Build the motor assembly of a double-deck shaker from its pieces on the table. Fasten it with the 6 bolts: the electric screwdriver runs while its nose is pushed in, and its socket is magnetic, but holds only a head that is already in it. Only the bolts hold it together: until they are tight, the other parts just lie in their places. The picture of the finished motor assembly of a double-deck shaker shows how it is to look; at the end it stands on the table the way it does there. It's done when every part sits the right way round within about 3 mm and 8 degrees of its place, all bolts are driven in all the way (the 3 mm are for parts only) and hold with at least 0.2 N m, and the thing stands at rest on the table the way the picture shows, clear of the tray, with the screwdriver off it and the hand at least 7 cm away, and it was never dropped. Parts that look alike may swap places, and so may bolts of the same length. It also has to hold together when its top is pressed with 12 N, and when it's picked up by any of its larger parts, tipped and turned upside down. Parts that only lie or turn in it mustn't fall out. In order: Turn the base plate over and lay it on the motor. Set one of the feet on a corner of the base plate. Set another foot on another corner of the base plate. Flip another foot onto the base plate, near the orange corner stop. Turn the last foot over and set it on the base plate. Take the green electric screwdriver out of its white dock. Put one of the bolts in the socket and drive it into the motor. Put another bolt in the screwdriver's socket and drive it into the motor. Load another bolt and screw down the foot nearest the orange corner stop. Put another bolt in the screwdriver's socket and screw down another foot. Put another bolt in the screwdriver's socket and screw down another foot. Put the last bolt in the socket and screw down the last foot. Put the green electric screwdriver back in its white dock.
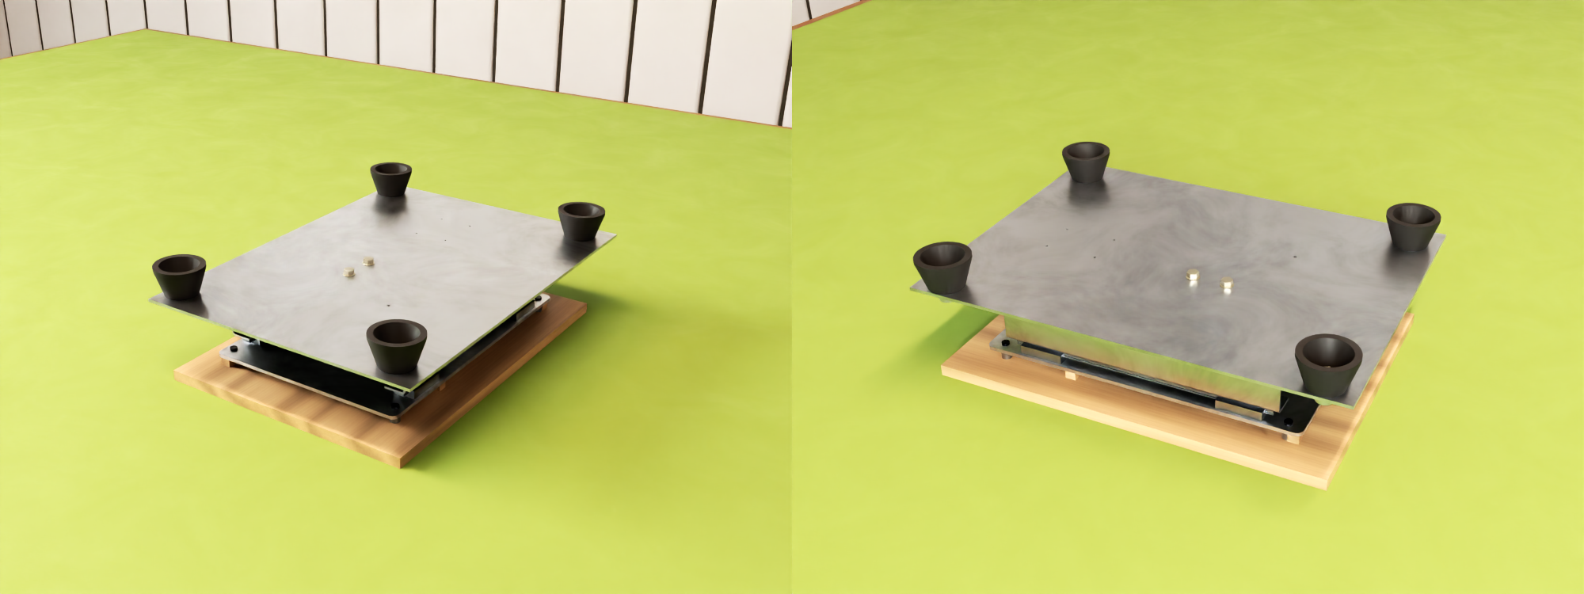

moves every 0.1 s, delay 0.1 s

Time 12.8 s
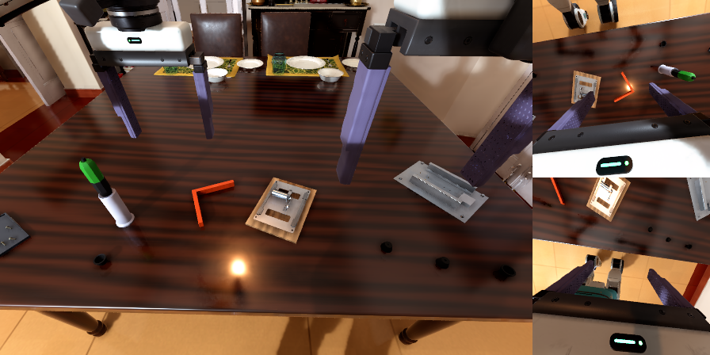C543 R537547292500600500600500497128e603514277 L455564339500600500400500503128e405520289 E501543

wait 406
R500496500 L500496500
R500488500e500488500 L500488500e500488500
R500480500e501479500 L500480500e499479500
R500475500e501473500 L500474500e499473500
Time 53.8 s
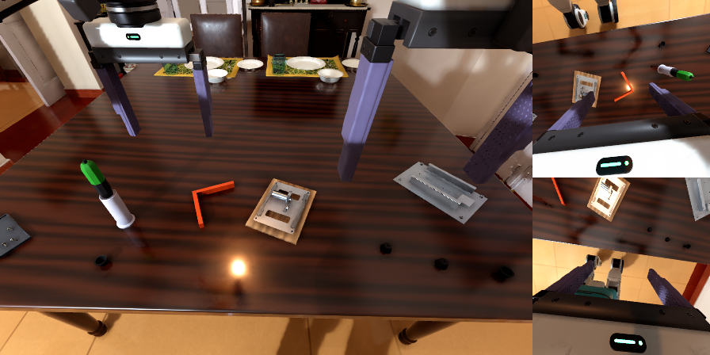C544 R537546292500600500600500497128e602513277 L455563339500600500400500503128e405519289 E501544

R500473500e501472501 L500473500e499472500
R500473500e501472501 L500473500e499472501
R500476500e501475502 L500477500e498476501
R500482500e501481503 L500482500e498482502
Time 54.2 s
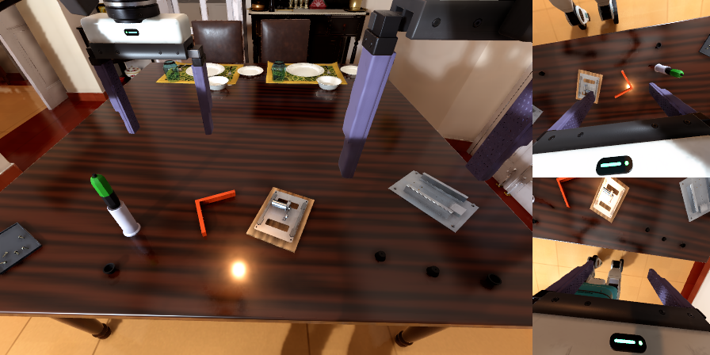C543 R537545292500600500600500497128e602512276 L455562339500600500400500503128e405518288 E501543

R500491500 L500491500
hold
hold
hold
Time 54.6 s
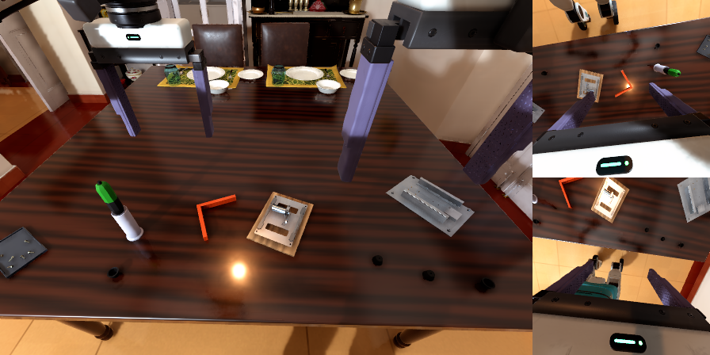C544 R537546292500600500600500497128e602513277 L455563339500600500400500502128e405519289 E501543

hold
L500499500
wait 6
B500500501
R499500501 L498500500 B500500505
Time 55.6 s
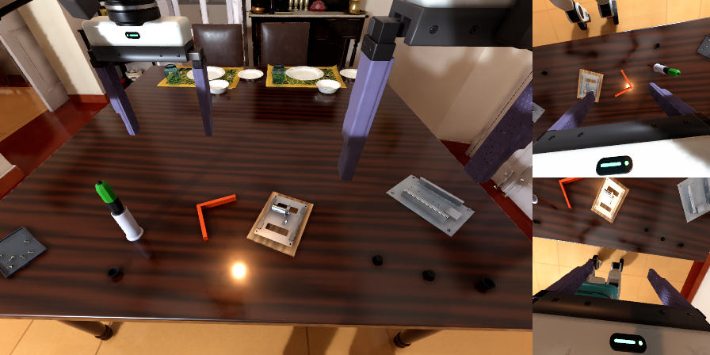C544 R537546292500600500600500497128e602513277 L455563339500600500400500503128e405519289 E501543

R496500502500499500500 L495500498500499500500 B500500511
R493500503500498500500 L491500497500498500500 B500500517
R492500503500497500500 L488500496500497500500 B500500524
R492500503500497500500 L487500495500497500500 B500500531
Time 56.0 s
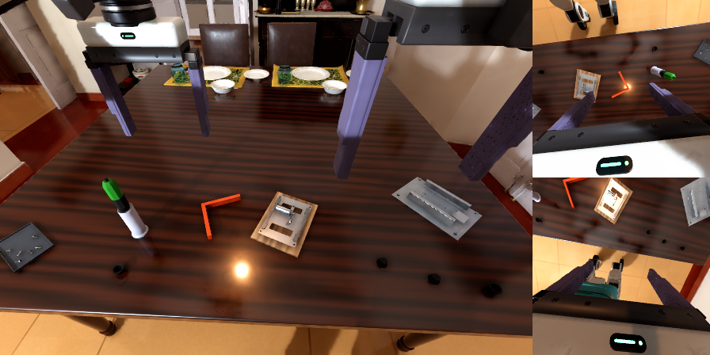C544 R536546293500600500600500499128e601513278 L453563338500600500400500501128e403519288 E501543

R491500503500497500500 L486500495500497500500 B500500537
R491500503500497500500 L487500495500497500500 B500500542
R492500503500497500500 L488500495500497500500 B500500547
R492500503 L489499495 B500500553
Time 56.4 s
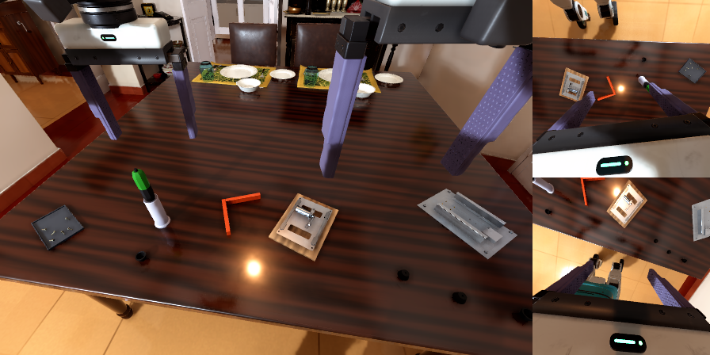C544 R532546294500600500600500504128e596513282 L447563336500600500400500496128e396520283 E501543

R492499503500498500500 L489499496500498500500 B500500558
R492499503500497500500e494496501 L489500496500497500500 B500500563
R493500502 L490500495 B500500567
R494500502501498500500 L491500495499498500500 B500500571
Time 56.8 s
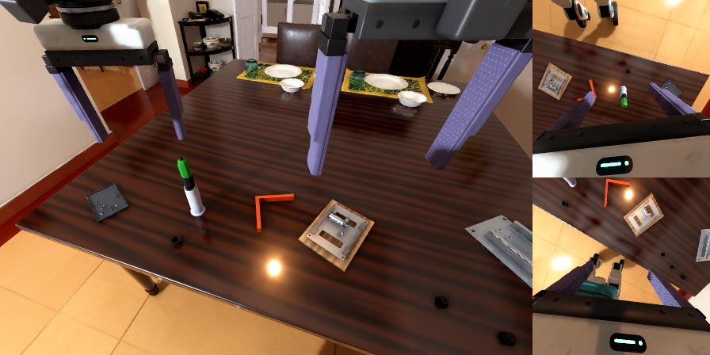C544 R528546296500600499600500508128e592511284 L442562334499600501400499492128e392520279 E501543

R494500502 L492500496499498500500 B500500574
R495500501500498500500 L492500497500498500500 B500500577
R495500501 L493500497 B500500579
R496500501500499500500 L495500497500499500500 B500500581
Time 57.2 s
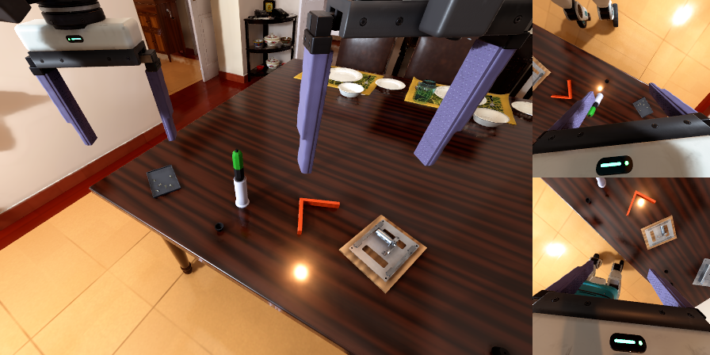C544 R526546297500600500599500510128e590511285 L438562333500600500401500490128e389521277 E501543

R497500501 L496500497 B500500583
R497500501500499500500 L496500498500499500500 B500500584
L497500498 B500500584
B500500584
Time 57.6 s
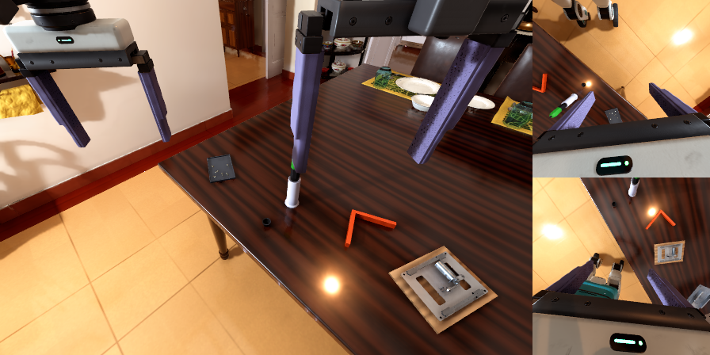C544 R524546297500600499599500512128e588511286 L437562332500600500401500488128e387521276 E501543

B500500584
B500500583
L501500501 B500500581
R501500499 L502500501 B500500579
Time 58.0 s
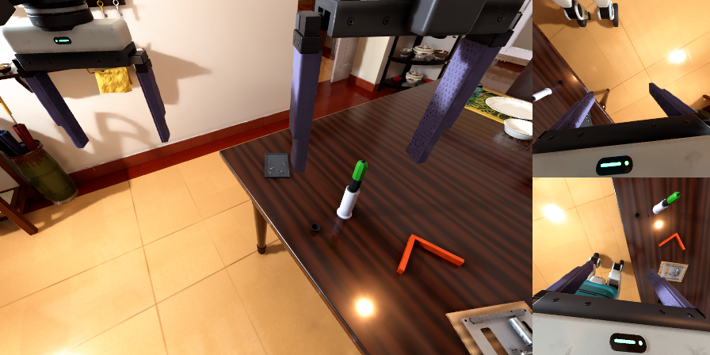C544 R525546297500600499599500512128e591511283 L437562331500600500401500488128e389521279 E501543

R503500499501501500500 L504500502 B500500576
R504500499 L505500502500501500500 B500500573
R504500499500501500500 L505500502500502500500 B500500570
R504500498500502500500 L506499503 B500500566
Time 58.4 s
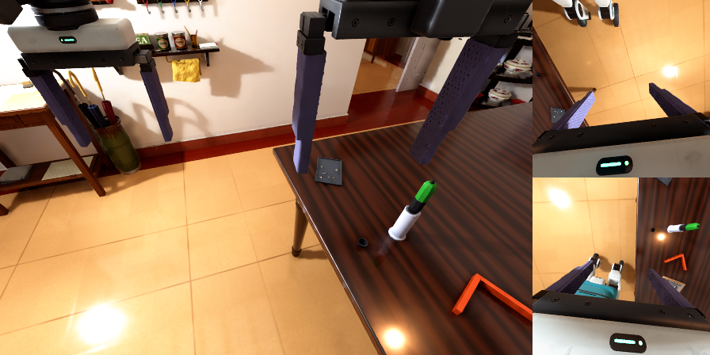C544 R526546297500600500599500511128e590511285 L438562332500600500401500489128e389521277 E501543

R505500498 L507499504500501500500 B500500562
R506500498500502501500 L508500504500502501500 B500500557
R507500498 L509500504500503501500 B500500552
R507500498500502500500 L510500504500502500500 B500500546
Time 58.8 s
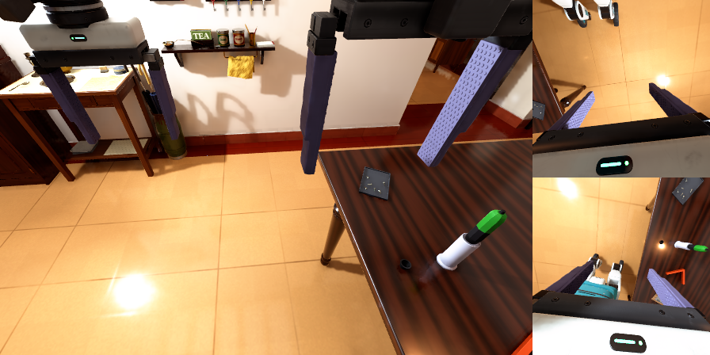C543 R528546296500600500600500508128e593512283 L441562334500600500400500492128e393521281 E501543

R507500497500503500500 L511500504500502500500 B500500541
R508500497500503500500 L511500504500502500500 B500500535
R508500497500502500500 L512500505500503500500 B500500529
R509500497500502500500 L512500505500503500500 B500500523
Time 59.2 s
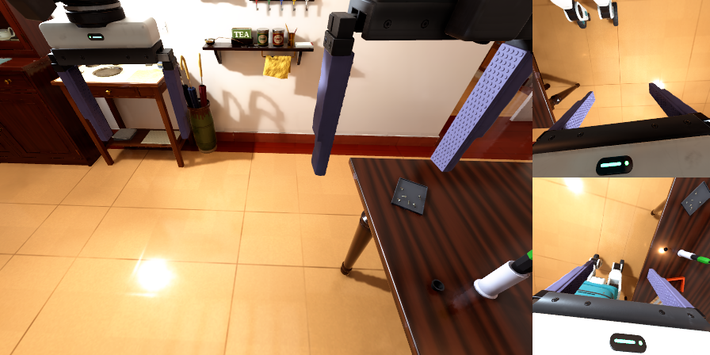C543 R531546295500600500600500504128e597512281 L446562336500600500400500495128e397520284 E501543

R509500497500503500500 L513500505500503500500 B500500516
R509500496500503500500 L513500505500503500500 B500500510
R509499496500503500500 L514500505500503500500 B499500504
R508500497500503500500 L512500504500502500500 B492500501
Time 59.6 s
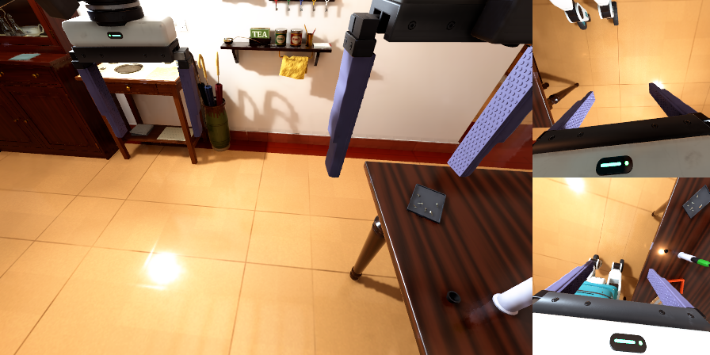C544 R535546293500600500600500500128e601513278 L452562338500600500400500500128e403520288 E501543

R506500497 L509499503500502500500 B480500500
R503499496 L505498500 B466500500
R501498496 L503498498 B455500500
R501499497500501500500 L501499498 B446500501
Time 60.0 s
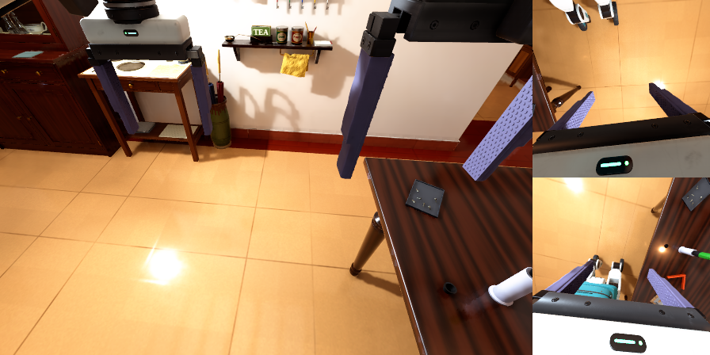C544 R537546292499600500600501498128e602513276 L455562339500600499400500502128e405519288 E501544

R500500499 L499500499 B441500501
B439500501
B439500501
B443500501
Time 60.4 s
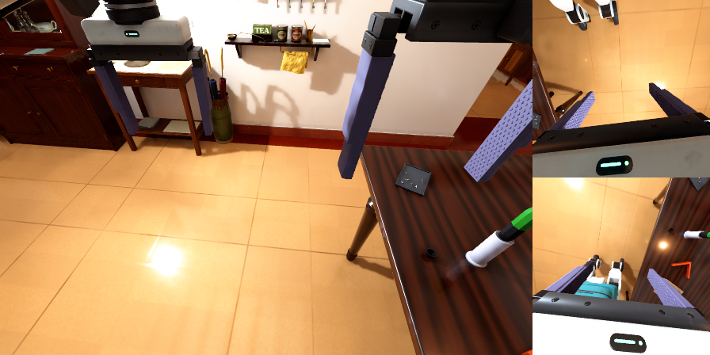C543 R537545292499600500600501497128e602513277 L455562339500600500400500502128e405519289 E501543

B450500501
L501500501 B460500500
L501501502 B471500500
B484500500
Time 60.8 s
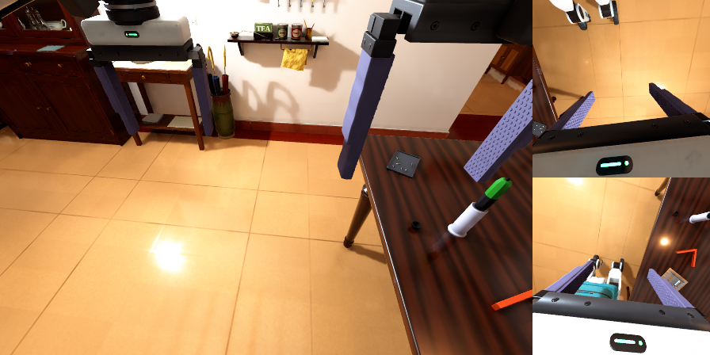C543 R537545292499600500600501497128e602513276 L455562339500600500400500502128e405519288 E501543

B495500499
R502501502 L502501503500501500500e501496500 B501500493
R505501500500501500500 L507501504500502500500 B501500485
R509500496500503500500 L513499503500503500500 B500500477
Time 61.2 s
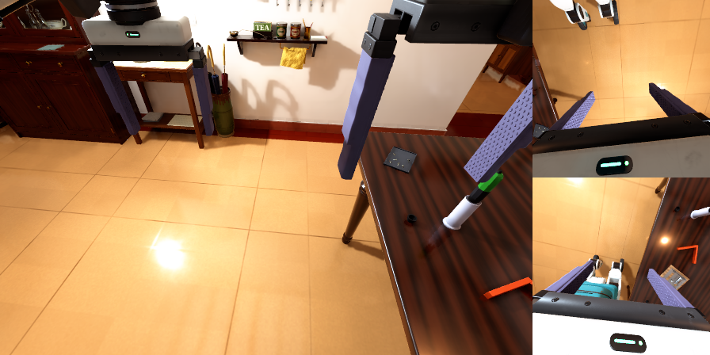C544 R537546292500600500600500497128e603513276 L455563339500600500400500503128e406519289 E501543

R511499494500503500500e509498492 L516499503500503500500 B499500469
R510500494500503500500 L517500504500503500500 B500500461
R510500495500504500500 L517501505500503500500 B500500454
R510500495500504500500 L516500505500503500500 B500500448
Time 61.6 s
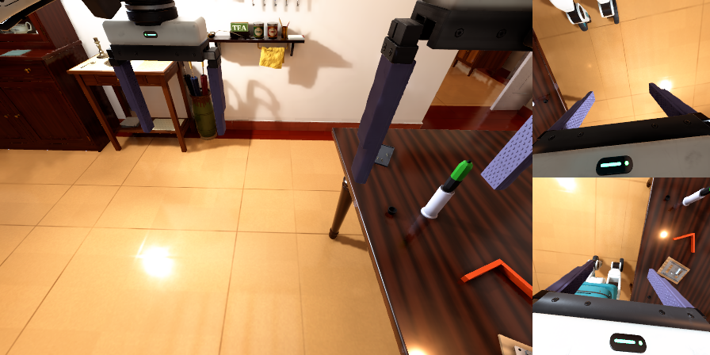C543 R542546290500600500600500492128e609514271 L462563341500600500400500508128e414519293 E501543

R510500494500503500500e508499491 L515500503500503500500 B499500442
R509500494500502500500 L514500502501503500500 B499500436
R508499495500502500500 L513499503501503500500 B500500430
R507500496500503500500 L512499503500503500500 B500500426
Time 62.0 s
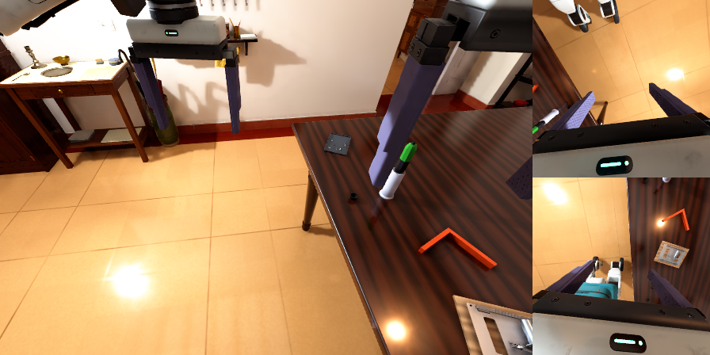C544 R545546288500600500599500488128e610513270 L468563343500600500401500512128e417518293 E501543

R506500497 L511500502500502500500 B500500423
R505500497500502500500 L508500501501502500500 B500500421
R503499497e503497495 L506500501 B500500419
R502500498 L504500501 B500500418
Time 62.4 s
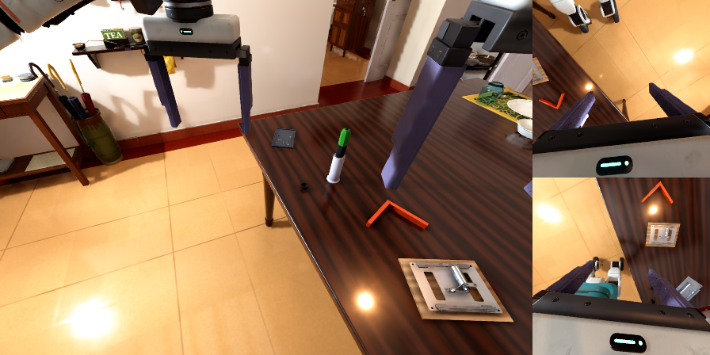C544 R548546286499600500599501484128e614513264 L473563344500600500401500516128e424518297 E501543

R502500498 L503500501500501500500 B500500418
R501500499499501500500 B500500419
L500500500 B500500421
R498500501500500499500 L498500499500499500500 B500500423
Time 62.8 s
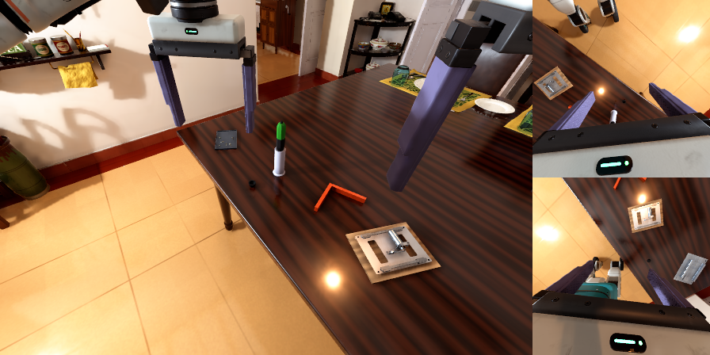C544 R549546286499600500599501483128e615513263 L474563344500600500401500517128e425518297 E501543

R497500501500499499500 L496500499 B500500426
R497500502500498500500 L494500499501499500500 B500500430
R496500503 L492500499501498500500 B500500435
R494500503500498500500 L491500498 B500500440
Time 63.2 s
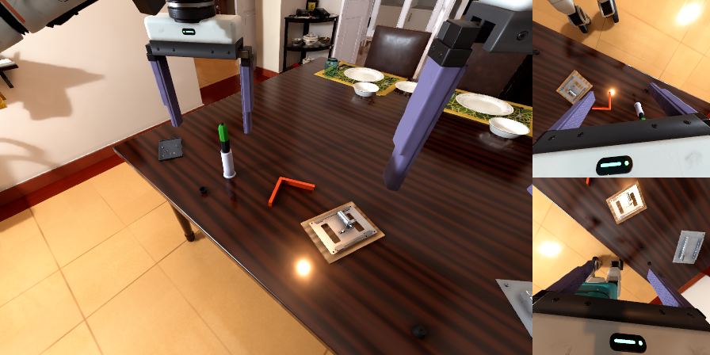C544 R548546286500600500599500485128e613513265 L472563344499600500401499515128e422518296 E501543

R493500504500498500500 L489500498500498500500 B500500446
R493500504500498500500 L488500497500497500500 B500500453
R492500505500497500500 L486500497500497500500 B500500460
R491500505500497500500 L485500497500497499500 B500500468
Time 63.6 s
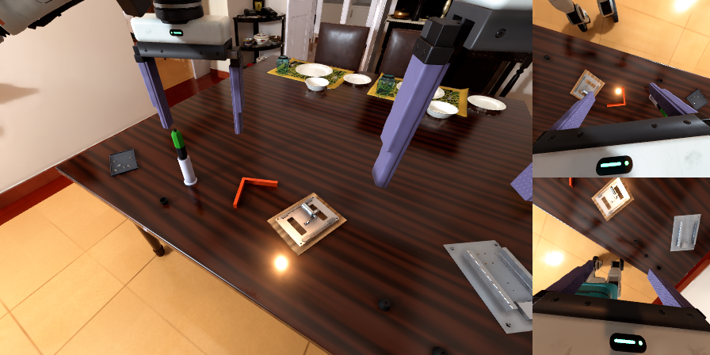C544 R545546288500600500599500487128e610513270 L468563343499600500401499512128e417518293 E501543

R490500505500497500500 L484500496500497499500 B500500475
R490500505500496500500e490502510 L484500496500497500500 B500500483
R490500505500496500500 L484500495500496500500 B500500492
R490500506500497500500 L483500495499496500500
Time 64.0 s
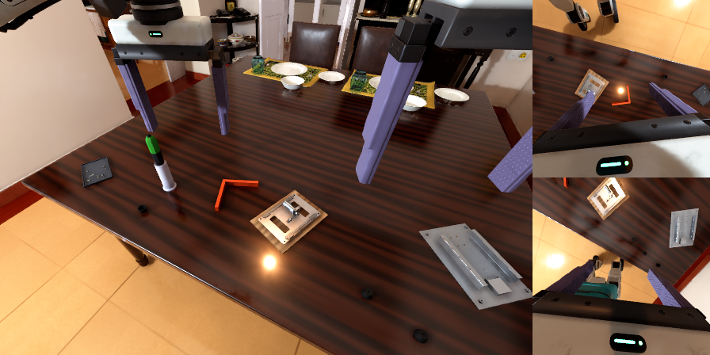C543 R541546290500600500600500493128e606513273 L461563341500600501400500508128e411519291 E501543

R490499505500497500500 L485500496499497500500
R493500503 L490500497500498500500
R498500501501499500500
R500500500
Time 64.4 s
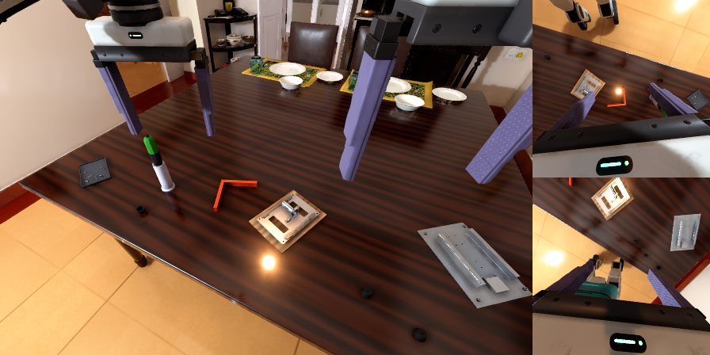C544 R537546292500600499600500497128e603513276 L456563339500600500400500503128e406519289 E501543

L500500500
L499500500
hold
hold
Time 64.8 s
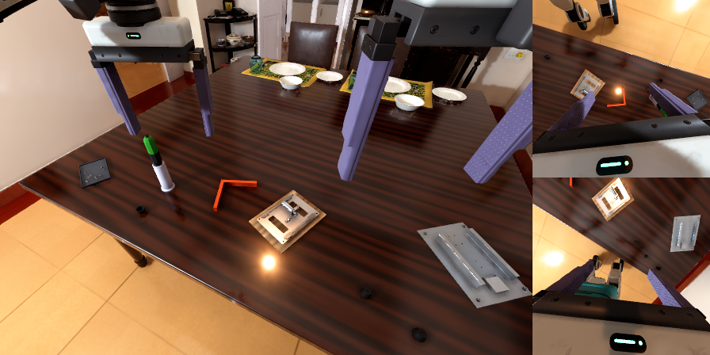C544 R537546292500600500600500497128e603513276 L455563339500600500400500503128e405519289 E501543

R500500500
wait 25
R501501500500501500500
R505505502500504500500e506500496
R511511504500509500500e512500490
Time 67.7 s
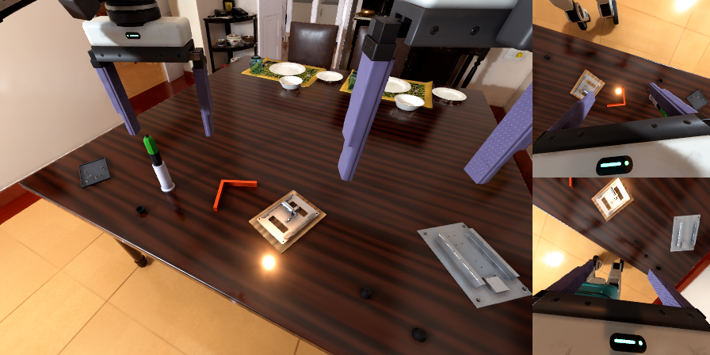C544 R538546292500600500600500496128e603513276 L455563339500600500400500503128e405519289 E501543

R520519506500516500500e521500481
R529524509500523500500e527500474
R534527510500527500500e528502471
R535529510500528500500
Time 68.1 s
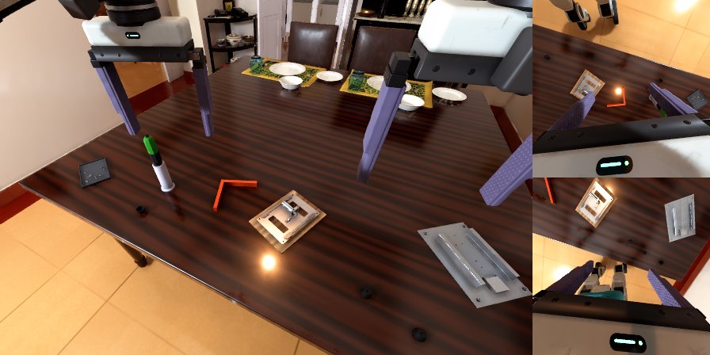C543 R549557296500600500593500463128e614513265 L455563339500600500400500503128e405519289 E501543

R535531510500529500500
R535532511500529500500e522518479
R537531511500529500500
R537530511501528500500
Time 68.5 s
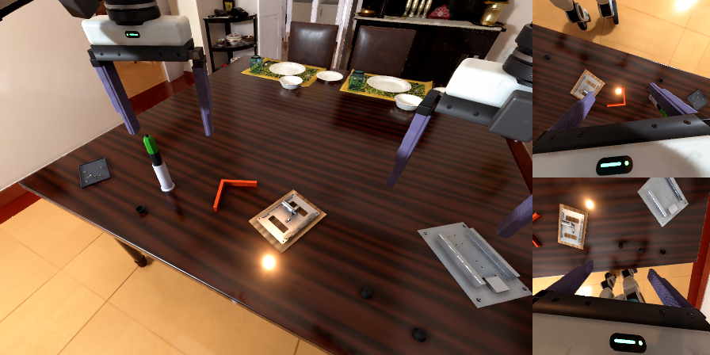C544 R565570301499600500568500427128e624521256 L455562339500600500400500503128e405519289 E501543

R537531511501528499500
R536532512500529499500
R536532513500529500500
R537532514500529500500
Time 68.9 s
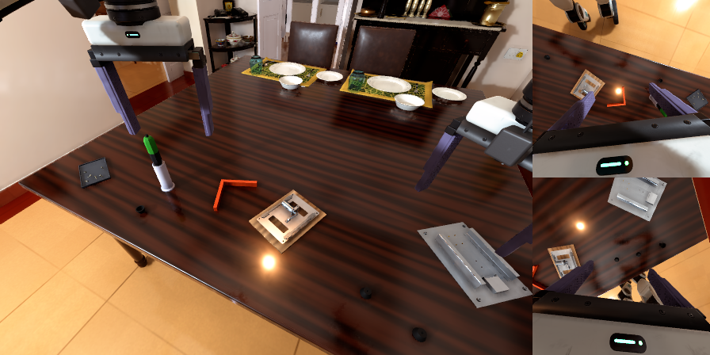C543 R579583305500600500536500407128e628527250 L455563339500600500400500503128e405519289 E501543

R538532512500529500500
R537532510501529499500
R536532510501528499500
R535530510501528500500
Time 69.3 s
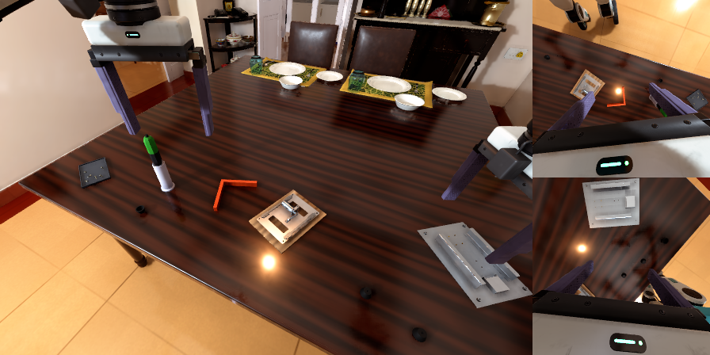C543 R598599311500600500487500401128e632534244 L455563339500600500400500503128e405519289 E501543

R535529510500529500500
R536529511500529499500
R534530512501529499500
R533530512501528499500
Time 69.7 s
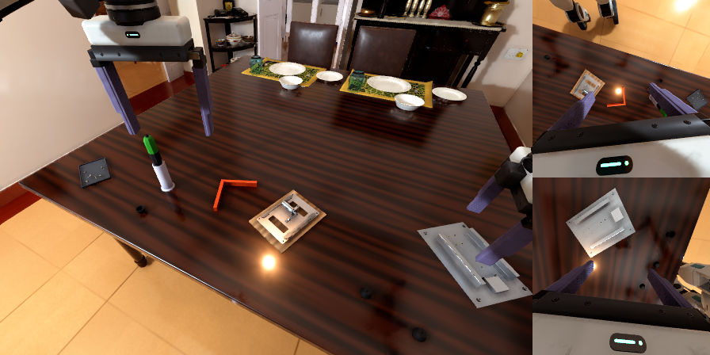C544 R613612315500600500445500416128e632538243 L455563339500600500400500503128e405519289 E501543

R532531512500528500500
R533532512500529500500e496504510
R534532512501529499500
R534531511501528499500
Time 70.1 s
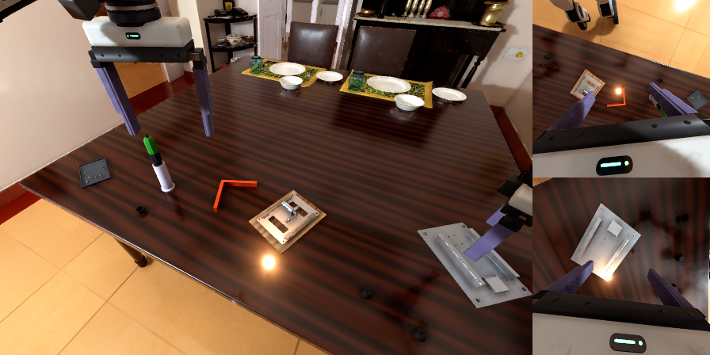C544 R626625319500600499418499443128e631540246 L455563339500600500400500503128e405520289 E501543

R533530509501526500500
R529526507501522499500
R520517505501516499500
R511509504501509500500
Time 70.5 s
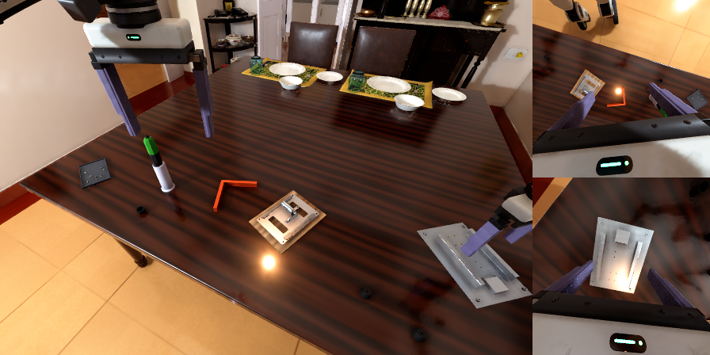C544 R640637323500600499402500479128e628545253 L455563339500600500400500503128e405520289 E501543

R505504503501504500500
hold
hold
hold
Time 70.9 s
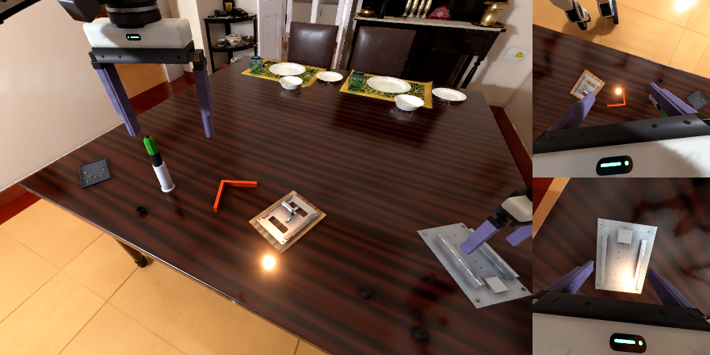C544 R641638324500600500402500483128e627546254 L455563339500600500400500503128e405520289 E501543

hold
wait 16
R500502500
R500508499
R500515498500499500500
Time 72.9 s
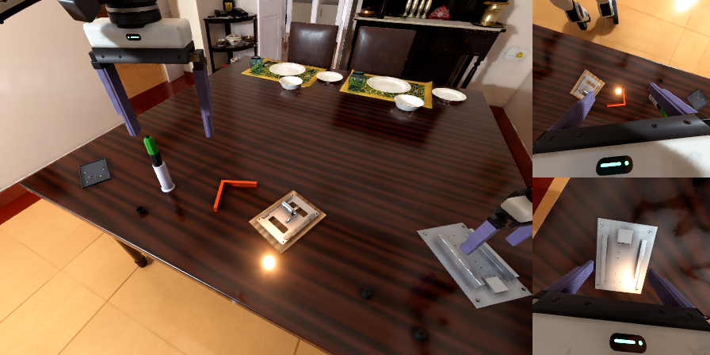C543 R642639324500600500402500482128e628546254 L455563339500600500400500503128e405520289 E501543

R500522498
R500526498500499500500
R500526499
R500522500
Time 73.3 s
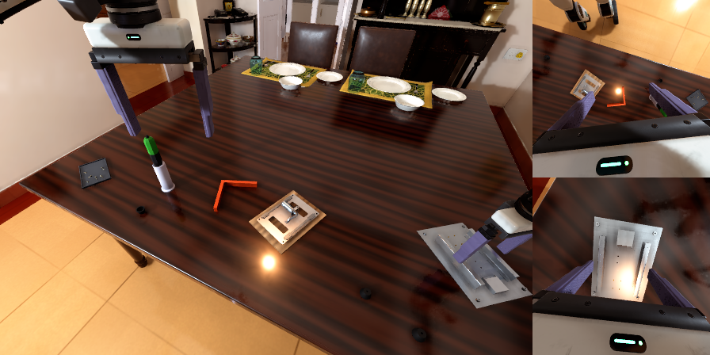C544 R641650323500600500402500481128e626551257 L455563339500600500400500503128e405520289 E501543

R500518500
R501513500
hold
hold
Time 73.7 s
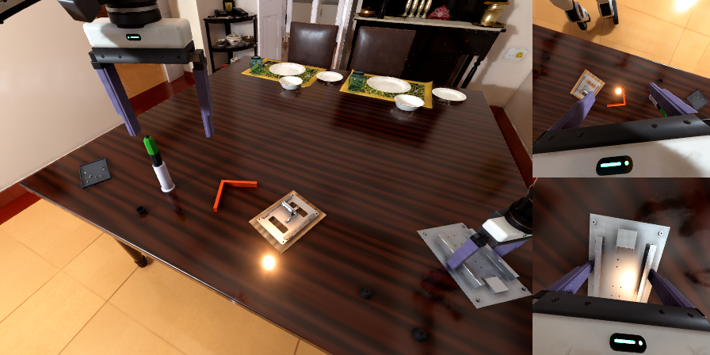C544 R642656323500600500402500481128e624554258 L455563339500600500400500503128e405520289 E501543

R500500500500500500467
hold
hold
hold
hold
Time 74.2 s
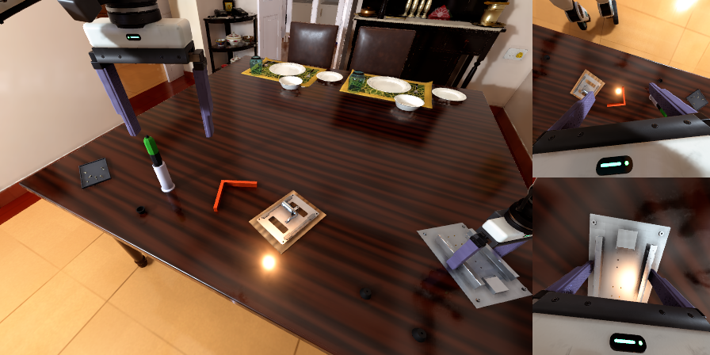C543 R642656323500600500402500481114e624554258 L455563339500600500400500503128e405520289 E501543

hold
hold
hold
hold
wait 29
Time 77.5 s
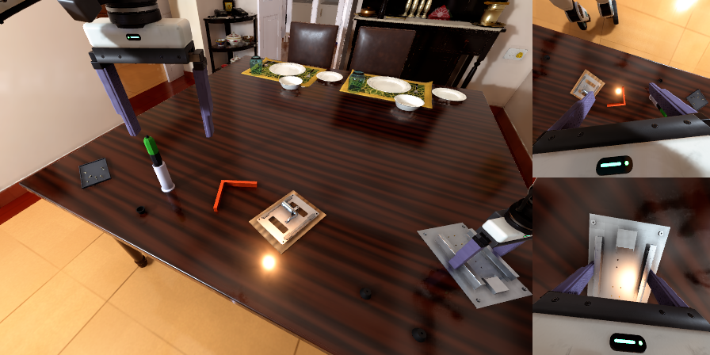C543 R642656323500600500402500481115e624554258 L455563339500600500400500503128e405520289 E501543

hold
hold
hold
hold
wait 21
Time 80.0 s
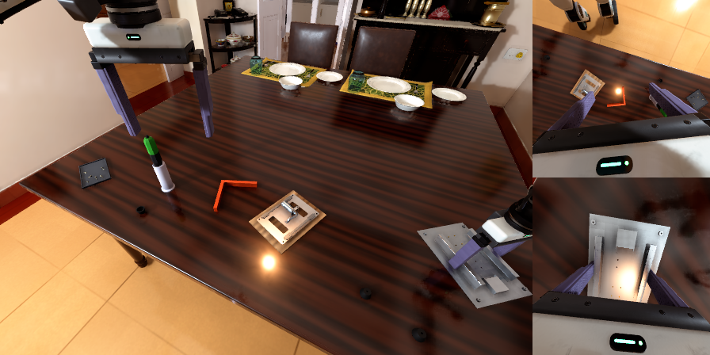C543 R642656323500600500402500481115e624554258 L455563339500600500400500503128e405520289 E501543

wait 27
R500498500
R500492500
R500483500
R501470501
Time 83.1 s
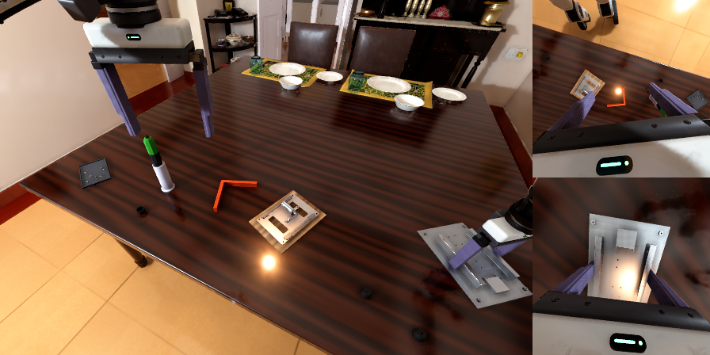C544 R641654322500600500402500481115e625552257 L455563339500600500400500503128e405520289 E501543

R500465501e506482494
R495467501499499501500
R488472499498496503500
R478475497497493505500
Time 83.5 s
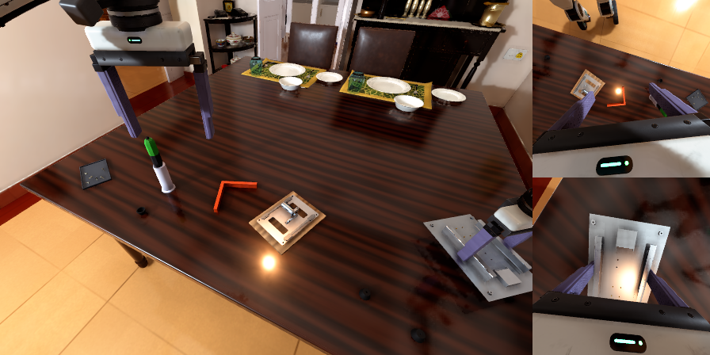C543 R640643323499600499402499479115e627547255 L455565339500600500400500503128e404520289 E501543

R469476495496491507500
R460478493496488510500
R455479491496487511500
R455480491496487512500
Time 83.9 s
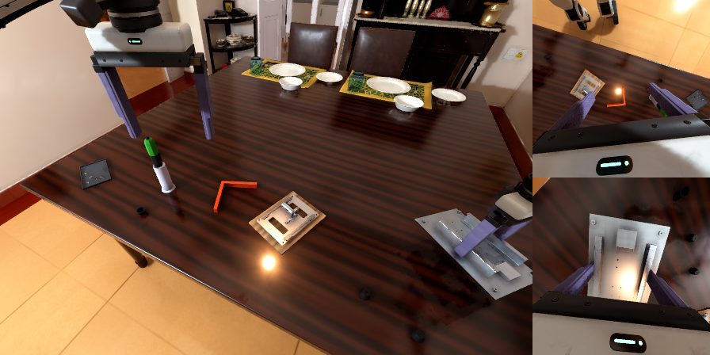C544 R626633320487599493408486465115e628545253 L455564339500600500400500503128e405520289 E501543

R456480492496487512500
R456481493497487512500
R456481493498487513500
R457481493498487513500e497497507
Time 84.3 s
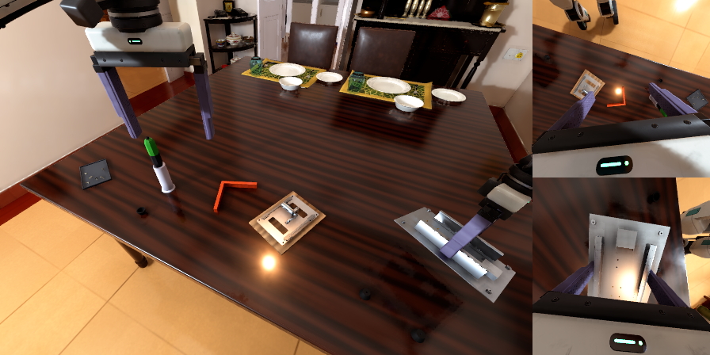C544 R609626317474596485418471450115e627544254 L455564339500600500400500503128e405520289 E501543

R458481492498488513500
R458481492498488513500
R457481492499488514500
R457481493500488514500
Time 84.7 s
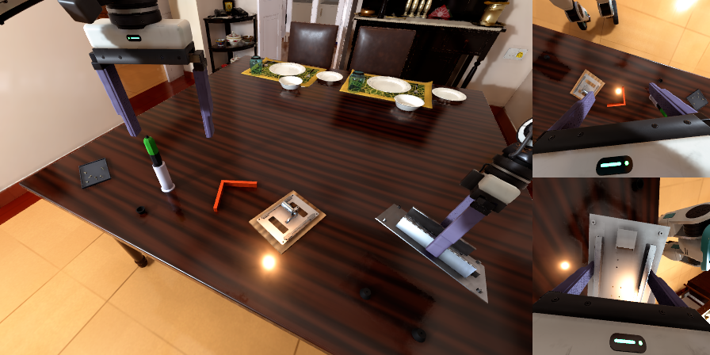C544 R588617314458588476440453436115e626543257 L455564339500600500400500503128e405520289 E501543

R458481493500489514500
R458481493500490514500
R456480493501490515500e495500508
R457481493502490515500
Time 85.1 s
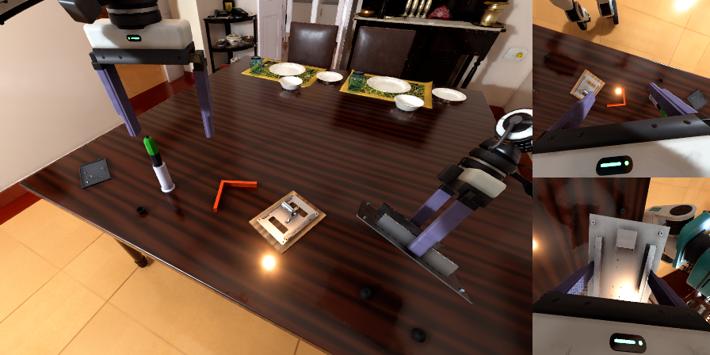C544 R569610311445578468462444427115e624544261 L455564339500600500400500503128e405520289 E501543

R458480493502490515500
R459479493502491515500
R459478493502491516500 L502500498500499499494
R459478493503491516500 L506499494499498497500e499496498
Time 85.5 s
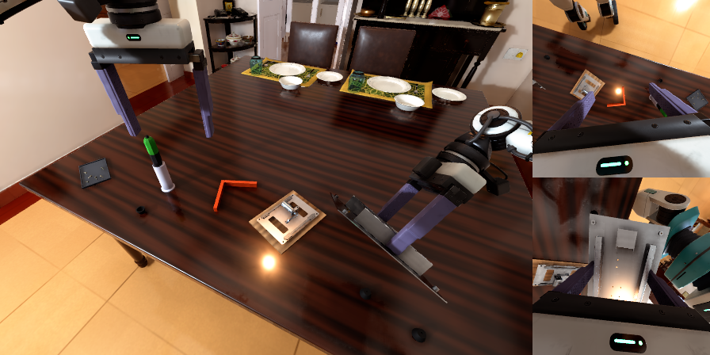C544 R553602308436567463484441421115e622546263 L455563339500600500400500503128e405520289 E501543

R459479493503492516500e492505510 L514497488497496495478e499491496
R459478493503493516500 L527494479494492490500e498489495
R459478495504494516500 L538493471492489486482
R460480494504494516500 L542491467490488485500
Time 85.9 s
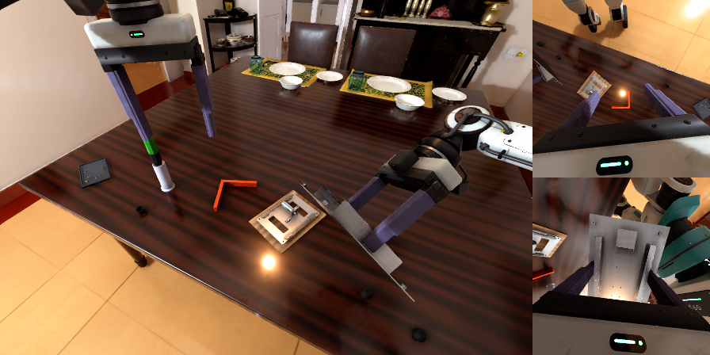C544 R535593305426552457508444417115e618548268 L462562334508600496400508496106e404516287 E501543

R464482493503495514500 L544490465488488484482e496505499
R474486495502497510500 L545490465486487484500
R485491496502498507500 L544489465486487485484
R494495499 L543488466486489486500
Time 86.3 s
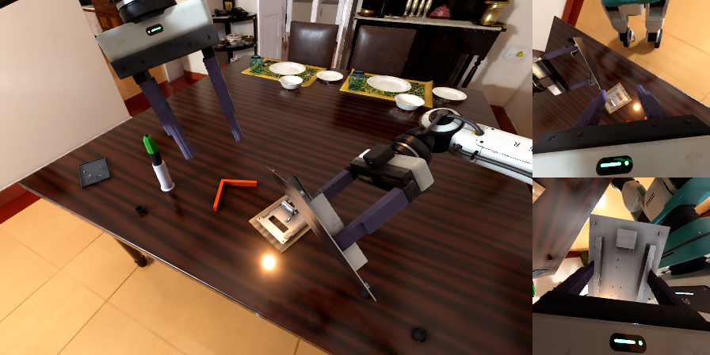C544 R519585303421540454525452416115e615551271 L481557319532593483407527474070e403517287 E501543

R499498500 L539489470487491487494
R500498500499500500500 L528493479491493491500
L516496488494496494500
L507498495
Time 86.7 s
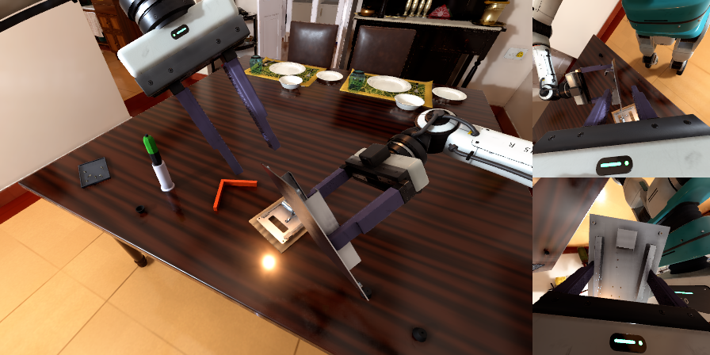C544 R518584303420538454526454415115e614552272 L497553306551582474418536455048e402521288 E501543

hold
R501499500499500501500
hold
hold
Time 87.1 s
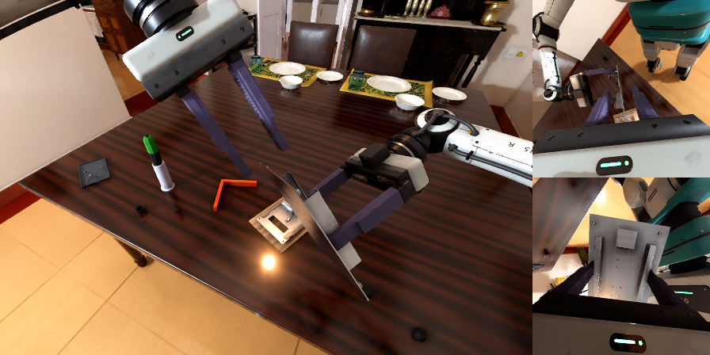C544 R518584303420538454527454416115e614552272 L499553306553580472419537454048e402522288 E501543

hold
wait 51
L501500499
L503504498e499498500
L507510497
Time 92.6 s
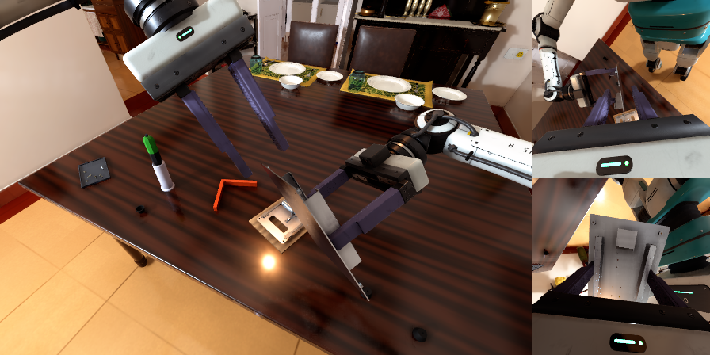C544 R518585303420538454527453416115e614552272 L499554305553580472419537454048e402522288 E501543

L511517496500499499500
L515522494
L516522494
L516522493501500500500
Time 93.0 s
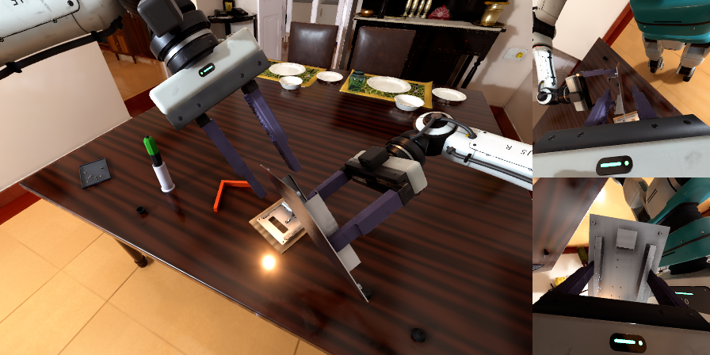C544 R518586303420538454527453416115e614553272 L504562304553580473420538453048e402525289 E501543

L516521493
L515521493
L513518493
L510513495e505502502
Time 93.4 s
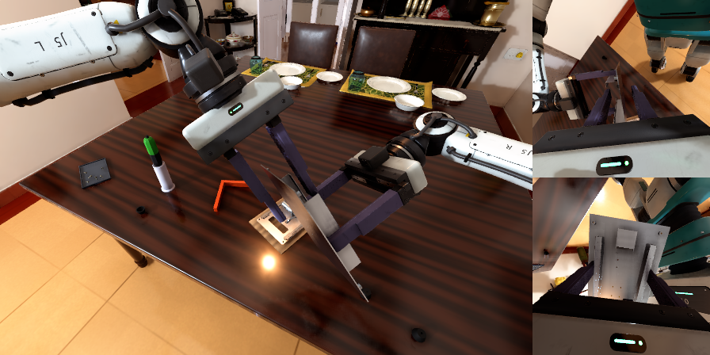C544 R518586303420538454527453416115e614553272 L511571301553580473420538454048e406528291 E501543

L505507497
hold
hold
L500500500500500500460
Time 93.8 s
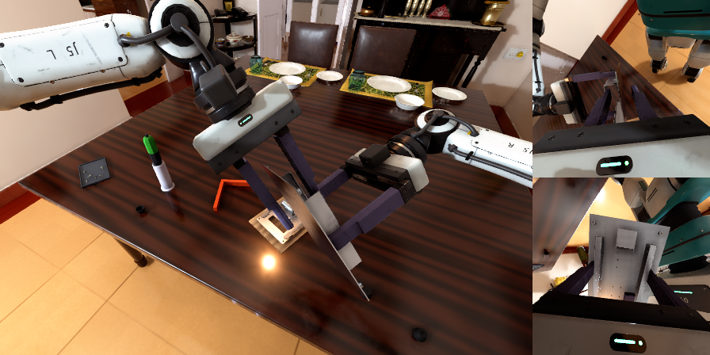C544 R518584303420538454527453416115e614552272 L513573300553580473420538454048e407528292 E501543

L500500500500500500460
L500500500500500500460
hold
L500500499500500500465
hold
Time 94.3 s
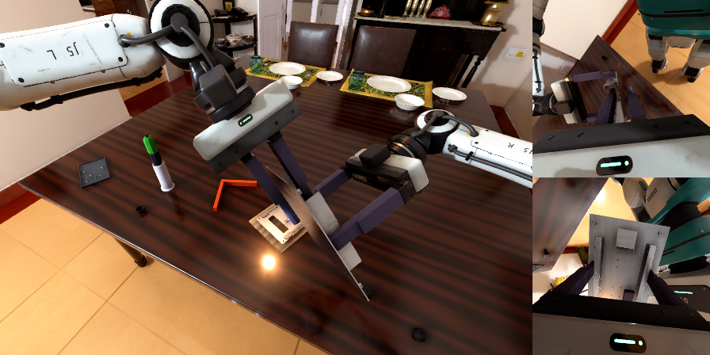C544 R518585303420538454527453416115e614552272 L513573300553580473420538454004e407528292 E501543

R499499500
hold
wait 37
R499500499500500500514
hold
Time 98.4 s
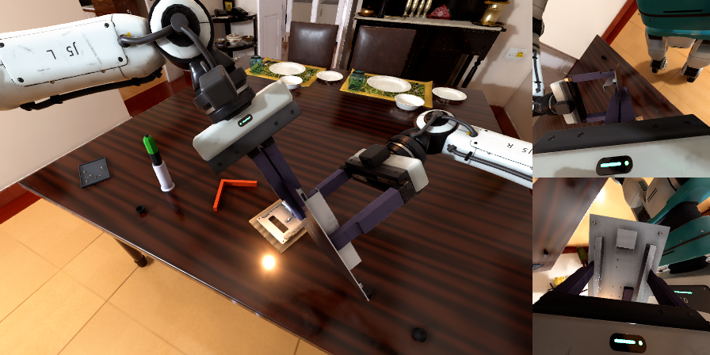C544 R518585303420537454527454416115e614552272 L513573300553580473420538454002e407528292 E501543

hold
R500500500
R503500501
R506499503
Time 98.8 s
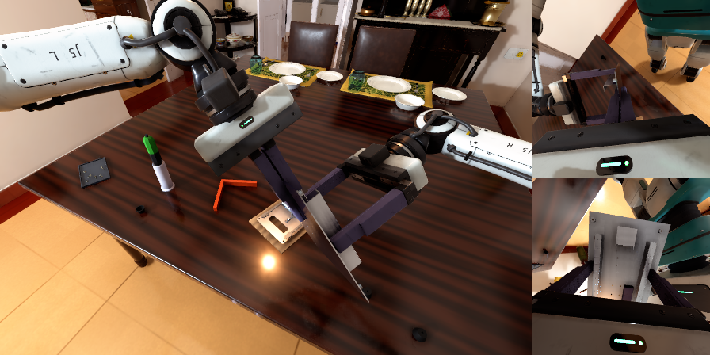C544 R518584303420537453527453416128e614552272 L513573299553581473420537454002e407528292 E501543

R511497507
R517494511e501493500
R522491513
R523488513
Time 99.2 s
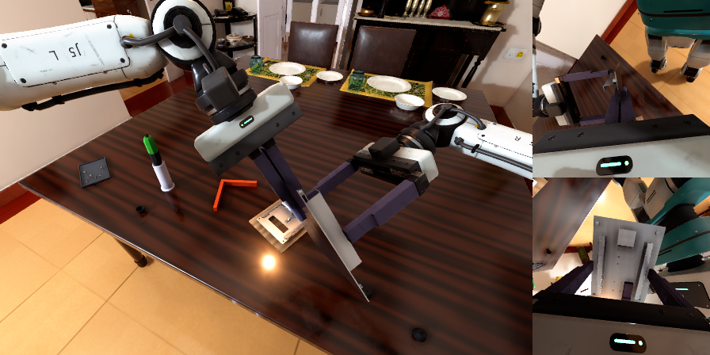C544 R524582306420537454527453416128e614551272 L513573299553581473420537454002e407528292 E501543

R520489511
R514493508
R508497504
R504499501
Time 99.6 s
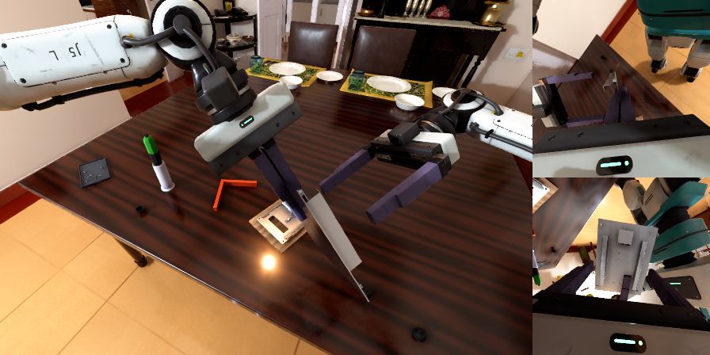C544 R531578311420537454527453416128e614549272 L513573299553581473420537454002e407528292 E501543

R501500500
hold
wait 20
R500500500500500500496
R503502500501500498500 L499500502499497499500
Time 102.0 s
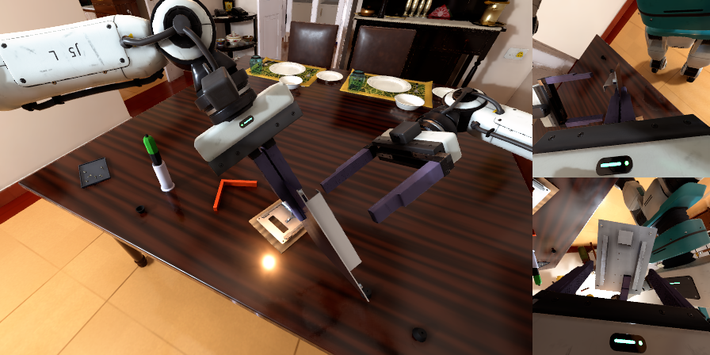C544 R532579311420537454527454416128e614549272 L513573300553581473420537454002e407528292 E501543

R507505499503500495482 L498504505498492499500
R516510497507500490500 L498509511495485499500
R527516494511499484470 L498513517492477498500
R536521494514499479500 L498517520490471497500
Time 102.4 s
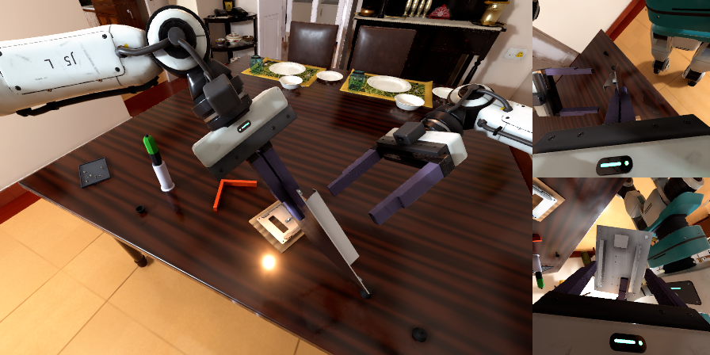C544 R537582310425549457522457412100e618545269 L513577303557579479429535439002e403530290 E501543

R540523495516499476484 L497518521488469496500
R543523496516498475500 L497518521487469495500e483505491
R546523496516498474484 L497519522487470494500
R547522497516498474500 L498519523486471493500
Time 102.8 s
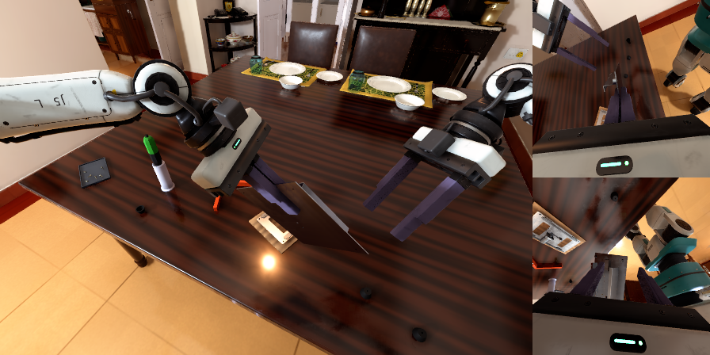C544 R555593308449581471511473404068e625540259 L512586312568573495467524408002e396534286 E501543

R547522496515498474486 L498519523485471491500
R544520497514498475500 L498517522485472490500
R540518497513499477496 L498516520484473489500e493504495
R532514498511499482500e506497486 L497515520484473487500
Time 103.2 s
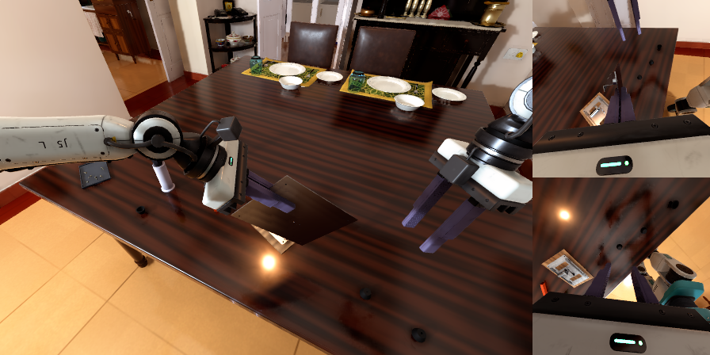C544 R575602306484598491507492401044e629539250 L511595322576564511512503401002e393537284 E501543

R521509499507499488500 L496515520484474486500e496503498
R511504500503499494500e501497496 L497513518485477487500
L498513515487482488500e505498503
R501500499500500499500 L501509513488485489500e516478509
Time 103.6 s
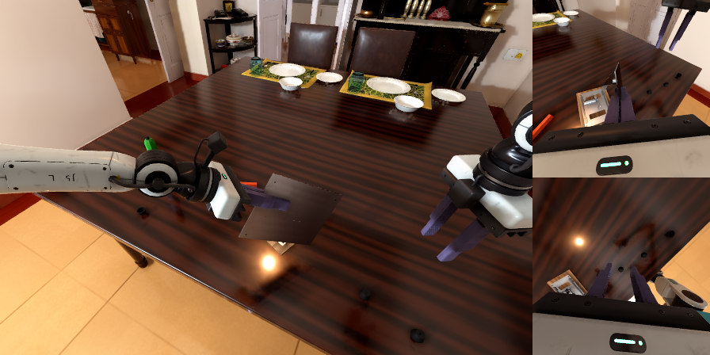C543 R582606306499600500507500400044e631537248 L510603330580555525542478412002e392538284 E501543

L500507514488484487500e523472512
L498513516486481484500
L497516521483479482500e498534502
Re500502500 L498515521482480480500
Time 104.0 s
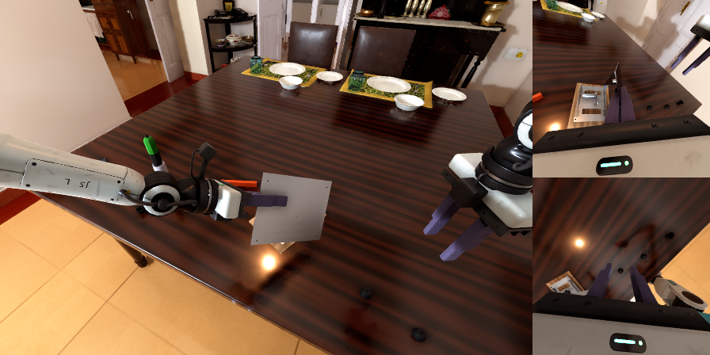C543 R583605306500600500507500400044e630537248 L509607337582545536556452432002e399531289 E501543

L496516520483481478500
L496516520483482476500
L495515521484483475500
L494517520484485475500e504547487
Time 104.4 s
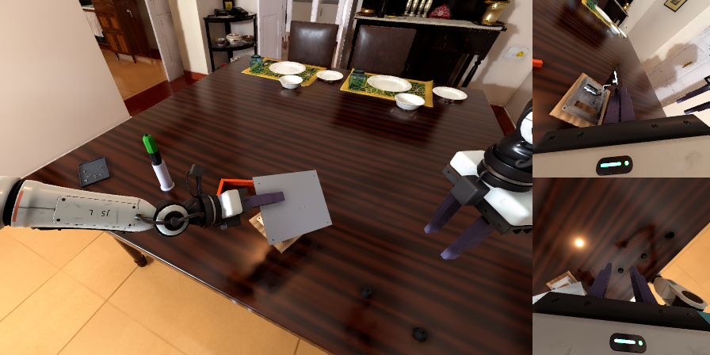C544 R583604306500600500507500400044e630536248 L508616347581529551548417471002e396559284 E501543

R500500500 L496517519484486474500
L497516517485488474500
L497519513488490479500
L498519510493494486500
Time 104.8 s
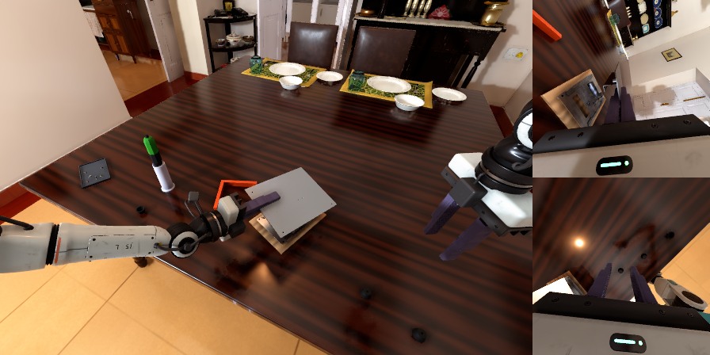C544 R583605306500600500507500400044e630537248 L506625354578515561521402497002e400572282 E501543

L500519505496497491500
L501516501
L501510500
hold
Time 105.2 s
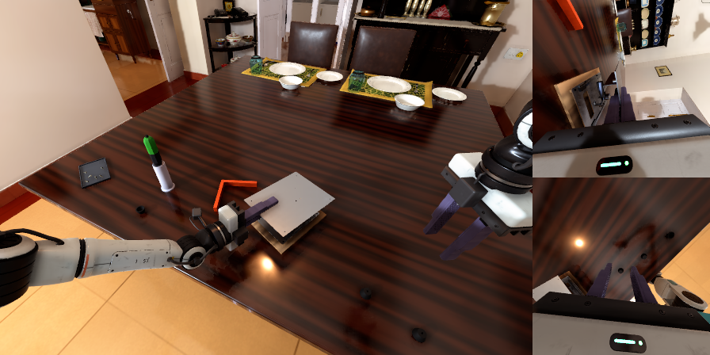C544 R583605306500600500507500400044e630537248 L506634357575510565507400506002e407580281 E501543

hold
hold
hold
hold
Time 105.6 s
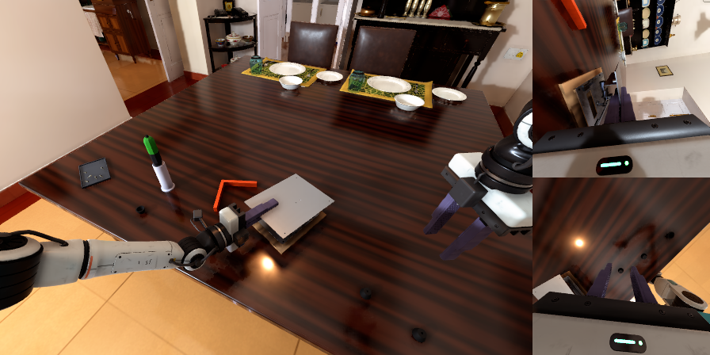C544 R583605306500600500507500400044e630537248 L506635358575510565508401507002e407580281 E501543

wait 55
L500499499
L500502500
L499505501501500497500
L499508502502499497500
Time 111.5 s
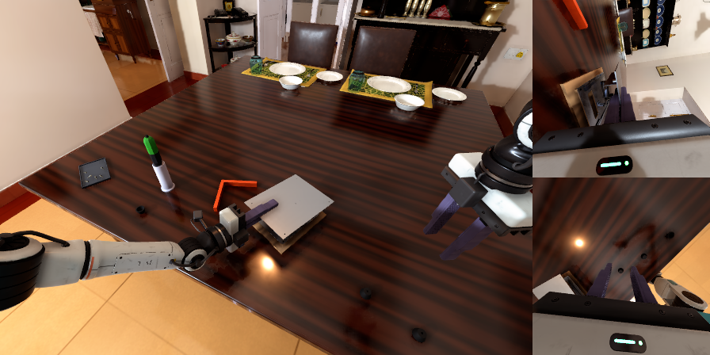C544 R583605306500600500507500400044e630537248 L506636358575510565508401506002e407580281 E501543

L499509501
L499508500
L499505500501500498500
L500504500
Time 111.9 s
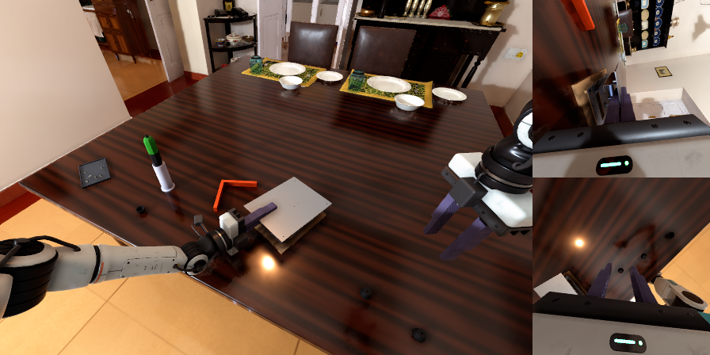C544 R583605306500600500507500400044e630537248 L505641358575508565506400506002e411583281 E501543

L499502500
hold
L500498500
hold
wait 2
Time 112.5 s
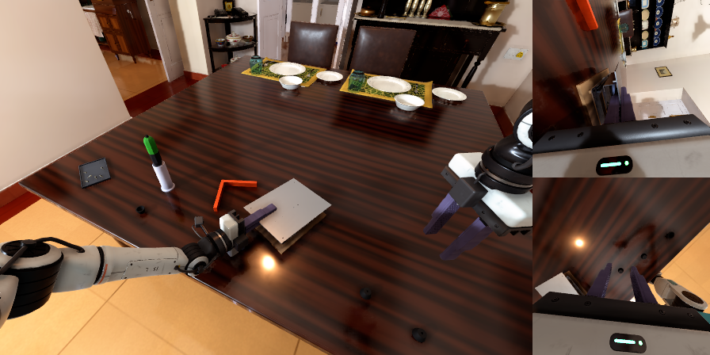C544 R583605306500600500507500400044e630537248 L505642359575508565506400506002e412584281 E501543

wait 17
L500498498
hold
L500498498
hold
hold
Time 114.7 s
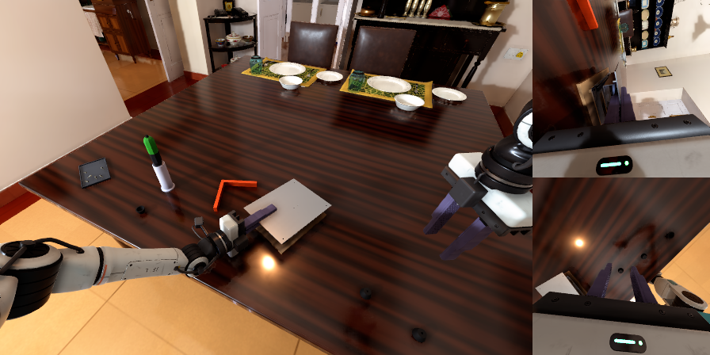C544 R583605306500600500507500400044e630537248 L505642358575508566506400505002e412584280 E501543

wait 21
L501497499
hold
hold
hold
hold
hold
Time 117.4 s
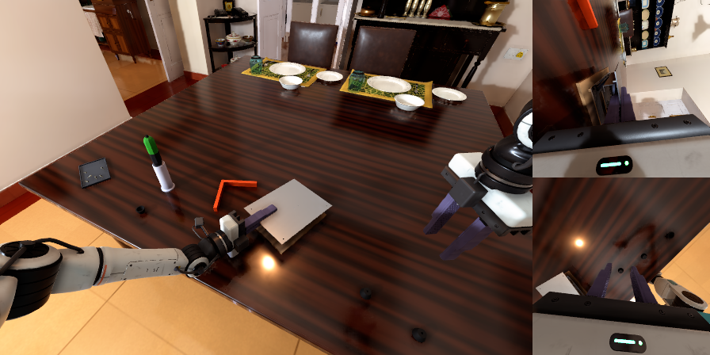C544 R583605306500600500507500400044e630537248 L505642358575508565506400506002e412584280 E501543

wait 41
L500498499501500498537
hold
hold
L501497500
hold
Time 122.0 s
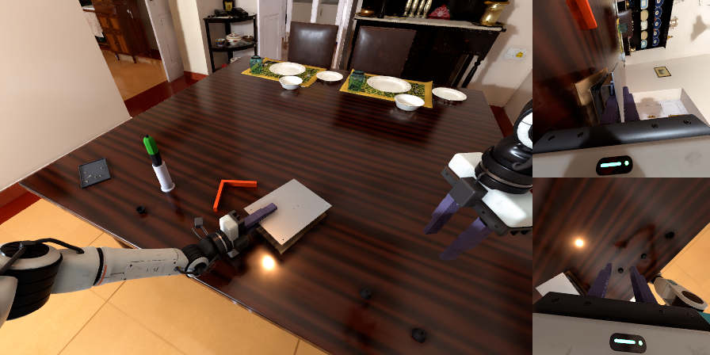C544 R583605306500600500507500400044e630537248 L505641358575507566505400505021e412584281 E501543

hold
hold
hold
hold
hold
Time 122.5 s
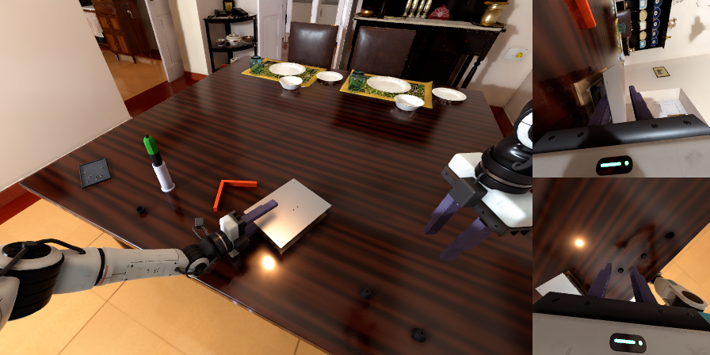C544 R583605306500600500507500400044e630537248 L505641358575506566504400505039e412584281 E501543

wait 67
L500500500500500500488
hold
hold
L500500500
L500499500500500500488
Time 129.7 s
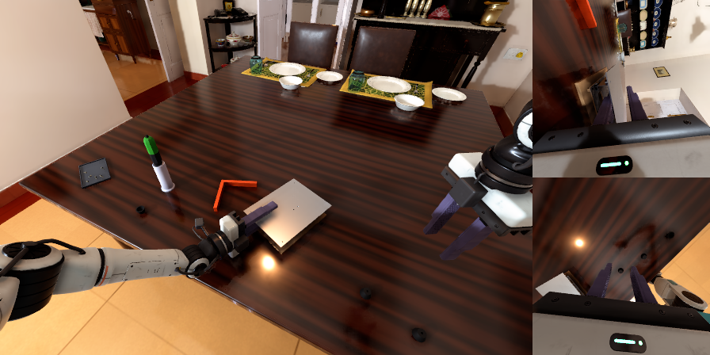C544 R583605306500600500507500400044e630537248 L505641358575507566505400505027e412584280 E501543

hold
L500499500500500500494
hold
L500499500500500500492
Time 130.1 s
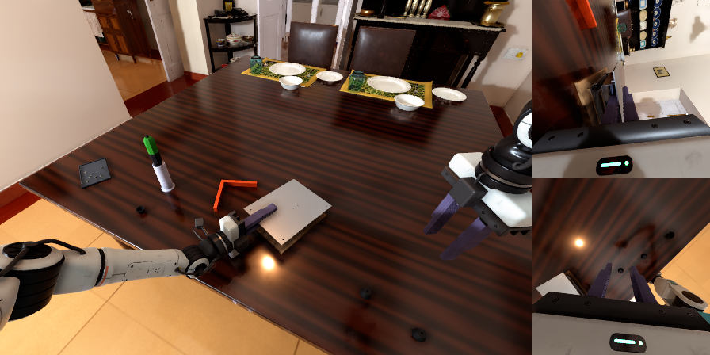C544 R583605306500600500507500400044e630537248 L505641358575507566505400505008e412584280 E501543

hold
hold
hold
hold
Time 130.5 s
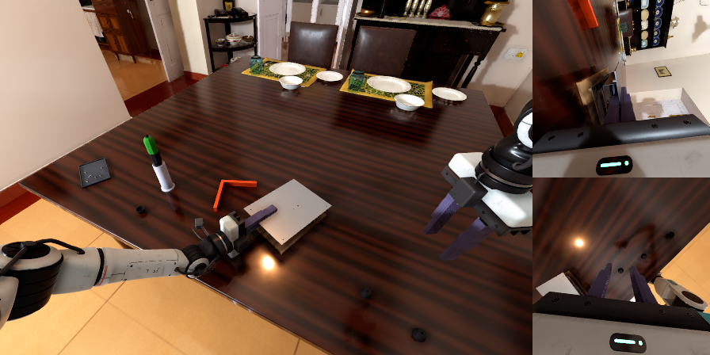C544 R583605306500600500507500400044e630537248 L505642358575508565506400506002e412584280 E501543

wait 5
L500498500
hold
hold
hold
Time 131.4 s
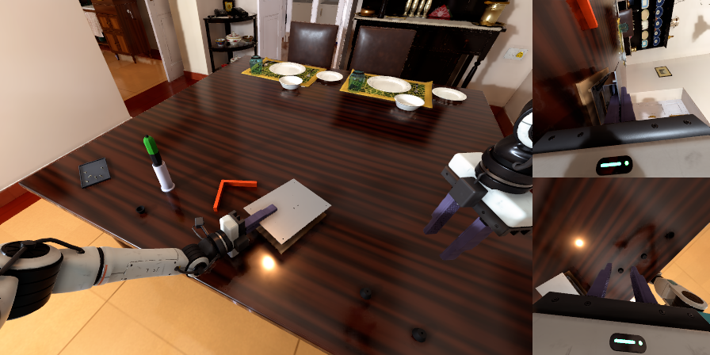C544 R583605306500600500507500400044e630537248 L505642358575508565506400506002e412584280 E501543

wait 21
L501498500
L501499500
hold
hold
hold
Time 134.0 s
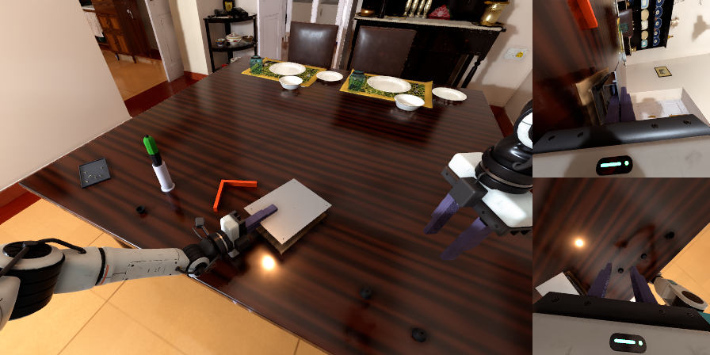C544 R583605306500600500507500400044e630537248 L506642358575508566506400505002e412584281 E501543

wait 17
L500498500501500499537
hold
hold
hold
hold
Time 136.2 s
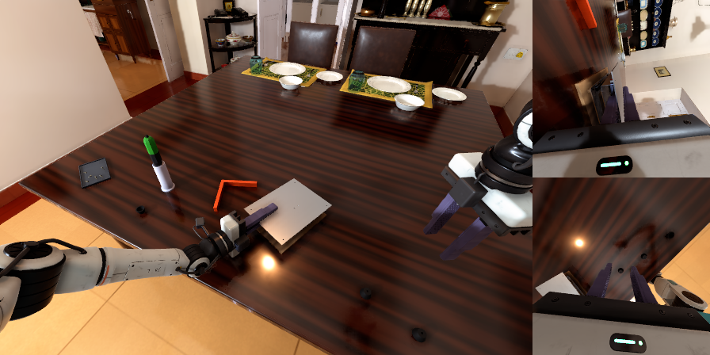C544 R583605306500600500507500400044e630537248 L506641358575507566505400504021e413584281 E501543

hold
L500502499
L500501499
hold
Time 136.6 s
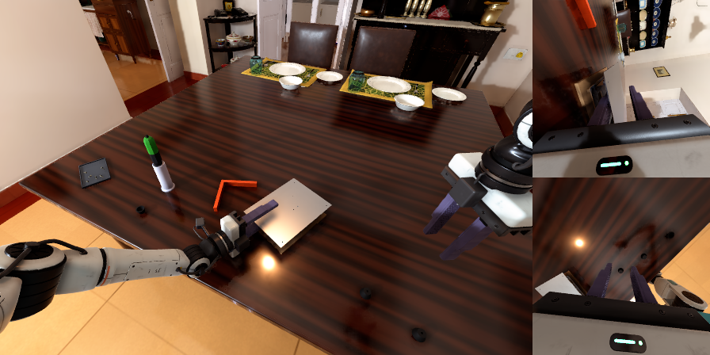C543 R583605306500600500507500400044e630537248 L506642358575506566505400504039e413585281 E501543

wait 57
L500500500500500500488
hold
hold
hold
hold
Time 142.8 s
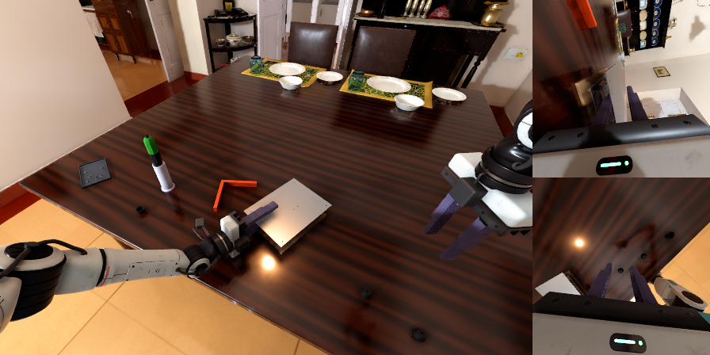C544 R583605306500600500507500400044e630537248 L506642358575507566505400504027e413585280 E501543

L500499500500500500488
hold
L500500500500500500494
hold
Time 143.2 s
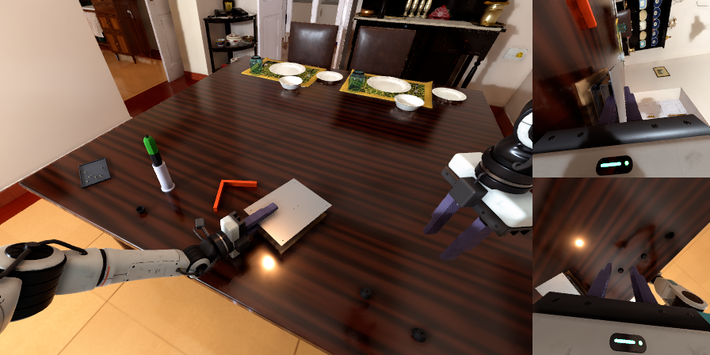C544 R583605306500600500507500400044e630537248 L506642358575506566505400504015e413585280 E501543

hold
L500499500500500500492
hold
hold
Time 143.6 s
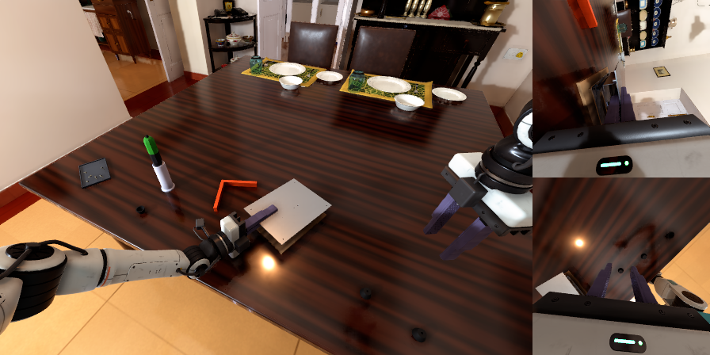C544 R583605306500600500507500400044e630537248 L506642358575507566505400504001e413585280 E501543

hold
hold
hold
hold
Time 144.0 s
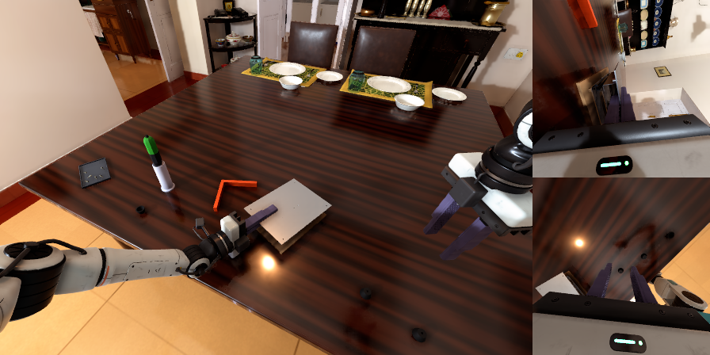C544 R583605306500600500507500400044e630537248 L506642358575508566506400505002e413584280 E501543

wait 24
L501498499
hold
hold
L501498499
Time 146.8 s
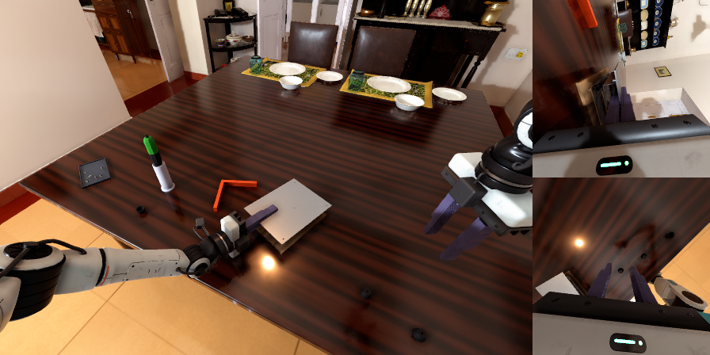C544 R583605306500600500507500400044e630537248 L506642358575508566506400505002e413584280 E501543

hold
hold
hold
hold
hold
hold
hold
hold
hold
hold
hold
hold
hold
hold
hold
hold
hold
hold
hold
hold
hold
L500498500
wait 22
L499498500
hold
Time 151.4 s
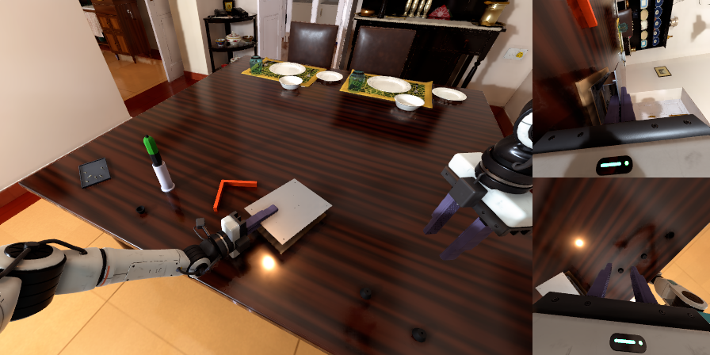C544 R583605306500600500507500400044e630537248 L506642358575508566506400505002e413585280 E501543

hold
L499498500
hold
hold
hold
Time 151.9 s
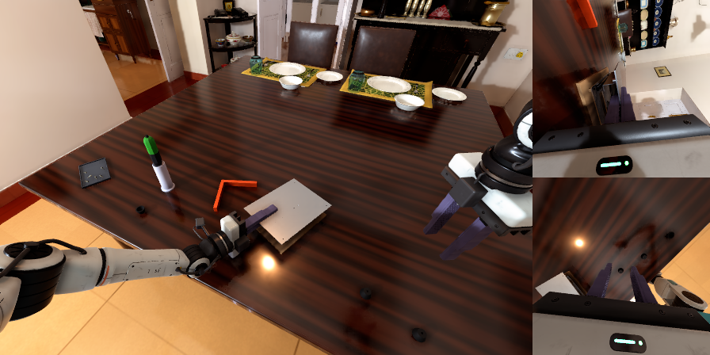C544 R583605306500600500507500400044e630537248 L506642358575508566506400505002e413584280 E501543

hold
hold
hold
hold
hold
hold
hold
hold
hold
hold
hold
hold
hold
hold
hold
hold
hold
L500497499
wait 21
L501498499
hold
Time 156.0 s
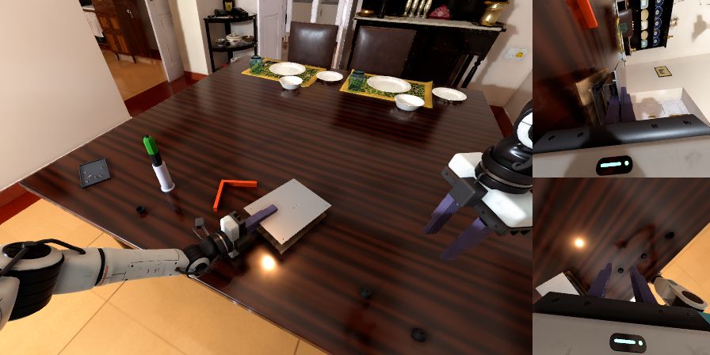C544 R583605306500600500507500400044e630537248 L506642358575508566506400505002e412584280 E501543

hold
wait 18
L500498499501500498537
hold
hold
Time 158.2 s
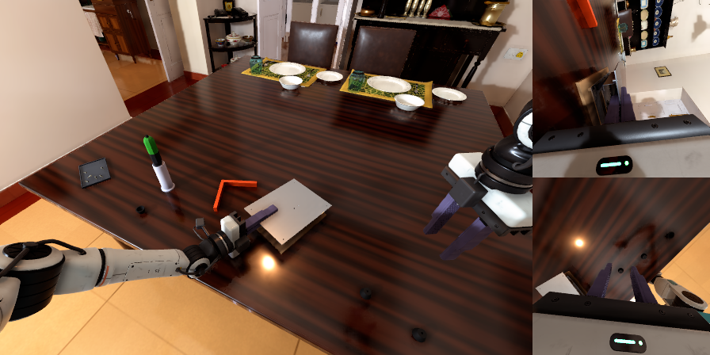C544 R583605306500600500507500400044e630537248 L506642358575507566506400505002e412585280 E501543

hold
hold
L499502500
hold
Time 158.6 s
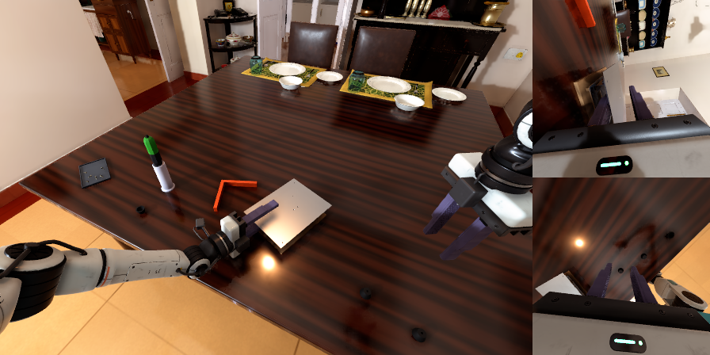C544 R583605306500600500507500400044e630537248 L506641358575506566504400504039e413585280 E501543

hold
hold
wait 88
L498500498
L494500495
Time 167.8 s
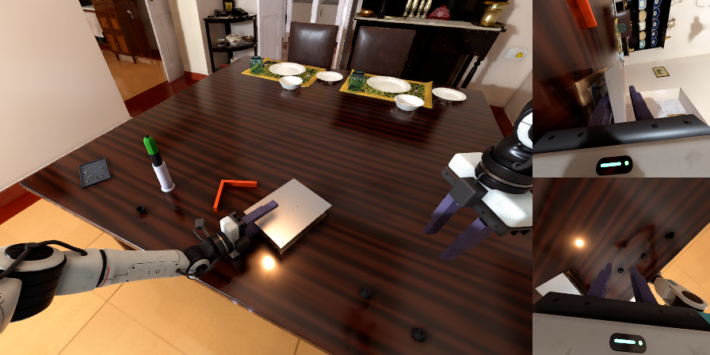C543 R583605306500600500507500400044e630537248 L506642358575506566504400504039e413585280 E501543

L487499490
L480498482e476492494
L475497477
L472497477500500500500
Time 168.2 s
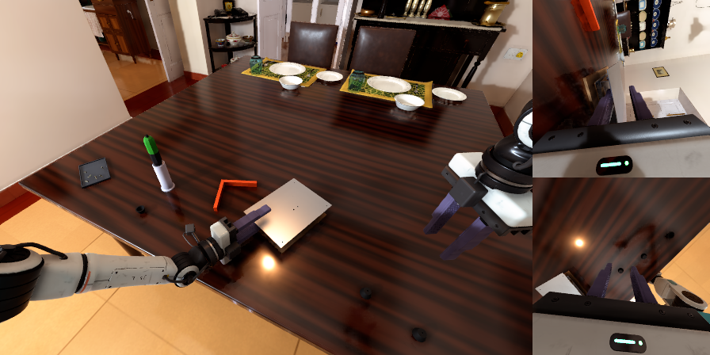C543 R583605306500600500507500400044e630537248 L499641352575506566504400504039e406583279 E501543

L473493478
L478484481
L483473486500501500500
L487464490498501501500
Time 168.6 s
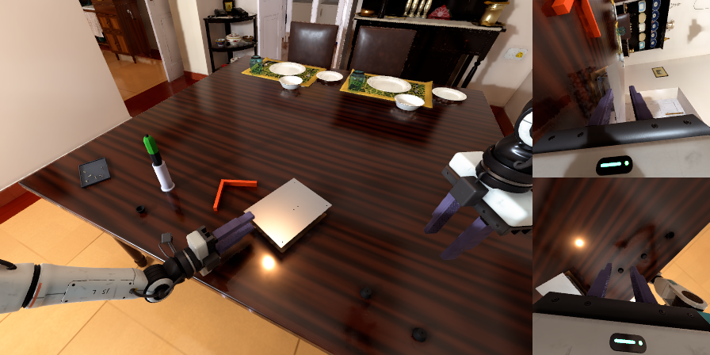C543 R583605306500600500507500400044e630537248 L488635343575507566505400505039e393578273 E501543

L489463494495502504503
L486472498489504508500
L480483500483505512505
L474492498480505516500e480456491
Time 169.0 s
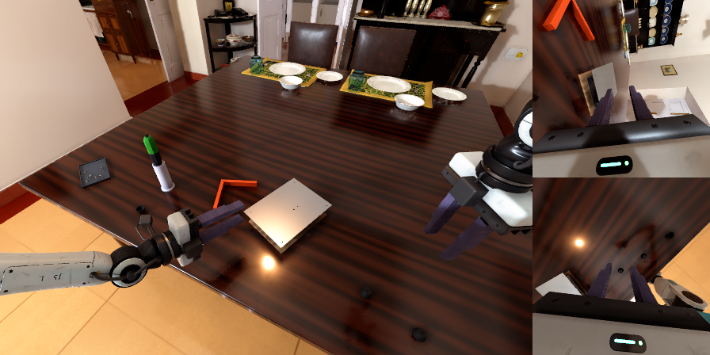C543 R583605306500600500507500400044e630537248 L480621341576526560517404520040e378560267 E501543

L473498494481504518500e487455496
L475500491486503516500
L478501489489503513500
L477501491491502512500
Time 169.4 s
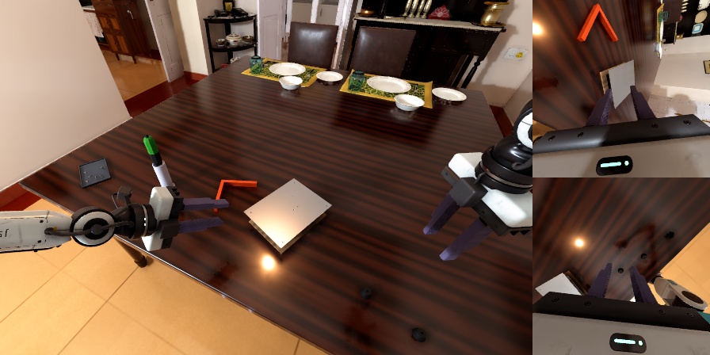C544 R583605306500600500507500400044e630537248 L469621337569555547539417539044e375541267 E501543

L475501489492501513500
L472501487492501514500e503465498
Re500502499 L470501488492501515500e494485487
L466502487491501516500e491495484
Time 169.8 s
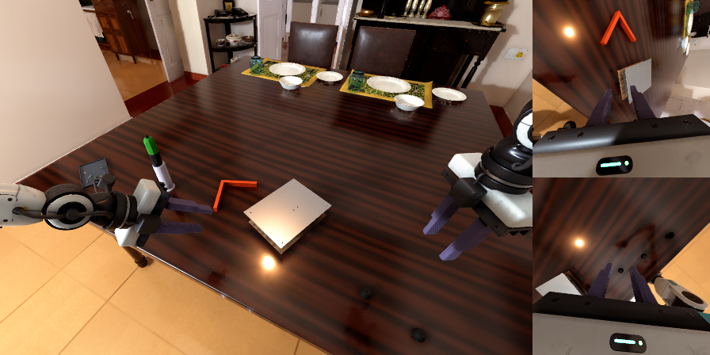C543 R583605306500600500507500400044e630537248 L457621332556573539555432548044e375527265 E501543

L461501481489502519500e489499482
L455499476487503522500e490501483
L450501472485503524500e492504487
L449501470485503524500e494507491
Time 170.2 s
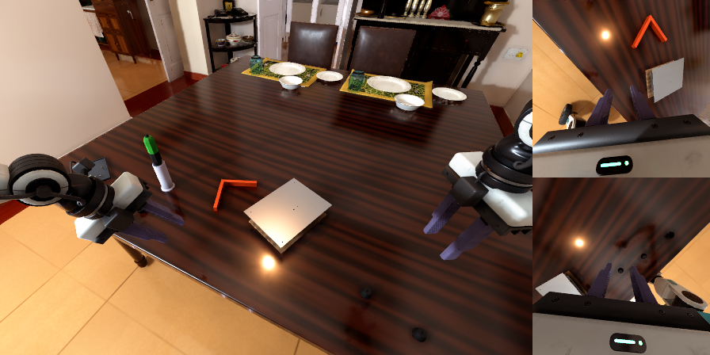C543 R583605306500600500507500400044e630537248 L441620323536590525572457555044e371526259 E501543

L450499471486503522500e496508495
L455498475487503519500e497508498
Re500502500 L468498482490503514500e500507502
L482500488493502509500
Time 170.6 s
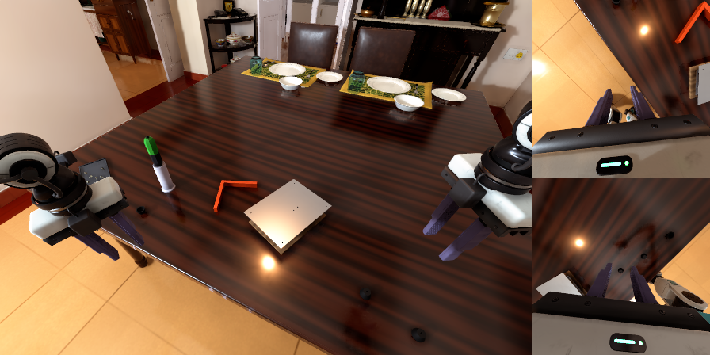C543 R583606306500600500507500400044e630538248 L420621311506600504582493557044e368532255 E501543

L493501495e501504503
L498500499499500502500
hold
hold
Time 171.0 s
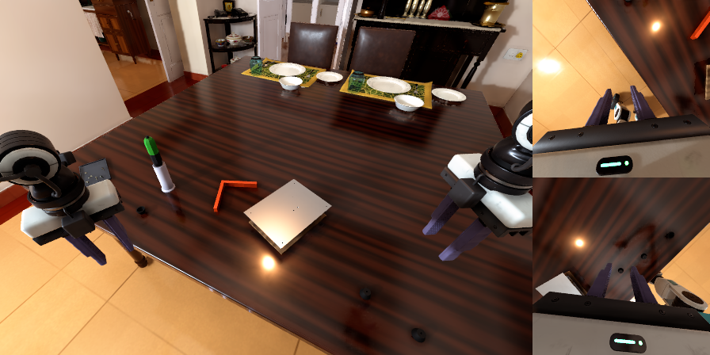C543 R583606306500600500507500400044e630538248 L417621310501600501583499556044e368533255 E501543

hold
L501500500
hold
B496500500
B483500500
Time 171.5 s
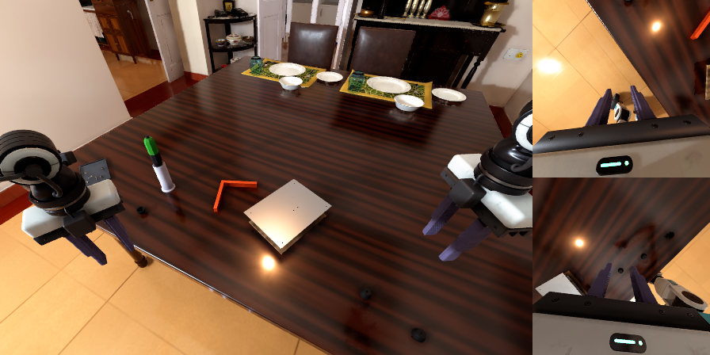C544 R583606306500600500507500400044e630538248 L418621310501600501583499556044e368533255 E501543

B467500499
B456500499
R501498497 L501499498 B455500499
B464500499
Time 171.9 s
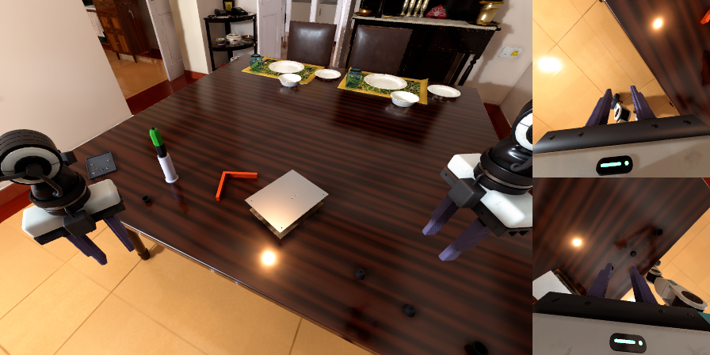C543 R583606306500600500507500400044e631538249 L418621310501600501583499556044e369533256 E501543

R500501502 L500501502 B479500499
L499501502 B494500503
R495502506500499500500 L495501499499499500500 B502500514
R489501510500497500500 L489501492499497500500 B503500528
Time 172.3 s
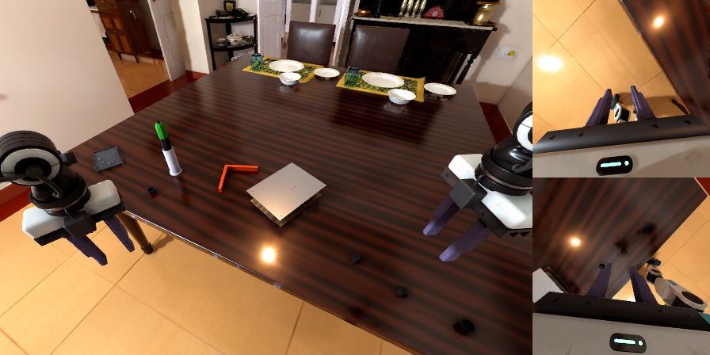C543 R582606306500600500508500400044e630538248 L417621309501600501582499557044e368533255 E501543

R482499513500495500500 L483500485500495500500 B501500542
R479499514500494500500 L480500482501495500500 B499500554
R479500515500494500500 L481500483500495500500 B499500563
R482500513500495500500 L484500486500495500500 B500500569
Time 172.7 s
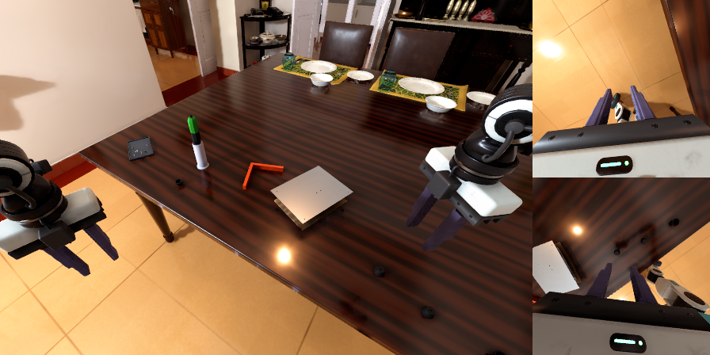C543 R574606313500600500516500401044e626537258 L409621303501600501578499563044e364536244 E501543

R487500510500497500500 L488500489500496500500 B500500572
R492500506500498500500 L493500492 B500500572
R496499502501499500500 B499500568
R502500499 L501500501 B500500562
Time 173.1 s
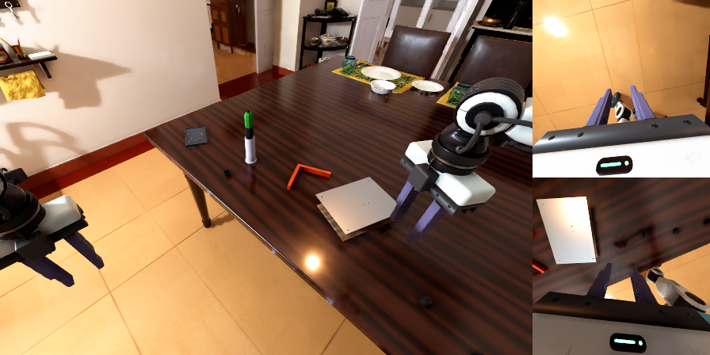C544 R570606315500600499519499402044e623537262 L406621299501600501576498566044e362538238 E501543

R507500496501502500500 L505500506499501500500 B500500553
R512500492500503500500 L510500510499503500500 B500500542
R516500489500504500500 L515500513500504500500 B500500528
R520500486500505500500 L518500516501505501500 B500500514
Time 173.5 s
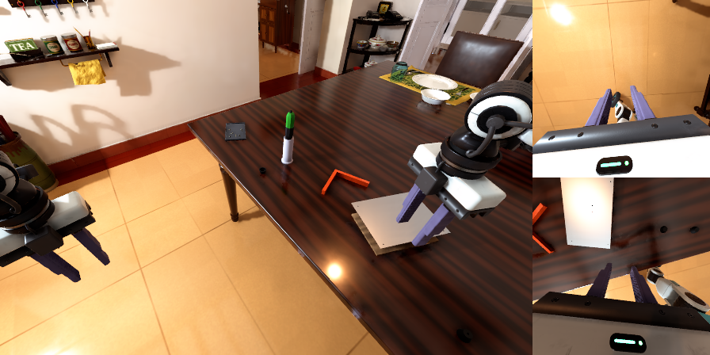C544 R575606312500600500515500401044e626538257 L410621303502600501578498563044e364536245 E501543

R522500484500506500500 L520500518500506501500 B505500503
R519501485500506500500 L518500515500506500500 B518500499
R512501491 L513500511 B533500499
R506501497499502500500 L507501508500502500500 B546500499
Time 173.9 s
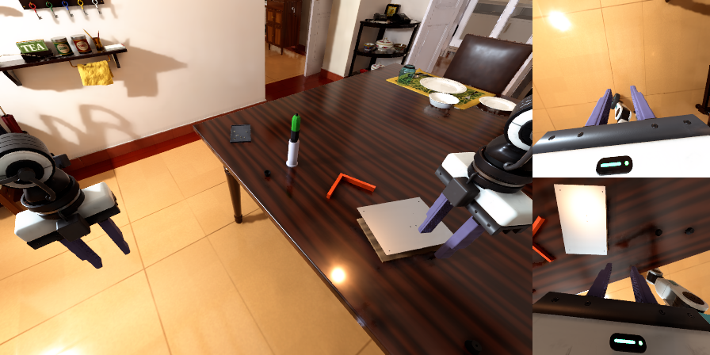C543 R582606307500600501508501400044e630538249 L417621310501600501582498557044e368534255 E501543

R502501500 B554500499
B557500499
B555500499
B547500499
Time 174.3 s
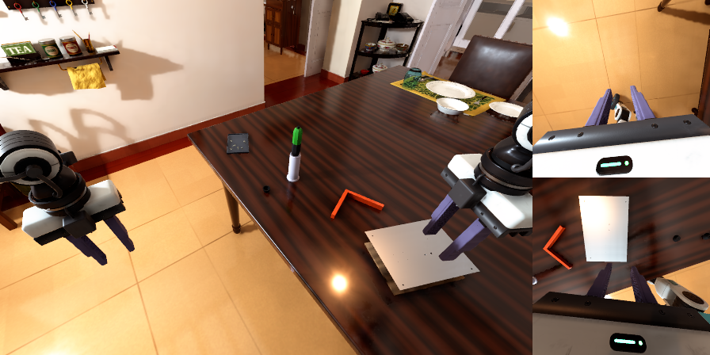C544 R583606306500600500507500400044e630538245 L418621310501600501583499556044e368534252 E501543

B535500500
B520500500
B507500499
R502499496 L502499500 B499500493
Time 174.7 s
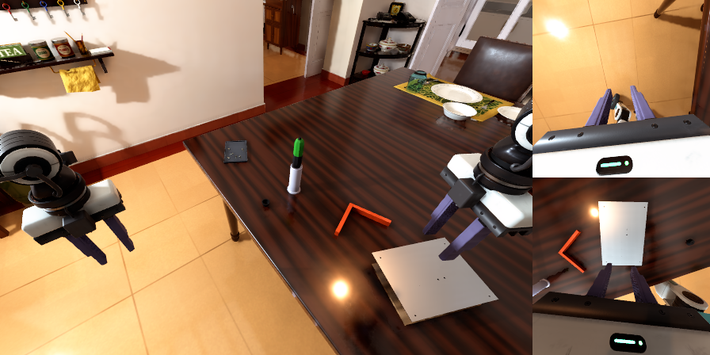C544 R583606306500600499507499400044e630538247 L418621309501600501583499556044e368533254 E501544

R506499494500501500500 L506499504500501500500 B498500483
R511500491500503500500 L511500509500503500500 B499500472
R514501489500504501500 L515501511500504500500e510494517 B501500463
R514500487500504501500 L516500511500504500500 B501500454
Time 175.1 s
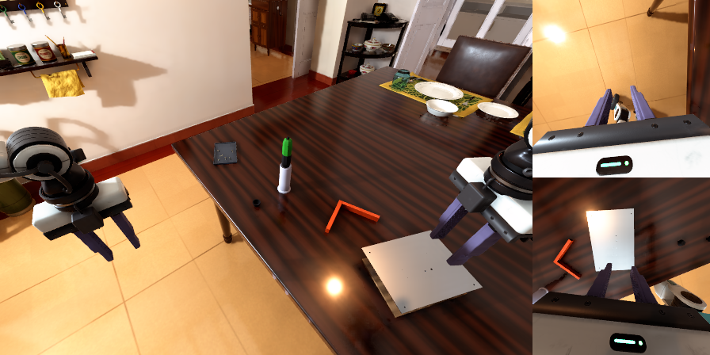C544 R586606303500600500504500400044e631539247 L421621312501600501584499554044e369533256 E501543

R513500487500504500500 L515499511500504500500 B501500446
R512500488500504500500 L515500509500504500500 B500500439
R511500489500504500500 L514500509500504500500 B500500433
R510500489500503500500 L512499507500503500500 B500500428
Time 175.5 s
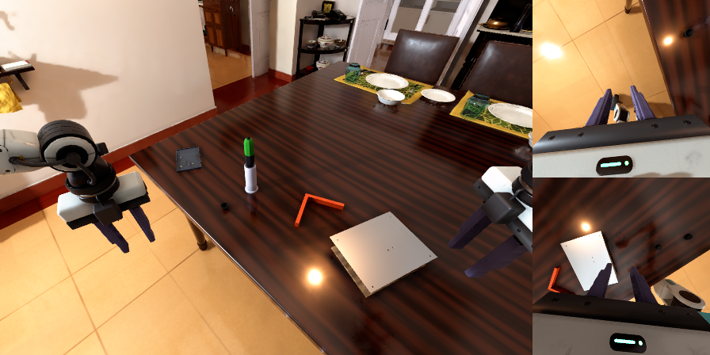C544 R592606297500600500497500400044e635539235 L428621317501600500588499548044e376531267 E501543

R509500491500503500500 L509500506501503500500 B500500424
R506500493 L508500505 B500500422
R504500495500501499500 L506500504500502500500 B500500420
R503500497500501499500 L504500503 B500500420
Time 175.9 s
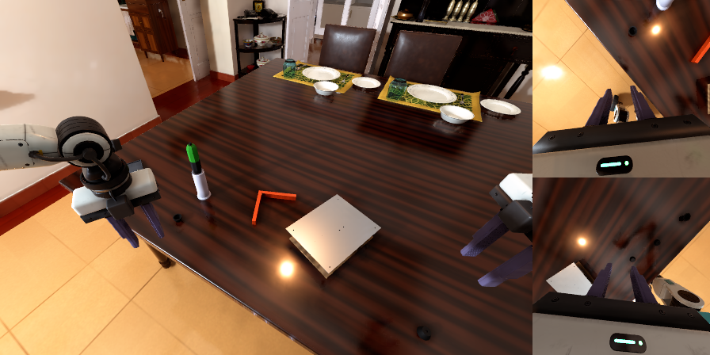C543 R594606294500600500495500400044e634540235 L432621319501600501589499545044e376531266 E501543

B500500422
R500500500 L499499499 B500500425
R497500502 L497500497501499500500 B500500429
R496500505499499500500 L495500497501498500500 B500500434
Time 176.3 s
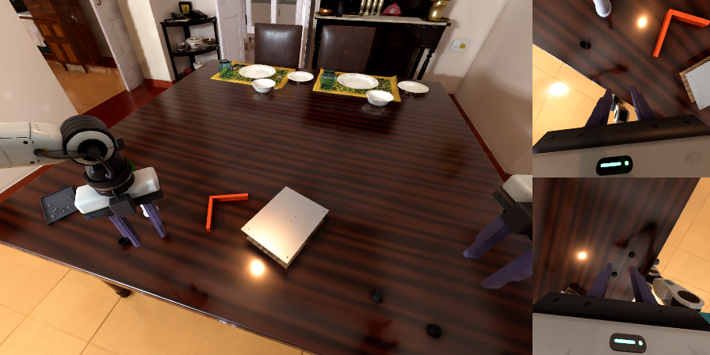C544 R595606294500600500494500400044e635540233 L432621320501600500590499544044e377531268 E501543

R494500507499498500500 L492500496500498499500 B500500440
R492500508500497500500 L490500495500498499500 B500500447
R491500509500497500500 L489500493500497500500 B500500455
R490500511500497500500 L487500491500496500500 B500500464
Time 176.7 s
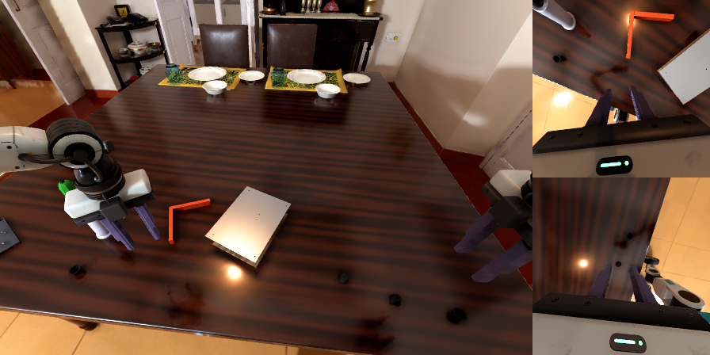C543 R592606297500600500498500400044e634540235 L428621317501600501588498548044e375532267 E501543

R488500512500496500500 L485500490500496500500 B500500474
R486500513500496500500 L484500489500496500500 B500500484
R485499513500496500500 L484500489500496500500 B501500493
R486500513500496500500 L485501489500496500500 B510500499
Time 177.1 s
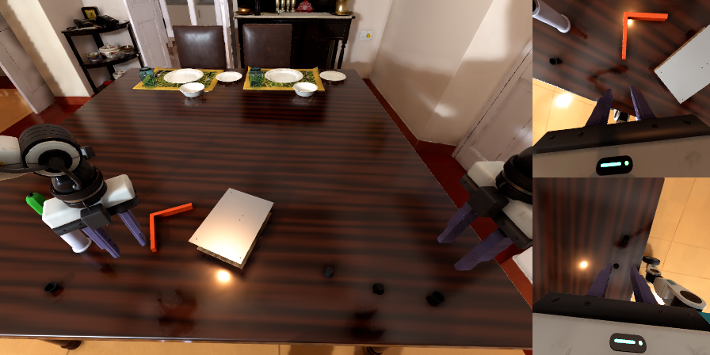C543 R586606303500600500504500400044e632539244 L421621313501600501585498553044e370533260 E501543

R489500510500496500500 L488501491500497500500 B525500501
R493501509 L492501496499498500500 B539500501
R497502506500499500500 B546500501
B544500501
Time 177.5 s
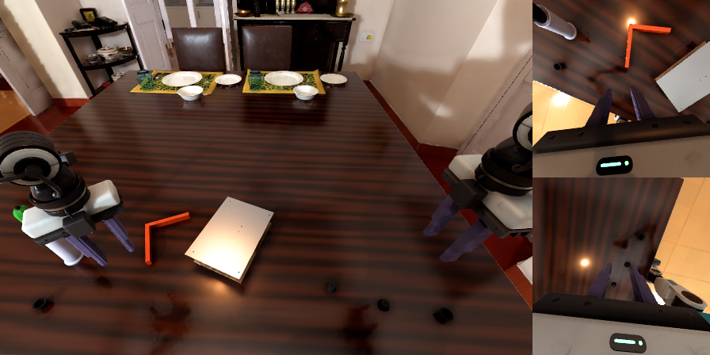C544 R583606306500600500507500400044e630539248 L418621310502600501583498556044e368534255 E501543

R499499499 L500500499 B532500501
R500499498 B514500500
hold
hold
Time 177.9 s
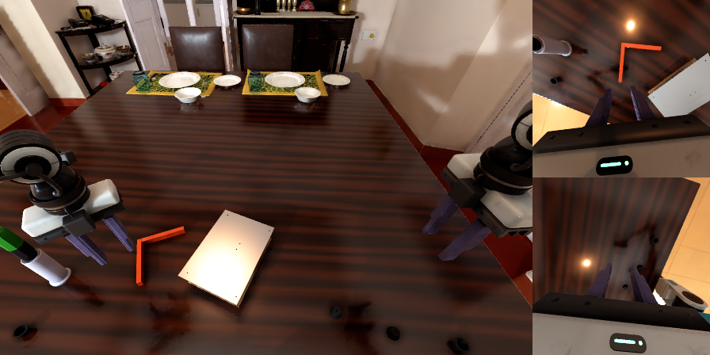C544 R583606306500600499508499400044e630539247 L418621309501600500583499556044e368534255 E501544

hold
hold
hold
hold
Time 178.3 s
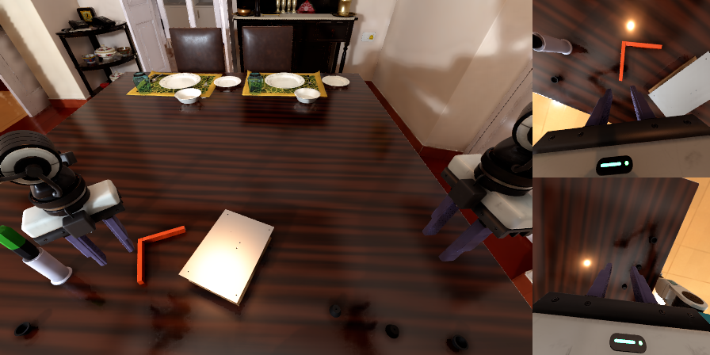C544 R583606306500600500507500400044e631539248 L418621310501600500583499556044e368534255 E501544

hold
hold
hold
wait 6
E498512
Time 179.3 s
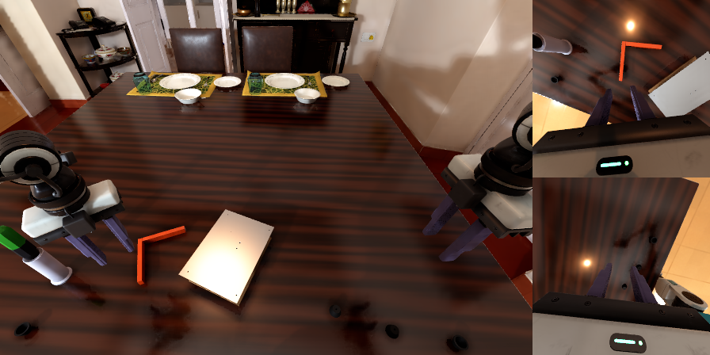C543 R583606306500600500507500400044e631539248 L418621310501600500583499556044e368534255 E501543

E495535
E491560
E490571
E491559
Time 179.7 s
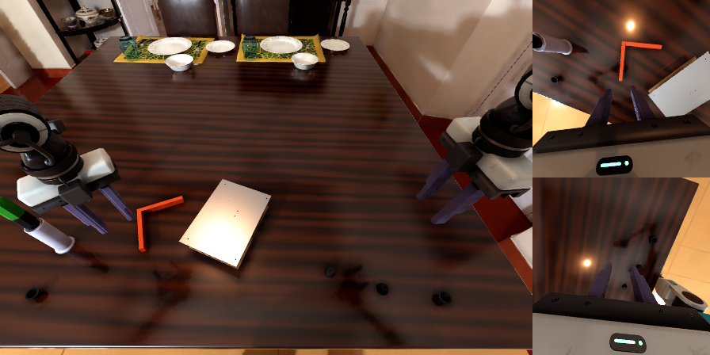C555 R580601311500600500511500401044e630534254 L415616309501600500581499559044e367529253 E500555

hold
hold
hold
hold
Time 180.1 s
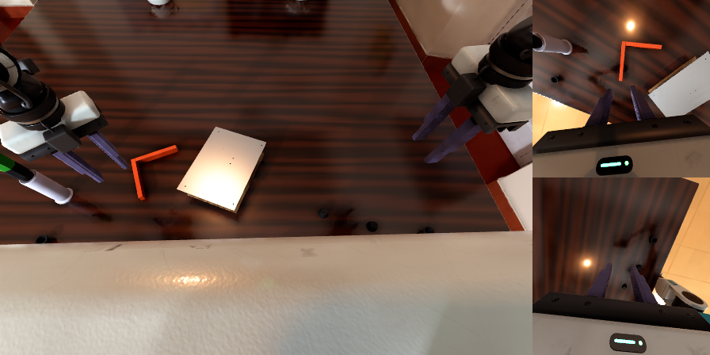C562 R578599314500600500513500401044e629532259 L413614309501600501580499560044e367526252 E498562

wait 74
R502503498
R504507495500499500500
R508515490500498500500
R512523484500497500500
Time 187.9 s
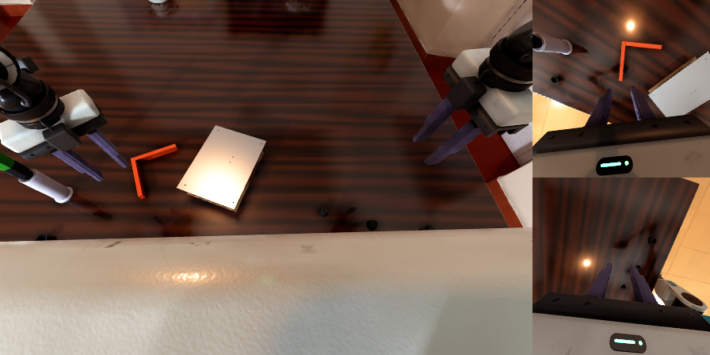C562 R579601313500600500514500401044e630532257 L413614309501600500580499560044e367526252 E498562

R516529479500497500500
R519533476500496500500
R521534474500496500500
R521532472500496500500
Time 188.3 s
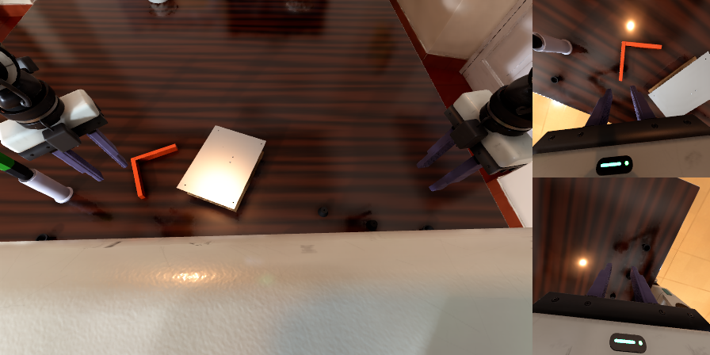C562 R588616302500600500520500402044e634535244 L413614309501600500580499560044e367526252 E498562

R520532471500496500500
R519532472500496500500
R518530474500496500500
R516527477500496500500
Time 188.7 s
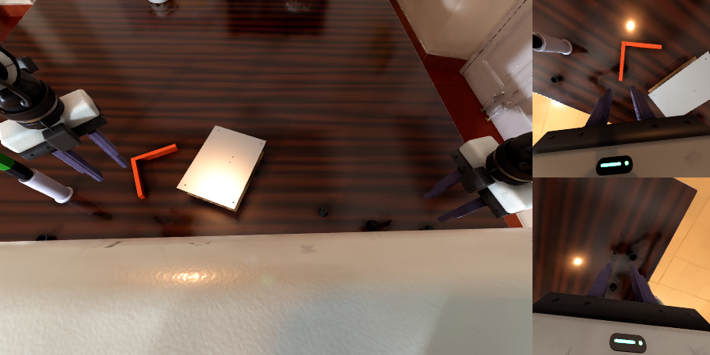C562 R597630290500600500526500403044e636535232 L413614309501600501580499560044e367526252 E498562

R512521483
R508514490500499500500
R504507495
hold
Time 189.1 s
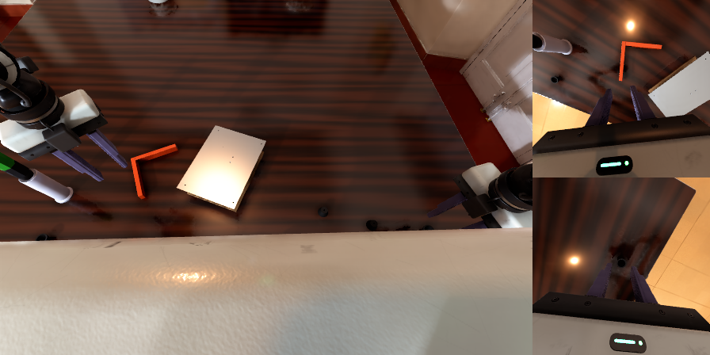C562 R600636284500600500528500404044e636534228 L413614309501600501580499560044e367526252 E498562

hold
R500500500
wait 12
R500502500
R500508501
R501514501
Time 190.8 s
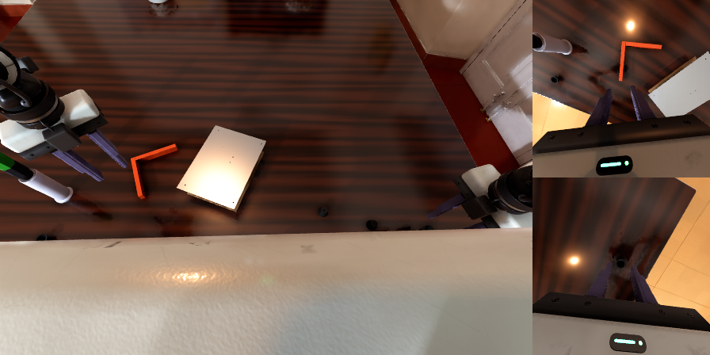C562 R600638285500600500528500404044e636535229 L413614309501600501580499560044e367526252 E498562

R501519500
R499520500
R499517500
R499513500500499500500
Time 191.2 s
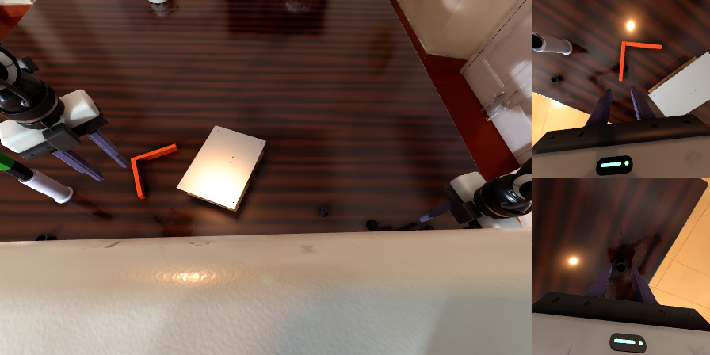C562 R600646285500600500528500404044e636537233 L413614309501600501580499560044e367526252 E498562

hold
hold
R500499500500500500481
hold
hold
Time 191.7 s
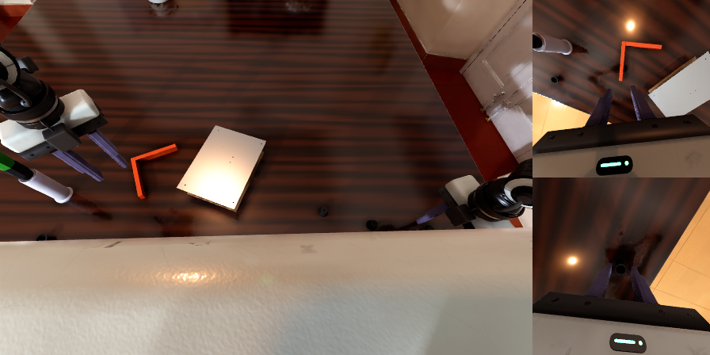C562 R600648284500600500529500404044e636537234 L413614309501600501580499560044e367526252 E498562

hold
hold
hold
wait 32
R500497501 L497497498500499500500
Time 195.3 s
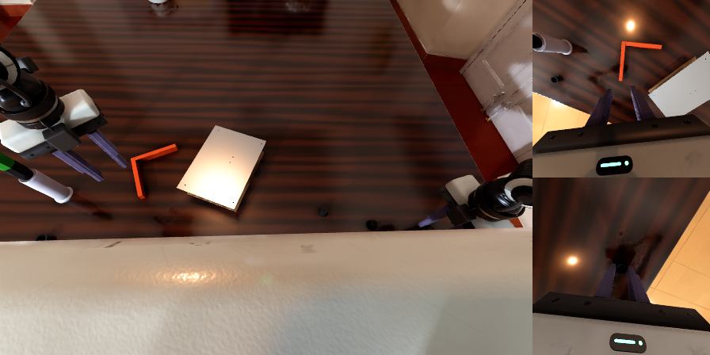C562 R600647284500600500529500404027e636537234 L413614309501600501580499560044e367526252 E498562

R501491501 L493492496
R498482502 L485484492500497500500
R493474503500499500500 L477476487500495500500
R482475510500496500500 L473470484500493500500
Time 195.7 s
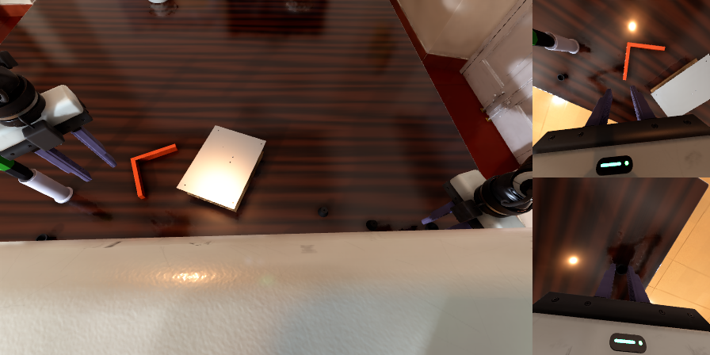C562 R599642285500600500529500404027e636536232 L408609306501600501578499563044e365527247 E498562

R471483517500493500500 L471466483499493500500
R463490524500492500500 L469467482499493501500
R459494528500492500500e490508547 L466471480499492501500
R458496527499491500500 L463478478499491501500
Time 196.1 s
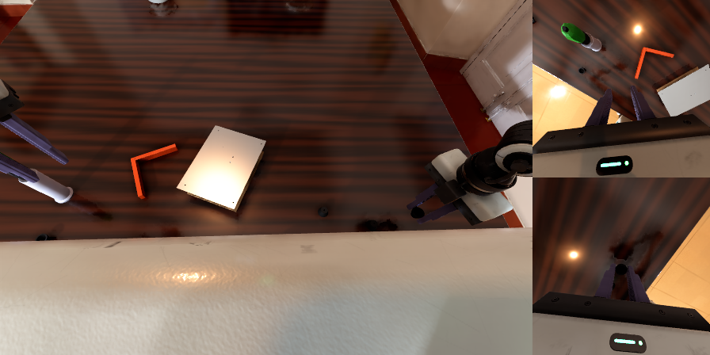C562 R584635295500600500540500408027e634539246 L393593297501600501569499572044e361531229 E498562

R458496526500490500500 L460485478499491501500
R457497524500491500500 L459492477499491501500
R457496524500491500500 L458498477499490501500
R457495524500491501500 L461508480499491501500e503516477
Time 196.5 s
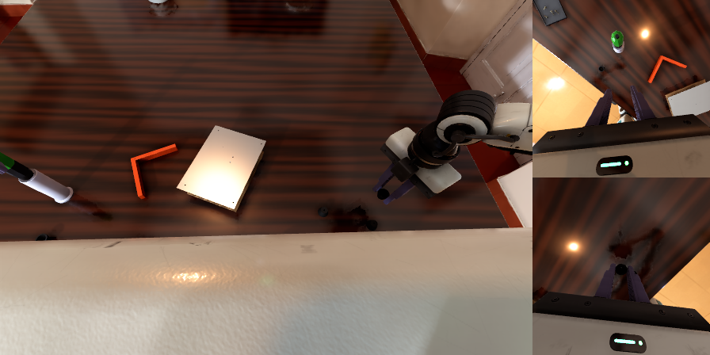C562 R565633306500600499553499415027e624542267 L376589287500600501558499581044e361537215 E498562

R457494524501491501500e471501539 L467517484499493501500
R458494524501491500500 L475527487499495501500
R459494526500490500500 L483535490500496500500e504509485
R458494526500490501500 L489542493500497500500
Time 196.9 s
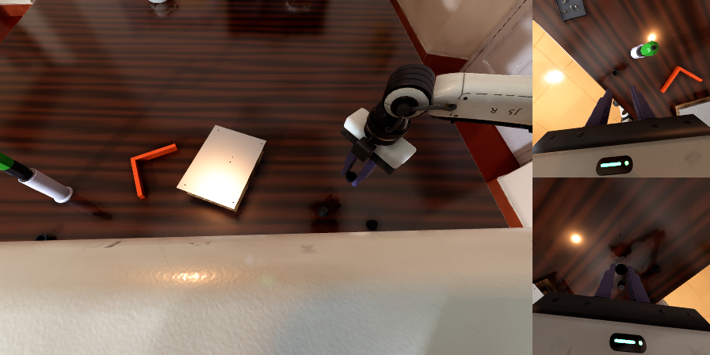C562 R547630317500600499564499423027e610543283 L365600281501600500551500586044e363542207 E498562

R457493526501491501500 L493546496500498501500
R457495525501491500500 L495549496e501502496
R457495524500491500500 L494549497501499500500
R457495523500491500500 L493547498501498500500e498491505
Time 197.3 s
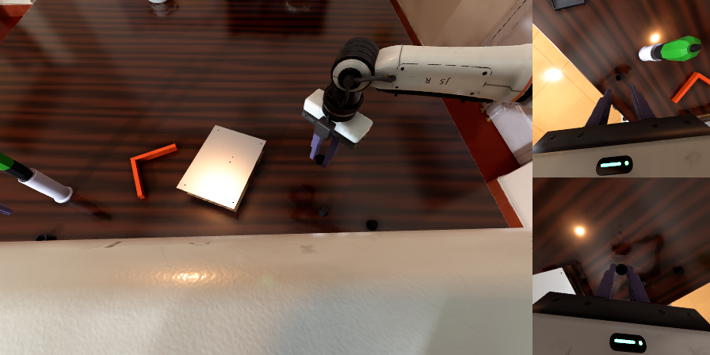C562 R530628326500600499573499432027e598543292 L362618280500600499549501587044e363543206 E498562

R458495525501491501500 L495543498e496483512
R459496526501491501500 L498534498
R459498527501491500500 L499523499
R461498525501491500500 L499512500
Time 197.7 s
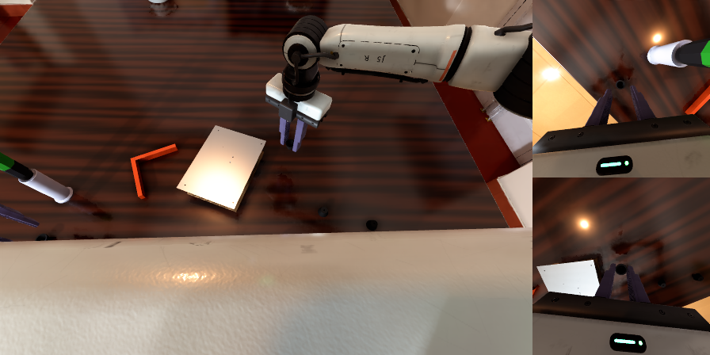C562 R512626337500600499582499442027e578544300 L360635279500600499548501588044e362538210 E498562

R464497523501492501500
R472498518501494501500
R482499511501496500500
R491500506501498500500
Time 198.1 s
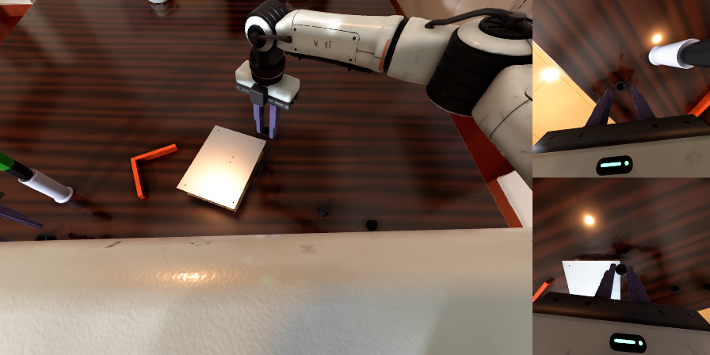C562 R498626346500600499588499452027e559545303 L360637279500600500548500588044e362538211 E498562

hold
hold
hold
hold
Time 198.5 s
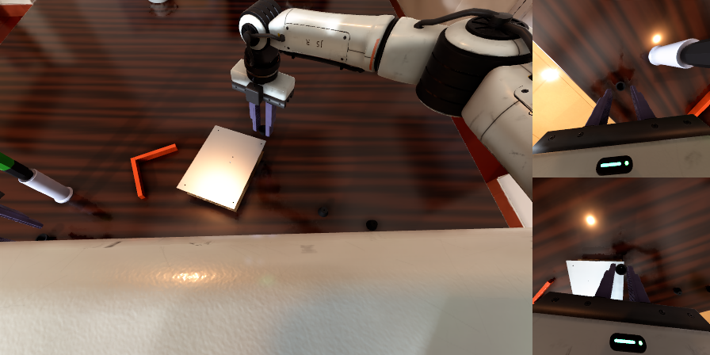C562 R496625347500600499588500453027e555545302 L360637279500600500548500588044e362538211 E498562

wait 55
R500501500
R498505498
R497510496
R496515494
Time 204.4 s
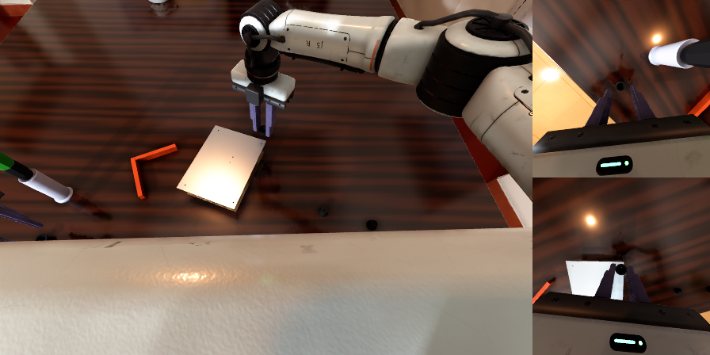C562 R496626347500600499588500453027e555545302 L360637279500600500548500588044e362538211 E498562

R496516494
R497513496
R499509499
R500505500
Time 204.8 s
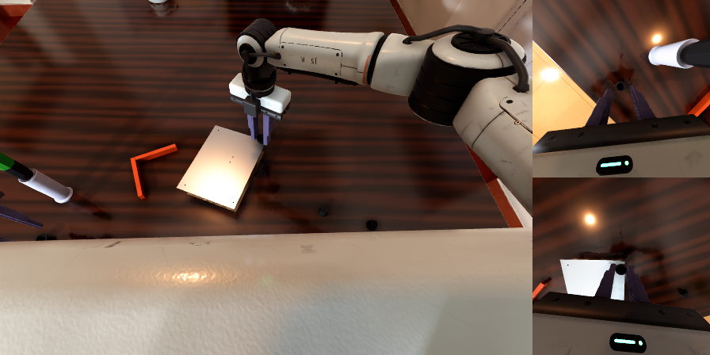C562 R494633344500600499588500453027e554549302 L360637279500600500548500588044e362538211 E498562

R500502500
R500501500
hold
hold
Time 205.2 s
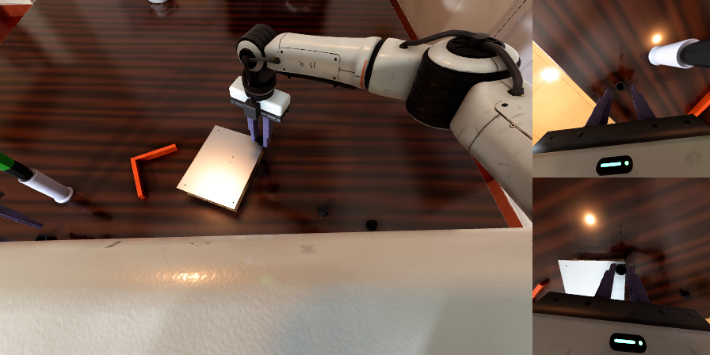C562 R495634344500600499588500453027e554549302 L360637279500600500548500588044e362538211 E498562

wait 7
R500500500500500500513
hold
hold
hold
hold
hold
hold
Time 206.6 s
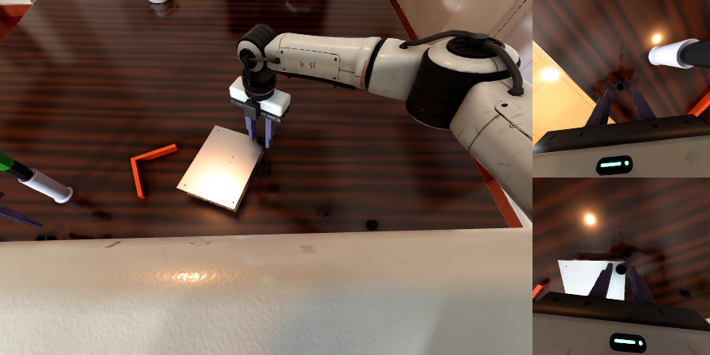C562 R495634344500600499588500453040e554549302 L360637279500600500548500588044e362538211 E498562

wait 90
L499503500e499496504
L499509500
L499515500
L498519500
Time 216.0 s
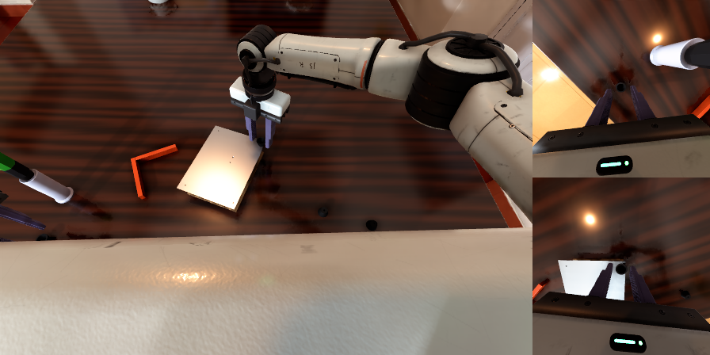C562 R495634344500600499588500453040e554550302 L360641279500600500548500588044e361537213 E498562

L498520499
L499517499
L500511498
L501505499
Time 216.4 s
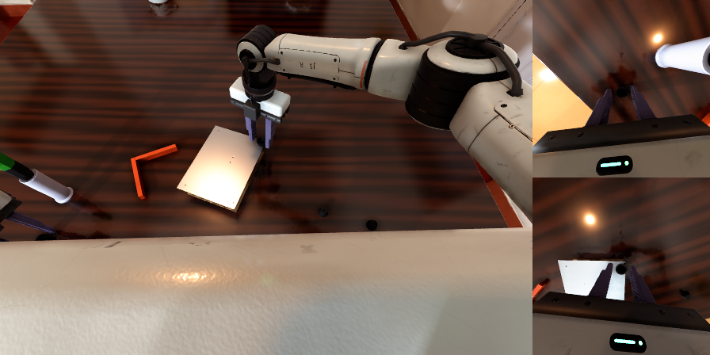C562 R495634344500600499588500453040e554550301 L359648278500600500548500588044e361537217 E498562

hold
L500500500
L500500500500500500482
hold
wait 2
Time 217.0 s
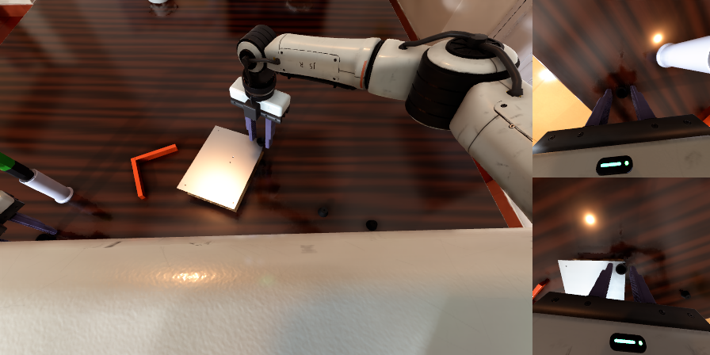C562 R494634344500600499588500453040e554550302 L360649278500600500548500588044e361537218 E498562

hold
L499500500500500500497
hold
L500500500
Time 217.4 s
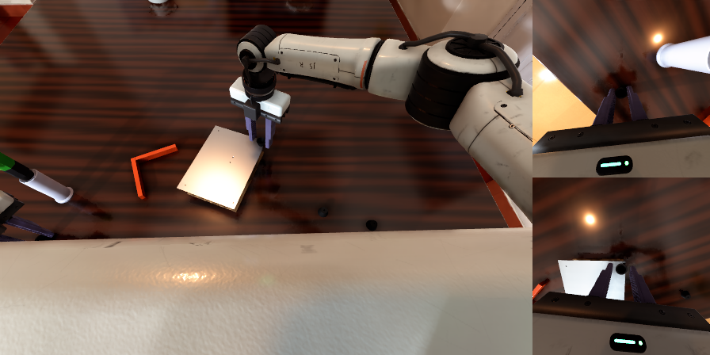C562 R494634344500600499588500453040e554550302 L359648278500600500548500588027e361537218 E498562

hold
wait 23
R500496500 L500496500
R500489499 L501489501
R504481497 L501477501
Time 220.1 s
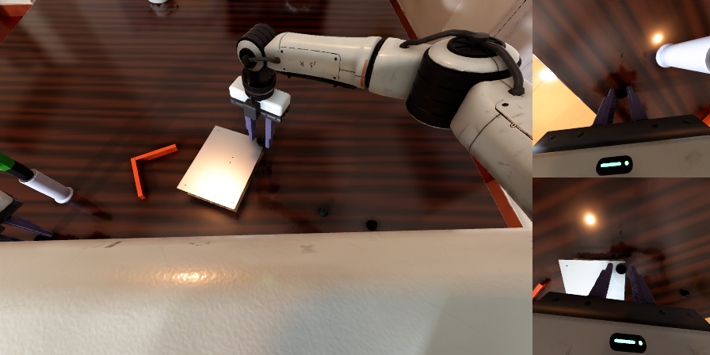C562 R495632344500600499588500453040e555548302 L360646278500600500548500588027e361537216 E498562

R509475494500501500500 L501465501
R519480487500504500500 L502455502
R530492478500506500500 L503451502
R537502472499507500500 L504449504499501500500
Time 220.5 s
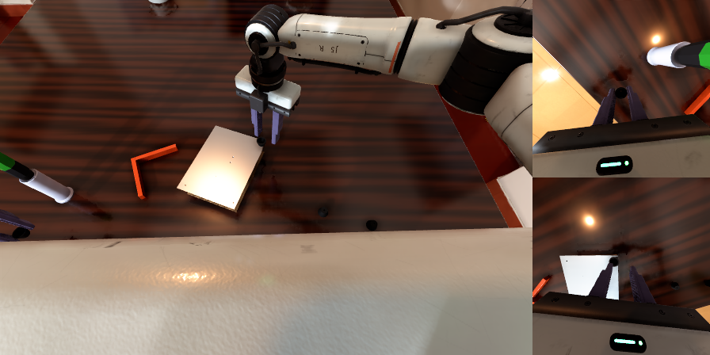C562 R503625338500600500586500448040e568544302 L360628279500600500548500588027e362537208 E498562

R539506470499508500505 L506448505
R540509469499509500500 L506449504499501500500
R541510469499509499500 L506450503
R540510470499508499500 L509454504499502499500
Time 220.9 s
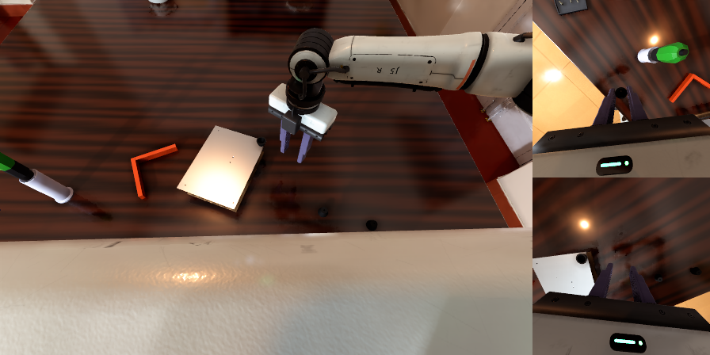C562 R520628325500600500578500438040e588544297 L362606281499600500549500587027e363537206 E498562

R540509471499508500503 L512459507499503499500
R540509471499508500500 L516466512500504500500
R540508470499508500500 L521473517500505500500
R539509469500508499500 L528481522499506500500
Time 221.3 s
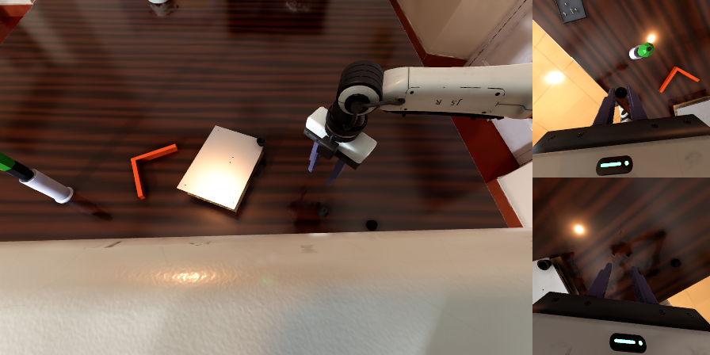C562 R537631312499600500570500429045e606545287 L369590286500600500554500584027e361535212 E498562

R539511469500509499500 L533488527499507500500
R539511469499509500500 L538494530500508500500
R540509468499508500500 L541498531500509500500
R539508470499508500500 L543499532500509499500
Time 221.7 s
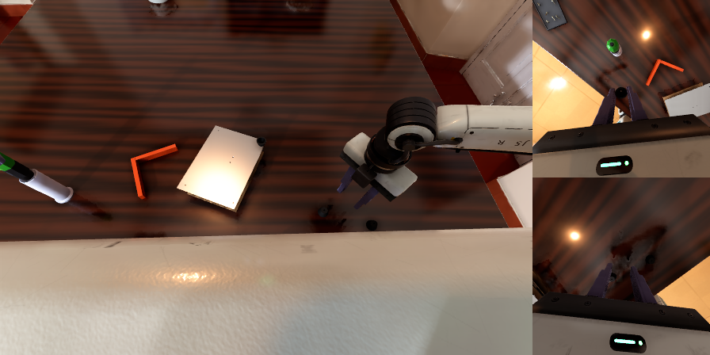C562 R555636298500600500560500420043e621545271 L385587298499600499564501577027e361531229 E498562

R535506473500507500500 L543500532500509499500e507488543
R527504480500505499500 L541502531501509500500
R518502488500504499500 L540504530501509500500
R510502494 L539509529500508500500
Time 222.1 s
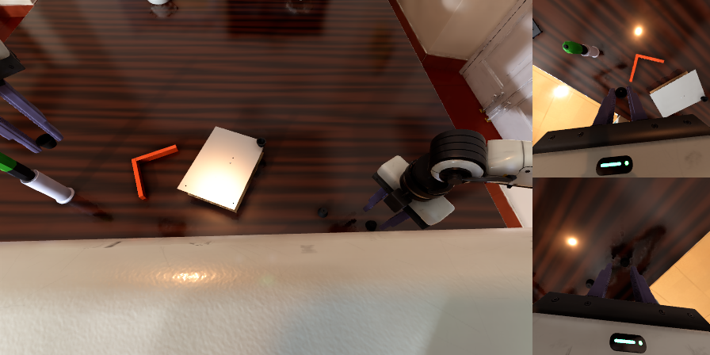C562 R567639290500600501553501415043e629543258 L403588312499600499574501568027e365528249 E498562

L539511529500508499500e518495539
Re500500501 L539514528501508499500
L538517528501508500500
L537522526501508500500
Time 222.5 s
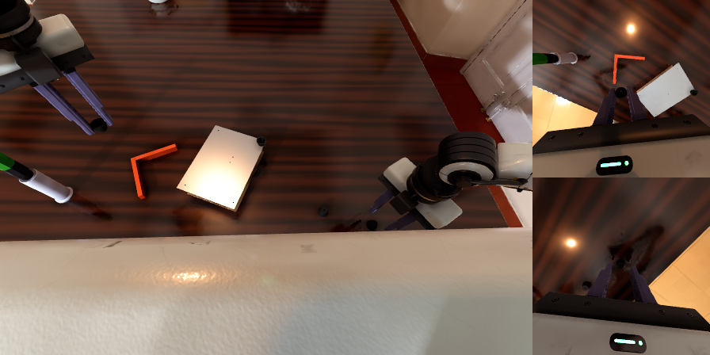C562 R568638289500600500553500415043e629543257 L421594324499600499581501558027e375526266 E498562

L537525525501508500500
L536526525501508499500
L535526524501508499500
L534525524501508500500
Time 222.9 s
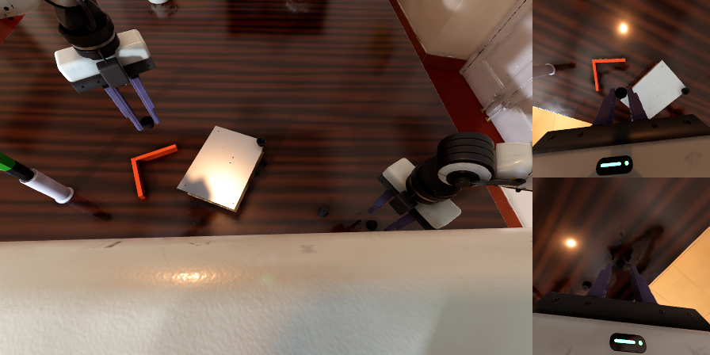C562 R568638289500600500553500415043e629543257 L435604334499600499587501549027e383529277 E498562

L535524524501508500500
L535526525501507500500
L534528526501507500500
L533527525501508499500
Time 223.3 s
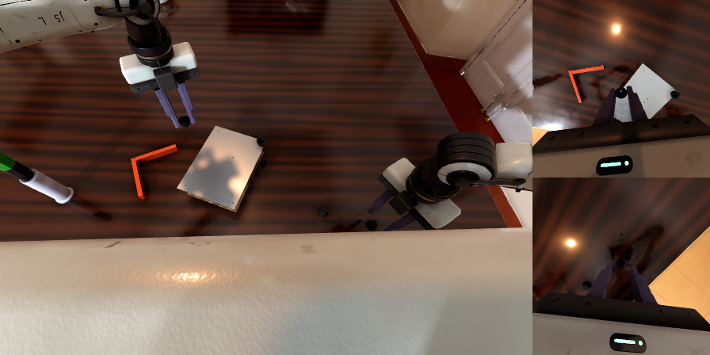C562 R567638289500600500553500415043e629543257 L450615345499600499592501539027e399534289 E498562

L531524522501507499500
L524518518501505500500
L516513513501504500500
L508508507
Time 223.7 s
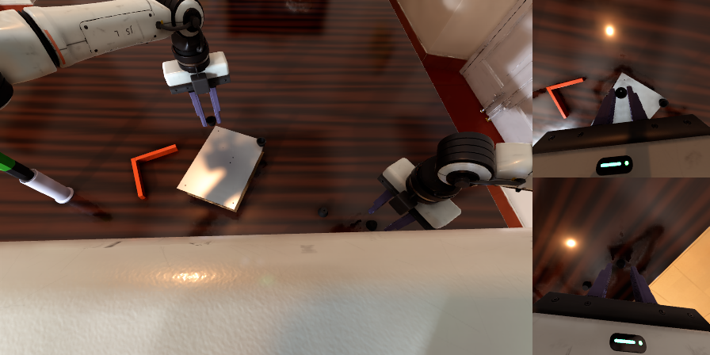C562 R567638289500600500553500415043e629543257 L463625354499600499596501529027e417542297 E498562

hold
L500500501
hold
hold
hold
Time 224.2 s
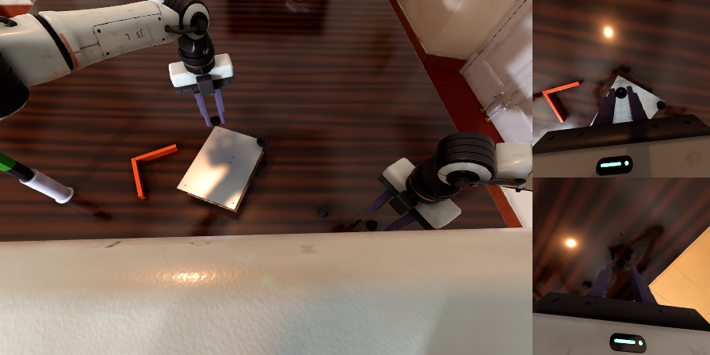C562 R567638289500600500553500415043e629543257 L464626354500600500596500529027e418542297 E498562

hold
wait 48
L500503501
L499508502501500499500
L498513503502500499500
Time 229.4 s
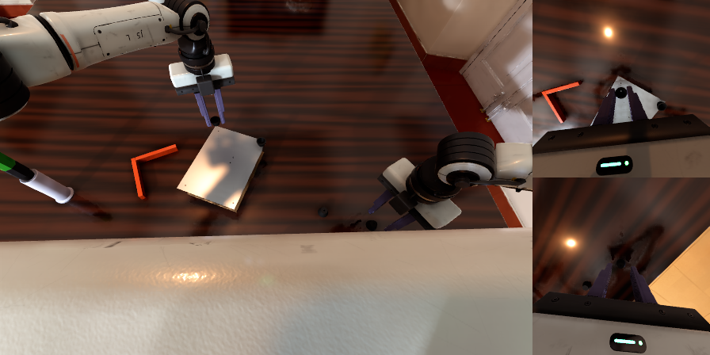C562 R567638289500600500553500415043e629543257 L464627355500600500596500529027e418542297 E498562

L498517504503500498500
L498517505503500498500
L499513503
L501509501501500500500
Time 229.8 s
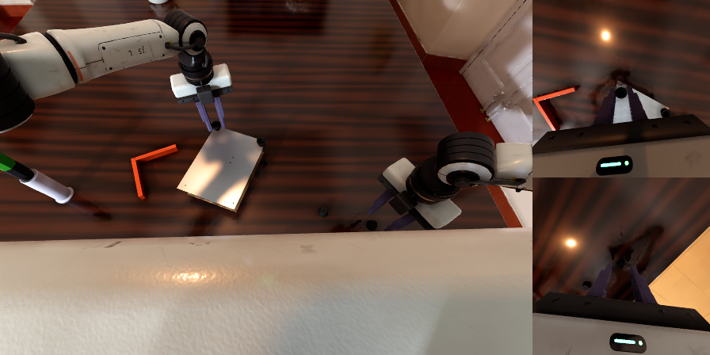C562 R568638289500600500553500415043e629543257 L463634356502600504596497529027e418547296 E498562

L501505500
L500503500
hold
hold
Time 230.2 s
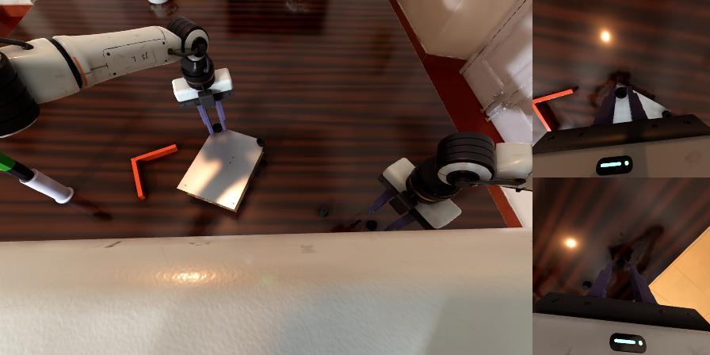C562 R568638289500600500553500415043e629543257 L463636357502600504596497529027e418547296 E498562

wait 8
L500500500500500500513
hold
hold
hold
hold
hold
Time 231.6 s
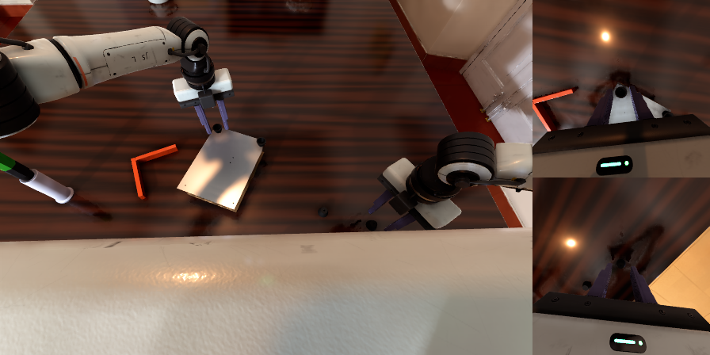C562 R567638289500600500553500415043e629543257 L463636357502600504596497529040e418547296 E498562

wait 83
R500501500
R500506500
R500512501
R500517501
R499520500
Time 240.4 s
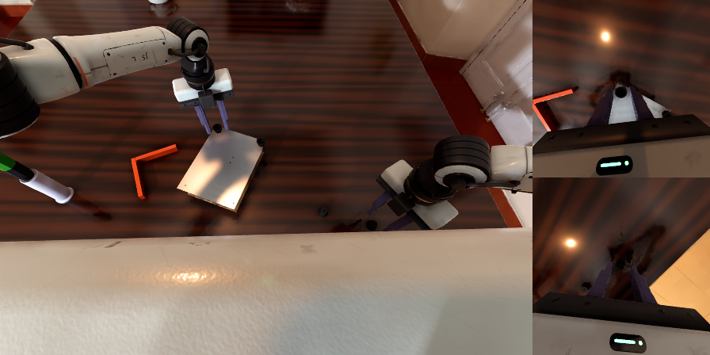C562 R567642289500600500553500415043e629544258 L463636357502600504596497529040e418547296 E498562

R499519500
R499515499
R500509500
R499503500
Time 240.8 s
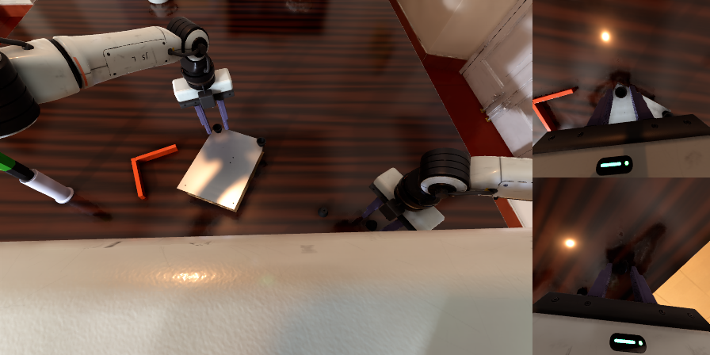C562 R567649289500600500553500415043e627547260 L463636357502600504596497529040e418547296 E498562

hold
R500500500500500500479
hold
hold
hold
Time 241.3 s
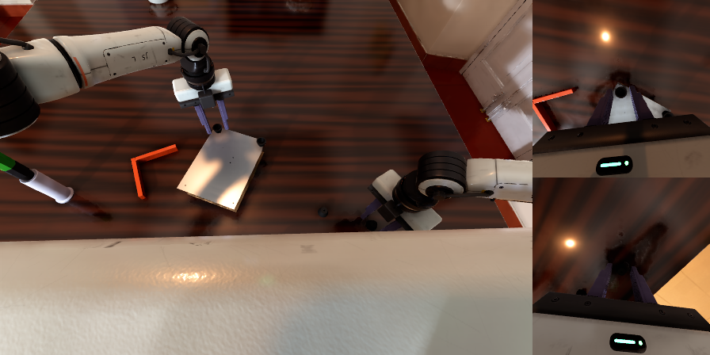C562 R567650289500600500553500415043e627547260 L463636357502600504596497529040e418547296 E498562

hold
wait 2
R500499500500500500495
hold
R500500500
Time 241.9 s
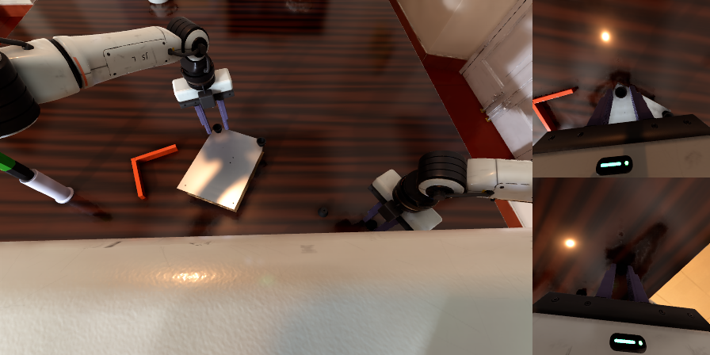C562 R567649289500600500553500415025e627547260 L463636357502600504596497529040e418547296 E498562

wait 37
R500499500
R500494500 L500495501
R499488499 L501489501
R496478501500501503500 L503478499500500498500
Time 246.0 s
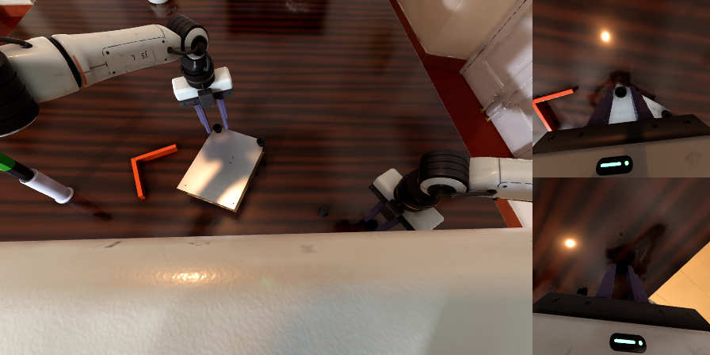C562 R567647289500600500553500415025e628546259 L463633357502600504596497529040e418546296 E498562

R492470504500503506500 L505470497499501495504
R483470509501507513500 L512467490498502488500
R473474515501510521500 L518467483497503481500
R465477518500512526500 L522467478496503475500
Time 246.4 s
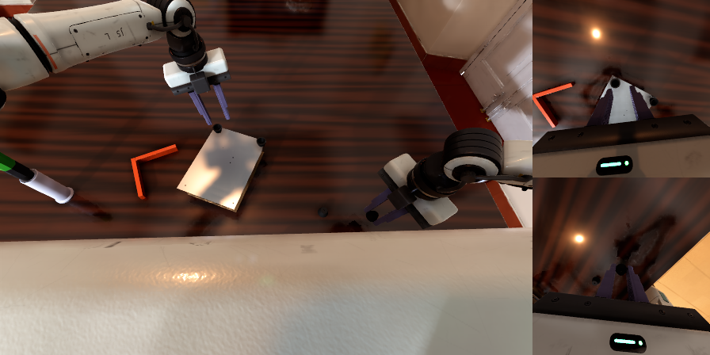C562 R561636292486599502546508411025e630543255 L467622354515599503595485527040e412543295 E498562

R462479520499513528500 L524467475496504472503
R462479521499513529500 L524466474496504471500
R463477522498512530500 L523465474496504470500
R463476522496512531500 L523463476496504470500
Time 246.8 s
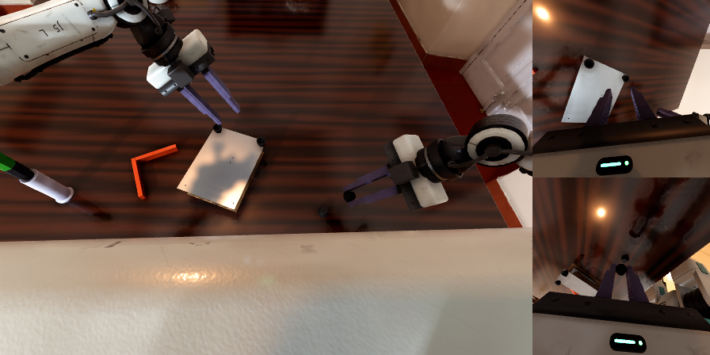C562 R545626301448585506522521405025e632541249 L477606343553585496583449524043e397545287 E498562

R463476522494511531500 L522462479497503471500
R465476522494510530500 L521463480497503473504
R465475521493508530500e493519511 L518467481497503475500
R466473520492507530500 L513476486498502481500e494513490
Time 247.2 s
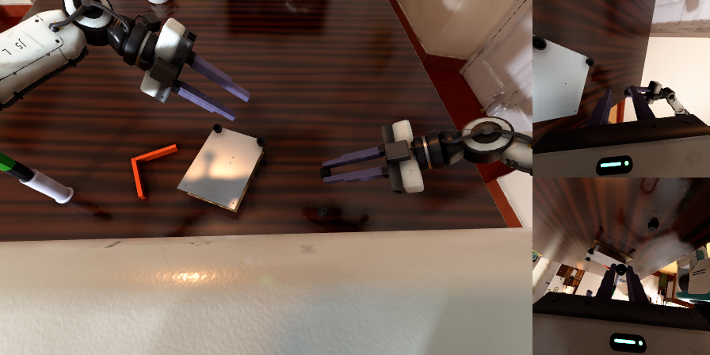C562 R528614311414550511496514401025e630548253 L487589333585552489553419523043e388555277 E498562

R466472520491506531500 L507485492499501488500
R468472519490505531500 L504492495499501494497
R470471519490503531500
R470471519490502531500
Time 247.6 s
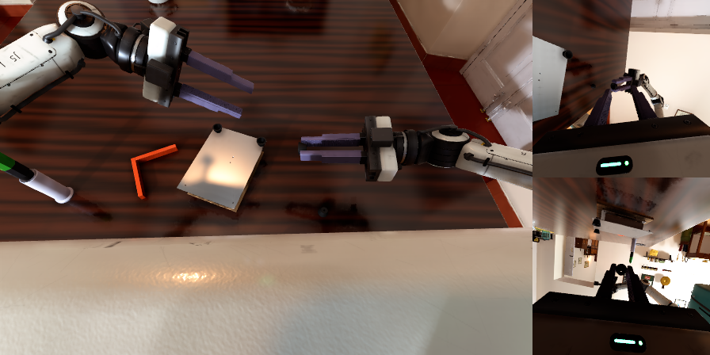C562 R514602320401509513487495401025e623563258 L489584330590542488544413523047e387556276 E498562

R470472519490501531500 L500501500500500500507
R472474518491499529500e462537517
R476477516492498526500
R483484512494498519500
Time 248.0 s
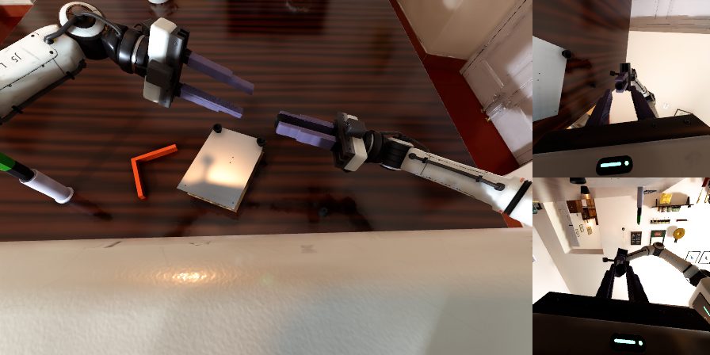C562 R502591328406468513495477403025e606580266 L489584330590542488544413523044e387557276 E498562

R489491507496498511500
R495495503498499505500 L500500500
hold
hold
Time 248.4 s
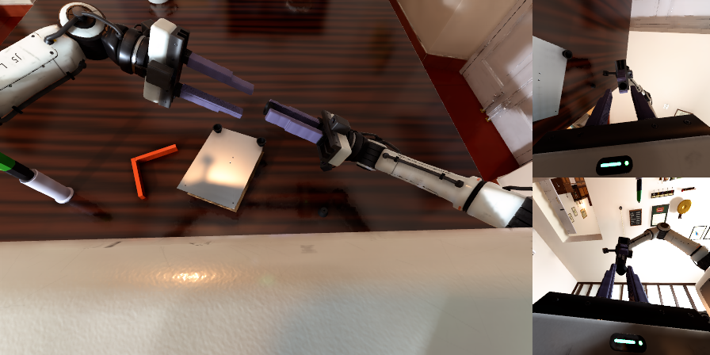C562 R499588330410458513499473404025e601584267 L489584330590542488544413523044e387557276 E498562

R500500500500500500500
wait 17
L502501500
L507502499
L514504499
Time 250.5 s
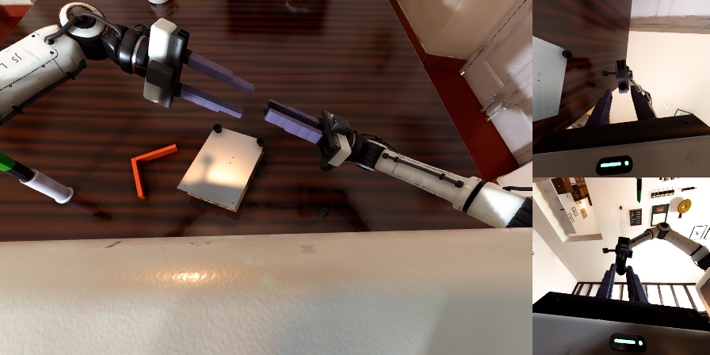C562 R499588330410458513499473404025e601584267 L490585330590542488544413523044e388557276 E498562

L519505500
L519506500
L517506499
L513505498
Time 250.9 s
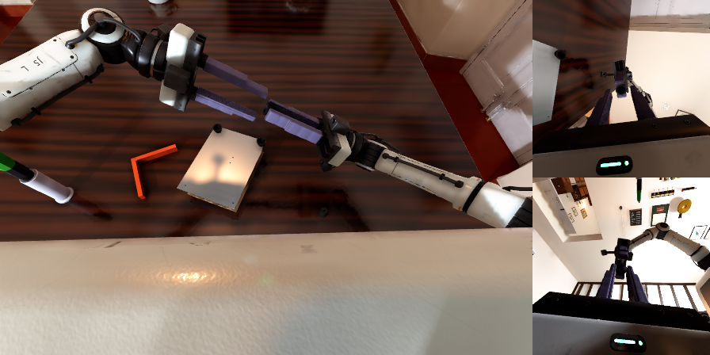C562 R499588330410458513499473404025e601584267 L498587330590542488544413523044e391559279 E498562

hold
L501501500
L500500500500500500481
hold
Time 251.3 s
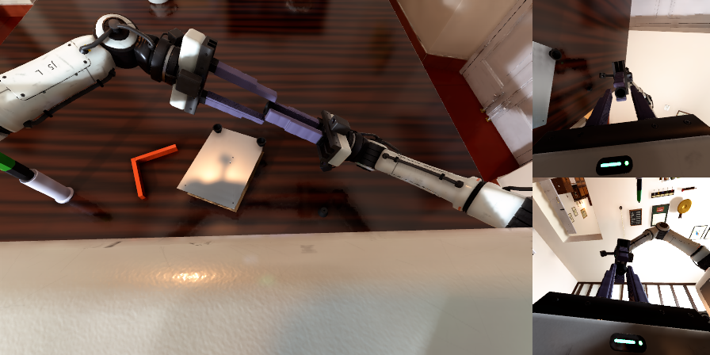C562 R499588330410458513499473404025e601584267 L500588330590542488544413523044e392559279 E498562

hold
hold
hold
R500501500
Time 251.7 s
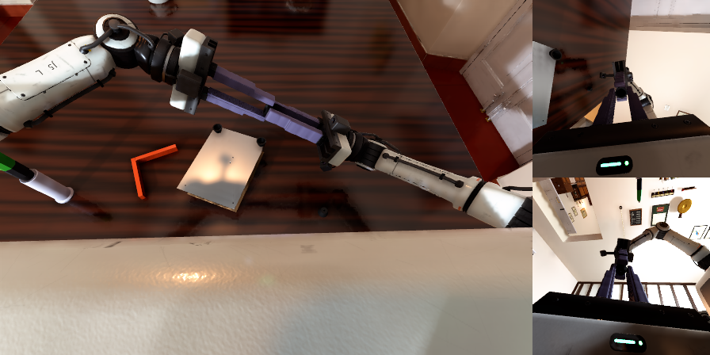C562 R499588330410458513499473404025e601584267 L500588330590543488544413523027e392559279 E498562

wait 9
R500501500500500500515
hold
hold
hold
hold
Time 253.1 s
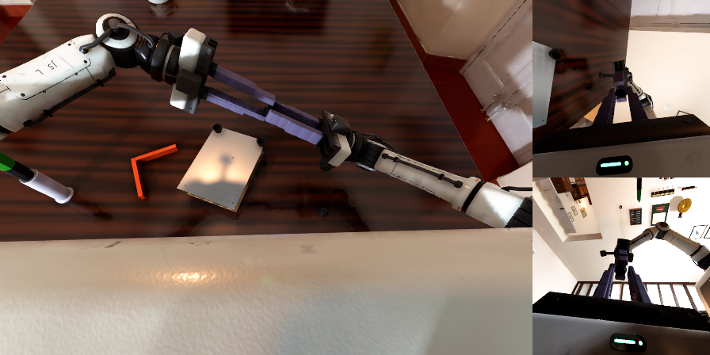C562 R499588330410458513499473404040e600584267 L500588330590542488544413523027e392559279 E498562

L499501500
hold
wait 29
R502501499 L498499500
R507504499 L493497501
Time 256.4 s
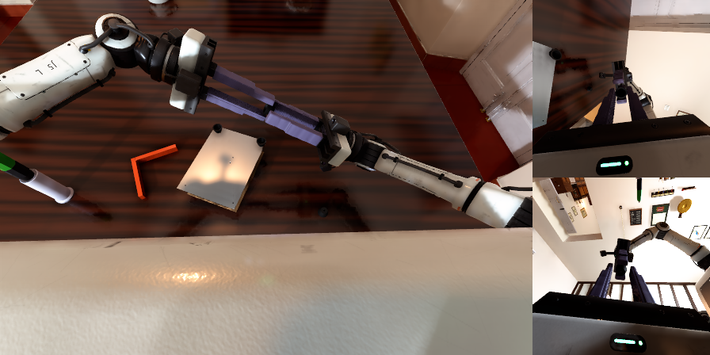C562 R499588330410458513499473404040e601584267 L500588330590542488544413523027e392559279 E498562

R516508497500500499500 L485497501500500502500
R527513495500500498500 L475501499500499506500
R531518493501501494500 L469511494500499512500
R526522491503501487500 L466525488501499520500
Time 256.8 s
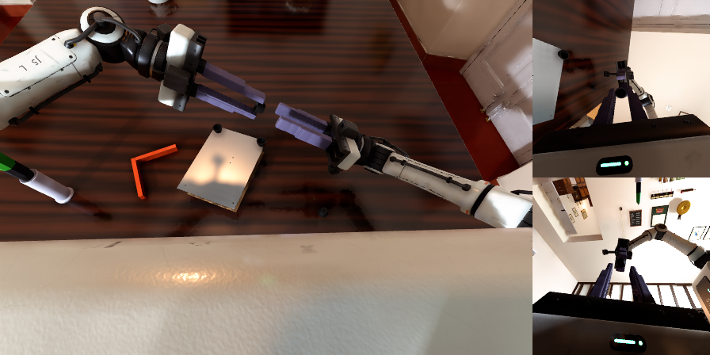C562 R508593328409460513498473404040e606582264 L492588329587548489549416524027e387555276 E498562

R517523490504501480504 L464534484501499526500
R510523488505502474500e533467491 L463536481501498528500
R507524486506501470500 L461535480501498527500
R507525484507500469500 L460533480502498527500
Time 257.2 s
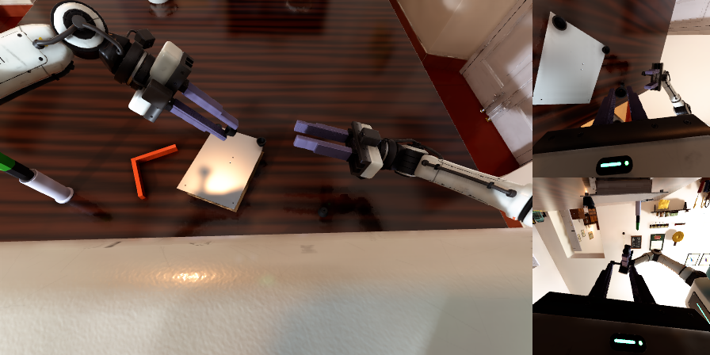C562 R514601324402485514489480403040e616573260 L478600323567574491573436524027e382548273 E498562

R509526484507498469500 L460532481502498528500
R510525484506497469500 L461532482502497528500
R512524485506496469500 L462531484502497527500
R512524485505495469500 L464528485502498525500
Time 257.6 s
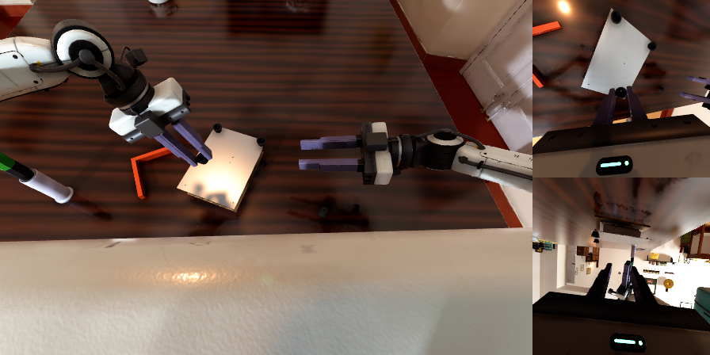C562 R518612317405530513486497401044e625557258 L461615315532595496592470526027e379543272 E498562

R513524485505494469503 L470522488502498520500e506496507
R514524485504493469500 L480514492502499514500
R515522484503492469500 L489508496501499508500
R517521484502491469500 L495504498
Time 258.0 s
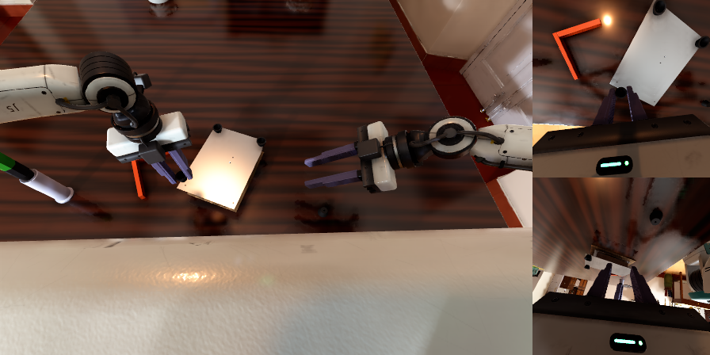C562 R524624309431572509498510401044e624538267 L447625309501600500596499529027e382542275 E498562

R518521485502491469503e479482531
R518520485501491469497
R518519485500491470500
R517517486499491472500
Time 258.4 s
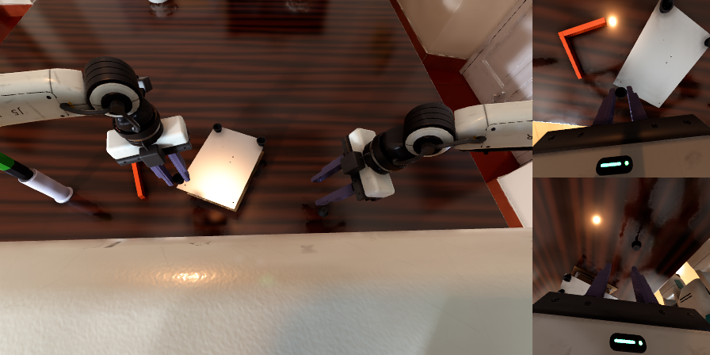C562 R531632302469595504516509402047e613531281 L446625309500600500596500529027e381542275 E498562

R513513488498492477500
R509508492498494484500
R505505496499497491500
R503502498500499496500
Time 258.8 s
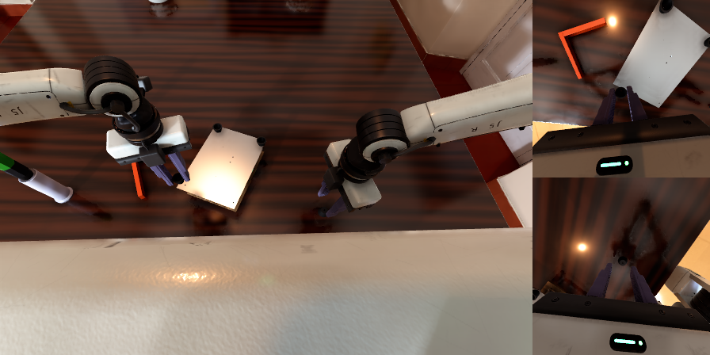C562 R536637298498600500528500404044e601530291 L447625309500600500596500529027e382542274 E498562

hold
R500500500
hold
hold
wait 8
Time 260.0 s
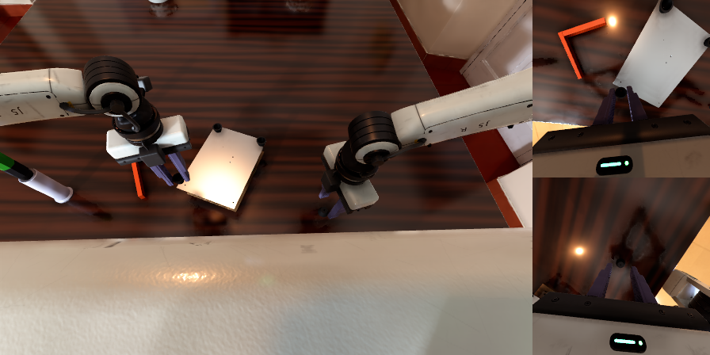C562 R537637298500600500528500404044e601530291 L447625309500600500596500529027e382542275 E498562

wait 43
L500503501
L499508502501500501500
L498514504502500501500
L498519506503500501500
L498518505503500501500
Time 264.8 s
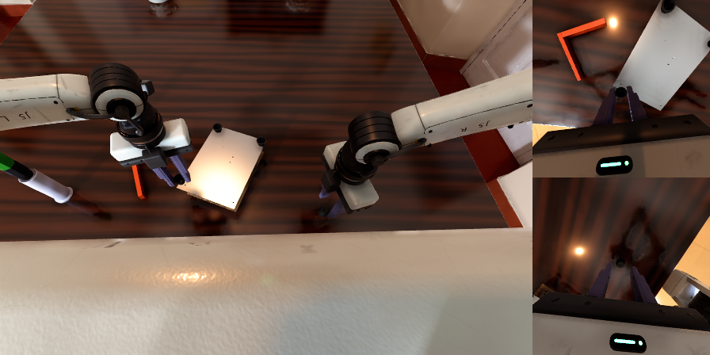C562 R537637298500600500528500404044e601530291 L446628310499600501596500529027e382543275 E498562

L500513502
L500507501
L500504500
hold
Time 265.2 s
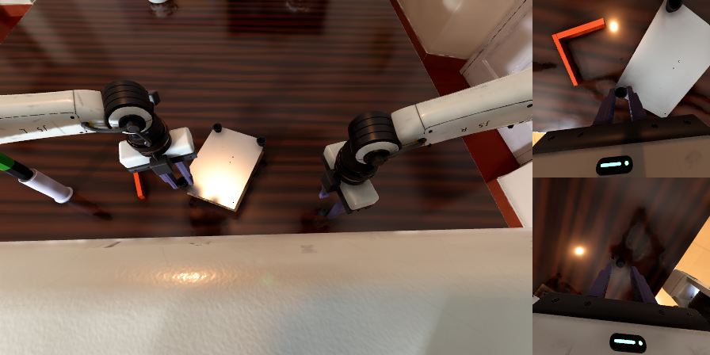C562 R537637298500600500528500404044e601530291 L446634312498600504596501529027e383546275 E498562

L500501500
hold
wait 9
L501501500
hold
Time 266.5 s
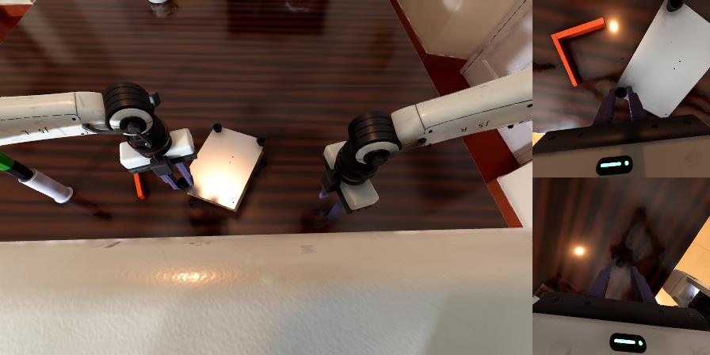C562 R537637298500600500528500404044e601530291 L446635312498600504596500529027e383546275 E498562

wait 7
L500500500500500500513
hold
hold
hold
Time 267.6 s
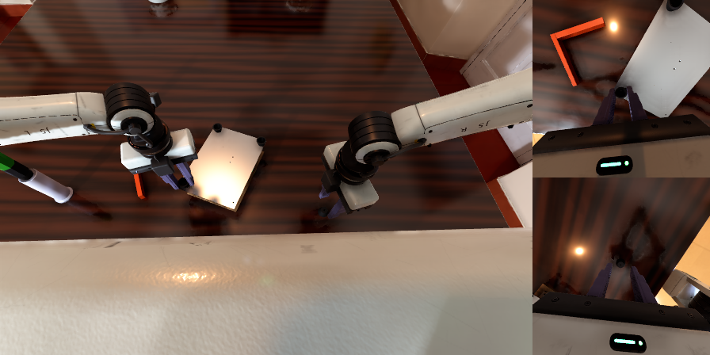C562 R537637298500600500528500404044e601530291 L446635312498600504596500529040e383546275 E498562

hold
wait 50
R500502500
R499508501
R499515501e498514501
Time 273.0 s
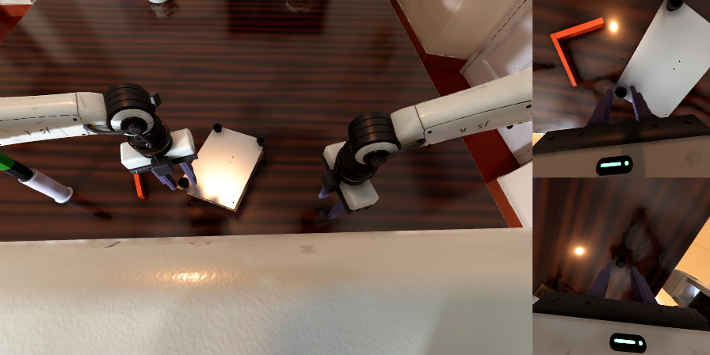C562 R537639298500600500528500404044e600531292 L446635312498600504596500529040e383546275 E498562

R500521500e500521500 Le500497500
R500521500
R500517500
R500514499
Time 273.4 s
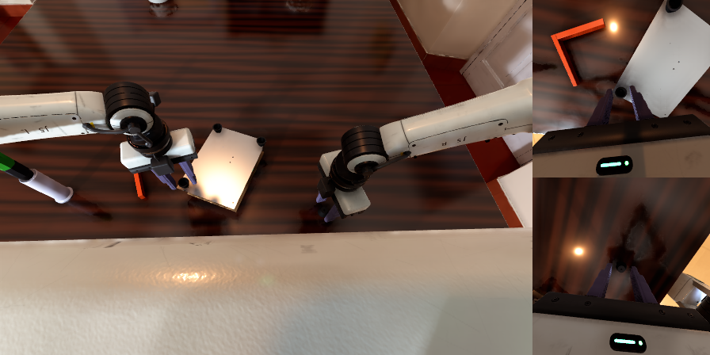C562 R537647298500600500528500404044e599539292 L446635312498600504596500529040e383546276 E498562

hold
R500501500
R500500500500500500478
hold
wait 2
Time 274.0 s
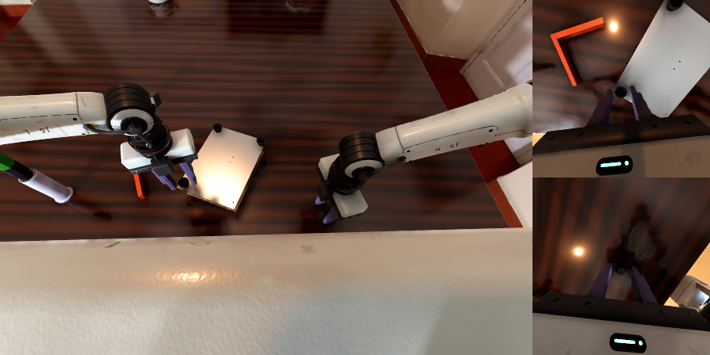C562 R537649298500600500528500404044e599540292 L446635312498600504596500529040e383546276 E498562

hold
hold
hold
hold
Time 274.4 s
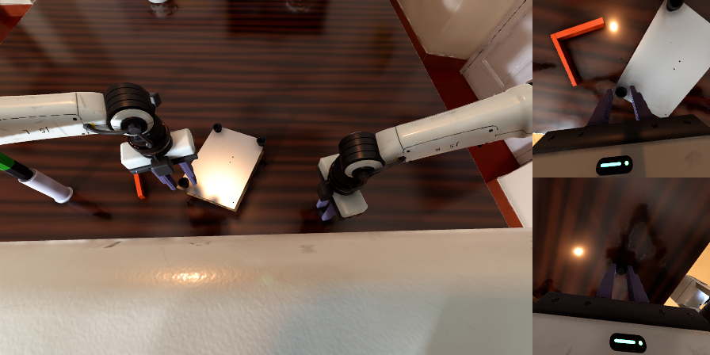C562 R537649298500600500528500404025e599540292 L446635312498600504596500529040e383546276 E498562

hold
R500500500500500500495
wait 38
R500498500 L500497500
R500492500 L501492500
R499485501500500501500 L502483501500500499500
R497476502499501504500 L503472502501499495500
R491470504498503509500 L508467505501498489504
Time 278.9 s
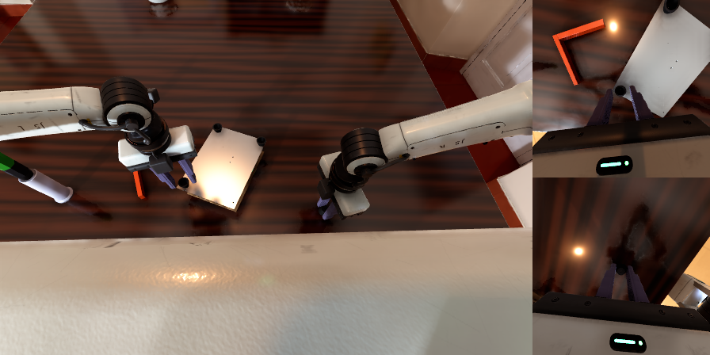C562 R536646298499600500528500404025e600538291 L447631312499600504596500529040e383544275 E498562

R481471509497506517500 L519469509501497480500
R473474514495508523500 L527472513501495473500
R471476518494509527500 L529472514501494470500
R471477518493509529500 L529471514500494468500
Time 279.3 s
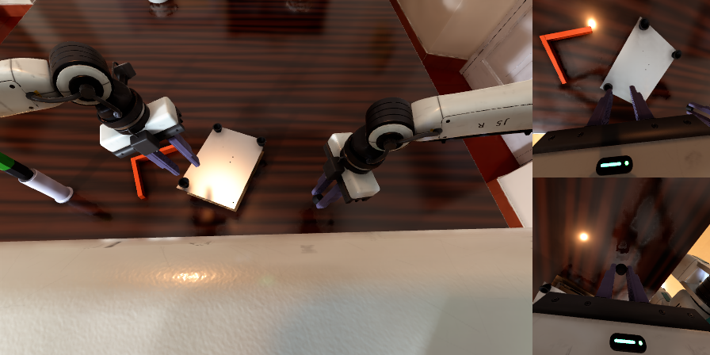C562 R529633302476597496520501402025e610535285 L454618315526596506590474534044e376542268 E498562

R472477518493509530500 L530471514499495467500
R472476518492509530500 L530471514499496467500
R473477517490508529500 L529470515499496467500
R473476516489507529500 L527469515498496468500
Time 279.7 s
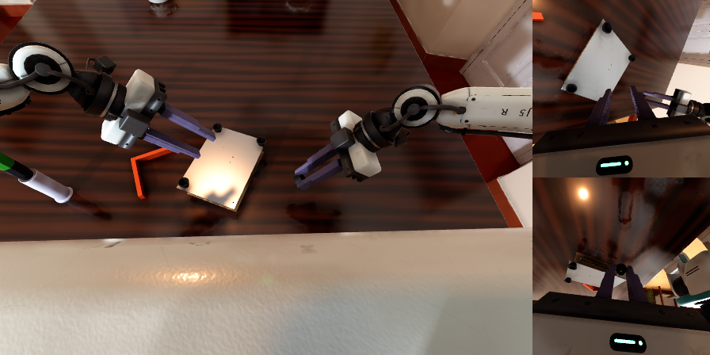C562 R517623310437577492507496400025e617542276 L467605321567573509565436540044e372546260 E498562

R474474516489506529500 L526470514497497470500
R475472516489506529500 L522474511497498474500
R475471516488505529500 L515482508498499481500
R476470517487503529500 L509489504499499488500
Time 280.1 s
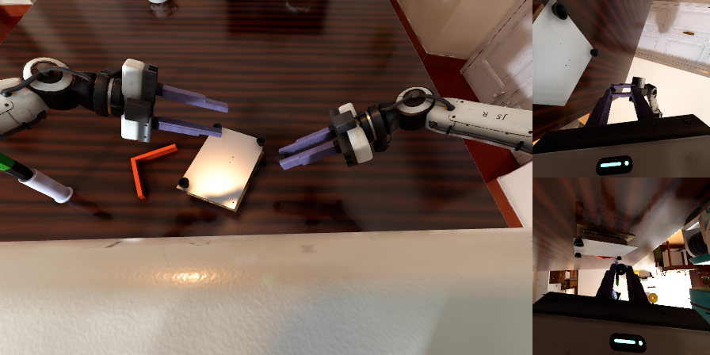C562 R504610318408537489503478402025e613561274 L479591328593535511527415546044e374558259 E498562

R477470519487502529500e471535507 L504495501
R479472519487501529500
R481473516488500527500
R484478513489500522500
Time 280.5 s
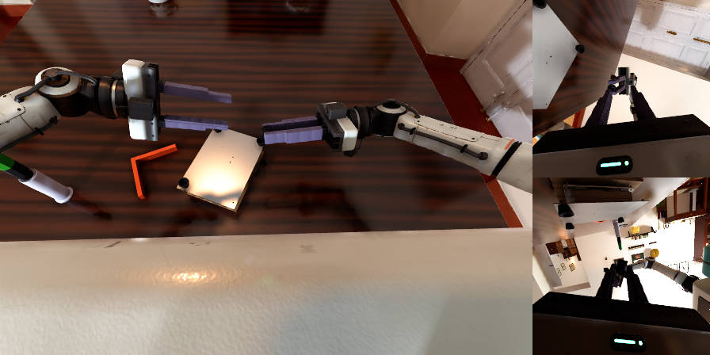C562 R496599325401498488512464407025e603572276 L480589328595529511520414546044e375559259 E498562

R489485509492500515500
R494492506496500509500
hold
R499499500
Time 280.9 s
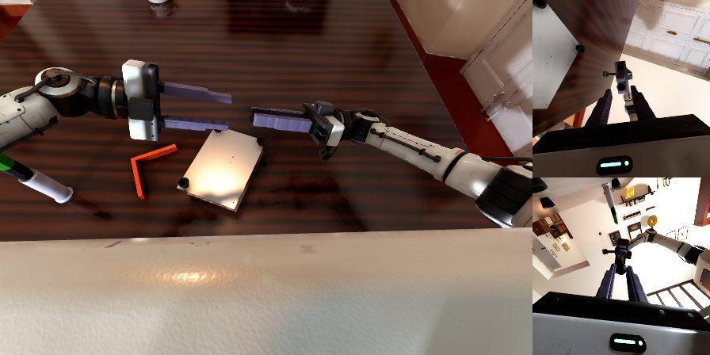C562 R491592329405472489522458412025e591581278 L480589328595529511521414547044e375559259 E498562

R499500499500500500500
hold
R500500500
hold
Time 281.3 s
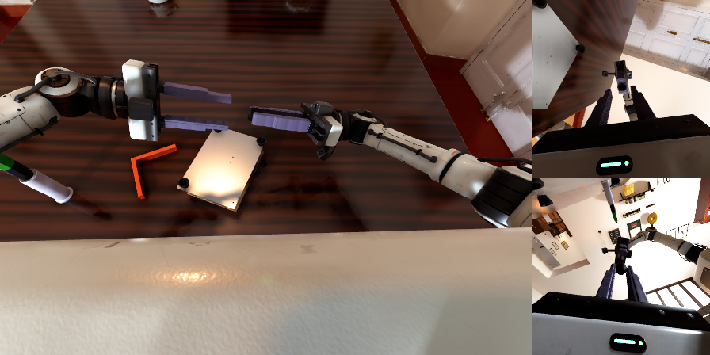C562 R491592329405472489522458412025e591581278 L480589328595529511521414547044e375559259 E498562

hold
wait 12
L505501500
L512502501
L519503502
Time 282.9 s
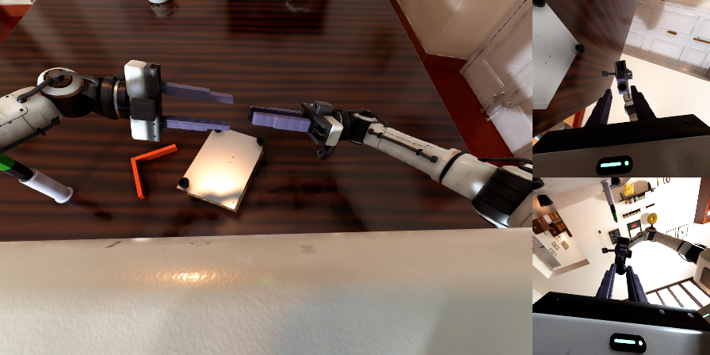C562 R491592330405472489522458412025e591581278 L482590328595529511521414547044e375559259 E498562

L524504503
L521504503
L516504501e507501509
L509503501
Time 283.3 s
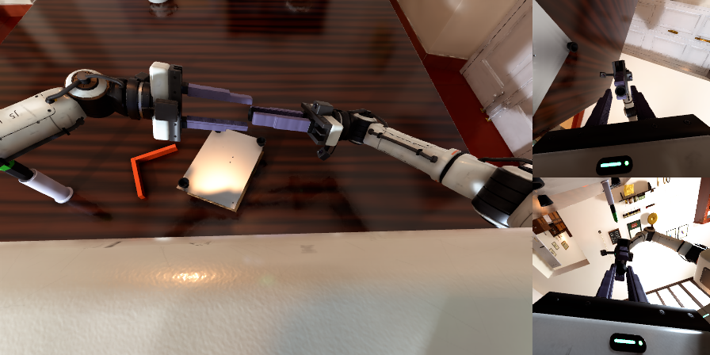C562 R491592329405472489522458412025e591581278 L491591329595529511521414547044e379562264 E498562

hold
hold
L500500499500500500481
hold
L500500500
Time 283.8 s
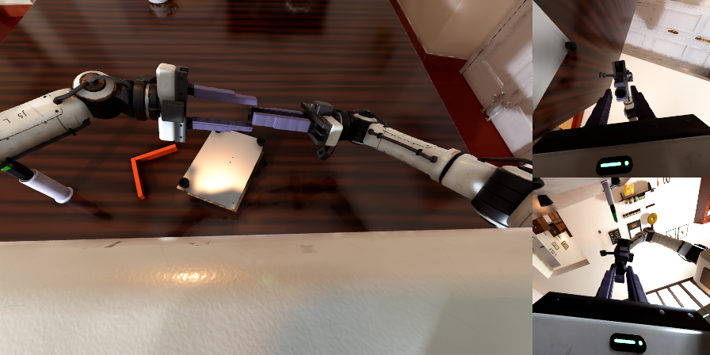C562 R491592329405472489522458412025e591581278 L492592329595529511521414547044e380562265 E498562

hold
hold
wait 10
R500501500500500500515
hold
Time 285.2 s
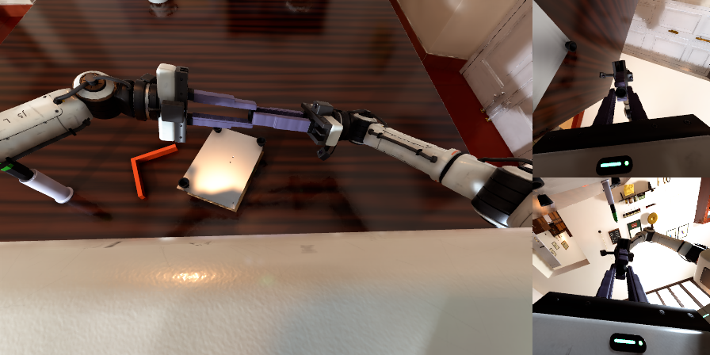C562 R491592330405471489522458412025e591581278 L492592330595529511521414547027e380561265 E498562

hold
hold
R500499500
hold
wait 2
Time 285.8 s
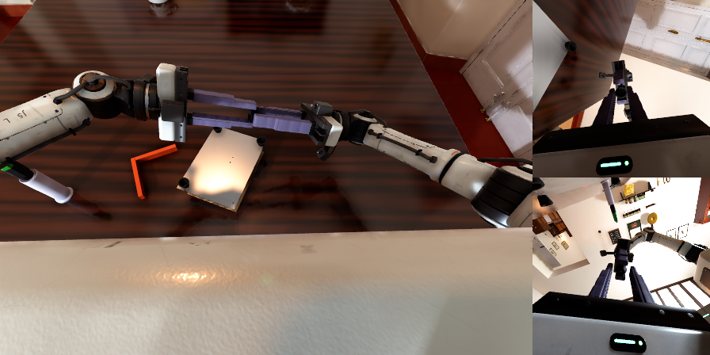C562 R491592330405471489522458412040e591581278 L492592330595529511521414547027e380562265 E498562

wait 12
R502501500 L498499500
R507503501 L492498499
R517506502500500499500 L486499497500500502500
R529509503500500498500 L482504492501501508500
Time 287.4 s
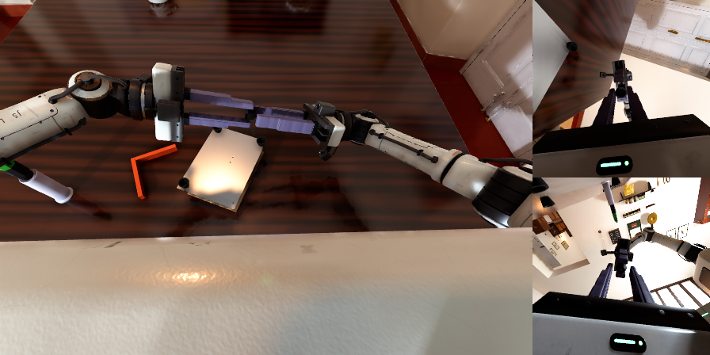C562 R494593330405472489522458412040e592581278 L489592329595530511522414547027e378560263 E498562

R538511502501500494500 L484512485501502516500
R540511498502500487500e532478495 L491522478501503524500
R538510494504500479504 L496529474502504529500
R537510492505500473500 L496530474502504531500
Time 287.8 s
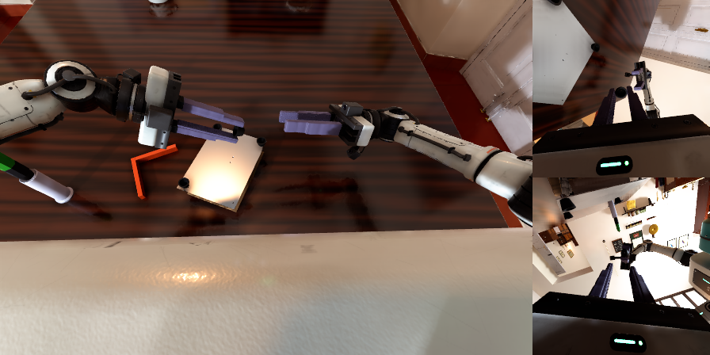C562 R511598329401491489514457411040e605572274 L484601320581559508550425543027e375549264 E498562

R537510490505499471500 L495530474501504531500
R539508489505499470500 L494529474501505531500
R541508489505499469500 L493529474500506531500
R542507490505499469500 L492527475499506531500
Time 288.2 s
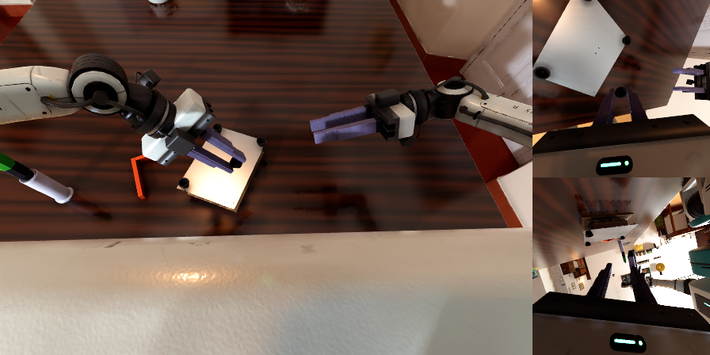C562 R528602325407536490495462407044e621553267 L482613309547588505581455537027e383540276 E498562

R543508490505498470500 L492525476499505530500
R543509491505498470500 L494523477498505528500e548490536
R543509491504498469500 L495519481498505523500
R544507491504498469500 L496513487499504516500
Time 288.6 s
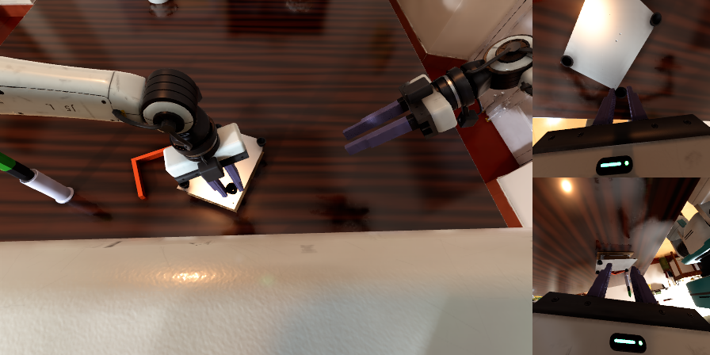C562 R547606321433574492483475405044e627541261 L479624299508600501595492530027e401536291 E498562

R545505490504498469500 L498508493499502509500
R546503490504498469500 L500503497
R546503490504498469500
R543502490503498471500
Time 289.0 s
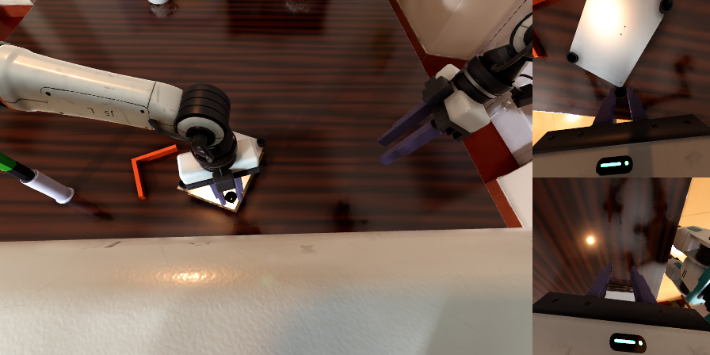C562 R564608317468595497477489403044e629536258 L478626297500600500596501529027e407537293 E498562

R536501492502499476500
R525501495501499483500
R513501497500499490500
R505500499
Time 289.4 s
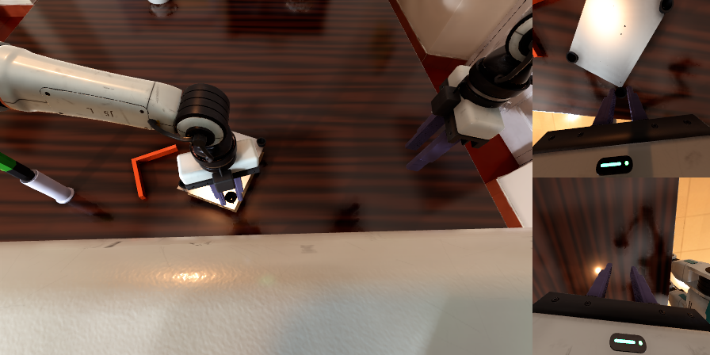C562 R578608314499600500476500403044e629534259 L478626297500600500596500529027e407537293 E498562

hold
hold
hold
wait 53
L499504501
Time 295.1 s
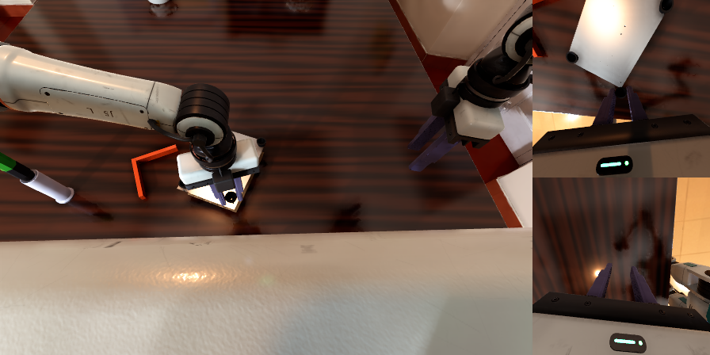C562 R578608314500600499477499403044e629534259 L478626297500600500596500529027e407537293 E498562

L498510502
L498516504
L499520506
L501518505
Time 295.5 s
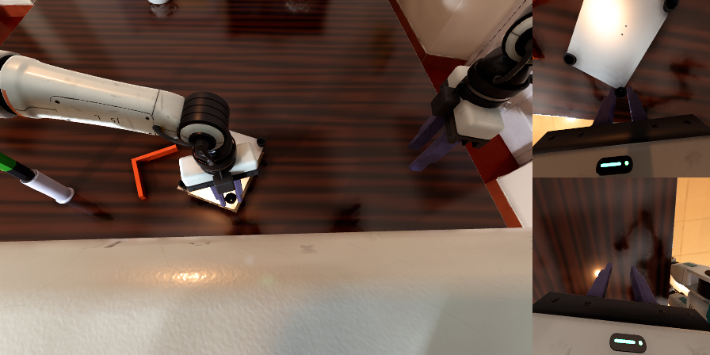C562 R578608314500600499477499403044e629534259 L478631299500600499596500529027e407539293 E498562

L501512502
L500507500
hold
L500502500
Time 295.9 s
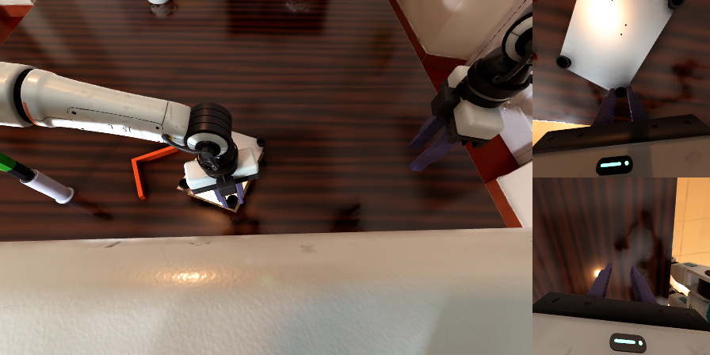C562 R578608314500600499477499403044e629534259 L478636299500600499596500529027e408542293 E498562

hold
hold
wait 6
L500501500
L500501500500500500513
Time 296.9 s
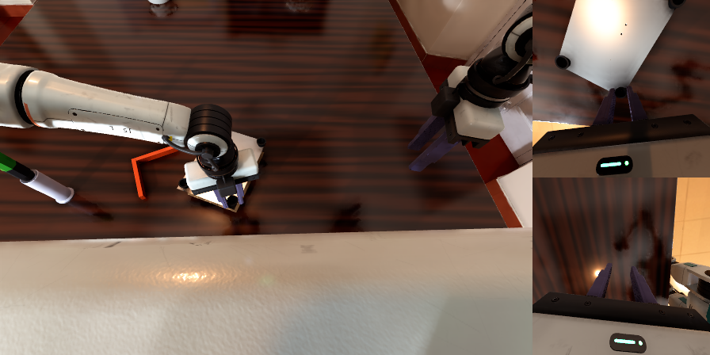C562 R578608314500600499477499403044e629534259 L478636299500600500596500529027e408543293 E498562

hold
hold
hold
hold
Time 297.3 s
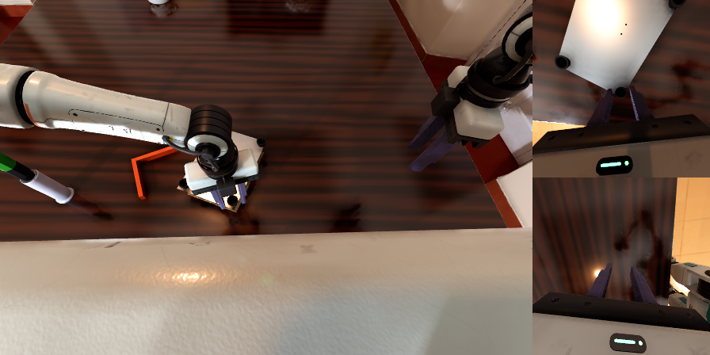C562 R578608314500600499477499403044e629534259 L478636299500600500596500529040e408543293 E498562

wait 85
L500496499
L500490499
L497481500500499500500
L492473501500498500500
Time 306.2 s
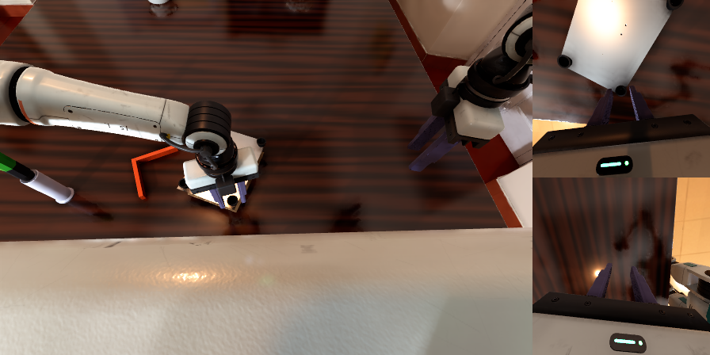C562 R578608314500600499477499403044e629534259 L477632299500600500596500529040e406541293 E498562

L481474503500496500500e481481492
Re500497500 L469480504500493501505
L459487505499490501500
L455491506500489500500
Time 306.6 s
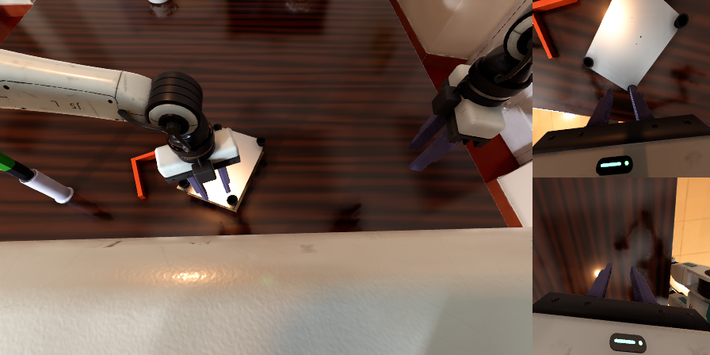C562 R578608314500600499477499403044e629534259 L468623300500600500593500536042e399535289 E498562

L454494507500489500497
L455493508500489501500
L454493507500489501500
L453493506500489501500
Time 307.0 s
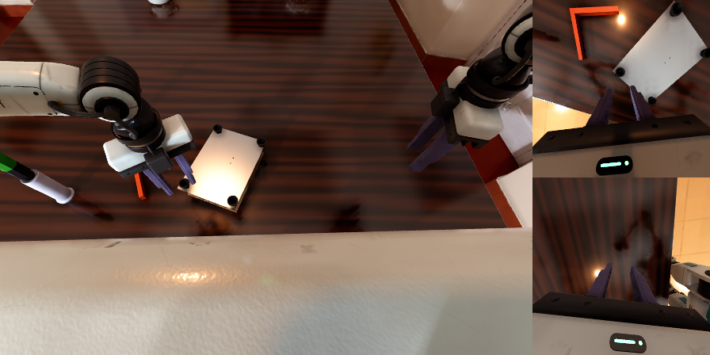C562 R578608314500600499477499403044e629533259 L445620304500600500584500554042e380532273 E498562

L452494507500489500500
L452495508500489500500
L453494509500489501500
L457492509500490501505
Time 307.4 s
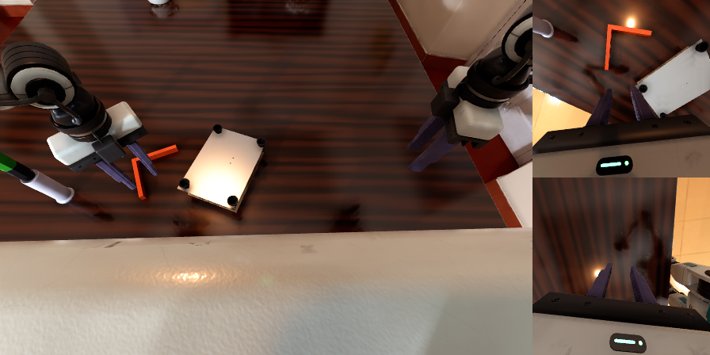C562 R578608314500600499477499403044e629533259 L427618307500600500576500565042e371532262 E498562

L467493507500493501500
L478495504500495501500
L489497502500497500497
L496499501
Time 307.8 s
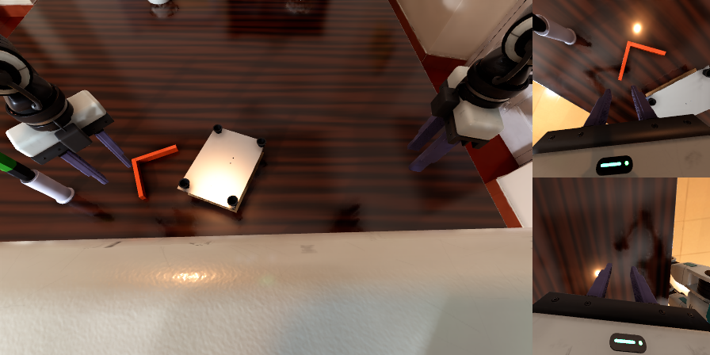C562 R578608314500600499477499403044e629533259 L414615309500600500568500573047e367532253 E498562

hold
hold
hold
hold
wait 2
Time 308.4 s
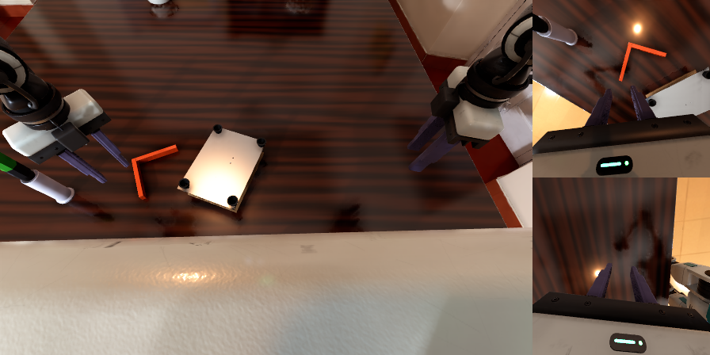C562 R578608314500600499477499403044e629533259 L413615309500600500568500573044e367532252 E498562

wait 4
B499500500
B490500500
B475500500
B461500500
B454500500
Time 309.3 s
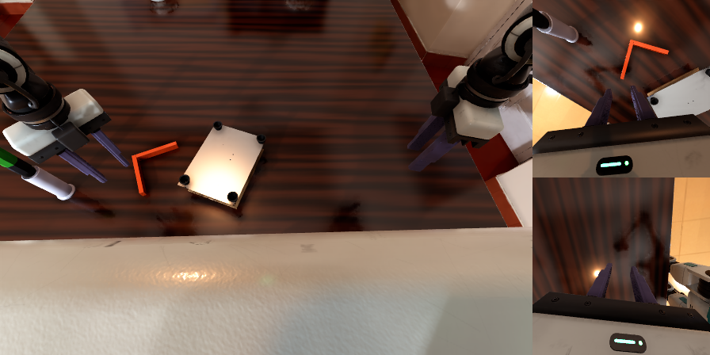C562 R578608313500600499477499403044e629533258 L414615309500600499568501573044e367531251 E498562

B457500500
B468500500
B486500500
R501502501 L501501503 B498500496
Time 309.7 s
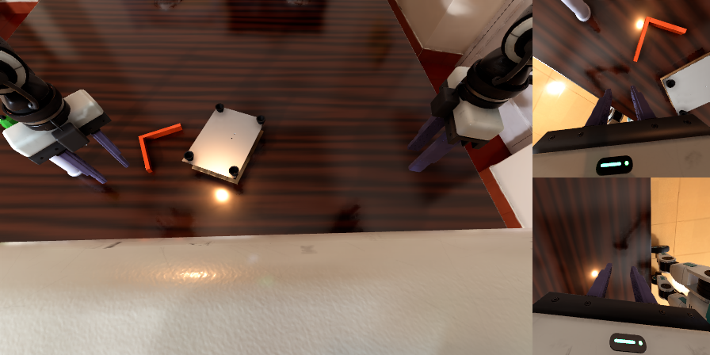C562 R578608314500600500477500403044e629533260 L414615309500600500568500573044e367532253 E498562

R503502500 L503501505499501500500 B503500490
R507501495500502500500 L507500507499502501500 B502500482
R510499491500503500500 L510499507500503501500 B500500474
R512500490500504500500 L512500509500504500500 B499500466
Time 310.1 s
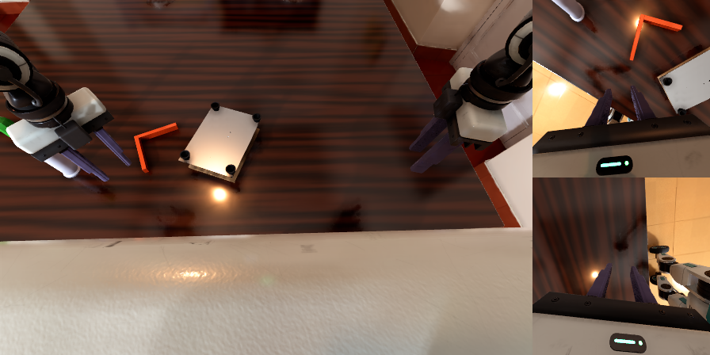C562 R580608312500600500475500403044e631533254 L416615311499600499570501572044e369531258 E498562

R512500490500504500500 L513500510500504500500e508496514 B500500459
R512500490500503500500e506501485 L512500510500503500500 B500500452
R511500491500503500500 L511499509500503500500e507498512 B500500446
R510499491500503500500 L511500507500503500500 B499500440
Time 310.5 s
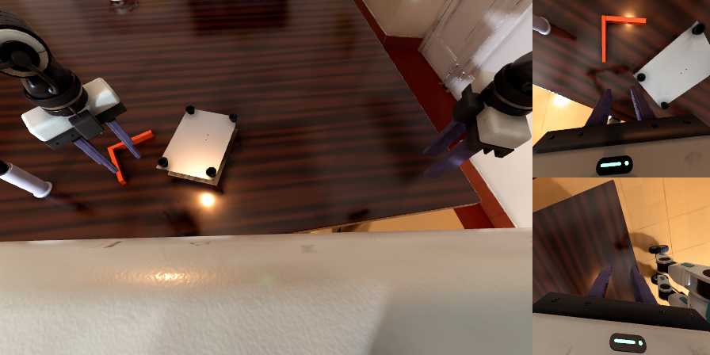C562 R585607308500600500470500404044e633533250 L420613315499600499573501568044e371528261 E498562

R509501490499503500500 L510501506500503500500 B499500435
R508500492500502500500 L510499507 B500500430
R508501493500502500500 L509500506501502500500 B500500427
R506500494500502500500 L508500505501502500500 B500500423
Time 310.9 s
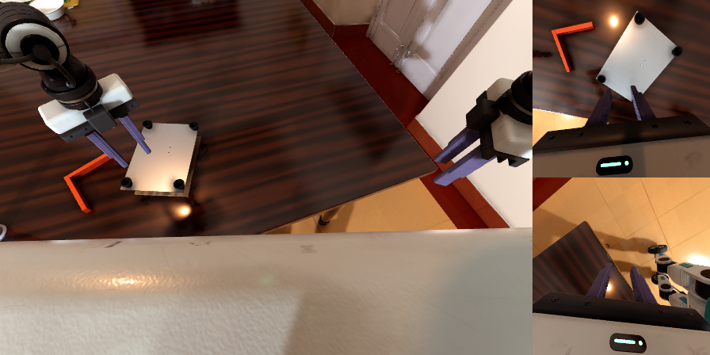C562 R589607304500600500466500406044e635533240 L425613318499600499576501565044e376529270 E498562

R505499494500502500500 L506500504500502500500 B500500421
R505500495 L505500503 B500500419
R504500497500501500500 L504500503500501500500 B500500418
R502500498 L503500502 B500500417
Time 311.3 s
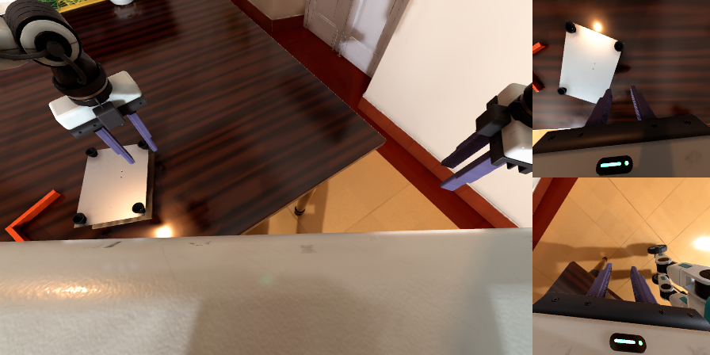C562 R591607302500600500464500407044e635533241 L428614320499600499578501563044e376529269 E498562

R501500499 B500500418
B500500419
R499500501 L498500499 B500500422
R497500502 L497500498 B500500425
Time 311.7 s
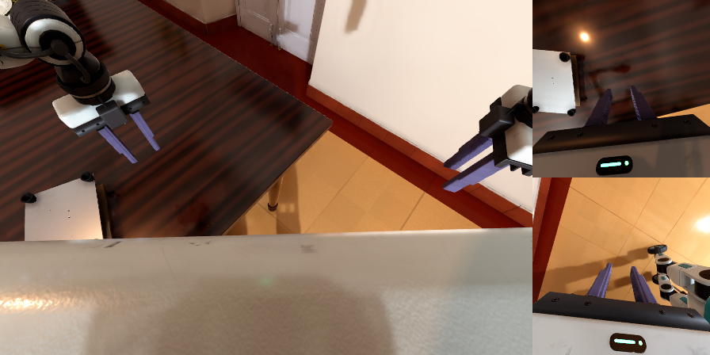C562 R592607301499600500464500407044e636533236 L428614320499600499578501563044e378529273 E498562

R496500503499499500500 L495500497501499500500 B500500428
R496500504 L494500497 B500500432
R495500505500498499500 L494500496500498500500 B500500437
R493500506 L493500495500498500500 B500500442
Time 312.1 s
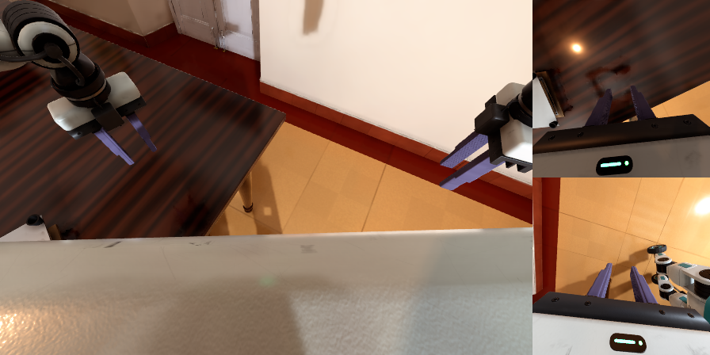C562 R591607303499600499464499407044e635533242 L426614319499600500577501563044e375529267 E498562

R492500508500498500500 L491500494500498500500 B500500449
R492500508500497500500e497496512 L490500493500497500500 B500500455
R490499509500497500500 L489500492500497500500 B500500462
R490500509500497500500 L489500492500497500500 B500500469
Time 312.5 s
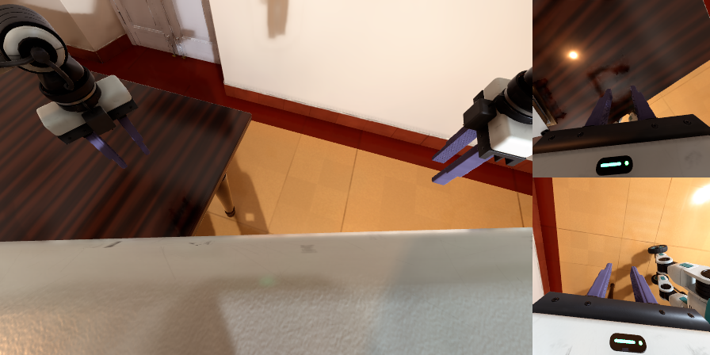C562 R587608306500600499468500405044e634533247 L422614316499600500575501567044e373529264 E498562

R489500510500497500500 L489500491500497500500 B500500477
R488500510500497500500 L488500491500497500500 B500500485
R488500510500496500500 L487500490500496500500 B500500493
R488500510500496500500 L488500490500496500500 B497500499
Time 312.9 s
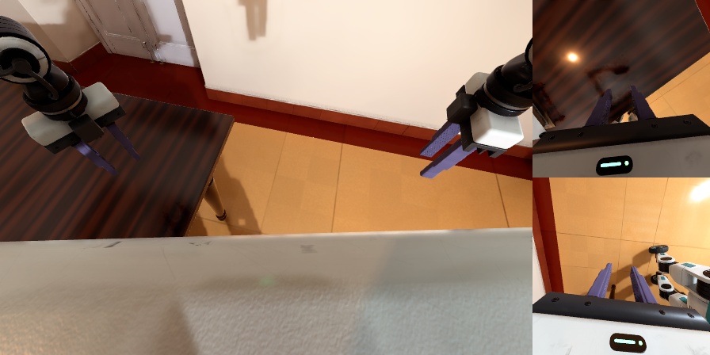C562 R582608311500600499473499404044e631533255 L417615312499600500571501570044e369530257 E498562

R490500508500497500500 L490500492 B491500501
R493499504 L493500494500499500500 B482500500
L497499496500499500500 B473500499
B465500500
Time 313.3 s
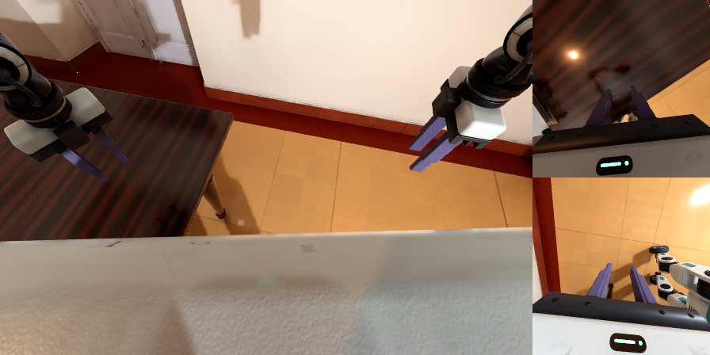C562 R578608313500600499477499403044e629533257 L414615309499600500569501572044e367530251 E498562

R500500500 B458500500
B451500500
B445500500
B440500500
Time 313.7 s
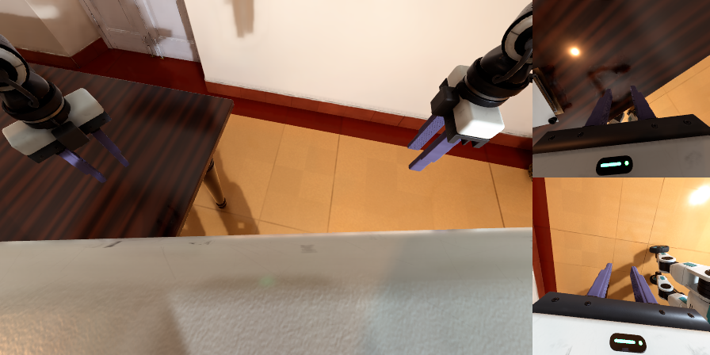C562 R578608314500600499476499403044e629533259 L414615309499600499569501573044e367530253 E498562

B436500500
B434500501
B432500501
B430500500
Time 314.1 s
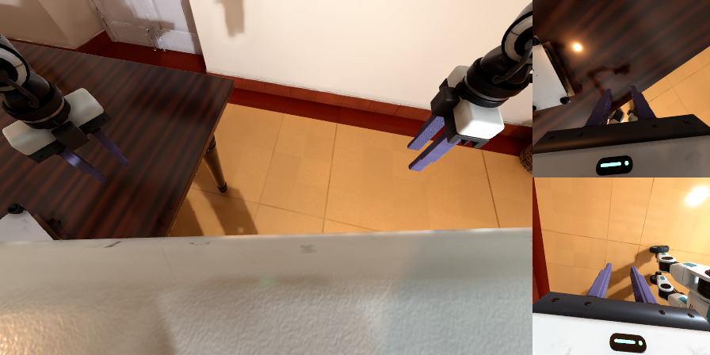C562 R578608314500600499476499403044e629533255 L414615309499600500569501573044e367530249 E498562

B430500500
B432500500
B434500500
B437500500
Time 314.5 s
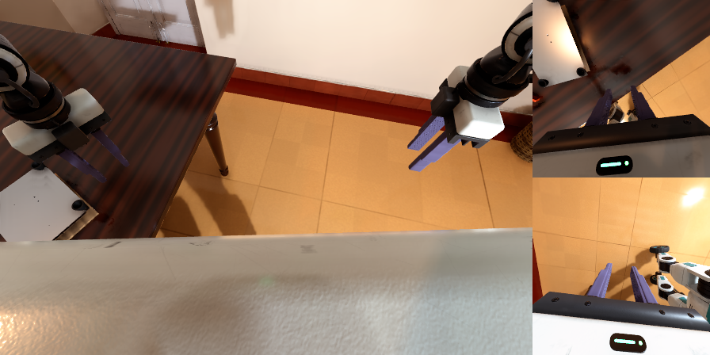C562 R578608314500600499476499403044e629534259 L414614309499600500569501573044e367531253 E498562

B442500500
B447500500
B453500500
B460500501
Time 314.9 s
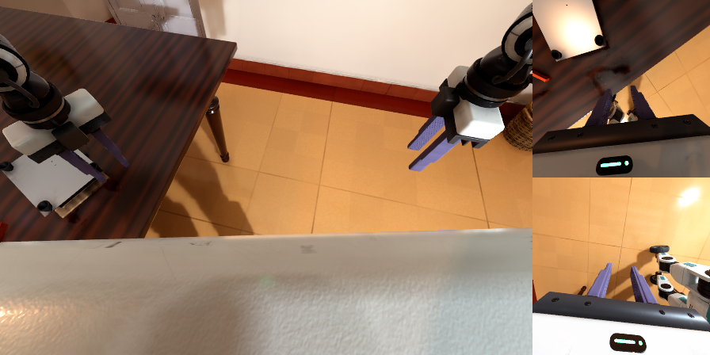C562 R578608314500600499476499403044e629534257 L414614309499600500569501573044e367531251 E498562

B467500501
B475500500
B484500500
B493500500
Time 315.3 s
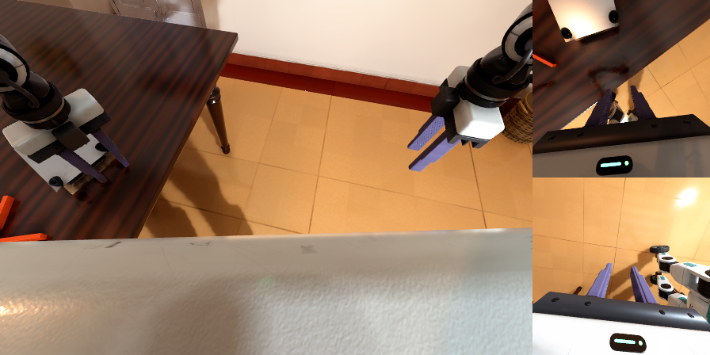C562 R578608314500600500476500403044e629534259 L414614309499600500569501573044e367531253 E498562

L499501501 B498500502
R497501503500499500500 L497501499500499500500 B500500508
R493500505500498500500 L494500494500498500500 B500500517
R490499507500497500500 L491500491500497500500 B500500525
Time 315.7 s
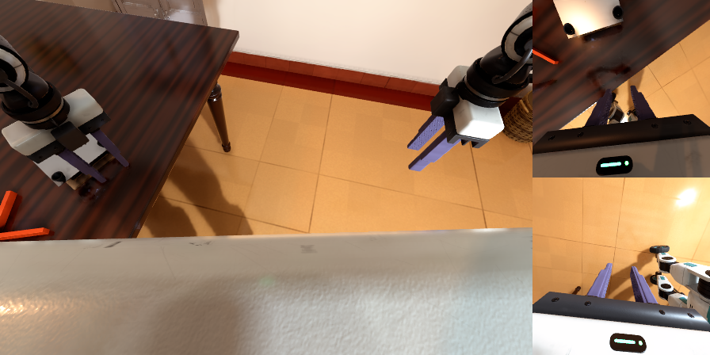C562 R578608314500600500477499403044e629533259 L413615309499600500568501573044e367531252 E498562

R488500508500497500500 L489500490500497499500 B500500532
R487500508500496500500e492496514 L489500490500497499500 B500500539
R488500509500496500500 L489500490500497500500 B499500546
R488499508500497500500 L489501490500497500500 B499500552
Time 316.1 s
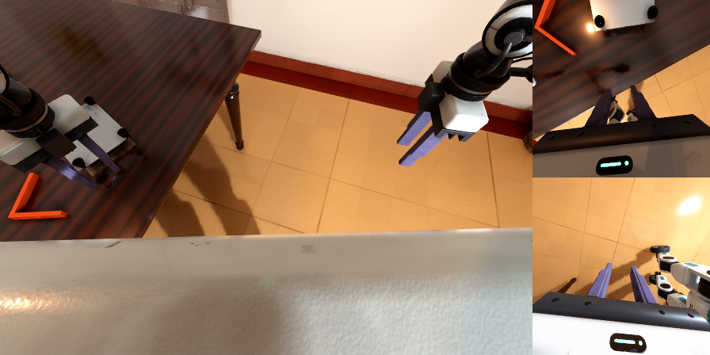C562 R572608318500600499483499402044e624533269 L408615304500600500565500576044e363531242 E498562

R488500507500497500500 L490501489499497500500 B500500558
R489500507501497500500 L491500490499497500500 B500500564
R490500507501498500500 L492500492500497500500 B500500569
R491499506500498500500 L492500492500497501500 B500500572
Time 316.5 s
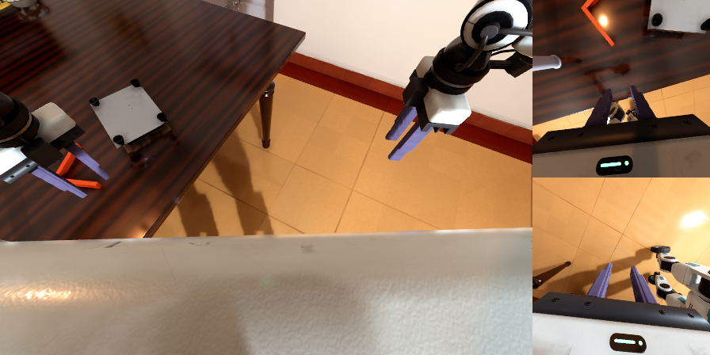C562 R567608321500600499487499401044e620533274 L404615300500600499561500579044e362532235 E498562

R492499505500498500500 L494500493500498501500 B500500576
R494500504500498500500 L495500494500498500500 B500500579
R494500503 L495500494 B500500581
R495500502501499500500 L496500496500499500500 B500500582
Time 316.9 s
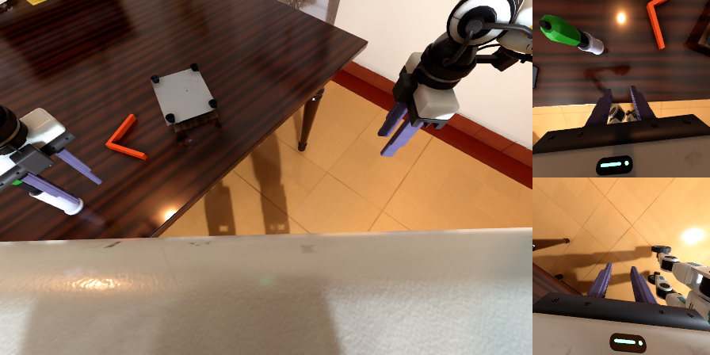C562 R564608323500600499490499401044e618533278 L401615297500600500558500581044e361533230 E498562

R497500502501499500500 L498500497 B500500582
B500500582
B500500582
B500500580
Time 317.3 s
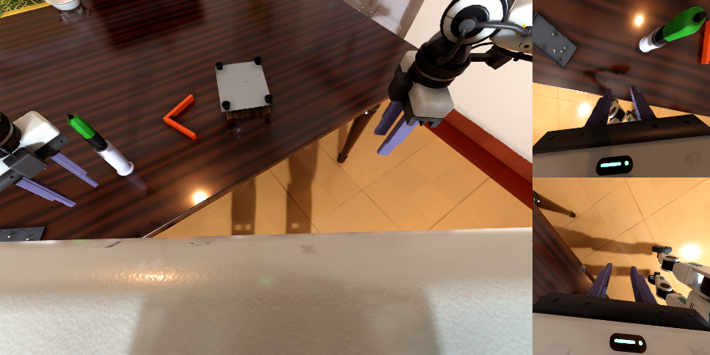C562 R563608324500600499491499400044e619533275 L401615296500600500558500582044e362533234 E498562

R501500499 L501500501 B500500577
R504500498500501500500 L503500503 B500500574
R506500497 L504500505500501500500 B500500570
R506500496500501500500 L505499506500502500500 B500500565
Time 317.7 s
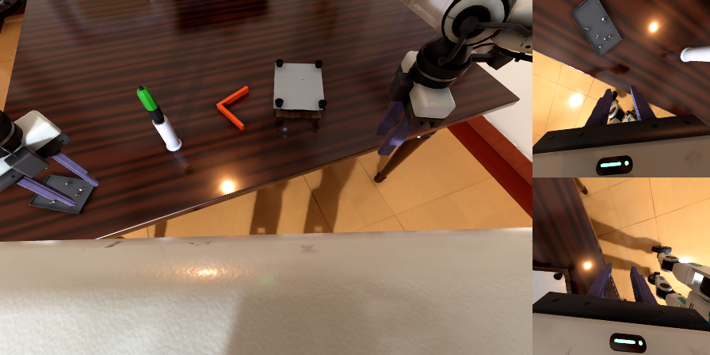C562 R564608323500600499490499401044e618533277 L401615297500600500558500581044e361533232 E498562

R507500496500502500500 L505499506500502500500 B500500560
R508500495500503500500 L506500507499502500500 B500500555
R509500494 L508500508499502500500 B500500549
R510500494500502500500 L509500508500503500500 B500500542
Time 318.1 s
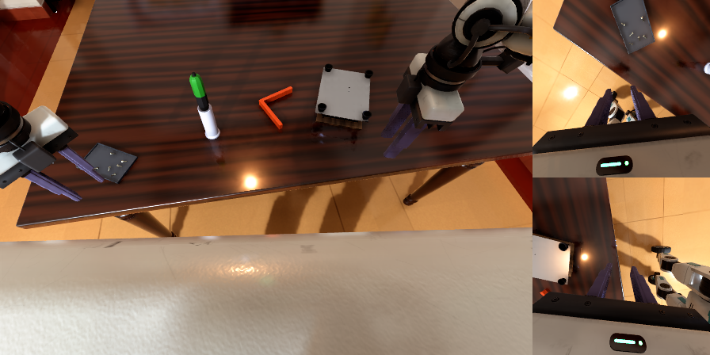C562 R567608322500600499487499401044e622533271 L403615299500600500560500580044e363533239 E498562

R512500493500503500500 L509500509501503500500 B500500535
R512500492500504500500 L509500510500503501500 B500500527
R512500492500504500500 L510500511500503501500 B500500519
R513501491500503500500 L512500511500504500500 B500500512
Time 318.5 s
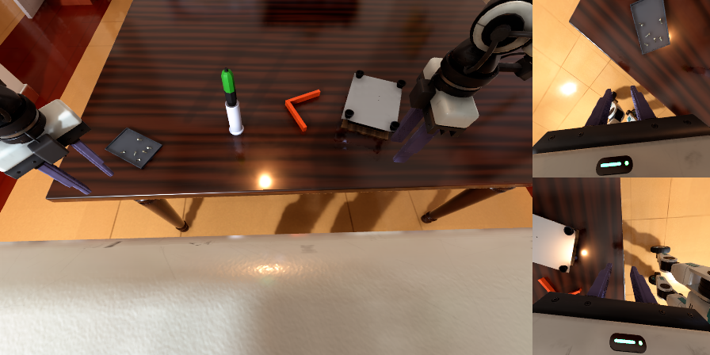C562 R572608319500600499483499401044e625533267 L407615303500600500564501577044e364532245 E498562

R513500491500503500500 L512500511500504500500 B501500505
R511500492500503500500 L511500509500503500500 B509500501
R509500494500502500500 L508500507500502500500 B523500500
R505501498 L505501506 B538500500
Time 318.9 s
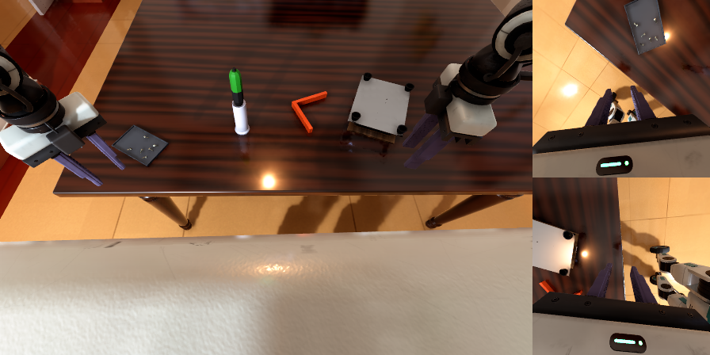C562 R577608315500600500478500402044e629534262 L413615309499600500568501573044e367532255 E498562

R502502501499501500500 L502502505 B549500500
B556500501
B558500501
B555500501
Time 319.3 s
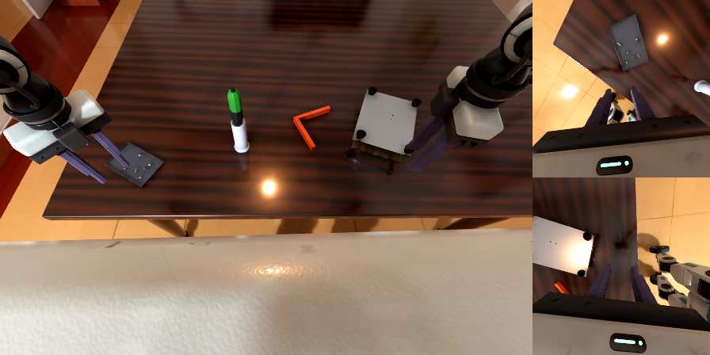C562 R578608314500600500477500403044e629534259 L413615309499600500568501573044e367532253 E498562

B547500501
B537500501
R500499498 B523500500
hold
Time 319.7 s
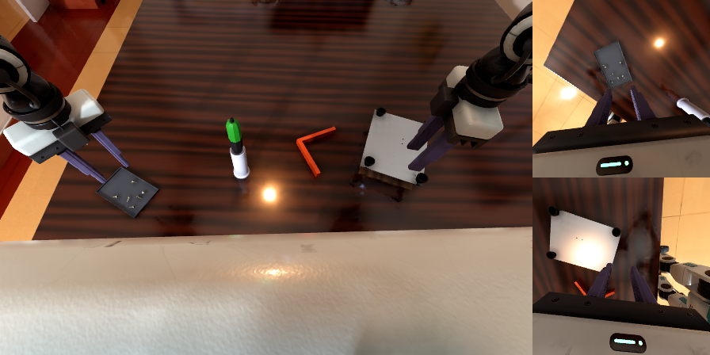C562 R578608314500600499477499403044e629533260 L413615309499600499568501573044e367531253 E498562

hold
hold
hold
hold
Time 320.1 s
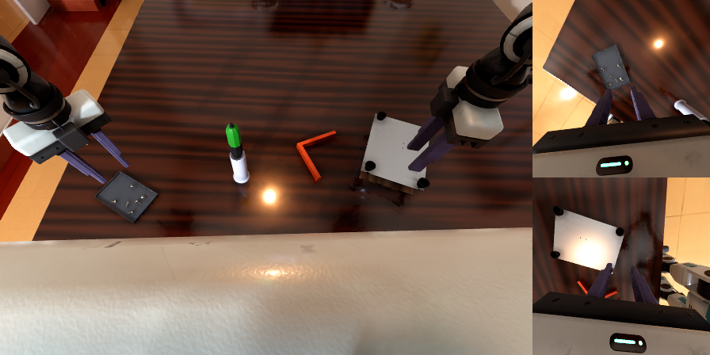C562 R578608314500600499477499403044e629534260 L413615309499600500568501573044e367532253 E498562

hold
hold
hold
hold
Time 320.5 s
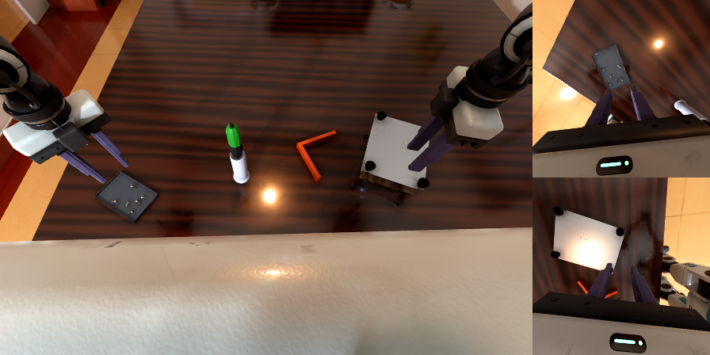C562 R578608314500600499477499403044e629534259 L413615309499600500568501573044e367532253 E498562

hold
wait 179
R498499500 L500500500500501500500
R493495500500499500500 L498502498500506500500
R485492501500496500505 L496508496500513500500
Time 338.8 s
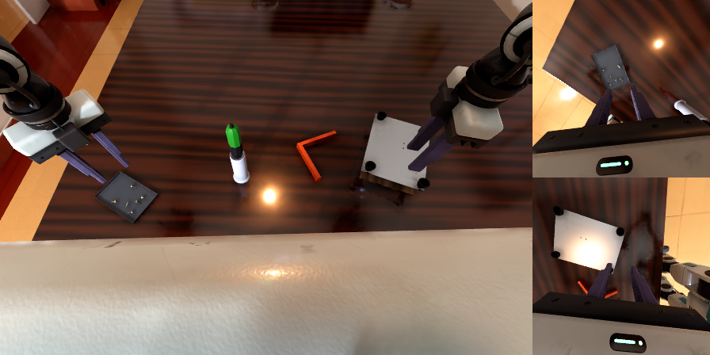C562 R577608314500600499477499403044e629533260 L413615309499600500569501572044e367532253 E498562

R473489503500494500500 L493516494500524500500
R463486505500492500504 L490523492500533500500
R458483506500490500500 L489528491500539500500
R456482505500490500506 L489529491500542500500
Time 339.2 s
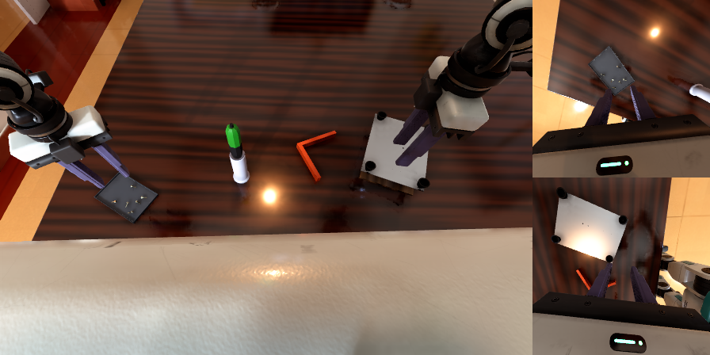C562 R567604315500600499485499401044e625532267 L411621307499600500589501546044e366534250 E498562

R455483506500490500500 L489529491500543499500
R454484507500489500503e470489532 L489529491500542499500e498503495
R453484507500489501500 L489528491500539500500
R452484506500489501500 L491523493501534500500
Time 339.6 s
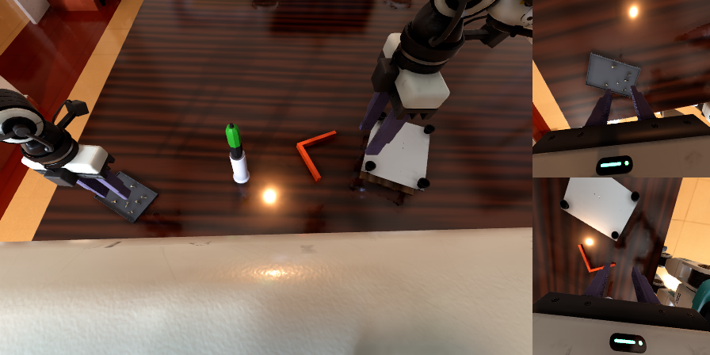C562 R545595318501600499503499400051e609527285 L405635302500600499597500477044e365536248 E498562

R452488505500489501500 L493516493501524500500
R452491505500489500500 L496509496500514500500
R451494506500489500500 L498504498500506500500
R450497506501489501504
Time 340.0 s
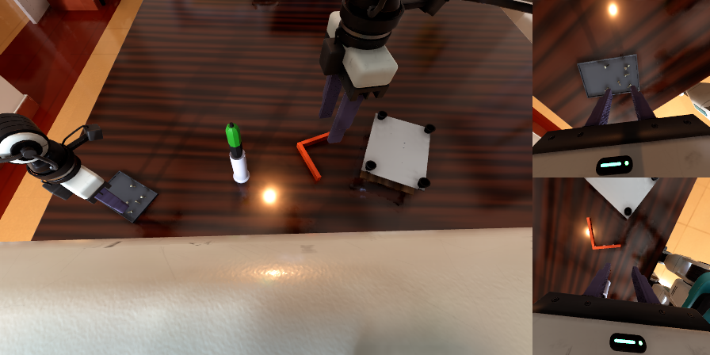C562 R524589320501600499520499402051e591525296 L403642300500600500585500447044e365537246 E498562

R449500505501489501500
R449501506501489501500
R450501507500489501497
R452500508500489501500
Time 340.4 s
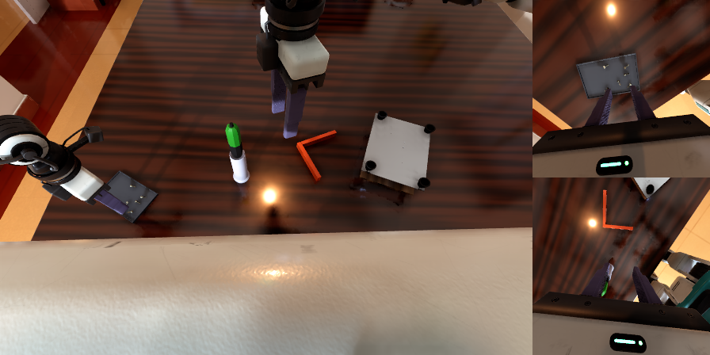C562 R501589323500600499536499407055e570525302 L403642300500600500585500447044e365537246 E498562

R455499507501490501500
R461498506501491501500
R472498504501494501500
R484498503501496500500
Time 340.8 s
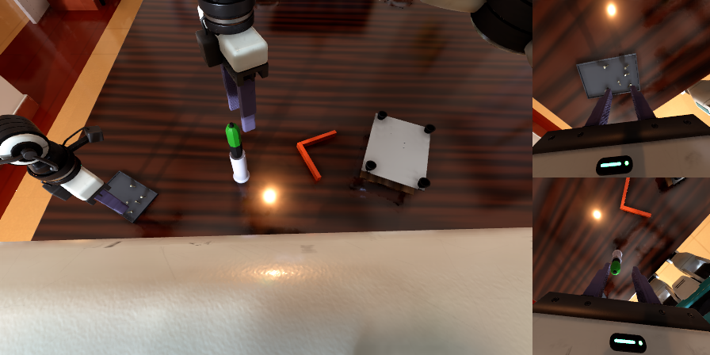C562 R485589325500600499548499412052e556525303 L403642300500600500585500447044e365537246 E498562

R494499501
hold
hold
R500500501
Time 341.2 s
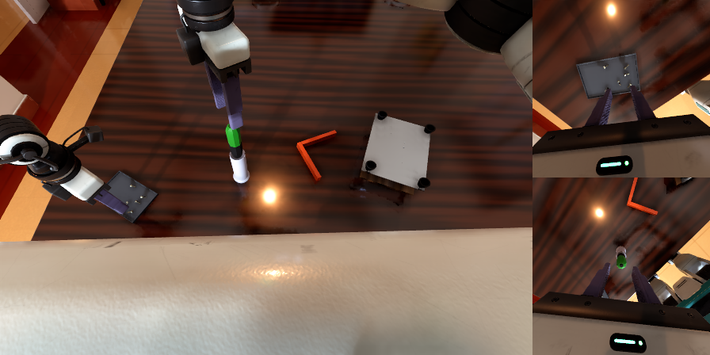C562 R480588326500600500551499414052e552525303 L403641300500600500585500447044e365537246 E498562

hold
hold
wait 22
R500501499
R500505499
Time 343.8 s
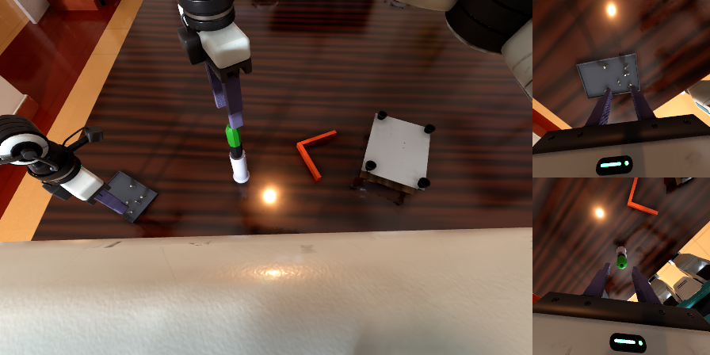C562 R480589326500600500551500414052e552525303 L403642300500600500585500447044e365537246 E498562

R501512499500501501500
R501524500
R501535500
R500541501
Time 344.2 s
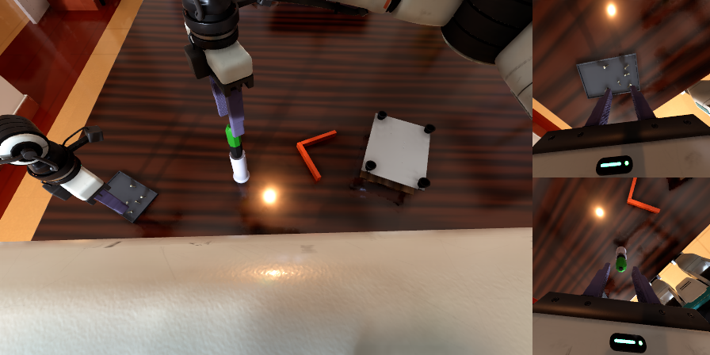C562 R481598326499600500551500414052e553530303 L403641300500600500585500447044e365537246 E498562

R499542501
R499536501
R500528501
R500519500
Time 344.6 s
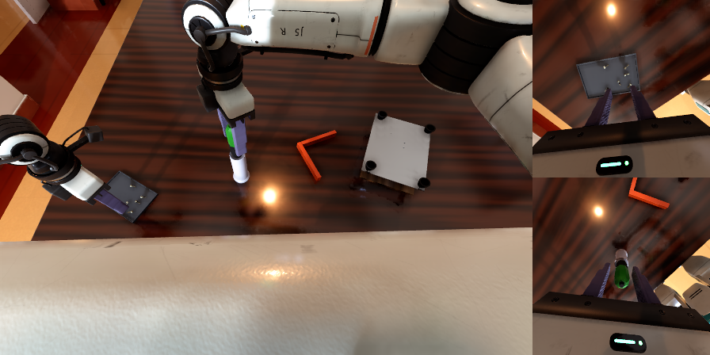C562 R480614326500600499550500414052e552538303 L403642300500600500585500447044e365537246 E498562

R499513499
hold
R500501500
R500500500500500500460
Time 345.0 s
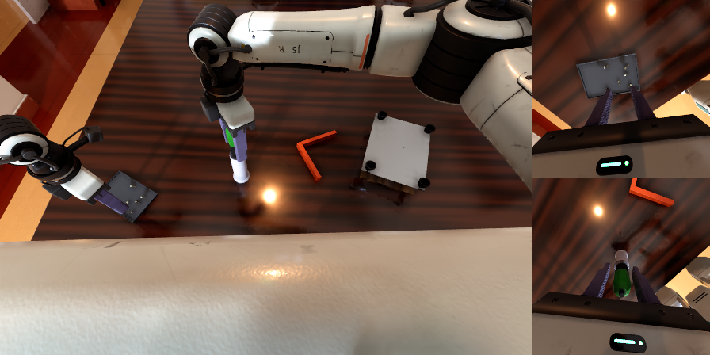C562 R480618326499600500551500414052e552540303 L403642300500600500585500447044e365537246 E498562

R500500500500500500460
R500500500500500500460
hold
R500500500500500500460
R500500501500500500471
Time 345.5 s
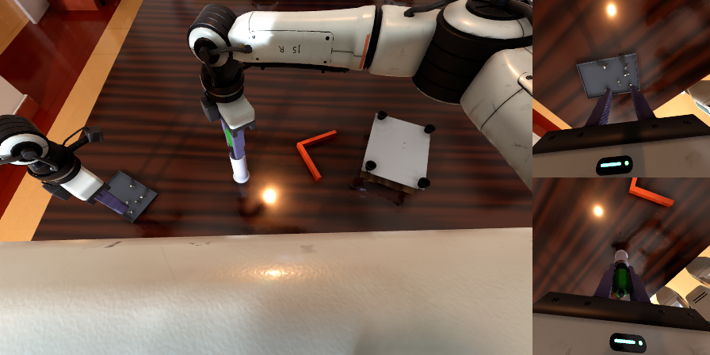C562 R480618326500600500551500414028e552540303 L403641300500600500585500447044e365537246 E498562

hold
L500500500
hold
hold
hold
hold
hold
hold
hold
hold
hold
hold
hold
hold
hold
hold
hold
hold
R500500501
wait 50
L500500500500500500494
L499502500
L498504501500501500477
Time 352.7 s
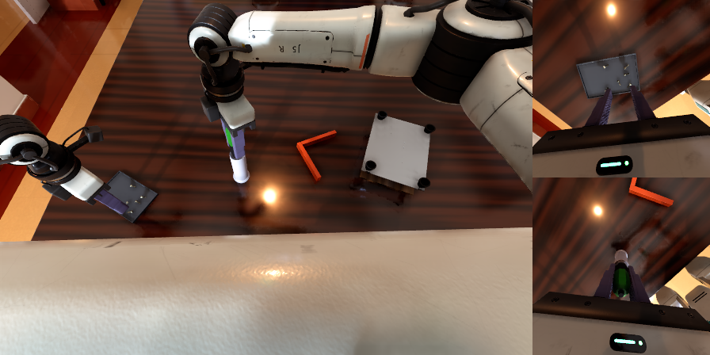C562 R480618326500600499551499414028e551540303 L403641300500600500585500447044e365537246 E498562

L499508502500502500500
L500512502499502500488
L499513502499502500500
L499511501500502500500
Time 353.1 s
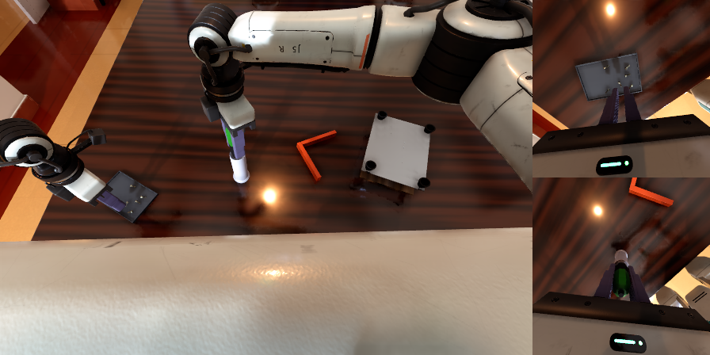C562 R480618326500600499551499414028e551540303 L402646300500600499584500445013e366539249 E498562

L499509501
L500508501
hold
L500501500
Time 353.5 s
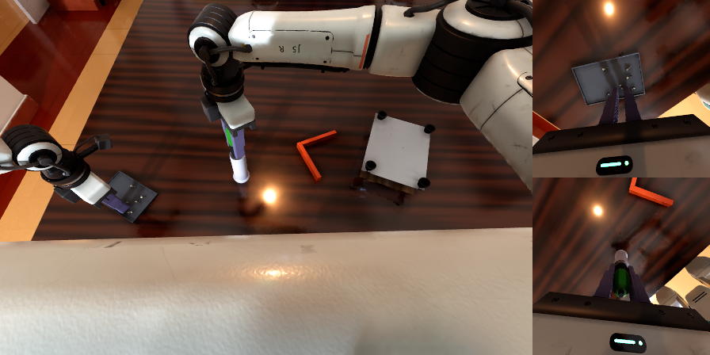C562 R480618326500600499551499414028e552540303 L402649301500600499583500444013e366540250 E498562

hold
L500500500500500500487
hold
hold
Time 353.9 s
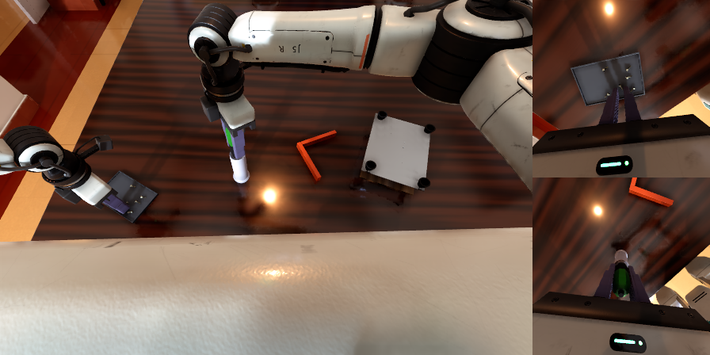C562 R480618326500600499551499414028e551540303 L402649301500600500583500444009e366540250 E498562

hold
hold
hold
R500500500500500500500 L500500500
hold
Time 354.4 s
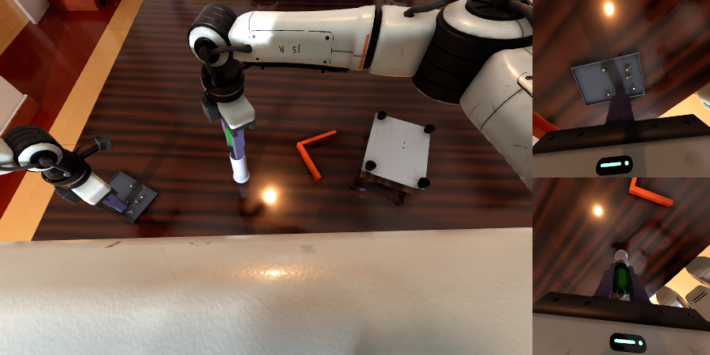C562 R480618326500600499550500414028e551540303 L402649301500600500583500444000e366540250 E498562

hold
hold
hold
hold
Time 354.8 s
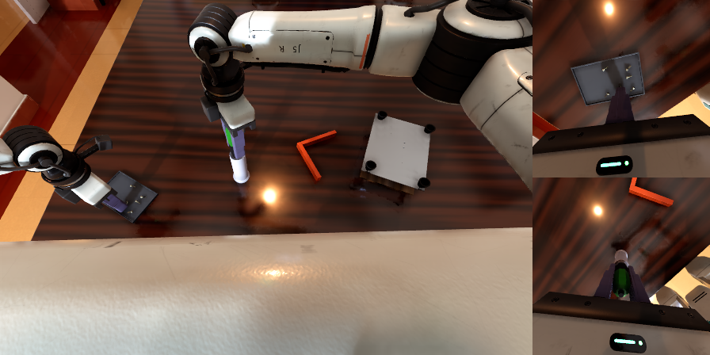C562 R480618326499600499550500414028e552540303 L402649301500600500583500444000e366540250 E498562

hold
hold
hold
hold
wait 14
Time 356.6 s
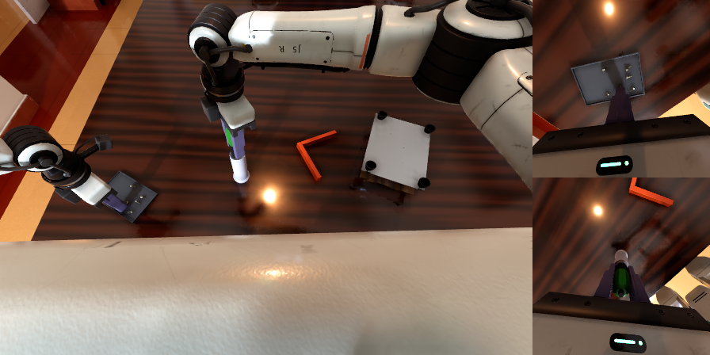C562 R480618326499600499550500414028e552540303 L402649301500600500583500444000e366540250 E498562

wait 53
L500500500500500500514
L500500500500500500513
hold
hold
hold
hold
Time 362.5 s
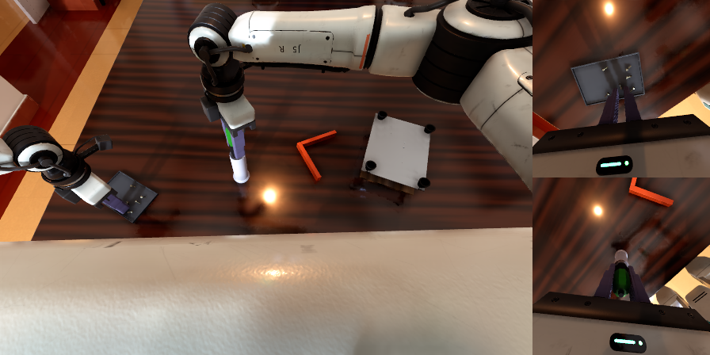C562 R480618326500600499550500414028e552540303 L402649301500600500583500444013e366540250 E498562

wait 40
L500500500500499500497
L502501501500495500500
L503502501500491500507
L502502501500493500500
L501502500500497500500
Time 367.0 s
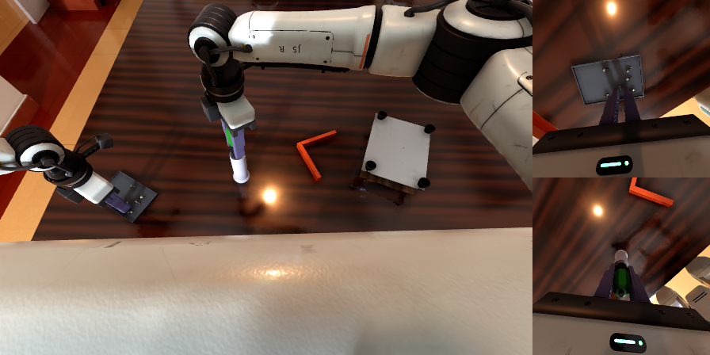C562 R480618326499600499550500414028e552540303 L403650301500600499587500452010e366540251 E498562

hold
hold
L500500500500499500490
hold
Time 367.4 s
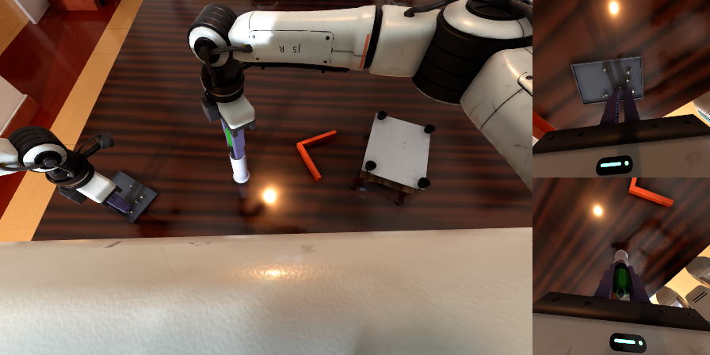C562 R480618326500600499550500414028e552540303 L403650301500600499588500453010e366540251 E498562

L499500500500500500500
hold
hold
hold
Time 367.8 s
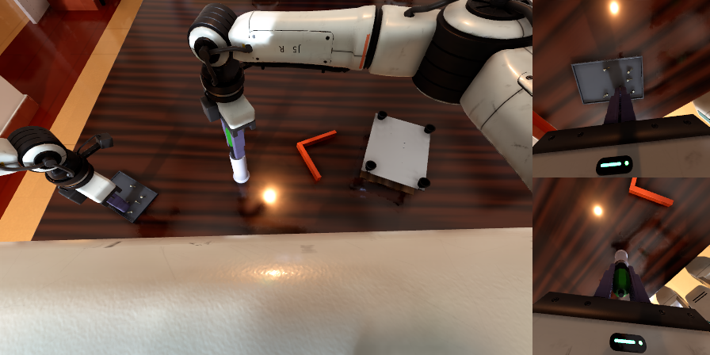C562 R480618326500600499550500414028e552540303 L403650301500600499588500453002e366540251 E498562

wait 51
R500497500 L500497500
R500490501 L500491500
R500481501 L502482500500501499500
R500472500 L507472500501501498500
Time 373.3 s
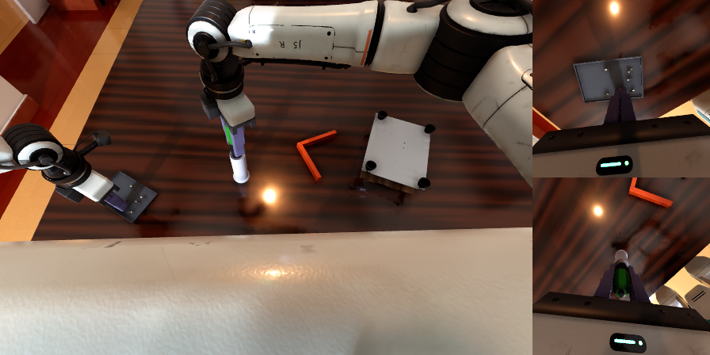C562 R480615326500600499550499414028e552539303 L403647301500600500588500453002e366540250 E498562

R499464499 L518469501502503495500
R499456499 L533473501503506491500
R499451501 L544477502503507488500
R500448502 L549478502504508487500
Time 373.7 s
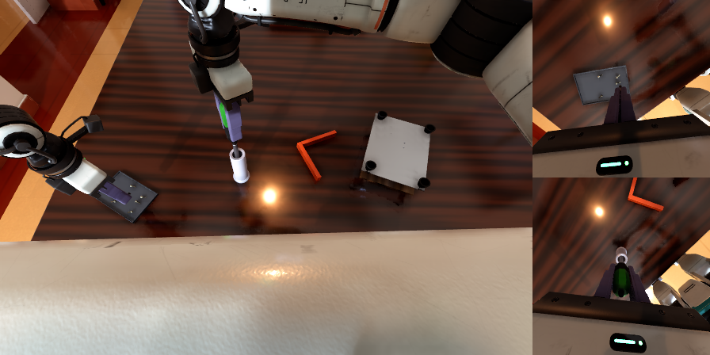C562 R480598326499600499551500414028e552532303 L413635301510599503585493447002e364537245 E498562

R509455499500507500500 L551477503505508486500e501496502
R524471493500519500500 L550476506506508486500
R538485489500529500500 L550477506507508486500
R546493487499535500500 L551480504507508486500
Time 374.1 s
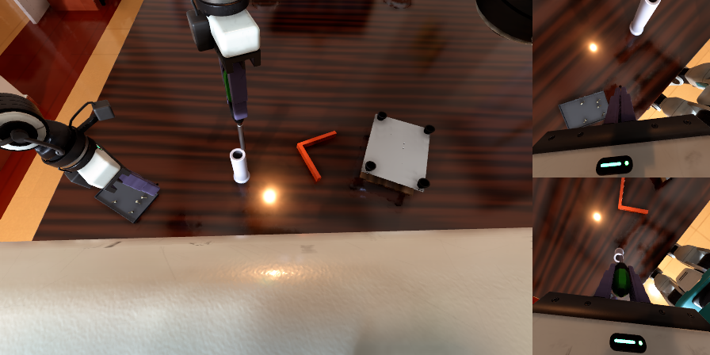C562 R489582324499600500527500404028e562522303 L438624304533594509574481435002e365537247 E498562

R549495485499538500500 L550483503508508486500
R550496484499538500500 L549486502508508486500e504502511
R552497484499538499500 L549489501508508486500
R554498485499539499500e550496481 L550489502509507486500
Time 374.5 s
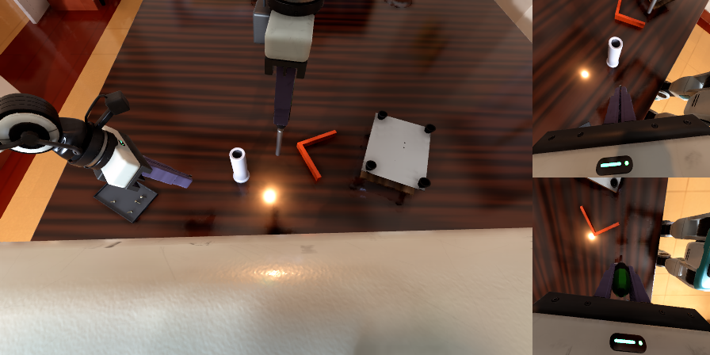C562 R511579317499600500471500404028e584520298 L460616305552584514561475424002e367536252 E498562

R553497486499538500500 L552491503510507486500
R549497485499536500500 L554494504511507486500
R539497488499529499500 L555497505511507486500
R526497492499520499500 L554497505511506486500
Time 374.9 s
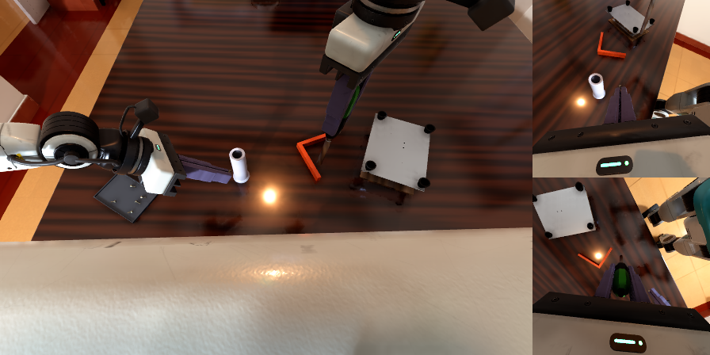C562 R532579311499600501427499431028e603520288 L483614306570569519547477415002e372543262 E498562

R514499495499511499500 L553497504512505486500
R505500497500504500500 L552496504512505486500
R501500499500501500500 L550497504512504486500
L549500504512504487500
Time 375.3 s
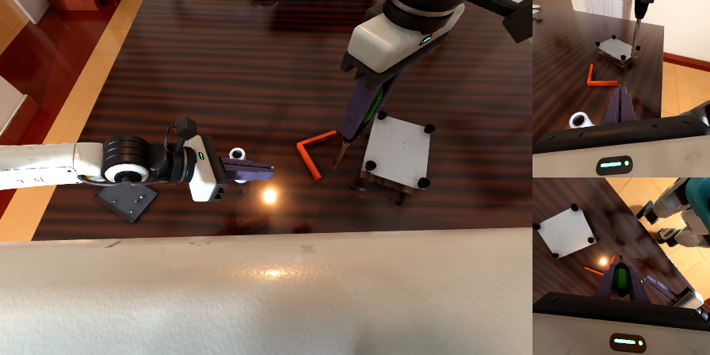C562 R535579310499600500421499439028e607520285 L506613308584549523535484408002e381557269 E498562

L546506503512503488500
L544512502512502488500
L540517502511501489500
L536522502510501491500
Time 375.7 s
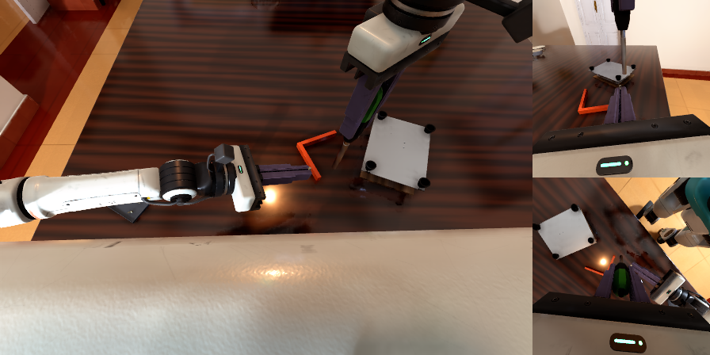C562 R536579310499600500421499439028e607520285 L524616308592531525529493405002e391573269 E498562

L528522502507501493500
L519517502505500496500
L510511501503500498500
hold
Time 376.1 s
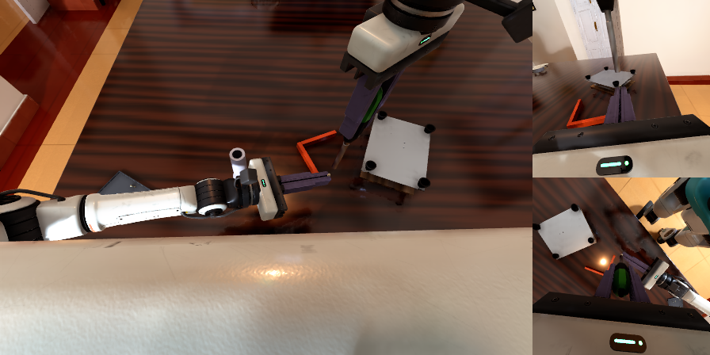C562 R535579310499600500421499439028e607520285 L535623309594520527527500404002e403585268 E498562

hold
hold
hold
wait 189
R500502500
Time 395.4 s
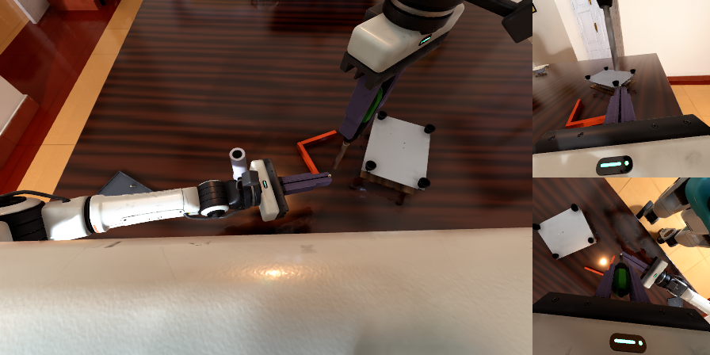C562 R535579310499600500421499439028e607520285 L535624309594519527527500404002e405586268 E498562

R500508500
R500513500
R499515500
R499514500
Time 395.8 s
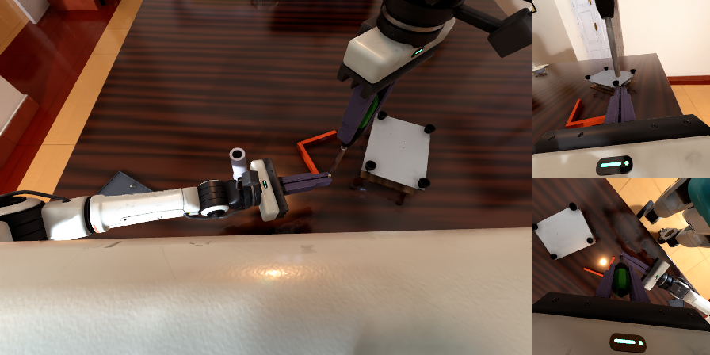C562 R535584310499600500421499439028e607522286 L535624309594519527527500404002e404586268 E498562

R500510499
R500506499
R500504500
R500503500500487500500
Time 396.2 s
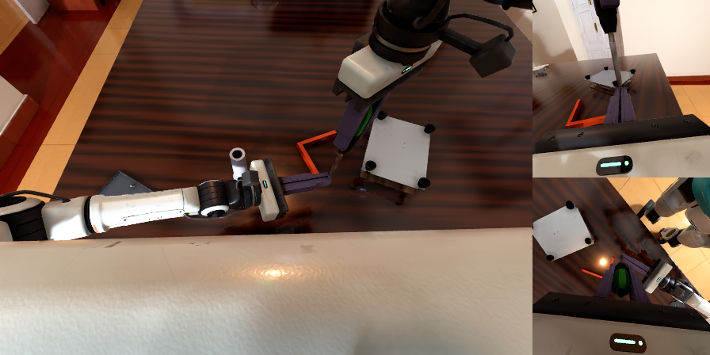C562 R535588310499600500421499439028e607524286 L535624309594519527527500404002e404586268 E498562

R500502500500467500500e500500500
R500501500500455500500
R500500500500452500500
R500500499500451500500
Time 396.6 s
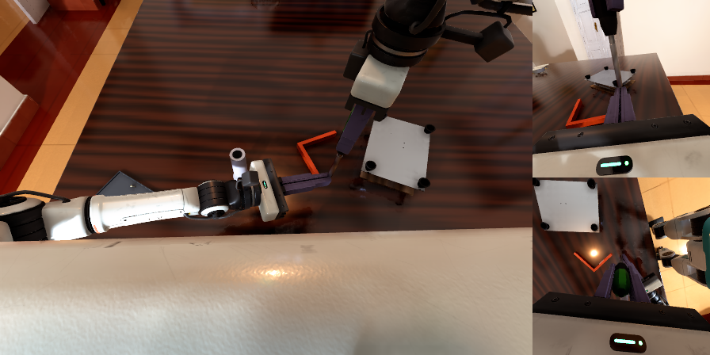C562 R535589310499600499469499405028e607525286 L535624309594519527527500404002e405586268 E498562

R499499499500451500500
R499499499500451500500e500501500
R500499499500451501500 L500500500
R500499499499464501500
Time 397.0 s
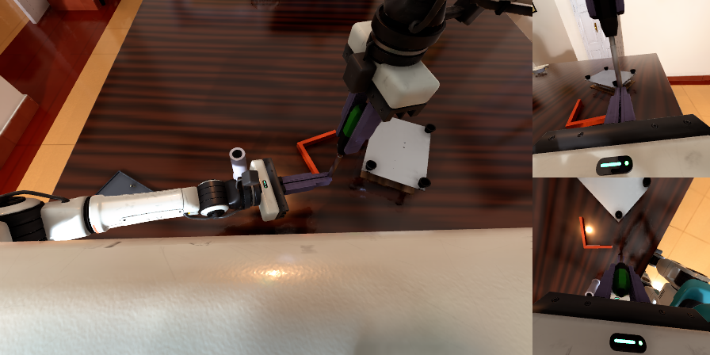C562 R535588309499600500541500409028e607526286 L535623309594519527527500404002e404586268 E498562

R500499500499484500500
hold
hold
R500499499500500500500
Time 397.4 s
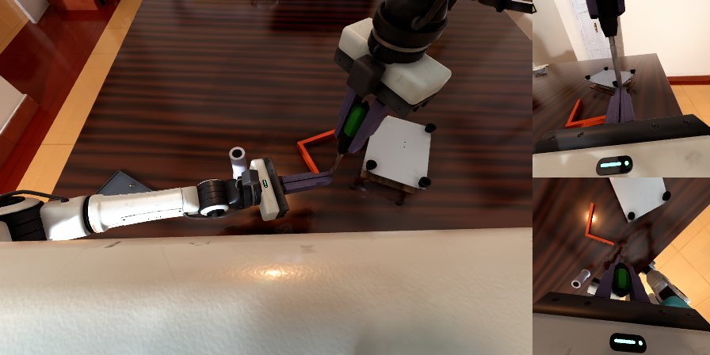C562 R535588309499600499553500415028e607526286 L535623309594519527527500404001e404586268 E498562

hold
hold
hold
L500500500
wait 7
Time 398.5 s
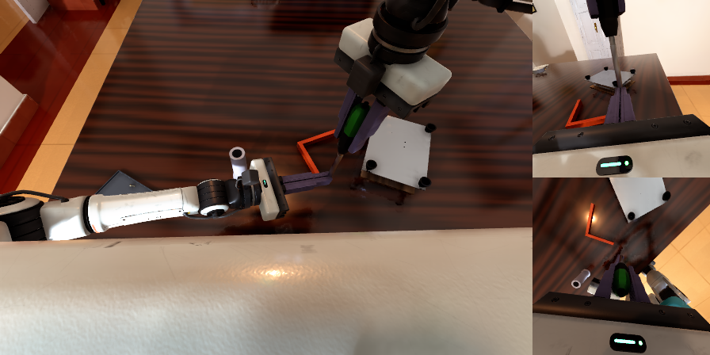C562 R535588309499600499554500416028e607526286 L535623309594519527527500404001e404586268 E498562

hold
hold
L500500500500500500514
L500500500500500500513
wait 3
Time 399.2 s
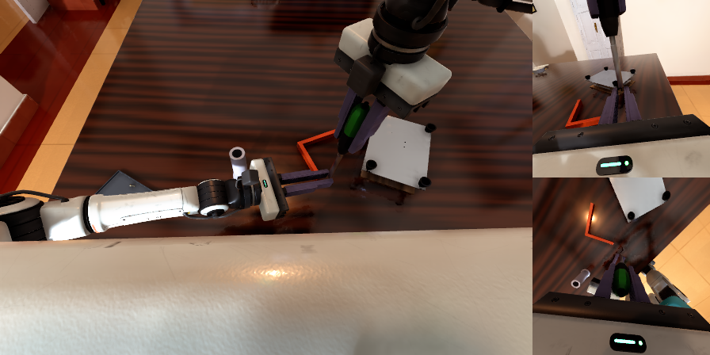C562 R535588309499600499554499416028e607526286 L535623309594519527527500404014e404586268 E498562

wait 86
R500497500 L498500499
R500493500 L491498498
R504490503 L483495496499500500505
R514491509 L474490493497499501500
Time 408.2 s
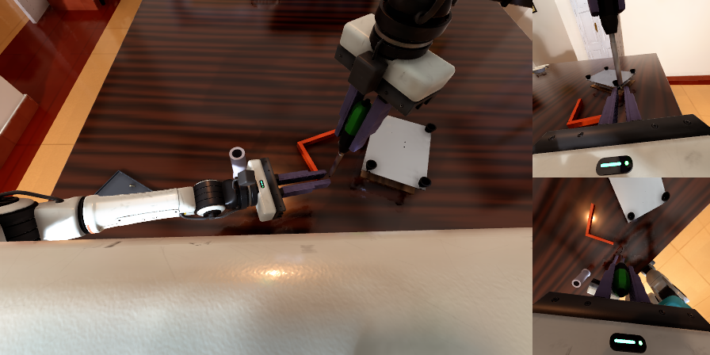C562 R536585310499600499554500416028e607525286 L532622308594519527527500404014e401584267 E498562

R526496515 L468483492493499501510
R536502521 L466475494486497502500
R541507524e519503483 L465474497478495504500
R544508525 L462481498470492505500
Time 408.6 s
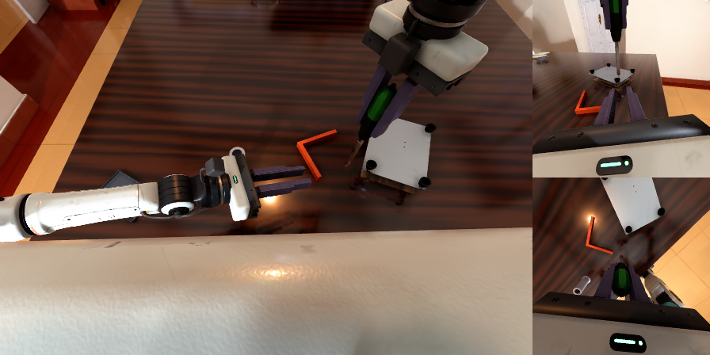C562 R550587318499600499554499416028e614527280 L517613306592529527533481407024e386573264 E498562

R545508525 L458491500465489506500
R546508524 L454500499463486507500
R545506524 L451504499463483507505e476467487
R543505526 L450505498464480507500
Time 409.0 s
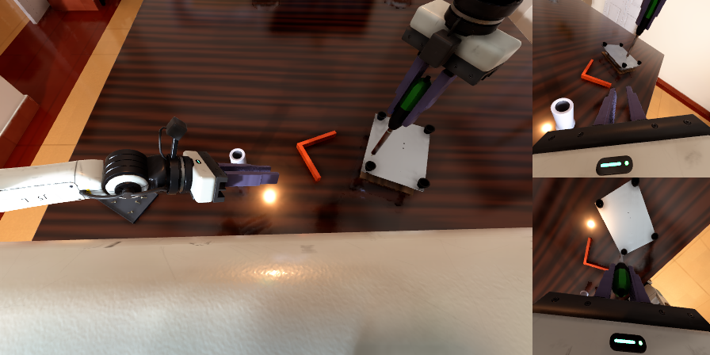C562 R570591329499600499554500416028e620530274 L497612305583551524553442438024e375556260 E498562

R541504527 L449504498465478508500
R540503526 L449505499466477509500e486477483
R540504525 L450506500468475509505
R538507523 L450506500470473510497
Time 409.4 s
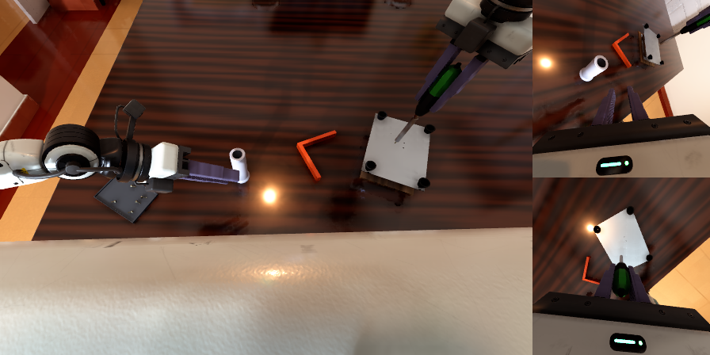C562 R588593340499600499554500416028e620531273 L475615305567571519573432494029e368547252 E498562

R531508519 L449507500471471510500
R521504514 L449510502474470511500
R512500508 L449514502476469511500
R505499503 L449518501479468512500
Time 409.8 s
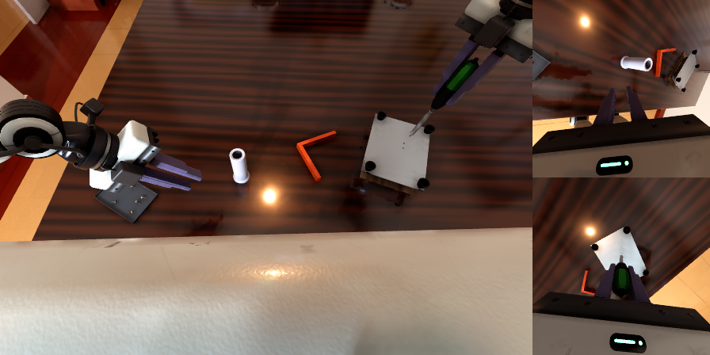C562 R598596346499600499554500416028e619532275 L456618305550585514574449545026e366544248 E498562

R501499501 L449522499481468512500
L450526499483468512500
L450528500485468513500e501499503
L452527500487467514500
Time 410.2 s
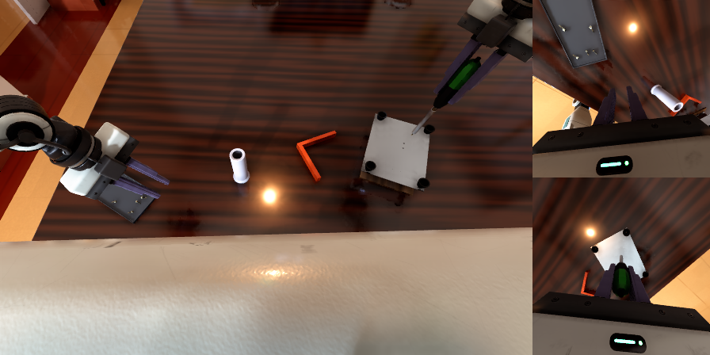C562 R599596347499600499554500416028e619532275 L433629304529595508547479586026e365543246 E498562

L453526501489467514500
L456525500492469513500
L462521499495473512500
L473514498497481509500
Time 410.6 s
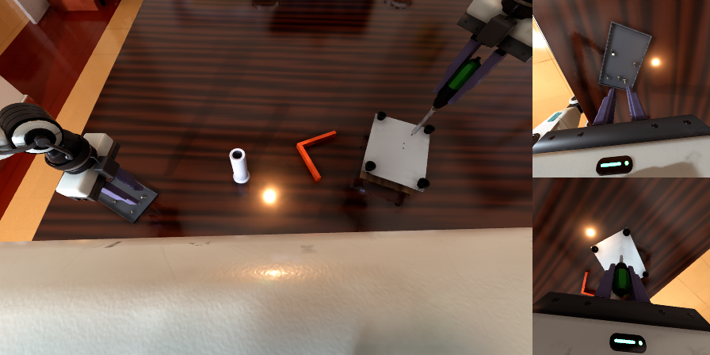C562 R599596347499600499554500416028e619532275 L412641304505600501499499600026e366544248 E498562

L485508499498489505500
hold
L499501500500499501500
hold
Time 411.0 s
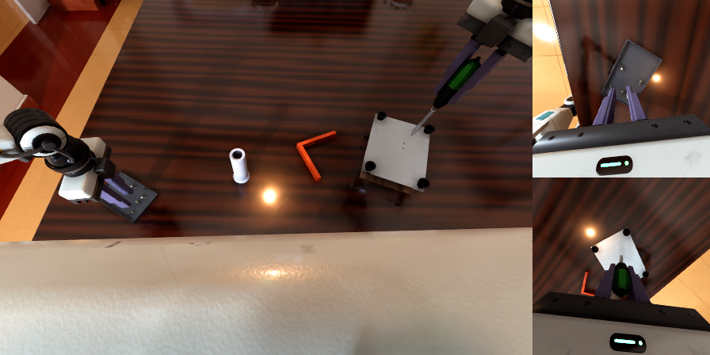C562 R599596347499600499554500416028e619532275 L408643304501600500489500599026e366545249 E498562

hold
hold
hold
hold
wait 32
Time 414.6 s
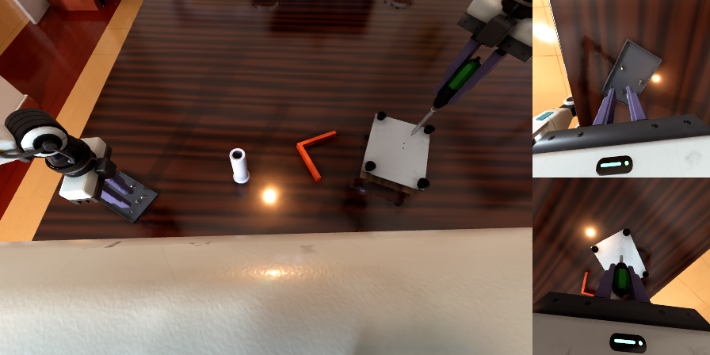C562 R599596347499600499554500416028e619532275 L408643304500600500489500599026e366545249 E498562

hold
hold
hold
hold
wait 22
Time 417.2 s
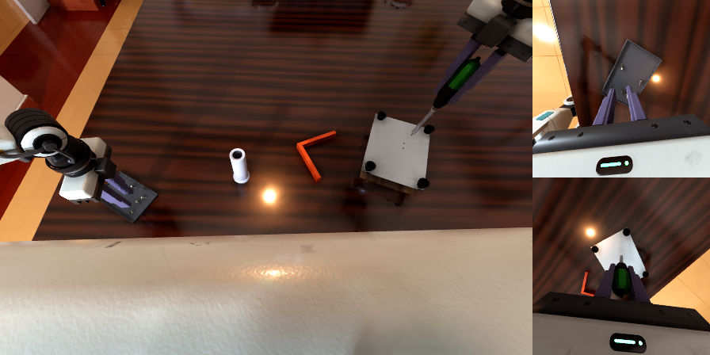C562 R599596347499600499554500416028e619532275 L408643304500600500489500599026e366545249 E498562

hold
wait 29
R499500500
R499504500
R498509499
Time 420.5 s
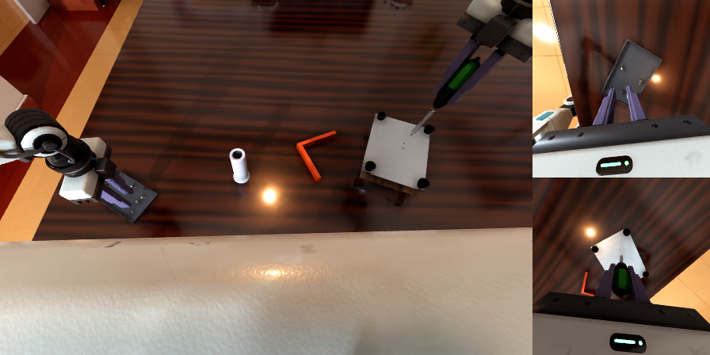C562 R598596347499600499554500416028e619532275 L408643304500600500489500599026e366545249 E498562

R497513498
R498513498
R500510498
R501506499
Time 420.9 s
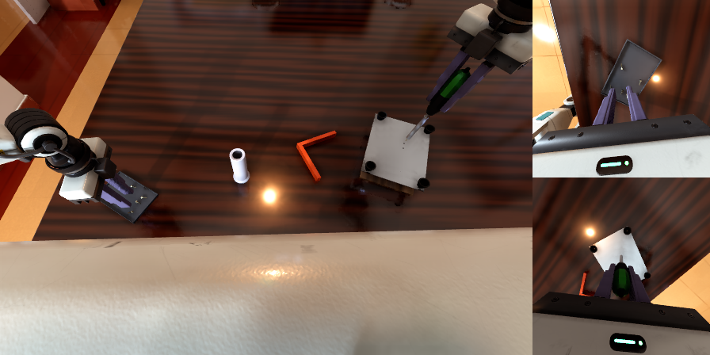C562 R598601346499600499554500416028e619534275 L408643304500600500489500599026e366545249 E498562

R500504499
hold
R500500500
hold
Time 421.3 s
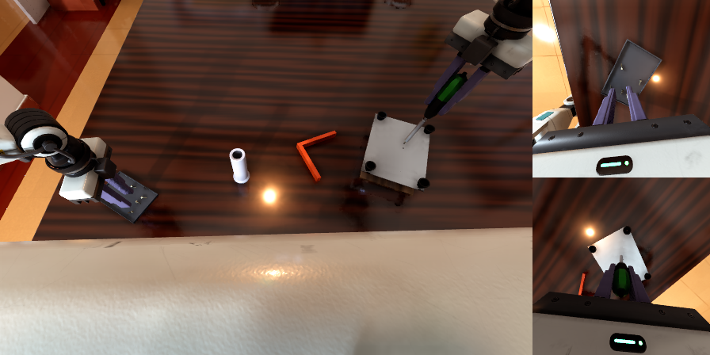C562 R598603346499600499554500416028e619535274 L408643304500600500489500599026e366545249 E498562

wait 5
R500500500
R500501500
R500501500
R500501499
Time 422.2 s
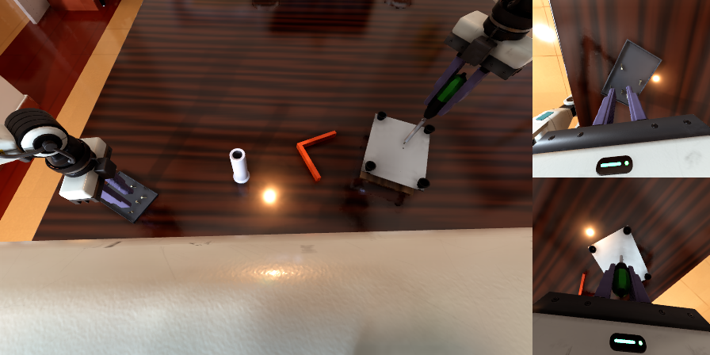C562 R598604346499600499554500416028e619535274 L408643304500600500489500599026e366545249 E498562

R500502499
hold
R500500500
hold
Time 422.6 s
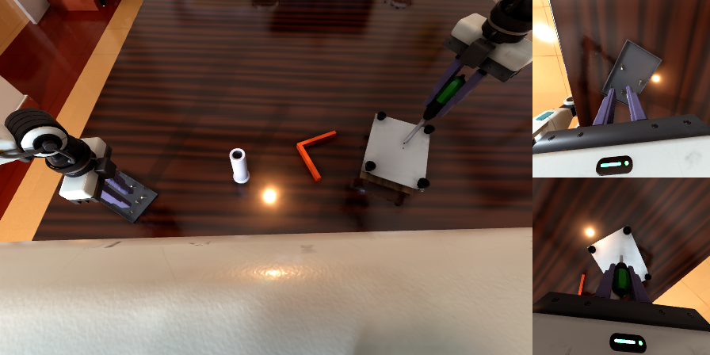C562 R598605346499600499554500416028e620535274 L408643304500600500489500599026e366545249 E498562

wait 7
R499500500
hold
R500501500
hold
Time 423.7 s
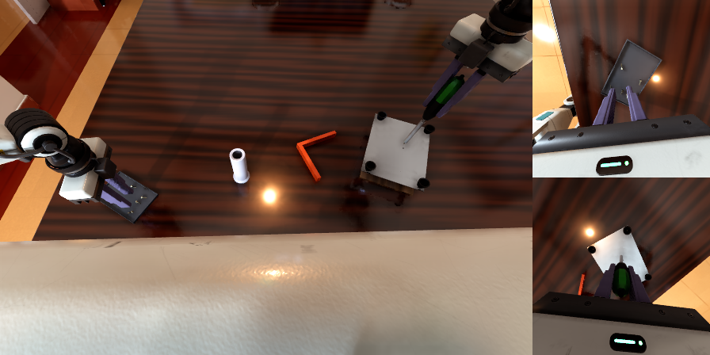C562 R598605346500600499554500416028e619535274 L408643304500600500489500599026e366545249 E498562

R500501500
hold
R499500500
hold
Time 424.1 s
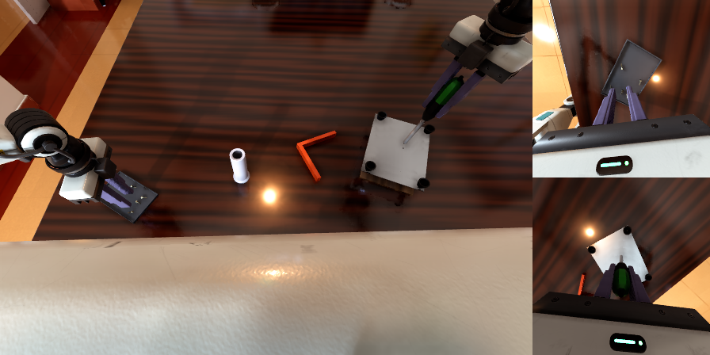C562 R598605346499600499554500416028e619536274 L408643304500600500489500599026e366545249 E498562

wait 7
R500500500
hold
R500502500
R501504500
hold
hold
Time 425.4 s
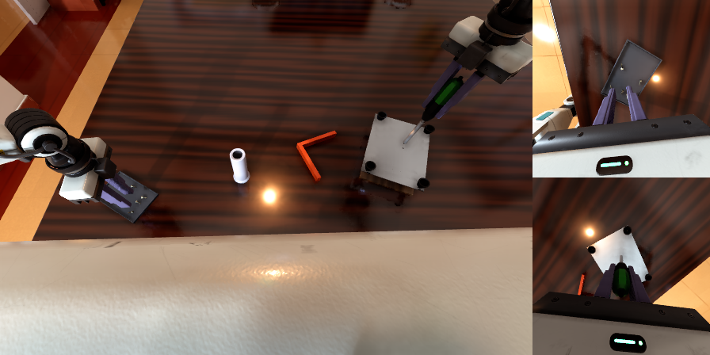C562 R598606346499600499554500416028e619536275 L408643304500600500489500599026e366545249 E498562

hold
R500504500
hold
hold
hold
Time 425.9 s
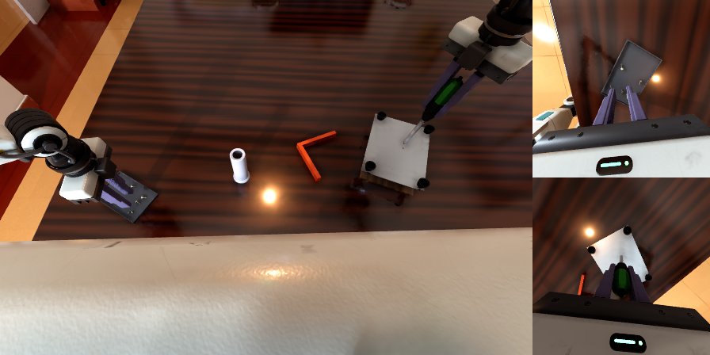C562 R598606346500600499554500416028e619536275 L408643304500600500489500599026e367545249 E498562

hold
hold
R500503500
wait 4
R501503500
R501504500
hold
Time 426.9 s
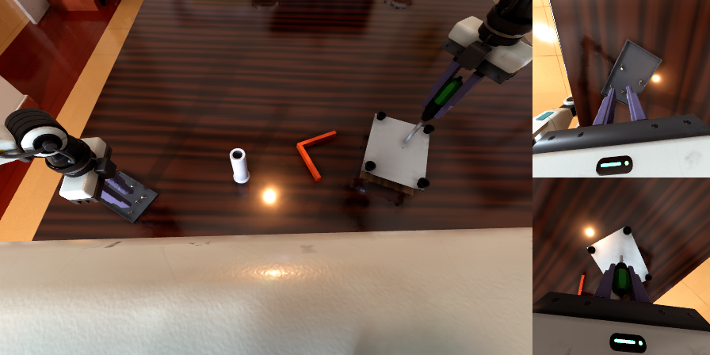C562 R598606346499600499554500416028e619536275 L408643304500600500489500599026e367545249 E498562

hold
hold
hold
hold
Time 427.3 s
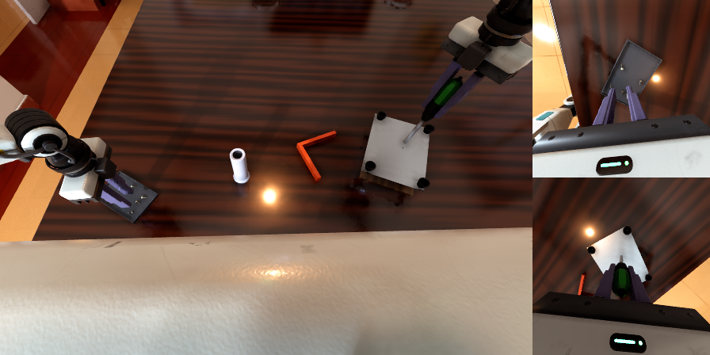C562 R598606346499600499554500416028e619536275 L408643304500600500489500599026e366545249 E498562

R500504499
hold
R500504500
hold
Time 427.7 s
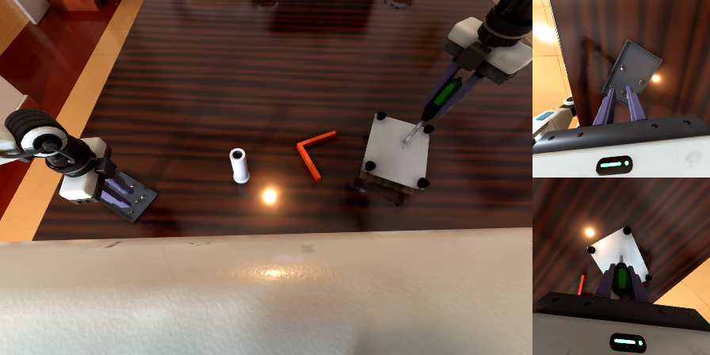C562 R598606346500600499554500416028e619536275 L408643304500600500489500599026e367545249 E498562

R500505500
hold
hold
hold
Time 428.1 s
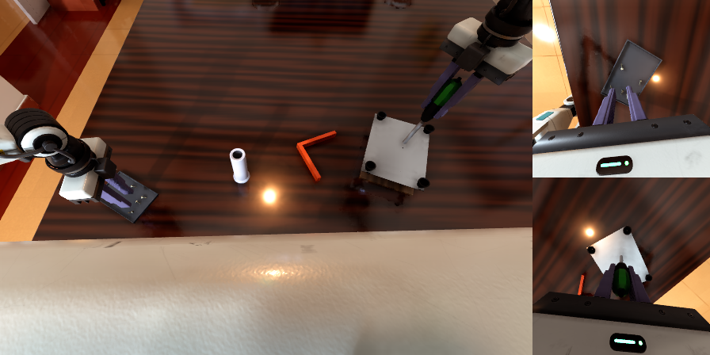C562 R598607346500600499553500416028e619536275 L408643304500600500489500599026e367545249 E498562

R501504500
hold
R500504499
hold
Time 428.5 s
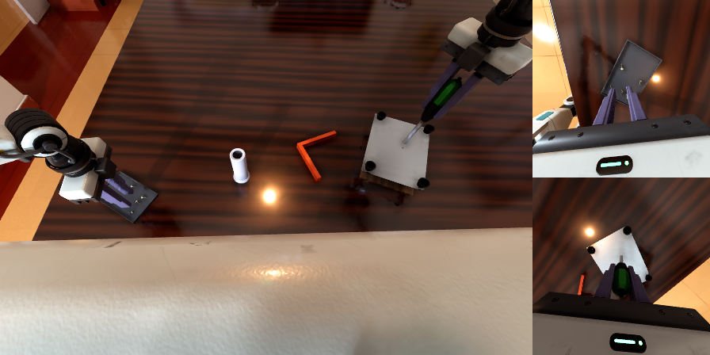C562 R598607346499600499553500416028e619536275 L408643304500600500489500599026e366545249 E498562

hold
hold
hold
R500504500
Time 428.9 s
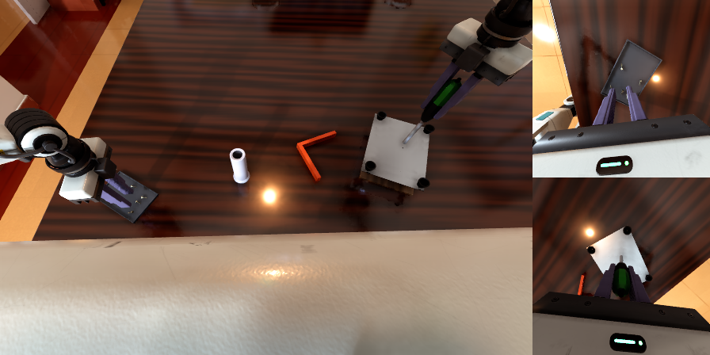C562 R598607346500600499554500416028e619536275 L408643304500600500489500599026e366545249 E498562

hold
R500504500
R500504500
hold
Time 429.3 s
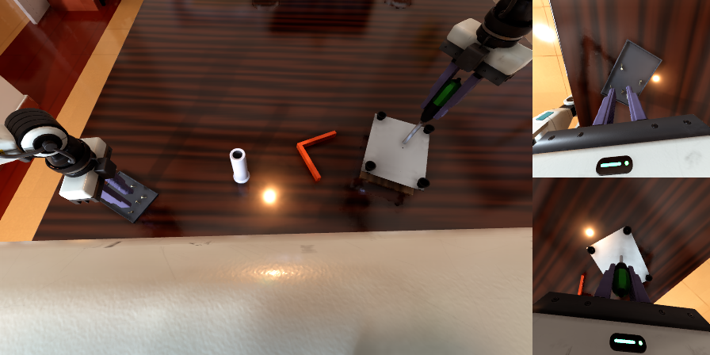C562 R598607346500600499553500416028e619536275 L408643304500600500489500599026e367545249 E498562

R500504500
hold
hold
hold
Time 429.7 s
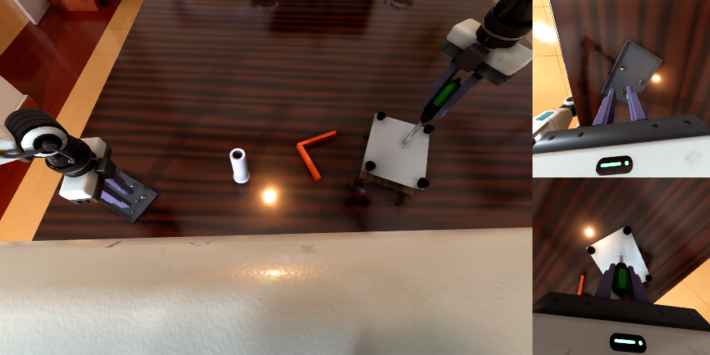C562 R598607346500600499553500416028e619536275 L408643304500600500489500599026e366545249 E498562

hold
R500503500
R500501500
R500500500
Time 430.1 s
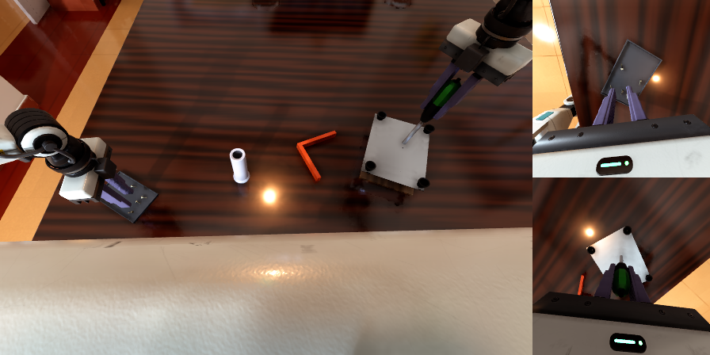C562 R598607346500600499553499416028e619536275 L408643304500600500489500599026e366545249 E498562

R500499500
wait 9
R500500500
R500501500
R500502500
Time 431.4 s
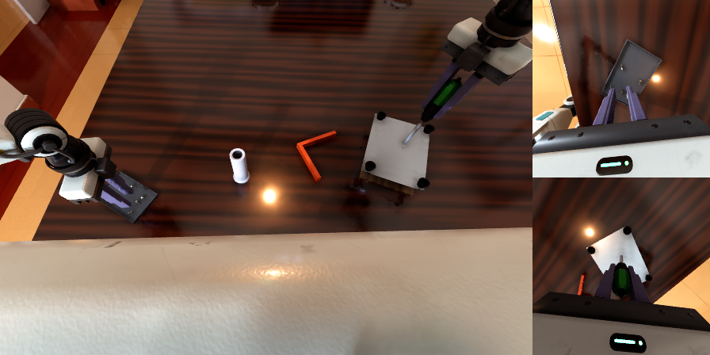C562 R598607346499600499554500416028e619536275 L408643304500600500489500599026e366545249 E498562

R500504501
R500505501
hold
hold
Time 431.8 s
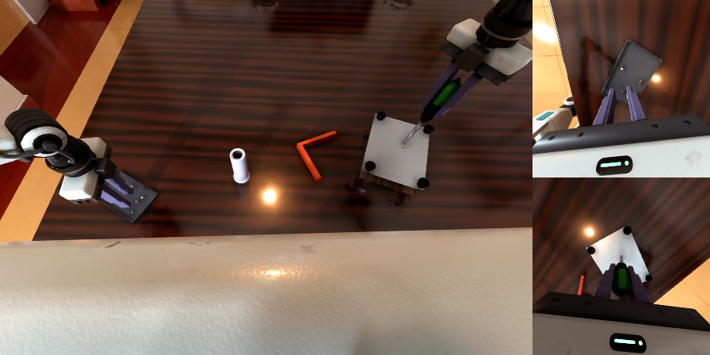C562 R598607347499600499553499415028e619536275 L408643304500600500489500599026e366545249 E498562

hold
R500504500
hold
hold
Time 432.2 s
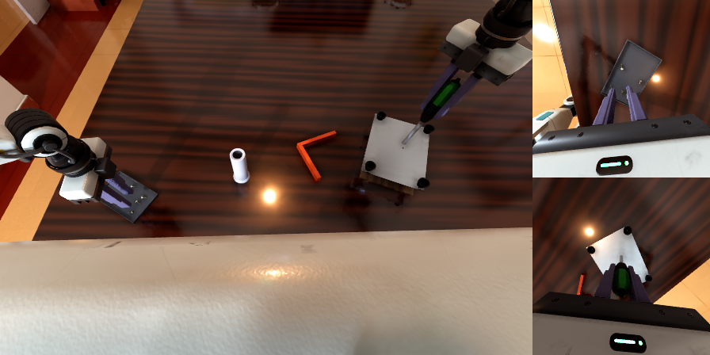C562 R598607346500600499554499416028e619536275 L408643304500600500489500599026e367545249 E498562

R501504501
hold
hold
hold
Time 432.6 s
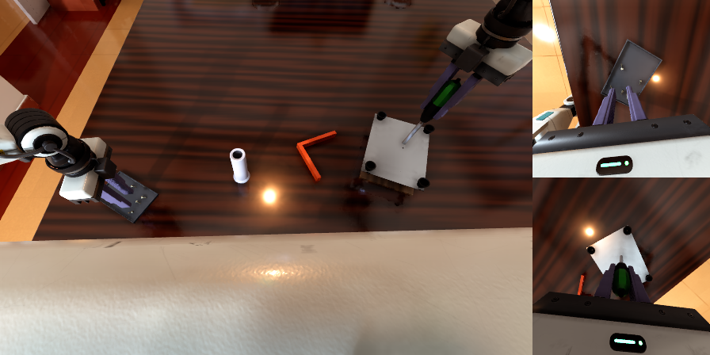C562 R598607347499600499554499416028e619537275 L408643304500600500489500599026e367545249 E498562

hold
R500503500
R500501500
R500500500
R501500500
hold
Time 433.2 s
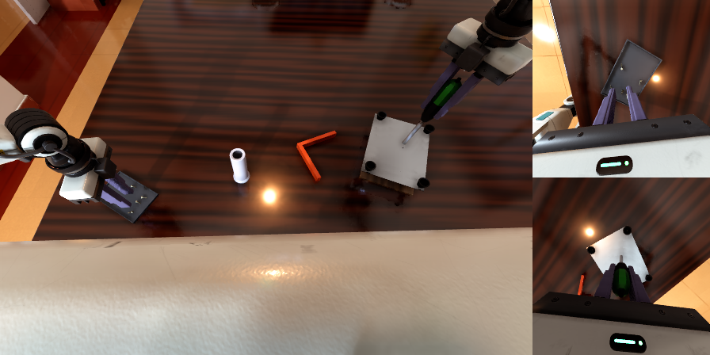C562 R598607346499600499554500416028e619536275 L408643304500600500489500599026e366545249 E498562

hold
hold
hold
hold
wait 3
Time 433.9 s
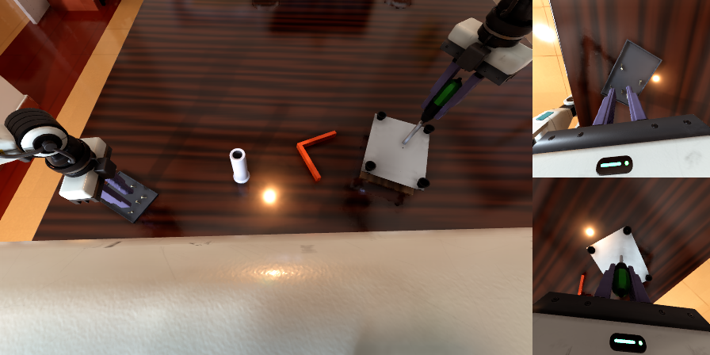C562 R598607346499600499554500416028e619536275 L408643304500600500489500599026e366545249 E498562

hold
hold
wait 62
L501502501500501500495
L501507501
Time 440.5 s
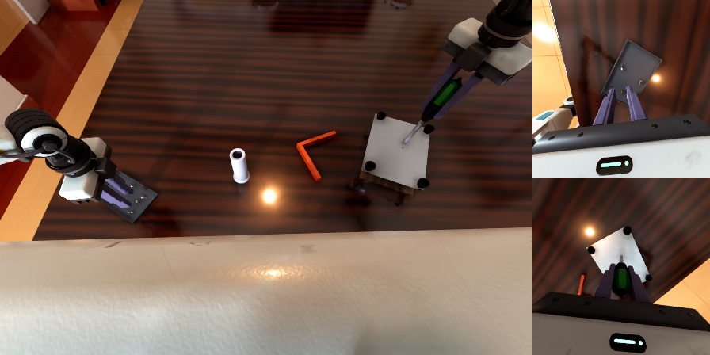C562 R598607346499600499554500416028e619536275 L408643304500600500489500599026e367545249 E498562

L500512500500501501490
L500515499500501501500
L500515499
L500512500
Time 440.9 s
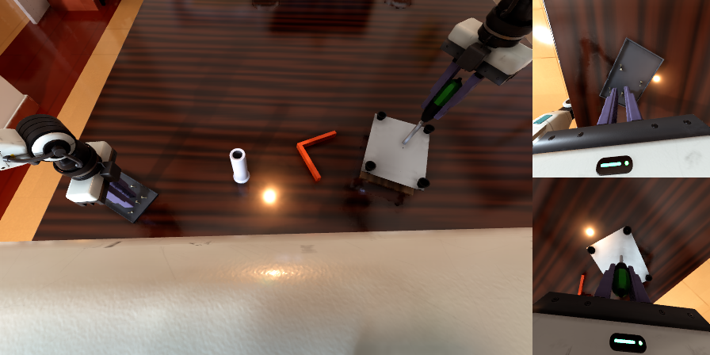C562 R598607346499600499554500416028e619536275 L408647304500600500491500600016e367547251 E498562

L500507500
L500503500
hold
L500500500500500500491
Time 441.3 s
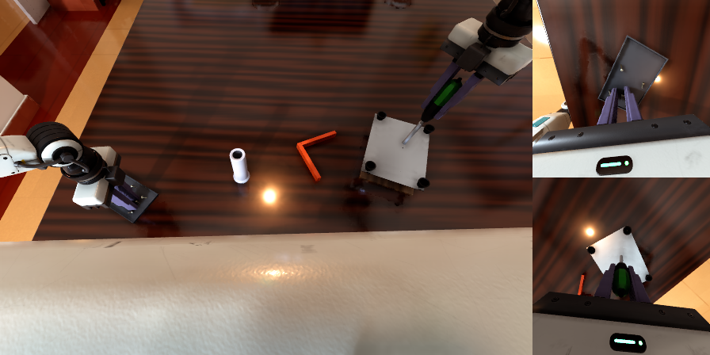C562 R598607346499600499554500416028e619536275 L408651304500600500491500600016e368548251 E498562

hold
hold
hold
hold
L497501501
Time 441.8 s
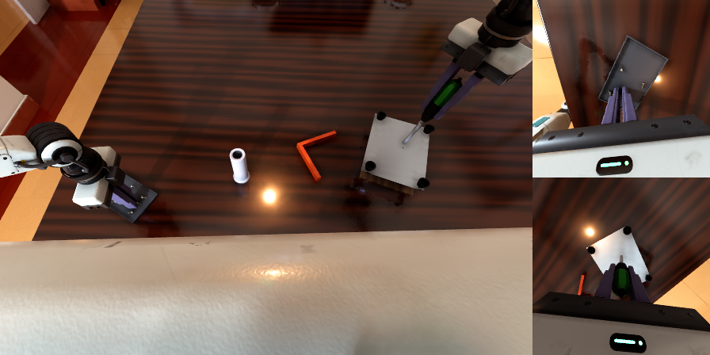C562 R598607346499600499554500416028e619536275 L408651304500600500491500600007e368548251 E498562

L493501502500500500497
L489501502
L488500502e498495499
Re500496500 L489500502500500500507
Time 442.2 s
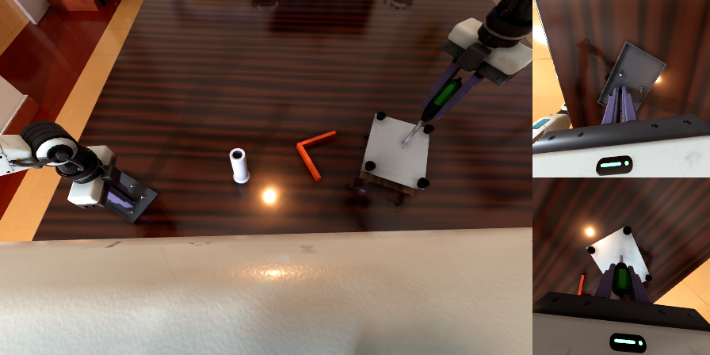C562 R598607346499600499554500416028e619536275 L405651305500600500491500600006e367548250 E498562

L491500503500500500514
R500500500 L496500502500500500512
L499500500
L500500500
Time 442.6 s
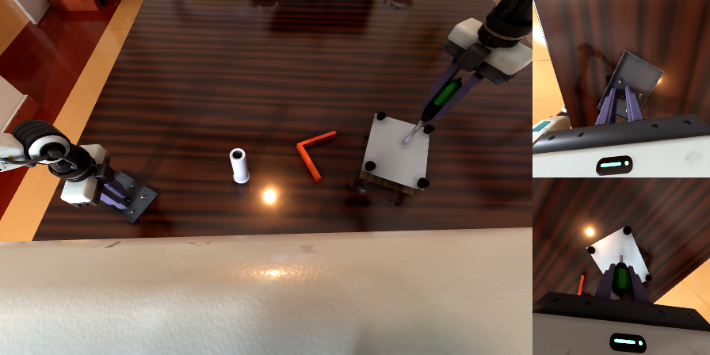C562 R598607346499600499554500416028e619535275 L402651305500600500491500600020e367546250 E498562

hold
hold
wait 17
L500498500
L501494500
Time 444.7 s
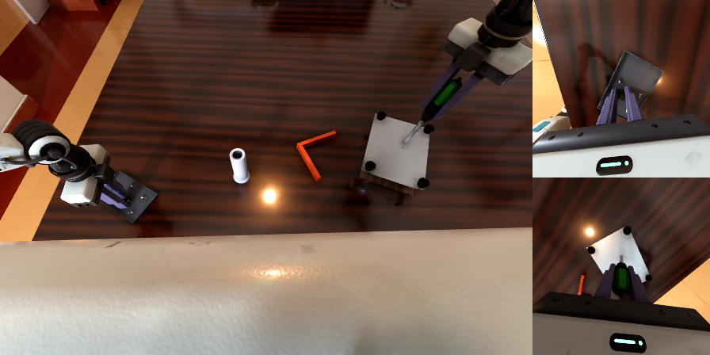C562 R598607346499600499554500416028e619535275 L402651305500600500491500600018e367546250 E498562

L504490500
L509486501
L512485501
L512488502
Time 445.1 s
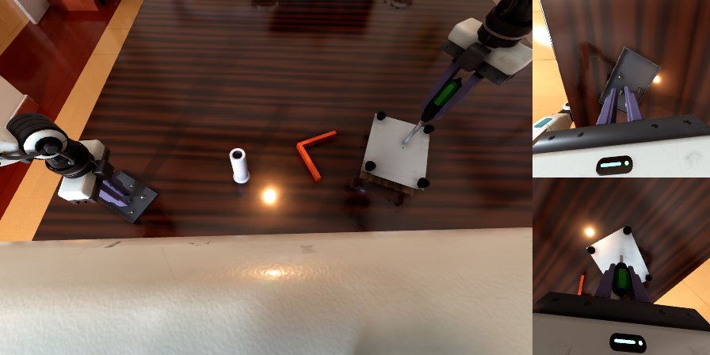C562 R598607346499600499554500416028e619535275 L404646306500600500491500600018e367545250 E498562

L508493501
hold
hold
L500500500
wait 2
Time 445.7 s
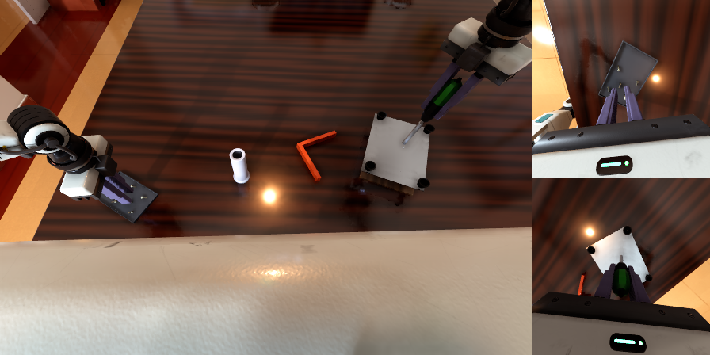C562 R598607346499600499554500416028e619535275 L407643306500600500491500600018e367544251 E498562

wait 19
L500501500500504500500
L500503500500508500494
L501508499500516500500
L501511498500524500492
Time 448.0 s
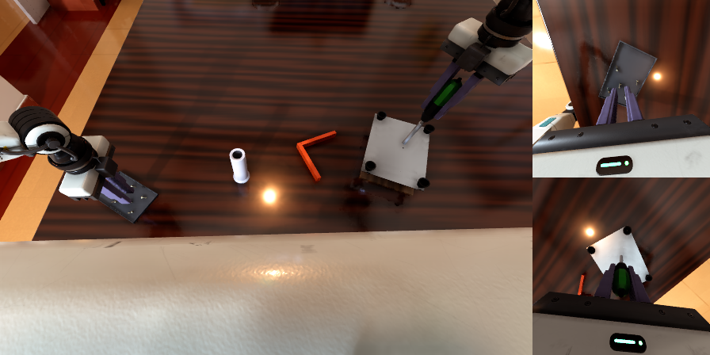C562 R598607346499600499554500416028e619535275 L407644306500600500500500600018e367545251 E498562

L501512497500524500500
L501510498500519500500
L501508499500511500500
L501507499500504500490
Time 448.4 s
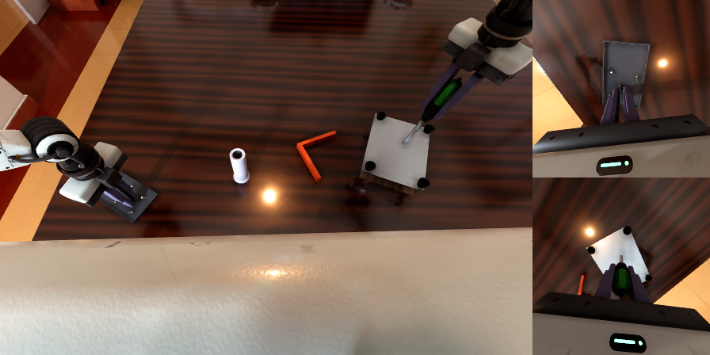C562 R598607346499600499554500416028e619535275 L408649305500600500532500595010e368547252 E498562

L500505499
hold
hold
hold
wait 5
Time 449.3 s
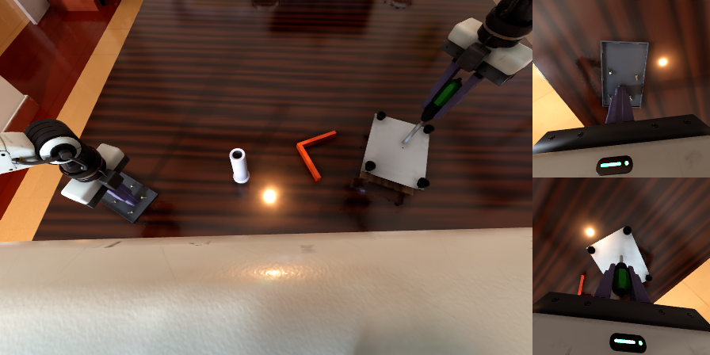C562 R598607346499600499554500416028e619535275 L408650305500600500533500594000e368547252 E498562

hold
hold
hold
hold
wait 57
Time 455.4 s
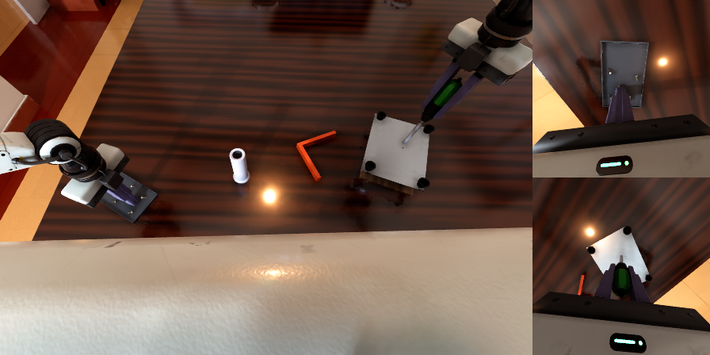C562 R598607346499600499554500416028e619535275 L408650305500600500533500594000e368547252 E498562

hold
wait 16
L500502498
L500500498
L500499498
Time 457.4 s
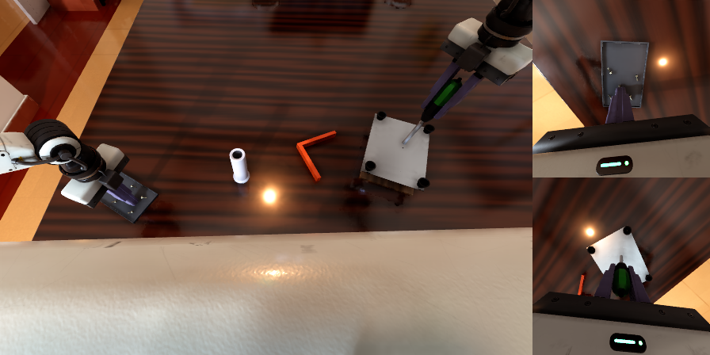C562 R598607346499600499554500416028e619535275 L408650305500600500533500594000e368547252 E498562

L500498499500500500514
hold
hold
hold
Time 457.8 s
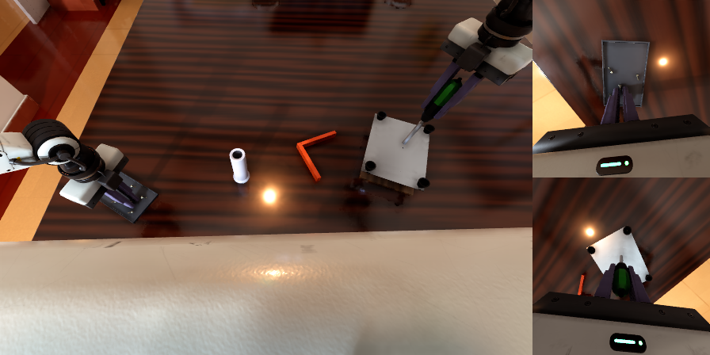C562 R598607346499600499554500416028e619535275 L408649304500600500533500594014e368546252 E498562

hold
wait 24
L500501500500499500496
L500503501500498500500
L500504501500498500500
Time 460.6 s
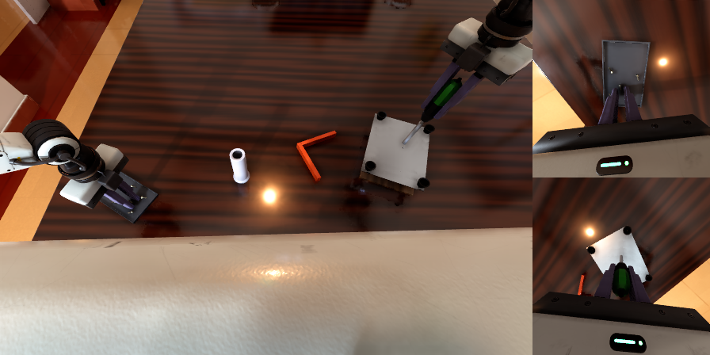C562 R598607346499600499554500416028e619535275 L408650304500600500532500595010e368547252 E498562

L500503500
L500502499
L500502499
hold
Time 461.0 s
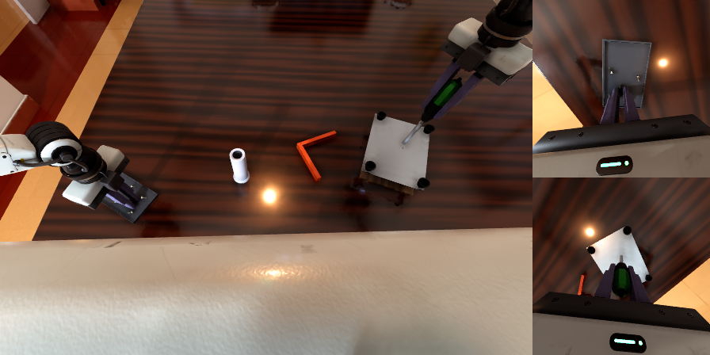C562 R598607346499600499554500416028e619535275 L408651304500600500531500595010e368547252 E498562

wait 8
L500501500500500500490
hold
hold
hold
hold
hold
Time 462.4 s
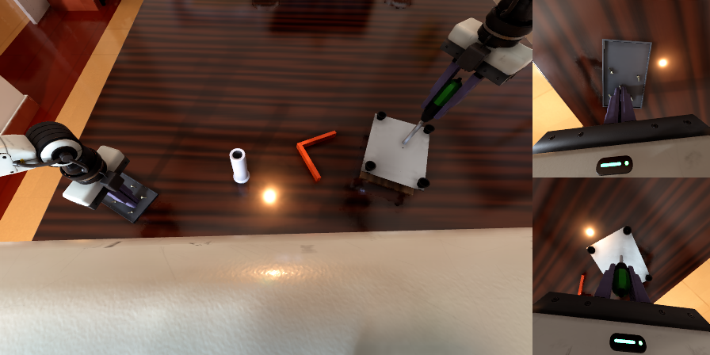C562 R598607346499600499554500416028e619535275 L408651304500600500531500595002e368547252 E498562

hold
hold
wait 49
R500499500 L500496500
R500497500 L500490500
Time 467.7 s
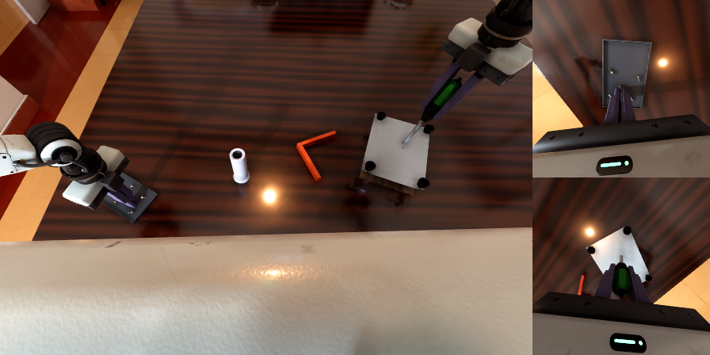C562 R598607346499600499554500416028e619535275 L408651304500600500531500595002e368547252 E498562

R500494500 L503479501500502499500
R500491501 L510470501500505497500
R498486500 L523468500502513493500
R495483498500502500500 L537471500505521489500
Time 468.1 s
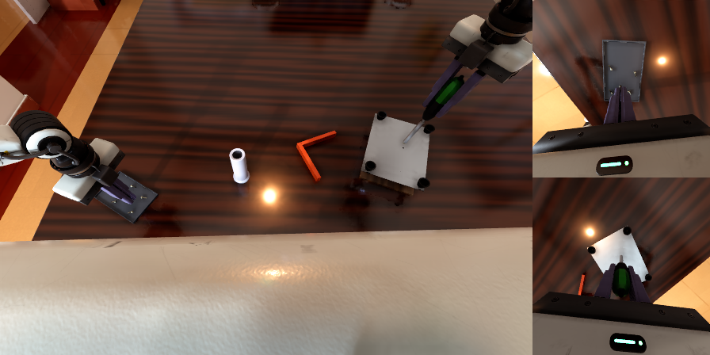C562 R598605346499600499553500415028e619535275 L410642304502600500534499594002e367544250 E498562

R486481492500510500500 L547474500507525487500
R474483485500519500500 L551476501508527487500
R465485479500524500500 L551477501510528487500
R461484477500526500500 L550477501512528487500e500496502
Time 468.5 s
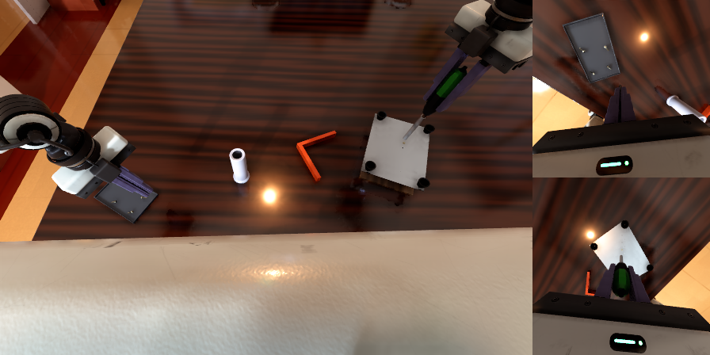C562 R590597342500600500536500407028e620532273 L432629305522597507567480571002e366543248 E498562

R459485476500527500500 L550476501514527487500
R458487476499527501500 L551476503515527487500
R459488477499528501500 L553481504517527487500
R461486477500528501500 L554487503519526488500
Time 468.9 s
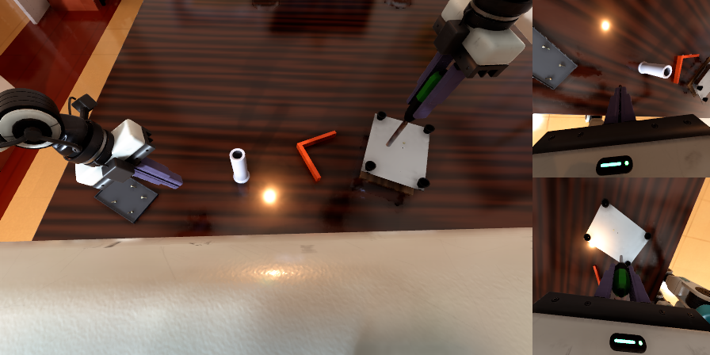C562 R572591331500600500496500400028e620530274 L454619306544589513583454532002e367543252 E498562

R461485475500528500500e493490508 L554491503521525488500
R459485474499527501500 L554493502523525488500
R460485474499527501500 L554496502525524489500e511514518
R462486474500528501500 L554498503527522489500
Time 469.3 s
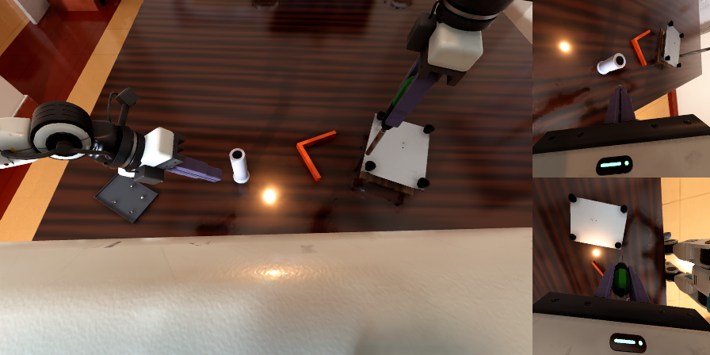C562 R555585320499600500456500410028e616526278 L478615307565574518576438482002e371549259 E498562

R464487476500527500500e485488514 L554497503528521490500
R464488479499524500500 L553497501529519490500
R471491484499518501500 L552500501530517491500
R482494490500512501500 L551504501531515491500
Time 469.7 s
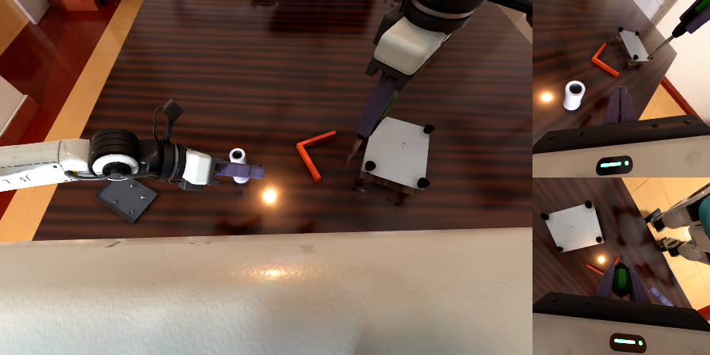C562 R541580311500600500429500430028e610523284 L498614308579557522557444441002e378556265 E498562

R491496496500507501500 L550508503530513491500
L548513504530511492500
L544518503528508493500
L539520501526506494500
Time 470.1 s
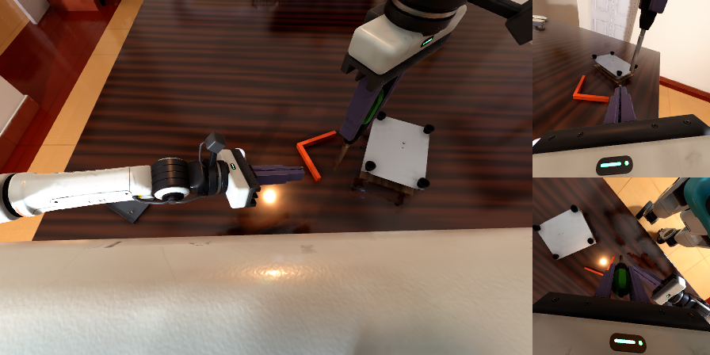C562 R535579309499600500421499439028e607521286 L523618309591532526534477409002e395578269 E498562

L530517500520504496500
L519513500513502497500
L509509501506501499500e510509501
L503504501502500500500
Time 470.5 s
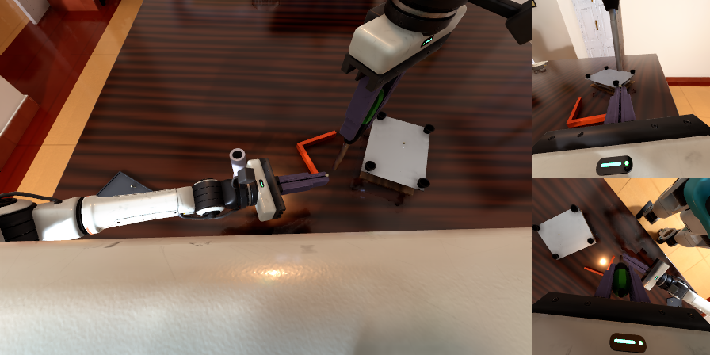C562 R535579309499600500421499439028e607521286 L534623309594520527528498404002e403586267 E498562

hold
R500499499
hold
hold
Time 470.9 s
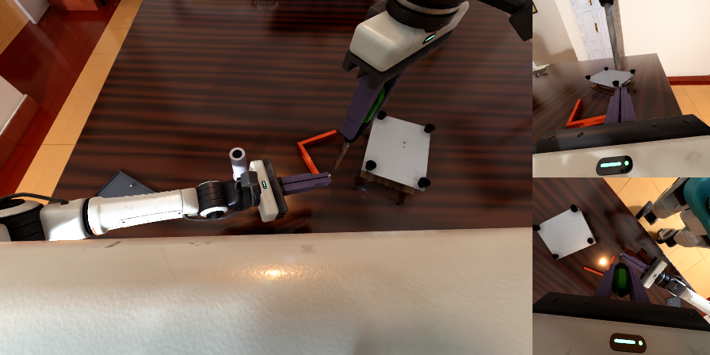C562 R536578308499600500421499439028e607521285 L535623309594519527528500404002e404586267 E498562

hold
hold
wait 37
R500504501
R500510502e500501500
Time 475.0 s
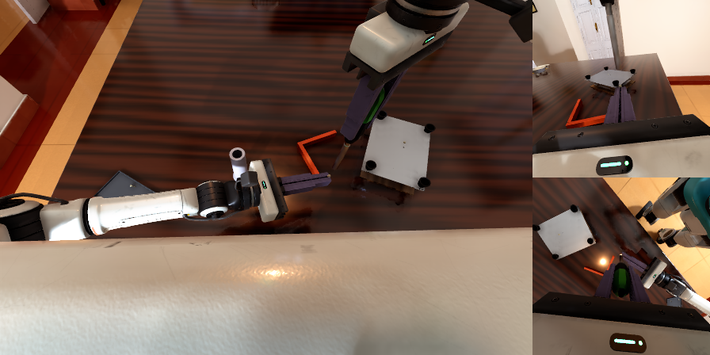C562 R536579309499600500421499439028e607521286 L535623309594519527528500404002e404586267 E498562

R500514501
R500515501
R500513501
R500510501
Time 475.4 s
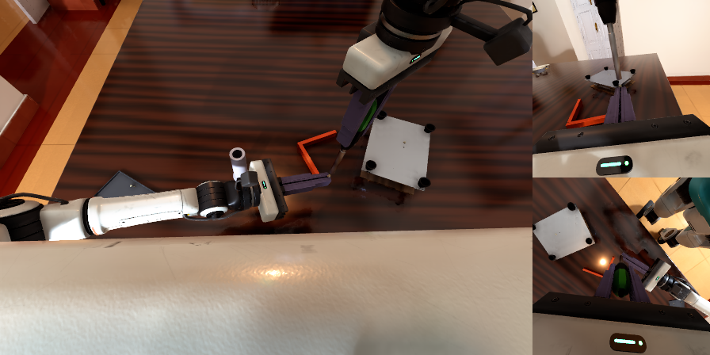C562 R535585309499600500421499439028e607523286 L535623309594519527528500404002e404586267 E498562

R500506500
R500503500
R500501500500485500500
R500501500500465500500
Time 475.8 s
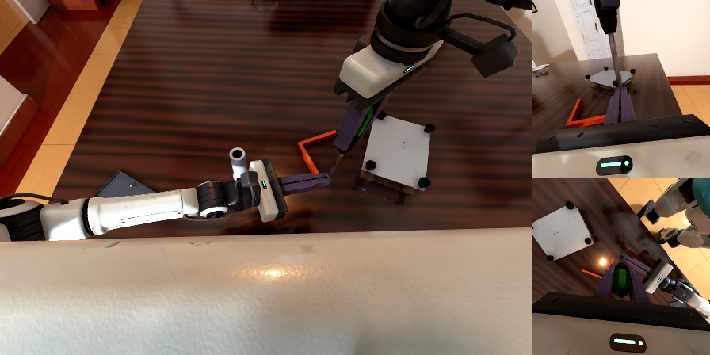C562 R536587309499600500423499437028e607524286 L535623309594519527528500404002e404586267 E498562

R499501500501454500500
R499501499500452500500
R499500499500451500500e499500501
R500500500500451500500
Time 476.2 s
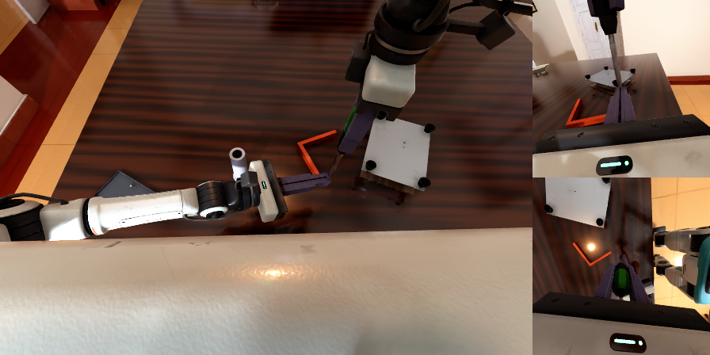C562 R535588309499600500480499402028e607527286 L535624309594519527528500404002e404587267 E498562

R500500499500451500500
R499501499500452500500
R499500500500466500500
R499500500500486500500
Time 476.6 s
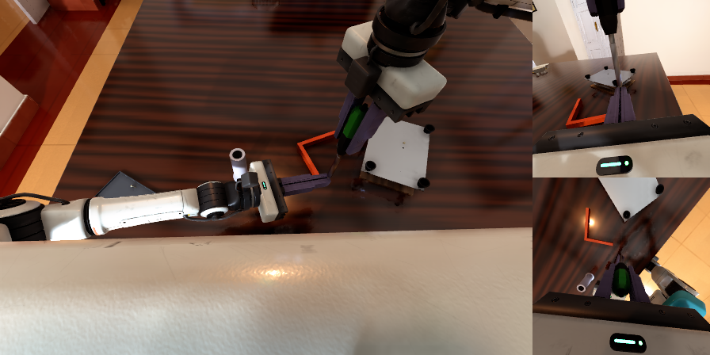C562 R535588309499600499548500412028e607528286 L535624309594519527528500404002e404587267 E498562

R500500500500497499500 L500499499
hold
hold
hold
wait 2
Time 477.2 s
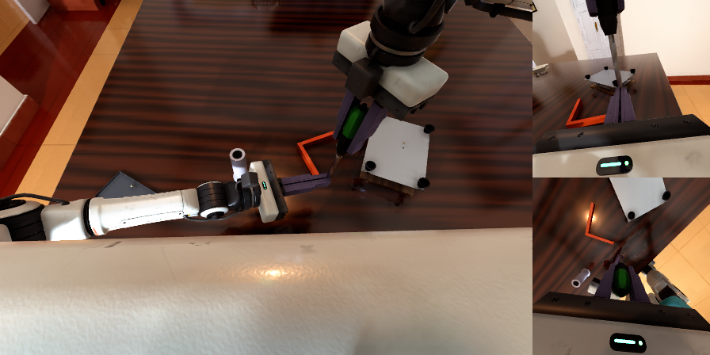C562 R535588309499600499554499416028e607528287 L535624309594519527528500404002e404587267 E498562

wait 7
R500499500
R500497500
R500496500
R500497499
hold
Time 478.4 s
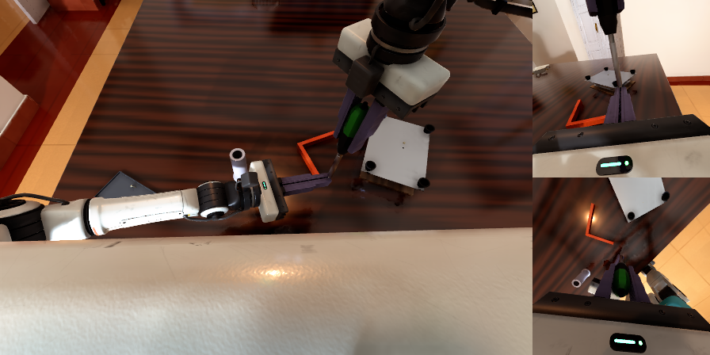C562 R535588309500600499554499416028e606528287 L535624309594519527528500404002e404587267 E498562

R500500500
R500502501500513500500
R500503500500533500500e501497499
R499502500500545500500
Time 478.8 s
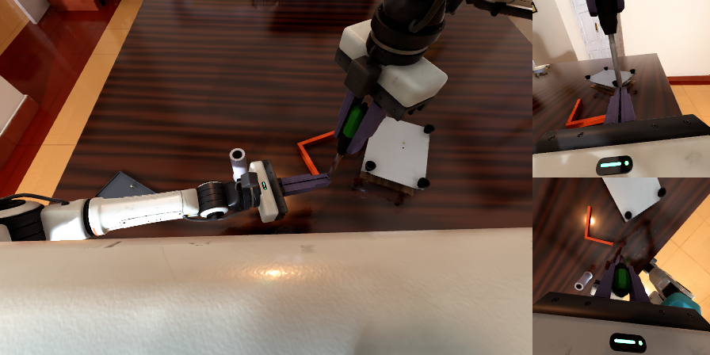C562 R535588309500600499533499405028e606527287 L535624309594519527528500404002e404587267 E498562

R499500500500548500500
R499500500500549501500
R500500500501549501500
R501500500500549500500e501495498
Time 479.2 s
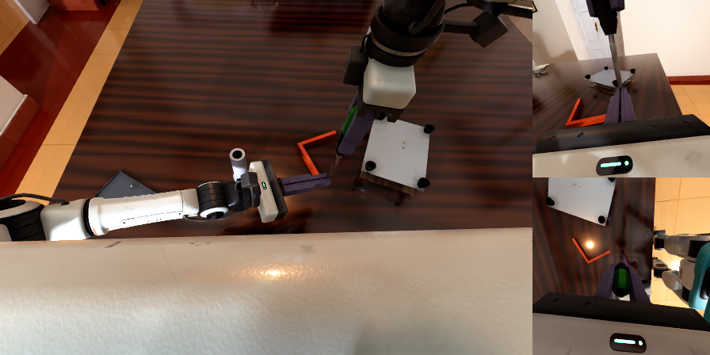C562 R535588309499600500461499408028e607527286 L535624309594519527528500404002e404587267 E498562

R501500500500549500500
R500500500501536500500
R500499500501516500500
hold
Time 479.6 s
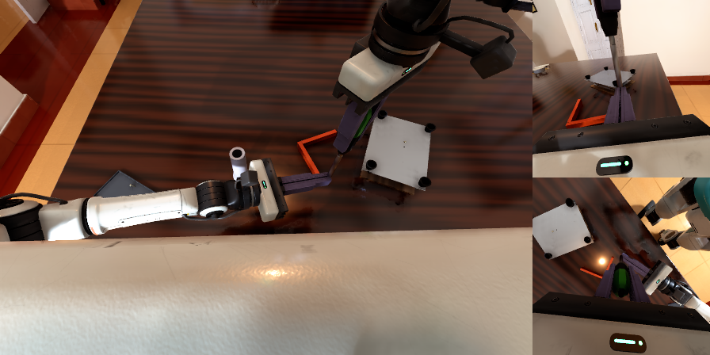C562 R535588309499600500421499438028e607524286 L535623309594519527528500404001e404586267 E498562

hold
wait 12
L500500500500500500514
L500500500500500500513
hold
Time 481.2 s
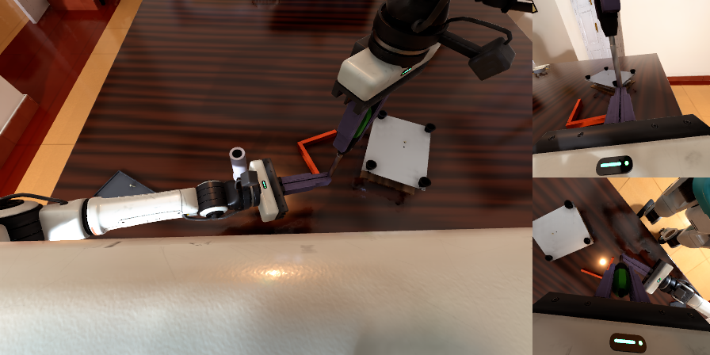C562 R535588309499600500421499439028e607524286 L535623309594519527528500404001e404586267 E498562

hold
hold
hold
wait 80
R501497500 L498499499
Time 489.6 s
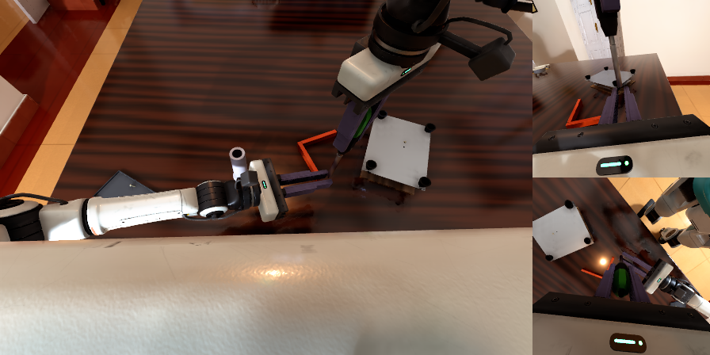C562 R535588309499600500421499439028e607524286 L535623309594519527528500404014e404586267 E498562

R501492500 L493498498
R506490503500496500500 L484495497499500500504
R516492509500489500500 L473491495497500500500
R528497514500481500500 L468483494493499501506
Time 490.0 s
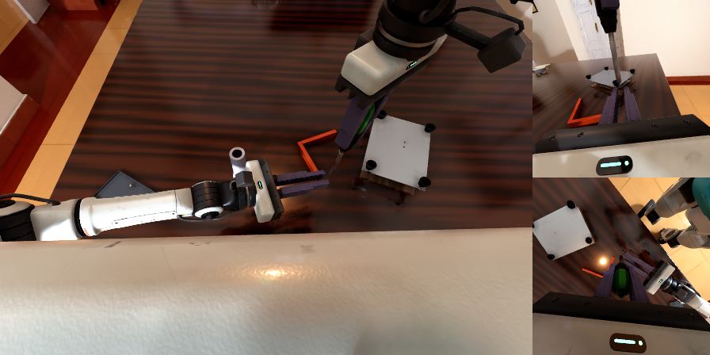C562 R536585310499600501422500437028e608524285 L532622308594519527528499404014e401585266 E498562

R537502519500476499500 L468475495486497503500
R541505522500473499500 L468473497478495504507
R541506523500471500500e516504484 L464481499471492505500
R541506523500471500500 L460492501467489506500
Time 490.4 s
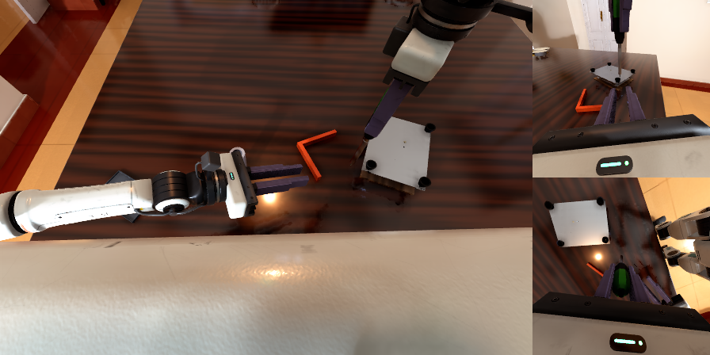C562 R553586319499600500453499412028e617527277 L515612306591531527535476409023e383568264 E498562

R543505523501471499500 L457499502465486507500
R543505523501471499500 L454504501464484508500
R542506522501471499500 L453506501464481508500
R542508521501471499500 L451507501465479508500
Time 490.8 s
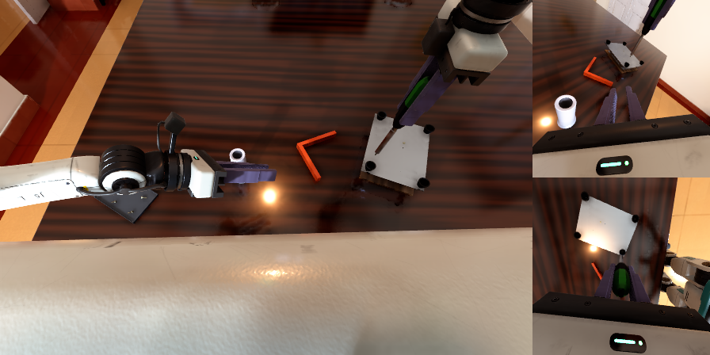C562 R572590329499600500494500400028e621530272 L496612307581554524556441442023e374556259 E498562

R543508522500471499500 L449507502467477509500
R542507522500472500500 L448506502469476510500
R538506519501474500500 L448506503471474510500
R531504515501478499500 L448507503473472510500
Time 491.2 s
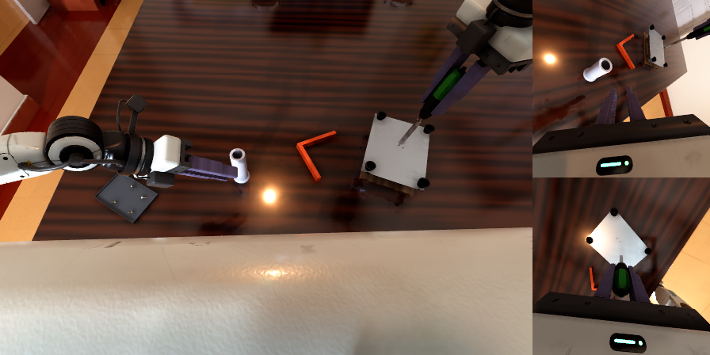C562 R588593337499600499531500405028e622531271 L476615307567572519574433491023e370550254 E498562

R521502510501485499500 L449510501474471511500
R511500506500491499500 L451513501477470512500e497489497
L452518500479469512500
L454523501482469512500
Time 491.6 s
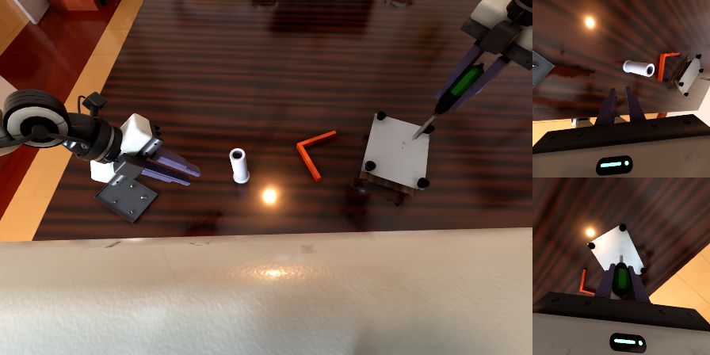C562 R598595342499600500553500415028e622532271 L455619308547587513574453547023e367545250 E498562

R499499500 L455527501484469513500
L456529502485468514500
L456531503487468514500
L457529503490469513500
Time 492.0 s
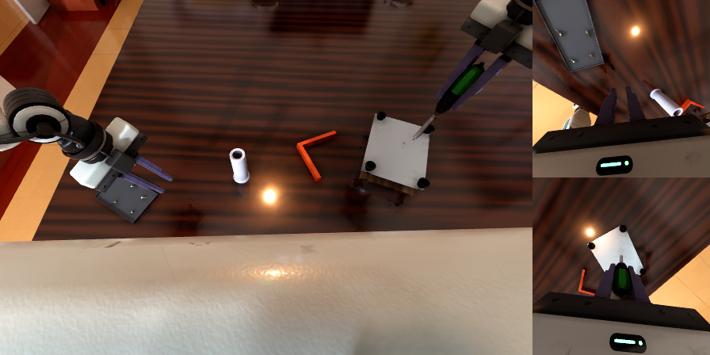C562 R598595342500600500554500416028e622532271 L432632308522597506543485589023e368546252 E498562

L458525502493470513500
L465519501495475512500e503502507
Re500497499 L476512500497483508500
L487506500499491505500
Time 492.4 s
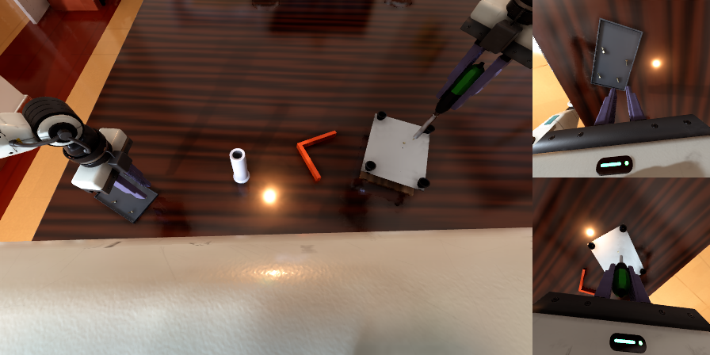C562 R598595342500600500554500416028e622532271 L417641309505600501508499600023e369547254 E498562

hold
hold
L500500500500500500500
hold
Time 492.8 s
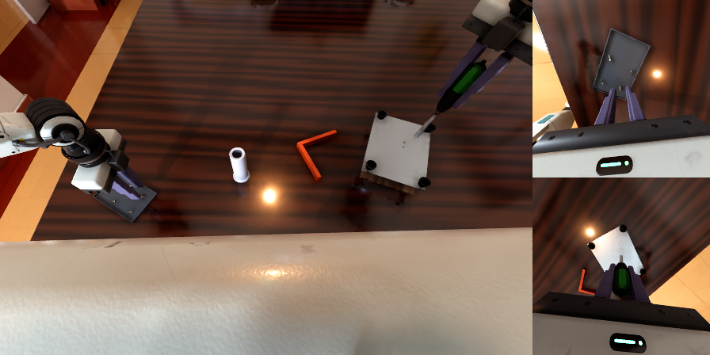C562 R598594342500600500554500416028e622530271 L414642309500600500500500600023e369547254 E498562

hold
hold
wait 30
R499500500
R498504500
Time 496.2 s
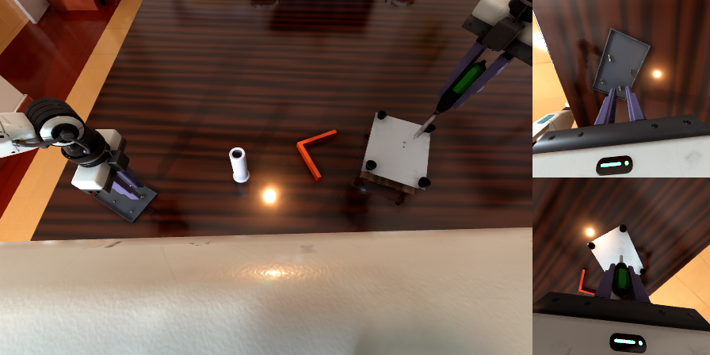C562 R598594342500600500554500416028e622530271 L414642309500600500500500600023e369547254 E498562

R496508499
R495512499
R496513499
R497510499
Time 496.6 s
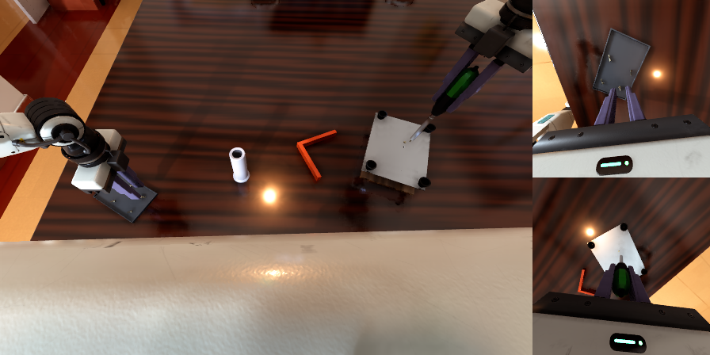C562 R597598342500600500554500416028e622532271 L414642309500600500500500600023e369547255 E498562

R499507500
R500503500
R500501500
R500500500
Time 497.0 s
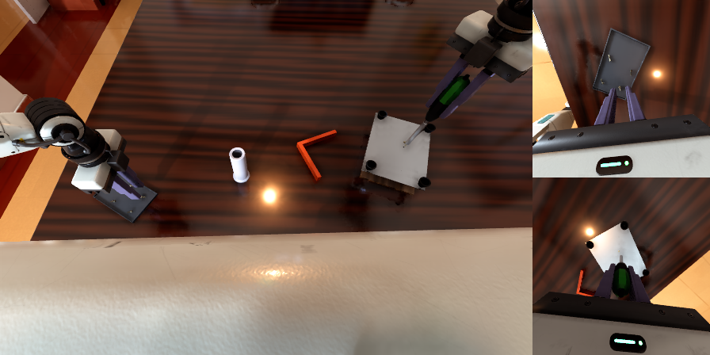C562 R596601342500600500554500416028e622533271 L414642309500600500500500600023e369547254 E498562

hold
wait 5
R500500500
R500501500
R499502500
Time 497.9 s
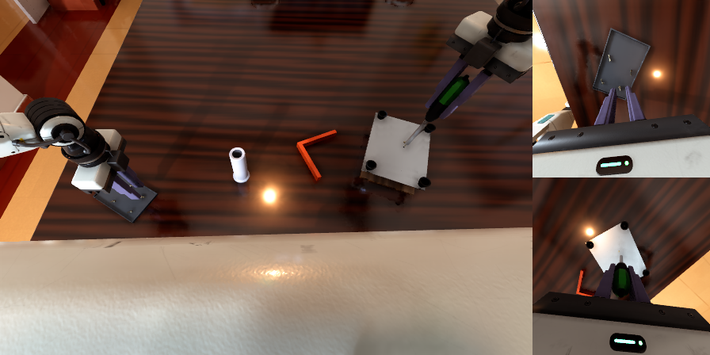C562 R596602342500600500554500416028e622533271 L414642309500600500500500600023e369547255 E498562

R499502499
R499502499
R500502500
R500502500
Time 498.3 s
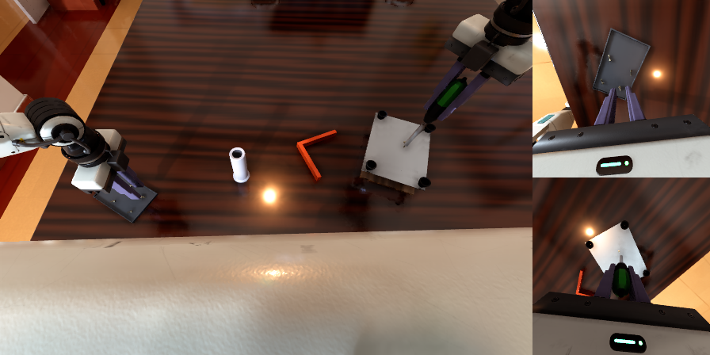C562 R596603342500600500554500416028e622533271 L414642309500600500500500600023e369547255 E498562

hold
hold
hold
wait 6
R500500500
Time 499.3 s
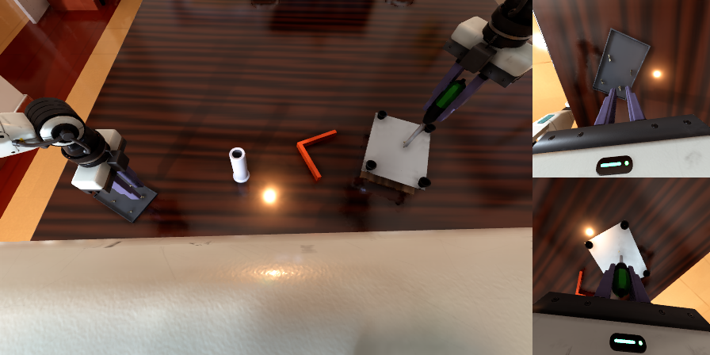C562 R596604342500600500554500416028e622534271 L414642309500600500500500600023e369547254 E498562

R500501500
R500503500
R500505500
R500505500
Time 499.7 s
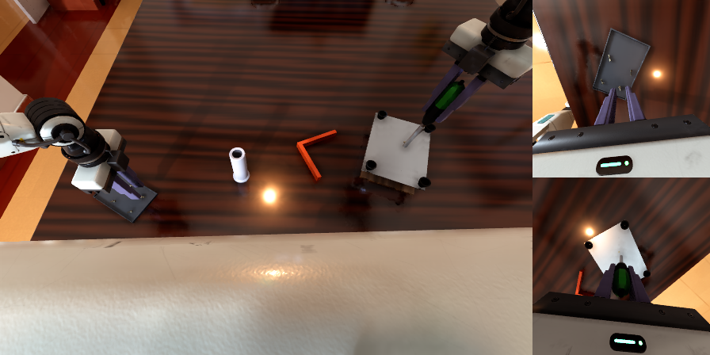C562 R596605342500600500554500416028e622534271 L414642309500600500500500600023e369547255 E498562

R500506500
hold
R500505500
hold
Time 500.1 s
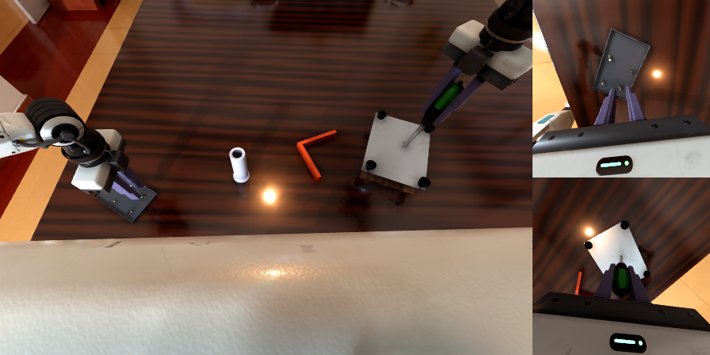C562 R596605342500600500554500416028e622534272 L414642309500600500500500600023e369547255 E498562

hold
hold
hold
hold
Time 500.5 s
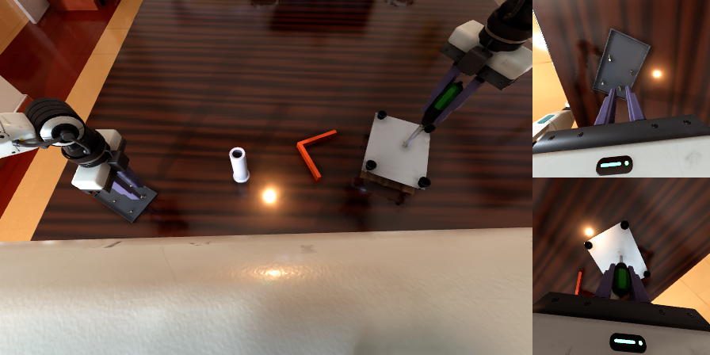C562 R596605342500600500554500416028e622534272 L414642309500600500500500600023e369547255 E498562

hold
hold
hold
R500505500
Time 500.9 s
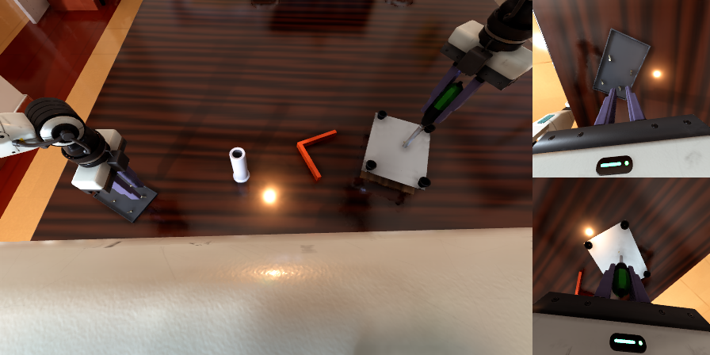C562 R596605342500600500554500416028e622534272 L414642309500600500500500600023e369547255 E498562

hold
hold
hold
hold
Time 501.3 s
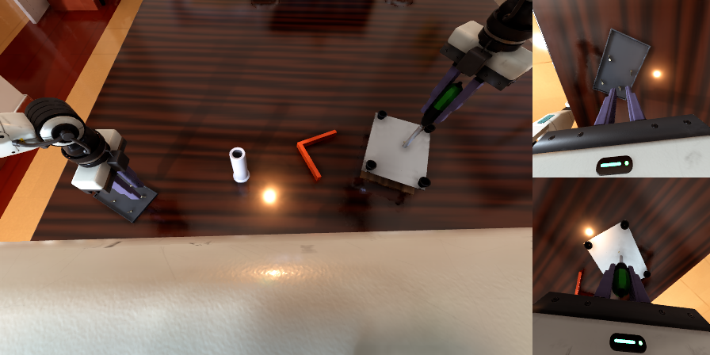C562 R596606342500600500554500416028e622534272 L414642309500600500500500600023e369547255 E498562

hold
hold
hold
hold
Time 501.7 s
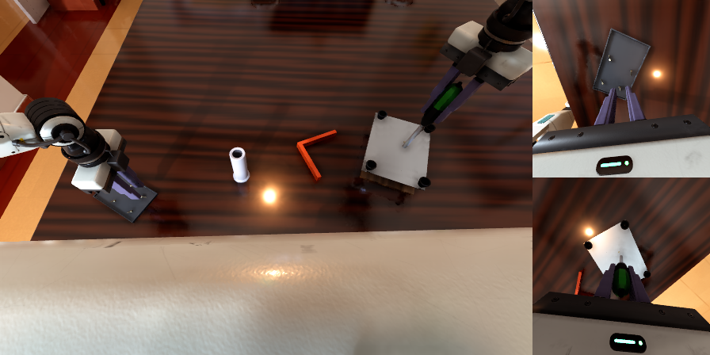C562 R596606342500600500554500416028e622534272 L414642309500600500500500600023e369547255 E498562

hold
hold
hold
R500504500
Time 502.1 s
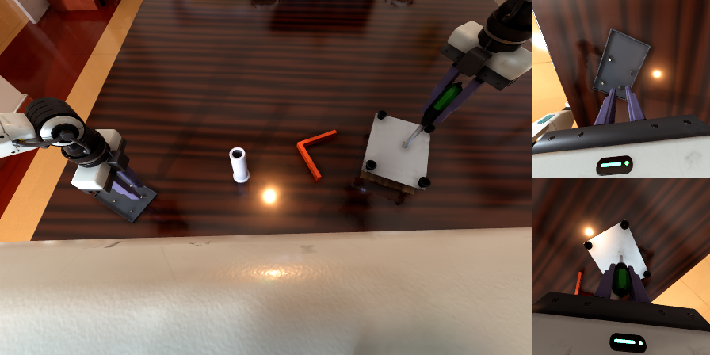C562 R596606342500600500554500416028e622534272 L414642309500600500500500600023e369547255 E498562

hold
hold
hold
hold
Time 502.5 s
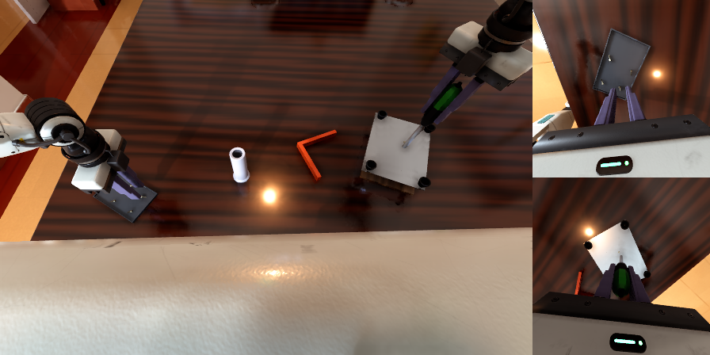C562 R596606342500600500554500416028e622534272 L414642309500600500500500600023e369547255 E498562

R500505499
hold
hold
R500505500
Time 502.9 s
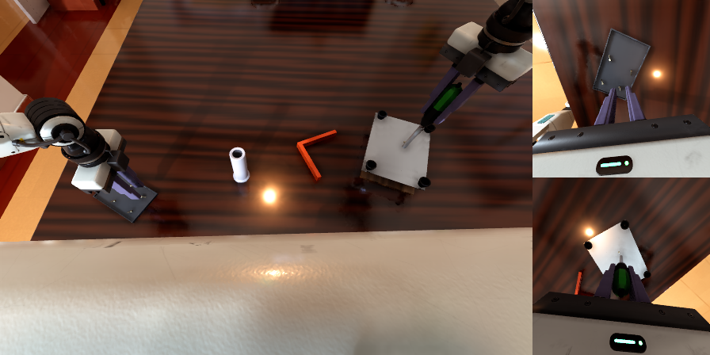C562 R596606342500600500554500416028e622534272 L414642309500600500500500600023e369547255 E498562

hold
R500505500
hold
R500505500
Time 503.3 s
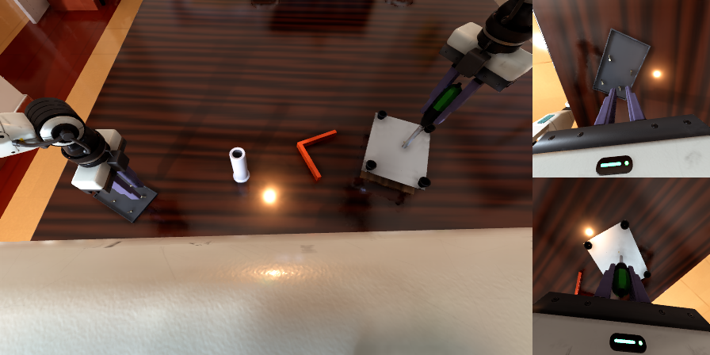C562 R596606342500600500554500416028e622535272 L414642309500600500500500600023e369547255 E498562

hold
R500505500
hold
hold
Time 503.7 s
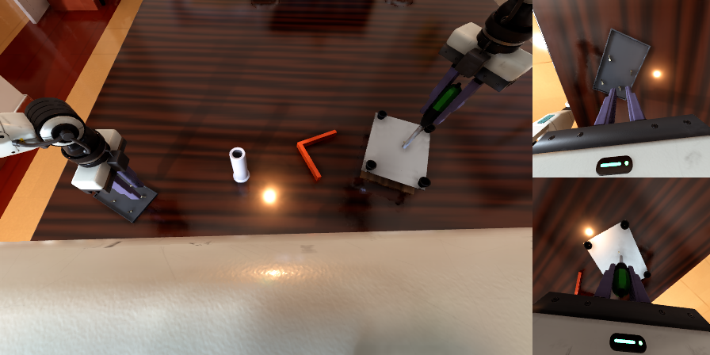C562 R596606342500600500555500416028e621535272 L414642309500600500500500600023e369547255 E498562

hold
hold
R500505500
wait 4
R501503500
R501501500
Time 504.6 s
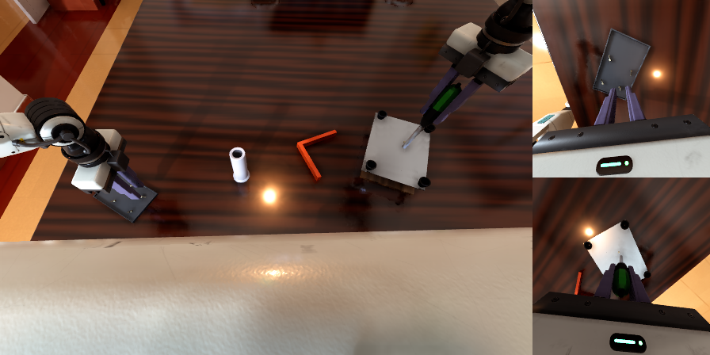C562 R596606342500600500554500416028e622535272 L414642309500600500500500600023e369547255 E498562

R501500500
R500500500
hold
hold
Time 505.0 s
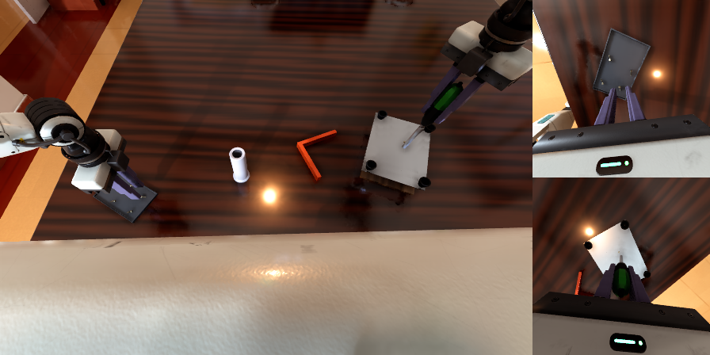C562 R596606342500600500554500416028e622534272 L414642309500600500500500600023e369547255 E498562

hold
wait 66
L500500500500500500495
L499503499
L498508498499500500490
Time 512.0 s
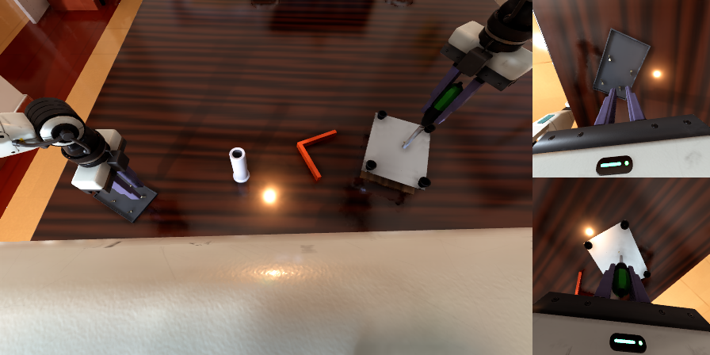C562 R596606342500600500554500416028e622534272 L414642309500600500500500600023e369547254 E498562

L498513499
L500515500
L500514500
L500510500
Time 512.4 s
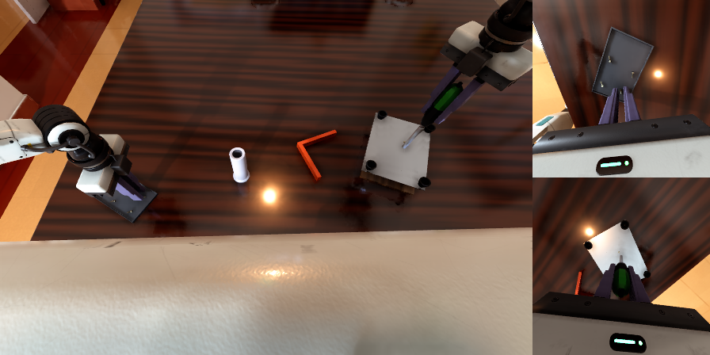C562 R596606342500600500554500416028e622534272 L413647308500600499500501600013e370550256 E498562

L500506500
hold
hold
L500500500500500501495
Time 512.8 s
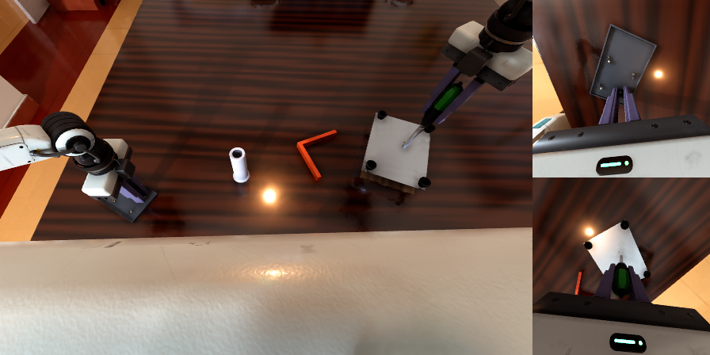C562 R596606342500600500554500416028e622534272 L413650308500600499500501600013e370550256 E498562

hold
hold
hold
L500500501500500499497
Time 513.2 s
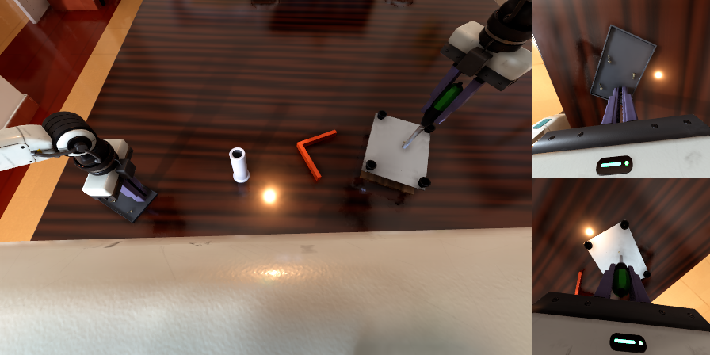C562 R596606342500600500554500416028e622534272 L413650308499600499500501600007e371550256 E498562

hold
L500500500500500500500
L498500500
L495500501
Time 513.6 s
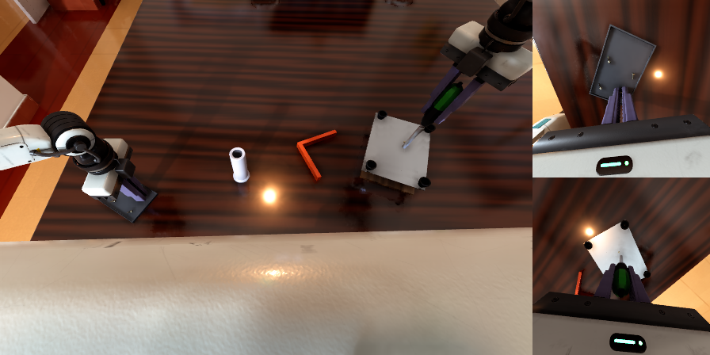C562 R596606342500600500554500416028e622534272 L413649309500600499500501600006e370550256 E498562

L492500501
L491500501500500500508
L494500501
hold
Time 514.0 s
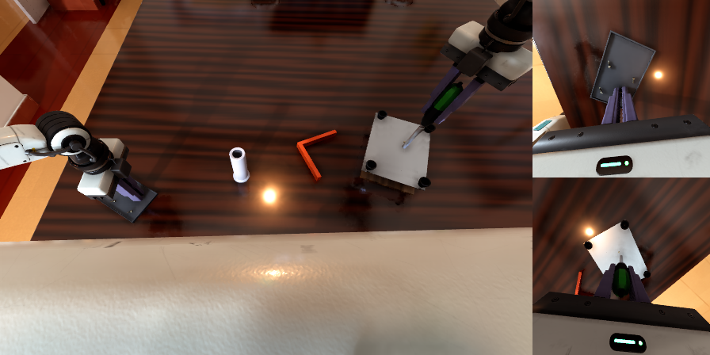C562 R596606342500600500554500416028e622534272 L410650309500600499500501600006e370550255 E498562

hold
hold
hold
hold
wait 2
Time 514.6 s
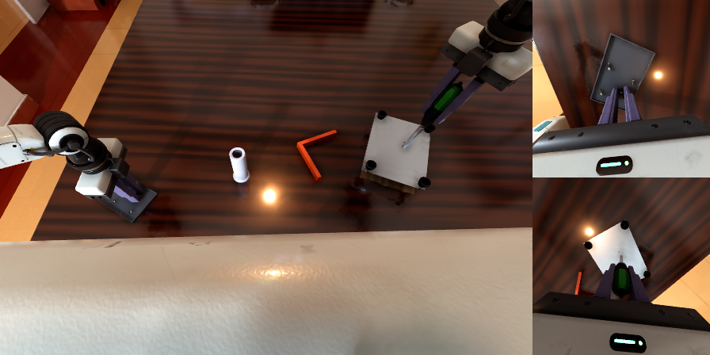C562 R596606342500600500554500416028e622534272 L410650309500600499500501600014e370550255 E498562

hold
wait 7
L500497499
L500494499
L503489499500500500503
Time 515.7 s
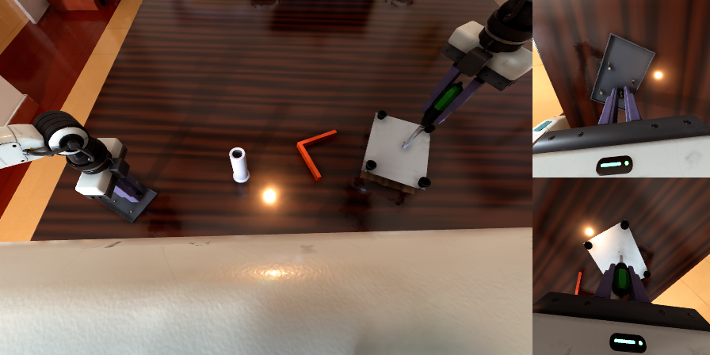C562 R596606342500600500554500416028e622534272 L410649309500600499500501600014e370549254 E498562

L507484499
L508484500500500500505
L507488500
L504493500
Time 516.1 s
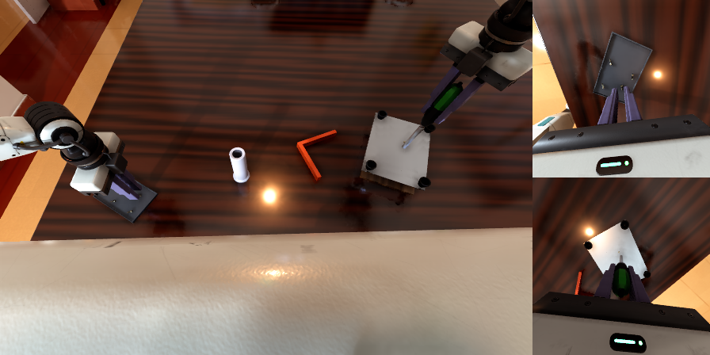C562 R596606342500600500554500416028e622534272 L412642309500600500500500600019e369548254 E498562

L502497500
hold
hold
hold
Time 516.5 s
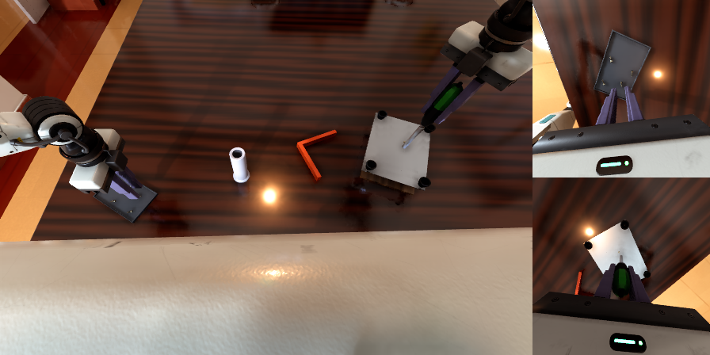C562 R596606342500600500554500416028e622534272 L413641308500600500500500600019e369547254 E498562

hold
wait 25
L500501500500500500496
L500504501500501500500
L500508502500501500491
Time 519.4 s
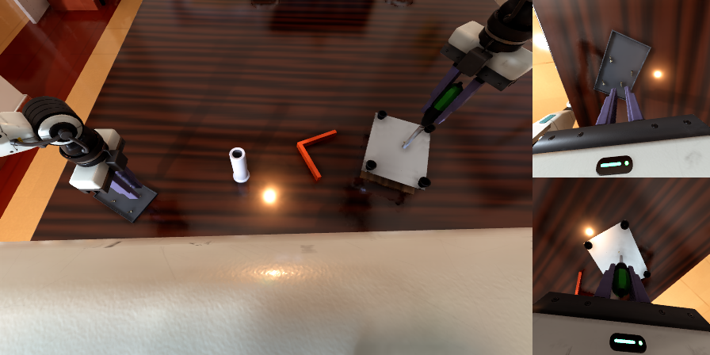C562 R596606342500600500554500416028e622534272 L413641309500600500500500600019e369547254 E498562

L500513501500502500500
L499516500e503502504
L500513500501501500500
L500509501
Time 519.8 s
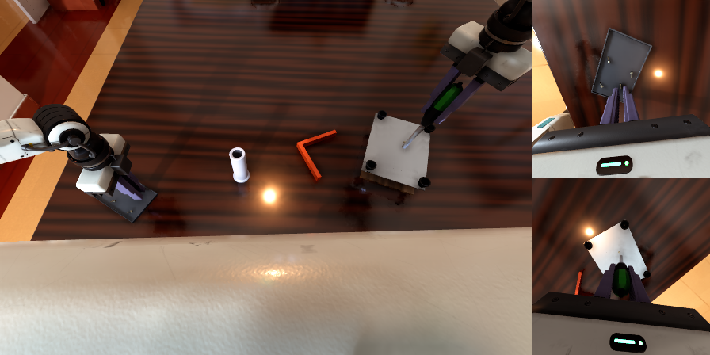C562 R596606342500600500554500416028e622534272 L413647309500600499502501600010e370549256 E498562

L501506500
L501504500
hold
hold
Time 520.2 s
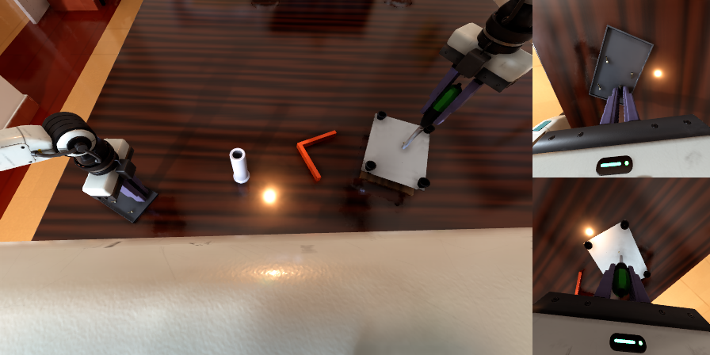C562 R596606342500600500554500416028e622535272 L413650309500600500502500600010e371550256 E498562

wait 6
L500500500500500500490
hold
hold
hold
hold
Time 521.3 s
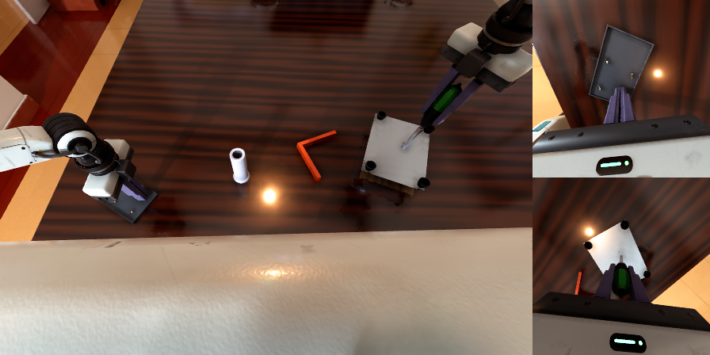C562 R596606342500600500554500416028e622535272 L413650309500600500502500600001e371550256 E498562

hold
hold
hold
hold
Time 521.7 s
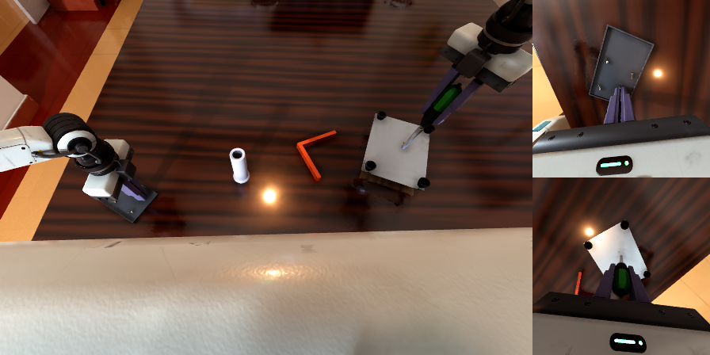C562 R596606342500600500554500416028e622535272 L413650309500600500502500600002e371550256 E498562

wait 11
L500498500
R500499500 L500493500
R500497500 L502485500500501500500
R501493500 L506474499500504499500
R499487499500501500500 L514467500501509496500
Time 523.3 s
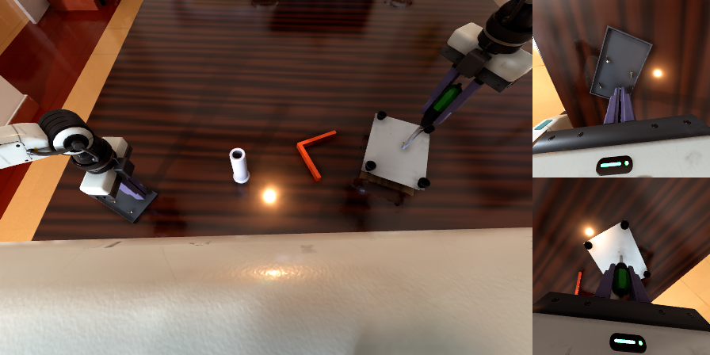C562 R596606342500600500554500416028e622534271 L414646309500600500504500600002e369548254 E498562

R494481496500505500500 L528467500503518492500
R485479492500510500500 L539470500505525489500
R471481485500519500500 L546472500507528488500
R460485478500527500500 L549472500509530487500
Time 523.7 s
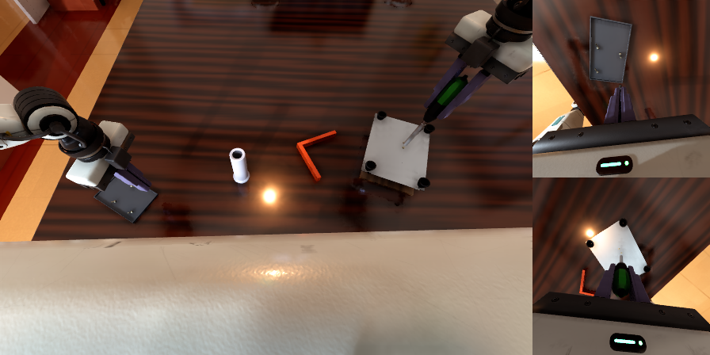C562 R593600340500600500547500412028e622533271 L425633309511599504527493596002e368545253 E498562

R455485476500530500500 L549473500511531487500
R454484476500530501500 L548475501514530487500e500496501
R455484477500530501500 L549480501515530487500
R457484477499531501500 L550484501517530487500
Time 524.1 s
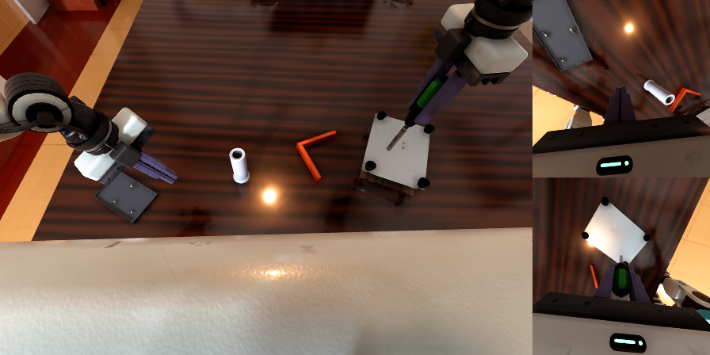C562 R572592329500600501501501400028e621530272 L449620309535593511567467567002e369544255 E498562

R458484477499531500500 L550488501520530488500
R458485477499530500500e487489514 L551491500522530488500
R457485476500530501500 L553493499525529489500e507512509
R457484476500530501500 L554495498527528489500
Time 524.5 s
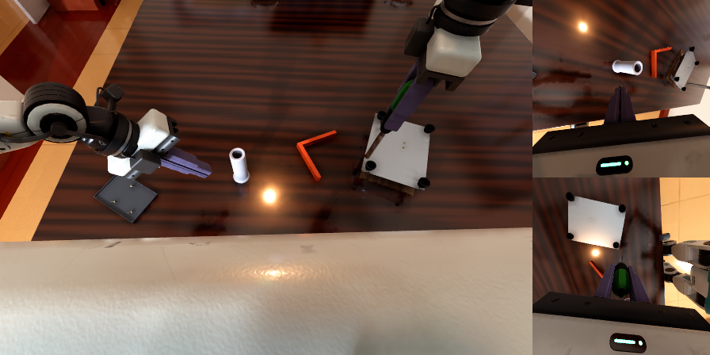C562 R556586320500600500461500408028e617526277 L468615309554583516579444525002e370547257 E498562

R461484478500529500500 L555496499529527489500
R468487480499525500500 L555498500530525490500
R477489487500518501500 L553498500532522491500e518522516
R486493492500511501500 L551499499533520491500
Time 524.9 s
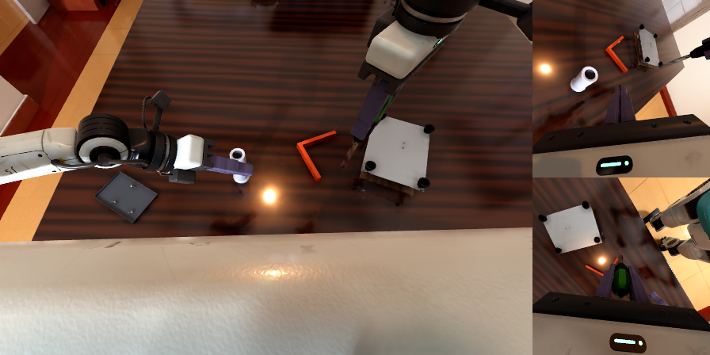C562 R538580309501600500425500434028e608521285 L495613309575562522565435460002e378558265 E498562

L549501499534519491500
R498499500 L548504500534516492500
L547510501533513493500
L545515502532511494500
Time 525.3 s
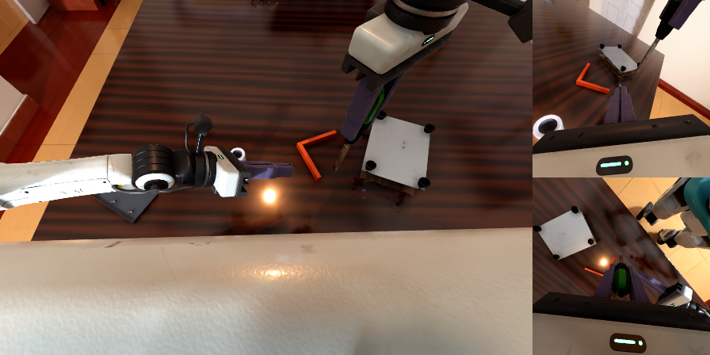C562 R535578308500600500421500439028e607520286 L517614309588539525541460418002e390572269 E498562

L540520502529509495500
L533522501525506495500
L522518500517503497500
L512512500510501499500e514512498
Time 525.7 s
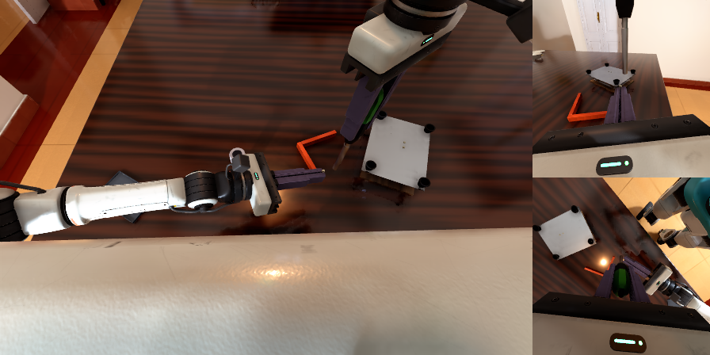C562 R535578308500600500421500439028e607520285 L533622309594521526528494404002e403585268 E498562

L505506500
L501502500501500500500
hold
hold
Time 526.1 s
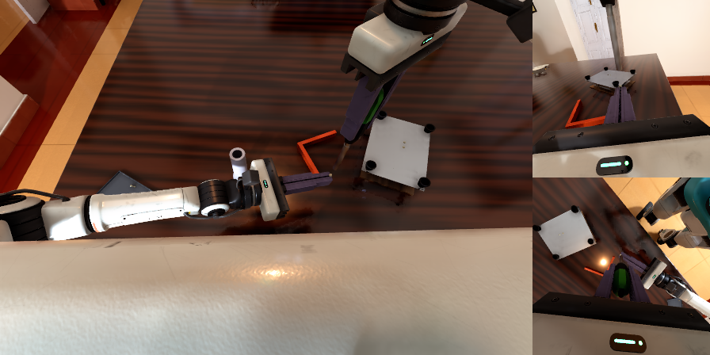C562 R536578308500600500421500439028e607520286 L536623309594519527527500404002e404586268 E498562

L500501500
hold
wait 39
R500502500
R501508501
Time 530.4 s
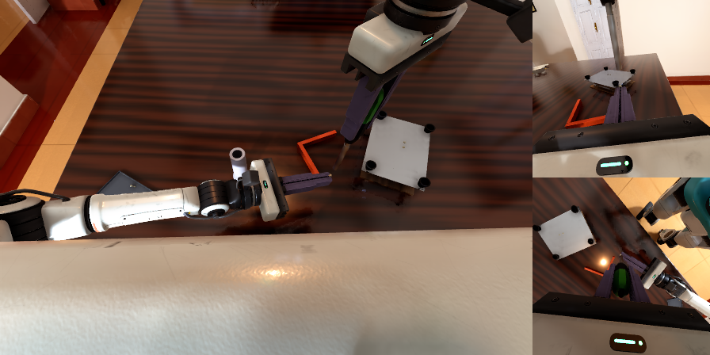C562 R536578308500600500421500439028e607520286 L536624309594519527527500404002e405586268 E498562

R501513502
R501516502
R500516502
R500512501
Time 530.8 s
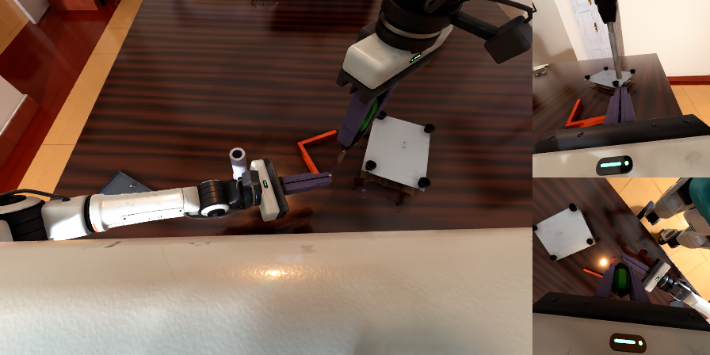C562 R536585309500600500421500439028e607522286 L536624309594519527527500404002e405586268 E498562

R500508501
R499505500
R499503500500493500500
R499502500500474500500 L500498500
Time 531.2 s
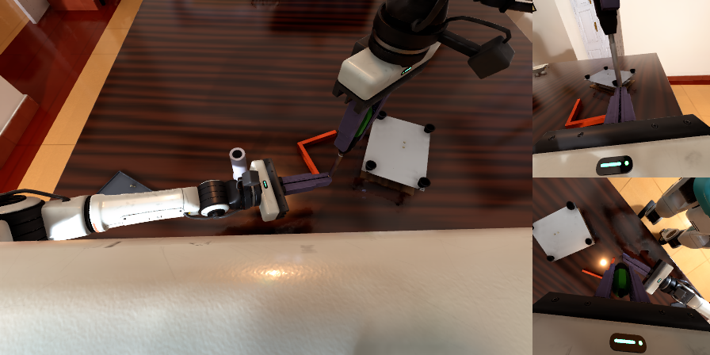C562 R536588310500600500423500436028e607525286 L535624309594520527527500404002e405586268 E498562

R500502500500458500500
R500501499500452500500 L501497500501500499500
R501502498500451500500
R501502499500451500500e501502500
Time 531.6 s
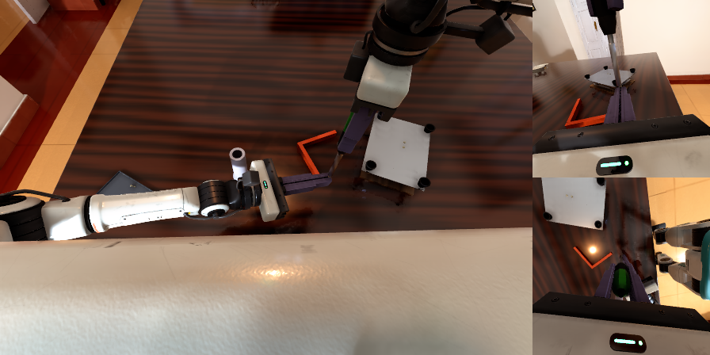C562 R535588310499600501481500402028e607527286 L536624309594520527527500404002e405586268 E498562

R501502499500451500500
R501502499499451499500
R501503499499458499500
R501502499500477499500
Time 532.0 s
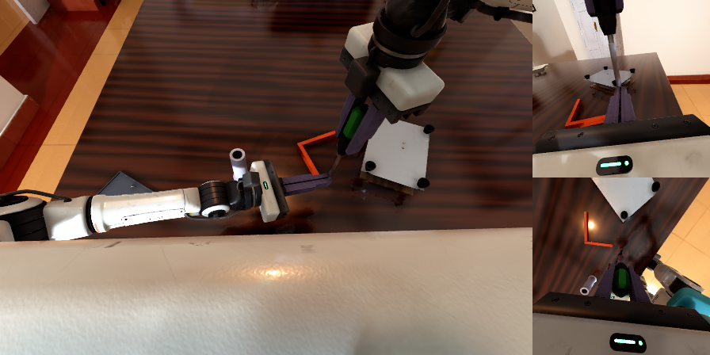C562 R535589310499600500549501413028e607528286 L536625309594520527527500404002e405586268 E498562

hold
R501502499
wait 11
R501501499
R501499499
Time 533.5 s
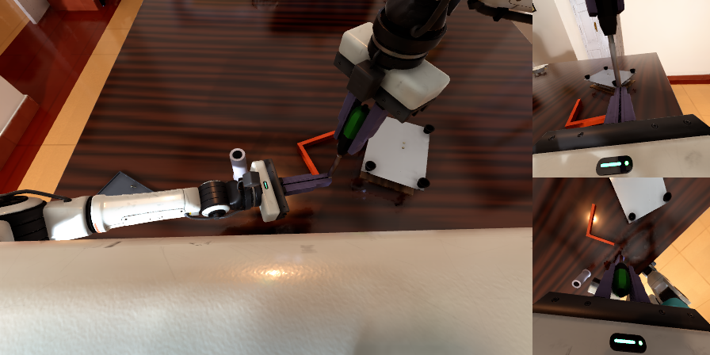C562 R535589310499600501554501416028e607528286 L536625309594520527527500404002e405586268 E498562

R501498499
hold
R500501499
R500502499
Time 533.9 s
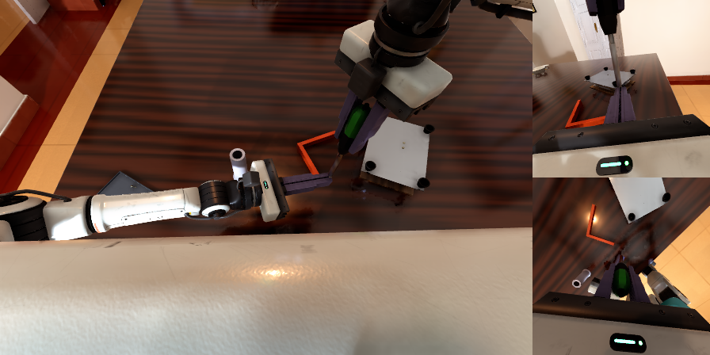C562 R535588309499600501554501416028e607528286 L536624309594519527527500404002e405586268 E498562

R500503499499509500500 L499500500
R501503500499529500500e500497499
R501502500499544500500
R501501500500549500500
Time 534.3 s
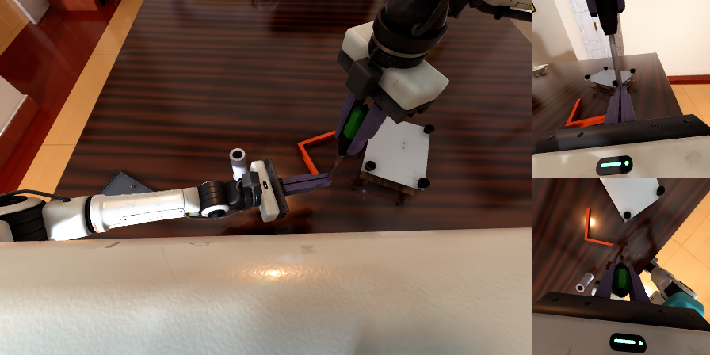C562 R535588309499600500528500404028e607526286 L535623309594519527527500404002e404586268 E498562

R500501500500550499500
R500501499500550499500
R500501500500549500500
R500501500500549500500e500495500
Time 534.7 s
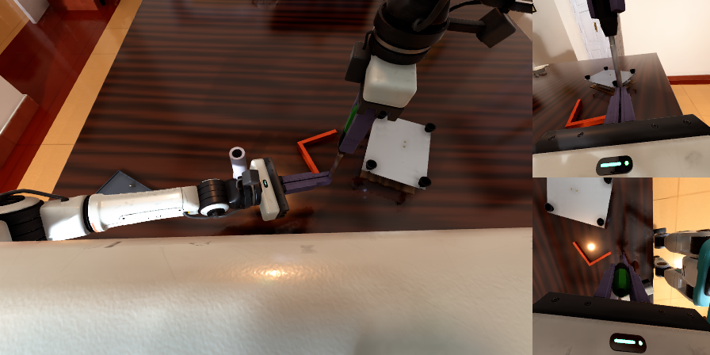C562 R535587309500600500456500410028e607525286 L536623309594519527527500404002e404586268 E498562

R500501500500540500500 L500499500
R500501500500520500500
hold
hold
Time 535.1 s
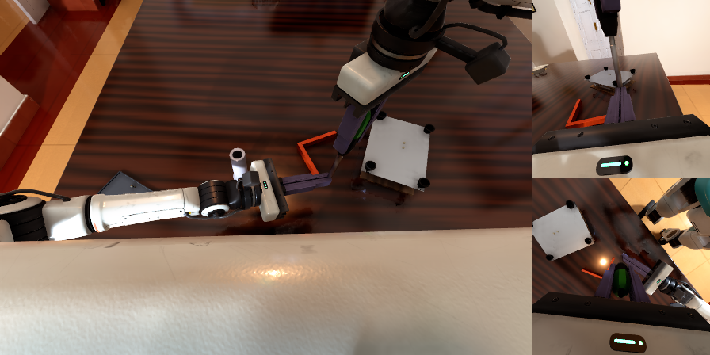C562 R536589309500600500421500439028e607525286 L536624309594519527527500404001e405586268 E498562

hold
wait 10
L500500500500500500514
L500500500500500500513
hold
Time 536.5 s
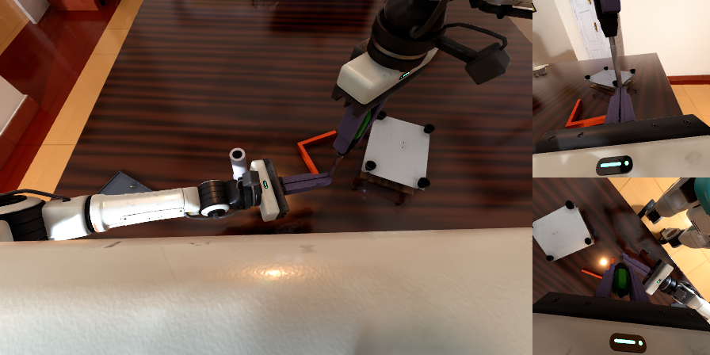C562 R536589309500600500421500439028e607525286 L536624309594520527527500404003e405586268 E498562

hold
R499499500500501500500
hold
hold
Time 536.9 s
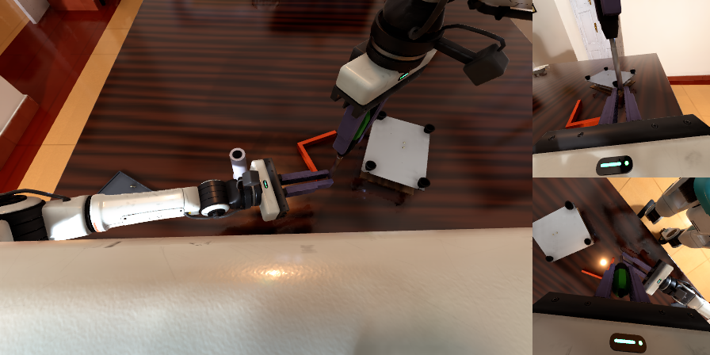C562 R535589309500600500420500439028e607525286 L536624309594519527527500404014e405586268 E498562

hold
hold
hold
hold
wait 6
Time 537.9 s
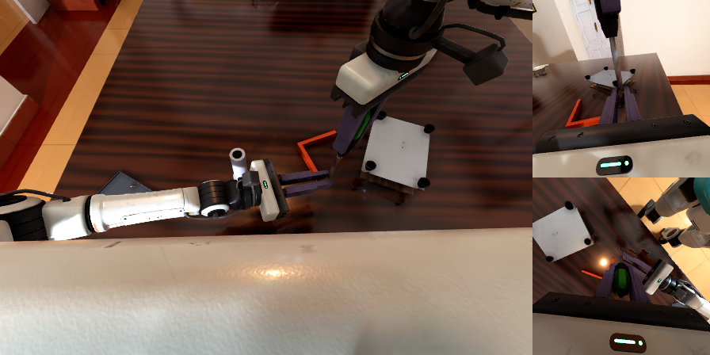C562 R535589309500600500420500439028e607525286 L536624309594519527527500404014e405586268 E498562

hold
hold
hold
hold
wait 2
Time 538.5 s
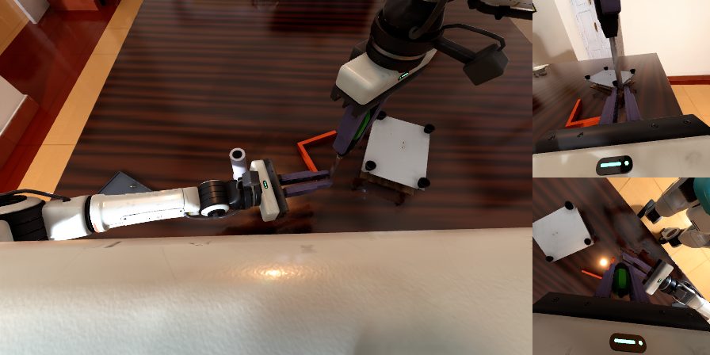C562 R535589309500600500420500439028e607525286 L536624309594519527527500404014e405586268 E498562

hold
hold
hold
hold
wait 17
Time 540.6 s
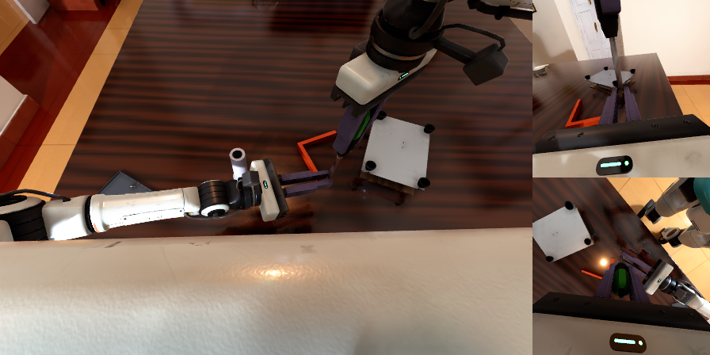C562 R535589309500600500420500439028e607525286 L536624309594519527527500404014e405586268 E498562

hold
hold
hold
hold
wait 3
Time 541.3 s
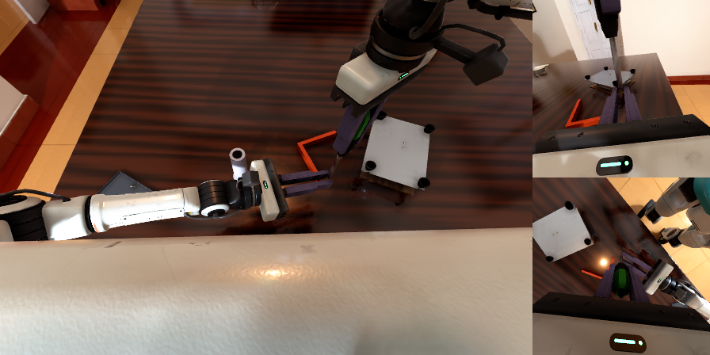C562 R535589309500600500420500439028e607525286 L536624309594519527527500404014e405586268 E498562

hold
hold
hold
hold
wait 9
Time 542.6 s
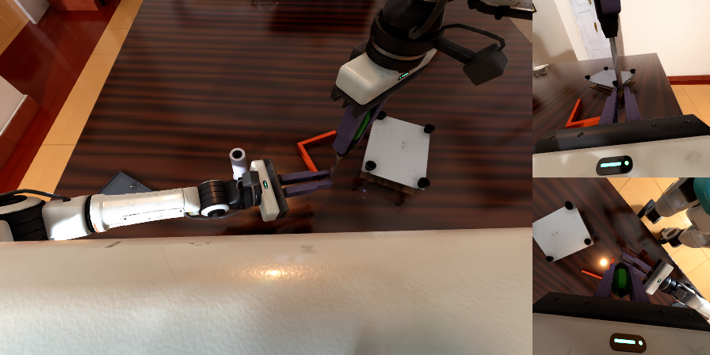C562 R535589309500600500420500439028e607525286 L536624309594519527527500404014e405586268 E498562

hold
hold
hold
hold
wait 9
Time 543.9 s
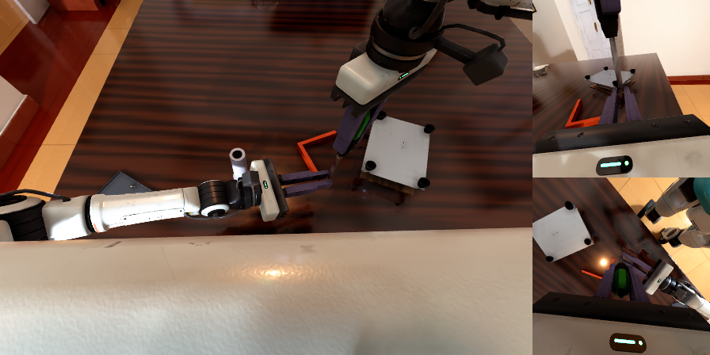C562 R535589309500600500420500439028e607525286 L536624309594519527527500404014e405586268 E498562

hold
hold
hold
hold
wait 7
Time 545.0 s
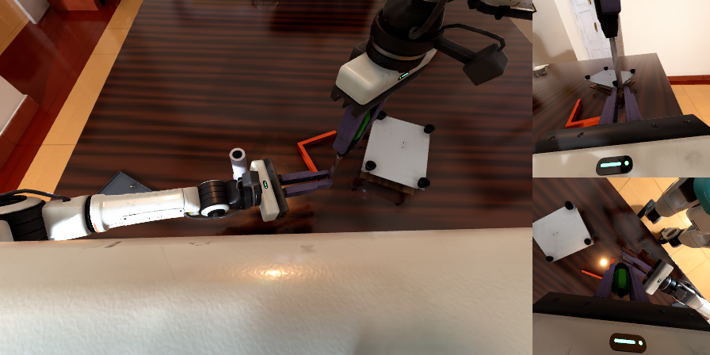C562 R535589309500600500420500439028e607525286 L536624309594519527527500404014e405586268 E498562

hold
R500498500 L499499500
R500495501500499500500 L494499498
R501491502500497500500 L487498496
R508490504500489500500 L476498495499500501500
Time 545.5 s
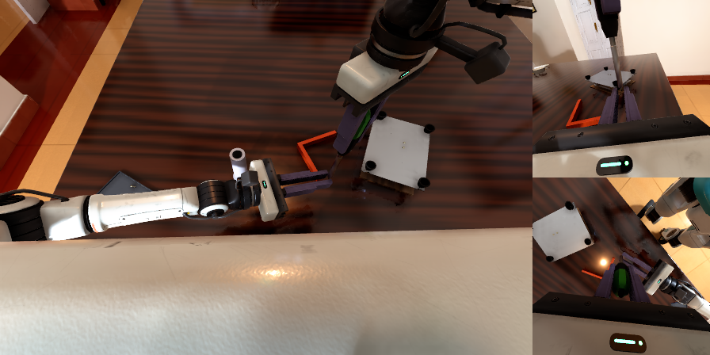C562 R535588309500600500421500439028e607525286 L534624309594519527527500404014e402585267 E498562

R517492507500480500500 L465498494498500503505
R526499512500469500500 L457504495496499509500
R532506516500462500500 L453509497494499514500
R534510517500459499500 L451511499493498516500
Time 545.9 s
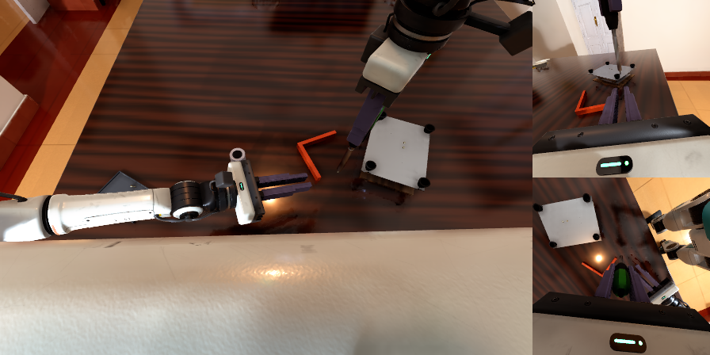C562 R542586313499600500442500419028e611526283 L520624307592527527528499404014e392578265 E498562

R534510516500458499500 L449511501492498517500
R534509516500458500500e514504485 L448512501492498518500e479450509
R534508516500458500500 L448512502492497519504
R531506515501461500500 L448512501492497519500e489451508
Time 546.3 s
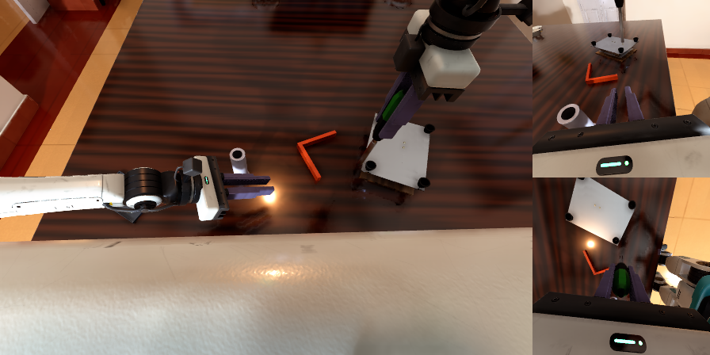C562 R557590320499600499500499400028e618529276 L498628307582552526532496405019e380560266 E498562

R526505513501466499500 L447512501492497518500
R519504509500476499500 L447511503493497518500e492465498
R511503506500485499500 L447510503493497518500e490480490
R505501503500493500500e501500499 L447510501493498517500
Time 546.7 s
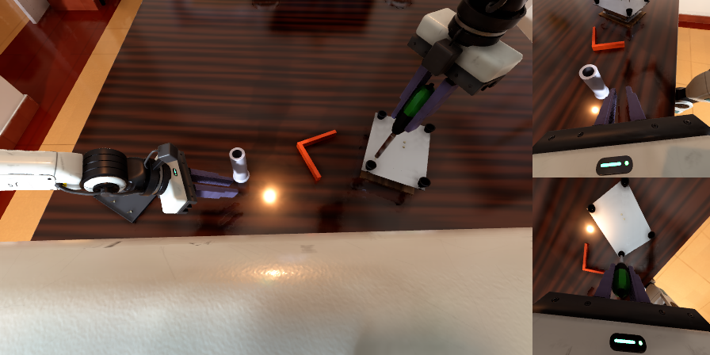C562 R569593326500600500550500413028e621531272 L472634308561576522539495408023e374540265 E498562

L447510499493498516505e489495483
Re500497500 L447508499494498515500
L447508497494498514500e491496483
L448504499495499513500
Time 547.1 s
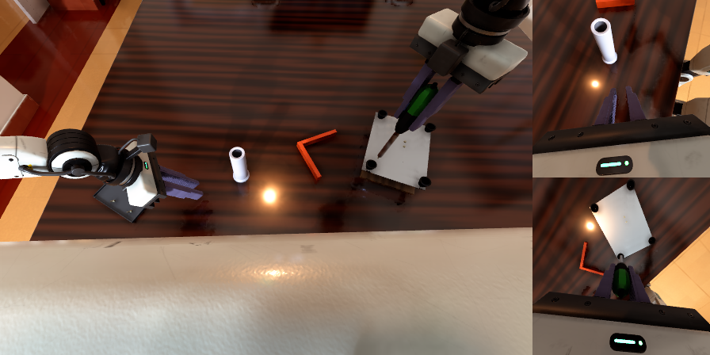C562 R570593326500600499553500415028e621531272 L452637307544588516543495410027e370537259 E498562

L448506497494499513500
L448504500495499513500
L448504501495499513500
L449503501495499513500
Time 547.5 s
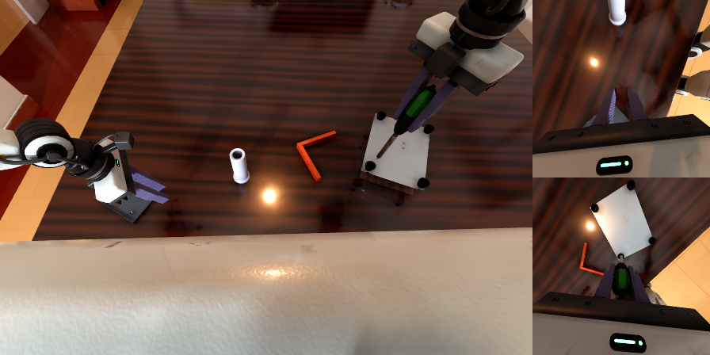C562 R570594326500600500553500415028e621531272 L426640306524597509545497411028e367536252 E498562

L450503501495499513503
L452504500495499512500
L455505499496499510500
R500499500 L466504499497499508500
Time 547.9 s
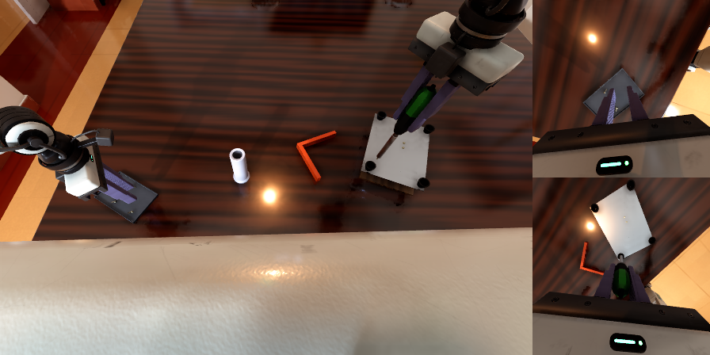C562 R570594326500600500553500415028e621531272 L405642307506600502547499412028e366535250 E498562

L479502498498499505503
L490501499499500503494
hold
hold
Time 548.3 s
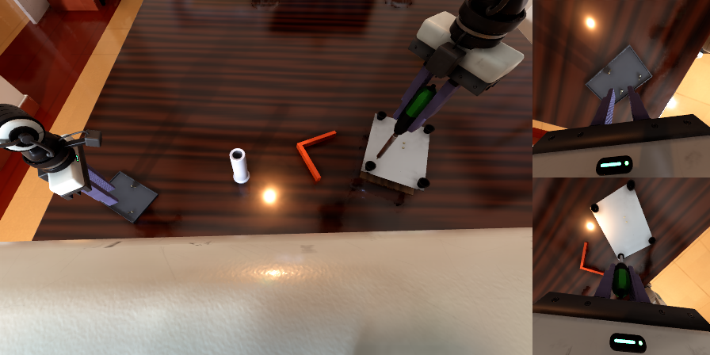C562 R570594326500600500553500415028e621531272 L397642306500600499548499412031e366535250 E498562

hold
hold
hold
hold
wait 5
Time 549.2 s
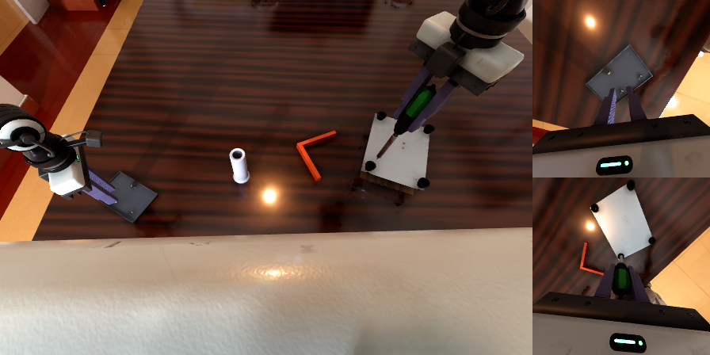C562 R570594326500600500553500415028e621531272 L397643306500600499548500412025e366535250 E498562

hold
hold
hold
hold
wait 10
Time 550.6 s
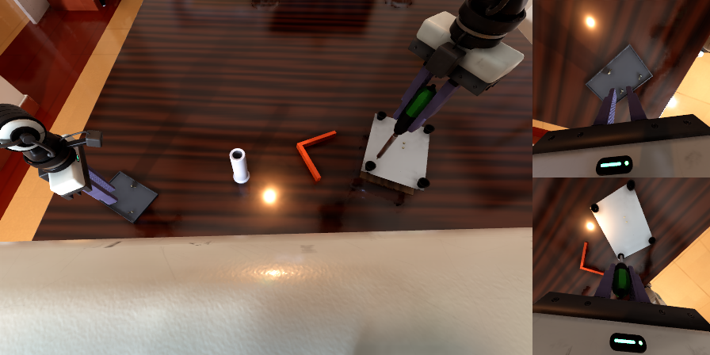C562 R570594326500600500553500415028e621531272 L397643306500600499548500412025e366535250 E498562

hold
hold
hold
hold
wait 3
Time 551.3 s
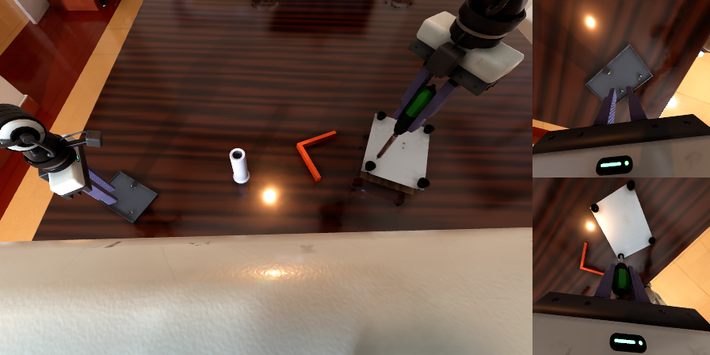C562 R570594326500600500553500415028e621531272 L397643306500600499548500412025e366535250 E498562

hold
hold
hold
hold
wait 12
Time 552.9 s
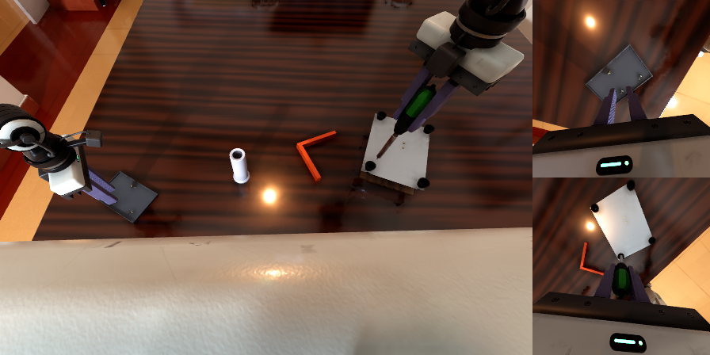C562 R570594326500600500553500415028e621531272 L397643306500600499548500412025e366535250 E498562

hold
hold
hold
hold
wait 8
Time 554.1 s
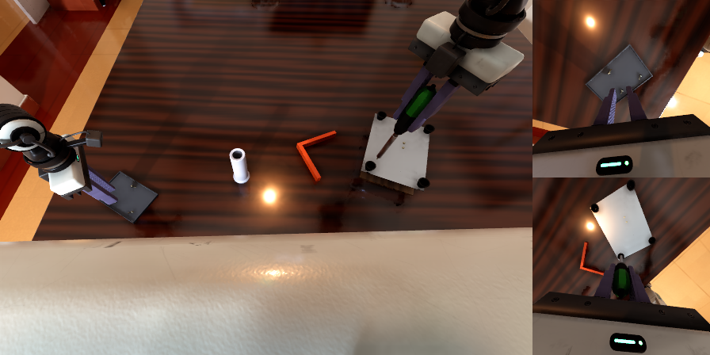C562 R570594326500600500553500415028e621531272 L397643306500600499548500412025e366535250 E498562

hold
hold
hold
hold
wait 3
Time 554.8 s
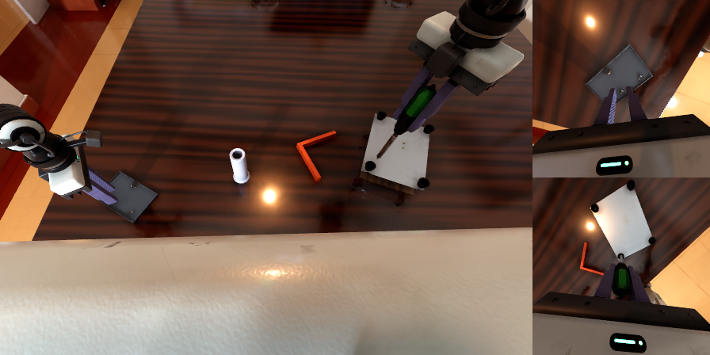C562 R570594326500600500553500415028e621531272 L397643306500600499548500412025e366535250 E498562

hold
hold
hold
hold
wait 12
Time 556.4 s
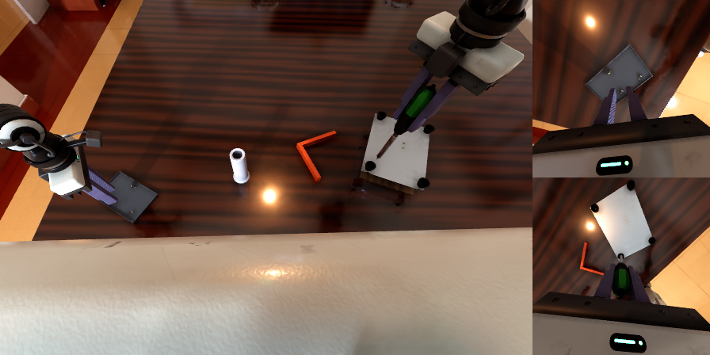C562 R570594326500600500553500415028e621531272 L397643306500600499548500412025e366535250 E498562

hold
hold
hold
hold
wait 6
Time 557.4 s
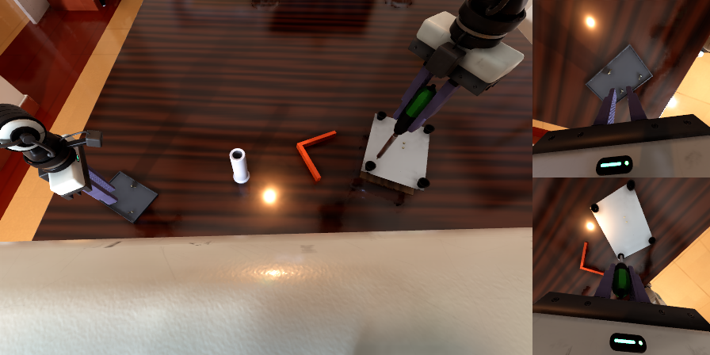C562 R570594326500600500553500415028e621531272 L397643306500600499548500412025e366535250 E498562

hold
hold
hold
hold
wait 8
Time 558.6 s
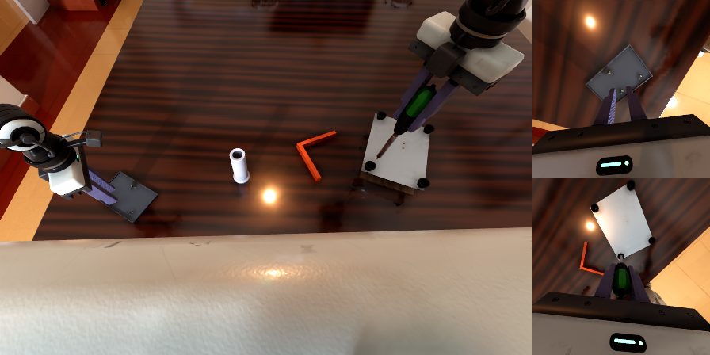C562 R570594326500600500553500415028e621531272 L397643306500600499548500412025e366535250 E498562

hold
hold
hold
hold
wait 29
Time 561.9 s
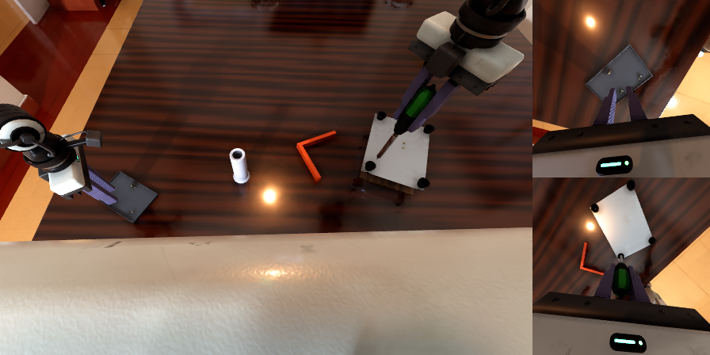C562 R570594326500600500553500415028e621531272 L397643306500600499548500412025e366535250 E498562

hold
hold
hold
hold
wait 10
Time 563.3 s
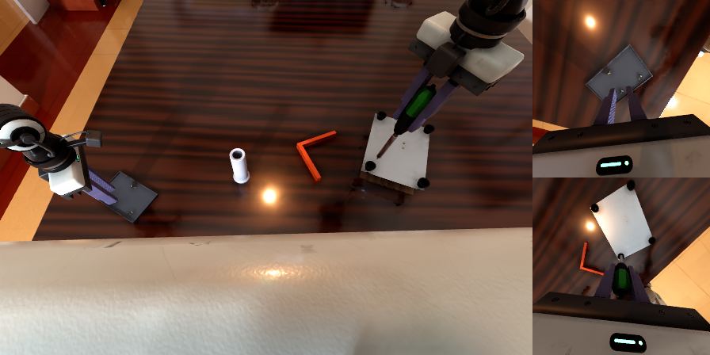C562 R570594326500600500553500415028e621531272 L397643306500600499548500412025e366535250 E498562

hold
hold
hold
hold
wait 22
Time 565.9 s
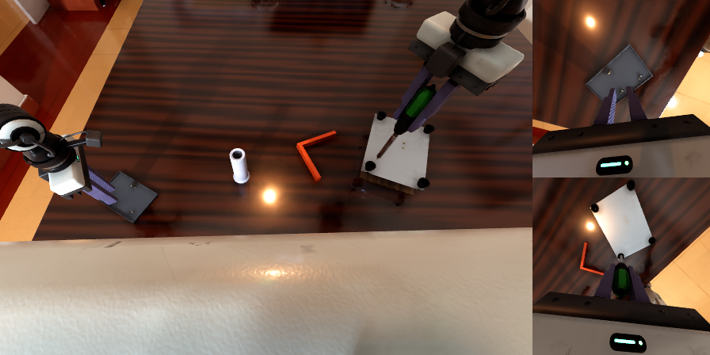C562 R570594326500600500553500415028e621531272 L397643306500600499548500412025e366535250 E498562

hold
hold
hold
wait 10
R498503499
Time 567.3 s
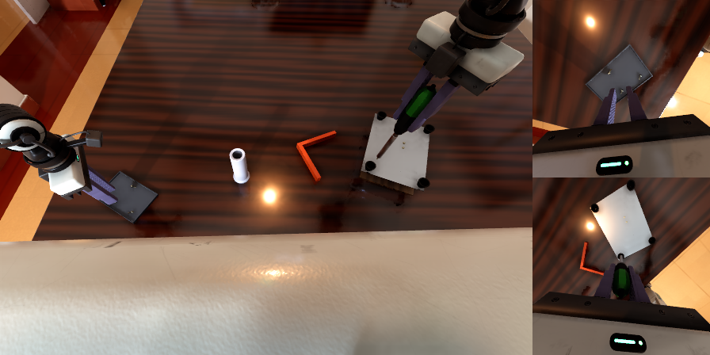C562 R570594326500600500553500415028e621531272 L397643306500600499548500412025e366535250 E498562

R496508498
R495512497
R495514498
R497512499
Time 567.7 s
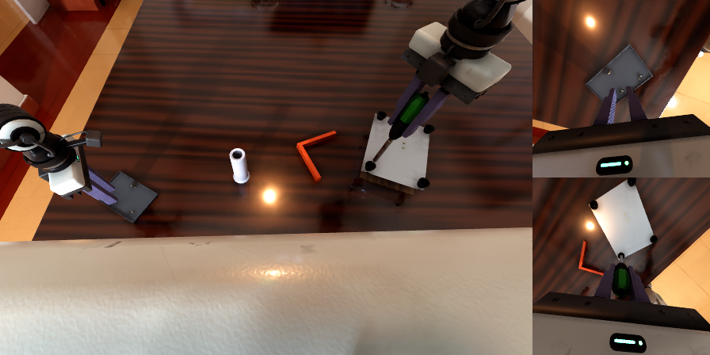C562 R568599325500600500553500415028e621533272 L397643306500600499548500412025e366535250 E498562

R499508500
R500504500
R500502500
hold
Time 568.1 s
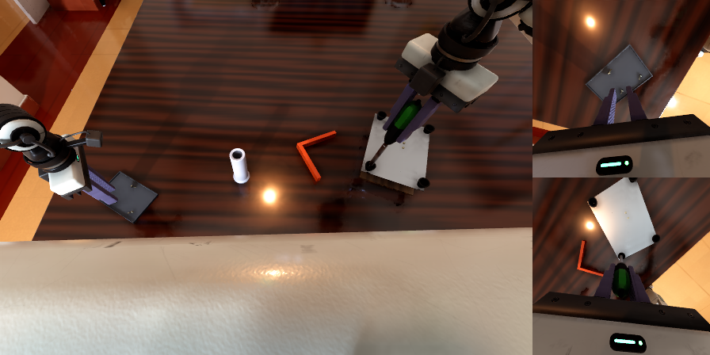C562 R568602325500600500553500415028e621534272 L397643306500600499548500412025e366535250 E498562

hold
hold
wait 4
R501500500
R501501500
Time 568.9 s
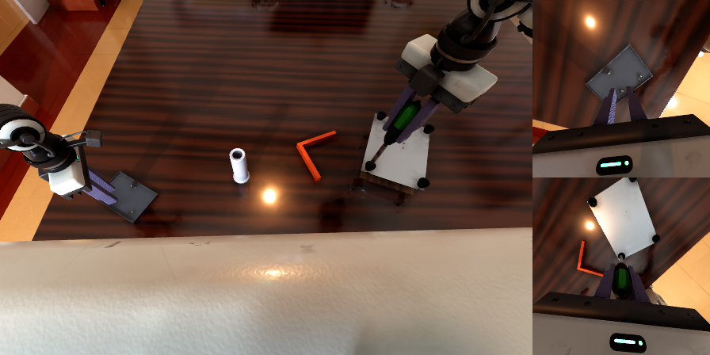C562 R568602325500600500553500415028e621534272 L397643306500600499548500412025e366535250 E498562

hold
R500501499
R500501499
R500502500
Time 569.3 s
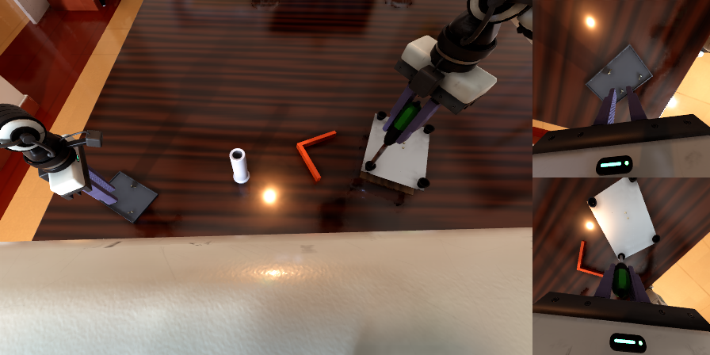C562 R568603325500600500553500415028e621534272 L397643306500600499548500412025e366535250 E498562

R500501500
R500500500
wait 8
R500500500
R500501500
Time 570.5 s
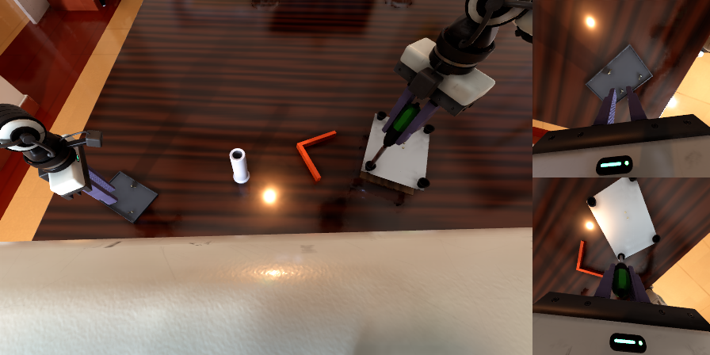C562 R568603325500600500553500415028e621534272 L397643306500600499548500412025e366535250 E498562

R499501500
R499501499
R499501499
hold
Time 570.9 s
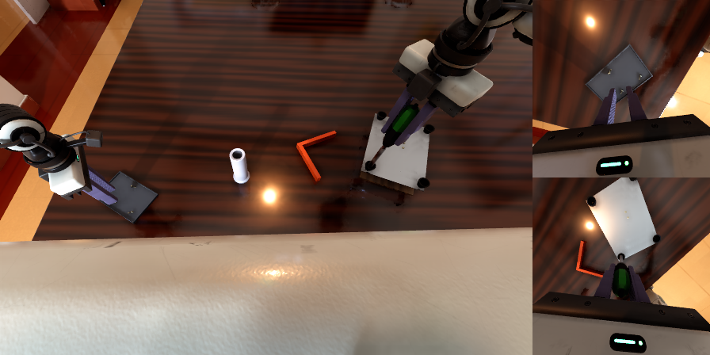C562 R568604325500600500553500415028e621535272 L397643306500600499548500412025e366535250 E498562

R500500500
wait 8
R500501500
R500502500
R500503500
R500504500
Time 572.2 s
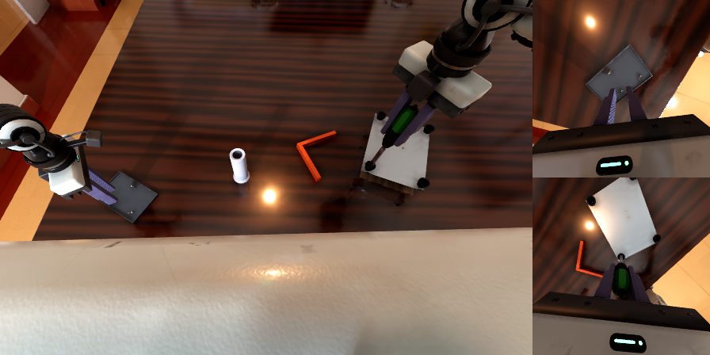C562 R568605325500600500553500415028e621535273 L397643306500600499548500412025e366535251 E498562

hold
hold
R500504500
hold
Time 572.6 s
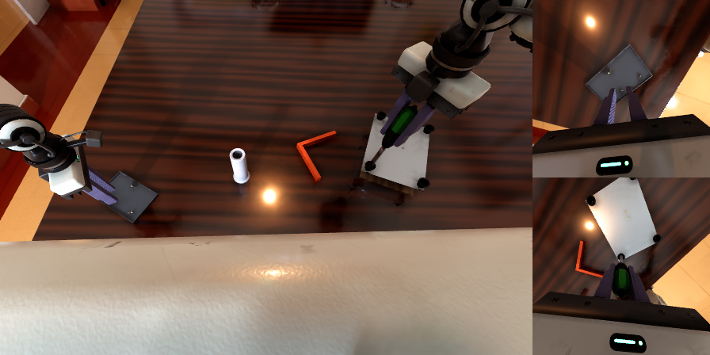C562 R568605325500600500553500415028e621535273 L397643306500600499548500412025e366536251 E498562

hold
hold
R501504500
R500504500
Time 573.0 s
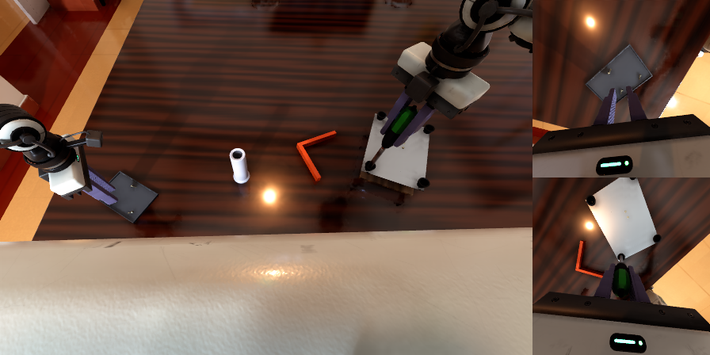C562 R568605325500600499553500415028e621535273 L397643306500600499548500412025e366536251 E498562

hold
hold
hold
R501504500
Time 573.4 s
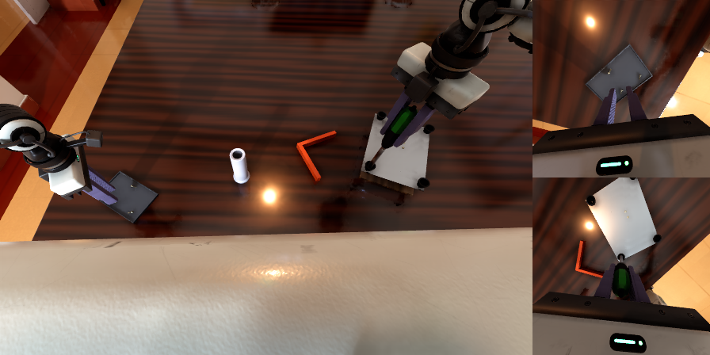C562 R568605325500600499553499415028e621535273 L397643306500600499548500412025e366536251 E498562

R501503500
R500501500
R500500500
R500499500
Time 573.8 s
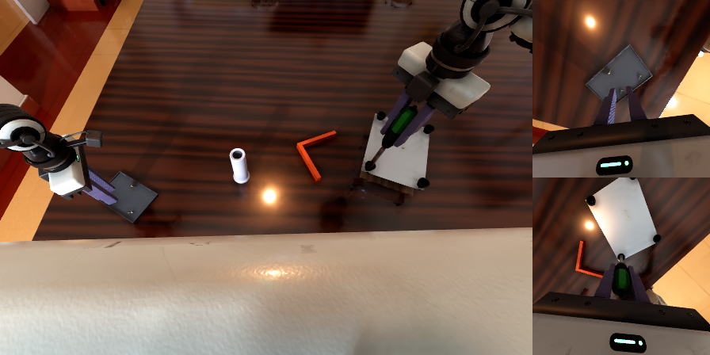C562 R568605325500600499553500415028e621535273 L397643306500600499548500412025e366536251 E498562

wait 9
R500501500
R500502500
R500503500
R500505500
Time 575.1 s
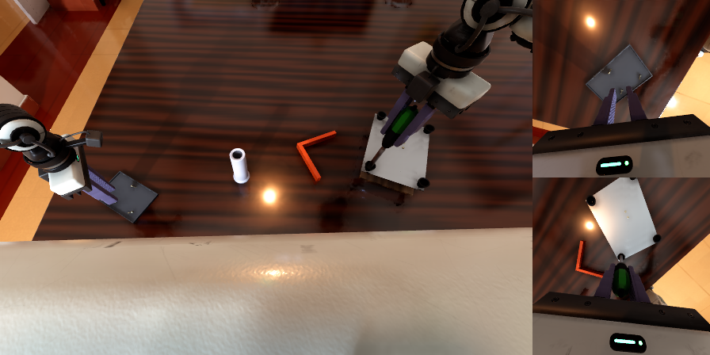C562 R568605325500600500553500415028e621535272 L397643306500600499548500412025e366535251 E498562

R500506500
hold
hold
hold
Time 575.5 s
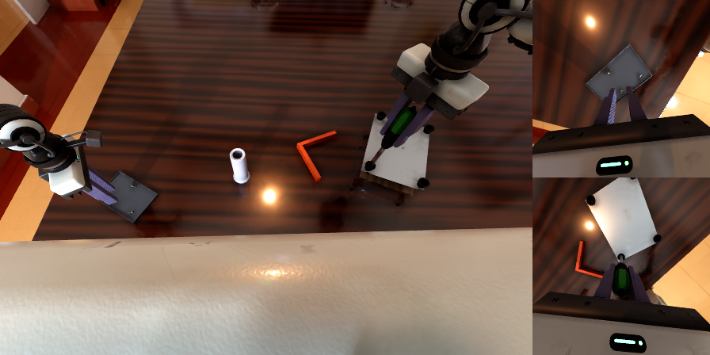C562 R568606325500600499553500415028e621535273 L397643306500600499548500412025e366536251 E498562

hold
hold
hold
hold
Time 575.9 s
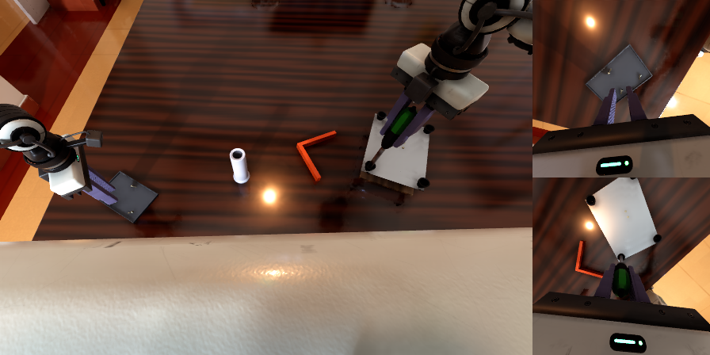C562 R568606325500600499553500415028e621535273 L397643306500600499548500412025e366536251 E498562

hold
hold
hold
hold
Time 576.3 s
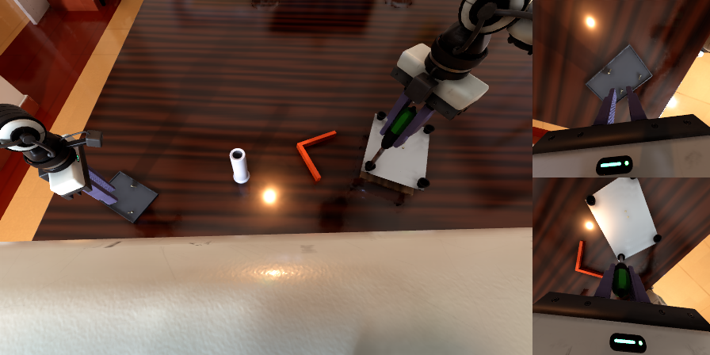C562 R568606325500600499553500415028e621535273 L397643306500600499548500412025e366536251 E498562

hold
R500504499
hold
hold
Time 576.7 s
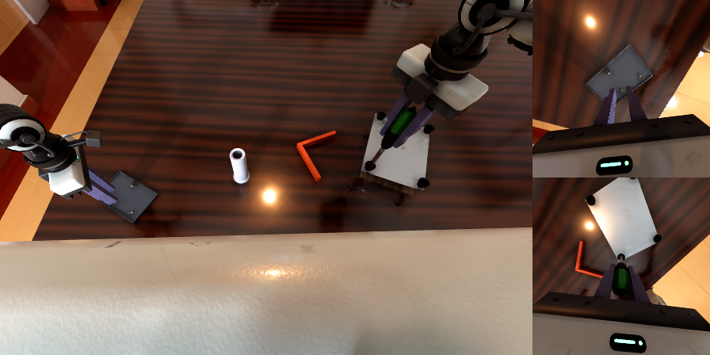C562 R568606325500600500553500415028e621535272 L397643306500600499548500412025e366535251 E498562

hold
R501504500
hold
R500504500
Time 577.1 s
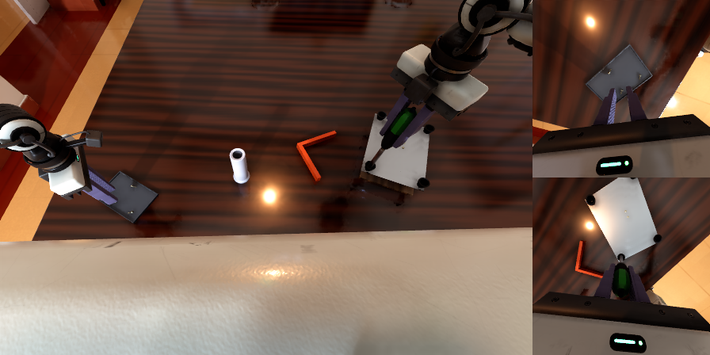C562 R568606325500600500553500415028e621535272 L397643306500600499548500412025e366535251 E498562

hold
hold
R500504500
hold
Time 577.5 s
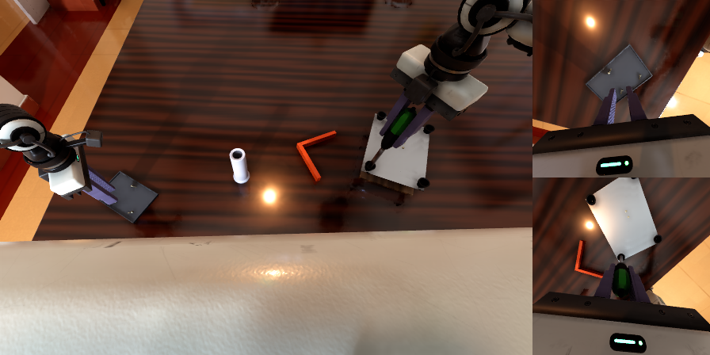C562 R568606325500600500554500416028e621535273 L397643306500600499548500412025e366535251 E498562

hold
R500505500
hold
hold
hold
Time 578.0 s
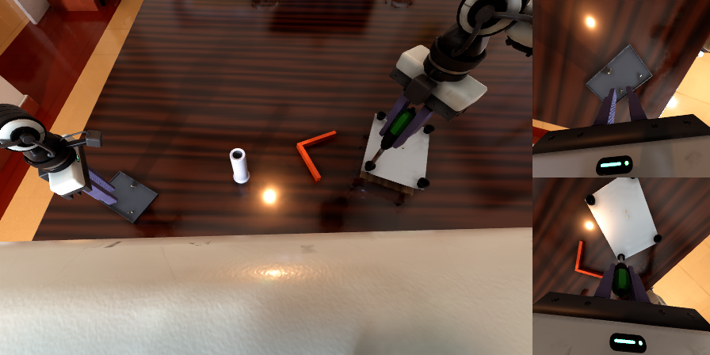C562 R568606325500600499553500415028e621536273 L397643306500600499548500412025e366536251 E498562

hold
R500503500
R500501500
R500500500
R500500500
R500500500
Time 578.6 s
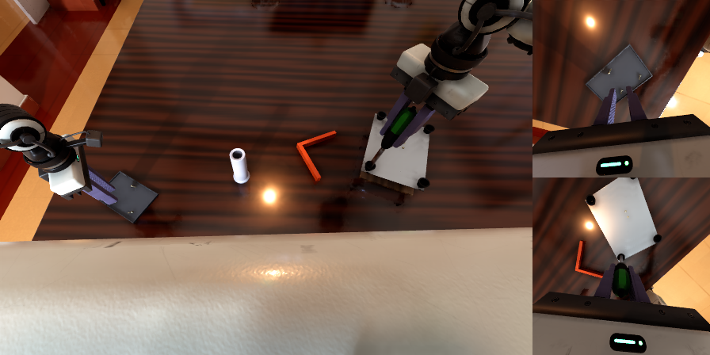C562 R568606325500600499553500415028e621535273 L397643306500600499548500412025e366535251 E498562

hold
hold
hold
hold
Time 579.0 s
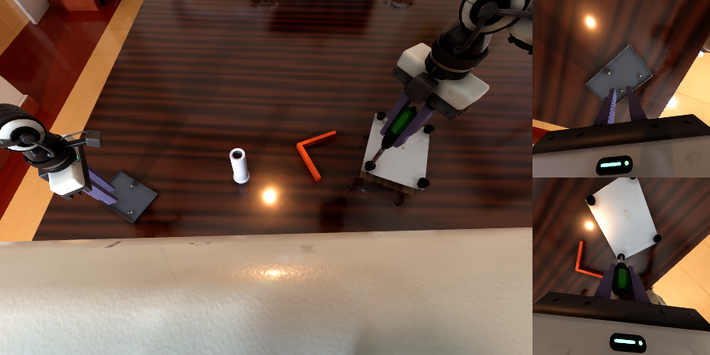C562 R568606325500600500553500415028e621535272 L397642306500600499548500412025e366536250 E498562

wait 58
L500502500500497500500
L500504499500492500496
L499507498500483500500
L498511497500473500495
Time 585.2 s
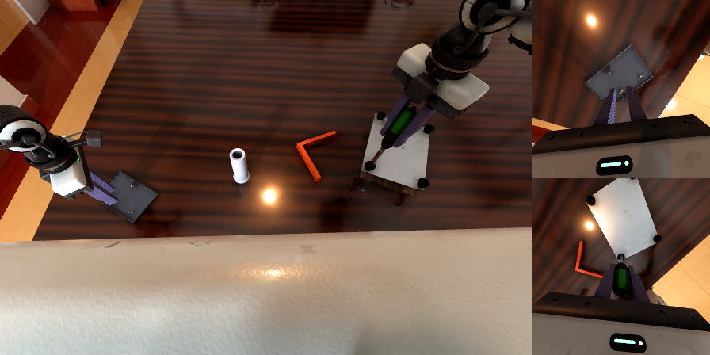C562 R568606325500600500553500415028e621535272 L397644306500600499555500417024e366536251 E498562

L498512497501471500500
L499512497501476500500
L500510499500485500500
L500509500500493500492
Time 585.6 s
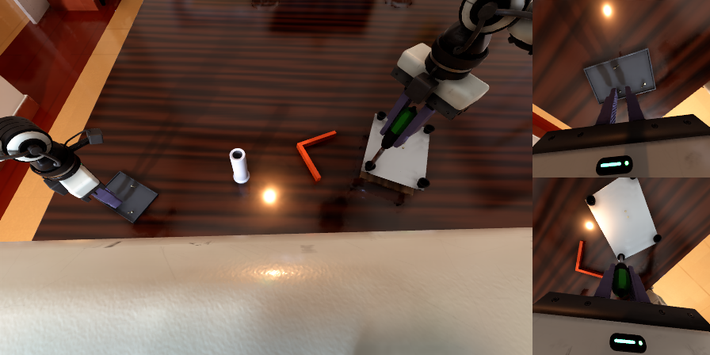C562 R568606325500600500553500415028e621535272 L396648304500600500581500441020e366538251 E498562

L500506500
hold
L500505501
L499505505
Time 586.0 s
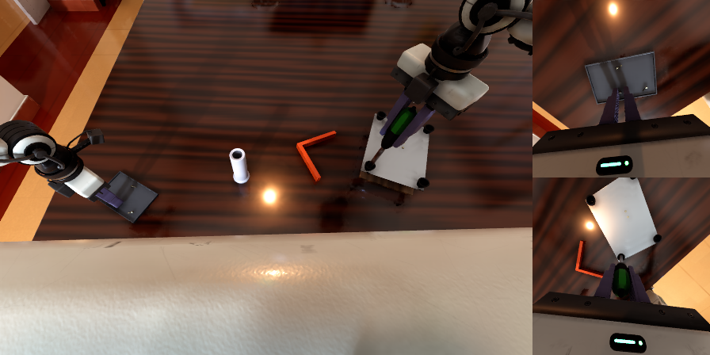C562 R568606325500600500553500415028e621535273 L396650305500600501584501446012e366539252 E498562

L499505508
L500504510500501500510
L501504508
hold
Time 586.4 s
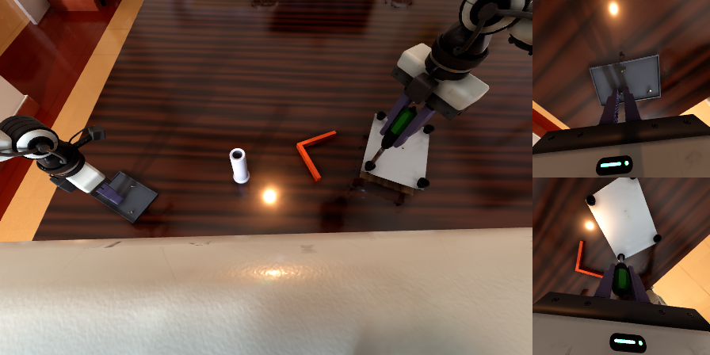C562 R568606325500600500553500415028e621535272 L396651309499600500584501446012e368539255 E498562

hold
L501501500
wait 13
L501500500
L501495501
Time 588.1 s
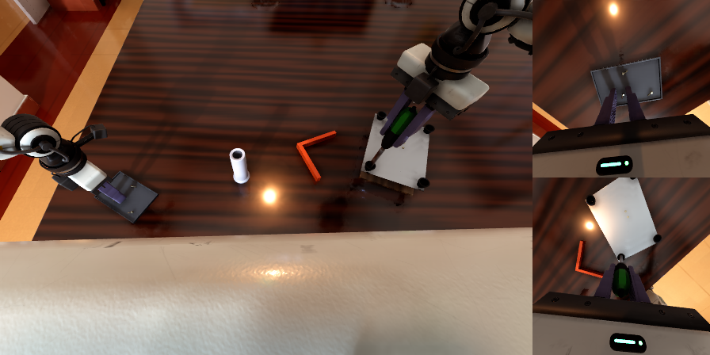C562 R568606325500600500553500415028e621535272 L396651309499600500584501446022e368539255 E498562

L500491501500504500500
L499490501500516500500
L497492499499528500503
L496494499499537500500
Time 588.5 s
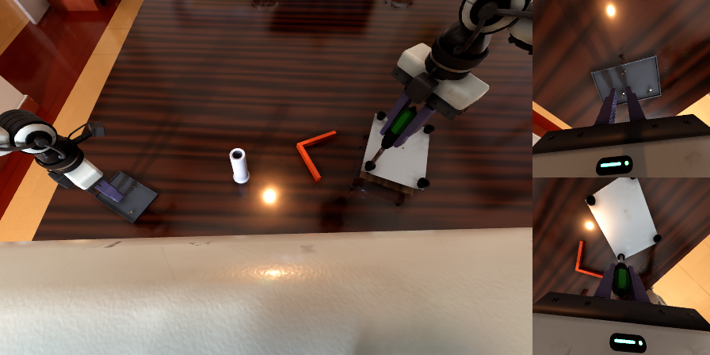C562 R568606325500600500553500415028e621535272 L396647309500600500574500433022e367538253 E498562

L496495499500542500500e498495497
Re500498500 L496495499500544500495
L496494500500544500500
L497495500500542500500
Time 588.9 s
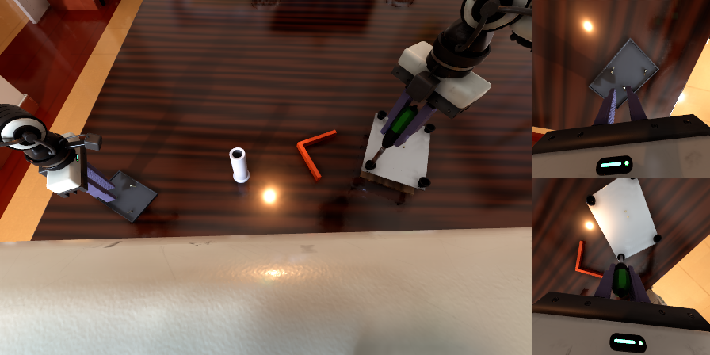C562 R568605325500600500553500415028e621535272 L394644309500600500520500402024e367535252 E498562

L497497499499537500500
L498497499499526500500
L499498499500515500500
L500499500500507500500
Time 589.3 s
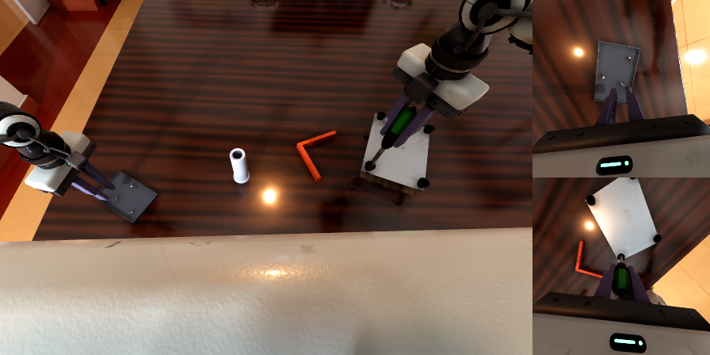C562 R568606325500600500553500415028e621535272 L393643309500600500476500403020e366536251 E498562

L500499500500502500503
L500500500
L500500500500500500500
hold
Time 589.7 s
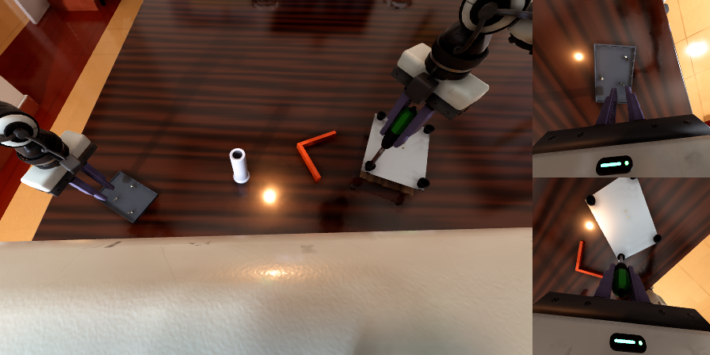C562 R568606325500600500553500415028e621535272 L393643308500600500470500405020e366535250 E498562

L500500500500500500496
hold
hold
hold
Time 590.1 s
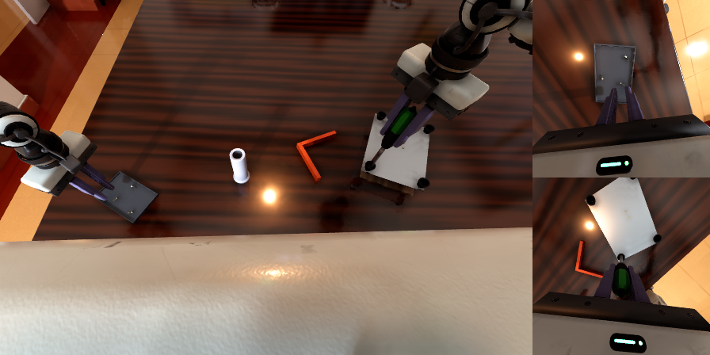C562 R568606325500600500553500415028e621535272 L393643308500600500469500405019e366535250 E498562

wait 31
L501500500500496500500
L502500499500491500505
L503500499500482500500
L504500498500474500503
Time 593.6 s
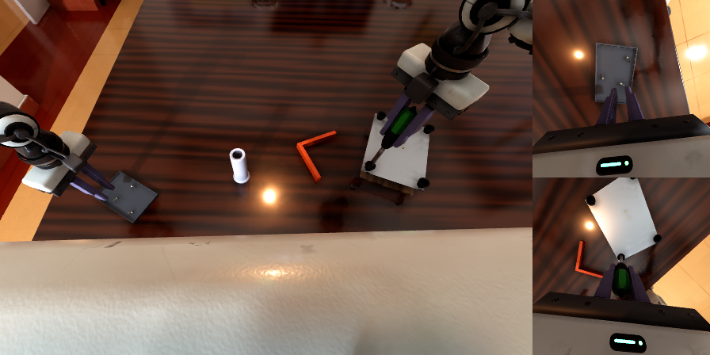C562 R568606325500600500553500415028e621535272 L393643308500600500476500403019e366536250 E498562

L505500498500469500500
L505500498500468500500
L504500499500475500500
L502500499500484500500
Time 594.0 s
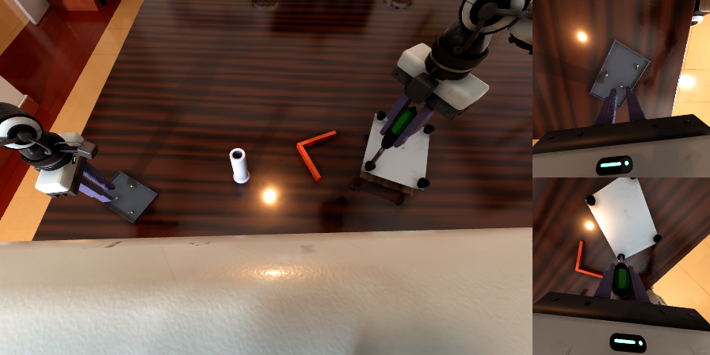C562 R568606325500600500553500415028e621535272 L395643307500600500519500402022e366536250 E498562

L501500500500492500500
hold
hold
hold
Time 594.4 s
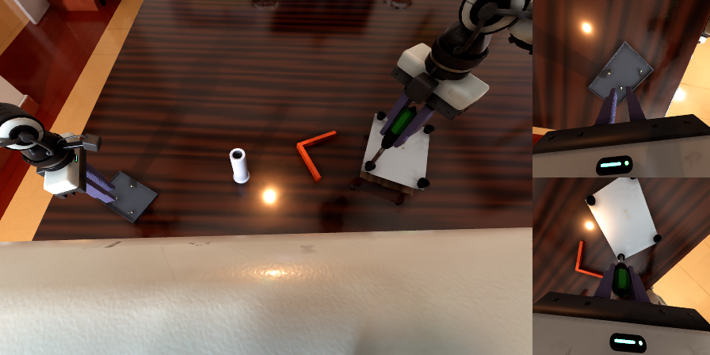C562 R568606325500600500553500415028e621535272 L396643307500600500534500406022e366536250 E498562

hold
hold
hold
hold
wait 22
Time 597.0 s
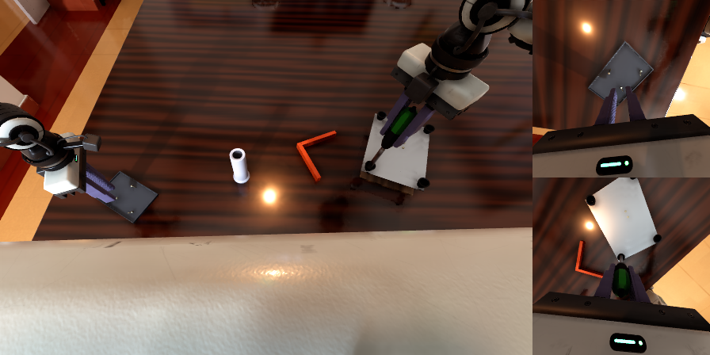C562 R568606325500600500553500415028e621535272 L396643307500600500534500406022e366536250 E498562

L500501500499500500496
L501505500499499500500
L501510499500499500491
L500514499500499500500
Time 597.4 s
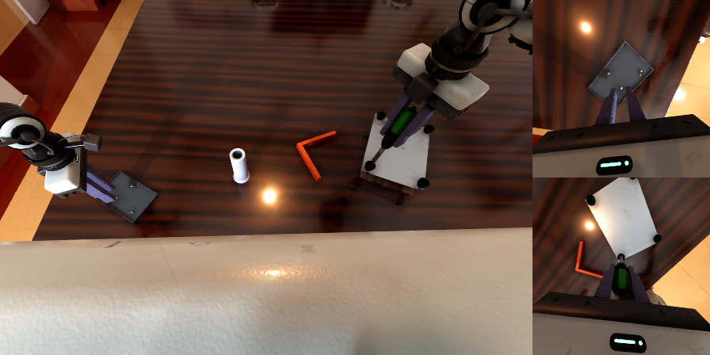C562 R568606325500600500553500415028e621535272 L396644307500600499534499406022e366537251 E498562

L500515500500499500500
L500513500
L500509501e502500506
Re500500500
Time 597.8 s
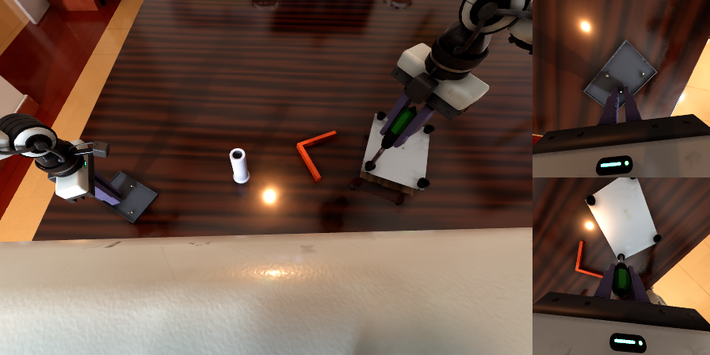C562 R568605325500600500553500415028e621535272 L396650307500600499535499406013e368538254 E498562

L500501501500500500494e500500500
hold
hold
hold
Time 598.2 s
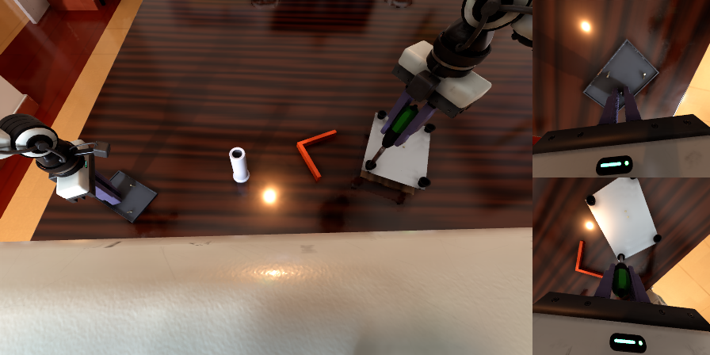C562 R568604325500600500553500415028e621534273 L396649307500600499535499406013e368537254 E498562

hold
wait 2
L501501500
L503501502
L504500504
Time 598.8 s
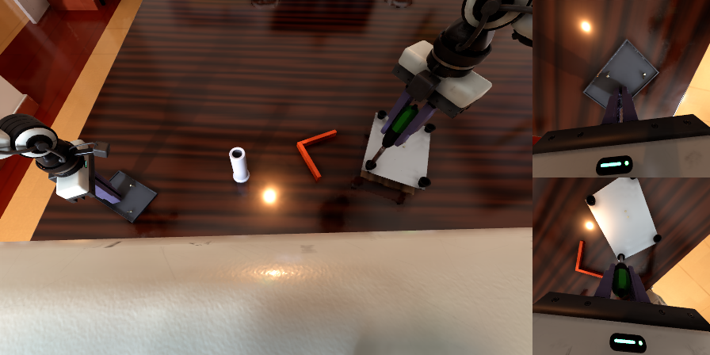C562 R568604325500600500553500415028e621534273 L396649307500600499535499406006e368537255 E498562

L505500505500500500509
L504500504
hold
hold
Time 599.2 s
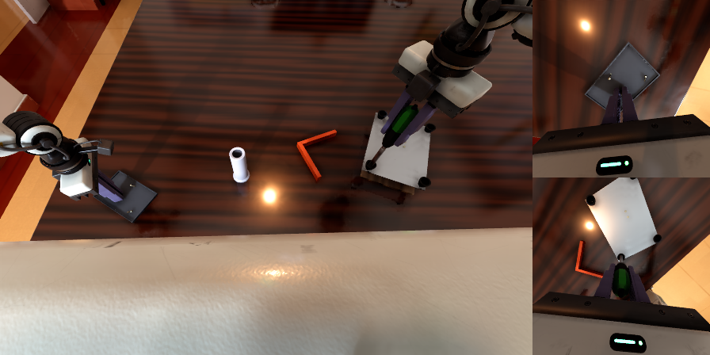C562 R568604325500600500553500415028e621534272 L397649309499600499536499407006e369537256 E498562

L500500501
hold
hold
hold
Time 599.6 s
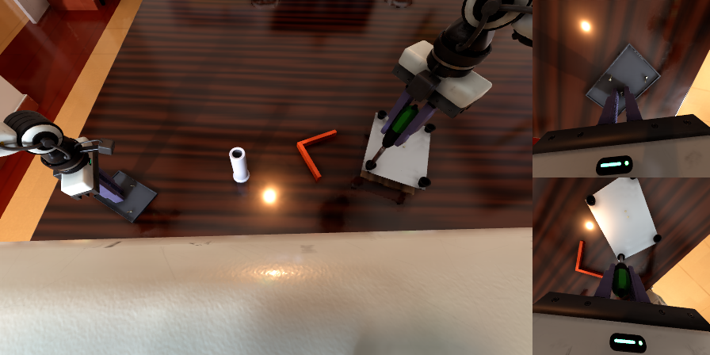C562 R568604325500600500553500415028e621534272 L397649309499600499535499407015e369538256 E498562

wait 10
L500499500
L499495500
L498490500501500500505
L494485499
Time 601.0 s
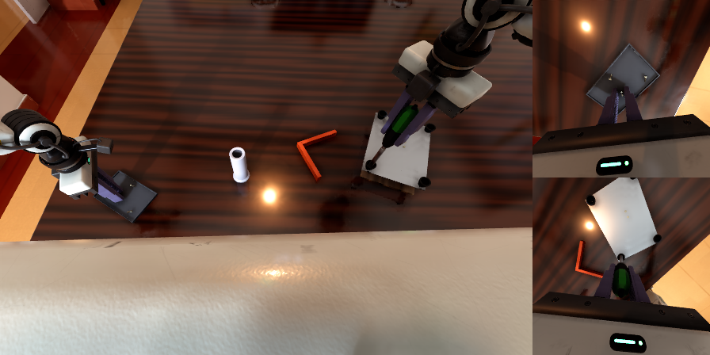C562 R568604325500600499553500415028e621534272 L397647309499600500535500406015e368537255 E498562

L491484497500500500504
L493487497
L496492498
L498497499
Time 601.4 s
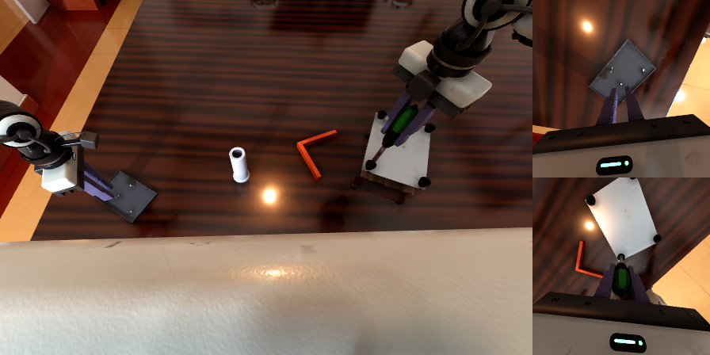C562 R568604325500600500553500415028e621534272 L394642308500600500535500406019e366535251 E498562

L499499500
hold
hold
hold
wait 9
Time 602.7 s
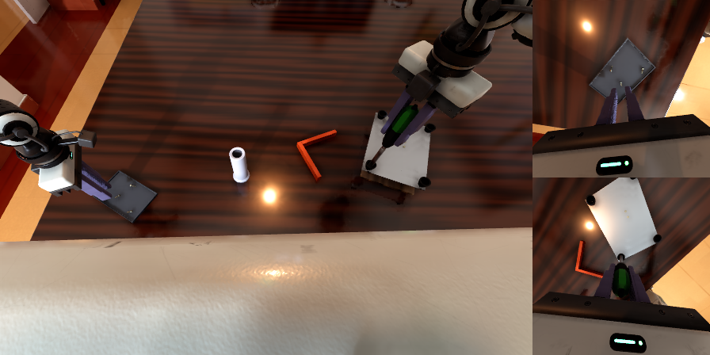C562 R568604325500600500553500415028e621534272 L394641308499600500535500406019e366535250 E498562

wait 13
L500500500500500500496
L500503500500497500500
L500507500500494500491
L500512499500491500500
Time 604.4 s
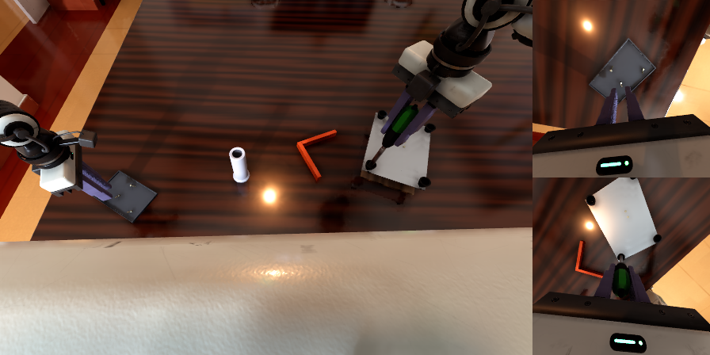C562 R568604325500600500553500415028e621534272 L394643308500600500539500408019e366536251 E498562

L500516497500489500500
L501515497500491500500
L501511499500495500500
L501507500
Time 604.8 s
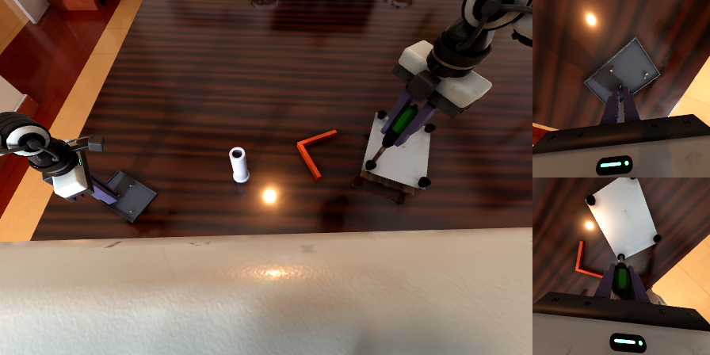C562 R568604325500600500553500415028e621534272 L394649307500600499551500414010e367538253 E498562

L500505501
hold
hold
hold
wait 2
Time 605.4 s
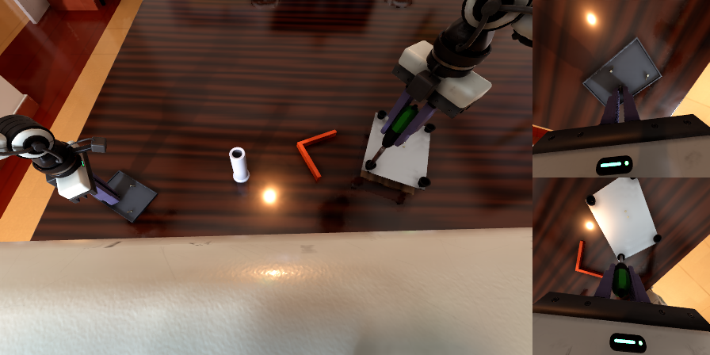C562 R568604325500600500553500415028e621534273 L394649307500600499551500414010e367538253 E498562

hold
hold
hold
hold
L500502501500500500490
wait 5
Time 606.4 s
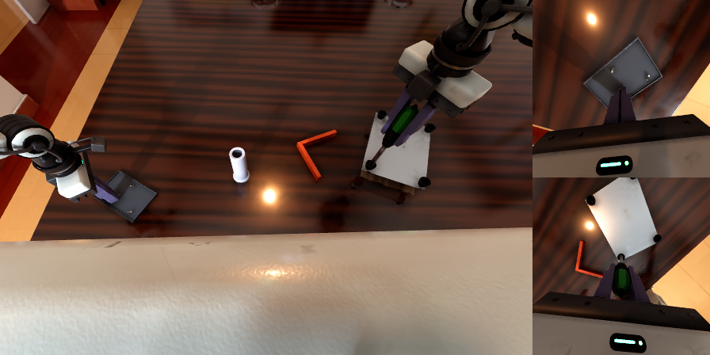C562 R568604325500600500553500415028e621534272 L394649307499600500551500414002e367538253 E498562

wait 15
R500499501 L500499499
R500497500 L501492498
R500494500 L504482499500500499500e497491493
R500491500 L509472500501501497500
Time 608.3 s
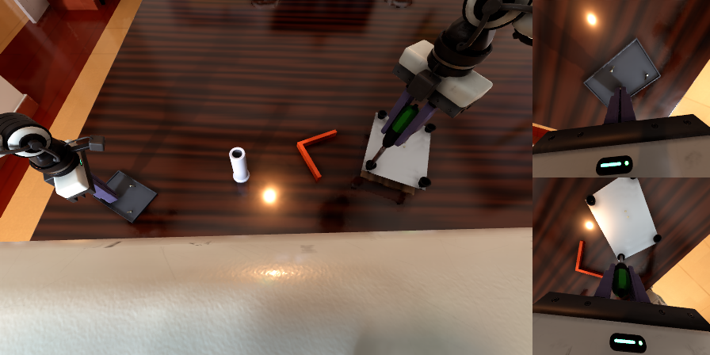C562 R568604325500600499553500415028e621534272 L395647307500600499551500414002e367537252 E498562

R500485499 L521469501502501494500
R498478498500502500500 L535473500502502491500
R491474496500512500500 L545476501503503488500
R479476490500528500500 L551478502504503486500
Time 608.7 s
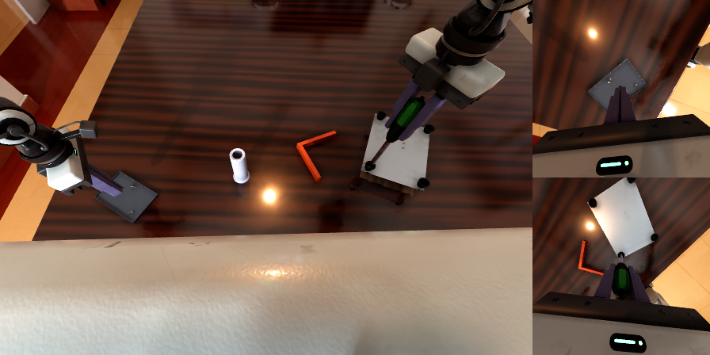C562 R567598325500600500550500413028e621532272 L406636307510599503549497413002e365535248 E498562

R469479485500539500500 L553478503504502485500
R464480483500545500500 L555480501504502485500e501497502
R463480482500547500500 L555481500505503485500
R463480481500548500500 L554480500505503486500
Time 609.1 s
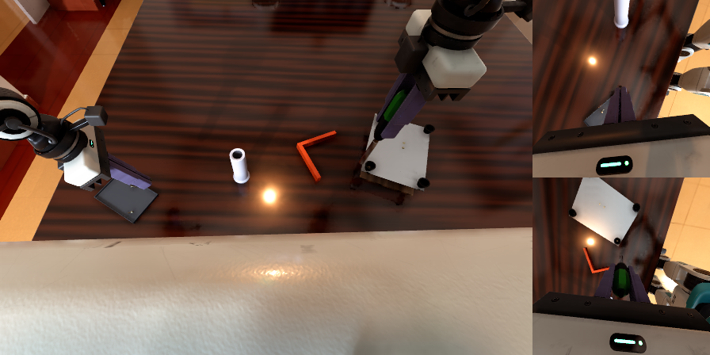C562 R554589318500600500493500400028e617529277 L430627308531595508544493411002e365534248 E498562

R464482482500546501500e482486516 L553481500505502486500
R467484485500544501500 L553483502506502485500
R474487488499536501500 L553486502506502485500
R483491491499525500500 L555488501506502485500e507504517
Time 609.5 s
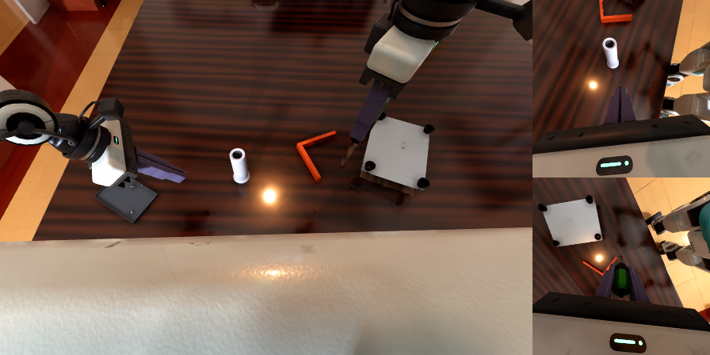C562 R539581311500600500432500426028e610523284 L453619308550585514539492408002e366535251 E498562

R491494495500514500500e494493503 L555490500506502485500
L553492502506502485500
L553495502506502485500
L553498503507502486500
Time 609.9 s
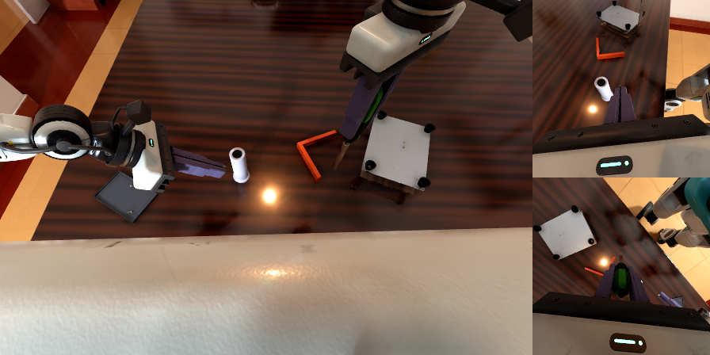C562 R535578309500600500420500439028e606520286 L477614309568571519535492407002e370536259 E498562

L554497503507502486500
L556496501507501485500
L556497500507501485500
L555499499507501485500
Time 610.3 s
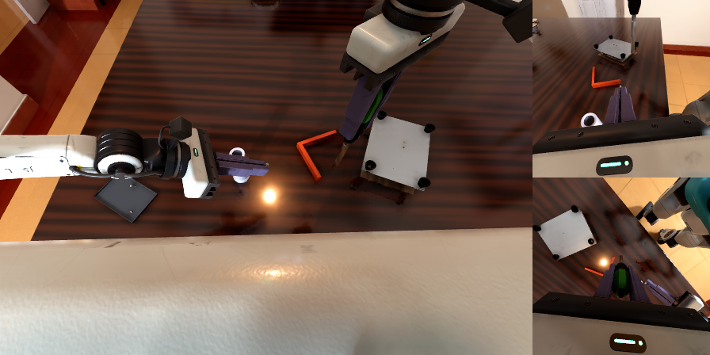C562 R535579309500600500421500439028e606520286 L501612309582552523530494405002e378547270 E498562

L552504499507500486500
L547511499507500487500
L541518499506500488500
L537524499506500489500
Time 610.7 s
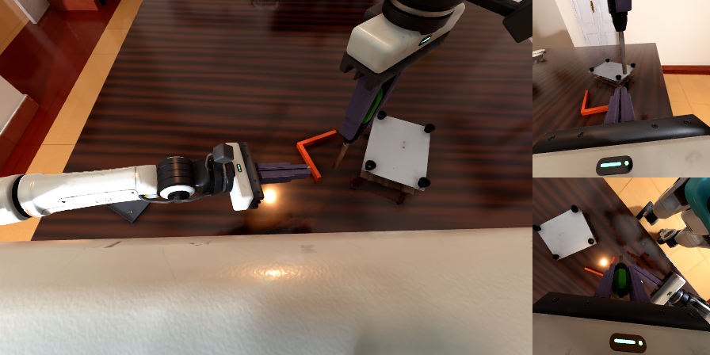C562 R535579309500600500421500439028e606520286 L526616308592530525527497404002e394577269 E498562

L530523499505500492500
L520518500503499495500
L511512501501499497500
L504506501
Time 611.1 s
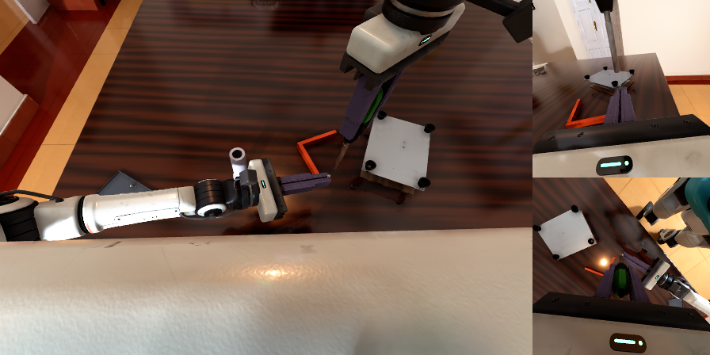C562 R535579309500600500421500439028e606520286 L535623308594520527527499404002e403585268 E498562

hold
hold
hold
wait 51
R499504499
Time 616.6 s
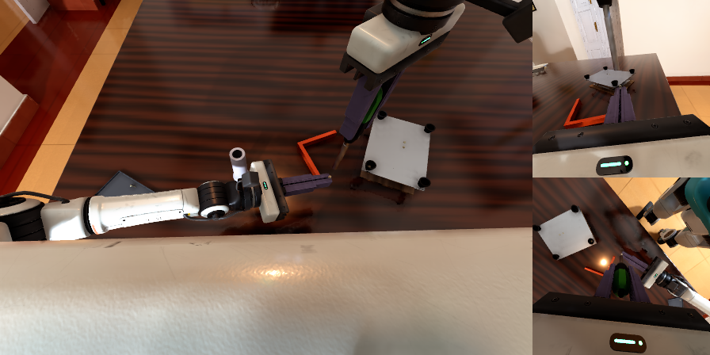C562 R535579309500600500421500439028e606520286 L535624308594519527527499404002e404586268 E498562

R499510499
R499515499
R500516499
R500514499
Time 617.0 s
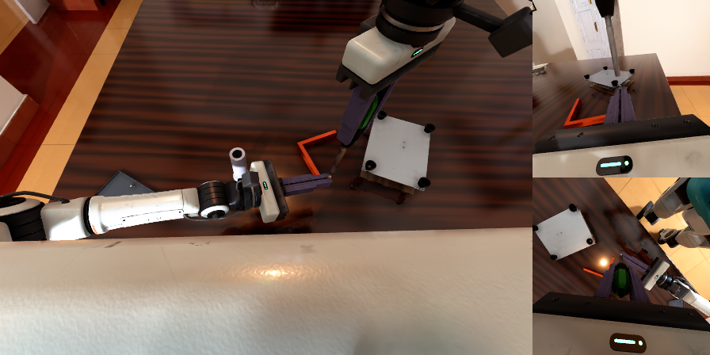C562 R535583309500600500421500439028e606522286 L535624308594519527527499404002e404586268 E498562

R500509500
R501505500
R500503500500499500500
R500502500500484500500
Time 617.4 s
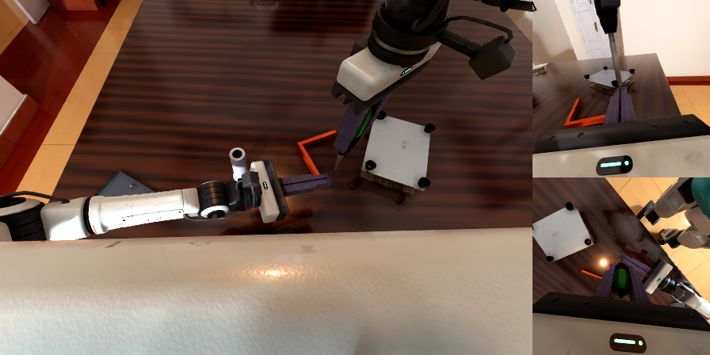C562 R535588309500600500421500439028e607524286 L535624308594519527527499404002e404586268 E498562

R499501500500464500500
R500500500500454500500
R500500500500452500500e500501500
R500500500500451500500
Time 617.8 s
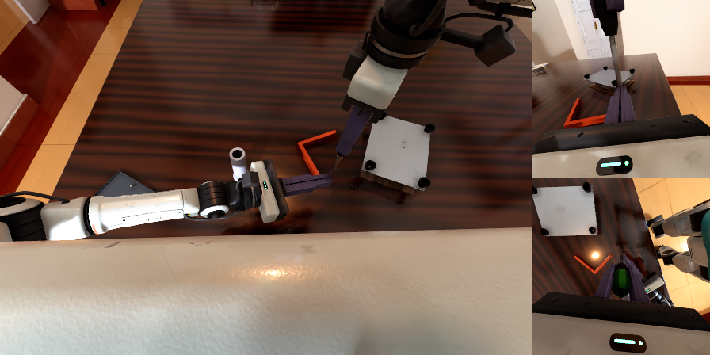C562 R535588309500600500454500411028e607526287 L535624309594520527528499404001e404586268 E498562

R500499499500451500500
R501499499500451500500
R501499499500452500500e501501499
R500499500500467500500
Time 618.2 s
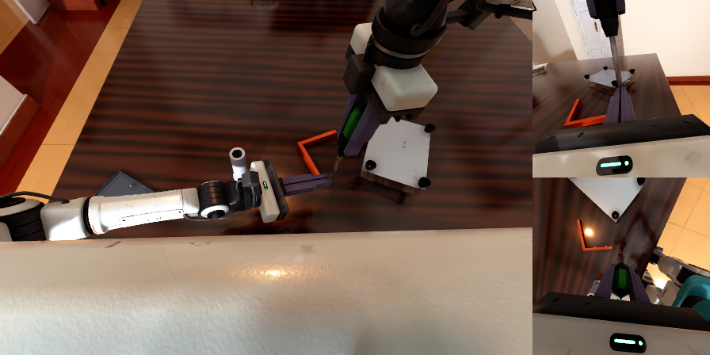C562 R535588308500600500535500406028e607527286 L536623308594519527528499404001e404586268 E498562

R500499500
hold
R500499500500500500500
R500499500
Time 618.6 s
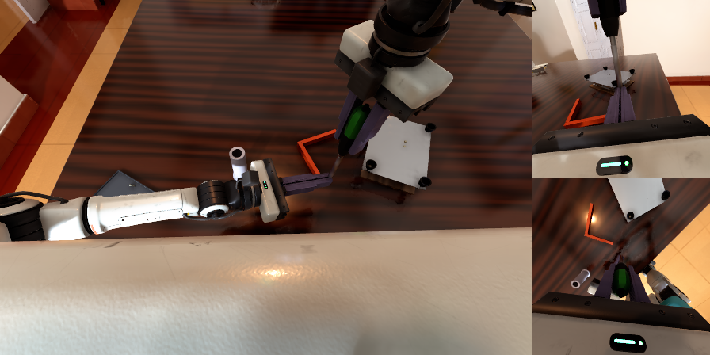C562 R535588309500600500553500415028e607526286 L535623309594519527528499404002e404586268 E498562

hold
hold
hold
R500500500
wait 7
L500500500501500500515
L500500500501500500512
L500500500500500500500
hold
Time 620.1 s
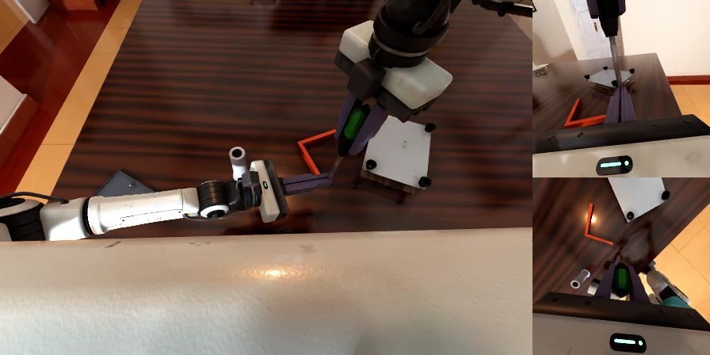C562 R535588309500600500553500415028e607526286 L536623308594519527527500404004e404586267 E498562

hold
hold
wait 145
R500498500 L499499499
R501493500 L494498498
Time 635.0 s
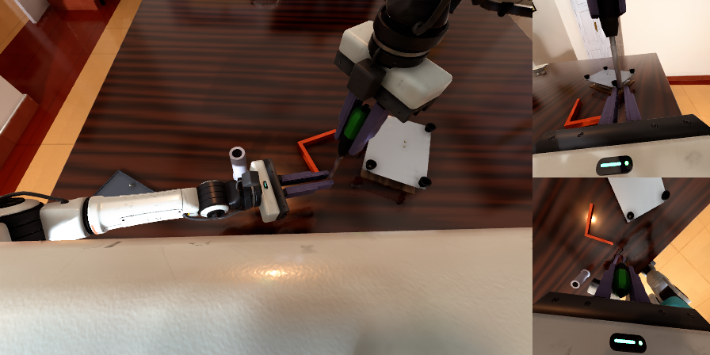C562 R535588309500600500553500415028e607526286 L535623309594520527527500404014e404586268 E498562

R504488500 L486497497499500500500
R516491500 L473497495495499501500
R530497501 L461497494489497501505
R541501502 L453500499477492502500
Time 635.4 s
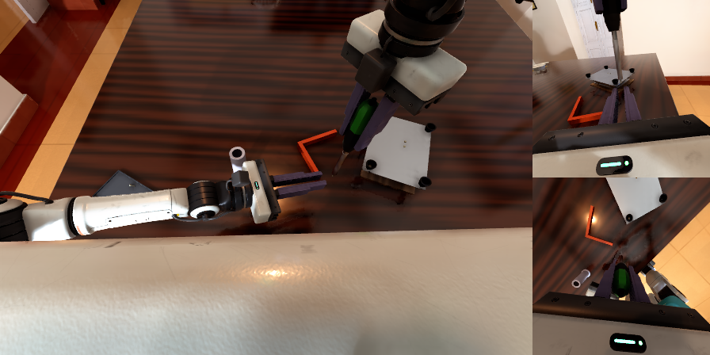C562 R540585309500600500553500415028e612526282 L527622307594522527529495404014e394581265 E498562

R547502504 L450503506467488503504
R549504504 L448505508462484504500
R550505504 L447506508461481504506e471473485
R552505502 L447505507461479503500
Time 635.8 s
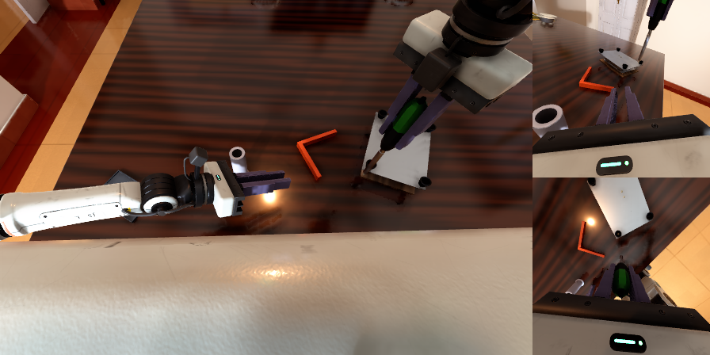C562 R558586310499600500553501415028e622528271 L507623309588538530545459421019e383572260 E498562

R553506503 L447504508463477503503
R553506504 L446504508464474503500
R551506504 L444504508466472503500
R548506504 L444504507468470503500
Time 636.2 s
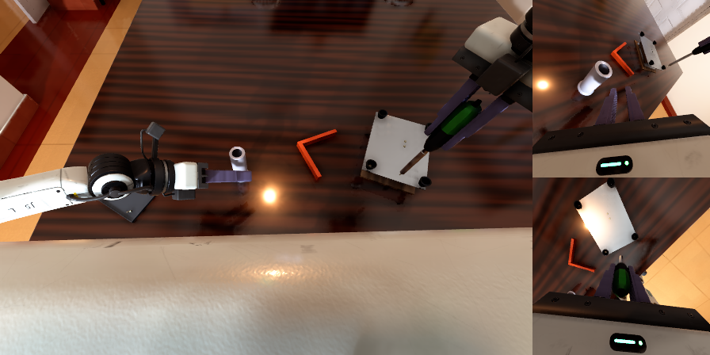C562 R584589312499600500553501415028e632532252 L480625312572562531568429483021e371560250 E498562

R544505505500500499500 L445505506469468503503
R532503503 L445506506471466503500
R519501501 L445506507473465504500
R508499500 L445507508475465505500e495487497
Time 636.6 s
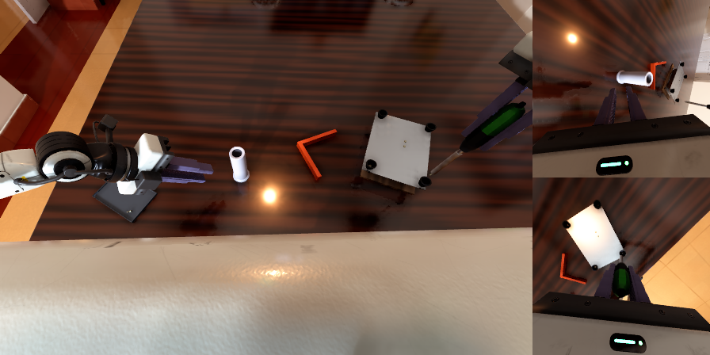C562 R600591313499600500553500415028e634532246 L456627314554579530563439548024e366553244 E498562

Re500497499 L446509508476464505500
L448512504477464506500
L448515501478464508505
L447517500479463509500
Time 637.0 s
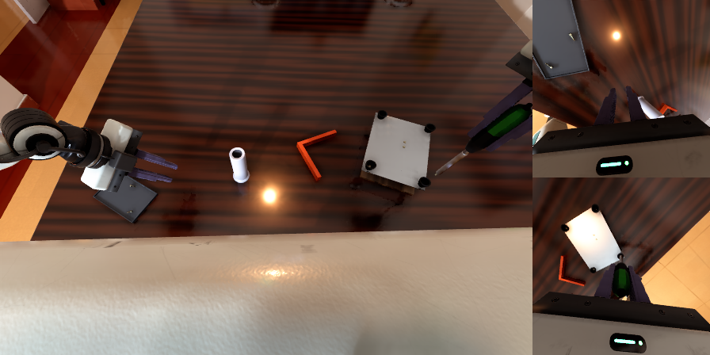C562 R601592313500600500553500415028e634532246 L436631317535591524533464587024e366550245 E498562

L446516500481463510500
L448517498483465511497
L453516496486469512500
L466512497490477510500
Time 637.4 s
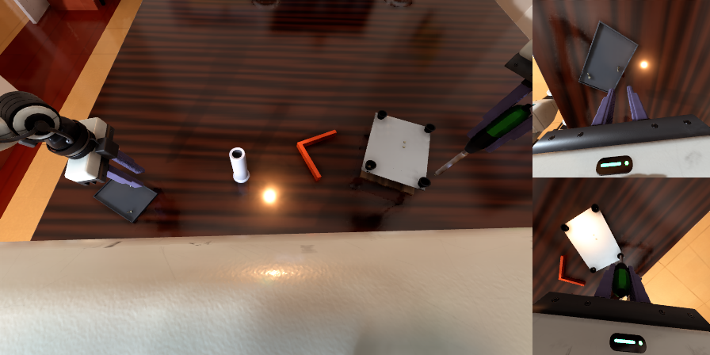C562 R601592313500600500553500415028e634532246 L410639316509599507478495597029e368552249 E498562

L479507499494485507500
L490503500
hold
L500500500500500501500
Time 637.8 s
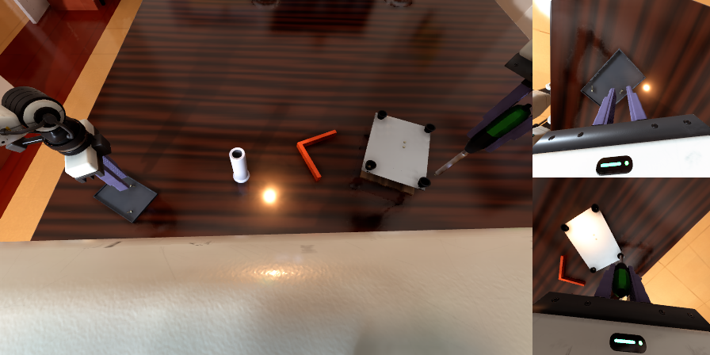C562 R601592313500600500553500415028e634532246 L402642316501600500460500592026e369553251 E498562

hold
hold
L500500500
hold
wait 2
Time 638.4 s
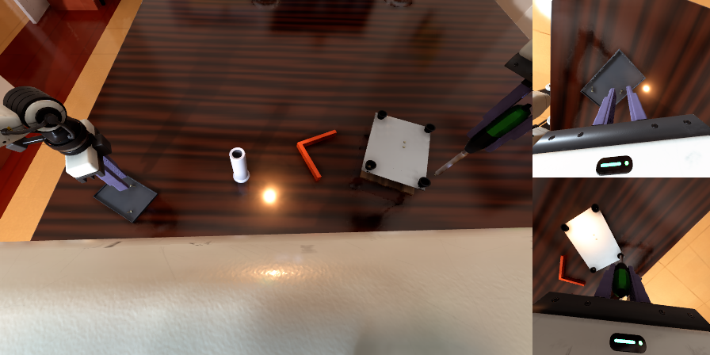C562 R601592313500600500553500415028e634532246 L402642316500600500460500592026e369553252 E498562

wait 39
R499502500
R497507499
R496513498
R496516498
R497514499
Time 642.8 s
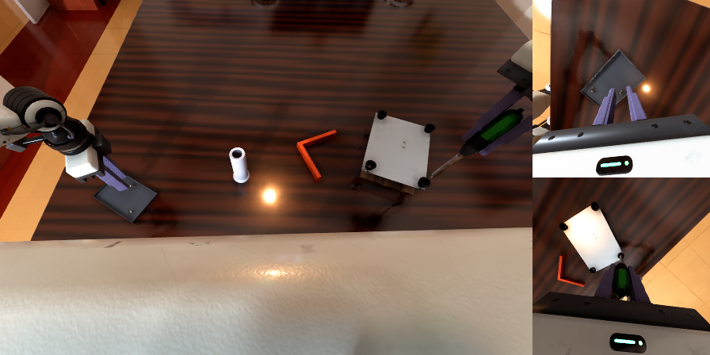C562 R600595313500600500553500415028e634533246 L402642316500600500460500592026e369553252 E498562

R499511499
R500506499
R500503499
R500501500
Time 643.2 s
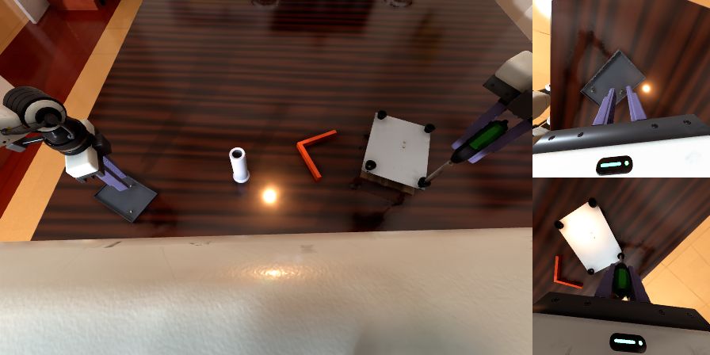C562 R600601312500600500553500415028e634534245 L402642316500600500460500592026e369553252 E498562

hold
hold
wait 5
R499500500
R499501500
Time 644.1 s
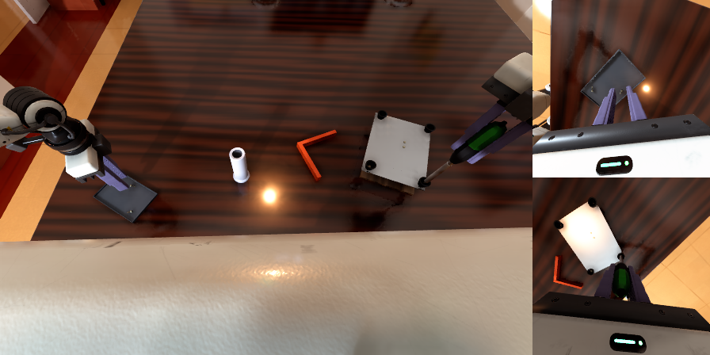C562 R600601312500600500553500415028e634534245 L402642316500600500460500592026e369553252 E498562

R500501500
R500501500
R500502500
hold
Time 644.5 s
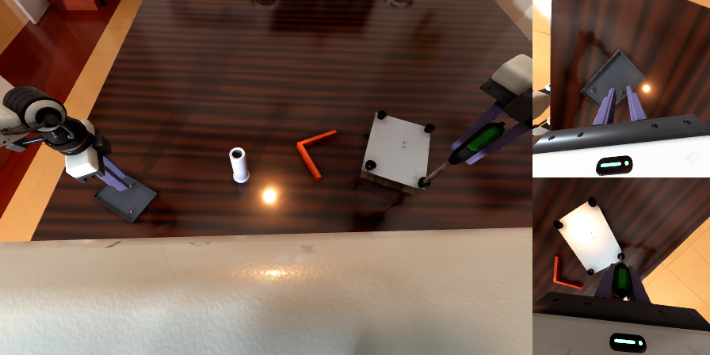C562 R599602312500600500553500415028e634534246 L402642316500600500460500592026e369553252 E498562

R500501500
hold
R500499499
hold
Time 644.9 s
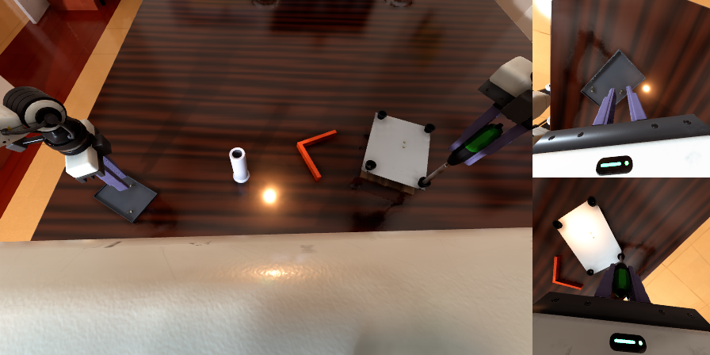C562 R599603312500600500553500415028e634534246 L402642316500600500460500592026e369553252 E498562

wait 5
R500500500
hold
R499501500
hold
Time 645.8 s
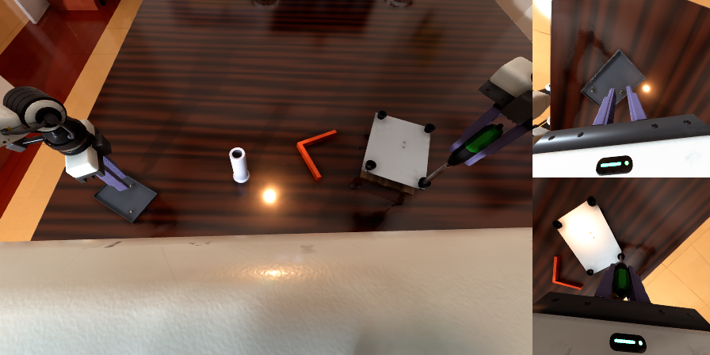C562 R599603312500600500553500415028e634534245 L402642316500600500460500592026e369553252 E498562

R499501499
R500501499
hold
hold
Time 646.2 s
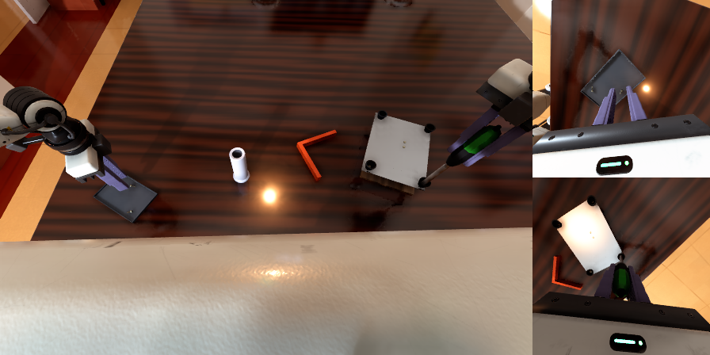C562 R599604312500600500553500415028e634534245 L402642316500600500460500592026e369553252 E498562

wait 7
R499500500
R499502500
R500503500
R500505500
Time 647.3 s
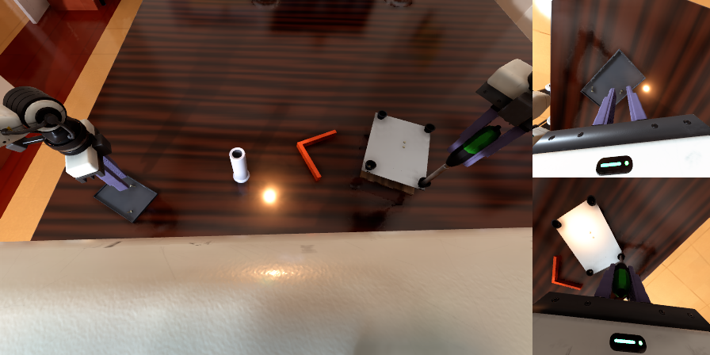C562 R599604312500600500553500415028e634534246 L402642316500600500460500592026e369553252 E498562

R500505500
hold
hold
R500504499
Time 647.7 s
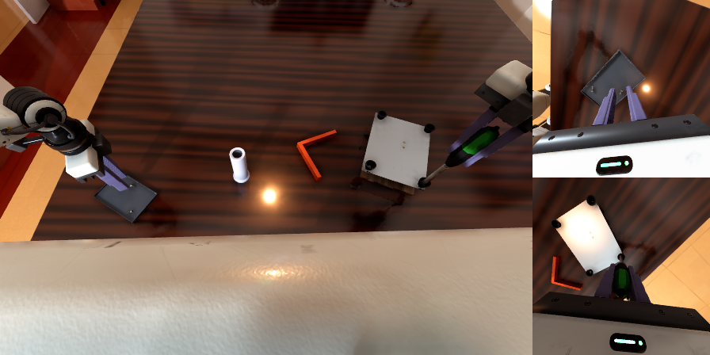C562 R599604312500600500553500415028e634534246 L402642316500600500460500592026e369553252 E498562

hold
hold
hold
hold
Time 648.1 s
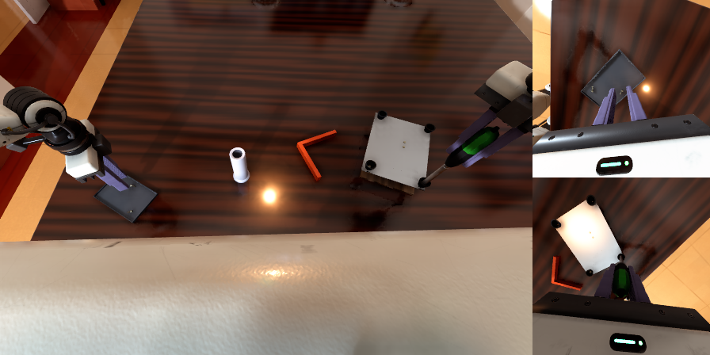C562 R599604312500600500553500415028e634534246 L402642316500600500460500592026e369553252 E498562

hold
hold
R500503500
hold
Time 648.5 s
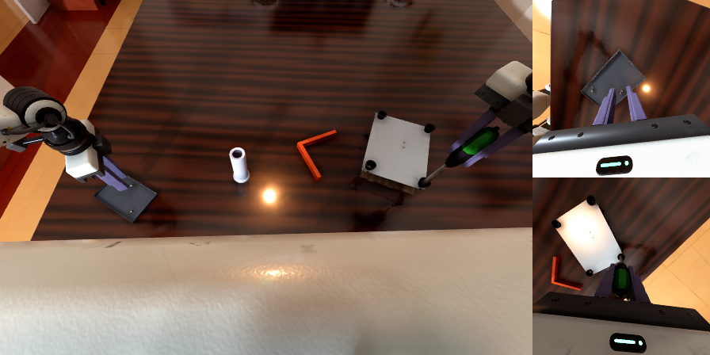C562 R599604312500600500553500415028e634534246 L402642316500600500460500592026e369553252 E498562

hold
R500503500
R500504500
hold
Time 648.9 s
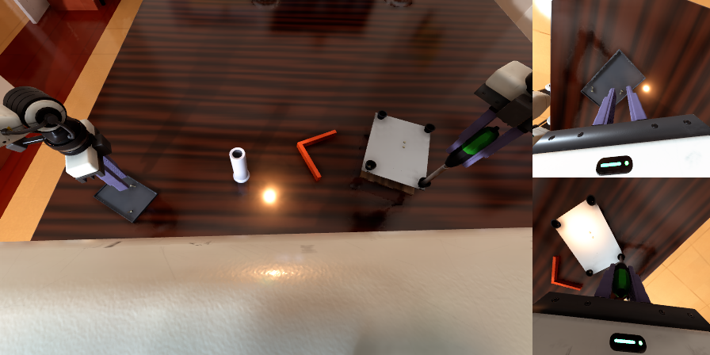C562 R599604312500600500553500415028e634535246 L402642316500600500460500592026e369553252 E498562

hold
R501504500
hold
hold
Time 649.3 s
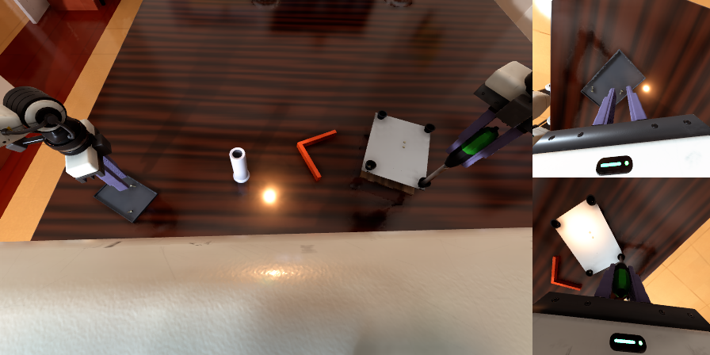C562 R599605312500600500553500415028e634535246 L402642316500600500460500592026e369553252 E498562

hold
hold
R500504500
hold
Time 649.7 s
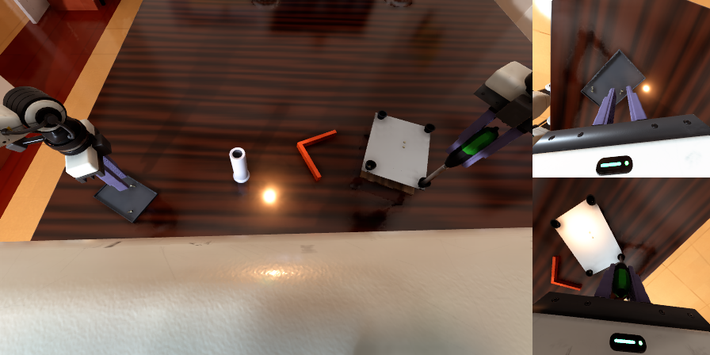C562 R599605312500600500553500415028e634535246 L402642316500600500460500592026e369553252 E498562

hold
hold
R500504500
hold
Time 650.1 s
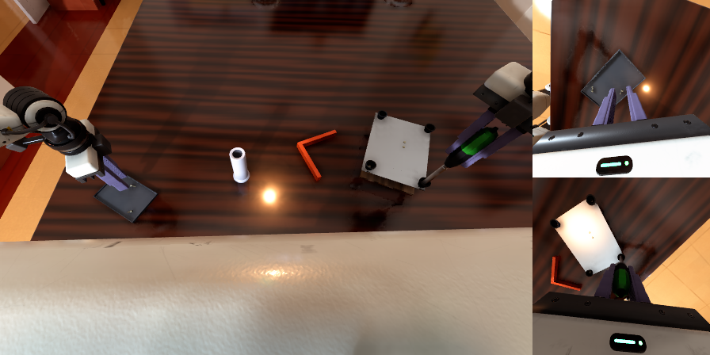C562 R599605312500600500553500415028e634535246 L402642316500600500460500592026e369553252 E498562

hold
R500504501
hold
hold
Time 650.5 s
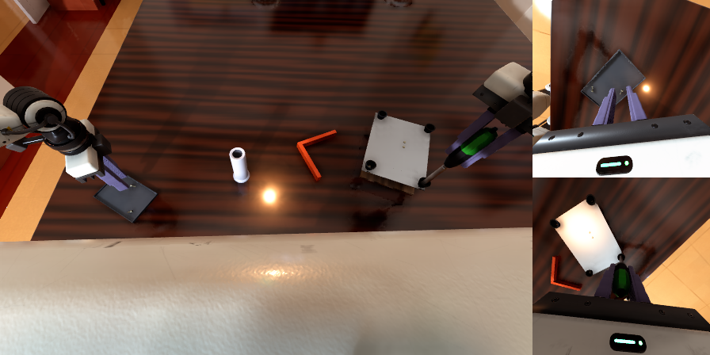C562 R599605313500600499553499415028e634535246 L402642316500600500460500592026e369553252 E498562

R501503500
hold
hold
R500503500
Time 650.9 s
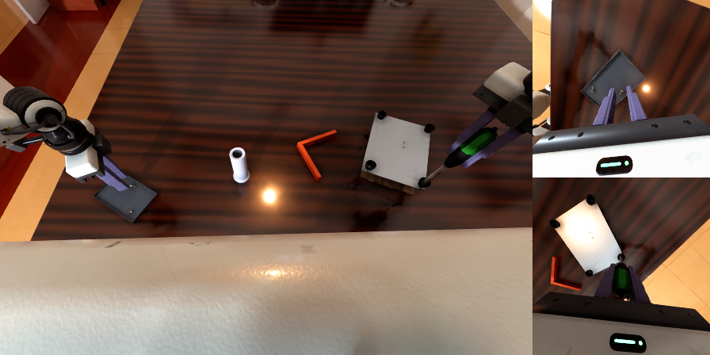C562 R599605312500600500553500415028e634535246 L402642316500600500460500592026e369553252 E498562

hold
R500504500
hold
hold
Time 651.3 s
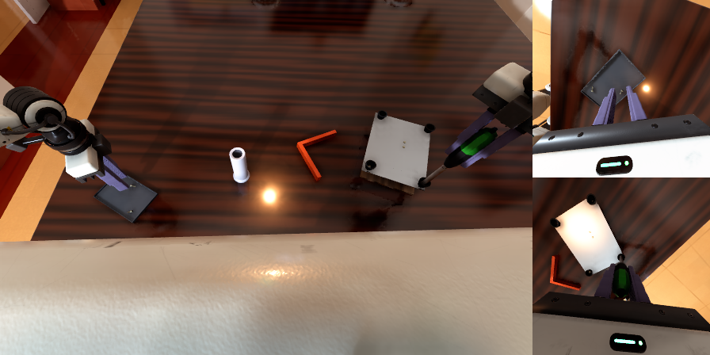C562 R599605312500600500554500416028e634535246 L402642316500600500460500592026e369553252 E498562

hold
hold
R500502500
R500501500
R500500500
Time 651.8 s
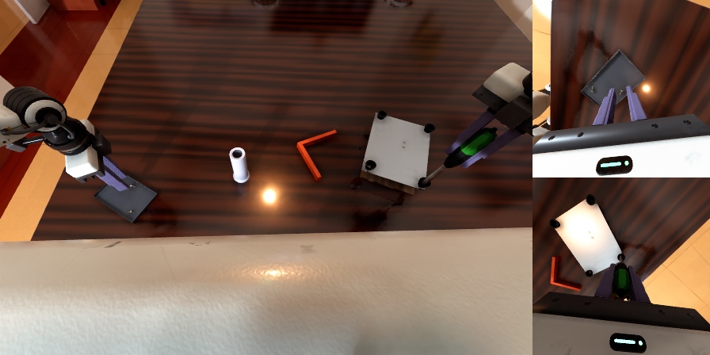C562 R599605312500600500553500415028e634535246 L402642316500600500460500592026e369553252 E498562

R500499500
hold
hold
hold
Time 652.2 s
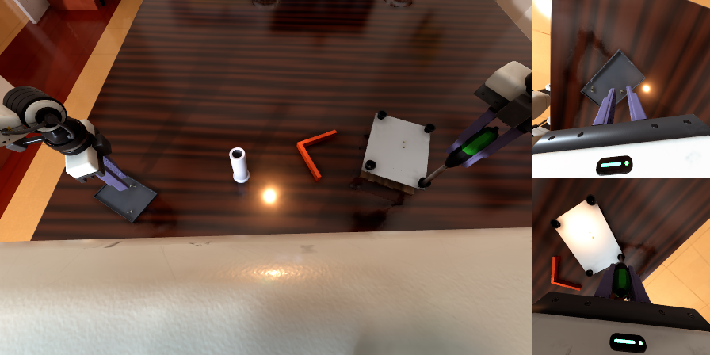C562 R599605312500600500553500415028e634535246 L402642316500600500460500592026e369553252 E498562

hold
hold
hold
hold
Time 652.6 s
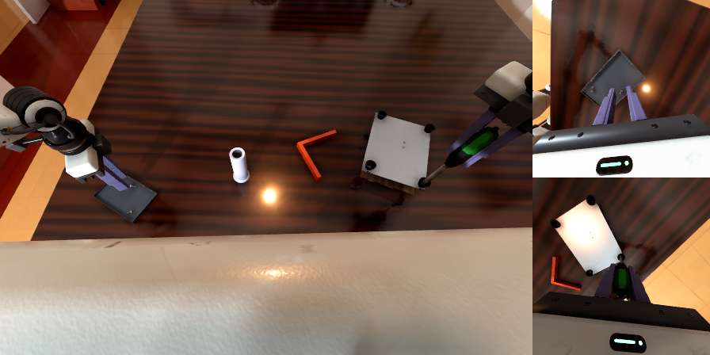C562 R599605312500600500553500415028e634535246 L402642316500600500460500592026e369553252 E498562

hold
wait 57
L500502500500500500496
L500506500
L500510499500501500490
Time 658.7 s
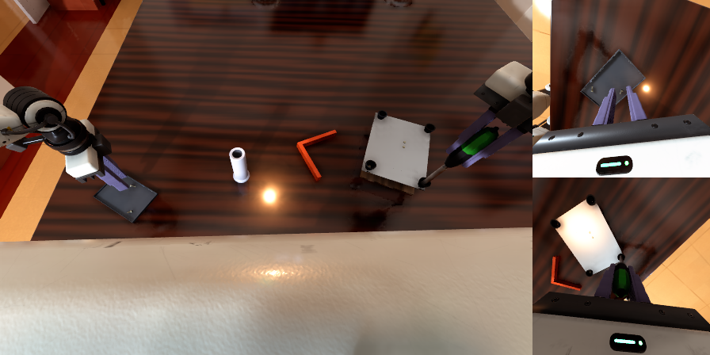C562 R599605312500600500553500415028e634535246 L402642316500600500460500592026e369553252 E498562

L500514499500502500500
L501515499500502500500
L501512500
L500507500
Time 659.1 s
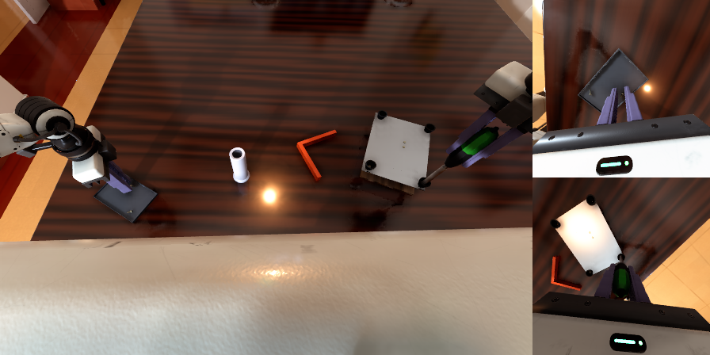C562 R599605312500600500553500415028e634535246 L402648315500600500462500592016e371556252 E498562

hold
L501501500
L501501500501500500491
hold
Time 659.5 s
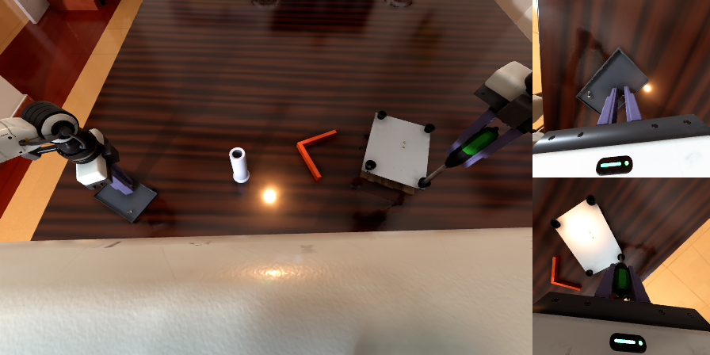C562 R599605312500600500553500415028e634535246 L402650315500600500462500592007e370556252 E498562

L499501500500500500500
L497501499
L495501497
L492501495
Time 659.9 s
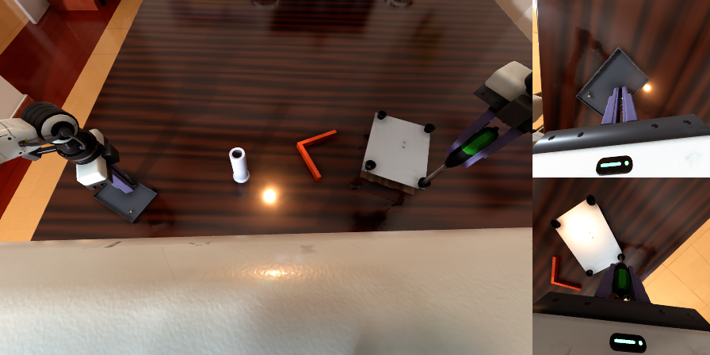C562 R599605312500600500553500415028e634535246 L402650315500600500462500592007e370556252 E498562

L490502495
L490502495
L491501495500500501511
L494501496
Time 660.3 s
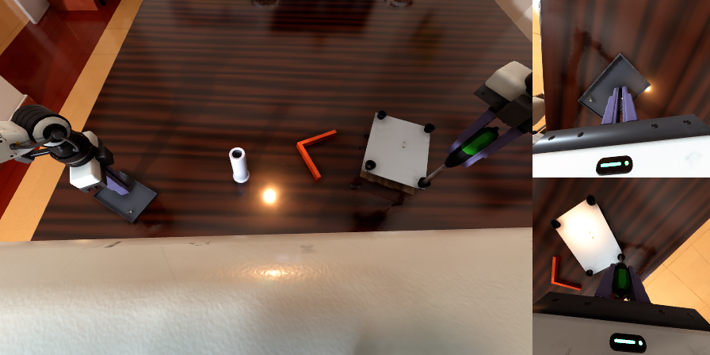C562 R599605312500600500553500415028e634535246 L399650314500600501462500592007e369555250 E498562

hold
L498501499499500500500
hold
hold
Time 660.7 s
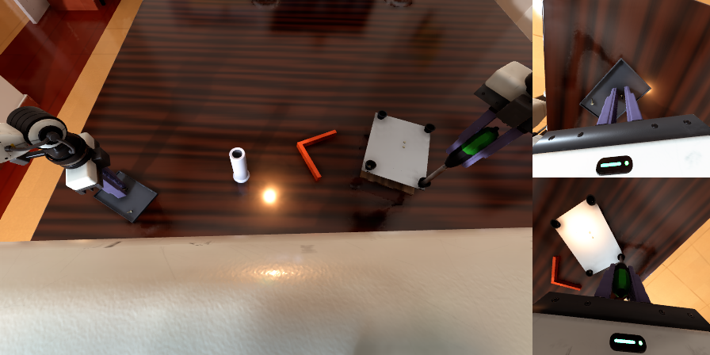C562 R599605312500600500553500415028e634535246 L398650313500600500462500592018e369554249 E498562

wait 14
L500498500
L500494499500500500504
L504488503
L510483506
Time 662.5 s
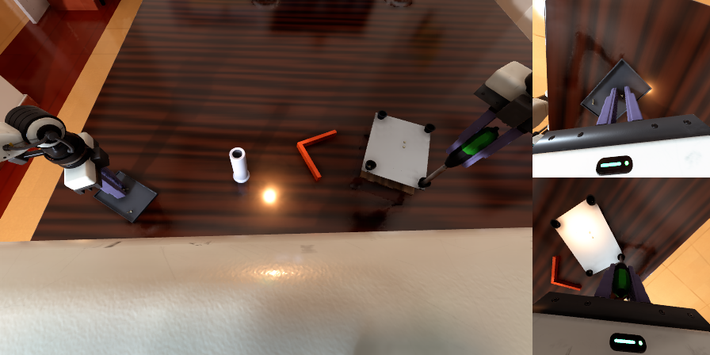C562 R599605312500600500553500415028e634535246 L398648312500600500462500592018e368554249 E498562

L513485507
L510490505
L506494503500500500497
L502498501
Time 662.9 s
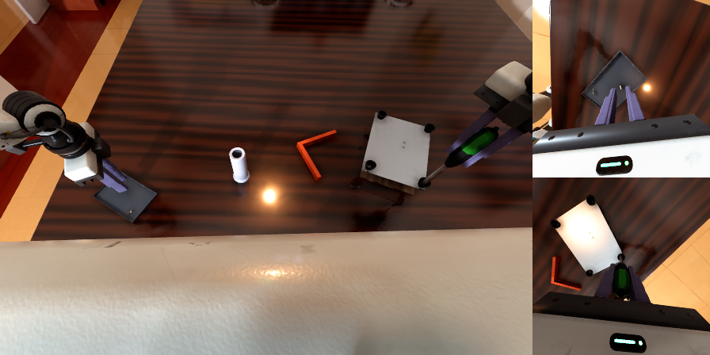C562 R599605312500600500553500415028e634535246 L402643315500600500462500593022e369553251 E498562

hold
hold
hold
hold
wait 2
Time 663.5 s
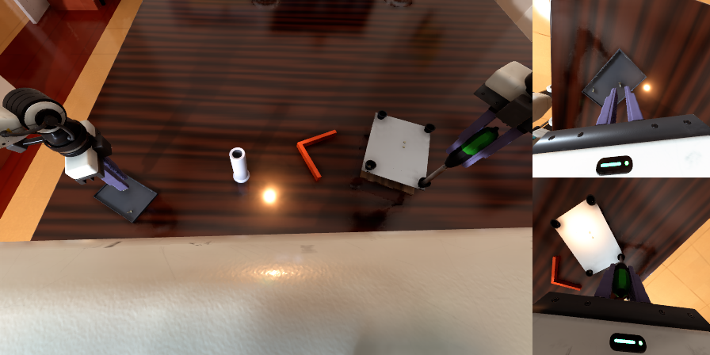C562 R599605312500600500553500415028e634535246 L402642315500600500462500592019e369553251 E498562

hold
hold
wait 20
L500501500500500500497
L500504500500499500500
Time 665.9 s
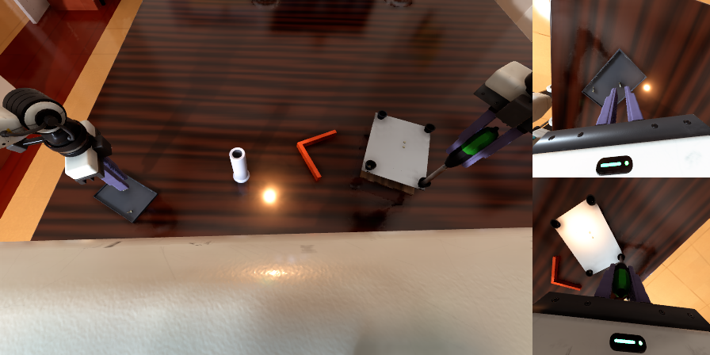C562 R599605312500600500553500415028e634535246 L402642315500600500462500592019e369553251 E498562

L500509500500498500490
L501513500500498500500
L501515500500498500500
L500512500500498500503
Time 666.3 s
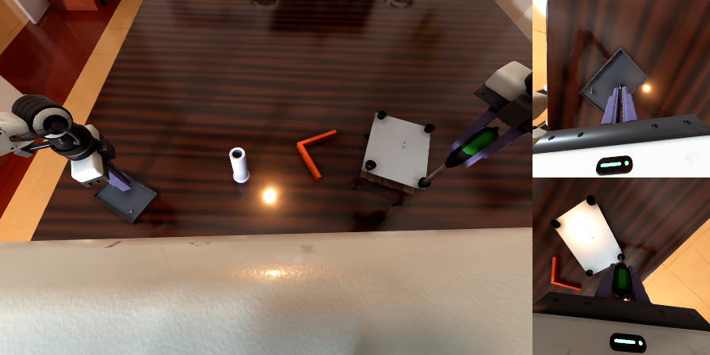C562 R599605312500600500553500415028e634535246 L403646315500600500460500591007e370555251 E498562

L500508500
L499505500
hold
L500501500
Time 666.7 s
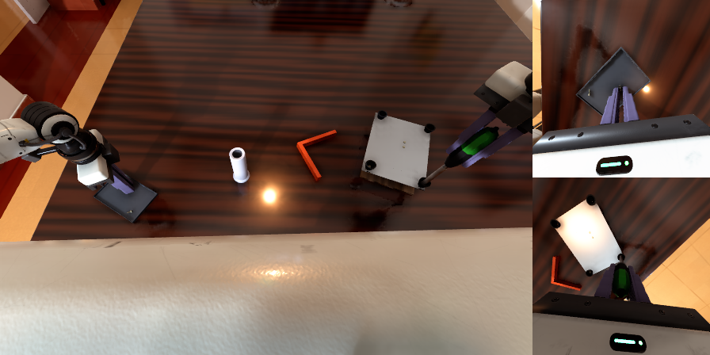C562 R599605312500600500553500415028e634535246 L402650315500600500458500591009e371556252 E498562

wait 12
L500501500500500500491
hold
hold
hold
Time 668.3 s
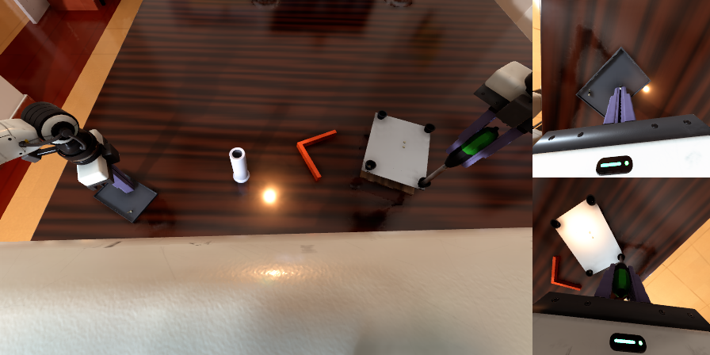C562 R599605312500600500553500415028e634535246 L402650315500600500458500591002e370556252 E498562

hold
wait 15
L500499500
R500498500 L501494500
R500496500 L502485500500501500500
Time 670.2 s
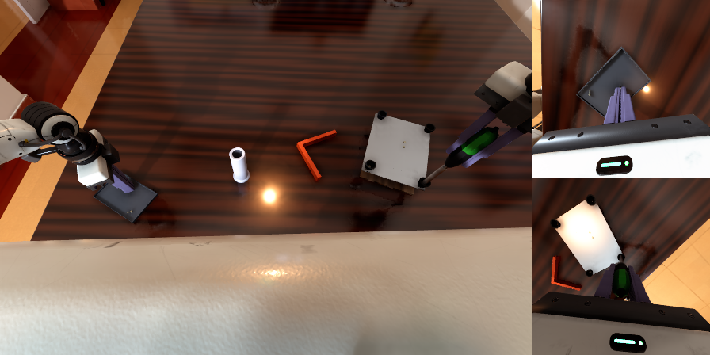C562 R599605312500600500553500415028e634535246 L403649315500600500458500591002e370556252 E498562

R500493500 L506475501500504499500
R499488500 L513470501501508497500
R497481500500501500500 L526471500503517493500
R491476500500505500500 L538474498504524491500
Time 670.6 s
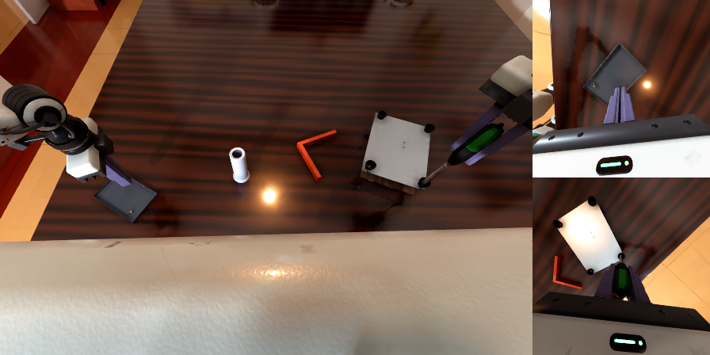C562 R599600312500600500553500415028e634534246 L409637315505600502472499596002e369552250 E498562

R477479500500514500500 L544476498506528489500e497493500
R464484499500523500500e494494519 L547477499508530488500
R456486499500529500500 L549477499509530489500e500498502
R453485499500532500500e489491528 L550477499510530490500
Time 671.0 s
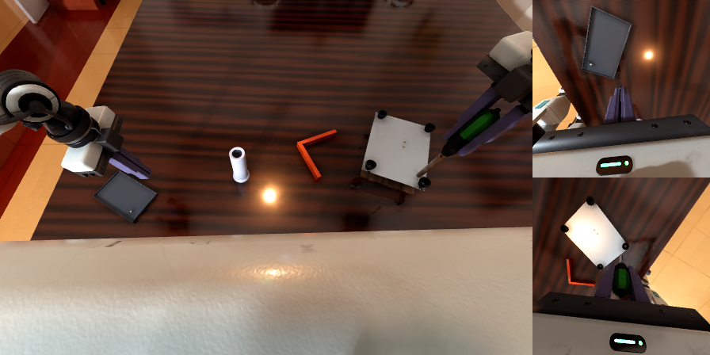C562 R587593312500600500530500405028e632534250 L426628315521598507509491599002e368550250 E498562

R451486498499533501500 L550480498512529490500
R449484497500533501500 L549481498513528490500
R450485495500532500500e481491532 L549486497514526491500
R451484496500532500500 L550488499515525491500
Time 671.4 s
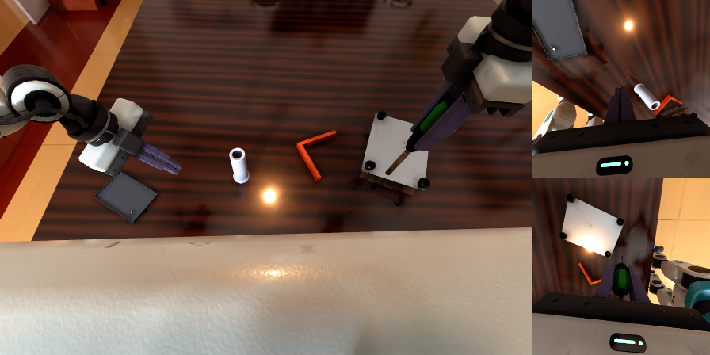C562 R566587311500600499481500402028e626530264 L448619314538592511547470583002e369551253 E498562

R451485497500533501500 L552490498515524492500
R452486498500532501500 L554492496515523493500
R456488498500530501500 L553496494516521493500e513512514
R462489499501527501500 L552497495517520493500
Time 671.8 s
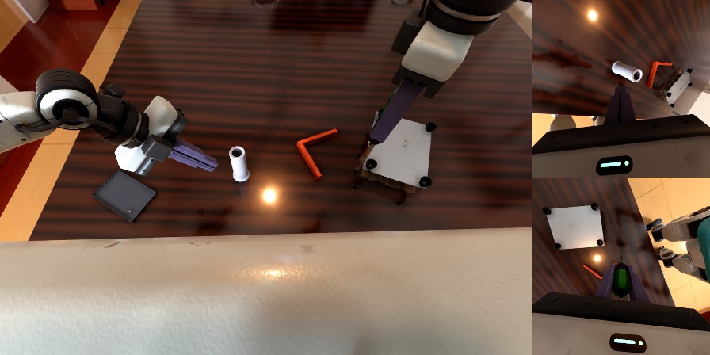C562 R543579309500600499434499425028e612522282 L474614312554583515569446548002e375557260 E498562

R473492499501519500500 L551496496517519493500
R484496500500511500500 L552496497518519494500
R494498500500505501500 L552496499519518494500
R499499500 L550497499520518494500e522516516
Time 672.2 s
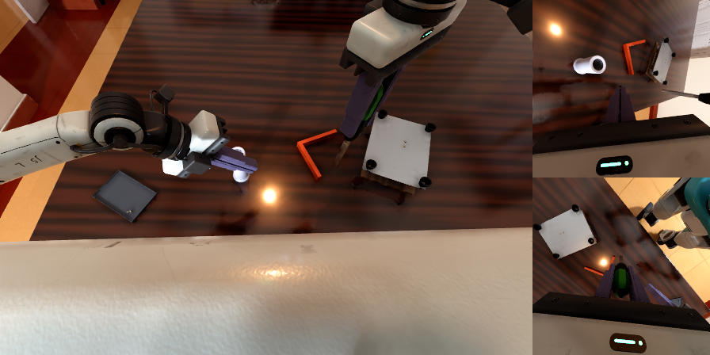C562 R535577309500600500421500439028e606520286 L494613311565574518572433515002e381563265 E498562

L547500497521518494500
L543503496523518494500
L538506497526518494500e517516503
R500499500 L534507498529518494500
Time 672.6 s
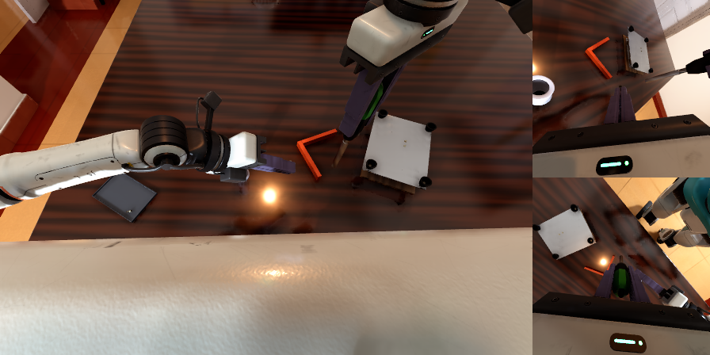C562 R535577309499600500420500439028e606520286 L517614310578559522563430466002e392572272 E498562

L529508499532517494500e512512500
L525510500535517494500
L521512500537516494500
L518513499537514495500
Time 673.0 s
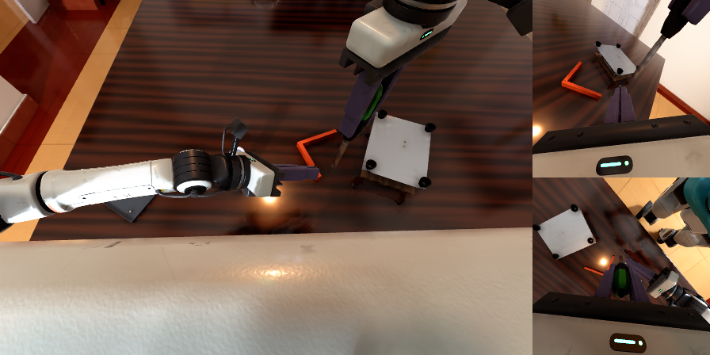C562 R535577309500600500421500439028e606520286 L528618309589539525542456421002e398577271 E498562

L517512499536512495500
L515511500532509496500
L510508499523505497500
L505504499513502498500e506508496
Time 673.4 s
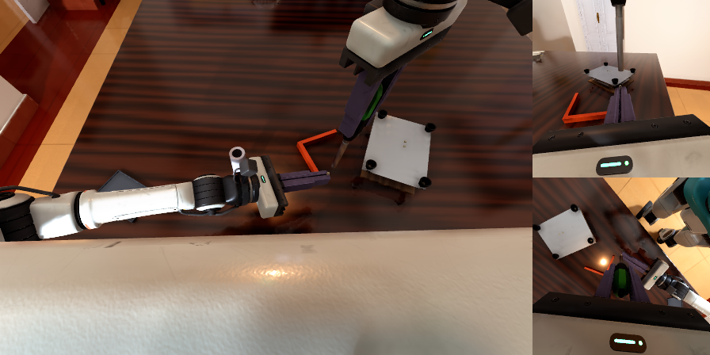C562 R535577309499600500421500439028e606520286 L535622309594522526528493404002e402584269 E498562

L501501500506501499500
hold
L500500500
hold
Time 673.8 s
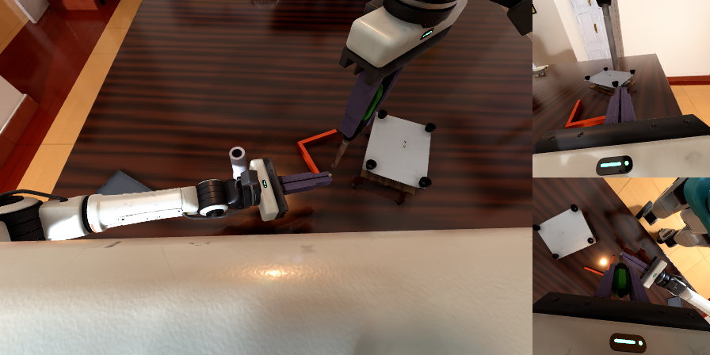C562 R535577309499600500421500439028e606520286 L535622309595519526527500404002e404586268 E498562

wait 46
R500503499
R500510499
R500515499
R500517499
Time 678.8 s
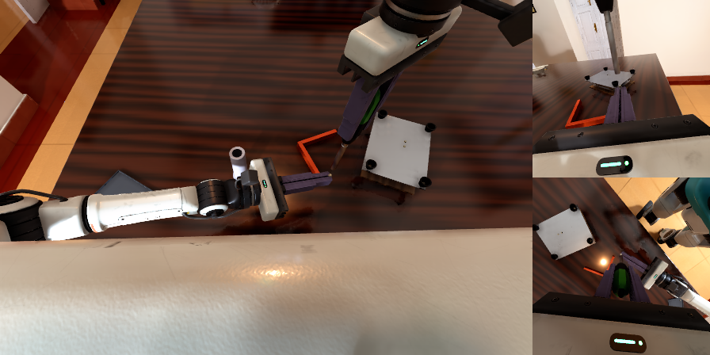C562 R535581309500600500421500439028e606522286 L535622309595519526527500404002e404586268 E498562

R500514499
R500510499
R500507500
R501504501
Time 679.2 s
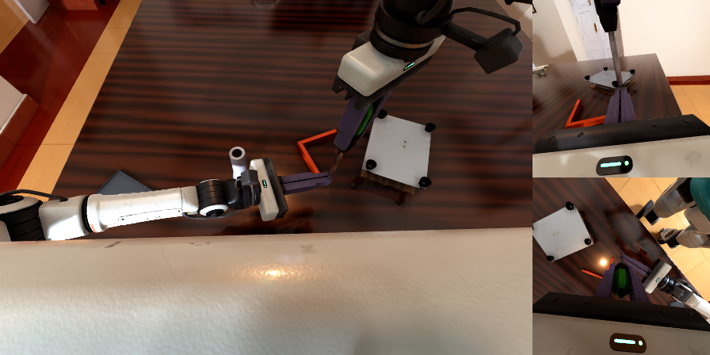C562 R535586309500600500421500439028e607525286 L535622309595519526527500404002e404586268 E498562

R501502501500487500500
R501501500500468500500e500500500
R501501500500455500500
R501500500500451500500
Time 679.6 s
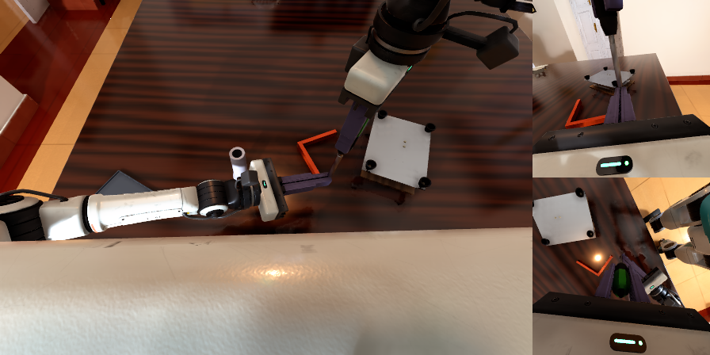C562 R535588309499600500452500413028e607526286 L535623309595519526527500404002e404586268 E498562

R500501500500451499500
R500500499500451499500
R500500499500451500500e499501500
R500500500500451500500
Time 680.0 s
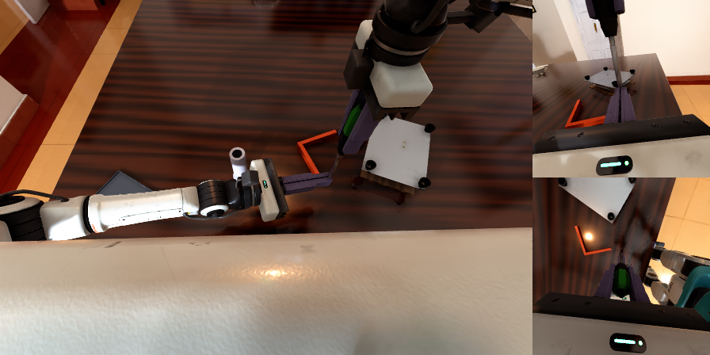C562 R535587309500600500523500403028e607527286 L535622309595519526527500404002e404586268 E498562

R500499500500464500500
R500499500500484499500
hold
hold
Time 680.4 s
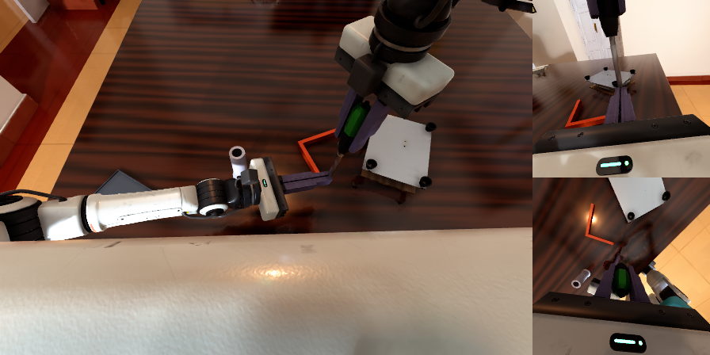C562 R535587309500600500553500415028e607527287 L535622309595519526527500404002e404585268 E498562

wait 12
L500500500500500500514
L500500500500500500512
hold
hold
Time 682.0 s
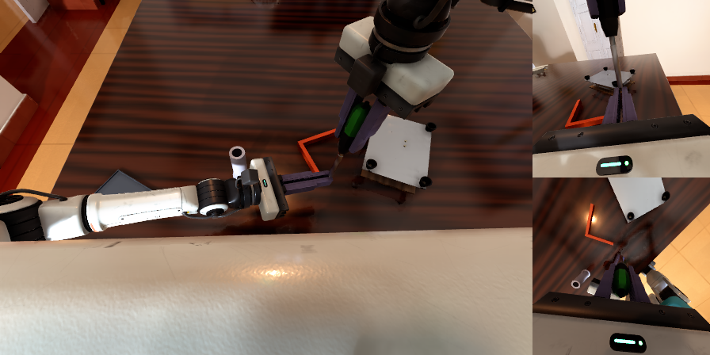C562 R535587309500600500553500415028e607527287 L535622309595519526527500404014e404585268 E498562

hold
hold
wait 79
R500497500 L498500499
R501492501 L492499498
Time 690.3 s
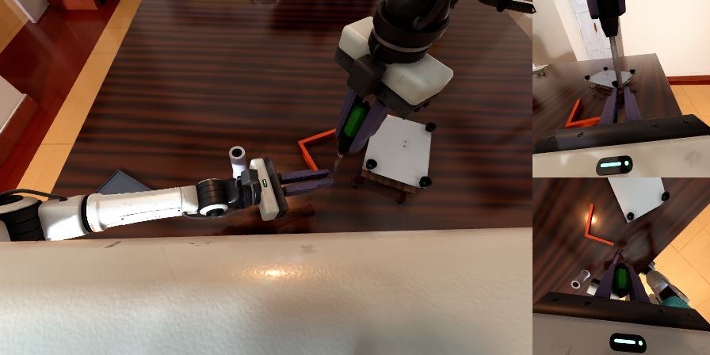C562 R535587309500600500553500415028e607527287 L535622309595519526527500404014e404585268 E498562

R506488504 L484496495500500500503
R517490510 L475491493499500501500
R529495516 L470483492497499503512
R537500521 L469473496494499505500
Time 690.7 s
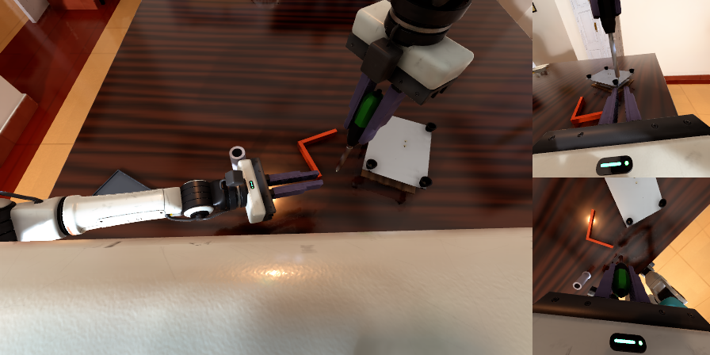C562 R542583313500600500553500415028e611526283 L525618306594522527528499404026e394581265 E498562

R540503525500500500500e518502483 L468471498490498506504
R541504527 L462481499487497509500
R542504526 L456493498485496511500e471445504
R544505524 L451500498483495513500
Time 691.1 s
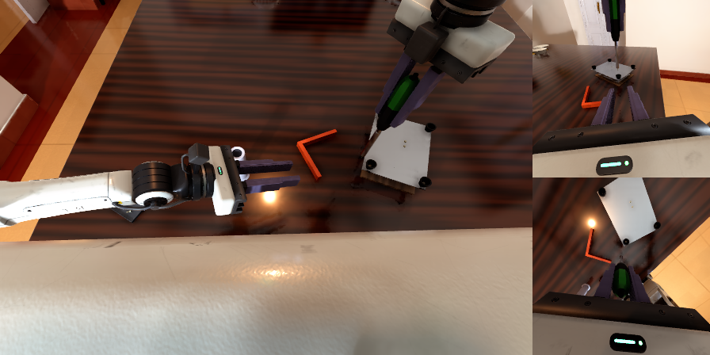C562 R560586324500600499553500415028e618528276 L508610305589538526533485407030e380563264 E498562

R545504524 L448503498482494514500
R545502524 L447505498482493515500
R544501525 L446505498483492515500
R543502525 L447505496484492514500
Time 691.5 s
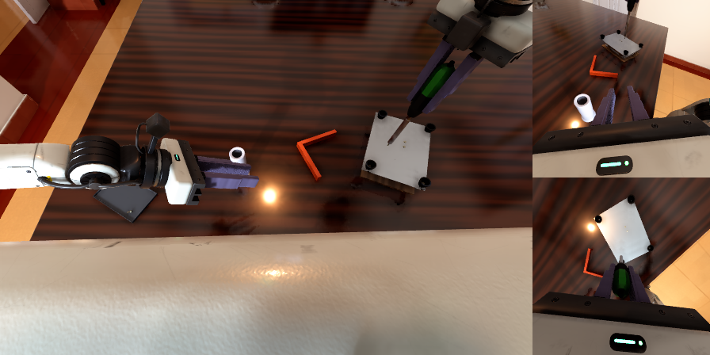C562 R580587335499600499553500415028e621530273 L485612304575562522548471417030e371540261 E498562

R544503526 L448506494485491514500
R544502526 L449509495485490515500
R543502526 L450512497486489516500
R541503527 L449516499487489516500
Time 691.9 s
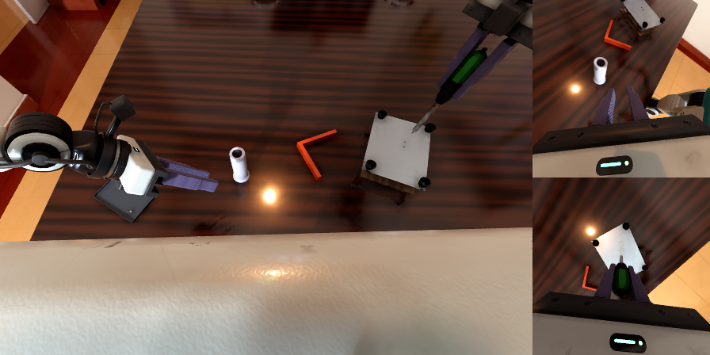C562 R597589345499600499553500415028e620530273 L466614302560578517564466431030e367536253 E498562

R540504526 L448519500488489515500
R537504524 L449522500489488515500
R532503519 L451524500490488515500
R523502513 L452526499491488515500e501498503
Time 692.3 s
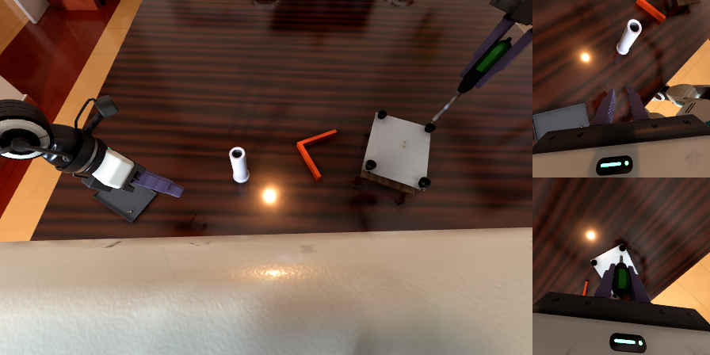C562 R616591356499600499553500415028e613531281 L442624301536593510583473451030e365534248 E498562

R513501508 L452526497492488515500
R505500503 L452525497493488515500
L454525496493488515500
L457522496495488514500
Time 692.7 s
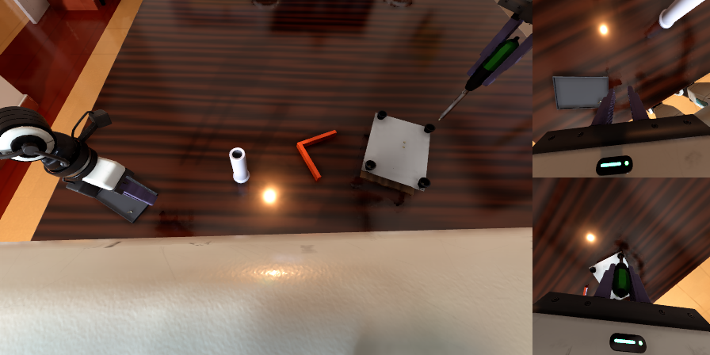C562 R619592357500600500553500415028e611531283 L421636300514599503595488470030e365535249 E498562

L464518496496490512500
L474513498497493509500e502499506
L484507499499496506500
L493503500
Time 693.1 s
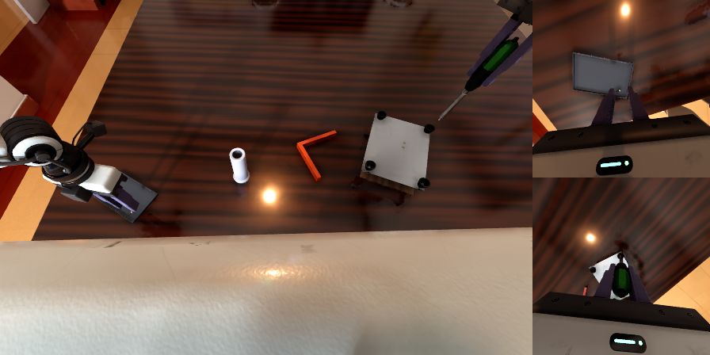C562 R619593358500600500553500415028e611531283 L409643299500600499598500482030e366536251 E498562

R500499500
hold
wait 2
R500497500 L500497500
hold
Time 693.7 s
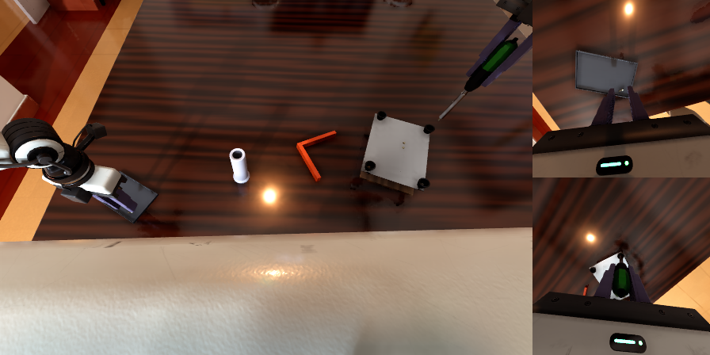C562 R619593358500600500553500415028e611531283 L409643299499600500598501482030e366536250 E498562

hold
hold
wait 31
R498502499
R496507498
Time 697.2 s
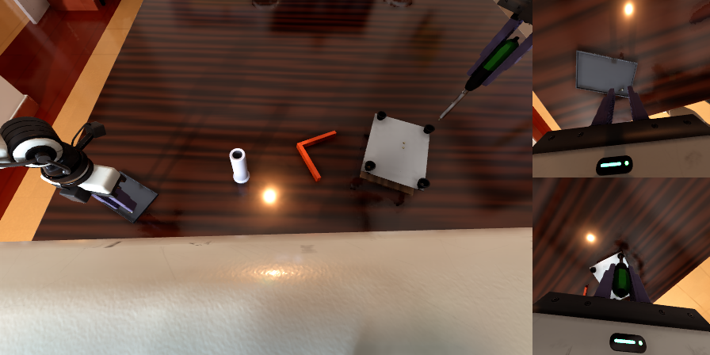C562 R619592358500600500553500415028e611531283 L409642299499600500598500482030e366536250 E498562

R496512498
R496515499
R497514499
R498510499
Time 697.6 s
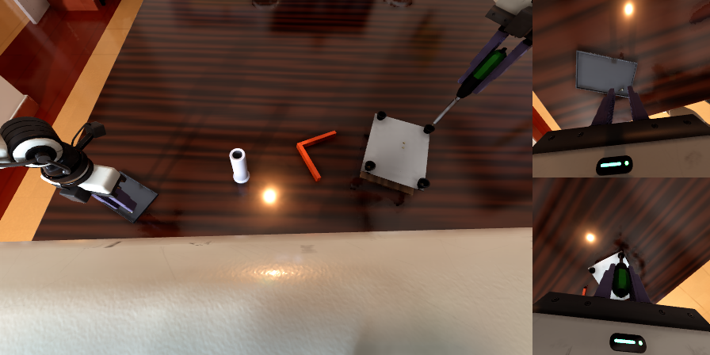C562 R617599357500600500553500415028e612534282 L409642299499600500598500482030e366536250 E498562

R500505500
R500503500
R500501500
hold
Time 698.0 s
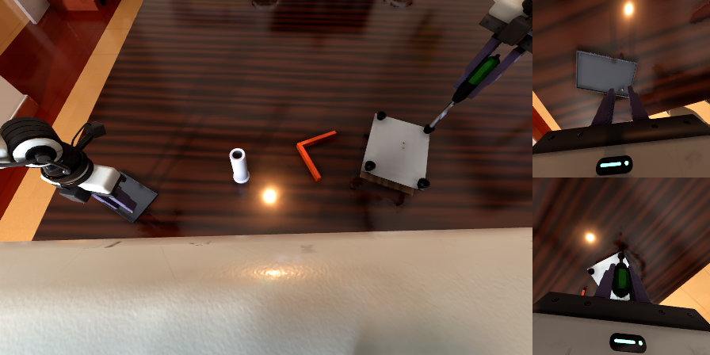C562 R617601357500600500553500415028e612535282 L409642299499600500598500482030e366536250 E498562

hold
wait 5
R500502499
R500504499
R500504499
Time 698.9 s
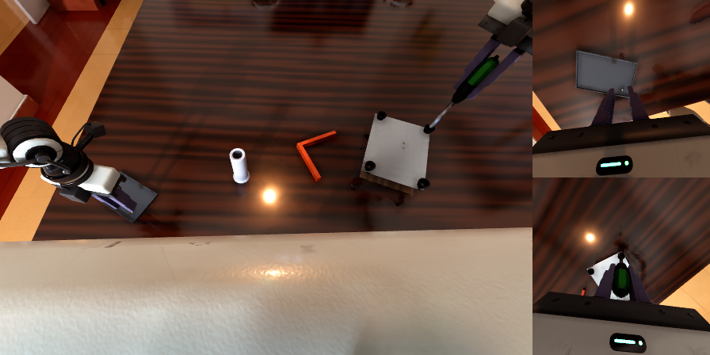C562 R617602357500600500553500415028e613535282 L409642299499600500598500482030e366536250 E498562

R500502499
R500502499
hold
R499501499
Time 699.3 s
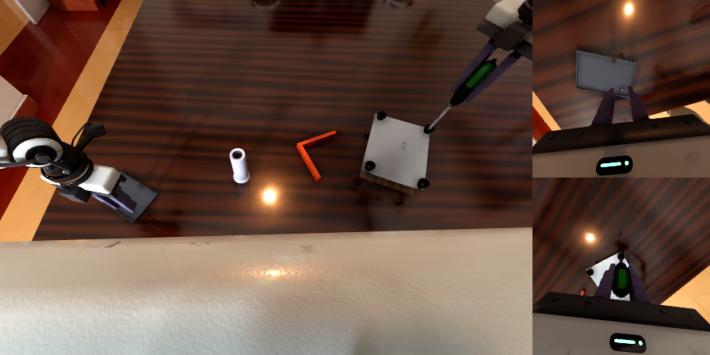C562 R618603357500600500553500415028e613535281 L409642299499600500598500482030e366536250 E498562

R499500500
hold
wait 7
R500500501
R500501501
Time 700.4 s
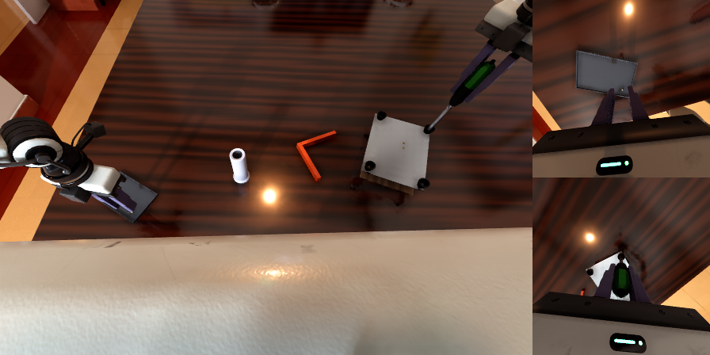C562 R617604356500600500553500415028e613536281 L409642299499600500598500482030e366536250 E498562

R500501500
R500501500
R500501500
hold
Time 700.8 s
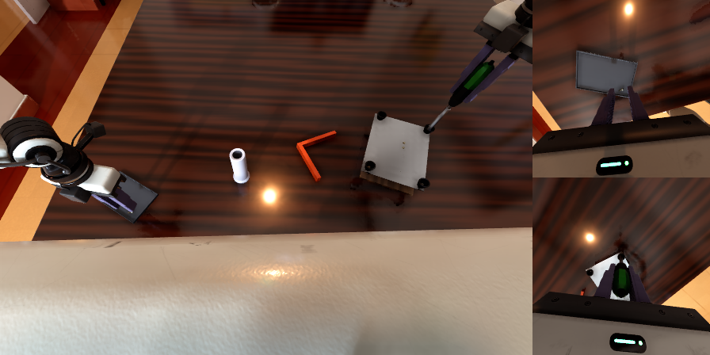C562 R617604357500600500553500415028e613536282 L409642299499600500598500482030e366536250 E498562

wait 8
R500501500
R500503500
R500504500
R500505500
hold
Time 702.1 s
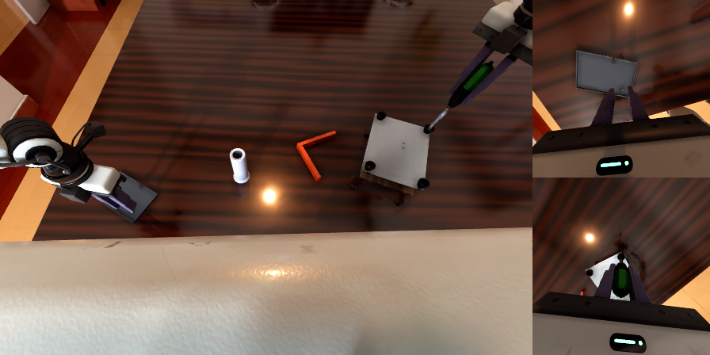C562 R618605357500600500553500415028e613536282 L409642299500600500598500482030e366536250 E498562

R500504500
hold
R501505500
hold
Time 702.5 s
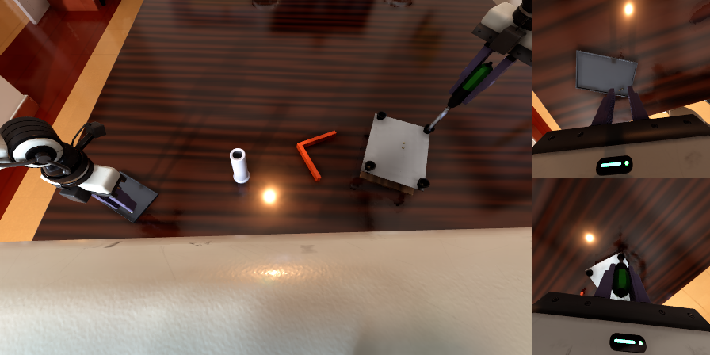C562 R617605357500600500553500415028e613536282 L409642299500600500598500482030e366536250 E498562

R500504500
hold
R500504500
hold
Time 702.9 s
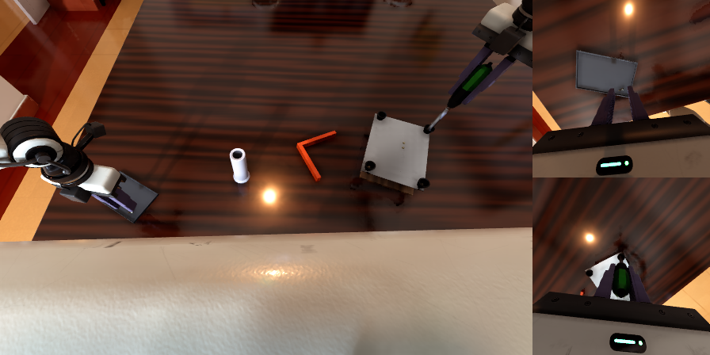C562 R617605357500600500553500415028e613536282 L409642299500600500598500482030e366536250 E498562

hold
R501504500
hold
hold
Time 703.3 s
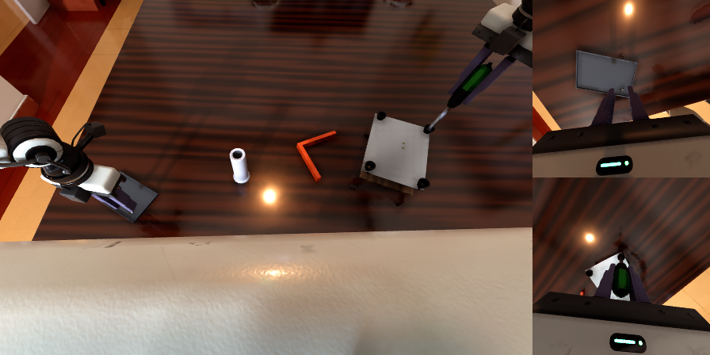C562 R618605357500600500553500415028e613536282 L409642299500600500598500482030e366536250 E498562

R500505500
hold
hold
R501504500
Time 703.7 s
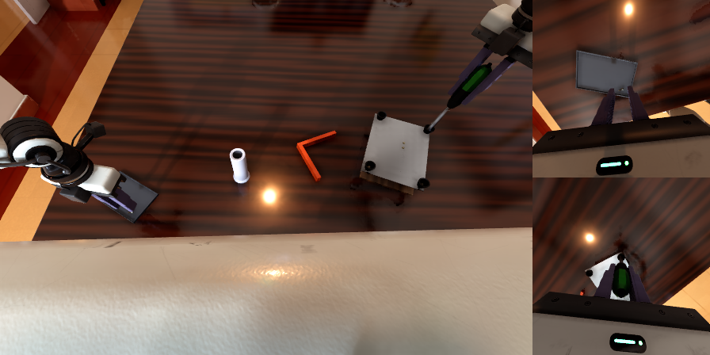C562 R618606357500600500553500415028e613537282 L409642299500600500598500482030e366536250 E498562

hold
hold
R501505500
hold
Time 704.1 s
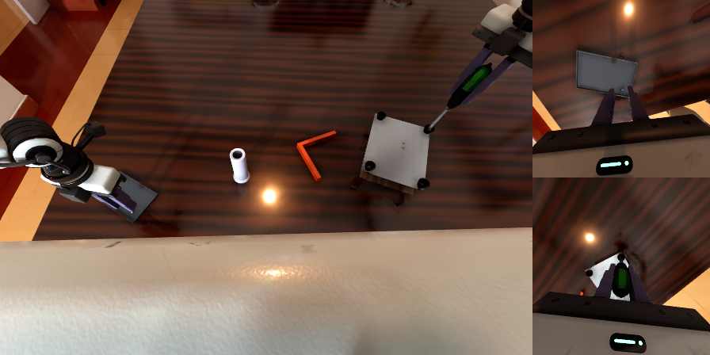C562 R618606357500600500553500415028e613537282 L409642299500600500598500482030e366536250 E498562

R501504500
hold
hold
hold
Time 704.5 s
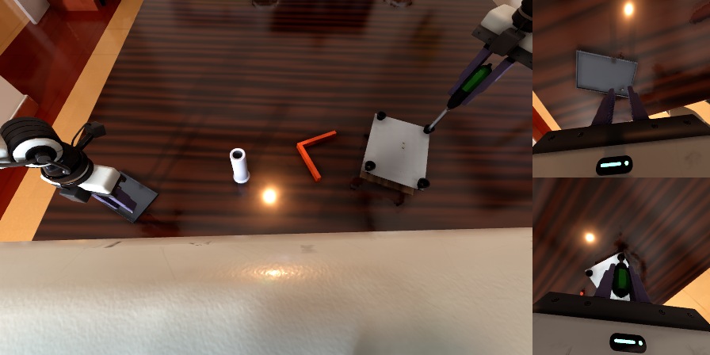C562 R618606357500600500553500415028e613537282 L409642299500600500598500482030e366536250 E498562

hold
R500504500
hold
hold
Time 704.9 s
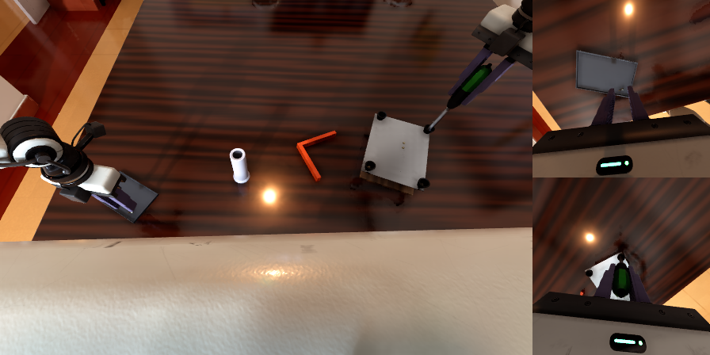C562 R618606357500600500553500415028e613537282 L409642299500600500598500482030e366536250 E498562

R500504500
hold
hold
hold
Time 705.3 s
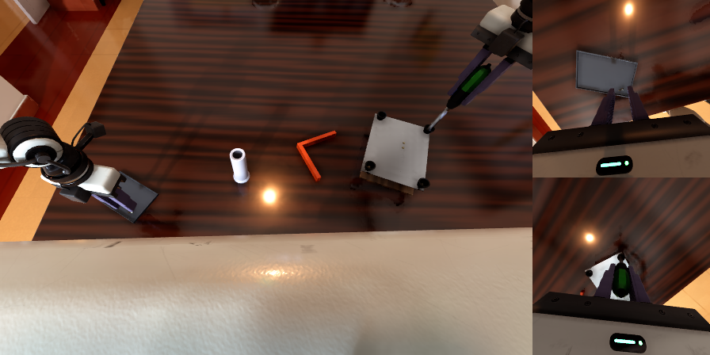C562 R617606357500600500554500416028e613537282 L409642299499600500598500482030e366536250 E498562

hold
hold
hold
hold
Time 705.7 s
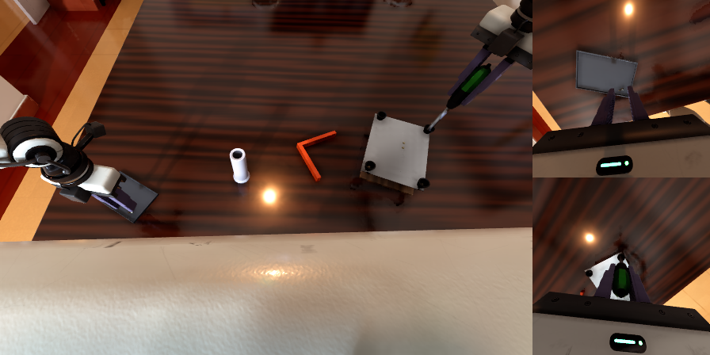C562 R618606357500600500553500415028e613537282 L409642299500600500598500482030e366536250 E498562

R500504500
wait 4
R500502500
R500500500
R500499500
R500499500
hold
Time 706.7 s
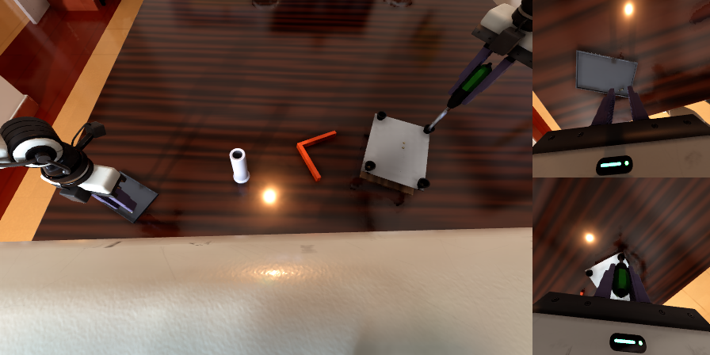C562 R617606357500600500553500415028e613536282 L409642299499600500598500482030e366536250 E498562

hold
hold
hold
hold
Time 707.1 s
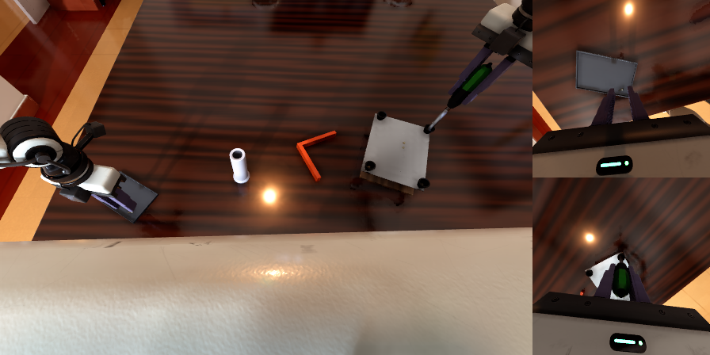C562 R617606357500600500553500415028e613536282 L409642299499600500598500482030e366536250 E498562

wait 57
L500501500500503500497
L500503500499508500507
L500507499499518500490
L499511498500528500500
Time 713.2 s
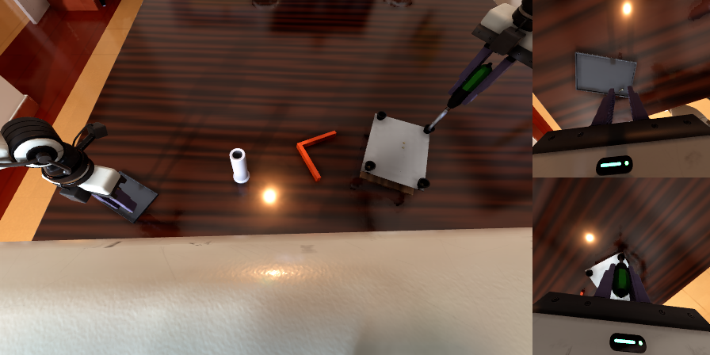C562 R617606357500600500553500415028e613536282 L409643299499600499596500473030e366537251 E498562

L499512498501531499489
L500511498500526499500
L500509498500517500500
L500508500500508500500
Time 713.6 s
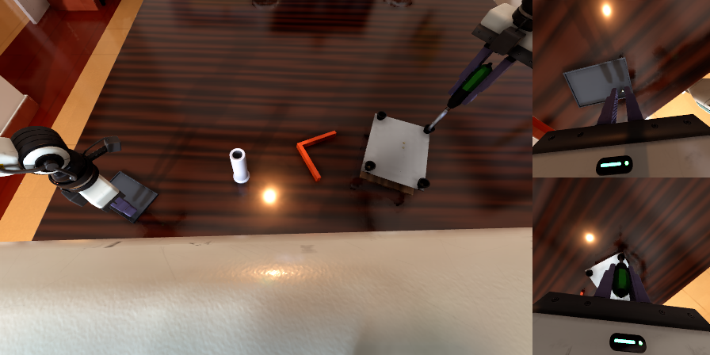C562 R617606357500600500553500415028e613536282 L408648298500600499577500437016e367538252 E498562

L500507501500503500491
hold
hold
hold
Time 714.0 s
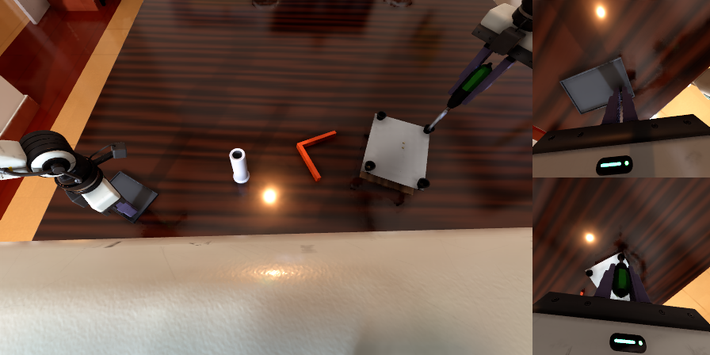C562 R617606357500600500553500415028e613536282 L408650298500600499574500433006e367539253 E498562

L500502501500499500497
L500502504
L499502507
L499502510500500500508e504498508
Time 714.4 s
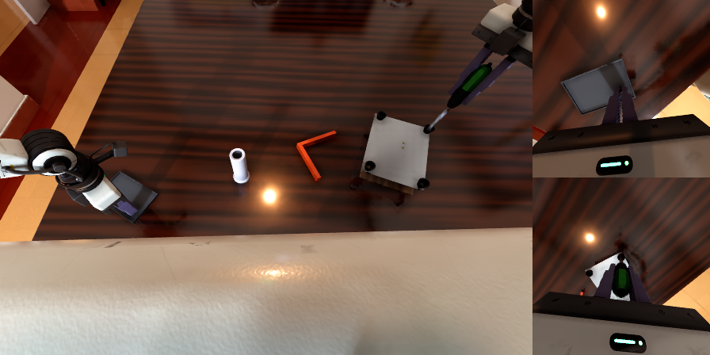C562 R617606357500600500553500415028e613536282 L408650300500600499575500433006e368539254 E498562

L500501510
L500504509
L499503506500499500518
hold
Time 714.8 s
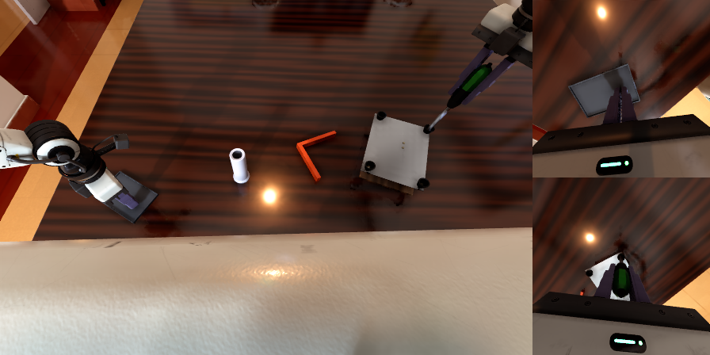C562 R617606357500600500553500415028e613537282 L408649304499600499574500433014e369538257 E498562

L500503500
hold
hold
hold
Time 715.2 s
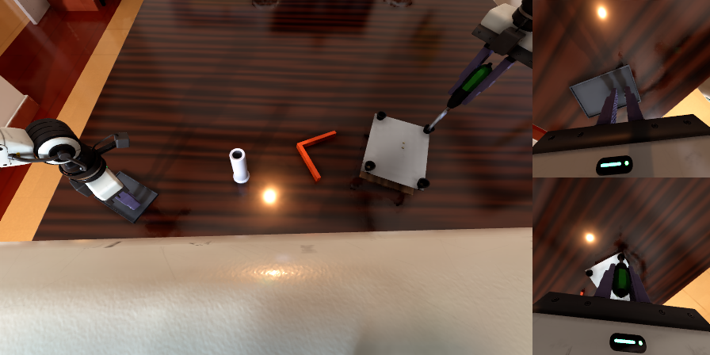C562 R617606357500600500553500415028e613537282 L409649304500600499575500433018e369538257 E498562

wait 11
L499499499
L499495498
L497488496
L496483493
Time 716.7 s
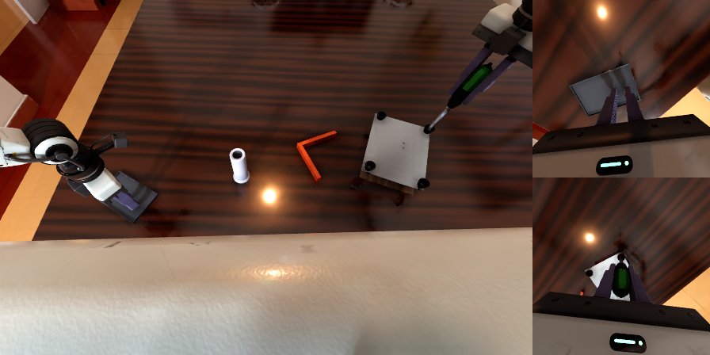C562 R617606357500600500553500415028e613536282 L408647303500600499575500433018e369538256 E498562

L495486492
L496491494
hold
L499499499
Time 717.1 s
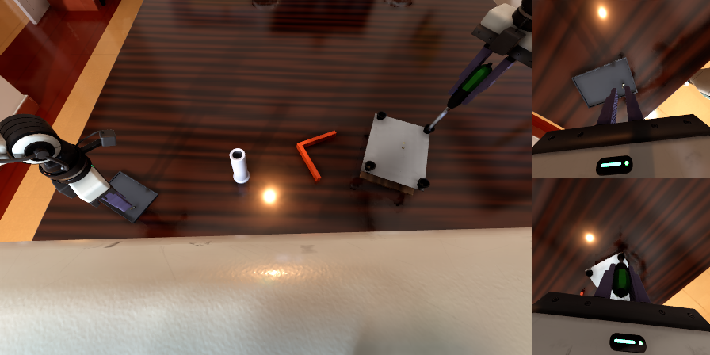C562 R617606357500600500553500415028e613536282 L406642300500600499575500434018e366536251 E498562

hold
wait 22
L500500500500500500503
L500504499500498500500
L500508498500495500495
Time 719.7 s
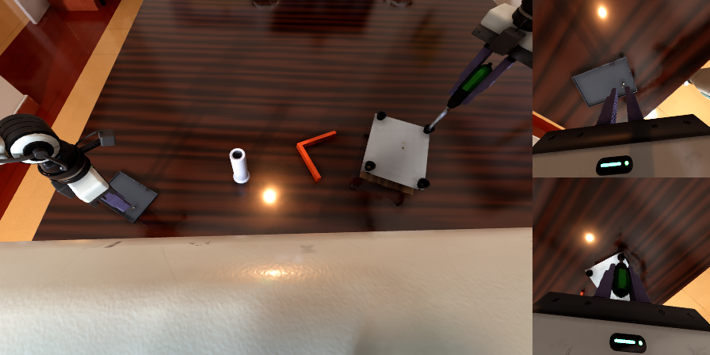C562 R617606357500600500553500415028e613536282 L406642300500600499575500434018e366536250 E498562

L500513497500491500500
L500517495501488500500
L500515496501491500500
L499510498
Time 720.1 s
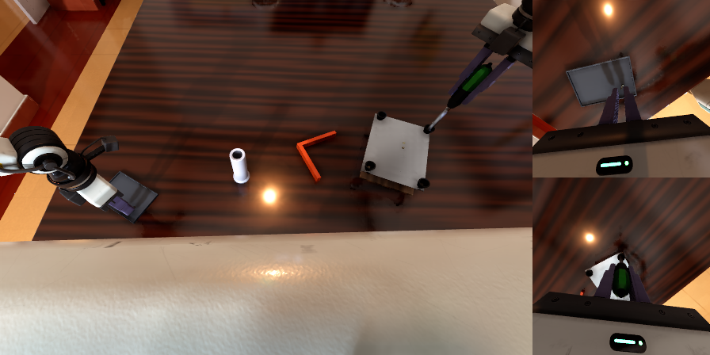C562 R617606357500600500553500415028e613536282 L406649298499600500584500446013e367538252 E498562

L499505500
L499503500
L500502500
hold
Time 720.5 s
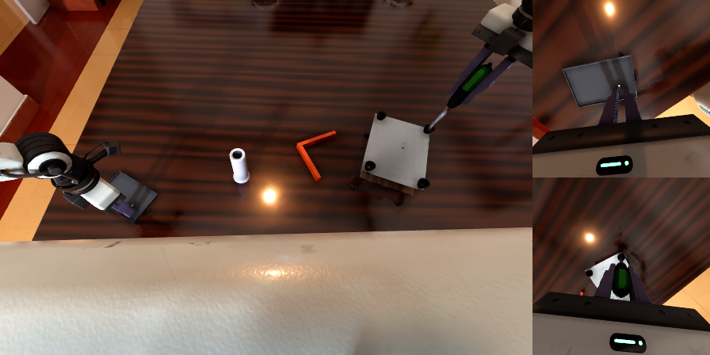C562 R617606357500600500553500415028e613536282 L406651298499600500584500446013e367539252 E498562

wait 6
L500501500500500500487
hold
hold
hold
hold
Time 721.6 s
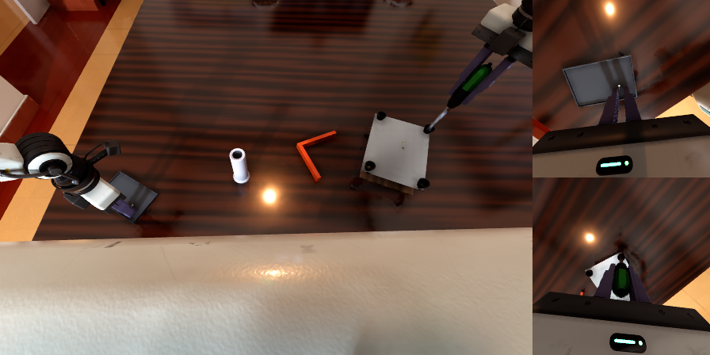C562 R617606357500600500553500415028e613536282 L406651298500600500584500446005e367539252 E498562

hold
hold
hold
hold
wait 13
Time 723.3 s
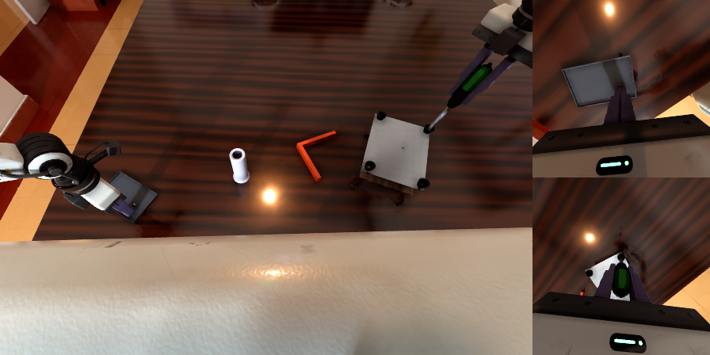C562 R617606357500600500553500415028e613536282 L406651298500600500584500446002e367539252 E498562

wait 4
R500499500 L499498500
R500497500 L499491500
R500495499 L503482500500500499500
R500492499 L509472500500501497500e496489491
R499487499 L518467501501503495500
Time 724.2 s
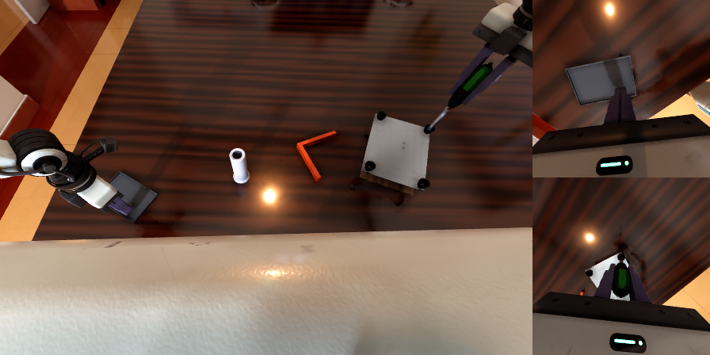C562 R617605356500600500553500415028e613536281 L407645298501600500584500446002e365536249 E498562

R499482500 L533469501503505491500
R494479497500503500500 L545473501504507487500
R481482489500510500500 L550475503505508486500
R469488481500516500500 L551477504506508485500
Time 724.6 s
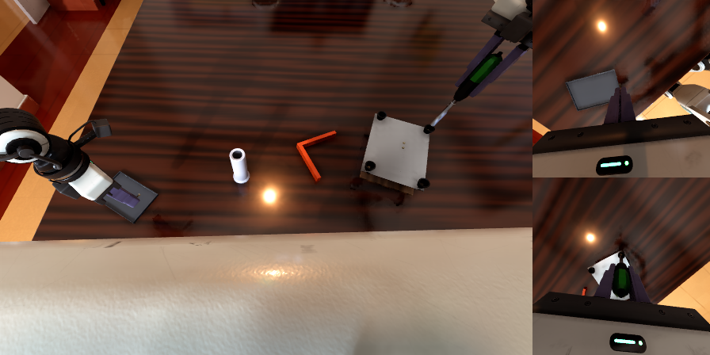C562 R616598356500600500552500414028e614534281 L420633299513599504580492440002e364535246 E498562

R462491478500519501500 L551478504506508485500
R458492477499521501500 L550479504507508485500e502497506
R456492477499522501500 L550480505507508485500
R455491477499522501500 L551480505508507485500
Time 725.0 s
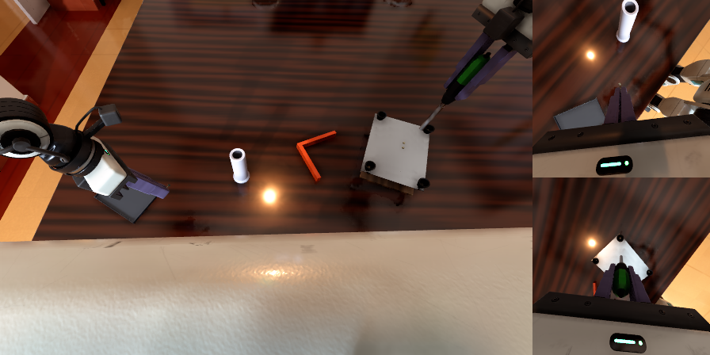C562 R599593346501600500523500403028e620533274 L445622301537592511567481428002e366534250 E498562

R456489476499522501500 L551483503508507485500
R456488475500522501500 L552487502509508485500
R456489474500522501500 L554492504510507484500e510508520
R457491474499522501500 L556495506511506484500
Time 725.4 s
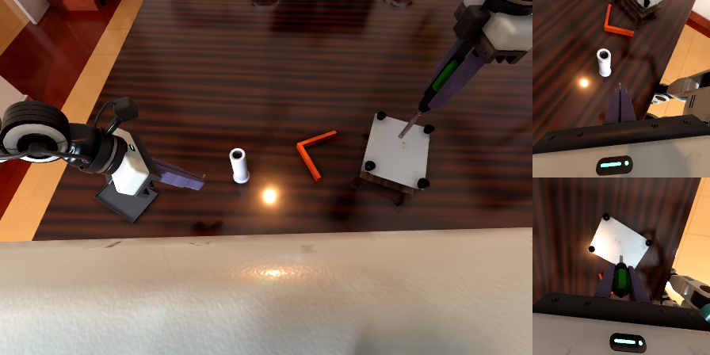C562 R580589336500600501490501401028e621532273 L468615303558580516554478419002e369536257 E498562

R458491474499522501500e495494506 L556497507511506485500
R458491474499522501500 L557498507511506485500
R457489474499522501500 L558499506512506485500
R457488475499522501500 L558499505513505485500
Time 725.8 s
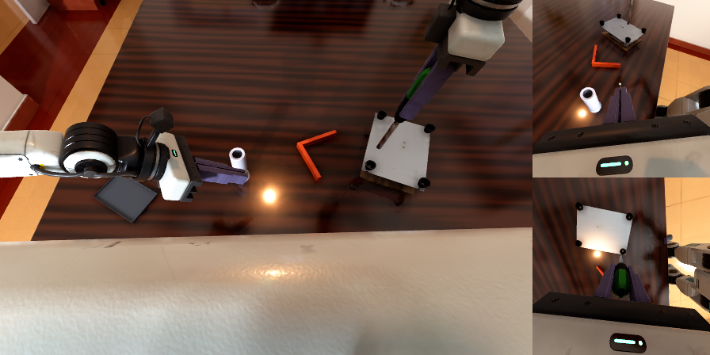C562 R564585326500600500461500408028e619529275 L490614305573565521542480412002e375543266 E498562

R458489476500522500500 L554501505512504485500
R460490478500521500500 L550505505512503485500
R463491478500520501500 L548510505512503486500
R469493481499517501500 L545515504511502488500
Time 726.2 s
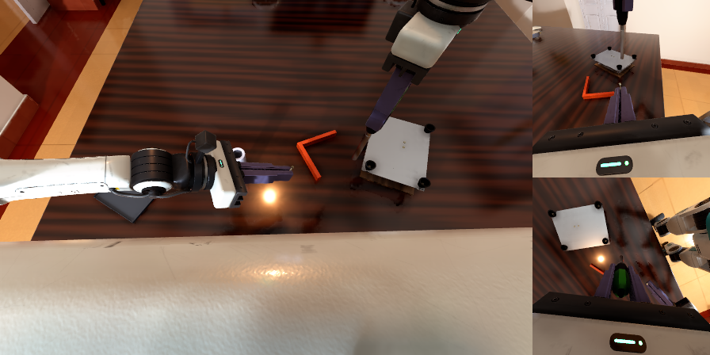C562 R546581315500600500434500425028e612527282 L514614307587542524532488406002e386564270 E498562

R478495487499512500500 L540520504511501489500
R487498493500507500500 L533521504509500491500
R494499497 L523517502506500494500e525520496
L513511501504500497500
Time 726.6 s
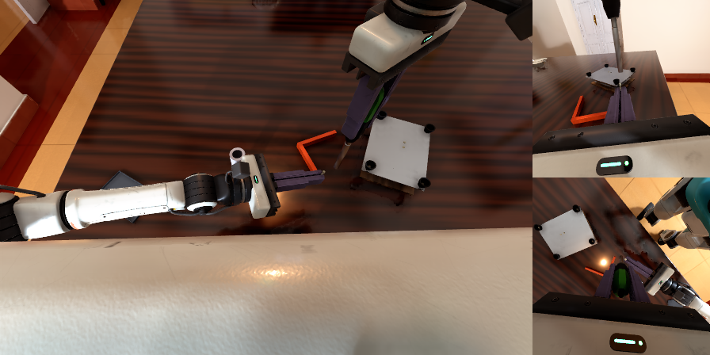C562 R536579309500600500421500439028e606525287 L532621309594523526528498404002e401583268 E498562

L505506500
hold
hold
hold
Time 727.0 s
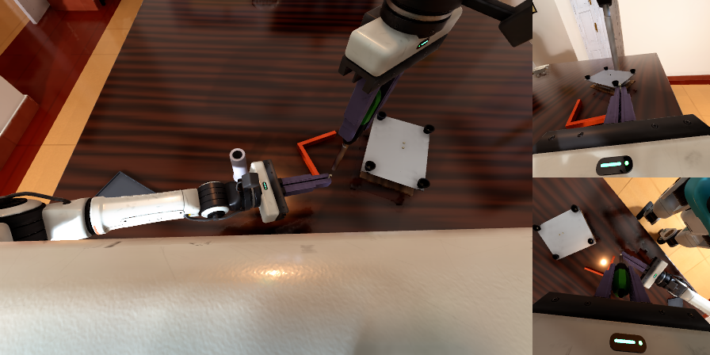C562 R535579309500600500421500439028e606525287 L535624309594519527528501404002e404586267 E498562

hold
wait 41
R500501500
R500506500
R500510500
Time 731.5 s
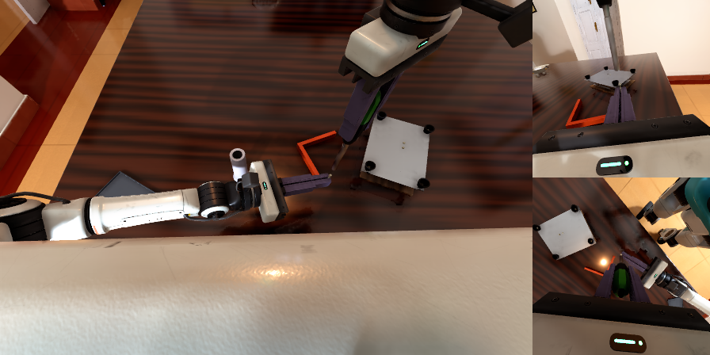C562 R535580309500600500421500439028e606525287 L535624309594520527528501404002e404586268 E498562

R499511500
R499511499
R500509499
R500507500
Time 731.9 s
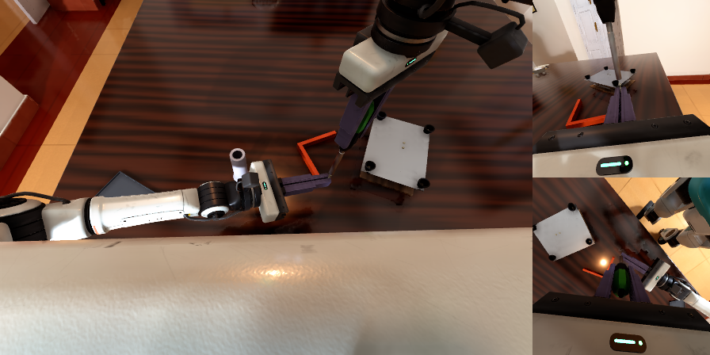C562 R535585309500600500421500439028e606527287 L535624309594520527528501404002e404586268 E498562

R500504500
R500503500500494500500
R500502500500476500500
R500501500500459500500e500500500
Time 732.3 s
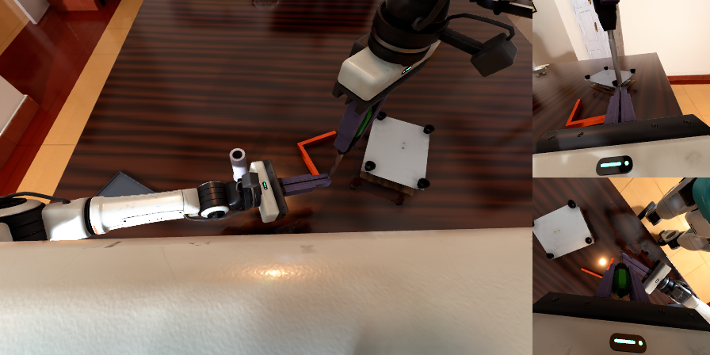C562 R535587309500600500431500427028e607529287 L535625309594520527528501404002e404586267 E498562

R500500500500452500500
R500500500500451500500
R500500500500451500500
R500500500499451500500
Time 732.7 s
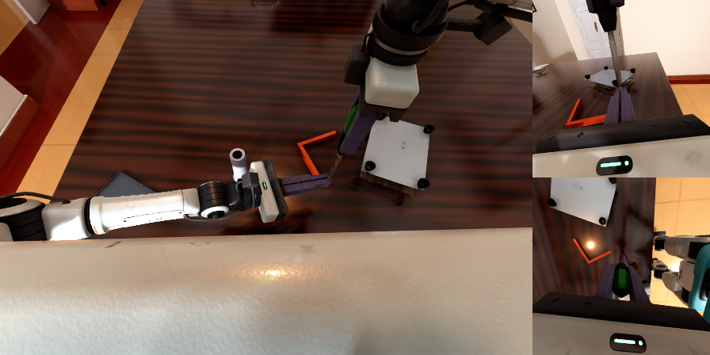C562 R535588309500600500498500400028e606530287 L535625309594520527528501404002e404586267 E498562

R500500500499451500500 L500499500
R500500499500457501500e501500499
R500499499500476501500
hold
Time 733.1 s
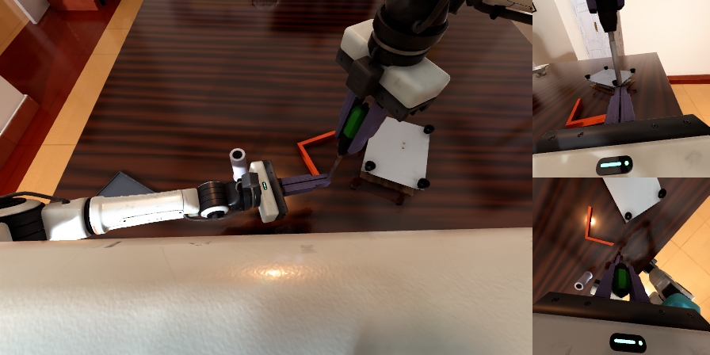C562 R535588309500600500551500414028e607531287 L535625309594520527528501404001e404586267 E498562

hold
hold
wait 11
L500500500500500500514
L500500500500500500512
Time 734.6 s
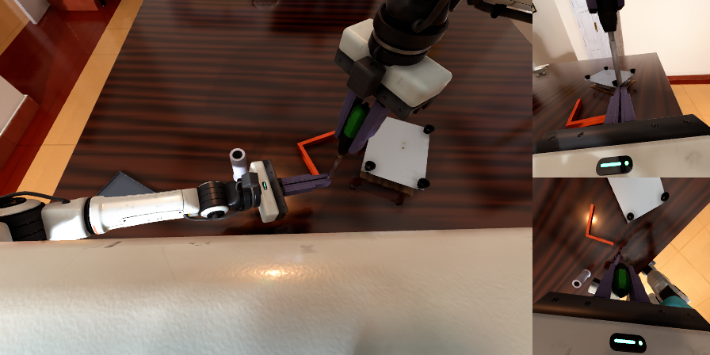C562 R535588309500600500553500415028e607530287 L535624309594520527527501404002e404586268 E498562

hold
hold
hold
hold
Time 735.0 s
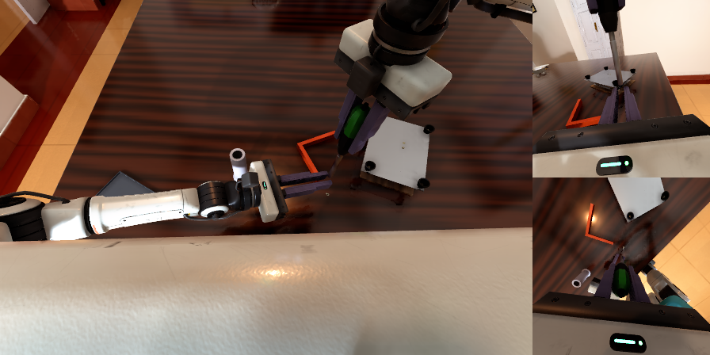C562 R535588309499600499553500415028e607531287 L535624309594520527527501404014e404586268 E498562

hold
R500500500500499500500
hold
R500499500
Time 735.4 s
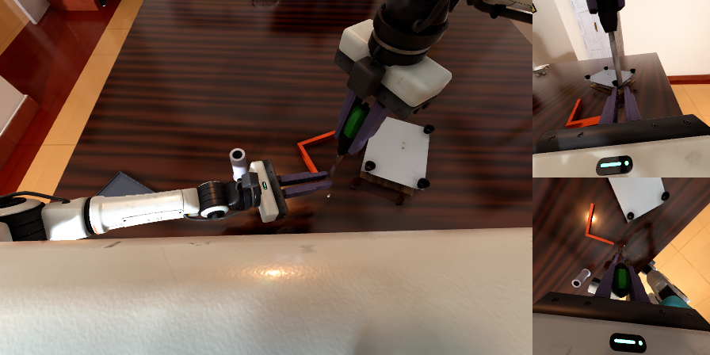C562 R535588309499600499553500416028e607531287 L535624309594520527527501404014e404586268 E498562

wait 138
B500500499
R503497499500501499500 L503498499500501500500 B500500489
R509497496500503500500 L509498497500503500500 B500500472
R518498493501505500500 L518499493500505500500 B500500456
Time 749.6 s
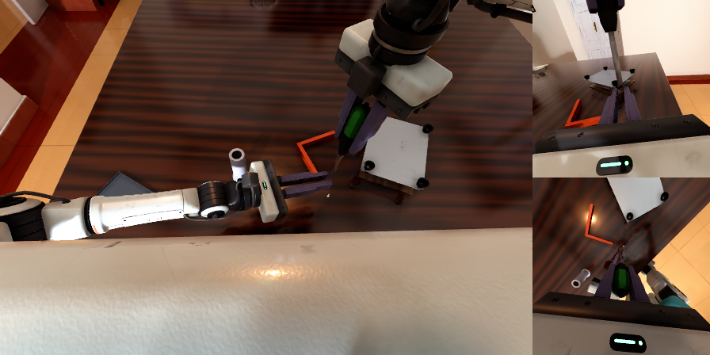C562 R536587309500600499553499415028e609530284 L536624309595519526526501404014e407585271 E498562

R522500491500506500500 L522500491500506500500 B500500446
R517500492500505500500 L518500492500505500500 B500500446
R507499496 B500500455
R496499502500499500500 L495500501500499500500 B500500471
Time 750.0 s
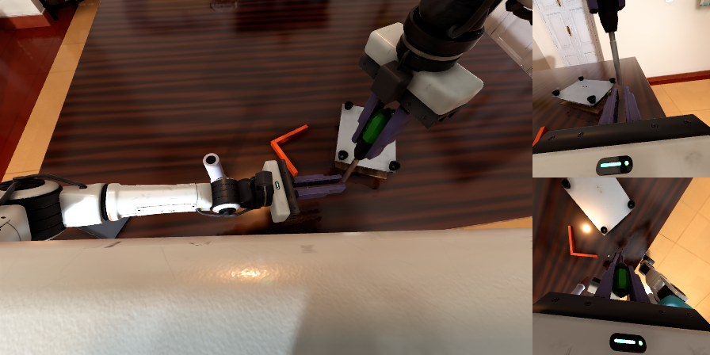C562 R543587305500600500546500411028e615531279 L543624306596519519519500402014e412583276 E498562

R485499507499496500500 L484500506500496500500
R479499509499494499500 L479500509500494500500
R481499507500494499500 L481500508500495500500
R489499504 L489500504500497500500
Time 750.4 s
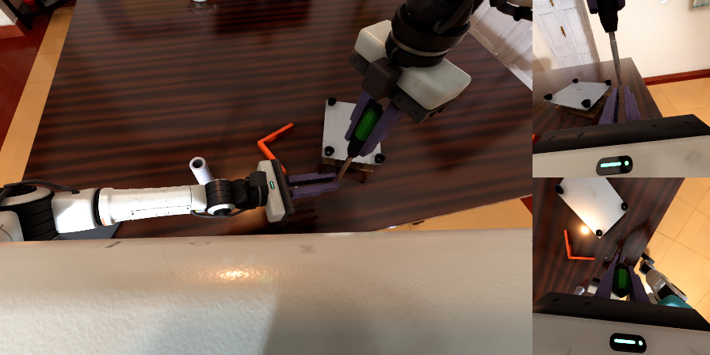C562 R537587308500600499552499414028e607531286 L537624308595519525525500403014e405585269 E498562

R497499502501499501500 L497499501
hold
hold
R499499500 L499500500
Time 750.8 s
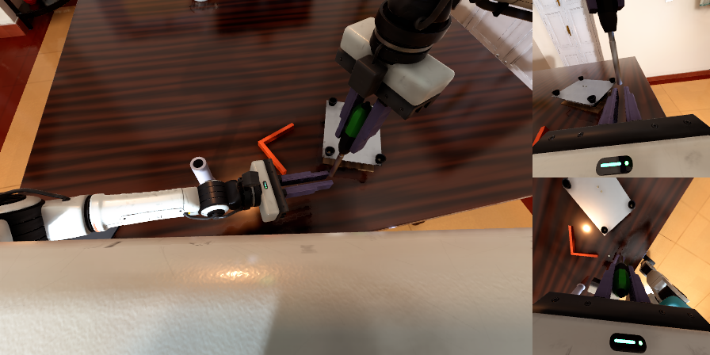C562 R536587309500600500553500415028e607531287 L535624309594519526527500404014e404585269 E498562

hold
hold
hold
L500500500
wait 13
R500497500 L498499499
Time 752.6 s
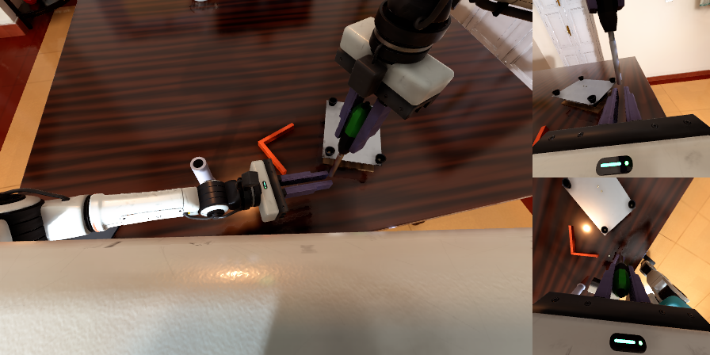C562 R535587309500600500553500415028e607531287 L535624309594519526527500404014e404585269 E498562

R501491500 L493498498
R506488500500504500500 L487497496500500501500
R520492502500512500500 L480496494500500503500
R534499504500519500500 L477498496499500507503
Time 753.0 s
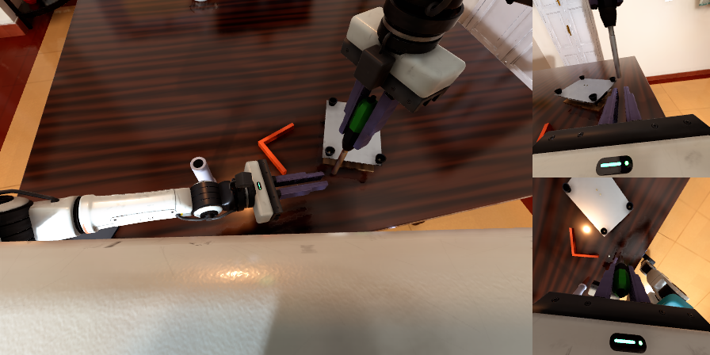C562 R538584309500600500549500413028e607530286 L531623308594521526527501404014e402584268 E498562

R544505504500525500500 L484504501497501515500
R549509504500528500500 L494509505495501522496
R551510505500529499500 L499513507495501527500e514486525
R550510506500528499500 L501515508495502529500
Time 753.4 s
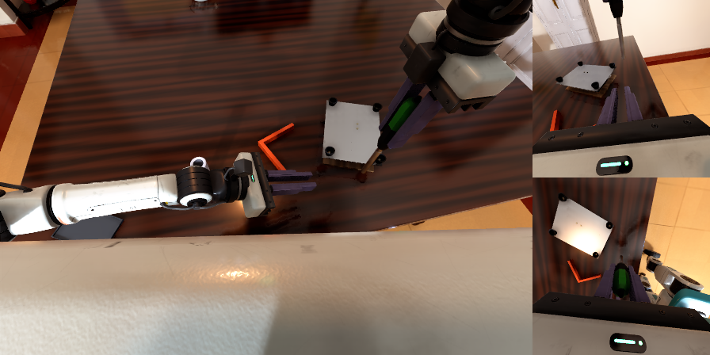C562 R557587311499600500513500401028e619531274 L525626308586545524526502403017e397579269 E498562

R546511506500527500500 L501515509495502529500
R540511506500524500500 L500516508494502529500
R528508504500517499500 L499514508493502530500
R517505502500509499500 L498512508493503530500
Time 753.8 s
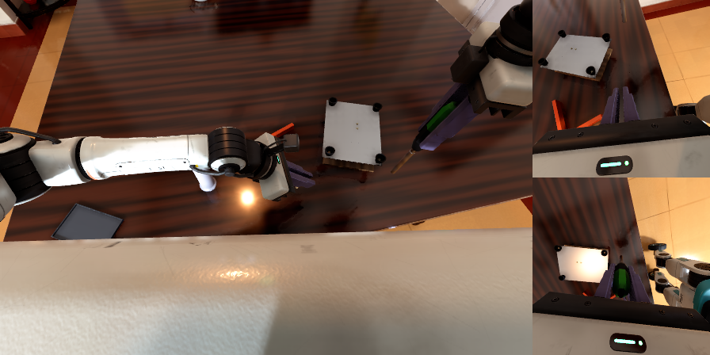C562 R577592314499600500473500404028e629534260 L526633313555582515520504402010e415567288 E498562

R507501501500504499500 L498510508494503530500
R502499500500501500500 L498509507494503529497
L498508506494503527500
L499506505494502523500
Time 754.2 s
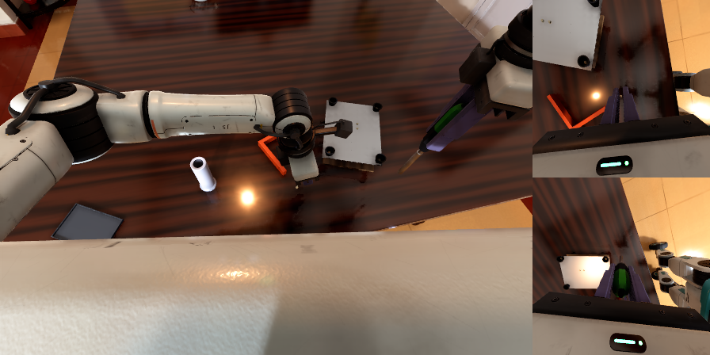C562 R579592314500600500469500405028e629534259 L525637316516599504514502401003e442558296 E498562

R499499500 L499504503496501516500
L499502501498500509500
L499501501500500504500
hold
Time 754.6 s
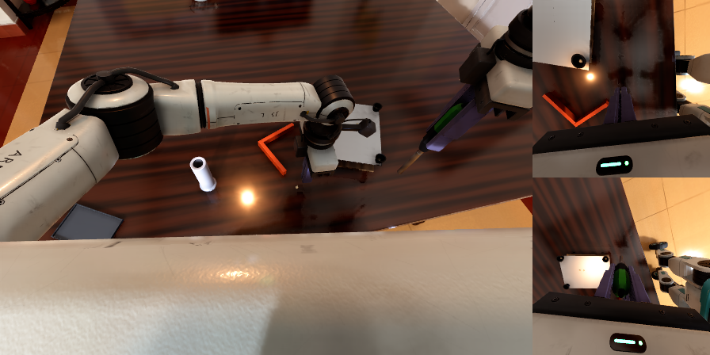C562 R579592314500600500470500405028e629534259 L525638316499600500513500401003e455556295 E498562

hold
hold
hold
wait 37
L499502500500500500495
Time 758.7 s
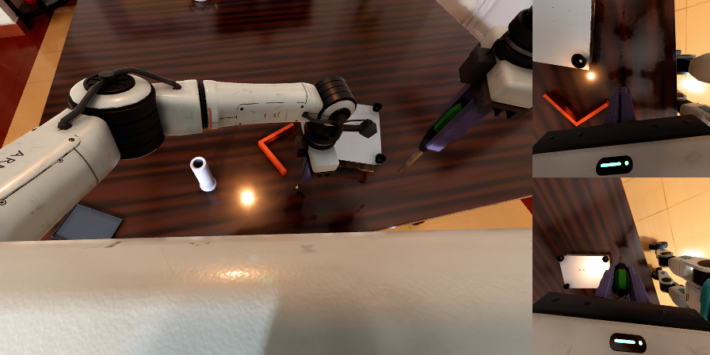C562 R579592314500600500470500405028e629534259 L525638317499600500513500401003e454556295 E498562

L499507500
L498513500
L499518499
L501520500
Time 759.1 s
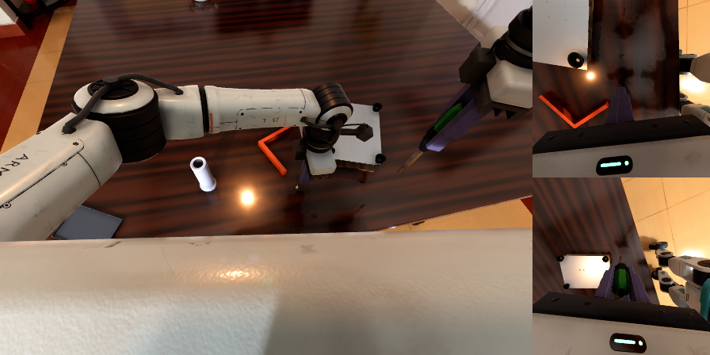C562 R579592314500600500470500405028e629534259 L524642317499600500513500401000e455557294 E498562

L501517501
L499512500
L497506500
L496502500
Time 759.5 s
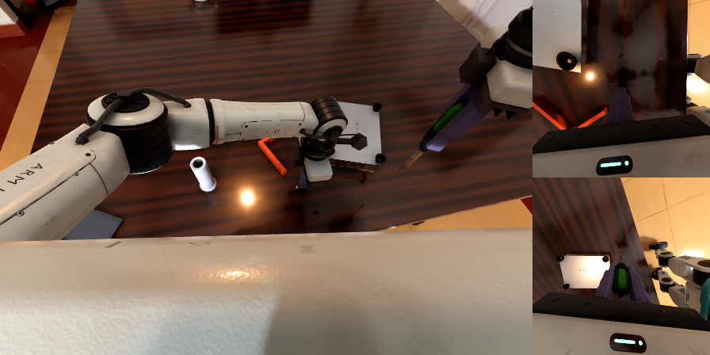C562 R579592314500600500470500405028e629534259 L524649317499600500513500401000e456561293 E498562

L496500499
L497500499
L496500500
L496498500
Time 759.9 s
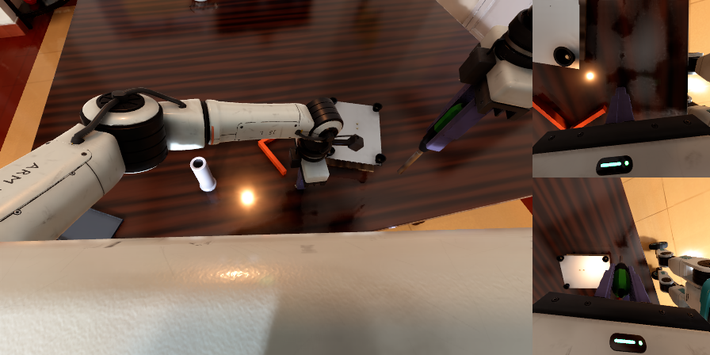C562 R579592314500600500470500405028e629534259 L522649316499600500513500401000e454561293 E498562

L496494500
L495490499500500500514
L491488499
L488489498499500500526
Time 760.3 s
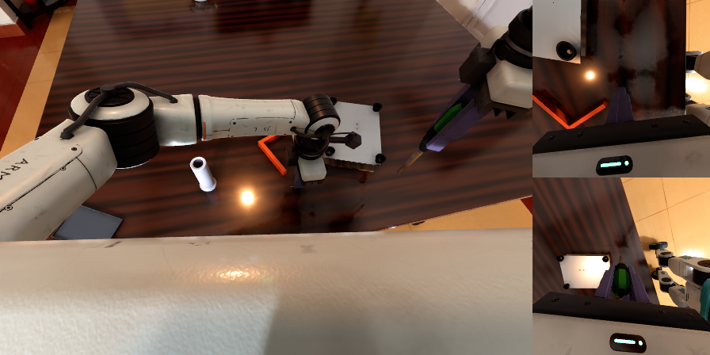C562 R579592314500600500470500405028e629534259 L520646316499600501513501401000e452560294 E498562

L487492498
L489494498500500500500
L494497499
hold
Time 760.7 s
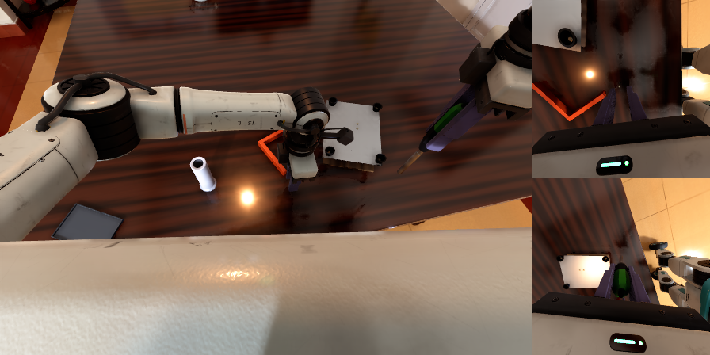C562 R579592314500600500470500405028e629534259 L515643315500600500513500401026e445558296 E498562

L499500500
hold
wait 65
L500501500500501500495
L500504501500506500500
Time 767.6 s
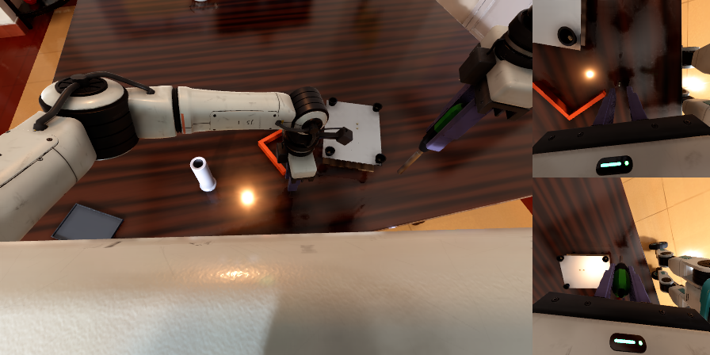C562 R579592314500600500470500405028e629534259 L515643316500600500513500401026e445558296 E498562

L501509502500512500484
L501514504500518500500
L501515504500521500500
L500513503500515500500
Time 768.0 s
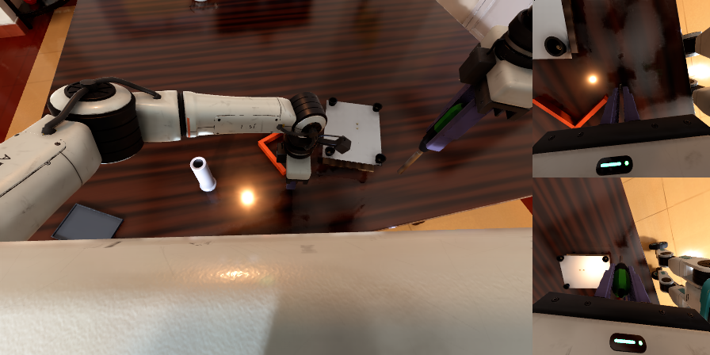C562 R579592314500600500470500405028e629534259 L515648317499600500488500401010e447559295 E498562

L499510502500507500500
L500507501
hold
L501501500
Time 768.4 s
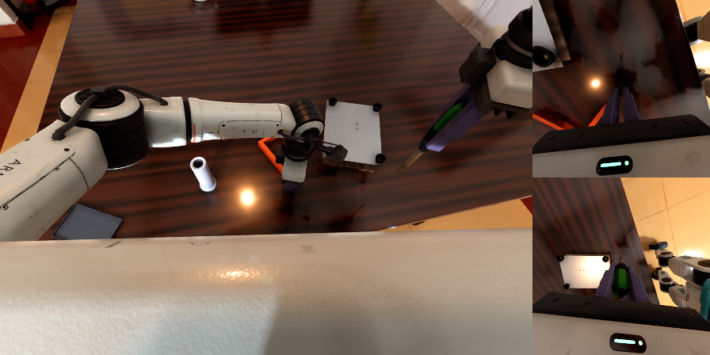C562 R579592314500600500470500405028e629534259 L515651317499600500481500402010e448561294 E498562

hold
L500500499
hold
hold
hold
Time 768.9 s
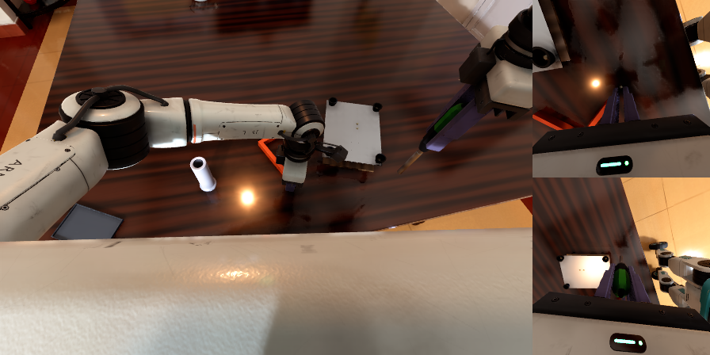C562 R579592314500600500470500405028e629534259 L515651317499600500482500402010e448561294 E498562

hold
hold
L500500500500500500490
hold
hold
L500500500
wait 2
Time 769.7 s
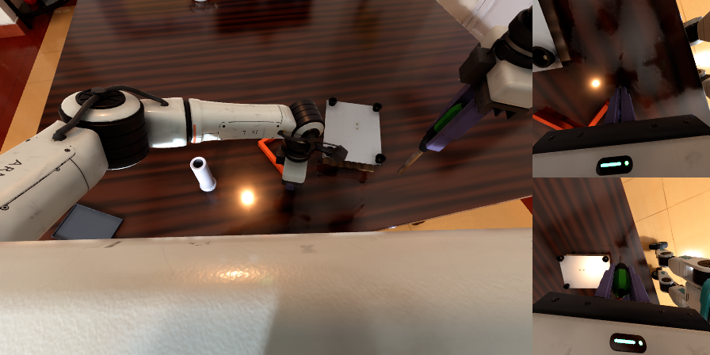C562 R579592314500600500470500405028e629534259 L515651317499600500482500402002e448561294 E498562

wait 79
R497499500500501500500 L500496500
R491498501 L500490499
R481496501500503500500 L500483499500500498500
R469494500500506500500e490495520 L499477498501499495500
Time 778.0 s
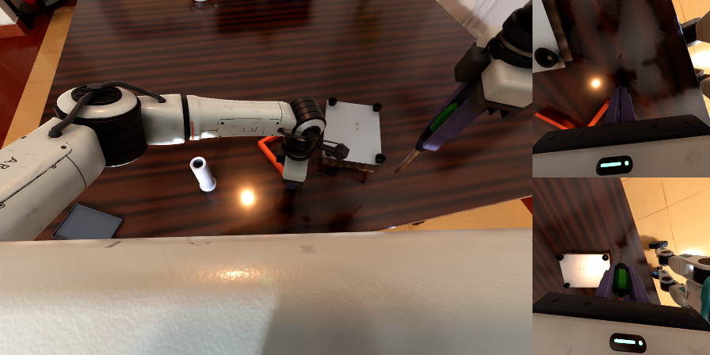C562 R574592314500600500467500406028e627534262 L515647317501600500482500402002e446559295 E498562

R460492499500507500500 L500481496502497488500
R454490499500507500500 L501494492503496478500
R452489499500508500500 L502505488504495472500
R452488500500509500500 L502508487504494469500
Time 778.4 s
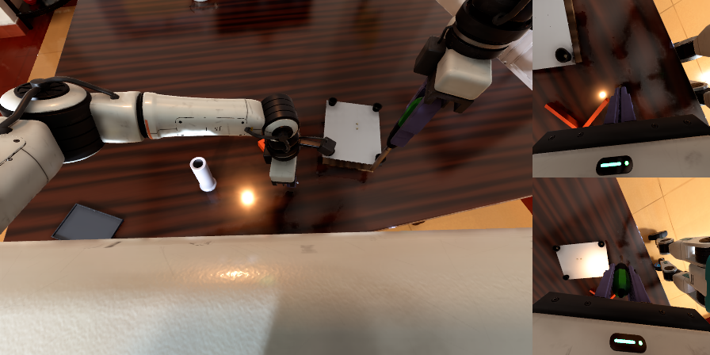C562 R556588314500600500457500410028e619532275 L516643314528596506489510401002e425561293 E498562

R453489500500508501500 L503507486503494468500
R454490500501508501500 L503506486503495467500
R453490500501508500500e466490527 L502502489503494468500
R452488499500508500500 L500494493502492469500e465522461
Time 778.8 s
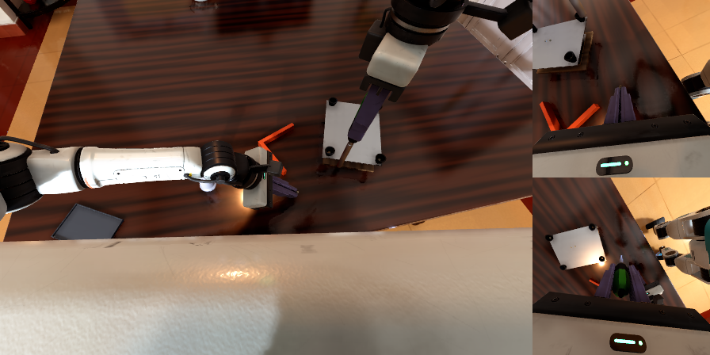C562 R535583314500600500446500416028e604528288 L517645308568571515504516401002e402574277 E498562

R454489499500508501500 L498485498501489471500
R459490500500508501500 L497475505501486472500
R468494500500506501500 L496469510500484474500
R477495500501504501500 L494463515499483476500
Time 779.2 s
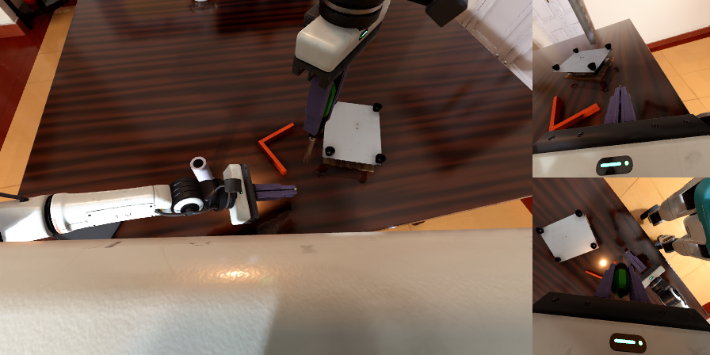C562 R519580314500600499437500422028e592525295 L516638309586542528526512404002e394580266 E498562

R487496500 L494466515499484481500
L495474511499489487500
L497485507499493492500
L499493503
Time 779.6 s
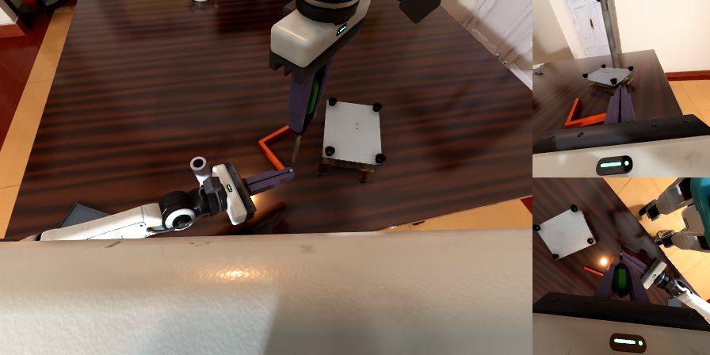C562 R514579314499600500435500424028e587524298 L513624315587520545546500411002e392590248 E498562

hold
hold
hold
hold
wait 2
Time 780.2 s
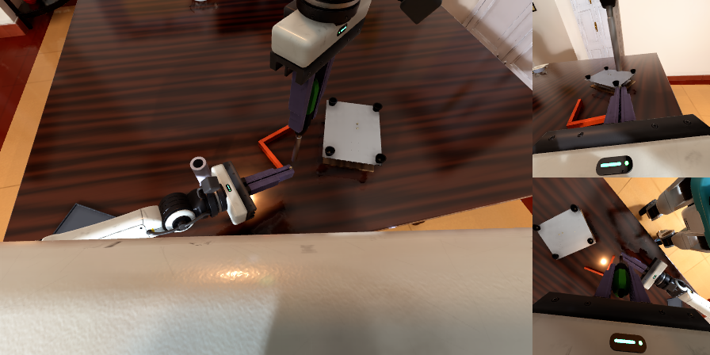C562 R514579314499600500435500424028e587524298 L514624315587520546547500412002e392590247 E498562

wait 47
R499501500
R499506500
R498511501
R498514501
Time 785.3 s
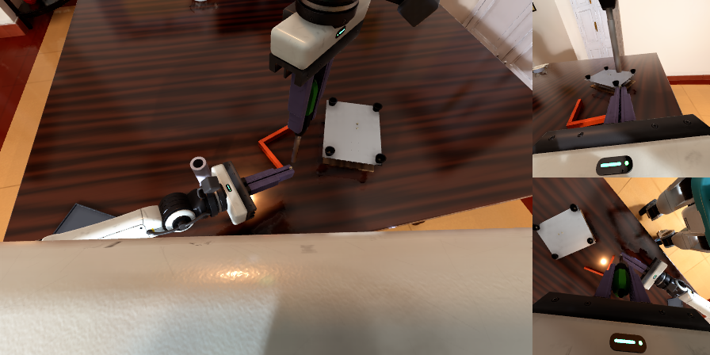C562 R514581314499600500435500424028e587525298 L514624315587520546547500412002e392590248 E498562

R498514500
R499511500
R499507500
R500504500
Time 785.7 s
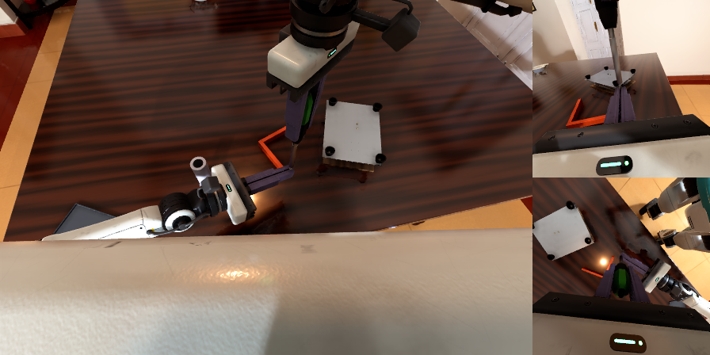C562 R513586314499600500435500424028e586527298 L514624315587520546547500412002e392590247 E498562

R501503500500494500500
R501502501500476500500
R501501501500459499500
R501500501500452499500
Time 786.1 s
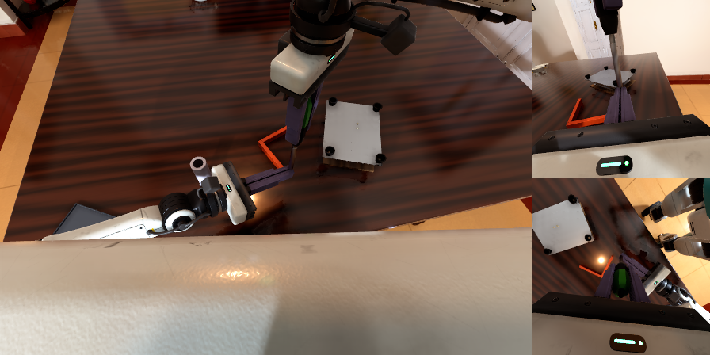C562 R513588314499600500456500410028e587529298 L514624315586520546547500412002e392590247 E498562

R501500500500451500500
R501500500500451500500 L500499500
R500500500500451499500
R499500500500451499500
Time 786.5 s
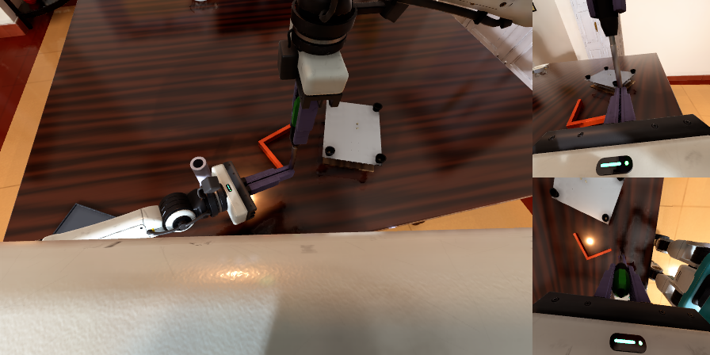C562 R513588315499600500528500404028e586530298 L514624315587520546547500412001e392590247 E498562

R500499500500457499500
R500499500500476500500
hold
R500499500500499500500
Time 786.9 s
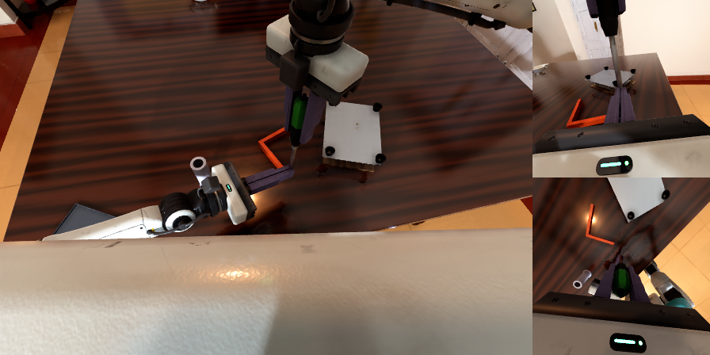C562 R513588315500600500569500428028e586531298 L514624315587520546547500412002e392590247 E498562

hold
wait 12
L500500500500500500514
L500500500500500500512
hold
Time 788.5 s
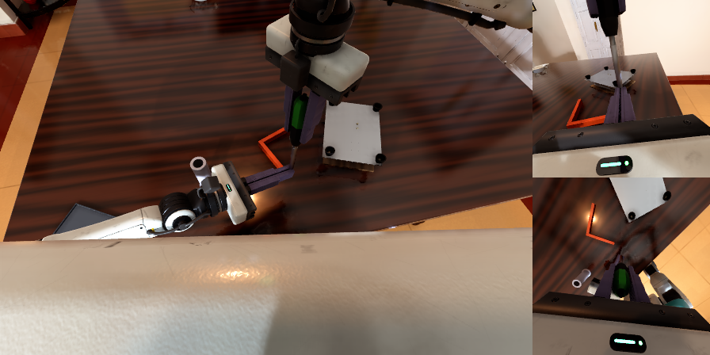C562 R513588315500600500570500429028e586531298 L514624315587520546547500412002e392590248 E498562

hold
hold
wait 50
R500498500 L498500499
R500494500 L493498496
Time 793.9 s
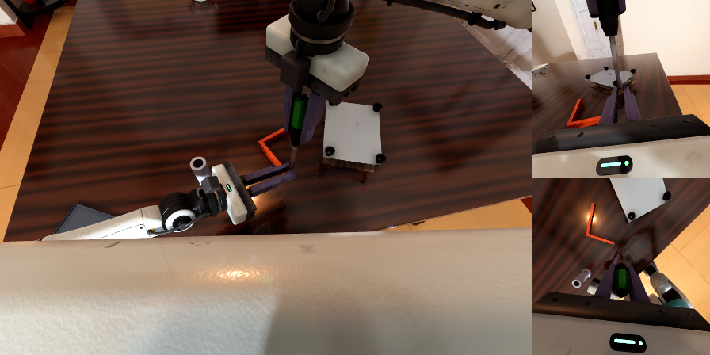C562 R513588315500600500570500429028e586531298 L514624315587520546547500412014e392590248 E498562

R499490500 L486495492501500500508
R499489500 L478492489501501501500
R500491500 L474487489501501503534
R501495500 L476479493502501507500
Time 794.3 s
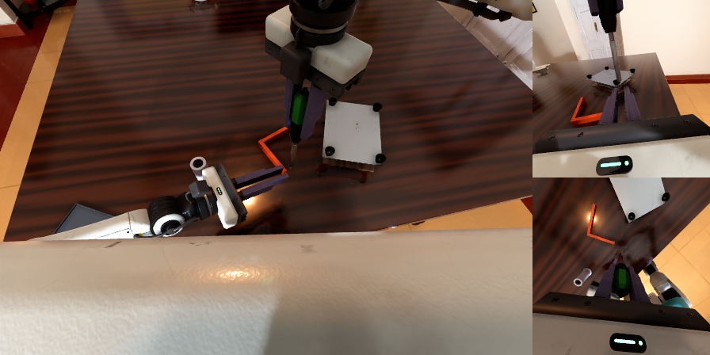C562 R513585315500600500570500429028e586529299 L506621311586521546547502411024e384584244 E498562

L478476496503502512525e483487482
L471480499504504517500
L462488501505506522500
L454497502506509527500e474452508
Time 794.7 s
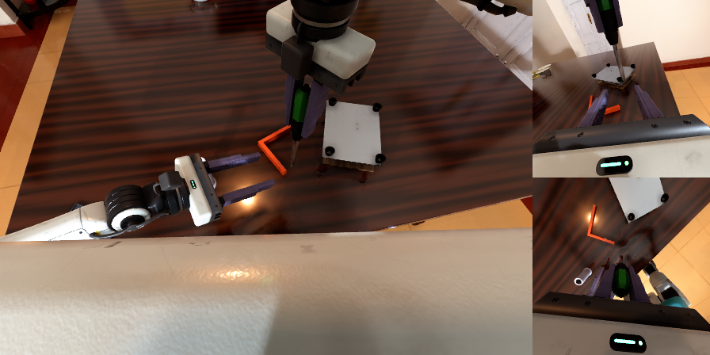C562 R513584315500600500570500429028e586529299 L496613310583533544543513410060e377578240 E498562

L448504502507512530500
L444507501506514531500
L443507499505515530500
L444506498503517530500
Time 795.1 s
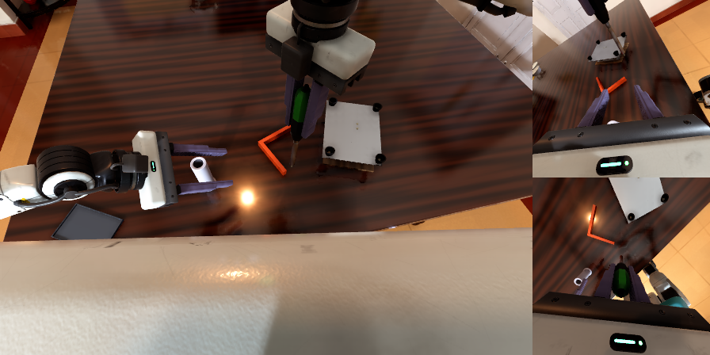C562 R513584315500600500570500429028e586529298 L470614310566566535512537408060e366554241 E498562

L445506498501519529500
L445505498499520528500
L444503499498521528500
L442500500497522527500
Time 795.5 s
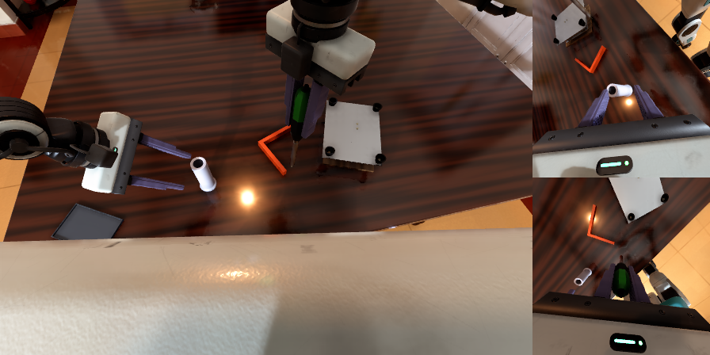C562 R513584315500600500570500429028e586529298 L446616309540589521470535411060e365548243 E498562

L442499500495523525500
L445499499493522523500
L452499499492520520500
L465499500494514515500
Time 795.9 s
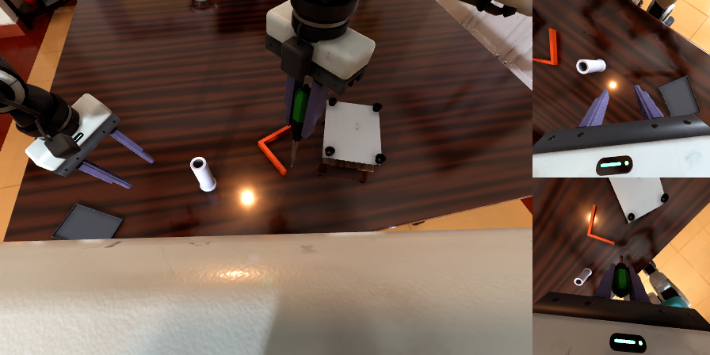C562 R513584315500600500570500429028e586529298 L424615309514599507438515423060e366547247 E498562

L479499501496508509500
L491500501498504504500
hold
hold
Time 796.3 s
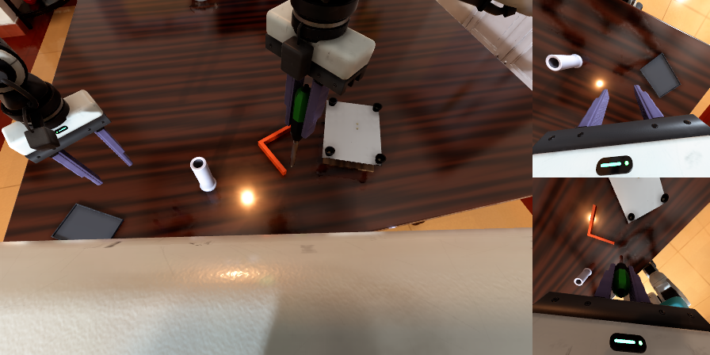C562 R513584315500600500570500429028e586529298 L414615309500600500426500433060e367547250 E498562

L500500500
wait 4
B500500501
R497496500500499500500 L498498498 B500500510
R491496501500497500500 L492498492500498500500 B500500526
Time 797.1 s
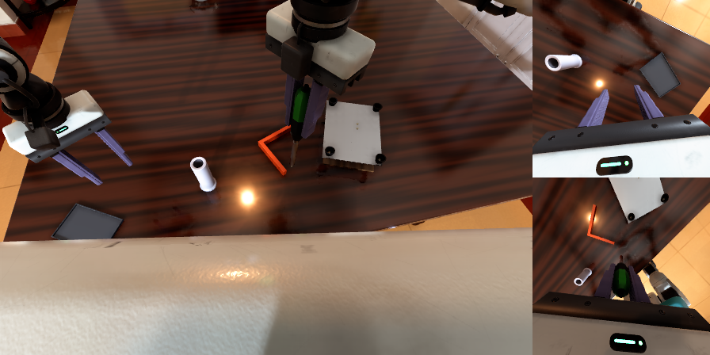C562 R513584315500600500570500429028e585529299 L413615309500600500426500433060e367547249 E498562

R482498501500495500500 L483499485500495500500 B500500543
R476499501500494500500 L479500481500493500500 B500500554
R479499501500495500500 L482500483500494500500 B500500555
R490499501 L491500490 B500500548
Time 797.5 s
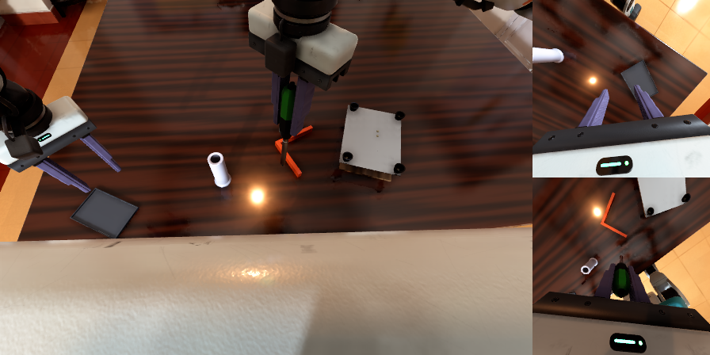C562 R505584315500600499575500434028e576528303 L407614303499600500431499427060e363543238 E498562

R503499500501501500500 L502500501500501500500 B500500533
R515499499501504500500 L513499513500504500500 B500500514
R523500499500506500500 L520499520500506500500
R522500499499505501500 L520500518499506500500
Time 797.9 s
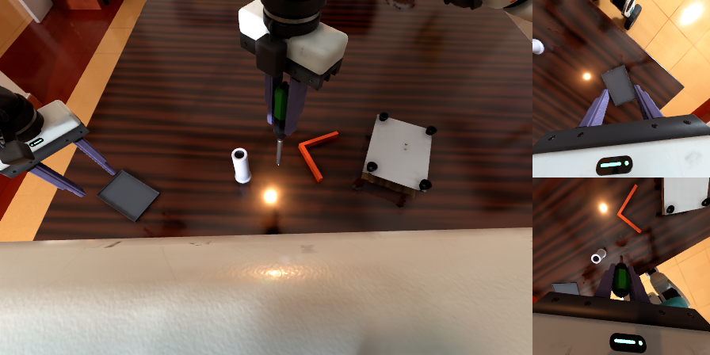C562 R507583315500600500574500433028e580528301 L408614304500600500430500428060e364544243 E498562

R514499498499503500500 L513500511500504501500
R505499498500502500500 L505500505
hold
R500499500
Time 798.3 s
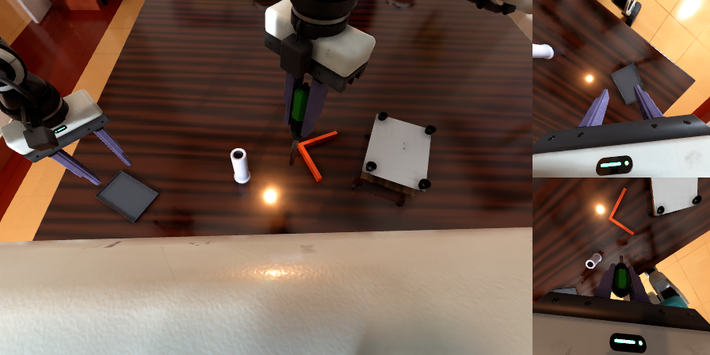C562 R513584315499600500570500429028e586529299 L414614309499600500426499433060e367547250 E498562

hold
hold
R500501500 L501502500
R500499500 L500500500
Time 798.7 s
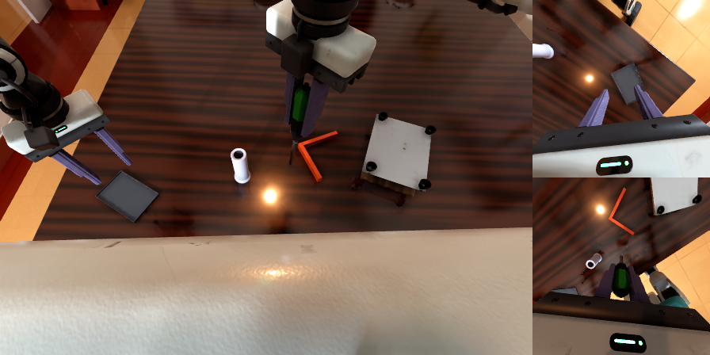C562 R513584315499600500570500429028e586529298 L413614309499600500426499433060e367547250 E498562

hold
hold
hold
hold
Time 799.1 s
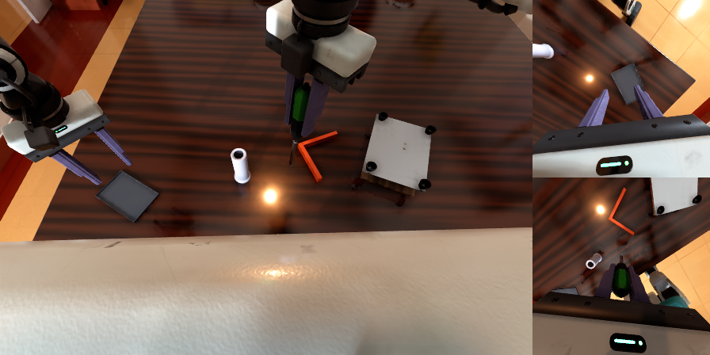C562 R513584315499600500570500429028e586529298 L413614309499600500426499433060e367547250 E498562

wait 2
R503498502
R509498506500501500500
R520500514500502500500
R531503522500503500500
R538504527500503500500
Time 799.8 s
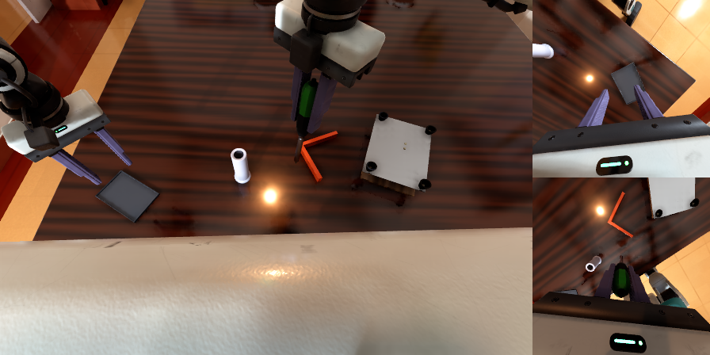C562 R519584319499600500569500427028e592530296 L413614309499600500426500433060e367547250 E498562

R540504528500503500500
R540504528500503499500
R540505529501503499500
R540506531501504500500
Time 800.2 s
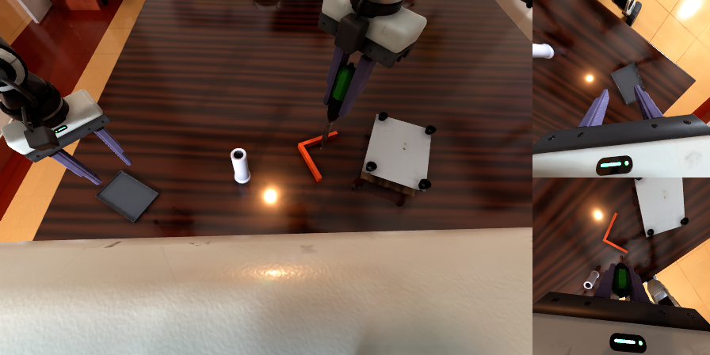C562 R534586330499600499566500425028e599531292 L413614309499600500426499433060e367547250 E498562

R540505531500504500500
R541503531500503499500
R542502531501503499500
R541503531501504499500
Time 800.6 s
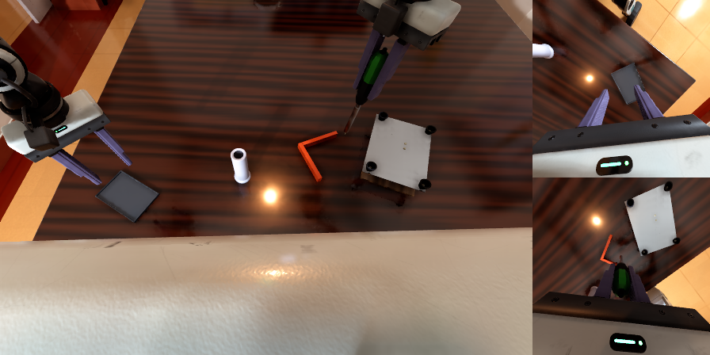C562 R554588345499600499561500421028e604532289 L413614309499600500426499433060e367547250 E498562

R540505530501504499500
R540506531501503499500
R541506531501503500500
R540505530501503500500
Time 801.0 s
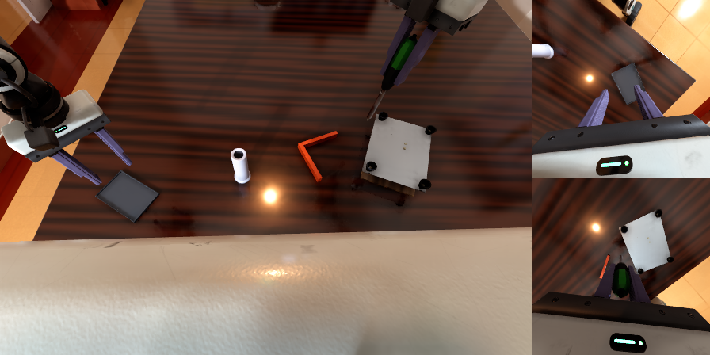C562 R572591359499600499557500418028e602532291 L413614309499600500426499433060e367547250 E498562

R538505527501503499500
R529503520501503499500
R519501513
R509499507
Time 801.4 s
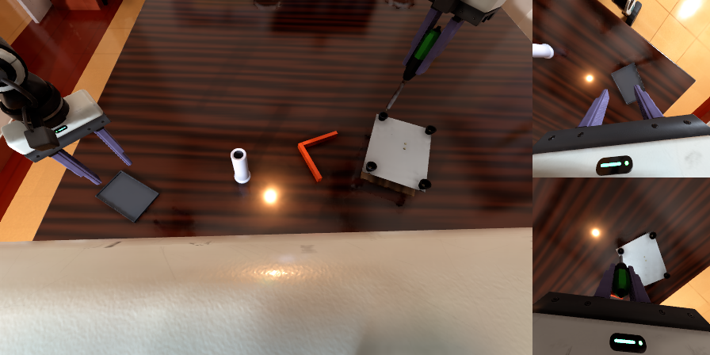C562 R587593368499600500553500415028e595532294 L413614309499600500426499433060e367547250 E498562

hold
hold
hold
hold
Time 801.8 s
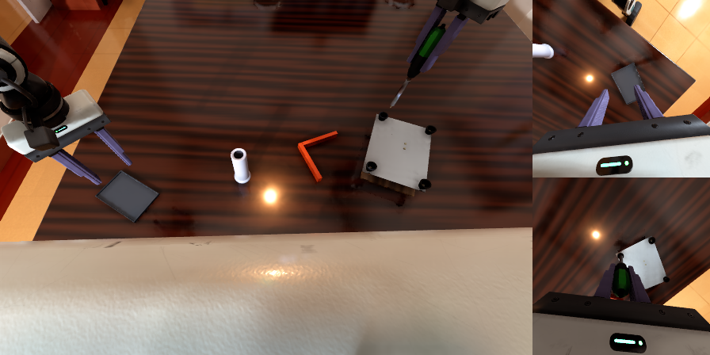C562 R589593370500600500553500415028e595532295 L413614309499600500426499433060e367547250 E498562

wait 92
R499502499
R498507498
R497512498
R496514498
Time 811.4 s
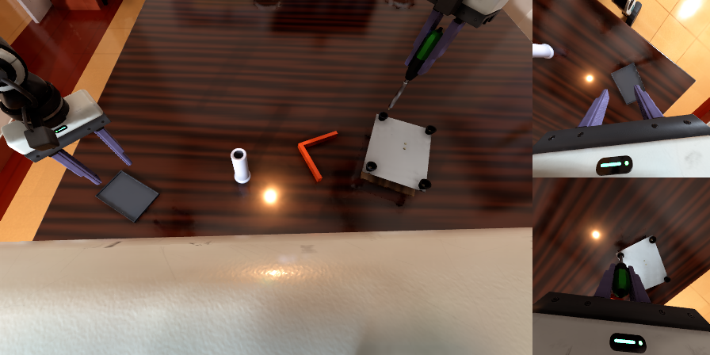C562 R588595369500600500553500415028e595533294 L413614309499600500426499433060e367547250 E498562

R496513499
R498510500
R499506500
R500503500
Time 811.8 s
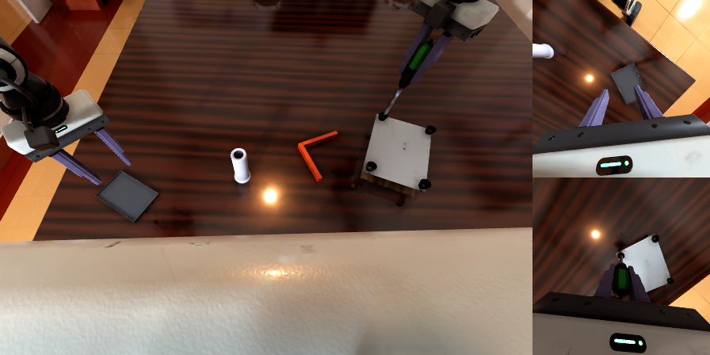C562 R587601369500600500553500415028e596535294 L413614309499600500426499433060e367547250 E498562

R501501500
hold
hold
hold
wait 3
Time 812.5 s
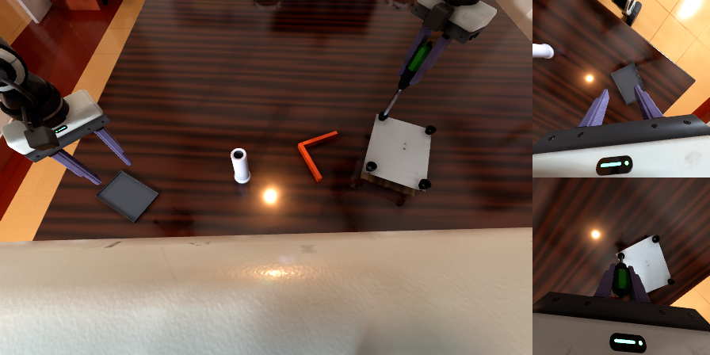C562 R587602369500600500553500415028e596536294 L413614309499600500426499433060e367547250 E498562

hold
R500501500
R500502501
R500502501
R500501500
R500501499
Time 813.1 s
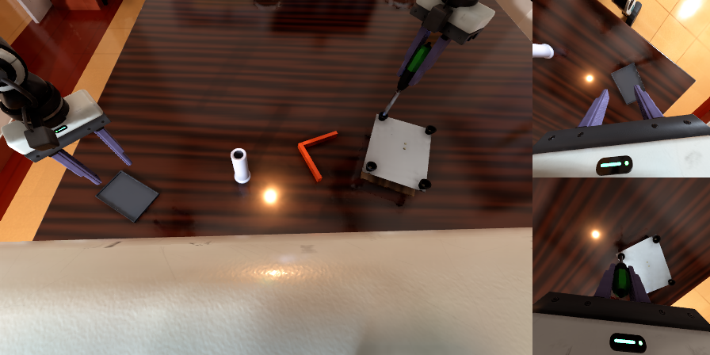C562 R587602369500600500553500415028e595536294 L413614309499600500426499433060e367547250 E498562

R501501500
R501501500
R500500500
hold
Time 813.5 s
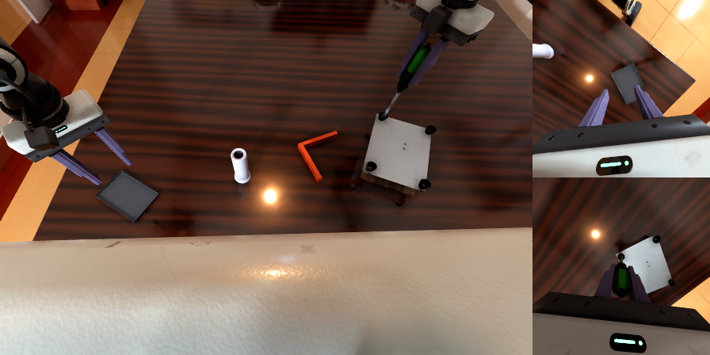C562 R587603369499600500553500415028e595537294 L413614309499600500426499433060e367547250 E498562

hold
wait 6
R499500500
R499501500
R499502499
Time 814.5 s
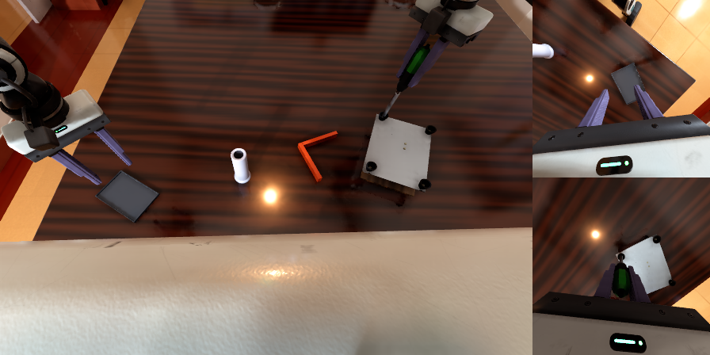C562 R587604369500600500553500415028e595537294 L413614309499600500426499433060e367547250 E498562

hold
R500500499
R499500500
hold
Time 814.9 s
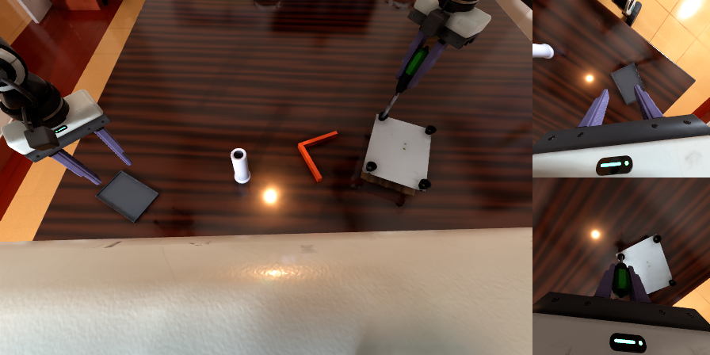C562 R587604369500600500553500415028e596537294 L413614309499600500426499433060e367547250 E498562

hold
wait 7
R501498500
R502497500
hold
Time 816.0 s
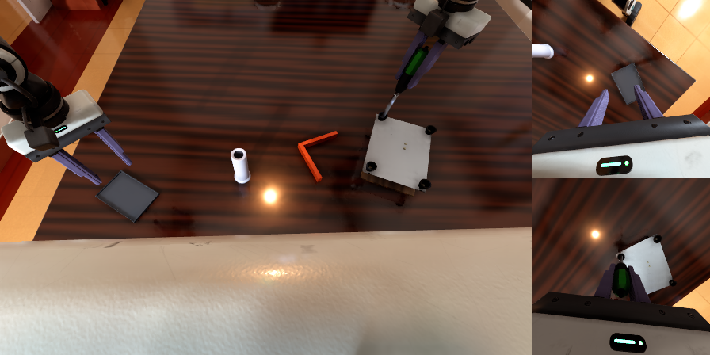C562 R587604369500600500553500415028e596537294 L413614309499600500426499433060e367547250 E498562

hold
hold
R500500500
hold
R500501499
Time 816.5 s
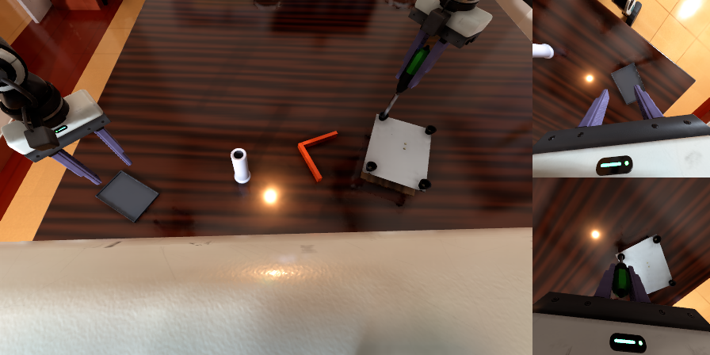C562 R587604369500600500553500415028e596537294 L413614309499600500426499433060e367547250 E498562

hold
hold
R500499500
hold
hold
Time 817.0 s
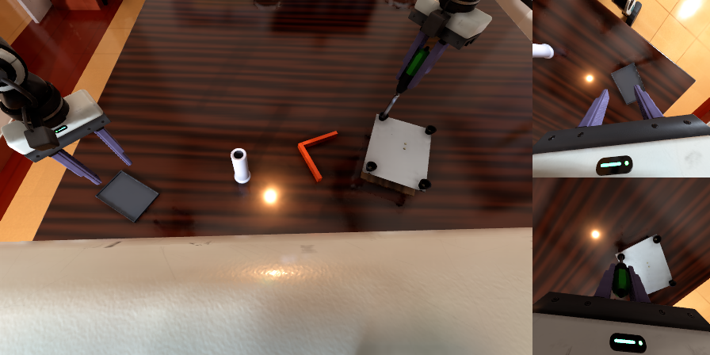C562 R587604369500600500553501415028e596537294 L413614309499600500426499433060e367547250 E498562

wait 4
R500500500
R500501499
R500503499
R500505499
hold
R500505500
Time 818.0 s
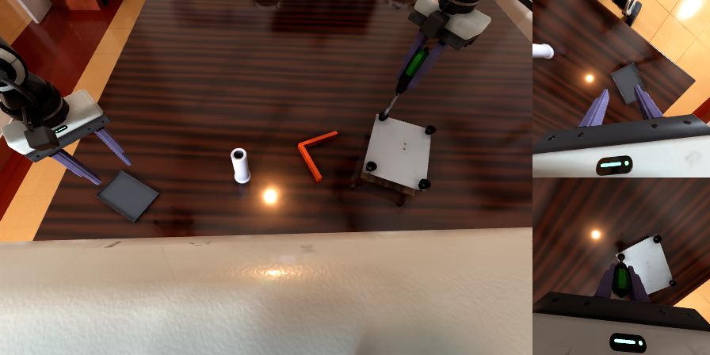C562 R587605369500600501553501415028e596538294 L413614309499600500426500433060e367547250 E498562

hold
hold
hold
hold
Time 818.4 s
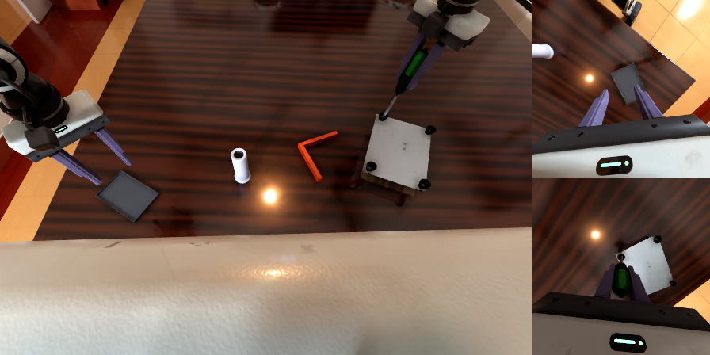C562 R587605369500600501553501415028e596538294 L413614309499600500426500433060e367547250 E498562

hold
hold
hold
R500504500
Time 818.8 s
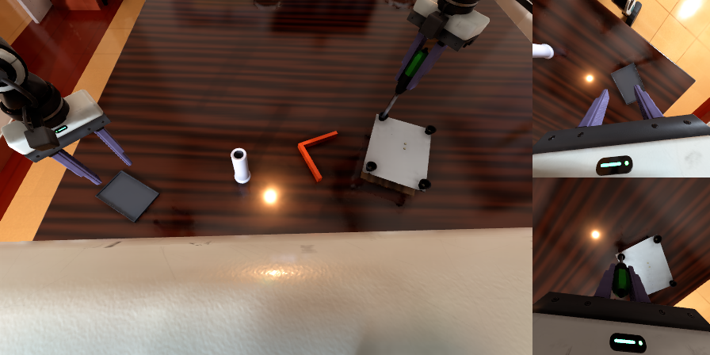C562 R587605369500600501553501415028e596538294 L413614309499600500426500433060e367547250 E498562

hold
hold
R500504500
hold
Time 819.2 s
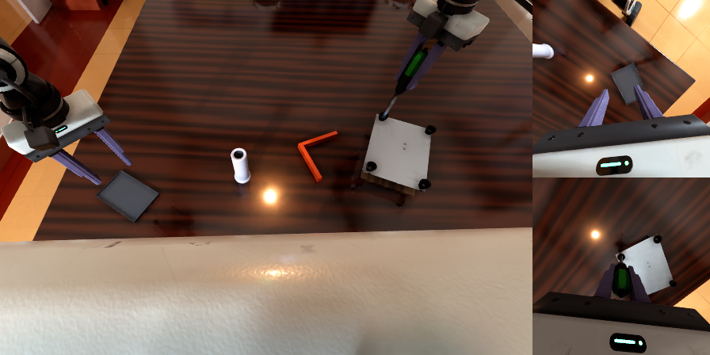C562 R587605369500600500553500415028e596538294 L413614309499600500426500433060e367547250 E498562

hold
R501505499
hold
R500504500
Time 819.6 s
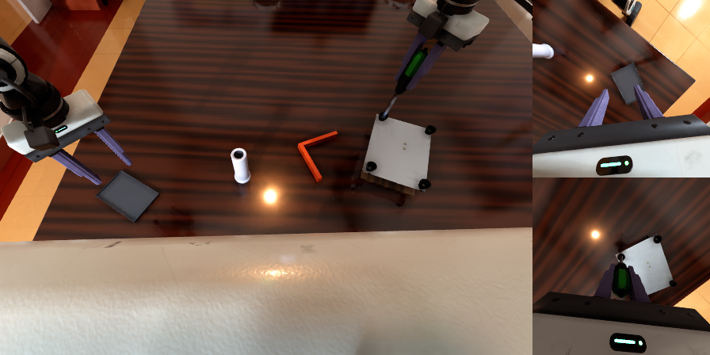C562 R587605369500600501553501415028e596538294 L413614309499600500426500433060e367547250 E498562

R500504500
hold
hold
hold
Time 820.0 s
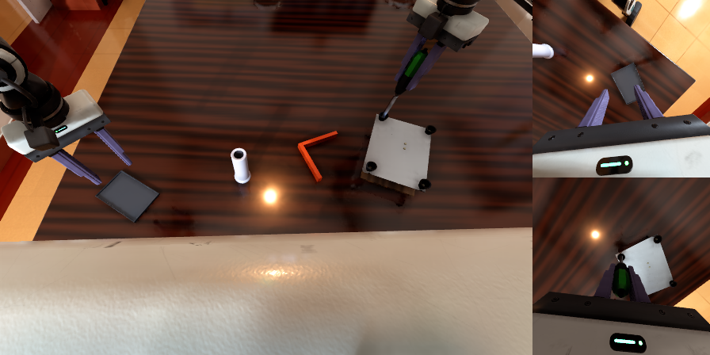C562 R587605369500600501553500415028e596538294 L413614309499600500426500433060e367547250 E498562

hold
hold
R501505500
hold
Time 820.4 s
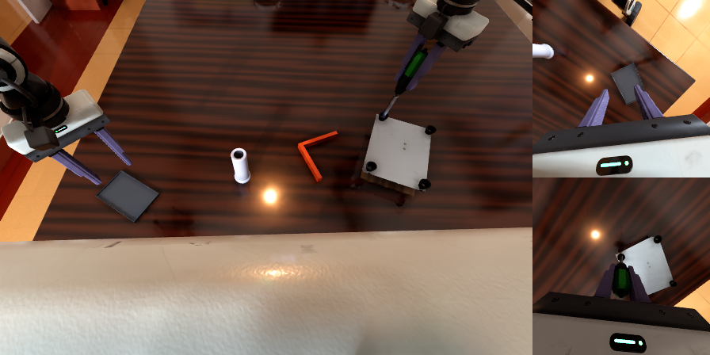C562 R587605369500600501553501415028e596538294 L413614309499600500426500433060e367547250 E498562

hold
hold
hold
hold
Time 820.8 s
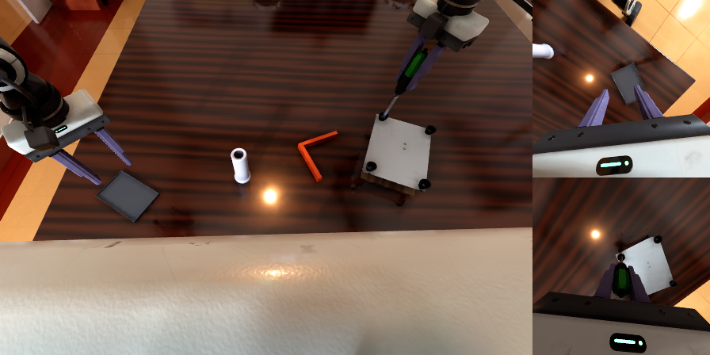C562 R587606369499600500553501415028e596538294 L413614309499600500426500433060e367547250 E498562

R500505500
hold
hold
hold
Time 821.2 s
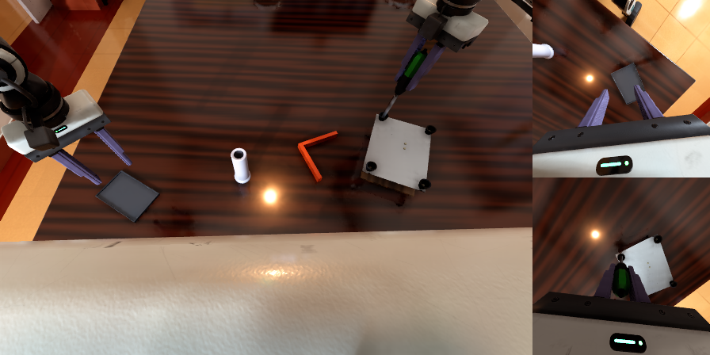C562 R587606369500600500553500415028e595538294 L413614309499600500426500433060e367547250 E498562

hold
hold
R500505500
hold
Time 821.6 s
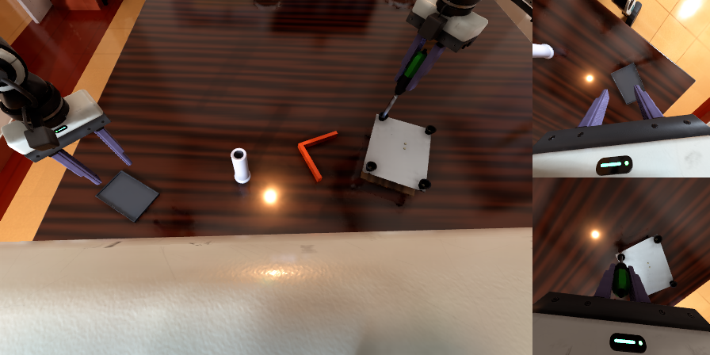C562 R587606369500600500553500415028e595538294 L413614309499600500426500433060e367547250 E498562

hold
hold
hold
hold
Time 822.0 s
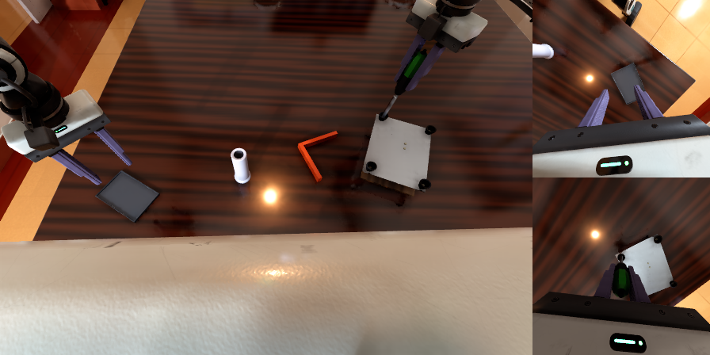C562 R587606369500600500553500415028e595538294 L413614309499600500426500433060e367547250 E498562

R500503500
R500501500
R500500500
R500500500
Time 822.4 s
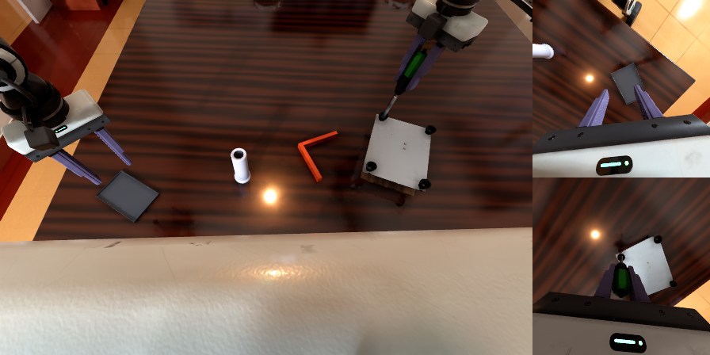C562 R587606369500600500553500415028e595538294 L413614309499600500426500433060e367547250 E498562

R500500500
hold
hold
hold
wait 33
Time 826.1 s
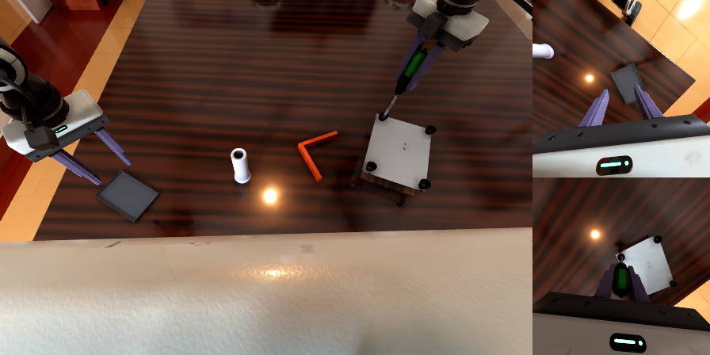C562 R587606369500600500553500415028e596538294 L413614309499600500426499433060e367547250 E498562

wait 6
R500499500
R500497500
R500495500
R500491500
R499486500
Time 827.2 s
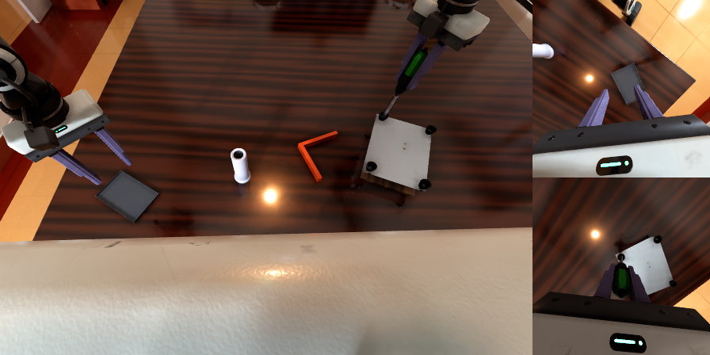C562 R587605369500600500553500415028e596538294 L413614309499600500426499433060e367547250 E498562

R498480499
R491477496499497500500
R475482490500491500500
R460489484500486500500
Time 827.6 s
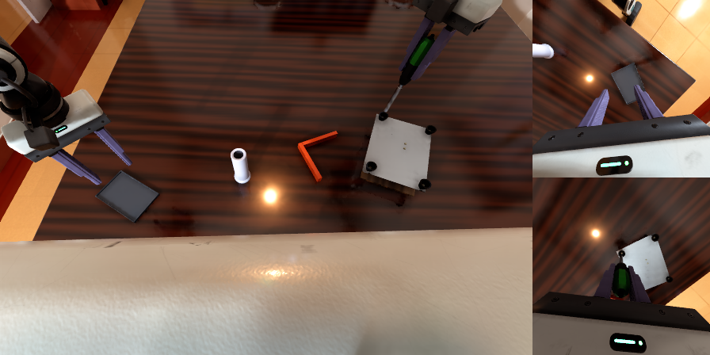C562 R584597368500600500556500417028e596534294 L413614309499600500426499433060e367547250 E498562

R455493481500484500500
R453493481499484500500
R453493481499484500500
R452492482499484501500
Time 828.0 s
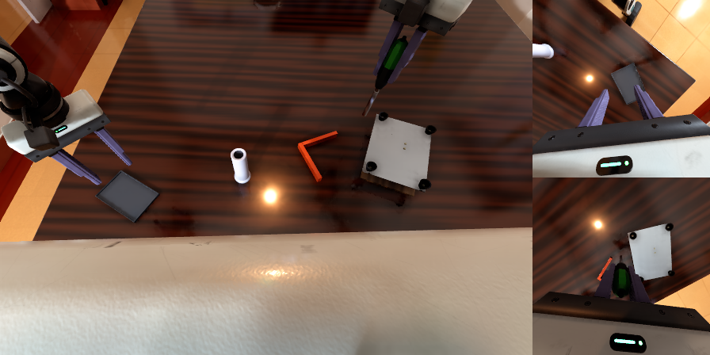C562 R564594360501600500574500433028e598534293 L413614309499600500426499433060e367547250 E498562

R452492482499484501500
R451493481500483500500
R452492479500483500500
R452492479500484501500e483494508
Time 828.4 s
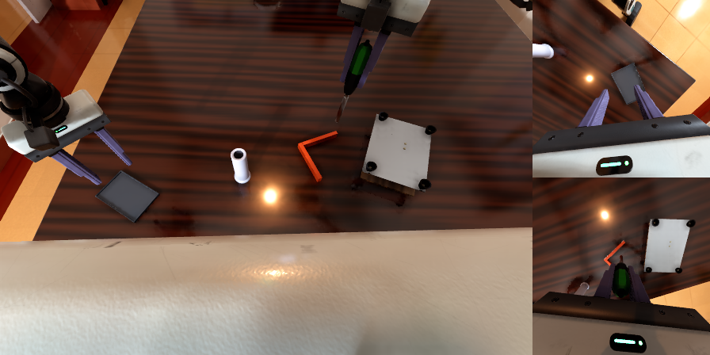C562 R543591352501600500589500454028e593533295 L413614309499600500426499433060e367547250 E498562

R453493482499484501500
R454494483499484500500
R453494482500484500500
R452493479500484501500
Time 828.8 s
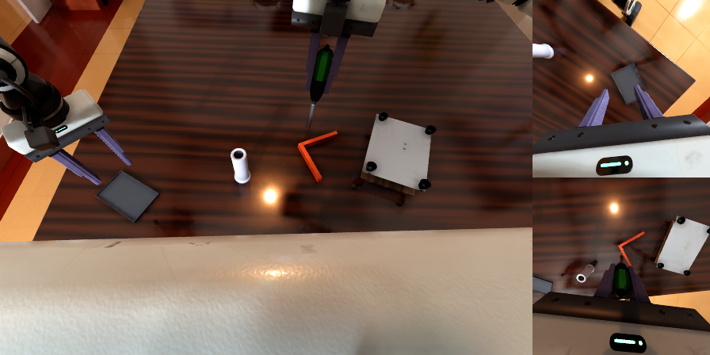C562 R523588343500600499597499476028e584531299 L413614309499600500426499433060e367547250 E498562

R452492478500483501500
R453492478500483500500
R454493478500484500500
R455493480500485501500
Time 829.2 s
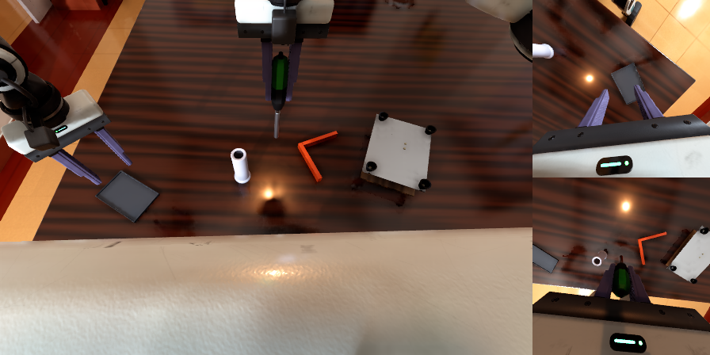C562 R502585334501600500600499502028e571529302 L413614309499600500426499433060e367547250 E498562

R456494482500485501500
R461495485500487500500
R472496490500491500500
R484498495500495501500
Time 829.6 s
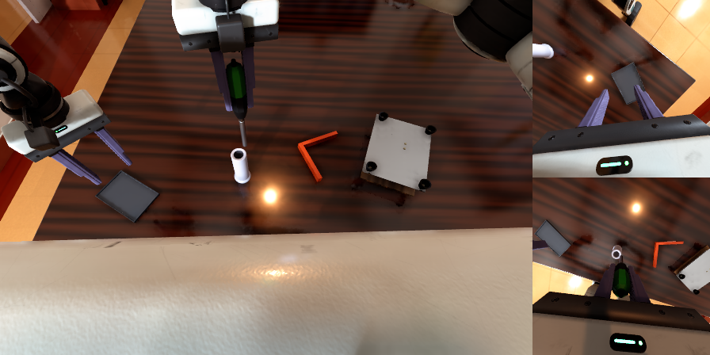C562 R484583327501600499597499522028e556527303 L413614309499600500426499433060e367547250 E498562

R494499498500498501500
hold
hold
hold
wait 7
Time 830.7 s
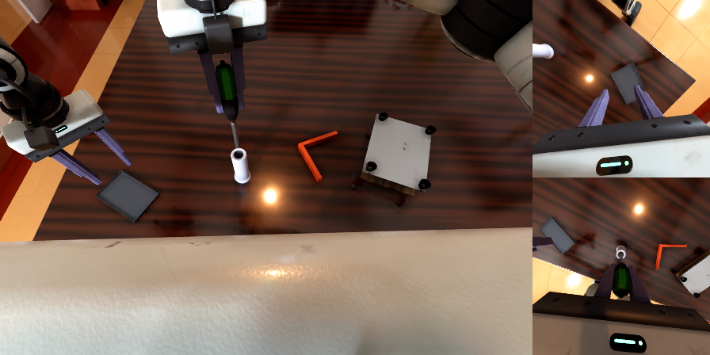C562 R481583326500600499597500525028e552527303 L413614309499600500426499433060e367547250 E498562

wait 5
R500502500
R500509500
R501519499
R500530498
R499538499
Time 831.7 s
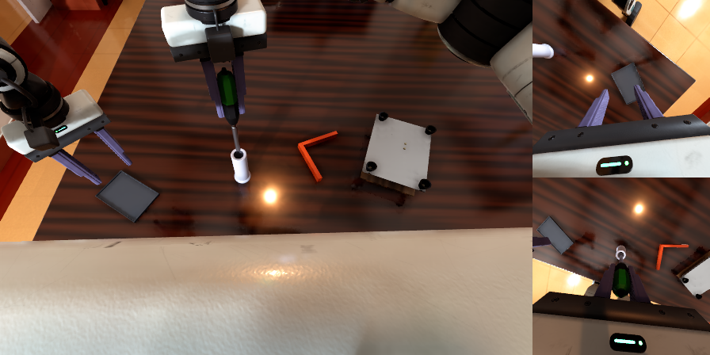C562 R481589326500600500597500525028e553531303 L413614309499600500426499433060e367547250 E498562

R499542499
R499541500
R500537500
R500531499
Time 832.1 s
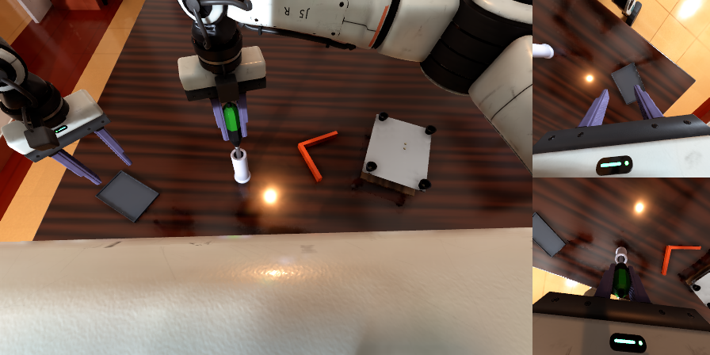C562 R481607325500600499597500525028e553540303 L413614309499600500426499433060e367547250 E498562

R501522500
R500515501
R500513501
R500510500500500500524
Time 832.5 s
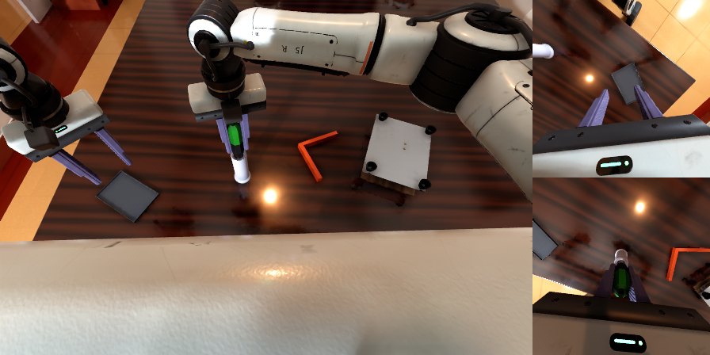C562 R481617326500600499597500525028e553545302 L413614309499600500426499433060e367547250 E498562

R500505499
hold
hold
hold
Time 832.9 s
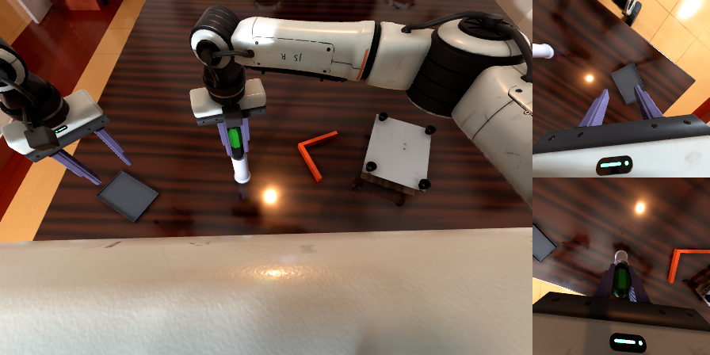C562 R481618326500600500597500525032e552545302 L413614309499600500426499433060e367547250 E498562

hold
hold
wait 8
R500499500
R500494500
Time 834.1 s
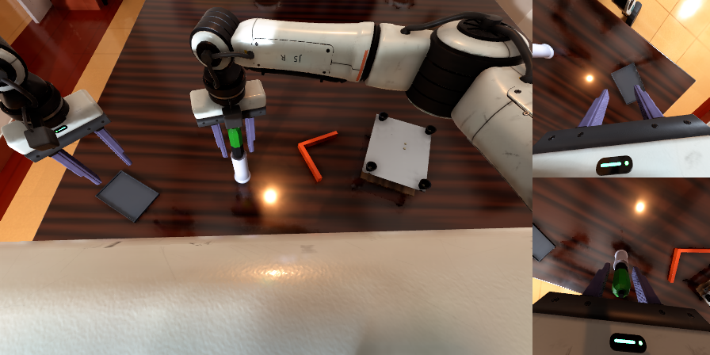C562 R481619325500600499597500525052e552545302 L413614309499600500426499433060e367547250 E498562

R500487499
R501478500
R501469500
R502462500
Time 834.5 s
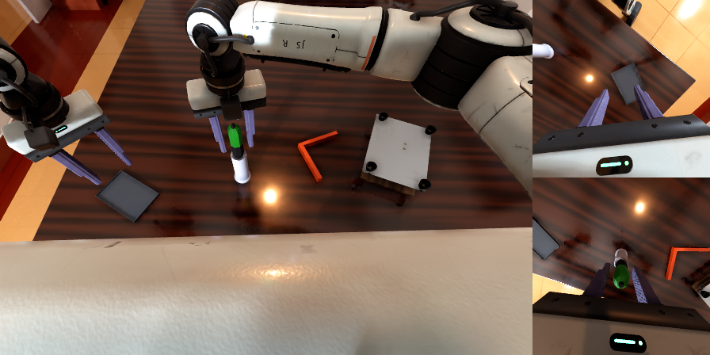C562 R481609325500600500597500525052e553541303 L413614309499600500426499433060e367547250 E498562

R501459500
R501461499
R501467499
R500478499
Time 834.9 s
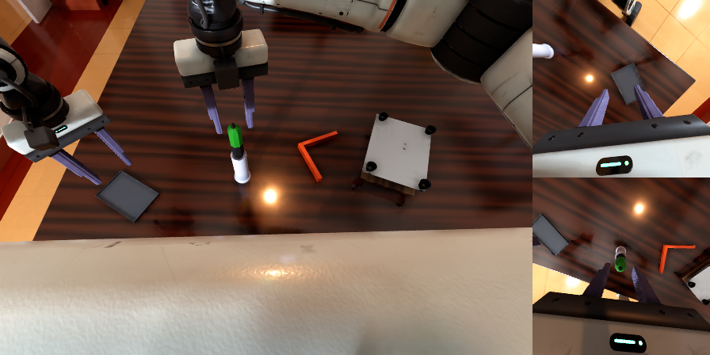C562 R482594325500600500597500525052e554534303 L413614309499600500426499433060e367547250 E498562

R500487500
hold
R500498501
hold
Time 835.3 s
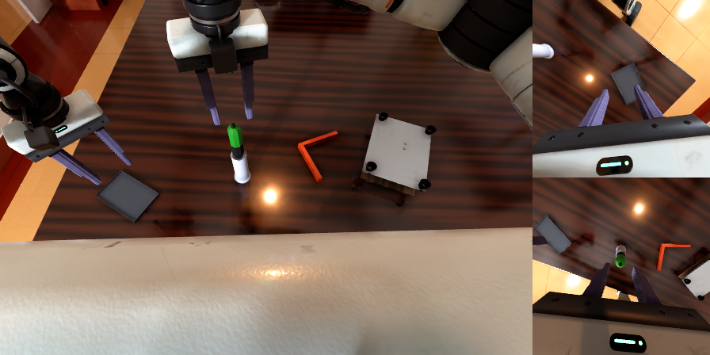C562 R482589325500600499597500525052e553530303 L413614309499600500426499433060e367547250 E498562

R500500500
hold
hold
hold
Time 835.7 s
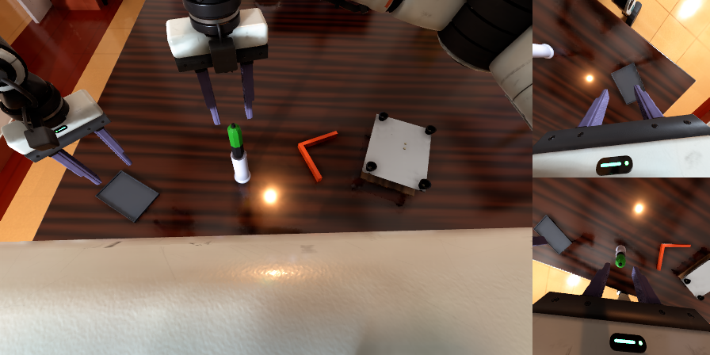C562 R482589325500600499597500525052e553530303 L413614309499600500426499433060e367547250 E498562

hold
hold
hold
hold
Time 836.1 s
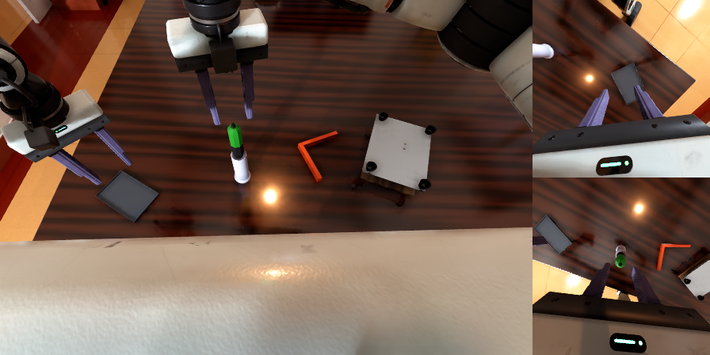C562 R482589325500600499597500525052e553530303 L413614309499600500426499433060e367547250 E498562

done
